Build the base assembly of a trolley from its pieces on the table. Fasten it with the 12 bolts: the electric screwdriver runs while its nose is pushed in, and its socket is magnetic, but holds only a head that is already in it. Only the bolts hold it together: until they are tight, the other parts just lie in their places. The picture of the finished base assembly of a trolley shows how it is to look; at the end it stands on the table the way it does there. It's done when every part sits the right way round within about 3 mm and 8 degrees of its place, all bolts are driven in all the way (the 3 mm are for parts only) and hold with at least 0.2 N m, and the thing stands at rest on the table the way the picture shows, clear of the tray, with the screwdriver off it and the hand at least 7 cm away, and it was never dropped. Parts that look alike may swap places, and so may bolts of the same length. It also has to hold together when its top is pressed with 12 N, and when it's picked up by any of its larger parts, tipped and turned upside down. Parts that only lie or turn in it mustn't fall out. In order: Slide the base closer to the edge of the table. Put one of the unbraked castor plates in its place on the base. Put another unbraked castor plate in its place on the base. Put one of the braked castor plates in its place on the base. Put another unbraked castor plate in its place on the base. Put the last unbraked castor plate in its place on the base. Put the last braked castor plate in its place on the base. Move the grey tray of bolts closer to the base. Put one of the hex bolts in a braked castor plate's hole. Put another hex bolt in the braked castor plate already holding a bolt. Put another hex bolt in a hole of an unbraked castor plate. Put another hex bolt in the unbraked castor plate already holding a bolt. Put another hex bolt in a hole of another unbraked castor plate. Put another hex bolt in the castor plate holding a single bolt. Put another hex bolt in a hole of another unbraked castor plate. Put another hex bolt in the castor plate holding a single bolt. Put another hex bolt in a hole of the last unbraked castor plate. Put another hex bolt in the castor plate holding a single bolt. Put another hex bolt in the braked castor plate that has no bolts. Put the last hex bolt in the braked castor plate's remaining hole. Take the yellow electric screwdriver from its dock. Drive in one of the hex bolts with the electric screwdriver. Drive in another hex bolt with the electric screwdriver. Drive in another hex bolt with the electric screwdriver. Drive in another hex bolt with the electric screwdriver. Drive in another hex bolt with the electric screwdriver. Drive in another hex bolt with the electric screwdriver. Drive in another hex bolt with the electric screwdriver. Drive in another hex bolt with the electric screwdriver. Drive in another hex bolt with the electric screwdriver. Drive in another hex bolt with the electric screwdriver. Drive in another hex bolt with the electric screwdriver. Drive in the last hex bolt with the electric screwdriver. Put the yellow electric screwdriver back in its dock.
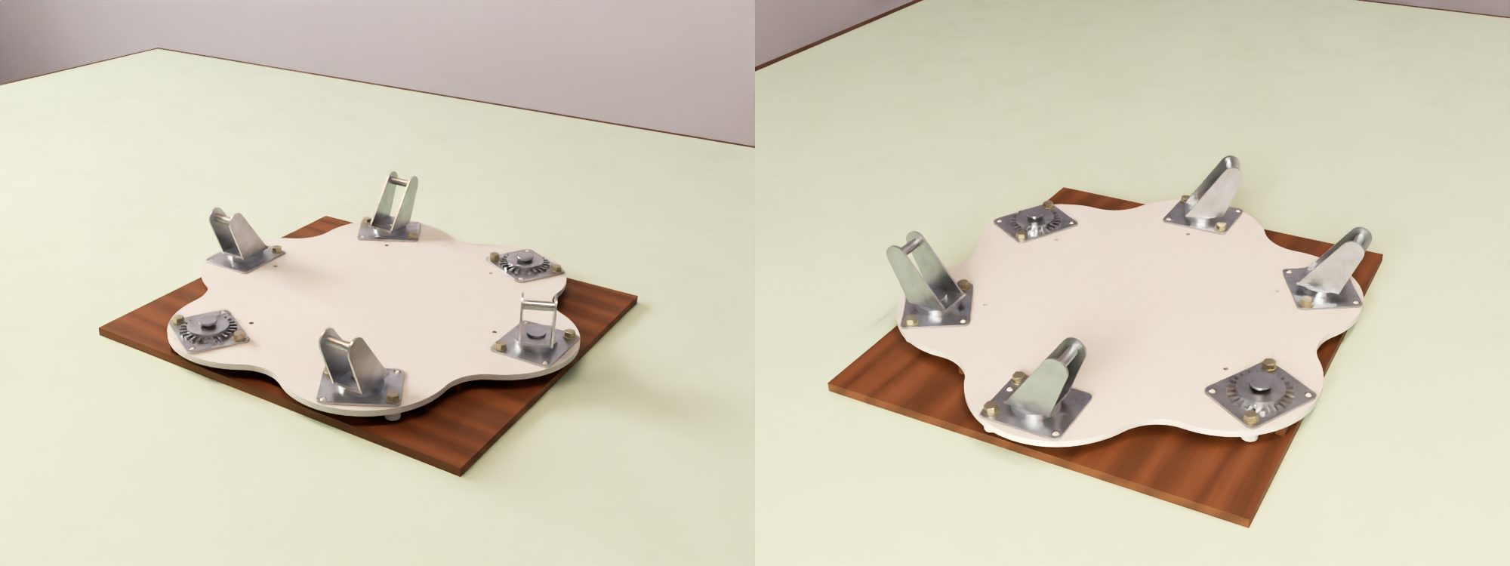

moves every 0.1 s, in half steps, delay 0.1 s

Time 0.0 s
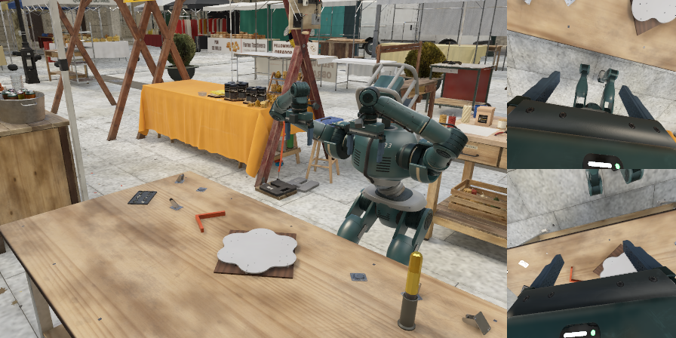C520 R547618661500600499568500426110e531597727 L599614595499600501432499573110e661592569

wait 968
B507500507
B520499520
B535498536
B547498548
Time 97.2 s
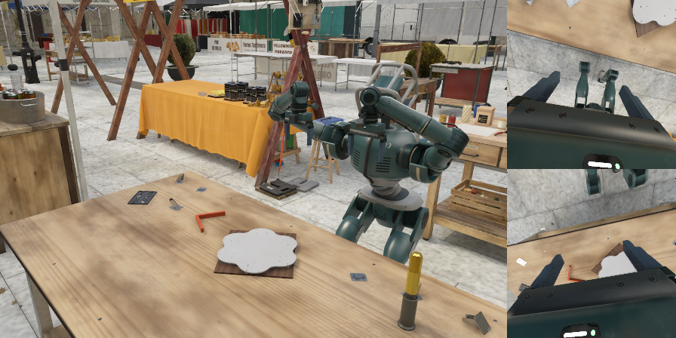C520 R544618654499600499570500429110e523597715 L599614590499600501429499570110e661592565

B554499555
B554499554
B547499548
B536499537
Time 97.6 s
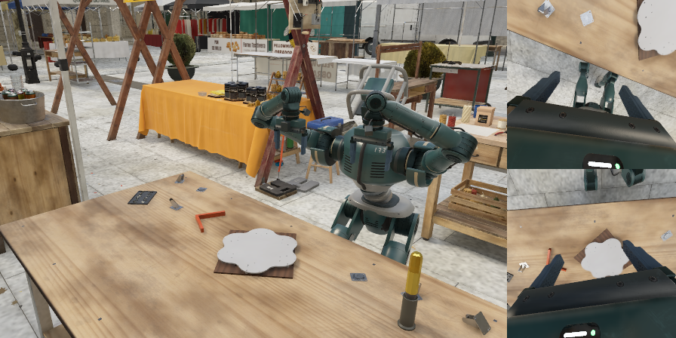C520 R534618622500600499581500441110e503597680 L598614567499600501419499558110e663592553

B520499522
hold
hold
hold
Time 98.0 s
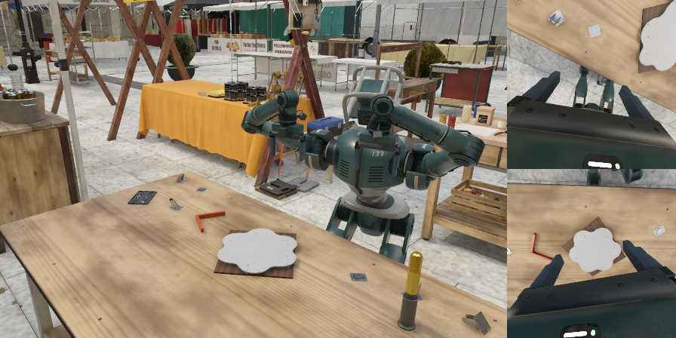C520 R532618611500600500584500446110e500597671 L599614560499600501415499553110e664592551

hold
hold
hold
hold
hold
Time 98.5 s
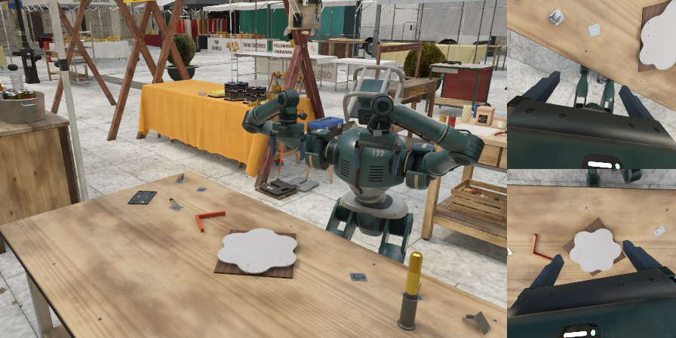C520 R532618611500600499584500446110e500597671 L599614560499600501416499553110e664592551

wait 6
R497500499
R488506491500504500500e501496504
R477514483501508502500e503490509
R461528470499514503500e507484512
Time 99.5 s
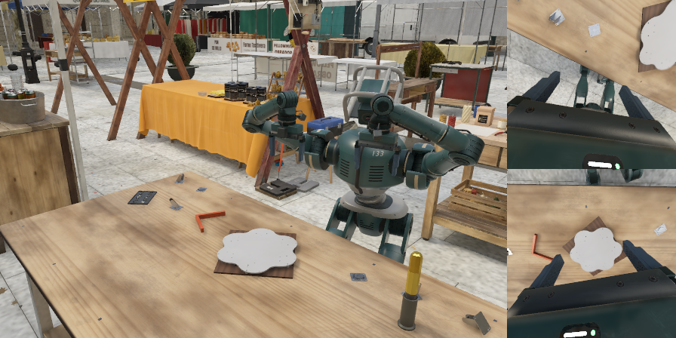C520 R529620609499600500582500443110e500596672 L599614560499600501416499554110e664592551

R451540458497518503500e507484508
R440550454497518503500
R437556451497518503500e496514482
R438562448499518503500
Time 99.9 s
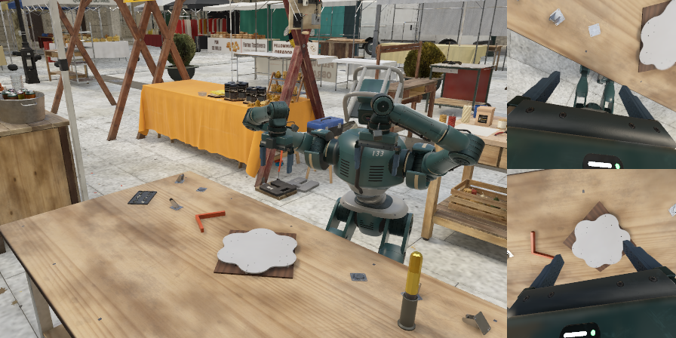C520 R517630600497600498574501433110e500596671 L599614560499600501416499553110e664592551

R440566447497518503500
R439570450497516503500
R437572451497514503500
R440570452497514503500
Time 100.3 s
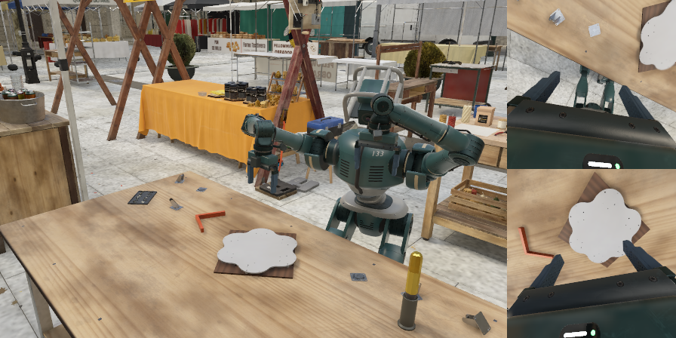C520 R503645589495600498565501424110e499602664 L599614560499600501416499553110e664592551

R443568455497516503500e498522467
R443570455497516503500
R443572455497514503500
R444576457497514503500
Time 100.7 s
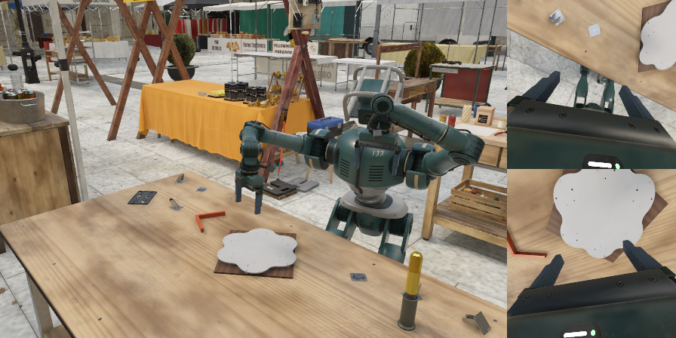C520 R491660579493600497556501417110e499608656 L599614560499600501416499554110e664592551

R444578457496514501500
R446576456496516501500
R450574457497516503500
R456572461497516503500
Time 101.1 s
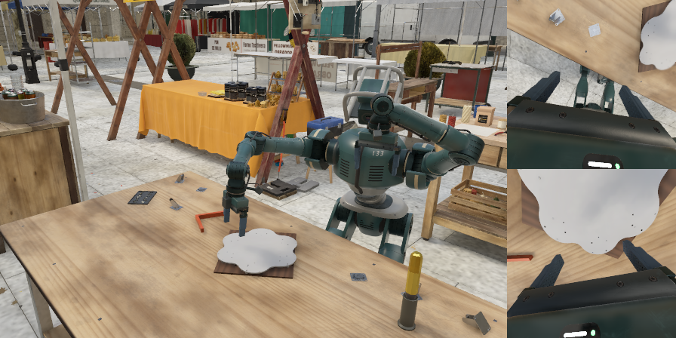C520 R479676570492600497546501411110e501617646 L599614560499600501416499553110e664592551

R460568466497514503500
R471552474496512501500
R484534480498508501500
R493516488498504501500
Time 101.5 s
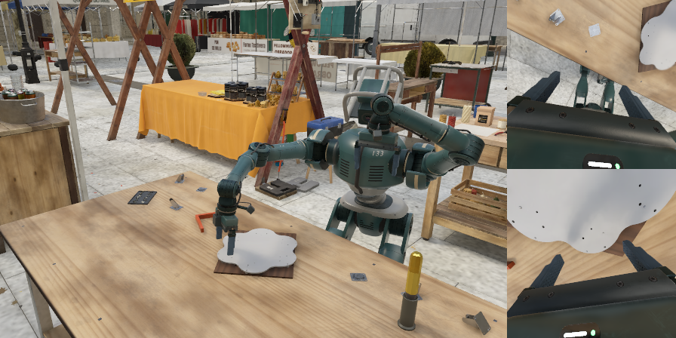C520 R472688565490599496538500408110e505625637 L599614560499600501416499553110e664592551

hold
hold
hold
R500500500
hold
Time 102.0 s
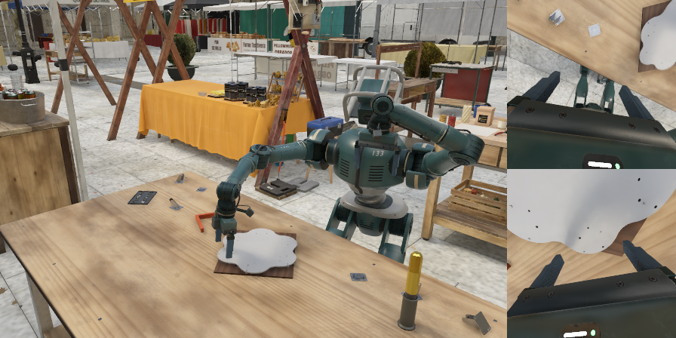C520 R472688564490599495538500407110e505625637 L599614560499600501416499553110e664592551

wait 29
R500506500
R500518500
R499530498
R499538498
R502536499
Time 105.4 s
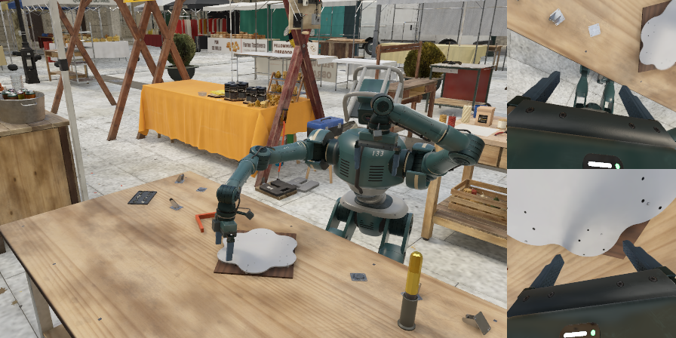C520 R472693564490599496538500407110e505628636 L599614560499600501416499553110e664592551

R510524503
R519512506
R527508509501500497500
R537508514504498494500
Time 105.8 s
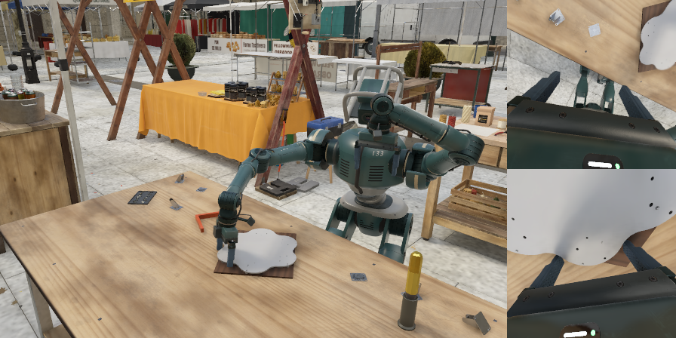C520 R473697564488599494537499407110e504629638 L599614560499600501416499553110e664592551

R547510517507496489500
R556510520508496486500
R563510522509496484500
R568508522509494484500
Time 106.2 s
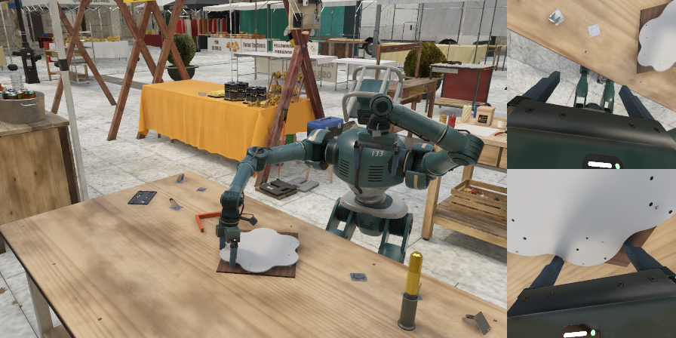C520 R476697566491599495535498406110e502628641 L598614560499600501416499554110e664592551

R565508521508494486500
R565494521509494488500
R565508521
R549508516504496494500
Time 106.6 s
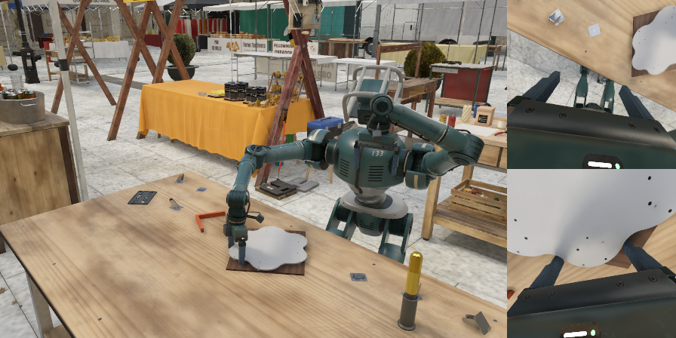C520 R486697570497600498536499407110e500627644 L599614560499600501416499553110e665592551

R554510519
R556510520
R552508519504496494500
R550508520
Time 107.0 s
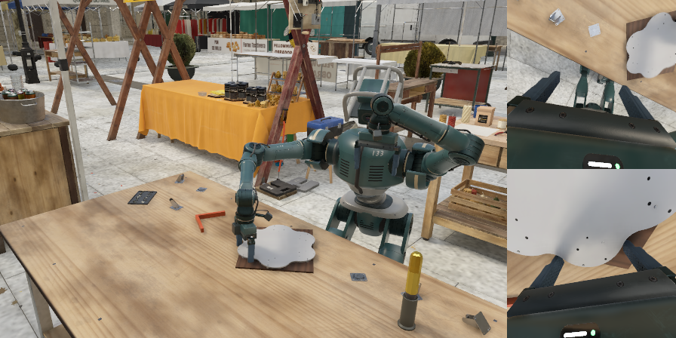C520 R493697572497600498536499407110e499625648 L599614560499600501416499553110e665592551

R550508520
R545508518
R535508515
R518504508
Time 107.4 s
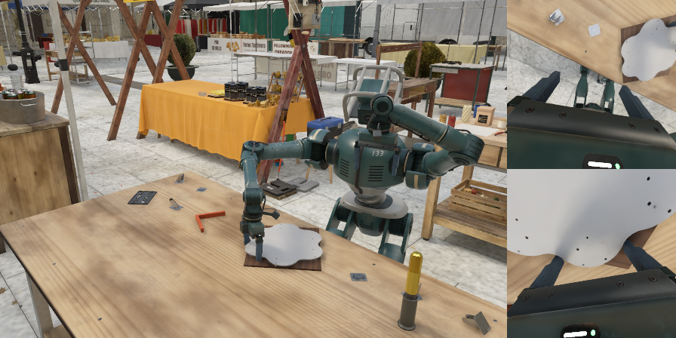C520 R499697575498600498536499407110e498625650 L599614560499600501416499553110e664592551

R503496501
R495480498
R493452498
R496440500e501468504
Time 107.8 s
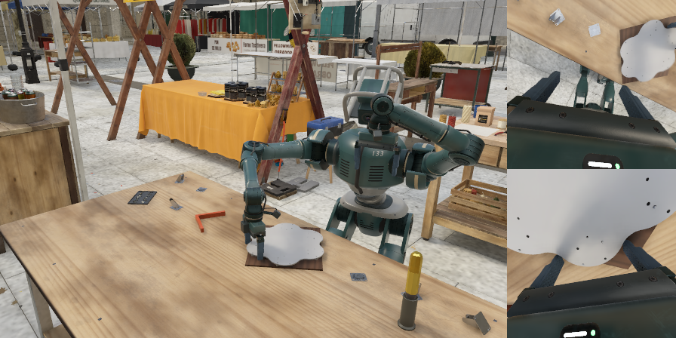C520 R499694574499600499537500407110e498623649 L599614560499600501415499553110e665592551

R500450500
R502468499
hold
hold
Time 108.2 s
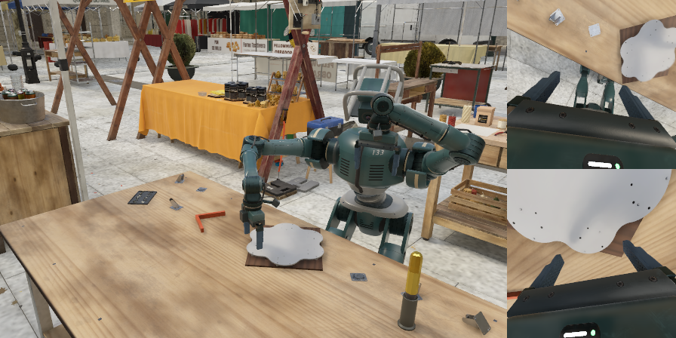C520 R499685574500600499538500407110e499619650 L599614560499600501416499554110e665592550

R500500500
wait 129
L500500500500500500495
L507504491500494500500
L517512477497486499495e524494508
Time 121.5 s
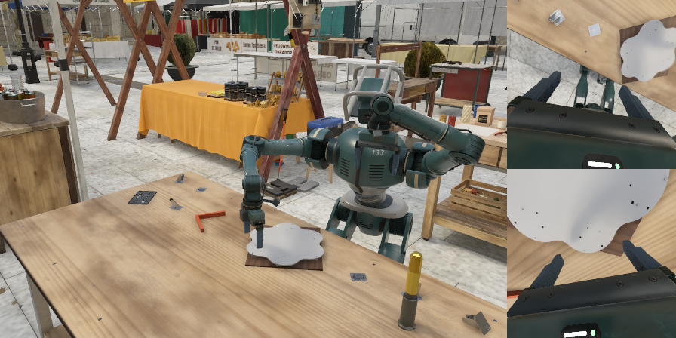C520 R498685574500600500538500407110e499619650 L599614560499600501415499553105e665592550

L531524457497478497500e546486515
L541534442495470498489e557482517
L551546430493466498500e563488515
L555554424493464498493e558504508
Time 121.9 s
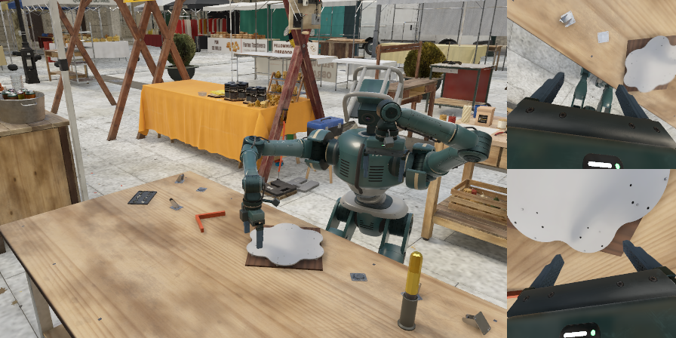C520 R498685574500600500538500407110e499620650 L606620550501600498407502536089e677589554

L555556422495466498500
L553554425495470498495
L552556428493472498500
L552558428493472498495
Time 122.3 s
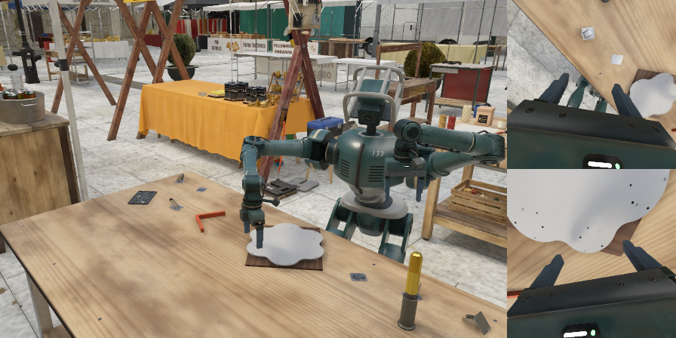C520 R498685574500600500538500407110e499620650 L617632533503600494401504513079e687596552

L552558428493472498500e531528497
L550558428493472498489
L551560430493474498500
L555568429494474500494
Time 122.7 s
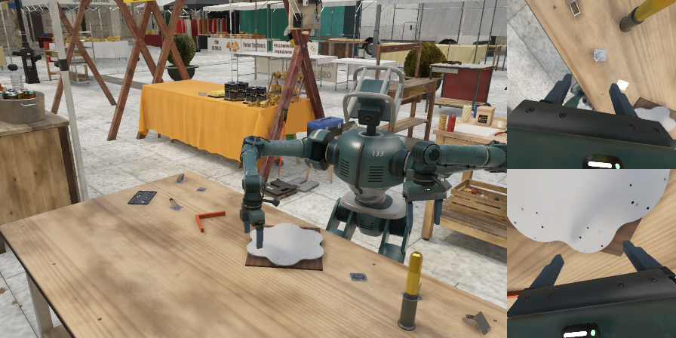C520 R498685574500600500538500407110e499620650 L628645518506599490400505492063e693602551

L554572427494474500500
L550572426494474500500
L545572430494472500500e506522493
L544572433492472501500
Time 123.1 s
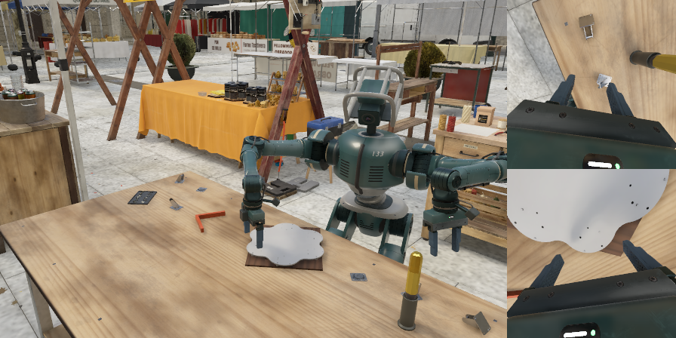C520 R498685574500600500538500407110e499620650 L639661502508599488404504472059e696609550

L544572435492472501500
L547574436492472501500
L544570439490472502500
L539566443490472502500
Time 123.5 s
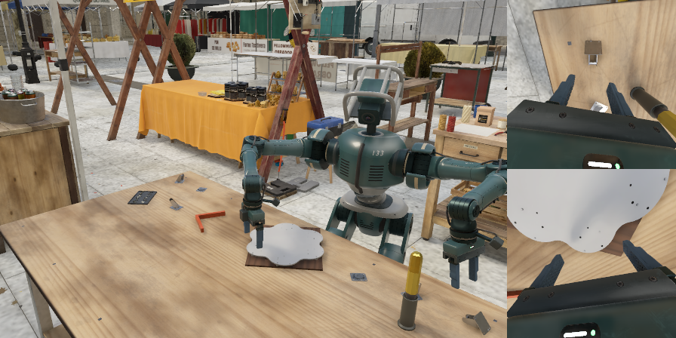C520 R498685574500600500538500407110e499619650 L649677488511598485412502452059e695615548

L528552455492476501500
L518536472494484500500
L508516486496492501500
L502506495
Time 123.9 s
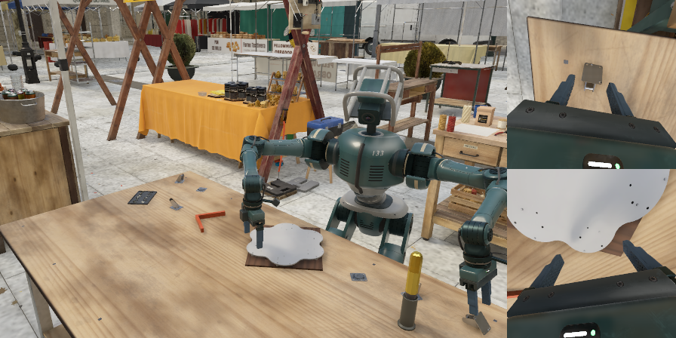C520 R498685574500600500538500407110e499619650 L654687479513597482421499439059e693619546

hold
hold
hold
hold
hold
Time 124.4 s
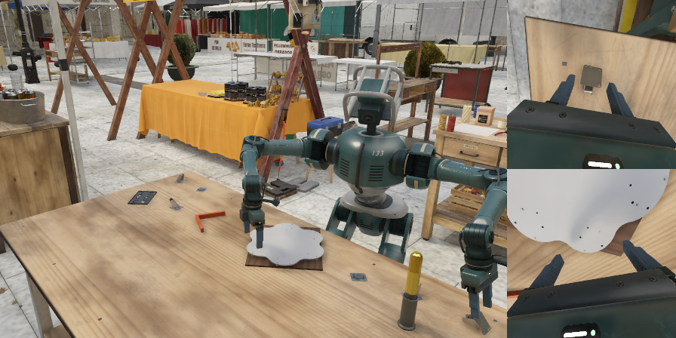C520 R498685574500600500538500407110e499619650 L654687479512597481421498439059e693619546

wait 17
L502508499
L503520497
L507534491
L509542490501498497500
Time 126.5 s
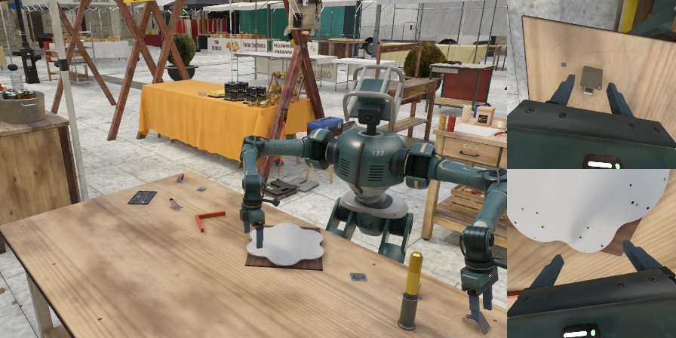C520 R498685574500600500538500407110e499619650 L655691478512597481421498439059e693621546

L507538491
L504530494
L503518497
hold
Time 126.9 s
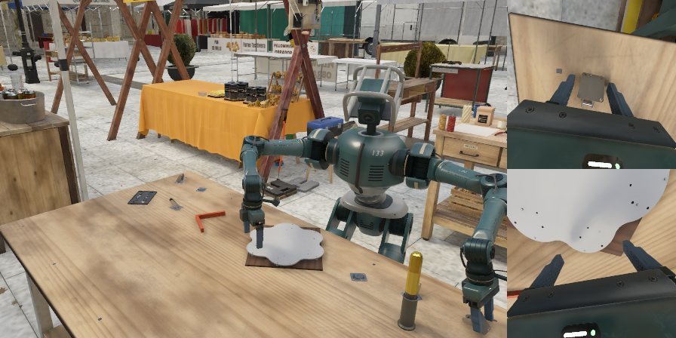C520 R498685574500600500538500407110e499619650 L656698477514597482422500438059e691624545

hold
L500498500500500500460
L500500500500500500460
L500500500500500500460
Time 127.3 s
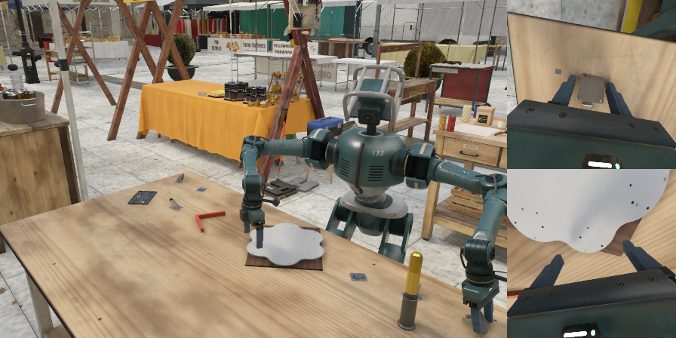C520 R498685574500600500538500407110e499619650 L656698477514597482421499438047e691624545

L500500500500500500460
L500500500500500500490
L500500500500500500490
L500500500500500500490
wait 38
R504496499499504496488 L500492500
R512490498497510491500 L500478500
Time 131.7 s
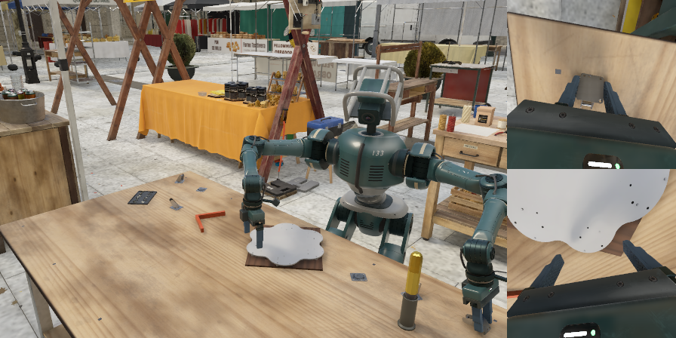C520 R499685574500600500537500407109e498619650 L656697477514597482421499438043e691623545

R526478495493518481488 L488460513503498508500
R544466492491528469500 L463448533510494516500e512476509
R559452491491538459483 L440446552515490522500
R566440489494542453500 L423450564518488525500
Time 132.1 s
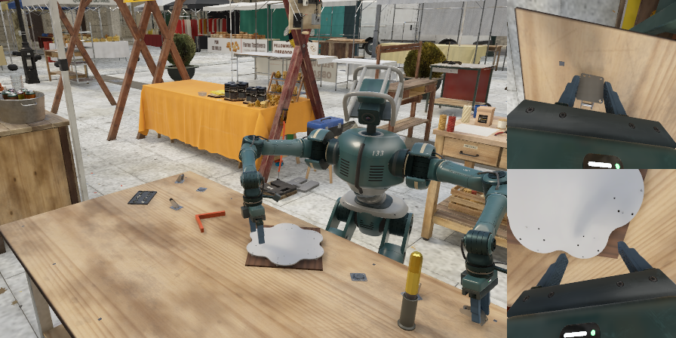C520 R506679573517598493520489403088e497620653 L651689481506599486424496436043e693619546

R572432488495540451475 L420458572519488527500
R580430492498540448500e493498526 L418464573519490527500
R585430494502538446475 L418466573520490525500e501490504
R585428492503536445500 L417464569520490525500
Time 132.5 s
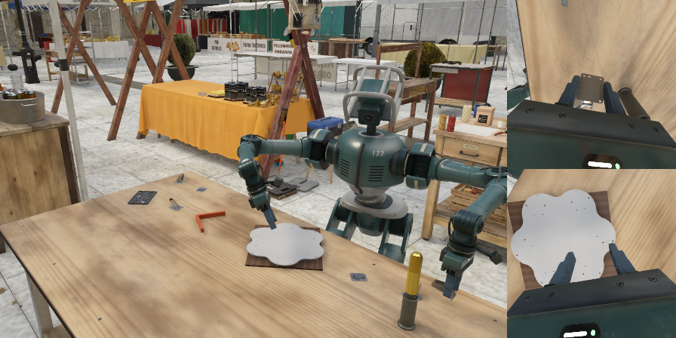C520 R522665571547586480484486402054e496620658 L634679497488599499431491429043e695618548

R582428491507534444488 L417464569519490523500
R572432493511532443500 L421468574521490522500
R567448490510526447500 L419472576521490522500
R568474483510518458500 L419474575518490521500e492496496
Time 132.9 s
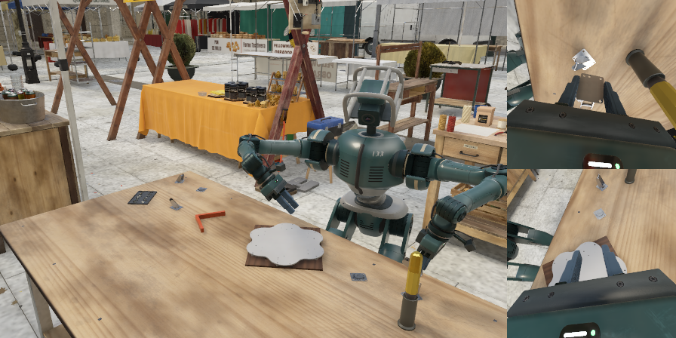C520 R539650569572562470458504409038e494623662 L616672512471595512438491422043e694617547

R563494481507512472500 L417478575520490520500
R546508485 L415480576520492520500
R525512493 L416480578520492520500e480500492
R511506496 L416478578523492521500
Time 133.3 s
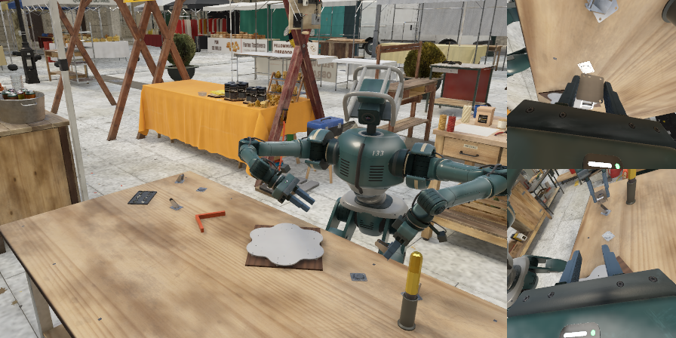C520 R550649566579551466453515413038e495625659 L598667528456587523445494417043e690616546

L418480577523492521500
L414484574525492521500
L414484574525492521500e467508491
L418486573527492522500
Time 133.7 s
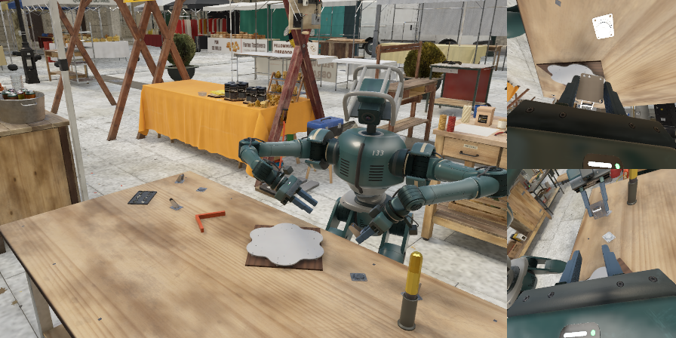C520 R551649566579551466453515413038e495625659 L579662545443575534450501413043e684618544

L424488573528492524500
L426492572530492523500
L437498559527494520500
L456500542518496515500
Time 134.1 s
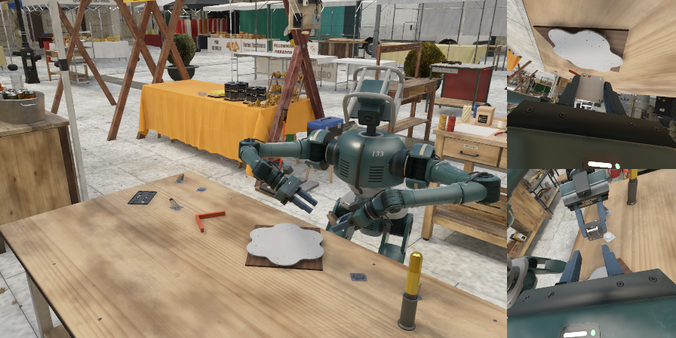C520 R551649566579551466453515413038e495625659 L563660560430556544454512412043e676624541

L475500524512496509500
L491500510506498504500
L498500501501500502500
hold
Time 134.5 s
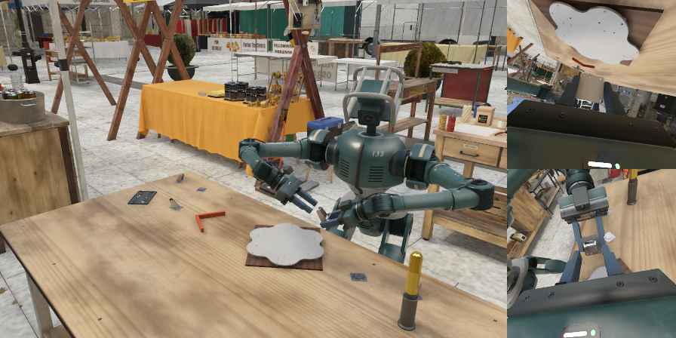C520 R551649566579551466453515413038e495625659 L558660565426549547455516412043e675627541

L500500500
hold
L500500500
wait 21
R502502499
R509506497e502496495
R519514495501498497500 Le500494500
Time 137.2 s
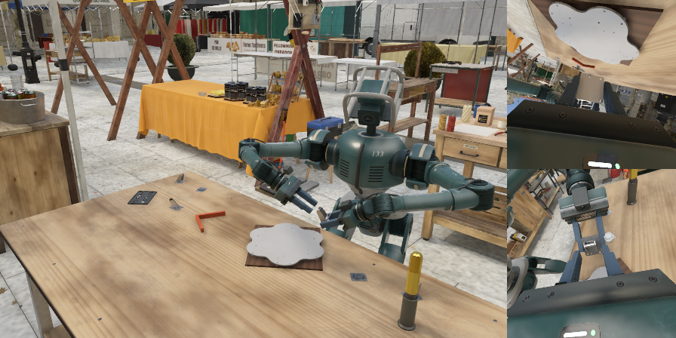C520 R551650566579551466453515413038e495625658 L558660565426549546455516412043e675627541

R529520492
R533524490
R528520490502500499500
R517510494
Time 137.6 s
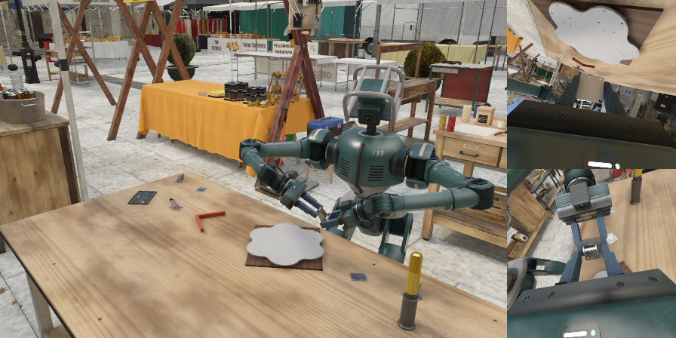C520 R558654564580550468454516412038e496626655 L558660565426549546455516412043e675626541

R506504498
hold
hold
R500500500500500500462
hold
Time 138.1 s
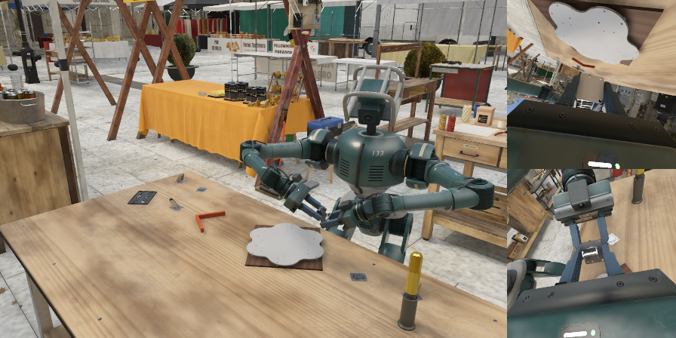C520 R559655563580550468454517413038e496626654 L558660565426549546455516412043e675626541

hold
hold
hold
hold
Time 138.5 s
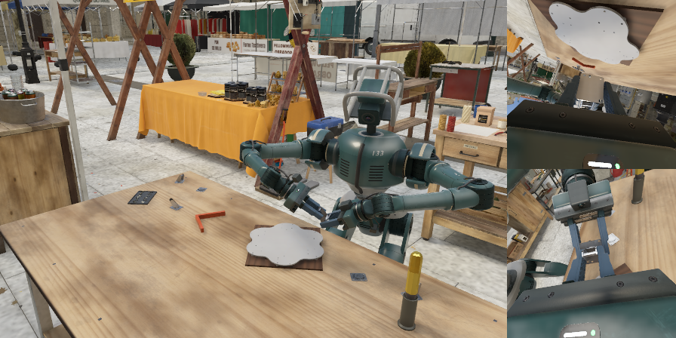C520 R559655563580550468454517413022e496626654 L558660565426549547455516412043e675626541

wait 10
L500500500500500500516
hold
hold
hold
hold
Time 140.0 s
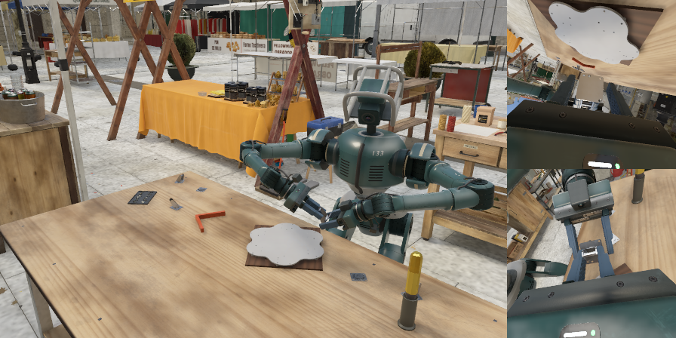C520 R559655563580550468454517413022e496626654 L558660565426549547455516412059e675626541

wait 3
L503496497
L512490491
L524480485
L539470477497498499500
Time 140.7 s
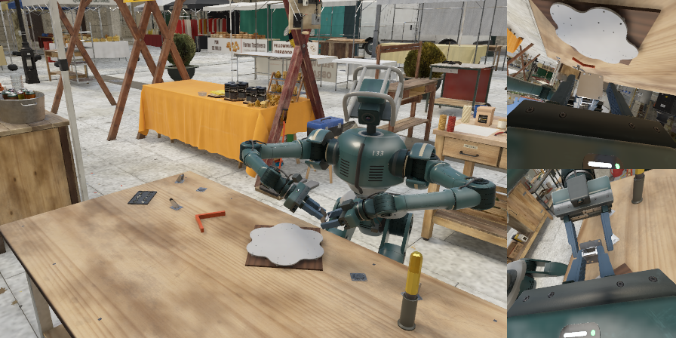C520 R559655563580550468454517413022e496626654 L561657563426549546455516412059e677626541

L556466473490496495500
L571468474477494485500
R497500499499498503500 L583474478466490478500
R492502496500496511500 L589478482464490477500
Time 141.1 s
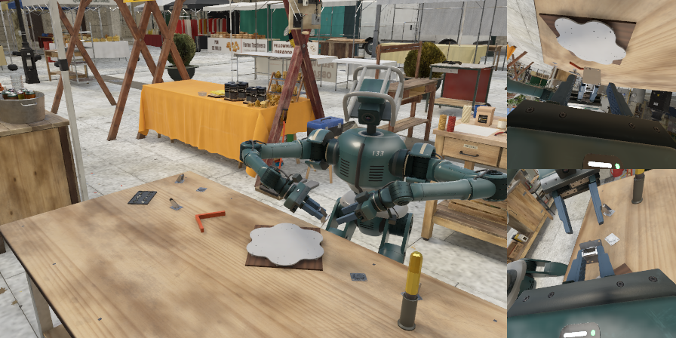C520 R559655563580551468455516412022e496626654 L576651558429562534461506408059e690617546

R485508493502494523500 L592480483466490478500e568460539
R472520489503492537500 L593478485471490479500
R457528486503488548500 L593476487471492479500
R443538485504484556500 L593476487470492477500
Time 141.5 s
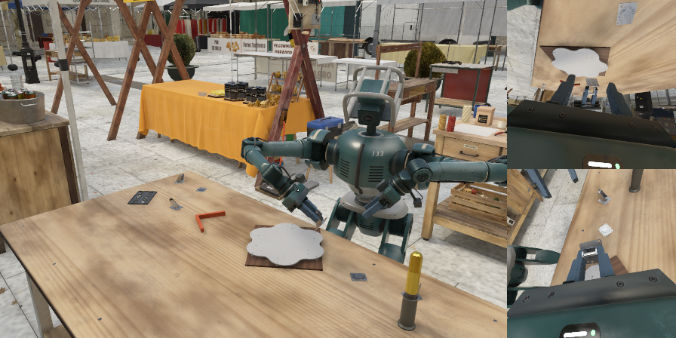C520 R553659561567570474458507410022e499620649 L595646554438578513467489406059e705612554

R434548484507482559500 L591474488472492476500
R433552480509480559500 L590472484472492476500
R435556479511478558500 L589472482472494476500
R436558483512478557500 L591470481471494474500e534502528
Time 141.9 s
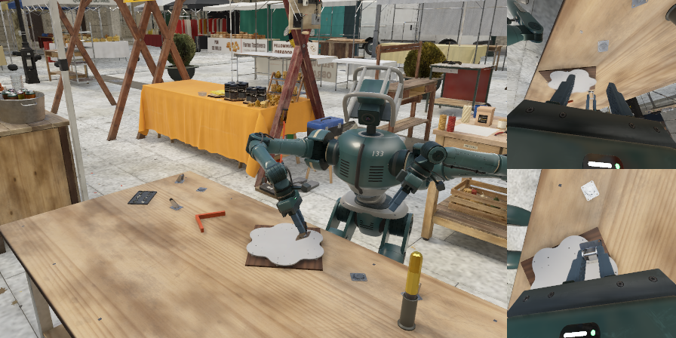C520 R539670557534593487472497404022e506613638 L615641551452587492469475408059e715613561

R439560486514478555500 L591468481471492472500
R450566491513480546500e540498451 L589470482468492471500
R466564495512484534500 L577476484471494474500
R484548497506492517500 L555480488479494478500
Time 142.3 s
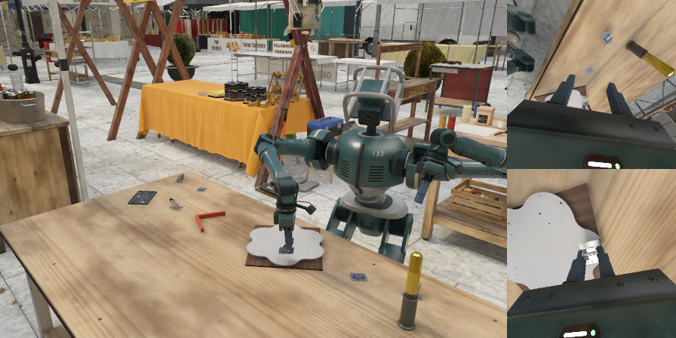C520 R528683555502600499487500401022e514613628 L634635547469590470468461414059e721615566

R496532500 L536486493486496484500
hold
R503504501 L504498499
hold
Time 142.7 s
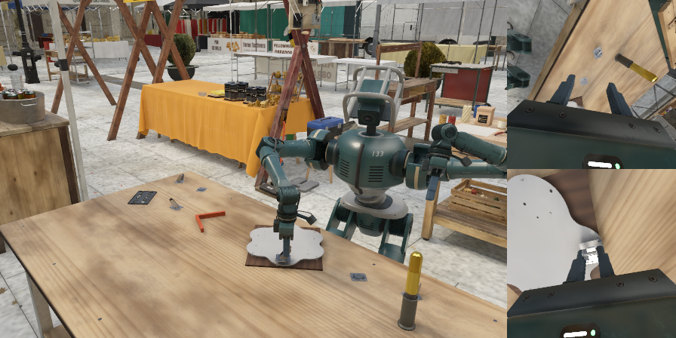C520 R527687555500600500487500401022e514615628 L638633546476590464467457416059e721614566

L500500500
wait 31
R500504500
R501512502
R501516502
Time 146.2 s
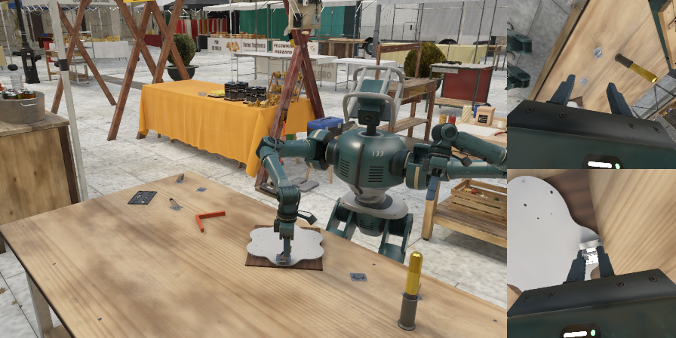C520 R527688555500600500487500401022e514615627 L638633546476590464467457416059e721614566

R501514502
R500510500
hold
hold
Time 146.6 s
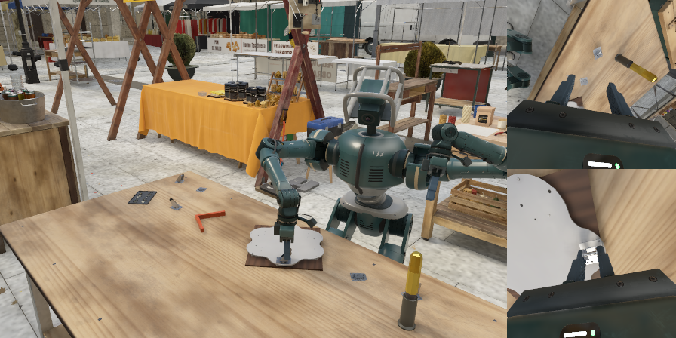C520 R527690555500600500487500401022e514616627 L638633546476590464467457416059e721614566

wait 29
R498504501500500500516
hold
hold
hold
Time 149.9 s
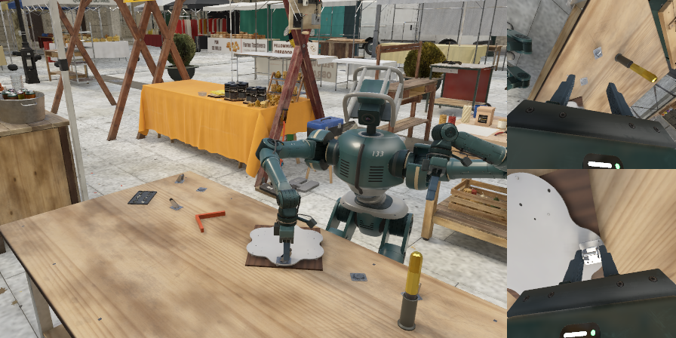C520 R527691555500600500487500401037e514616627 L638633546476590464467457416059e721614566

hold
hold
R500496500
R502484499
R500468500
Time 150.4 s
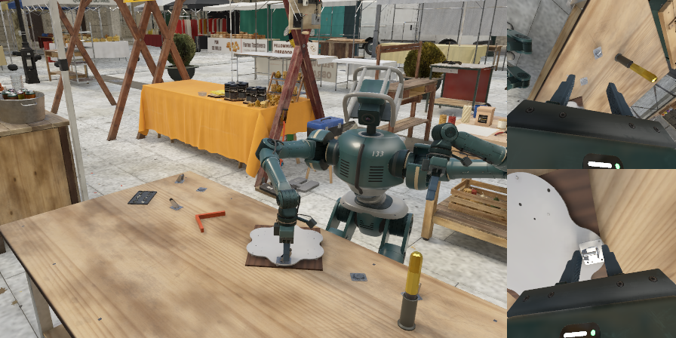C520 R527690555500600500487500401038e514616627 L638633546476590464467457416059e721614566

R498452501
R499450503
R501460502
R501474502
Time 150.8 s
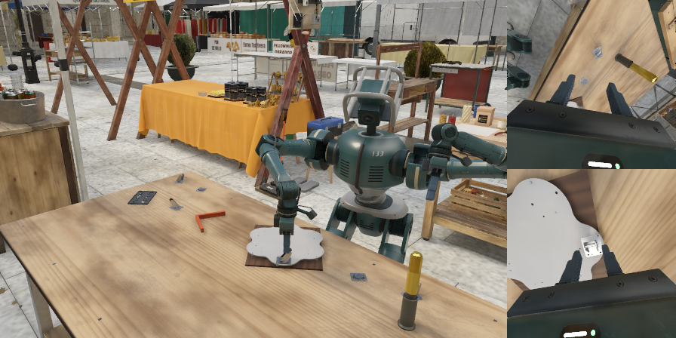C520 R527681555500600500487500401038e514611629 L638633546476590464467457416059e721614566

R500488500
hold
hold
hold
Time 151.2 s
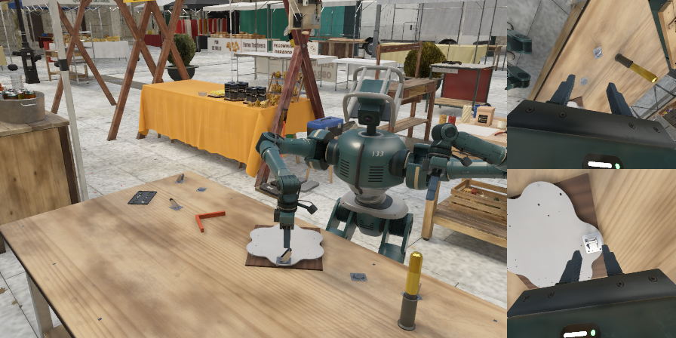C520 R527678555500600500487500401038e514611629 L638633546476590464467457416059e721614566

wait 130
R499498503 L499500498500498500497
R498492511496502501500 L495504493504492500500
R494484524495504504500 L493512486509486501496
R491474544491506505500 L486528473516474503500
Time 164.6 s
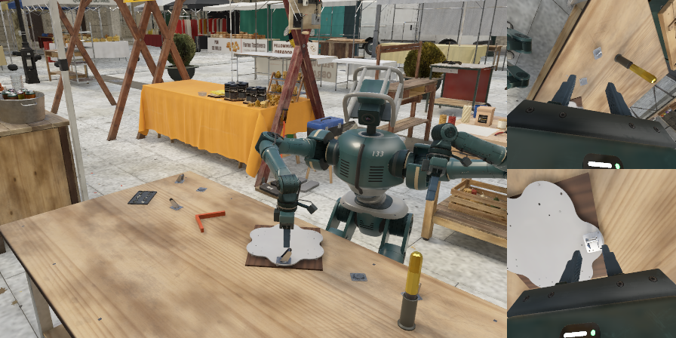C520 R527677557499600498486498401038e512609632 L638634545477591465470459414052e720613565

R488464560489508506500e466456570 L480544458522462502496
R487454569489508506500 L476558453524458502500
R488450572489508506500 L476570451522458502497
R486450578489508506500 L475576450520460501500e468492476
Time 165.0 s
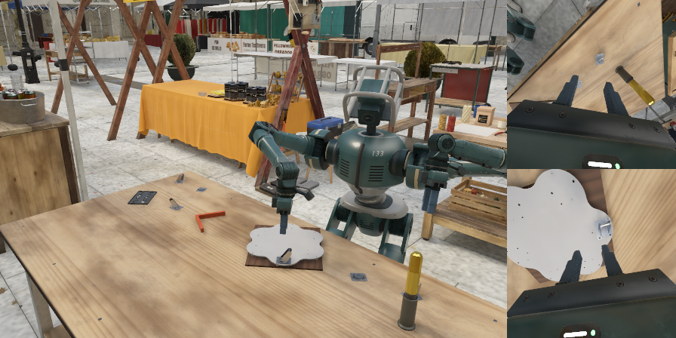C520 R524669570494599490481489402038e505600649 L633644536484596475496474404045e714612560

R484450578489508506500 L475576450519460499496
R484452578491508505500 L474578452516462498500
R484454578491508505500 L475584454516464498500
R483454576491506505500 L475584454516464496500
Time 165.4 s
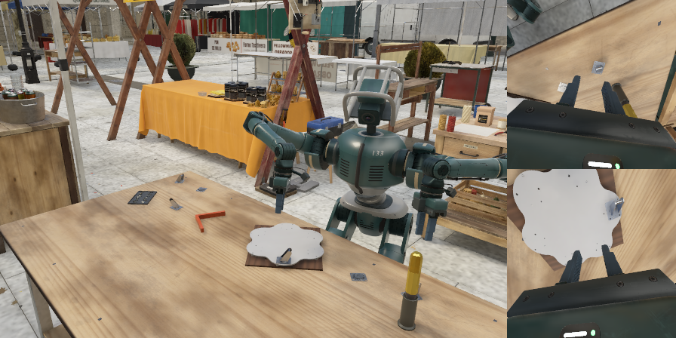C520 R521658587489598483476480405038e500597670 L628662525491599485524488404041e705611554

R483454576491506505500 L477582455515462494500e444504469
R484452578491508503500 L481578460513464495500
R485450580491508503500e500518594 L484572468511468496503
R486450578489508504500 L485552478509476497500
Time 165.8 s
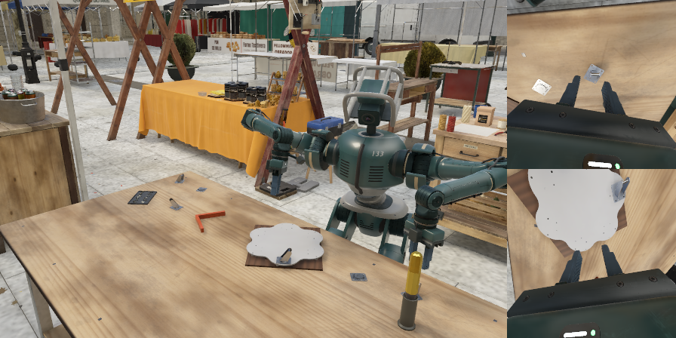C520 R518648604484596475472471408038e499600690 L624679516498600495549497413041e693613548

R487452575489508506500 L491532486505484496497
R485452574489508506500 L495514493501492497500
R484454568489508504500 L499506498500496500500
R488466554491506503500
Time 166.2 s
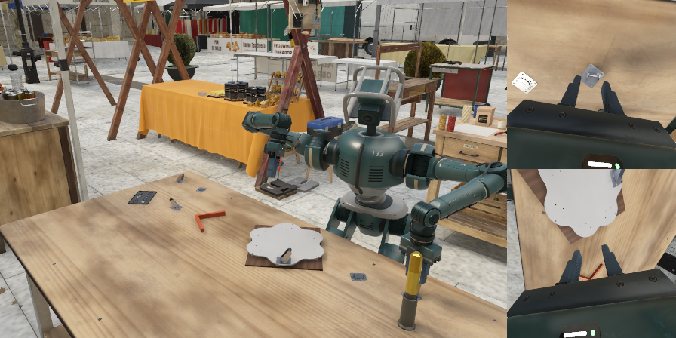C520 R515637620479592467468462413038e500609707 L622686513501600499558499419038e689614546

R492480537494504502500
R496490518
R498496505
hold
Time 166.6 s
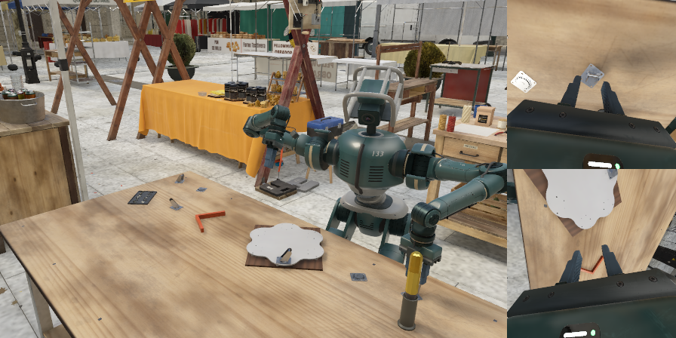C520 R513633627477590464466458416038e500613711 L622686513500600499558499419038e689614546

hold
hold
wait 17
L499506498
L501514497
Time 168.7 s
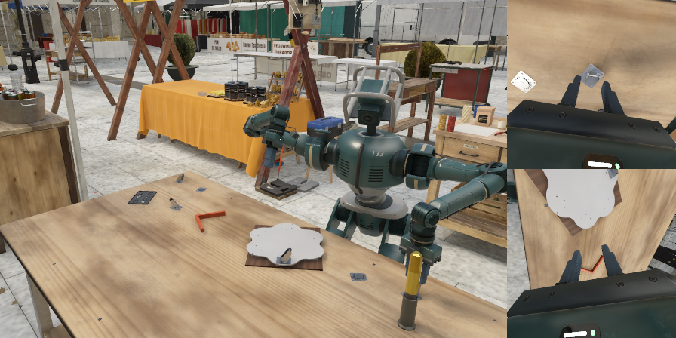C520 R513633627477591464466458416038e500613711 L622686513500600499558499419038e689614546

L503526497
L503534497
L501534497
L500526500
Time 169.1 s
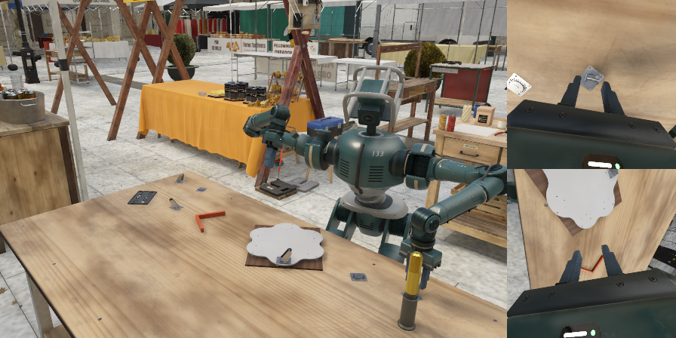C520 R513633627477591464466458416038e500613711 L623692512500600499558499419038e689617545

L498514501
hold
hold
L500500500500500500461
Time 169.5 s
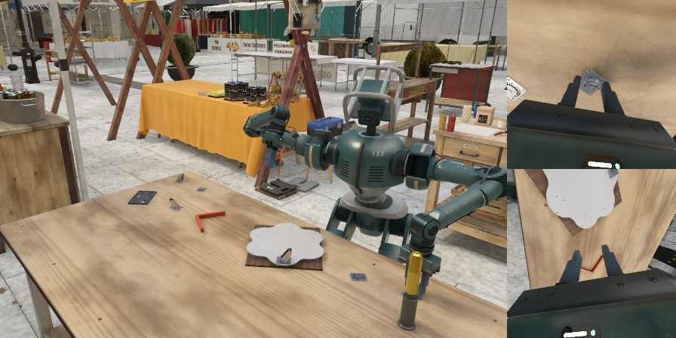C520 R513633627477591464466458416038e500613711 L622694512500600499558499419038e688618545

hold
hold
hold
hold
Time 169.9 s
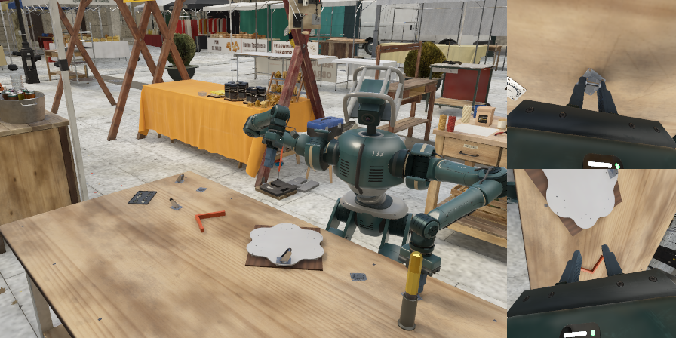C520 R513633627477591464466458416038e500613711 L622694512500600499558499419022e688618545

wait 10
L500494500
L501484502
L501470502
L499454503e505478507
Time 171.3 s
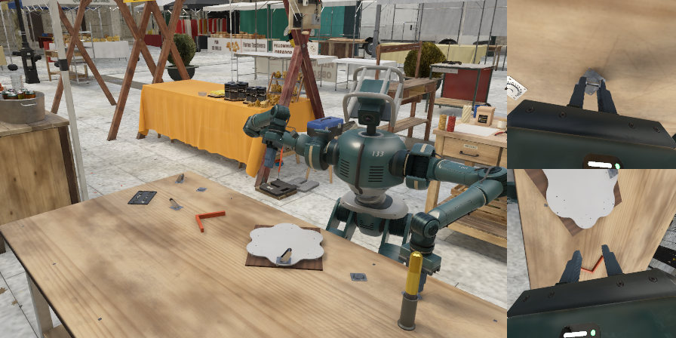C520 R513633626477591464466458416038e500613711 L622692513501600499558499419021e689617546

L499452503
L499464503
L500478500
hold
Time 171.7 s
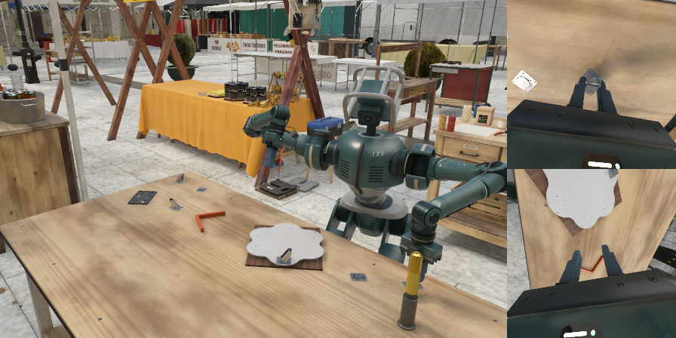C520 R513633627477591464466458416038e500613711 L622683513500600499558499419021e690613547

hold
hold
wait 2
B500499499
B499495493
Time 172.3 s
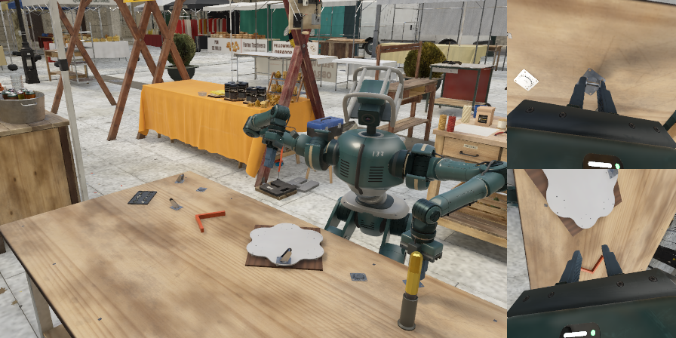C520 R513633627477591464466458416038e500613711 L622683513500600499558499419021e690613547

B498488482
B498480471
B497474462
L498498501 B496470457
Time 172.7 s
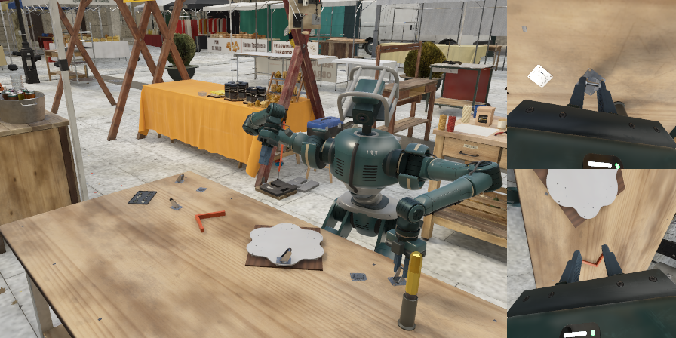C520 R505633640474591466460458419038e499613725 L605683518500600499552499414021e675613547

B495468455
B496470456
B496474461
B497479469
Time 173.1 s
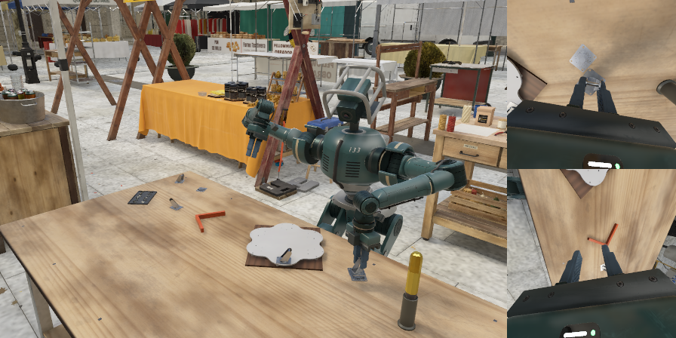C520 R494633665470591470449458425038e499613750 L577683531501600499540499408021e650613550

B498486479
B500494491
hold
hold
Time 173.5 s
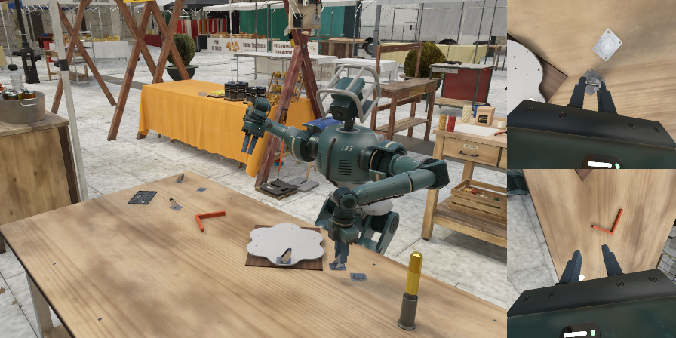C520 R491633672469590471447458427038e499613757 L569683535500600499537499407021e643613551

hold
hold
hold
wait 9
L498496507
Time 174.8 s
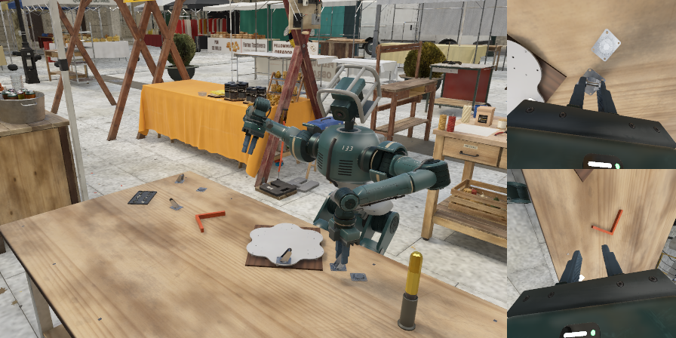C520 R491633672469591471447458426038e499613757 L569683535500600499537499407021e643613551

L492490520
L483484540
L471478566500502500500
L463476584
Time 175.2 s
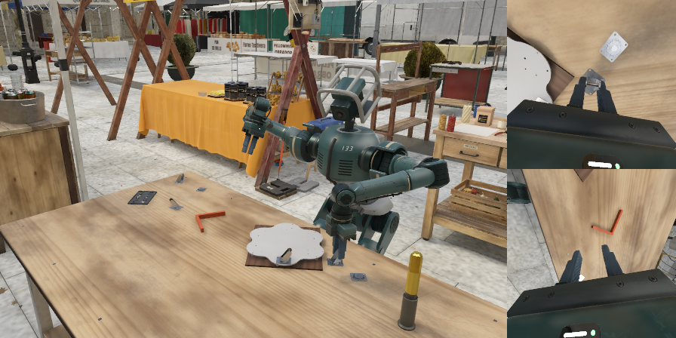C520 R491633672469591471447458426038e499613757 L566680544500600499536499407021e641611552

L457478592500502500500
L457484597e452472509
L460486600
L462488606502502499500
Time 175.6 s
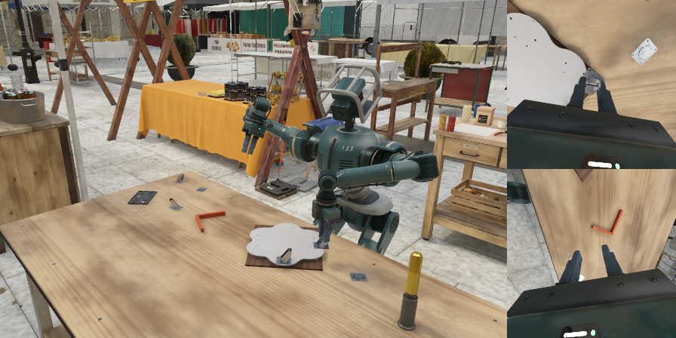C520 R491633672469591471447458426038e499613757 L557676565500600498536498407021e631606554

L463494607
L463500607
L463502603501502502500e431480526
L460500600
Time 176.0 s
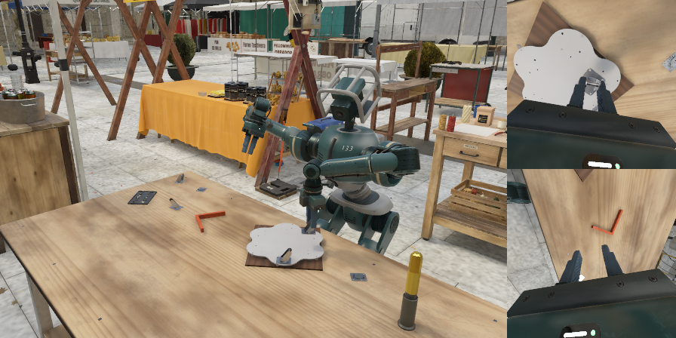C520 R491633672469591471447458426038e499613757 L549675588500600499534499406021e616602558

L455500598500502500500
L452506596502502499500
L454512596
L460520589501502502500e426498548
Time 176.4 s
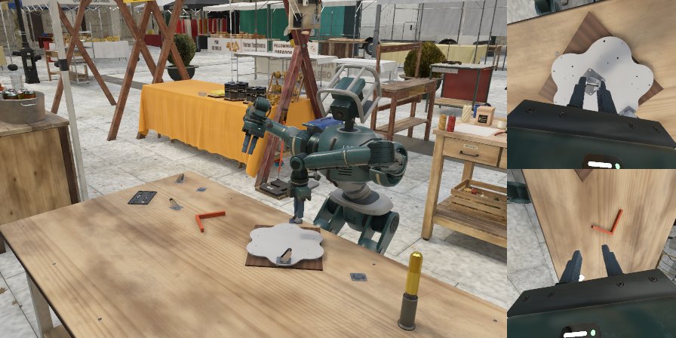C520 R491633672469591471447458426038e499613757 L539677609501600499533499406021e599600567

L468530576
L480538550
L493542522
L500532504
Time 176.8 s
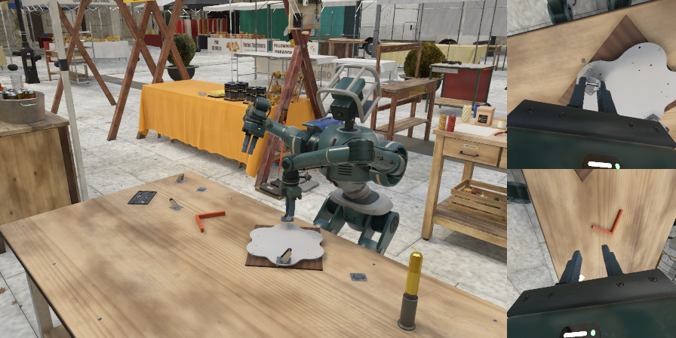C520 R491633672469591471447458426038e499613757 L534684620500600499532499405021e588602573

L502514499500502500500
L500502500
L500500500
hold
hold
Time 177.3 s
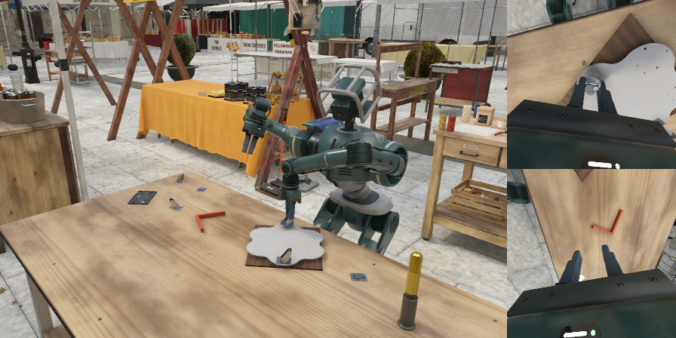C520 R491633672469591471447458426038e499613757 L534686620500600499532499405021e588603573

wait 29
L500502500
L500512500
L499520498
L499518498
L501510497
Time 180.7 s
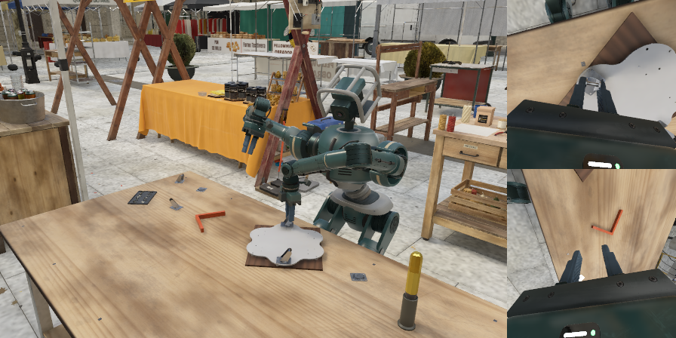C520 R491633672469591471447458426038e499613757 L534689620500600499532499405021e587605573

L502504499
hold
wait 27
L500504500500500500516
hold
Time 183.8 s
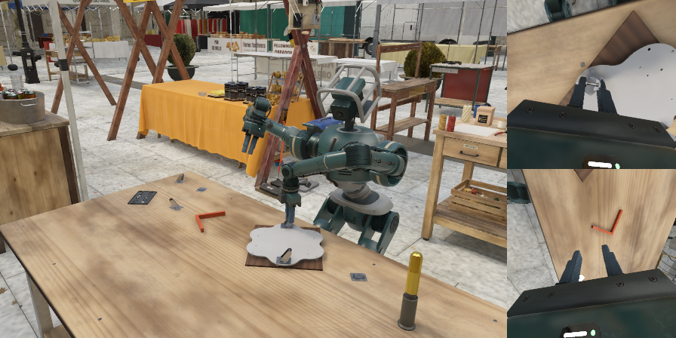C520 R491633672469591471447458426038e499613757 L534690620500600499532499405022e587605573

hold
hold
hold
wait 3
L500494500
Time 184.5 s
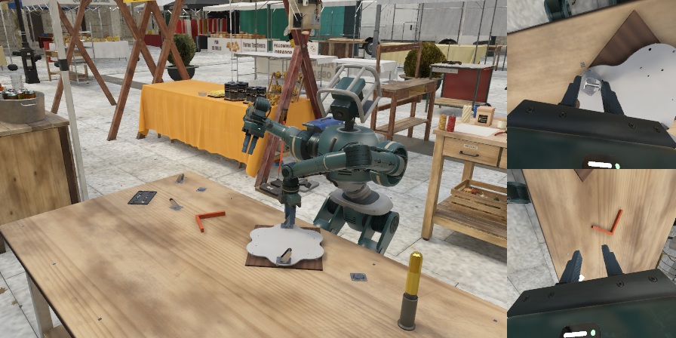C520 R491633672469591471447458426038e499613757 L534690620500600499532499405037e587605573

L500484500
L499472498
L501458497
L502456499
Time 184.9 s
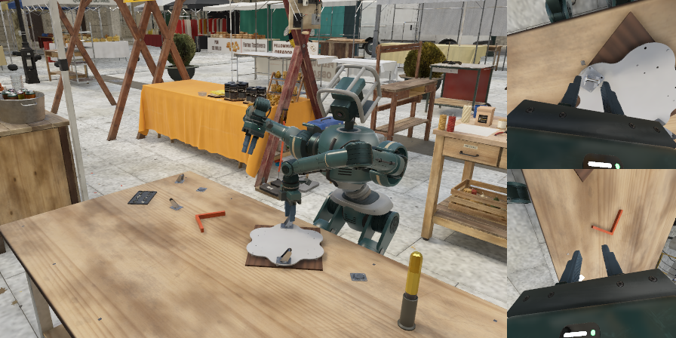C520 R491633672469591471447458426038e499613757 L534684620500600499532499405037e589603573

L500464500
L498478501
hold
hold
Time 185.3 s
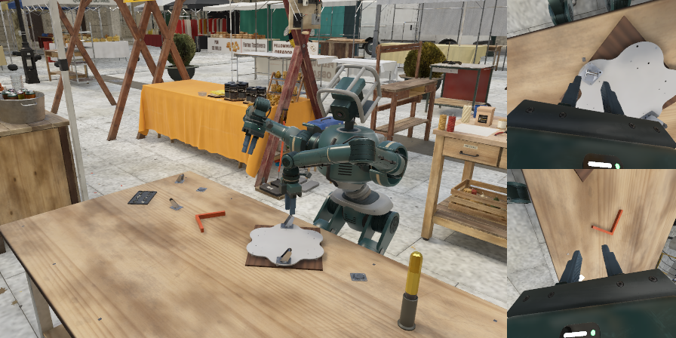C520 R491633672469591471447458426038e499613757 L534679620500600499532499405037e590600573

L500500500
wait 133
L501500497500500500503
L508496486500502500500
L517492470500504500495
L530492448500508500500
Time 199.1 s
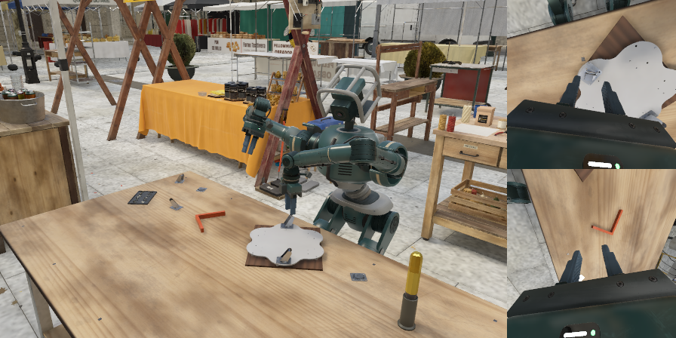C520 R491633672469591471447458426038e499613757 L535678618500600499531499405040e593600571

L544492428500512500494
L552496415500512500500e580502451
L556500409500512500500
L554502410499512498500
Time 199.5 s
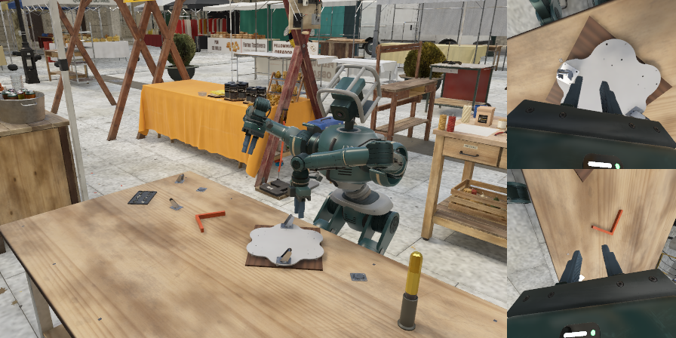C520 R491633672469591471447458426038e499613757 L545677602499600499523499403033e609601561

L552504409499512498500
L552508410500510500500
L553512412500510500497e583518478
L556516409499510498500
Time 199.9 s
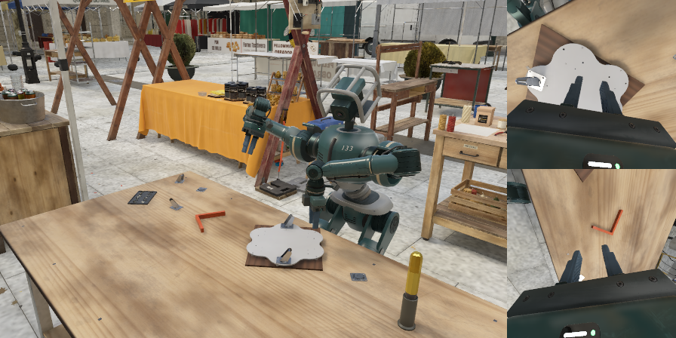C520 R491633672469591471447458426038e499613757 L556679583499600500515500401033e628606554

L559518406497510499500
L563522404500510500500
L562522407500510500500
L559524410499512498500
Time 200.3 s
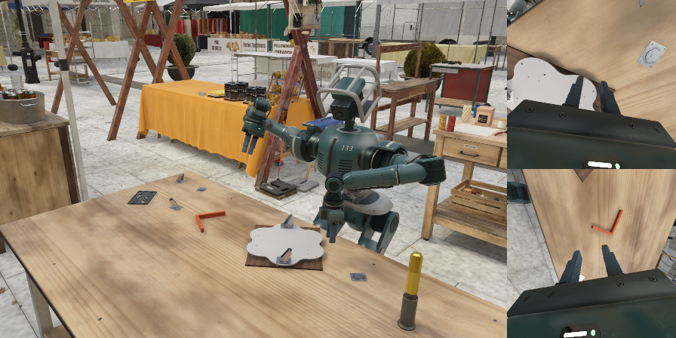C520 R491633672469591471447458426038e499613757 L569683562499600500507500400030e646613552

L554528414497512499503e553522504
L549532420498512501500
L546532428500510500495
L536528446500508500500
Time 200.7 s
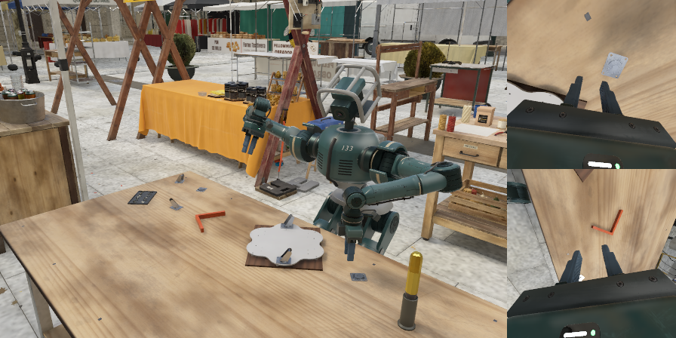C520 R491633672469591471447458426038e499613757 L581689544499600499498499400033e657618553

L521518465498506501500
L510508481
L502502495499502498500
hold
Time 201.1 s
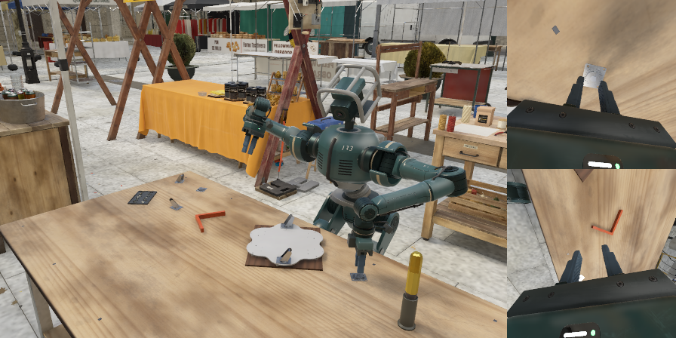C520 R491633672469591471447458426038e499613757 L585692538499600499495499400028e659620553

L498500501500500500500
hold
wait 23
L501508497
L500518496
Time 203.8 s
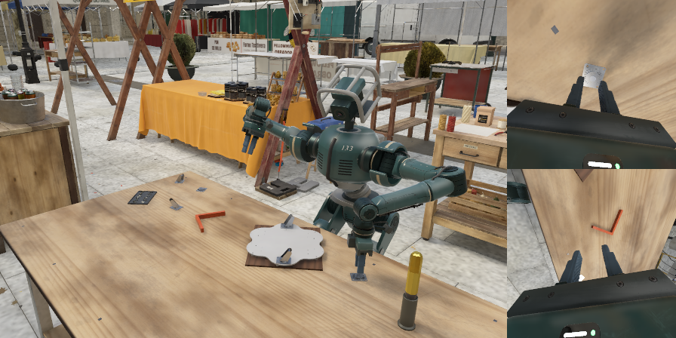C520 R491633672469591471447458426038e499613757 L585692538499600499494499400028e658620553

L501526497
L500528500
L500520500
hold
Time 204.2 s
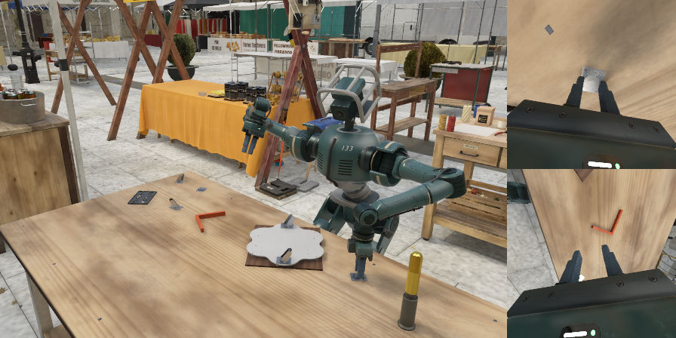C520 R491633672469591471447458426038e499613757 L585698537499600499494499400028e657621552

hold
L500500500500500500472
hold
L499500498
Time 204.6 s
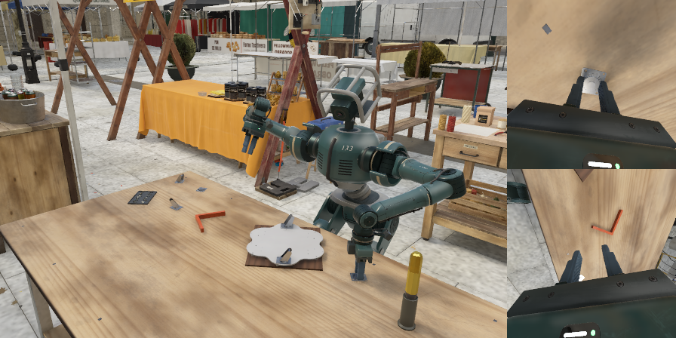C520 R491633672469591471447458426038e499613757 L585698537499600499494499400020e657621552

hold
hold
hold
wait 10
L498494501
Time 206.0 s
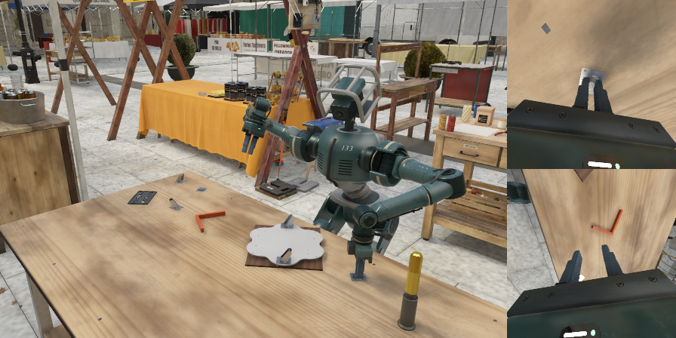C520 R491633672469591471447458426038e499613757 L585698537499600499494499400011e657622552

L498480501500502500500
L493466505500514500500
L486460514500534500500e494480502
L478462521500552500500
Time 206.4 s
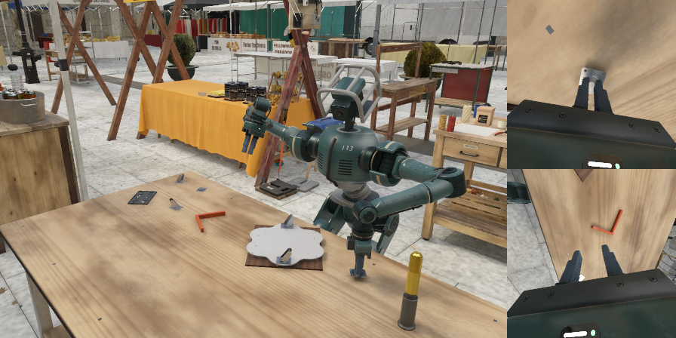C520 R491633672469591471447458426038e499613757 L583692538499600499482499402011e657619553

L474470527500562500500
L471478530500564500500
L466482534500566500500
L461484538500566500500
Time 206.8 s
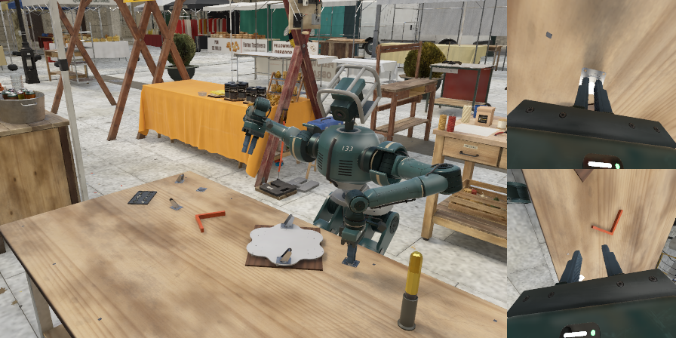C520 R491633672469591471447458426038e499613757 L577687545499600499439499421011e652617552

L459488540502566499500e460484496
L459490540502564499500
L461488538500564500500
L463490539501566502500
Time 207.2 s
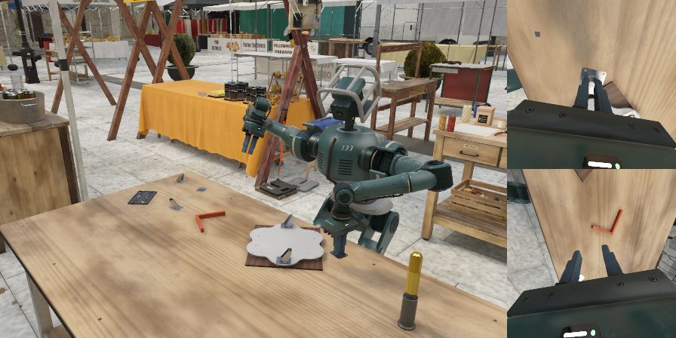C520 R491633672469591471447458426038e499613757 L569684555499600500409499459011e643614551

L465492538501566502500
L465496538500564500500e462492501
L465498538500564500500
L466498536500566500500
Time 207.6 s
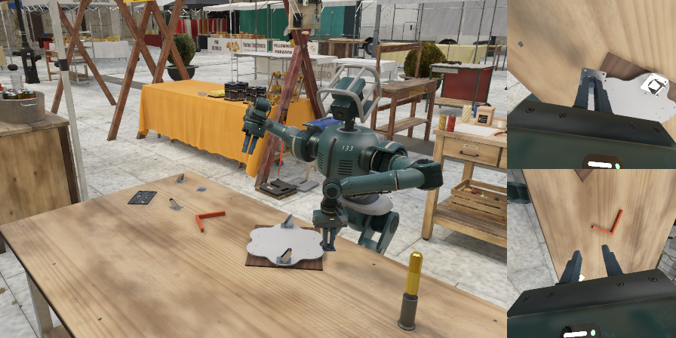C520 R491633672469591471447458426038e499613757 L562683563499600501400499507011e635613551

L469502531500566500500
L472510527500562500500
L477520523501558502500e469506503
L484530514501542502500
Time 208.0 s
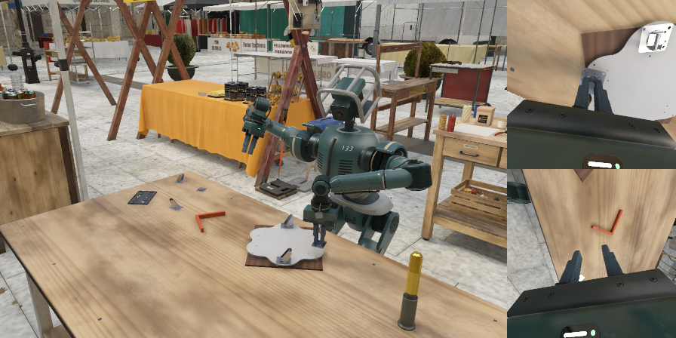C520 R491633672469591471447458426038e499613757 L557685569499600501414499552011e628614551

L491534505500522500500
L496526501
L500512500
hold
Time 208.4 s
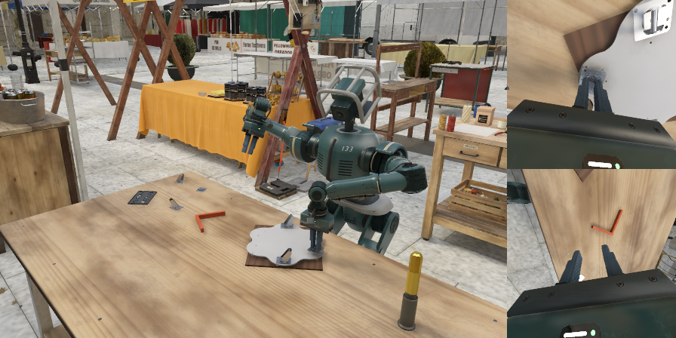C520 R491633672469591471447458426038e499613757 L556690570499600501420499560011e626616551

hold
L500500500
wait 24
L500504500
L497512499
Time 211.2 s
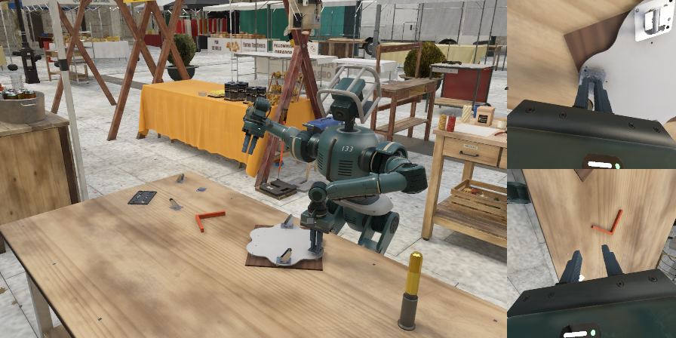C520 R491633672469591471447458426038e499613757 L556691570499600501420499560011e626617551

L497518499
L499516498
L501510497
hold
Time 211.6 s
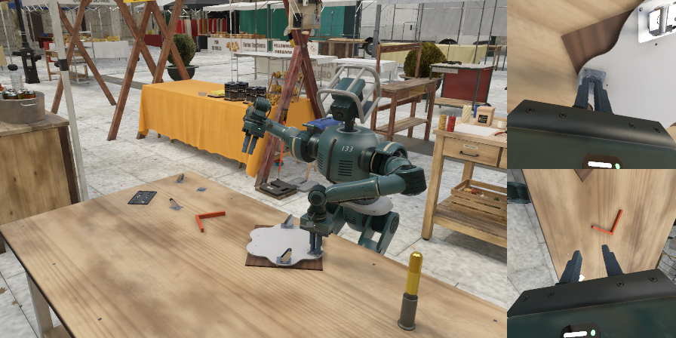C520 R491633672469591471447458426038e499613757 L556694570499600501420499559011e625618551

hold
L500504500
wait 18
L502504499500500500516
hold
hold
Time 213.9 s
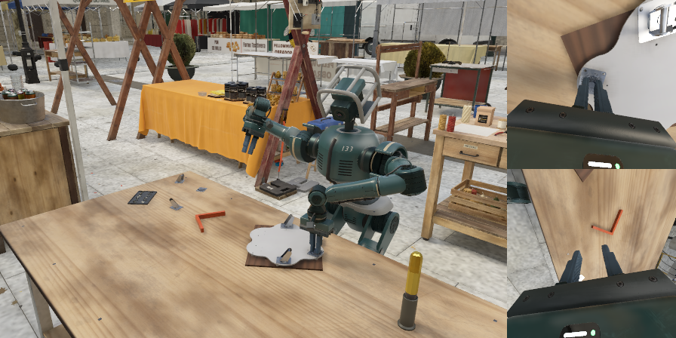C520 R491633672469591471447458426038e499613757 L556694570499600501420499560020e625618551

hold
hold
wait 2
L500494500
L500478500
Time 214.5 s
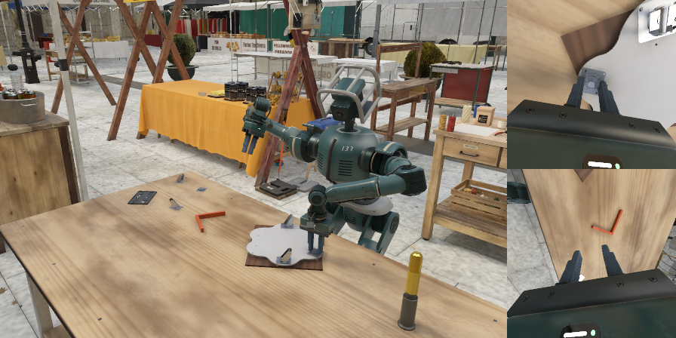C520 R491633672469591471447458426038e499613757 L556694570499600501420499559027e625618551

L498454501
L500436500
L500438500
L500454500e504476505
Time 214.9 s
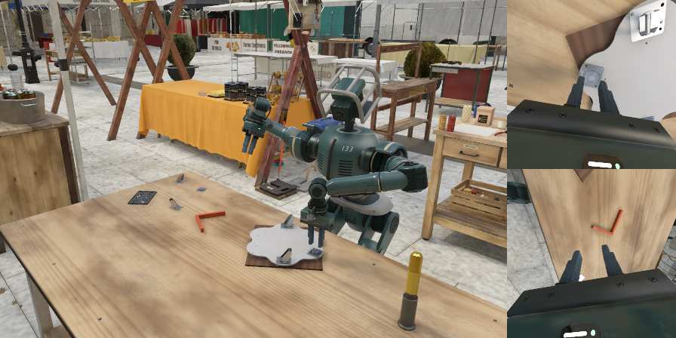C520 R491633672469591471447458426038e499613757 L556683569499600501420499559027e627614552

L500474500
hold
hold
hold
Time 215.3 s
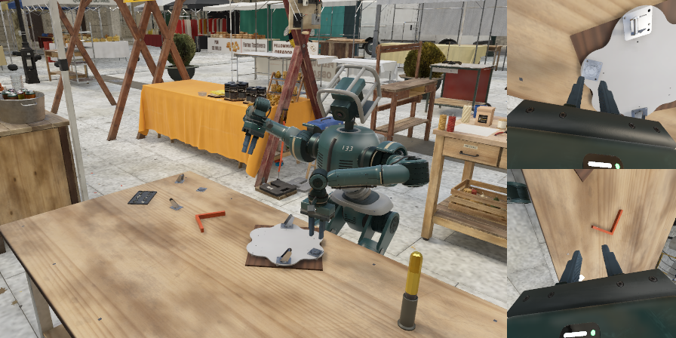C520 R491633672469591471447458426038e499613757 L556679569499600501420499559027e627611552

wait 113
R498500501500502500500 L502498499
R488500502499510496500 L508488499499492503500
R474500505497520492500 L521476499494482507500
R455500510494534489500 L537456495491472512500
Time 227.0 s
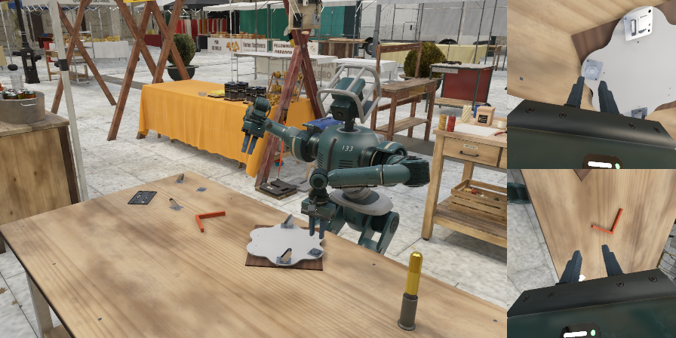C520 R489633672469591472442459430038e499613757 L557677569498600500417498556027e631610552

R438502516491548486500 L550440492490464514500
R426508525490558484500 L559432491489462517500
R420512532490562484500 L561432492492462518500
R416516537491564486500 L565428491494464517500e590494518
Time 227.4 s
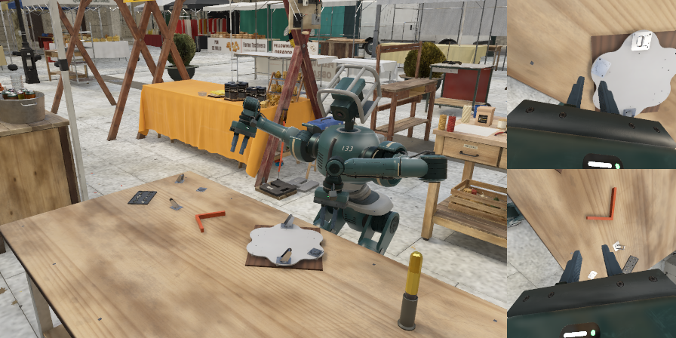C520 R475634677470593478417463459038e499616757 L567664568487599490406491533027e649608554

R415518542491564486500 L567424490494464517500
R416526550491564488500 L566424489494464517500
R418530556490564491500 L566426489496464518500
R415532559490566491500 L565428491497464520500
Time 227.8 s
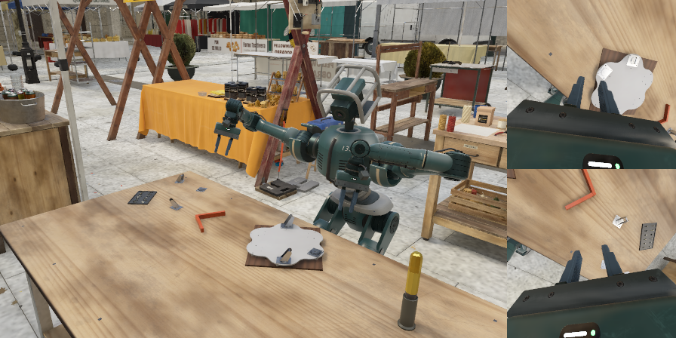C520 R457639687471594486404471505038e499621758 L581648566477596481403478508027e667610558

R414534561491566493500e502506506 L563434492496464523500
R416538561491564493500 L549450495498470518500
R420540561492562495500 L531466497499478513500
R423544562492562496500 L515484499
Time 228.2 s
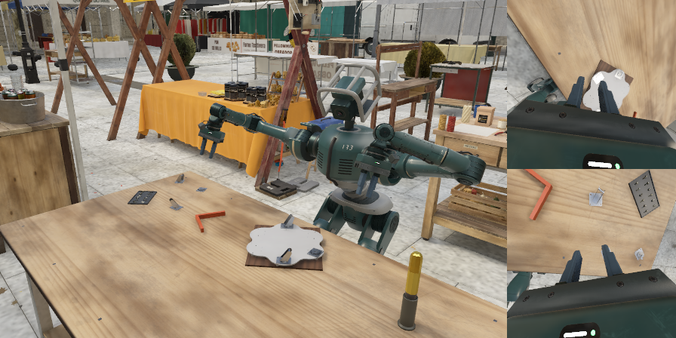C520 R440647701472596493417480551038e499622759 L593636564468591473408464485027e677614562

R424544566491564499500
R427544569491564499500
R430546570493564498500
R436550575492564501500
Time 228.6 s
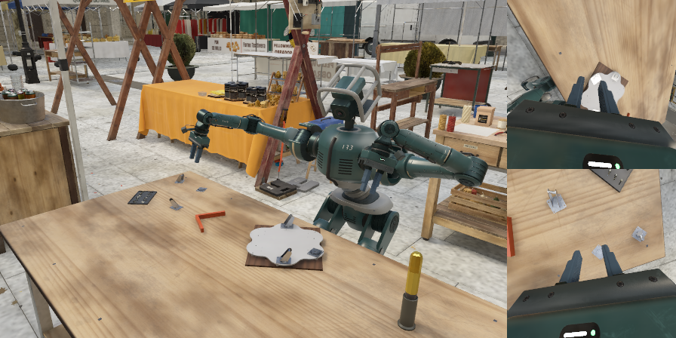C520 R424657716473596500449486585038e498623758 L594634564468590471409462483027e678615563

R441554577492564503500
R446554579492564503500
R451550576493564505500
R455550574492566507500
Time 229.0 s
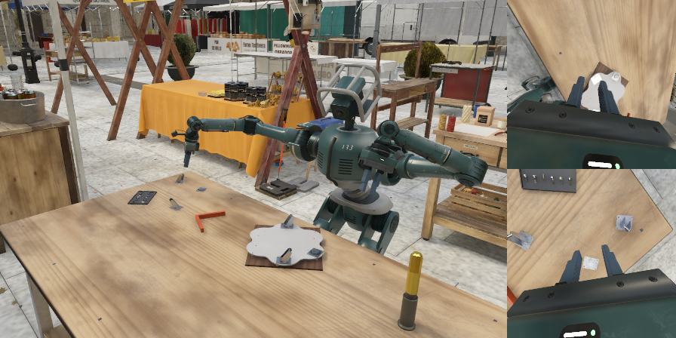C520 R412668732474596507495491599038e496623755 L594634564468590471409462483027e678615563

R459550575492566507500
R467550572495562508500
R477546564495556508500
R486536548495542508500e491518486
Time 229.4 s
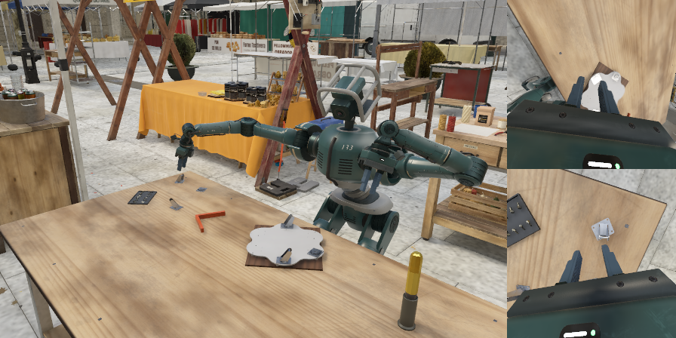C520 R405679748475596515542497591038e492624750 L594634564468590471409462483027e678615563

R489524529498528505500 Le501502502
R494510513499514503500e495508493
R497502503
hold
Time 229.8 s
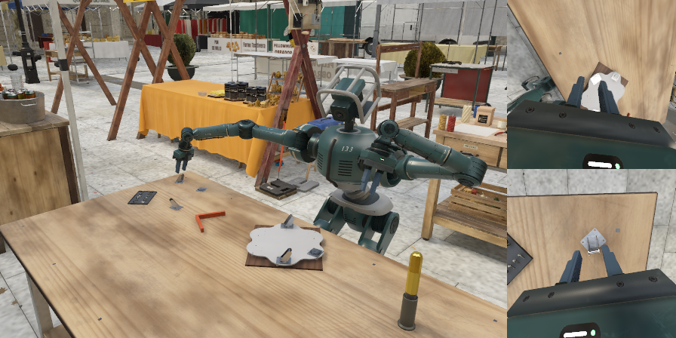C520 R403684754475595517558500582038e491627749 L594634564468590471409462483027e678615563

hold
hold
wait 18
R498506501
R497516503
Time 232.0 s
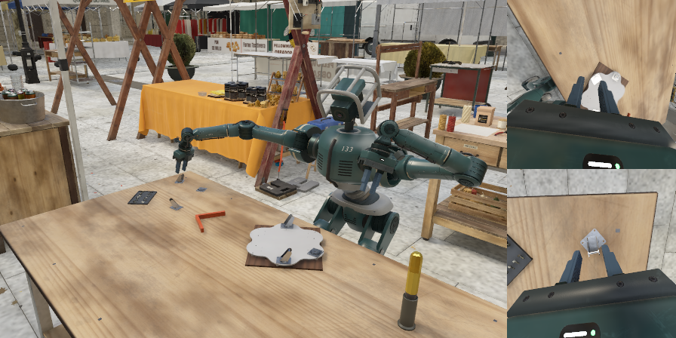C520 R403684754475595517557500582038e491627749 L594634564468590471409462483027e678615563

R496528506
R495540508
R492540507
R491530505
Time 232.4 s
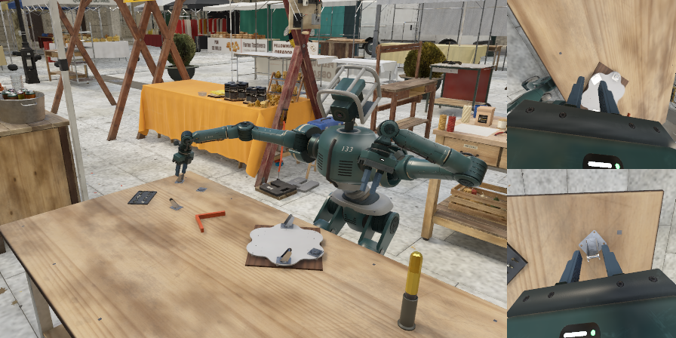C520 R402691755475595517557500582038e490629746 L594634564468590471409462483027e678615563

R494514502
R499504503
hold
R500500500500500500462
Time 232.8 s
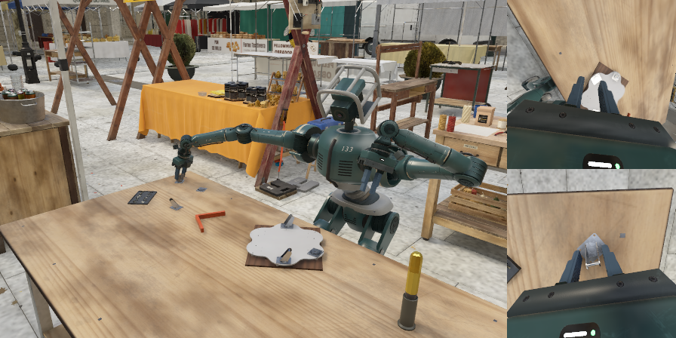C520 R401694756475595517557500582038e489630744 L594634564468590471409462483027e678615563

hold
hold
hold
hold
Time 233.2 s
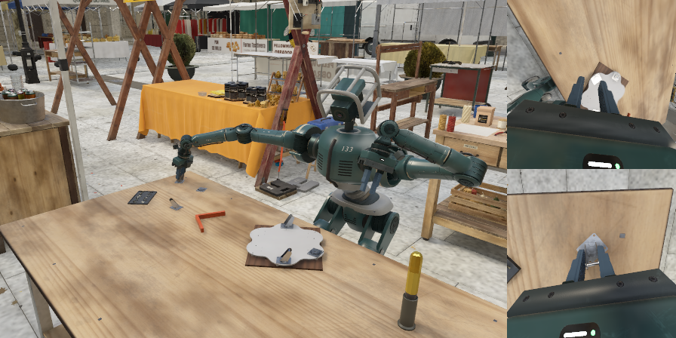C520 R401694756475595517557500582022e489630744 L594634564468590471409462483027e678615563

hold
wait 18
R502488499
R501470497
R504452477500498500500
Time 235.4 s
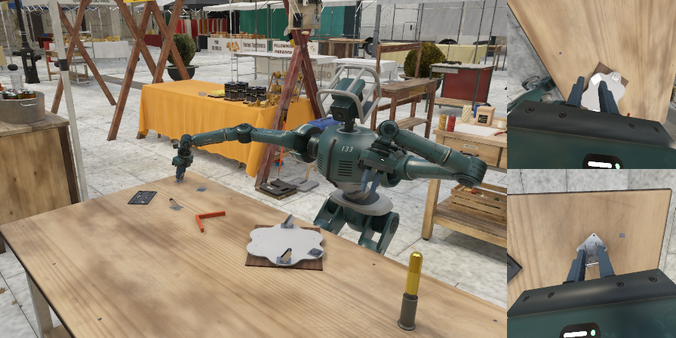C520 R401691755475595517557500582022e489629745 L594634564468590471409462483027e678615563

R508442452500494500500
R526446431500490500500
R547458419499490498500
R557468417499490498500
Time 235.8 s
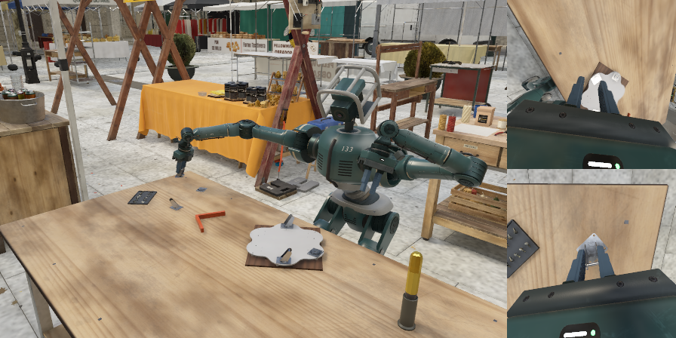C520 R407680742474595516552500585022e493626752 L594634564468590471409462483027e678615563

R560474420499492498500
R565480421499494498500
R568482419499494498500
R574486417499494498500
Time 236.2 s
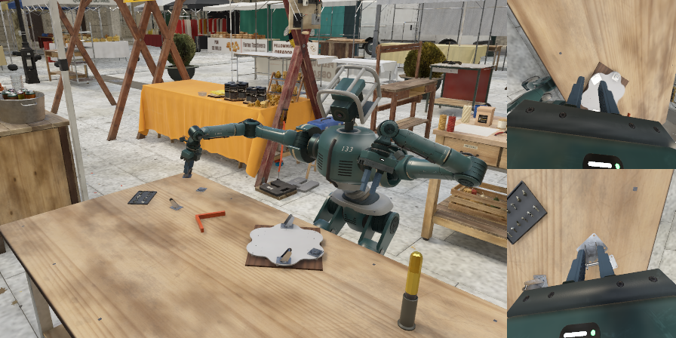C520 R420675725473595514548500588022e497628758 L594634564468590471409462483027e678615563

R575488419499494498500
R579490420499494498500
R581490419499494498500e499490496
R582490421499494498500
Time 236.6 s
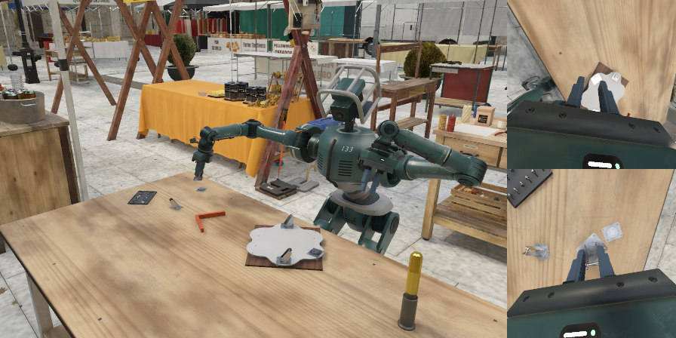C520 R437672707472595513544500590022e498627758 L594634564468590471409462483027e678615563

R581490424499494498500
R578494427499494498500
R578494429499494498500
R582494427499494498500e481472466
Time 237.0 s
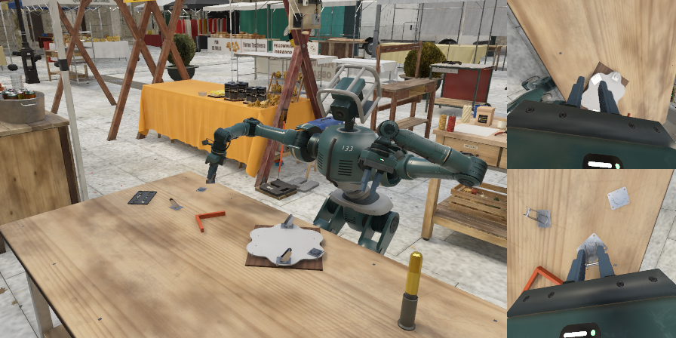C520 R454670691472595511540501592022e495624755 L594634564468590471409462483027e678615563

R584494427
R579492426499496498500
R577494425501494497500
R579494426501494497500
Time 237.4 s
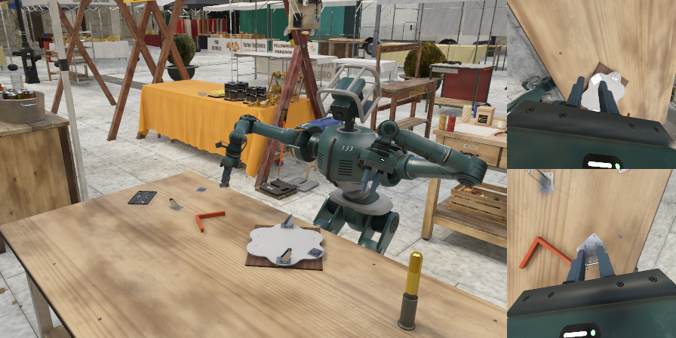C520 R471668676472595511536500593022e490617744 L594634564468590471409462483027e678615563

R584494427499494498500e479458427
R586496428
R587500430499496498500
R585502430499494498500
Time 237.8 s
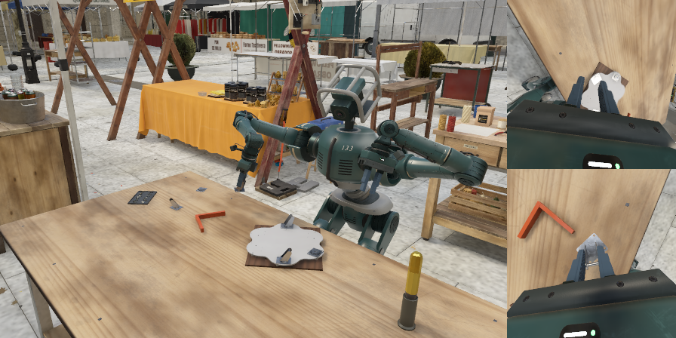C520 R489667660472595510533500594022e486609727 L594634564468590471409462483027e678615563

R584502433500494500500e499466404
R581504432500494500500 L500500500
R577504431499494498500
R577504431499494498500
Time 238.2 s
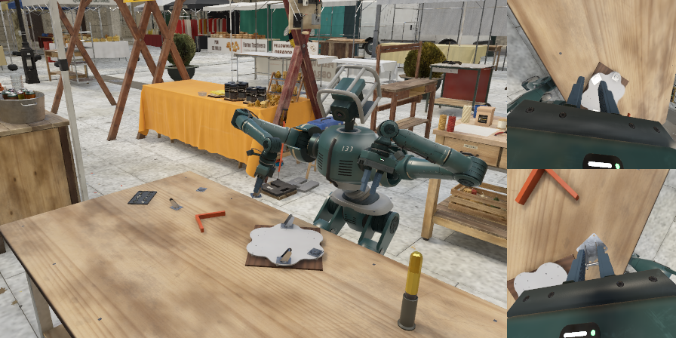C520 R507668645471595509529500596022e487603705 L594634564468590471409462483027e678615563

R581504430e525480395
R580504428498494501500
R578504427498494501500
R578508427499494498500
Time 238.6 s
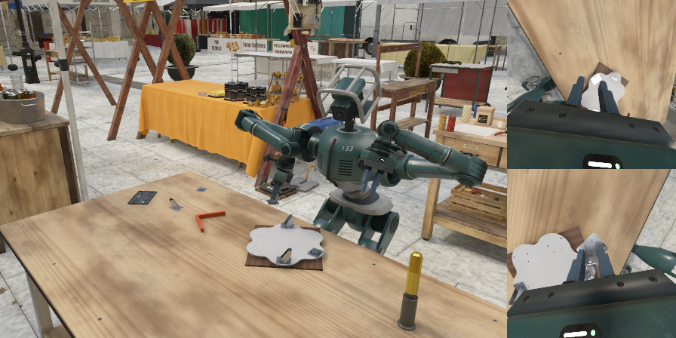C520 R524669630471595507525500597022e494600682 L594634564468590471409462483027e678615563

R582512427499492498500
R586514426500492500500
R586516426498492501500
R583520429498492501500
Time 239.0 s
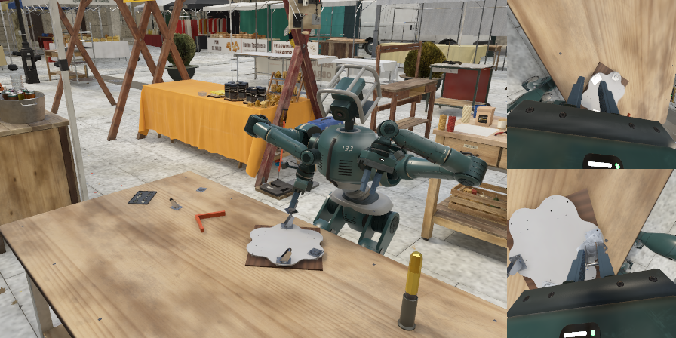C520 R542672614471595506520500598022e507602661 L594634564468590471409462483027e678615563

R577524436498492501500
R565536444500490500500
R551552454500490500500
R529554470498494501500
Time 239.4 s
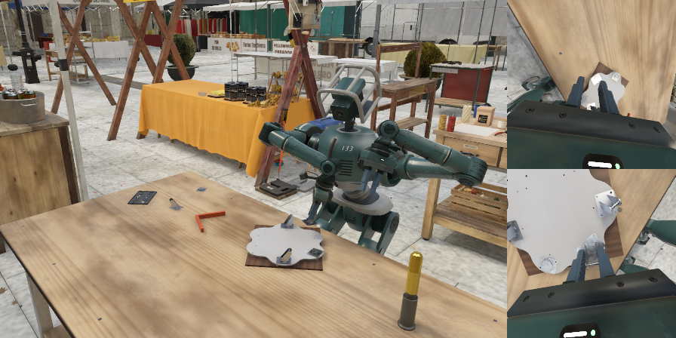C520 R557680602470595505514499599022e520608647 L594634564468590471409462483027e678615563

R511544490
R502526499
R498510501
R498502501500498500500
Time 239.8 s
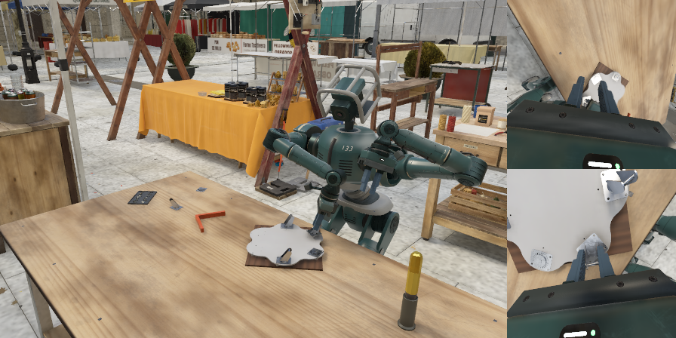C520 R559686600470595503513500599022e522611645 L594634564468590471409462483027e678615563

hold
hold
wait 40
R504504500
R510512503500502500500
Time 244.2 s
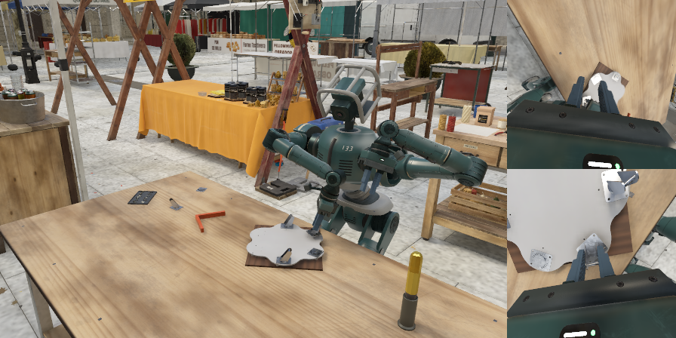C520 R559687601470595503512500599022e522611645 L594634564468590471409462483027e678615563

R510516503
R505514502
R501508504
hold
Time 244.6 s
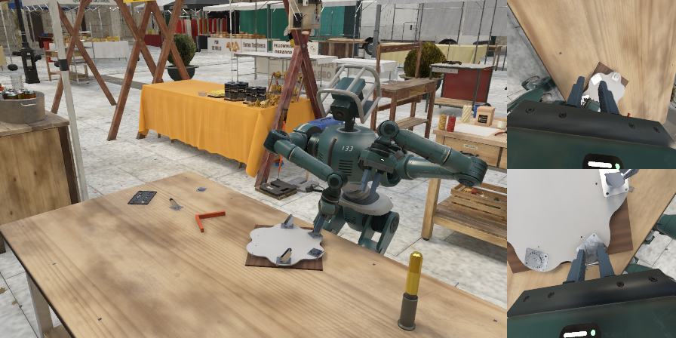C520 R560689601469595503513501599022e522612644 L594634564468590471409462483027e678615563

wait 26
R501506502
hold
hold
hold
hold
hold
hold
hold
hold
hold
hold
hold
R501500502
R503492503
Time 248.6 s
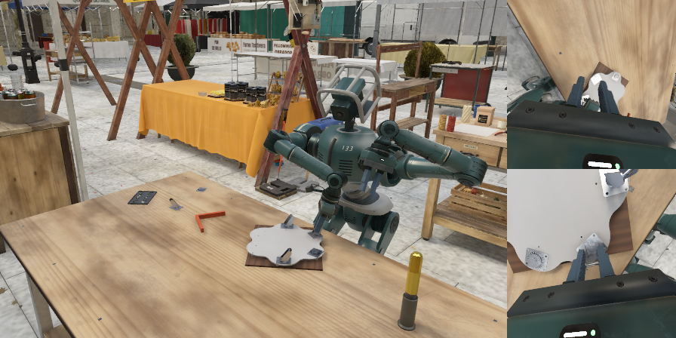C520 R560689601469595503513501599022e522612644 L594634564468590471409462483027e678615563

R503488501
hold
hold
hold
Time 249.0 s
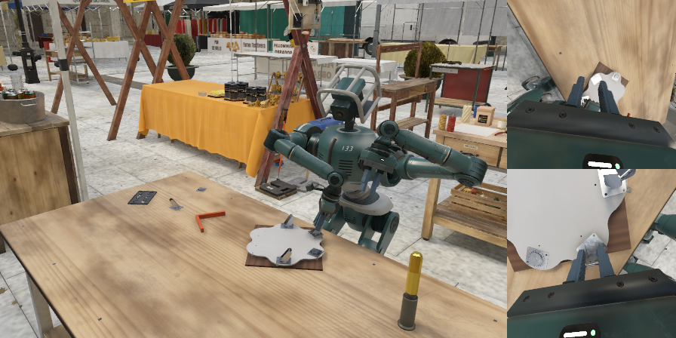C520 R561687601470595504513500599022e522611645 L594634564468590471409462483027e678615563

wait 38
R498502501
R495506498
R494510496
R497512497
R500510500
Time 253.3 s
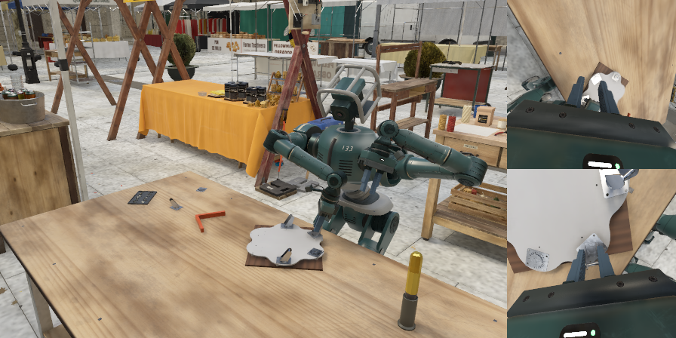C520 R560689601470595504513500599022e522613644 L594634564468590471409462483027e678615563

R500506500
R500506500
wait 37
R500506500499500498516
hold
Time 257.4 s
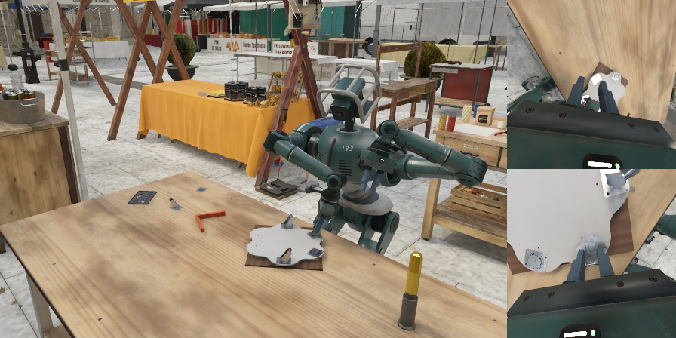C520 R560689601470595504513500599023e522613644 L594634564468590471409462483027e678615563

R500506500500500500500
hold
hold
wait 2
R500492500
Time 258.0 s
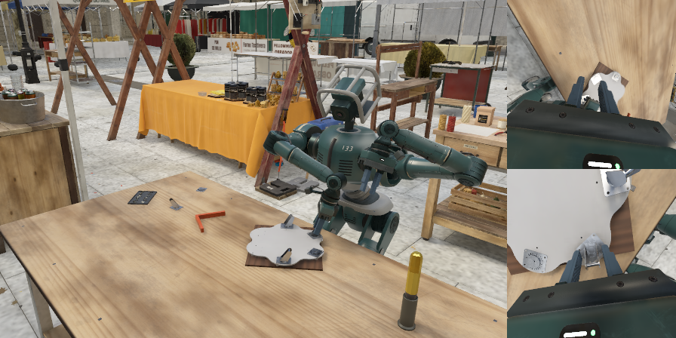C520 R560690601470595504513500599038e522613644 L594634564468590471409462483027e678615563

R500482500
R503468501
R503456503
R501456502
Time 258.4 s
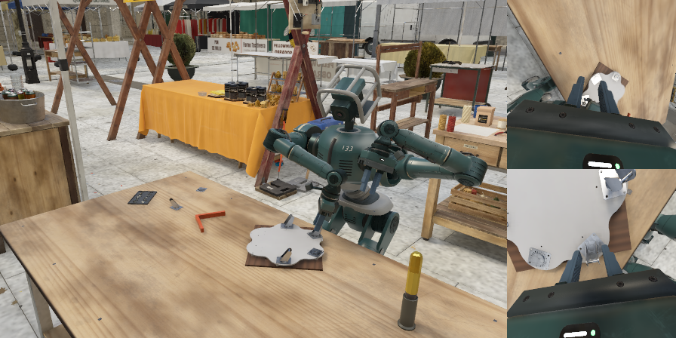C520 R560684601470595504513500599038e522610645 L594634564468590471409462483027e678615563

R501464502
R502478499
hold
R500500500
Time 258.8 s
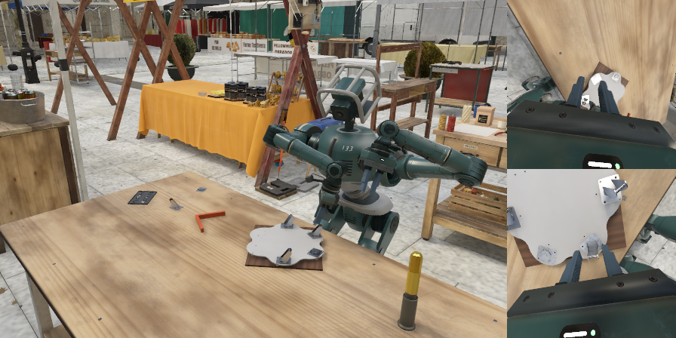C520 R560678601470595504513500599038e522607646 L594634564468590471409462483027e678615563

hold
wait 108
R498500501
R486498507500498500500
R467494514500496500500
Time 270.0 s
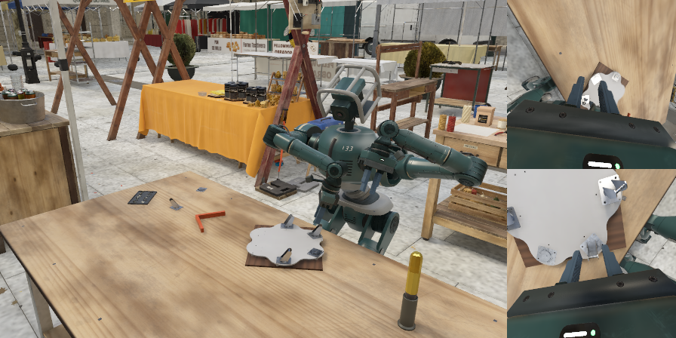C520 R559678602470595504512500599038e521607647 L594634564468590471409462483027e678615563

R441488526500494500500
R421486535500490500500
R408488540500490500500
R403492542502490499500
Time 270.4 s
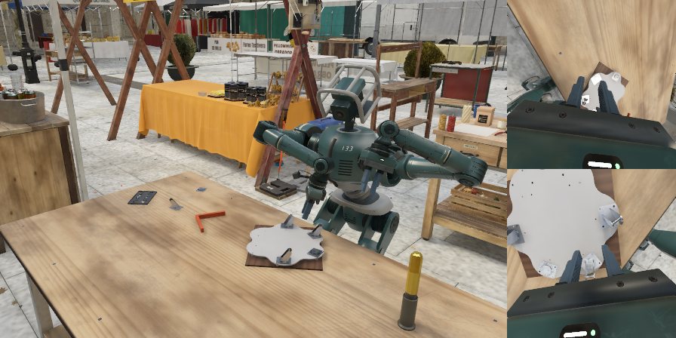C520 R543676609470595501506500600038e508604658 L594634564468590471409462483027e678615563

R400494545502490499500 L500500500500498500500
R401496549500490500500e439494589
R403496548500490500500 L500500500500500500500
R405498548500492500500
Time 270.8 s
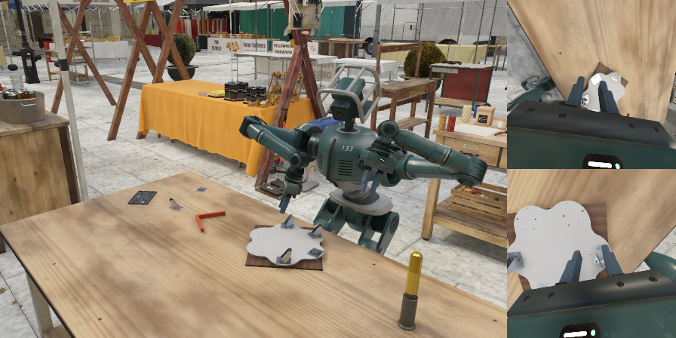C520 R522675619471596499498500600038e494604677 L594634564468590471409462483027e678615563

R403500548500492500500
R403504550502492499500
R403504550503492501500
R404504546501492502500e482510585
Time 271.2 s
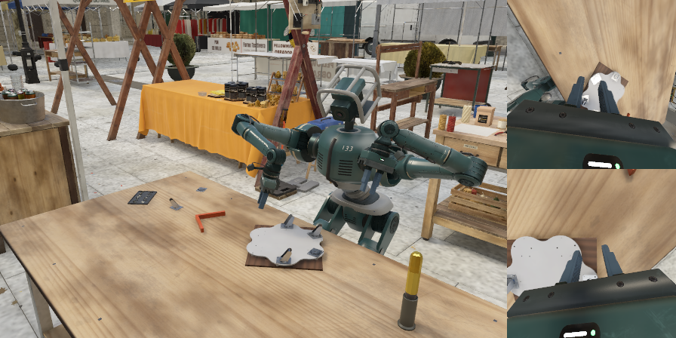C520 R501675630471596498492500600038e486607697 L594634564468590471409462483027e678615563

R406502545500492500500
R404502546500494500500
R402504547501494502500
R402504547501492502500
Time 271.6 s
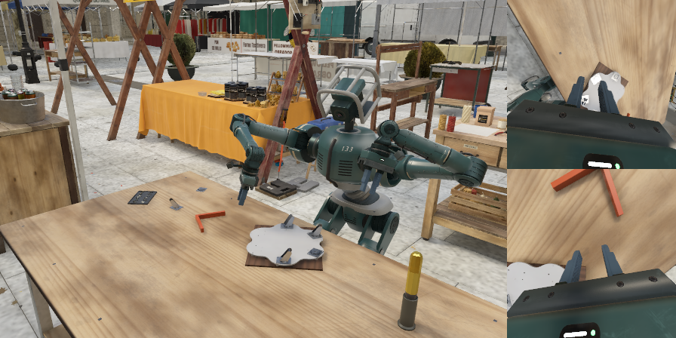C520 R480676640471596496486500599038e484611714 L594634564468590471409462483027e678615563

R408502546500492500500e501516561
R411502548500492500500
R408504546501492502500
R402508547501492502500
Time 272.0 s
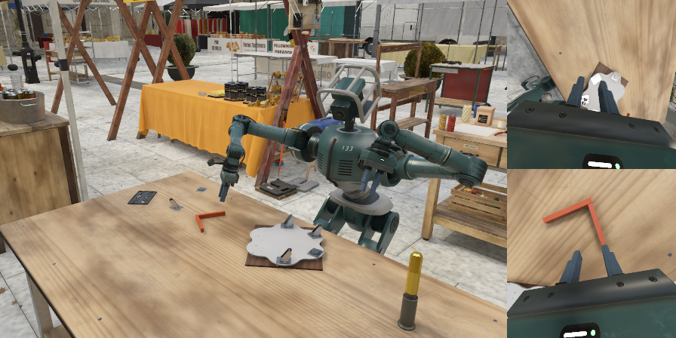C520 R460677650471596494480500598038e485615726 L594634564468590471409462483027e678615563

R398510548500492500500
R398512546498490501500e505512524
R401512543499490503500
R403512542501492502500
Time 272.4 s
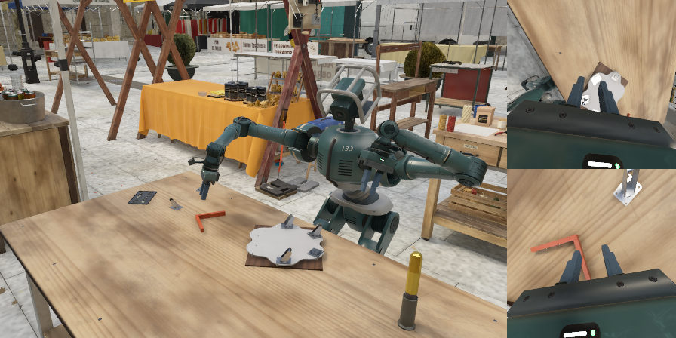C520 R438679660472596492474500596038e485618731 L594634564468590471409462483027e678615563

R405514543501490502500
R405516543501490502500
R411520541499490503500
R418520537499490503500
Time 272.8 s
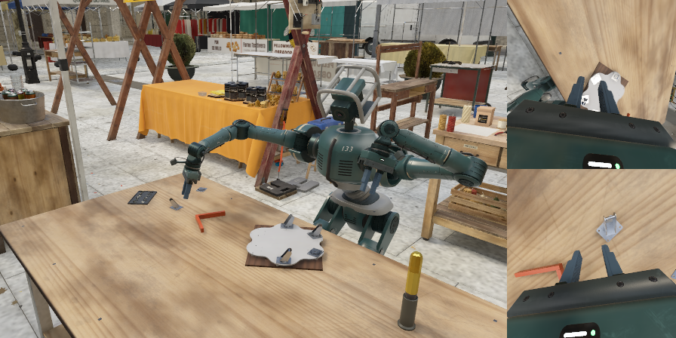C520 R417683669472595490467500594038e484622729 L594634564468590471409462483027e678615563

R434516530501492502500
R456512520501494502500
R479506508
hold
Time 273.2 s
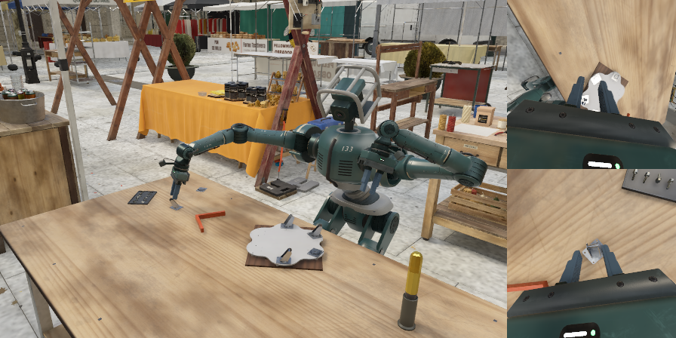C520 R407686674472595489463500593038e483625725 L594634564468590471409462483027e678615563

R499498498500500500500
R500500500
hold
hold
hold
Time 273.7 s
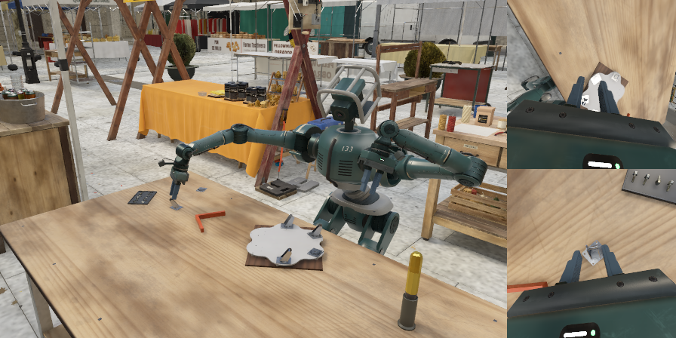C520 R407686674472595489463500593038e483625725 L594634564468590471409462483027e678615563

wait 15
R500502500
R496514501
R494528500
R490536497
R490534497
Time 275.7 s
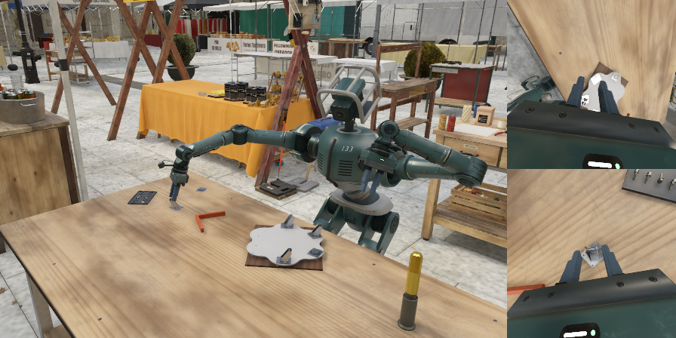C520 R406690674472595489463500593038e482627723 L594634564468590471409462483027e678615563

R495522498
hold
hold
R500498500500500500462
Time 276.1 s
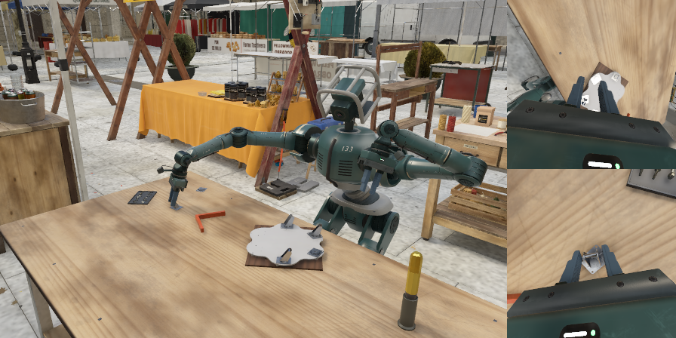C520 R405694674472595489463500593038e482628722 L594634564468590471409462483027e678615563

hold
hold
R500500500
hold
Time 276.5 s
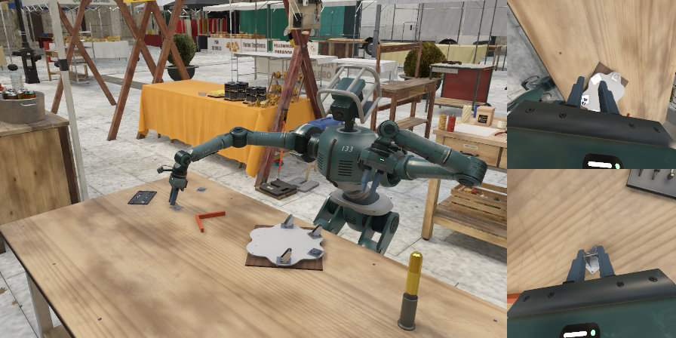C520 R405693674472595489463500593021e482628722 L594634564468590471409462483027e678615563

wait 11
R501494502
R501478502
R509464490500502500500e501476504
R530458466500506500500
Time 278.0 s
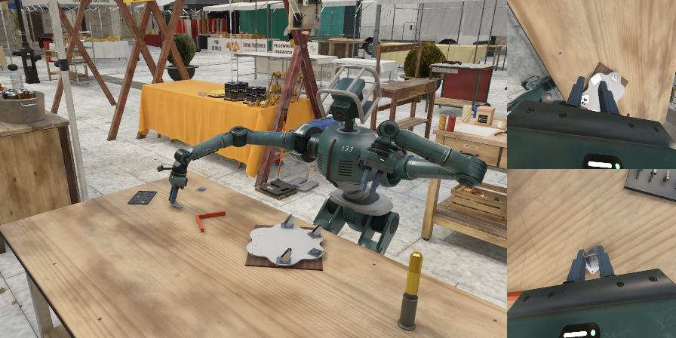C520 R406689673472595489463500593021e482626722 L594634564468590471409462483027e678614563

R549460442500510500500
R566468425500512500500
R572472418499514498500
R572476423499512498500
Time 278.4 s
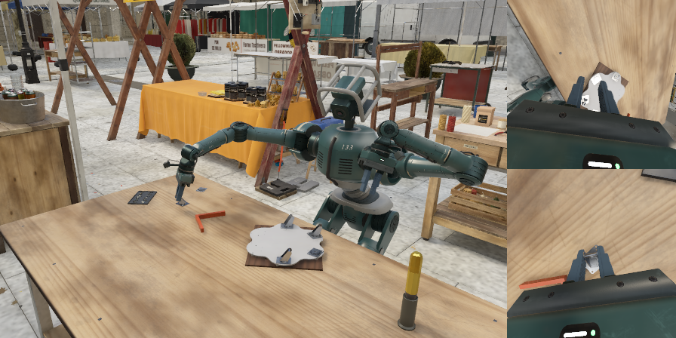C520 R419682659471595491471500596021e482621721 L594634564468590471409462483027e678614563

R571480427501512497500e503474467
R573486426502512499500
R574488424500510500500
R572488424500510500500
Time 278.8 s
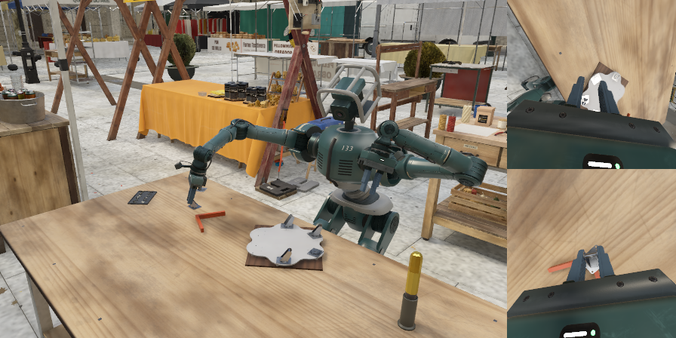C520 R435679642470595494479500598021e483616712 L594634564468590471409462483027e678615563

R569490426500510500500
R571492425500510500500
R572492423499510498500e512484434
R573492420499510498500
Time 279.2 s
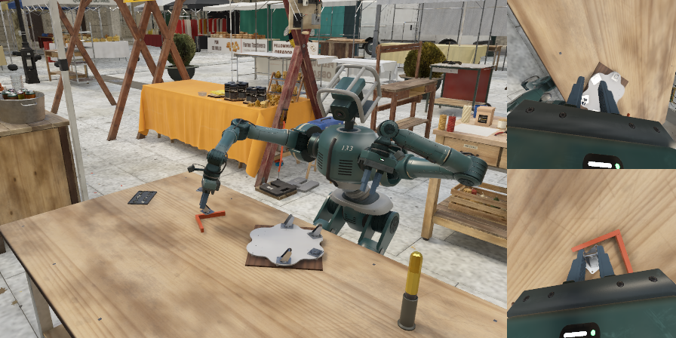C520 R450677626470595497487500599021e484613699 L594634564468590471409462483027e678615563

R572492416500510500500
R570496417500510500500
R569500421500510500500
R573502420500510500500
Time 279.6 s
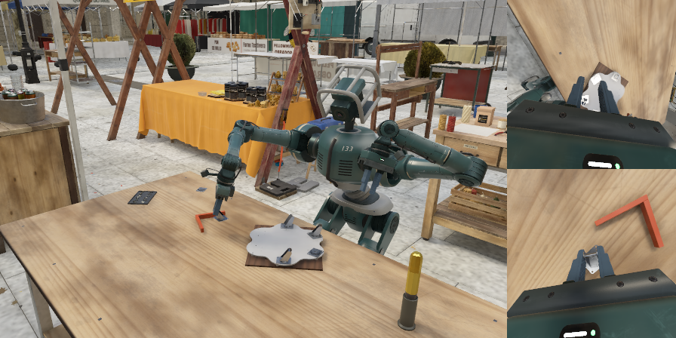C520 R465676608470595499495499600021e489612682 L594634564468590471409462483027e678615563

R575500419498510501500
R572500424498510501500
R571504427501512502500
R571508427501512502500
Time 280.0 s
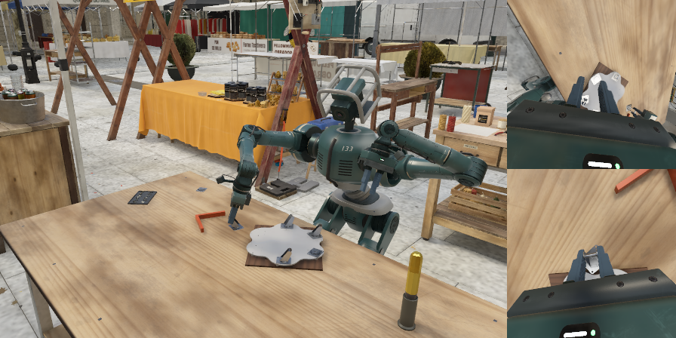C520 R481676591470595502503499600021e499614664 L594634564468590471409462483027e678615563

R569518428498512501500
R561530435498512501500
R544536452500510500500
R521536477
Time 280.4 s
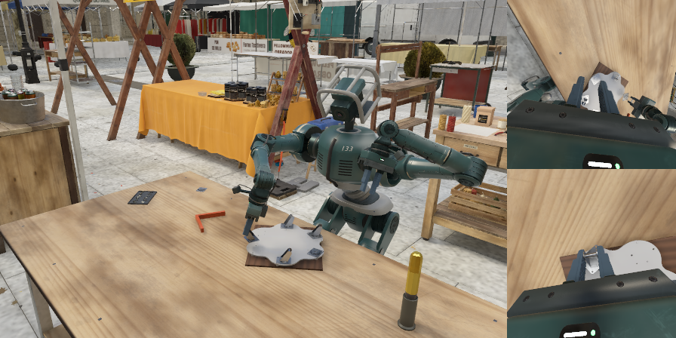C520 R494682578470595505512499599021e512620649 L594634564468590471409462483027e678615563

R505528496
R498514501498500501500
hold
hold
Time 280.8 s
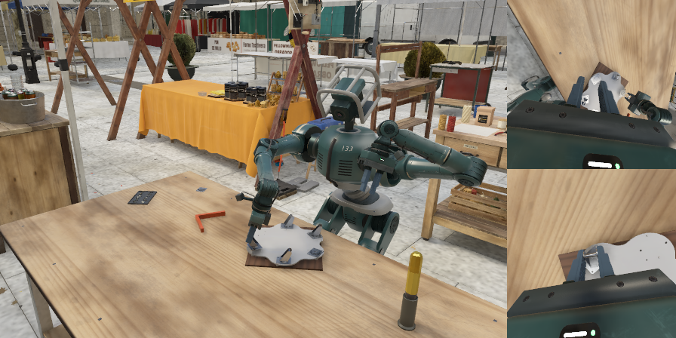C520 R495686577469595504513500599021e512622649 L594634564468590471409462483027e678615563

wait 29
R500502500
R499508498
R499514496
R501514497
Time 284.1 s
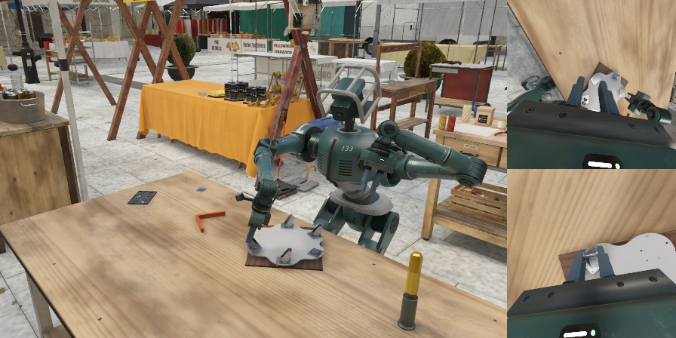C520 R495687577470595504513500599021e513623648 L594634564468590471409462483027e678615563

R502512499
hold
hold
hold
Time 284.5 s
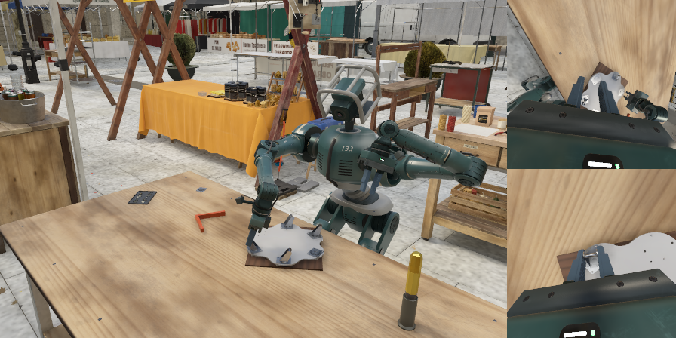C520 R495689577469595504513500599021e513624648 L594634564468590471409462483027e678615563

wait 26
R500500500500500500516
hold
hold
hold
hold
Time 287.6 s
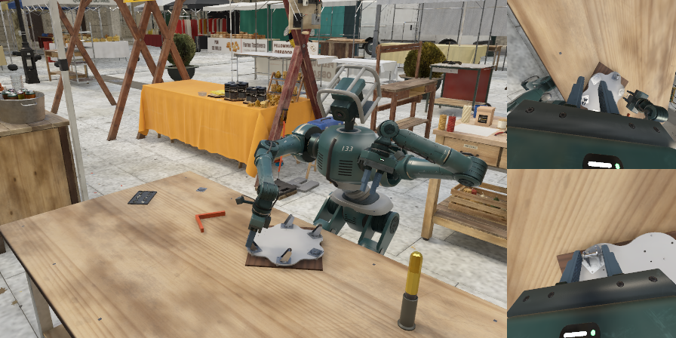C520 R495689577469595504513500599037e513624648 L594634564468590471409462483027e678615563

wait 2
R500494500
R500484500
R500470500
R500458500
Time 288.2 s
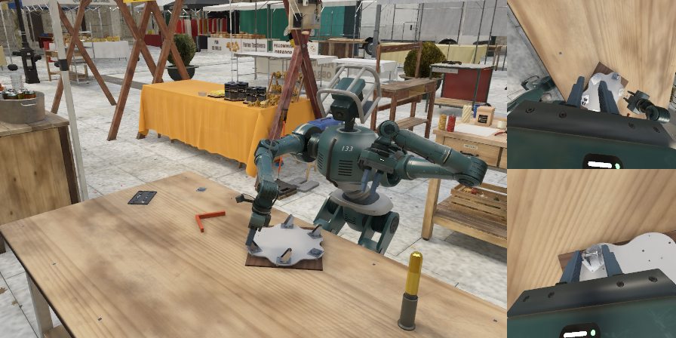C520 R495686577469595504513500599037e513622648 L594634564468590471409462483027e678615563

R498456501
R498466501
R498480501
R500492500
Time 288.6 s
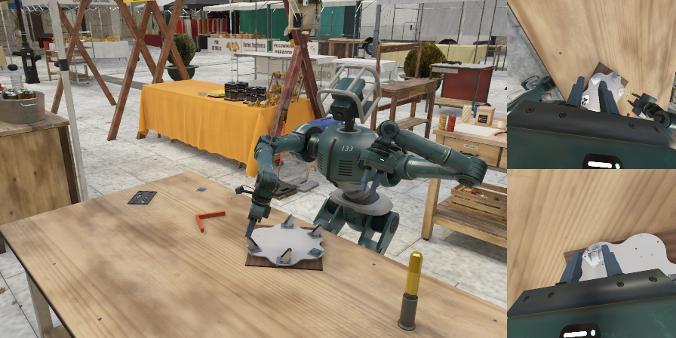C520 R495678577469595504513500599037e513619649 L594634564468590471409462483027e678615563

hold
hold
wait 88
B500499500
B500496500
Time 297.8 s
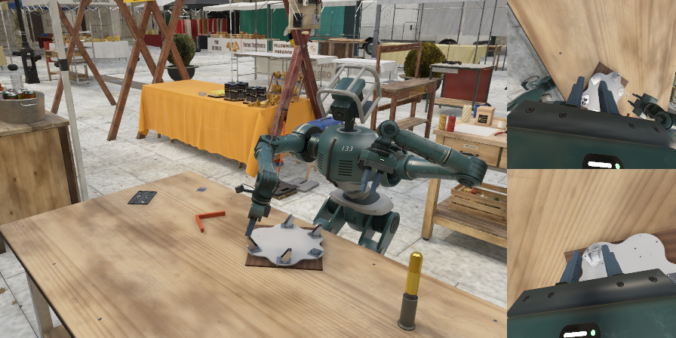C520 R495678577469595504513500599037e513619649 L594634564468590471409462483027e678615563

B500493500
B500490500
B500488500
B500485501
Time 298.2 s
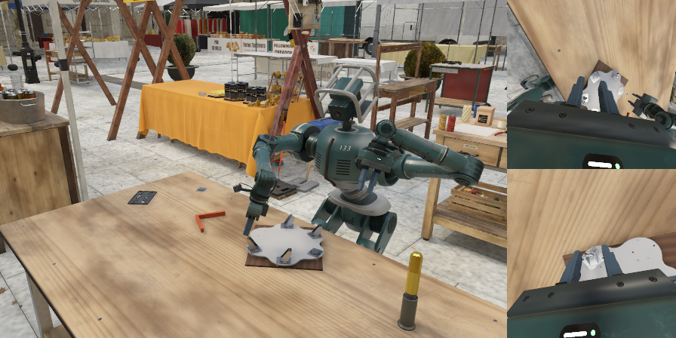C520 R492678580469595504513500599037e510619652 L591634567468590471409462483027e675615566

B500483501
B500480500
B500477500
B500475501
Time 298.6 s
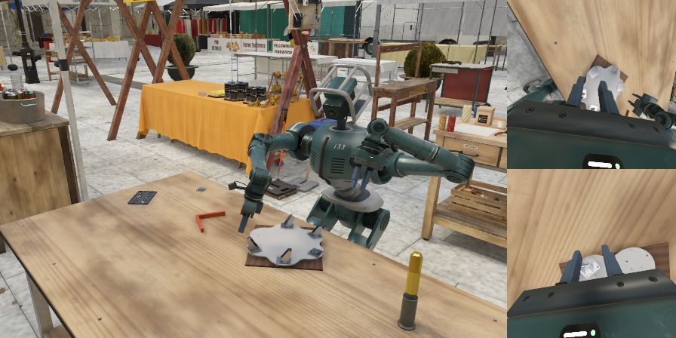C520 R486678586469595504512500599037e504619658 L585634573468590471409462483027e669615572

B500473501
B500471500
B500470500
B500468501
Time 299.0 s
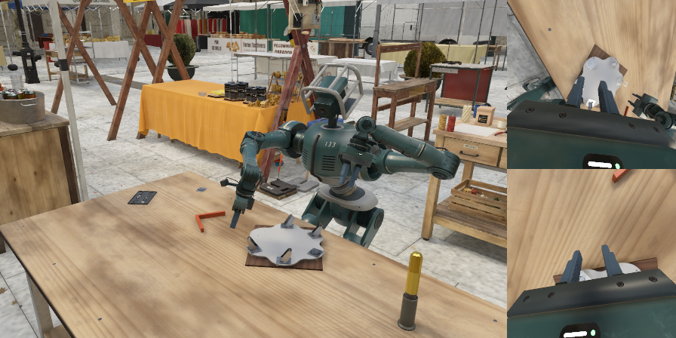C520 R478678595469595504512500599037e496619667 L577634582468590471409462482027e661615581

B500466501
B500465501
B500463501
B500462501
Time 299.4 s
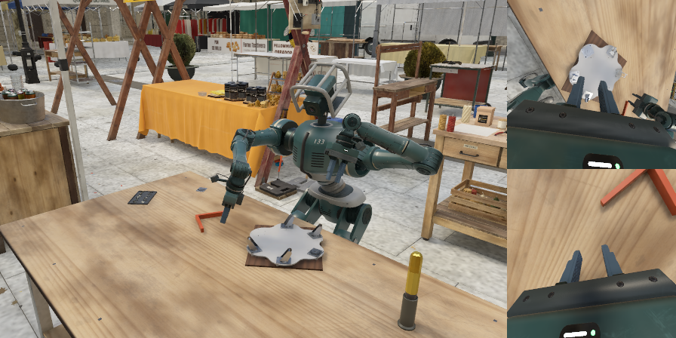C520 R468678605469595504512500599037e486619677 L567634593468590471409462482027e651615592

B499461501
B499461500
B500461500
B500460501
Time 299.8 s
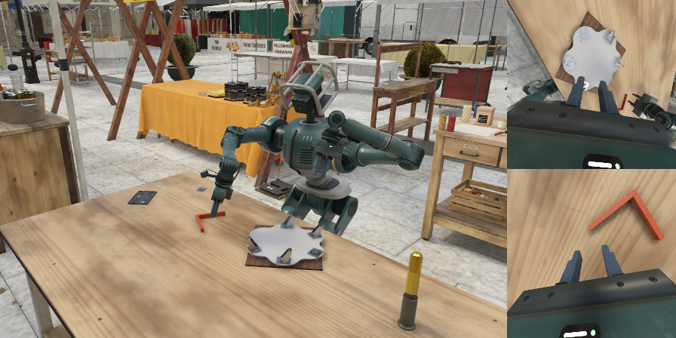C520 R456678618469595504512500599037e474619690 L555634606468590471409462482027e640615605

B500460501
B500460501
B500461501
B500461501
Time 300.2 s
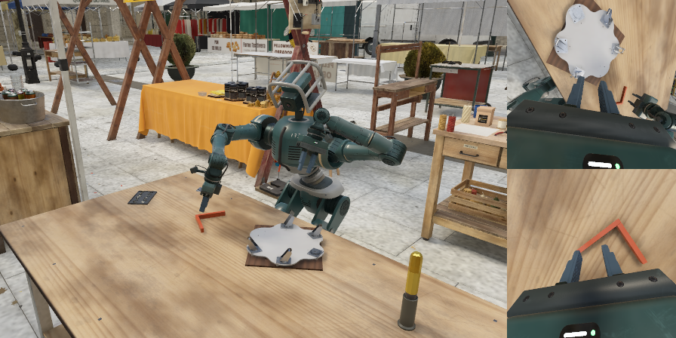C520 R445678630469595504512500599037e462619702 L544634618468590471409462482027e628615618

B500461501
B500462501
B500464501
B500466500
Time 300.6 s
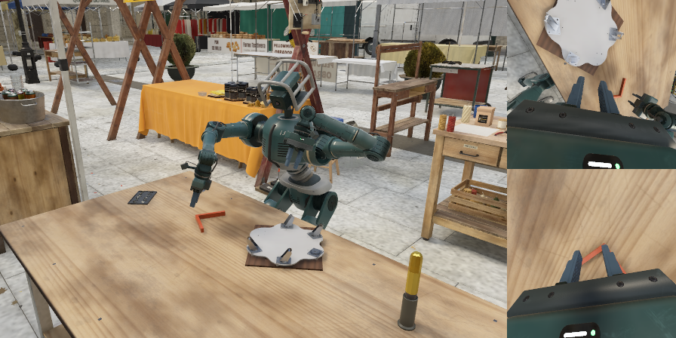C520 R434678641469595503511500599037e451619714 L533634630468590471409462481027e617615630

B500467500
B500468501
B500469501
B500471501
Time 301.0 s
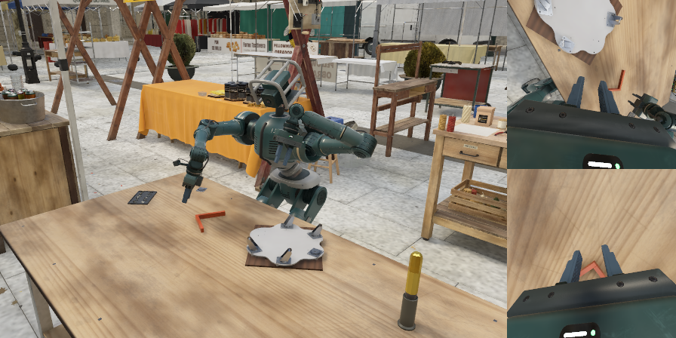C520 R424678651469595503511500599037e441619724 L523634640468590471409462481027e607615640

B500474500
B500476500
B500479500
B500481501
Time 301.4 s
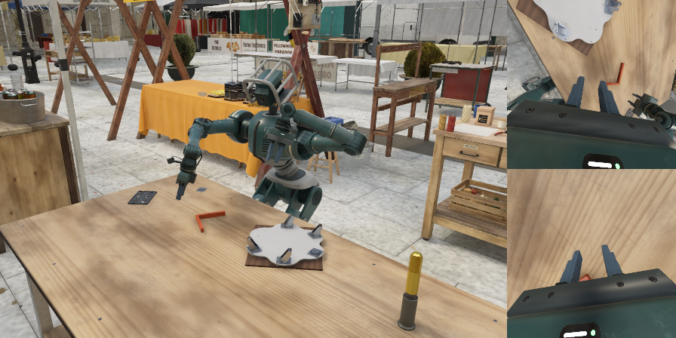C520 R417678659469595503511500599037e434619731 L516634648468590471409462481027e600615648

B500483501
B500486500
B500489500
B500491500
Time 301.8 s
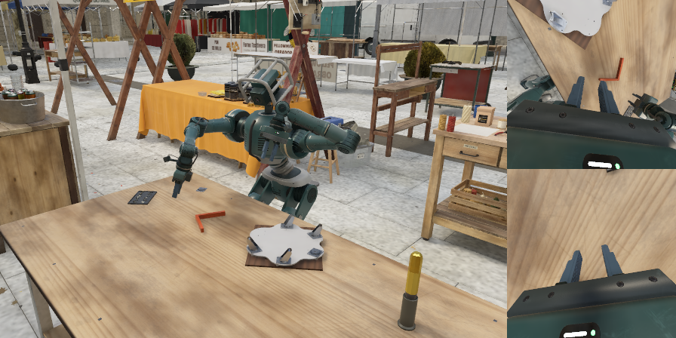C520 R413678663469595503511500599037e430619736 L512634652468590471409462481027e596615652

B500494500
B500497500
hold
hold
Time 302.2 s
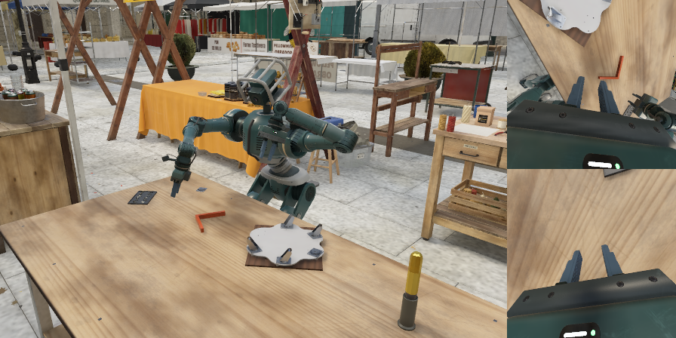C520 R412678664469595503511500599037e429619737 L511634653468590471409462481027e595615654

hold
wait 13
R499496509500498500500 L492502507502498499500
R499490522500492500500 L481506518504496499500
R496482542498486501500 L463514533508492497500
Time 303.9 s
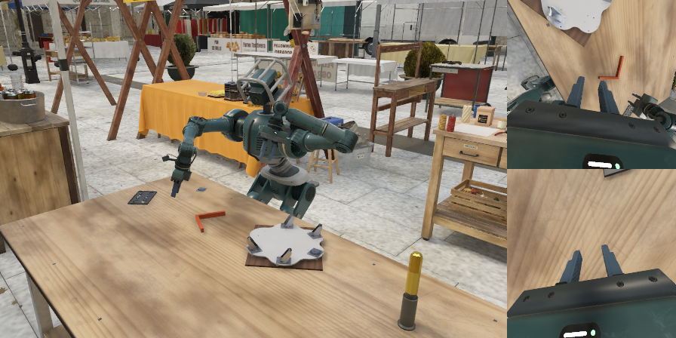C520 R412678666469595503509500600037e426617739 L510635654469591471409463480027e593613653

R495474562498480501500 L448522549511488496500
R493468575499478498500 L435530562511488496500
R496462582499478498500 L428534571511488496500e411434490
R495462585500478500500 L427538574513488495500
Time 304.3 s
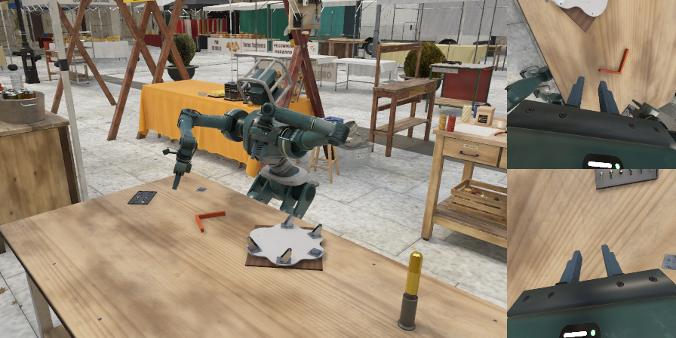C520 R410672679469595497495501600037e413608756 L498640666474593476410467470027e578601650

R495464585500478500500 L426542572511488496500
R496466582500480500500 L426546570511488496500e389456505
R497466584500480500500 L426546566509488497500
R500464587501480502500 L428546565509488497500
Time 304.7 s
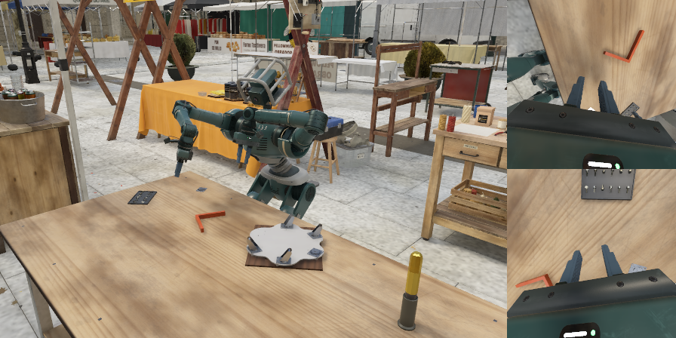C520 R409664697469595491479502598037e405603776 L482649681480596481413474459027e553591651

R504462586501482502500 L429548567509490495504e389484522
R501462585501482502500 L430550566509490495500
R496460582501480502500 L431552568509490497500
R494460583499480503500 L433552567509490497497
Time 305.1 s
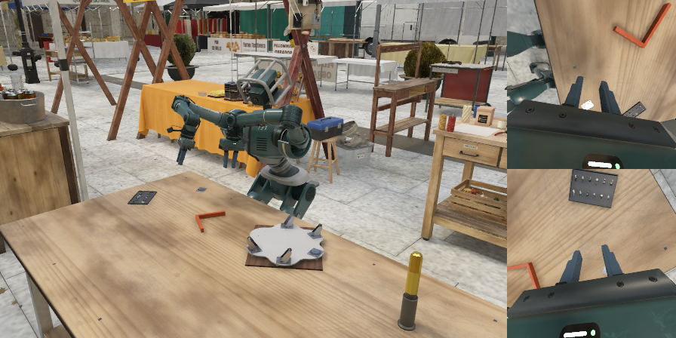C520 R410656716469594486465503594037e402601797 L467660696486598486415481450031e529590656

R497460584499482503500e502502599 L435554562508490497500
R498460588501482502500 L434556563507488495500
R499462590501480504500 L435558562509488495500
R496464589500480504500 L433562561509488495500e418540549
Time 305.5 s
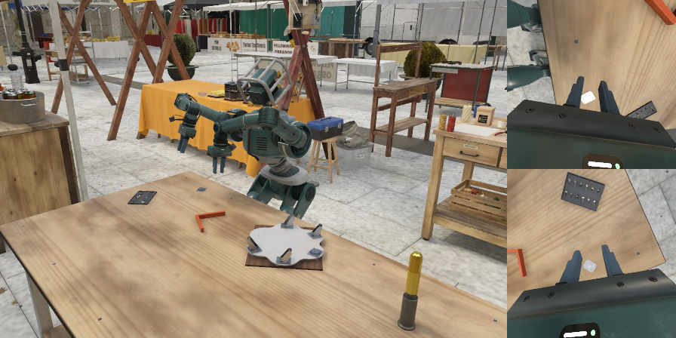C520 R409647734469593480452503587037e403604819 L452672710491599491419487442028e507595665

R495460585500478504500 L430562560509488495500
R494460581500478504500 L434562558509488495500
R494462577500478504500 L440562552509488495500
R496468563501480504500 L451552541507490495500
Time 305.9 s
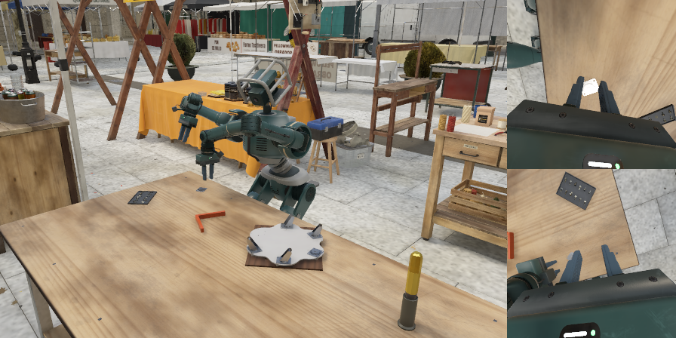C520 R408639752470592474438502578037e408613837 L439686723497600497425495435028e492607677

R498478546501484504500 L464536530504492499500
R498488524501492502500 L480520516502496499500
hold
R500498500 L497500499
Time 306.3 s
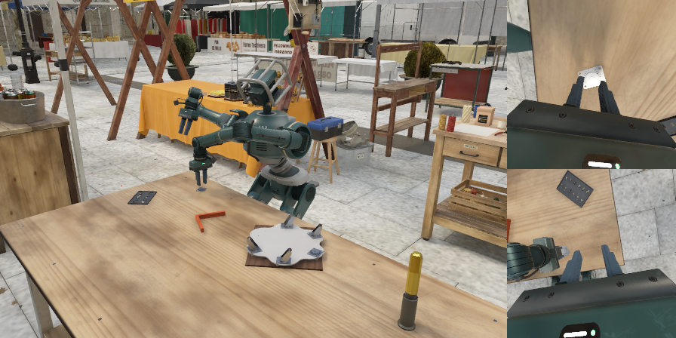C520 R407635761470591471431501572037e411617842 L432693729500600499428499431028e487612681

R500500500
hold
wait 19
L500502500
L500510500
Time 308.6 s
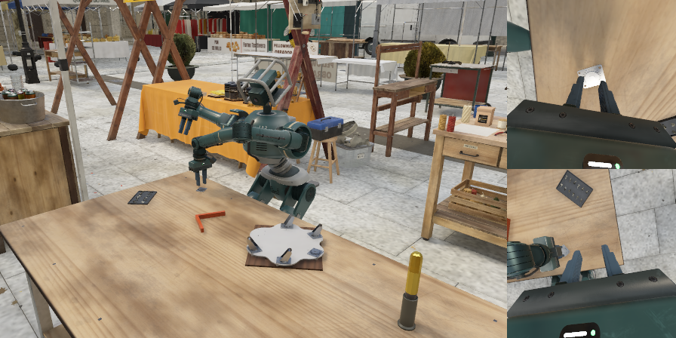C520 R407635761470591471431500572037e411617842 L432692728499600499428499431028e487612681

L500522500
L500526500
L498526501
L497516499
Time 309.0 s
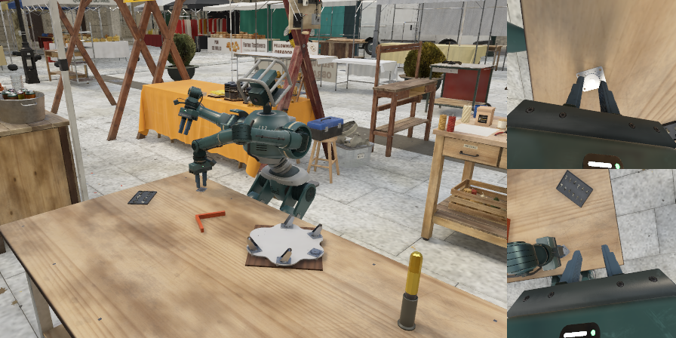C520 R407635761470591471431500572037e411617842 L432697728499600499428499431028e486615682

L500506500
hold
hold
L500500500500500500472
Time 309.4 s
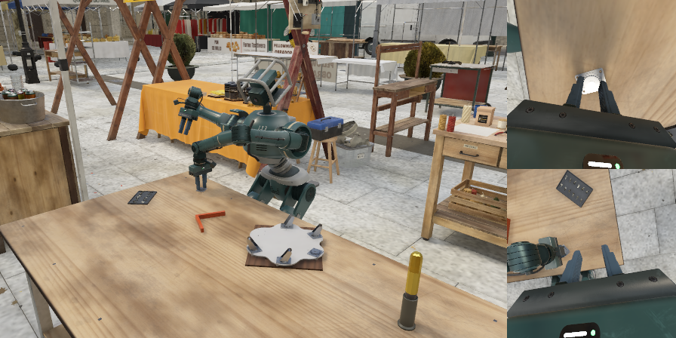C520 R407635761470591471431500572037e411617842 L432698728499600499428499431028e486615682

hold
hold
hold
L500500500
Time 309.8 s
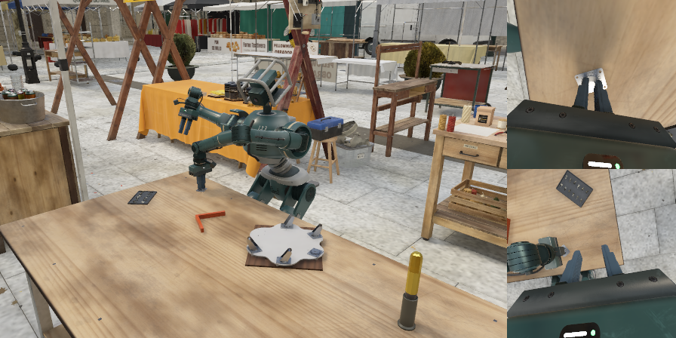C520 R407635761470591471431500572037e411617842 L432698728499600499428499431011e486615682

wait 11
L500496500
L502482499500498500500
L506468493500494500500
L518460472500476500500
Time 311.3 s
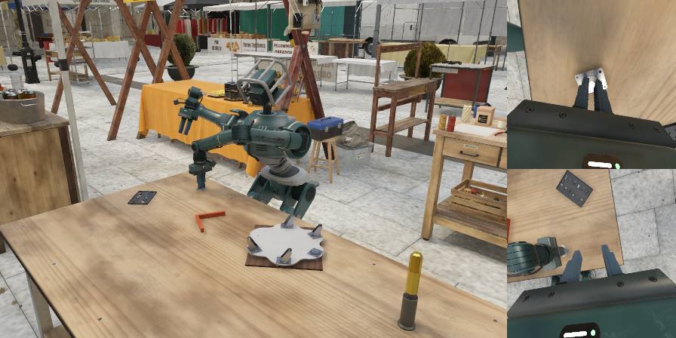C520 R407635761470591471431500572037e411617842 L432695728499600499429499430011e487613681

L529462447500456500500
L540468428500442500500e552454449
L549474418500438500500
L549478412502438499500
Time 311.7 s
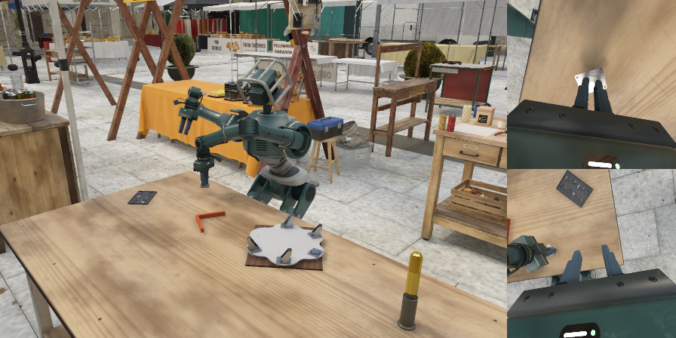C520 R407635761470591471431500572037e411617842 L440687713499600499462498408011e497604670

L549482407501438497500
L550484411499440498500
L556486414497444499500
L555488412499446498500e574476464
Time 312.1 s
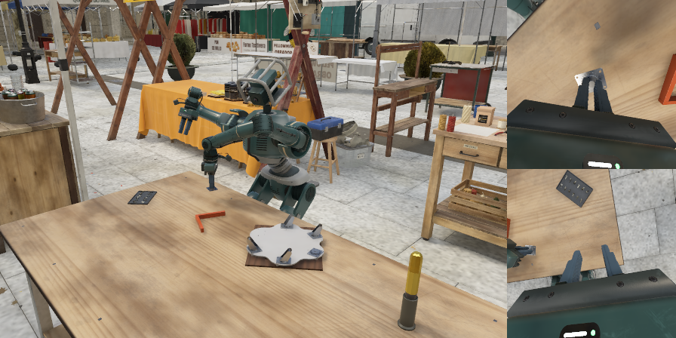C520 R407635761470591471431500572037e411617843 L451684693499600499505499400011e513598659

L555490407500446500500
L555490407500446500500
L555492407499448498500
L555494407499448498500e579510467
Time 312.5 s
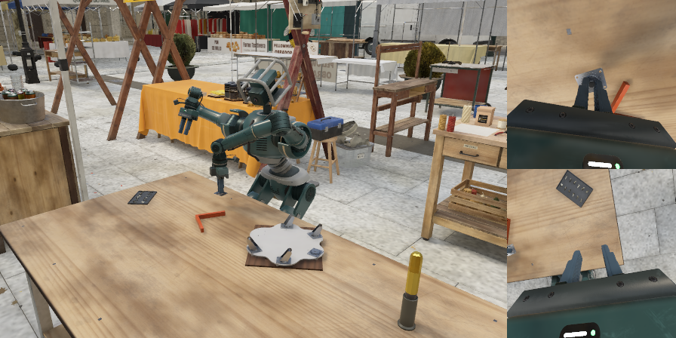C520 R407635761470591471431500572037e411617842 L463682672500600499545499411011e530596652

L556496409499448498500e581524466
L554496410500448500500e580536468
L550496411500448500500e577544472
L550496411497448499500
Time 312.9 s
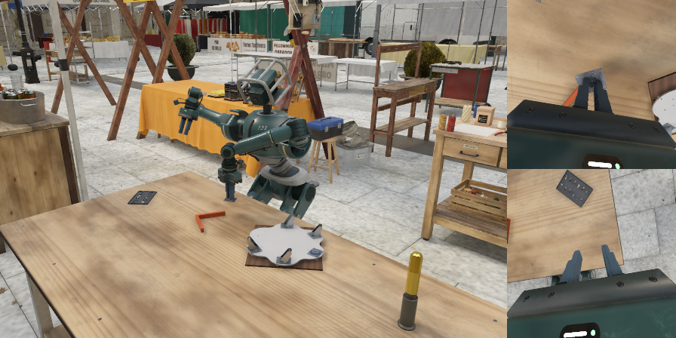C520 R407635761470591471431500572037e411617842 L475681652500600500576500435011e548603645

L552498410497446499500e562530488
L552500410500444500500e560538489
L554504408500444500500
L552502409499442498500
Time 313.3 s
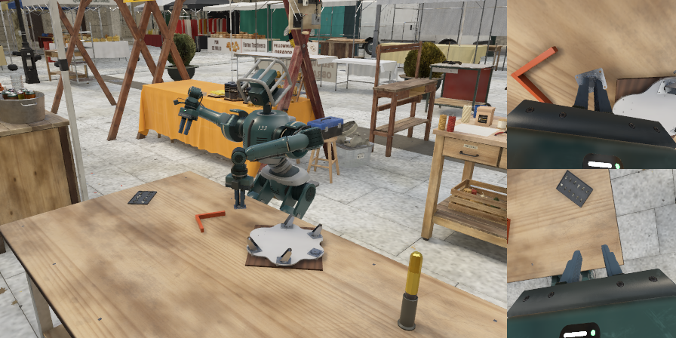C520 R407635761470591471431500572037e411617842 L487681632501600500596499471011e561610643

L549504412499440498500e533524498
L550508416500436500500
L549514420498436501500
L541522432497442499500
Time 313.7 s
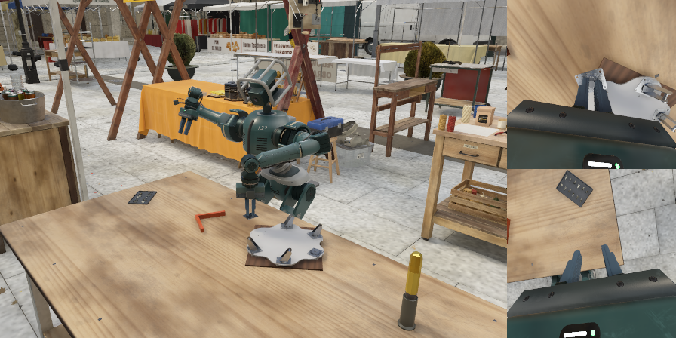C520 R407635761470591471431500572037e411617842 L499683614501600500598499518011e568615643

L532534448499454498500
L516538469500474500500
L504534488
L499518498
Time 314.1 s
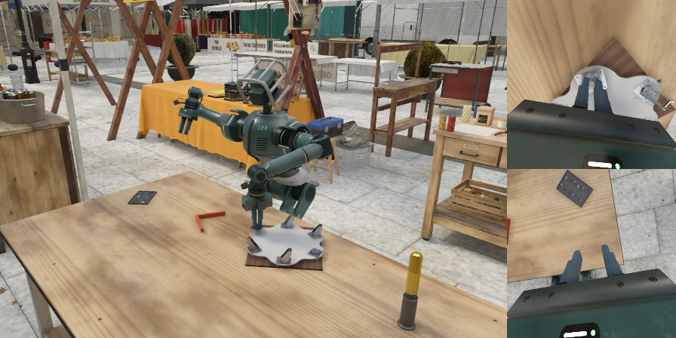C520 R407635761470591471431500572037e411617842 L503690606501600501592499539011e567618642

hold
L500498500500500500500
hold
hold
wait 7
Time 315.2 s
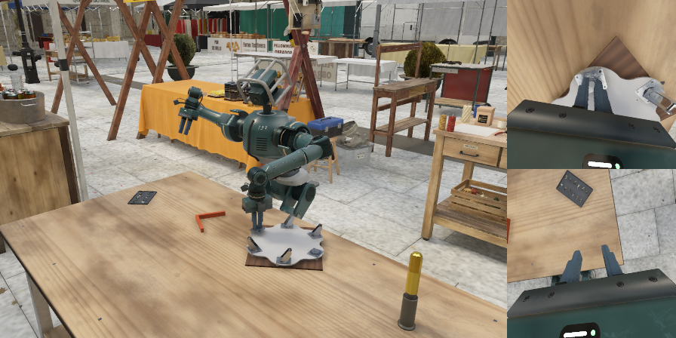C520 R407635761470591471431500572037e411617842 L503691606501600501592499539011e567618642

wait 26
L502504499
L505512496
L507518495
L505516496
L502512499
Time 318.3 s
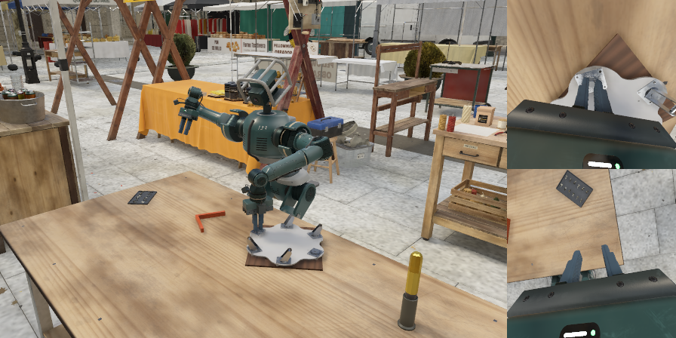C520 R407635761470591471431500572037e411617842 L504693606501600501592499539011e568619642

hold
hold
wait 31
L502506499500500500516
hold
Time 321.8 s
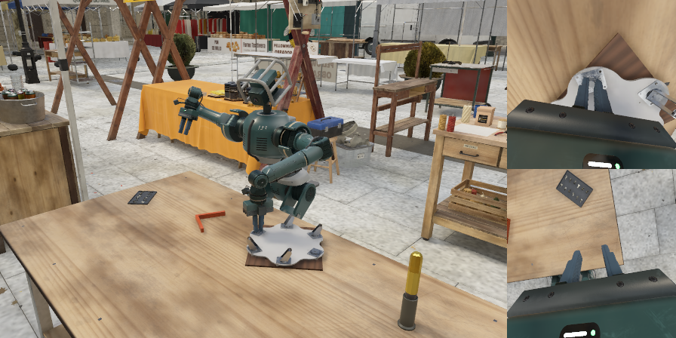C520 R407635761470591471431500572037e411617842 L504694606501600501592499539011e568619642

hold
hold
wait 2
L503502501
L504490500
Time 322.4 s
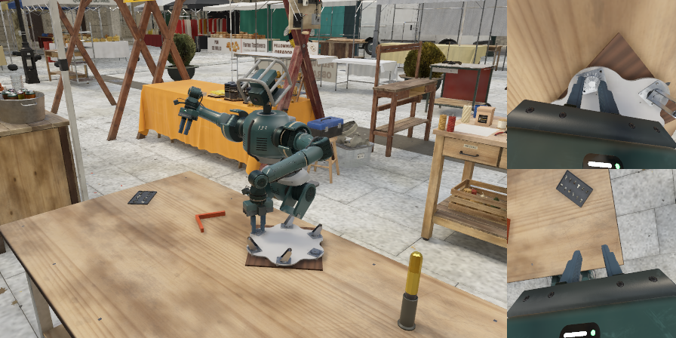C520 R407635761470591471431500572037e411617842 L504694605501600500592499539027e568619642

L504472499
L499444498
L499428498
L502436499
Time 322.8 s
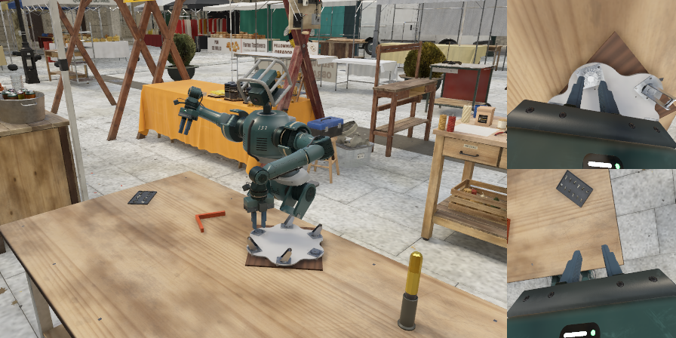C520 R407635761470591471431500572037e411617842 L505686605501600500592499539027e569616642

L502456499
L502478499
hold
L500500500
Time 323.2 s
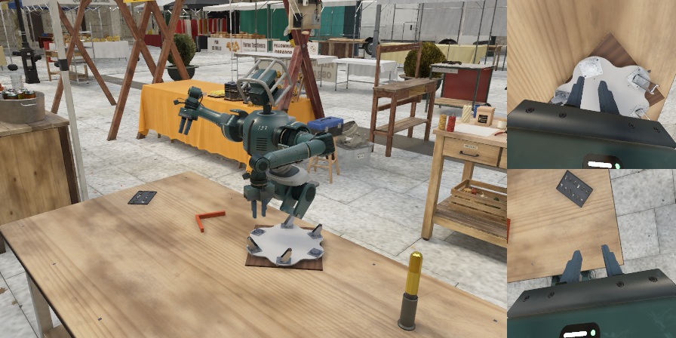C520 R407635761470591471431500572037e411617842 L505677605501600500592499539027e570615643

hold
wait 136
R499500496500498500509 L501498502
R491504488504494500500 L501492508496508501500
R482512475508490499517 L501482519493520505500
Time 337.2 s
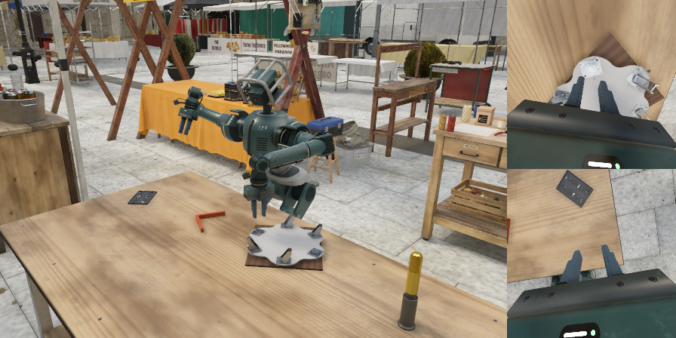C520 R407635760471591471430500572043e410616841 L505677605501600500592499538027e571615643

R471522457511484496500e485474465 L504464535490532508500
R460532442515480494520 L506452551488542509500
R453538436516478496500 L508444561486548509500
R451544435516478496520 L510444567484548508500
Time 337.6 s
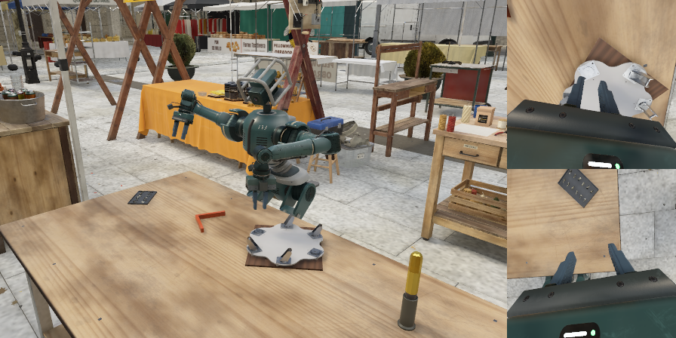C520 R400640750477594477422496562069e406611832 L506669614494600493599507513027e581615646

R449546436513480495500 L510440569484546508500
R449550436511480496511 L511440566485542506500
R450554433511480496500e482494428 L511438566484542504500
R451558431511480494510 L512438568482542504500
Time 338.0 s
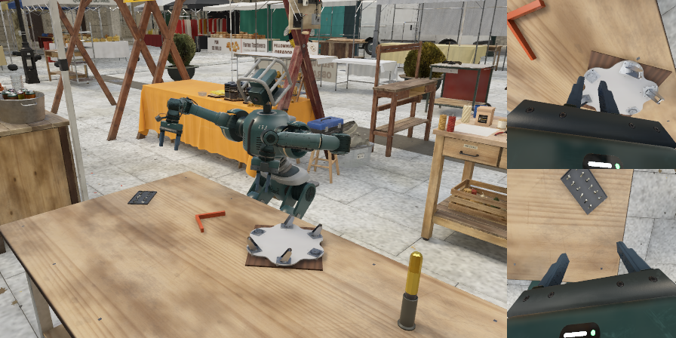C520 R389651736483597484413493548094e401610816 L507656628485597483597511478027e590617650

R451558431509482495500 L511440566482544502500
R451560431509482495507 L509440565479544501500
R452562434509480495500 L508444561477544500500e515488512
R453564436509480495500 L507452555478542499500
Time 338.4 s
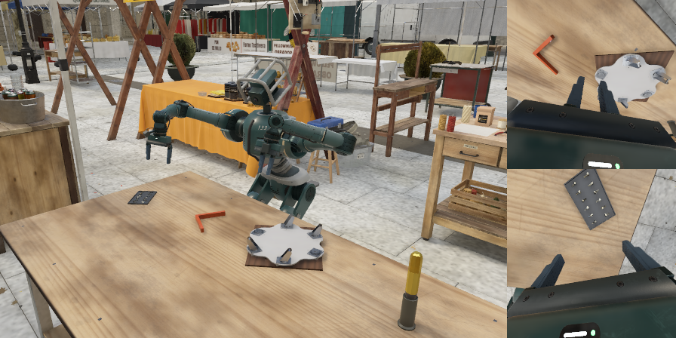C520 R378663721490599490407494535109e398612798 L509642643476593474584507446027e595616653

R455566440509480495500 L504466541485534499500
R457568441511480494500 L503480525489522500500
R461566446510480492500 L502492510496510500500
R468562454508482493500 L500498504
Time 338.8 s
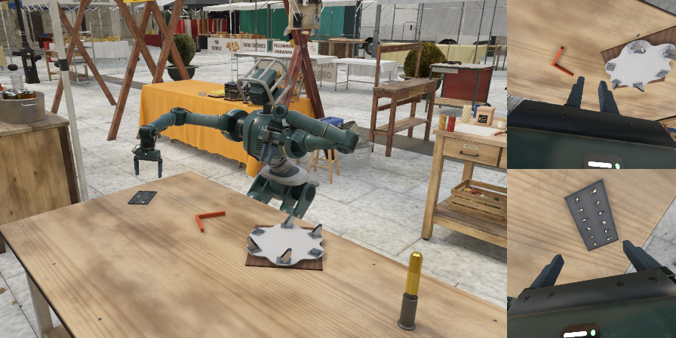C520 R369678709496600497402497520109e399620777 L510635651470590469571499429027e596615654

R479550467505486496500
R488534479501492497500 L500500500
R494514489500496500500
hold
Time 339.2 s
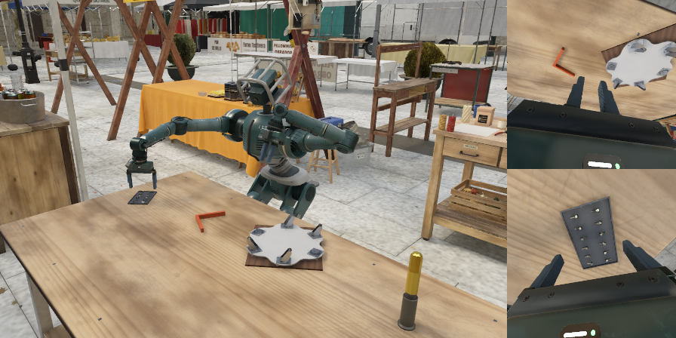C520 R365687703501600500401500512109e403626767 L510635651470590470570500429027e596615654

hold
hold
hold
hold
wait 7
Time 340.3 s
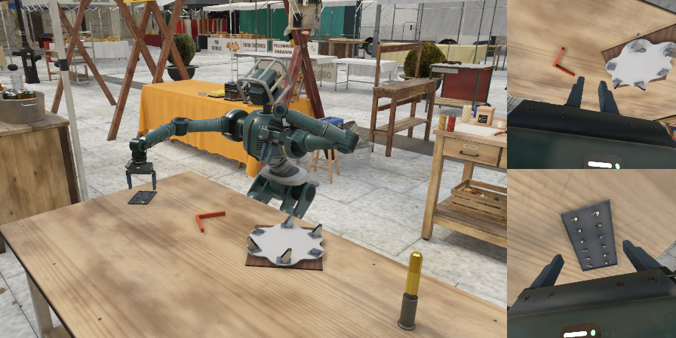C520 R365687702500600500401500511109e403626767 L510636651470590470570500429027e596615654

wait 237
R500502500
R498512501
R494524500500498500500
R494540500
R494550500500498500500
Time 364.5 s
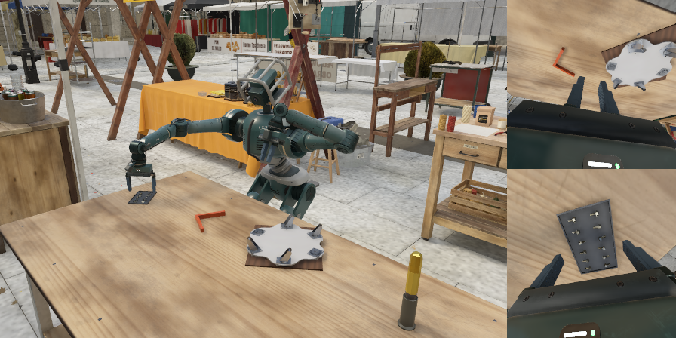C520 R364692702500600501401500510109e403629766 L510636651470590470570500429027e596615654

R496544501500498500500
R498530501
R500514500
hold
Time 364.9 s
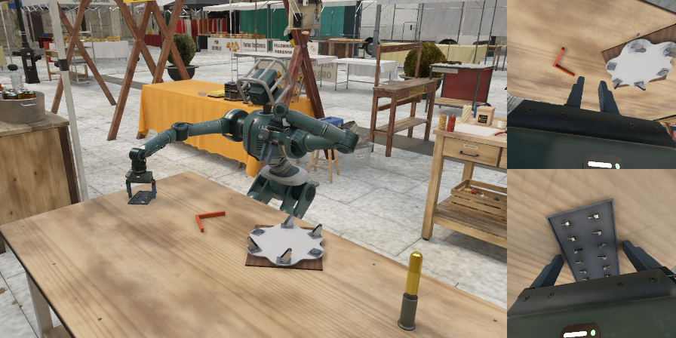C520 R363699702500600501400500510109e403633765 L510636651470590470570500429027e596615654

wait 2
R500500500500500500460
R500500500500500500460
R500500500500500500460
R500500500500500500460
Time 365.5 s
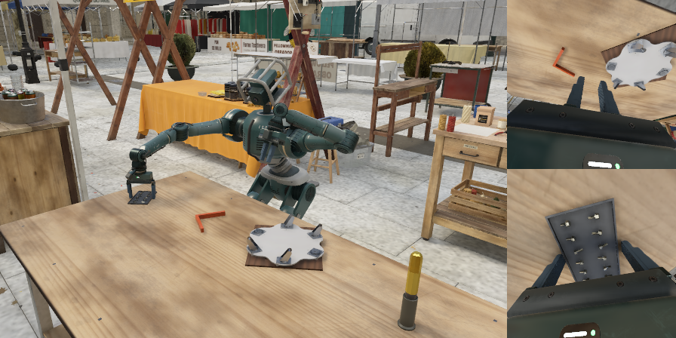C520 R363699702500600501400500509096e403632765 L510636651470590470570500429027e596615654

R498500501500500500490
R498500501500500500490
R498500501500500500490
hold
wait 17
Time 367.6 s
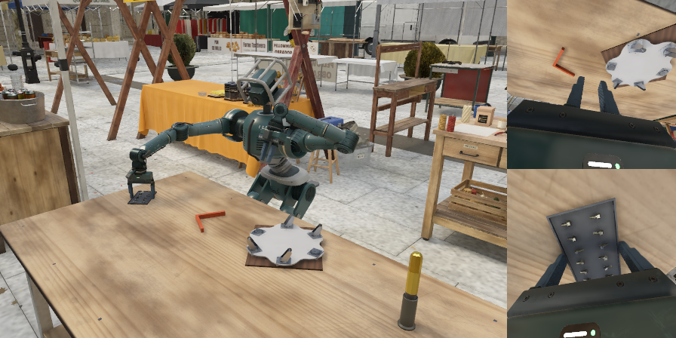C520 R363699702500600501400500509096e403632765 L510636651470590470570500429027e596615654

R498494501
R498484501
R498470501
R502450499
R502440499
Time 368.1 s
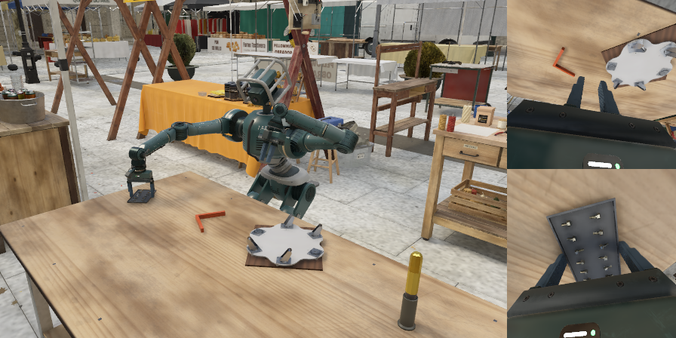C520 R363695703500600501400500509096e403630766 L510636651470591470570500429027e596615654

R502452499
R502472499
hold
R502490499
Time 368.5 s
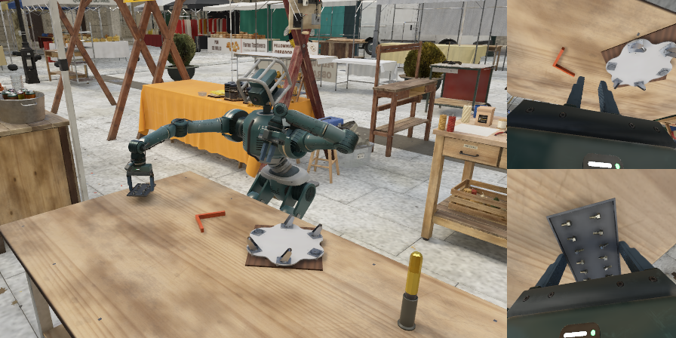C520 R363689703500600501400500509096e403627767 L510636651470591470570500429027e596615654

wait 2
R500494500
hold
B500502500
B500504500
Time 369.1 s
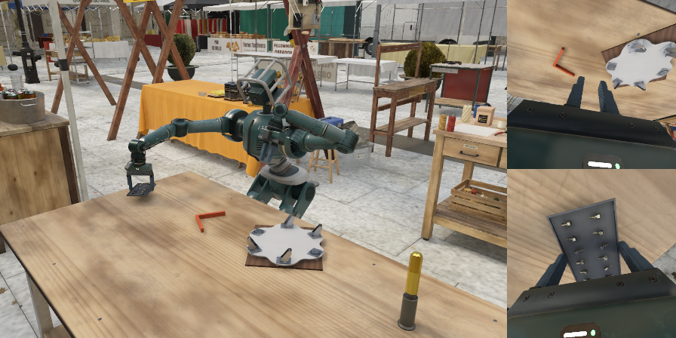C520 R363689703500600501400500509096e403627766 L510636651470591470570500429027e596615654

B500508500
B500511500
B500515499
B500518499
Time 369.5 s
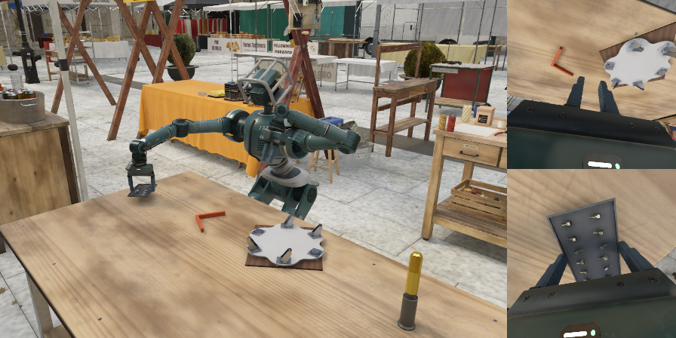C520 R366689700500600501400500509096e406627763 L512636648470591470570500429027e599615651

B500521499
B500524500
B500527500
B500529499
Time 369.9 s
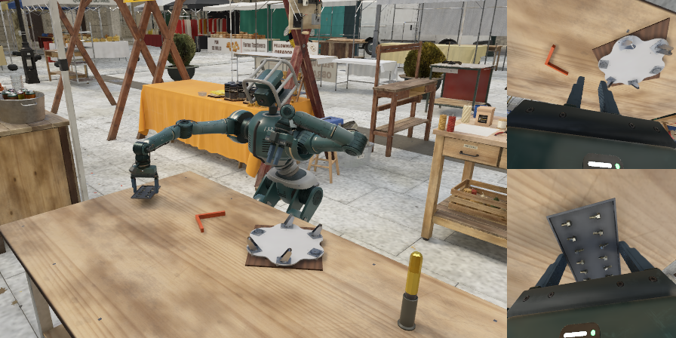C520 R373689693500600501400500510096e413627756 L519636641470591470570500429027e606615643

B499531499
B499533499
B500535499
B500536499
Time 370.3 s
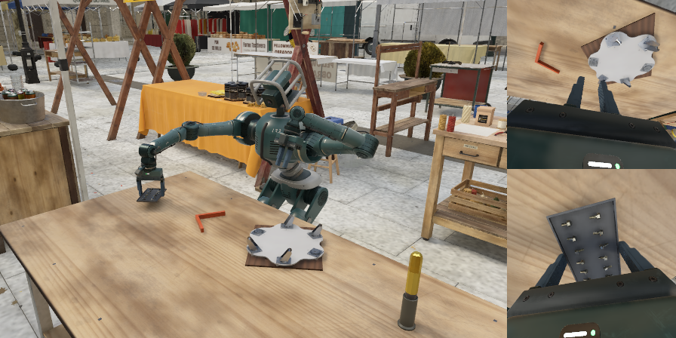C520 R382689684500600501400500510096e423627746 L528635632470591470570500429027e615615633

B500537499
B500539499
B500539499
B500539499
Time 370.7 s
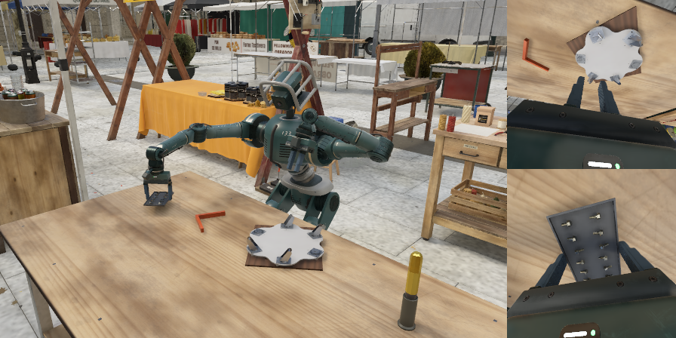C520 R393689673500600501401500510096e435627735 L539636620470591470570500428027e627615621

B500539499
B500539499
B500538499
B499537499
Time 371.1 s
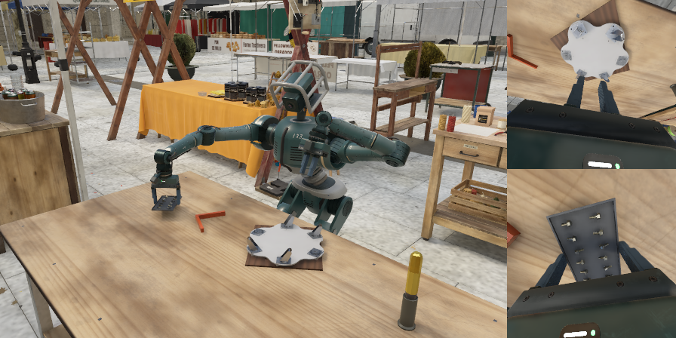C520 R405689661500600501401500511096e446627723 L551636607470591470570500428027e638615608

B499536499
B500534499
B500532499
B500531499
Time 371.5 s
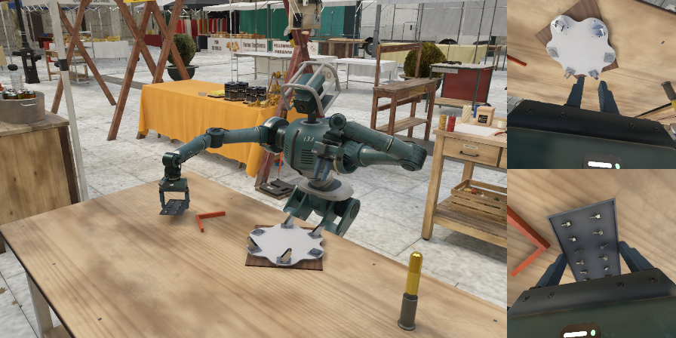C520 R415689650500600501401500511096e457627712 L561636596470591470569500428027e648615597

B500528499
B500525499
B500522499
B500520499
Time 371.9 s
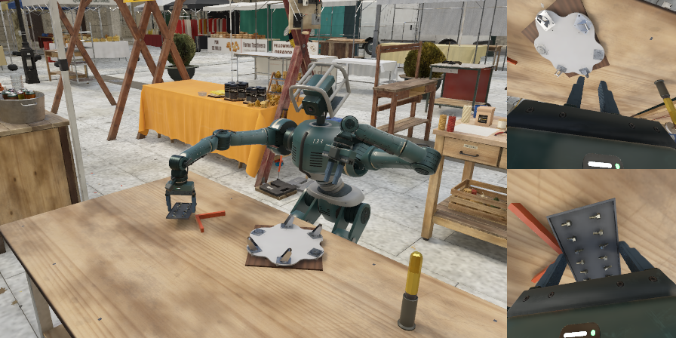C520 R423689642500600501401500511096e464627705 L569636588470591470569500428027e655615589

B500517500
B500514500
B500510500
B500506500
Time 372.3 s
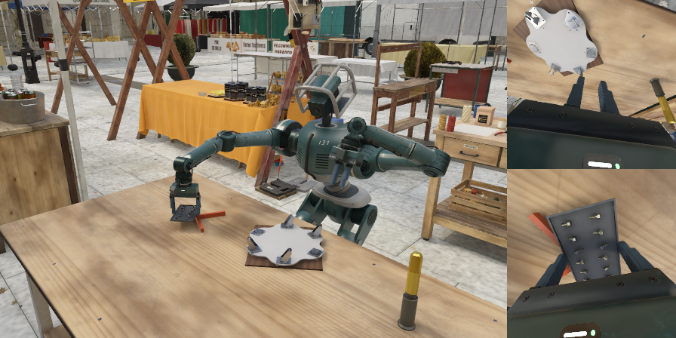C520 R428689637500600501401500511096e469627700 L573636583469591470569500428027e659615584

B500503500
hold
hold
hold
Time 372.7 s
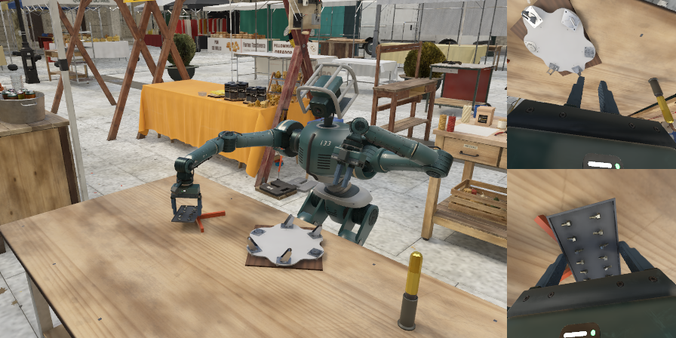C520 R429689636500600501401500511096e469627700 L574636582470591470569500428027e660615584

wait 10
R501492502
R502486512500496500500
R503478525500494500500
R506472547500490500500
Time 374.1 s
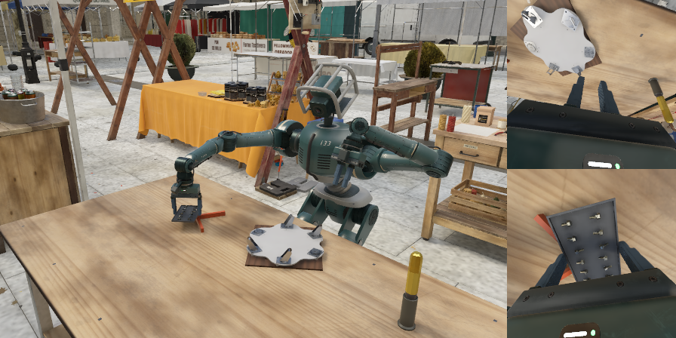C520 R429688638500600501400500509096e468626703 L574636582470591470569500428027e660615584

R511472566500484500500
R514476580500482500500
R516486584500484500500
R514500584500484500500
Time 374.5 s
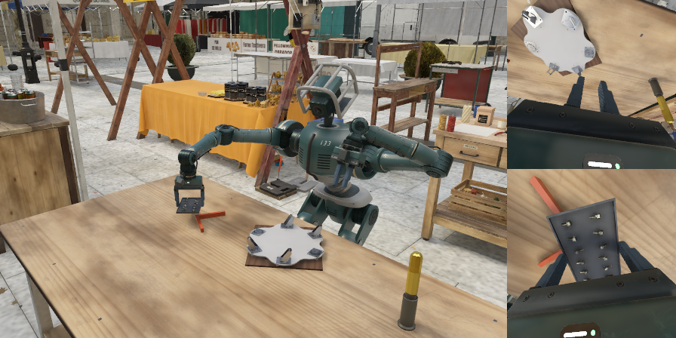C520 R431684652500600500400500498096e463622723 L574636582469591470569500428027e660615584

R511512581500484500500
R510522579502482499500
R511530577502484499500
R511538564500486500500
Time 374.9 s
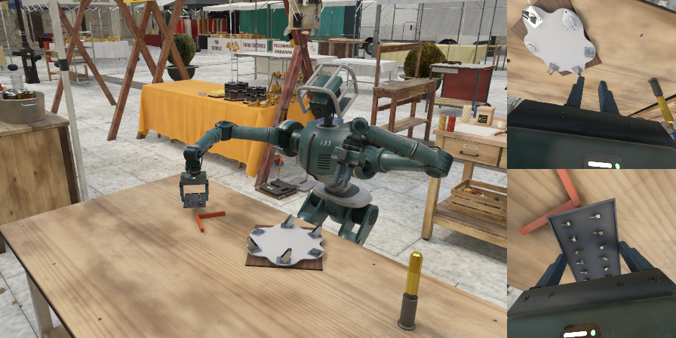C520 R433688670499600501401499486096e463625740 L574636582469591470569500428027e660615584

R507544549499488498500
R503538526
R502526510
R500510500
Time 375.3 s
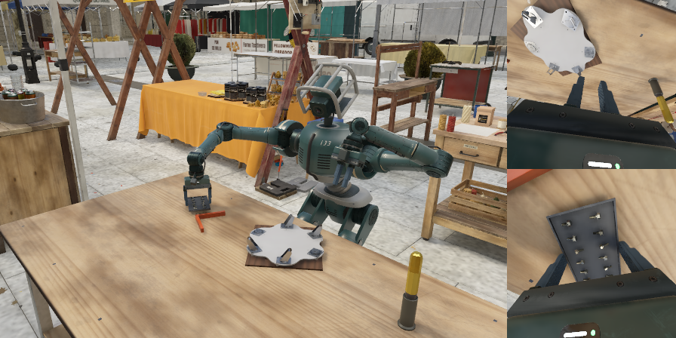C520 R434698678500600500402500479096e464628746 L574636582470591470569500428027e660615584

hold
hold
hold
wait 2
R500502500500498500514
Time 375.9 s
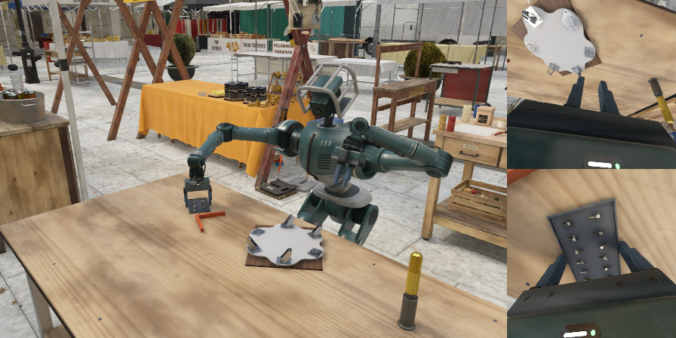C520 R434699679500600501402500479096e464629746 L574636582469591470569500428027e660615584

hold
hold
hold
hold
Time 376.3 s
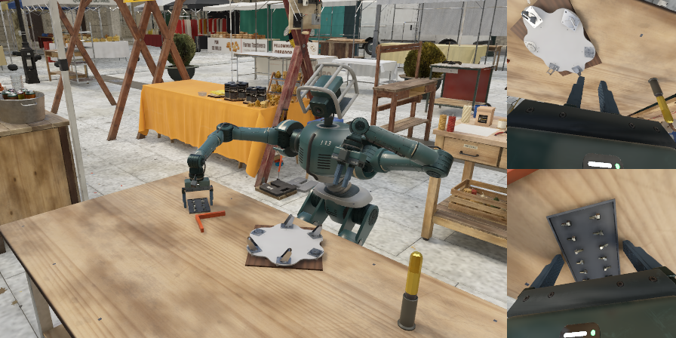C520 R434699678500600500402500478110e464629746 L574636582469590470569500428027e660615584

hold
R500496500
R500486500
R500470500
R501452502e502478506
R501446502
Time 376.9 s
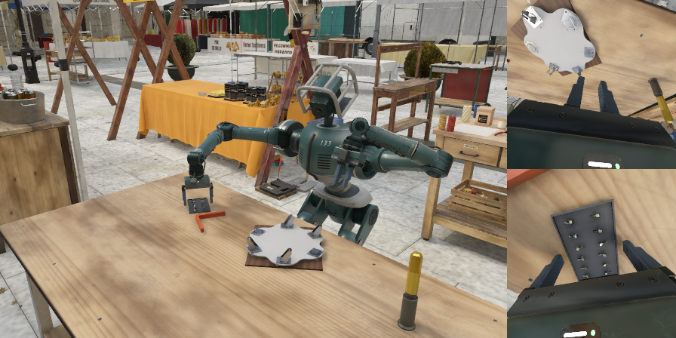C520 R434693678500600500402500478110e464626747 L574635582469591470569500428027e660615584

R498456501
R498474501
hold
hold
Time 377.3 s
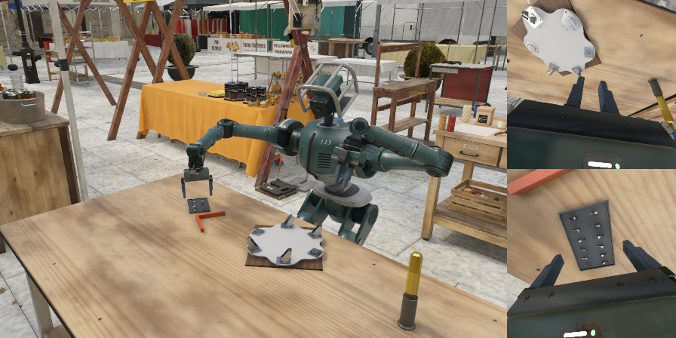C520 R434686679500600500402500478110e465624747 L574636582469591470569500428027e660615584

hold
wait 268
R500498500501496502485
R498496501500488504500
R497494503500474506477
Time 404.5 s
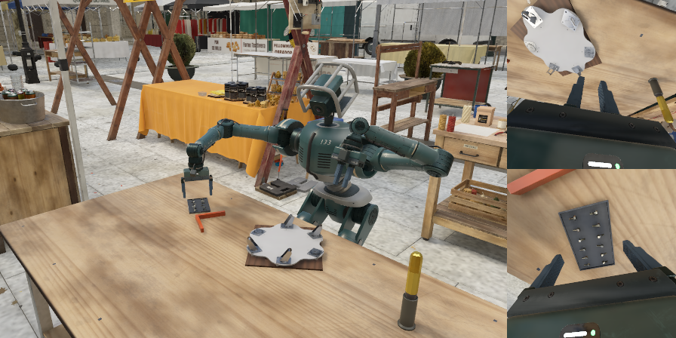C520 R434686679499600501403499476105e465624748 L574636582469591470569500428027e660615584

R493490505499458509500
R490490508500446513471
R486494509503440514500
R484498510504438516461
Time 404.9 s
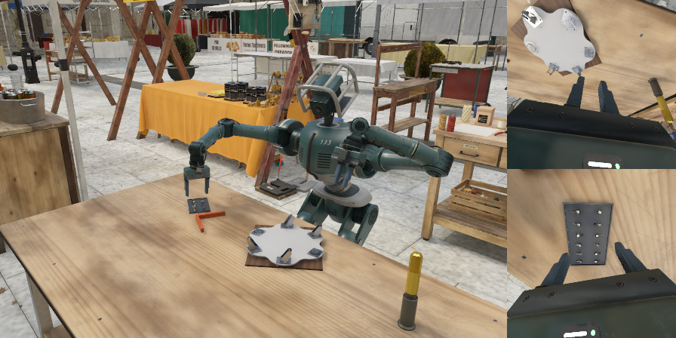C520 R432684680491600499417492445073e465624751 L574636582469590470569500428027e660615584

R484500510506438515500
R484504510507438514460
R484508508508438516465
R484514510511440517469e506498515
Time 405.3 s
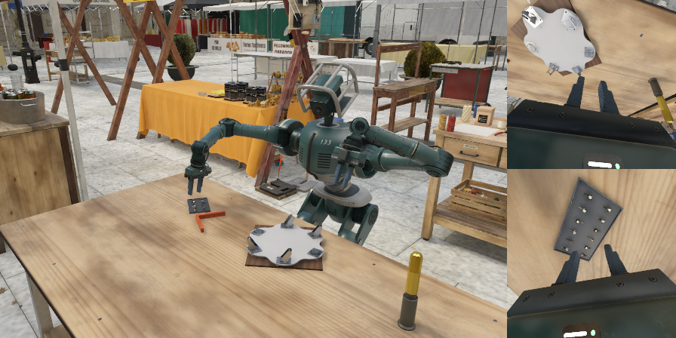C520 R429685681481598497452488413037e466625754 L574636582469591470569500428027e660615584

R485518512513440517500
R484518510513440517500
R486520509514444514500
R488518509513456512500
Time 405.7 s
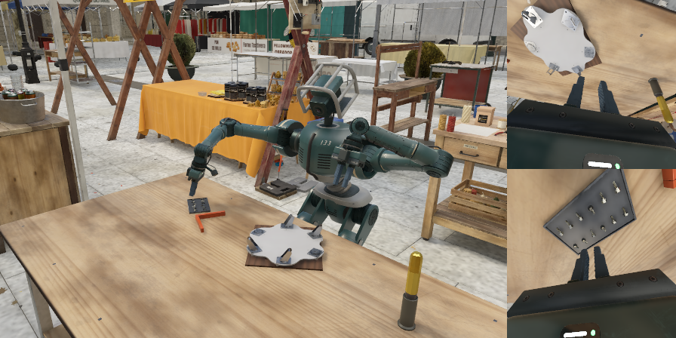C520 R426688683470595495495493400011e467626757 L574635582469590470569500428027e660615584

R491514505510468509500
R496508501505482507500
hold
R500500500500498500500
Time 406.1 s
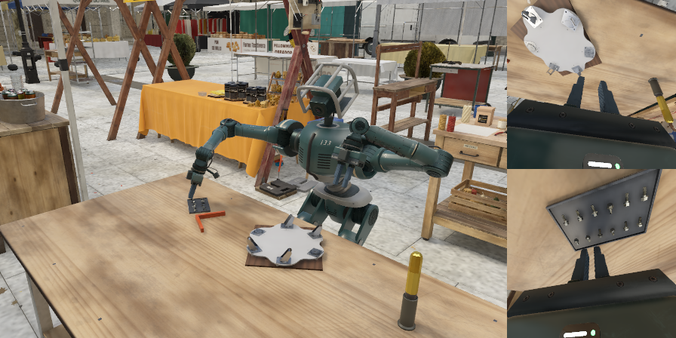C520 R425691684465594494516499401011e468626758 L574635582469590470569500428027e660615584

hold
hold
hold
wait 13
R500506500
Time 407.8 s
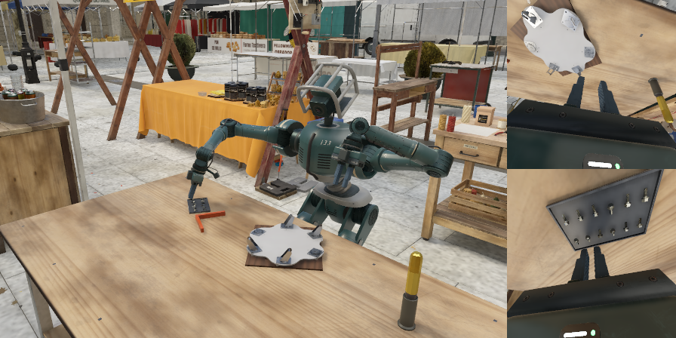C520 R424691684466594493517499401011e468626758 L574636582469590470569500428027e660615584

R500520500
R500530500
R500528500
R500518500
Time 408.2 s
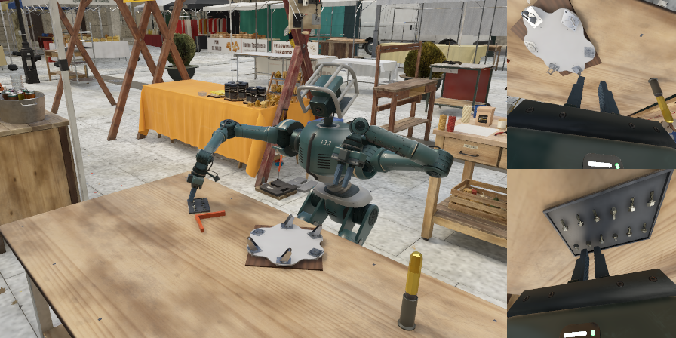C520 R424696684466594493517499401011e467628758 L574636582469591470569500428027e660615584

hold
hold
R499500498500500500489
hold
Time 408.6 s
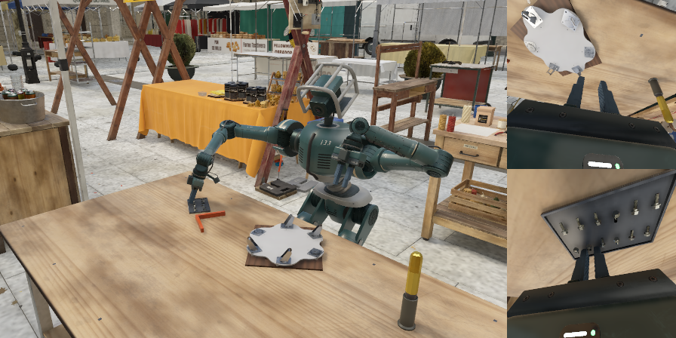C520 R424697684466594494517499401009e467628758 L574636582469590470569500428027e660615584

hold
hold
hold
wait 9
L500500500500500500503
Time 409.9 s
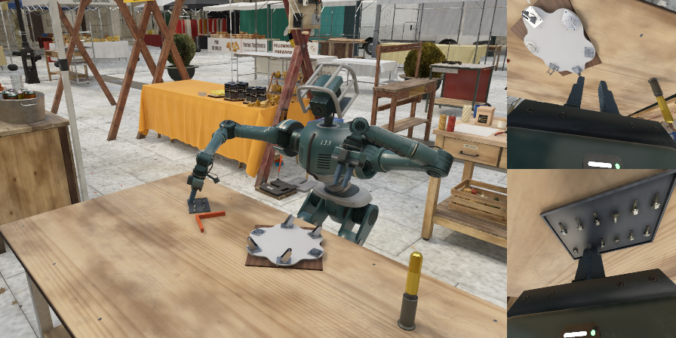C520 R424697684466594494517499401002e467628757 L574636582469590470569500428027e660615584

R502492499 L491502505502506499500
R502478499 L479506512502514499494
R517466489495508491500 L458508526503526497500
R542458476488518479500 L438508540505538496493
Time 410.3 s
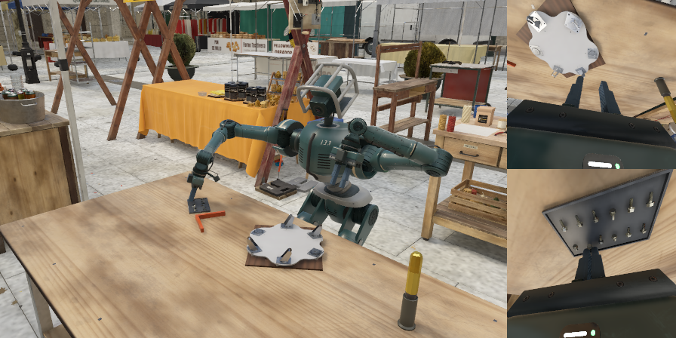C520 R426693683468594493514497401002e468627758 L569637585468591475561500421024e657613583

R563456458483524472500e497482491 L422512548506544498500e445452484
R576458446483528470500 L414518551504546499500
R583464442484528468500 L411522554504544500500
R584468444486526467500 L411522558505542502497
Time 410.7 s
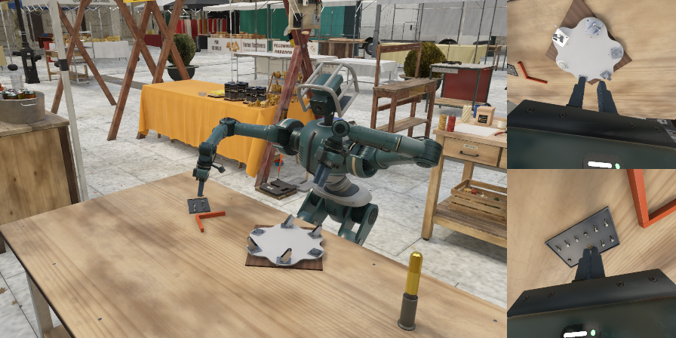C520 R442684673487598485493484402002e466624754 L551640597464593490532502405023e643603579

R583468442488526468500 L414522557504542505500e424474492
R582468438489526470500e493484464 L417526552502540506497
R579466437491524469500 L416526550503538508500
R578464439493524469500 L414522555503540508500
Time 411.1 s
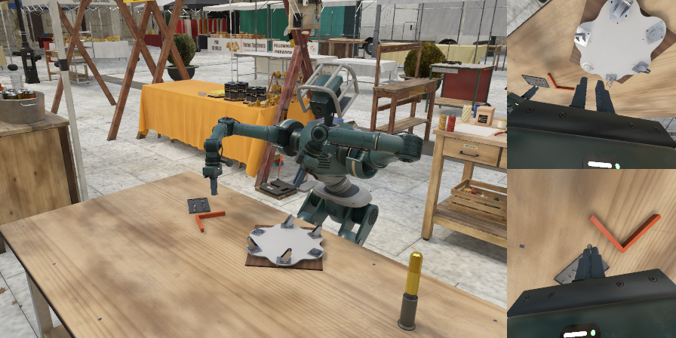C520 R459677660506597478470481407002e465621747 L533646609460592503503505400017e626599577

R580468441494526466500 L412518556503540508500
R582476440495528463500 L410520552502540510500e413504500
R580480441496526461500 L410524552502540512500
R577482444498526460500 L411526554503540514503
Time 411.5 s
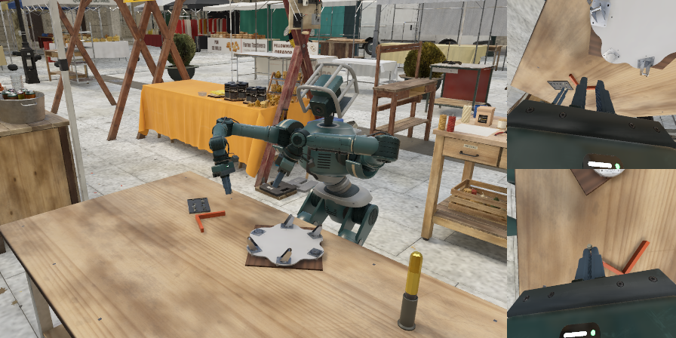C520 R477671647526592472448489415002e464621738 L514650621458589517473506404017e606600577

R559488457499522468500 L411528554502542516500
R538494471500516477500 L413528553501546519500
R518498485499508485500 L422532550500540517496e428540514
R507500495 L433540544501528515500
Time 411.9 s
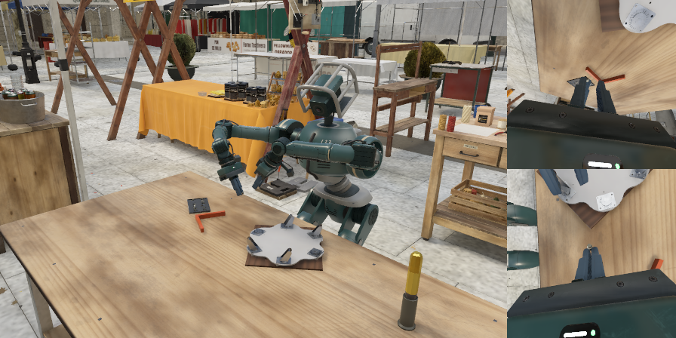C520 R486669640539586468437500423002e463623733 L496656633456584532444502417020e588608579

R502500499500500500500 L452536532501516508500
L470526522
L484514510
L494506502501500502500
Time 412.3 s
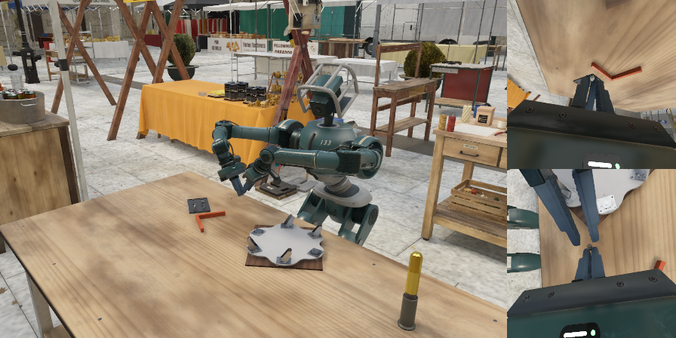C520 R486669640539586468437500423002e463623733 L489662639455582535438500422016e580613582

L500502500
hold
hold
hold
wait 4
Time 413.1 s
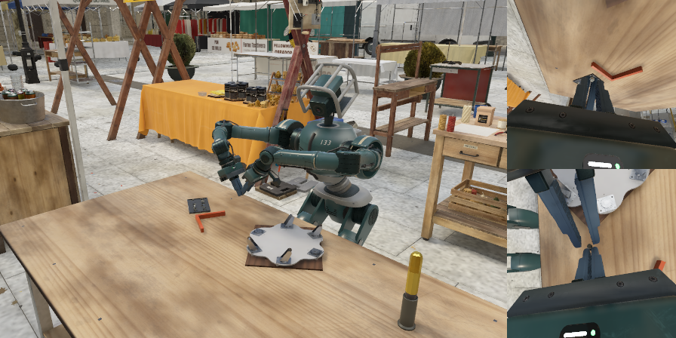C520 R486669640539586468437500423002e463623733 L489663639455582536438500422016e581613582

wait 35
L497508499
L497516499499500498500
L497518503
L496516506
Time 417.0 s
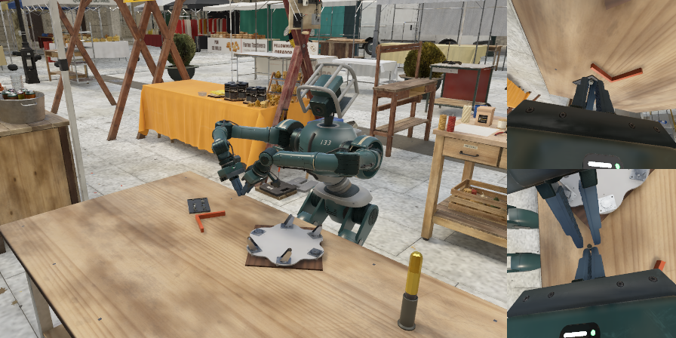C520 R486669640539586468437500423002e463623733 L488665639455582536438500422016e580614582

L495510504
L498504501
hold
hold
L500500500500500500484
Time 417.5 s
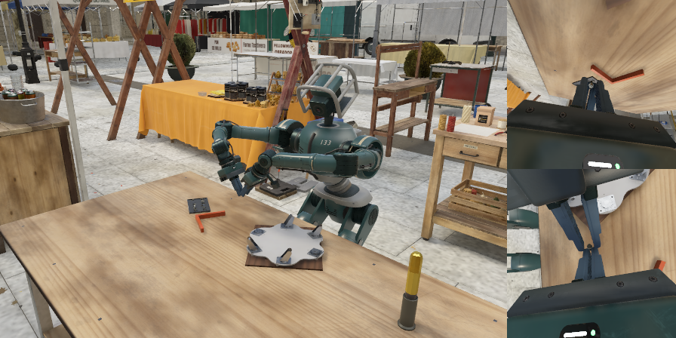C520 R486669640539586468437500423002e463623733 L488666640455582536438500422016e579615582

hold
hold
hold
hold
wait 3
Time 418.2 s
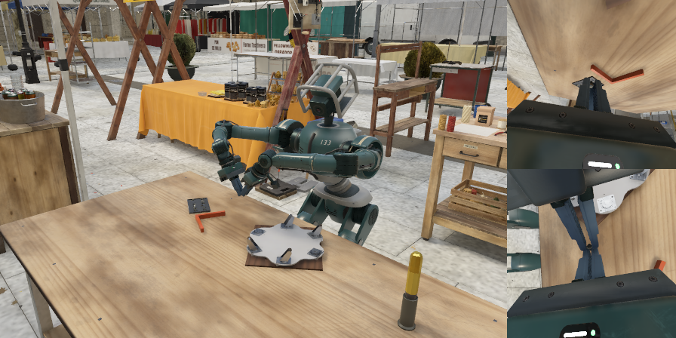C520 R486669640539586468437500423002e463623733 L488666640455582536438500422008e579615582

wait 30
R500500500500500500514
R500500500500500500508
hold
hold
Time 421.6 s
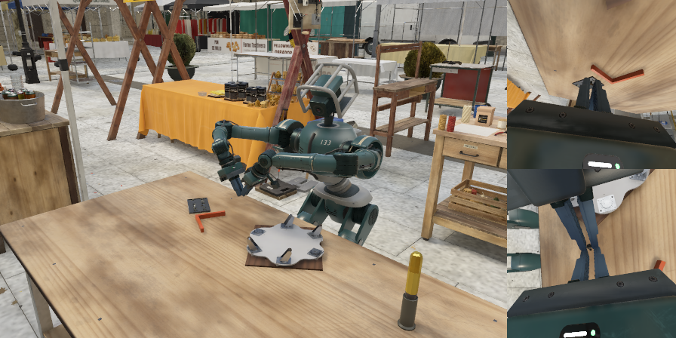C520 R486669640539586468437500423010e463623733 L488666640455582536438500422008e579615582

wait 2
R497494503 L501494497499498498500
R490480508 L506484493499496498500
R475478518498492511500e503482514 L509482490503486490500
R451488529496478529500 L510492488506468481500
R429506539496468540500 L510504486507454474500
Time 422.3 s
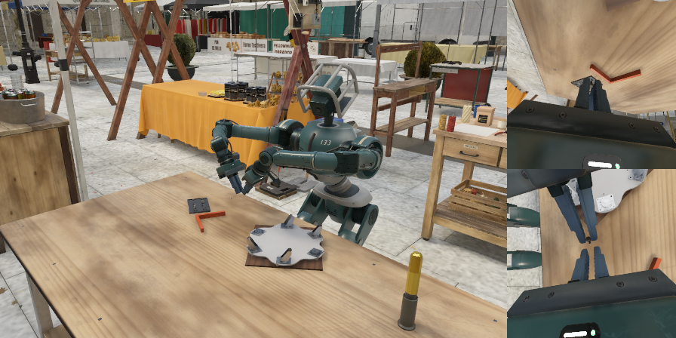C520 R482666642535588469440495420010e464620736 L489664638457584533444504417008e580611583

R412520545498464546500 L513508483509448471500e495464515
R407530547502464546500 L511510479509444471500
R407534547503464544500 L513512478507442472500
R409540548506464540500 L513516478505442473500
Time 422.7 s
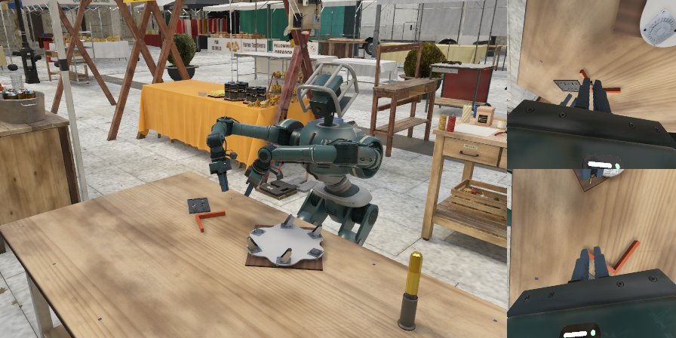C520 R464670652512596474468479408010e464621743 L491666633464591523483518403008e578604586

R412544551508464540500 L513514478504442475500
R412548551510464539500e503508526 L515516477502440476500
R410552552514464538500 L515518477501440478500
R414552549516464537500 L513518478499440481500
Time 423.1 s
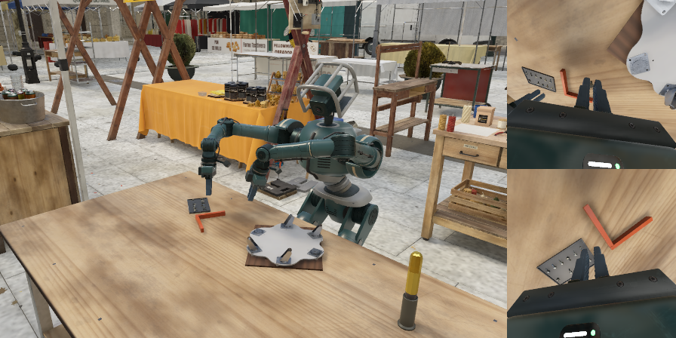C520 R444680663490598481500481402010e465623748 L495670628474596511530519407008e576599590

R420552544518466536500 L513518476498438482500
R434540535516470532500 L514516476496438484500
R457526522513478523500 L515518477495438487500
R477514513507488514500 L516520479495436487500
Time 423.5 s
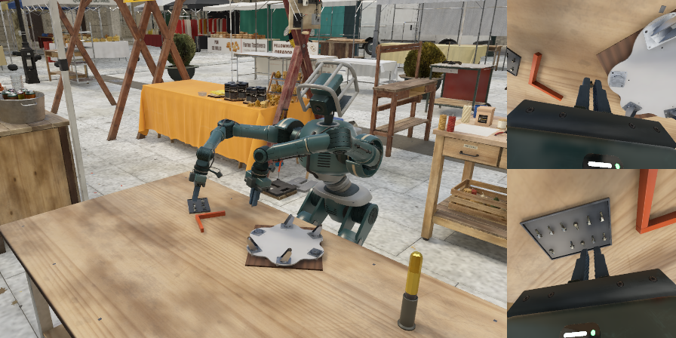C520 R429690672470595488527496404010e465626750 L498674622484599500571511430008e573595594

L514518480494436489500e484484531
R498502501e499496498 L512516481490438491500
L515516482489438493500e482486532
Re499494498 L515526482490444495500
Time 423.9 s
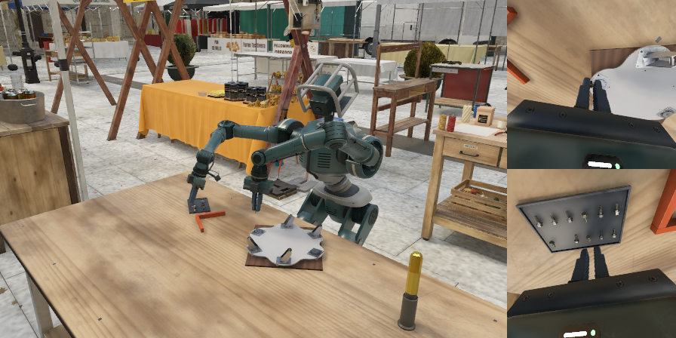C520 R427691672467594489530499405010e465626751 L502677617494599489595502470008e569591601

L511546483492454495500
L506552487493470498500
L504550494
L502530499500498500500
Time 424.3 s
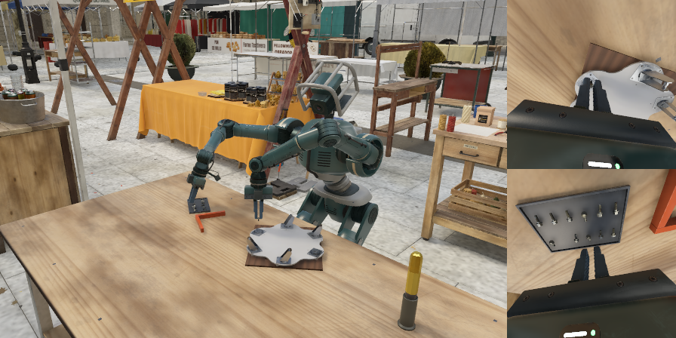C520 R427691672467594489530499405010e465625750 L504687614501598482600499499008e565594603

L501512502
hold
L500500500
hold
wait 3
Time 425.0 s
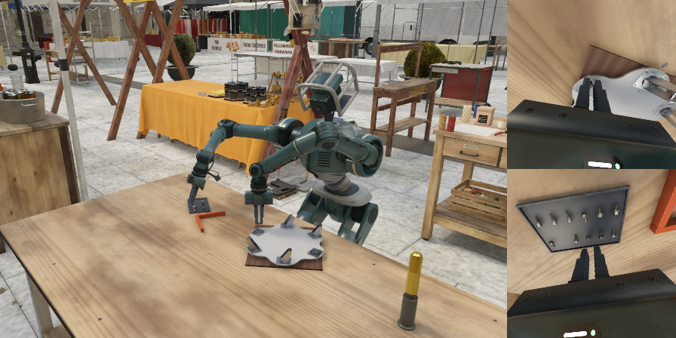C520 R427691672467594489530499405010e465625750 L504690614501598483600499499008e564595603

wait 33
R500510500500498500500 L497504499
R500524500502496499500 L495508498e497514492
R501530502 L494512496
R500526500 L493512494e498520488
R499516503 L496510495
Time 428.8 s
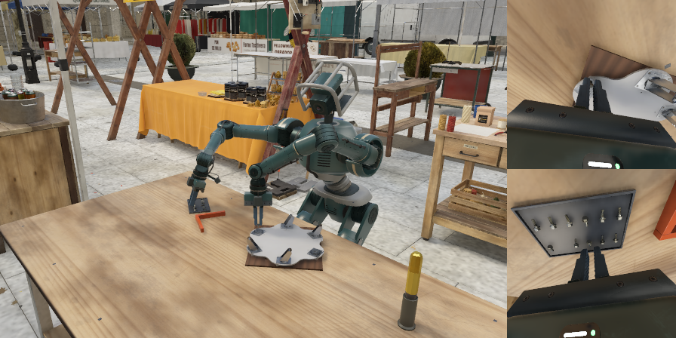C520 R427696673467594489532500405010e465627750 L503692613501598483600499499008e564598602

R500508500500500500489 L499508496
hold
L499508498
hold
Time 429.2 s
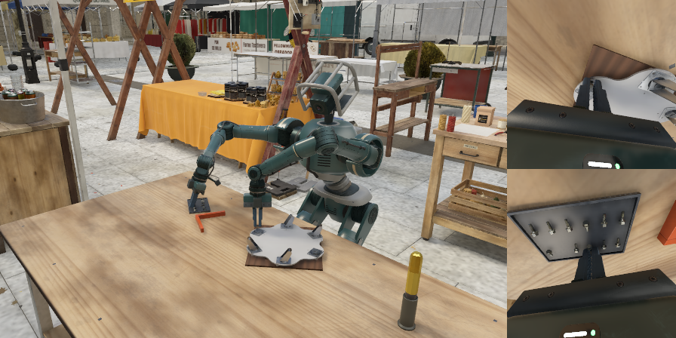C520 R427697673467594489532500405003e465627750 L503692613501598483600499499008e563599601

L501510497
hold
L504510499
L502512499
L503512501
hold
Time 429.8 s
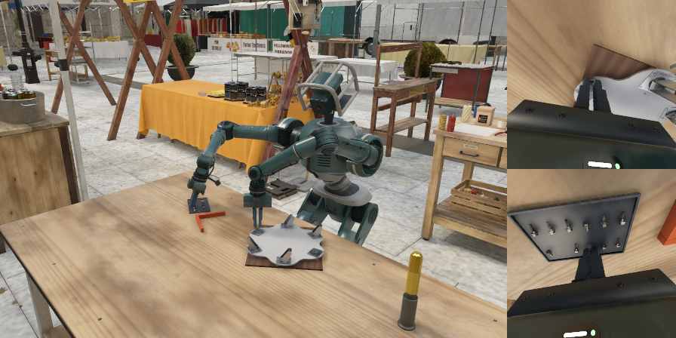C520 R427697673467594489532500405002e465627750 L503692613500598482600499499008e563599601

hold
L500514500
hold
hold
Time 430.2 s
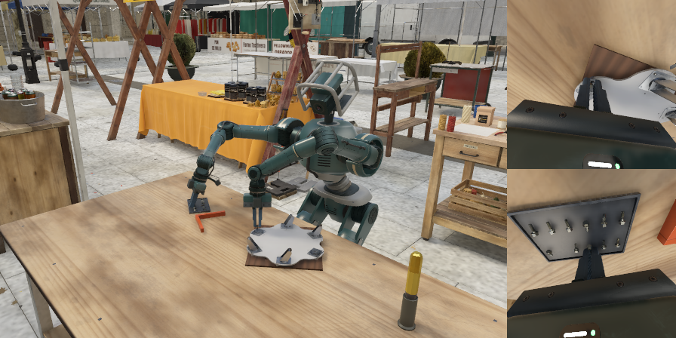C520 R427697673467594489532500405002e465627750 L503692613501598482600499499008e563599601

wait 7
L503512501
L503508501
L501502502
L500496506500498500500
L500492511
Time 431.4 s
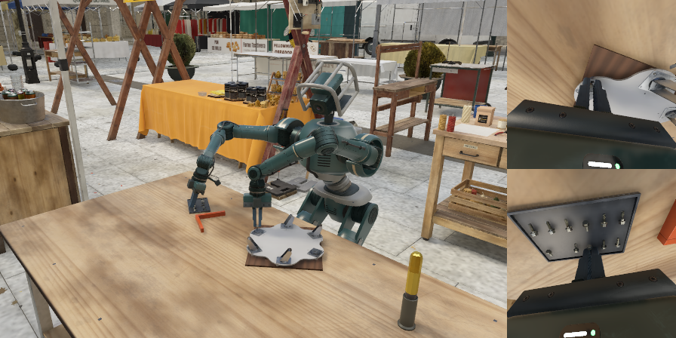C520 R427697673467594489532500405002e465627750 L503692613501598482600499500008e563599601

L499492509
hold
hold
hold
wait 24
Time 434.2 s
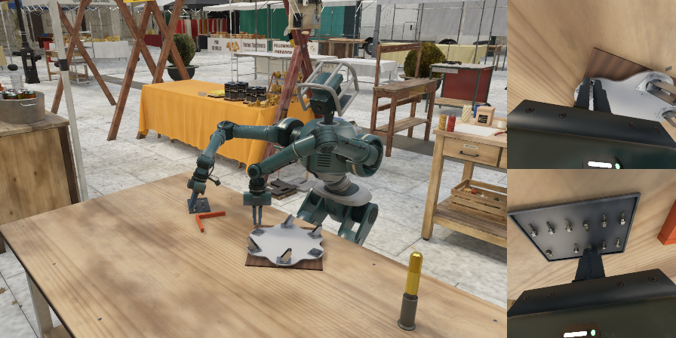C520 R427697673467594489532500405002e465627750 L503691614501598482600499500008e563598602

L501500497
L502502495
L506504493
L506506493
L502506493
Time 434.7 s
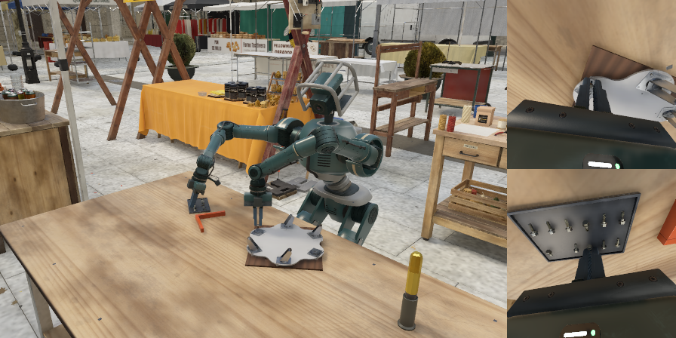C520 R427697673467594489532500405002e465627750 L504692613501598482600499500008e564598601

L500506496
L500506500
L500504500
L499504498
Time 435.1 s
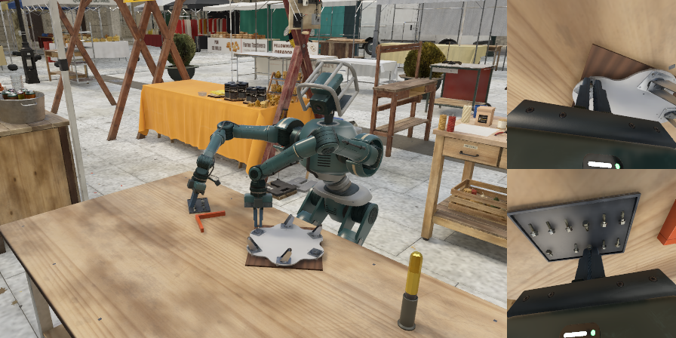C520 R427697673467594489532500405002e465627750 L504693613501598482600499500008e564599601

hold
L501500497
L502500499
L503500501
hold
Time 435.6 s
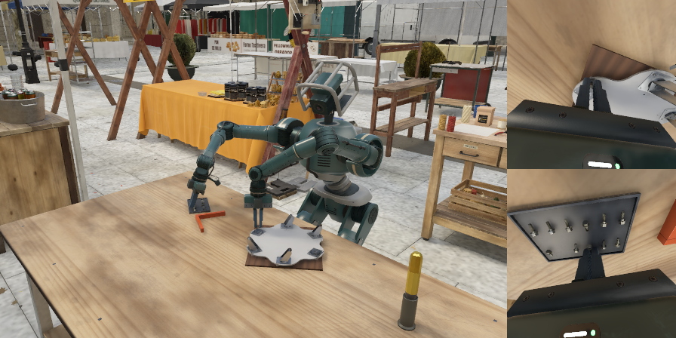C520 R427697673467594489532500405002e465627750 L504693613500598482600500500008e564599601

L500502500
hold
L501504497
hold
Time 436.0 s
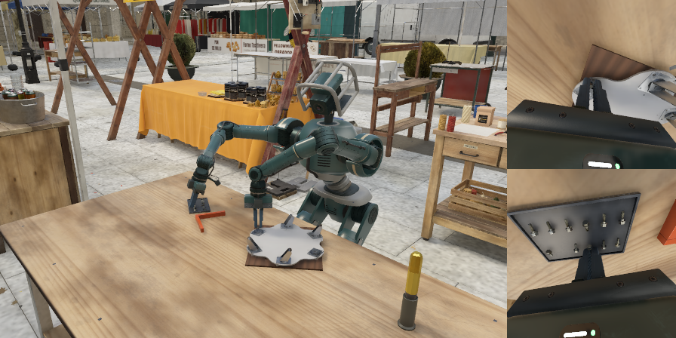C520 R427697673467594489532500405002e465627750 L504693613501598482600499500008e564599601

hold
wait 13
L502504499
L502506499500500500515
L502506499500500500506
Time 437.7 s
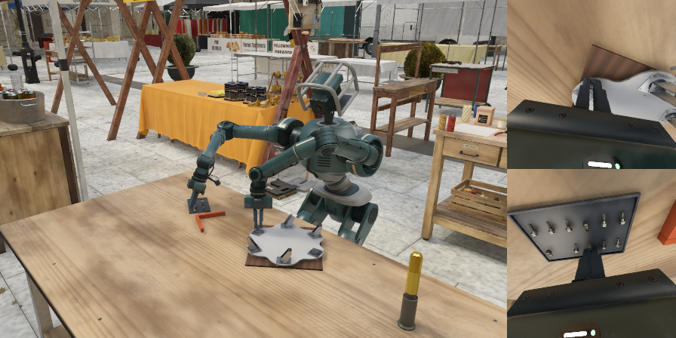C520 R427697673467594489532500405002e465627750 L504694613500598482600500500010e564599601

hold
hold
hold
hold
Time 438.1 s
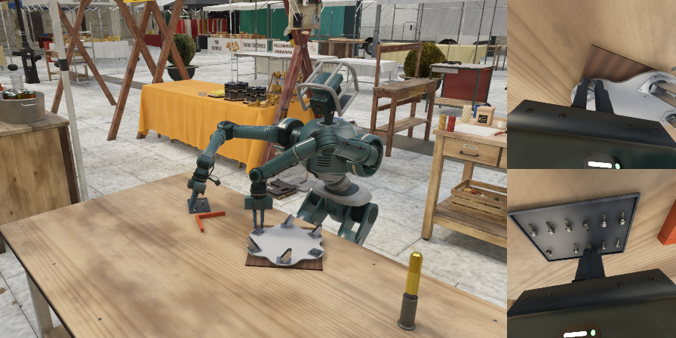C520 R427697673467594489532500405002e465627750 L504694612500598482600500500014e564599601

L500498500
L500486500
R498498501 L499468503
R500486500 L500444506502508499500
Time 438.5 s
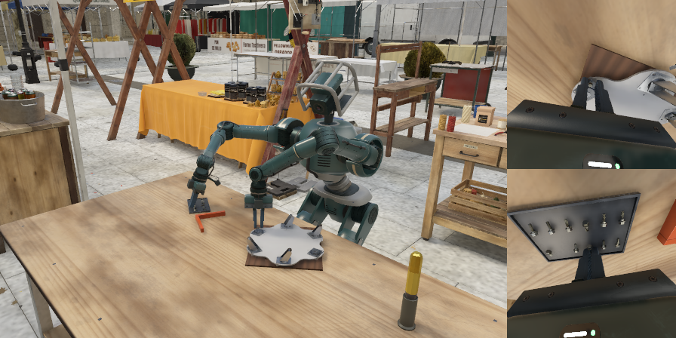C520 R427697673467594489532500405002e465627750 L504691613500598482600500500014e564598601

R504472499497502499500 L500426513503518501500
R527458488491514488500 L497436514508536504500
R552452474484526474500 L492458514510554505500
R575448460482534464500 L492472514511564507500
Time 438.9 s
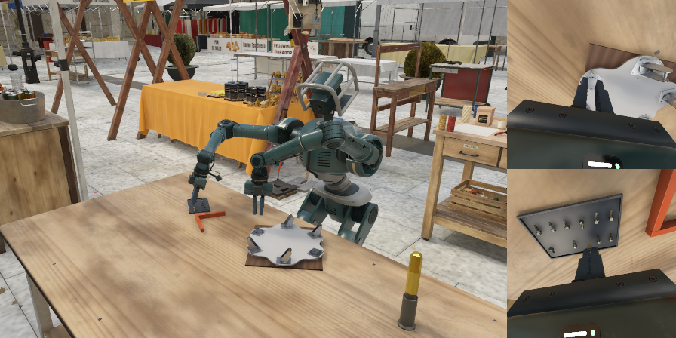C520 R433689670475596486522491403002e465625751 L503678615494599488597502474014e571593597

R585450454484538461500 L493474515509566507500
R592454449486538461500 L492472518508566510500
R593458447488536462500e495486476 L490472521507566512504
R595462446490536461500 L490472521506566515500
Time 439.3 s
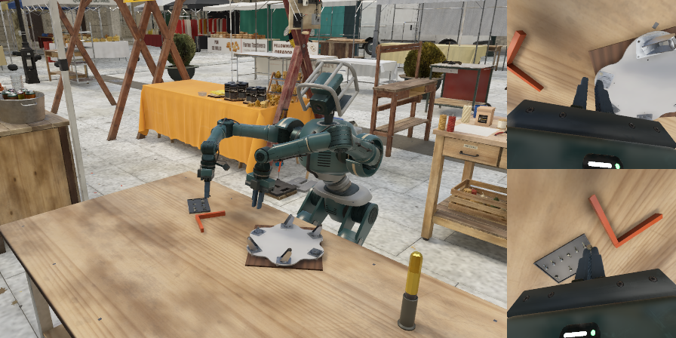C520 R452679659498598479489479403002e464623746 L500672620484599499572512432016e576595591

R596466443492536460500 L491472522504566516500
R597472445495536457500 L489472521502566518497
R593470447497536456500e496494465 L489472521501564521500
R588472451501536455500 L490472521499564522500
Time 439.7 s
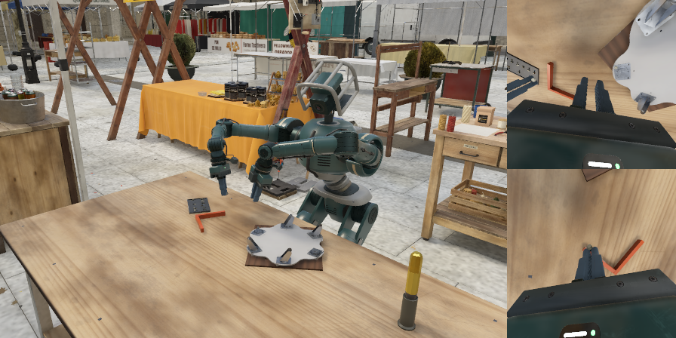C520 R473672648521594472457483411002e463622739 L498666625473596512529520406015e580599586

R579476454501536457500 L490472521496564525500
R558486466502528465500 L492476520495562527500
R537492480502518476500 L494478517493560528500
R520496491501508487500 L494480517492560531500
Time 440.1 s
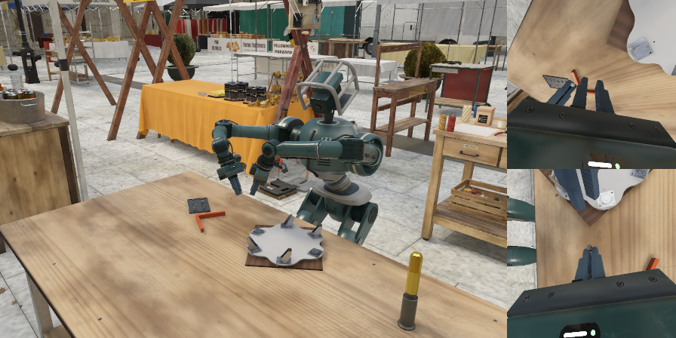C520 R486669640538587468437499422002e463623734 L496660630463590523480517403015e584604582

L489484517492560531500
R500500500500500500500 L482498521491554529500
L475512526491546527500
L476524528494528517500
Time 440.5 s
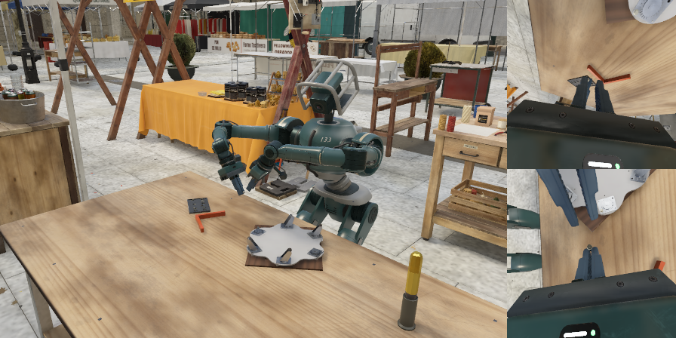C520 R487668640540586468437500423002e463623733 L493659635456583534442502419015e584611579

L479526523498512507500
L488518513501502502500
L496508506
hold
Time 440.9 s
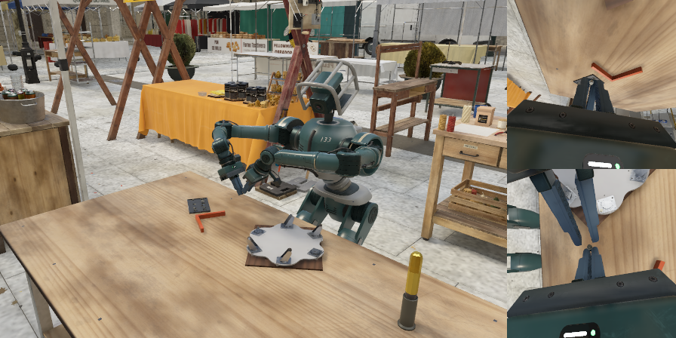C520 R487668640539586468437500423002e463623734 L490663639455582536438499422015e581614581

L500500500
hold
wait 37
L500500500501500502500
L498502501507500506500
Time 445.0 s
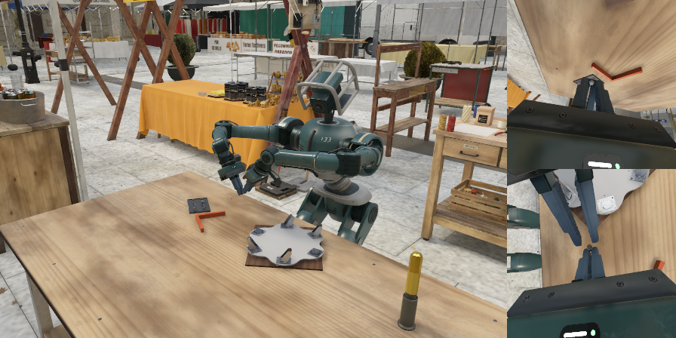C520 R487668640539586468437500423002e463623734 L490663639454581536438499422015e581614580

L497504499511500513500
L497508499516500520500
L496508501517500524500
L493510505516500520500
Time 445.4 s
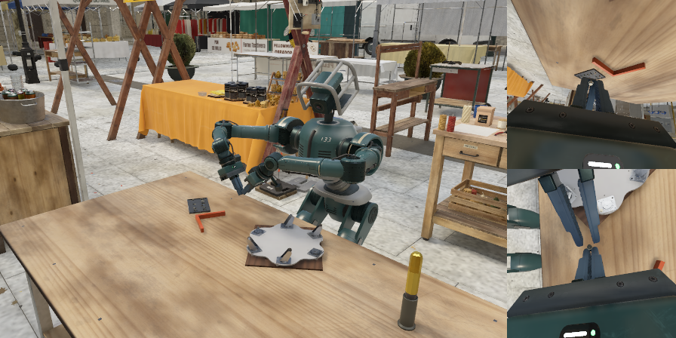C520 R487668640539586468437500423002e463623734 L489664639444571544438500422015e586621577

L490510508511500513500
L494506507505500507500
L499502503
hold
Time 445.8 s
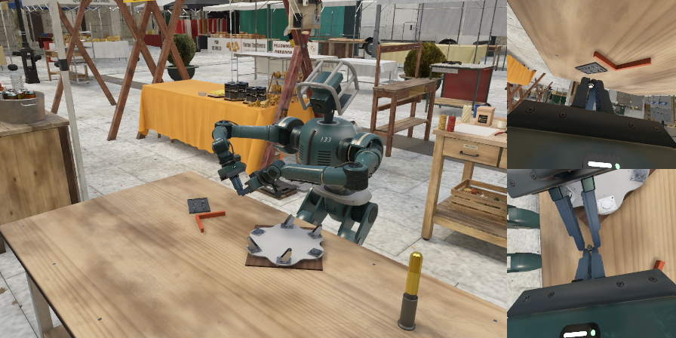C520 R487668640539586468437500423002e463623734 L488665640440565547438499422015e587624576

hold
L500500500500500500485
hold
hold
hold
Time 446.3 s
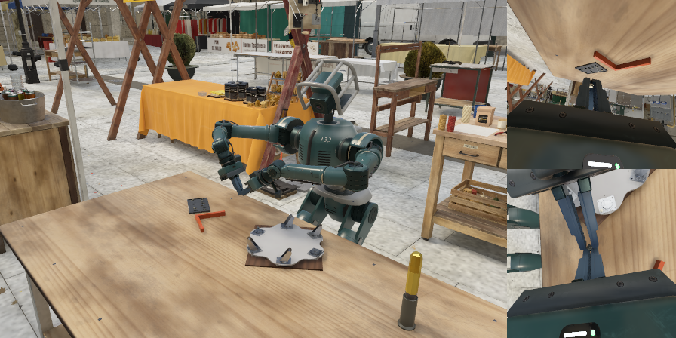C520 R487668640539586468437500423002e463623734 L488665640440565547438499422008e587624576

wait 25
R500500500500500500514
R500500500500500500508
hold
hold
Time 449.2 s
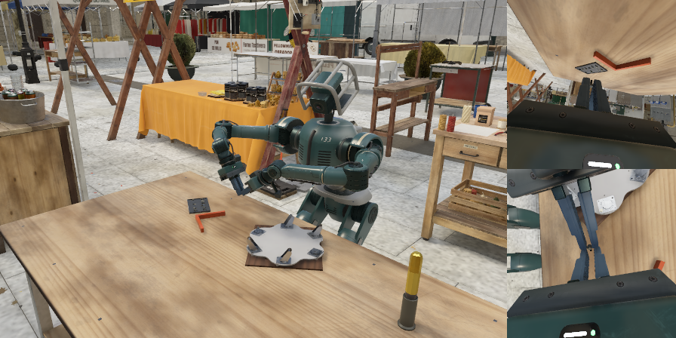C520 R487668640539586468437500423010e463623734 L488665640440565547438499422008e587624576

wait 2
L499498498
R495492504 L502490495
R487482511501498502500 L508482486497504499500
R468486524500488513500 L514490467487520494500
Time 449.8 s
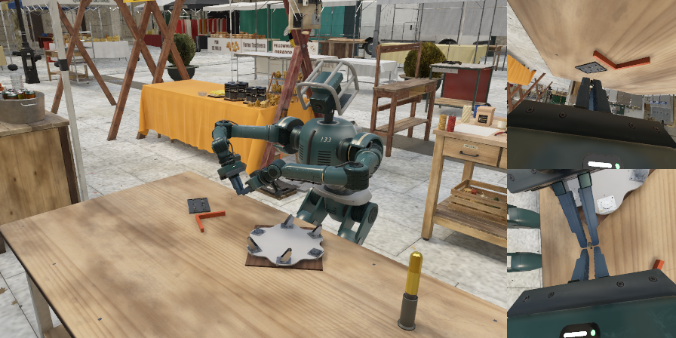C520 R485667641539586468437500422010e463622734 L489663638441565547437499422008e588624576

R448500538498474524500 L519508446475534490500
R432516548501464532500 L524524425470546488500
R424526555502462533500 L528532415472552487500
R421532552504462533500 L533538409474554486500
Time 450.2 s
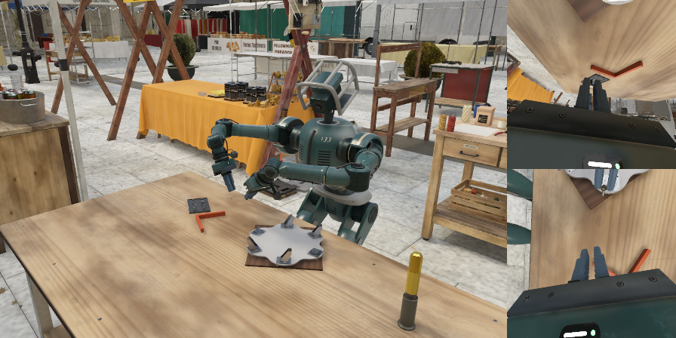C520 R472669651527593476458488410010e463622740 L494667624462579549416492447008e588626576

R422536550507464530500 L533542411476554487500
R425540547508464527500e502500516 L532540414478556487500
R426546548507464525500 L529542417482558485500
R429550550509464524500 L522556439487546488500
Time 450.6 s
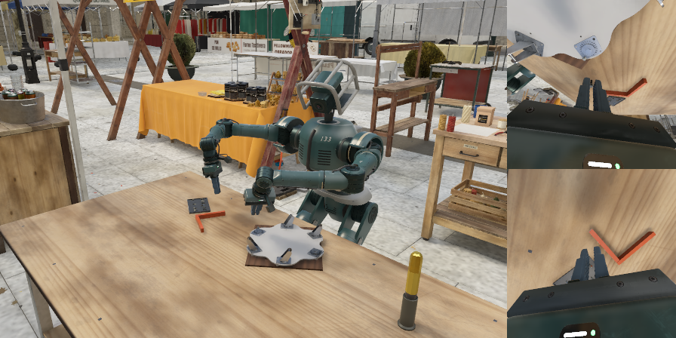C520 R456677661512598485487487402010e464623744 L501676605489588546401495487008e582627578

R431556549512464526500 L515572465490530491500
R436552547511464524500 L507562485494514496500
R442548545512466521500 L500542496497504499500
R455536534510472516500 L497524499
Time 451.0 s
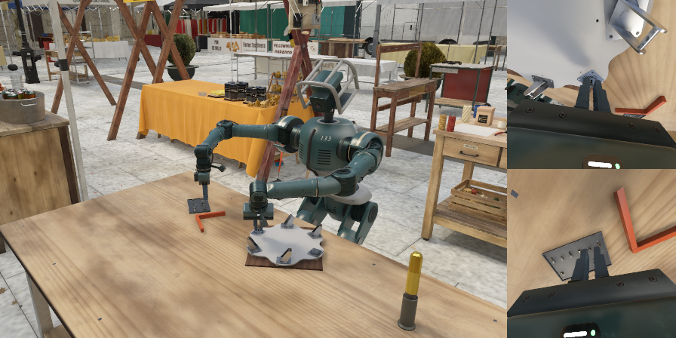C520 R442689671498600495515495401010e464626747 L504688601499590543400499501008e578632581

R470526524507482512500
R485514512503490508500 L500500500
hold
hold
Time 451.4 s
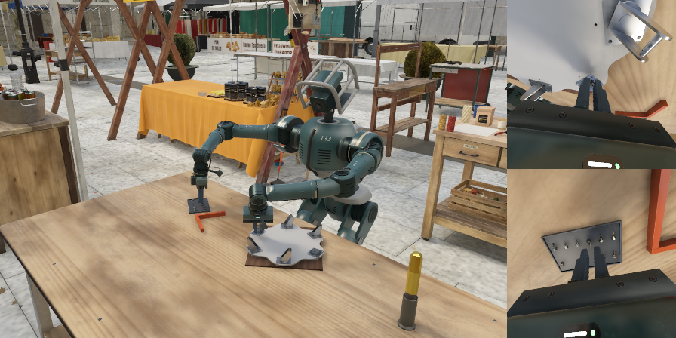C520 R438692675493600498525499403010e464627748 L504689601499590543400499501008e578633581

hold
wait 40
R500502500
R499512503 L501504502
R498524505 L501508502
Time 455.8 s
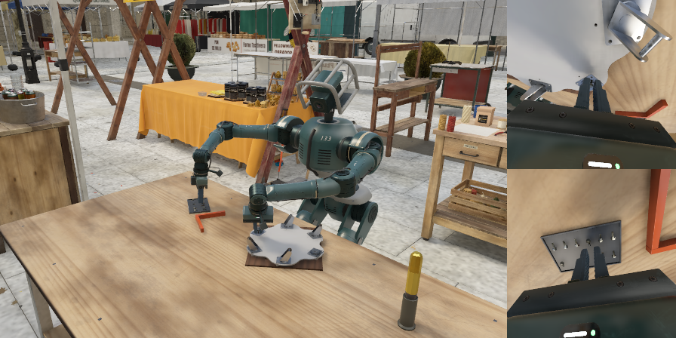C520 R438693675492600497524499403010e464627748 L504689601499590543400499500008e578633581

R498528505 L501512502
R497524503 L501514502
R498514501
R500506500500500500489 L501504497
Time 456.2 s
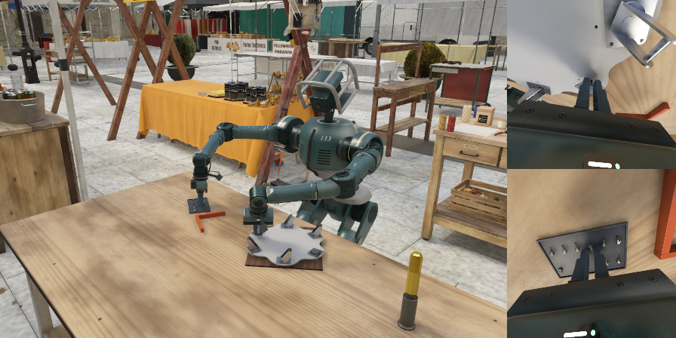C520 R437698675493600497524499403010e464629748 L504692601499590543400499500008e578634581

hold
L502502499
hold
L499502503
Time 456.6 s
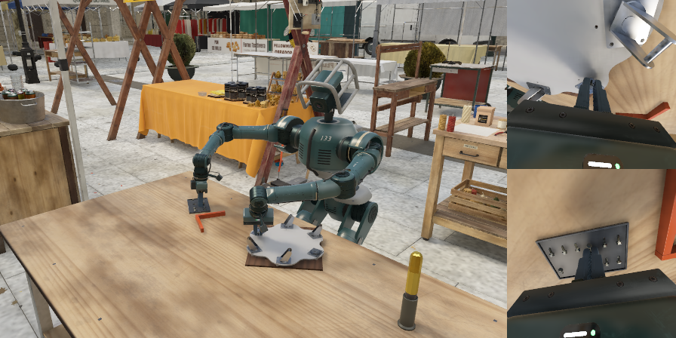C520 R437698675493600497524499403002e464629748 L504692601499590543400499500008e578634581

L498504501
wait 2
L499500498
L501500497
L502500499
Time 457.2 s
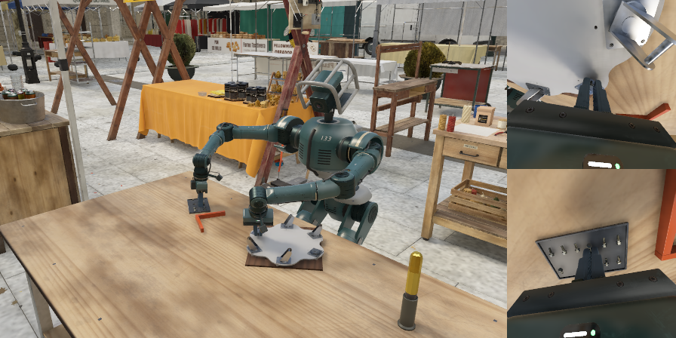C520 R437698675493600497524499403002e464629748 L504692601499590543400499501008e578634581

hold
hold
hold
hold
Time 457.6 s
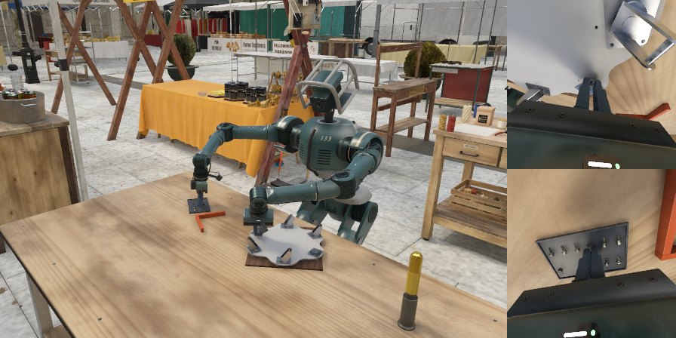C520 R437698675493600497524499403002e464629748 L504692601499590543400499500008e578634581

hold
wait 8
R500498500
R500486500 L502504499
R502470499499502498500 L502506499500500500514
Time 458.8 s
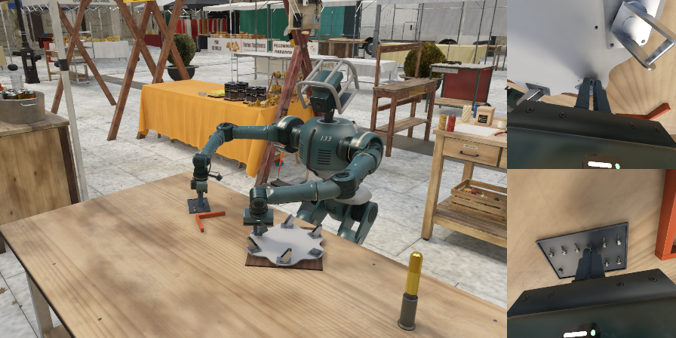C520 R437698675493600498524499403002e464629748 L504692601499590543400499500008e578634581

R520458484493514488500 L502506499500500500506
R541450468485526478500
R563448456483534470500
R575450449481538465500 L500496500
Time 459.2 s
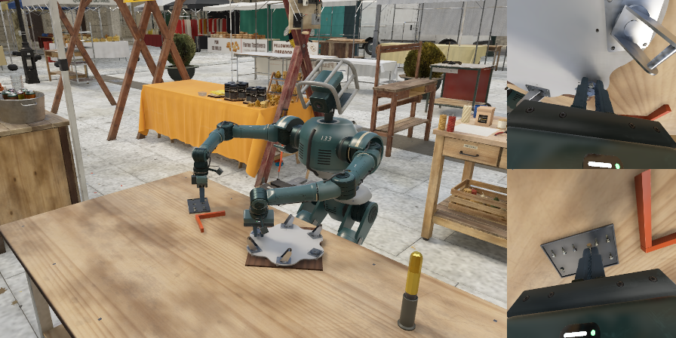C520 R443688671503600491511490401002e464627748 L504693601499590543400499500014e578635581

R579456441482538464500 L499482498
R580460439486538462500e497496486 L499462498
R580464441487536460500 L500436500500496500500
R582464440489534459500 L496418506500488500500
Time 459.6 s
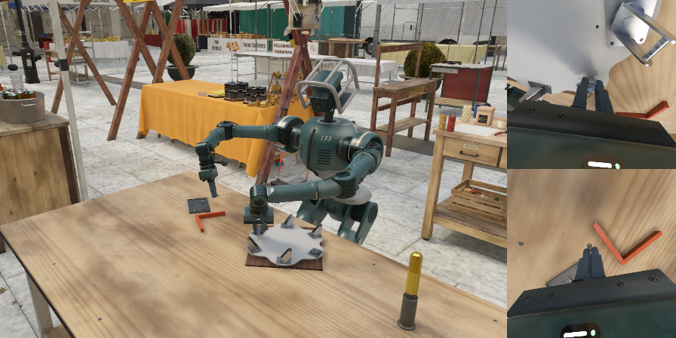C520 R460679658525594475478481404002e464626746 L504687601499590543400499500014e579630580

R584464439492534456500 L492416537501466502500
R582462438494534453500 L487422569502446506500
R572470448496532455500e497508486 L480432586505438507500
R563480458497528458500 L476438590509438507505e517466494
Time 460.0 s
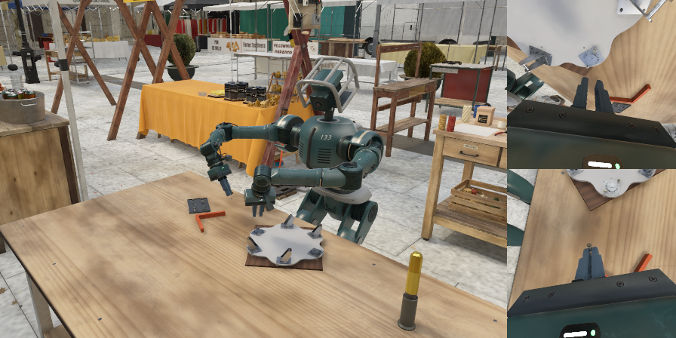C520 R478671646546580462449488415002e463628741 L501670611484590541404496471014e585622577

R542488470498520467500 L475444594513438506500
R527494480498512477500 L478448596515440507500
R514500491500506489500 L473474584517446506497
L469494567517456506500
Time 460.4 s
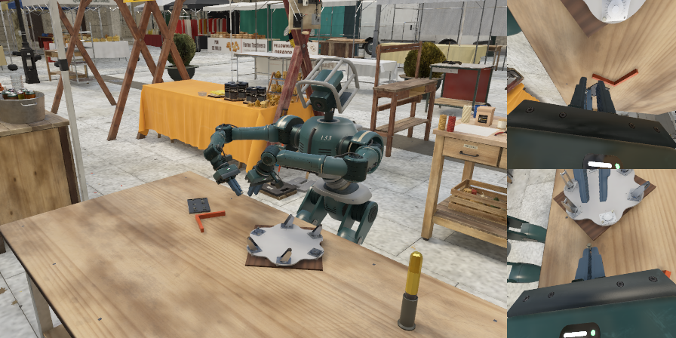C520 R486669640556569454437500422002e463630740 L495659631462585537426496432019e585615578

L472514545510476503500
L477524523503492501500
L486518509
hold
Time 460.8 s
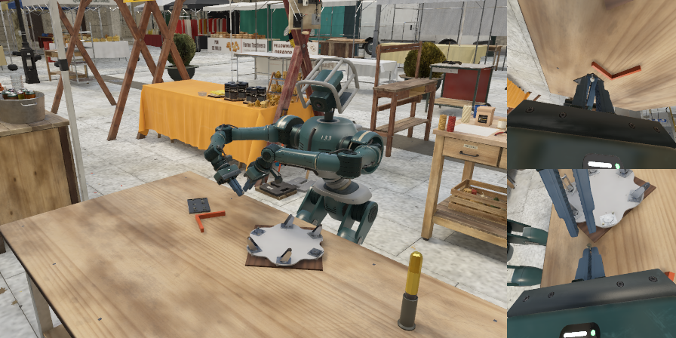C520 R487669640556569454437501423002e463630740 L490662639454582535438499422016e580615580

L500500500
hold
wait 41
L496508500
L490516502
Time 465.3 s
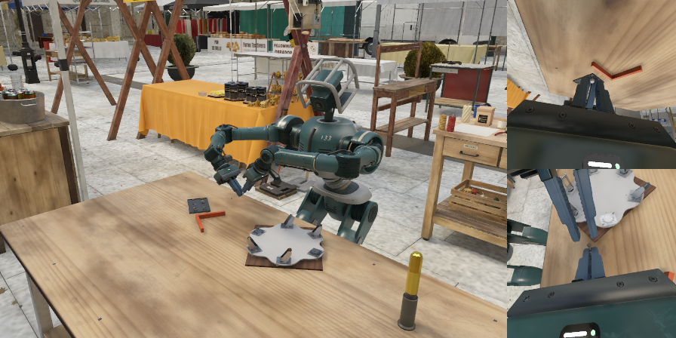C520 R487669640556569454437500422002e463630740 L489662639454582535438499422016e580616580

L489520506
L492520507
L495512504499500498500
hold
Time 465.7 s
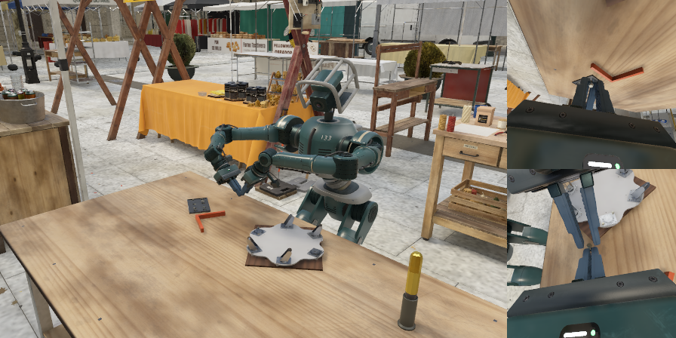C520 R487669640556569454437500422002e463630740 L487666640455582535438499422016e578617581

hold
L500500500
L500500500500500500484
L498500501
hold
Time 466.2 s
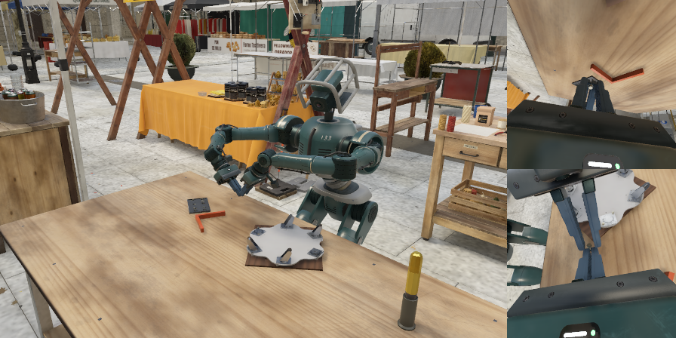C520 R487669640556569454437500422002e463630740 L487666640455582535438499422012e578617581

hold
hold
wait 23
R500500500500500500515
R500500500500500500508
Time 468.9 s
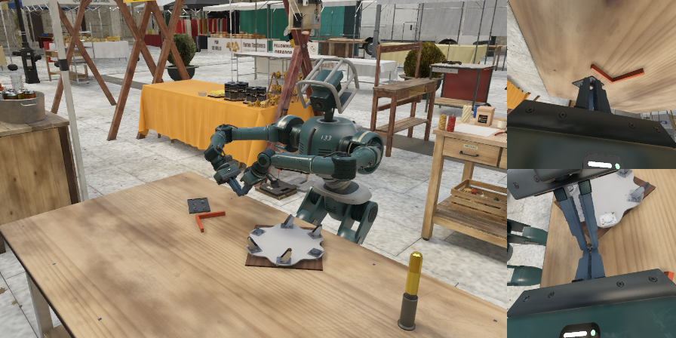C520 R486669640556569454437500423003e463630740 L487666640455582535438499422008e578617582

hold
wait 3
L502498499
R492492507 L505488496502498499500
R484482514504504499500 L511478494503492497500
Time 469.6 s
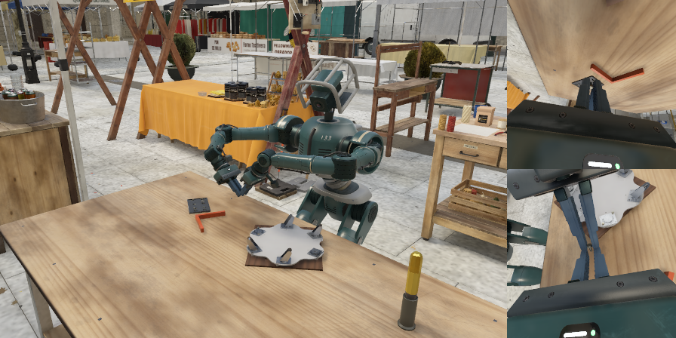C520 R486669640556569454437500422010e463630741 L487666640455582535438500422008e578617581

R476484522519516493500 L518484491505476485500e509470501
R470496528536528487500 L522500490508460476500
R466506534548536485500 L524508491511450471500
R465510538550540486500 L529508492512446468500
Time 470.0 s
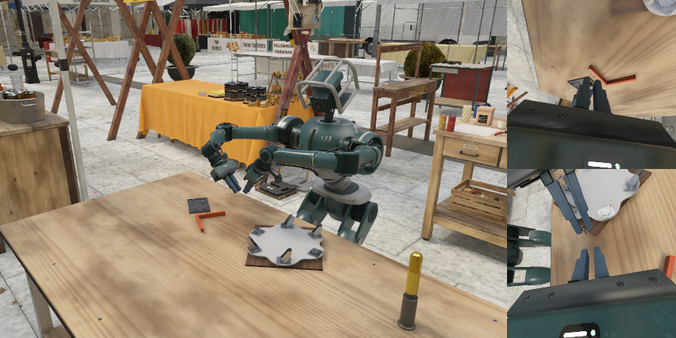C520 R481667645555573459427518434010e463626742 L491664638459586530457510410008e579611582

R462514542551544488500 L531510491510444469500
R457518546551544488500 L533512490509442471500
R453522547550546490500 L535514491507440472500
R453524545549546493500 L535514491506440475500e502466510
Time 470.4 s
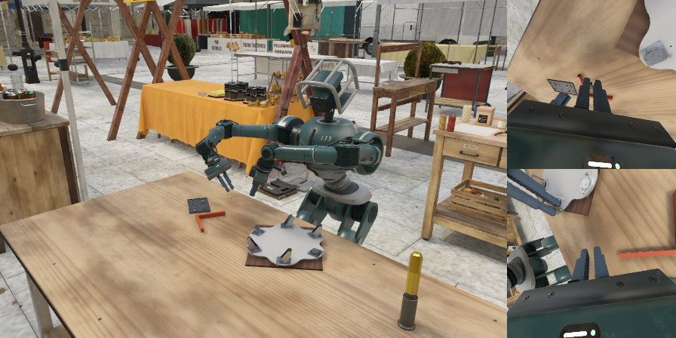C520 R472670655551581471415544473010e464623744 L498666635468592521501522403008e580605583

R451526548547546495500 L537516491504438475500
R451526548548548497500 L536514489502438478500
R453530547547550500500 L538516488501438478500
R456530542545550501500 L538516488499436479500
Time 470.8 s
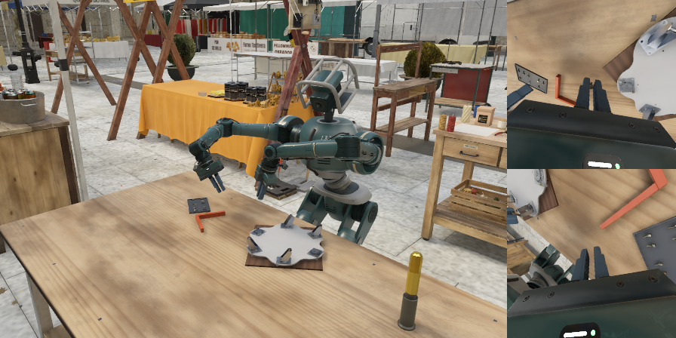C520 R462676666546587484415548521010e464622744 L506670632477597510548520415008e580599585

R456532542544550503500 L537516491498436482500
R456534542544552505500e498488490 L538516488496436484500
R458536541543552508500 L538518488497436486500
R460538542542552510500 L536518487495434487500
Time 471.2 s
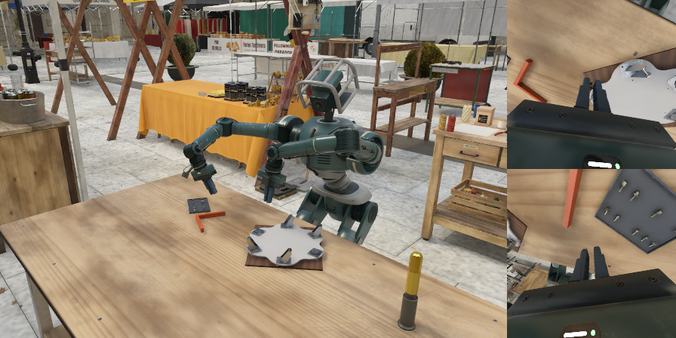C520 R452683675540591497432532565010e464620742 L515673629488599500584511447008e580593587

R466538540538550511500 L534518488491436488500
R468530535535548513500 L533516490490436489500e494478525
R477522525528538511500e500498489 L533516492488436491500
R484514514517524506500 L530518493489436493500
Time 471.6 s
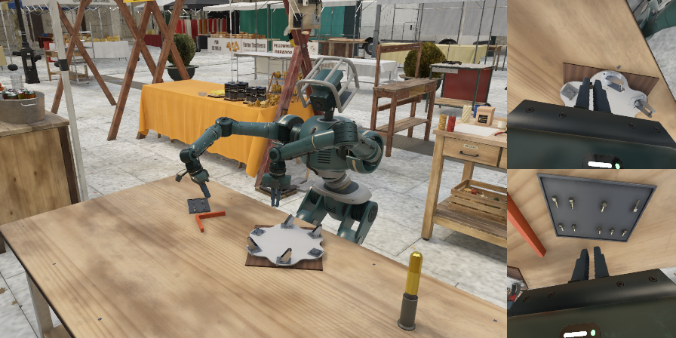C520 R445690683534594509459506591010e463621741 L523678626498600490600501492008e578590592

R491504505508512504500 L524534491490444495500
L517554489490458497500
L509556495493476498500
L502542499
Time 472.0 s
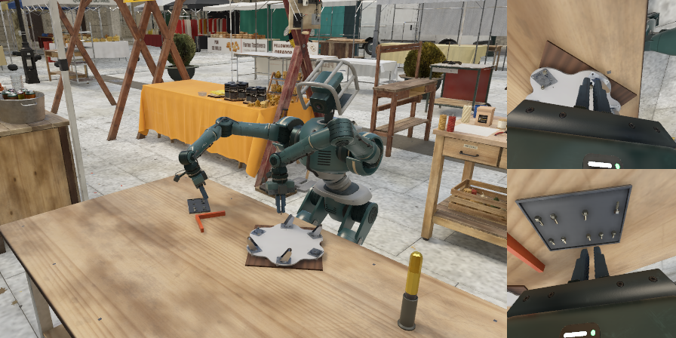C520 R444691685533594512467500594010e463620740 L528686624506598484596499529008e573591596

L500522500
L500508500
hold
hold
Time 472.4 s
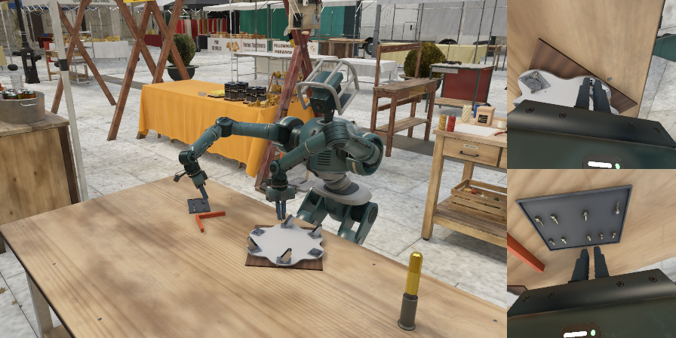C520 R444691685533594512467500594010e463620740 L528690624506598483595499530008e572592596

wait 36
R500508500500502500500 L500502500
R500522500501504502500 L501506497
R498530501501504502500 L502508495
R497528499 L502510495
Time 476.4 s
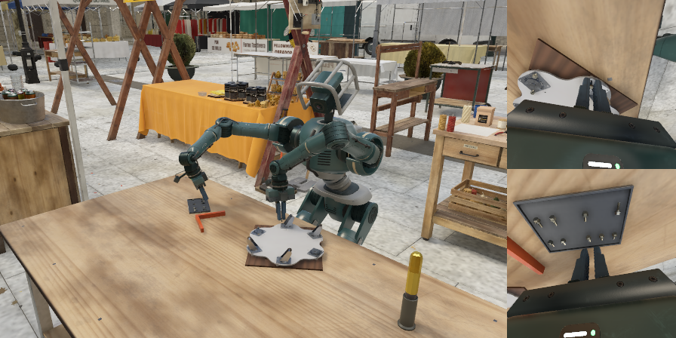C520 R444694685532594511468499595010e463622740 L528691624506598483595499530008e572593595

R497520499 L501510497
R498510501 L500506500
R498502501500500500489 L499502503
L498502501
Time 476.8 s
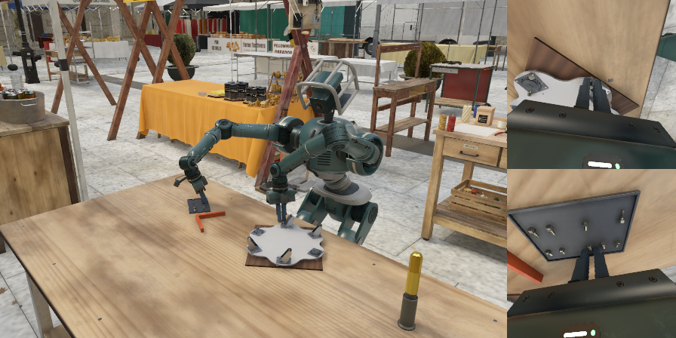C520 R444697685532594511469499595011e463623739 L529693623506598483595499530008e571594595

L499502498
hold
L501500497
L502500499
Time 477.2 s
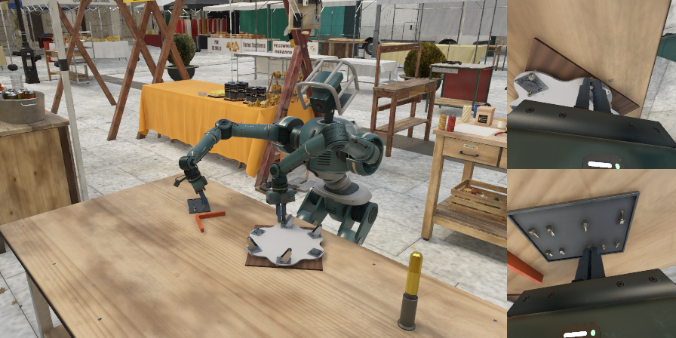C520 R443697684532594511469499595002e463623739 L529693623506598483595499530008e572594595

hold
L501502502
hold
L500502500
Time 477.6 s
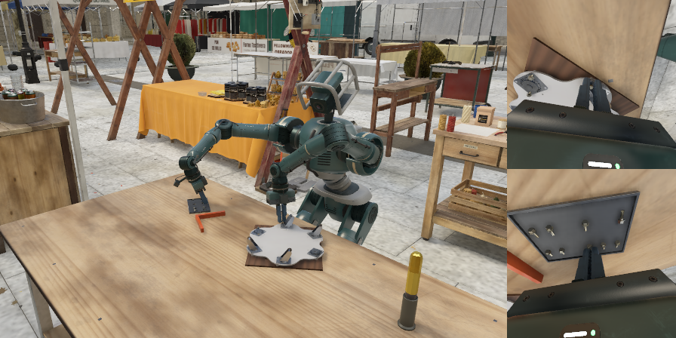C520 R443697684532594511469499595002e463623739 L529693623506598483595499530008e571594595

hold
L499502498
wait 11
R500500500
R500490500 L502502499
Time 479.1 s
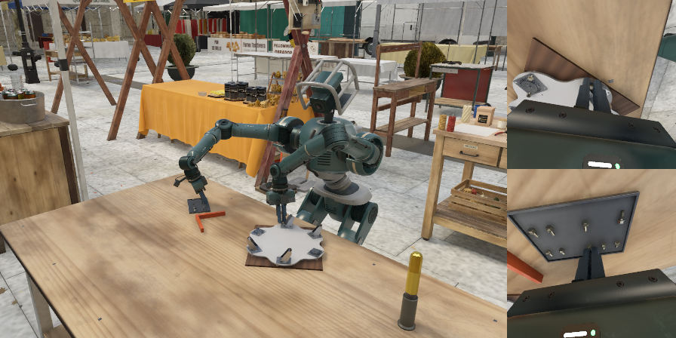C520 R443697685532594511469499595002e463623739 L529694623506598483595499530008e571594595

R501474497498498501500 L502504499500500500515
R509462488490484497500 L502506499500500500506
R521460477481466494500
R531464467472452493500
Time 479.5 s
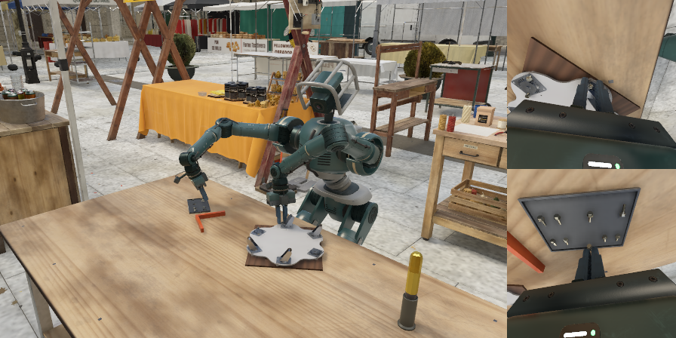C520 R445691682533594509457507590002e463621740 L529694623506598483595499530014e571595595

R537468461468446493500
R542470457466444495500 L500488500
R545470456466444495500 L500474500
R549468454465444498500e500492500 L499448503502504499500
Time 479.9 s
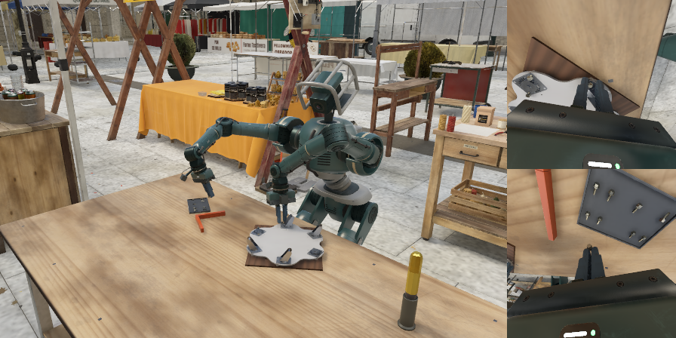C520 R454684673535594500426528561002e464620742 L529692623506598483595499530014e572593595

R550470452463444499500 L492424507503508501500
R550468450464444500500 L486430509505526502500
R549472448465446502500 L483456511510548503500
R547472449465446504500 L477474508513560506500
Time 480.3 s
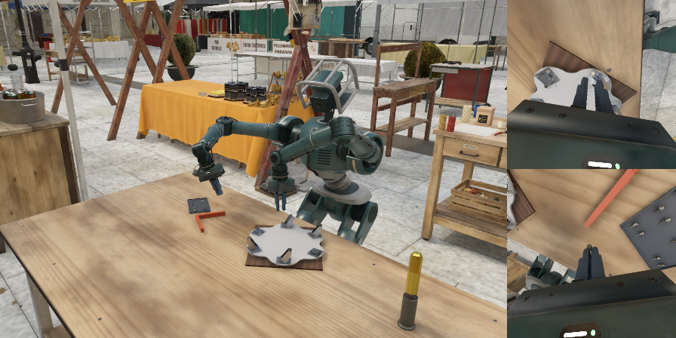C520 R464678662536593489409537517002e463620740 L526679625502599487599499511014e578588593

R546474451463444505500 L474478505513562506500
R547478453464446507500 L472478506511562507500
R547482455465446509500 L473480508510562509500
R546482457463446509500e500502487 L471478508507564512500
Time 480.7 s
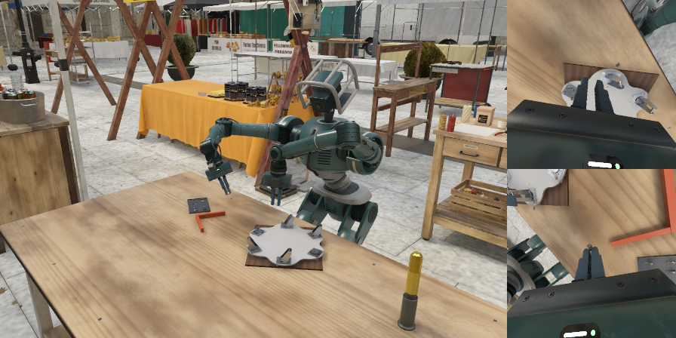C520 R474673651537591480410530469002e463621737 L520674627492600497594506465014e582592588

R544482458461448510500 L469478507506564515500e512516485
R542486463464450511500 L469478507506562515500
R540490468466452512500 L469478507504562516500
R530496476473462512500 L469478507502562518500
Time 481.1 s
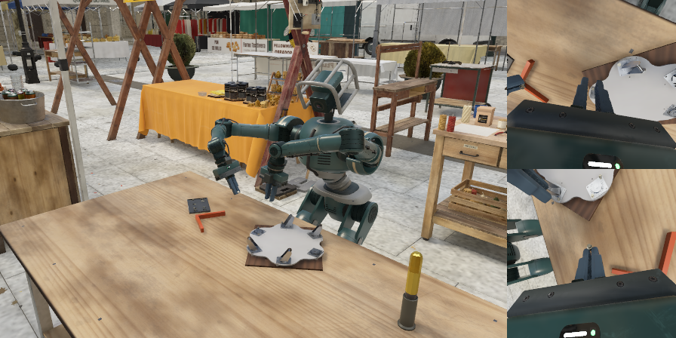C520 R484670643539587471428509431002e463622735 L512669629482598506566517427014e584596584

R517496483482474509500 L469476507501562519505
R509498490491486503500 L469478507498560522500
L469482507498560522500
L469482507496560523497
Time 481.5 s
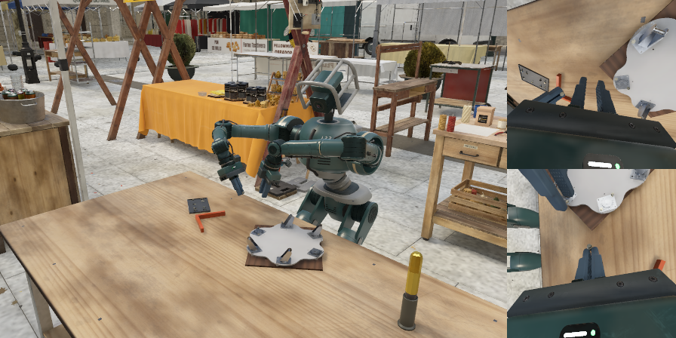C520 R486669640539586468437500422002e463623734 L505664631472595516524523406019e585602582

R500500500 L470480507494558525500
L472480506493558528500e505518492
L474482503491558529500
L474484505489556529500
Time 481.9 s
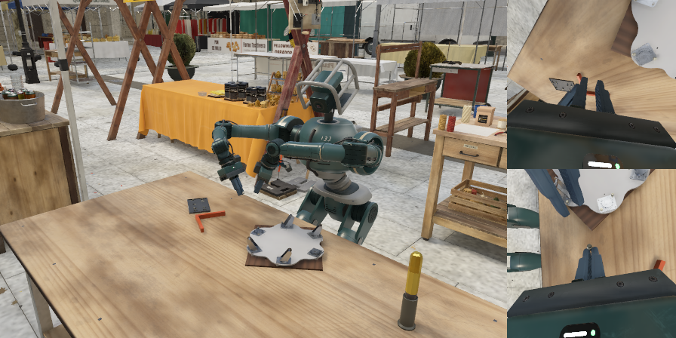C520 R486669640539586468437500423002e463623734 L499660633463589526477518404016e585606580

L475484507490554531500
L470496511489550529500
L466514517491542527500
L468524522494526517500
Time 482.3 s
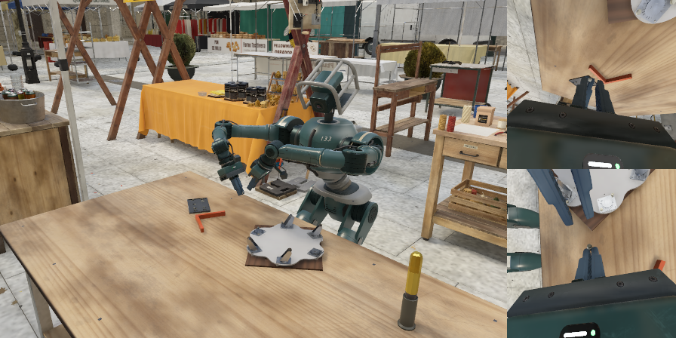C520 R486669640539586468437500423002e463623734 L493659636455583534442502419016e584613579

L477524519
R500500500498500501500 L485516512499502503500
hold
hold
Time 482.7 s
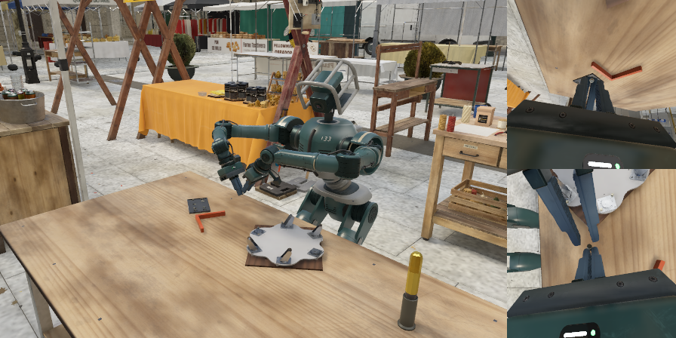C520 R486669640539586467437500423002e463623734 L489662639454582535438499422016e580616580

hold
hold
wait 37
L498506501503500503500
L496514501507500508500
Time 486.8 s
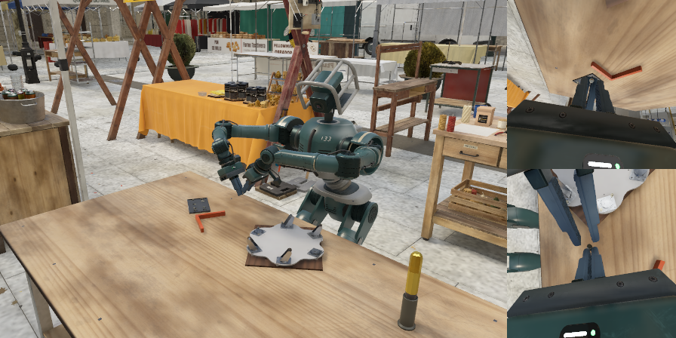C520 R486669640539586467437499423002e463623734 L489662639453581536438499421016e581616580

L494518502507500508500
L492518503507500506500
L492512503
hold
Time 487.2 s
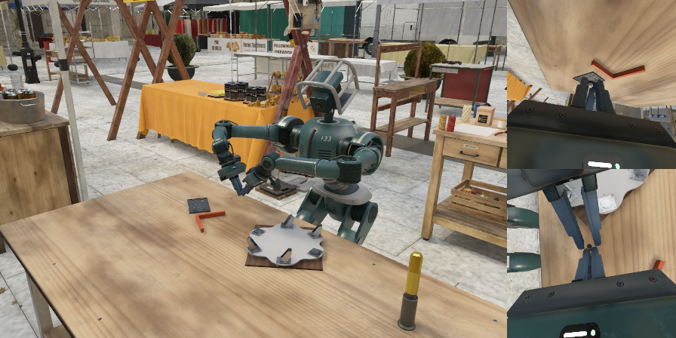C520 R486669640539586467437499423002e463623734 L488666639450577539438500421016e581620579

L501500502
L501500502500500500484
L500500500
hold
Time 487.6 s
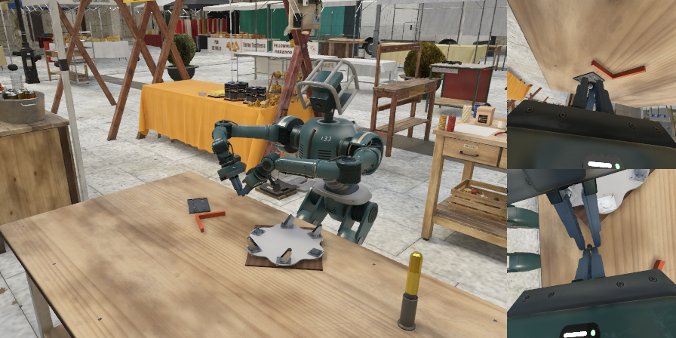C520 R486669640539586467437499423002e463623734 L488666640450577539438500421009e581620579

L499500498
hold
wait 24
R501500502502500499514
R501500502502500499508
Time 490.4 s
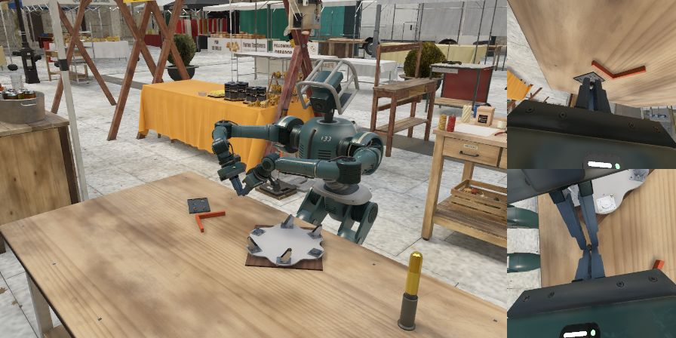C520 R486669640539586467437500423004e463623734 L488666640450577540438500422008e581620579

R501500502500500500500
R500498500
hold
hold
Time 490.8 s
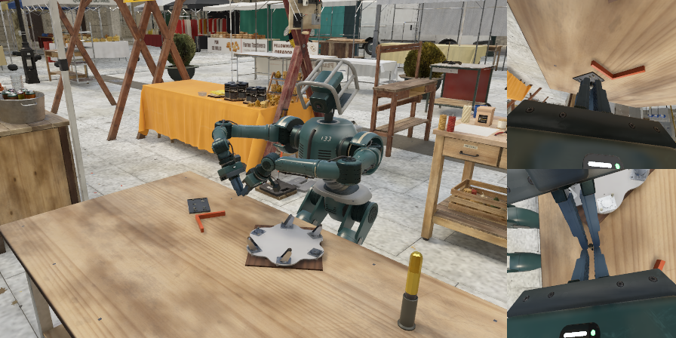C520 R486669640539586467437500423010e463623734 L488666639450577539438500421008e581620579

R498496501 L502496499
R492486507 L508486497500502500500
R484480514508508497500 L522484490495506498500
R475488524518526491500 L549496478486514492500
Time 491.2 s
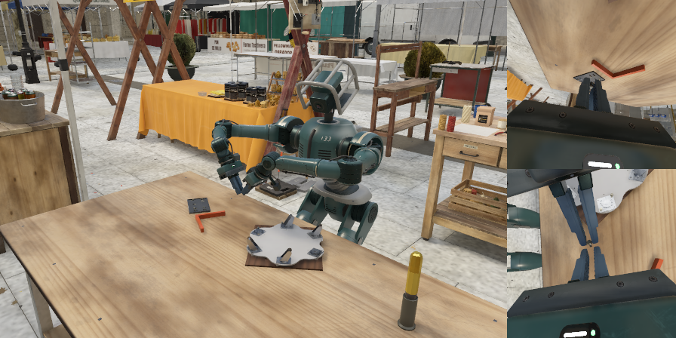C520 R484666642539586468435502424010e463622735 L490664638451578539437499423008e583619578

R469498533529542487500 L571510467483520489500
R465506538535550485500 L582518461481522488500e550486480
R461510544538552486500 L587522458482522485500
R456514548538552488500 L592524454482522485500
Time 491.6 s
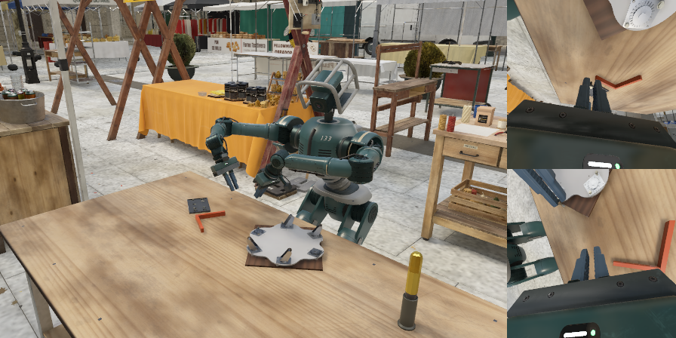C520 R477667650538589476415525454010e463619739 L507667631463586535426495433008e593617574

R454516549536554489500 L593526453484522487500
R453520551537554491500 L591530452484524487500
R452524554536554493500 L589534452484524485500
R451532552537554495500 L587540453483526483500e553502493
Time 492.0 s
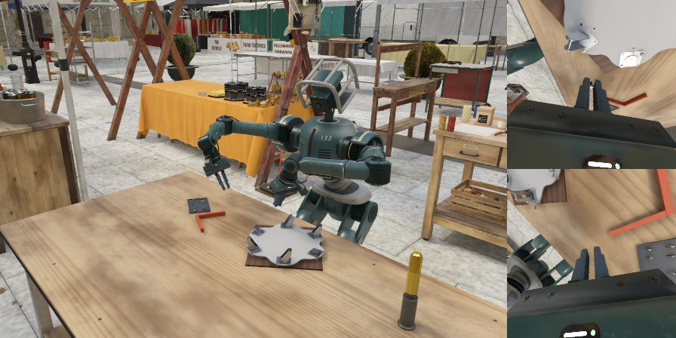C520 R467671662537592486407538500010e464619743 L527674620477593529415496448008e607618571

R451534552537554495500e503498514 L575546462486524484500
R449534553535556498500 L549558478491518488500
R449534553536556500500 L524562491495510493500
R451540552536556500500 L508554499
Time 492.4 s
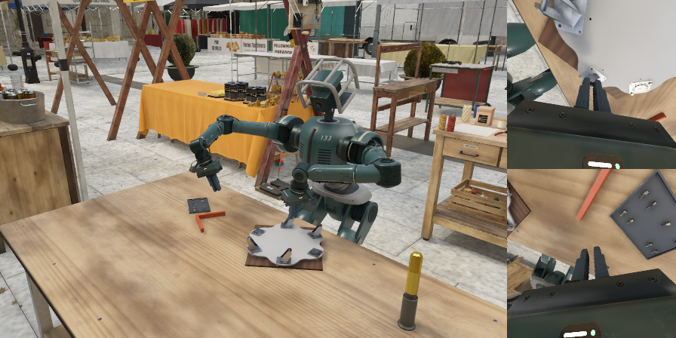C520 R456679674536593495419534547010e464619746 L538686615489596524408500460008e612620570

R452536550535556502500 L498532501
R457536550534554505500 L498514501
R462534546534554505500
R466532540532552505500
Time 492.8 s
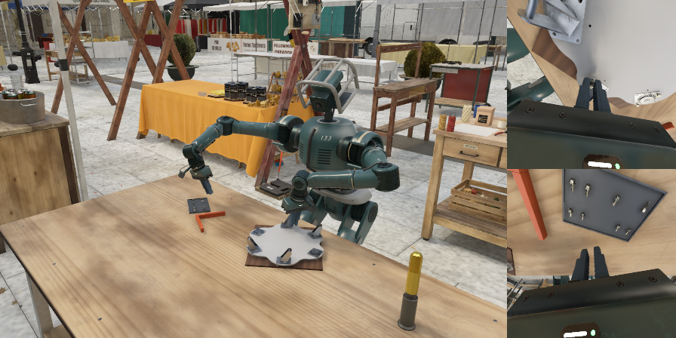C520 R447686685534594505446516583010e464621746 L538690615489597524408500460008e611622570

R471528532528544507500
R479520523519534506500
R486512514512520504500
R494506507505508502500e500494496
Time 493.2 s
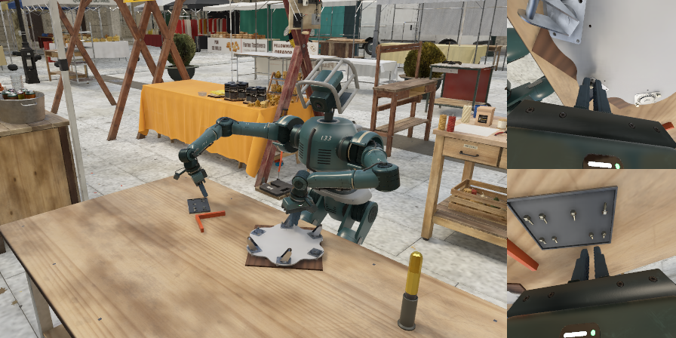C520 R442691690533594511469500595010e464621745 L538690615489596524408500460008e611622570

hold
R500498500500500500500
hold
hold
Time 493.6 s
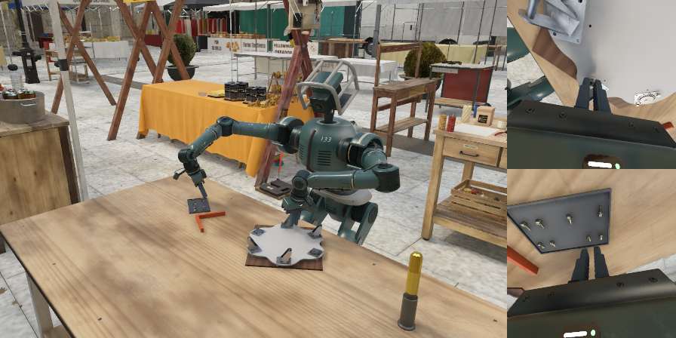C520 R442691690533594511470499595010e464621745 L538690615489596524408500460008e612623570

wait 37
R500502500
R500512500 L498504501
R501526502 L496508501
R501530502 L496510501
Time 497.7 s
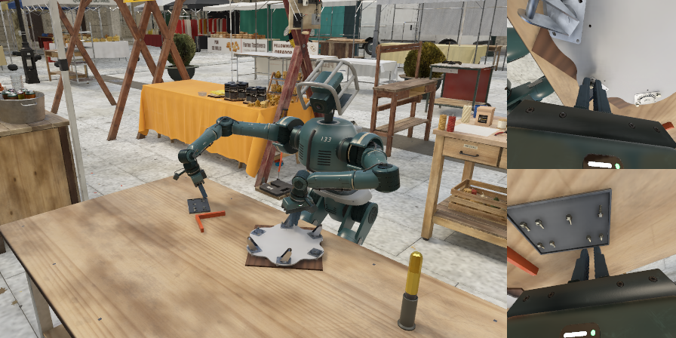C520 R442693690533594511470499595010e464622744 L538690615489596524408500460008e611623570

R500528500 L496510501
R500516500
R500506500500500500489 L499504498
hold
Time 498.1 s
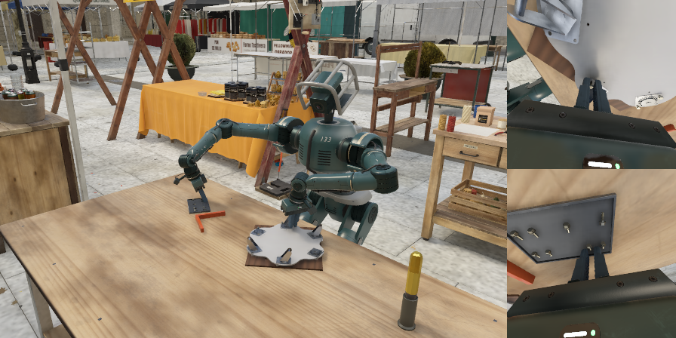C520 R442697690533594511470499595010e464623744 L537692616489596524408500460008e610624570

L502504499
L501504502
L498504501
hold
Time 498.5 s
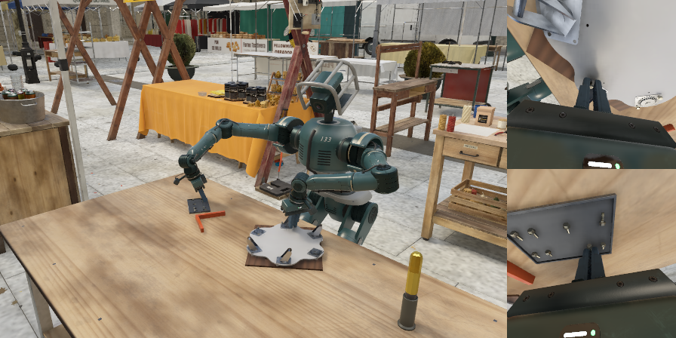C520 R442697690533594511470499595002e464623744 L537692615489596524408500460008e610624570

L499504498
hold
L501504497
L501506497
L500508500
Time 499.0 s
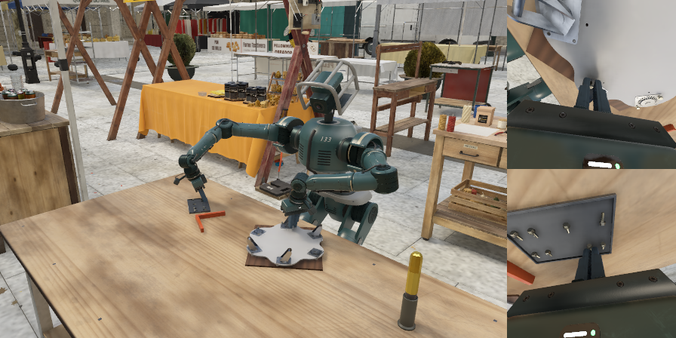C520 R442697690533594511470499595002e464623744 L537692615489596524408500460008e611624570

hold
hold
hold
hold
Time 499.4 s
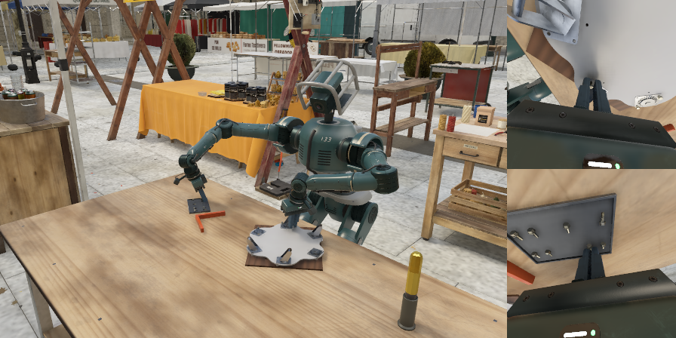C520 R442697690533594511470499595002e464623744 L537692615489596524408500460008e610624570

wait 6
L500504500
L502498499
L501492497
L502486495
L502488495
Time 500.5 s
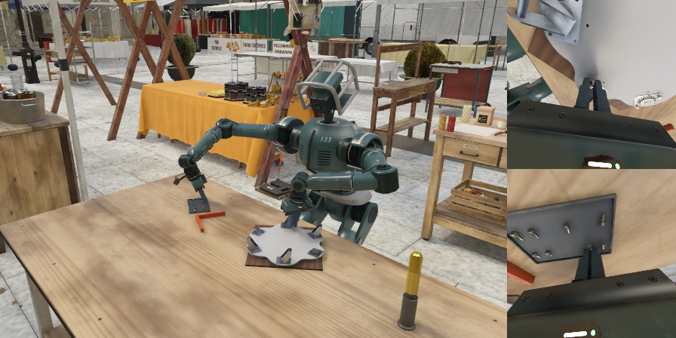C520 R442697690533594511470499595002e464623744 L538691615489596524408500460008e611624570

hold
hold
L500500500
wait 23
L499504503
L498508505
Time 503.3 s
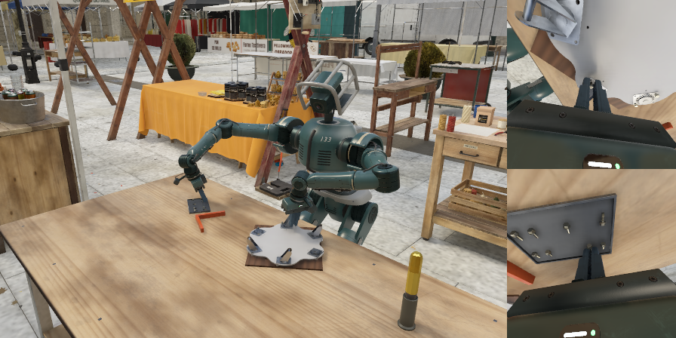C520 R442697690533594511470499595002e464623744 L538690615489596524408500460008e611624570

L500510504
L500510504
L501508502
L502506499
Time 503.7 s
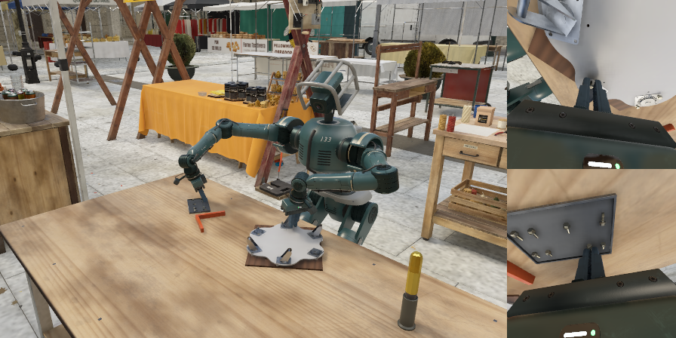C520 R442697690533594511470499595002e464623744 L538692616489596524408500460008e610624570

hold
L501500502
hold
L498500501
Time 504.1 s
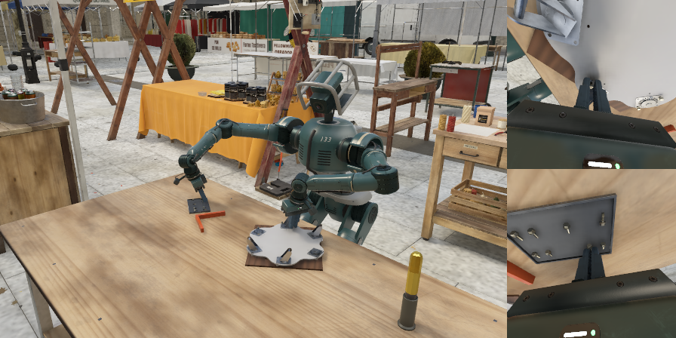C520 R442697690533594511470499595002e464623744 L538693616489596524408500460008e611625570

L499500498
hold
L501502497
hold
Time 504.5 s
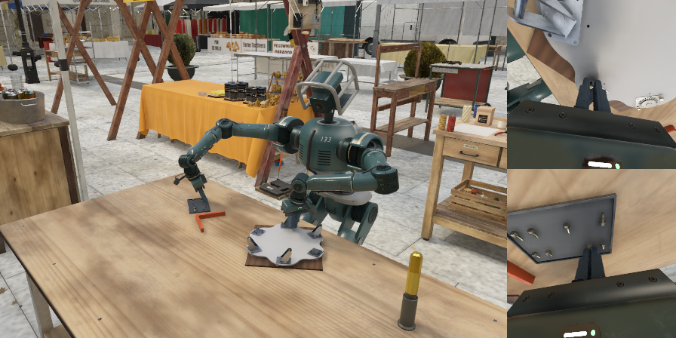C520 R442697690533594511470499595002e464623744 L538693615489596524408500460008e611625570

L500502500
L500504500
hold
hold
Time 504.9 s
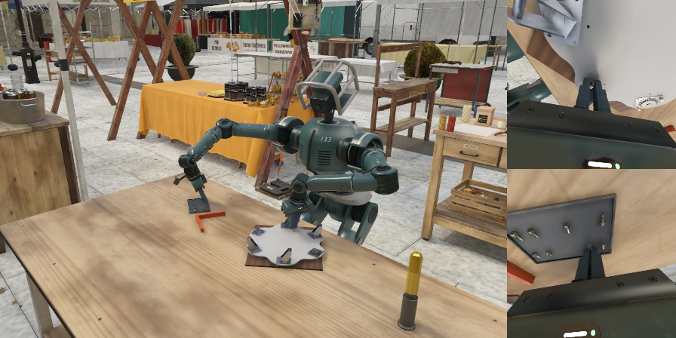C520 R442697690533594511470499595002e464623744 L538693615489596524408500460008e611625570

L498500501
hold
hold
hold
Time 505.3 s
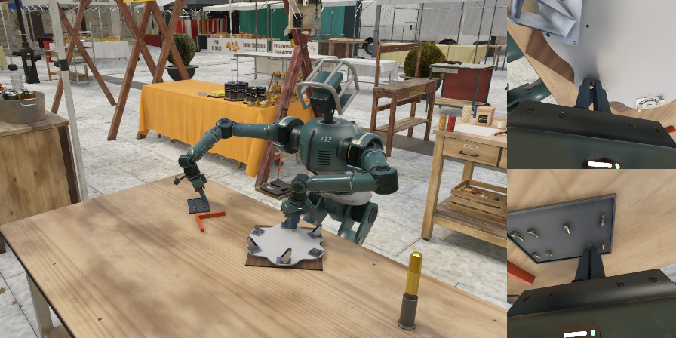C520 R442697690533594511470499595002e464623744 L537693615489597524408500460008e610625570

hold
hold
hold
hold
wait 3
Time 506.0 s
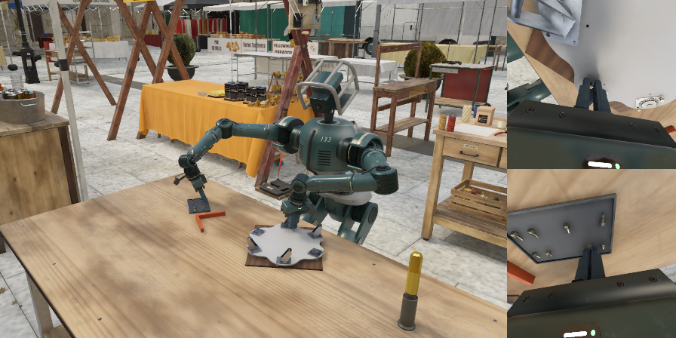C520 R442697690533594511470499595002e464623744 L537693615489596524408500460008e610625570

R500498500
R498486501 L500502500
R501472497497496499500 L502506499500500500515
R512464485488478496500 L502506499500500500506
R526464471476460494500
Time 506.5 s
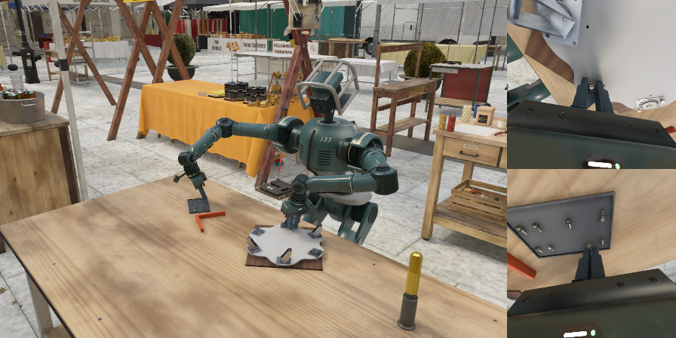C520 R443692689533594510463504593002e464622745 L538694615489596524408500460014e611625570

R535466462470450494500
R542468457466446495500 L500498500
R545466454466444495500 L500484500
R548464450466444495500 L500466500e504478500
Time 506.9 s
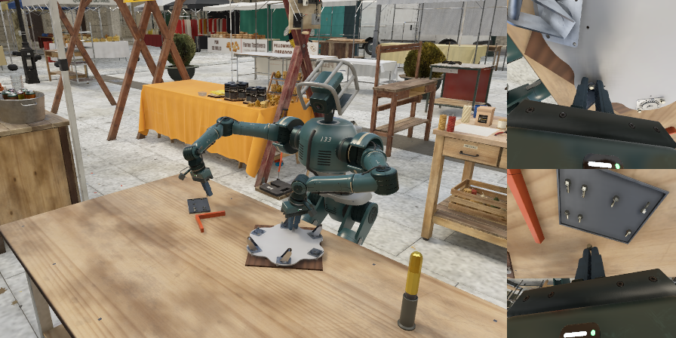C520 R451685680534594501431525568002e464621746 L538693615489596524408500460014e611625570

R548466446465442498500e499490492 L501442497501498502500
R548468444464444500500 L497424497501496502500
R551470443464446500500 L467424510505486507500
R554476444465444502500 L436434528510476511500
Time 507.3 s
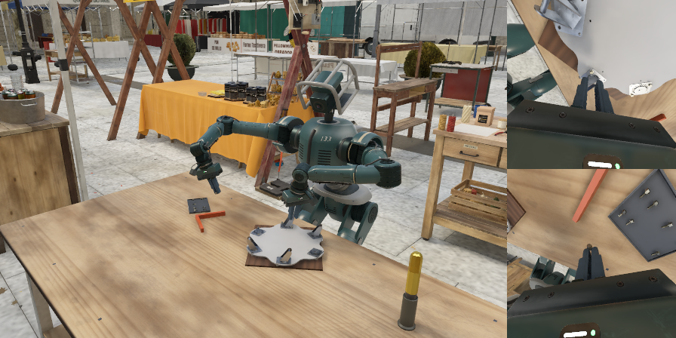C520 R462678668536593491411537526002e464620744 L535678616485596525411498455014e612618570

R551476443463444505500 L415442540513472512500
R548474444462446506500 L409446542514474514505
R546476447462446507500 L411450543516476513500
R550480450463446509500 L413452542516474513500
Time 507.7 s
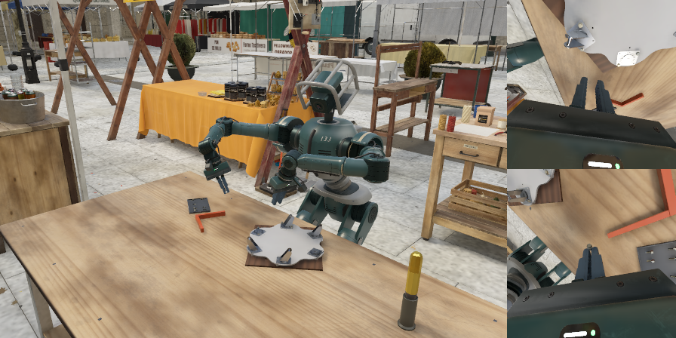C520 R472673655538591481409533477002e463621740 L516666624471591530421496438019e600615573

R549482452464446511500 L411452543517474513497e444482521
R545484454464448511500e497500480 L410456546517474513500
R540488458464450513500 L417480546517476511500e442494523
R533492462466454512500e499506485 L429506545514482510500
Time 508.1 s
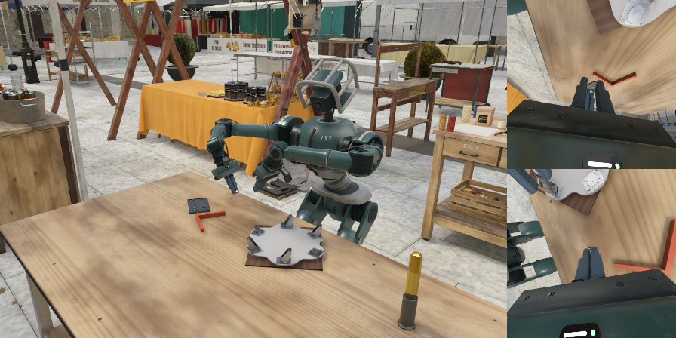C520 R482669645539588472424513436002e463622736 L497658634458584534435498424016e587611577

R525498474476466509500 L450524533
R518494485483478506500 L471522519501496504500
R509498495 L488516509
R502500499498498501500 L496504501500500500500
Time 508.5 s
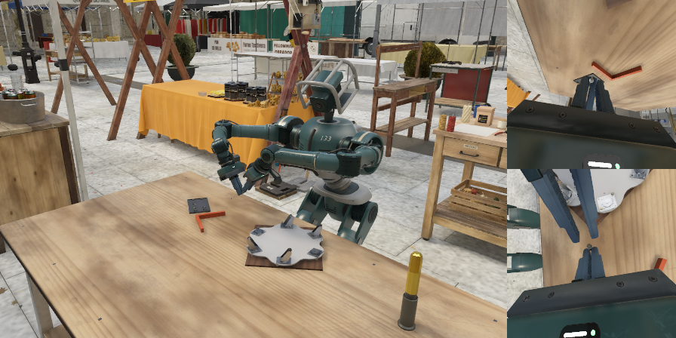C520 R486669641540586468437500423002e463623734 L489662639454582535438499421016e580614580

hold
hold
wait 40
L498502501
L498510505
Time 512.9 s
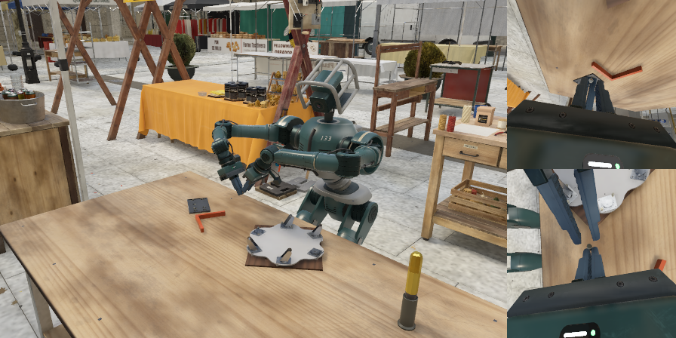C520 R486669641540586468436500423002e463623734 L489662639455582535438500421016e580614580

L495518508
L494520507
L493516505
L495510504
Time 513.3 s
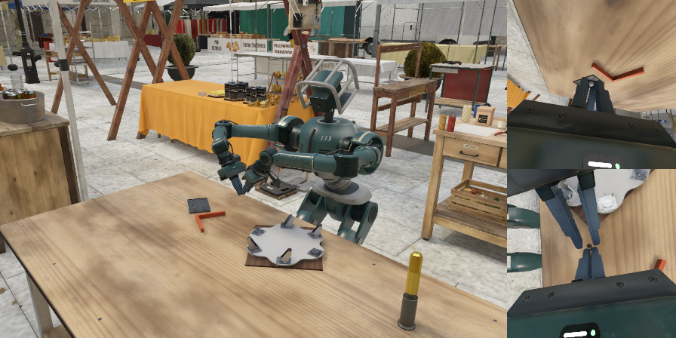C520 R486669641540586468436500423002e463623734 L488665640455582535438500422016e579616581

hold
hold
L499500498500500500484
hold
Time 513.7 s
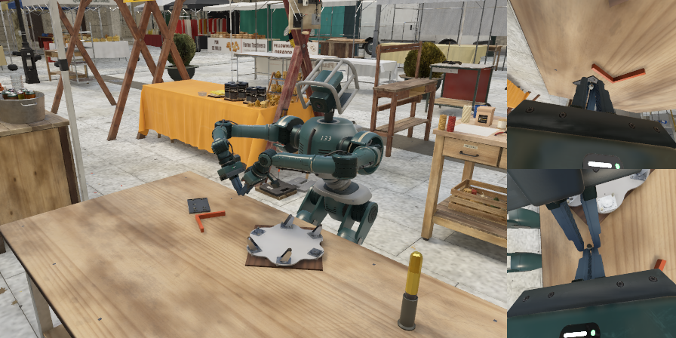C520 R486669641540586468436500423002e463623734 L488666641455582535438500422016e578616581

hold
hold
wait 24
R500500500501500502514
R500500500501500502508
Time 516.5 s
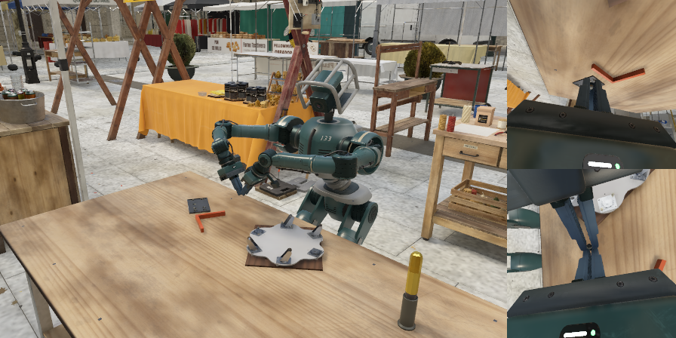C520 R486669641540586468436500423002e463623734 L488666640455582535438500422008e578616581

hold
hold
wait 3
R496492501 L503492497499502498500
R489480506 L507480489497502499500
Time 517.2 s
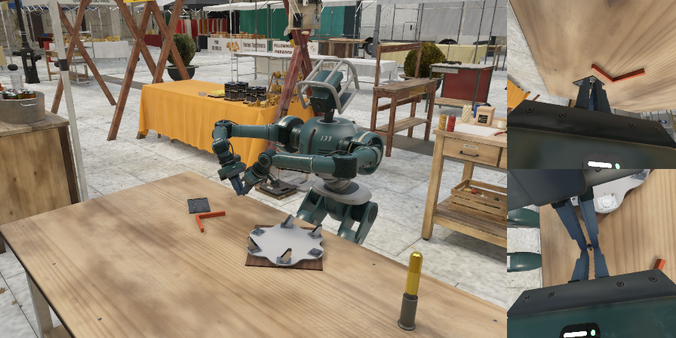C520 R486669641539586468437500423010e463622734 L488666640455582535438500422008e578616581

R481480513507512495500 L510474464490510497500
R479490518519530489500 L511478432483522495500
R476500522529542485500 L513490408480530492500
R470506522533548486500 L517502396479532490500
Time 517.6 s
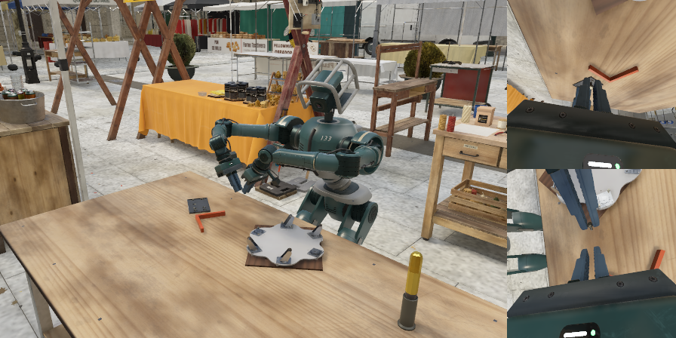C520 R482666644539587470426510433010e463621736 L490661630461586533429495429008e581615580

R468512522536552487500 L517510396479532490500
R466516523536552487500 L516516394482530492500
R462516525534552488500 L516522392484530491500
R461516527533552490500e501488504 L513530391484530491500
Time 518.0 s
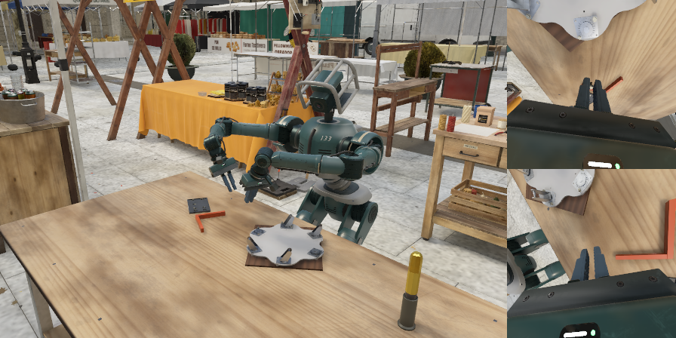C520 R475668650539590478410532471010e463619736 L494664607474592528415492449008e583617579

R460522530533554492500 L508534393484530491500
R460526530533554492500 L504534390486530490500
R460528530533552492500 L506540394486532490500
R459528528534554494500 L507550397486534490500
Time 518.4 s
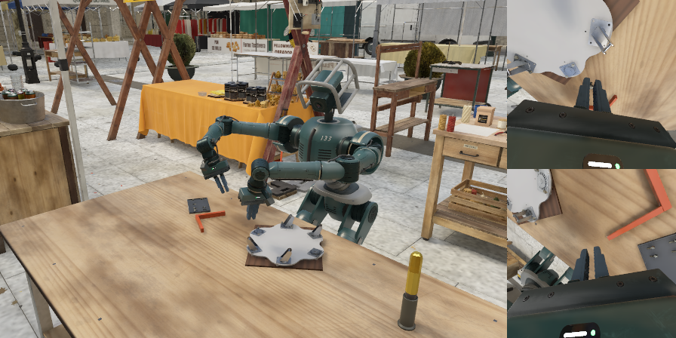C520 R466673656538592486410540517010e463618737 L496671584487596523405494470008e577620582

R460528525532554495500 L508562418488530491500
R461530527533554496500 L506574447491522493500
R462532529533554498500 L500572472494512496500
R461532527532554499500 L497556491
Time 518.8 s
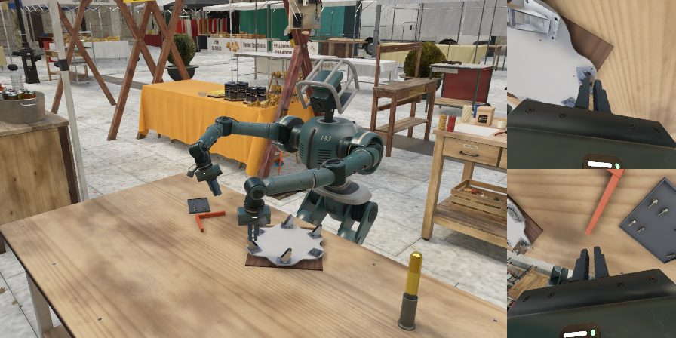C520 R458679662537593493428533561010e463619736 L498685568497598518401498489008e567628588

R463534526530554502500e500496489 L496532500497502499500
R467534527530556502500
R468532524530554502500
R472532523529550502500 L500498500
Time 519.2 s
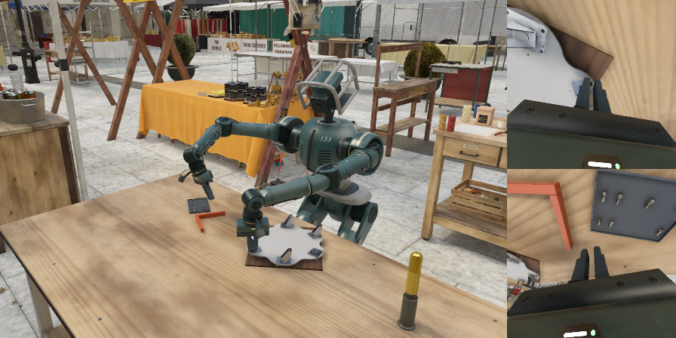C520 R451686668536593500460515590010e463619734 L498691568498598517400499491008e566630590

R478526516522540502500
R485516512516528503500
R491508505510514503500
hold
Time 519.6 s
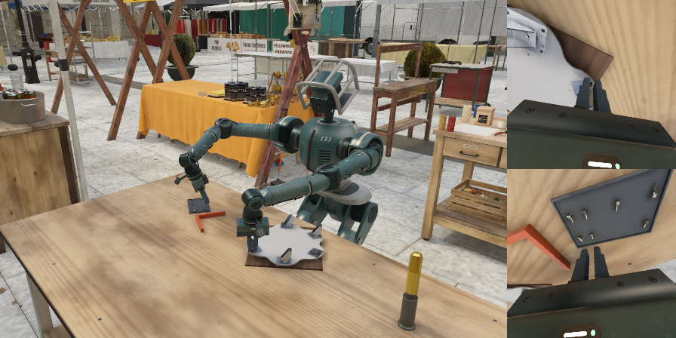C520 R447691672535594505485500599010e463620732 L498691568497598517400499491008e566630590

R500500500500500500500
hold
hold
R500500500500500500500
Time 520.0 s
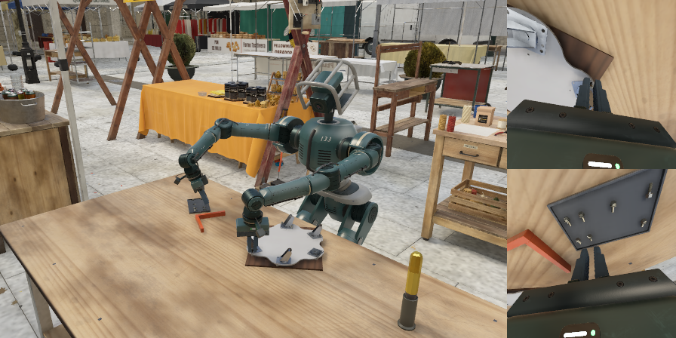C520 R447691672535594505486500599010e463620732 L498691568497598517400499491008e566630590

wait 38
R500506500 L501500502
R496520501500502500500 L500502506
R497530503 L502504510
R497530503501502502500 L503506509
R498520501 L504504505
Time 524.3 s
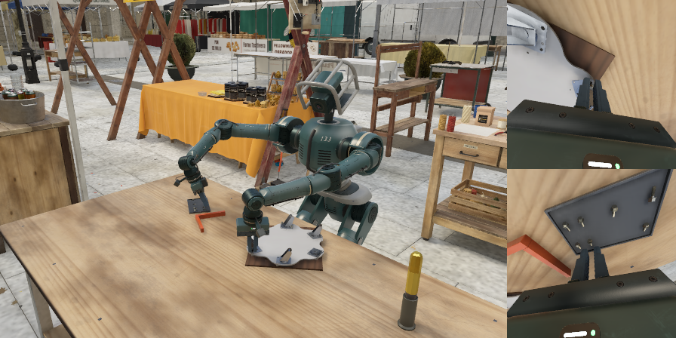C520 R446696672535594505487500599010e463622731 L498692570497598517400499491008e568630588

R500510500 L503504501
R500504500500500500489
R501502502 L501502502
L501500502
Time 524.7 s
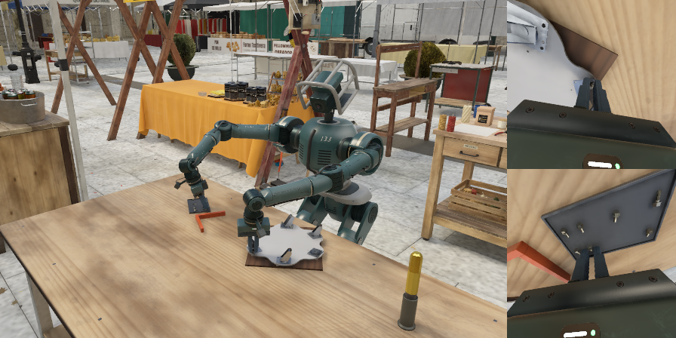C520 R446697672534594505487499599004e463623731 L499692570497598517400499491008e569631587

L499500503
hold
L498500501
L499500498
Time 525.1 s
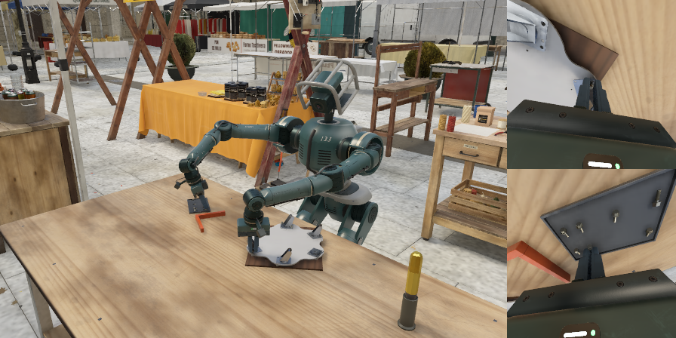C520 R446697672534594505487499599002e463623731 L498692570497598517400499491008e569631587

L501500497
L502502499
L502502499
L503502501
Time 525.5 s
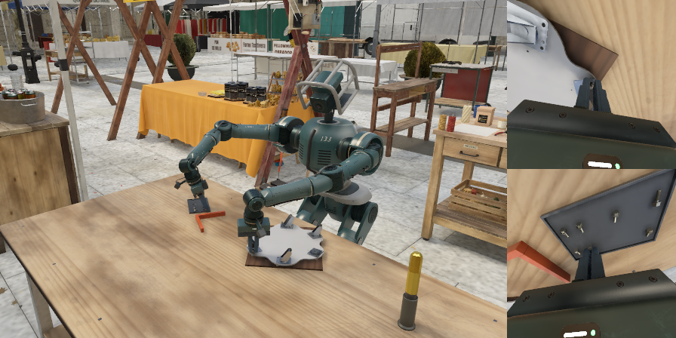C520 R446697672534594505487499599002e463623731 L499693570497598517400499491008e569631587

hold
L500502500
hold
hold
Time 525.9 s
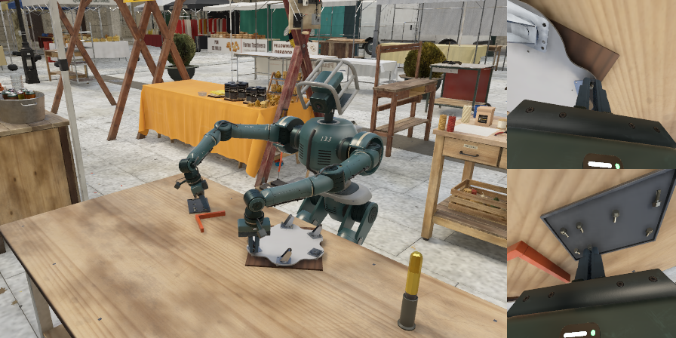C520 R446697672534594505487499599002e463623731 L499693570497598517400499491008e569631587

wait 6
L500496500
L500490500
L499486498
L499486496501498502500
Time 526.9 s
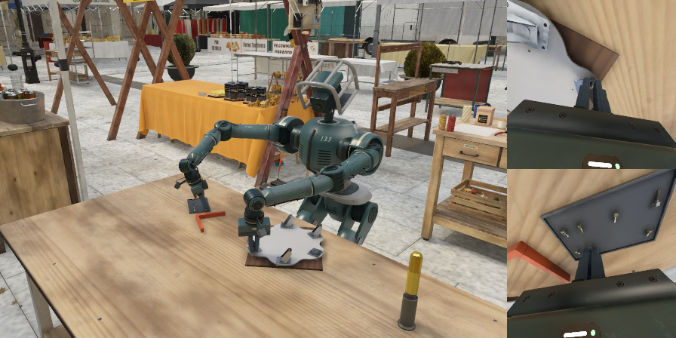C520 R446697672534594505487499599002e463623731 L499691570497598517400499491008e569630587

hold
hold
L500500500
hold
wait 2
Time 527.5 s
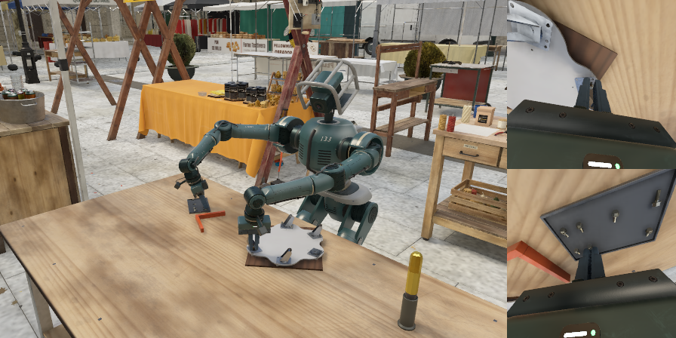C520 R446697672534594505487499599002e463623731 L499690570497598518401498490008e570629586

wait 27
L498502501
L497506499
L496510500
L496512500
L496512500
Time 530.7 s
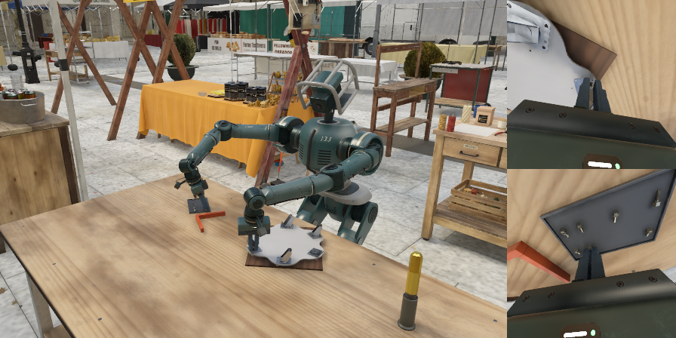C520 R446697672534594505487499599002e463623731 L498691570497598518401498490008e568630588

L499508498
L502504499
L500502500
hold
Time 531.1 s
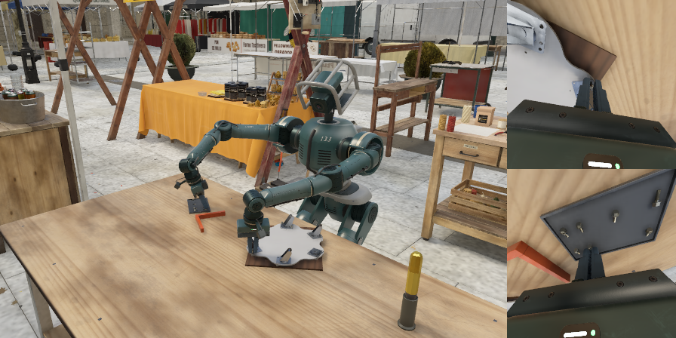C520 R446697672534594505487499599002e463623731 L498693570496598518401498490008e568631588

L498502501
hold
hold
L499500498
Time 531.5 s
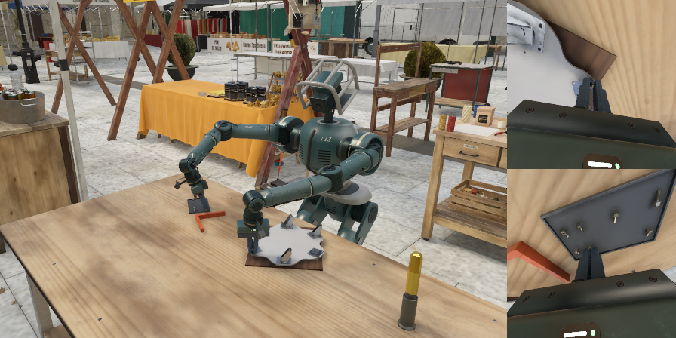C520 R446697672534594505487499599002e463623731 L498693570497598518401498490008e568631588

L501500497
L502502499
hold
L500504500
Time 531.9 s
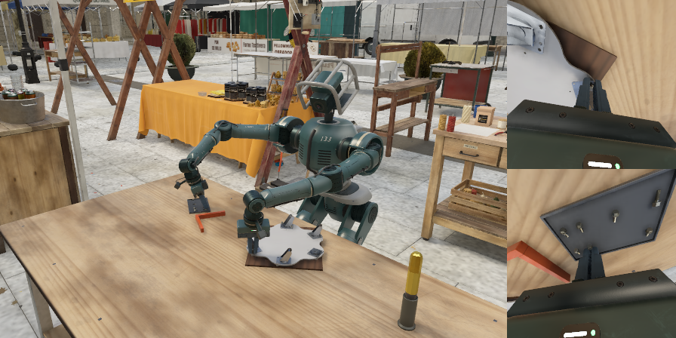C520 R446697672534594505487499599002e463623731 L498693569496598518401498490008e568631588

hold
hold
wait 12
R500492500 L500502500
R500478500 L498504501500500500514
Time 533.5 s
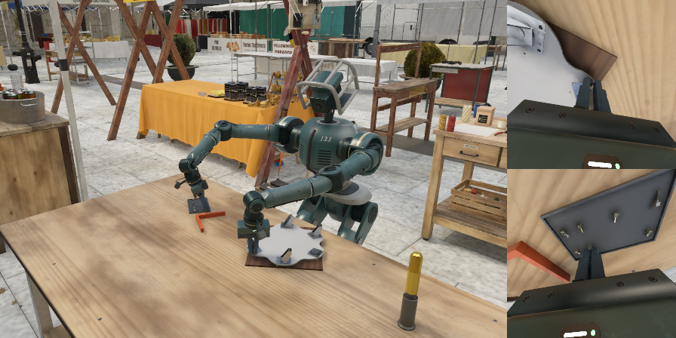C520 R446697672534594505487499599002e463622731 L498694569497598518401498490008e568632588

R506464493491486499500 L498506501500500500506
R518460485482468496500
R527464480475454496500
R530470476471448498500
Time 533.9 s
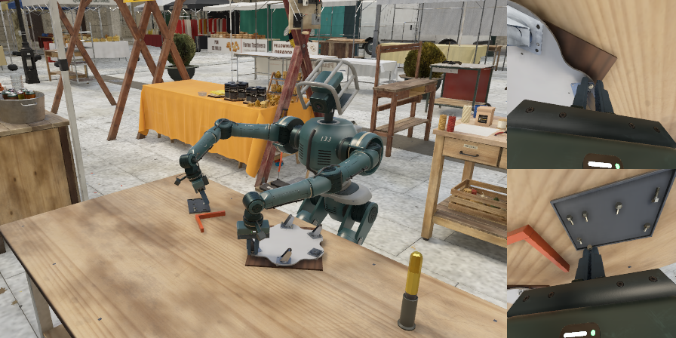C520 R448690670535594502472508596002e463620734 L498694569497598518401498490014e568632588

R535472474468446499500e501492515 L500490500
R536472472468444499500 L503474501
R538472471468444499500 L502452499
R540474470468446501500 L499434498
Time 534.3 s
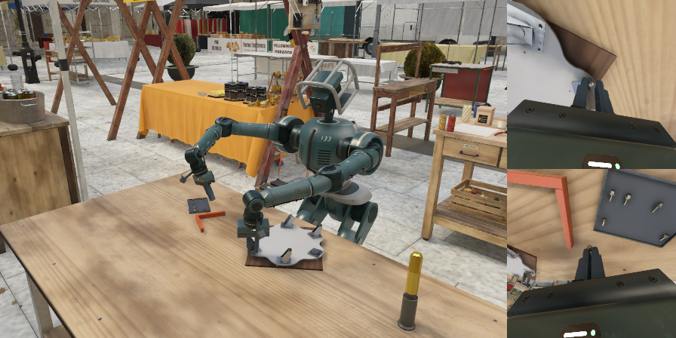C520 R455684665536593495436528572002e463619736 L498691570497598518401498490014e569629587

R540474470467446504500 L495432521503490503500
R540474470469448503500 L496442553507476508500e547464466
R541474468470448505500 L498454575510468511500
R543474467468446505500 L496458589513468512500
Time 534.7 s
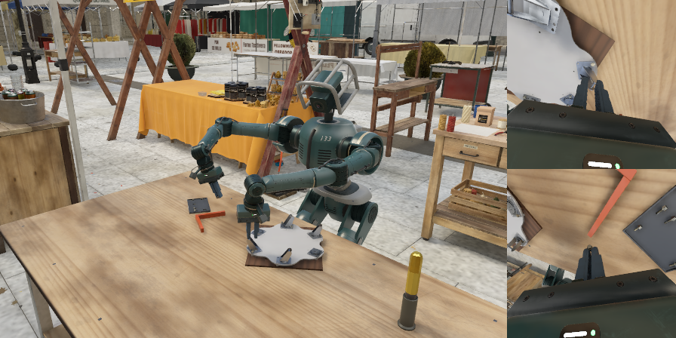C520 R464678658537592488414539533002e463618737 L497677577491598520402495478014e577622582

R543478467466446506500 L495464596515468512500
R541478468467446508500 L491464597514470510500e529482487
R541480468466448511500 L493464598516472509505
R541482468466448511500 L497464597515472507500
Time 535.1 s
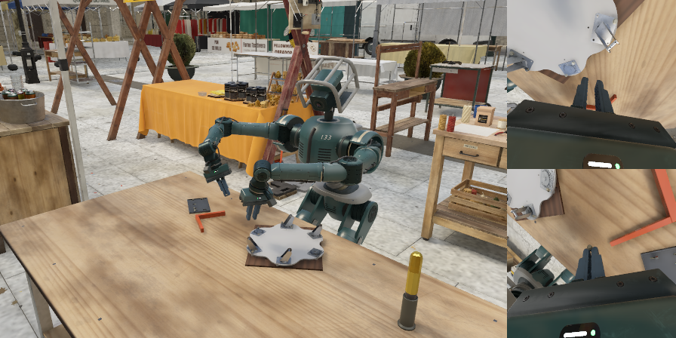C520 R473674650538590480408536486002e463621736 L495669597477594525411491456014e584618578

R540482470466448512500e499500492 L497464595515472507497
R539486473466446512500 L497468595518470508500
R534488477467450514500 L497468595521470510500
R530492478469454514500 L497468597522470509500
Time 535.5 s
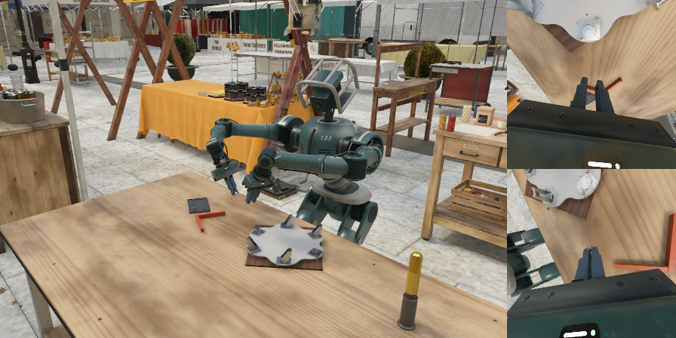C520 R482670644539588473419518444002e463622734 L495661618466589531423492436015e586615577

R524494483474462512500 L491480591522472507500
R515496488482472509500 L482504579517476505500
R508498493489484504500 L476522558511484502500
L478524534
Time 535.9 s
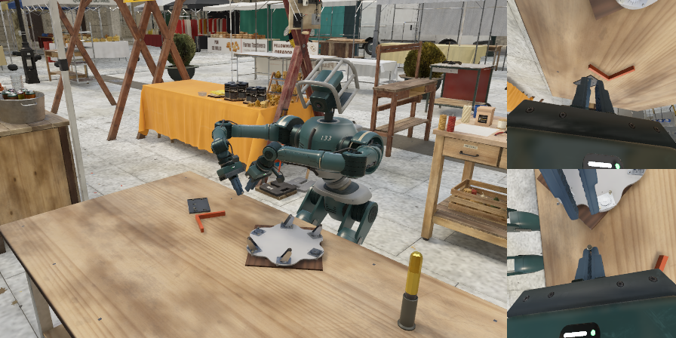C520 R486669640539586468436501424002e463623734 L492659636456583534437498422015e582614579

L486518514
hold
L498502501
hold
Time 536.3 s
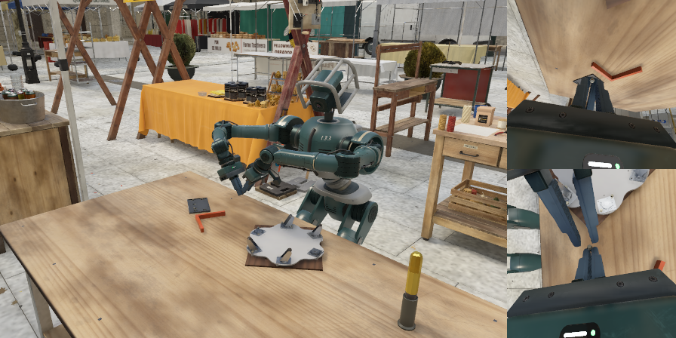C520 R486669640540586467436500423002e463623734 L489662639455582535438499421015e580615580

hold
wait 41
L500502500501500502500
L500504500505500507500
L497508499511500513500
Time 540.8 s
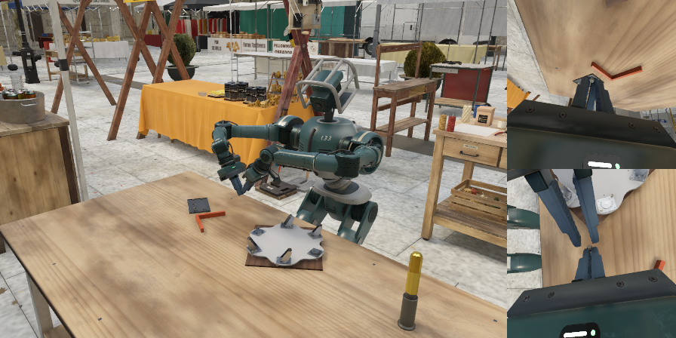C520 R486669640540586467436500423002e463623734 L489662639454581536438499422015e581616580

L496510500516500520500
L495514504518502521500
L493514505517502517500
L491514505512500515500e512526493
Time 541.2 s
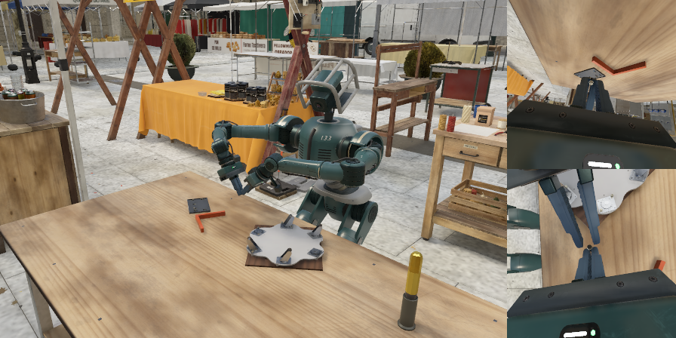C520 R486669640540586467436500423002e463623734 L488664639444570545437500422015e586625577

L495508504507500508500
L498504501
hold
hold
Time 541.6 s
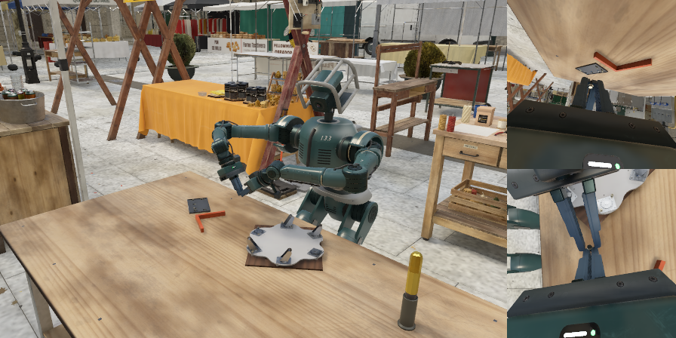C520 R486669640540586467436500423002e463623734 L487666640441565548437500422015e587627576

L501500502500500500484
hold
hold
hold
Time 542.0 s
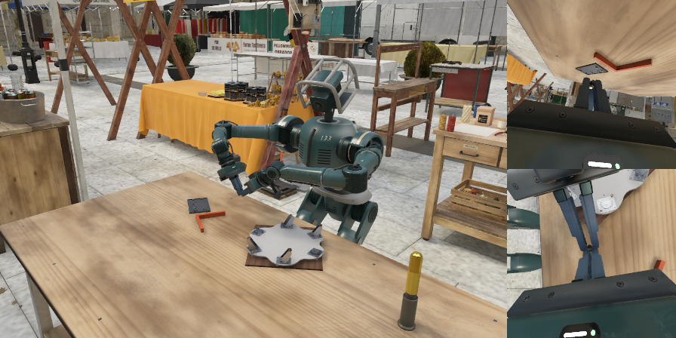C520 R486669640540586467436500423002e463623734 L487666640441565548437501422008e587626576

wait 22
R500500500501498502515
R500500500501498502508
R500500500500500500500
hold
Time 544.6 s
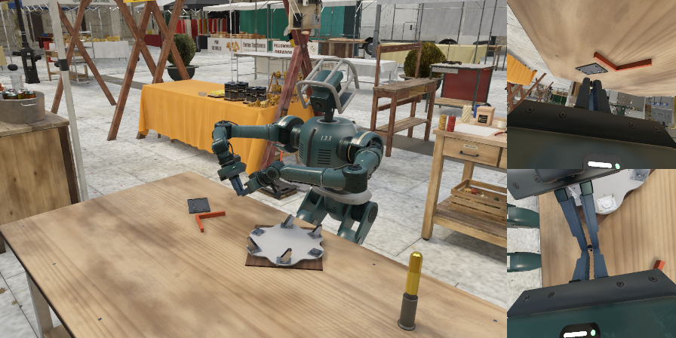C520 R486669640539586468437500422010e463623733 L487666640441565548437500422008e587626576

hold
hold
R498498501 L501498497
R491486505500502500500 L506488493499498498500
R481478511506510498500 L507480485500490494500
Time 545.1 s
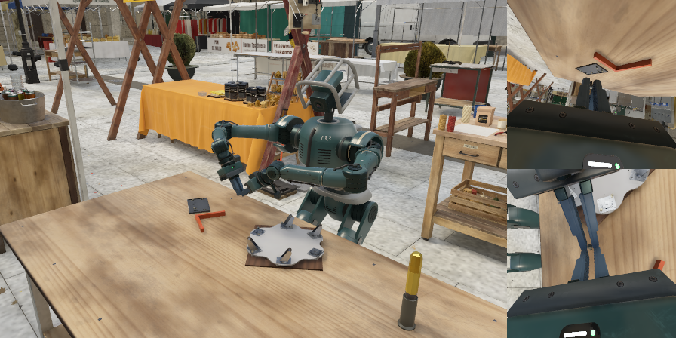C520 R485668640540586468436500423010e463623734 L488665639441565547438501422008e587626576

R473484519518528496500 L507490474502476482500
R465496521527544492500e503476508 L507506461504462471500
R460506523531554493500 L508512452502452465500
R455510527533556492500 L510514445502448465500
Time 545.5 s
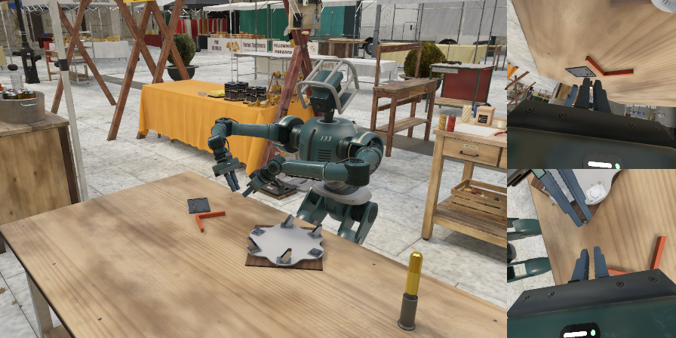C520 R478666645535589472417515446010e463619736 L489665631444575534461512409008e588618576

R451516529531558493500 L512516440501446468500e496456508
R447520530532560495500 L514518439502444470500
R448524532530560495500 L515516437499442473500
R448528532529560498500 L514518435497442475500
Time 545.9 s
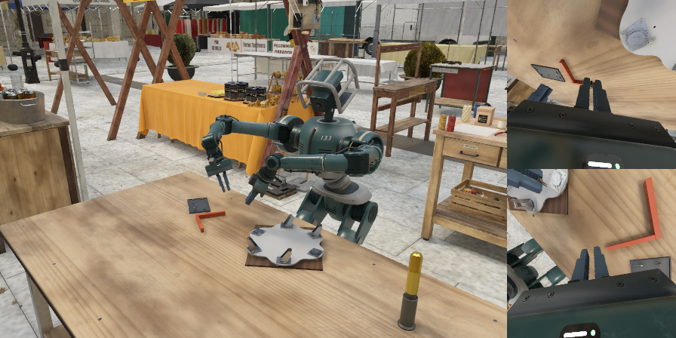C520 R467670652529594480404528492010e463617738 L492669617453587513505517402008e587610578

R445530529527562499500 L516520434497440480500
R445530529528562500500 L518522434496438482500
R443532530526562501500 L516522432493438486500
R443534530524564502500 L516520432491438488500e484482514
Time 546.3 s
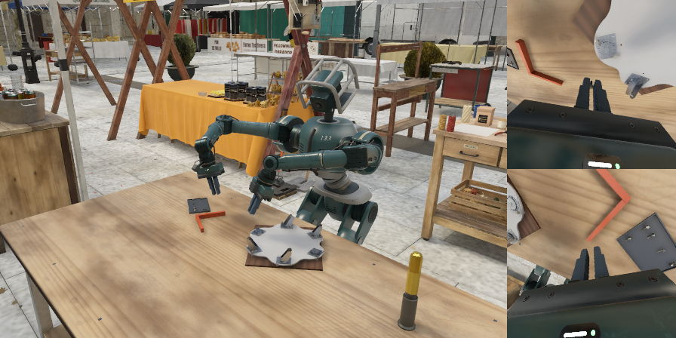C520 R455677659521597487412525541010e463617738 L496674602464593490550510414008e585607580

R445536531522564502500 L514520435490438491500
R447534530521564505500e500496496 L513518438489438493500
R451534529520564508500 L512518440486438497500
R455534527518564508500 L511524449485442499500
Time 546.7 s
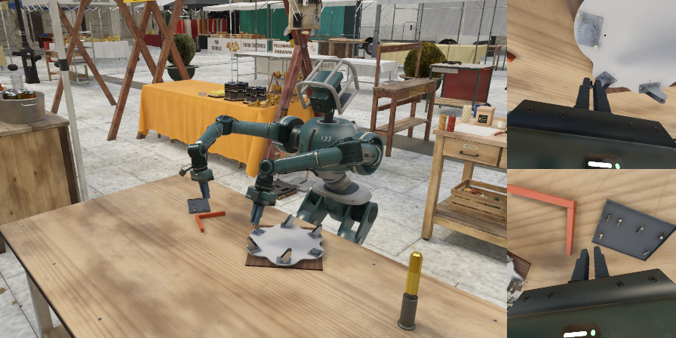C520 R444684666514599494442513580010e463617737 L499678588479593469584501445008e581605583

R458536526517562506500 L507542461487454500500
R465534519515554507500 L505556473492468501500
R476526511511538507500 L503552484496484501500
R486516507506524504500 L500538496
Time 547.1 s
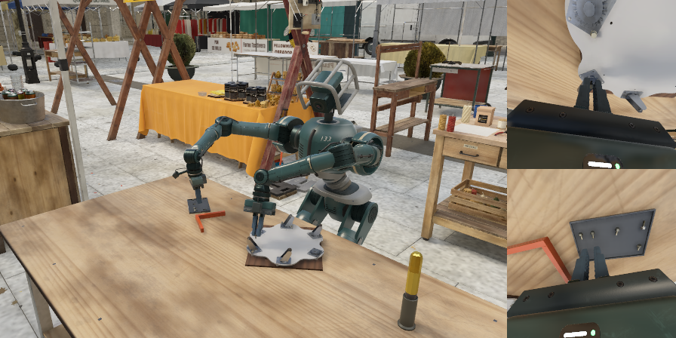C520 R437691670508600501477501597010e463619735 L501688581487590459595499468008e576610585

R493506505503512503500 L500518500
L500506500500500500500
R500500500500500500500
hold
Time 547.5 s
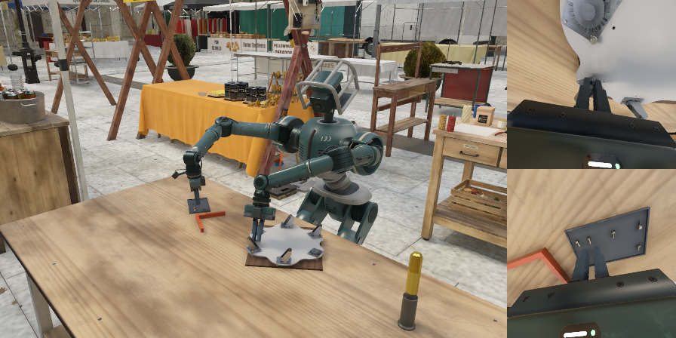C520 R436692670507600502482499598010e463619735 L501690581487590459595499468008e575611585

R500500500
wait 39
R500508500 L500504500
R497522499 L499512498
R497532499 L499514498
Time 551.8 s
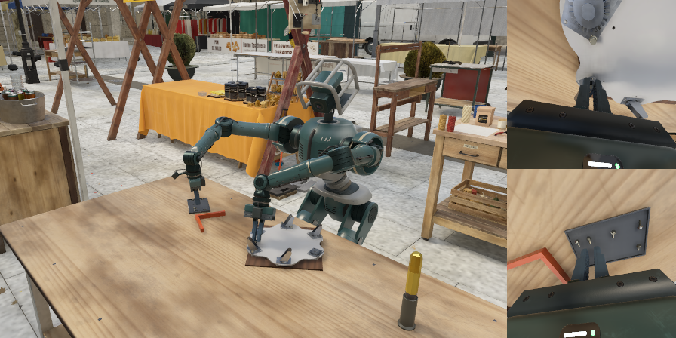C520 R436693670507600502482500598010e463620735 L501691581487590459595499468008e575612585

R498528501 L500510500
R500518500 L501504502
L499506503
R499502498500500500489 L498504501
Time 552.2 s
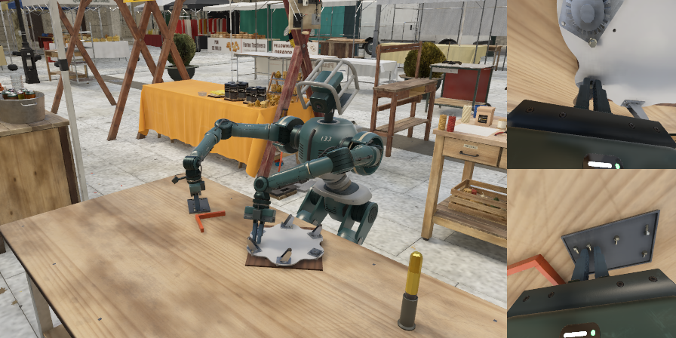C520 R436698670508600502482500598010e463621734 L501693581487590459595499468008e575613585

L500500500
hold
L502500499e499492503
hold
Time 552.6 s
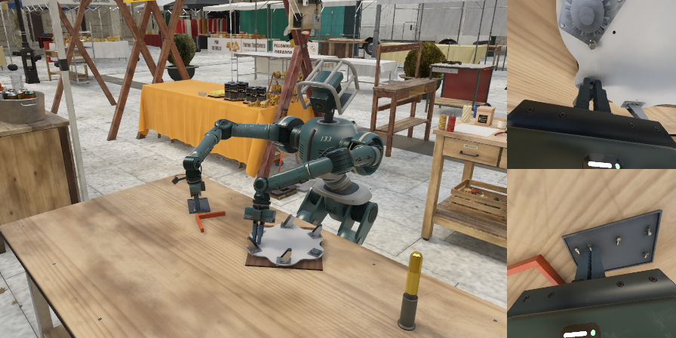C520 R436698670508600502482500598003e463622734 L501693581487590459595499468008e574612585

L501502502
hold
L500504500
hold
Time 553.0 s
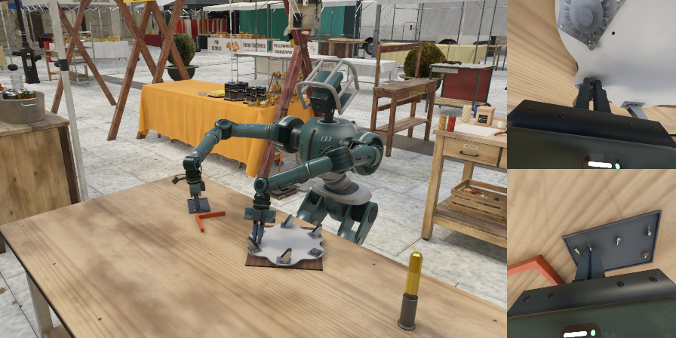C520 R436698670508600502482500598002e463622734 L501693581487590459595499468008e574612585

hold
hold
hold
hold
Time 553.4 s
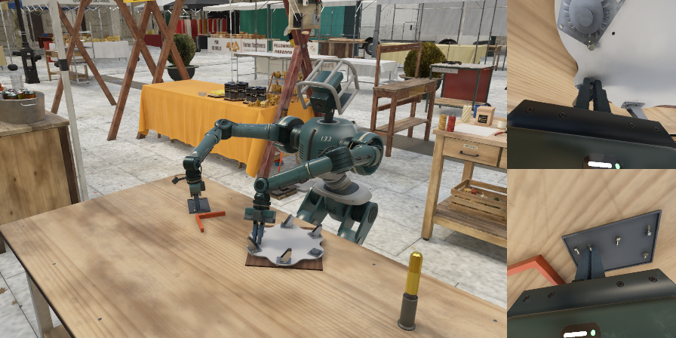C520 R436698670508600502482500598002e463622734 L501693581487590459595499468008e574612585

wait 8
R498500501
R498488501 L500504500
R497474499498496501500 L499506498500500500515
R510464492492480496500 L499508498500500500506
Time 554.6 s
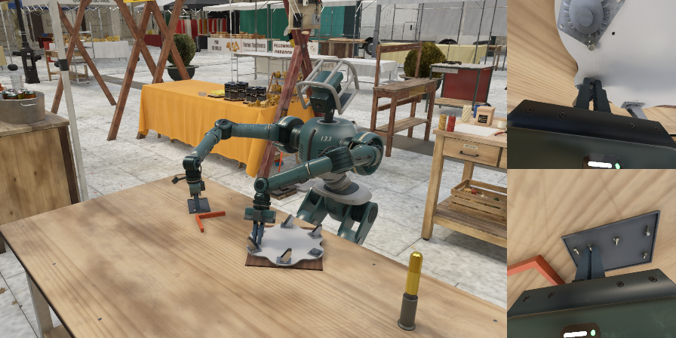C520 R436696670507600502482500598002e463621734 L501693581487590459595499468008e574612585

R524466485488462490500
R532470478483450487500
R538472475479444489500e502496510 L500506500
R545472473477442489500 L499492498
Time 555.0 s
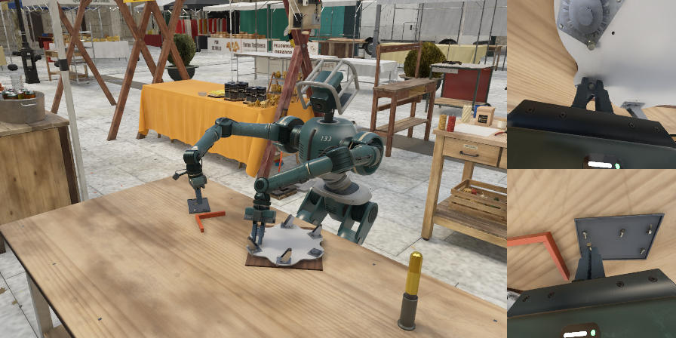C520 R441689667515599494454512588002e463620737 L501693581487590458595499468014e575612585

R549470471475442490500 L499474498
R552470472474442493500 L500444506502504499500
R554472474472442493500 L502426518503512497500
R555474471468442495500 L499432532507532495500
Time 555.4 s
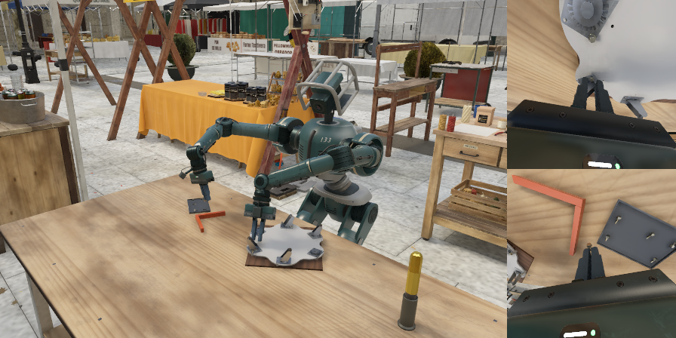C520 R451683661525596485423529557002e463620739 L501685582486591460594499466014e577607585

R553474470467444497500 L495452544512552493500e523474492
R553474470467446497500 L491466550512562493500
R554474467466448500500 L488468555511564496500
R555478469464448500500 L490472559510566498500
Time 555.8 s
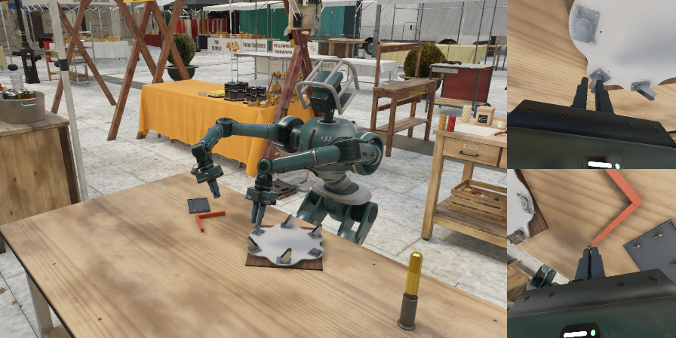C520 R463677654536590475409540512002e463622740 L499675592478594474574499433014e582604583

R555478469463448503500 L490470561509566501504
R553478470459450504500 L491470563508566504500
R551480471459452504500 L489470564507564506497
R550484473458452507500 L490468565505564509500
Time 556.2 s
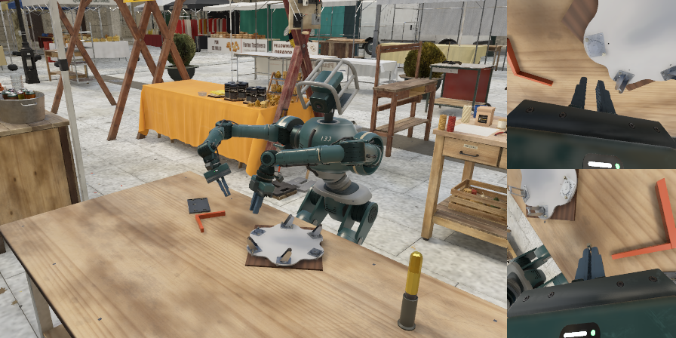C520 R474673647545582465412534466002e463626741 L497669606468595493533504406018e585605581

R546486475456454508500 L489468564504566511500
R541488479459458509500 L491470563504564516500
R534492483460462508500e501514502 L493472562502564518500e505514492
R527494486469470507500 L494476560502564523500
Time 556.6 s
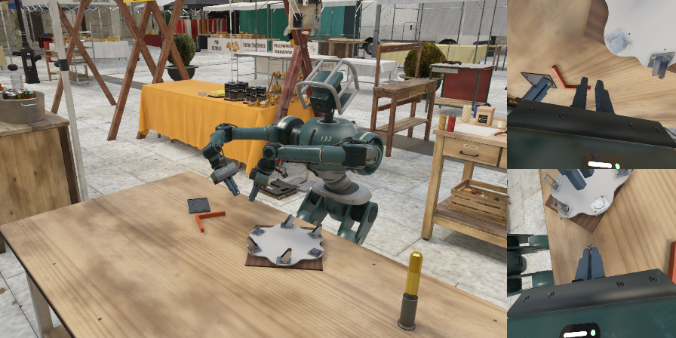C520 R484670641553573457428512432002e463630741 L495662621460591513485508401015e585608579

R516496492479480506500 L493480556501560525500
R509500495490490502500 L487496556500554523500
L478510555499546522500
R500500500 L475522541500528513500
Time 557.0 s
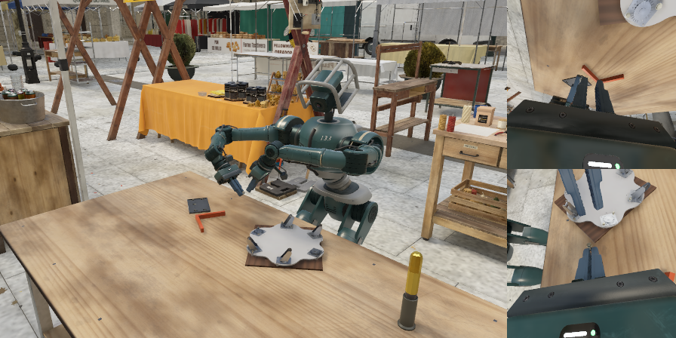C520 R487669640557569454437500422002e463631740 L493659634455583532445501417015e583614579

L479524525
L488516513
hold
hold
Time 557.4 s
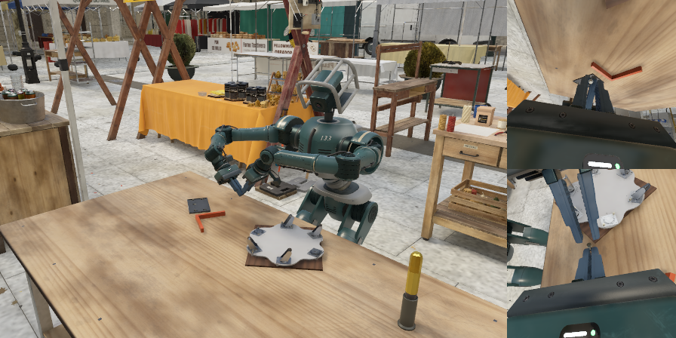C520 R487669640557569454437500422002e463631740 L489662639454582535438499422015e580617580

hold
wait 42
L498504501
L499510503499500498500
L498514505
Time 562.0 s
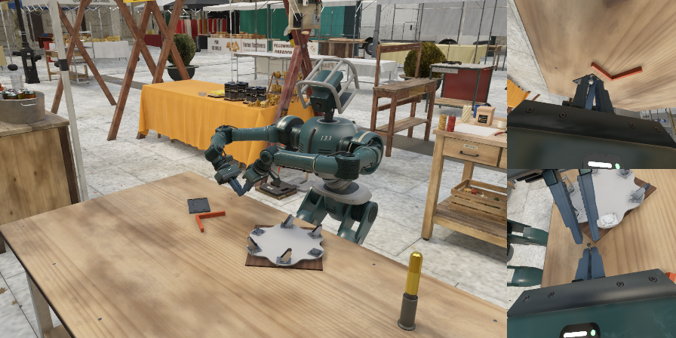C520 R487669640557569454437500422002e463631740 L489663639455582535438500421015e580617580

L496514506497500499500
L495512504
hold
hold
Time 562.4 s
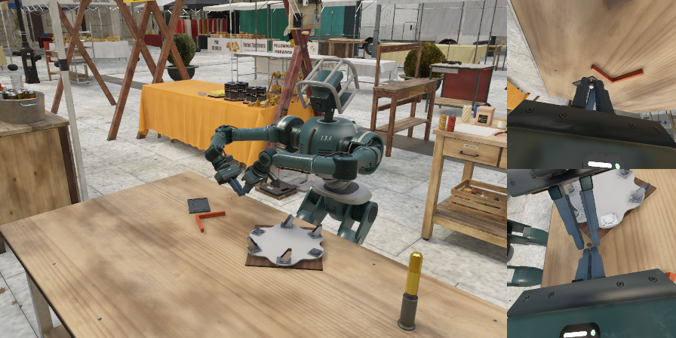C520 R487669640557569454437500422002e463631740 L488666640455583534438499421015e578618581

L500498500500500500485
hold
L499500498
hold
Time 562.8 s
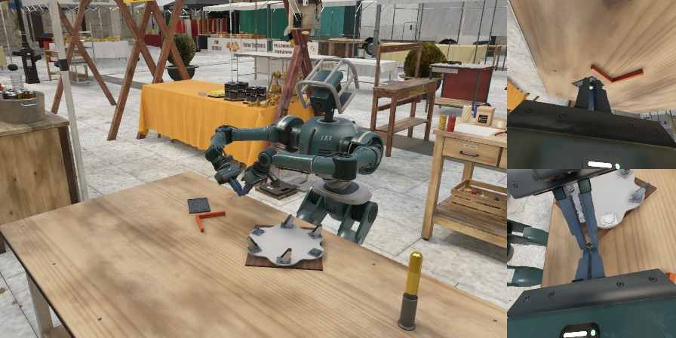C520 R487669640557569454437500422002e463631740 L488666640455583534438499421008e578618581

hold
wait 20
R500500500498500501515
R500500500498500501508
R500500500500500500500
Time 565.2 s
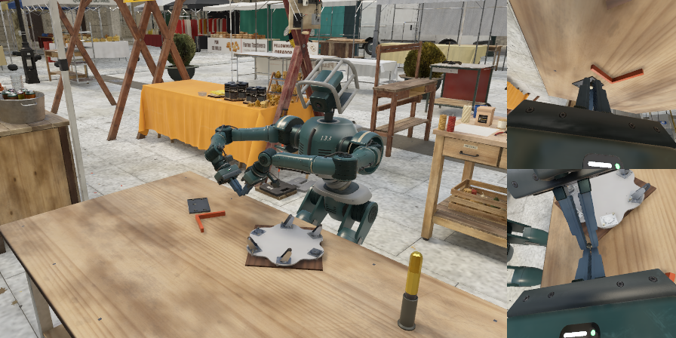C520 R487669640556568454437500423007e463631741 L488666640455583534438499422008e578618581

hold
hold
hold
R498498501 L500496500
R491490505 L507486495501498497500
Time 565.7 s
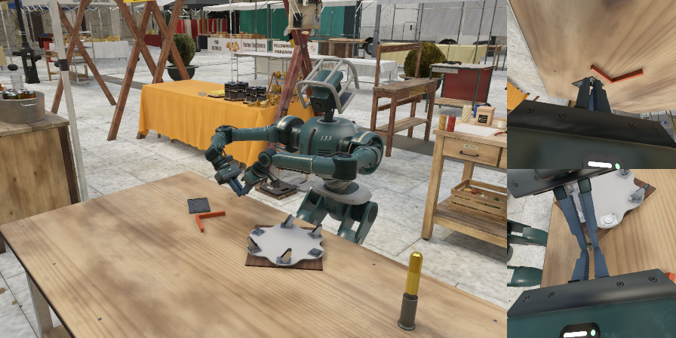C520 R487669640556568454437500423010e463631741 L488665640455583534438499421008e578617581

R481482513504504499500 L516478490502492495500
R472486521519516495500 L529486485505474485500
R465496526533530492500 L540500481508458476500e521466494
R460506530541540491500 L550510475509448471500
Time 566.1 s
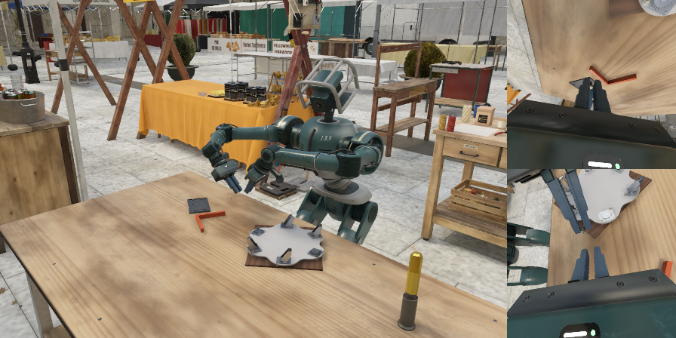C520 R481666644554572457428512431010e463628743 L494663636458586530454508412008e582613580

R460512530545546490500 L559512474510444469500
R456516531545548490500 L565514474508442469500
R451518535544550492500 L571516474507440472500
R451520539542550493500 L575516472506438475500
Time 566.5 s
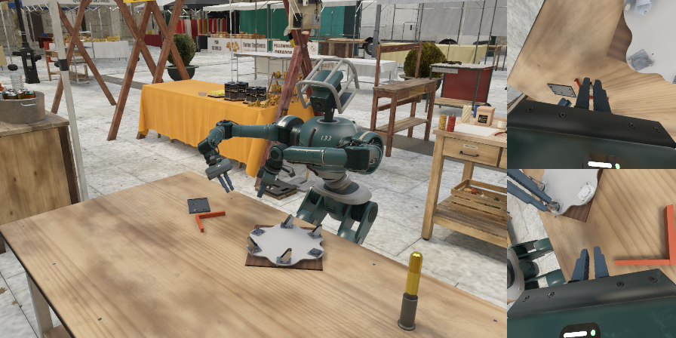C520 R472670651545582465412535468010e464624744 L507666630467592519498519402008e589607578

R449522542541552496500 L576516470504436475500e542472493
R449522540537552497500 L576518468502438476500
R447520541537554497500 L574518469502438478500
R446524539536554500500e501484504 L573522467501436480500
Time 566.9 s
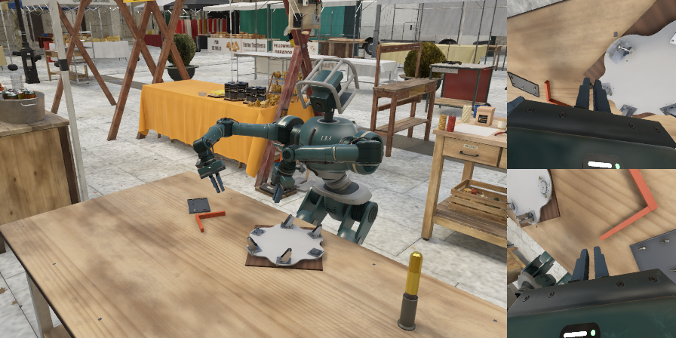C520 R461674661536590474410541515010e464622747 L524670623477597508546518413008e599602576

R446528539535556502500 L576524468498434482500
R448530538533556503500 L576520470496436482500
R448530538531558503500 L576516468494436485500
R449530536527558505500 L570516470493434488500e537488503
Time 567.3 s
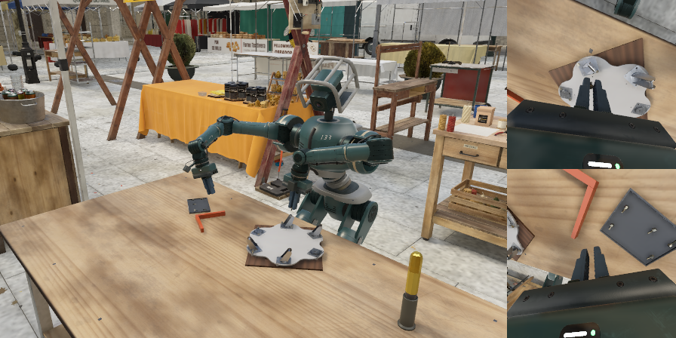C520 R449680669526595484426530560010e464620747 L541675615488599497583509444008e608600575

R449532536528558507500e501496497 L565520474491434488500
R451532535526560507500 L559520476490434491500
R454528532523560511500 L555520476489436493500
R462532529521558511500 L546538479490446495500
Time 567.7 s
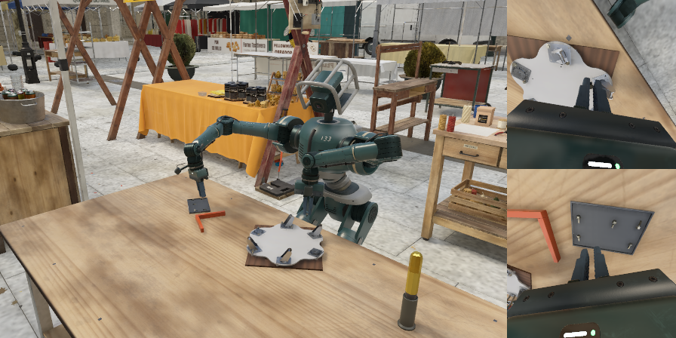C520 R439687677515599493459512591010e464620746 L555679609498599487599501490008e613599575

R467530525519552510500 L534556483490458497500
R475522518514538510500 L519556489495476498500
R483514513509526507500 L507540495
L500520500
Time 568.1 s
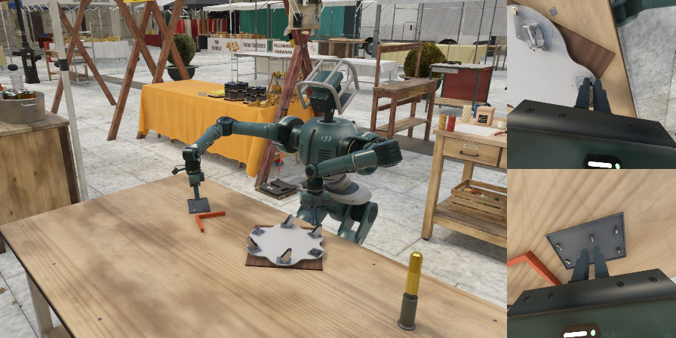C520 R434692681508600500488500599010e464620745 L560690606503598483599499510008e611603573

R498502501503504501500
R500500500
R500500500500500500500 L500500500
hold
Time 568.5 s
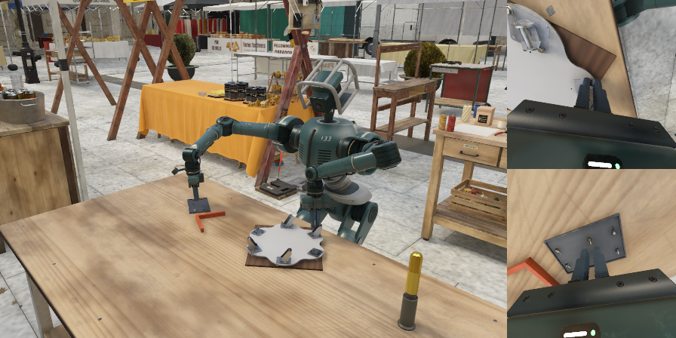C520 R434692681507600501490499600010e464621745 L560691607503598483600499510008e611604573

hold
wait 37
R500504500 L500502500e494494502
R498518501 L501508497
R498530501500502500500 L500514496
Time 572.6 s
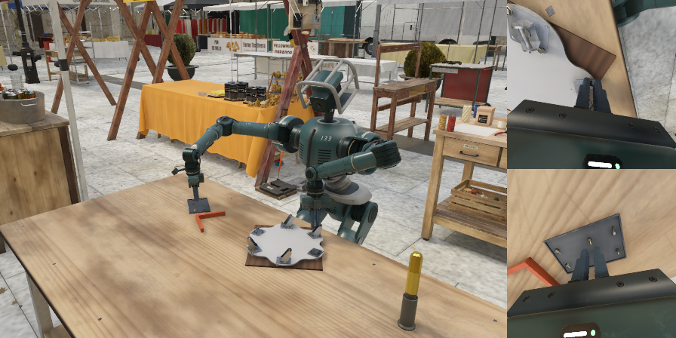C520 R433694681507600501490500600010e464621745 L560691606503598483600499510008e610603573

R497530499 L501512497
R498522501
R498512501 L499502498
R500504500498500501489 L499502496
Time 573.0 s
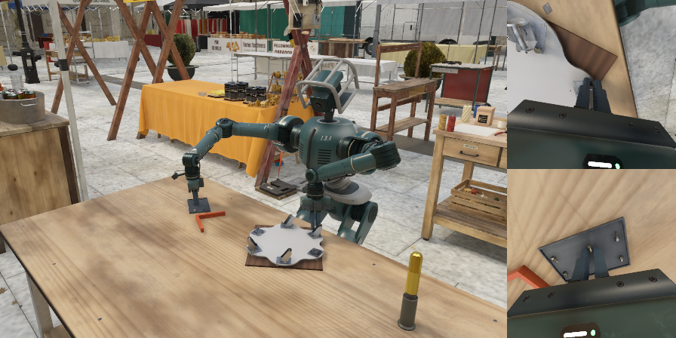C520 R433698681507600501491500600010e464623744 L560693606503598483600499510008e610604573

hold
L499500498
L500500500
L501500502
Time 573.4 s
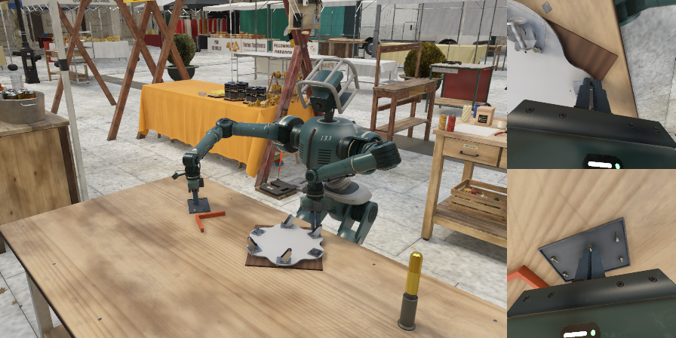C520 R433698681507600500491500600002e464623744 L560693606503599483600499510008e610604573

hold
L499502503
hold
L500502500
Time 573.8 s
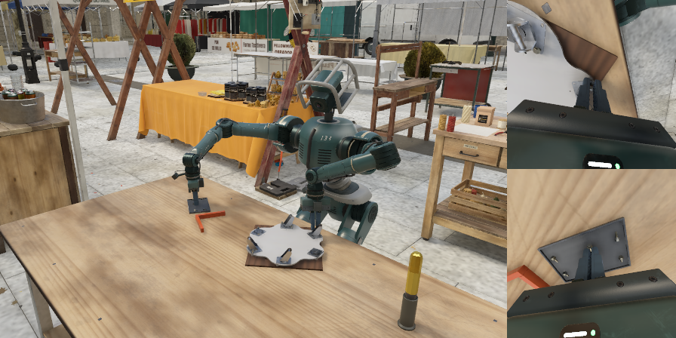C520 R433698681507600500491500600002e464623744 L560693606503598483600499510008e610604573

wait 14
R500496500 L500502500
R500482500 L500504500e499510498
R506468493497490497500 L501506502500500500515
R522462484491468493500 L500504500500500500506
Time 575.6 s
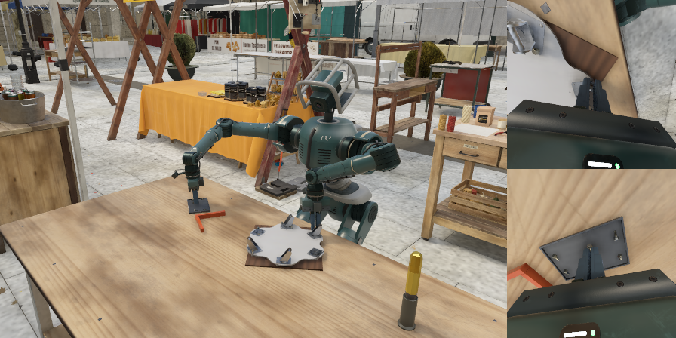C520 R434695681508600500488501599002e464622745 L560694606503598483600499510011e610606573

R535464474485450488500
R544468469481444488500
R547472466477440489500 L502492499
R551472464476440492500e501496504 L502478499
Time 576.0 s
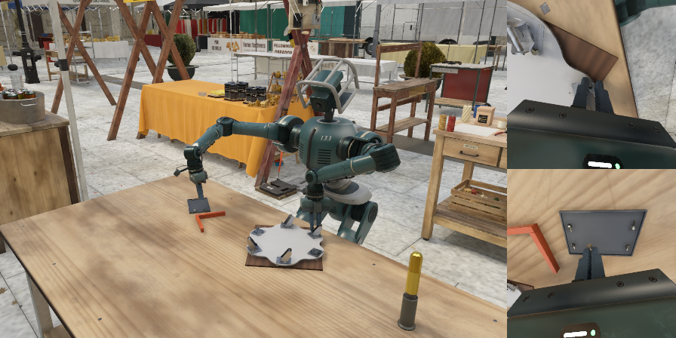C520 R442688674517598491451516585002e464621746 L560694606503598483600499510014e610606573

R553472464474440493500 L499458503500502500500
R552470462472440493500 L495432508500508500500
R551472460470442494500 L483426513504520500500
R554474457469442497500 L466446517510542503500
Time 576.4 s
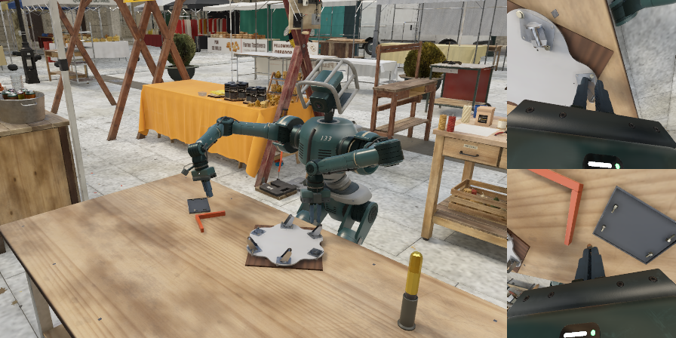C520 R453682666528594481421534551002e464621746 L559681608501599484600499502014e614600574

R556476454468442499500 L450466516511558507500
R558476455466444500500 L443476519511564507500
R557474458464446500500 L439476520510564509500
R555476458460446502500 L439476520508564510500e482500502
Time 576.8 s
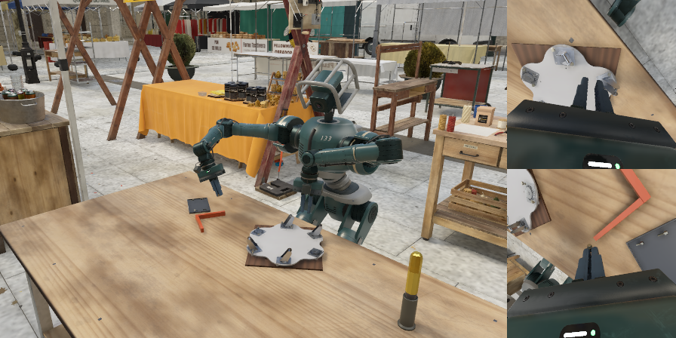C520 R465676656538588472409540504002e464623744 L546675612491599493591505458014e612600574

R553478459459448504500e499506492 L437476521507564512504
R554480461460448506500 L434478524506564515500
R550482462458450507500 L433478527504562516500
R549488465456452508500 L428476531502562518497
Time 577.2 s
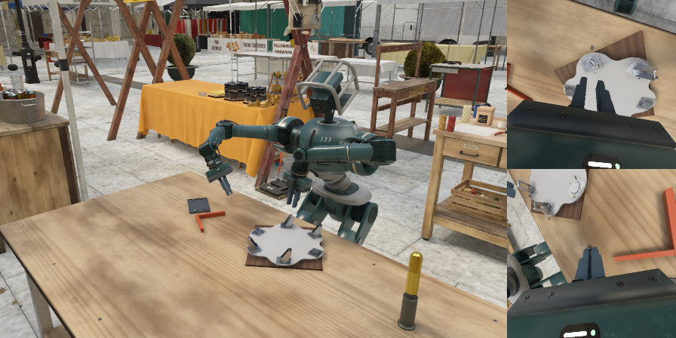C520 R477672647547580463415530458002e463626742 L532670617481598504561515422018e606602575

R544490469456454508500 L428474531501562519500e459506504
R539490473459458509500 L431476527499562522500
R530494476463464509500 L433478527498562522500
R521496482473474508500 L436478528496560525500
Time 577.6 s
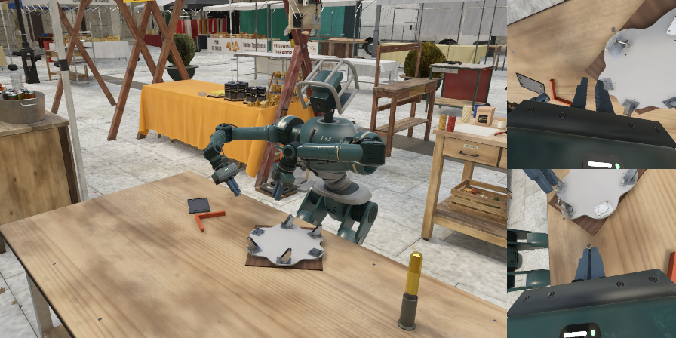C520 R485670641555571456432507427002e463630741 L516664625471594515516521404015e597604576

R511496490484486504500 L436476528495560527500
R505498496492494501500 L437478525493560528500
L438482523491558529500
L442484521492556531500
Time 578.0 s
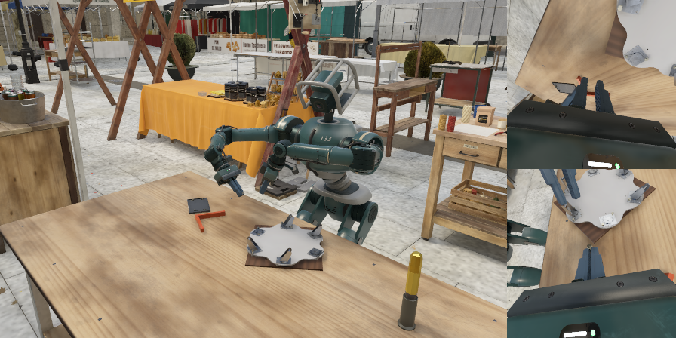C520 R487669639557568454437500422002e463631740 L503659631462589526470515406015e590609577

L444492523492552531500e472524506
L446508528491544529500
L453520528493532522500
L466526523
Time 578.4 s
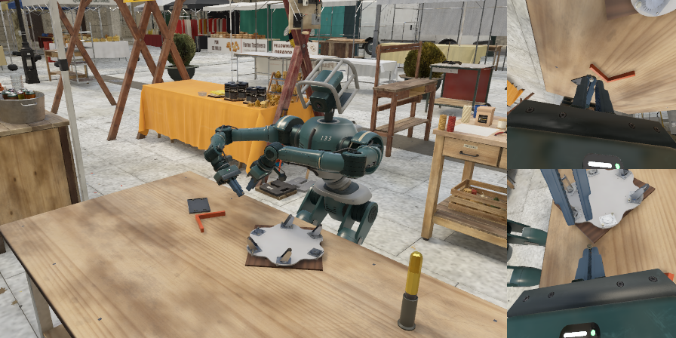C520 R487669639557568454437500422002e463631740 L491660637455582535439501421015e583615579

L480520516499504503500
hold
hold
hold
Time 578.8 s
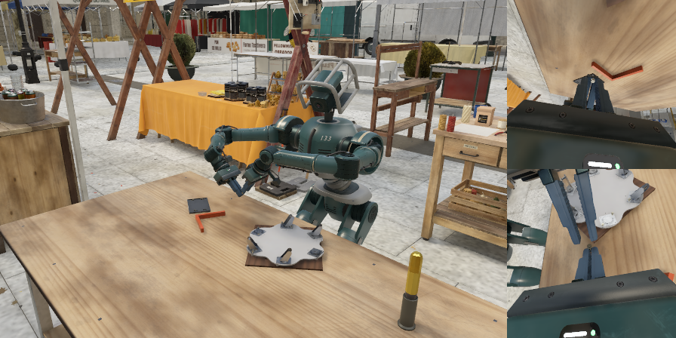C520 R487669639557568454437500422002e463631740 L489662639455582536438499422015e580617580

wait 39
L500502500
L496508501
L494516500497500499500
L492518501
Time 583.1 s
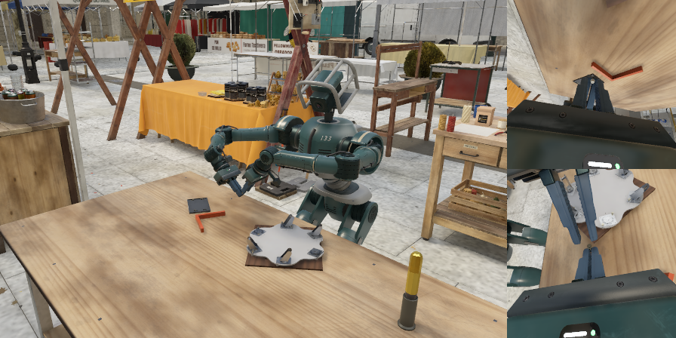C520 R487669639557568454437500422002e463631740 L489663639455582535438499422015e579617581

L491518503
hold
L498504501
L500500500500500500485
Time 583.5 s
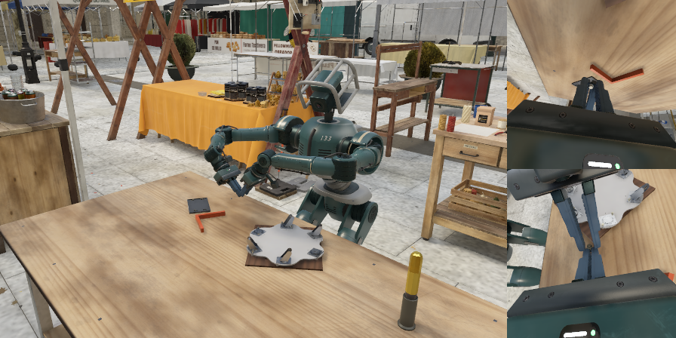C520 R487669639557568454437500422002e463631740 L487666640455582535438499422015e578618581

hold
hold
hold
hold
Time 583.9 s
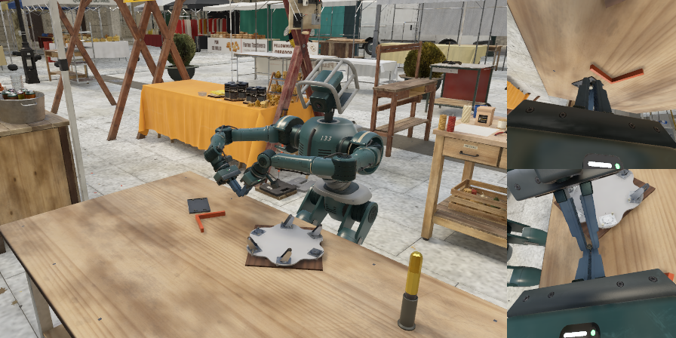C520 R487669639557568454437499422002e463631740 L487667640455582535438499422010e578618581

R500500500502502499500
hold
hold
hold
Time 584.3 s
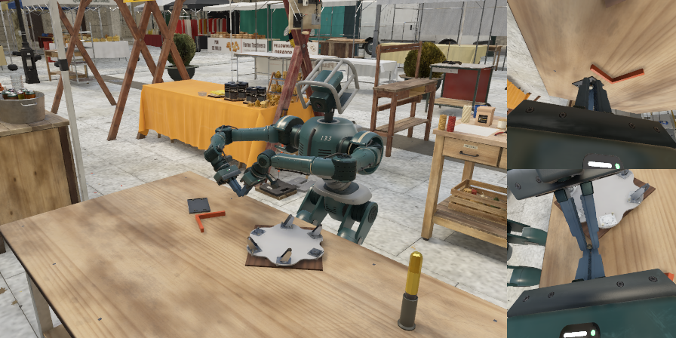C520 R487669639557568454437500422002e463631740 L487667640455582535437499422010e578619581

hold
hold
hold
hold
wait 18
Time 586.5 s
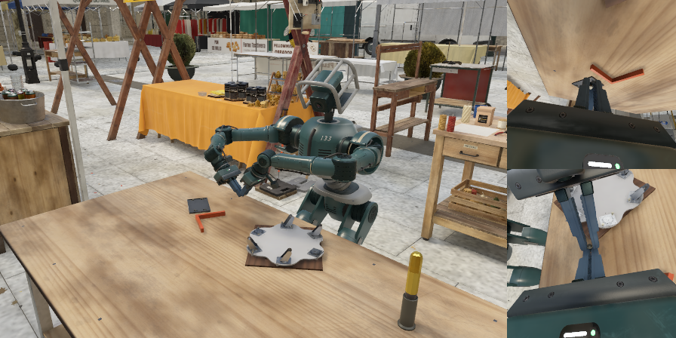C520 R487669639556568454437500423002e463631740 L487667640455582535438500422009e578618581

hold
hold
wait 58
R500500500500500500515
R500500500500500500508
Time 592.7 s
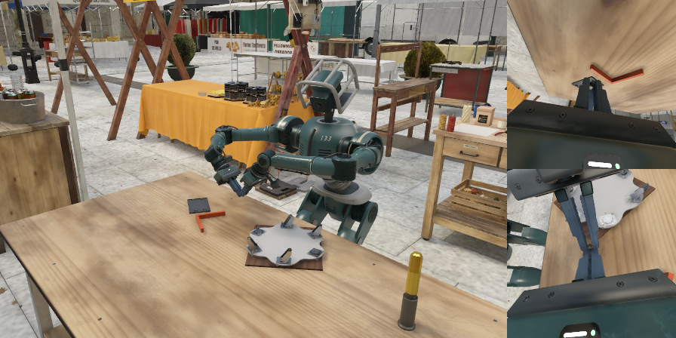C520 R487669639556569454437499422008e463631740 L487666640455582535438499422008e578618581

hold
hold
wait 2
R495496504 L503494497
R487486511 L511484494
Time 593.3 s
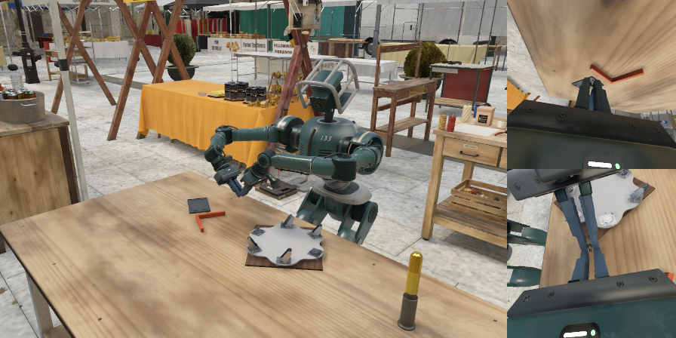C520 R486669640556569454437500422010e463631740 L487666639455582535438499422008e578618581

R478484521510508498500 L529482481493510498500
R472490529526522495500 L552494462483524495500
R468500535536536493504 L571506449481532494500
R466506542542542493500 L579512443481534494500
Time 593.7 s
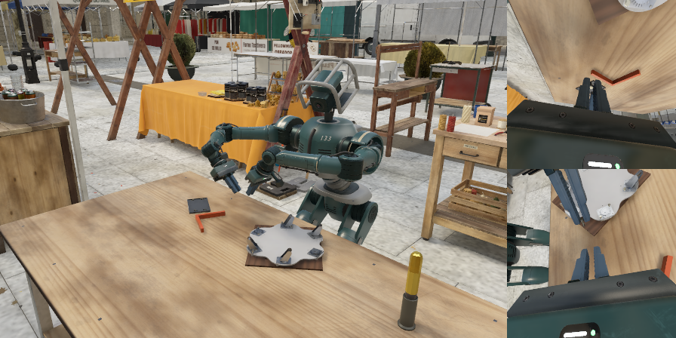C520 R481667645552574457426513434010e464628744 L498665632462586533427493432008e586617577

R463510545544544492500 L587516440480534492500
R460516547542546493497 L589520442482534492500e568498477
R456518548539550496500 L590522443485534493500
R454518549539550496500 L587522442485532493500
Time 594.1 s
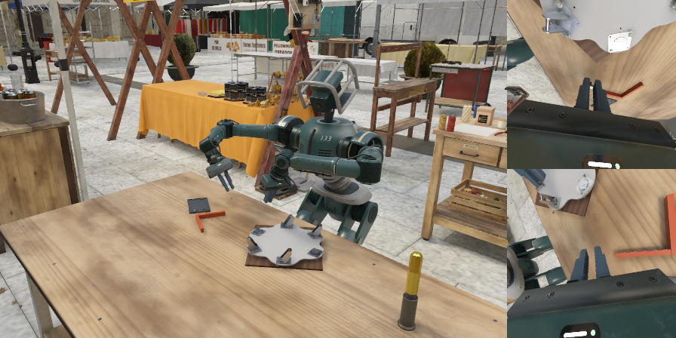C520 R472670656542584465410533471011e465624749 L517669620473592529412489454008e601617572

R454520549537550497500 L585524441486532492500
R455524551536552500500 L583522442486532492500
R457526556534554500500 L586522443488534490500
R456526559532554501500e510490526 L585522441488534490500e563502498
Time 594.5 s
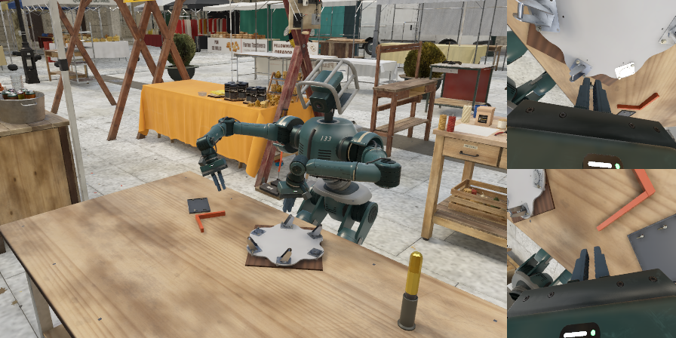C520 R462675668531591475408536516011e466623754 L536673608485596525403490477008e615620570

R452528556531554503504 L584526439488536490500
R452528554530556506500 L584530439490540489500
R453530551526556507500 L572542452491536488500
R455532551524558508497 L548558469493526492500
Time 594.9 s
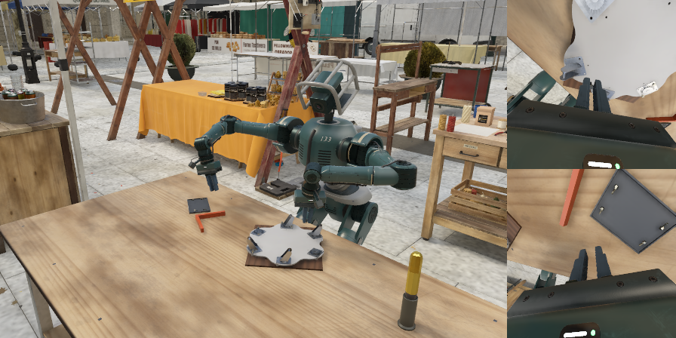C520 R452681680520597484423525559015e468622759 L553680596498598520400497505008e628622570

R457532550522558509500 L525558487496514495500
R458530547523558511500 L509546497
R462528542519556512500 L502526499
R466528536515554512500
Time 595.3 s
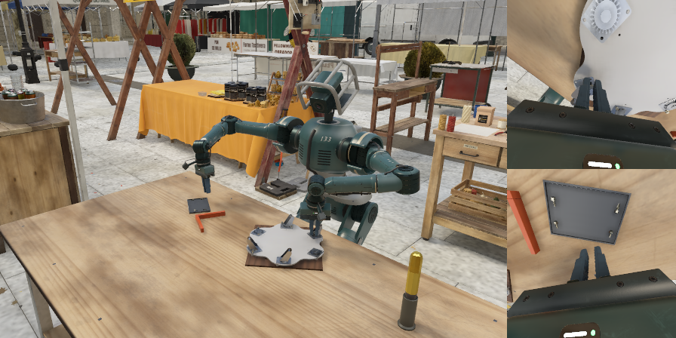C520 R443687690507600494455509589012e469623761 L557690594501598518401499511008e629626570

R474526529512546510500
R483516519510532509500e500494500
R493508509507516506500
R497504503501506502500
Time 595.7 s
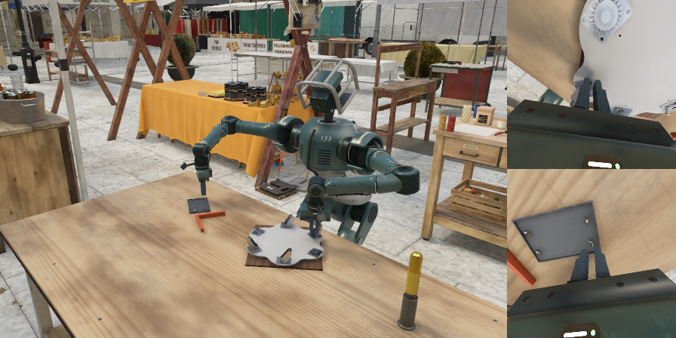C520 R440691695500600500478500598012e469623762 L557690594501598518401499511008e629625570

L500502500
R500498500500500500500
hold
hold
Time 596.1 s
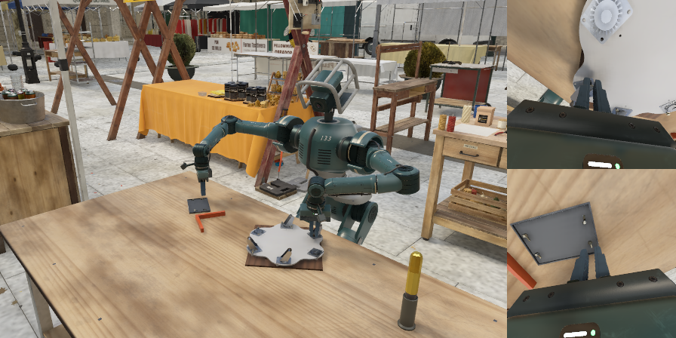C520 R440691695500600500479500598012e469623762 L557691594501598518401499511008e629625570

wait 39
R498506501 L501502502
R497518499500498500500 L501506504
R497526499 L501510504
R498528501500498500500 L501510504
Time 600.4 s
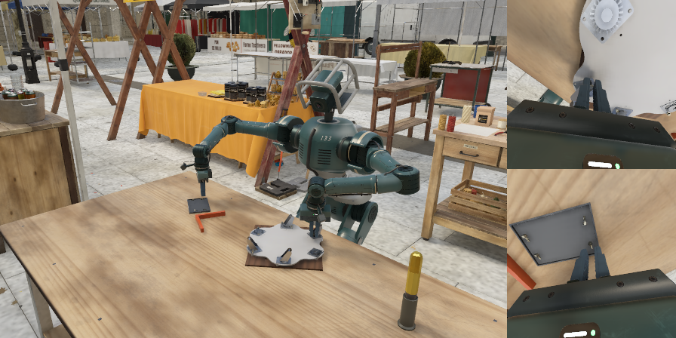C520 R439694695500600500478500598012e469624761 L557691594501598518401499511008e629626570

R499522503 L501508502
R499512503 L501506502
R498504501500500500487
R498502501 L503502501
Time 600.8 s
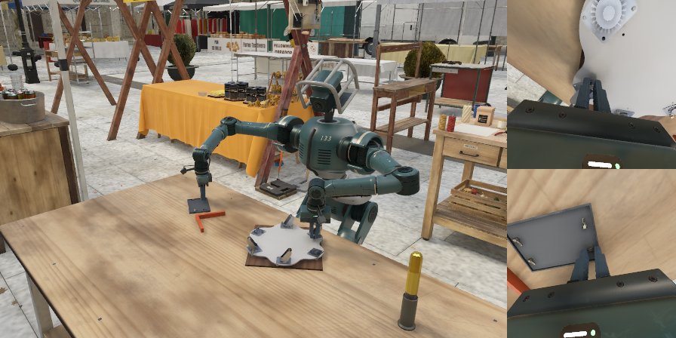C520 R439697695501600500478500597012e469624761 L557693595501598518401499511008e629626570

hold
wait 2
L501502502
R497502497 L500502500
R495504493
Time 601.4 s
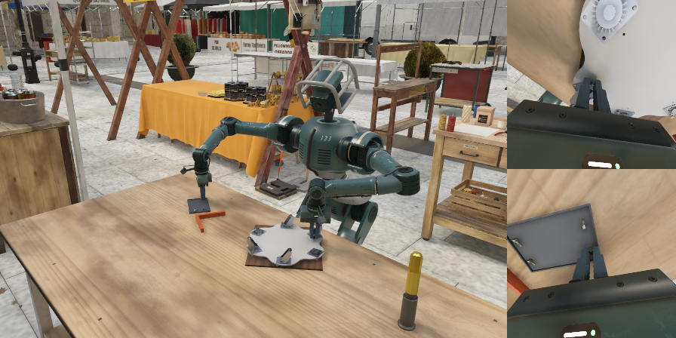C520 R439697695501600501478500597008e469624761 L557693595501598518401499511008e629626570

R496504489 L502502499
R494502485 L503504501
R496502484
L503504501
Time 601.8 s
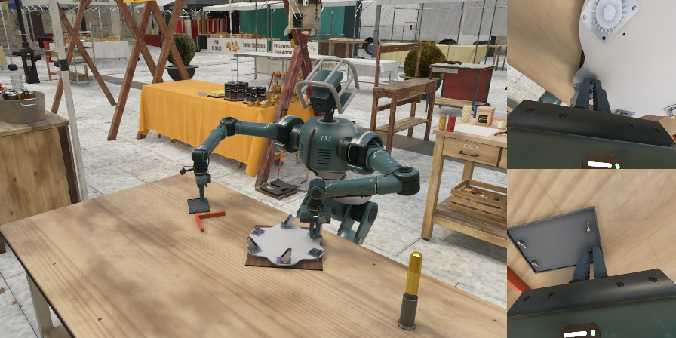C520 R438697693500600500478500597008e468624759 L557693595501598518401499511008e629626570

R500502500500500500514
R501502502500500500503
R500498500
R502486499499500498500
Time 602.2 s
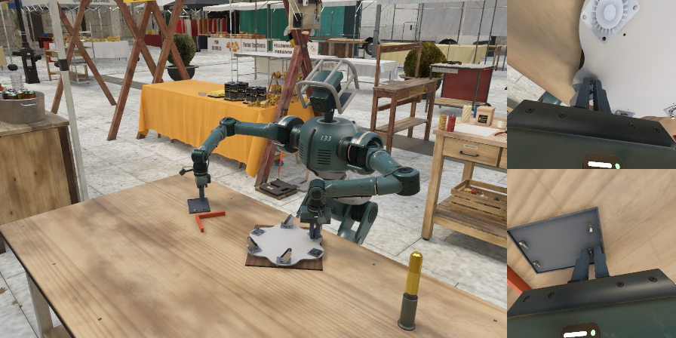C520 R438698693500600500477500597011e468624759 L557693595501598518401499511008e629626570

R506480498500500496500
R511484502503500490500
R511492502502500489500
R507496502
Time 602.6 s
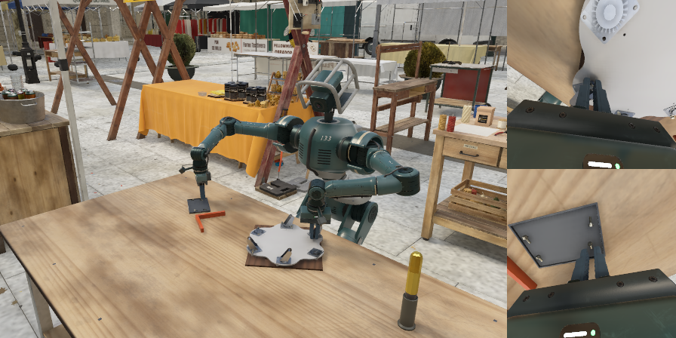C520 R440694693506600501478500597011e468624758 L557693595501598518401499511008e629626570

hold
hold
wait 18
R500506500500502500500
R502516499502504499500
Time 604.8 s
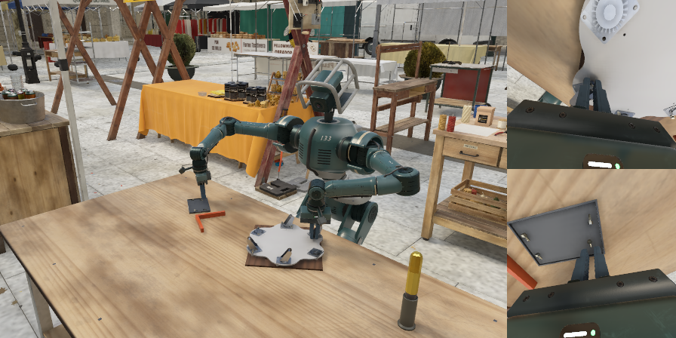C520 R440695693507600501478500598011e468624758 L557693595501598518401499511008e629626570

R502520499502506499500
R500518500
R501512502
hold
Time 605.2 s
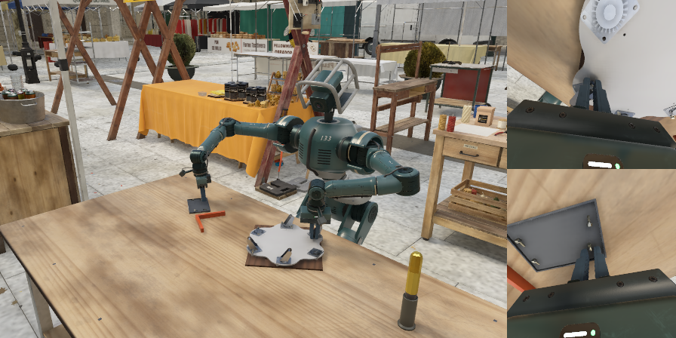C520 R440698693507600502481500598011e467625757 L557693595501598518401499511008e629626570

hold
R500502500500500500489
hold
R499504503
hold
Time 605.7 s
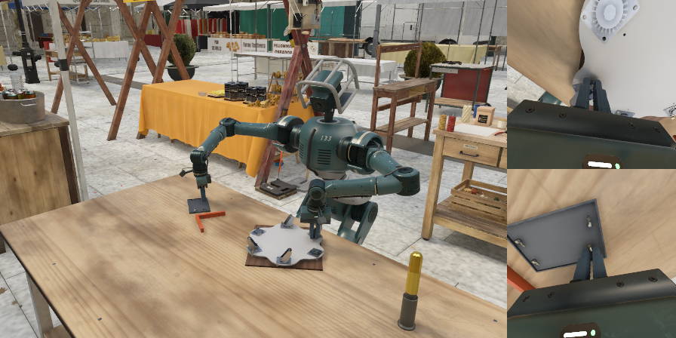C520 R440698693507600502481500598003e467625757 L557693595500598518401498511008e629626570

hold
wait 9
R501502502
R501492502 L503502501
R503478501500498500500 L501504502500500500515
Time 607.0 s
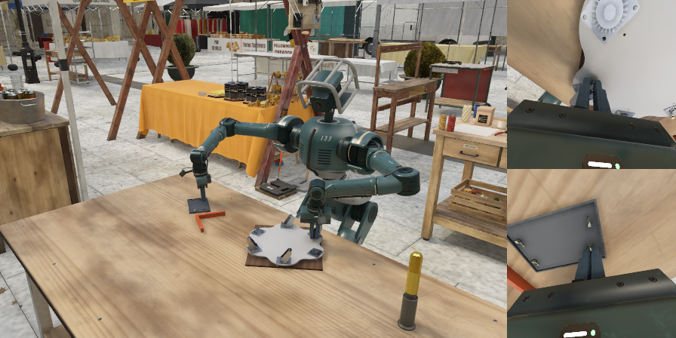C520 R440698693507600502481500598002e467625758 L557694595501598518401499511008e629626570

R511466490495484498500 L501504502500500500506
R521462477488466491500
R529464468483452487500
R535468462481444488500
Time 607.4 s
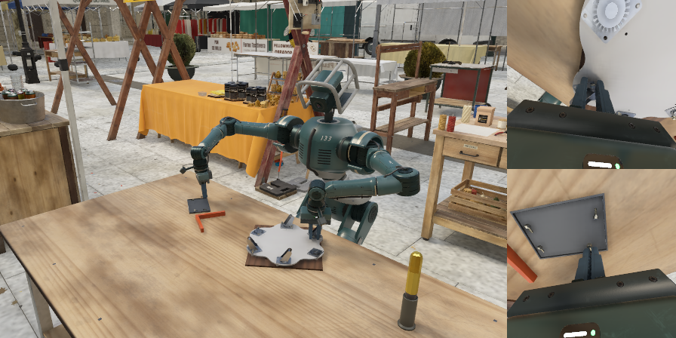C520 R443691690511599497464506593002e468624758 L557694595501598518401499511014e629627570

R539470456477442489500e496492489 L499490498
R542470451475442490500 L501476497
R545472449473442491500 L499450496
R549474448472442493500 L490428497503496501500
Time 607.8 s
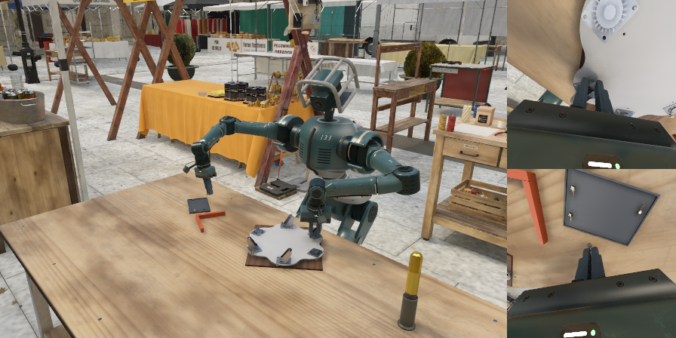C520 R451685680522597488430524567002e467623756 L557690595501598518401499511014e629624570

R549472448471444496500 L467424514504482505500
R548474446469446497500 L441438537508466510500
R548476446467446497500 L425456551512458510500
R549478448465446498500 L422466554512460510504e449484500
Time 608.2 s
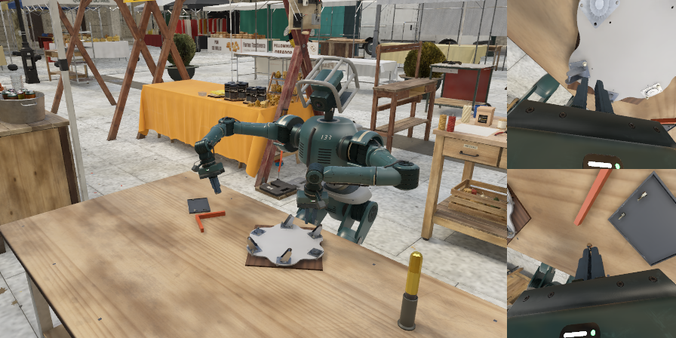C520 R462679668532592478411537526002e465624752 L548676599492597521400493493014e624620570

R551480447464448500500e495502481 L416466554512462510500
R549480448462450501500 L409462555514462510500
R549480448459450504500 L406464558516464509497
R549484448459452504500 L409474559515466507500
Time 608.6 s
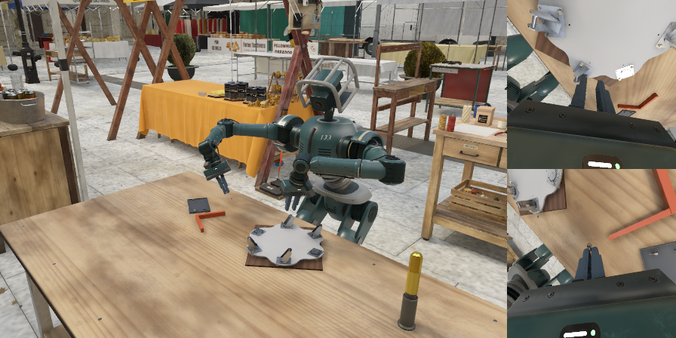C520 R473675656542585468410537479002e464625747 L529668611479594527407489464017e609616571

R545482449458452507500 L409470559516466509500
R542484453456454508500 L409468561518464508500
R538488458459458509500 L411470560522462507500
R532490465459460509500 L411472560524460508500
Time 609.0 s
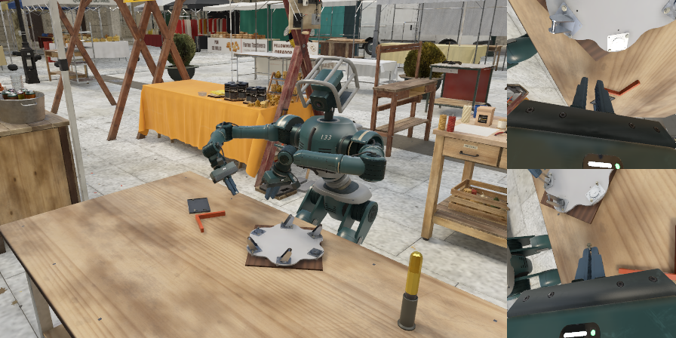C520 R482671645551576459423519440002e463629742 L509661624467589532420491440015e594614574

R523492475467470508500 L419488557522464507500
R513496484478480504500 L428508554519472506500e446502526
R510496492488488502500e499502496 L448522543512484504500
L469526526
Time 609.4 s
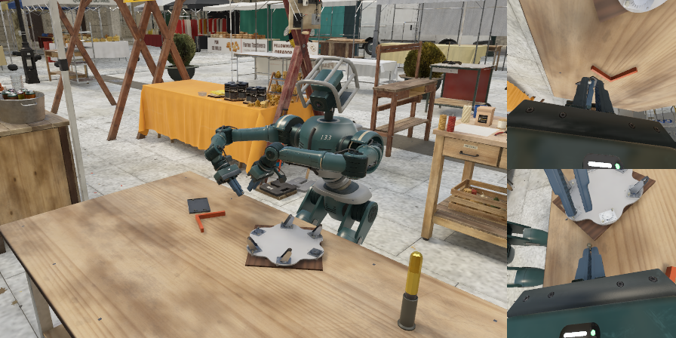C520 R487670640556569454436501423002e463633741 L492660636456582535437499423015e582614580

R500496500498500501500 L488516513501498502500
L496510506
R500502500
hold
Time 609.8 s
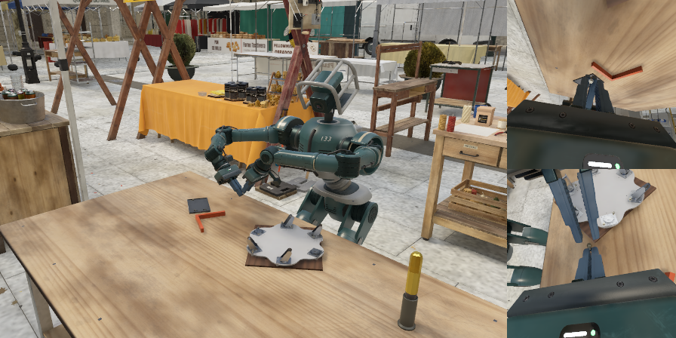C520 R487669640556568454437500422002e463632741 L489663639454582536438500421015e580615581

hold
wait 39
L500502500
L498510501499500498500
L495516504
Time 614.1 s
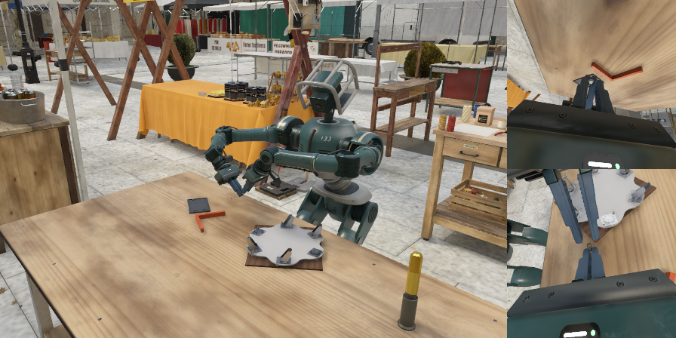C520 R487669640556569454437500423002e463632741 L489663639454582535438499422015e580616581

L494518507497500499500
L496514506
hold
hold
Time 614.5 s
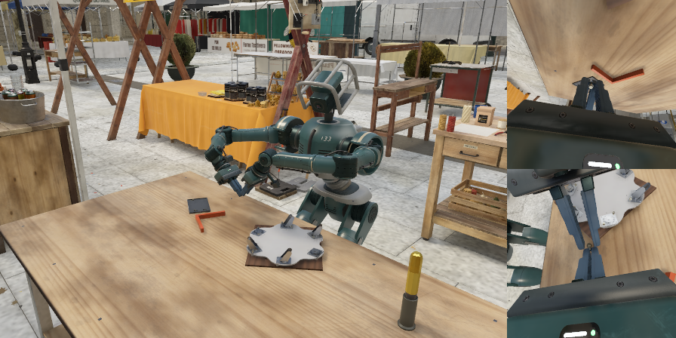C520 R487669640556569454437500423002e463632741 L488666640455583534438499422015e578616581

L500500500500500500485
hold
hold
hold
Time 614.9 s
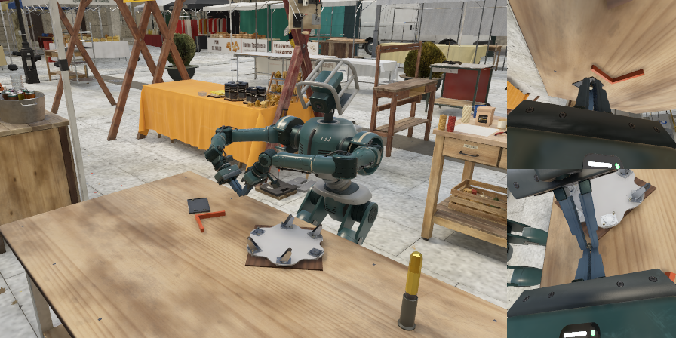C520 R487669640556569454437500423002e463632741 L488666640455583534438499422008e578616581

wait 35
R500500500500500500515
R500500500500500500508
hold
hold
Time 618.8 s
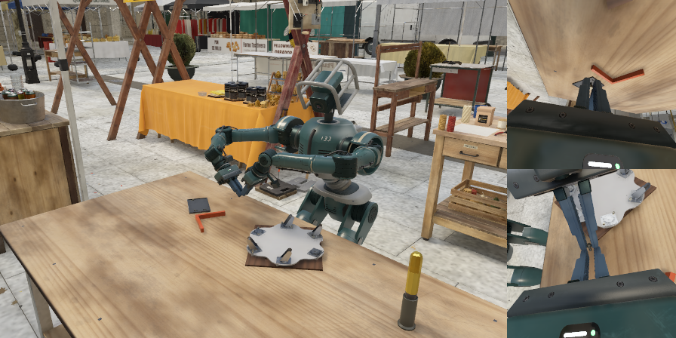C520 R487669640556569454437500423010e463632741 L488666640455582534438499422008e578616581

L499498498
R493492505 L504488494502498499500
R485484512502502499500 L512478487503492497500
R476484515514514497500 L515482477506478487500
R468494516530528493504 L514496469510462475500
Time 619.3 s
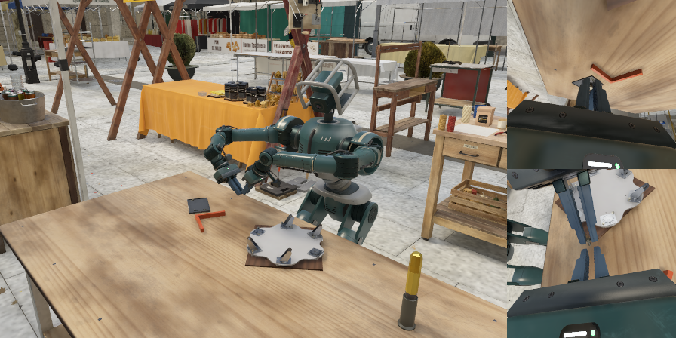C520 R485667642556569454435501424010e463630742 L490663638455583534442502419008e580614580

R462504518540538492500 L515504458512450470500
R461508516544544492500 L518506451512444468500
R459510517542546493497 L520508444512442468500
R453514517540548494500 L520512439511440471500
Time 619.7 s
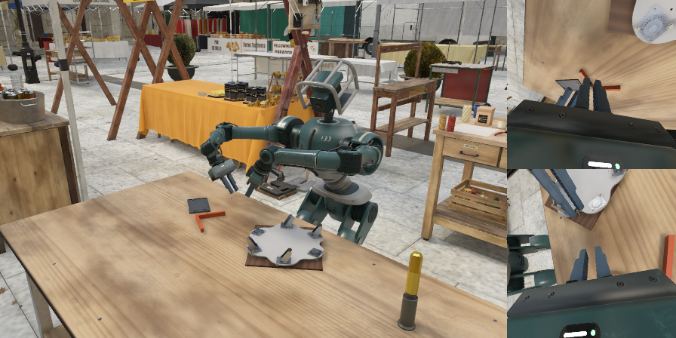C520 R477668646548579461417525450014e463626742 L493664628463589526478519404008e583611580

R449518519541550496500 L522512437509440471500
R452520520539550496500e499476492 L526510433507440472500
R450522520536550500500 L528510432506440475500
R446526522534552500500 L526512433504438477500
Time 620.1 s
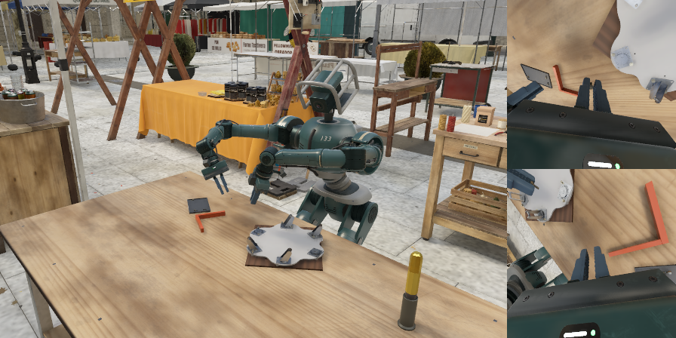C520 R466672650537587469407537492011e463622740 L498667613473595518527525407008e586607579

R444528523534554500500 L526518431504436477500
R446526522532556501504 L526516431502436478500
R448528521529558504500 L526516433499436479500
R451528522528556507500 L525514435497436480500
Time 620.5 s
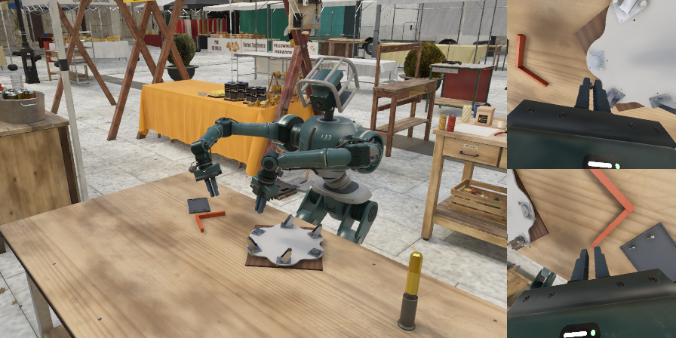C520 R455678655526594479414533539015e463620738 L504671598483598510570519431008e588605578

R450530520526556507497 L525514435496436482500
R449532519524558508500 L527516435494436485500
R451534518522560509500e500492483 L526518433494434485500
R456534518521560511500 L525520435493434488500e498494507
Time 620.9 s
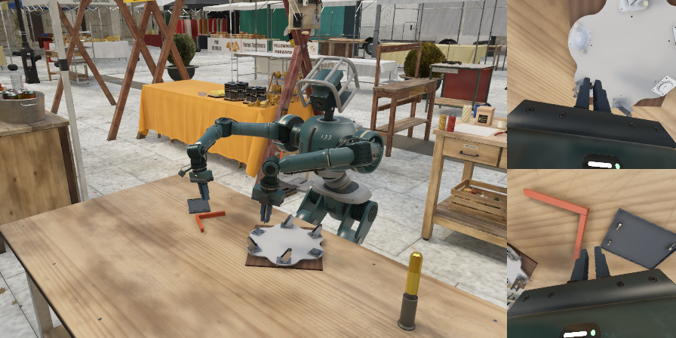C520 R444684660514598489438518576012e463619735 L511674583493600501596507473008e589604578

R461530516517556513500 L525518440490436489500
R466528517515552512500 L524514442488436490500
R473520512512542510500e501492485 L521514446488436491500
R483514511509528507500 L517518449486436492500
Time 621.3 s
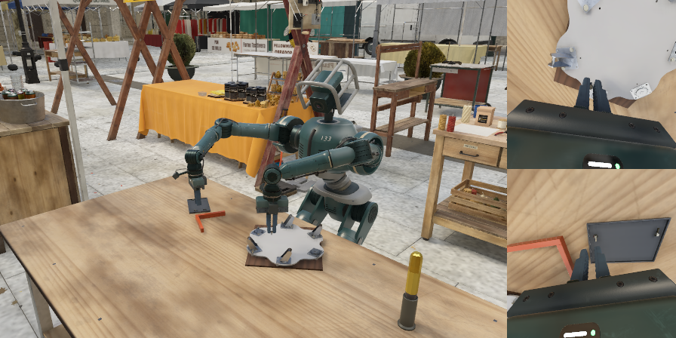C520 R436691664503600498473503596012e463619732 L517678570503600492598499521008e588603580

R491506503504514505500 L518532455487444494500
R496502501 L517550464488454496500
L513554476493472498500e493538492
L505544490
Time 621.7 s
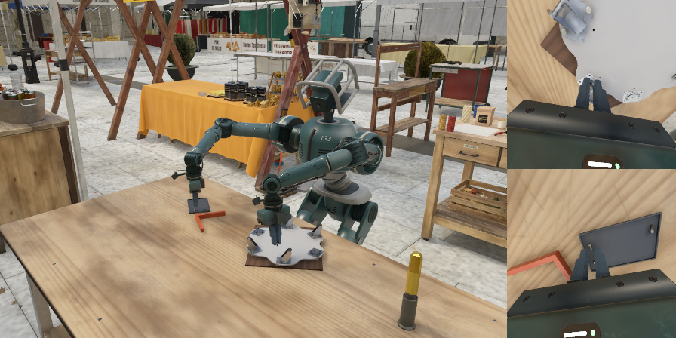C520 R434692664500600501482499598012e463619731 L521686561511598486582498557008e585608579

L501524497
L498508501
hold
L500500500
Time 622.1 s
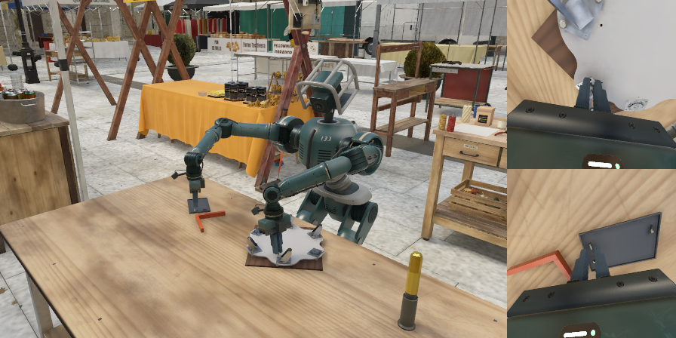C520 R434692665500600501482499598012e463619731 L521691561511598486581499558008e585610579

hold
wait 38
R500506500 L500502500
R500516500 L499506498
R499524498 L497510499
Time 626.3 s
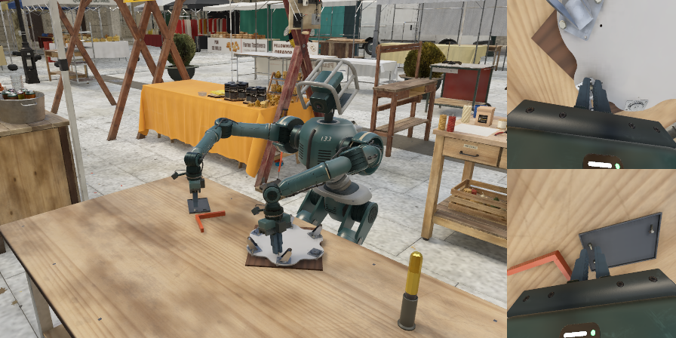C520 R434693665500600500482500598012e463620731 L521691560511598487582499558008e585611579

R501526497 L497510499
R502520499 L499510498
R500510500
R500502500500500500487 L500502500
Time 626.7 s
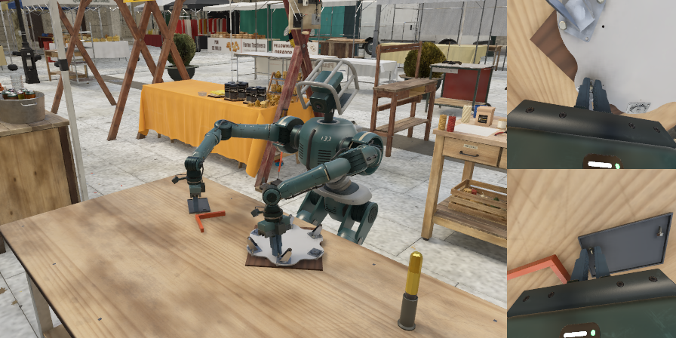C520 R435697664500600501482500598012e463622730 L521693560511598487582499558008e584612579

hold
L499502498
hold
hold
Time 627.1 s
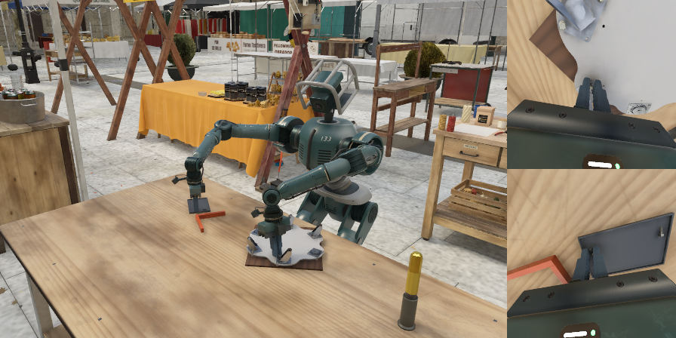C520 R435697664500600501482500598008e463622730 L521693560511598487582499558008e584612579

L500502500
hold
R500502504 L498502501
R501502508
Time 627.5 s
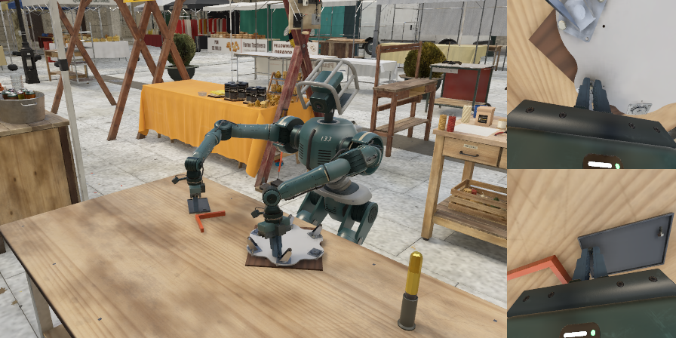C520 R435697664500600501482499598008e463622730 L521693560511598487582499558008e584612579

R502500512 L498502501
R503500509
hold
R500500500500500500514
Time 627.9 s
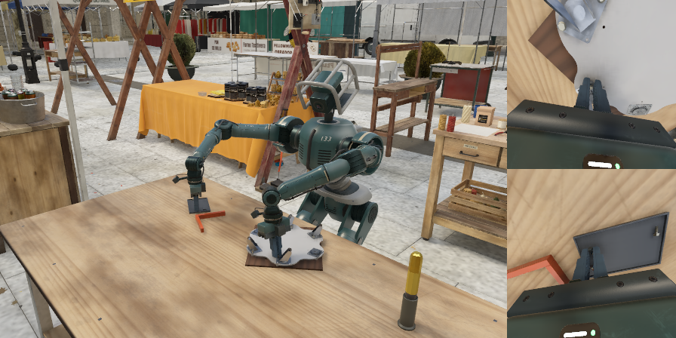C520 R435697666500600501482499598008e463621732 L521694560511598487582499558008e584612579

R500500500500500500503
R502496499499500498500
R503488501
R505482502500500496500
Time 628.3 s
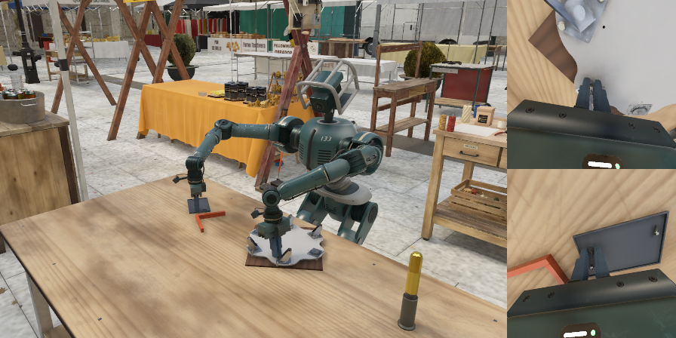C520 R435697666501600500482500598011e463621732 L521694560511598487582499558008e584612579

R511486502500502489500
R511492500502502489500
R506498500
hold
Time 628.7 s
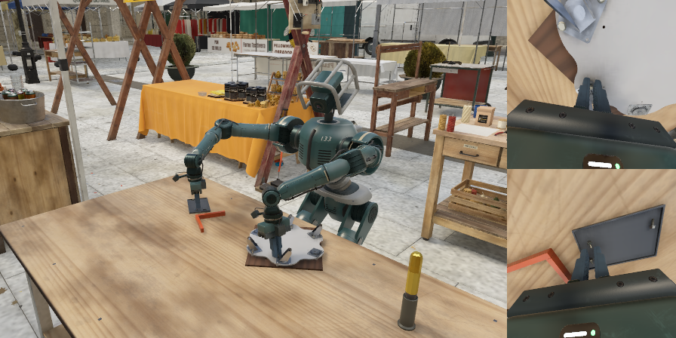C520 R437694666507600501483500599011e463621732 L521694560511598487582499558008e584612579

hold
hold
hold
hold
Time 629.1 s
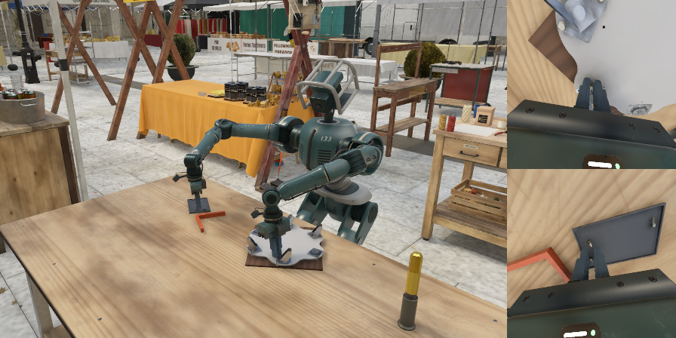C520 R437694666507600501483500599011e463621732 L521694560511598487582499558008e584612579

hold
hold
hold
hold
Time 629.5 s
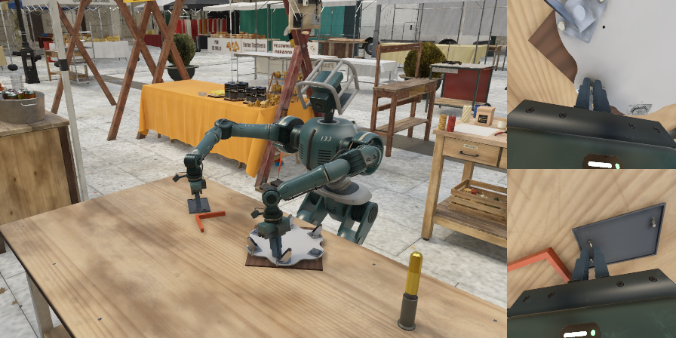C520 R437694666507600501483500599011e463621732 L521694560511598487582499558008e584612579

hold
hold
hold
hold
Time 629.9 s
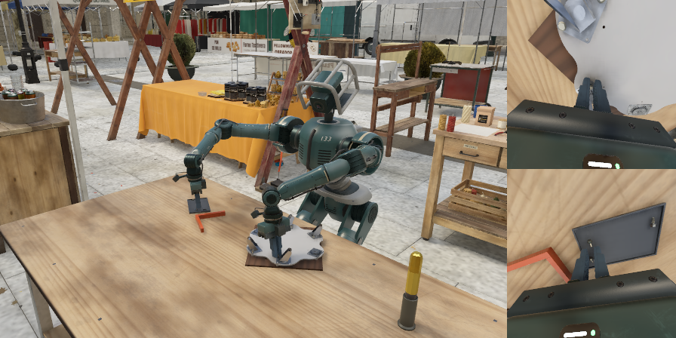C520 R437694666507600501483500599011e463621732 L521694560511598487582499558008e584612579

hold
hold
hold
hold
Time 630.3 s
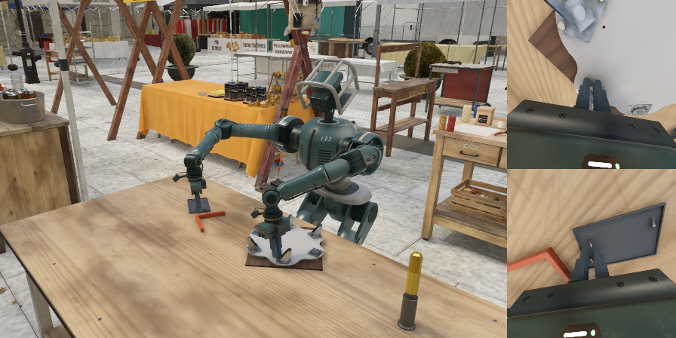C520 R437694666507600501483500599011e463621732 L521694560511598487582499558008e584612579

hold
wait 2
R501508502
R501518502
R501520502
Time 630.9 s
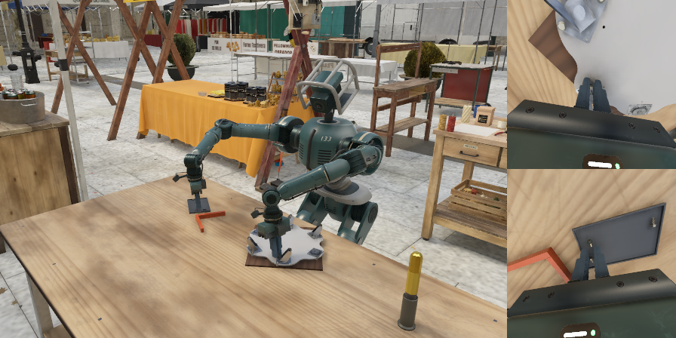C520 R438695667507600501483500598011e463622732 L521694560511598487582499558008e584612579

R498516501
R498510501
hold
hold
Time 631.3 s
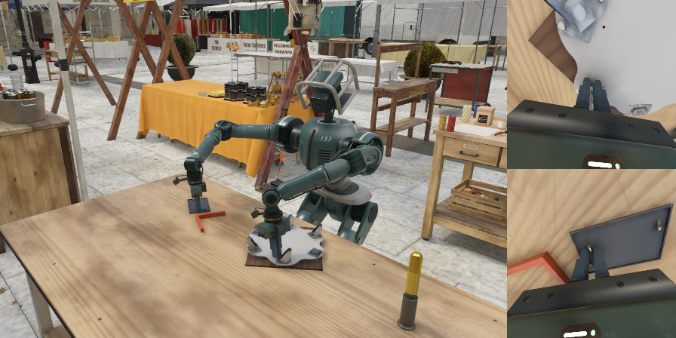C520 R437698667507600501483500598011e463623732 L521694560511598487582499558008e584612579

R502500499500500500489
hold
hold
R498500501
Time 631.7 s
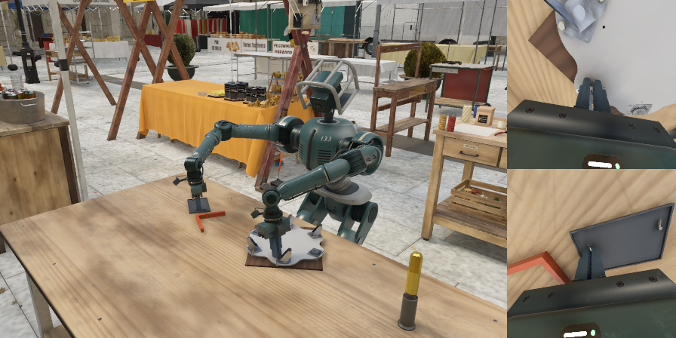C520 R438698667507600501483500598003e463622732 L521694560511598487582499558008e584612579

hold
hold
hold
hold
hold
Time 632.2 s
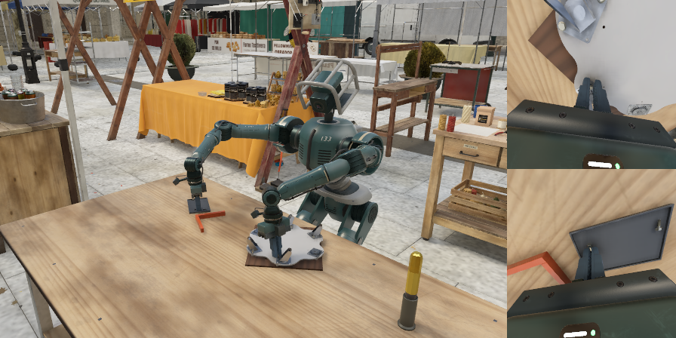C520 R437698667507600501483500599002e463623732 L521694560511598487582499558008e584612579

hold
hold
hold
hold
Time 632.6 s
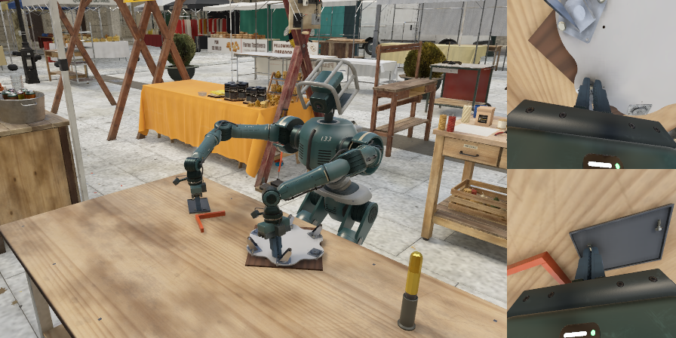C520 R437698667507600501483500599002e463623732 L521694560511598487582499558008e584612579

hold
hold
R500494500
R500482500 L499502498
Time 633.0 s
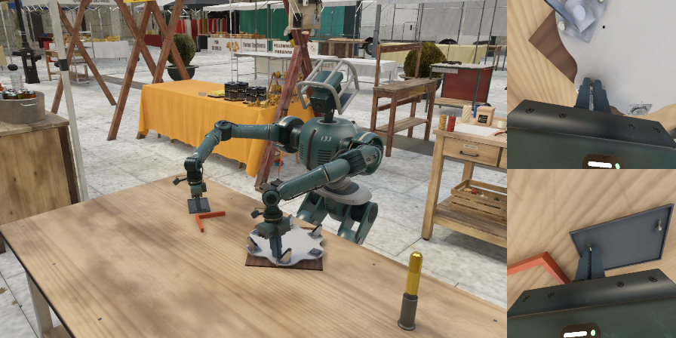C520 R437698667507600502483500598002e463622732 L521694560511598487582499558008e584612579

R504470499497492497500 L501504497500500500514
R516466490491474493500 L502504499500500500506
R525466482486458490500
R533468479481448490500e500492513 L500500500
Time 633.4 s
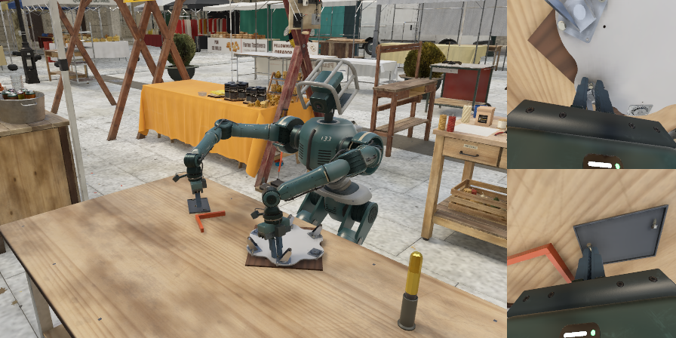C520 R439692665510599498470505595002e463621734 L521694560511598487582499558014e584613579

R539470479479442489500 L500496500e500500500
R544472480475440490500e501500515 L498484501
R546472479473442491500 L499464503
R550466475472442493500 L495430510501506502500
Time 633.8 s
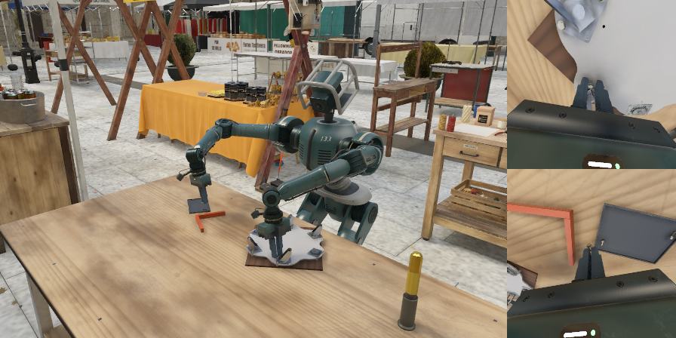C520 R448686661521597488434523572002e463620737 L521692560511598487582499558014e584611579

R552474474472444493500 L494424519504518500500
R552476474471444496500 L489444529510540503500
R554476474469444497500 L487470539513556506500
R555476476465444498500 L485482546514562508500
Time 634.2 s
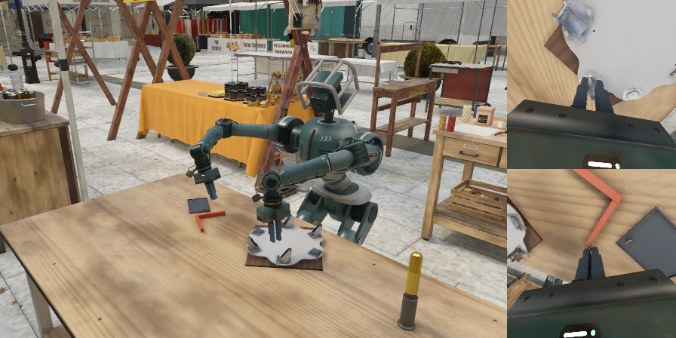C520 R459680655531593479413537532002e463622739 L519679565507599489592498540014e588606579

R552476474464446500500 L483482551514564508500
R552476474462448501500 L482482556512564509500
R552478474463448503500 L481480558510564511500
R549480476461450504500e501510502 L479478559507564512500
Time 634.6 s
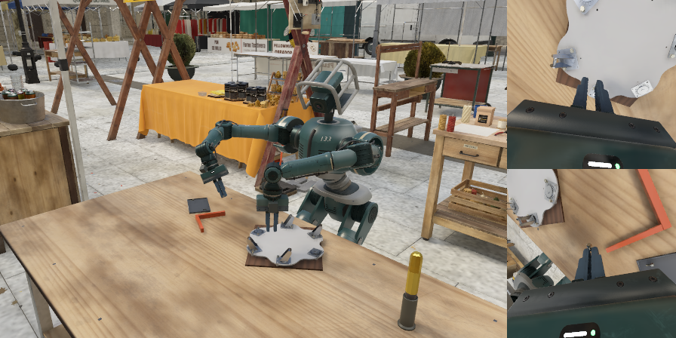C520 R470675649541586469409539485002e463625740 L514675576497600497600503493014e591606578

R548482474457452505500 L478478561506564515500e504498499
R545484473456454508500 L478478563506564515500
R542488476457456510500 L478480563504562516500
R537494480459458509500 L479484565502562518500
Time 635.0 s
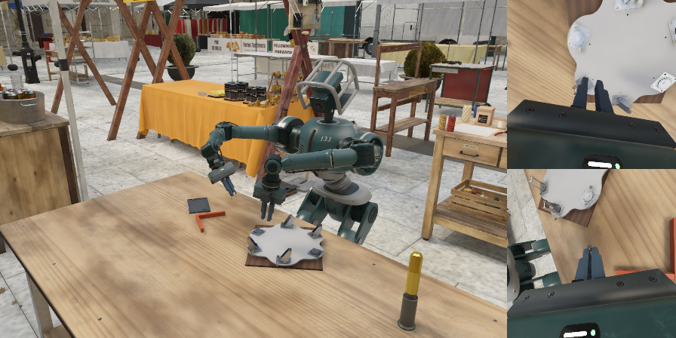C520 R481671643550577460420522444002e463628740 L509670590487599505584514448014e591606577

R531494485462464507500 L479482565501562519505
R524496489472474506500 L480480563499562522500
R515496494482484504500 L480480563499562522500
L480478561498562522497
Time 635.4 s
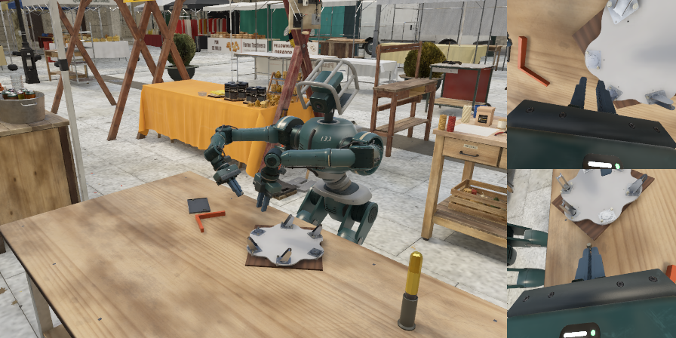C520 R487670640556569454435502424002e463632740 L504666604477596514549524416019e590608577

R500500500498498501500 L478480561494560525500
L478482561493560528500e490504502
R500500500 L481484558493560526500
L482484556491558529500
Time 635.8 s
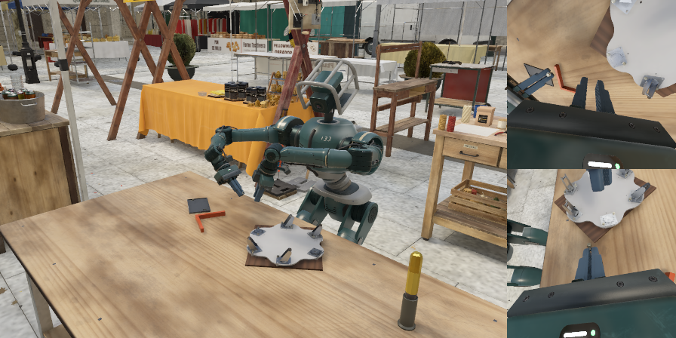C520 R487669640557569454437500422002e463631741 L499661618467592523502524403016e588609578

L483488553489556529500
L484488549488556532500
L481494547488552532500
L475506548487546528500
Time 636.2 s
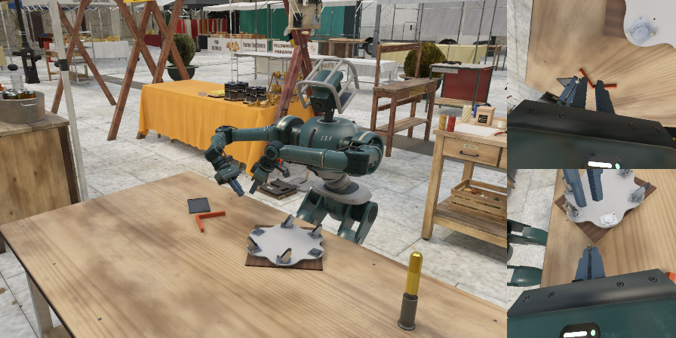C520 R487669640556569454437500422002e463631741 L495658630458586531457511411016e586614578

L470518545491536522500
L471522532496520512500
L481520518
L492512507
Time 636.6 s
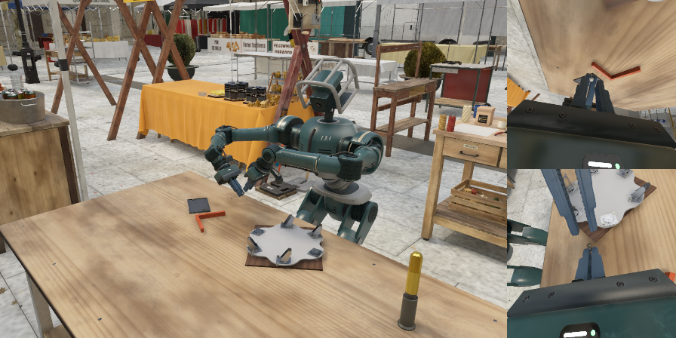C520 R487669640556569454437500422002e463631741 L490661639455582536438499422016e580618580

hold
hold
hold
hold
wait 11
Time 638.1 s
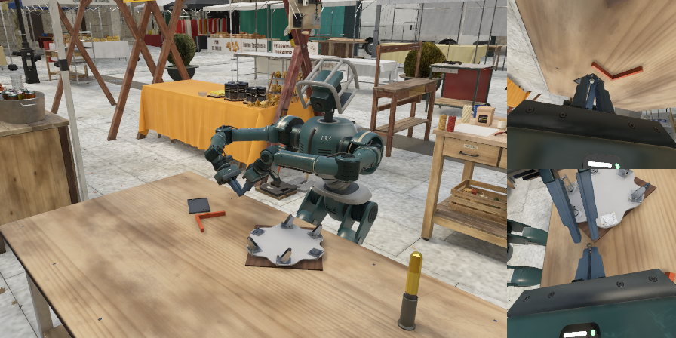C520 R487669640556569454437500422002e463631741 L489662639455582536438500422016e580618580

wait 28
L500502500
L496508501498500501500
L494514502497498499500
L495516504
L495514504
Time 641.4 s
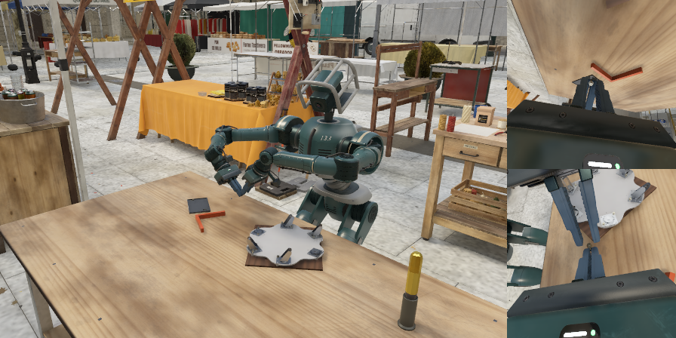C520 R487669640556569454437500422002e463631741 L488665640455582534439499421016e579618581

L497508503
hold
hold
L500500500500500500484
hold
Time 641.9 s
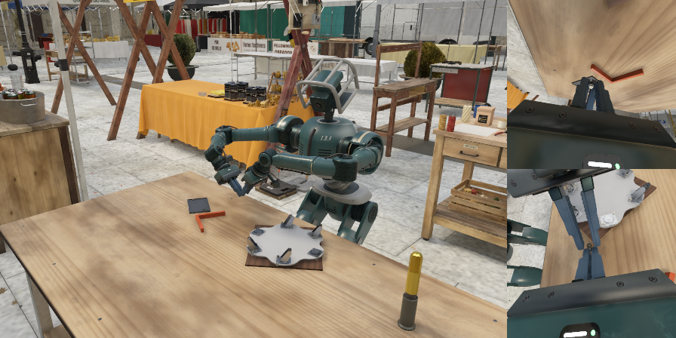C520 R487669640556569454437500422002e463631741 L488666640455582534439499421016e578619581

hold
L500500500
hold
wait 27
R500500500500500500514
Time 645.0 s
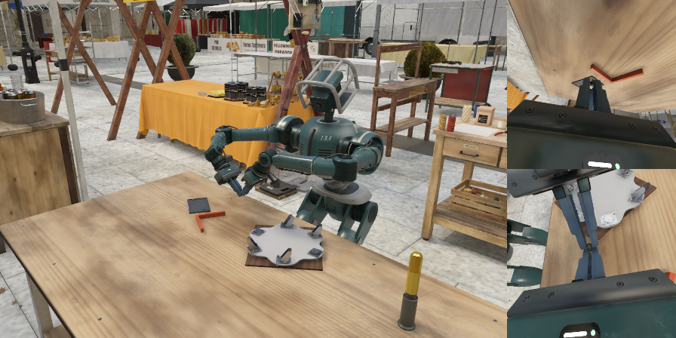C520 R487669640556569454437500422002e463631741 L488666640455582534439499421008e578619581

R500500500500500500508
hold
hold
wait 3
R491492505 L504490494498502501500
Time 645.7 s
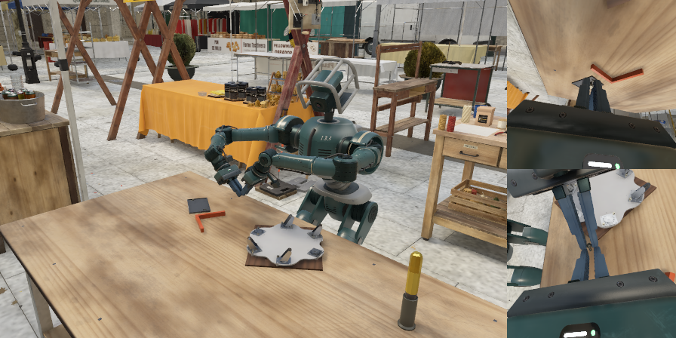C520 R487669640556569454437500422010e463631741 L488666640455582534439499421008e578619581

R483484513502502499500 L510480486496506500500
R476486515516514496500 L514486463487520499500
R472496517530528493504 L520500437478536499500
R470504517540538494500 L525510418474546499500
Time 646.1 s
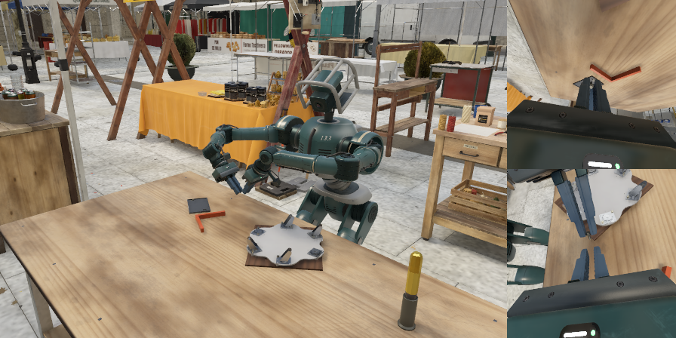C520 R483667642555571456432507427011e463629742 L490663634458585533431494428008e581618579

R469510520542544493497 L531512410473550497500
R465514521542546493500 L534512407475550496500
R461516523542548493500 L535516404478548498500
R461516523539550496500 L532518401480548497500
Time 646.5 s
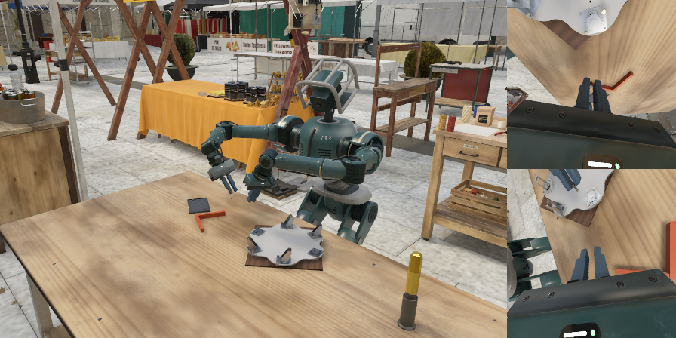C520 R476669647545581463414530459011e463625742 L498666615471591529410484460008e587620576

R461518523538550499500 L531518399482546496500
R460520523536552500500 L532520401483546495500e509500497
R460522523536552500500 L534522400483546495500
R456526525534554500500 L533518398485548495500
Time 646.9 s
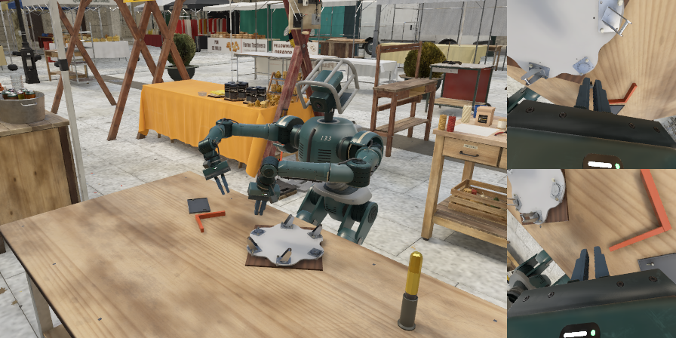C520 R467674653534590472407536504011e463622742 L505671594483595525401484495008e589621575

R453528524530554502504e500484494 L532514397486548492500
R455532523529556504500 L529518398488550491500
R457530522527556505500 L527522399488552491500
R460530523526556507497 L529526404490556491500
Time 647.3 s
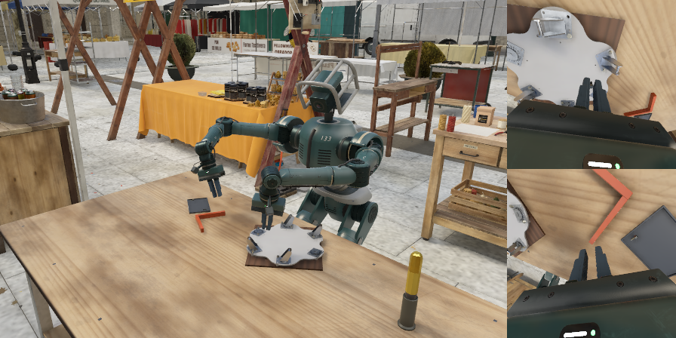C520 R458680658523596482418529549015e463620741 L513675571497598521406490532008e585622577

R460530523524558508500 L530528412492558490500
R463530522523558511500 L525544433495546491500
R466530519521558511500 L516560458495532493500
R472528517517556513500 L508556480497516497500
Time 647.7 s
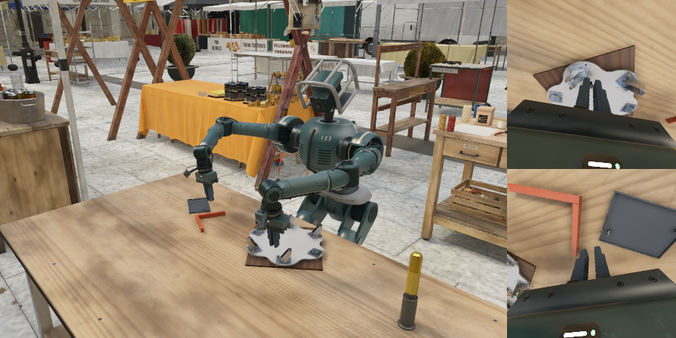C520 R450686663511599492445513583012e463619738 L519682554510598516423497564008e578626581

R476526515513552512500 L500540496
R481520513510538509500 L501522502
R488512509507526506500
R495506504504514505500e500492494
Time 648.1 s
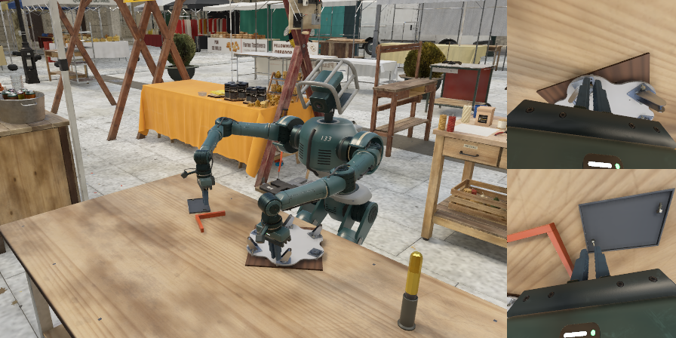C520 R445691666502600499475501597012e463620737 L520690553511598514426499567008e578629581

R498502501
hold
hold
hold
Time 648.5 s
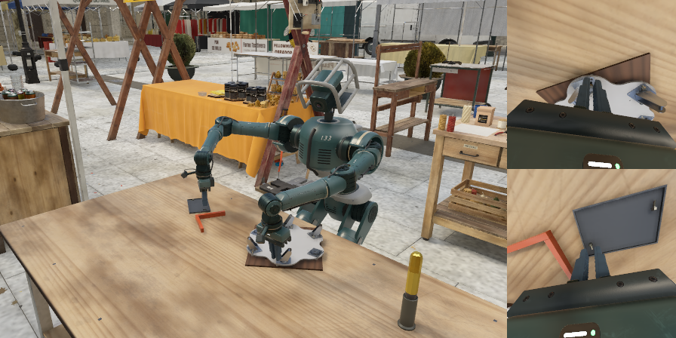C520 R444691666500600500479500598012e463619736 L520690553511598514426499567008e578629581

hold
L500500500500502500500
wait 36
R502508499 L500506500
R504520500 L503514501
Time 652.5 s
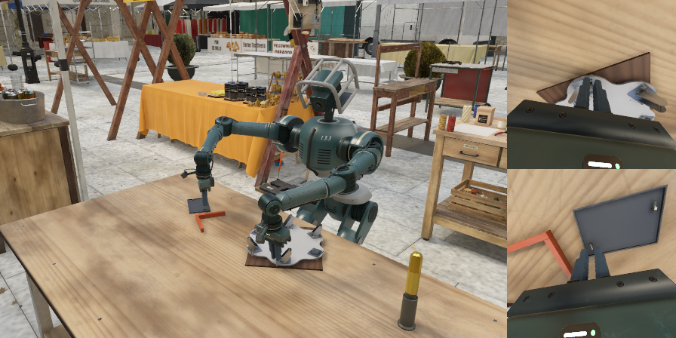C520 R445692666500600500479500598012e463619736 L520690553511598514426499568008e578629581

R504528500 L503514501
R503526501 L502508499
R501518502
R501508502500500500487
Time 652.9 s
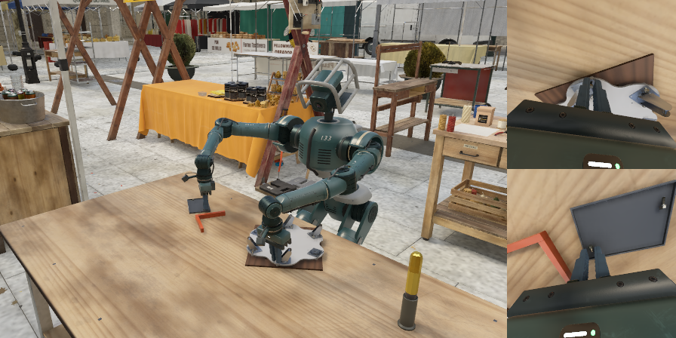C520 R445697667500600500479500598012e463621736 L520692553511598514426499568008e578630581

L500502500
L501502502
L499504503
hold
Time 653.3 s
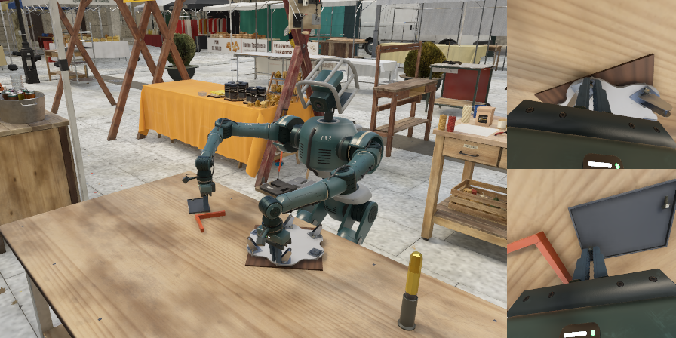C520 R445697667500600500479500598008e463621736 L520692553511598514426499568008e578630581

L498504501
L499502496
R498500501 L499502496
R495500504 L499504498
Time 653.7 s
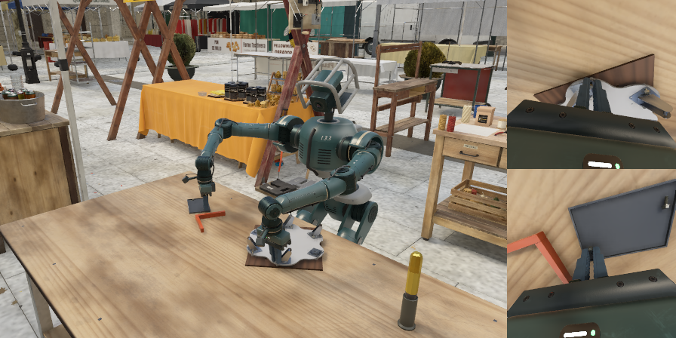C520 R445697667500600500479500598008e463621736 L520693553511598514427499568008e577630581

R492500507
R492500507
R495500504
R498500501500500500514
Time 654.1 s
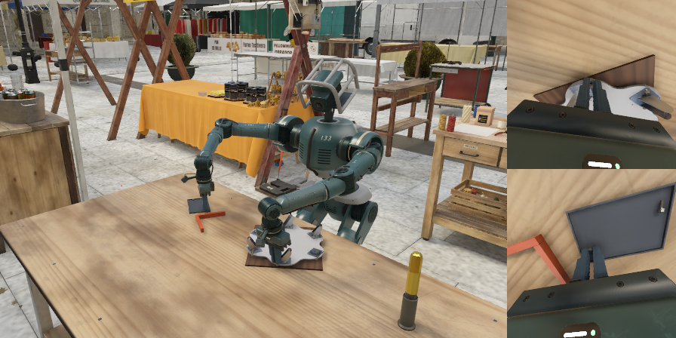C520 R444697668500600500479500598008e463621737 L520693553511598514426499568008e577630581

R500500500500500500503
hold
R502494499501500497500
R502486499500500496500
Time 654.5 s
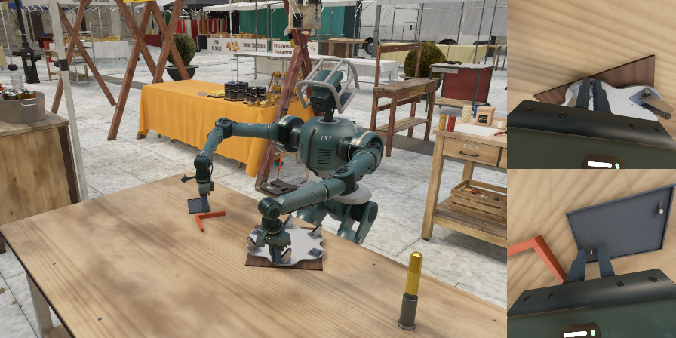C520 R444697668500600500479500598022e463621737 L520693553511598514426499568008e577630581

R506484500502500493500
R510488503502500489500
R509492501
R504498499500500496500
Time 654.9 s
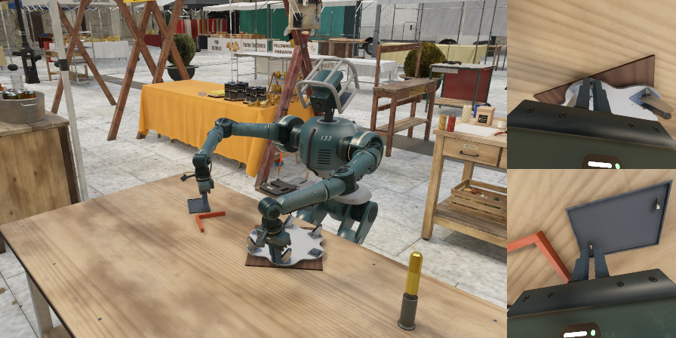C520 R445694668507600501479500598011e463621737 L520693553511598514426499568008e577630581

R502500499
hold
R500500500
hold
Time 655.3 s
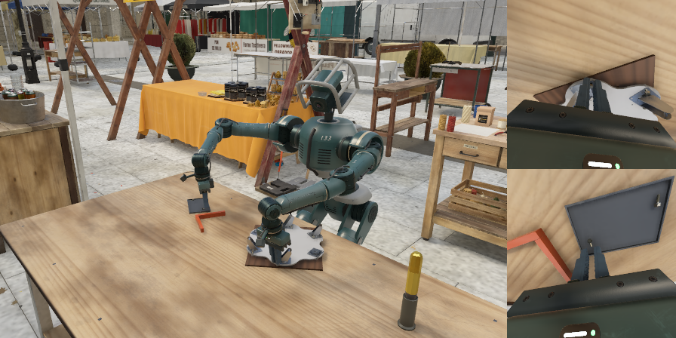C520 R446694668508600501479500598011e463621737 L520693553511598514426499568008e577630581

hold
hold
hold
hold
hold
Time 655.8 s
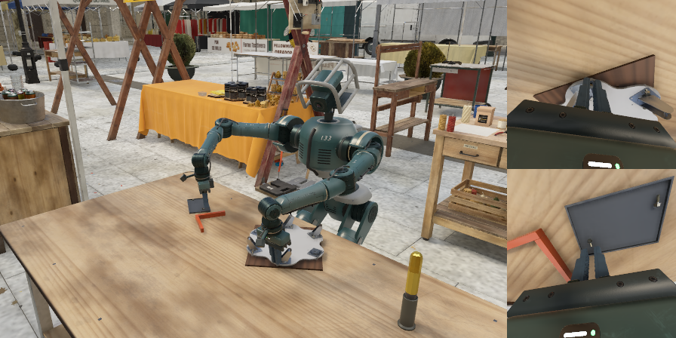C520 R446694668508600501479500598011e463621737 L520693553511598514426499568008e577630581

hold
hold
hold
hold
hold
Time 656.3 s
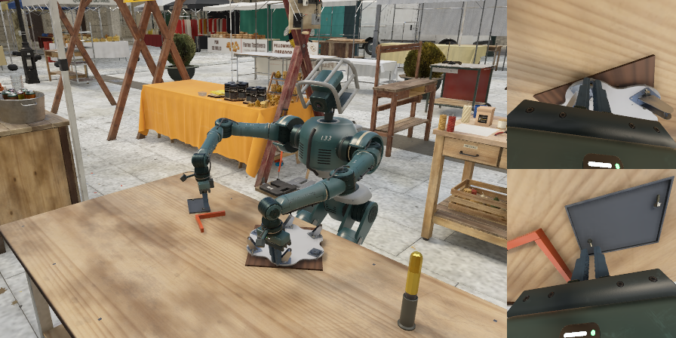C520 R446694668508600501479500598011e463621737 L520693553511598514426499568008e577630581

hold
hold
hold
hold
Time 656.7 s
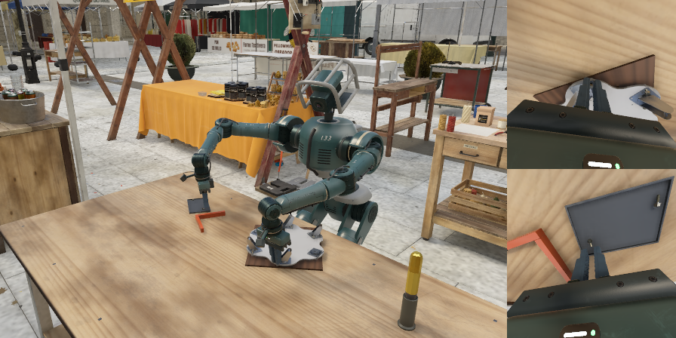C520 R446694668508600501479500598011e463621737 L520693553511598514426499568008e577630581

hold
hold
hold
hold
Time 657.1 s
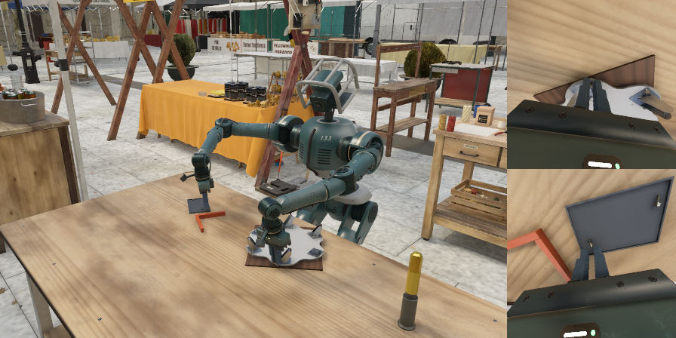C520 R446694668508600501479500598011e463621737 L520693553511598514426499568008e577630581

hold
hold
hold
R500504500
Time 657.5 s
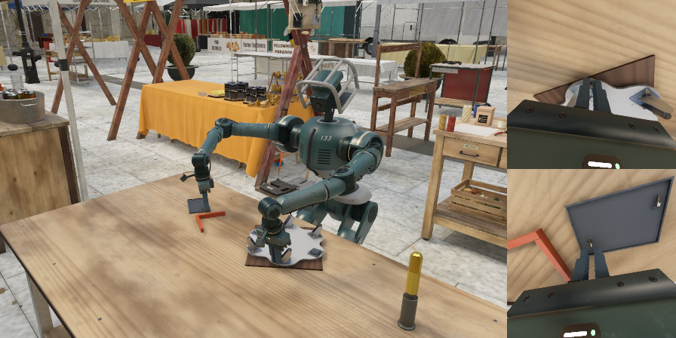C520 R446694668508600501479500598011e463621737 L520693553511598514426499568008e577630581

R500514500501500502500
R500520500
R500520500
R500514500
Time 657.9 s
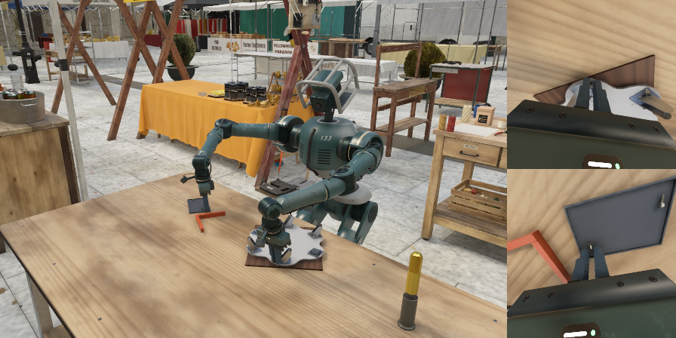C520 R446697668507600502479500598011e463622736 L520693553511598514426499568008e577630581

R500508500
hold
R500502500500500500489
hold
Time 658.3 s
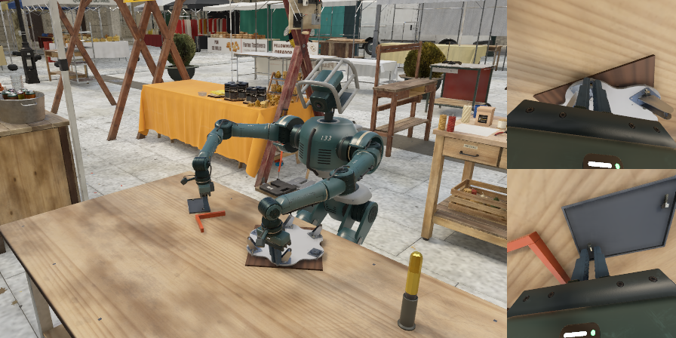C520 R446698668507600502479500598006e463622736 L520693553511598514426499568008e577630581

R498502501
hold
hold
hold
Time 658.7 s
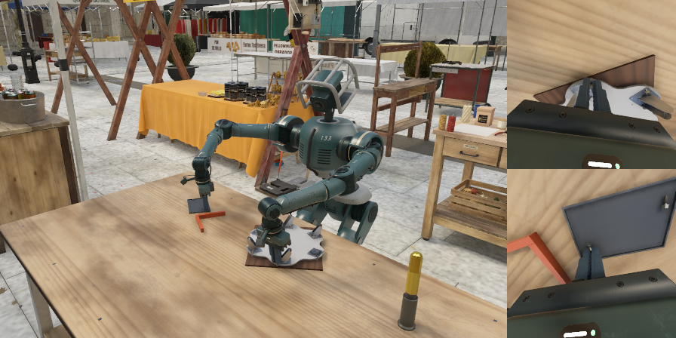C520 R446698668507600502479500598002e463622736 L520693553511598514426499568008e577631581

hold
hold
hold
hold
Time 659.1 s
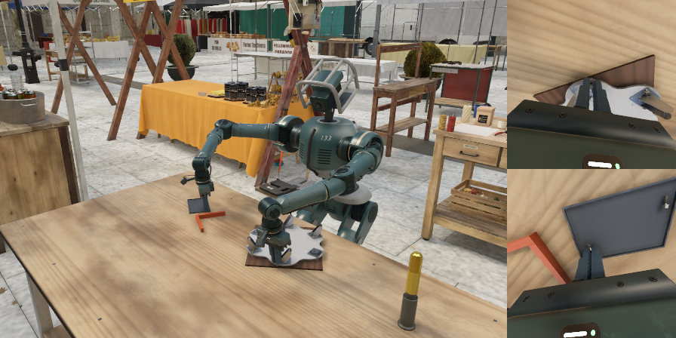C520 R446698668507600502479500598002e463622736 L520693553511598514426499568008e577631581

hold
hold
hold
hold
hold
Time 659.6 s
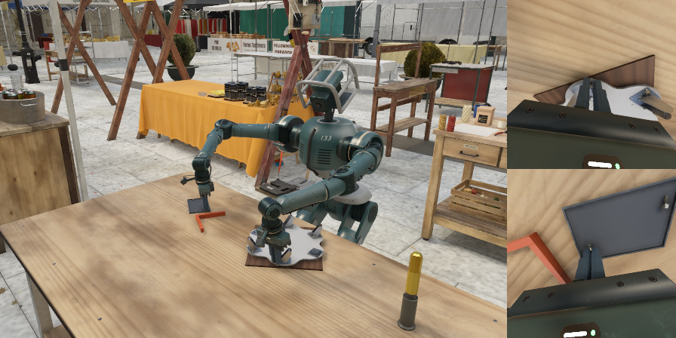C520 R446698668507600502479500598002e463622736 L520693553511598514426499568008e577631581

hold
R500492500 L500502500
R500478500500498500500 L500504500500500500515
R508466493494482496500 L500504500500500500506
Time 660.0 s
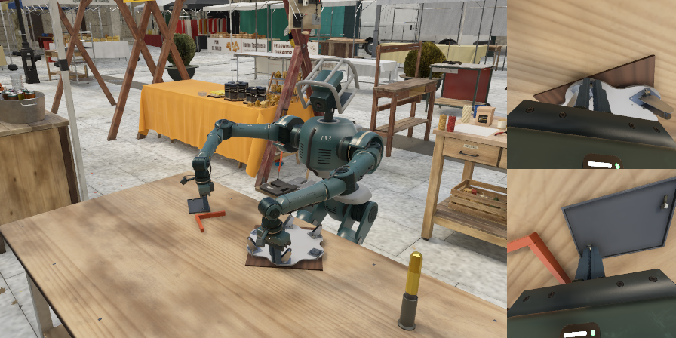C520 R446697669507600502479500598002e463622736 L520694553511598514426499568008e577631581

R520462484488464491500
R529466481483450489500
R535470479481444488500
R539474477476442487500 L500488500
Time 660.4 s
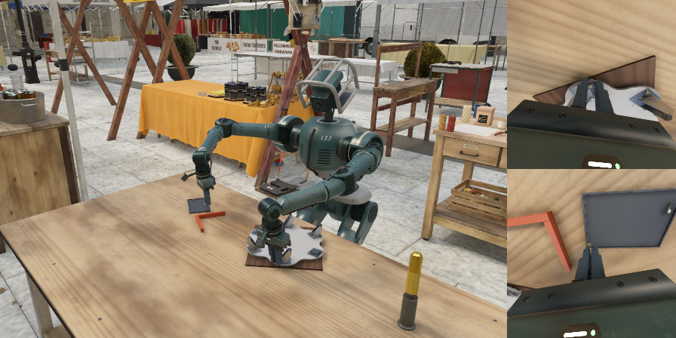C520 R450690665513599495452511587002e463621739 L520694553511598514426499568014e577631581

R540472477475442490500e502498510 L500472500
R540472475474444493500 L496446501500496500500
R539472473472444493500 L493428505501490502500
R541472472470444494500 L485434533502472506500
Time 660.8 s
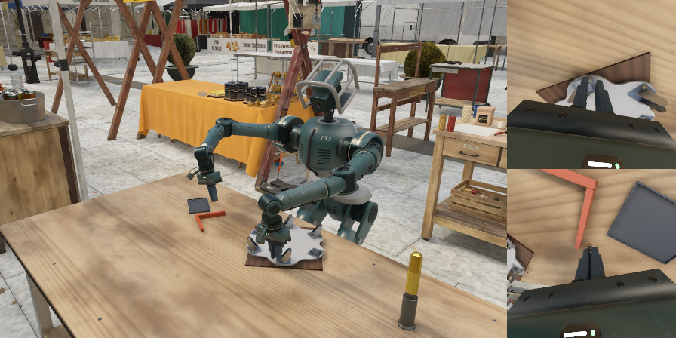C520 R458684660524596485422528556002e463621740 L519686553511598514425499566014e578626581

R543472471468446495500 L480454567505452509500
R547472472467446497500 L477466589508442510500
R547474472466446500500 L475466601510440511500
R545476473464448500500 L473466606512442510500
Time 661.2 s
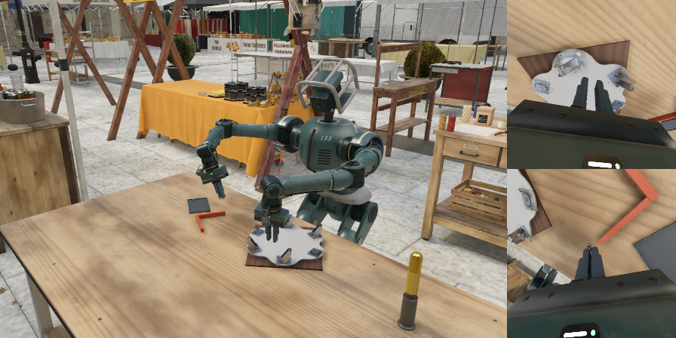C520 R468678653535590475409539511002e463624741 L515676569498598520407491536014e588622576

R542476474462450501500 L472466604514446508500e523484492
R541478472461450504500 L469468601515448507500
R538480471459452504500 L470470598517450506500
R539482473458452507500 L470472598519450506500
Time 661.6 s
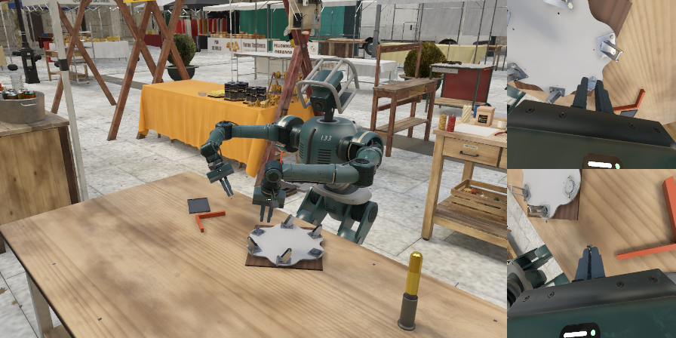C520 R477673647545583465412533466002e463627741 L508668591483595525401484496014e592620574

R537484478458454507500 L471472600520450503505
R533490479459458509500 L472472604522448502500
R528494479460462508500 L472472604525448504500e491484505
R522494485468470505500 L474472603527446503497
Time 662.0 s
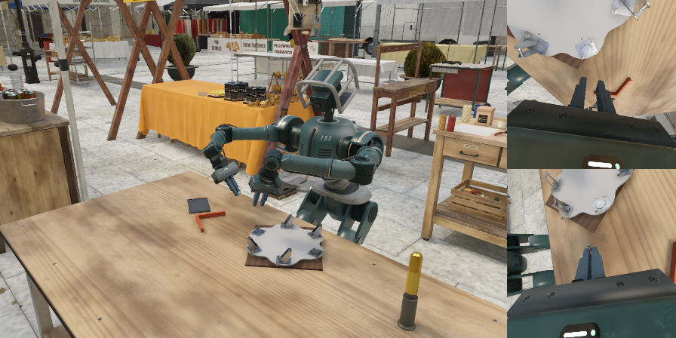C520 R484670642553573457428512432002e463631740 L501662612470590530411485457019e590617575

R514496491478480504500 L473474601530446502500
R505500496488490502500e501500502 L470492592529452502500
L464512577524462502500
L468524552515478501500
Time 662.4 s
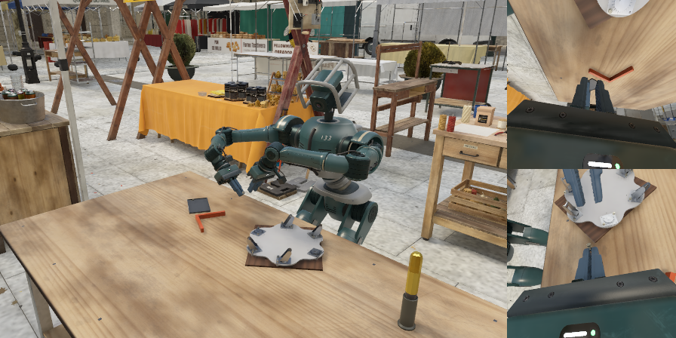C520 R487669640557568454437500422002e463632740 L494658633457583534433496426016e584615578

L475524530506492500500
L485516512
hold
hold
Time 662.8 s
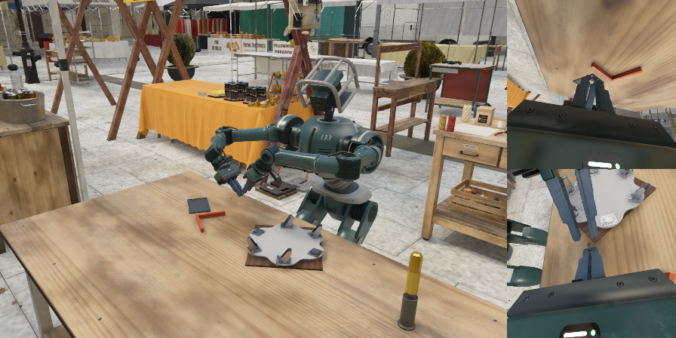C520 R487669640557568454437500422002e463632740 L490663639454582535438499422016e581617580

hold
hold
hold
L500500500
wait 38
L497508503
L491514505499500498500
L489516506
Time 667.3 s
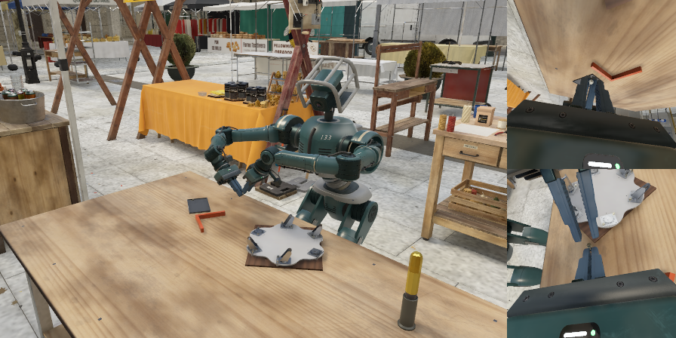C520 R487669640557568454437500422002e463632740 L489664639455582535438499422016e579617580

L491516505
L494510502
hold
hold
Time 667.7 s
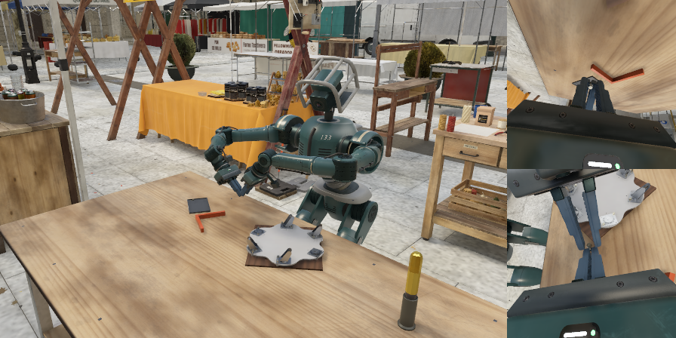C520 R487669640557568454437500422002e463632740 L487666640455582535438499422016e578618581

L500500500500500500484
L501500502
hold
hold
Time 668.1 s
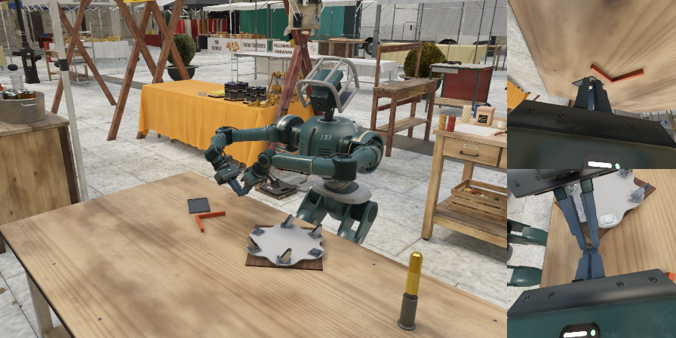C520 R487669640557568454437500422002e463632740 L488666640455582535438500422008e578618581

hold
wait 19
R502500499500500500514
R502500499500500500508
R500500500
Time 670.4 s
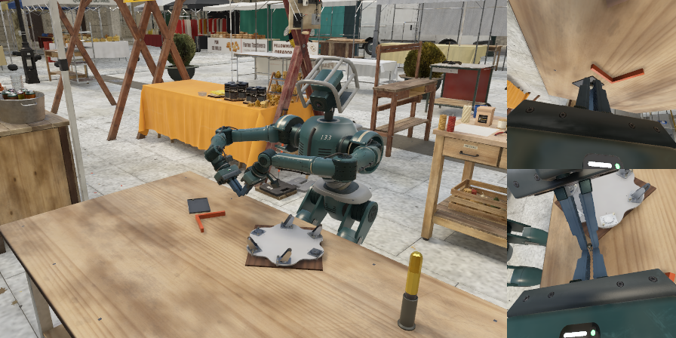C520 R487669640557568454437500422010e463632740 L488666640455582535438499422008e578618581

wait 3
R498498501 L500498500
R491492505 L505488496499498498500
R483486513501498502500 L511478490500494496500
R462490531501492515500 L525484476504478488500
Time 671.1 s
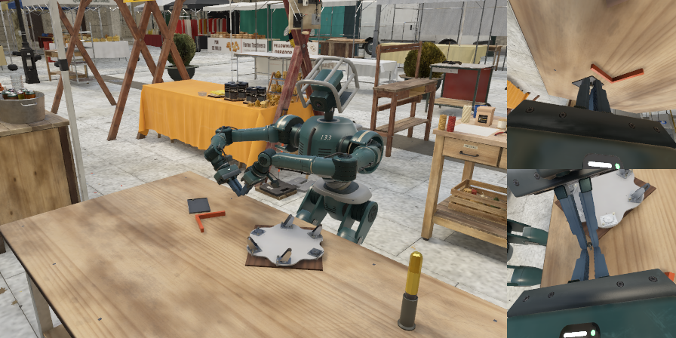C520 R486668641557569454437500422010e463632741 L488664639455583534439500421008e579617581

R441498547502484529504 L538498465507462478500
R426510559505478537500 L550508456509452471500
R423518564507476538497 L555510452510446469500
R420524568507476536500 L561512446509442471500
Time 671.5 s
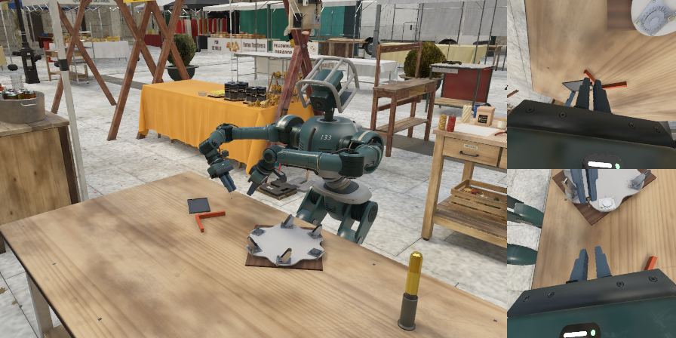C520 R473669651546581462448490415014e464629746 L497664631461588527466513407008e586612578

R419528568507476531500 L567514439505442473500
R420532566508476529500e505490519 L568516435505442473500e552478485
R422536565510476528500 L569518432504440475500
R422538565510476528500 L571516433502440478500
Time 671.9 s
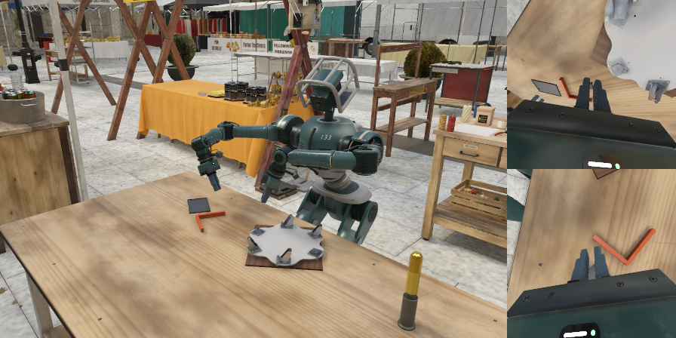C520 R455675666531591474468485407011e465627751 L511668617470594516512520403008e598608574

R423542564512476527500 L574516434501440478500
R423540564512474527500 L571516433499438479500
R425540564514474527500 L570518434498438482500
R430540560514474527500 L570518434496438484500e552492498
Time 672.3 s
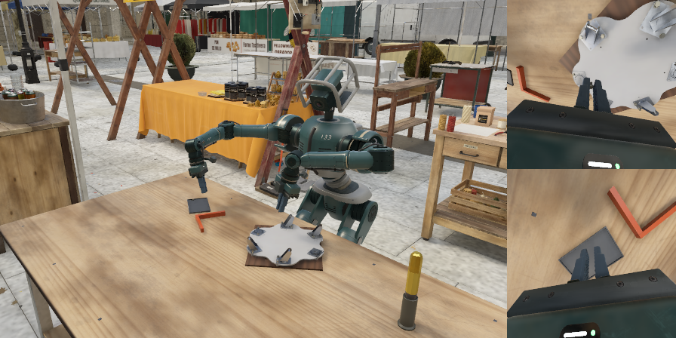C520 R439683680516598487489488401011e466628754 L527671601480598504557515419008e610607572

R437542555515474524500 L571520433494438485500
R451532541513480519500 L568518435493436488500
R467520525509486514500 L564518436492436490500
R483510511505492509500 L558518443490438491500
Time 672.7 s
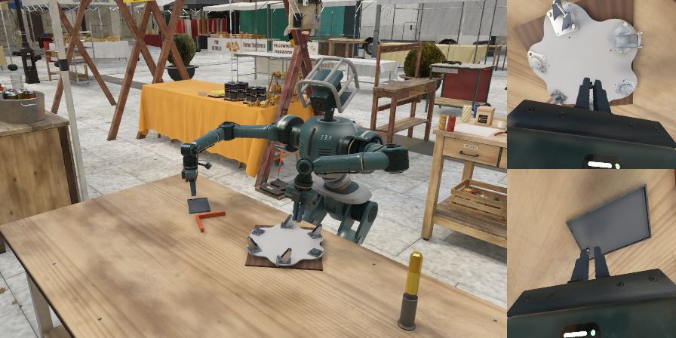C520 R427691690502600498507498400011e466630755 L542676587490599493588506454008e622608572

L552520449489438493500
L541538460490448495500e513506500
L528558471492462496500
L513558483495480498500
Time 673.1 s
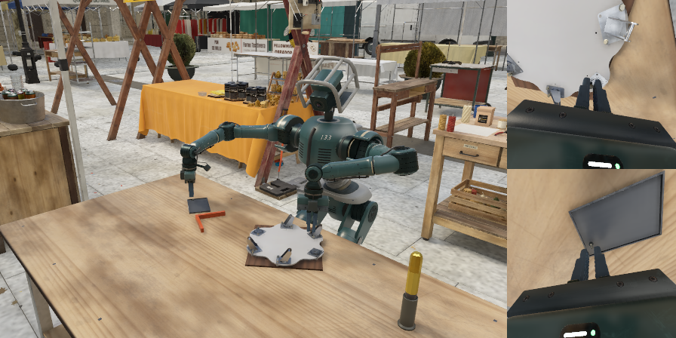C520 R425692691499600500509500400011e466629755 L553682576499599484600500493008e625610571

R500502500 L504546492
L499524498
hold
hold
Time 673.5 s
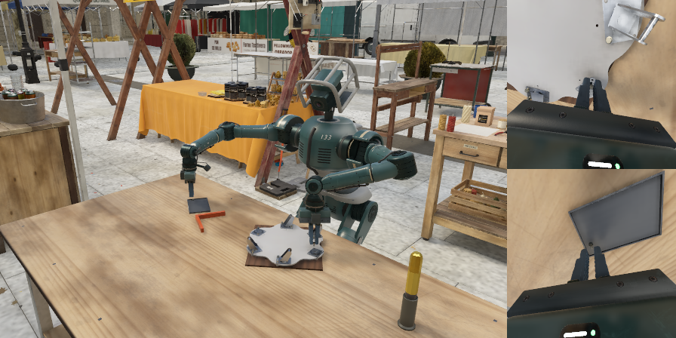C520 R425692691499600500509500400011e466630755 L554690575501598482600499499008e624612571

L500500500
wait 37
R500502500 L500502500
R500512500500498500500 L501510497
R500524500 L503516497
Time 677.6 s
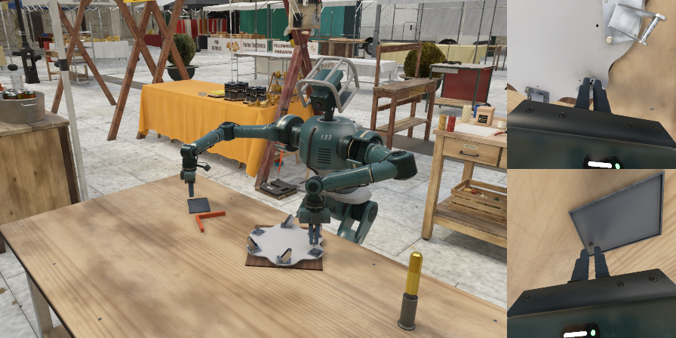C520 R425693691499600499510500400011e466630754 L554691574501598482600499499008e624613571

R500528500 L504512499
R500524500 L503504501
hold
R500504500500500500488 L500500500
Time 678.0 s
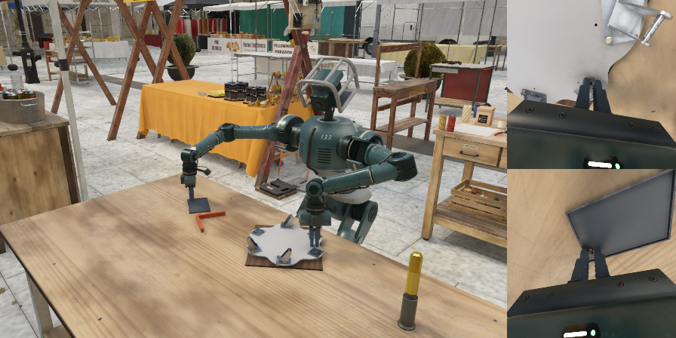C520 R425697691499600500510500400011e466631754 L555693574501598482600499499008e624613571

hold
L502500499
hold
hold
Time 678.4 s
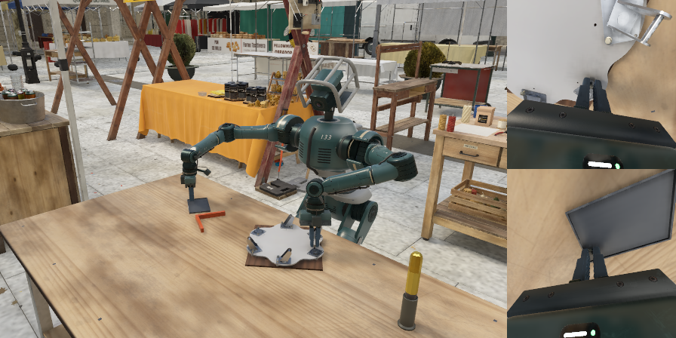C520 R425697691499600500510500400008e466631754 L555693574501598482600499499008e625613571

L501502502
R502502499 L499502503
R502500495 L498504501
R505500492
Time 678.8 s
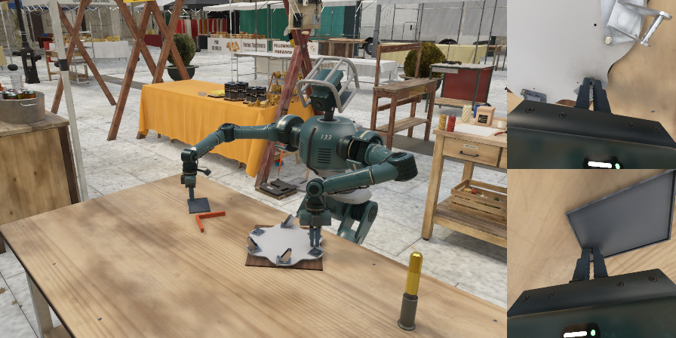C520 R426697690499600500510500400008e466631754 L555693574501598482600499499008e624613571

R507500489
R509500488 L500500500
R507500491
R505500492e499492496
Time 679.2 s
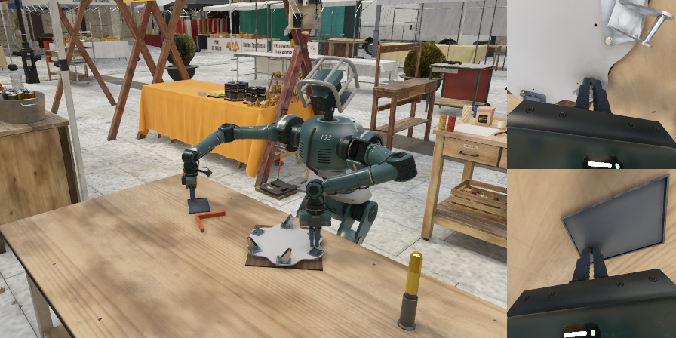C520 R427697688499600500510500400008e466631753 L555693574501598482600499499008e624614571

hold
R501500497500500500514
R500500500500500500503
R498498501
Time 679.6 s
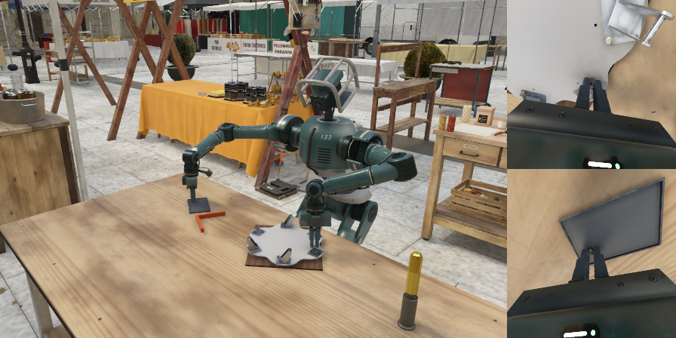C520 R428697687499600500510500400012e466630752 L555693574501598482600499499008e624613571

R496488501499500503500
R492482503500500504500
R487484500499500509500
R487488499498500511500
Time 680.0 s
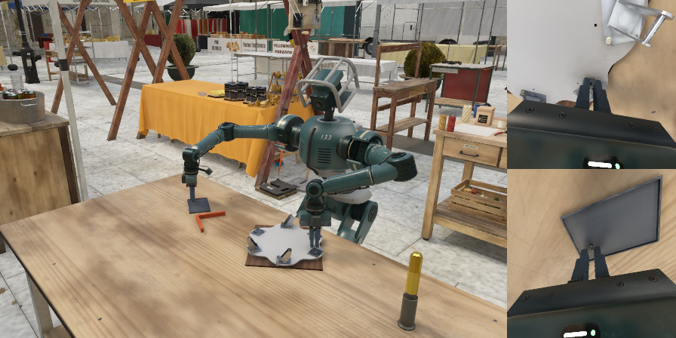C520 R426695688496600499510500400011e466630753 L555693574501598482600499499008e624613571

R491494499
hold
hold
hold
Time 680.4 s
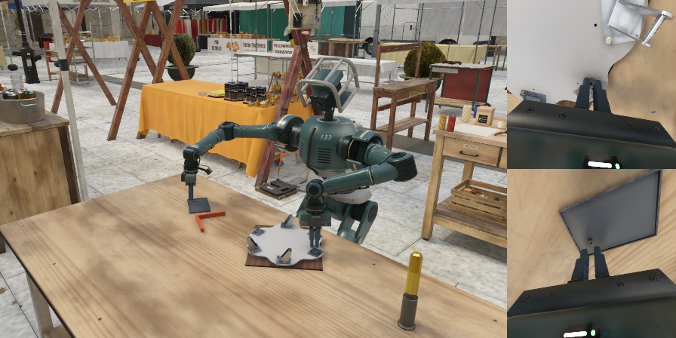C520 R425694688493600498510499400011e466629754 L555693574501598482600499499008e624613571

hold
hold
hold
hold
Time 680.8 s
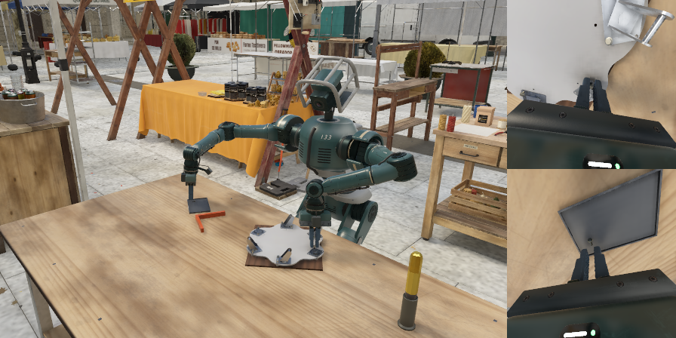C520 R425694688493600498510499400011e466629754 L555693574501598482600499499008e624613571

hold
hold
hold
hold
hold
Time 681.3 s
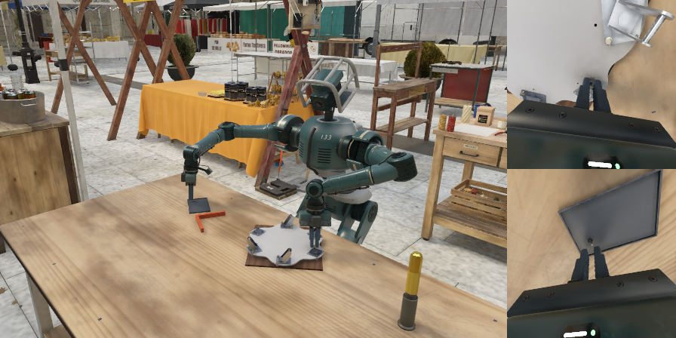C520 R425694688493600498510499400011e466629754 L555693574501598482600499499008e624613571

hold
hold
hold
hold
hold
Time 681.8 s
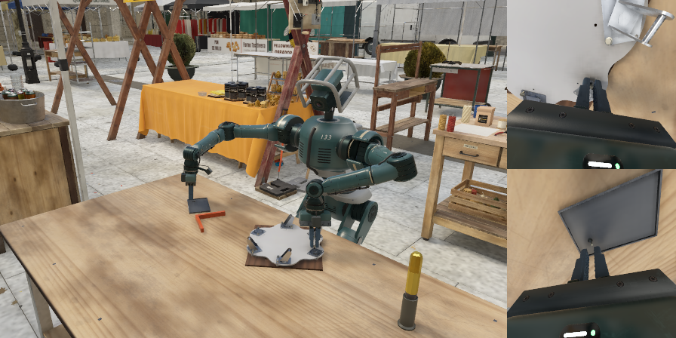C520 R425694688493600498510499400011e466629754 L555693574501598482600499499008e624613571

hold
hold
R502504499500496500500
R502514499503494501500
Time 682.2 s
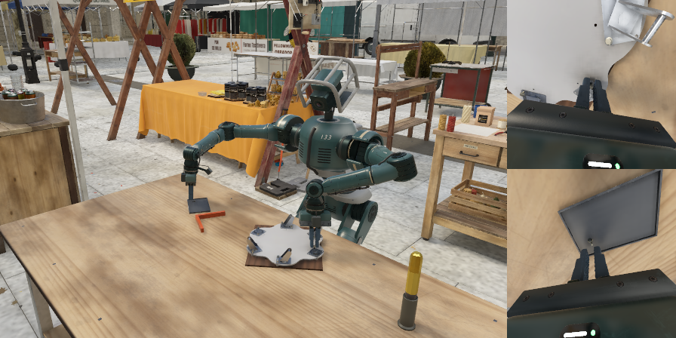C520 R425694688493600498510499401011e466629754 L555693574501598482600499499008e624613571

R502520499503494501500
R501522497
R502516499
hold
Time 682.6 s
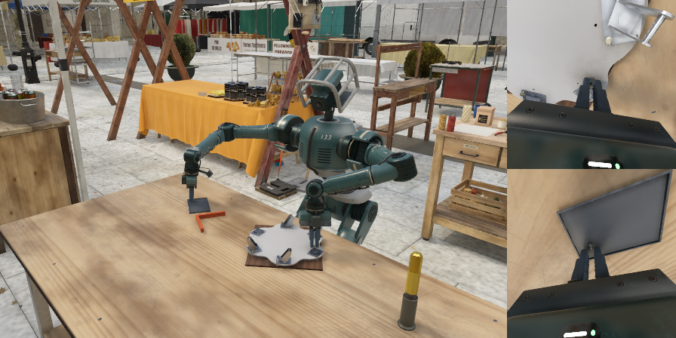C520 R425698687492600499514500401011e466631753 L555693574501598482600499499008e624613571

hold
R500500500500500500489
hold
hold
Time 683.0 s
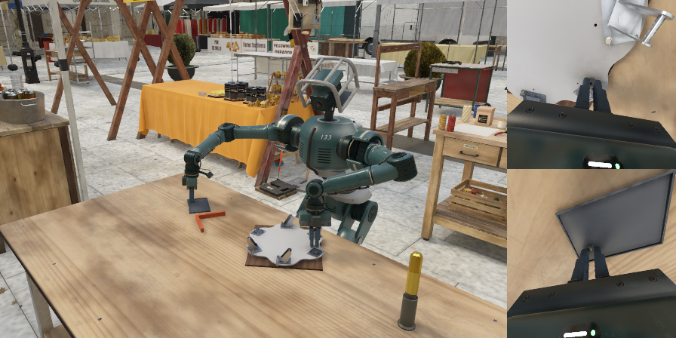C520 R425698687492600499514500401004e466631753 L555693574501598482600499499008e624613571

R500502500
hold
hold
hold
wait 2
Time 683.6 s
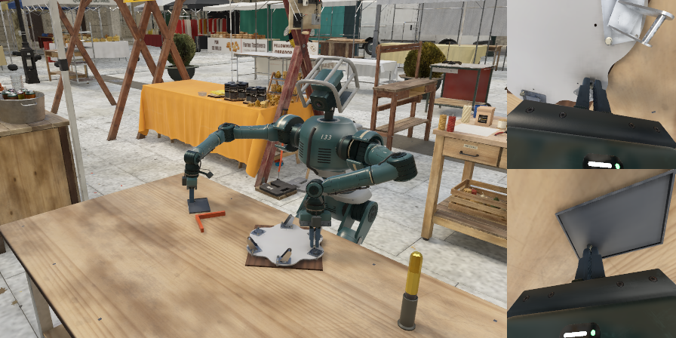C520 R425698687492600499514500401002e466631753 L555693574501598482600499499008e624613571

hold
hold
hold
hold
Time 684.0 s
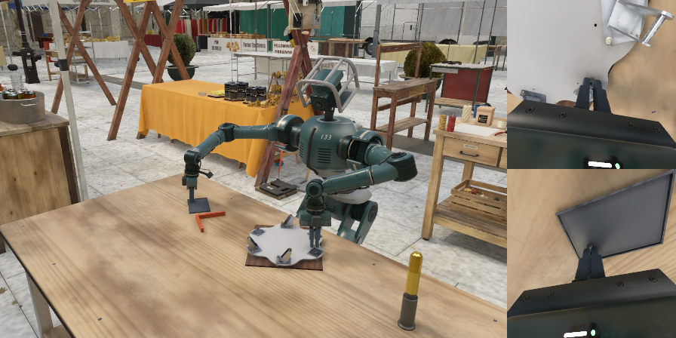C520 R425698687492600499514500401002e466631753 L555693574501598482600499499008e624613571

hold
hold
R500500500
R500490500 L500504500
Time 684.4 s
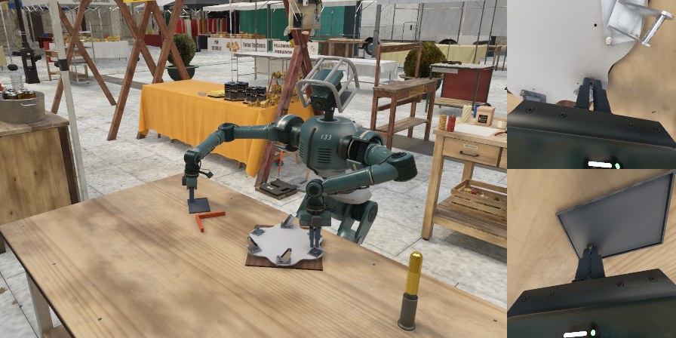C520 R425698687492600499514500401002e466631753 L555693574501598482600499499008e624613571

R503476497497502499500 L502506499500500500515
R520460480492512490500 L502504499500500500506
R543452461486522480500
R564452447484526474500
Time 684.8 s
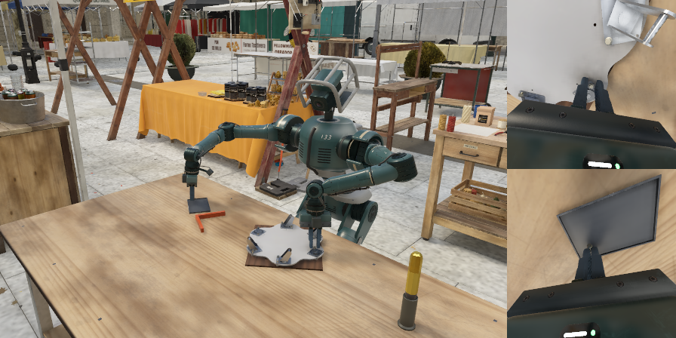C520 R428692684497600495507496400002e466629753 L555694574501598482600499499014e624614571

R577458442483528472500
R582462440485528469500 L500486500
R583466442485526469500 L501468502
R582468440486526469500e496496489 L498442507500502500500
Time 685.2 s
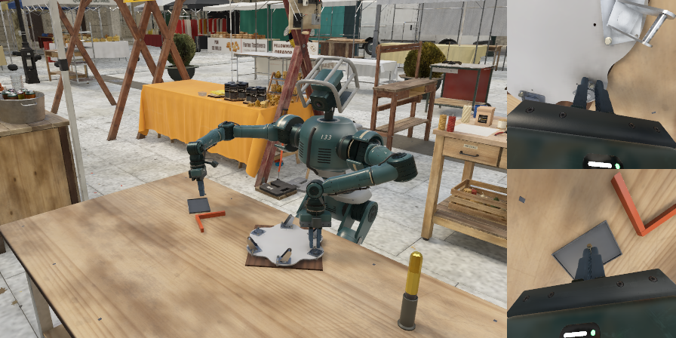C520 R445683672516597482485485402002e465629752 L555692574501598482600499499014e625613571

R581468436489526470500 L493426515503508501500e509468507
R583468435491524469500 L480434527505528502500
R587470436490524467500 L465454538510548503500
R585472437491524465500 L453472547512560504500
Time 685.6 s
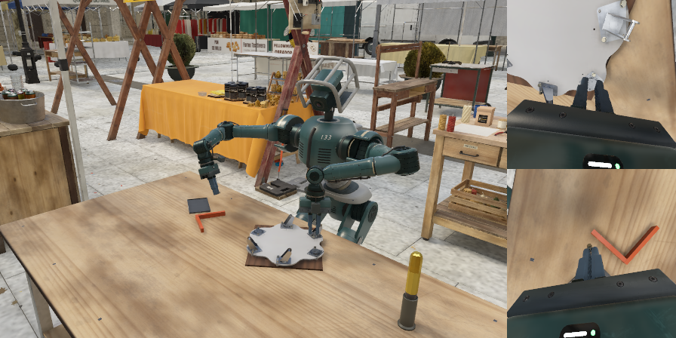C520 R463676658532590470463483409002e464629748 L552678579497599485599500484014e625608572

R583474435493524464500 L448478549511562507500
R578476439494524462500 L445478552508562510500
R573478443494522462500 L442476556509562512504e465492502
R552484457496518467500 L439474559507560512500
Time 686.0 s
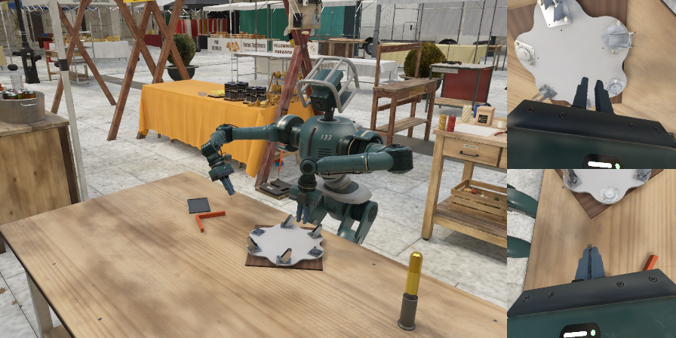C520 R481671645549577459444492418002e464632742 L540673590487599496581508442014e618606572

R534490471498512477500 L434472558506560515497
R515496484498506488500 L435472560504560516500
L437474561502560518500
L437474561499560522500
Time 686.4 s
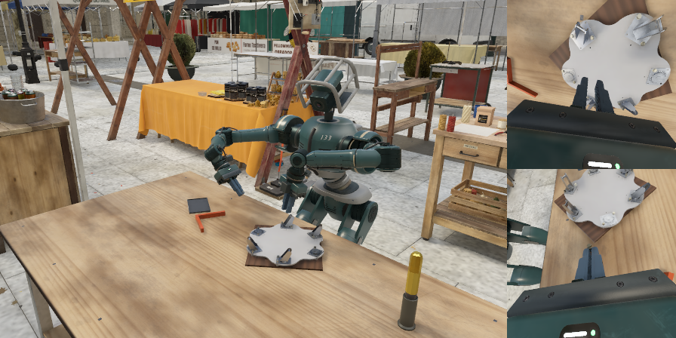C520 R487669639556569454437500422002e463634740 L525667604478597507546517413015e608606573

L435476560498560522500e451502507
L436478558498558522500
L437480555496558525500
L441480554495556527500
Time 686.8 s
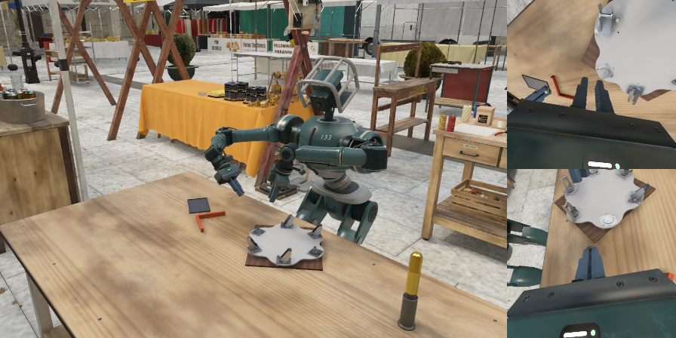C520 R487669640556569454437500422002e463633740 L511662617468593518501520402015e597608574

L443482555493556528500
L447484553491556529500
L451486548492554531500
L453500545493544528500e466520511
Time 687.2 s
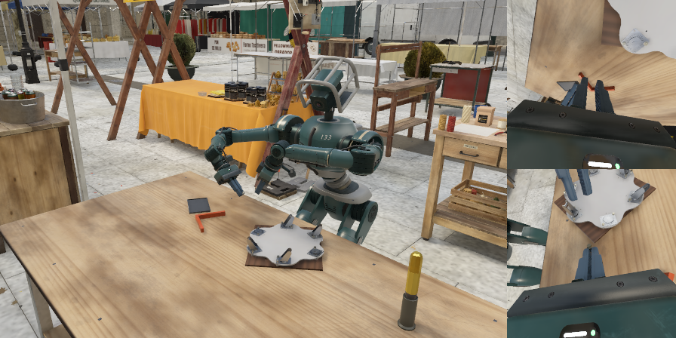C520 R487669640556569454437500422002e463633740 L499658630459586529457510410015e588612577

L450518544493534522500
L459526532496520512500
L473526520500508504500
L488516509
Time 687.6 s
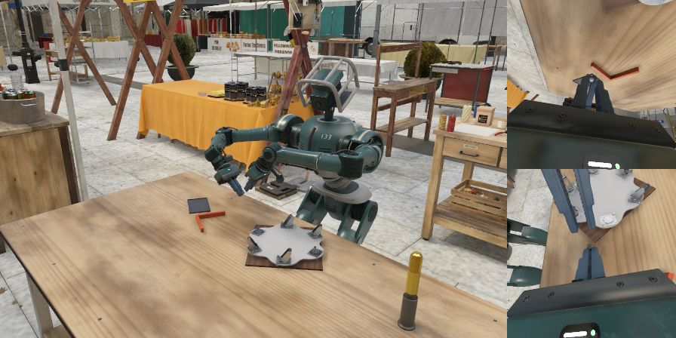C520 R487669640556569454437500422002e463633740 L490661638455582535438500421015e581616580

hold
hold
hold
hold
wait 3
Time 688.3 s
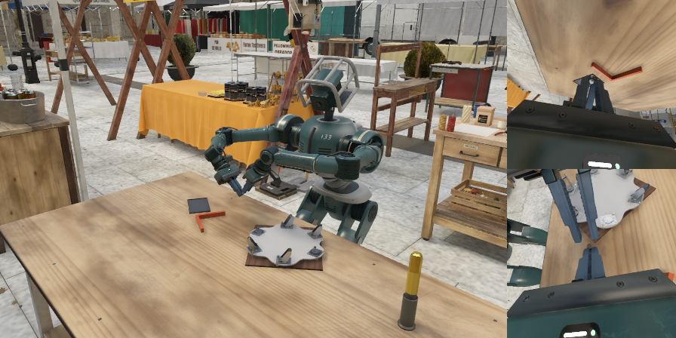C520 R487669640556569454437500422002e463633740 L489662639455582535438500421015e580617580

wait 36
L498502501
L495508504498500501500
L493514505
L493516505
L493514505
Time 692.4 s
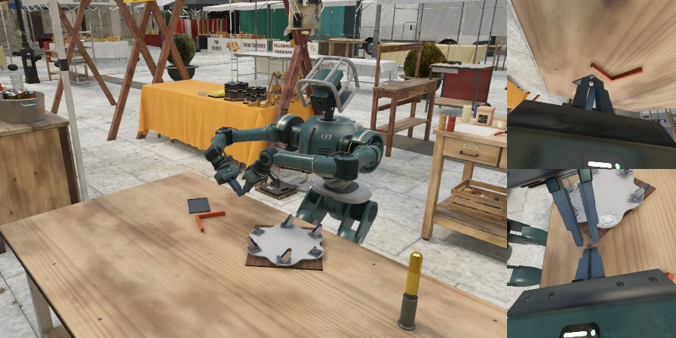C520 R487669640556569454437500422002e463633740 L488665639454582535438499421015e579618581

hold
L498504501
L499502498500498500485
L500500500
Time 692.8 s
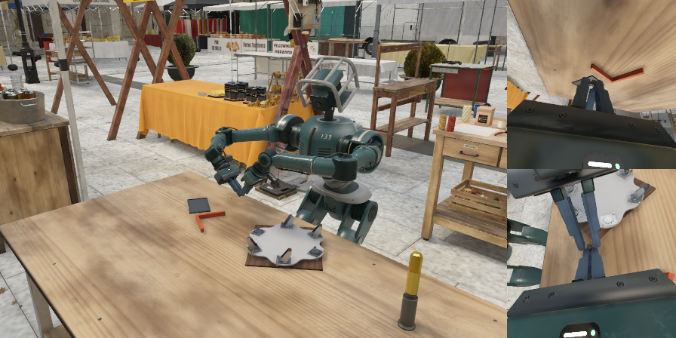C520 R487669640556569454437500422002e463633740 L488666640454582535439499421015e578618581

L502498499
hold
L500498500
L500498500
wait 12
R500500500500500500514
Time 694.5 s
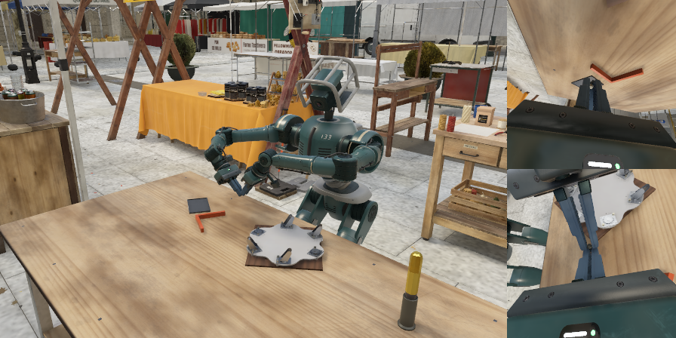C520 R487669640556568454437500422002e463633740 L488666640454582534439499421008e578618581

R500500500500500500508
hold
R500500500
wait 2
R500498500 L502498499
R494490507 L508488493497502499500
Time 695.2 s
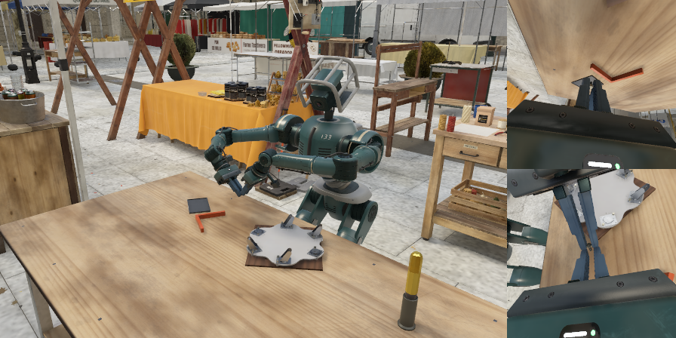C520 R487669640556568454437500422010e464633740 L488666640454582534439499421008e578618581

R485480516501502504500 L517480483496506500500
R481466535502504518500 L534490460490514497500
R481456552506506534500 L553504436485522495500
R481448564506508540500 L567508420483528494500
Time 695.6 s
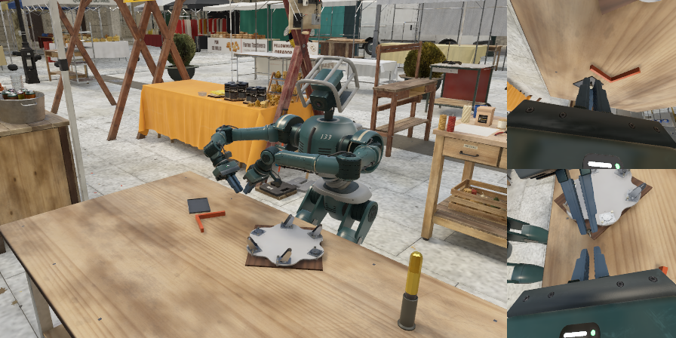C520 R484664645549574454436495424010e464628747 L493664633458584533433496426008e585617577

R483446570508508540500 L572510416483528494500
R483442575507506538500 L571514414485526493500e565500478
R483442576509506537500e521468552 L568518413485526493500
R484442578509506537500 L571518414486526492500
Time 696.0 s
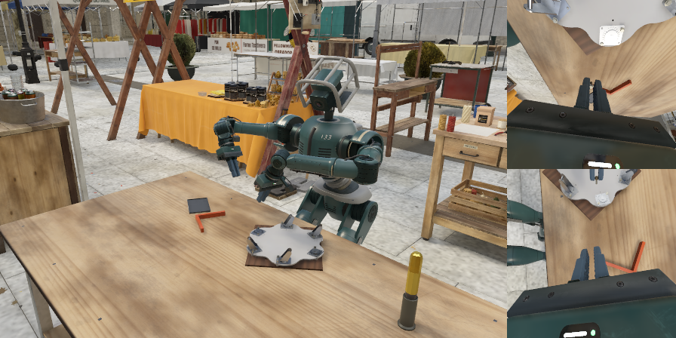C520 R480651661522587456435479427010e468621760 L509666615468590530419491442008e599618572

R486440578511506534500 L575518413487524494500
R485440574511504534500 L575522415489524493500
R482440573511504536500 L573522416488524491500e559504493
R482444573514506538500 L572518416488524491500
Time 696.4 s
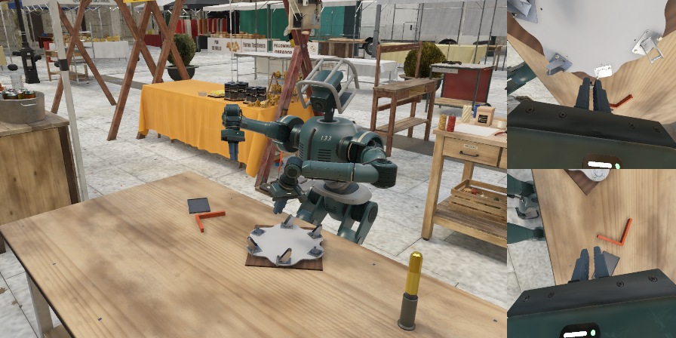C520 R476638677496592461439467428010e473617768 L525671597477594527410490459008e613620570

R486448571514506538500 L569514415489526493500
R489458557512504532500 L571518414491526493500
R490470538508504523500 L573522414490528491500
R494486519506502511500 L572526416490530489500e533502503
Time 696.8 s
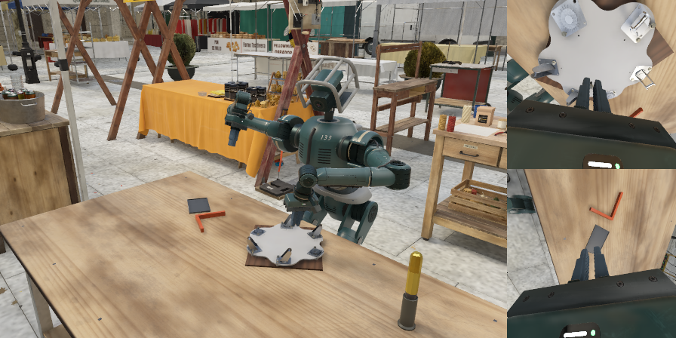C520 R473628691471591469446458427010e475615772 L541674579487596523403492477008e623622570

L567528422490530491500
L554542438493526492500
L536558459493520494500
L516556479
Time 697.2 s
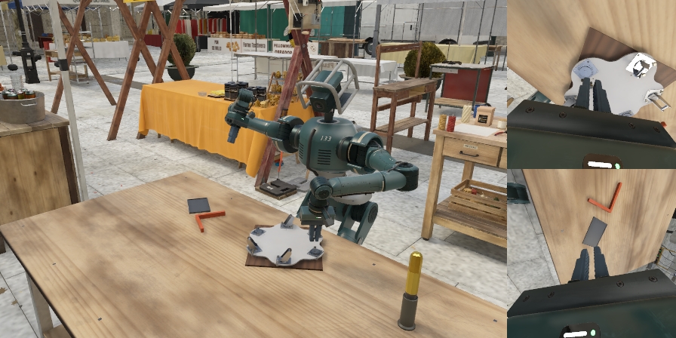C520 R473627692468590471446458427010e475615771 L554683564498598519400498498008e628624570

L502540495
R500500500 L500522500
L500508500500500500500
hold
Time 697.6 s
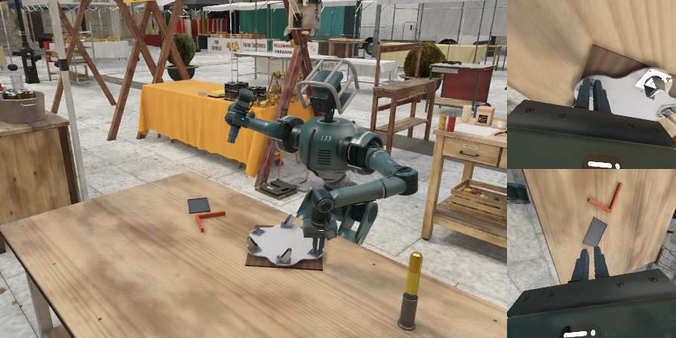C520 R473627692469591471446458427010e475615771 L555690562499598518400498501008e627626570

hold
hold
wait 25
L497506503
L496512506
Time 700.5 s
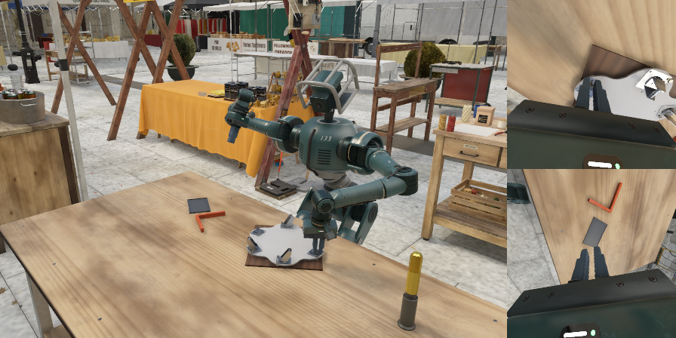C520 R473627692469591471446458427010e475615771 L555691562499598518400499500008e627626570

L498512505
L498508501
hold
L500500500
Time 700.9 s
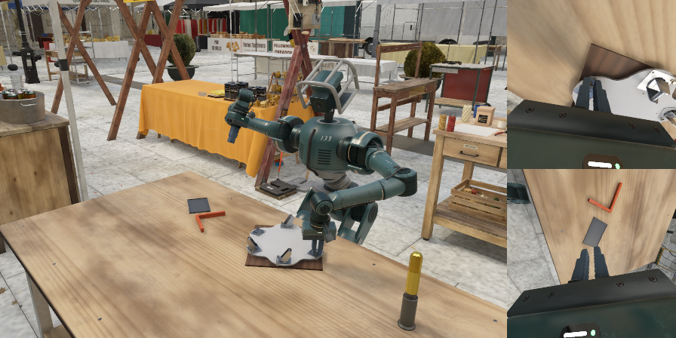C520 R473627692469591471446458427010e475615771 L555693563499598518400499501008e627627570

hold
L498500501
hold
L496500501
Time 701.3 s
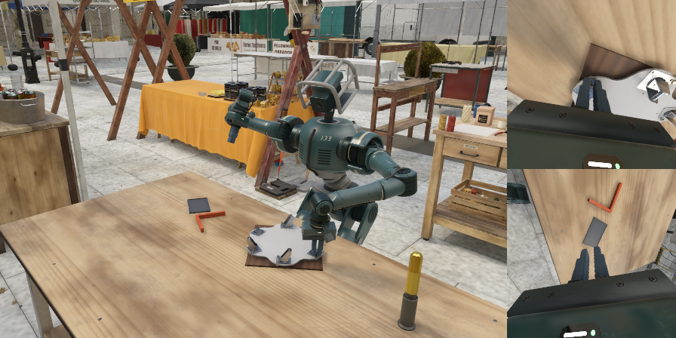C520 R473627692469591471446458427010e475615771 L554692563499598518400499501008e626627570

L497500499
L501500497
L502502499
L501504502
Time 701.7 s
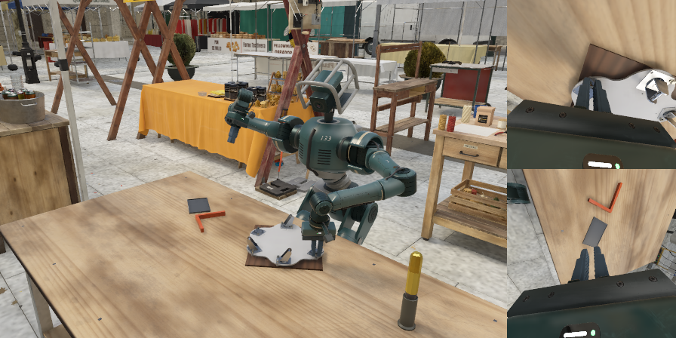C520 R473627692469591471446458427010e475615771 L554692563499598518400499501008e626627570

hold
hold
hold
hold
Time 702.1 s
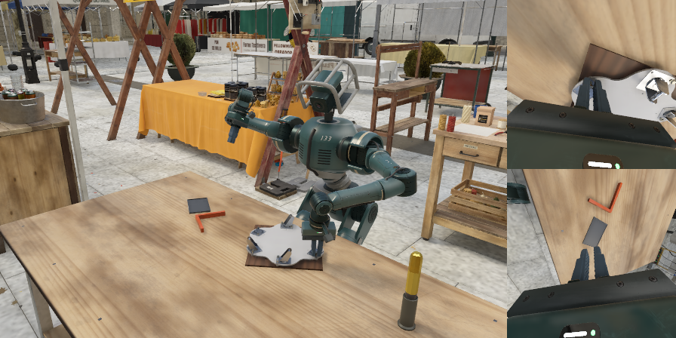C520 R473627692469591471446458427010e475615771 L554692563499598518400498500008e626627570

hold
hold
hold
hold
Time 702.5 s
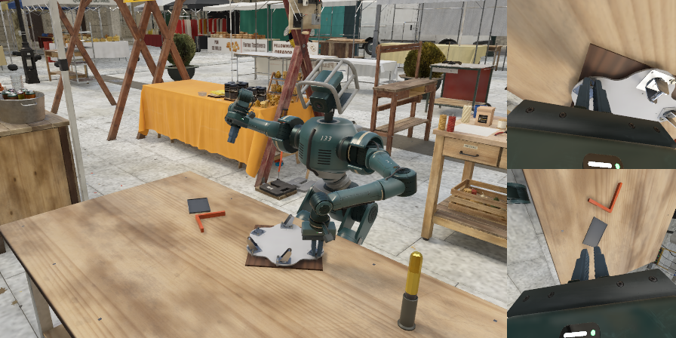C520 R473627692469591471446458427010e475615771 L554692563499598518400498500008e626627570

hold
hold
hold
L501498502
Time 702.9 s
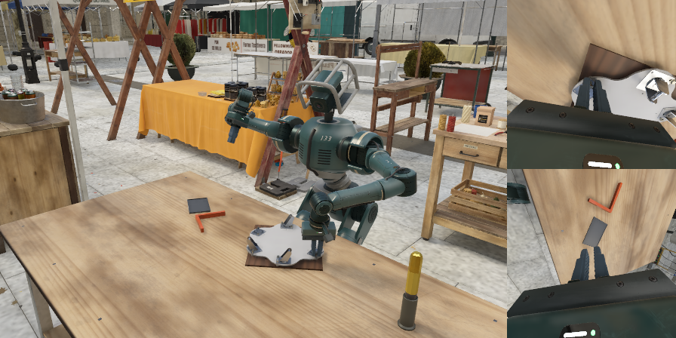C520 R473627692469591471446458427010e475615771 L554692563499598518400498500008e626627570

L501492502
L501486497
L502486495
L500492496
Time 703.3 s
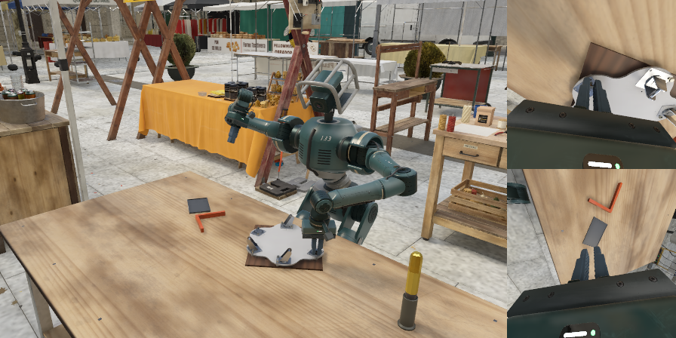C520 R473627692469591471446458427010e475615771 L554690563499598518400499501008e627626570

hold
hold
L500500500
hold
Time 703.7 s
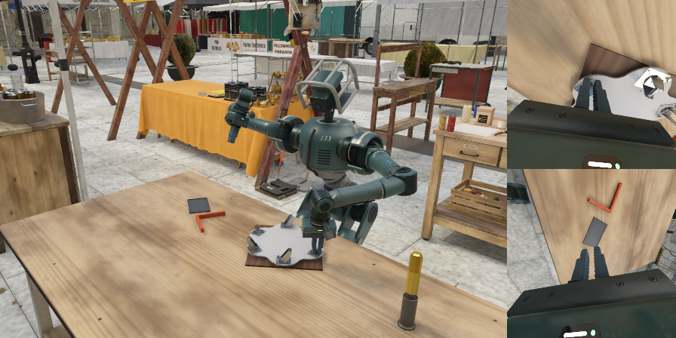C520 R473627692469591471446458427010e475615771 L554690562499598518400499501008e627626570

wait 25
L501504502
L501512504
L501514504
L503510501
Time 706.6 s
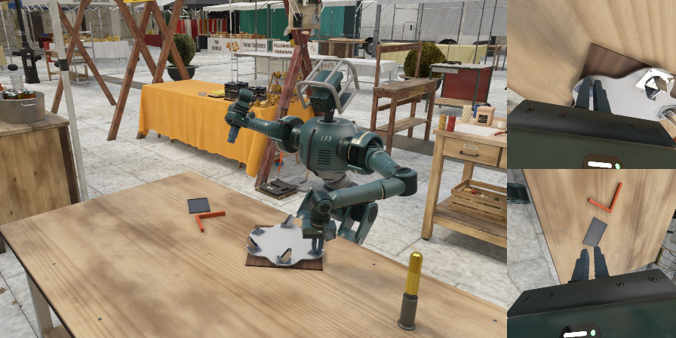C520 R473627692469591471446458427010e475615771 L555692563499598518400499501008e627627570

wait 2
L500502500
L498502501
hold
L499502498
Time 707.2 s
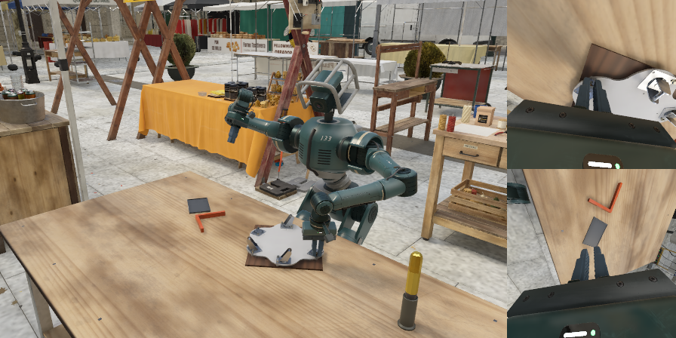C520 R473627692469591471446458427010e475615771 L555692563499598518400499501008e627627570

hold
hold
hold
L499502503
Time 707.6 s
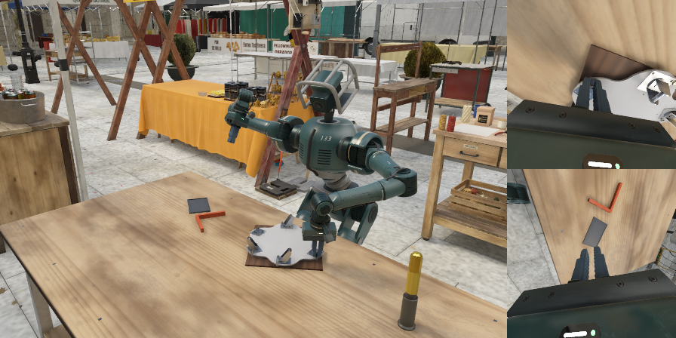C520 R473627692469591471446458427010e475615771 L555693563499598518400499501008e627627570

hold
hold
hold
hold
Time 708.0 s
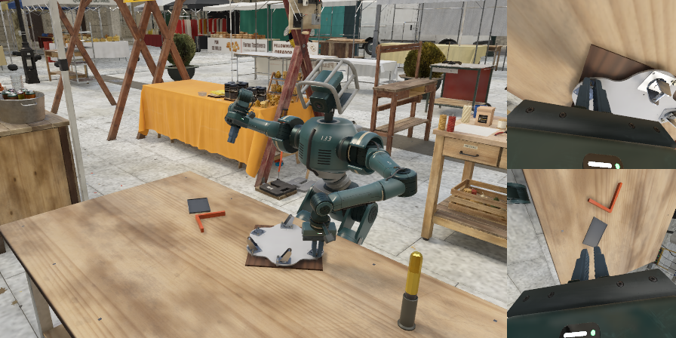C520 R473627692469591471446458427010e475615771 L555693563499598518400499500008e627627570

hold
hold
hold
hold
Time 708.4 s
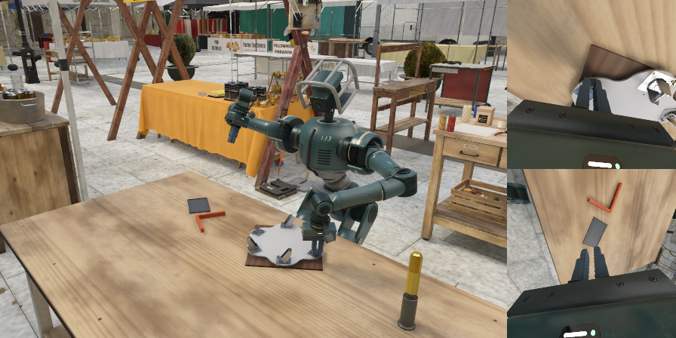C520 R473627692469591471446458427010e475615771 L555693563499598518400499501008e627627570

hold
hold
hold
hold
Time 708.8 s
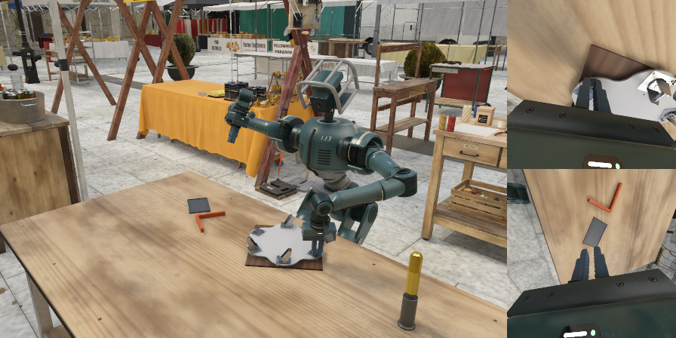C520 R473627692469591471446458427010e475615771 L555693563499598518400499501008e627627570

hold
hold
hold
hold
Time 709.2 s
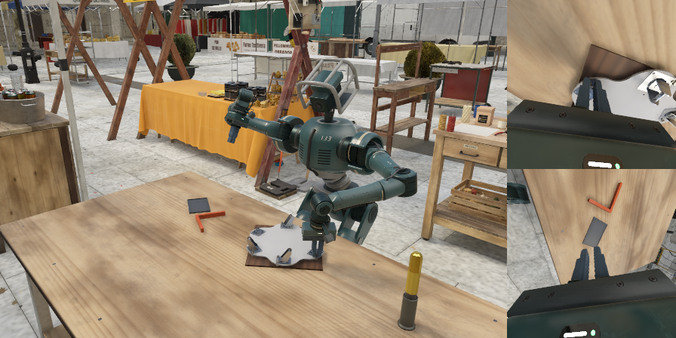C520 R473627692469591471446458427010e475615771 L555693563499598518400499501008e627627570

hold
hold
hold
hold
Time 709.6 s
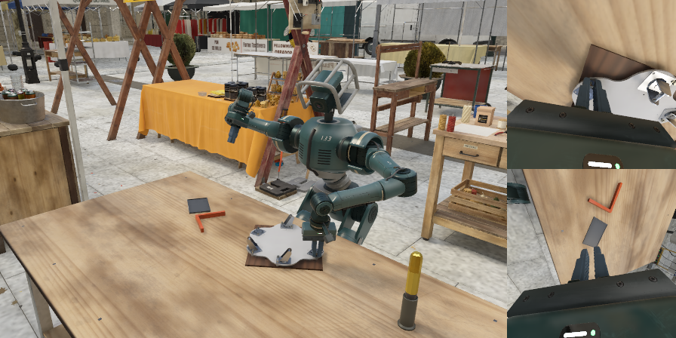C520 R473627692469591471446458427010e475615771 L555693563499598518400499501008e627627570

hold
hold
hold
hold
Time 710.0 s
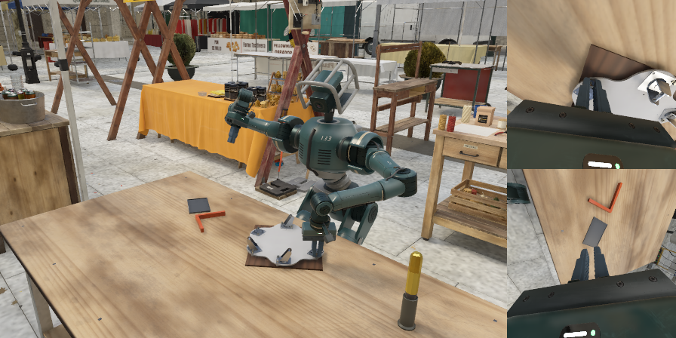C520 R473627692469591471446458427010e475615771 L555693563499598518400499501008e627627570

hold
hold
hold
hold
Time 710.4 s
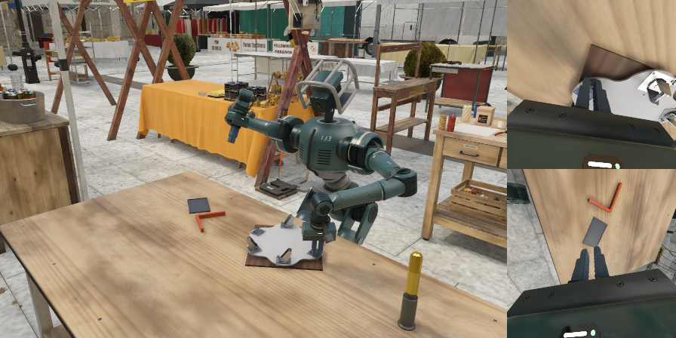C520 R473627692469591471446458427010e475615771 L555693563499598518400499501008e627627570

hold
hold
hold
hold
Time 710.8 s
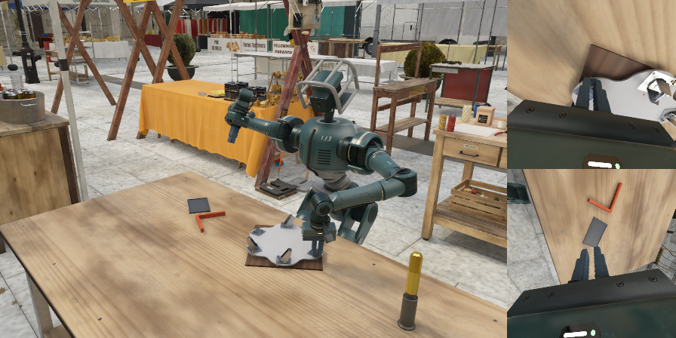C520 R473627692469591471446458427010e475615771 L555693563499598518400499501008e627627570

hold
hold
hold
hold
hold
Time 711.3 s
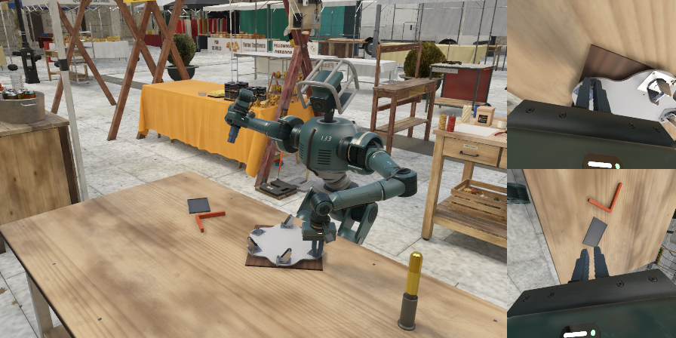C520 R473627692469591471446458427010e475615771 L555693563499598518400499501008e627627570

hold
hold
hold
hold
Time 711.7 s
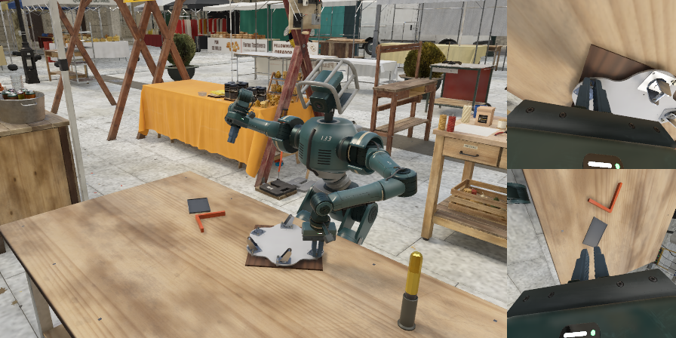C520 R473627692469591471446458427010e475615771 L555693563499598518400499501008e627627570

hold
hold
hold
hold
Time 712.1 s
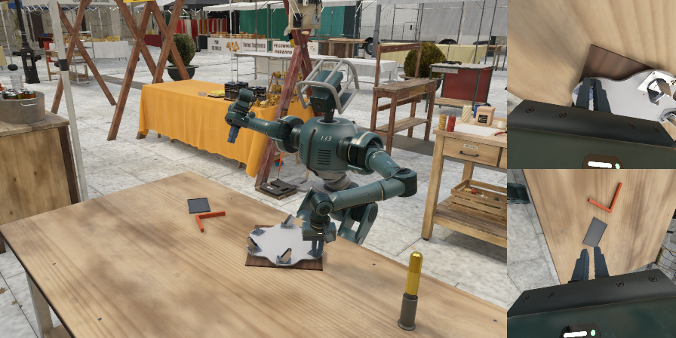C520 R473627692469591471446458427010e475615771 L555693563499598518400499501008e627627570

hold
hold
hold
hold
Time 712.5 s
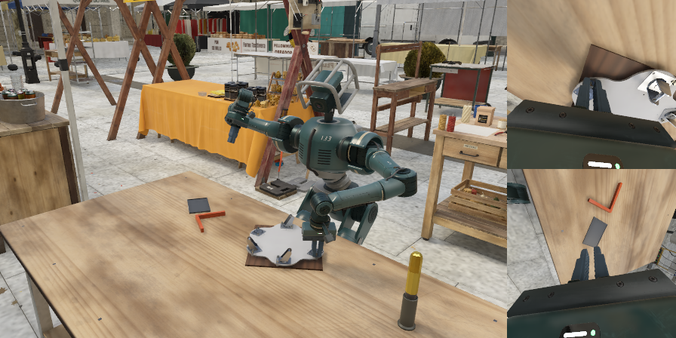C520 R473627692469591471446458427010e475615771 L555693563499598518400499501008e627627570

hold
hold
hold
hold
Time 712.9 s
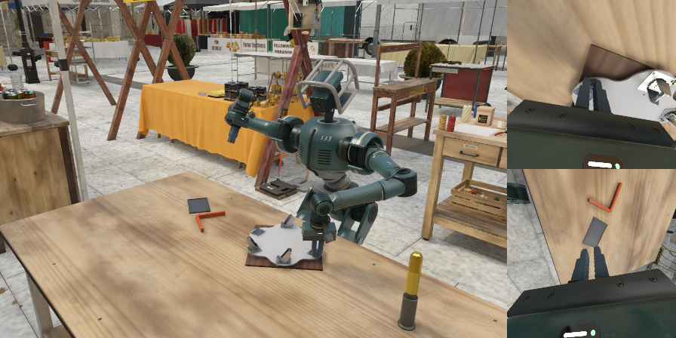C520 R473627692469591471446458427010e475615771 L555693563499598518400499501008e627627570

hold
hold
hold
hold
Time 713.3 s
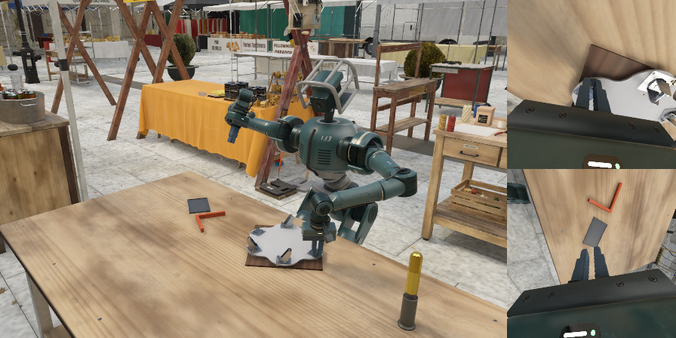C520 R473627692469591471446458427010e475615771 L555693563499598518400499501008e627627570

hold
hold
hold
hold
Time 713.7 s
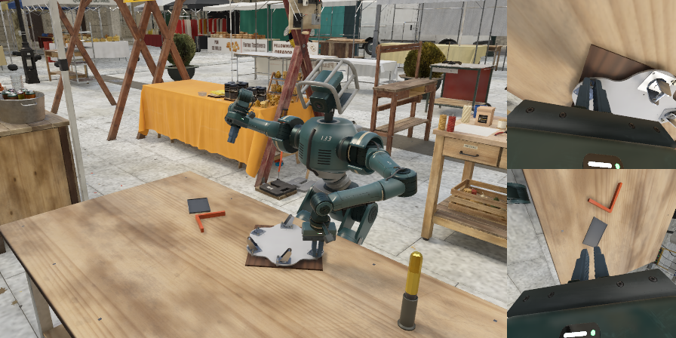C520 R473627692469591471446458427010e475615771 L555693563499598518400499501008e627627570

hold
hold
hold
hold
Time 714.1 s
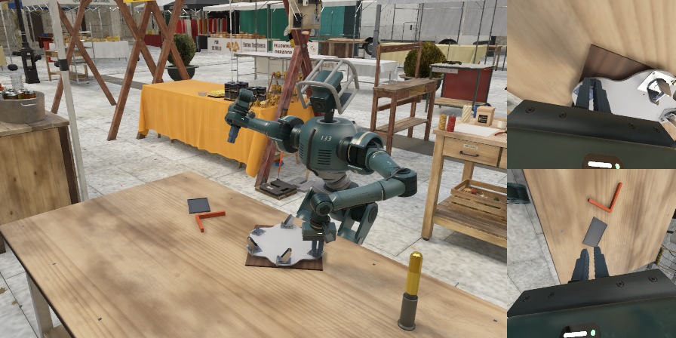C520 R473627692469591471446458427010e475615771 L555693563499598518400499501008e627627570

hold
hold
hold
hold
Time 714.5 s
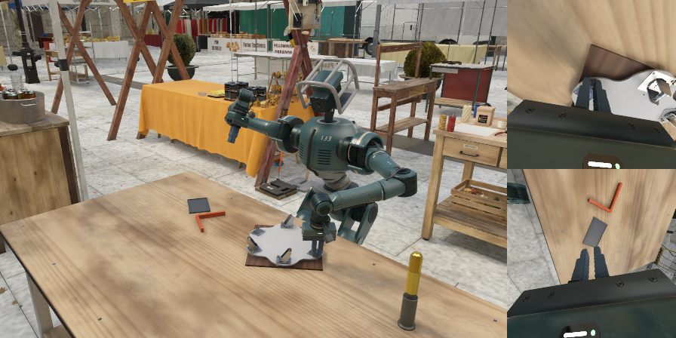C520 R473627692469591471446458427010e475615771 L555693563499598518400499501008e627627570

hold
hold
hold
hold
hold
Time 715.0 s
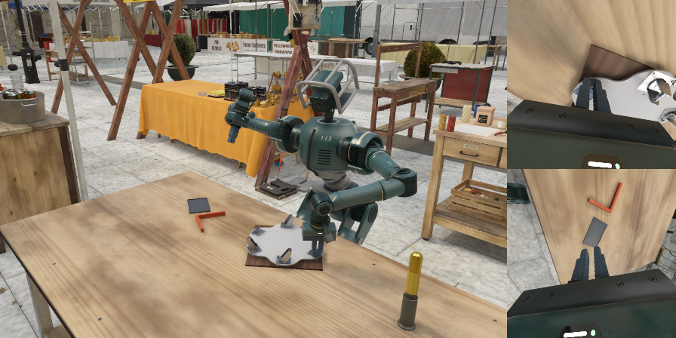C520 R473627692469591471446458427010e475615771 L555693563499598518400499501008e627627570

hold
hold
hold
hold
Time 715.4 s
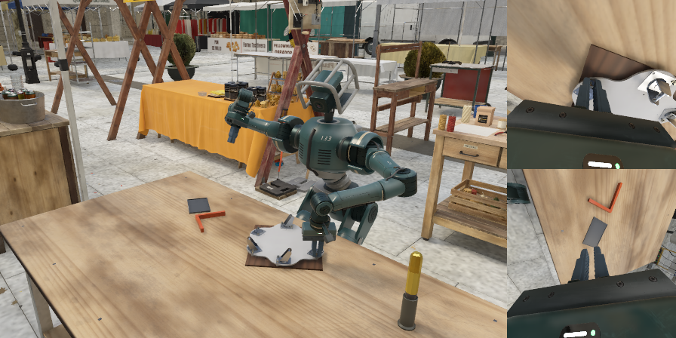C520 R473627692469591471446458427010e475615771 L555693563499598518400499501008e627627570

hold
hold
hold
hold
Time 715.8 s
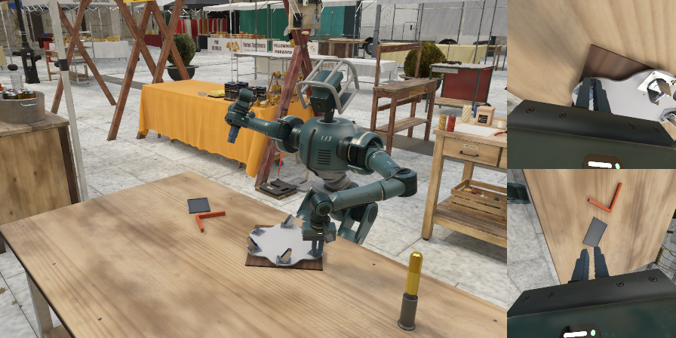C520 R473627692469591471446458427010e475615771 L555693563499598518400499501008e627627570

hold
hold
hold
hold
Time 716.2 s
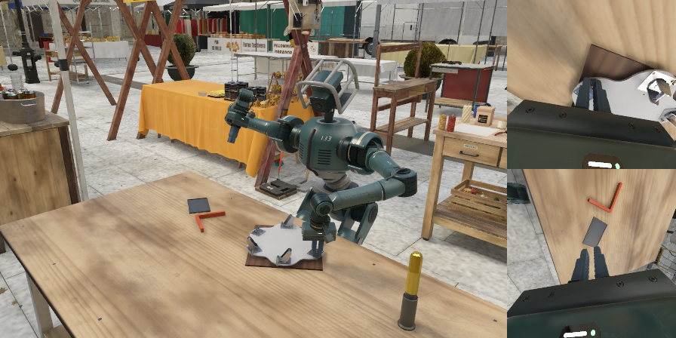C520 R473627692469591471446458427010e475615771 L555693563499598518400499501008e627627570

hold
hold
hold
hold
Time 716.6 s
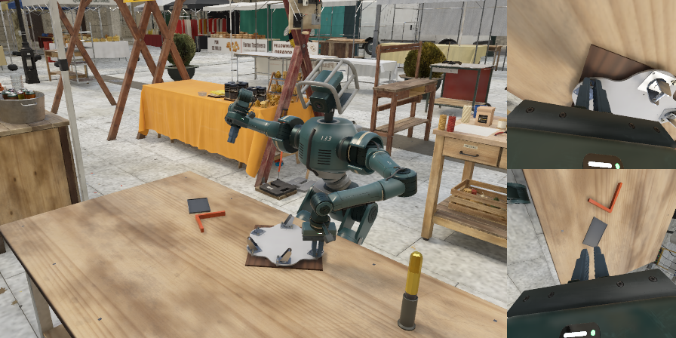C520 R473627692469591471446458427010e475615771 L555693563499598518400499501008e627627570

hold
hold
hold
hold
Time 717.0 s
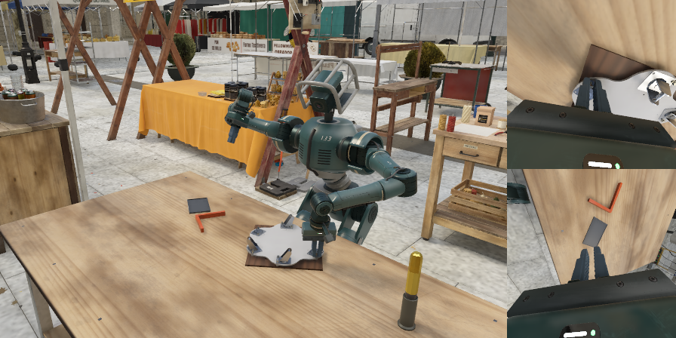C520 R473627692469591471446458427010e475615771 L555693563499598518400499501008e627627570

hold
hold
hold
hold
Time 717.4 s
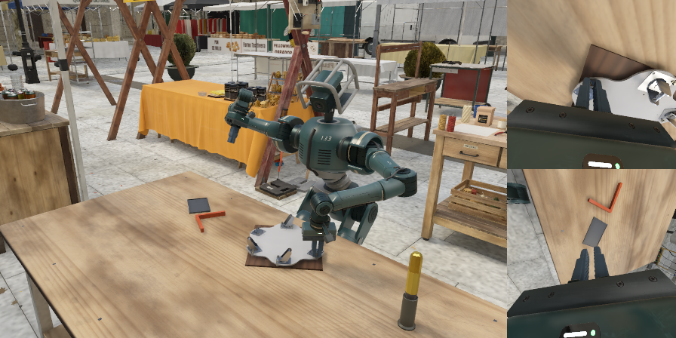C520 R473627692469591471446458427010e475615771 L555693563499598518400499501008e627627570

hold
hold
hold
hold
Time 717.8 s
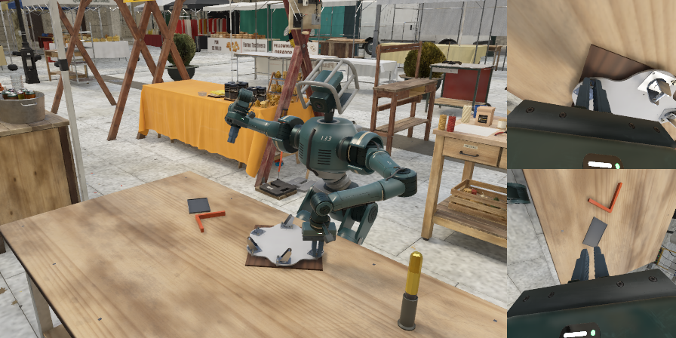C520 R473627692469591471446458427010e475615771 L555693563499598518400499501008e627627570

hold
hold
hold
hold
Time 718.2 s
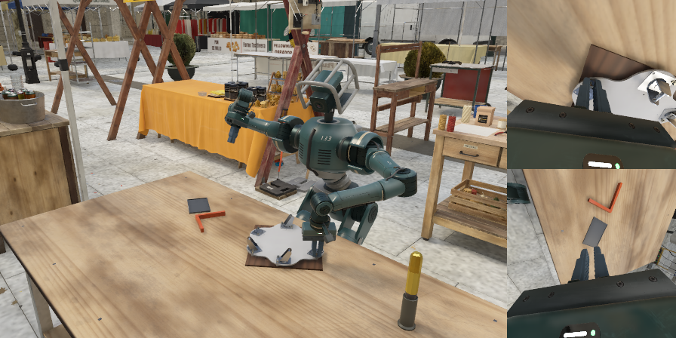C520 R473627692469591471446458427010e475615771 L555693563499598518400499501008e627627570

hold
hold
hold
hold
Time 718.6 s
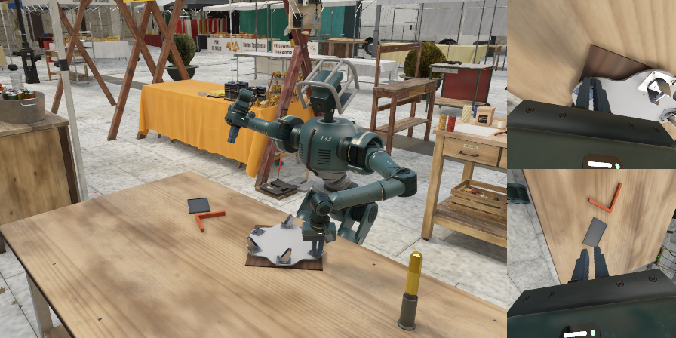C520 R473627692469591471446458427010e475615771 L555693563499598518400499501008e627627570

hold
hold
hold
hold
hold
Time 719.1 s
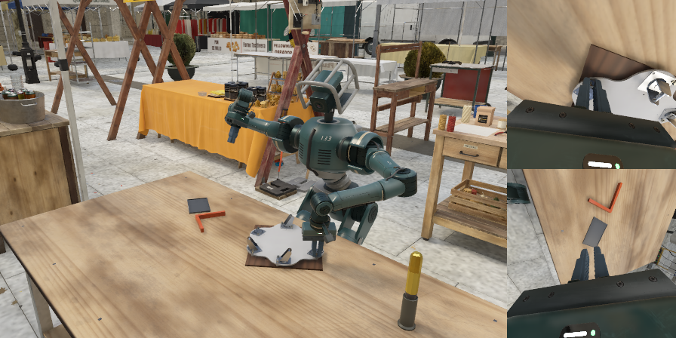C520 R473627692469591471446458427010e475615771 L555693563499598518400499501008e627627570

hold
hold
hold
hold
hold
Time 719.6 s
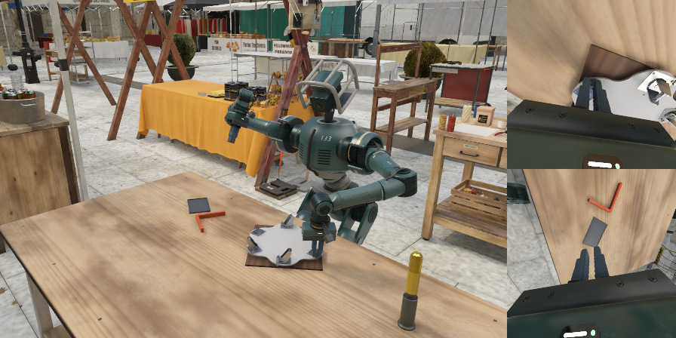C520 R473627692469591471446458427010e475615771 L555693563499598518400499501008e627627570

hold
hold
hold
hold
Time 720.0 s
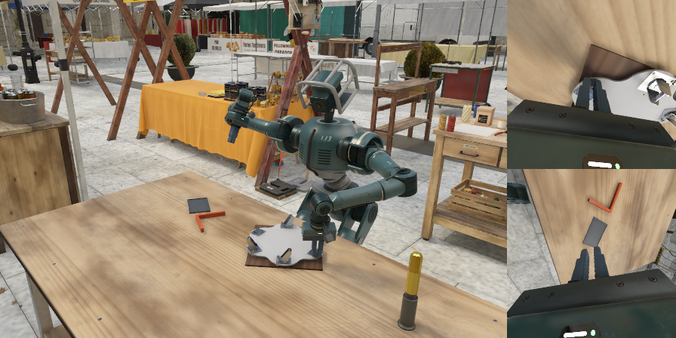C520 R473627692469591471446458427010e475615771 L555693563499598518400499501008e627627570

hold
hold
hold
hold
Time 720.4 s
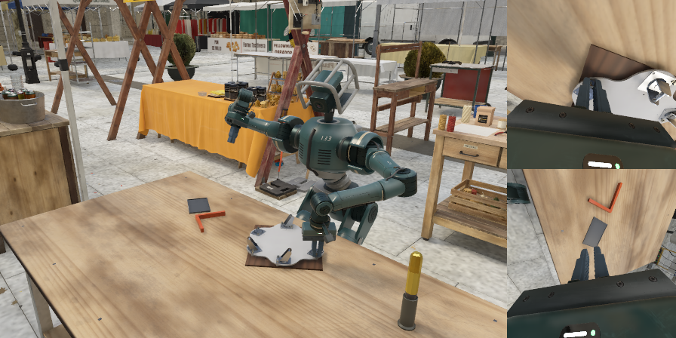C520 R473627692469591471446458427010e475615771 L555693563499598518400499501008e627627570

hold
hold
hold
hold
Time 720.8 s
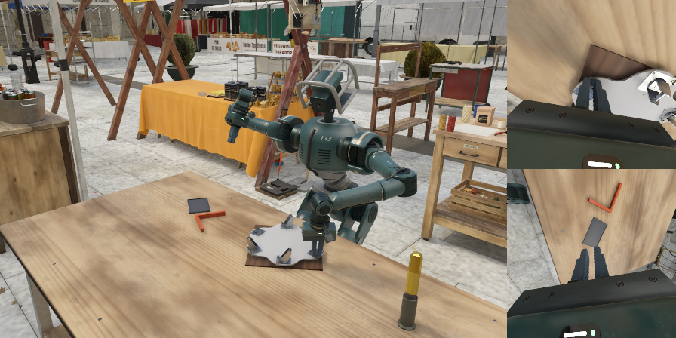C520 R473627692469591471446458427010e475615771 L555693563499598518400499501008e627627570

hold
hold
hold
hold
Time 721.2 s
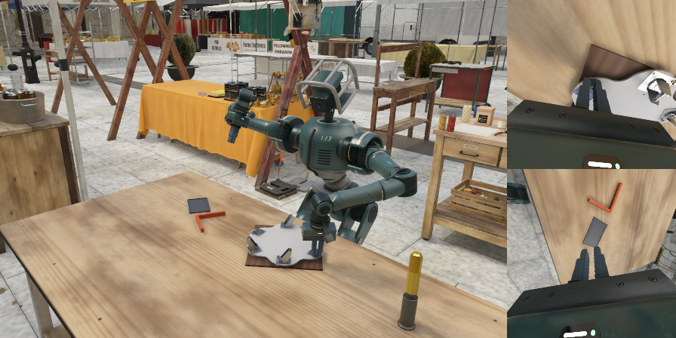C520 R473627692469591471446458427010e475615771 L555693563499598518400499501008e627627570

hold
hold
hold
hold
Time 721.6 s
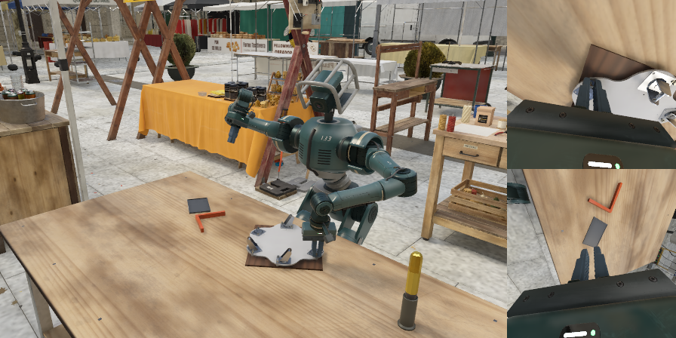C520 R473627692469591471446458427010e475615771 L555693563499598518400499501008e627627570

hold
hold
hold
hold
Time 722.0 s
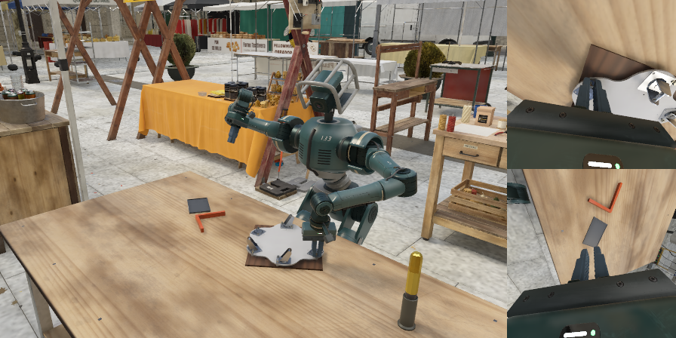C520 R473627692469591471446458427010e475615771 L555693563499598518400499501008e627627570

hold
hold
hold
hold
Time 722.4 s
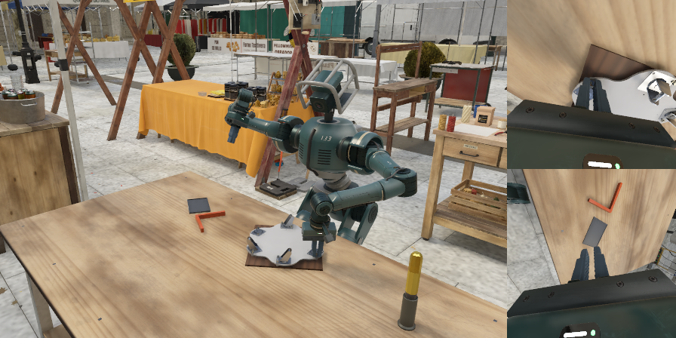C520 R473627692469591471446458427010e475615771 L555693563499598518400499501008e627627570

hold
hold
hold
hold
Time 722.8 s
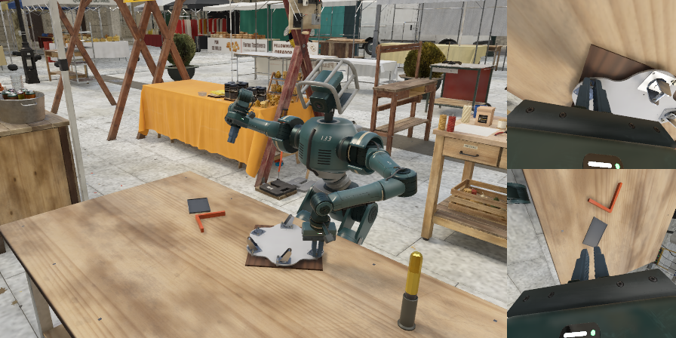C520 R473627692469591471446458427010e475615771 L555693563499598518400499501008e627627570

hold
hold
hold
hold
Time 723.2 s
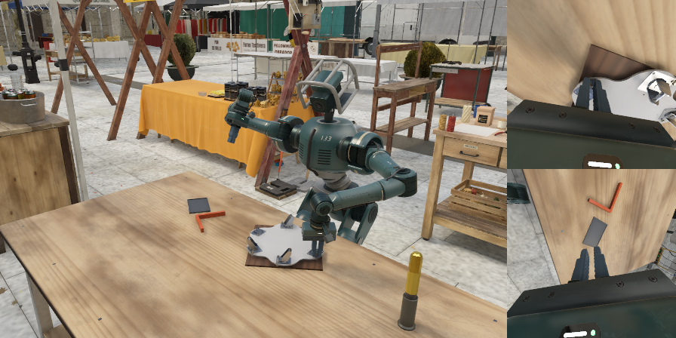C520 R473627692469591471446458427010e475615771 L555693563499598518400499501008e627627570

hold
hold
L500502500
L500504500
L500508500500500500514
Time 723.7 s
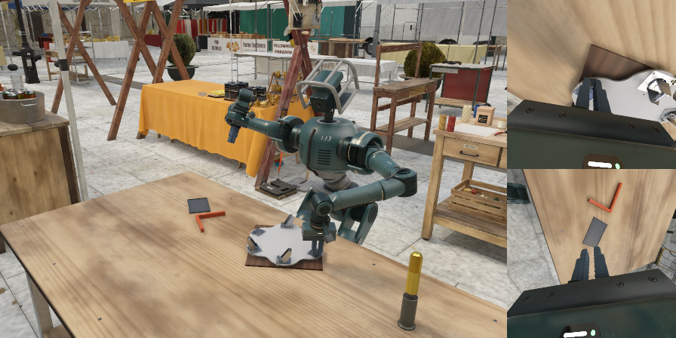C520 R473627692469591471446458427010e475615771 L555693563499598518400499501008e627627570

L500506500500500500506
hold
hold
hold
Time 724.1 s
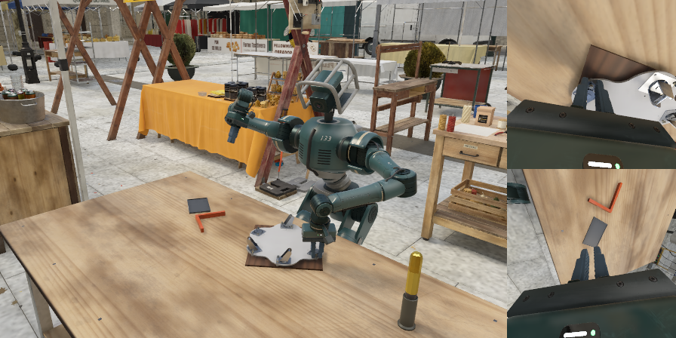C520 R473627692469591471446458427010e475615771 L555694563499598518400499501014e627628570

hold
L500498500
L502488499
L501474497
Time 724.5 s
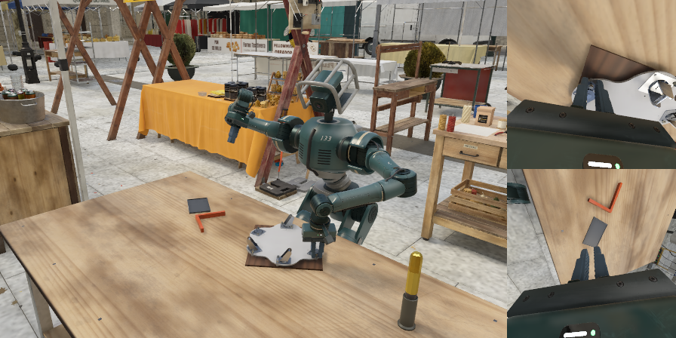C520 R473627692469591471446458427010e475615771 L555694563499598518400499501014e627627570

L502456495
L504442494
L501446497
L499462498
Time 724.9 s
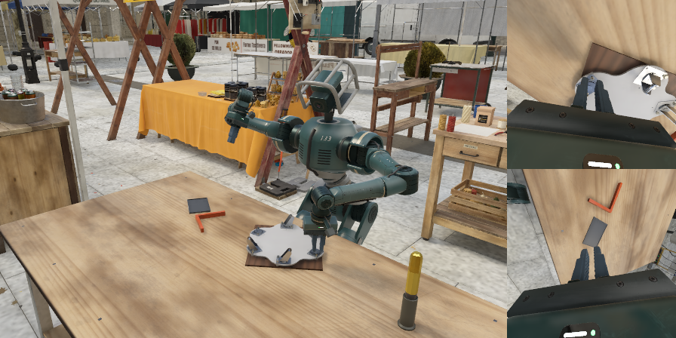C520 R473627692469591471446458427010e475615771 L555684562498598518400498500014e628624570

L497482499
hold
hold
L500500500
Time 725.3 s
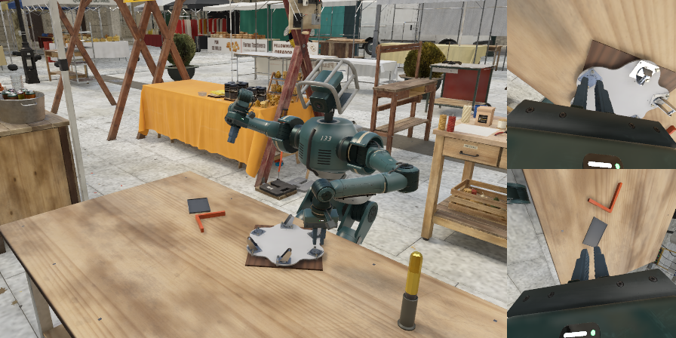C520 R473627692469591471446458427010e475615771 L555680562499598518400499501014e628623570

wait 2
B500501500
B500506500
B500513500
B500521499
B501527499
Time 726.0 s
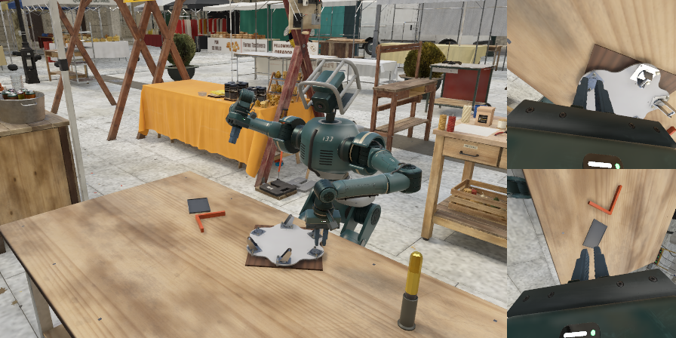C520 R476627689469591471446458427010e478615768 L558680558499598518400499501014e631623566

B501531499
B500532499
B500531499
B500528499
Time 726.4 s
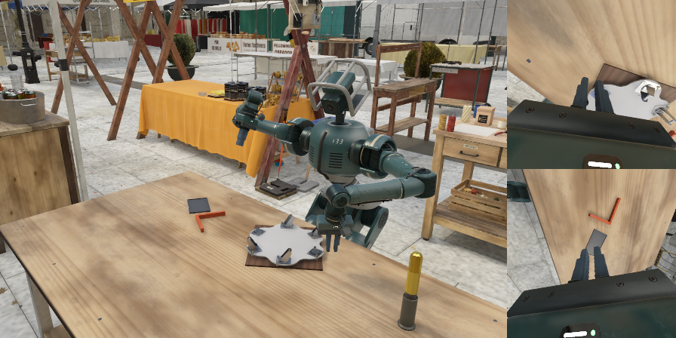C520 R485627679468591471446458427010e488615758 L567680548499598518400499501014e640623556

B501523500
B501517500
B500509500
hold
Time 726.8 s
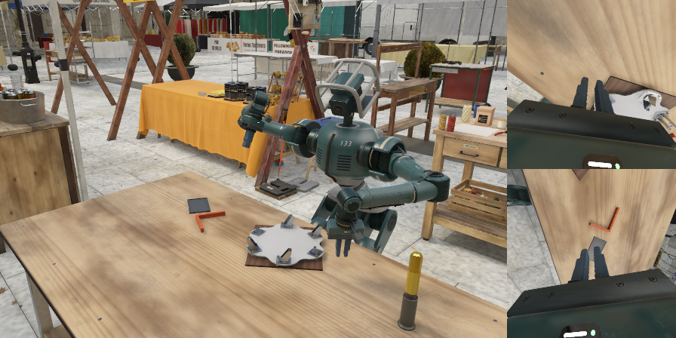C520 R490627673468591472446458427010e493615752 L572680542499598518400499501014e645623550

hold
hold
hold
hold
hold
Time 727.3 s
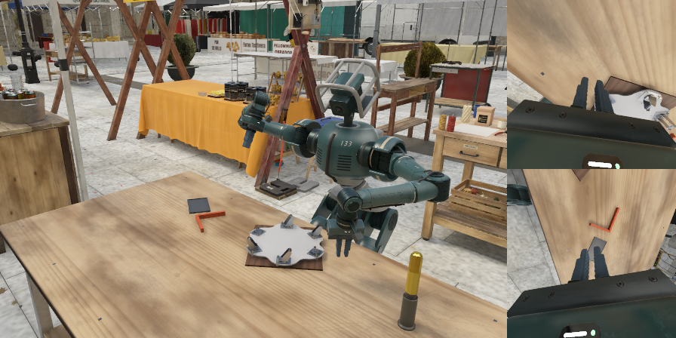C520 R490627673468591472446458427010e493615752 L572680542499598518400499501014e645623550

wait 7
L500500500500500500506
L504494494498500501500
L510482486494500500507
L519462470489502500500
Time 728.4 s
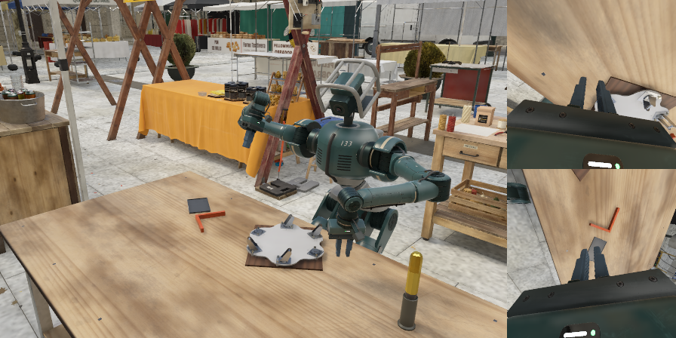C520 R490627673468591472446458427010e493615752 L573678541499599516400498501025e646623551

L527442452485502501507
L535430438484502502500
L542428435481502501506
L546432434481500501500
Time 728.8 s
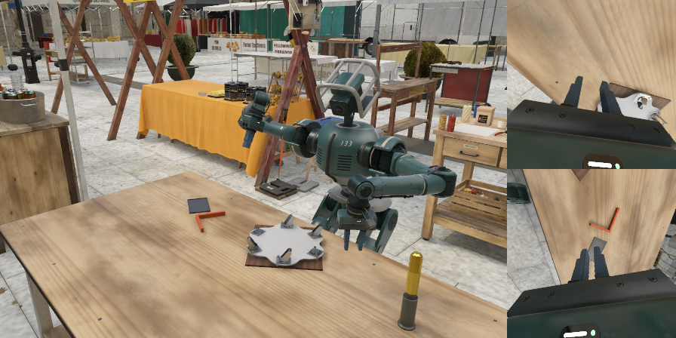C520 R490627673468591472446458427010e493615752 L580665529498600504400498503038e650619552

L547434432481500501506
L548438429481502501500
L549440424480502499507
L550442422478502499500
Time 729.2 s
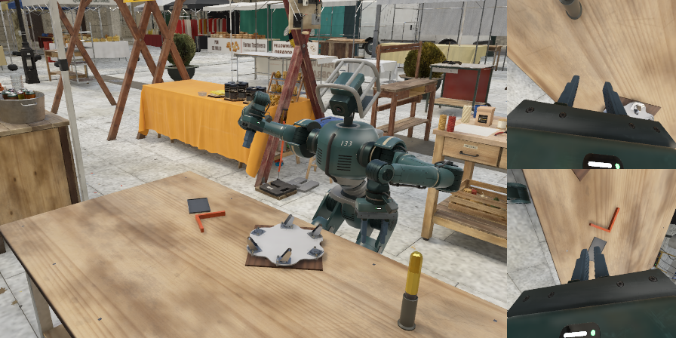C520 R490627673468591471446458427010e493615752 L591651513497599490400498504051e655615553

L553444419479502501500e514480508
L557452417478502499500
L555462418477502500500
L545472432478502499500
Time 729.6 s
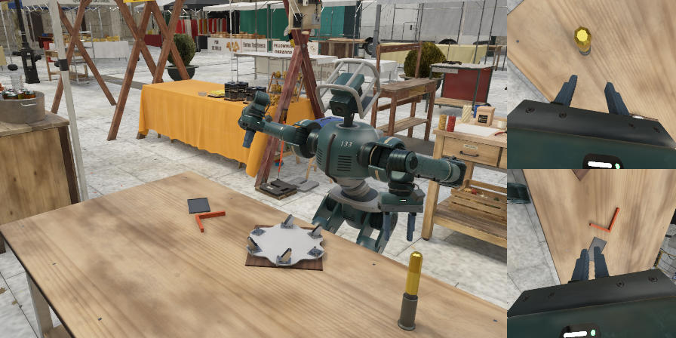C520 R490627673468590471446458427010e493615752 L603641495497597474400498506051e657613554

L530482453483502500500
L516490473487500500500
L504496488494500500500
hold
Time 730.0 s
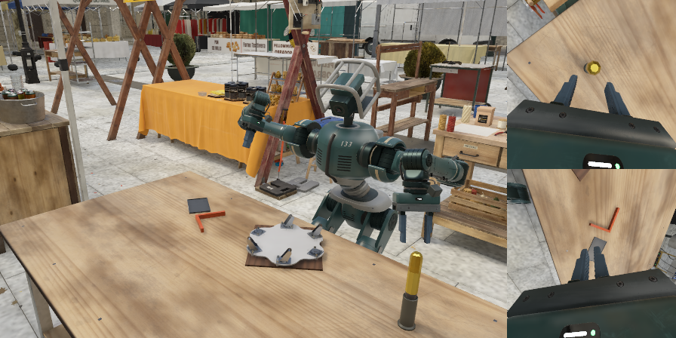C520 R490627673468590471446458427010e493615752 L607638488496594466400498507051e659613555

L498500501
hold
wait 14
L500502500
L500510496
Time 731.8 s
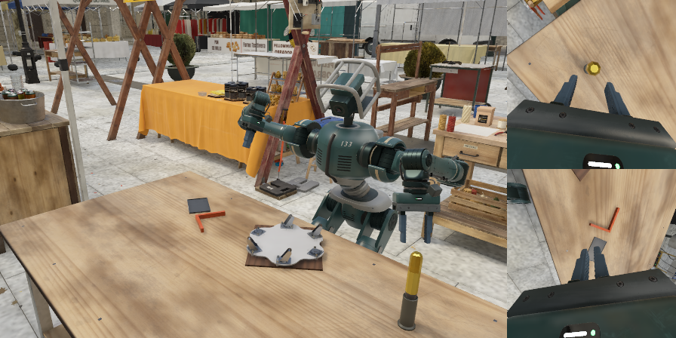C520 R490627673468591472446458427010e493615752 L607638488496594466400499507051e659613555

L499522492
L498538484
L497550475
L497556474500498500500
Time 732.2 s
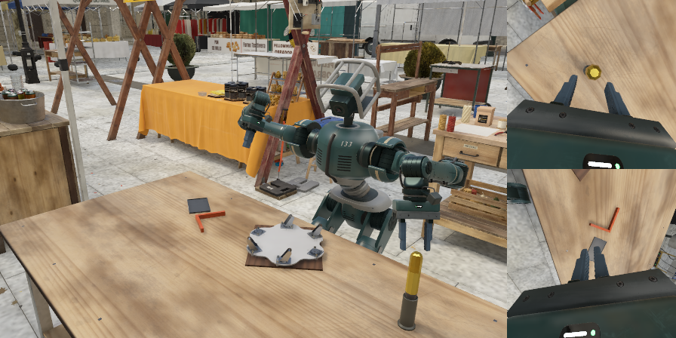C520 R490627673468591471446458427010e493615752 L607646485496594466400499507051e658615554

L498556477
L497556480
L497556480501500502500
L498544484
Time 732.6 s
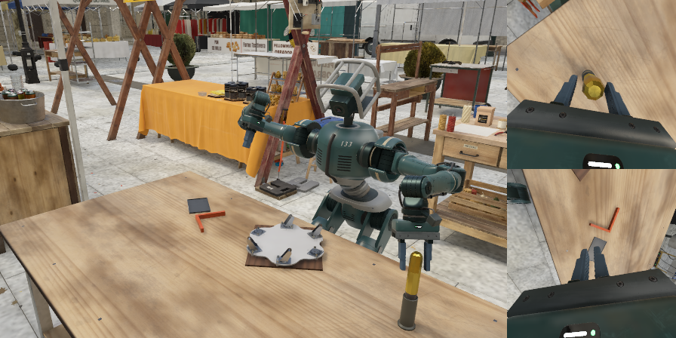C520 R490627673468591471446458427010e493615752 L606658480496594466400498506051e656618553

L500530489500500500500
L499514496
hold
hold
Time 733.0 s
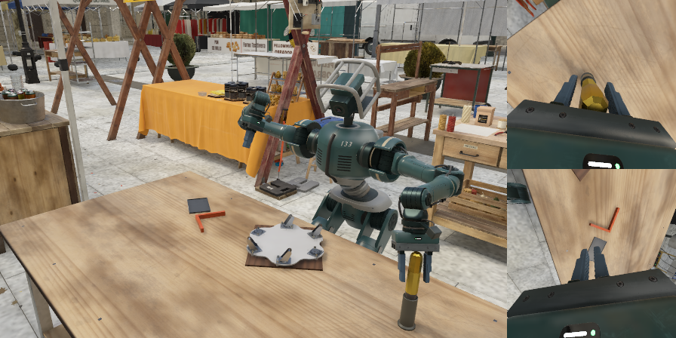C520 R490627673468591472446458427010e493615752 L606662479496594466400498506051e656620553

L500500500500500500460
L500500500500500500460
L500498500500500500460
L500498500500500500460
L500500500500500500466
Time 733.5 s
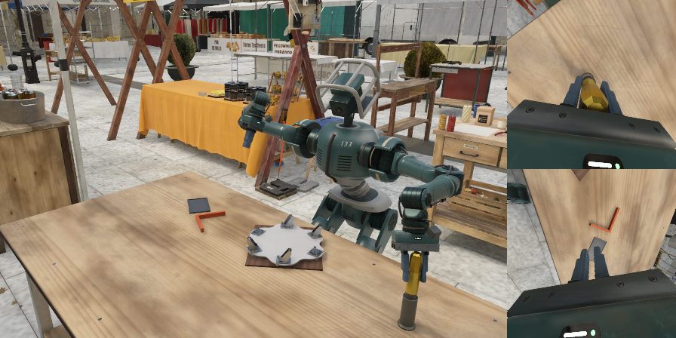C520 R490627673468591472446458427010e493615752 L606662479497594466400499506029e656619553

hold
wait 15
L500500500
L500492500
L500476500
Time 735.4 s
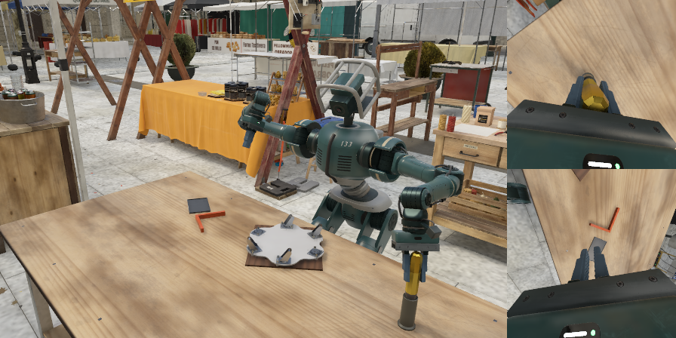C520 R490627673468591472446458427010e493615752 L606662479497594466400499506029e655619553

L502450499
L503426501
L500416500
L495414498
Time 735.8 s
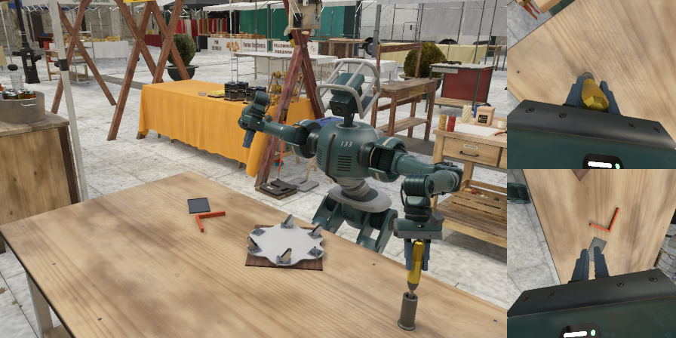C520 R490627673468591472446458427010e493615752 L606648479496594467400498506029e653615553

L487422511e479464501
L476436534500504500500
L466462557500506500500
L457488575500506500500
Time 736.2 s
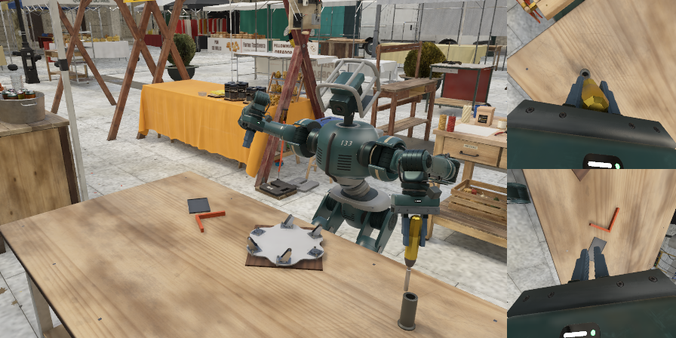C520 R490627673468591472446458427010e493615752 L601635485496594467400499509029e651610553

L451506586500506500500
L446514590500508500500
L445516588502508499500
L444516586503506501500e498498501
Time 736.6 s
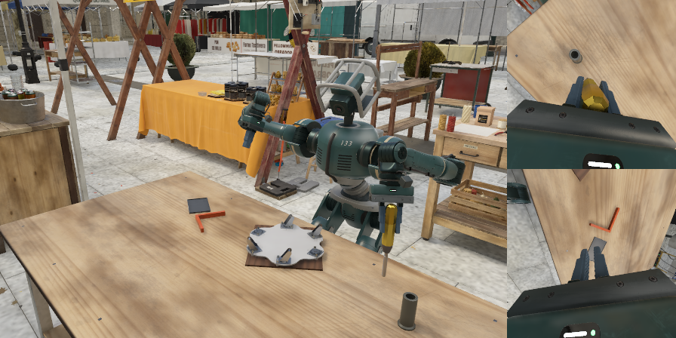C520 R490627673468591472446458427010e493615752 L590638504494594466401499514029e655612554

L445514582501506502500
L444512580500506500500
L443514583502506499500
L443516589502508499500
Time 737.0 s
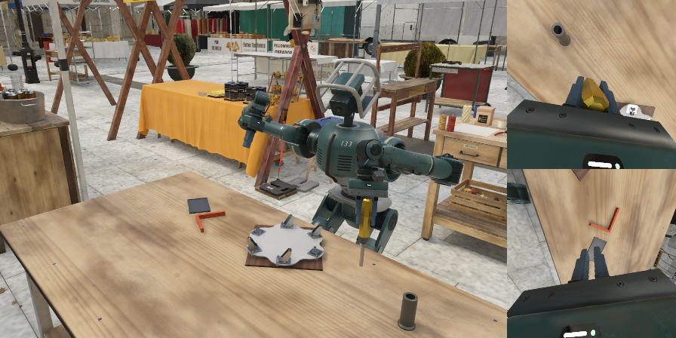C520 R490627673468591472446458427010e493615752 L578641522493594467402499518029e652611553

L446516590500508500500
L448518590500506500500e467488497
L448518590501506502500
L446516586501506502500
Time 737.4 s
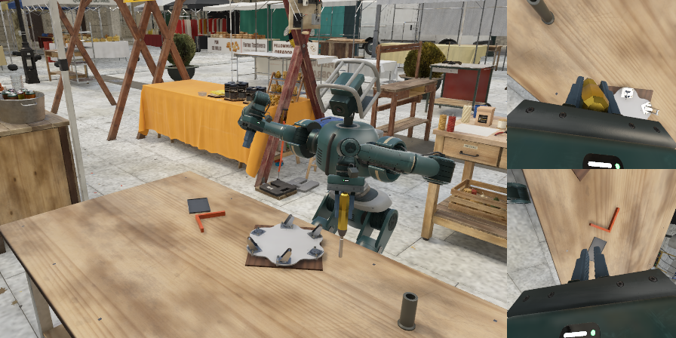C520 R490627673468591472446458427010e493615752 L567645541491594467403498523029e644609552

L447516581502508499500
L449518581502508499500
L460514566500506500500
L473508544498504501500
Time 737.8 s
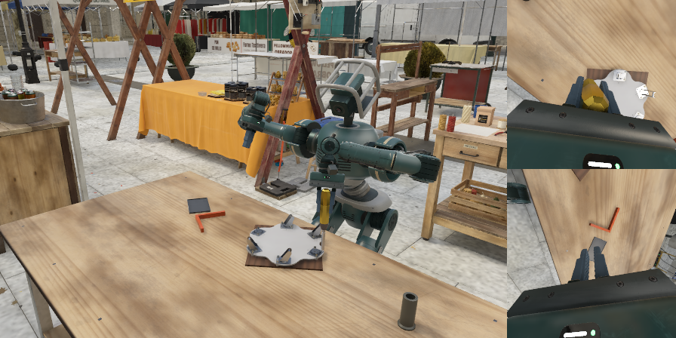C520 R490627673468591472446458427010e493615752 L556649558489594468404499528029e632608552

L485502523500504500500
hold
hold
L500498500
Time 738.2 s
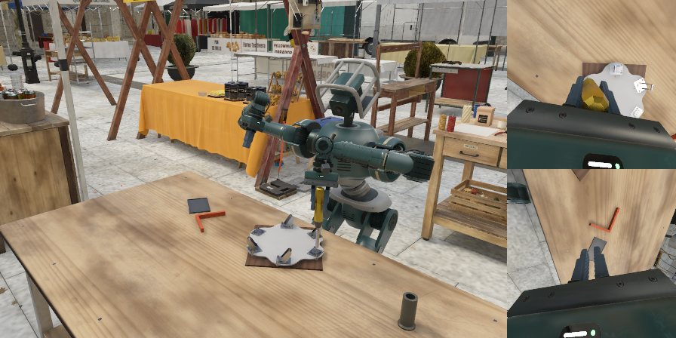C520 R490627673468591472446458427010e493615752 L554650561489594468405499530029e630607553

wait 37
L500504500
L500516500
L499528503
L499532503
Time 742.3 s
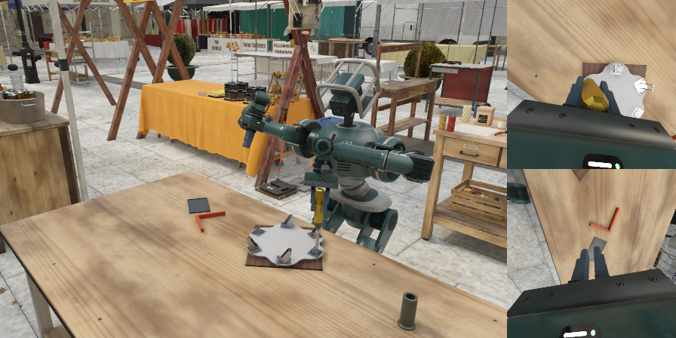C520 R490627673468591472446458427010e493615752 L554652560489594468405499530029e630609552

L499528503
L500520500
L501514502e502498499
L500514500
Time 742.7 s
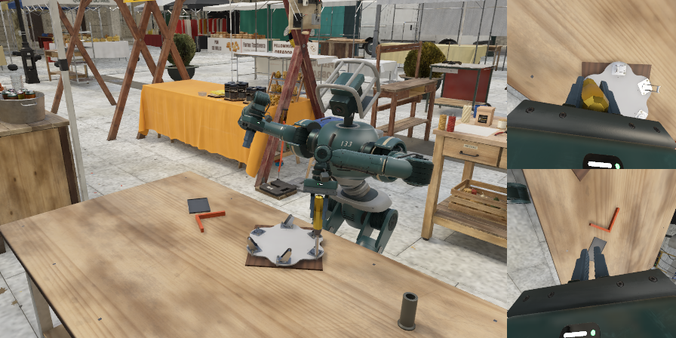C520 R490627673468590471446458427010e493615752 L554657561489594468405499530029e630610552

L500514500
L499516498
hold
L500512500
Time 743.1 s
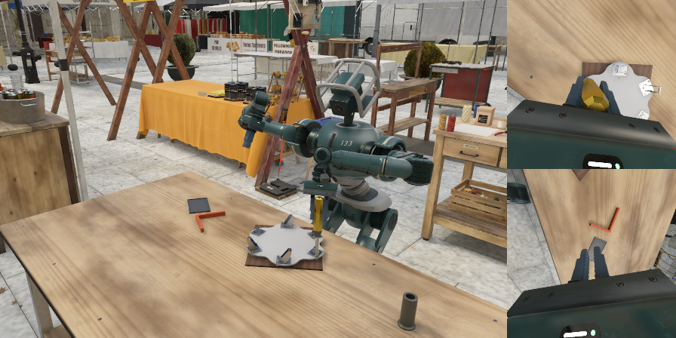C520 R490627673468591472446458427010e493615752 L554658561489594468405499530029e630610552

hold
hold
L498512501
L499512503
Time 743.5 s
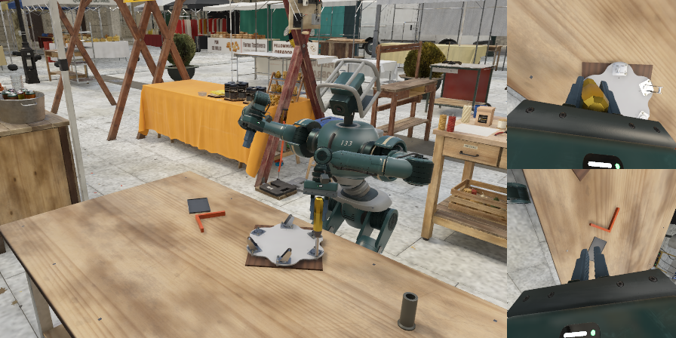C520 R490627673468590471446458427010e493615752 L554659561489594467405499530029e630610552

hold
L500512500
L500512500503500501500
hold
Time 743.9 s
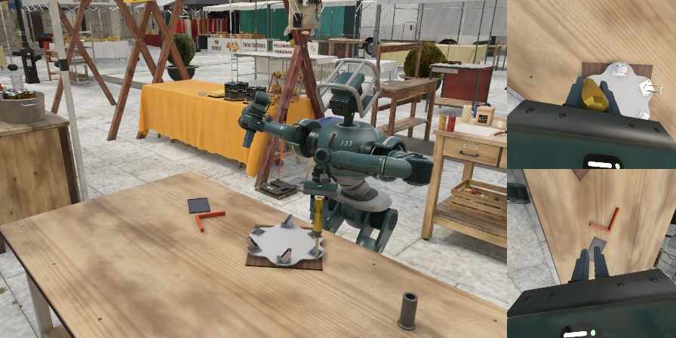C520 R490627673468590471446458427010e493615752 L554659561489594467405499530029e630610552

hold
hold
hold
hold
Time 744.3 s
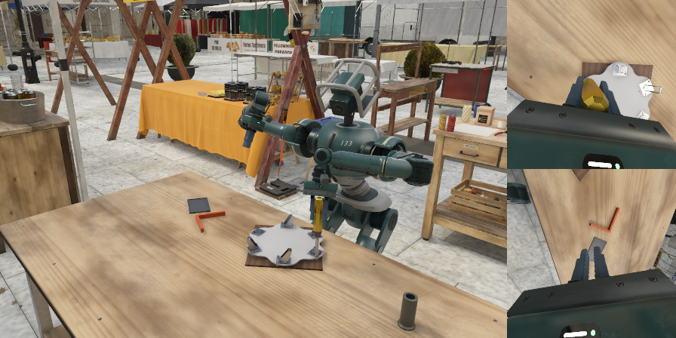C520 R490627673468590471446458427010e493615752 L554659561489594467404499530029e630610552

hold
hold
hold
hold
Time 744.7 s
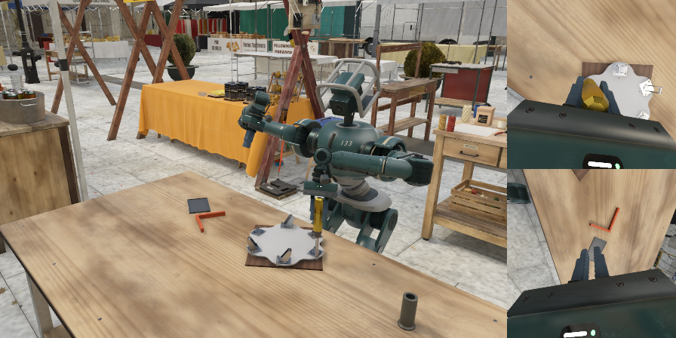C520 R490627673468590471446458427010e493615752 L554659561489594467404499530029e630610552

hold
hold
hold
hold
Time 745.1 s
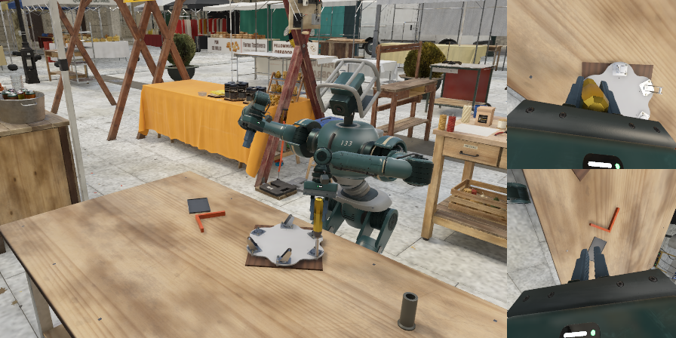C520 R490627673468590471446458427010e493615752 L554659561489594467404499530029e630610552

hold
hold
hold
hold
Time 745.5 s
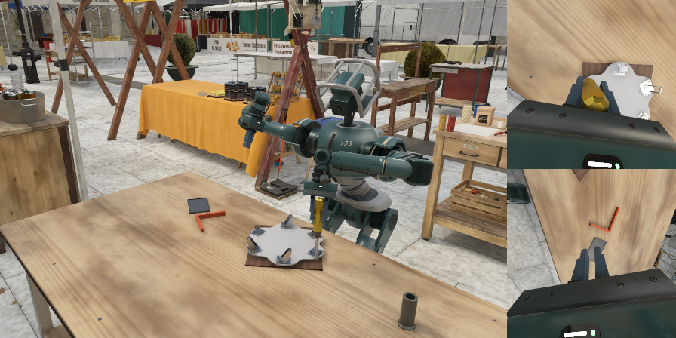C520 R490627673468590471446458427010e493615752 L554659561489594467404499530029e630610552

hold
hold
hold
hold
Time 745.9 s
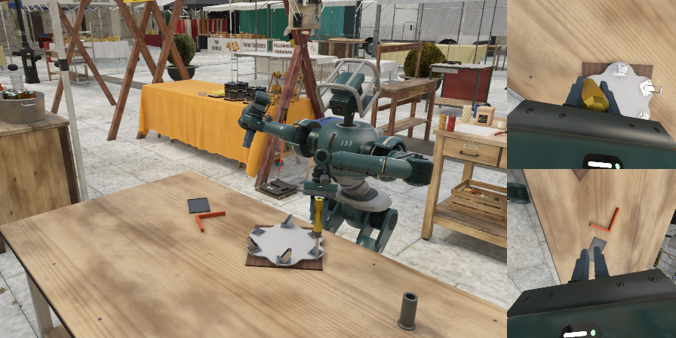C520 R490627673468590471446458427010e493615752 L554659561489594467404499529029e630610552

hold
hold
hold
hold
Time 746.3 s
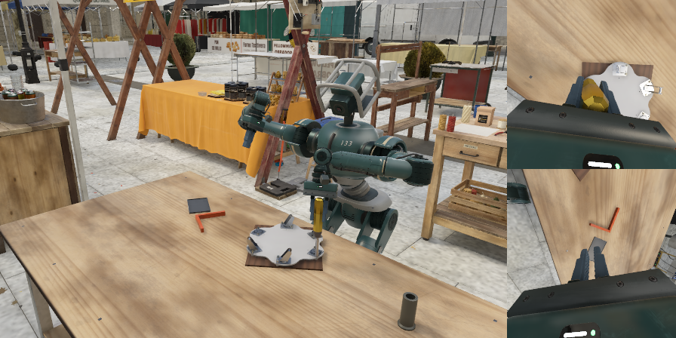C520 R490627673468590471446458427010e493615752 L554659561489594467404499529029e630610552

hold
hold
hold
L500506500
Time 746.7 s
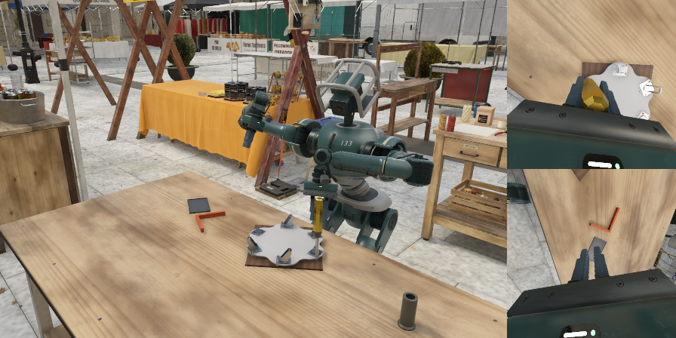C520 R490627673468590471446458427010e493615752 L554659561489594467404499529029e630610552

L500494500
L499480503
L499464503
L500444511
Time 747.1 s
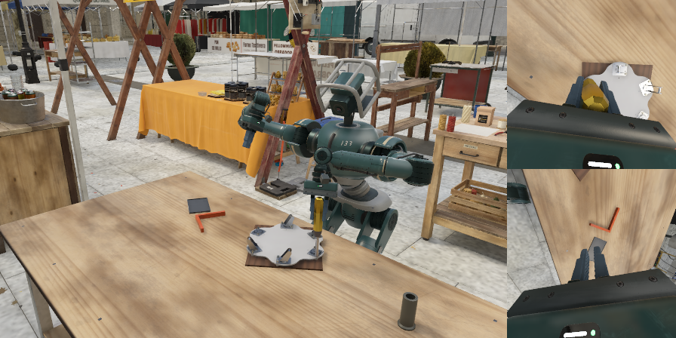C520 R490627673468591472446458427010e493615752 L554657561489594468405499530029e630609552

L500454536
L501474561500498500500
L501490559
L501502542
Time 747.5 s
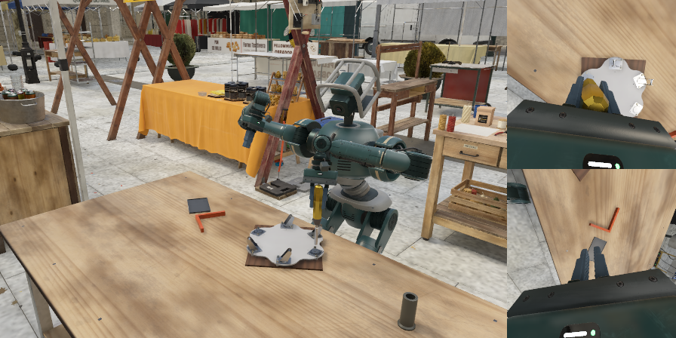C520 R490627673468591472446458427010e493615752 L554649570489594468404498529029e626605554

L501506521
hold
hold
hold
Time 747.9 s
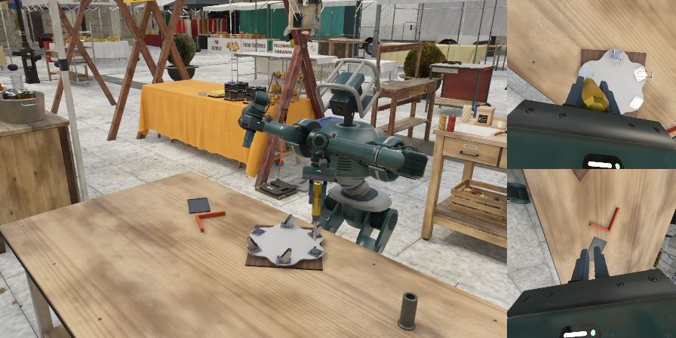C520 R490627673468591472446458427010e493615752 L554650573489594468404498529029e625605554

hold
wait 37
L503500503499500503500
L510506509494500507500
L516512515489500510500
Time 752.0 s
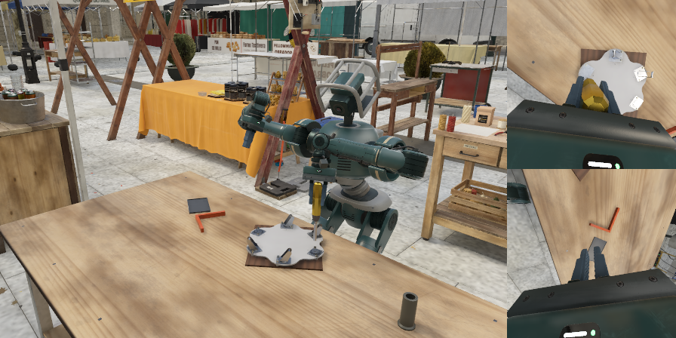C520 R490627673468591472446458427010e493615752 L555651574487593466404497529029e626605553

L520516520486500514500
L523520521485500516500
L525520521485500516500
L518518515490500512500
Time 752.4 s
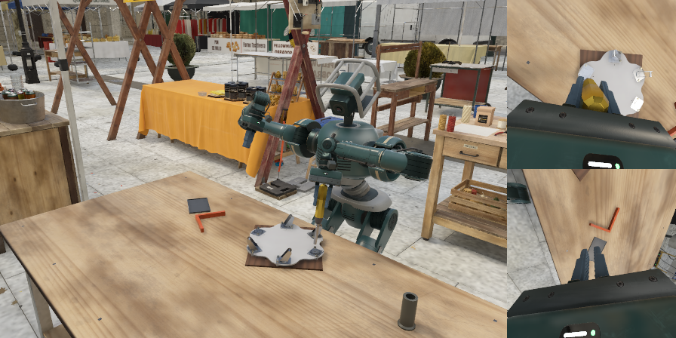C520 R490627673468591472446458427010e493615752 L560655578476587456405489530029e629607553

L507516506
L500512500e498498501
L497508499
L500504500
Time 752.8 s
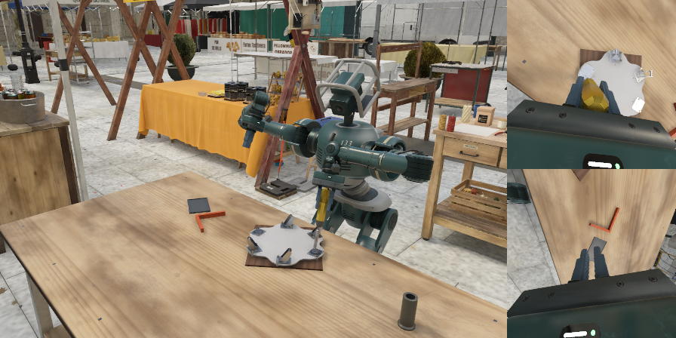C520 R490627673468591472446458427010e493615753 L560658579474585454405487530029e629607552

L500504500
hold
hold
L497504499501500497500
L493502494504500494500
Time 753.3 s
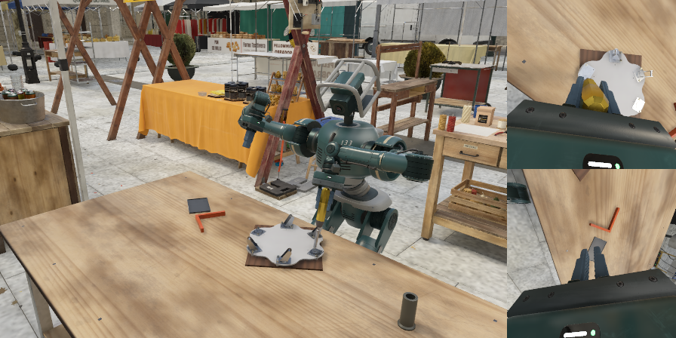C520 R490627673468591472446458427010e493615753 L560658579474585454405487530029e629607552

L490502489507500491500
L487502488509500490500
L487502488509500490500
L489502487509500490500
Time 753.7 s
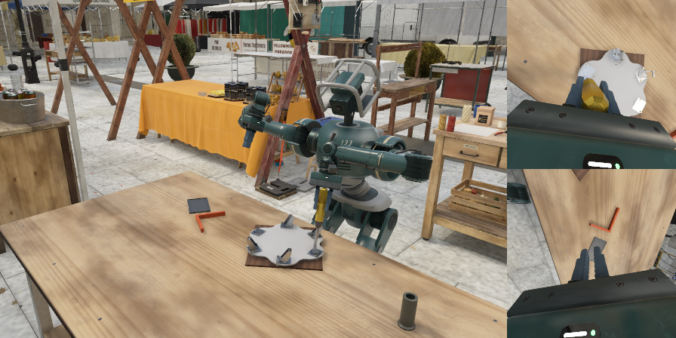C520 R490627673468591472446458427010e493615753 L558658577480589459405492529029e628607553

L489502487511500490500
L487502488511502490500
L486504490509502490500
L488508491505500492500
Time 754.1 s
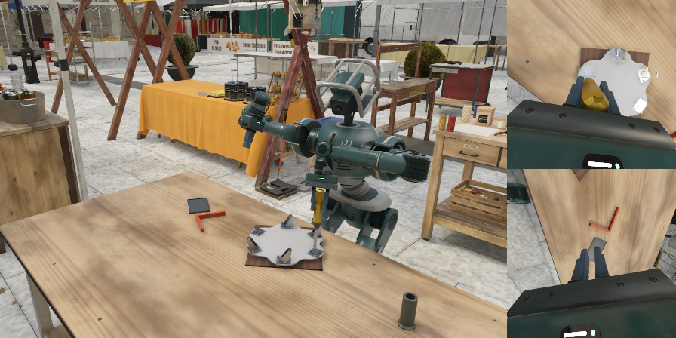C520 R490627673468591472446458427010e493615753 L555657574486593466404496529029e626608553

L493510494504500494500
L497510497
L500510500
L501510502
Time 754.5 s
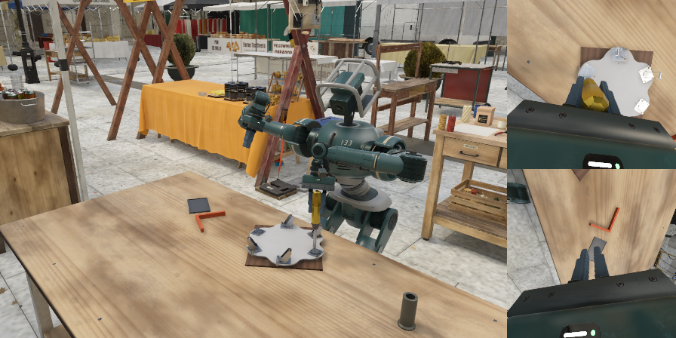C520 R490627673468590471446458427010e493615753 L554658573489594468404499529029e624608553

hold
hold
L500508500
hold
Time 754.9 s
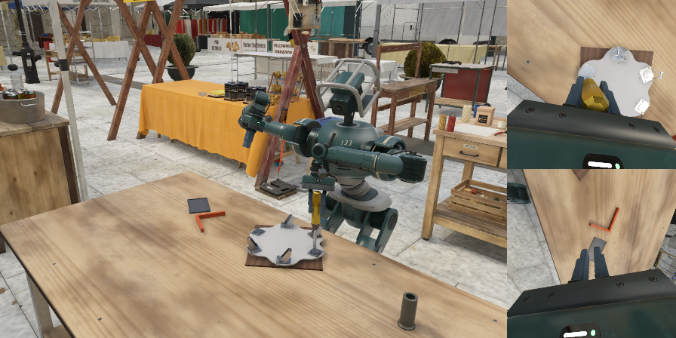C520 R490627673468590471446458427010e493615753 L554658573489594467404499529029e624608553

hold
L498508501
hold
L500508500
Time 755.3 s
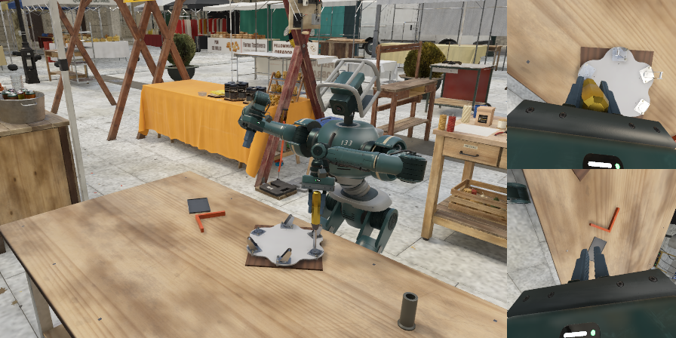C520 R490627673468591471446458427010e493615753 L554659573489594467404499529029e624608553

hold
hold
L500508500
hold
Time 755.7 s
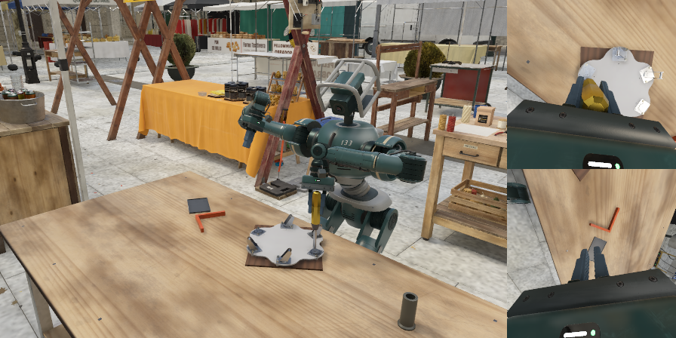C520 R490627673468591471446458427010e493615753 L554659573489594467404499529029e624608553

L502508499
hold
L500508500
hold
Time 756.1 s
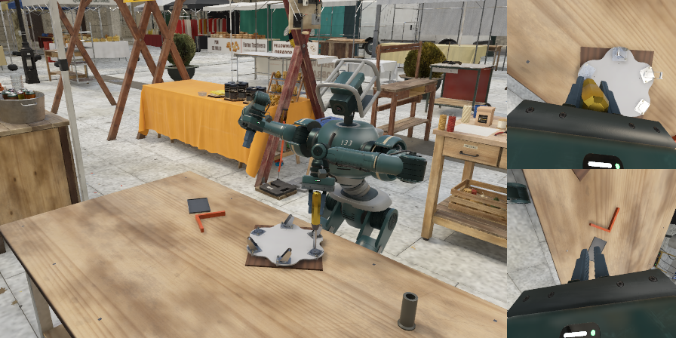C520 R490627673468590471446458427010e493615753 L554659573489594468404499529029e624608553

L500508500
hold
hold
hold
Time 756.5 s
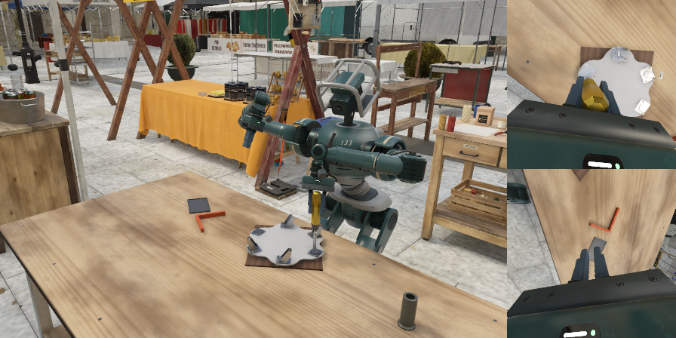C520 R490627673468590471446458427010e493615753 L554659573489594468404499529029e624608553

L500508500
hold
hold
L500508500
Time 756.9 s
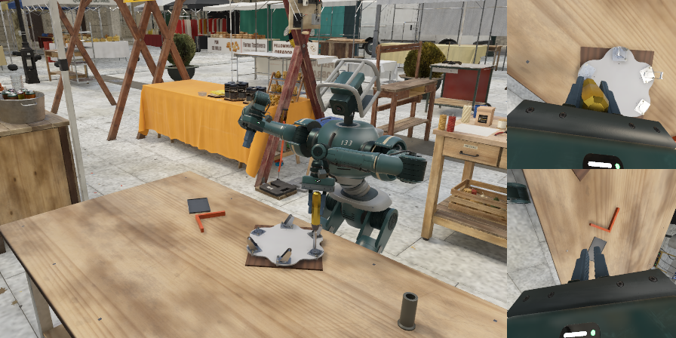C520 R490627673468591471446458427010e493615753 L554659573489594468404499529029e624608553

hold
hold
L500508500
hold
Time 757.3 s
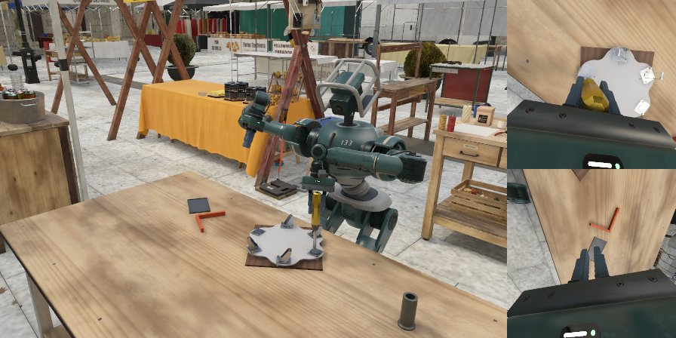C520 R490627673468591471446458427010e493615753 L554659573489594468404499529029e624608553

hold
hold
hold
hold
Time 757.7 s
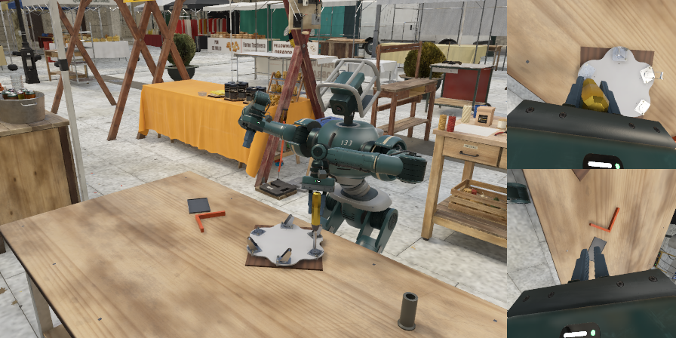C520 R490627673468590471446458427010e493615753 L554659573489594468404499529029e624609553

hold
hold
hold
L502500499
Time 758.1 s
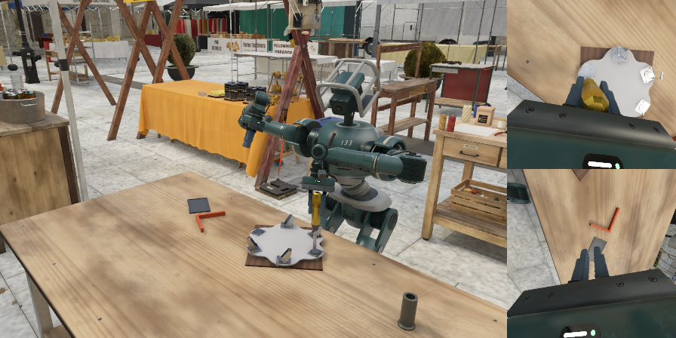C520 R490627673468590471446458427010e493615753 L554659573489594468404499529029e624609553

L503490501
L501476502
L498458501
L500448517
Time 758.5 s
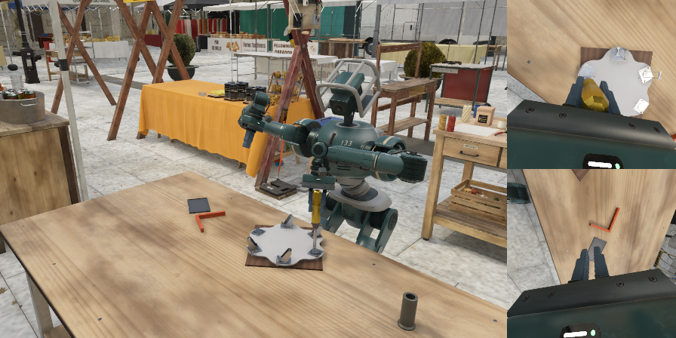C520 R490627673468591472446458427010e493615753 L554654573489594468404499529029e624607553

L504454541
L508468561
L507488572e470474517
L504502564
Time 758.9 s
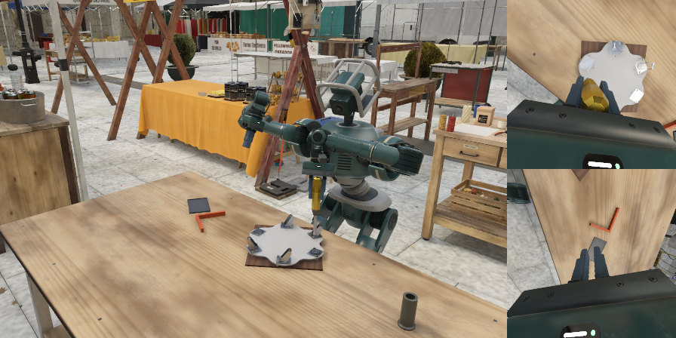C520 R490627673468591472446458427010e493615752 L555648585489594468404499529029e620601556

L506506545
L505504526
hold
hold
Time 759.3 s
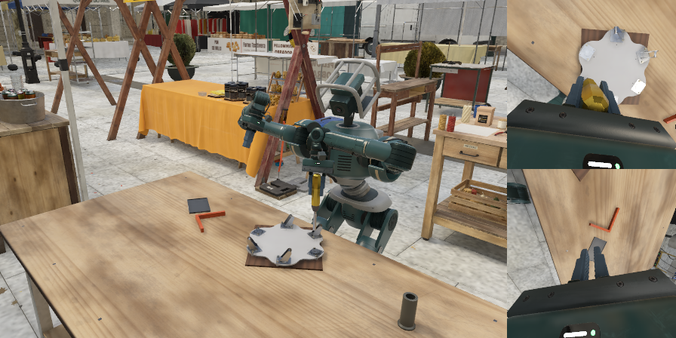C520 R490627673468590471446458427010e493615752 L556649592489594468404499529029e616600557

hold
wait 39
L499500503
L489506506498500494500e481484511
L480512509495500487500e461472523
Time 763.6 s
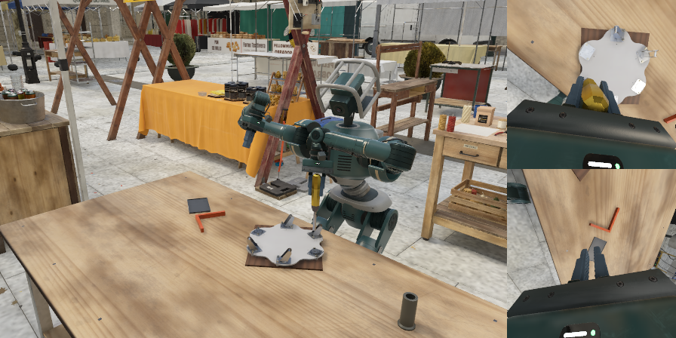C520 R490627673468591472446458427010e493615752 L555650592491594468404501529029e615599558

L471516513493500481500
L467520514494500479500e437480536
L469524514494500477500e439478542
L474522512493500481500
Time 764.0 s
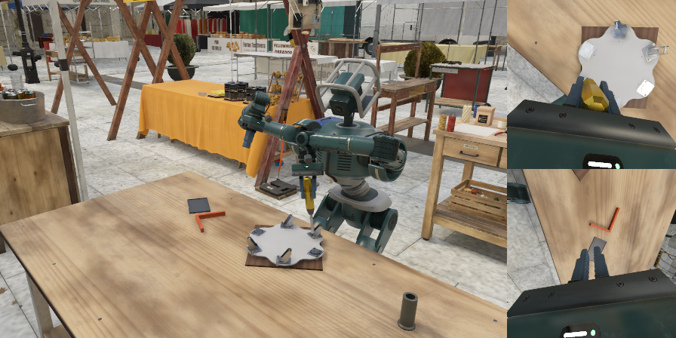C520 R490627673468591472446458427010e493615752 L549655595506593463406517528029e602594566

L486518507496500489500
L498516501
L504512499
L504510499
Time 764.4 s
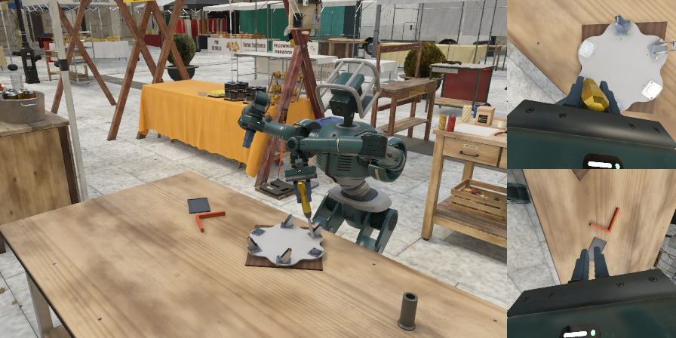C520 R490627673468590471446458427010e493615752 L547658595510592461407522528029e597595568

L504508499
L504506499
hold
L504506499501500502500
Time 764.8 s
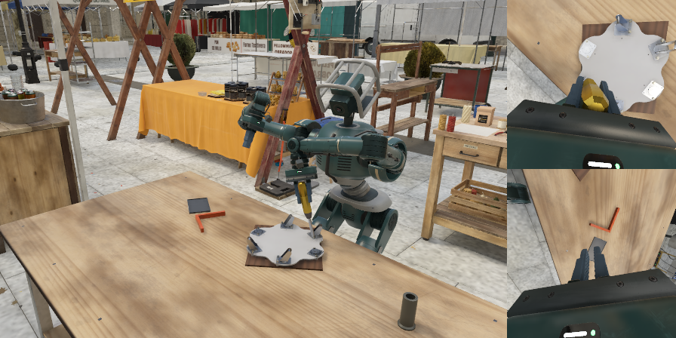C520 R490627673468591471446458427010e493615752 L548658595511592461407523528029e597595568

L508506497503500508500
L512504498504500511500
L516504496506500515500
L516504496506500515500
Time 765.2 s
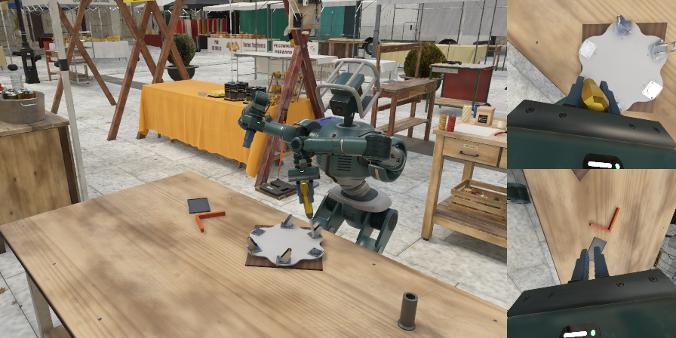C520 R490627673468591471446458427010e493615752 L550658595505593463406517528029e602595565

L516504496506500515500
L516506496506500515500
L519504495506500515500
L521504492506500515500e546502481
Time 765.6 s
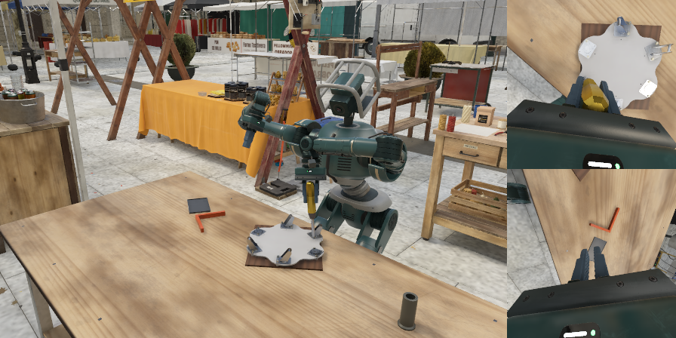C520 R490627673468591471446458427010e493615752 L554658594496594465404506529029e610596561

L519508493505500513500
L514512497503500509500
L508514499
L502516499
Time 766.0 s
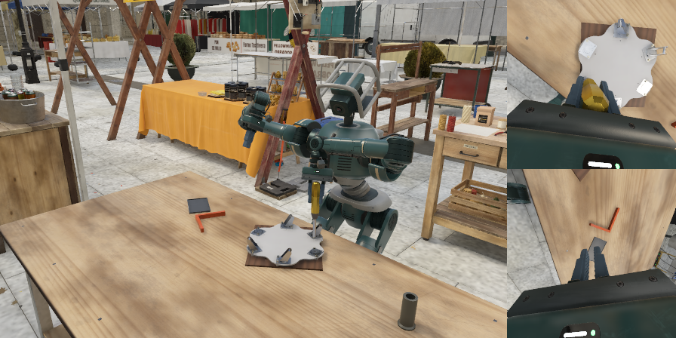C520 R490627673468590471446458427010e493615752 L557658593488593466404498529029e616596559

L502514499
L502512499
hold
hold
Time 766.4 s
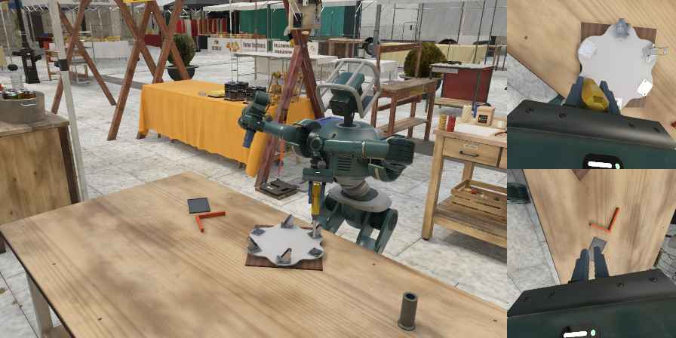C520 R490627673468590471446458427010e493615752 L557658593489594467404498529029e616596559

hold
hold
hold
L500510500
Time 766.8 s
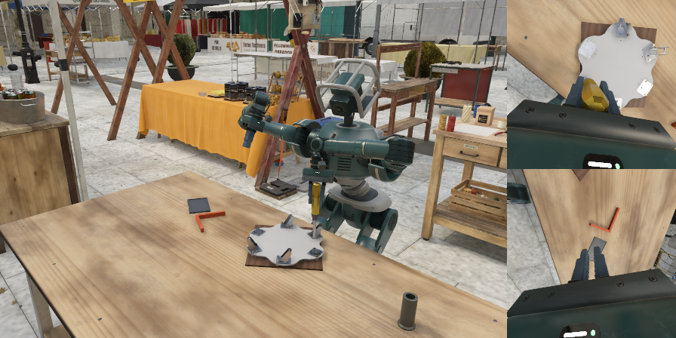C520 R490627673468590471446458427010e493615752 L557659593489594467404499529029e616596559

hold
L500510500
hold
hold
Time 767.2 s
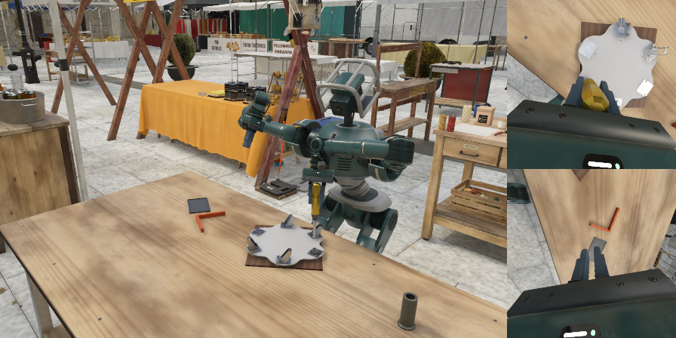C520 R490627673468590471446458427010e493615752 L557659593489594467404499529029e616597559

hold
hold
hold
hold
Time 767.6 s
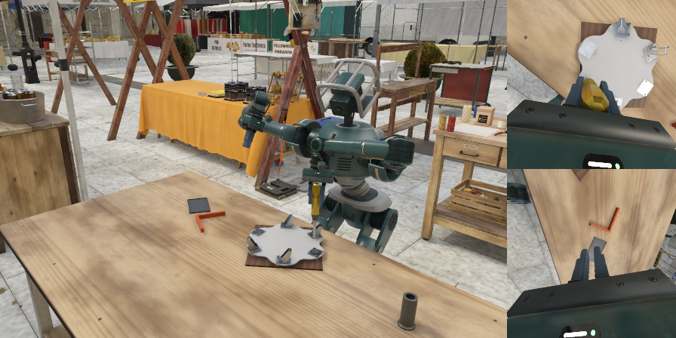C520 R490627673468590471446458427010e493615752 L557659593489594467404499529029e616597559

hold
L500510500
hold
hold
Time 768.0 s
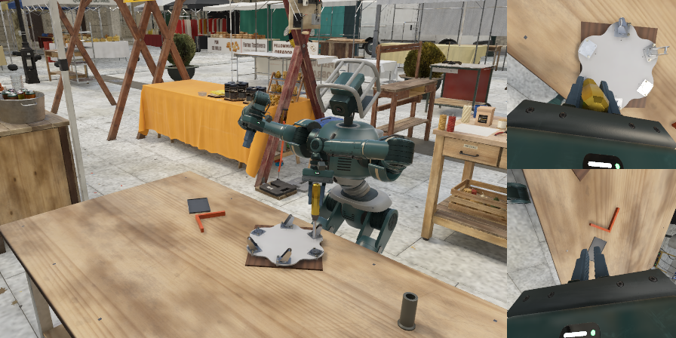C520 R490627673468590471446458427010e493615752 L557659593489594467404499529029e616597559

hold
hold
L499508498
hold
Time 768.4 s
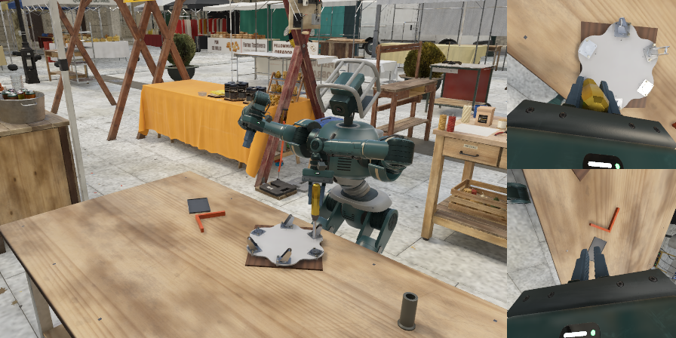C520 R490627673468590471446458427010e493615752 L557659593489594467404499529029e616597559

hold
hold
hold
hold
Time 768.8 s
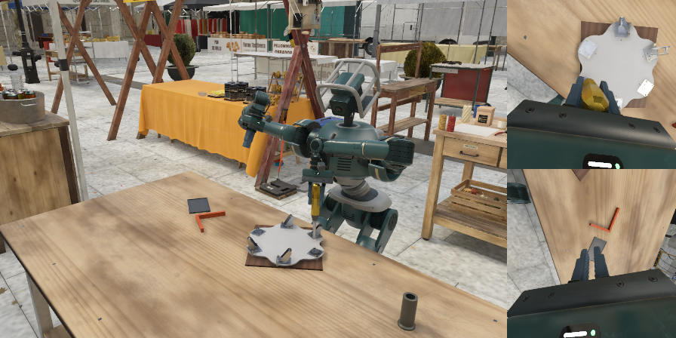C520 R490627673468590471446458427010e493615752 L557659593489594467404499529029e616597559

hold
hold
L500508500
hold
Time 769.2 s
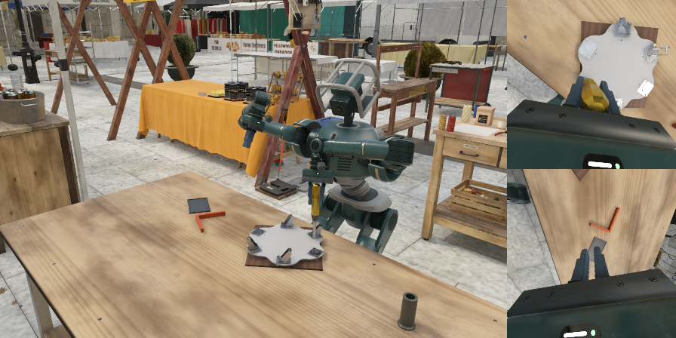C520 R490627673468590471446458427010e493615752 L557659593489594467404499529029e616597559

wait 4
L500504500
L499494498
L499480498
L500464496
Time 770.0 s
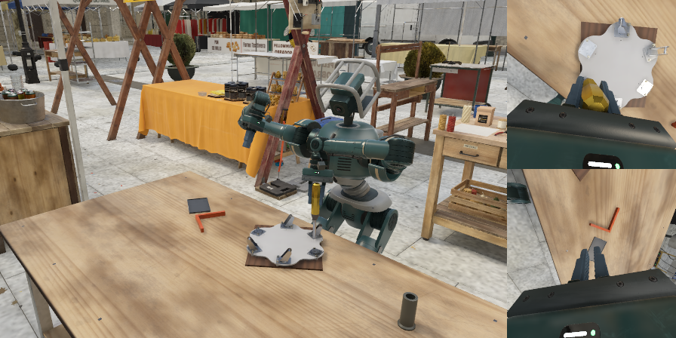C520 R490627673468591472446458427010e493615752 L557658592489594468404499529029e617596559

L502444499
L504430518
L509430535e499458522
L513462553500502500500
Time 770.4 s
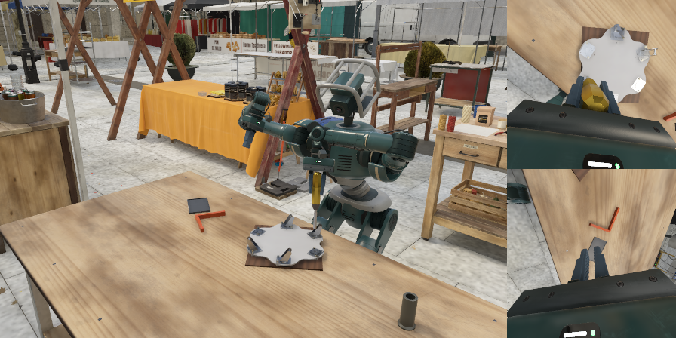C520 R490627673468591472446458427010e493615752 L558644596489594468404499529029e618590562

L514504561
L511526547500502500500
L508528527
L504518511
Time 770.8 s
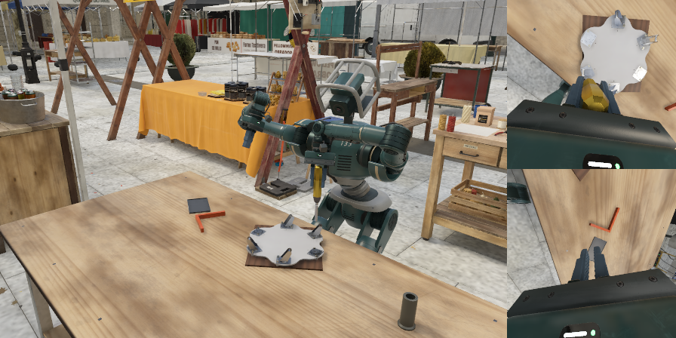C520 R490627673468591472446458427010e493615752 L560648605488594468405498530029e613588564

hold
hold
hold
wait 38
L500510500
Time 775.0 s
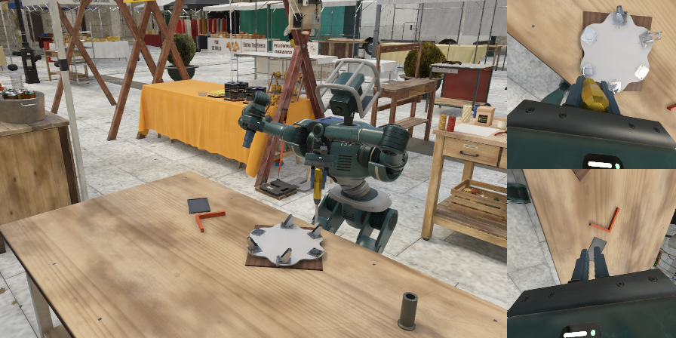C520 R490627673468591472446458427010e493615752 L560649606488594468405498530029e612588564

L499524498
L497534497
L497538497e490512497
L497532499
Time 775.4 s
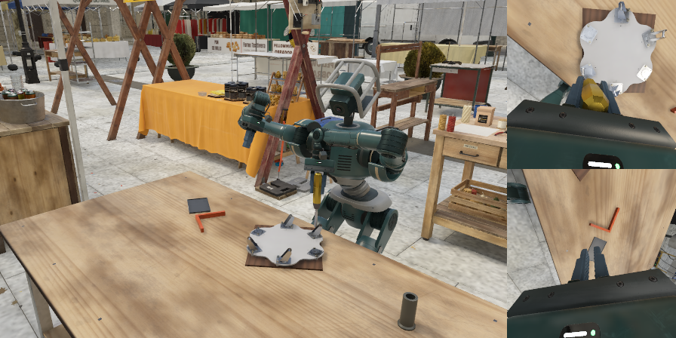C520 R490627673468591472446458427010e493615752 L560656605488594468405499530029e610591563

L498522501
L500514500
L500514500
L499516498
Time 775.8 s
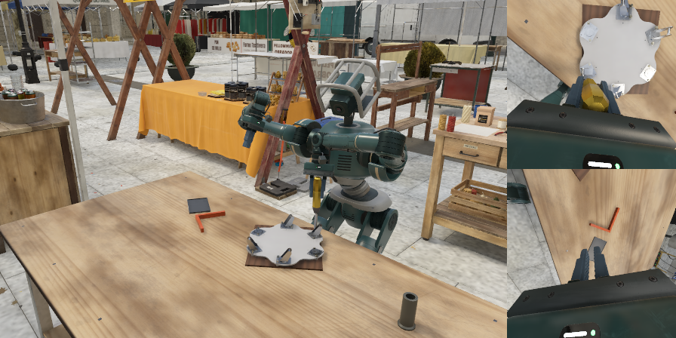C520 R490627673468590471446458427010e493615752 L560658605489594468405499530029e609592563

L499518498
L499520498
hold
L500514500
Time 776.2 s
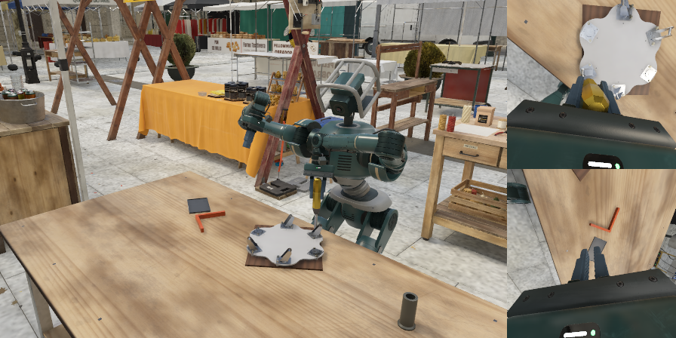C520 R490627673468590471446458427010e493615752 L560659605489594467405499530029e609592563

hold
hold
hold
L500514500
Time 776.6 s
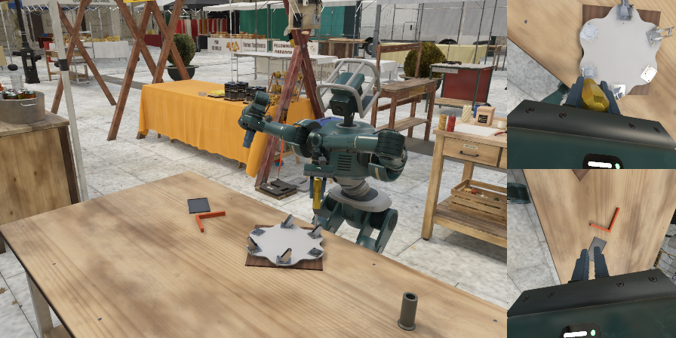C520 R490627673468590471446458427010e493615752 L560659605489594467405499530029e609592563

hold
hold
hold
hold
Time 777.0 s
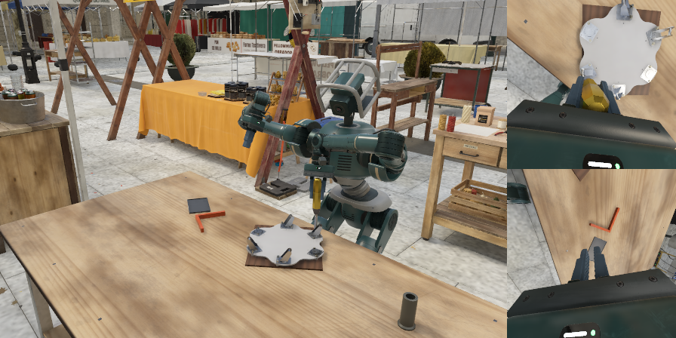C520 R490627673468590471446458427010e493615752 L560659605489594467405499530029e609592563

L500514500
hold
hold
hold
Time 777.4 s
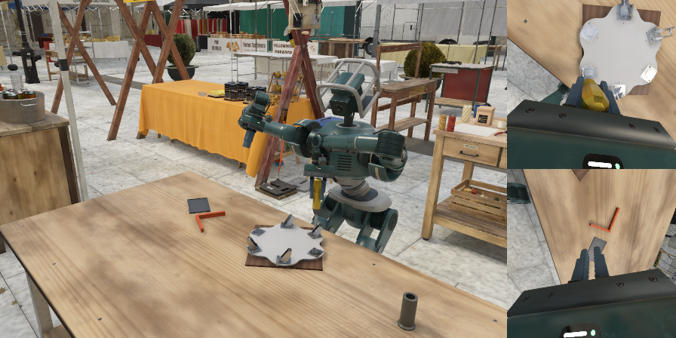C520 R490627673468590471446458427010e493615752 L560659605489594467405499530029e609593563

hold
hold
hold
hold
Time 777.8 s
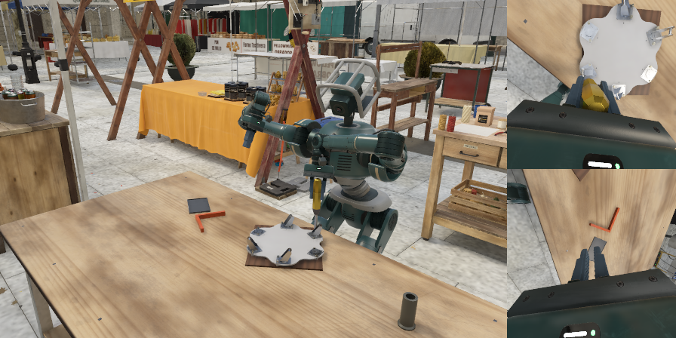C520 R490627673468590471446458427010e493615752 L560659605489594467405499530029e609593563

hold
L500512500
hold
hold
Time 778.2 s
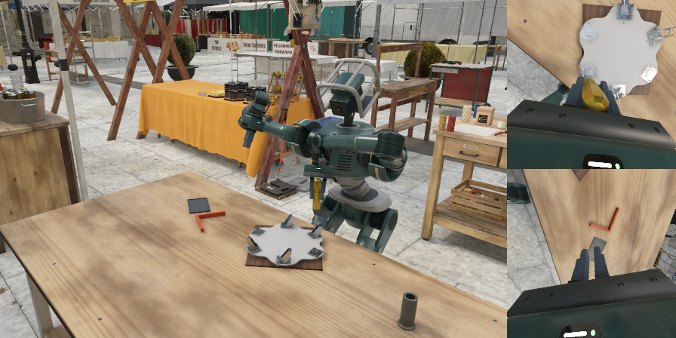C520 R490627673468590471446458427010e493615752 L560659605489594467405499530029e609593563

L500512500
hold
hold
L498510501
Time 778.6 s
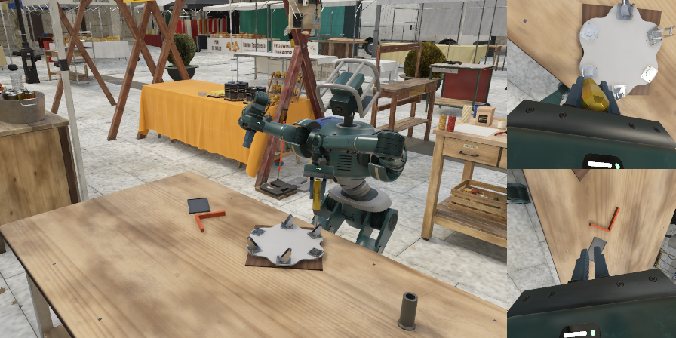C520 R490627673468590471446458427010e493615752 L560660605489594467405499530029e609593563

hold
L499510503
hold
hold
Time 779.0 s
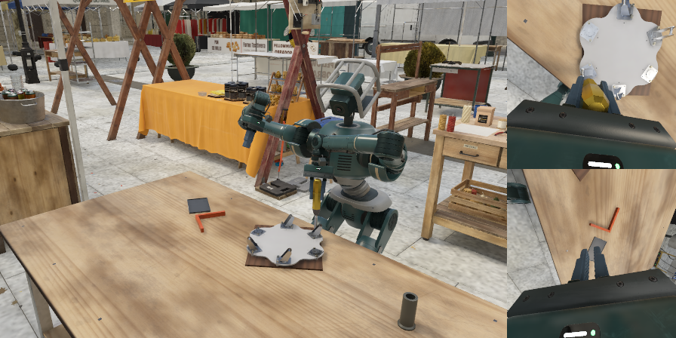C520 R490627673468590471446458427010e493615752 L560660605489594467405499530029e608593563

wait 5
L498508501
L498498501
L500484500
L503464503
L496446508503506501500
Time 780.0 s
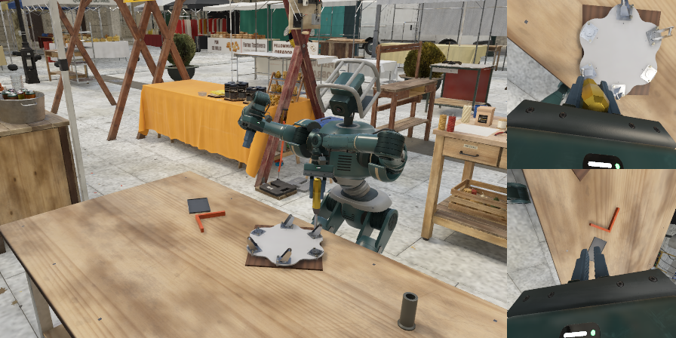C520 R490627673468591472446458427010e493615752 L560658605489594467405499530029e610591563

L462450518502526499500
L425468528502548499500e464496518
L409486529502556499500
L410496529501556502500
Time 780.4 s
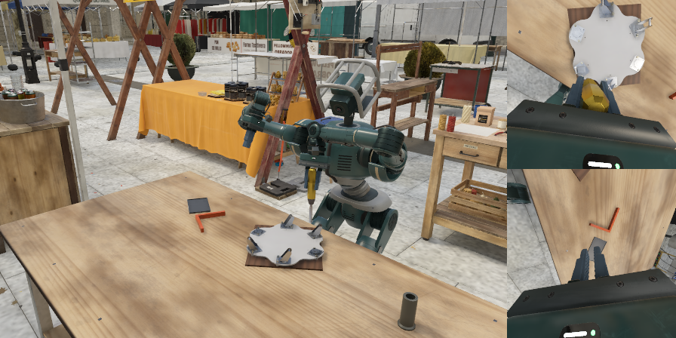C520 R490627673468591472446458427010e493615752 L549649610482594473415499552029e604591566

L432502523499544503500
L459502515499530503500
L481500507
L494500502498504501500
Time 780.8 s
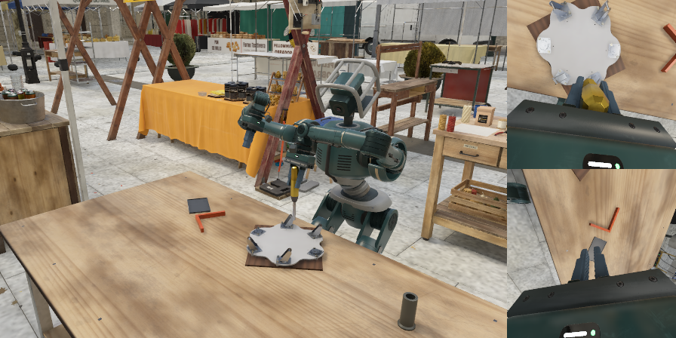C520 R490627673468591472446458427010e493615752 L537649613474594479433498574029e599593568

hold
L500498500500500500500
hold
hold
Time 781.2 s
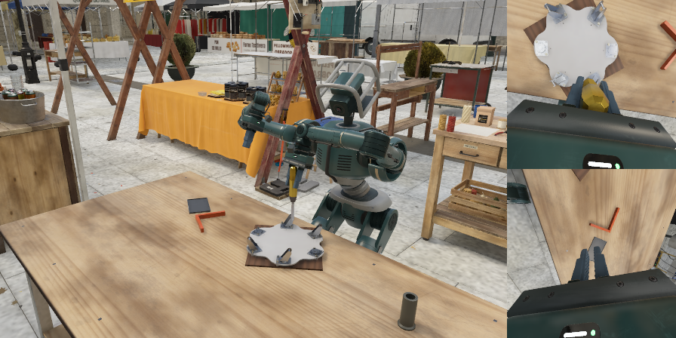C520 R490627673468591472446458427010e493615752 L537649613474594478433498574029e599593568

hold
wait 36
L501502502
L501514502
L501528502
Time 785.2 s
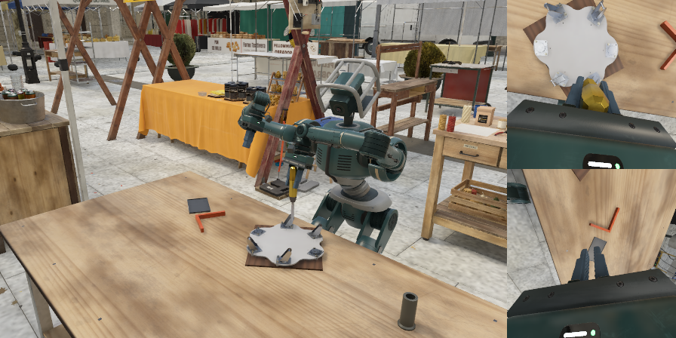C520 R490627673468591472446458427010e493615752 L537651614474594478433498574029e598594568

L501536502
L501536502
L501524502
L503514501
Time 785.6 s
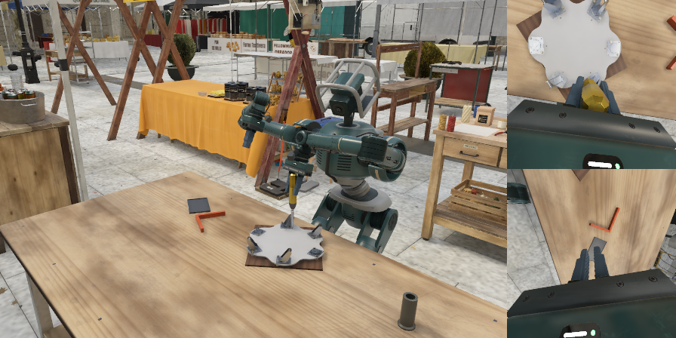C520 R490627673468591472446458427010e493615752 L536657614473594479433498574029e597597567

L504516499
L502518499e498502501
L502514499
L503514501
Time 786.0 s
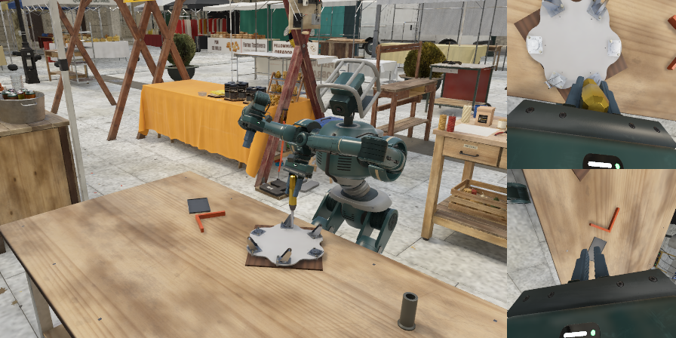C520 R490627673468590471446458427010e493615752 L537658614473594478433498574029e597597567

hold
L503516501
hold
L500518500
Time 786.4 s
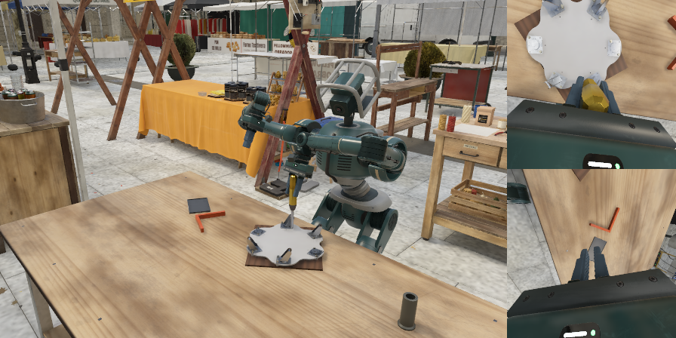C520 R490627673468590471446458427010e493615752 L537659614473594478433498574029e597597567

L502518499
hold
hold
hold
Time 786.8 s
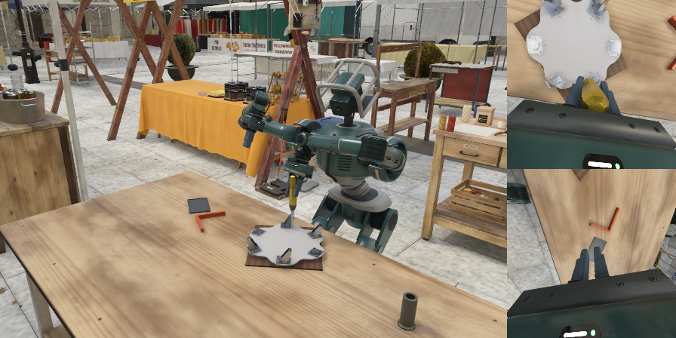C520 R490627673468590471446458427010e493615752 L537659614473594478433498574029e597597567

L500516500
hold
hold
hold
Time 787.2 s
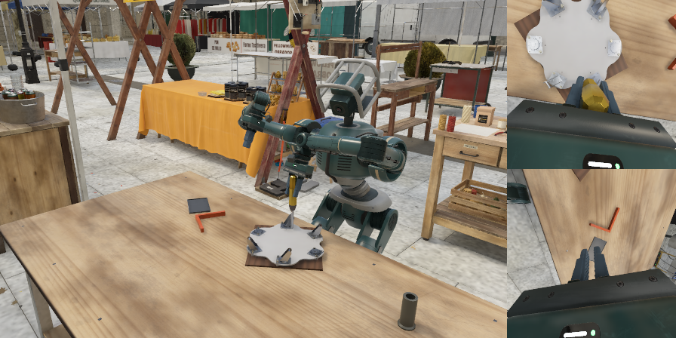C520 R490627673468590471446458427010e493615752 L537659614473594478433498574029e596597567

hold
hold
hold
L502514499
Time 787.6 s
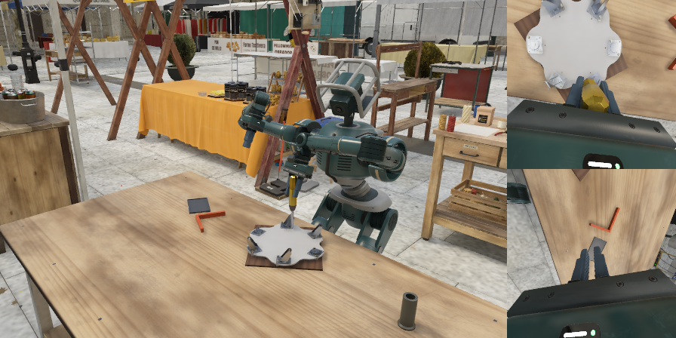C520 R490627673468590471446458427010e493615752 L537659614473594478433498574029e596597567

hold
L502514499
hold
hold
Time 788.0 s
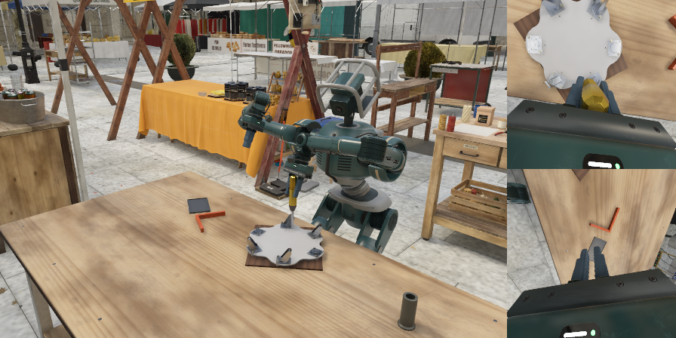C520 R490627673468590471446458427010e493615752 L537659614473594478433498574029e597597567

hold
L503514501
hold
hold
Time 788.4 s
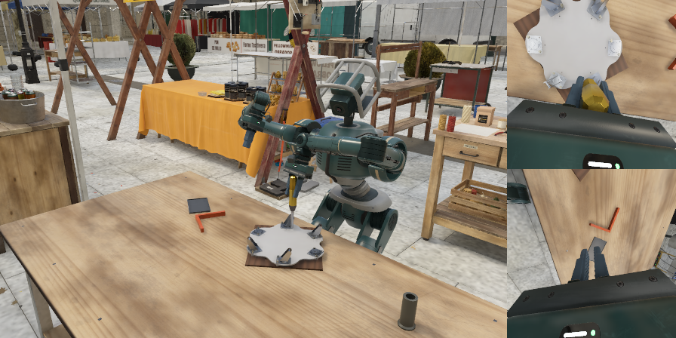C520 R490627673468590471446458427010e493615752 L537659614473594478433498574029e596597567

hold
hold
hold
L500514500
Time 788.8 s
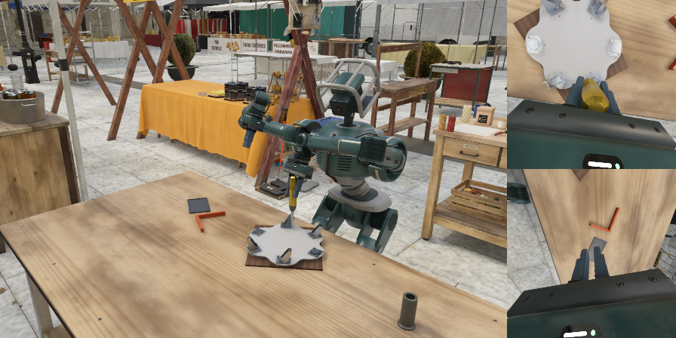C520 R490627673468590471446458427010e493615752 L537660614473594478433498574029e596597567

hold
hold
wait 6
L502510499
L502498499
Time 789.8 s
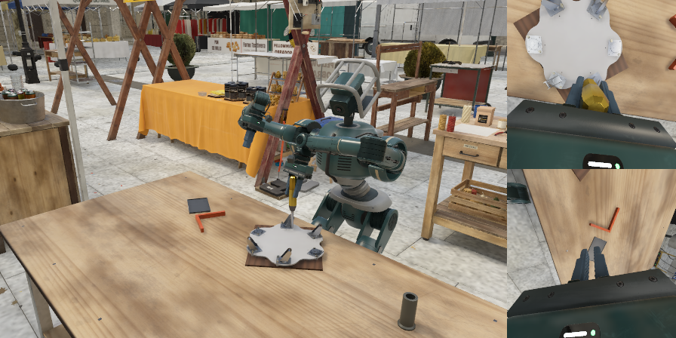C520 R490627673468590471446458427010e493615752 L537660614473594478433498574029e596597567

L502484499
L502466499
L499446503
L486430514
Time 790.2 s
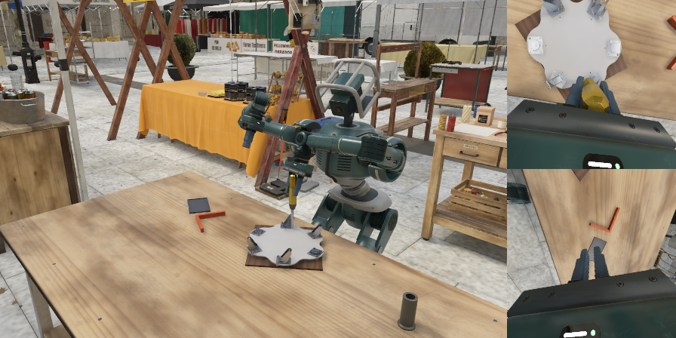C520 R490627673468591472446458427010e493615752 L537655614474594479433498574029e598595568

L469436526
L458472541
L457510546498498501500
L469528533
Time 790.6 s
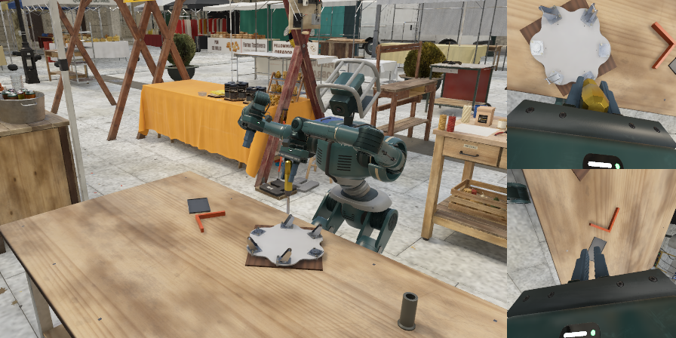C520 R490627673468591472446458427010e493615752 L530646620474594478433499574029e590591576

L485526516
L496514506
hold
hold
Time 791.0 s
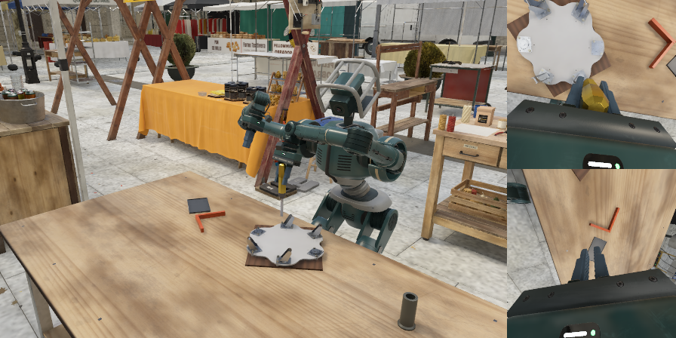C520 R490627673468591472446458427010e493615752 L527650624474594478432499574029e587593578

hold
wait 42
L502506499
L503518497e503502497
L503528497
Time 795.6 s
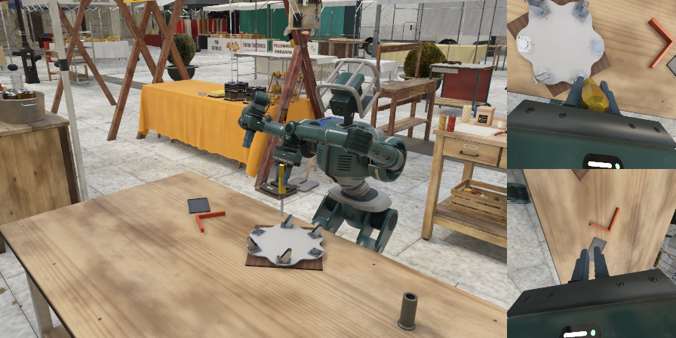C520 R490627673468591472446458427010e493615752 L527651624474594478433499574029e587593577

L504532499
L504528500
L503518501
L502514499
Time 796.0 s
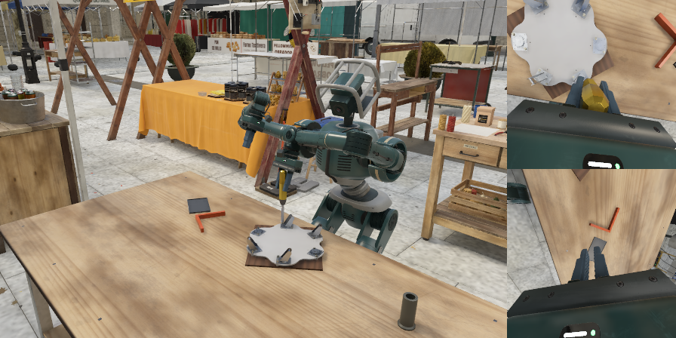C520 R490627673468591471446458427010e493615752 L528657623473594477432499574029e587595577

L500516500
L500516500
L501516502
L500512500
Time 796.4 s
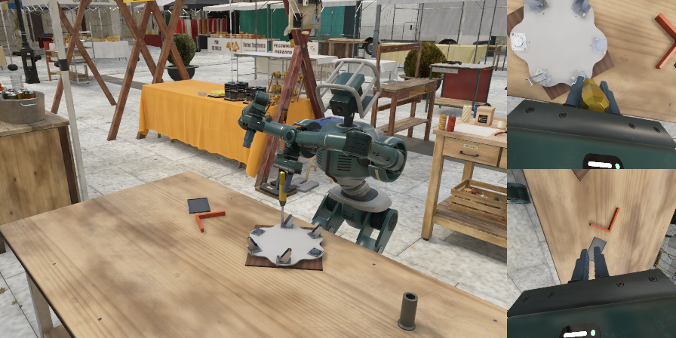C520 R490627673468590471446458427010e493615752 L527658623473594477432499574029e586596577

L502512499502500499500
L502514499
hold
hold
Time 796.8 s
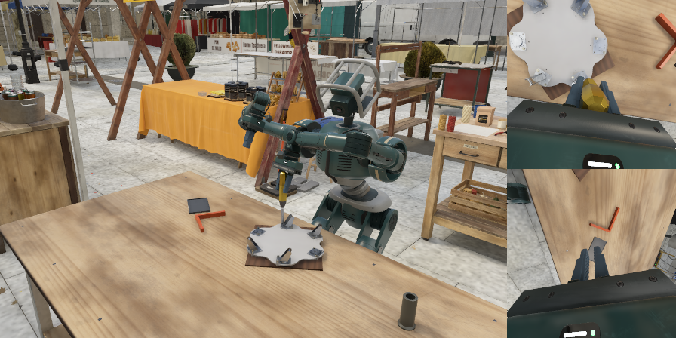C520 R490627673468590471446458427010e493615752 L528659623473594477432498574029e586596576

hold
hold
L503512501
hold
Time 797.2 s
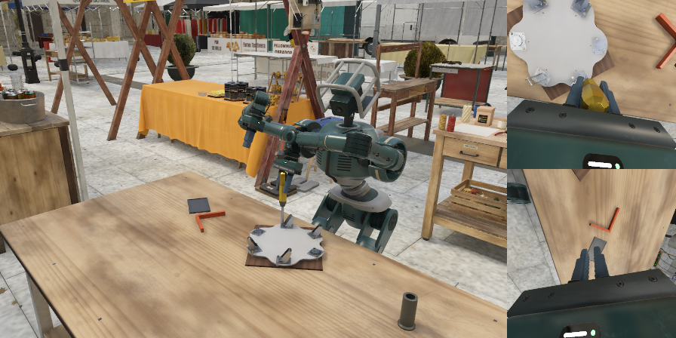C520 R490627673468590471446458427010e493615752 L528659623473594477432498574029e586596576

hold
hold
L500512500
hold
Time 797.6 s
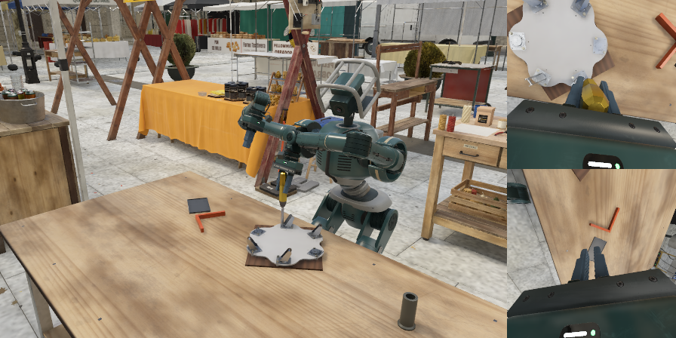C520 R490627673468590471446458427010e493615752 L528659623473593477432498574029e586596576

hold
hold
hold
hold
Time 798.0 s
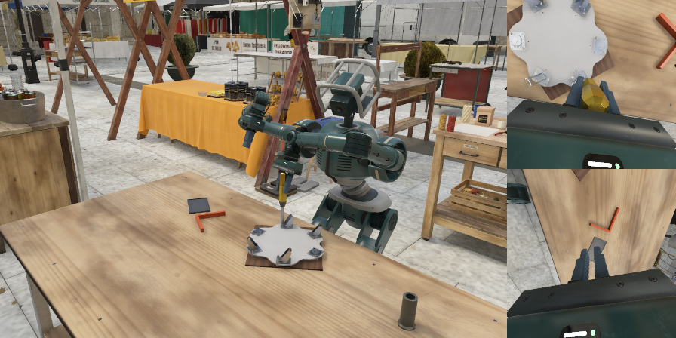C520 R490627673468590471446458427010e493615752 L528659623473594477432498574029e586596576

L503512501
hold
hold
hold
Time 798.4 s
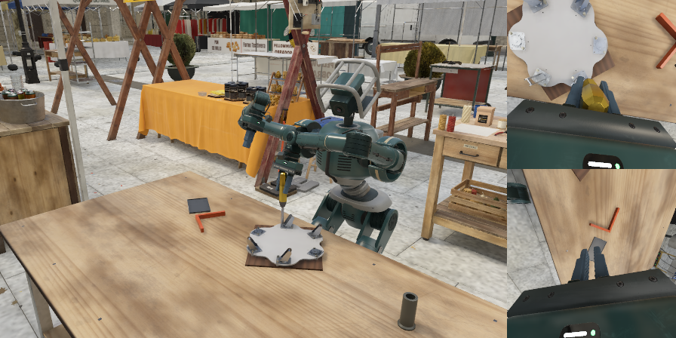C520 R490627673468590471446458427010e493615752 L528659623473593477432498574029e586596576

hold
hold
L502510499
hold
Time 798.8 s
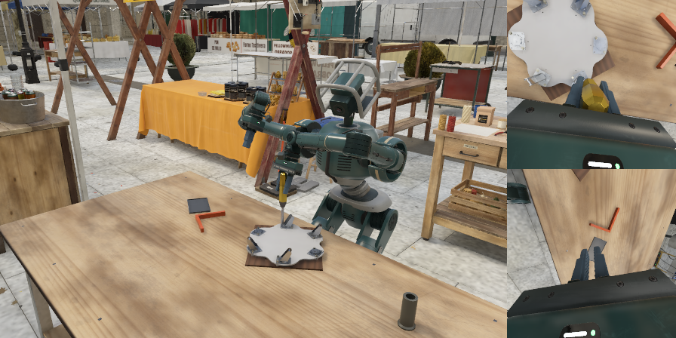C520 R490627673468591472446458427010e493615752 L528659623473593477432498574029e586596576

hold
L503510501
hold
hold
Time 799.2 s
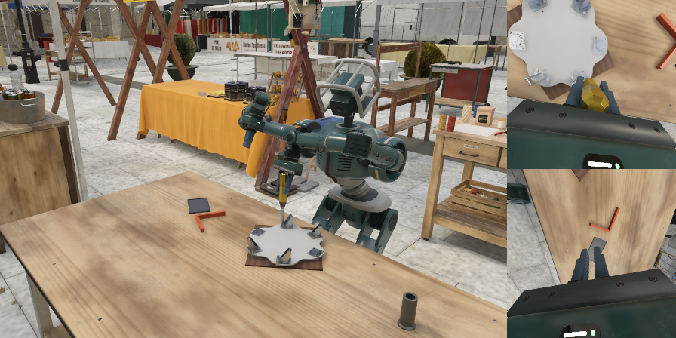C520 R490627673468591472446458427010e493615752 L528660623473593477432498573029e586596576

hold
L502510499
hold
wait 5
L502504499
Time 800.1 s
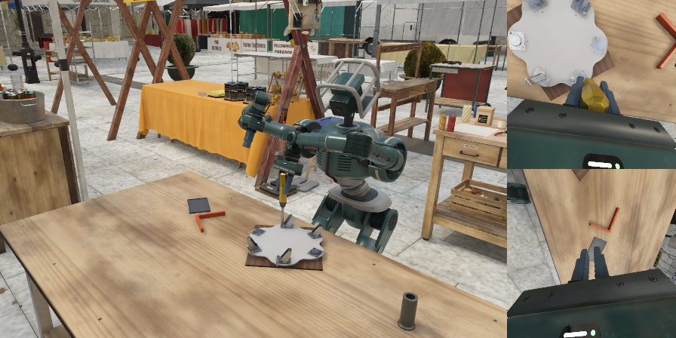C520 R490627673468590471446458427010e493615752 L528660623473593477432498574029e587596576

L502494499
L502482499
L502468499
L490452497
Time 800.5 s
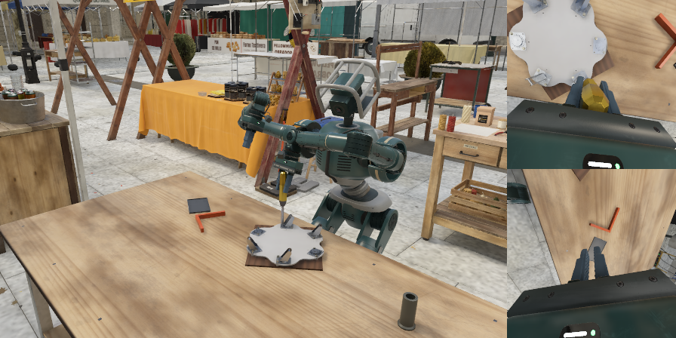C520 R490627673469591472446458427010e493615752 L528656623474594478432498574029e587595576

L469450492
L447460483
L428478473
L422494467
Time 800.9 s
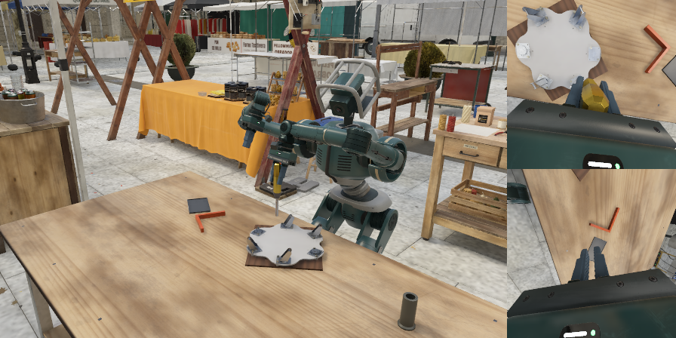C520 R490627673468591472446458427010e493615752 L517648619474594478432499574029e585594579

L424502468
L437504474
L457504482
L476504487
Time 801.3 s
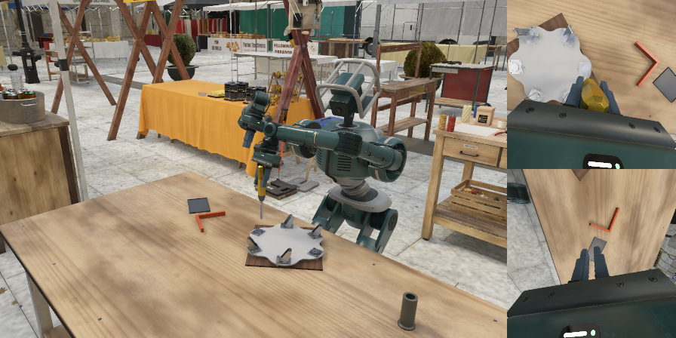C520 R490627673468591472446458427010e493615752 L504649614474594478432499574029e579597583

hold
hold
L500498500
hold
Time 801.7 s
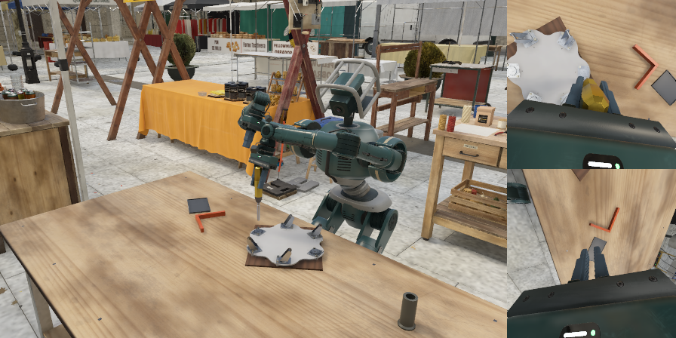C520 R490627673468591472446458427010e493615752 L503649613473594478432498574029e579598583

hold
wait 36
L500500500
L502514499
L501528497
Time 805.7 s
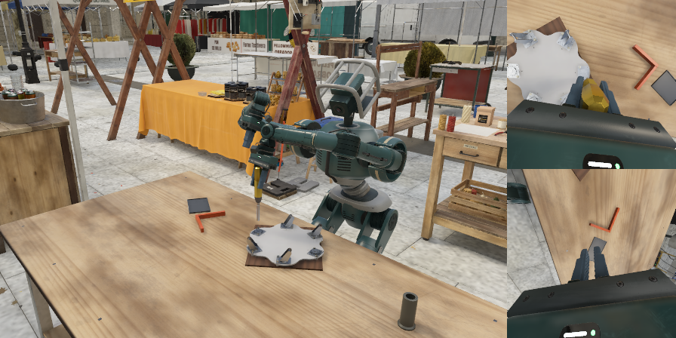C520 R490627673468591472446458427010e493615752 L503651613473594478432498574029e579598583

L502534499
L503532501
L503524501
L503516501
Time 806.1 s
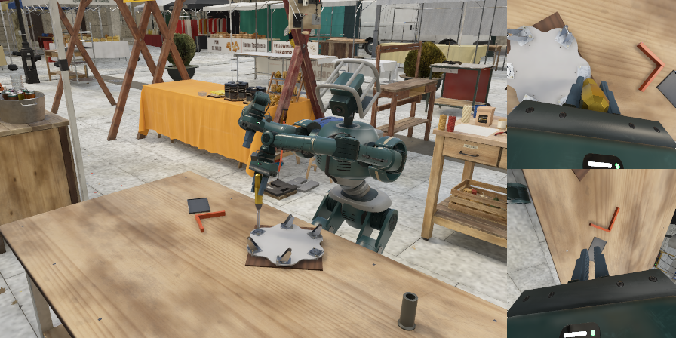C520 R490627673468591472446458427010e493615752 L503657613473594478432498574029e578601582

L503516501
L502516499
L500516500
L500516500
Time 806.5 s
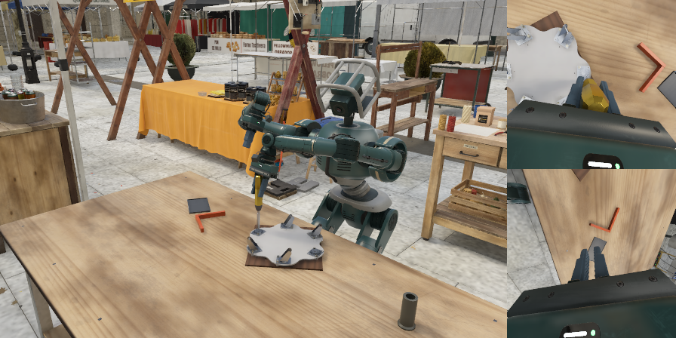C520 R490627673468590471446458427010e493615752 L503658612472593477432498574029e578602581

hold
L501514502
hold
L503514501
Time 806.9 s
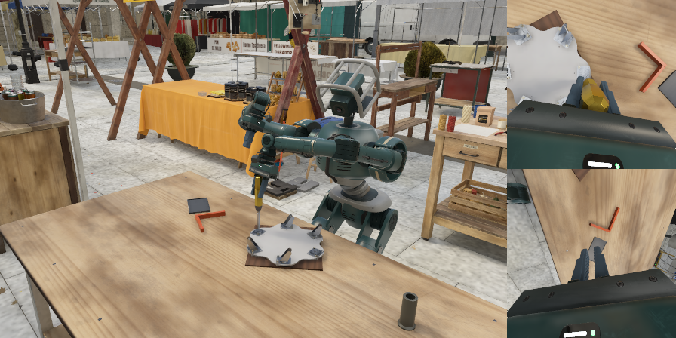C520 R490627673468590471446458427010e493615752 L503659613473593477432498574029e578602582

hold
L502516499
L503516501
hold
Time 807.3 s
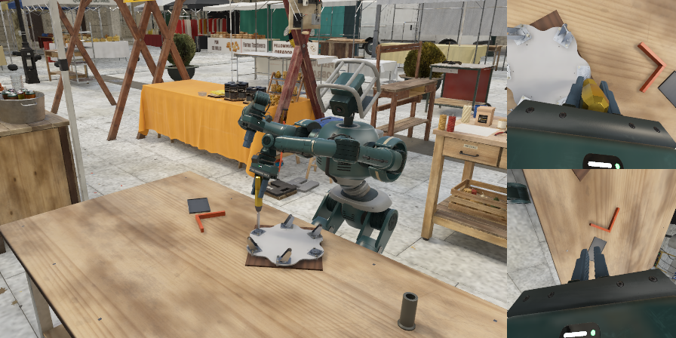C520 R490627673468590471446458427010e493615752 L503659613472593477432498573029e578602581

hold
hold
hold
L501514502
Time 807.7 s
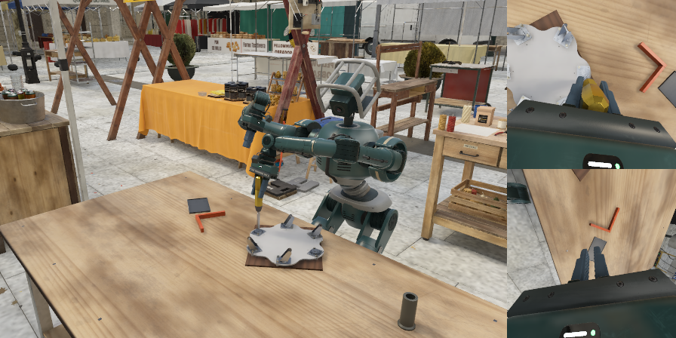C520 R490627673468590471446458427010e493615752 L503659613472593477432498573029e578602581

hold
hold
hold
L502514499
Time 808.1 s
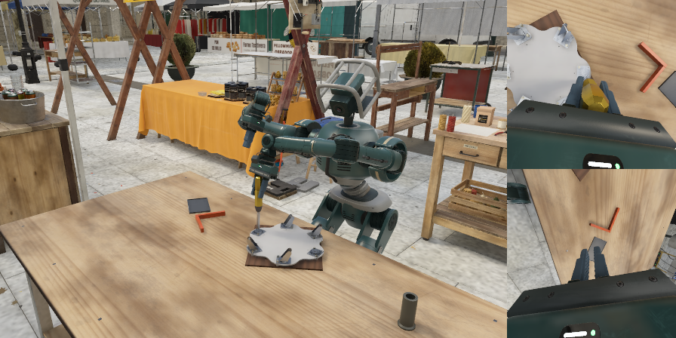C520 R490627673468590471446458427010e493615752 L503659613472593477432498573029e578602582

hold
L502512499
hold
L503512501
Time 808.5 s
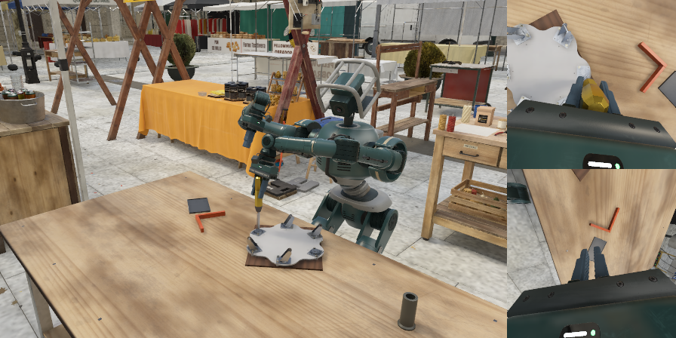C520 R490627673468590471446458427010e493615752 L503659612472593478432498574029e578602581

hold
L504512500
hold
L502512499
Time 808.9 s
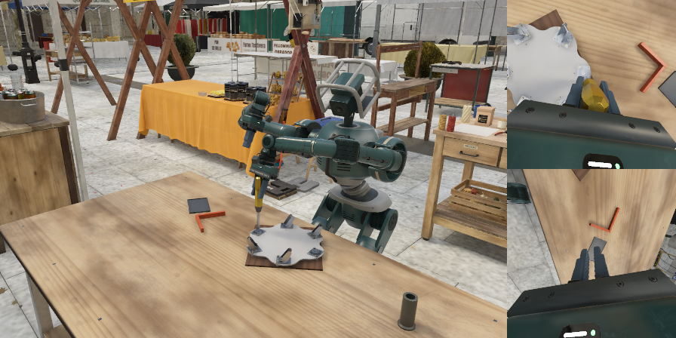C520 R490627673468590471446458427010e493615752 L503659612472593478432497574029e578602581

hold
hold
L503512501
hold
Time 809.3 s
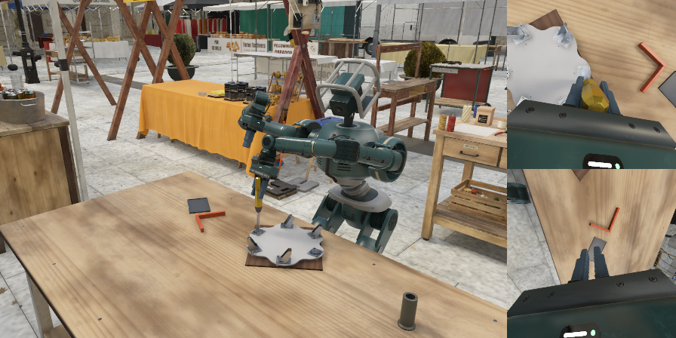C520 R490627673468590471446458427010e493615752 L503660612473594478431497573029e578603581

hold
L502512499
hold
hold
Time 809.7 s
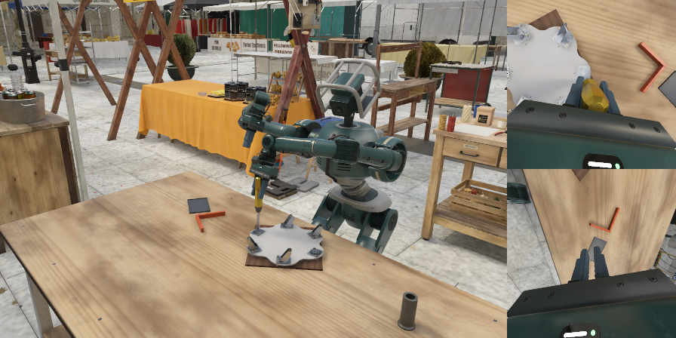C520 R490627673468590471446458427010e493615752 L503660612472593478432497574029e578603581

hold
hold
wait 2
L502508499
L503496501
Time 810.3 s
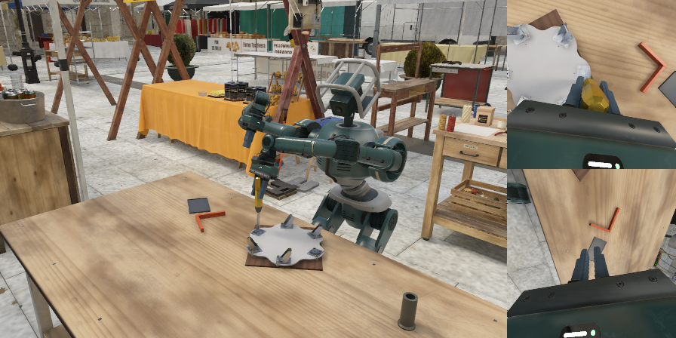C520 R490627673468590471446458427010e493615752 L503659612472593478432497574029e578603581

L503478501
L502460499
L502442489e508470505
L501452461
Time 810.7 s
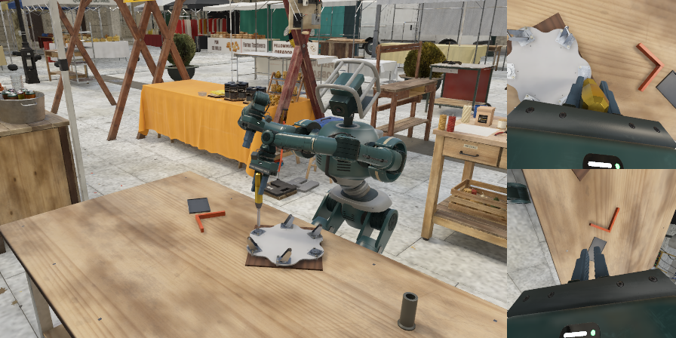C520 R490627673468591471446458427010e493615752 L503652612474594478432498574029e579599582

L499472439500502500500
L500492442
L501502463
L500504483
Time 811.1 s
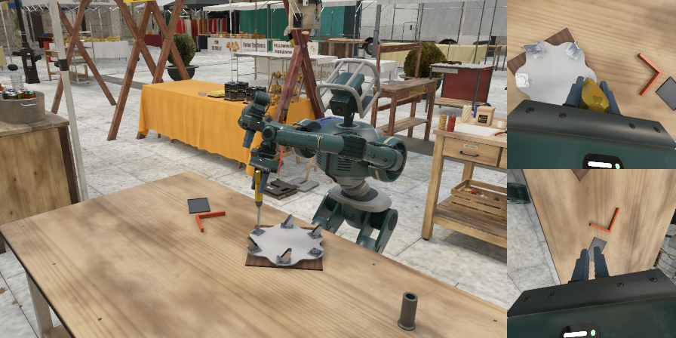C520 R490627673468591472446458427010e493615752 L503649601473594478433498574029e583599578

hold
hold
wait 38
L500502500
L500516500
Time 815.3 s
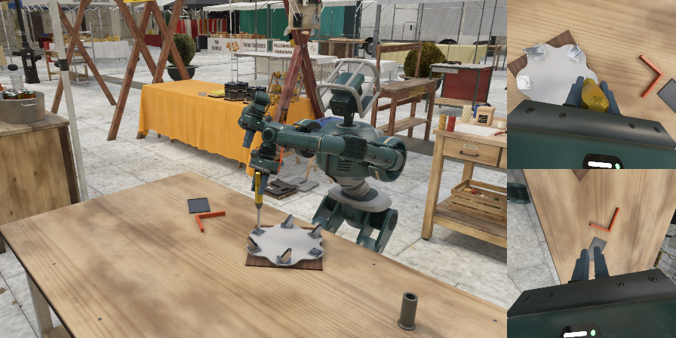C520 R490627673468591472446458427010e493615752 L503650600473594478433498574029e583599577

L503530501
L502536499
L500532500
L500522500
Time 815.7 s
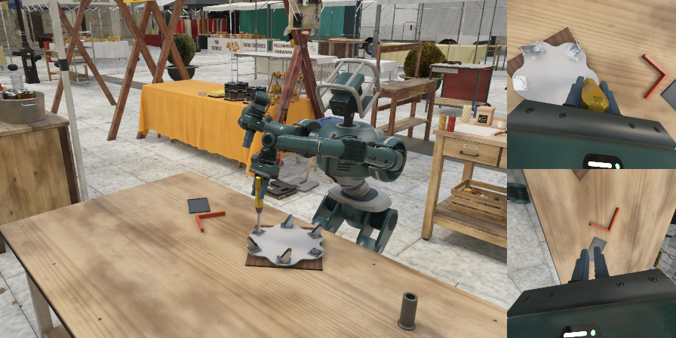C520 R490627673468591472446458427010e493615752 L503656600473594478433498574029e583602576

L501514502
L501516502
L501516502
L500518500
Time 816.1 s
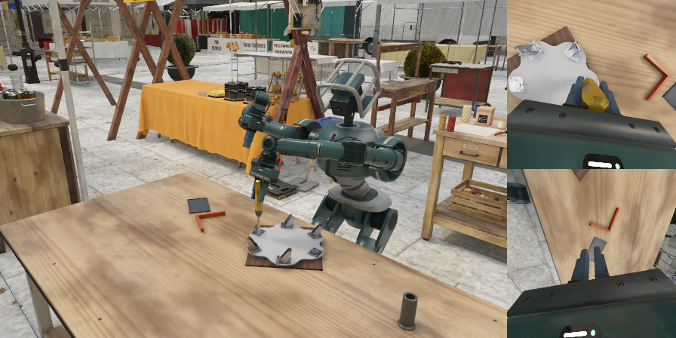C520 R490627673468590471446458427010e493615752 L503658600472593478433498574029e583603576

L500516500
hold
L502516499
hold
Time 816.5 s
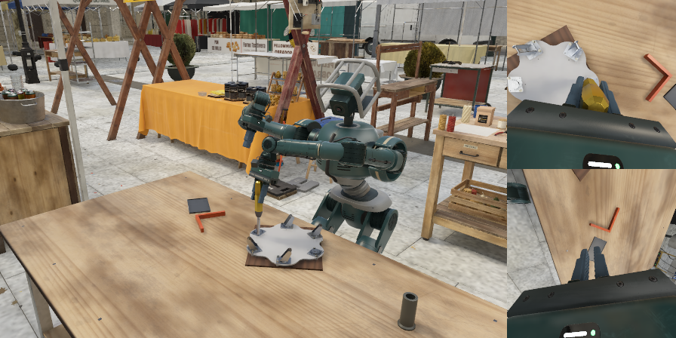C520 R490627673468590471446458427010e493615752 L503658600473594478433498574029e583603576

L500516500
hold
hold
hold
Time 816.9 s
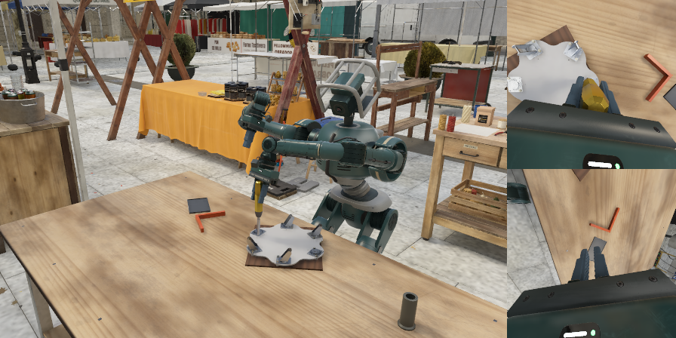C520 R490627673468590471446458427010e493615752 L503659600473594478433498574029e583603576

L500514500
hold
hold
hold
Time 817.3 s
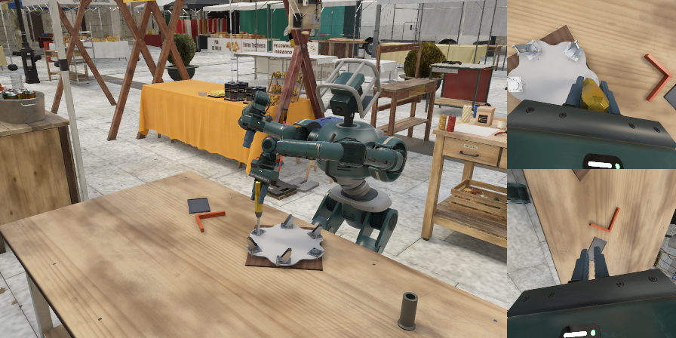C520 R490627673468590471446458427010e493615752 L503659600473594478433498574029e582603576

hold
hold
L502512499
hold
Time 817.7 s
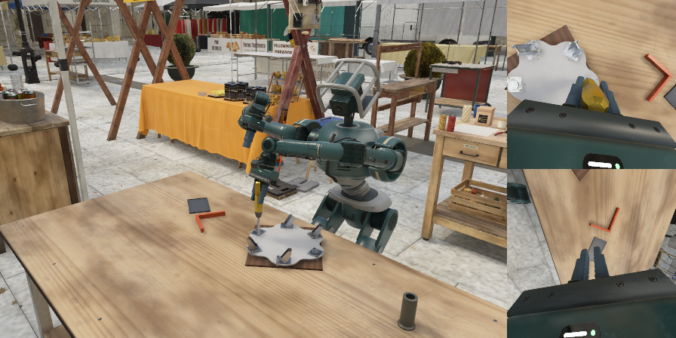C520 R490627673468590471446458427010e493615752 L503659600473594478433498574029e583603576

hold
L500512500
hold
hold
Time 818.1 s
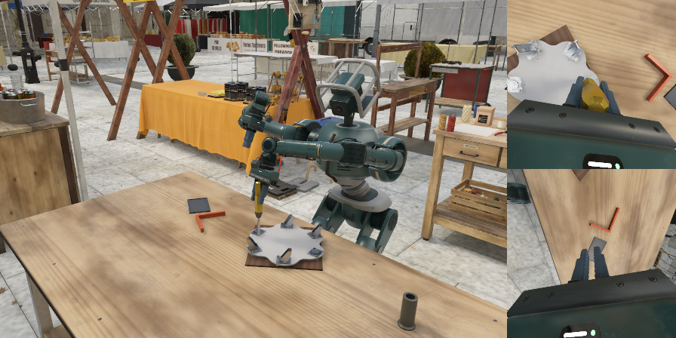C520 R490627673468590471446458427010e493615752 L503659600473594478433498574029e583604576

hold
hold
hold
L499512498
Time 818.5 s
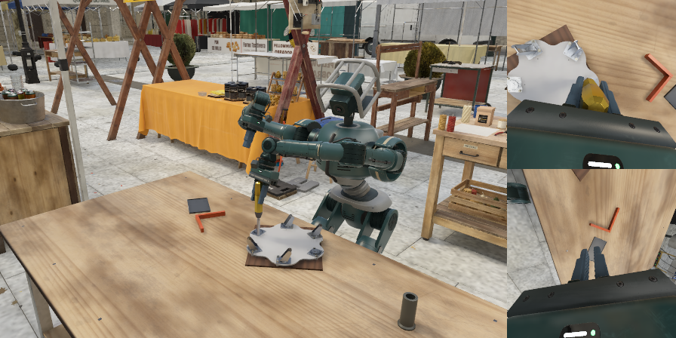C520 R490627673468590471446458427010e493615752 L503659600473594478433498574029e583604576

hold
hold
hold
L500510500
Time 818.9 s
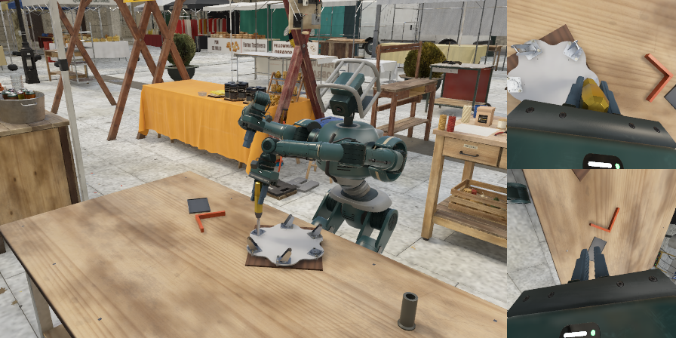C520 R490627673468590471446458427010e493615752 L503659600473594478433498574029e582604576

hold
hold
hold
L500510500
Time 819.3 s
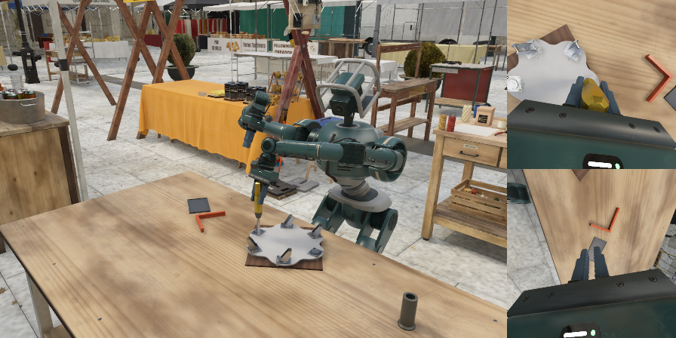C520 R490627673468590471446458427010e493615752 L503660600473594478433498574029e582604576

hold
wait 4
L500504500
L500492500
L500478500
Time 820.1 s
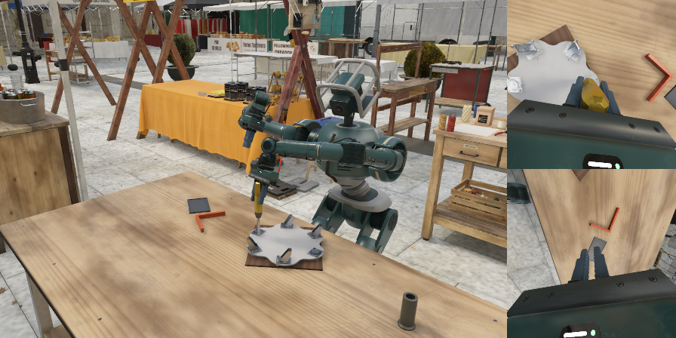C520 R490627673468591472446458427010e493615752 L503659600473594478433498574029e582603576

L500462500
L498446488
L495450463
L491466440
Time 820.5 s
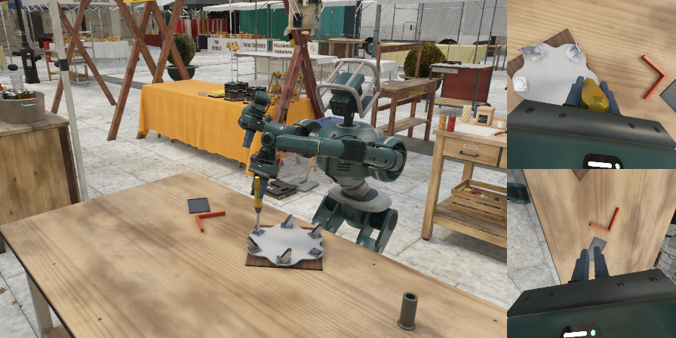C520 R490627673468591471446458427010e493615752 L502651598473594478433499574029e584600577

L493488428502498499500
L496504436
L500508453
L501506474
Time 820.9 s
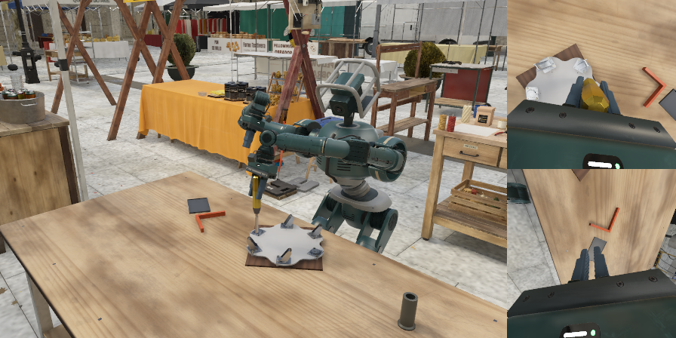C520 R490627673468591472446458427010e493615752 L501649584474594479433498574029e586602573

L500500489
hold
hold
hold
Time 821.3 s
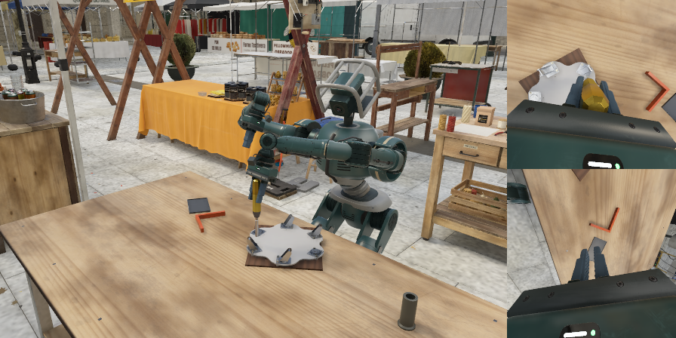C520 R490627673468591472446458427010e493615752 L501650582474594479433498574029e586602573

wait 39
L500504500
L499516496
L498526494
L496532495
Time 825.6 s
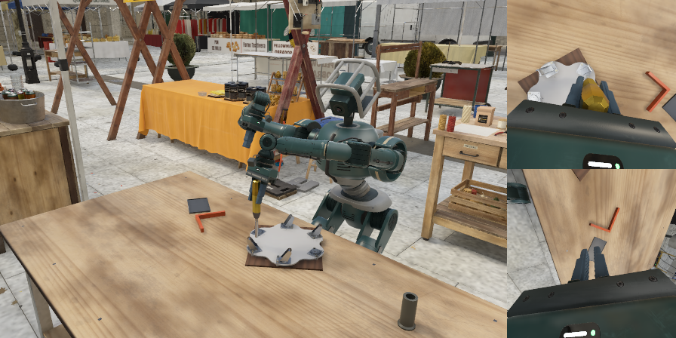C520 R490627673468591472446458427010e493615752 L501652581474594478433498574029e586604572

L497530499
L500522500
L502514499
L500516500
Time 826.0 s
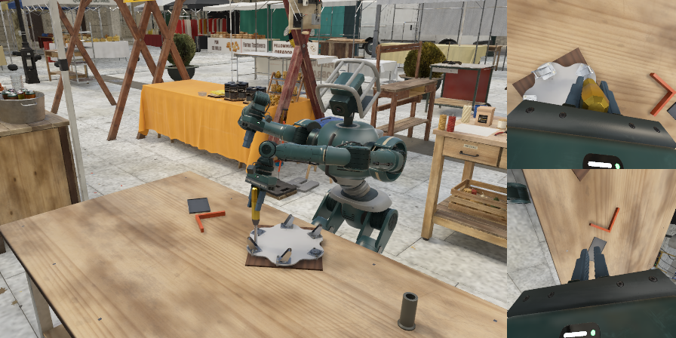C520 R490627673468590471446458427010e493615752 L500657581474594478432498574029e586606572

L499516498
L499516498
L499516498
L500516500
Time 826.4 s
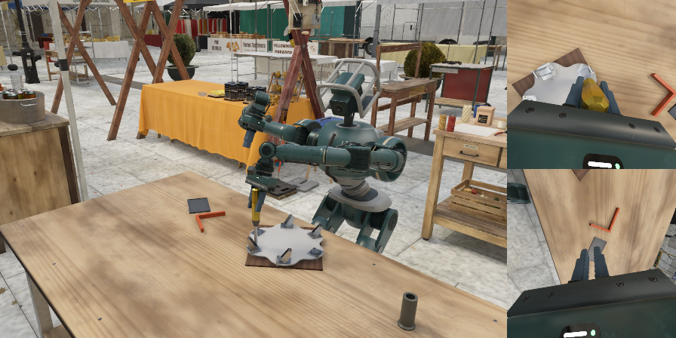C520 R490627673468590471446458427010e493615752 L500658580474594478432498574029e586607572

L500512500
L500512500
hold
hold
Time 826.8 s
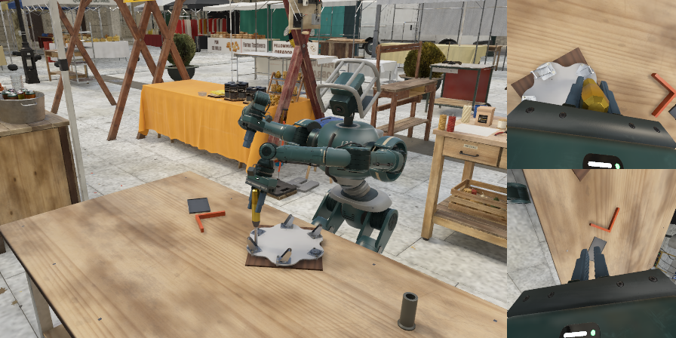C520 R490627673468590471446458427010e493615752 L500659580474594478432498574029e586607572

hold
L502512499
hold
hold
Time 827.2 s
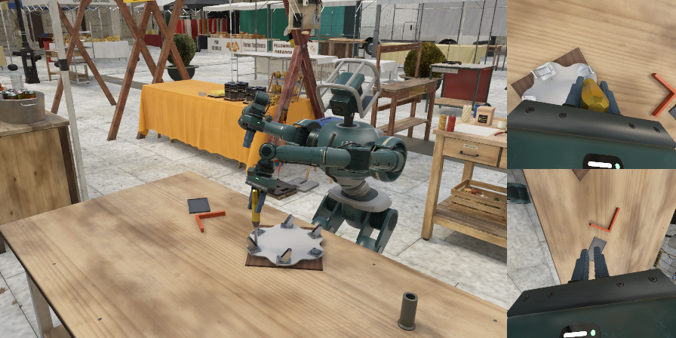C520 R490627673468590471446458427010e493615752 L500659580473594478432498574029e586607571

L500510500499500498500
hold
hold
hold
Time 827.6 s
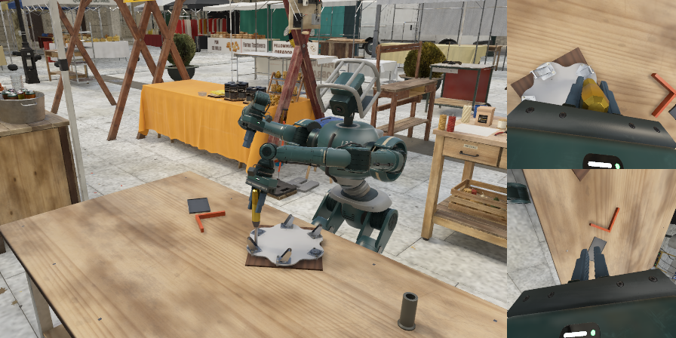C520 R490627673468590471446458427010e493615752 L500659580473594478432498574029e586607571

hold
L500512500
hold
hold
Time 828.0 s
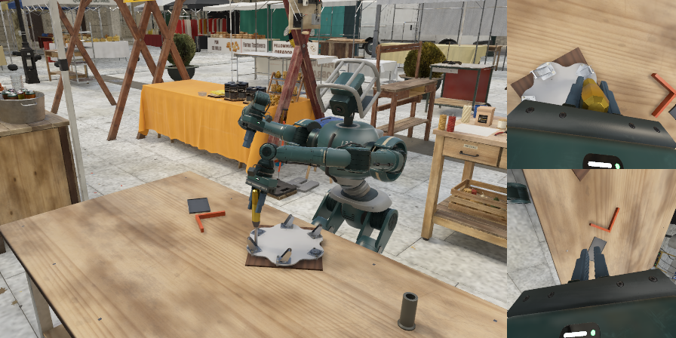C520 R490627673468590471446458427010e493615752 L500659580474594478432498574029e586607571

hold
hold
hold
hold
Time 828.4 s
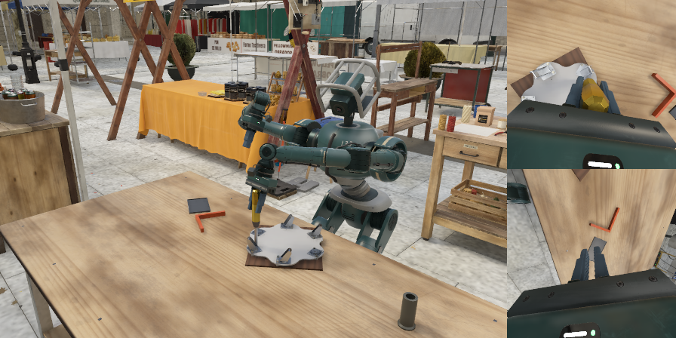C520 R490627673468590471446458427010e493615752 L500659580474594478432498574029e586607571

L500512500
hold
hold
hold
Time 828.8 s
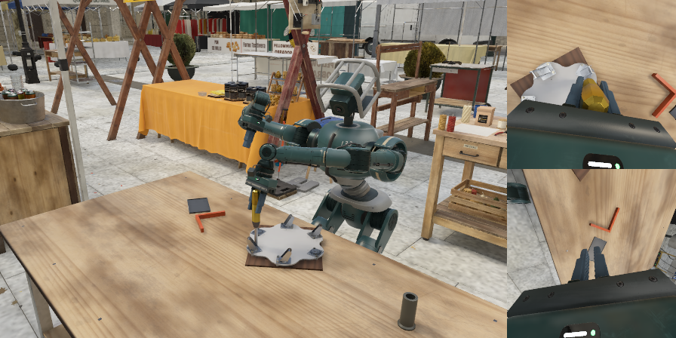C520 R490627673468590471446458427010e493615752 L500659580474594478432498574029e586607571

hold
hold
L502510499
hold
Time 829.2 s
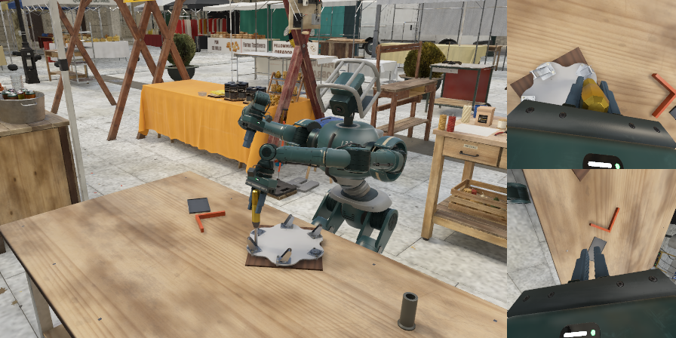C520 R490627673468590471446458427010e493615752 L500659580474594478432498573029e586607571

hold
hold
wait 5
L500506500
L500494500
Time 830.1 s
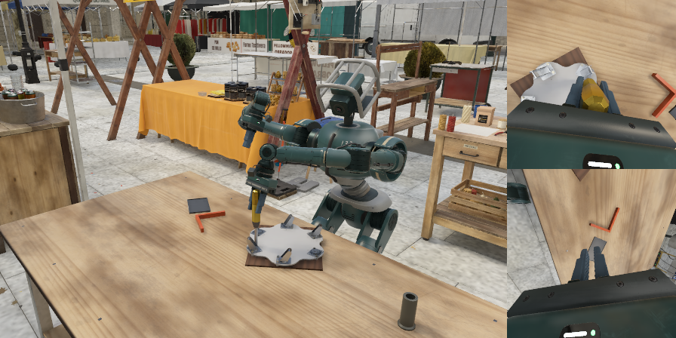C520 R490627673468590471446458427010e493615752 L500659580473594478432498574029e586607571

L500478500
L503462501
L503438497
L498428484
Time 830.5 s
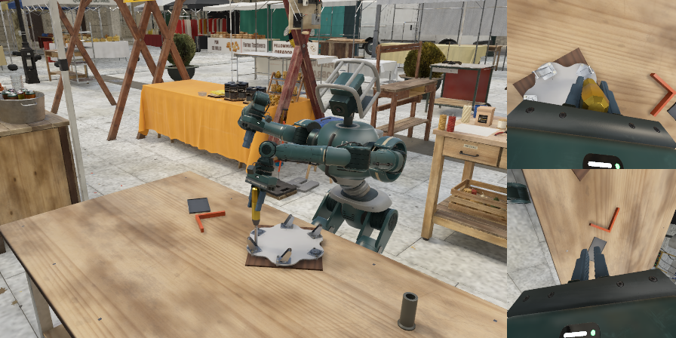C520 R490627673468591472446458427010e493615752 L501654580474594478432498574029e586604572

L493436462
L487474441500502500500
L486512439
L490530457
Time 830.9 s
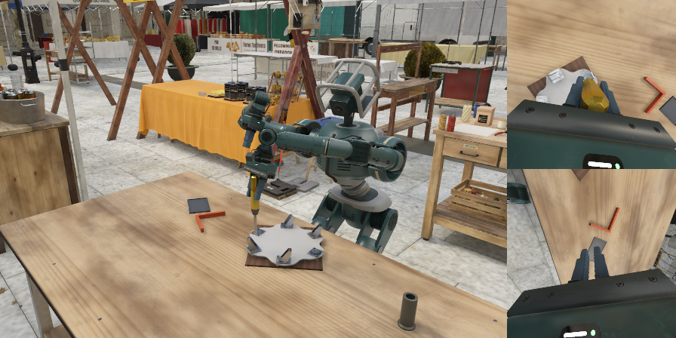C520 R490627673468590471446458427010e493615752 L499645571474594479433498574029e585603573

L495526481
L498512494
hold
hold
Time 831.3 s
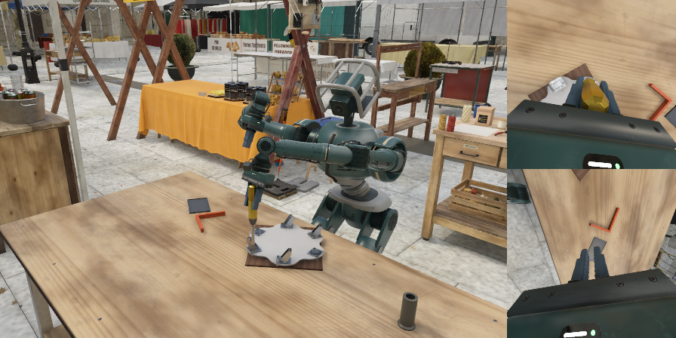C520 R490627673468591472446458427010e493615752 L497649567474594478433498574029e585605573

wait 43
L501508502
L500520504
L500532504
L500534506
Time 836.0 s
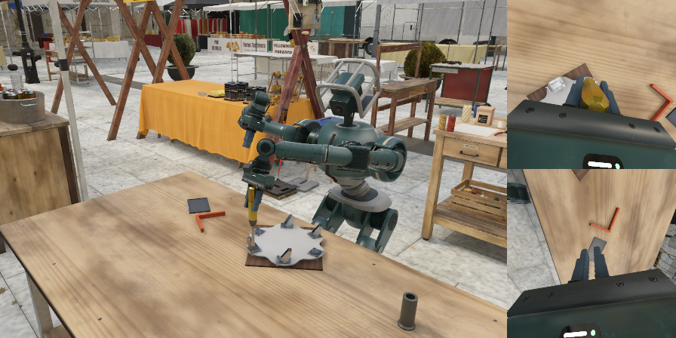C520 R490627673468591472446458427010e493615752 L497653567474594478433499574029e585607572

L501526504
L501516502
L501512502
L501516502
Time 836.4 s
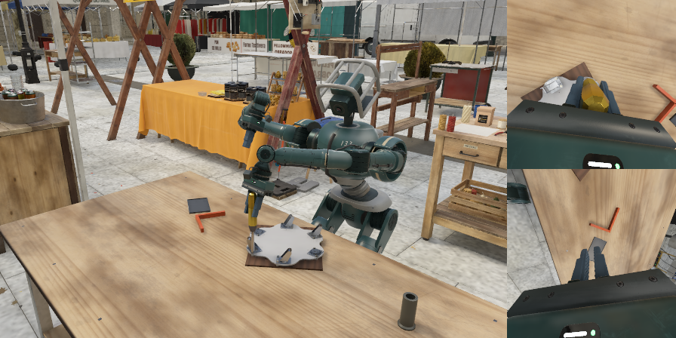C520 R490627673468590471446458427010e493615752 L497657568473594478433498574029e585608571

L501516502
L501516502
L500514500
L500514500
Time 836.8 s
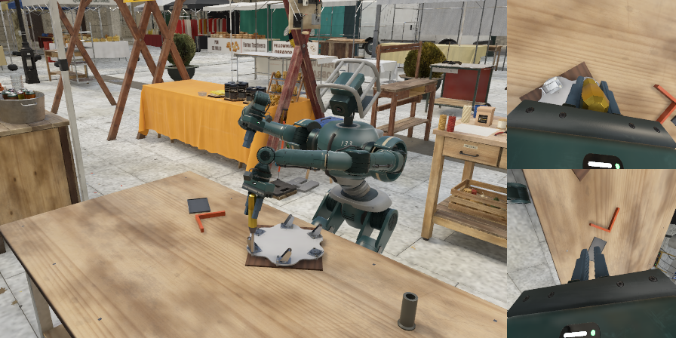C520 R490627673468590471446458427010e493615752 L497658568473594478433498574029e585609571

L500514500
L500514500
hold
L500514500
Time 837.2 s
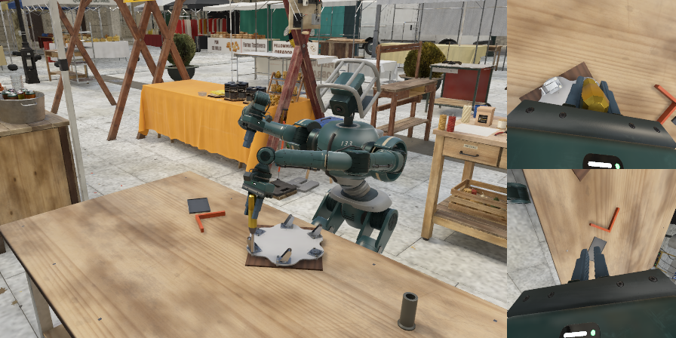C520 R490627673468590471446458427010e493615752 L497659568473594478433498574029e585609571

L498514501
hold
hold
L500514500
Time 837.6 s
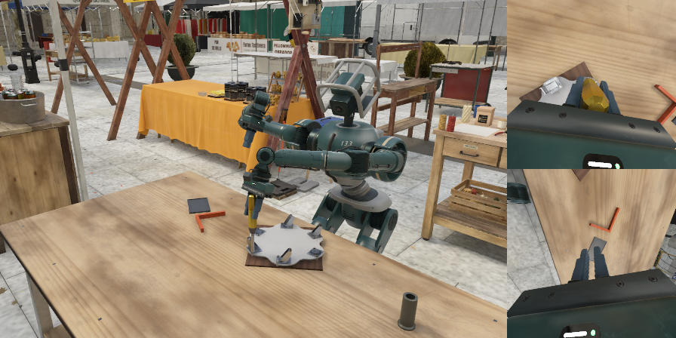C520 R490627673468590471446458427010e493615752 L497659568474594478433499574029e585609572

hold
hold
hold
hold
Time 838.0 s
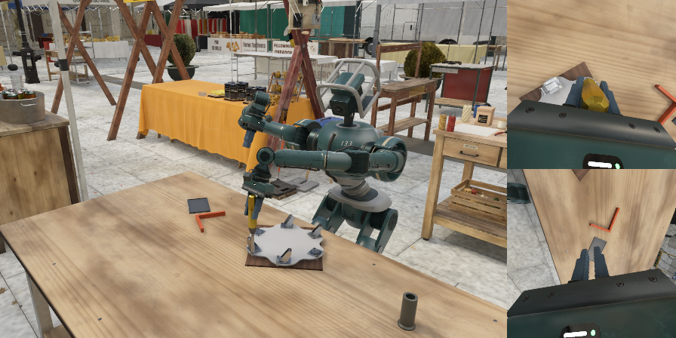C520 R490627673468590471446458427010e493615752 L497659568474594478433499574029e585609571

hold
L498510501
hold
L499512503
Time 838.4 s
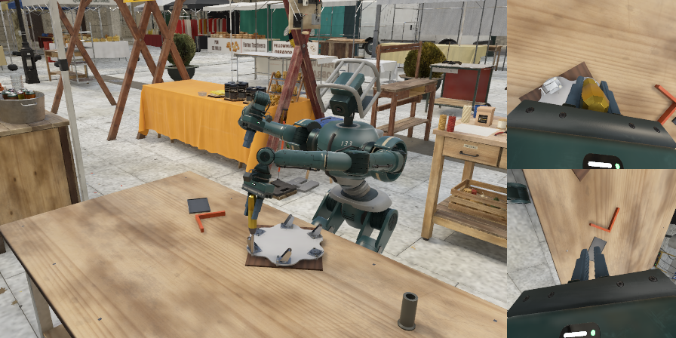C520 R490627673468590471446458427010e493615752 L497659568474594478433499574029e585609572

L498512501
hold
hold
hold
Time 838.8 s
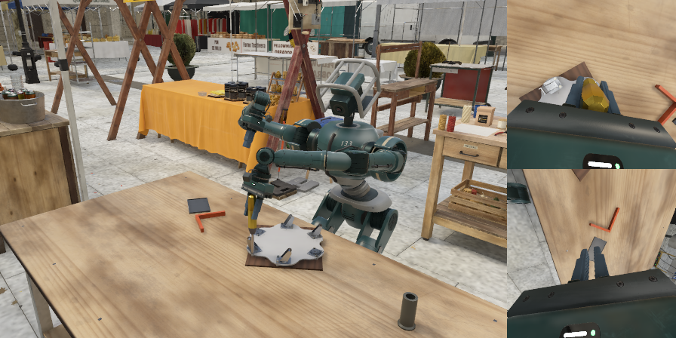C520 R490627673468590471446458427010e493615752 L497659568474594478433499574029e585609572

hold
L500512500
hold
hold
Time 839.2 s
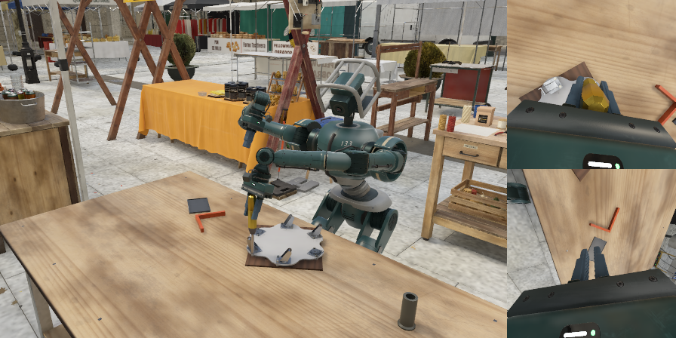C520 R490627673468590471446458427010e493615752 L497659568474594478433499574029e585609571

hold
L501512502
hold
hold
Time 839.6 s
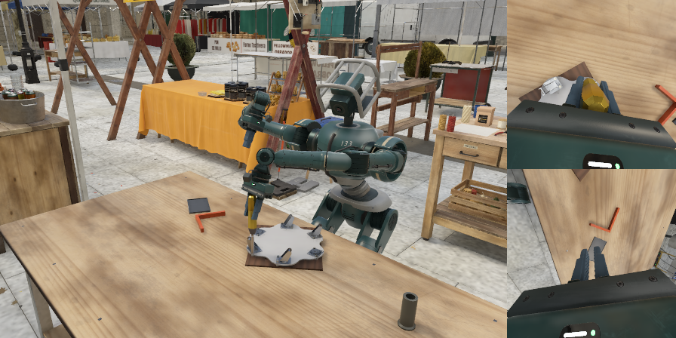C520 R490627673468590471446458427010e493615752 L497660568474594478433499574029e585609571

hold
hold
hold
hold
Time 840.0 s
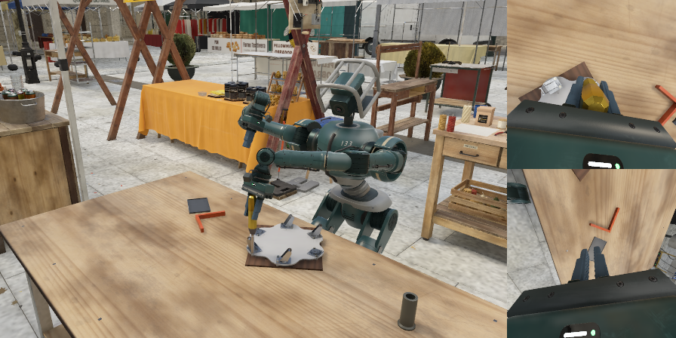C520 R490627673468590471446458427010e493615752 L497659568474594478433499574029e585609571

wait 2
L498508501
L498498501
L498484501
L497466497
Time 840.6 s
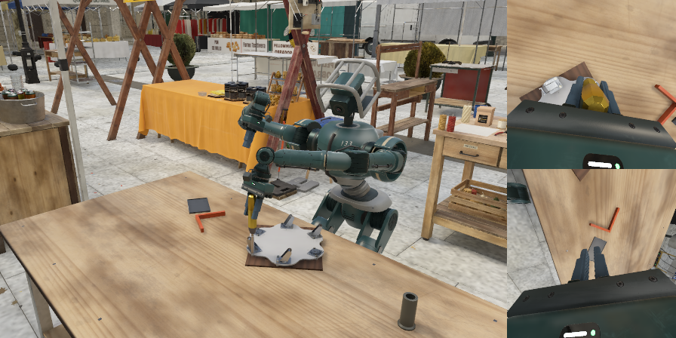C520 R490627673468591472446458427010e493615752 L497659568474594478433499574029e585609572

L503444490
L534446481e532466484
L569462473
L587482470
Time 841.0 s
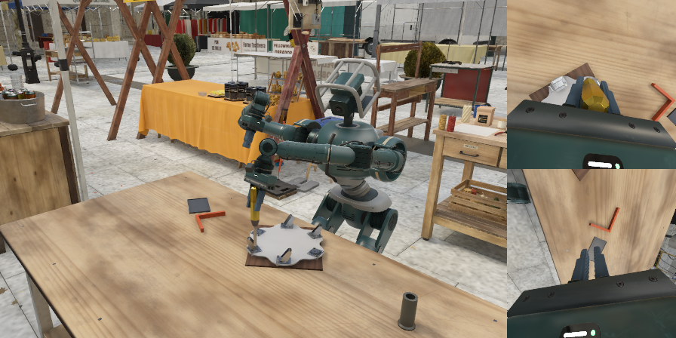C520 R490627673469591471446458427010e493615752 L504649564474594478433499574029e591603568

L585498475
L564508483
L543508489
L522504496
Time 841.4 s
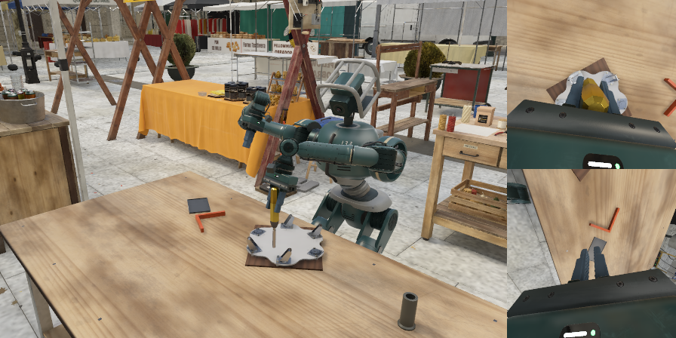C520 R490627673469591472446458427010e493615752 L518649560474594478433498574029e605603560

L508500499
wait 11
L500498500
hold
hold
hold
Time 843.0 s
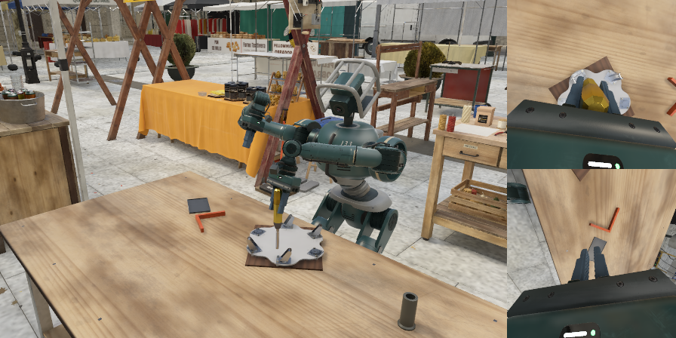C520 R490627673468591472446458427010e493615752 L519650560474594478433498574029e606603560

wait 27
L500500500
L502512499
L503526497
L505534496
L506532498
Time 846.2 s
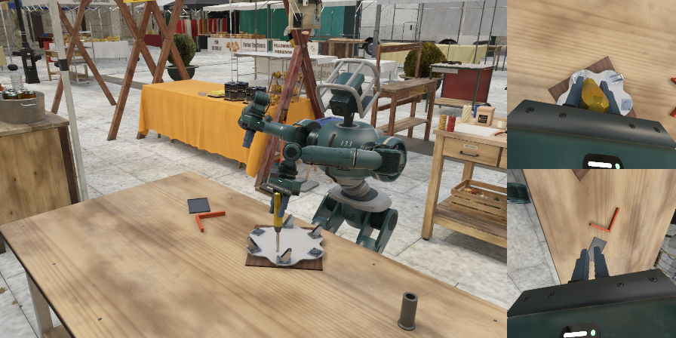C520 R490627673468591472446458427010e493615752 L519655559474594478433498574029e606605559

L504524500
L501512502
L501510502
L501512502
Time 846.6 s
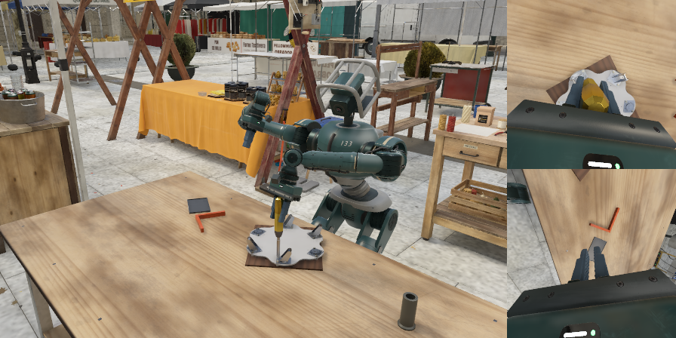C520 R490627673468590471446458427010e493615752 L520658559474594478433498574029e607607558

L500512500
L500514500
hold
L500514500
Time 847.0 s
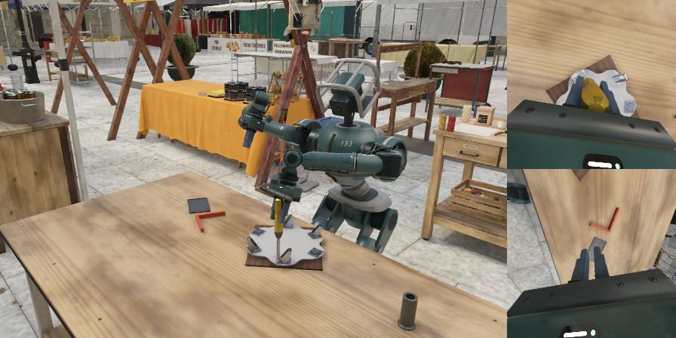C520 R490627673468590471446458427010e493615752 L520658559474594478433498574029e607607558

hold
hold
hold
hold
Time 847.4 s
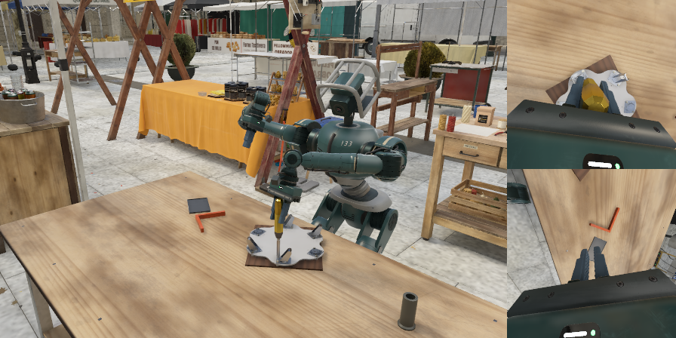C520 R490627673468590471446458427010e493615752 L520659559474594478433498574029e607607558

L502512499
hold
hold
L500510500
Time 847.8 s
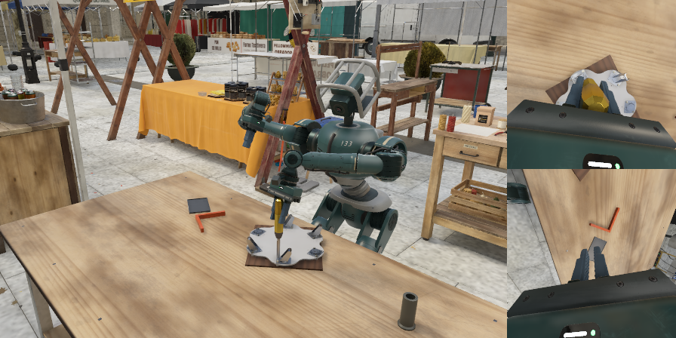C520 R490627673468590471446458427010e493615752 L520659559473594478433498574029e607607558

hold
hold
L500512500
hold
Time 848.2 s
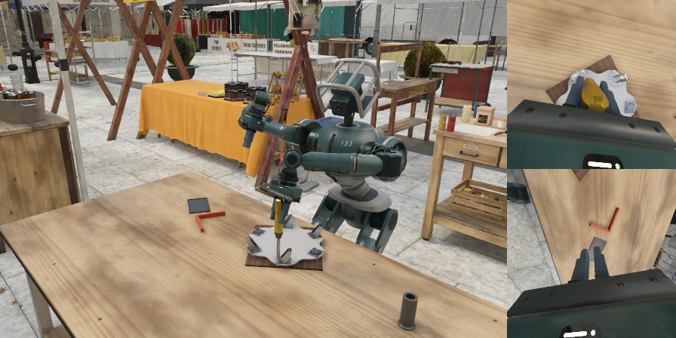C520 R490627673468590471446458427010e493615752 L520659560474594478433498574029e607607558

L500512500
hold
hold
hold
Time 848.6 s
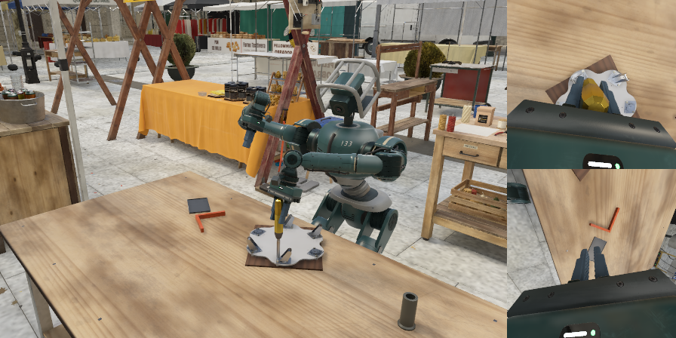C520 R490627673468590471446458427010e493615752 L520659560474594478433498574029e607607558

hold
hold
hold
hold
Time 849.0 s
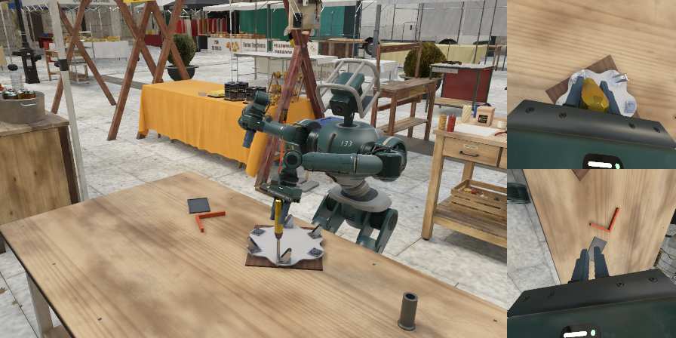C520 R490627673468590471446458427010e493615752 L520659560474594478433498574029e607608558

hold
hold
hold
hold
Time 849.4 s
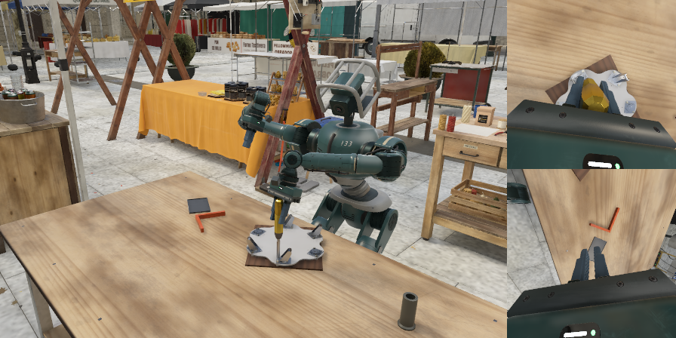C520 R490627673468590471446458427010e493615752 L520659559474594478433498574029e607608558

hold
L500510500
hold
hold
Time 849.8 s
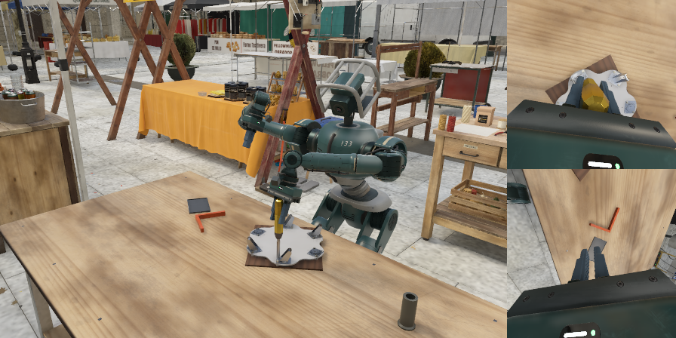C520 R490627673468590471446458427010e493615752 L520659559474594478433498574029e607608558

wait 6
L502502499
L503492501
L501476502
L499458503
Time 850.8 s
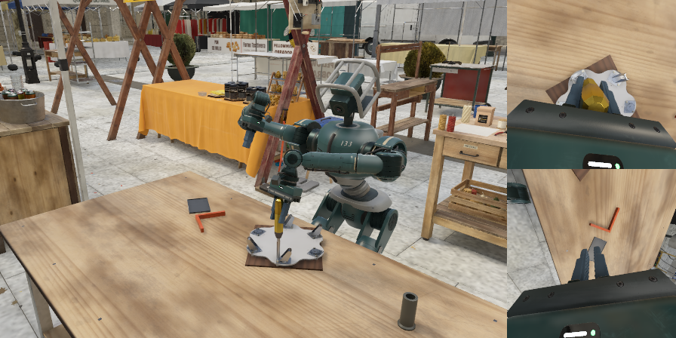C520 R490627673469591472446458427010e493615752 L520658559474594478433498574029e607607558

L497446491
L493450470
L494470460
L495492463
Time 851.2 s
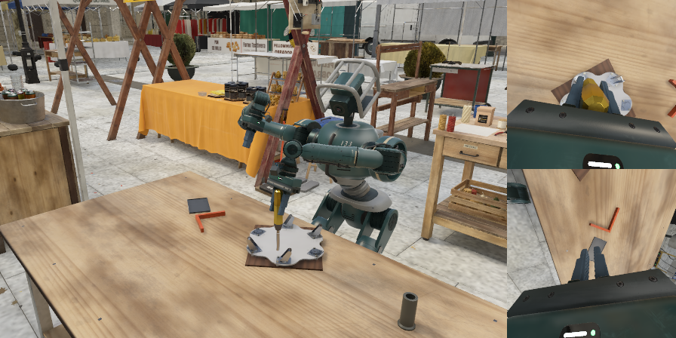C520 R490627673468591472446458427010e493615752 L519648554474594479433498574029e606604560

L497504475
hold
L499500498500498500500
hold
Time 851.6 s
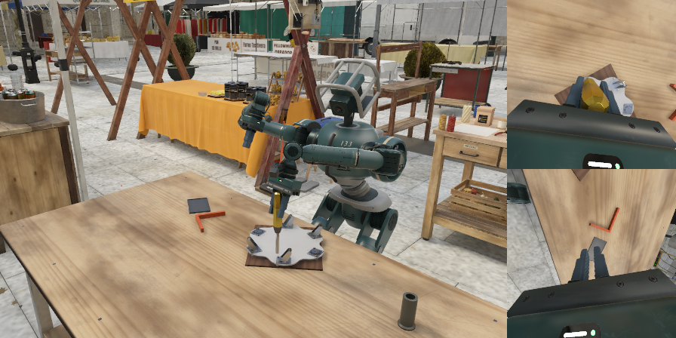C520 R490627673468591472446458427010e493615752 L518649551474594478433498574029e606605559

hold
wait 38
L502500499
L503512501
L501526504
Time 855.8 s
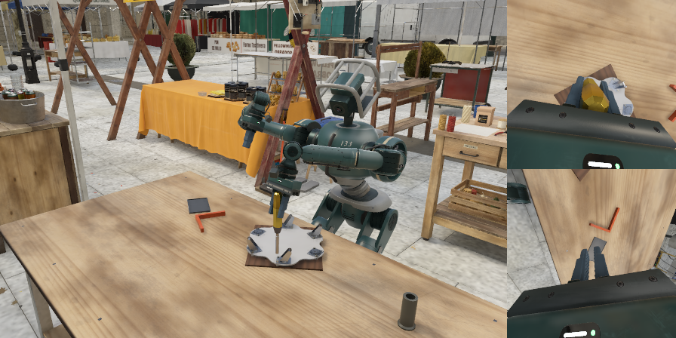C520 R490627673468591472446458427010e493615752 L518650551474594478432498574029e606605559

L501536504
L501534504
L503526501
L503514501
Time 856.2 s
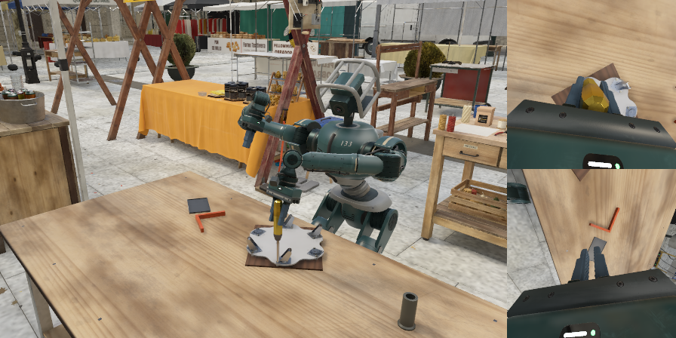C520 R490627673468591472446458427010e493615752 L518657552474594478432499574029e606608558

L503514501
L500518500
L501518502
L500516500
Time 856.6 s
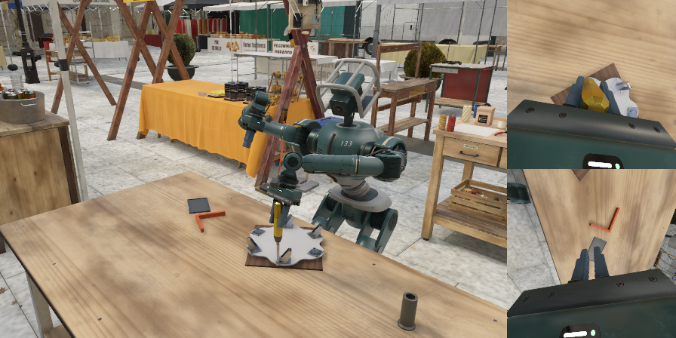C520 R490627673468590471446458427010e493615752 L519658552474594478432499574029e607609558

L499514503
L499514503
hold
L500516500
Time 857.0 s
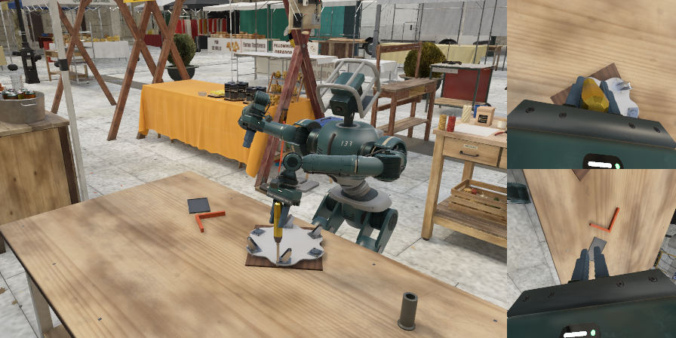C520 R490627673468590471446458427010e493615752 L519659552474594477432499574029e606609558

hold
hold
hold
Le502500499
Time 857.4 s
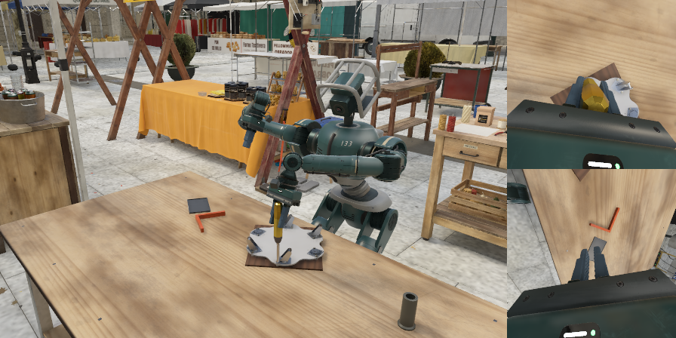C520 R490627673468590471446458427010e493615752 L519659552474594478432499574029e606609558

L502516499
hold
L500516500
hold
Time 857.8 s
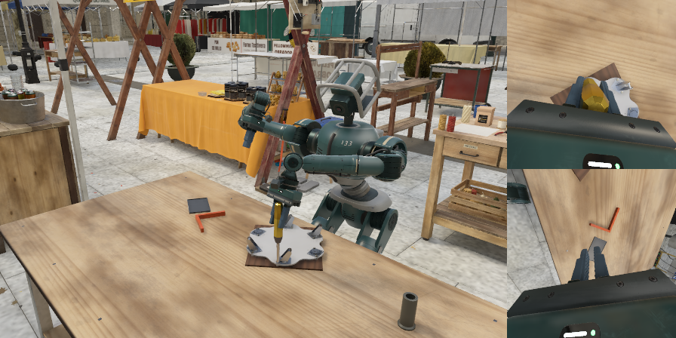C520 R490627673468590471446458427010e493615752 L519659552474594478432498574029e607608558

hold
L500514500
hold
hold
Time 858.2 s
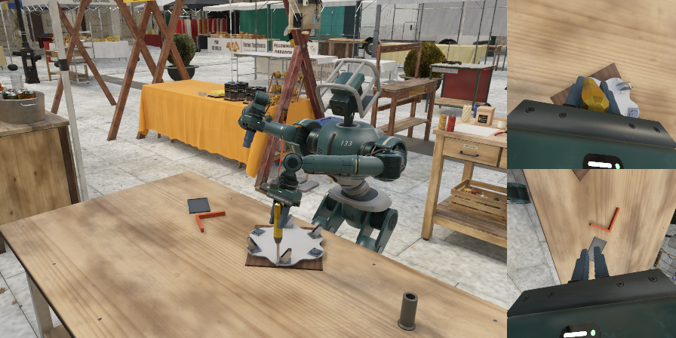C520 R490627673468590471446458427010e493615752 L519659552474594478432499574029e607608558

hold
hold
hold
L500514500
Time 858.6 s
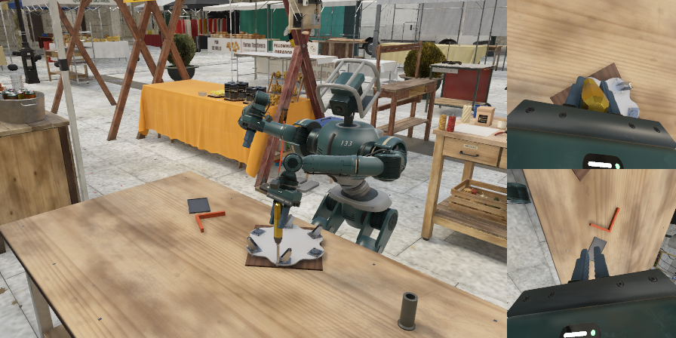C520 R490627673468590471446458427010e493615752 L519659552474594478432499574029e607608558

hold
hold
hold
hold
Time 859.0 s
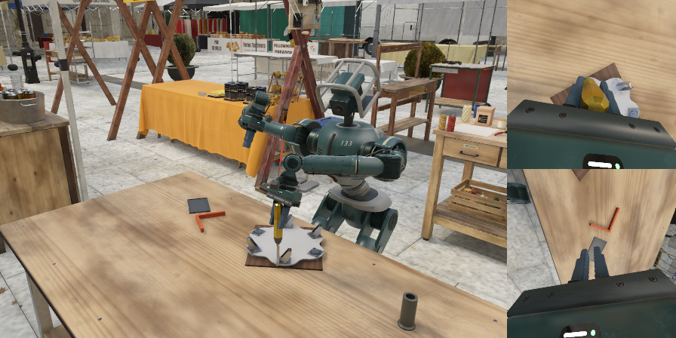C520 R490627673468590471446458427010e493615752 L519659552474594478432499574029e607608558

hold
hold
hold
L499512498
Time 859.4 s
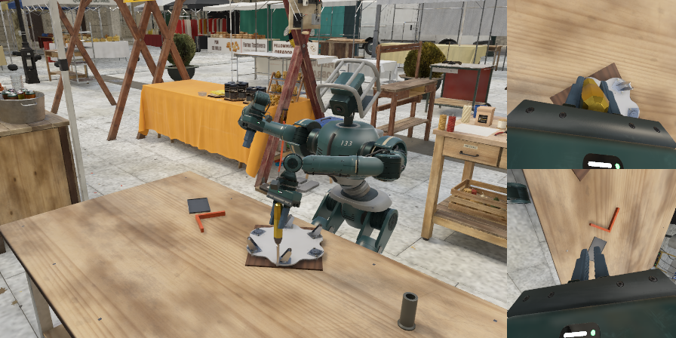C520 R490627673468590471446458427010e493615752 L519660552474594478432499574029e607609558

hold
hold
hold
hold
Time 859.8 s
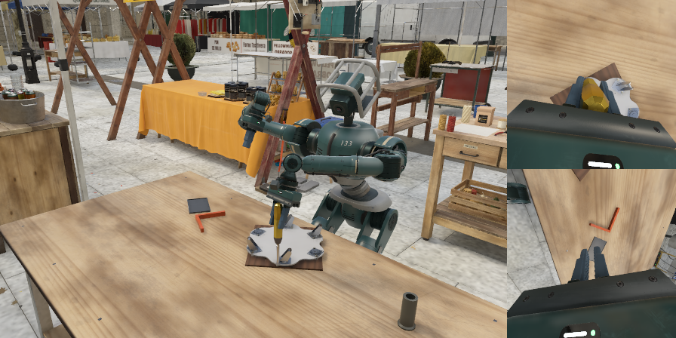C520 R490627673468590471446458427010e493615752 L519660552474594478433498574029e606609558

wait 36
L500510500
L500500500
L501488502
L498472501
L499450496
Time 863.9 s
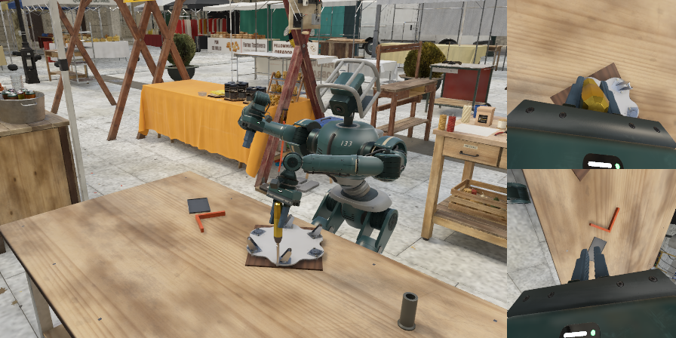C520 R490627673469591472446458427010e493615752 L518657552474594478432498574029e606608558

L517438481500490500500
L544446463502480499500
L565454444504474499500
L577460436504470499500
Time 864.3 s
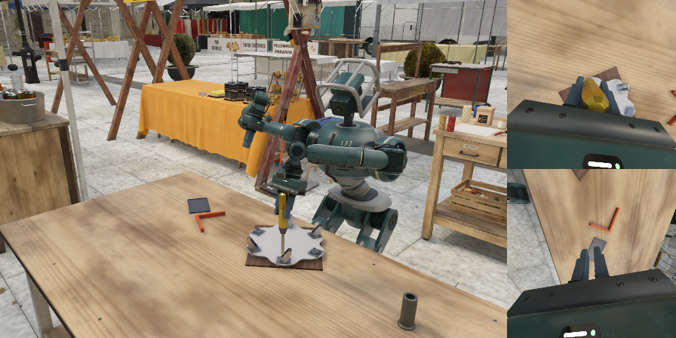C520 R490627673468591472446458427010e493615752 L526646544477595477424498565029e612603557

L580466434501470497500
L584470437501474497500
L583472435501474497500e557490492
L583474431502474499500
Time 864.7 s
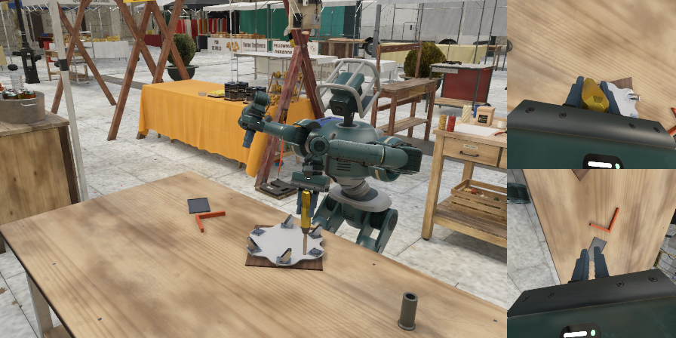C520 R490627673468591472446458427010e493615752 L544639530484595474412498548029e624601555

L583478431502476499500
L585482435499476498500
L583486435499476498500
L583488431499476498500
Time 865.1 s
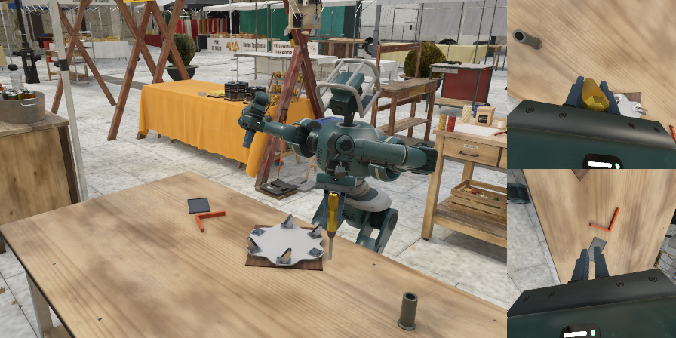C520 R490627673468591472446458427010e493615753 L562635516490595472405499531029e635602554

L585488428500476500500
L585486428498474501500
L583486431497474499500e527498503
L582490434497474499500
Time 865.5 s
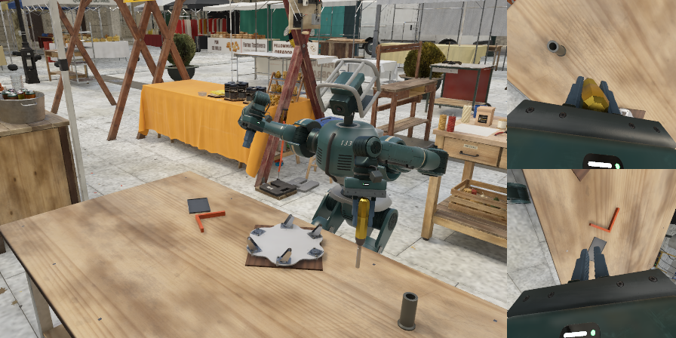C520 R490627673468591472446458427010e493615753 L580633500495595470401499512029e642603554

L581496436497474499500
L582504438497472499500
L579506441496472501500
L573504443496472501500
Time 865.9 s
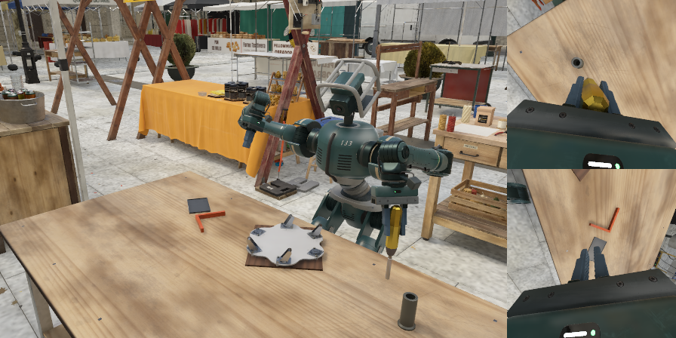C520 R490627673468591472446458427010e493615753 L597634486501595468400499492029e646604554

L558502455496476500500
L538502471497484499500
L520500486497492499500
hold
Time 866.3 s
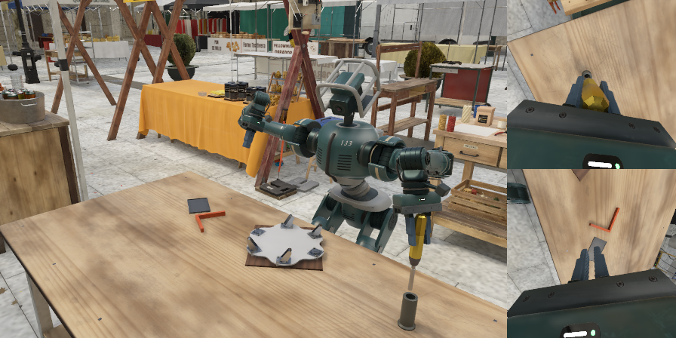C520 R490627673468591472446458427010e493615753 L607635479506594467402499479029e646605554

L500496500
hold
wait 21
L501500502
L501510502501500502500
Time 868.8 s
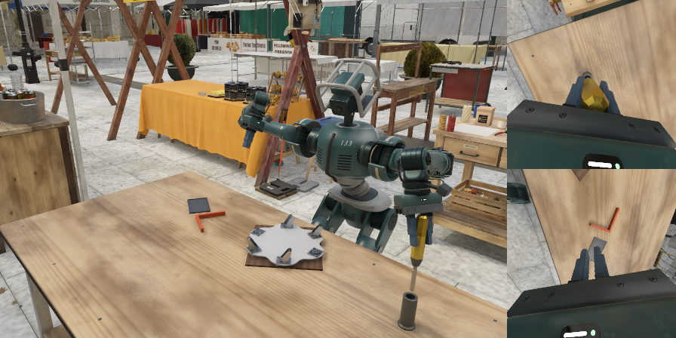C520 R490627673468591472446458427010e493615753 L607635479506594467402499479029e646605554

L501524502
L499538503
L499550503
L501554502
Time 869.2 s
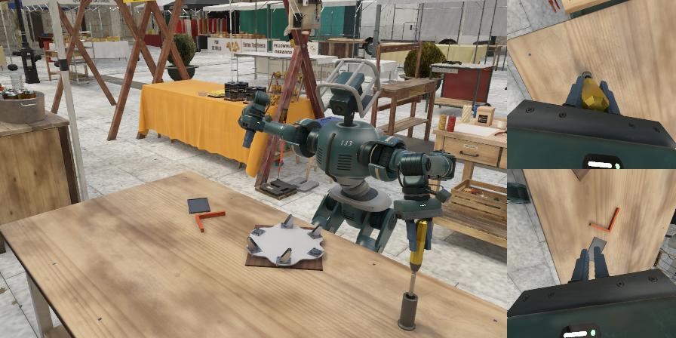C520 R490627673468591472446458427010e493615753 L606641479505594467402498479029e649608553

L501556502
L499554503
L501552502
L502546499
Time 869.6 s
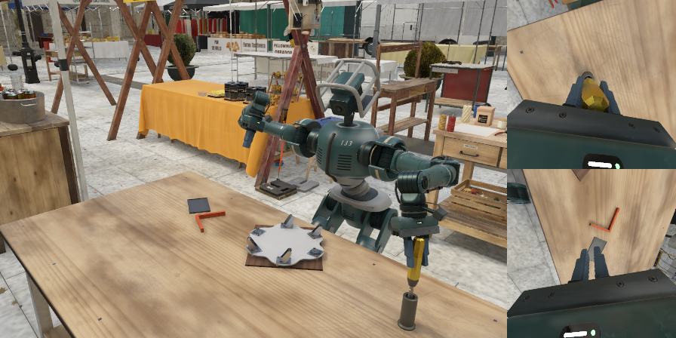C520 R490627673468591472446458427010e493615753 L606654480505594467402498479029e652613553

L501536502e504506500
L501524502
L499512503
hold
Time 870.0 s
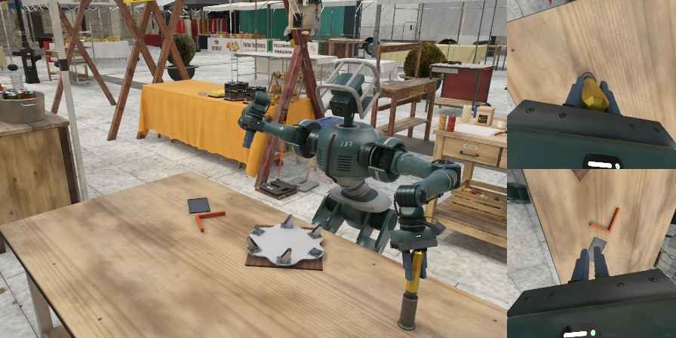C520 R490627673468591471446458427010e493615752 L607661479505594466402498479029e653615553

hold
hold
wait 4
L501502502502500499523
hold
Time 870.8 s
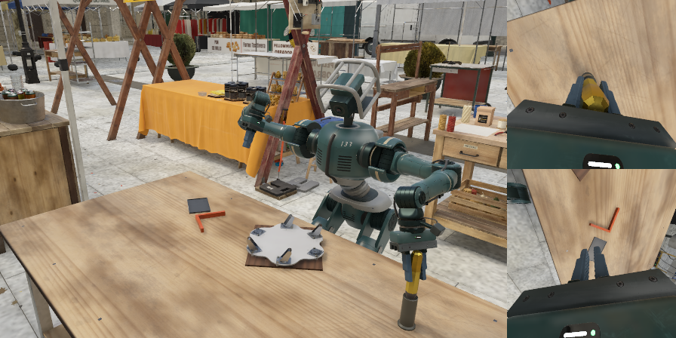C520 R490627673468591472446458427010e493615752 L607661479505594466402498479029e653615553

hold
L501500502
hold
hold
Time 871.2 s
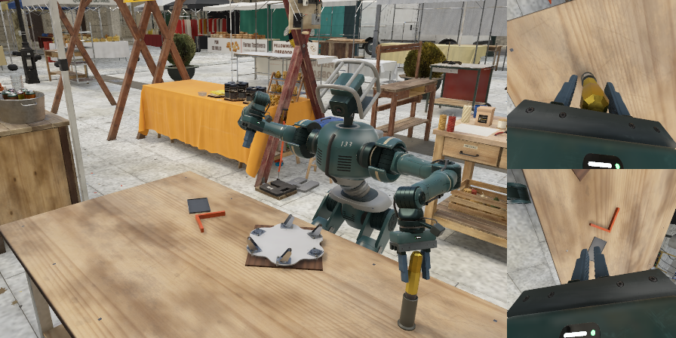C520 R490627673468591472446458427010e493615752 L607662480505594466402498479052e653615553

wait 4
L499496503
L498486505
L497470510
L495450517
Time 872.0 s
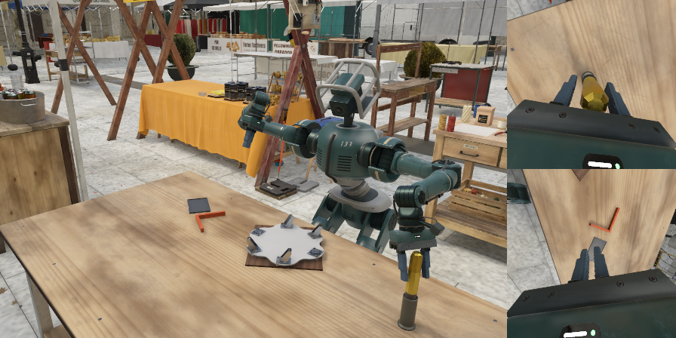C520 R490627673468591472446458427010e493615752 L606660480505594466402498479052e654614553

L496436523
L494430525
L493436522
L495452515
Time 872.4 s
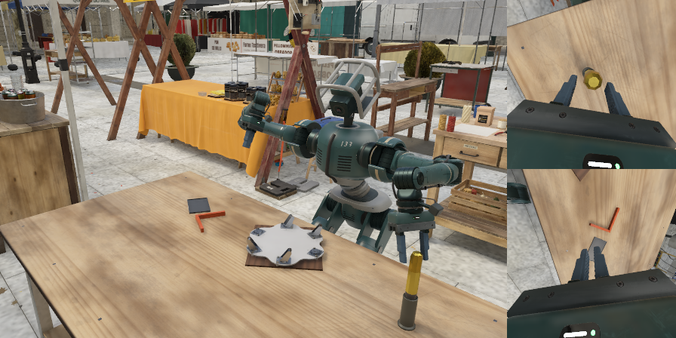C520 R490627673468591472446458427010e493615752 L605646485505594466402498479052e654610554

L496472508
L499488503
hold
L500500500
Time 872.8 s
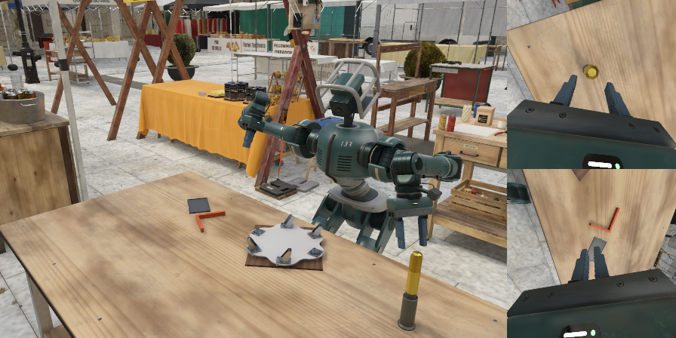C520 R490627673468591472446458427010e493615752 L605641487505594466402498479052e653608554

hold
hold
hold
hold
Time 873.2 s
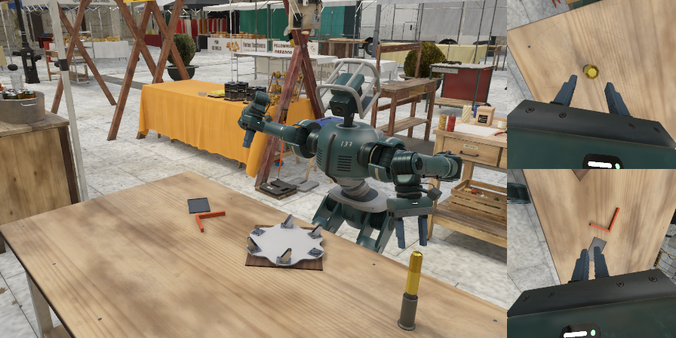C520 R490627673468591472446458427010e493615752 L605641487505594466402498479052e653608554

hold
hold
hold
hold
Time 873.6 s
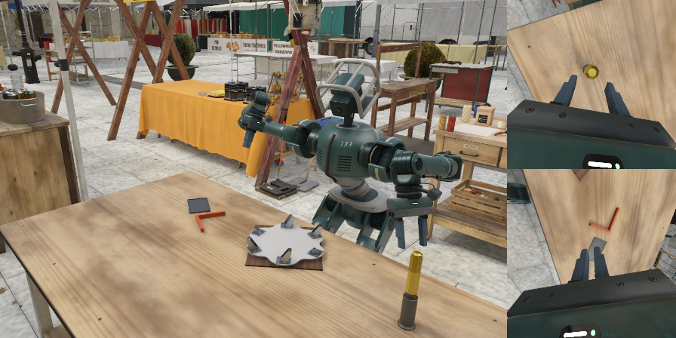C520 R490627673468591472446458427010e493615752 L605641487505594466402498479052e653608554

done
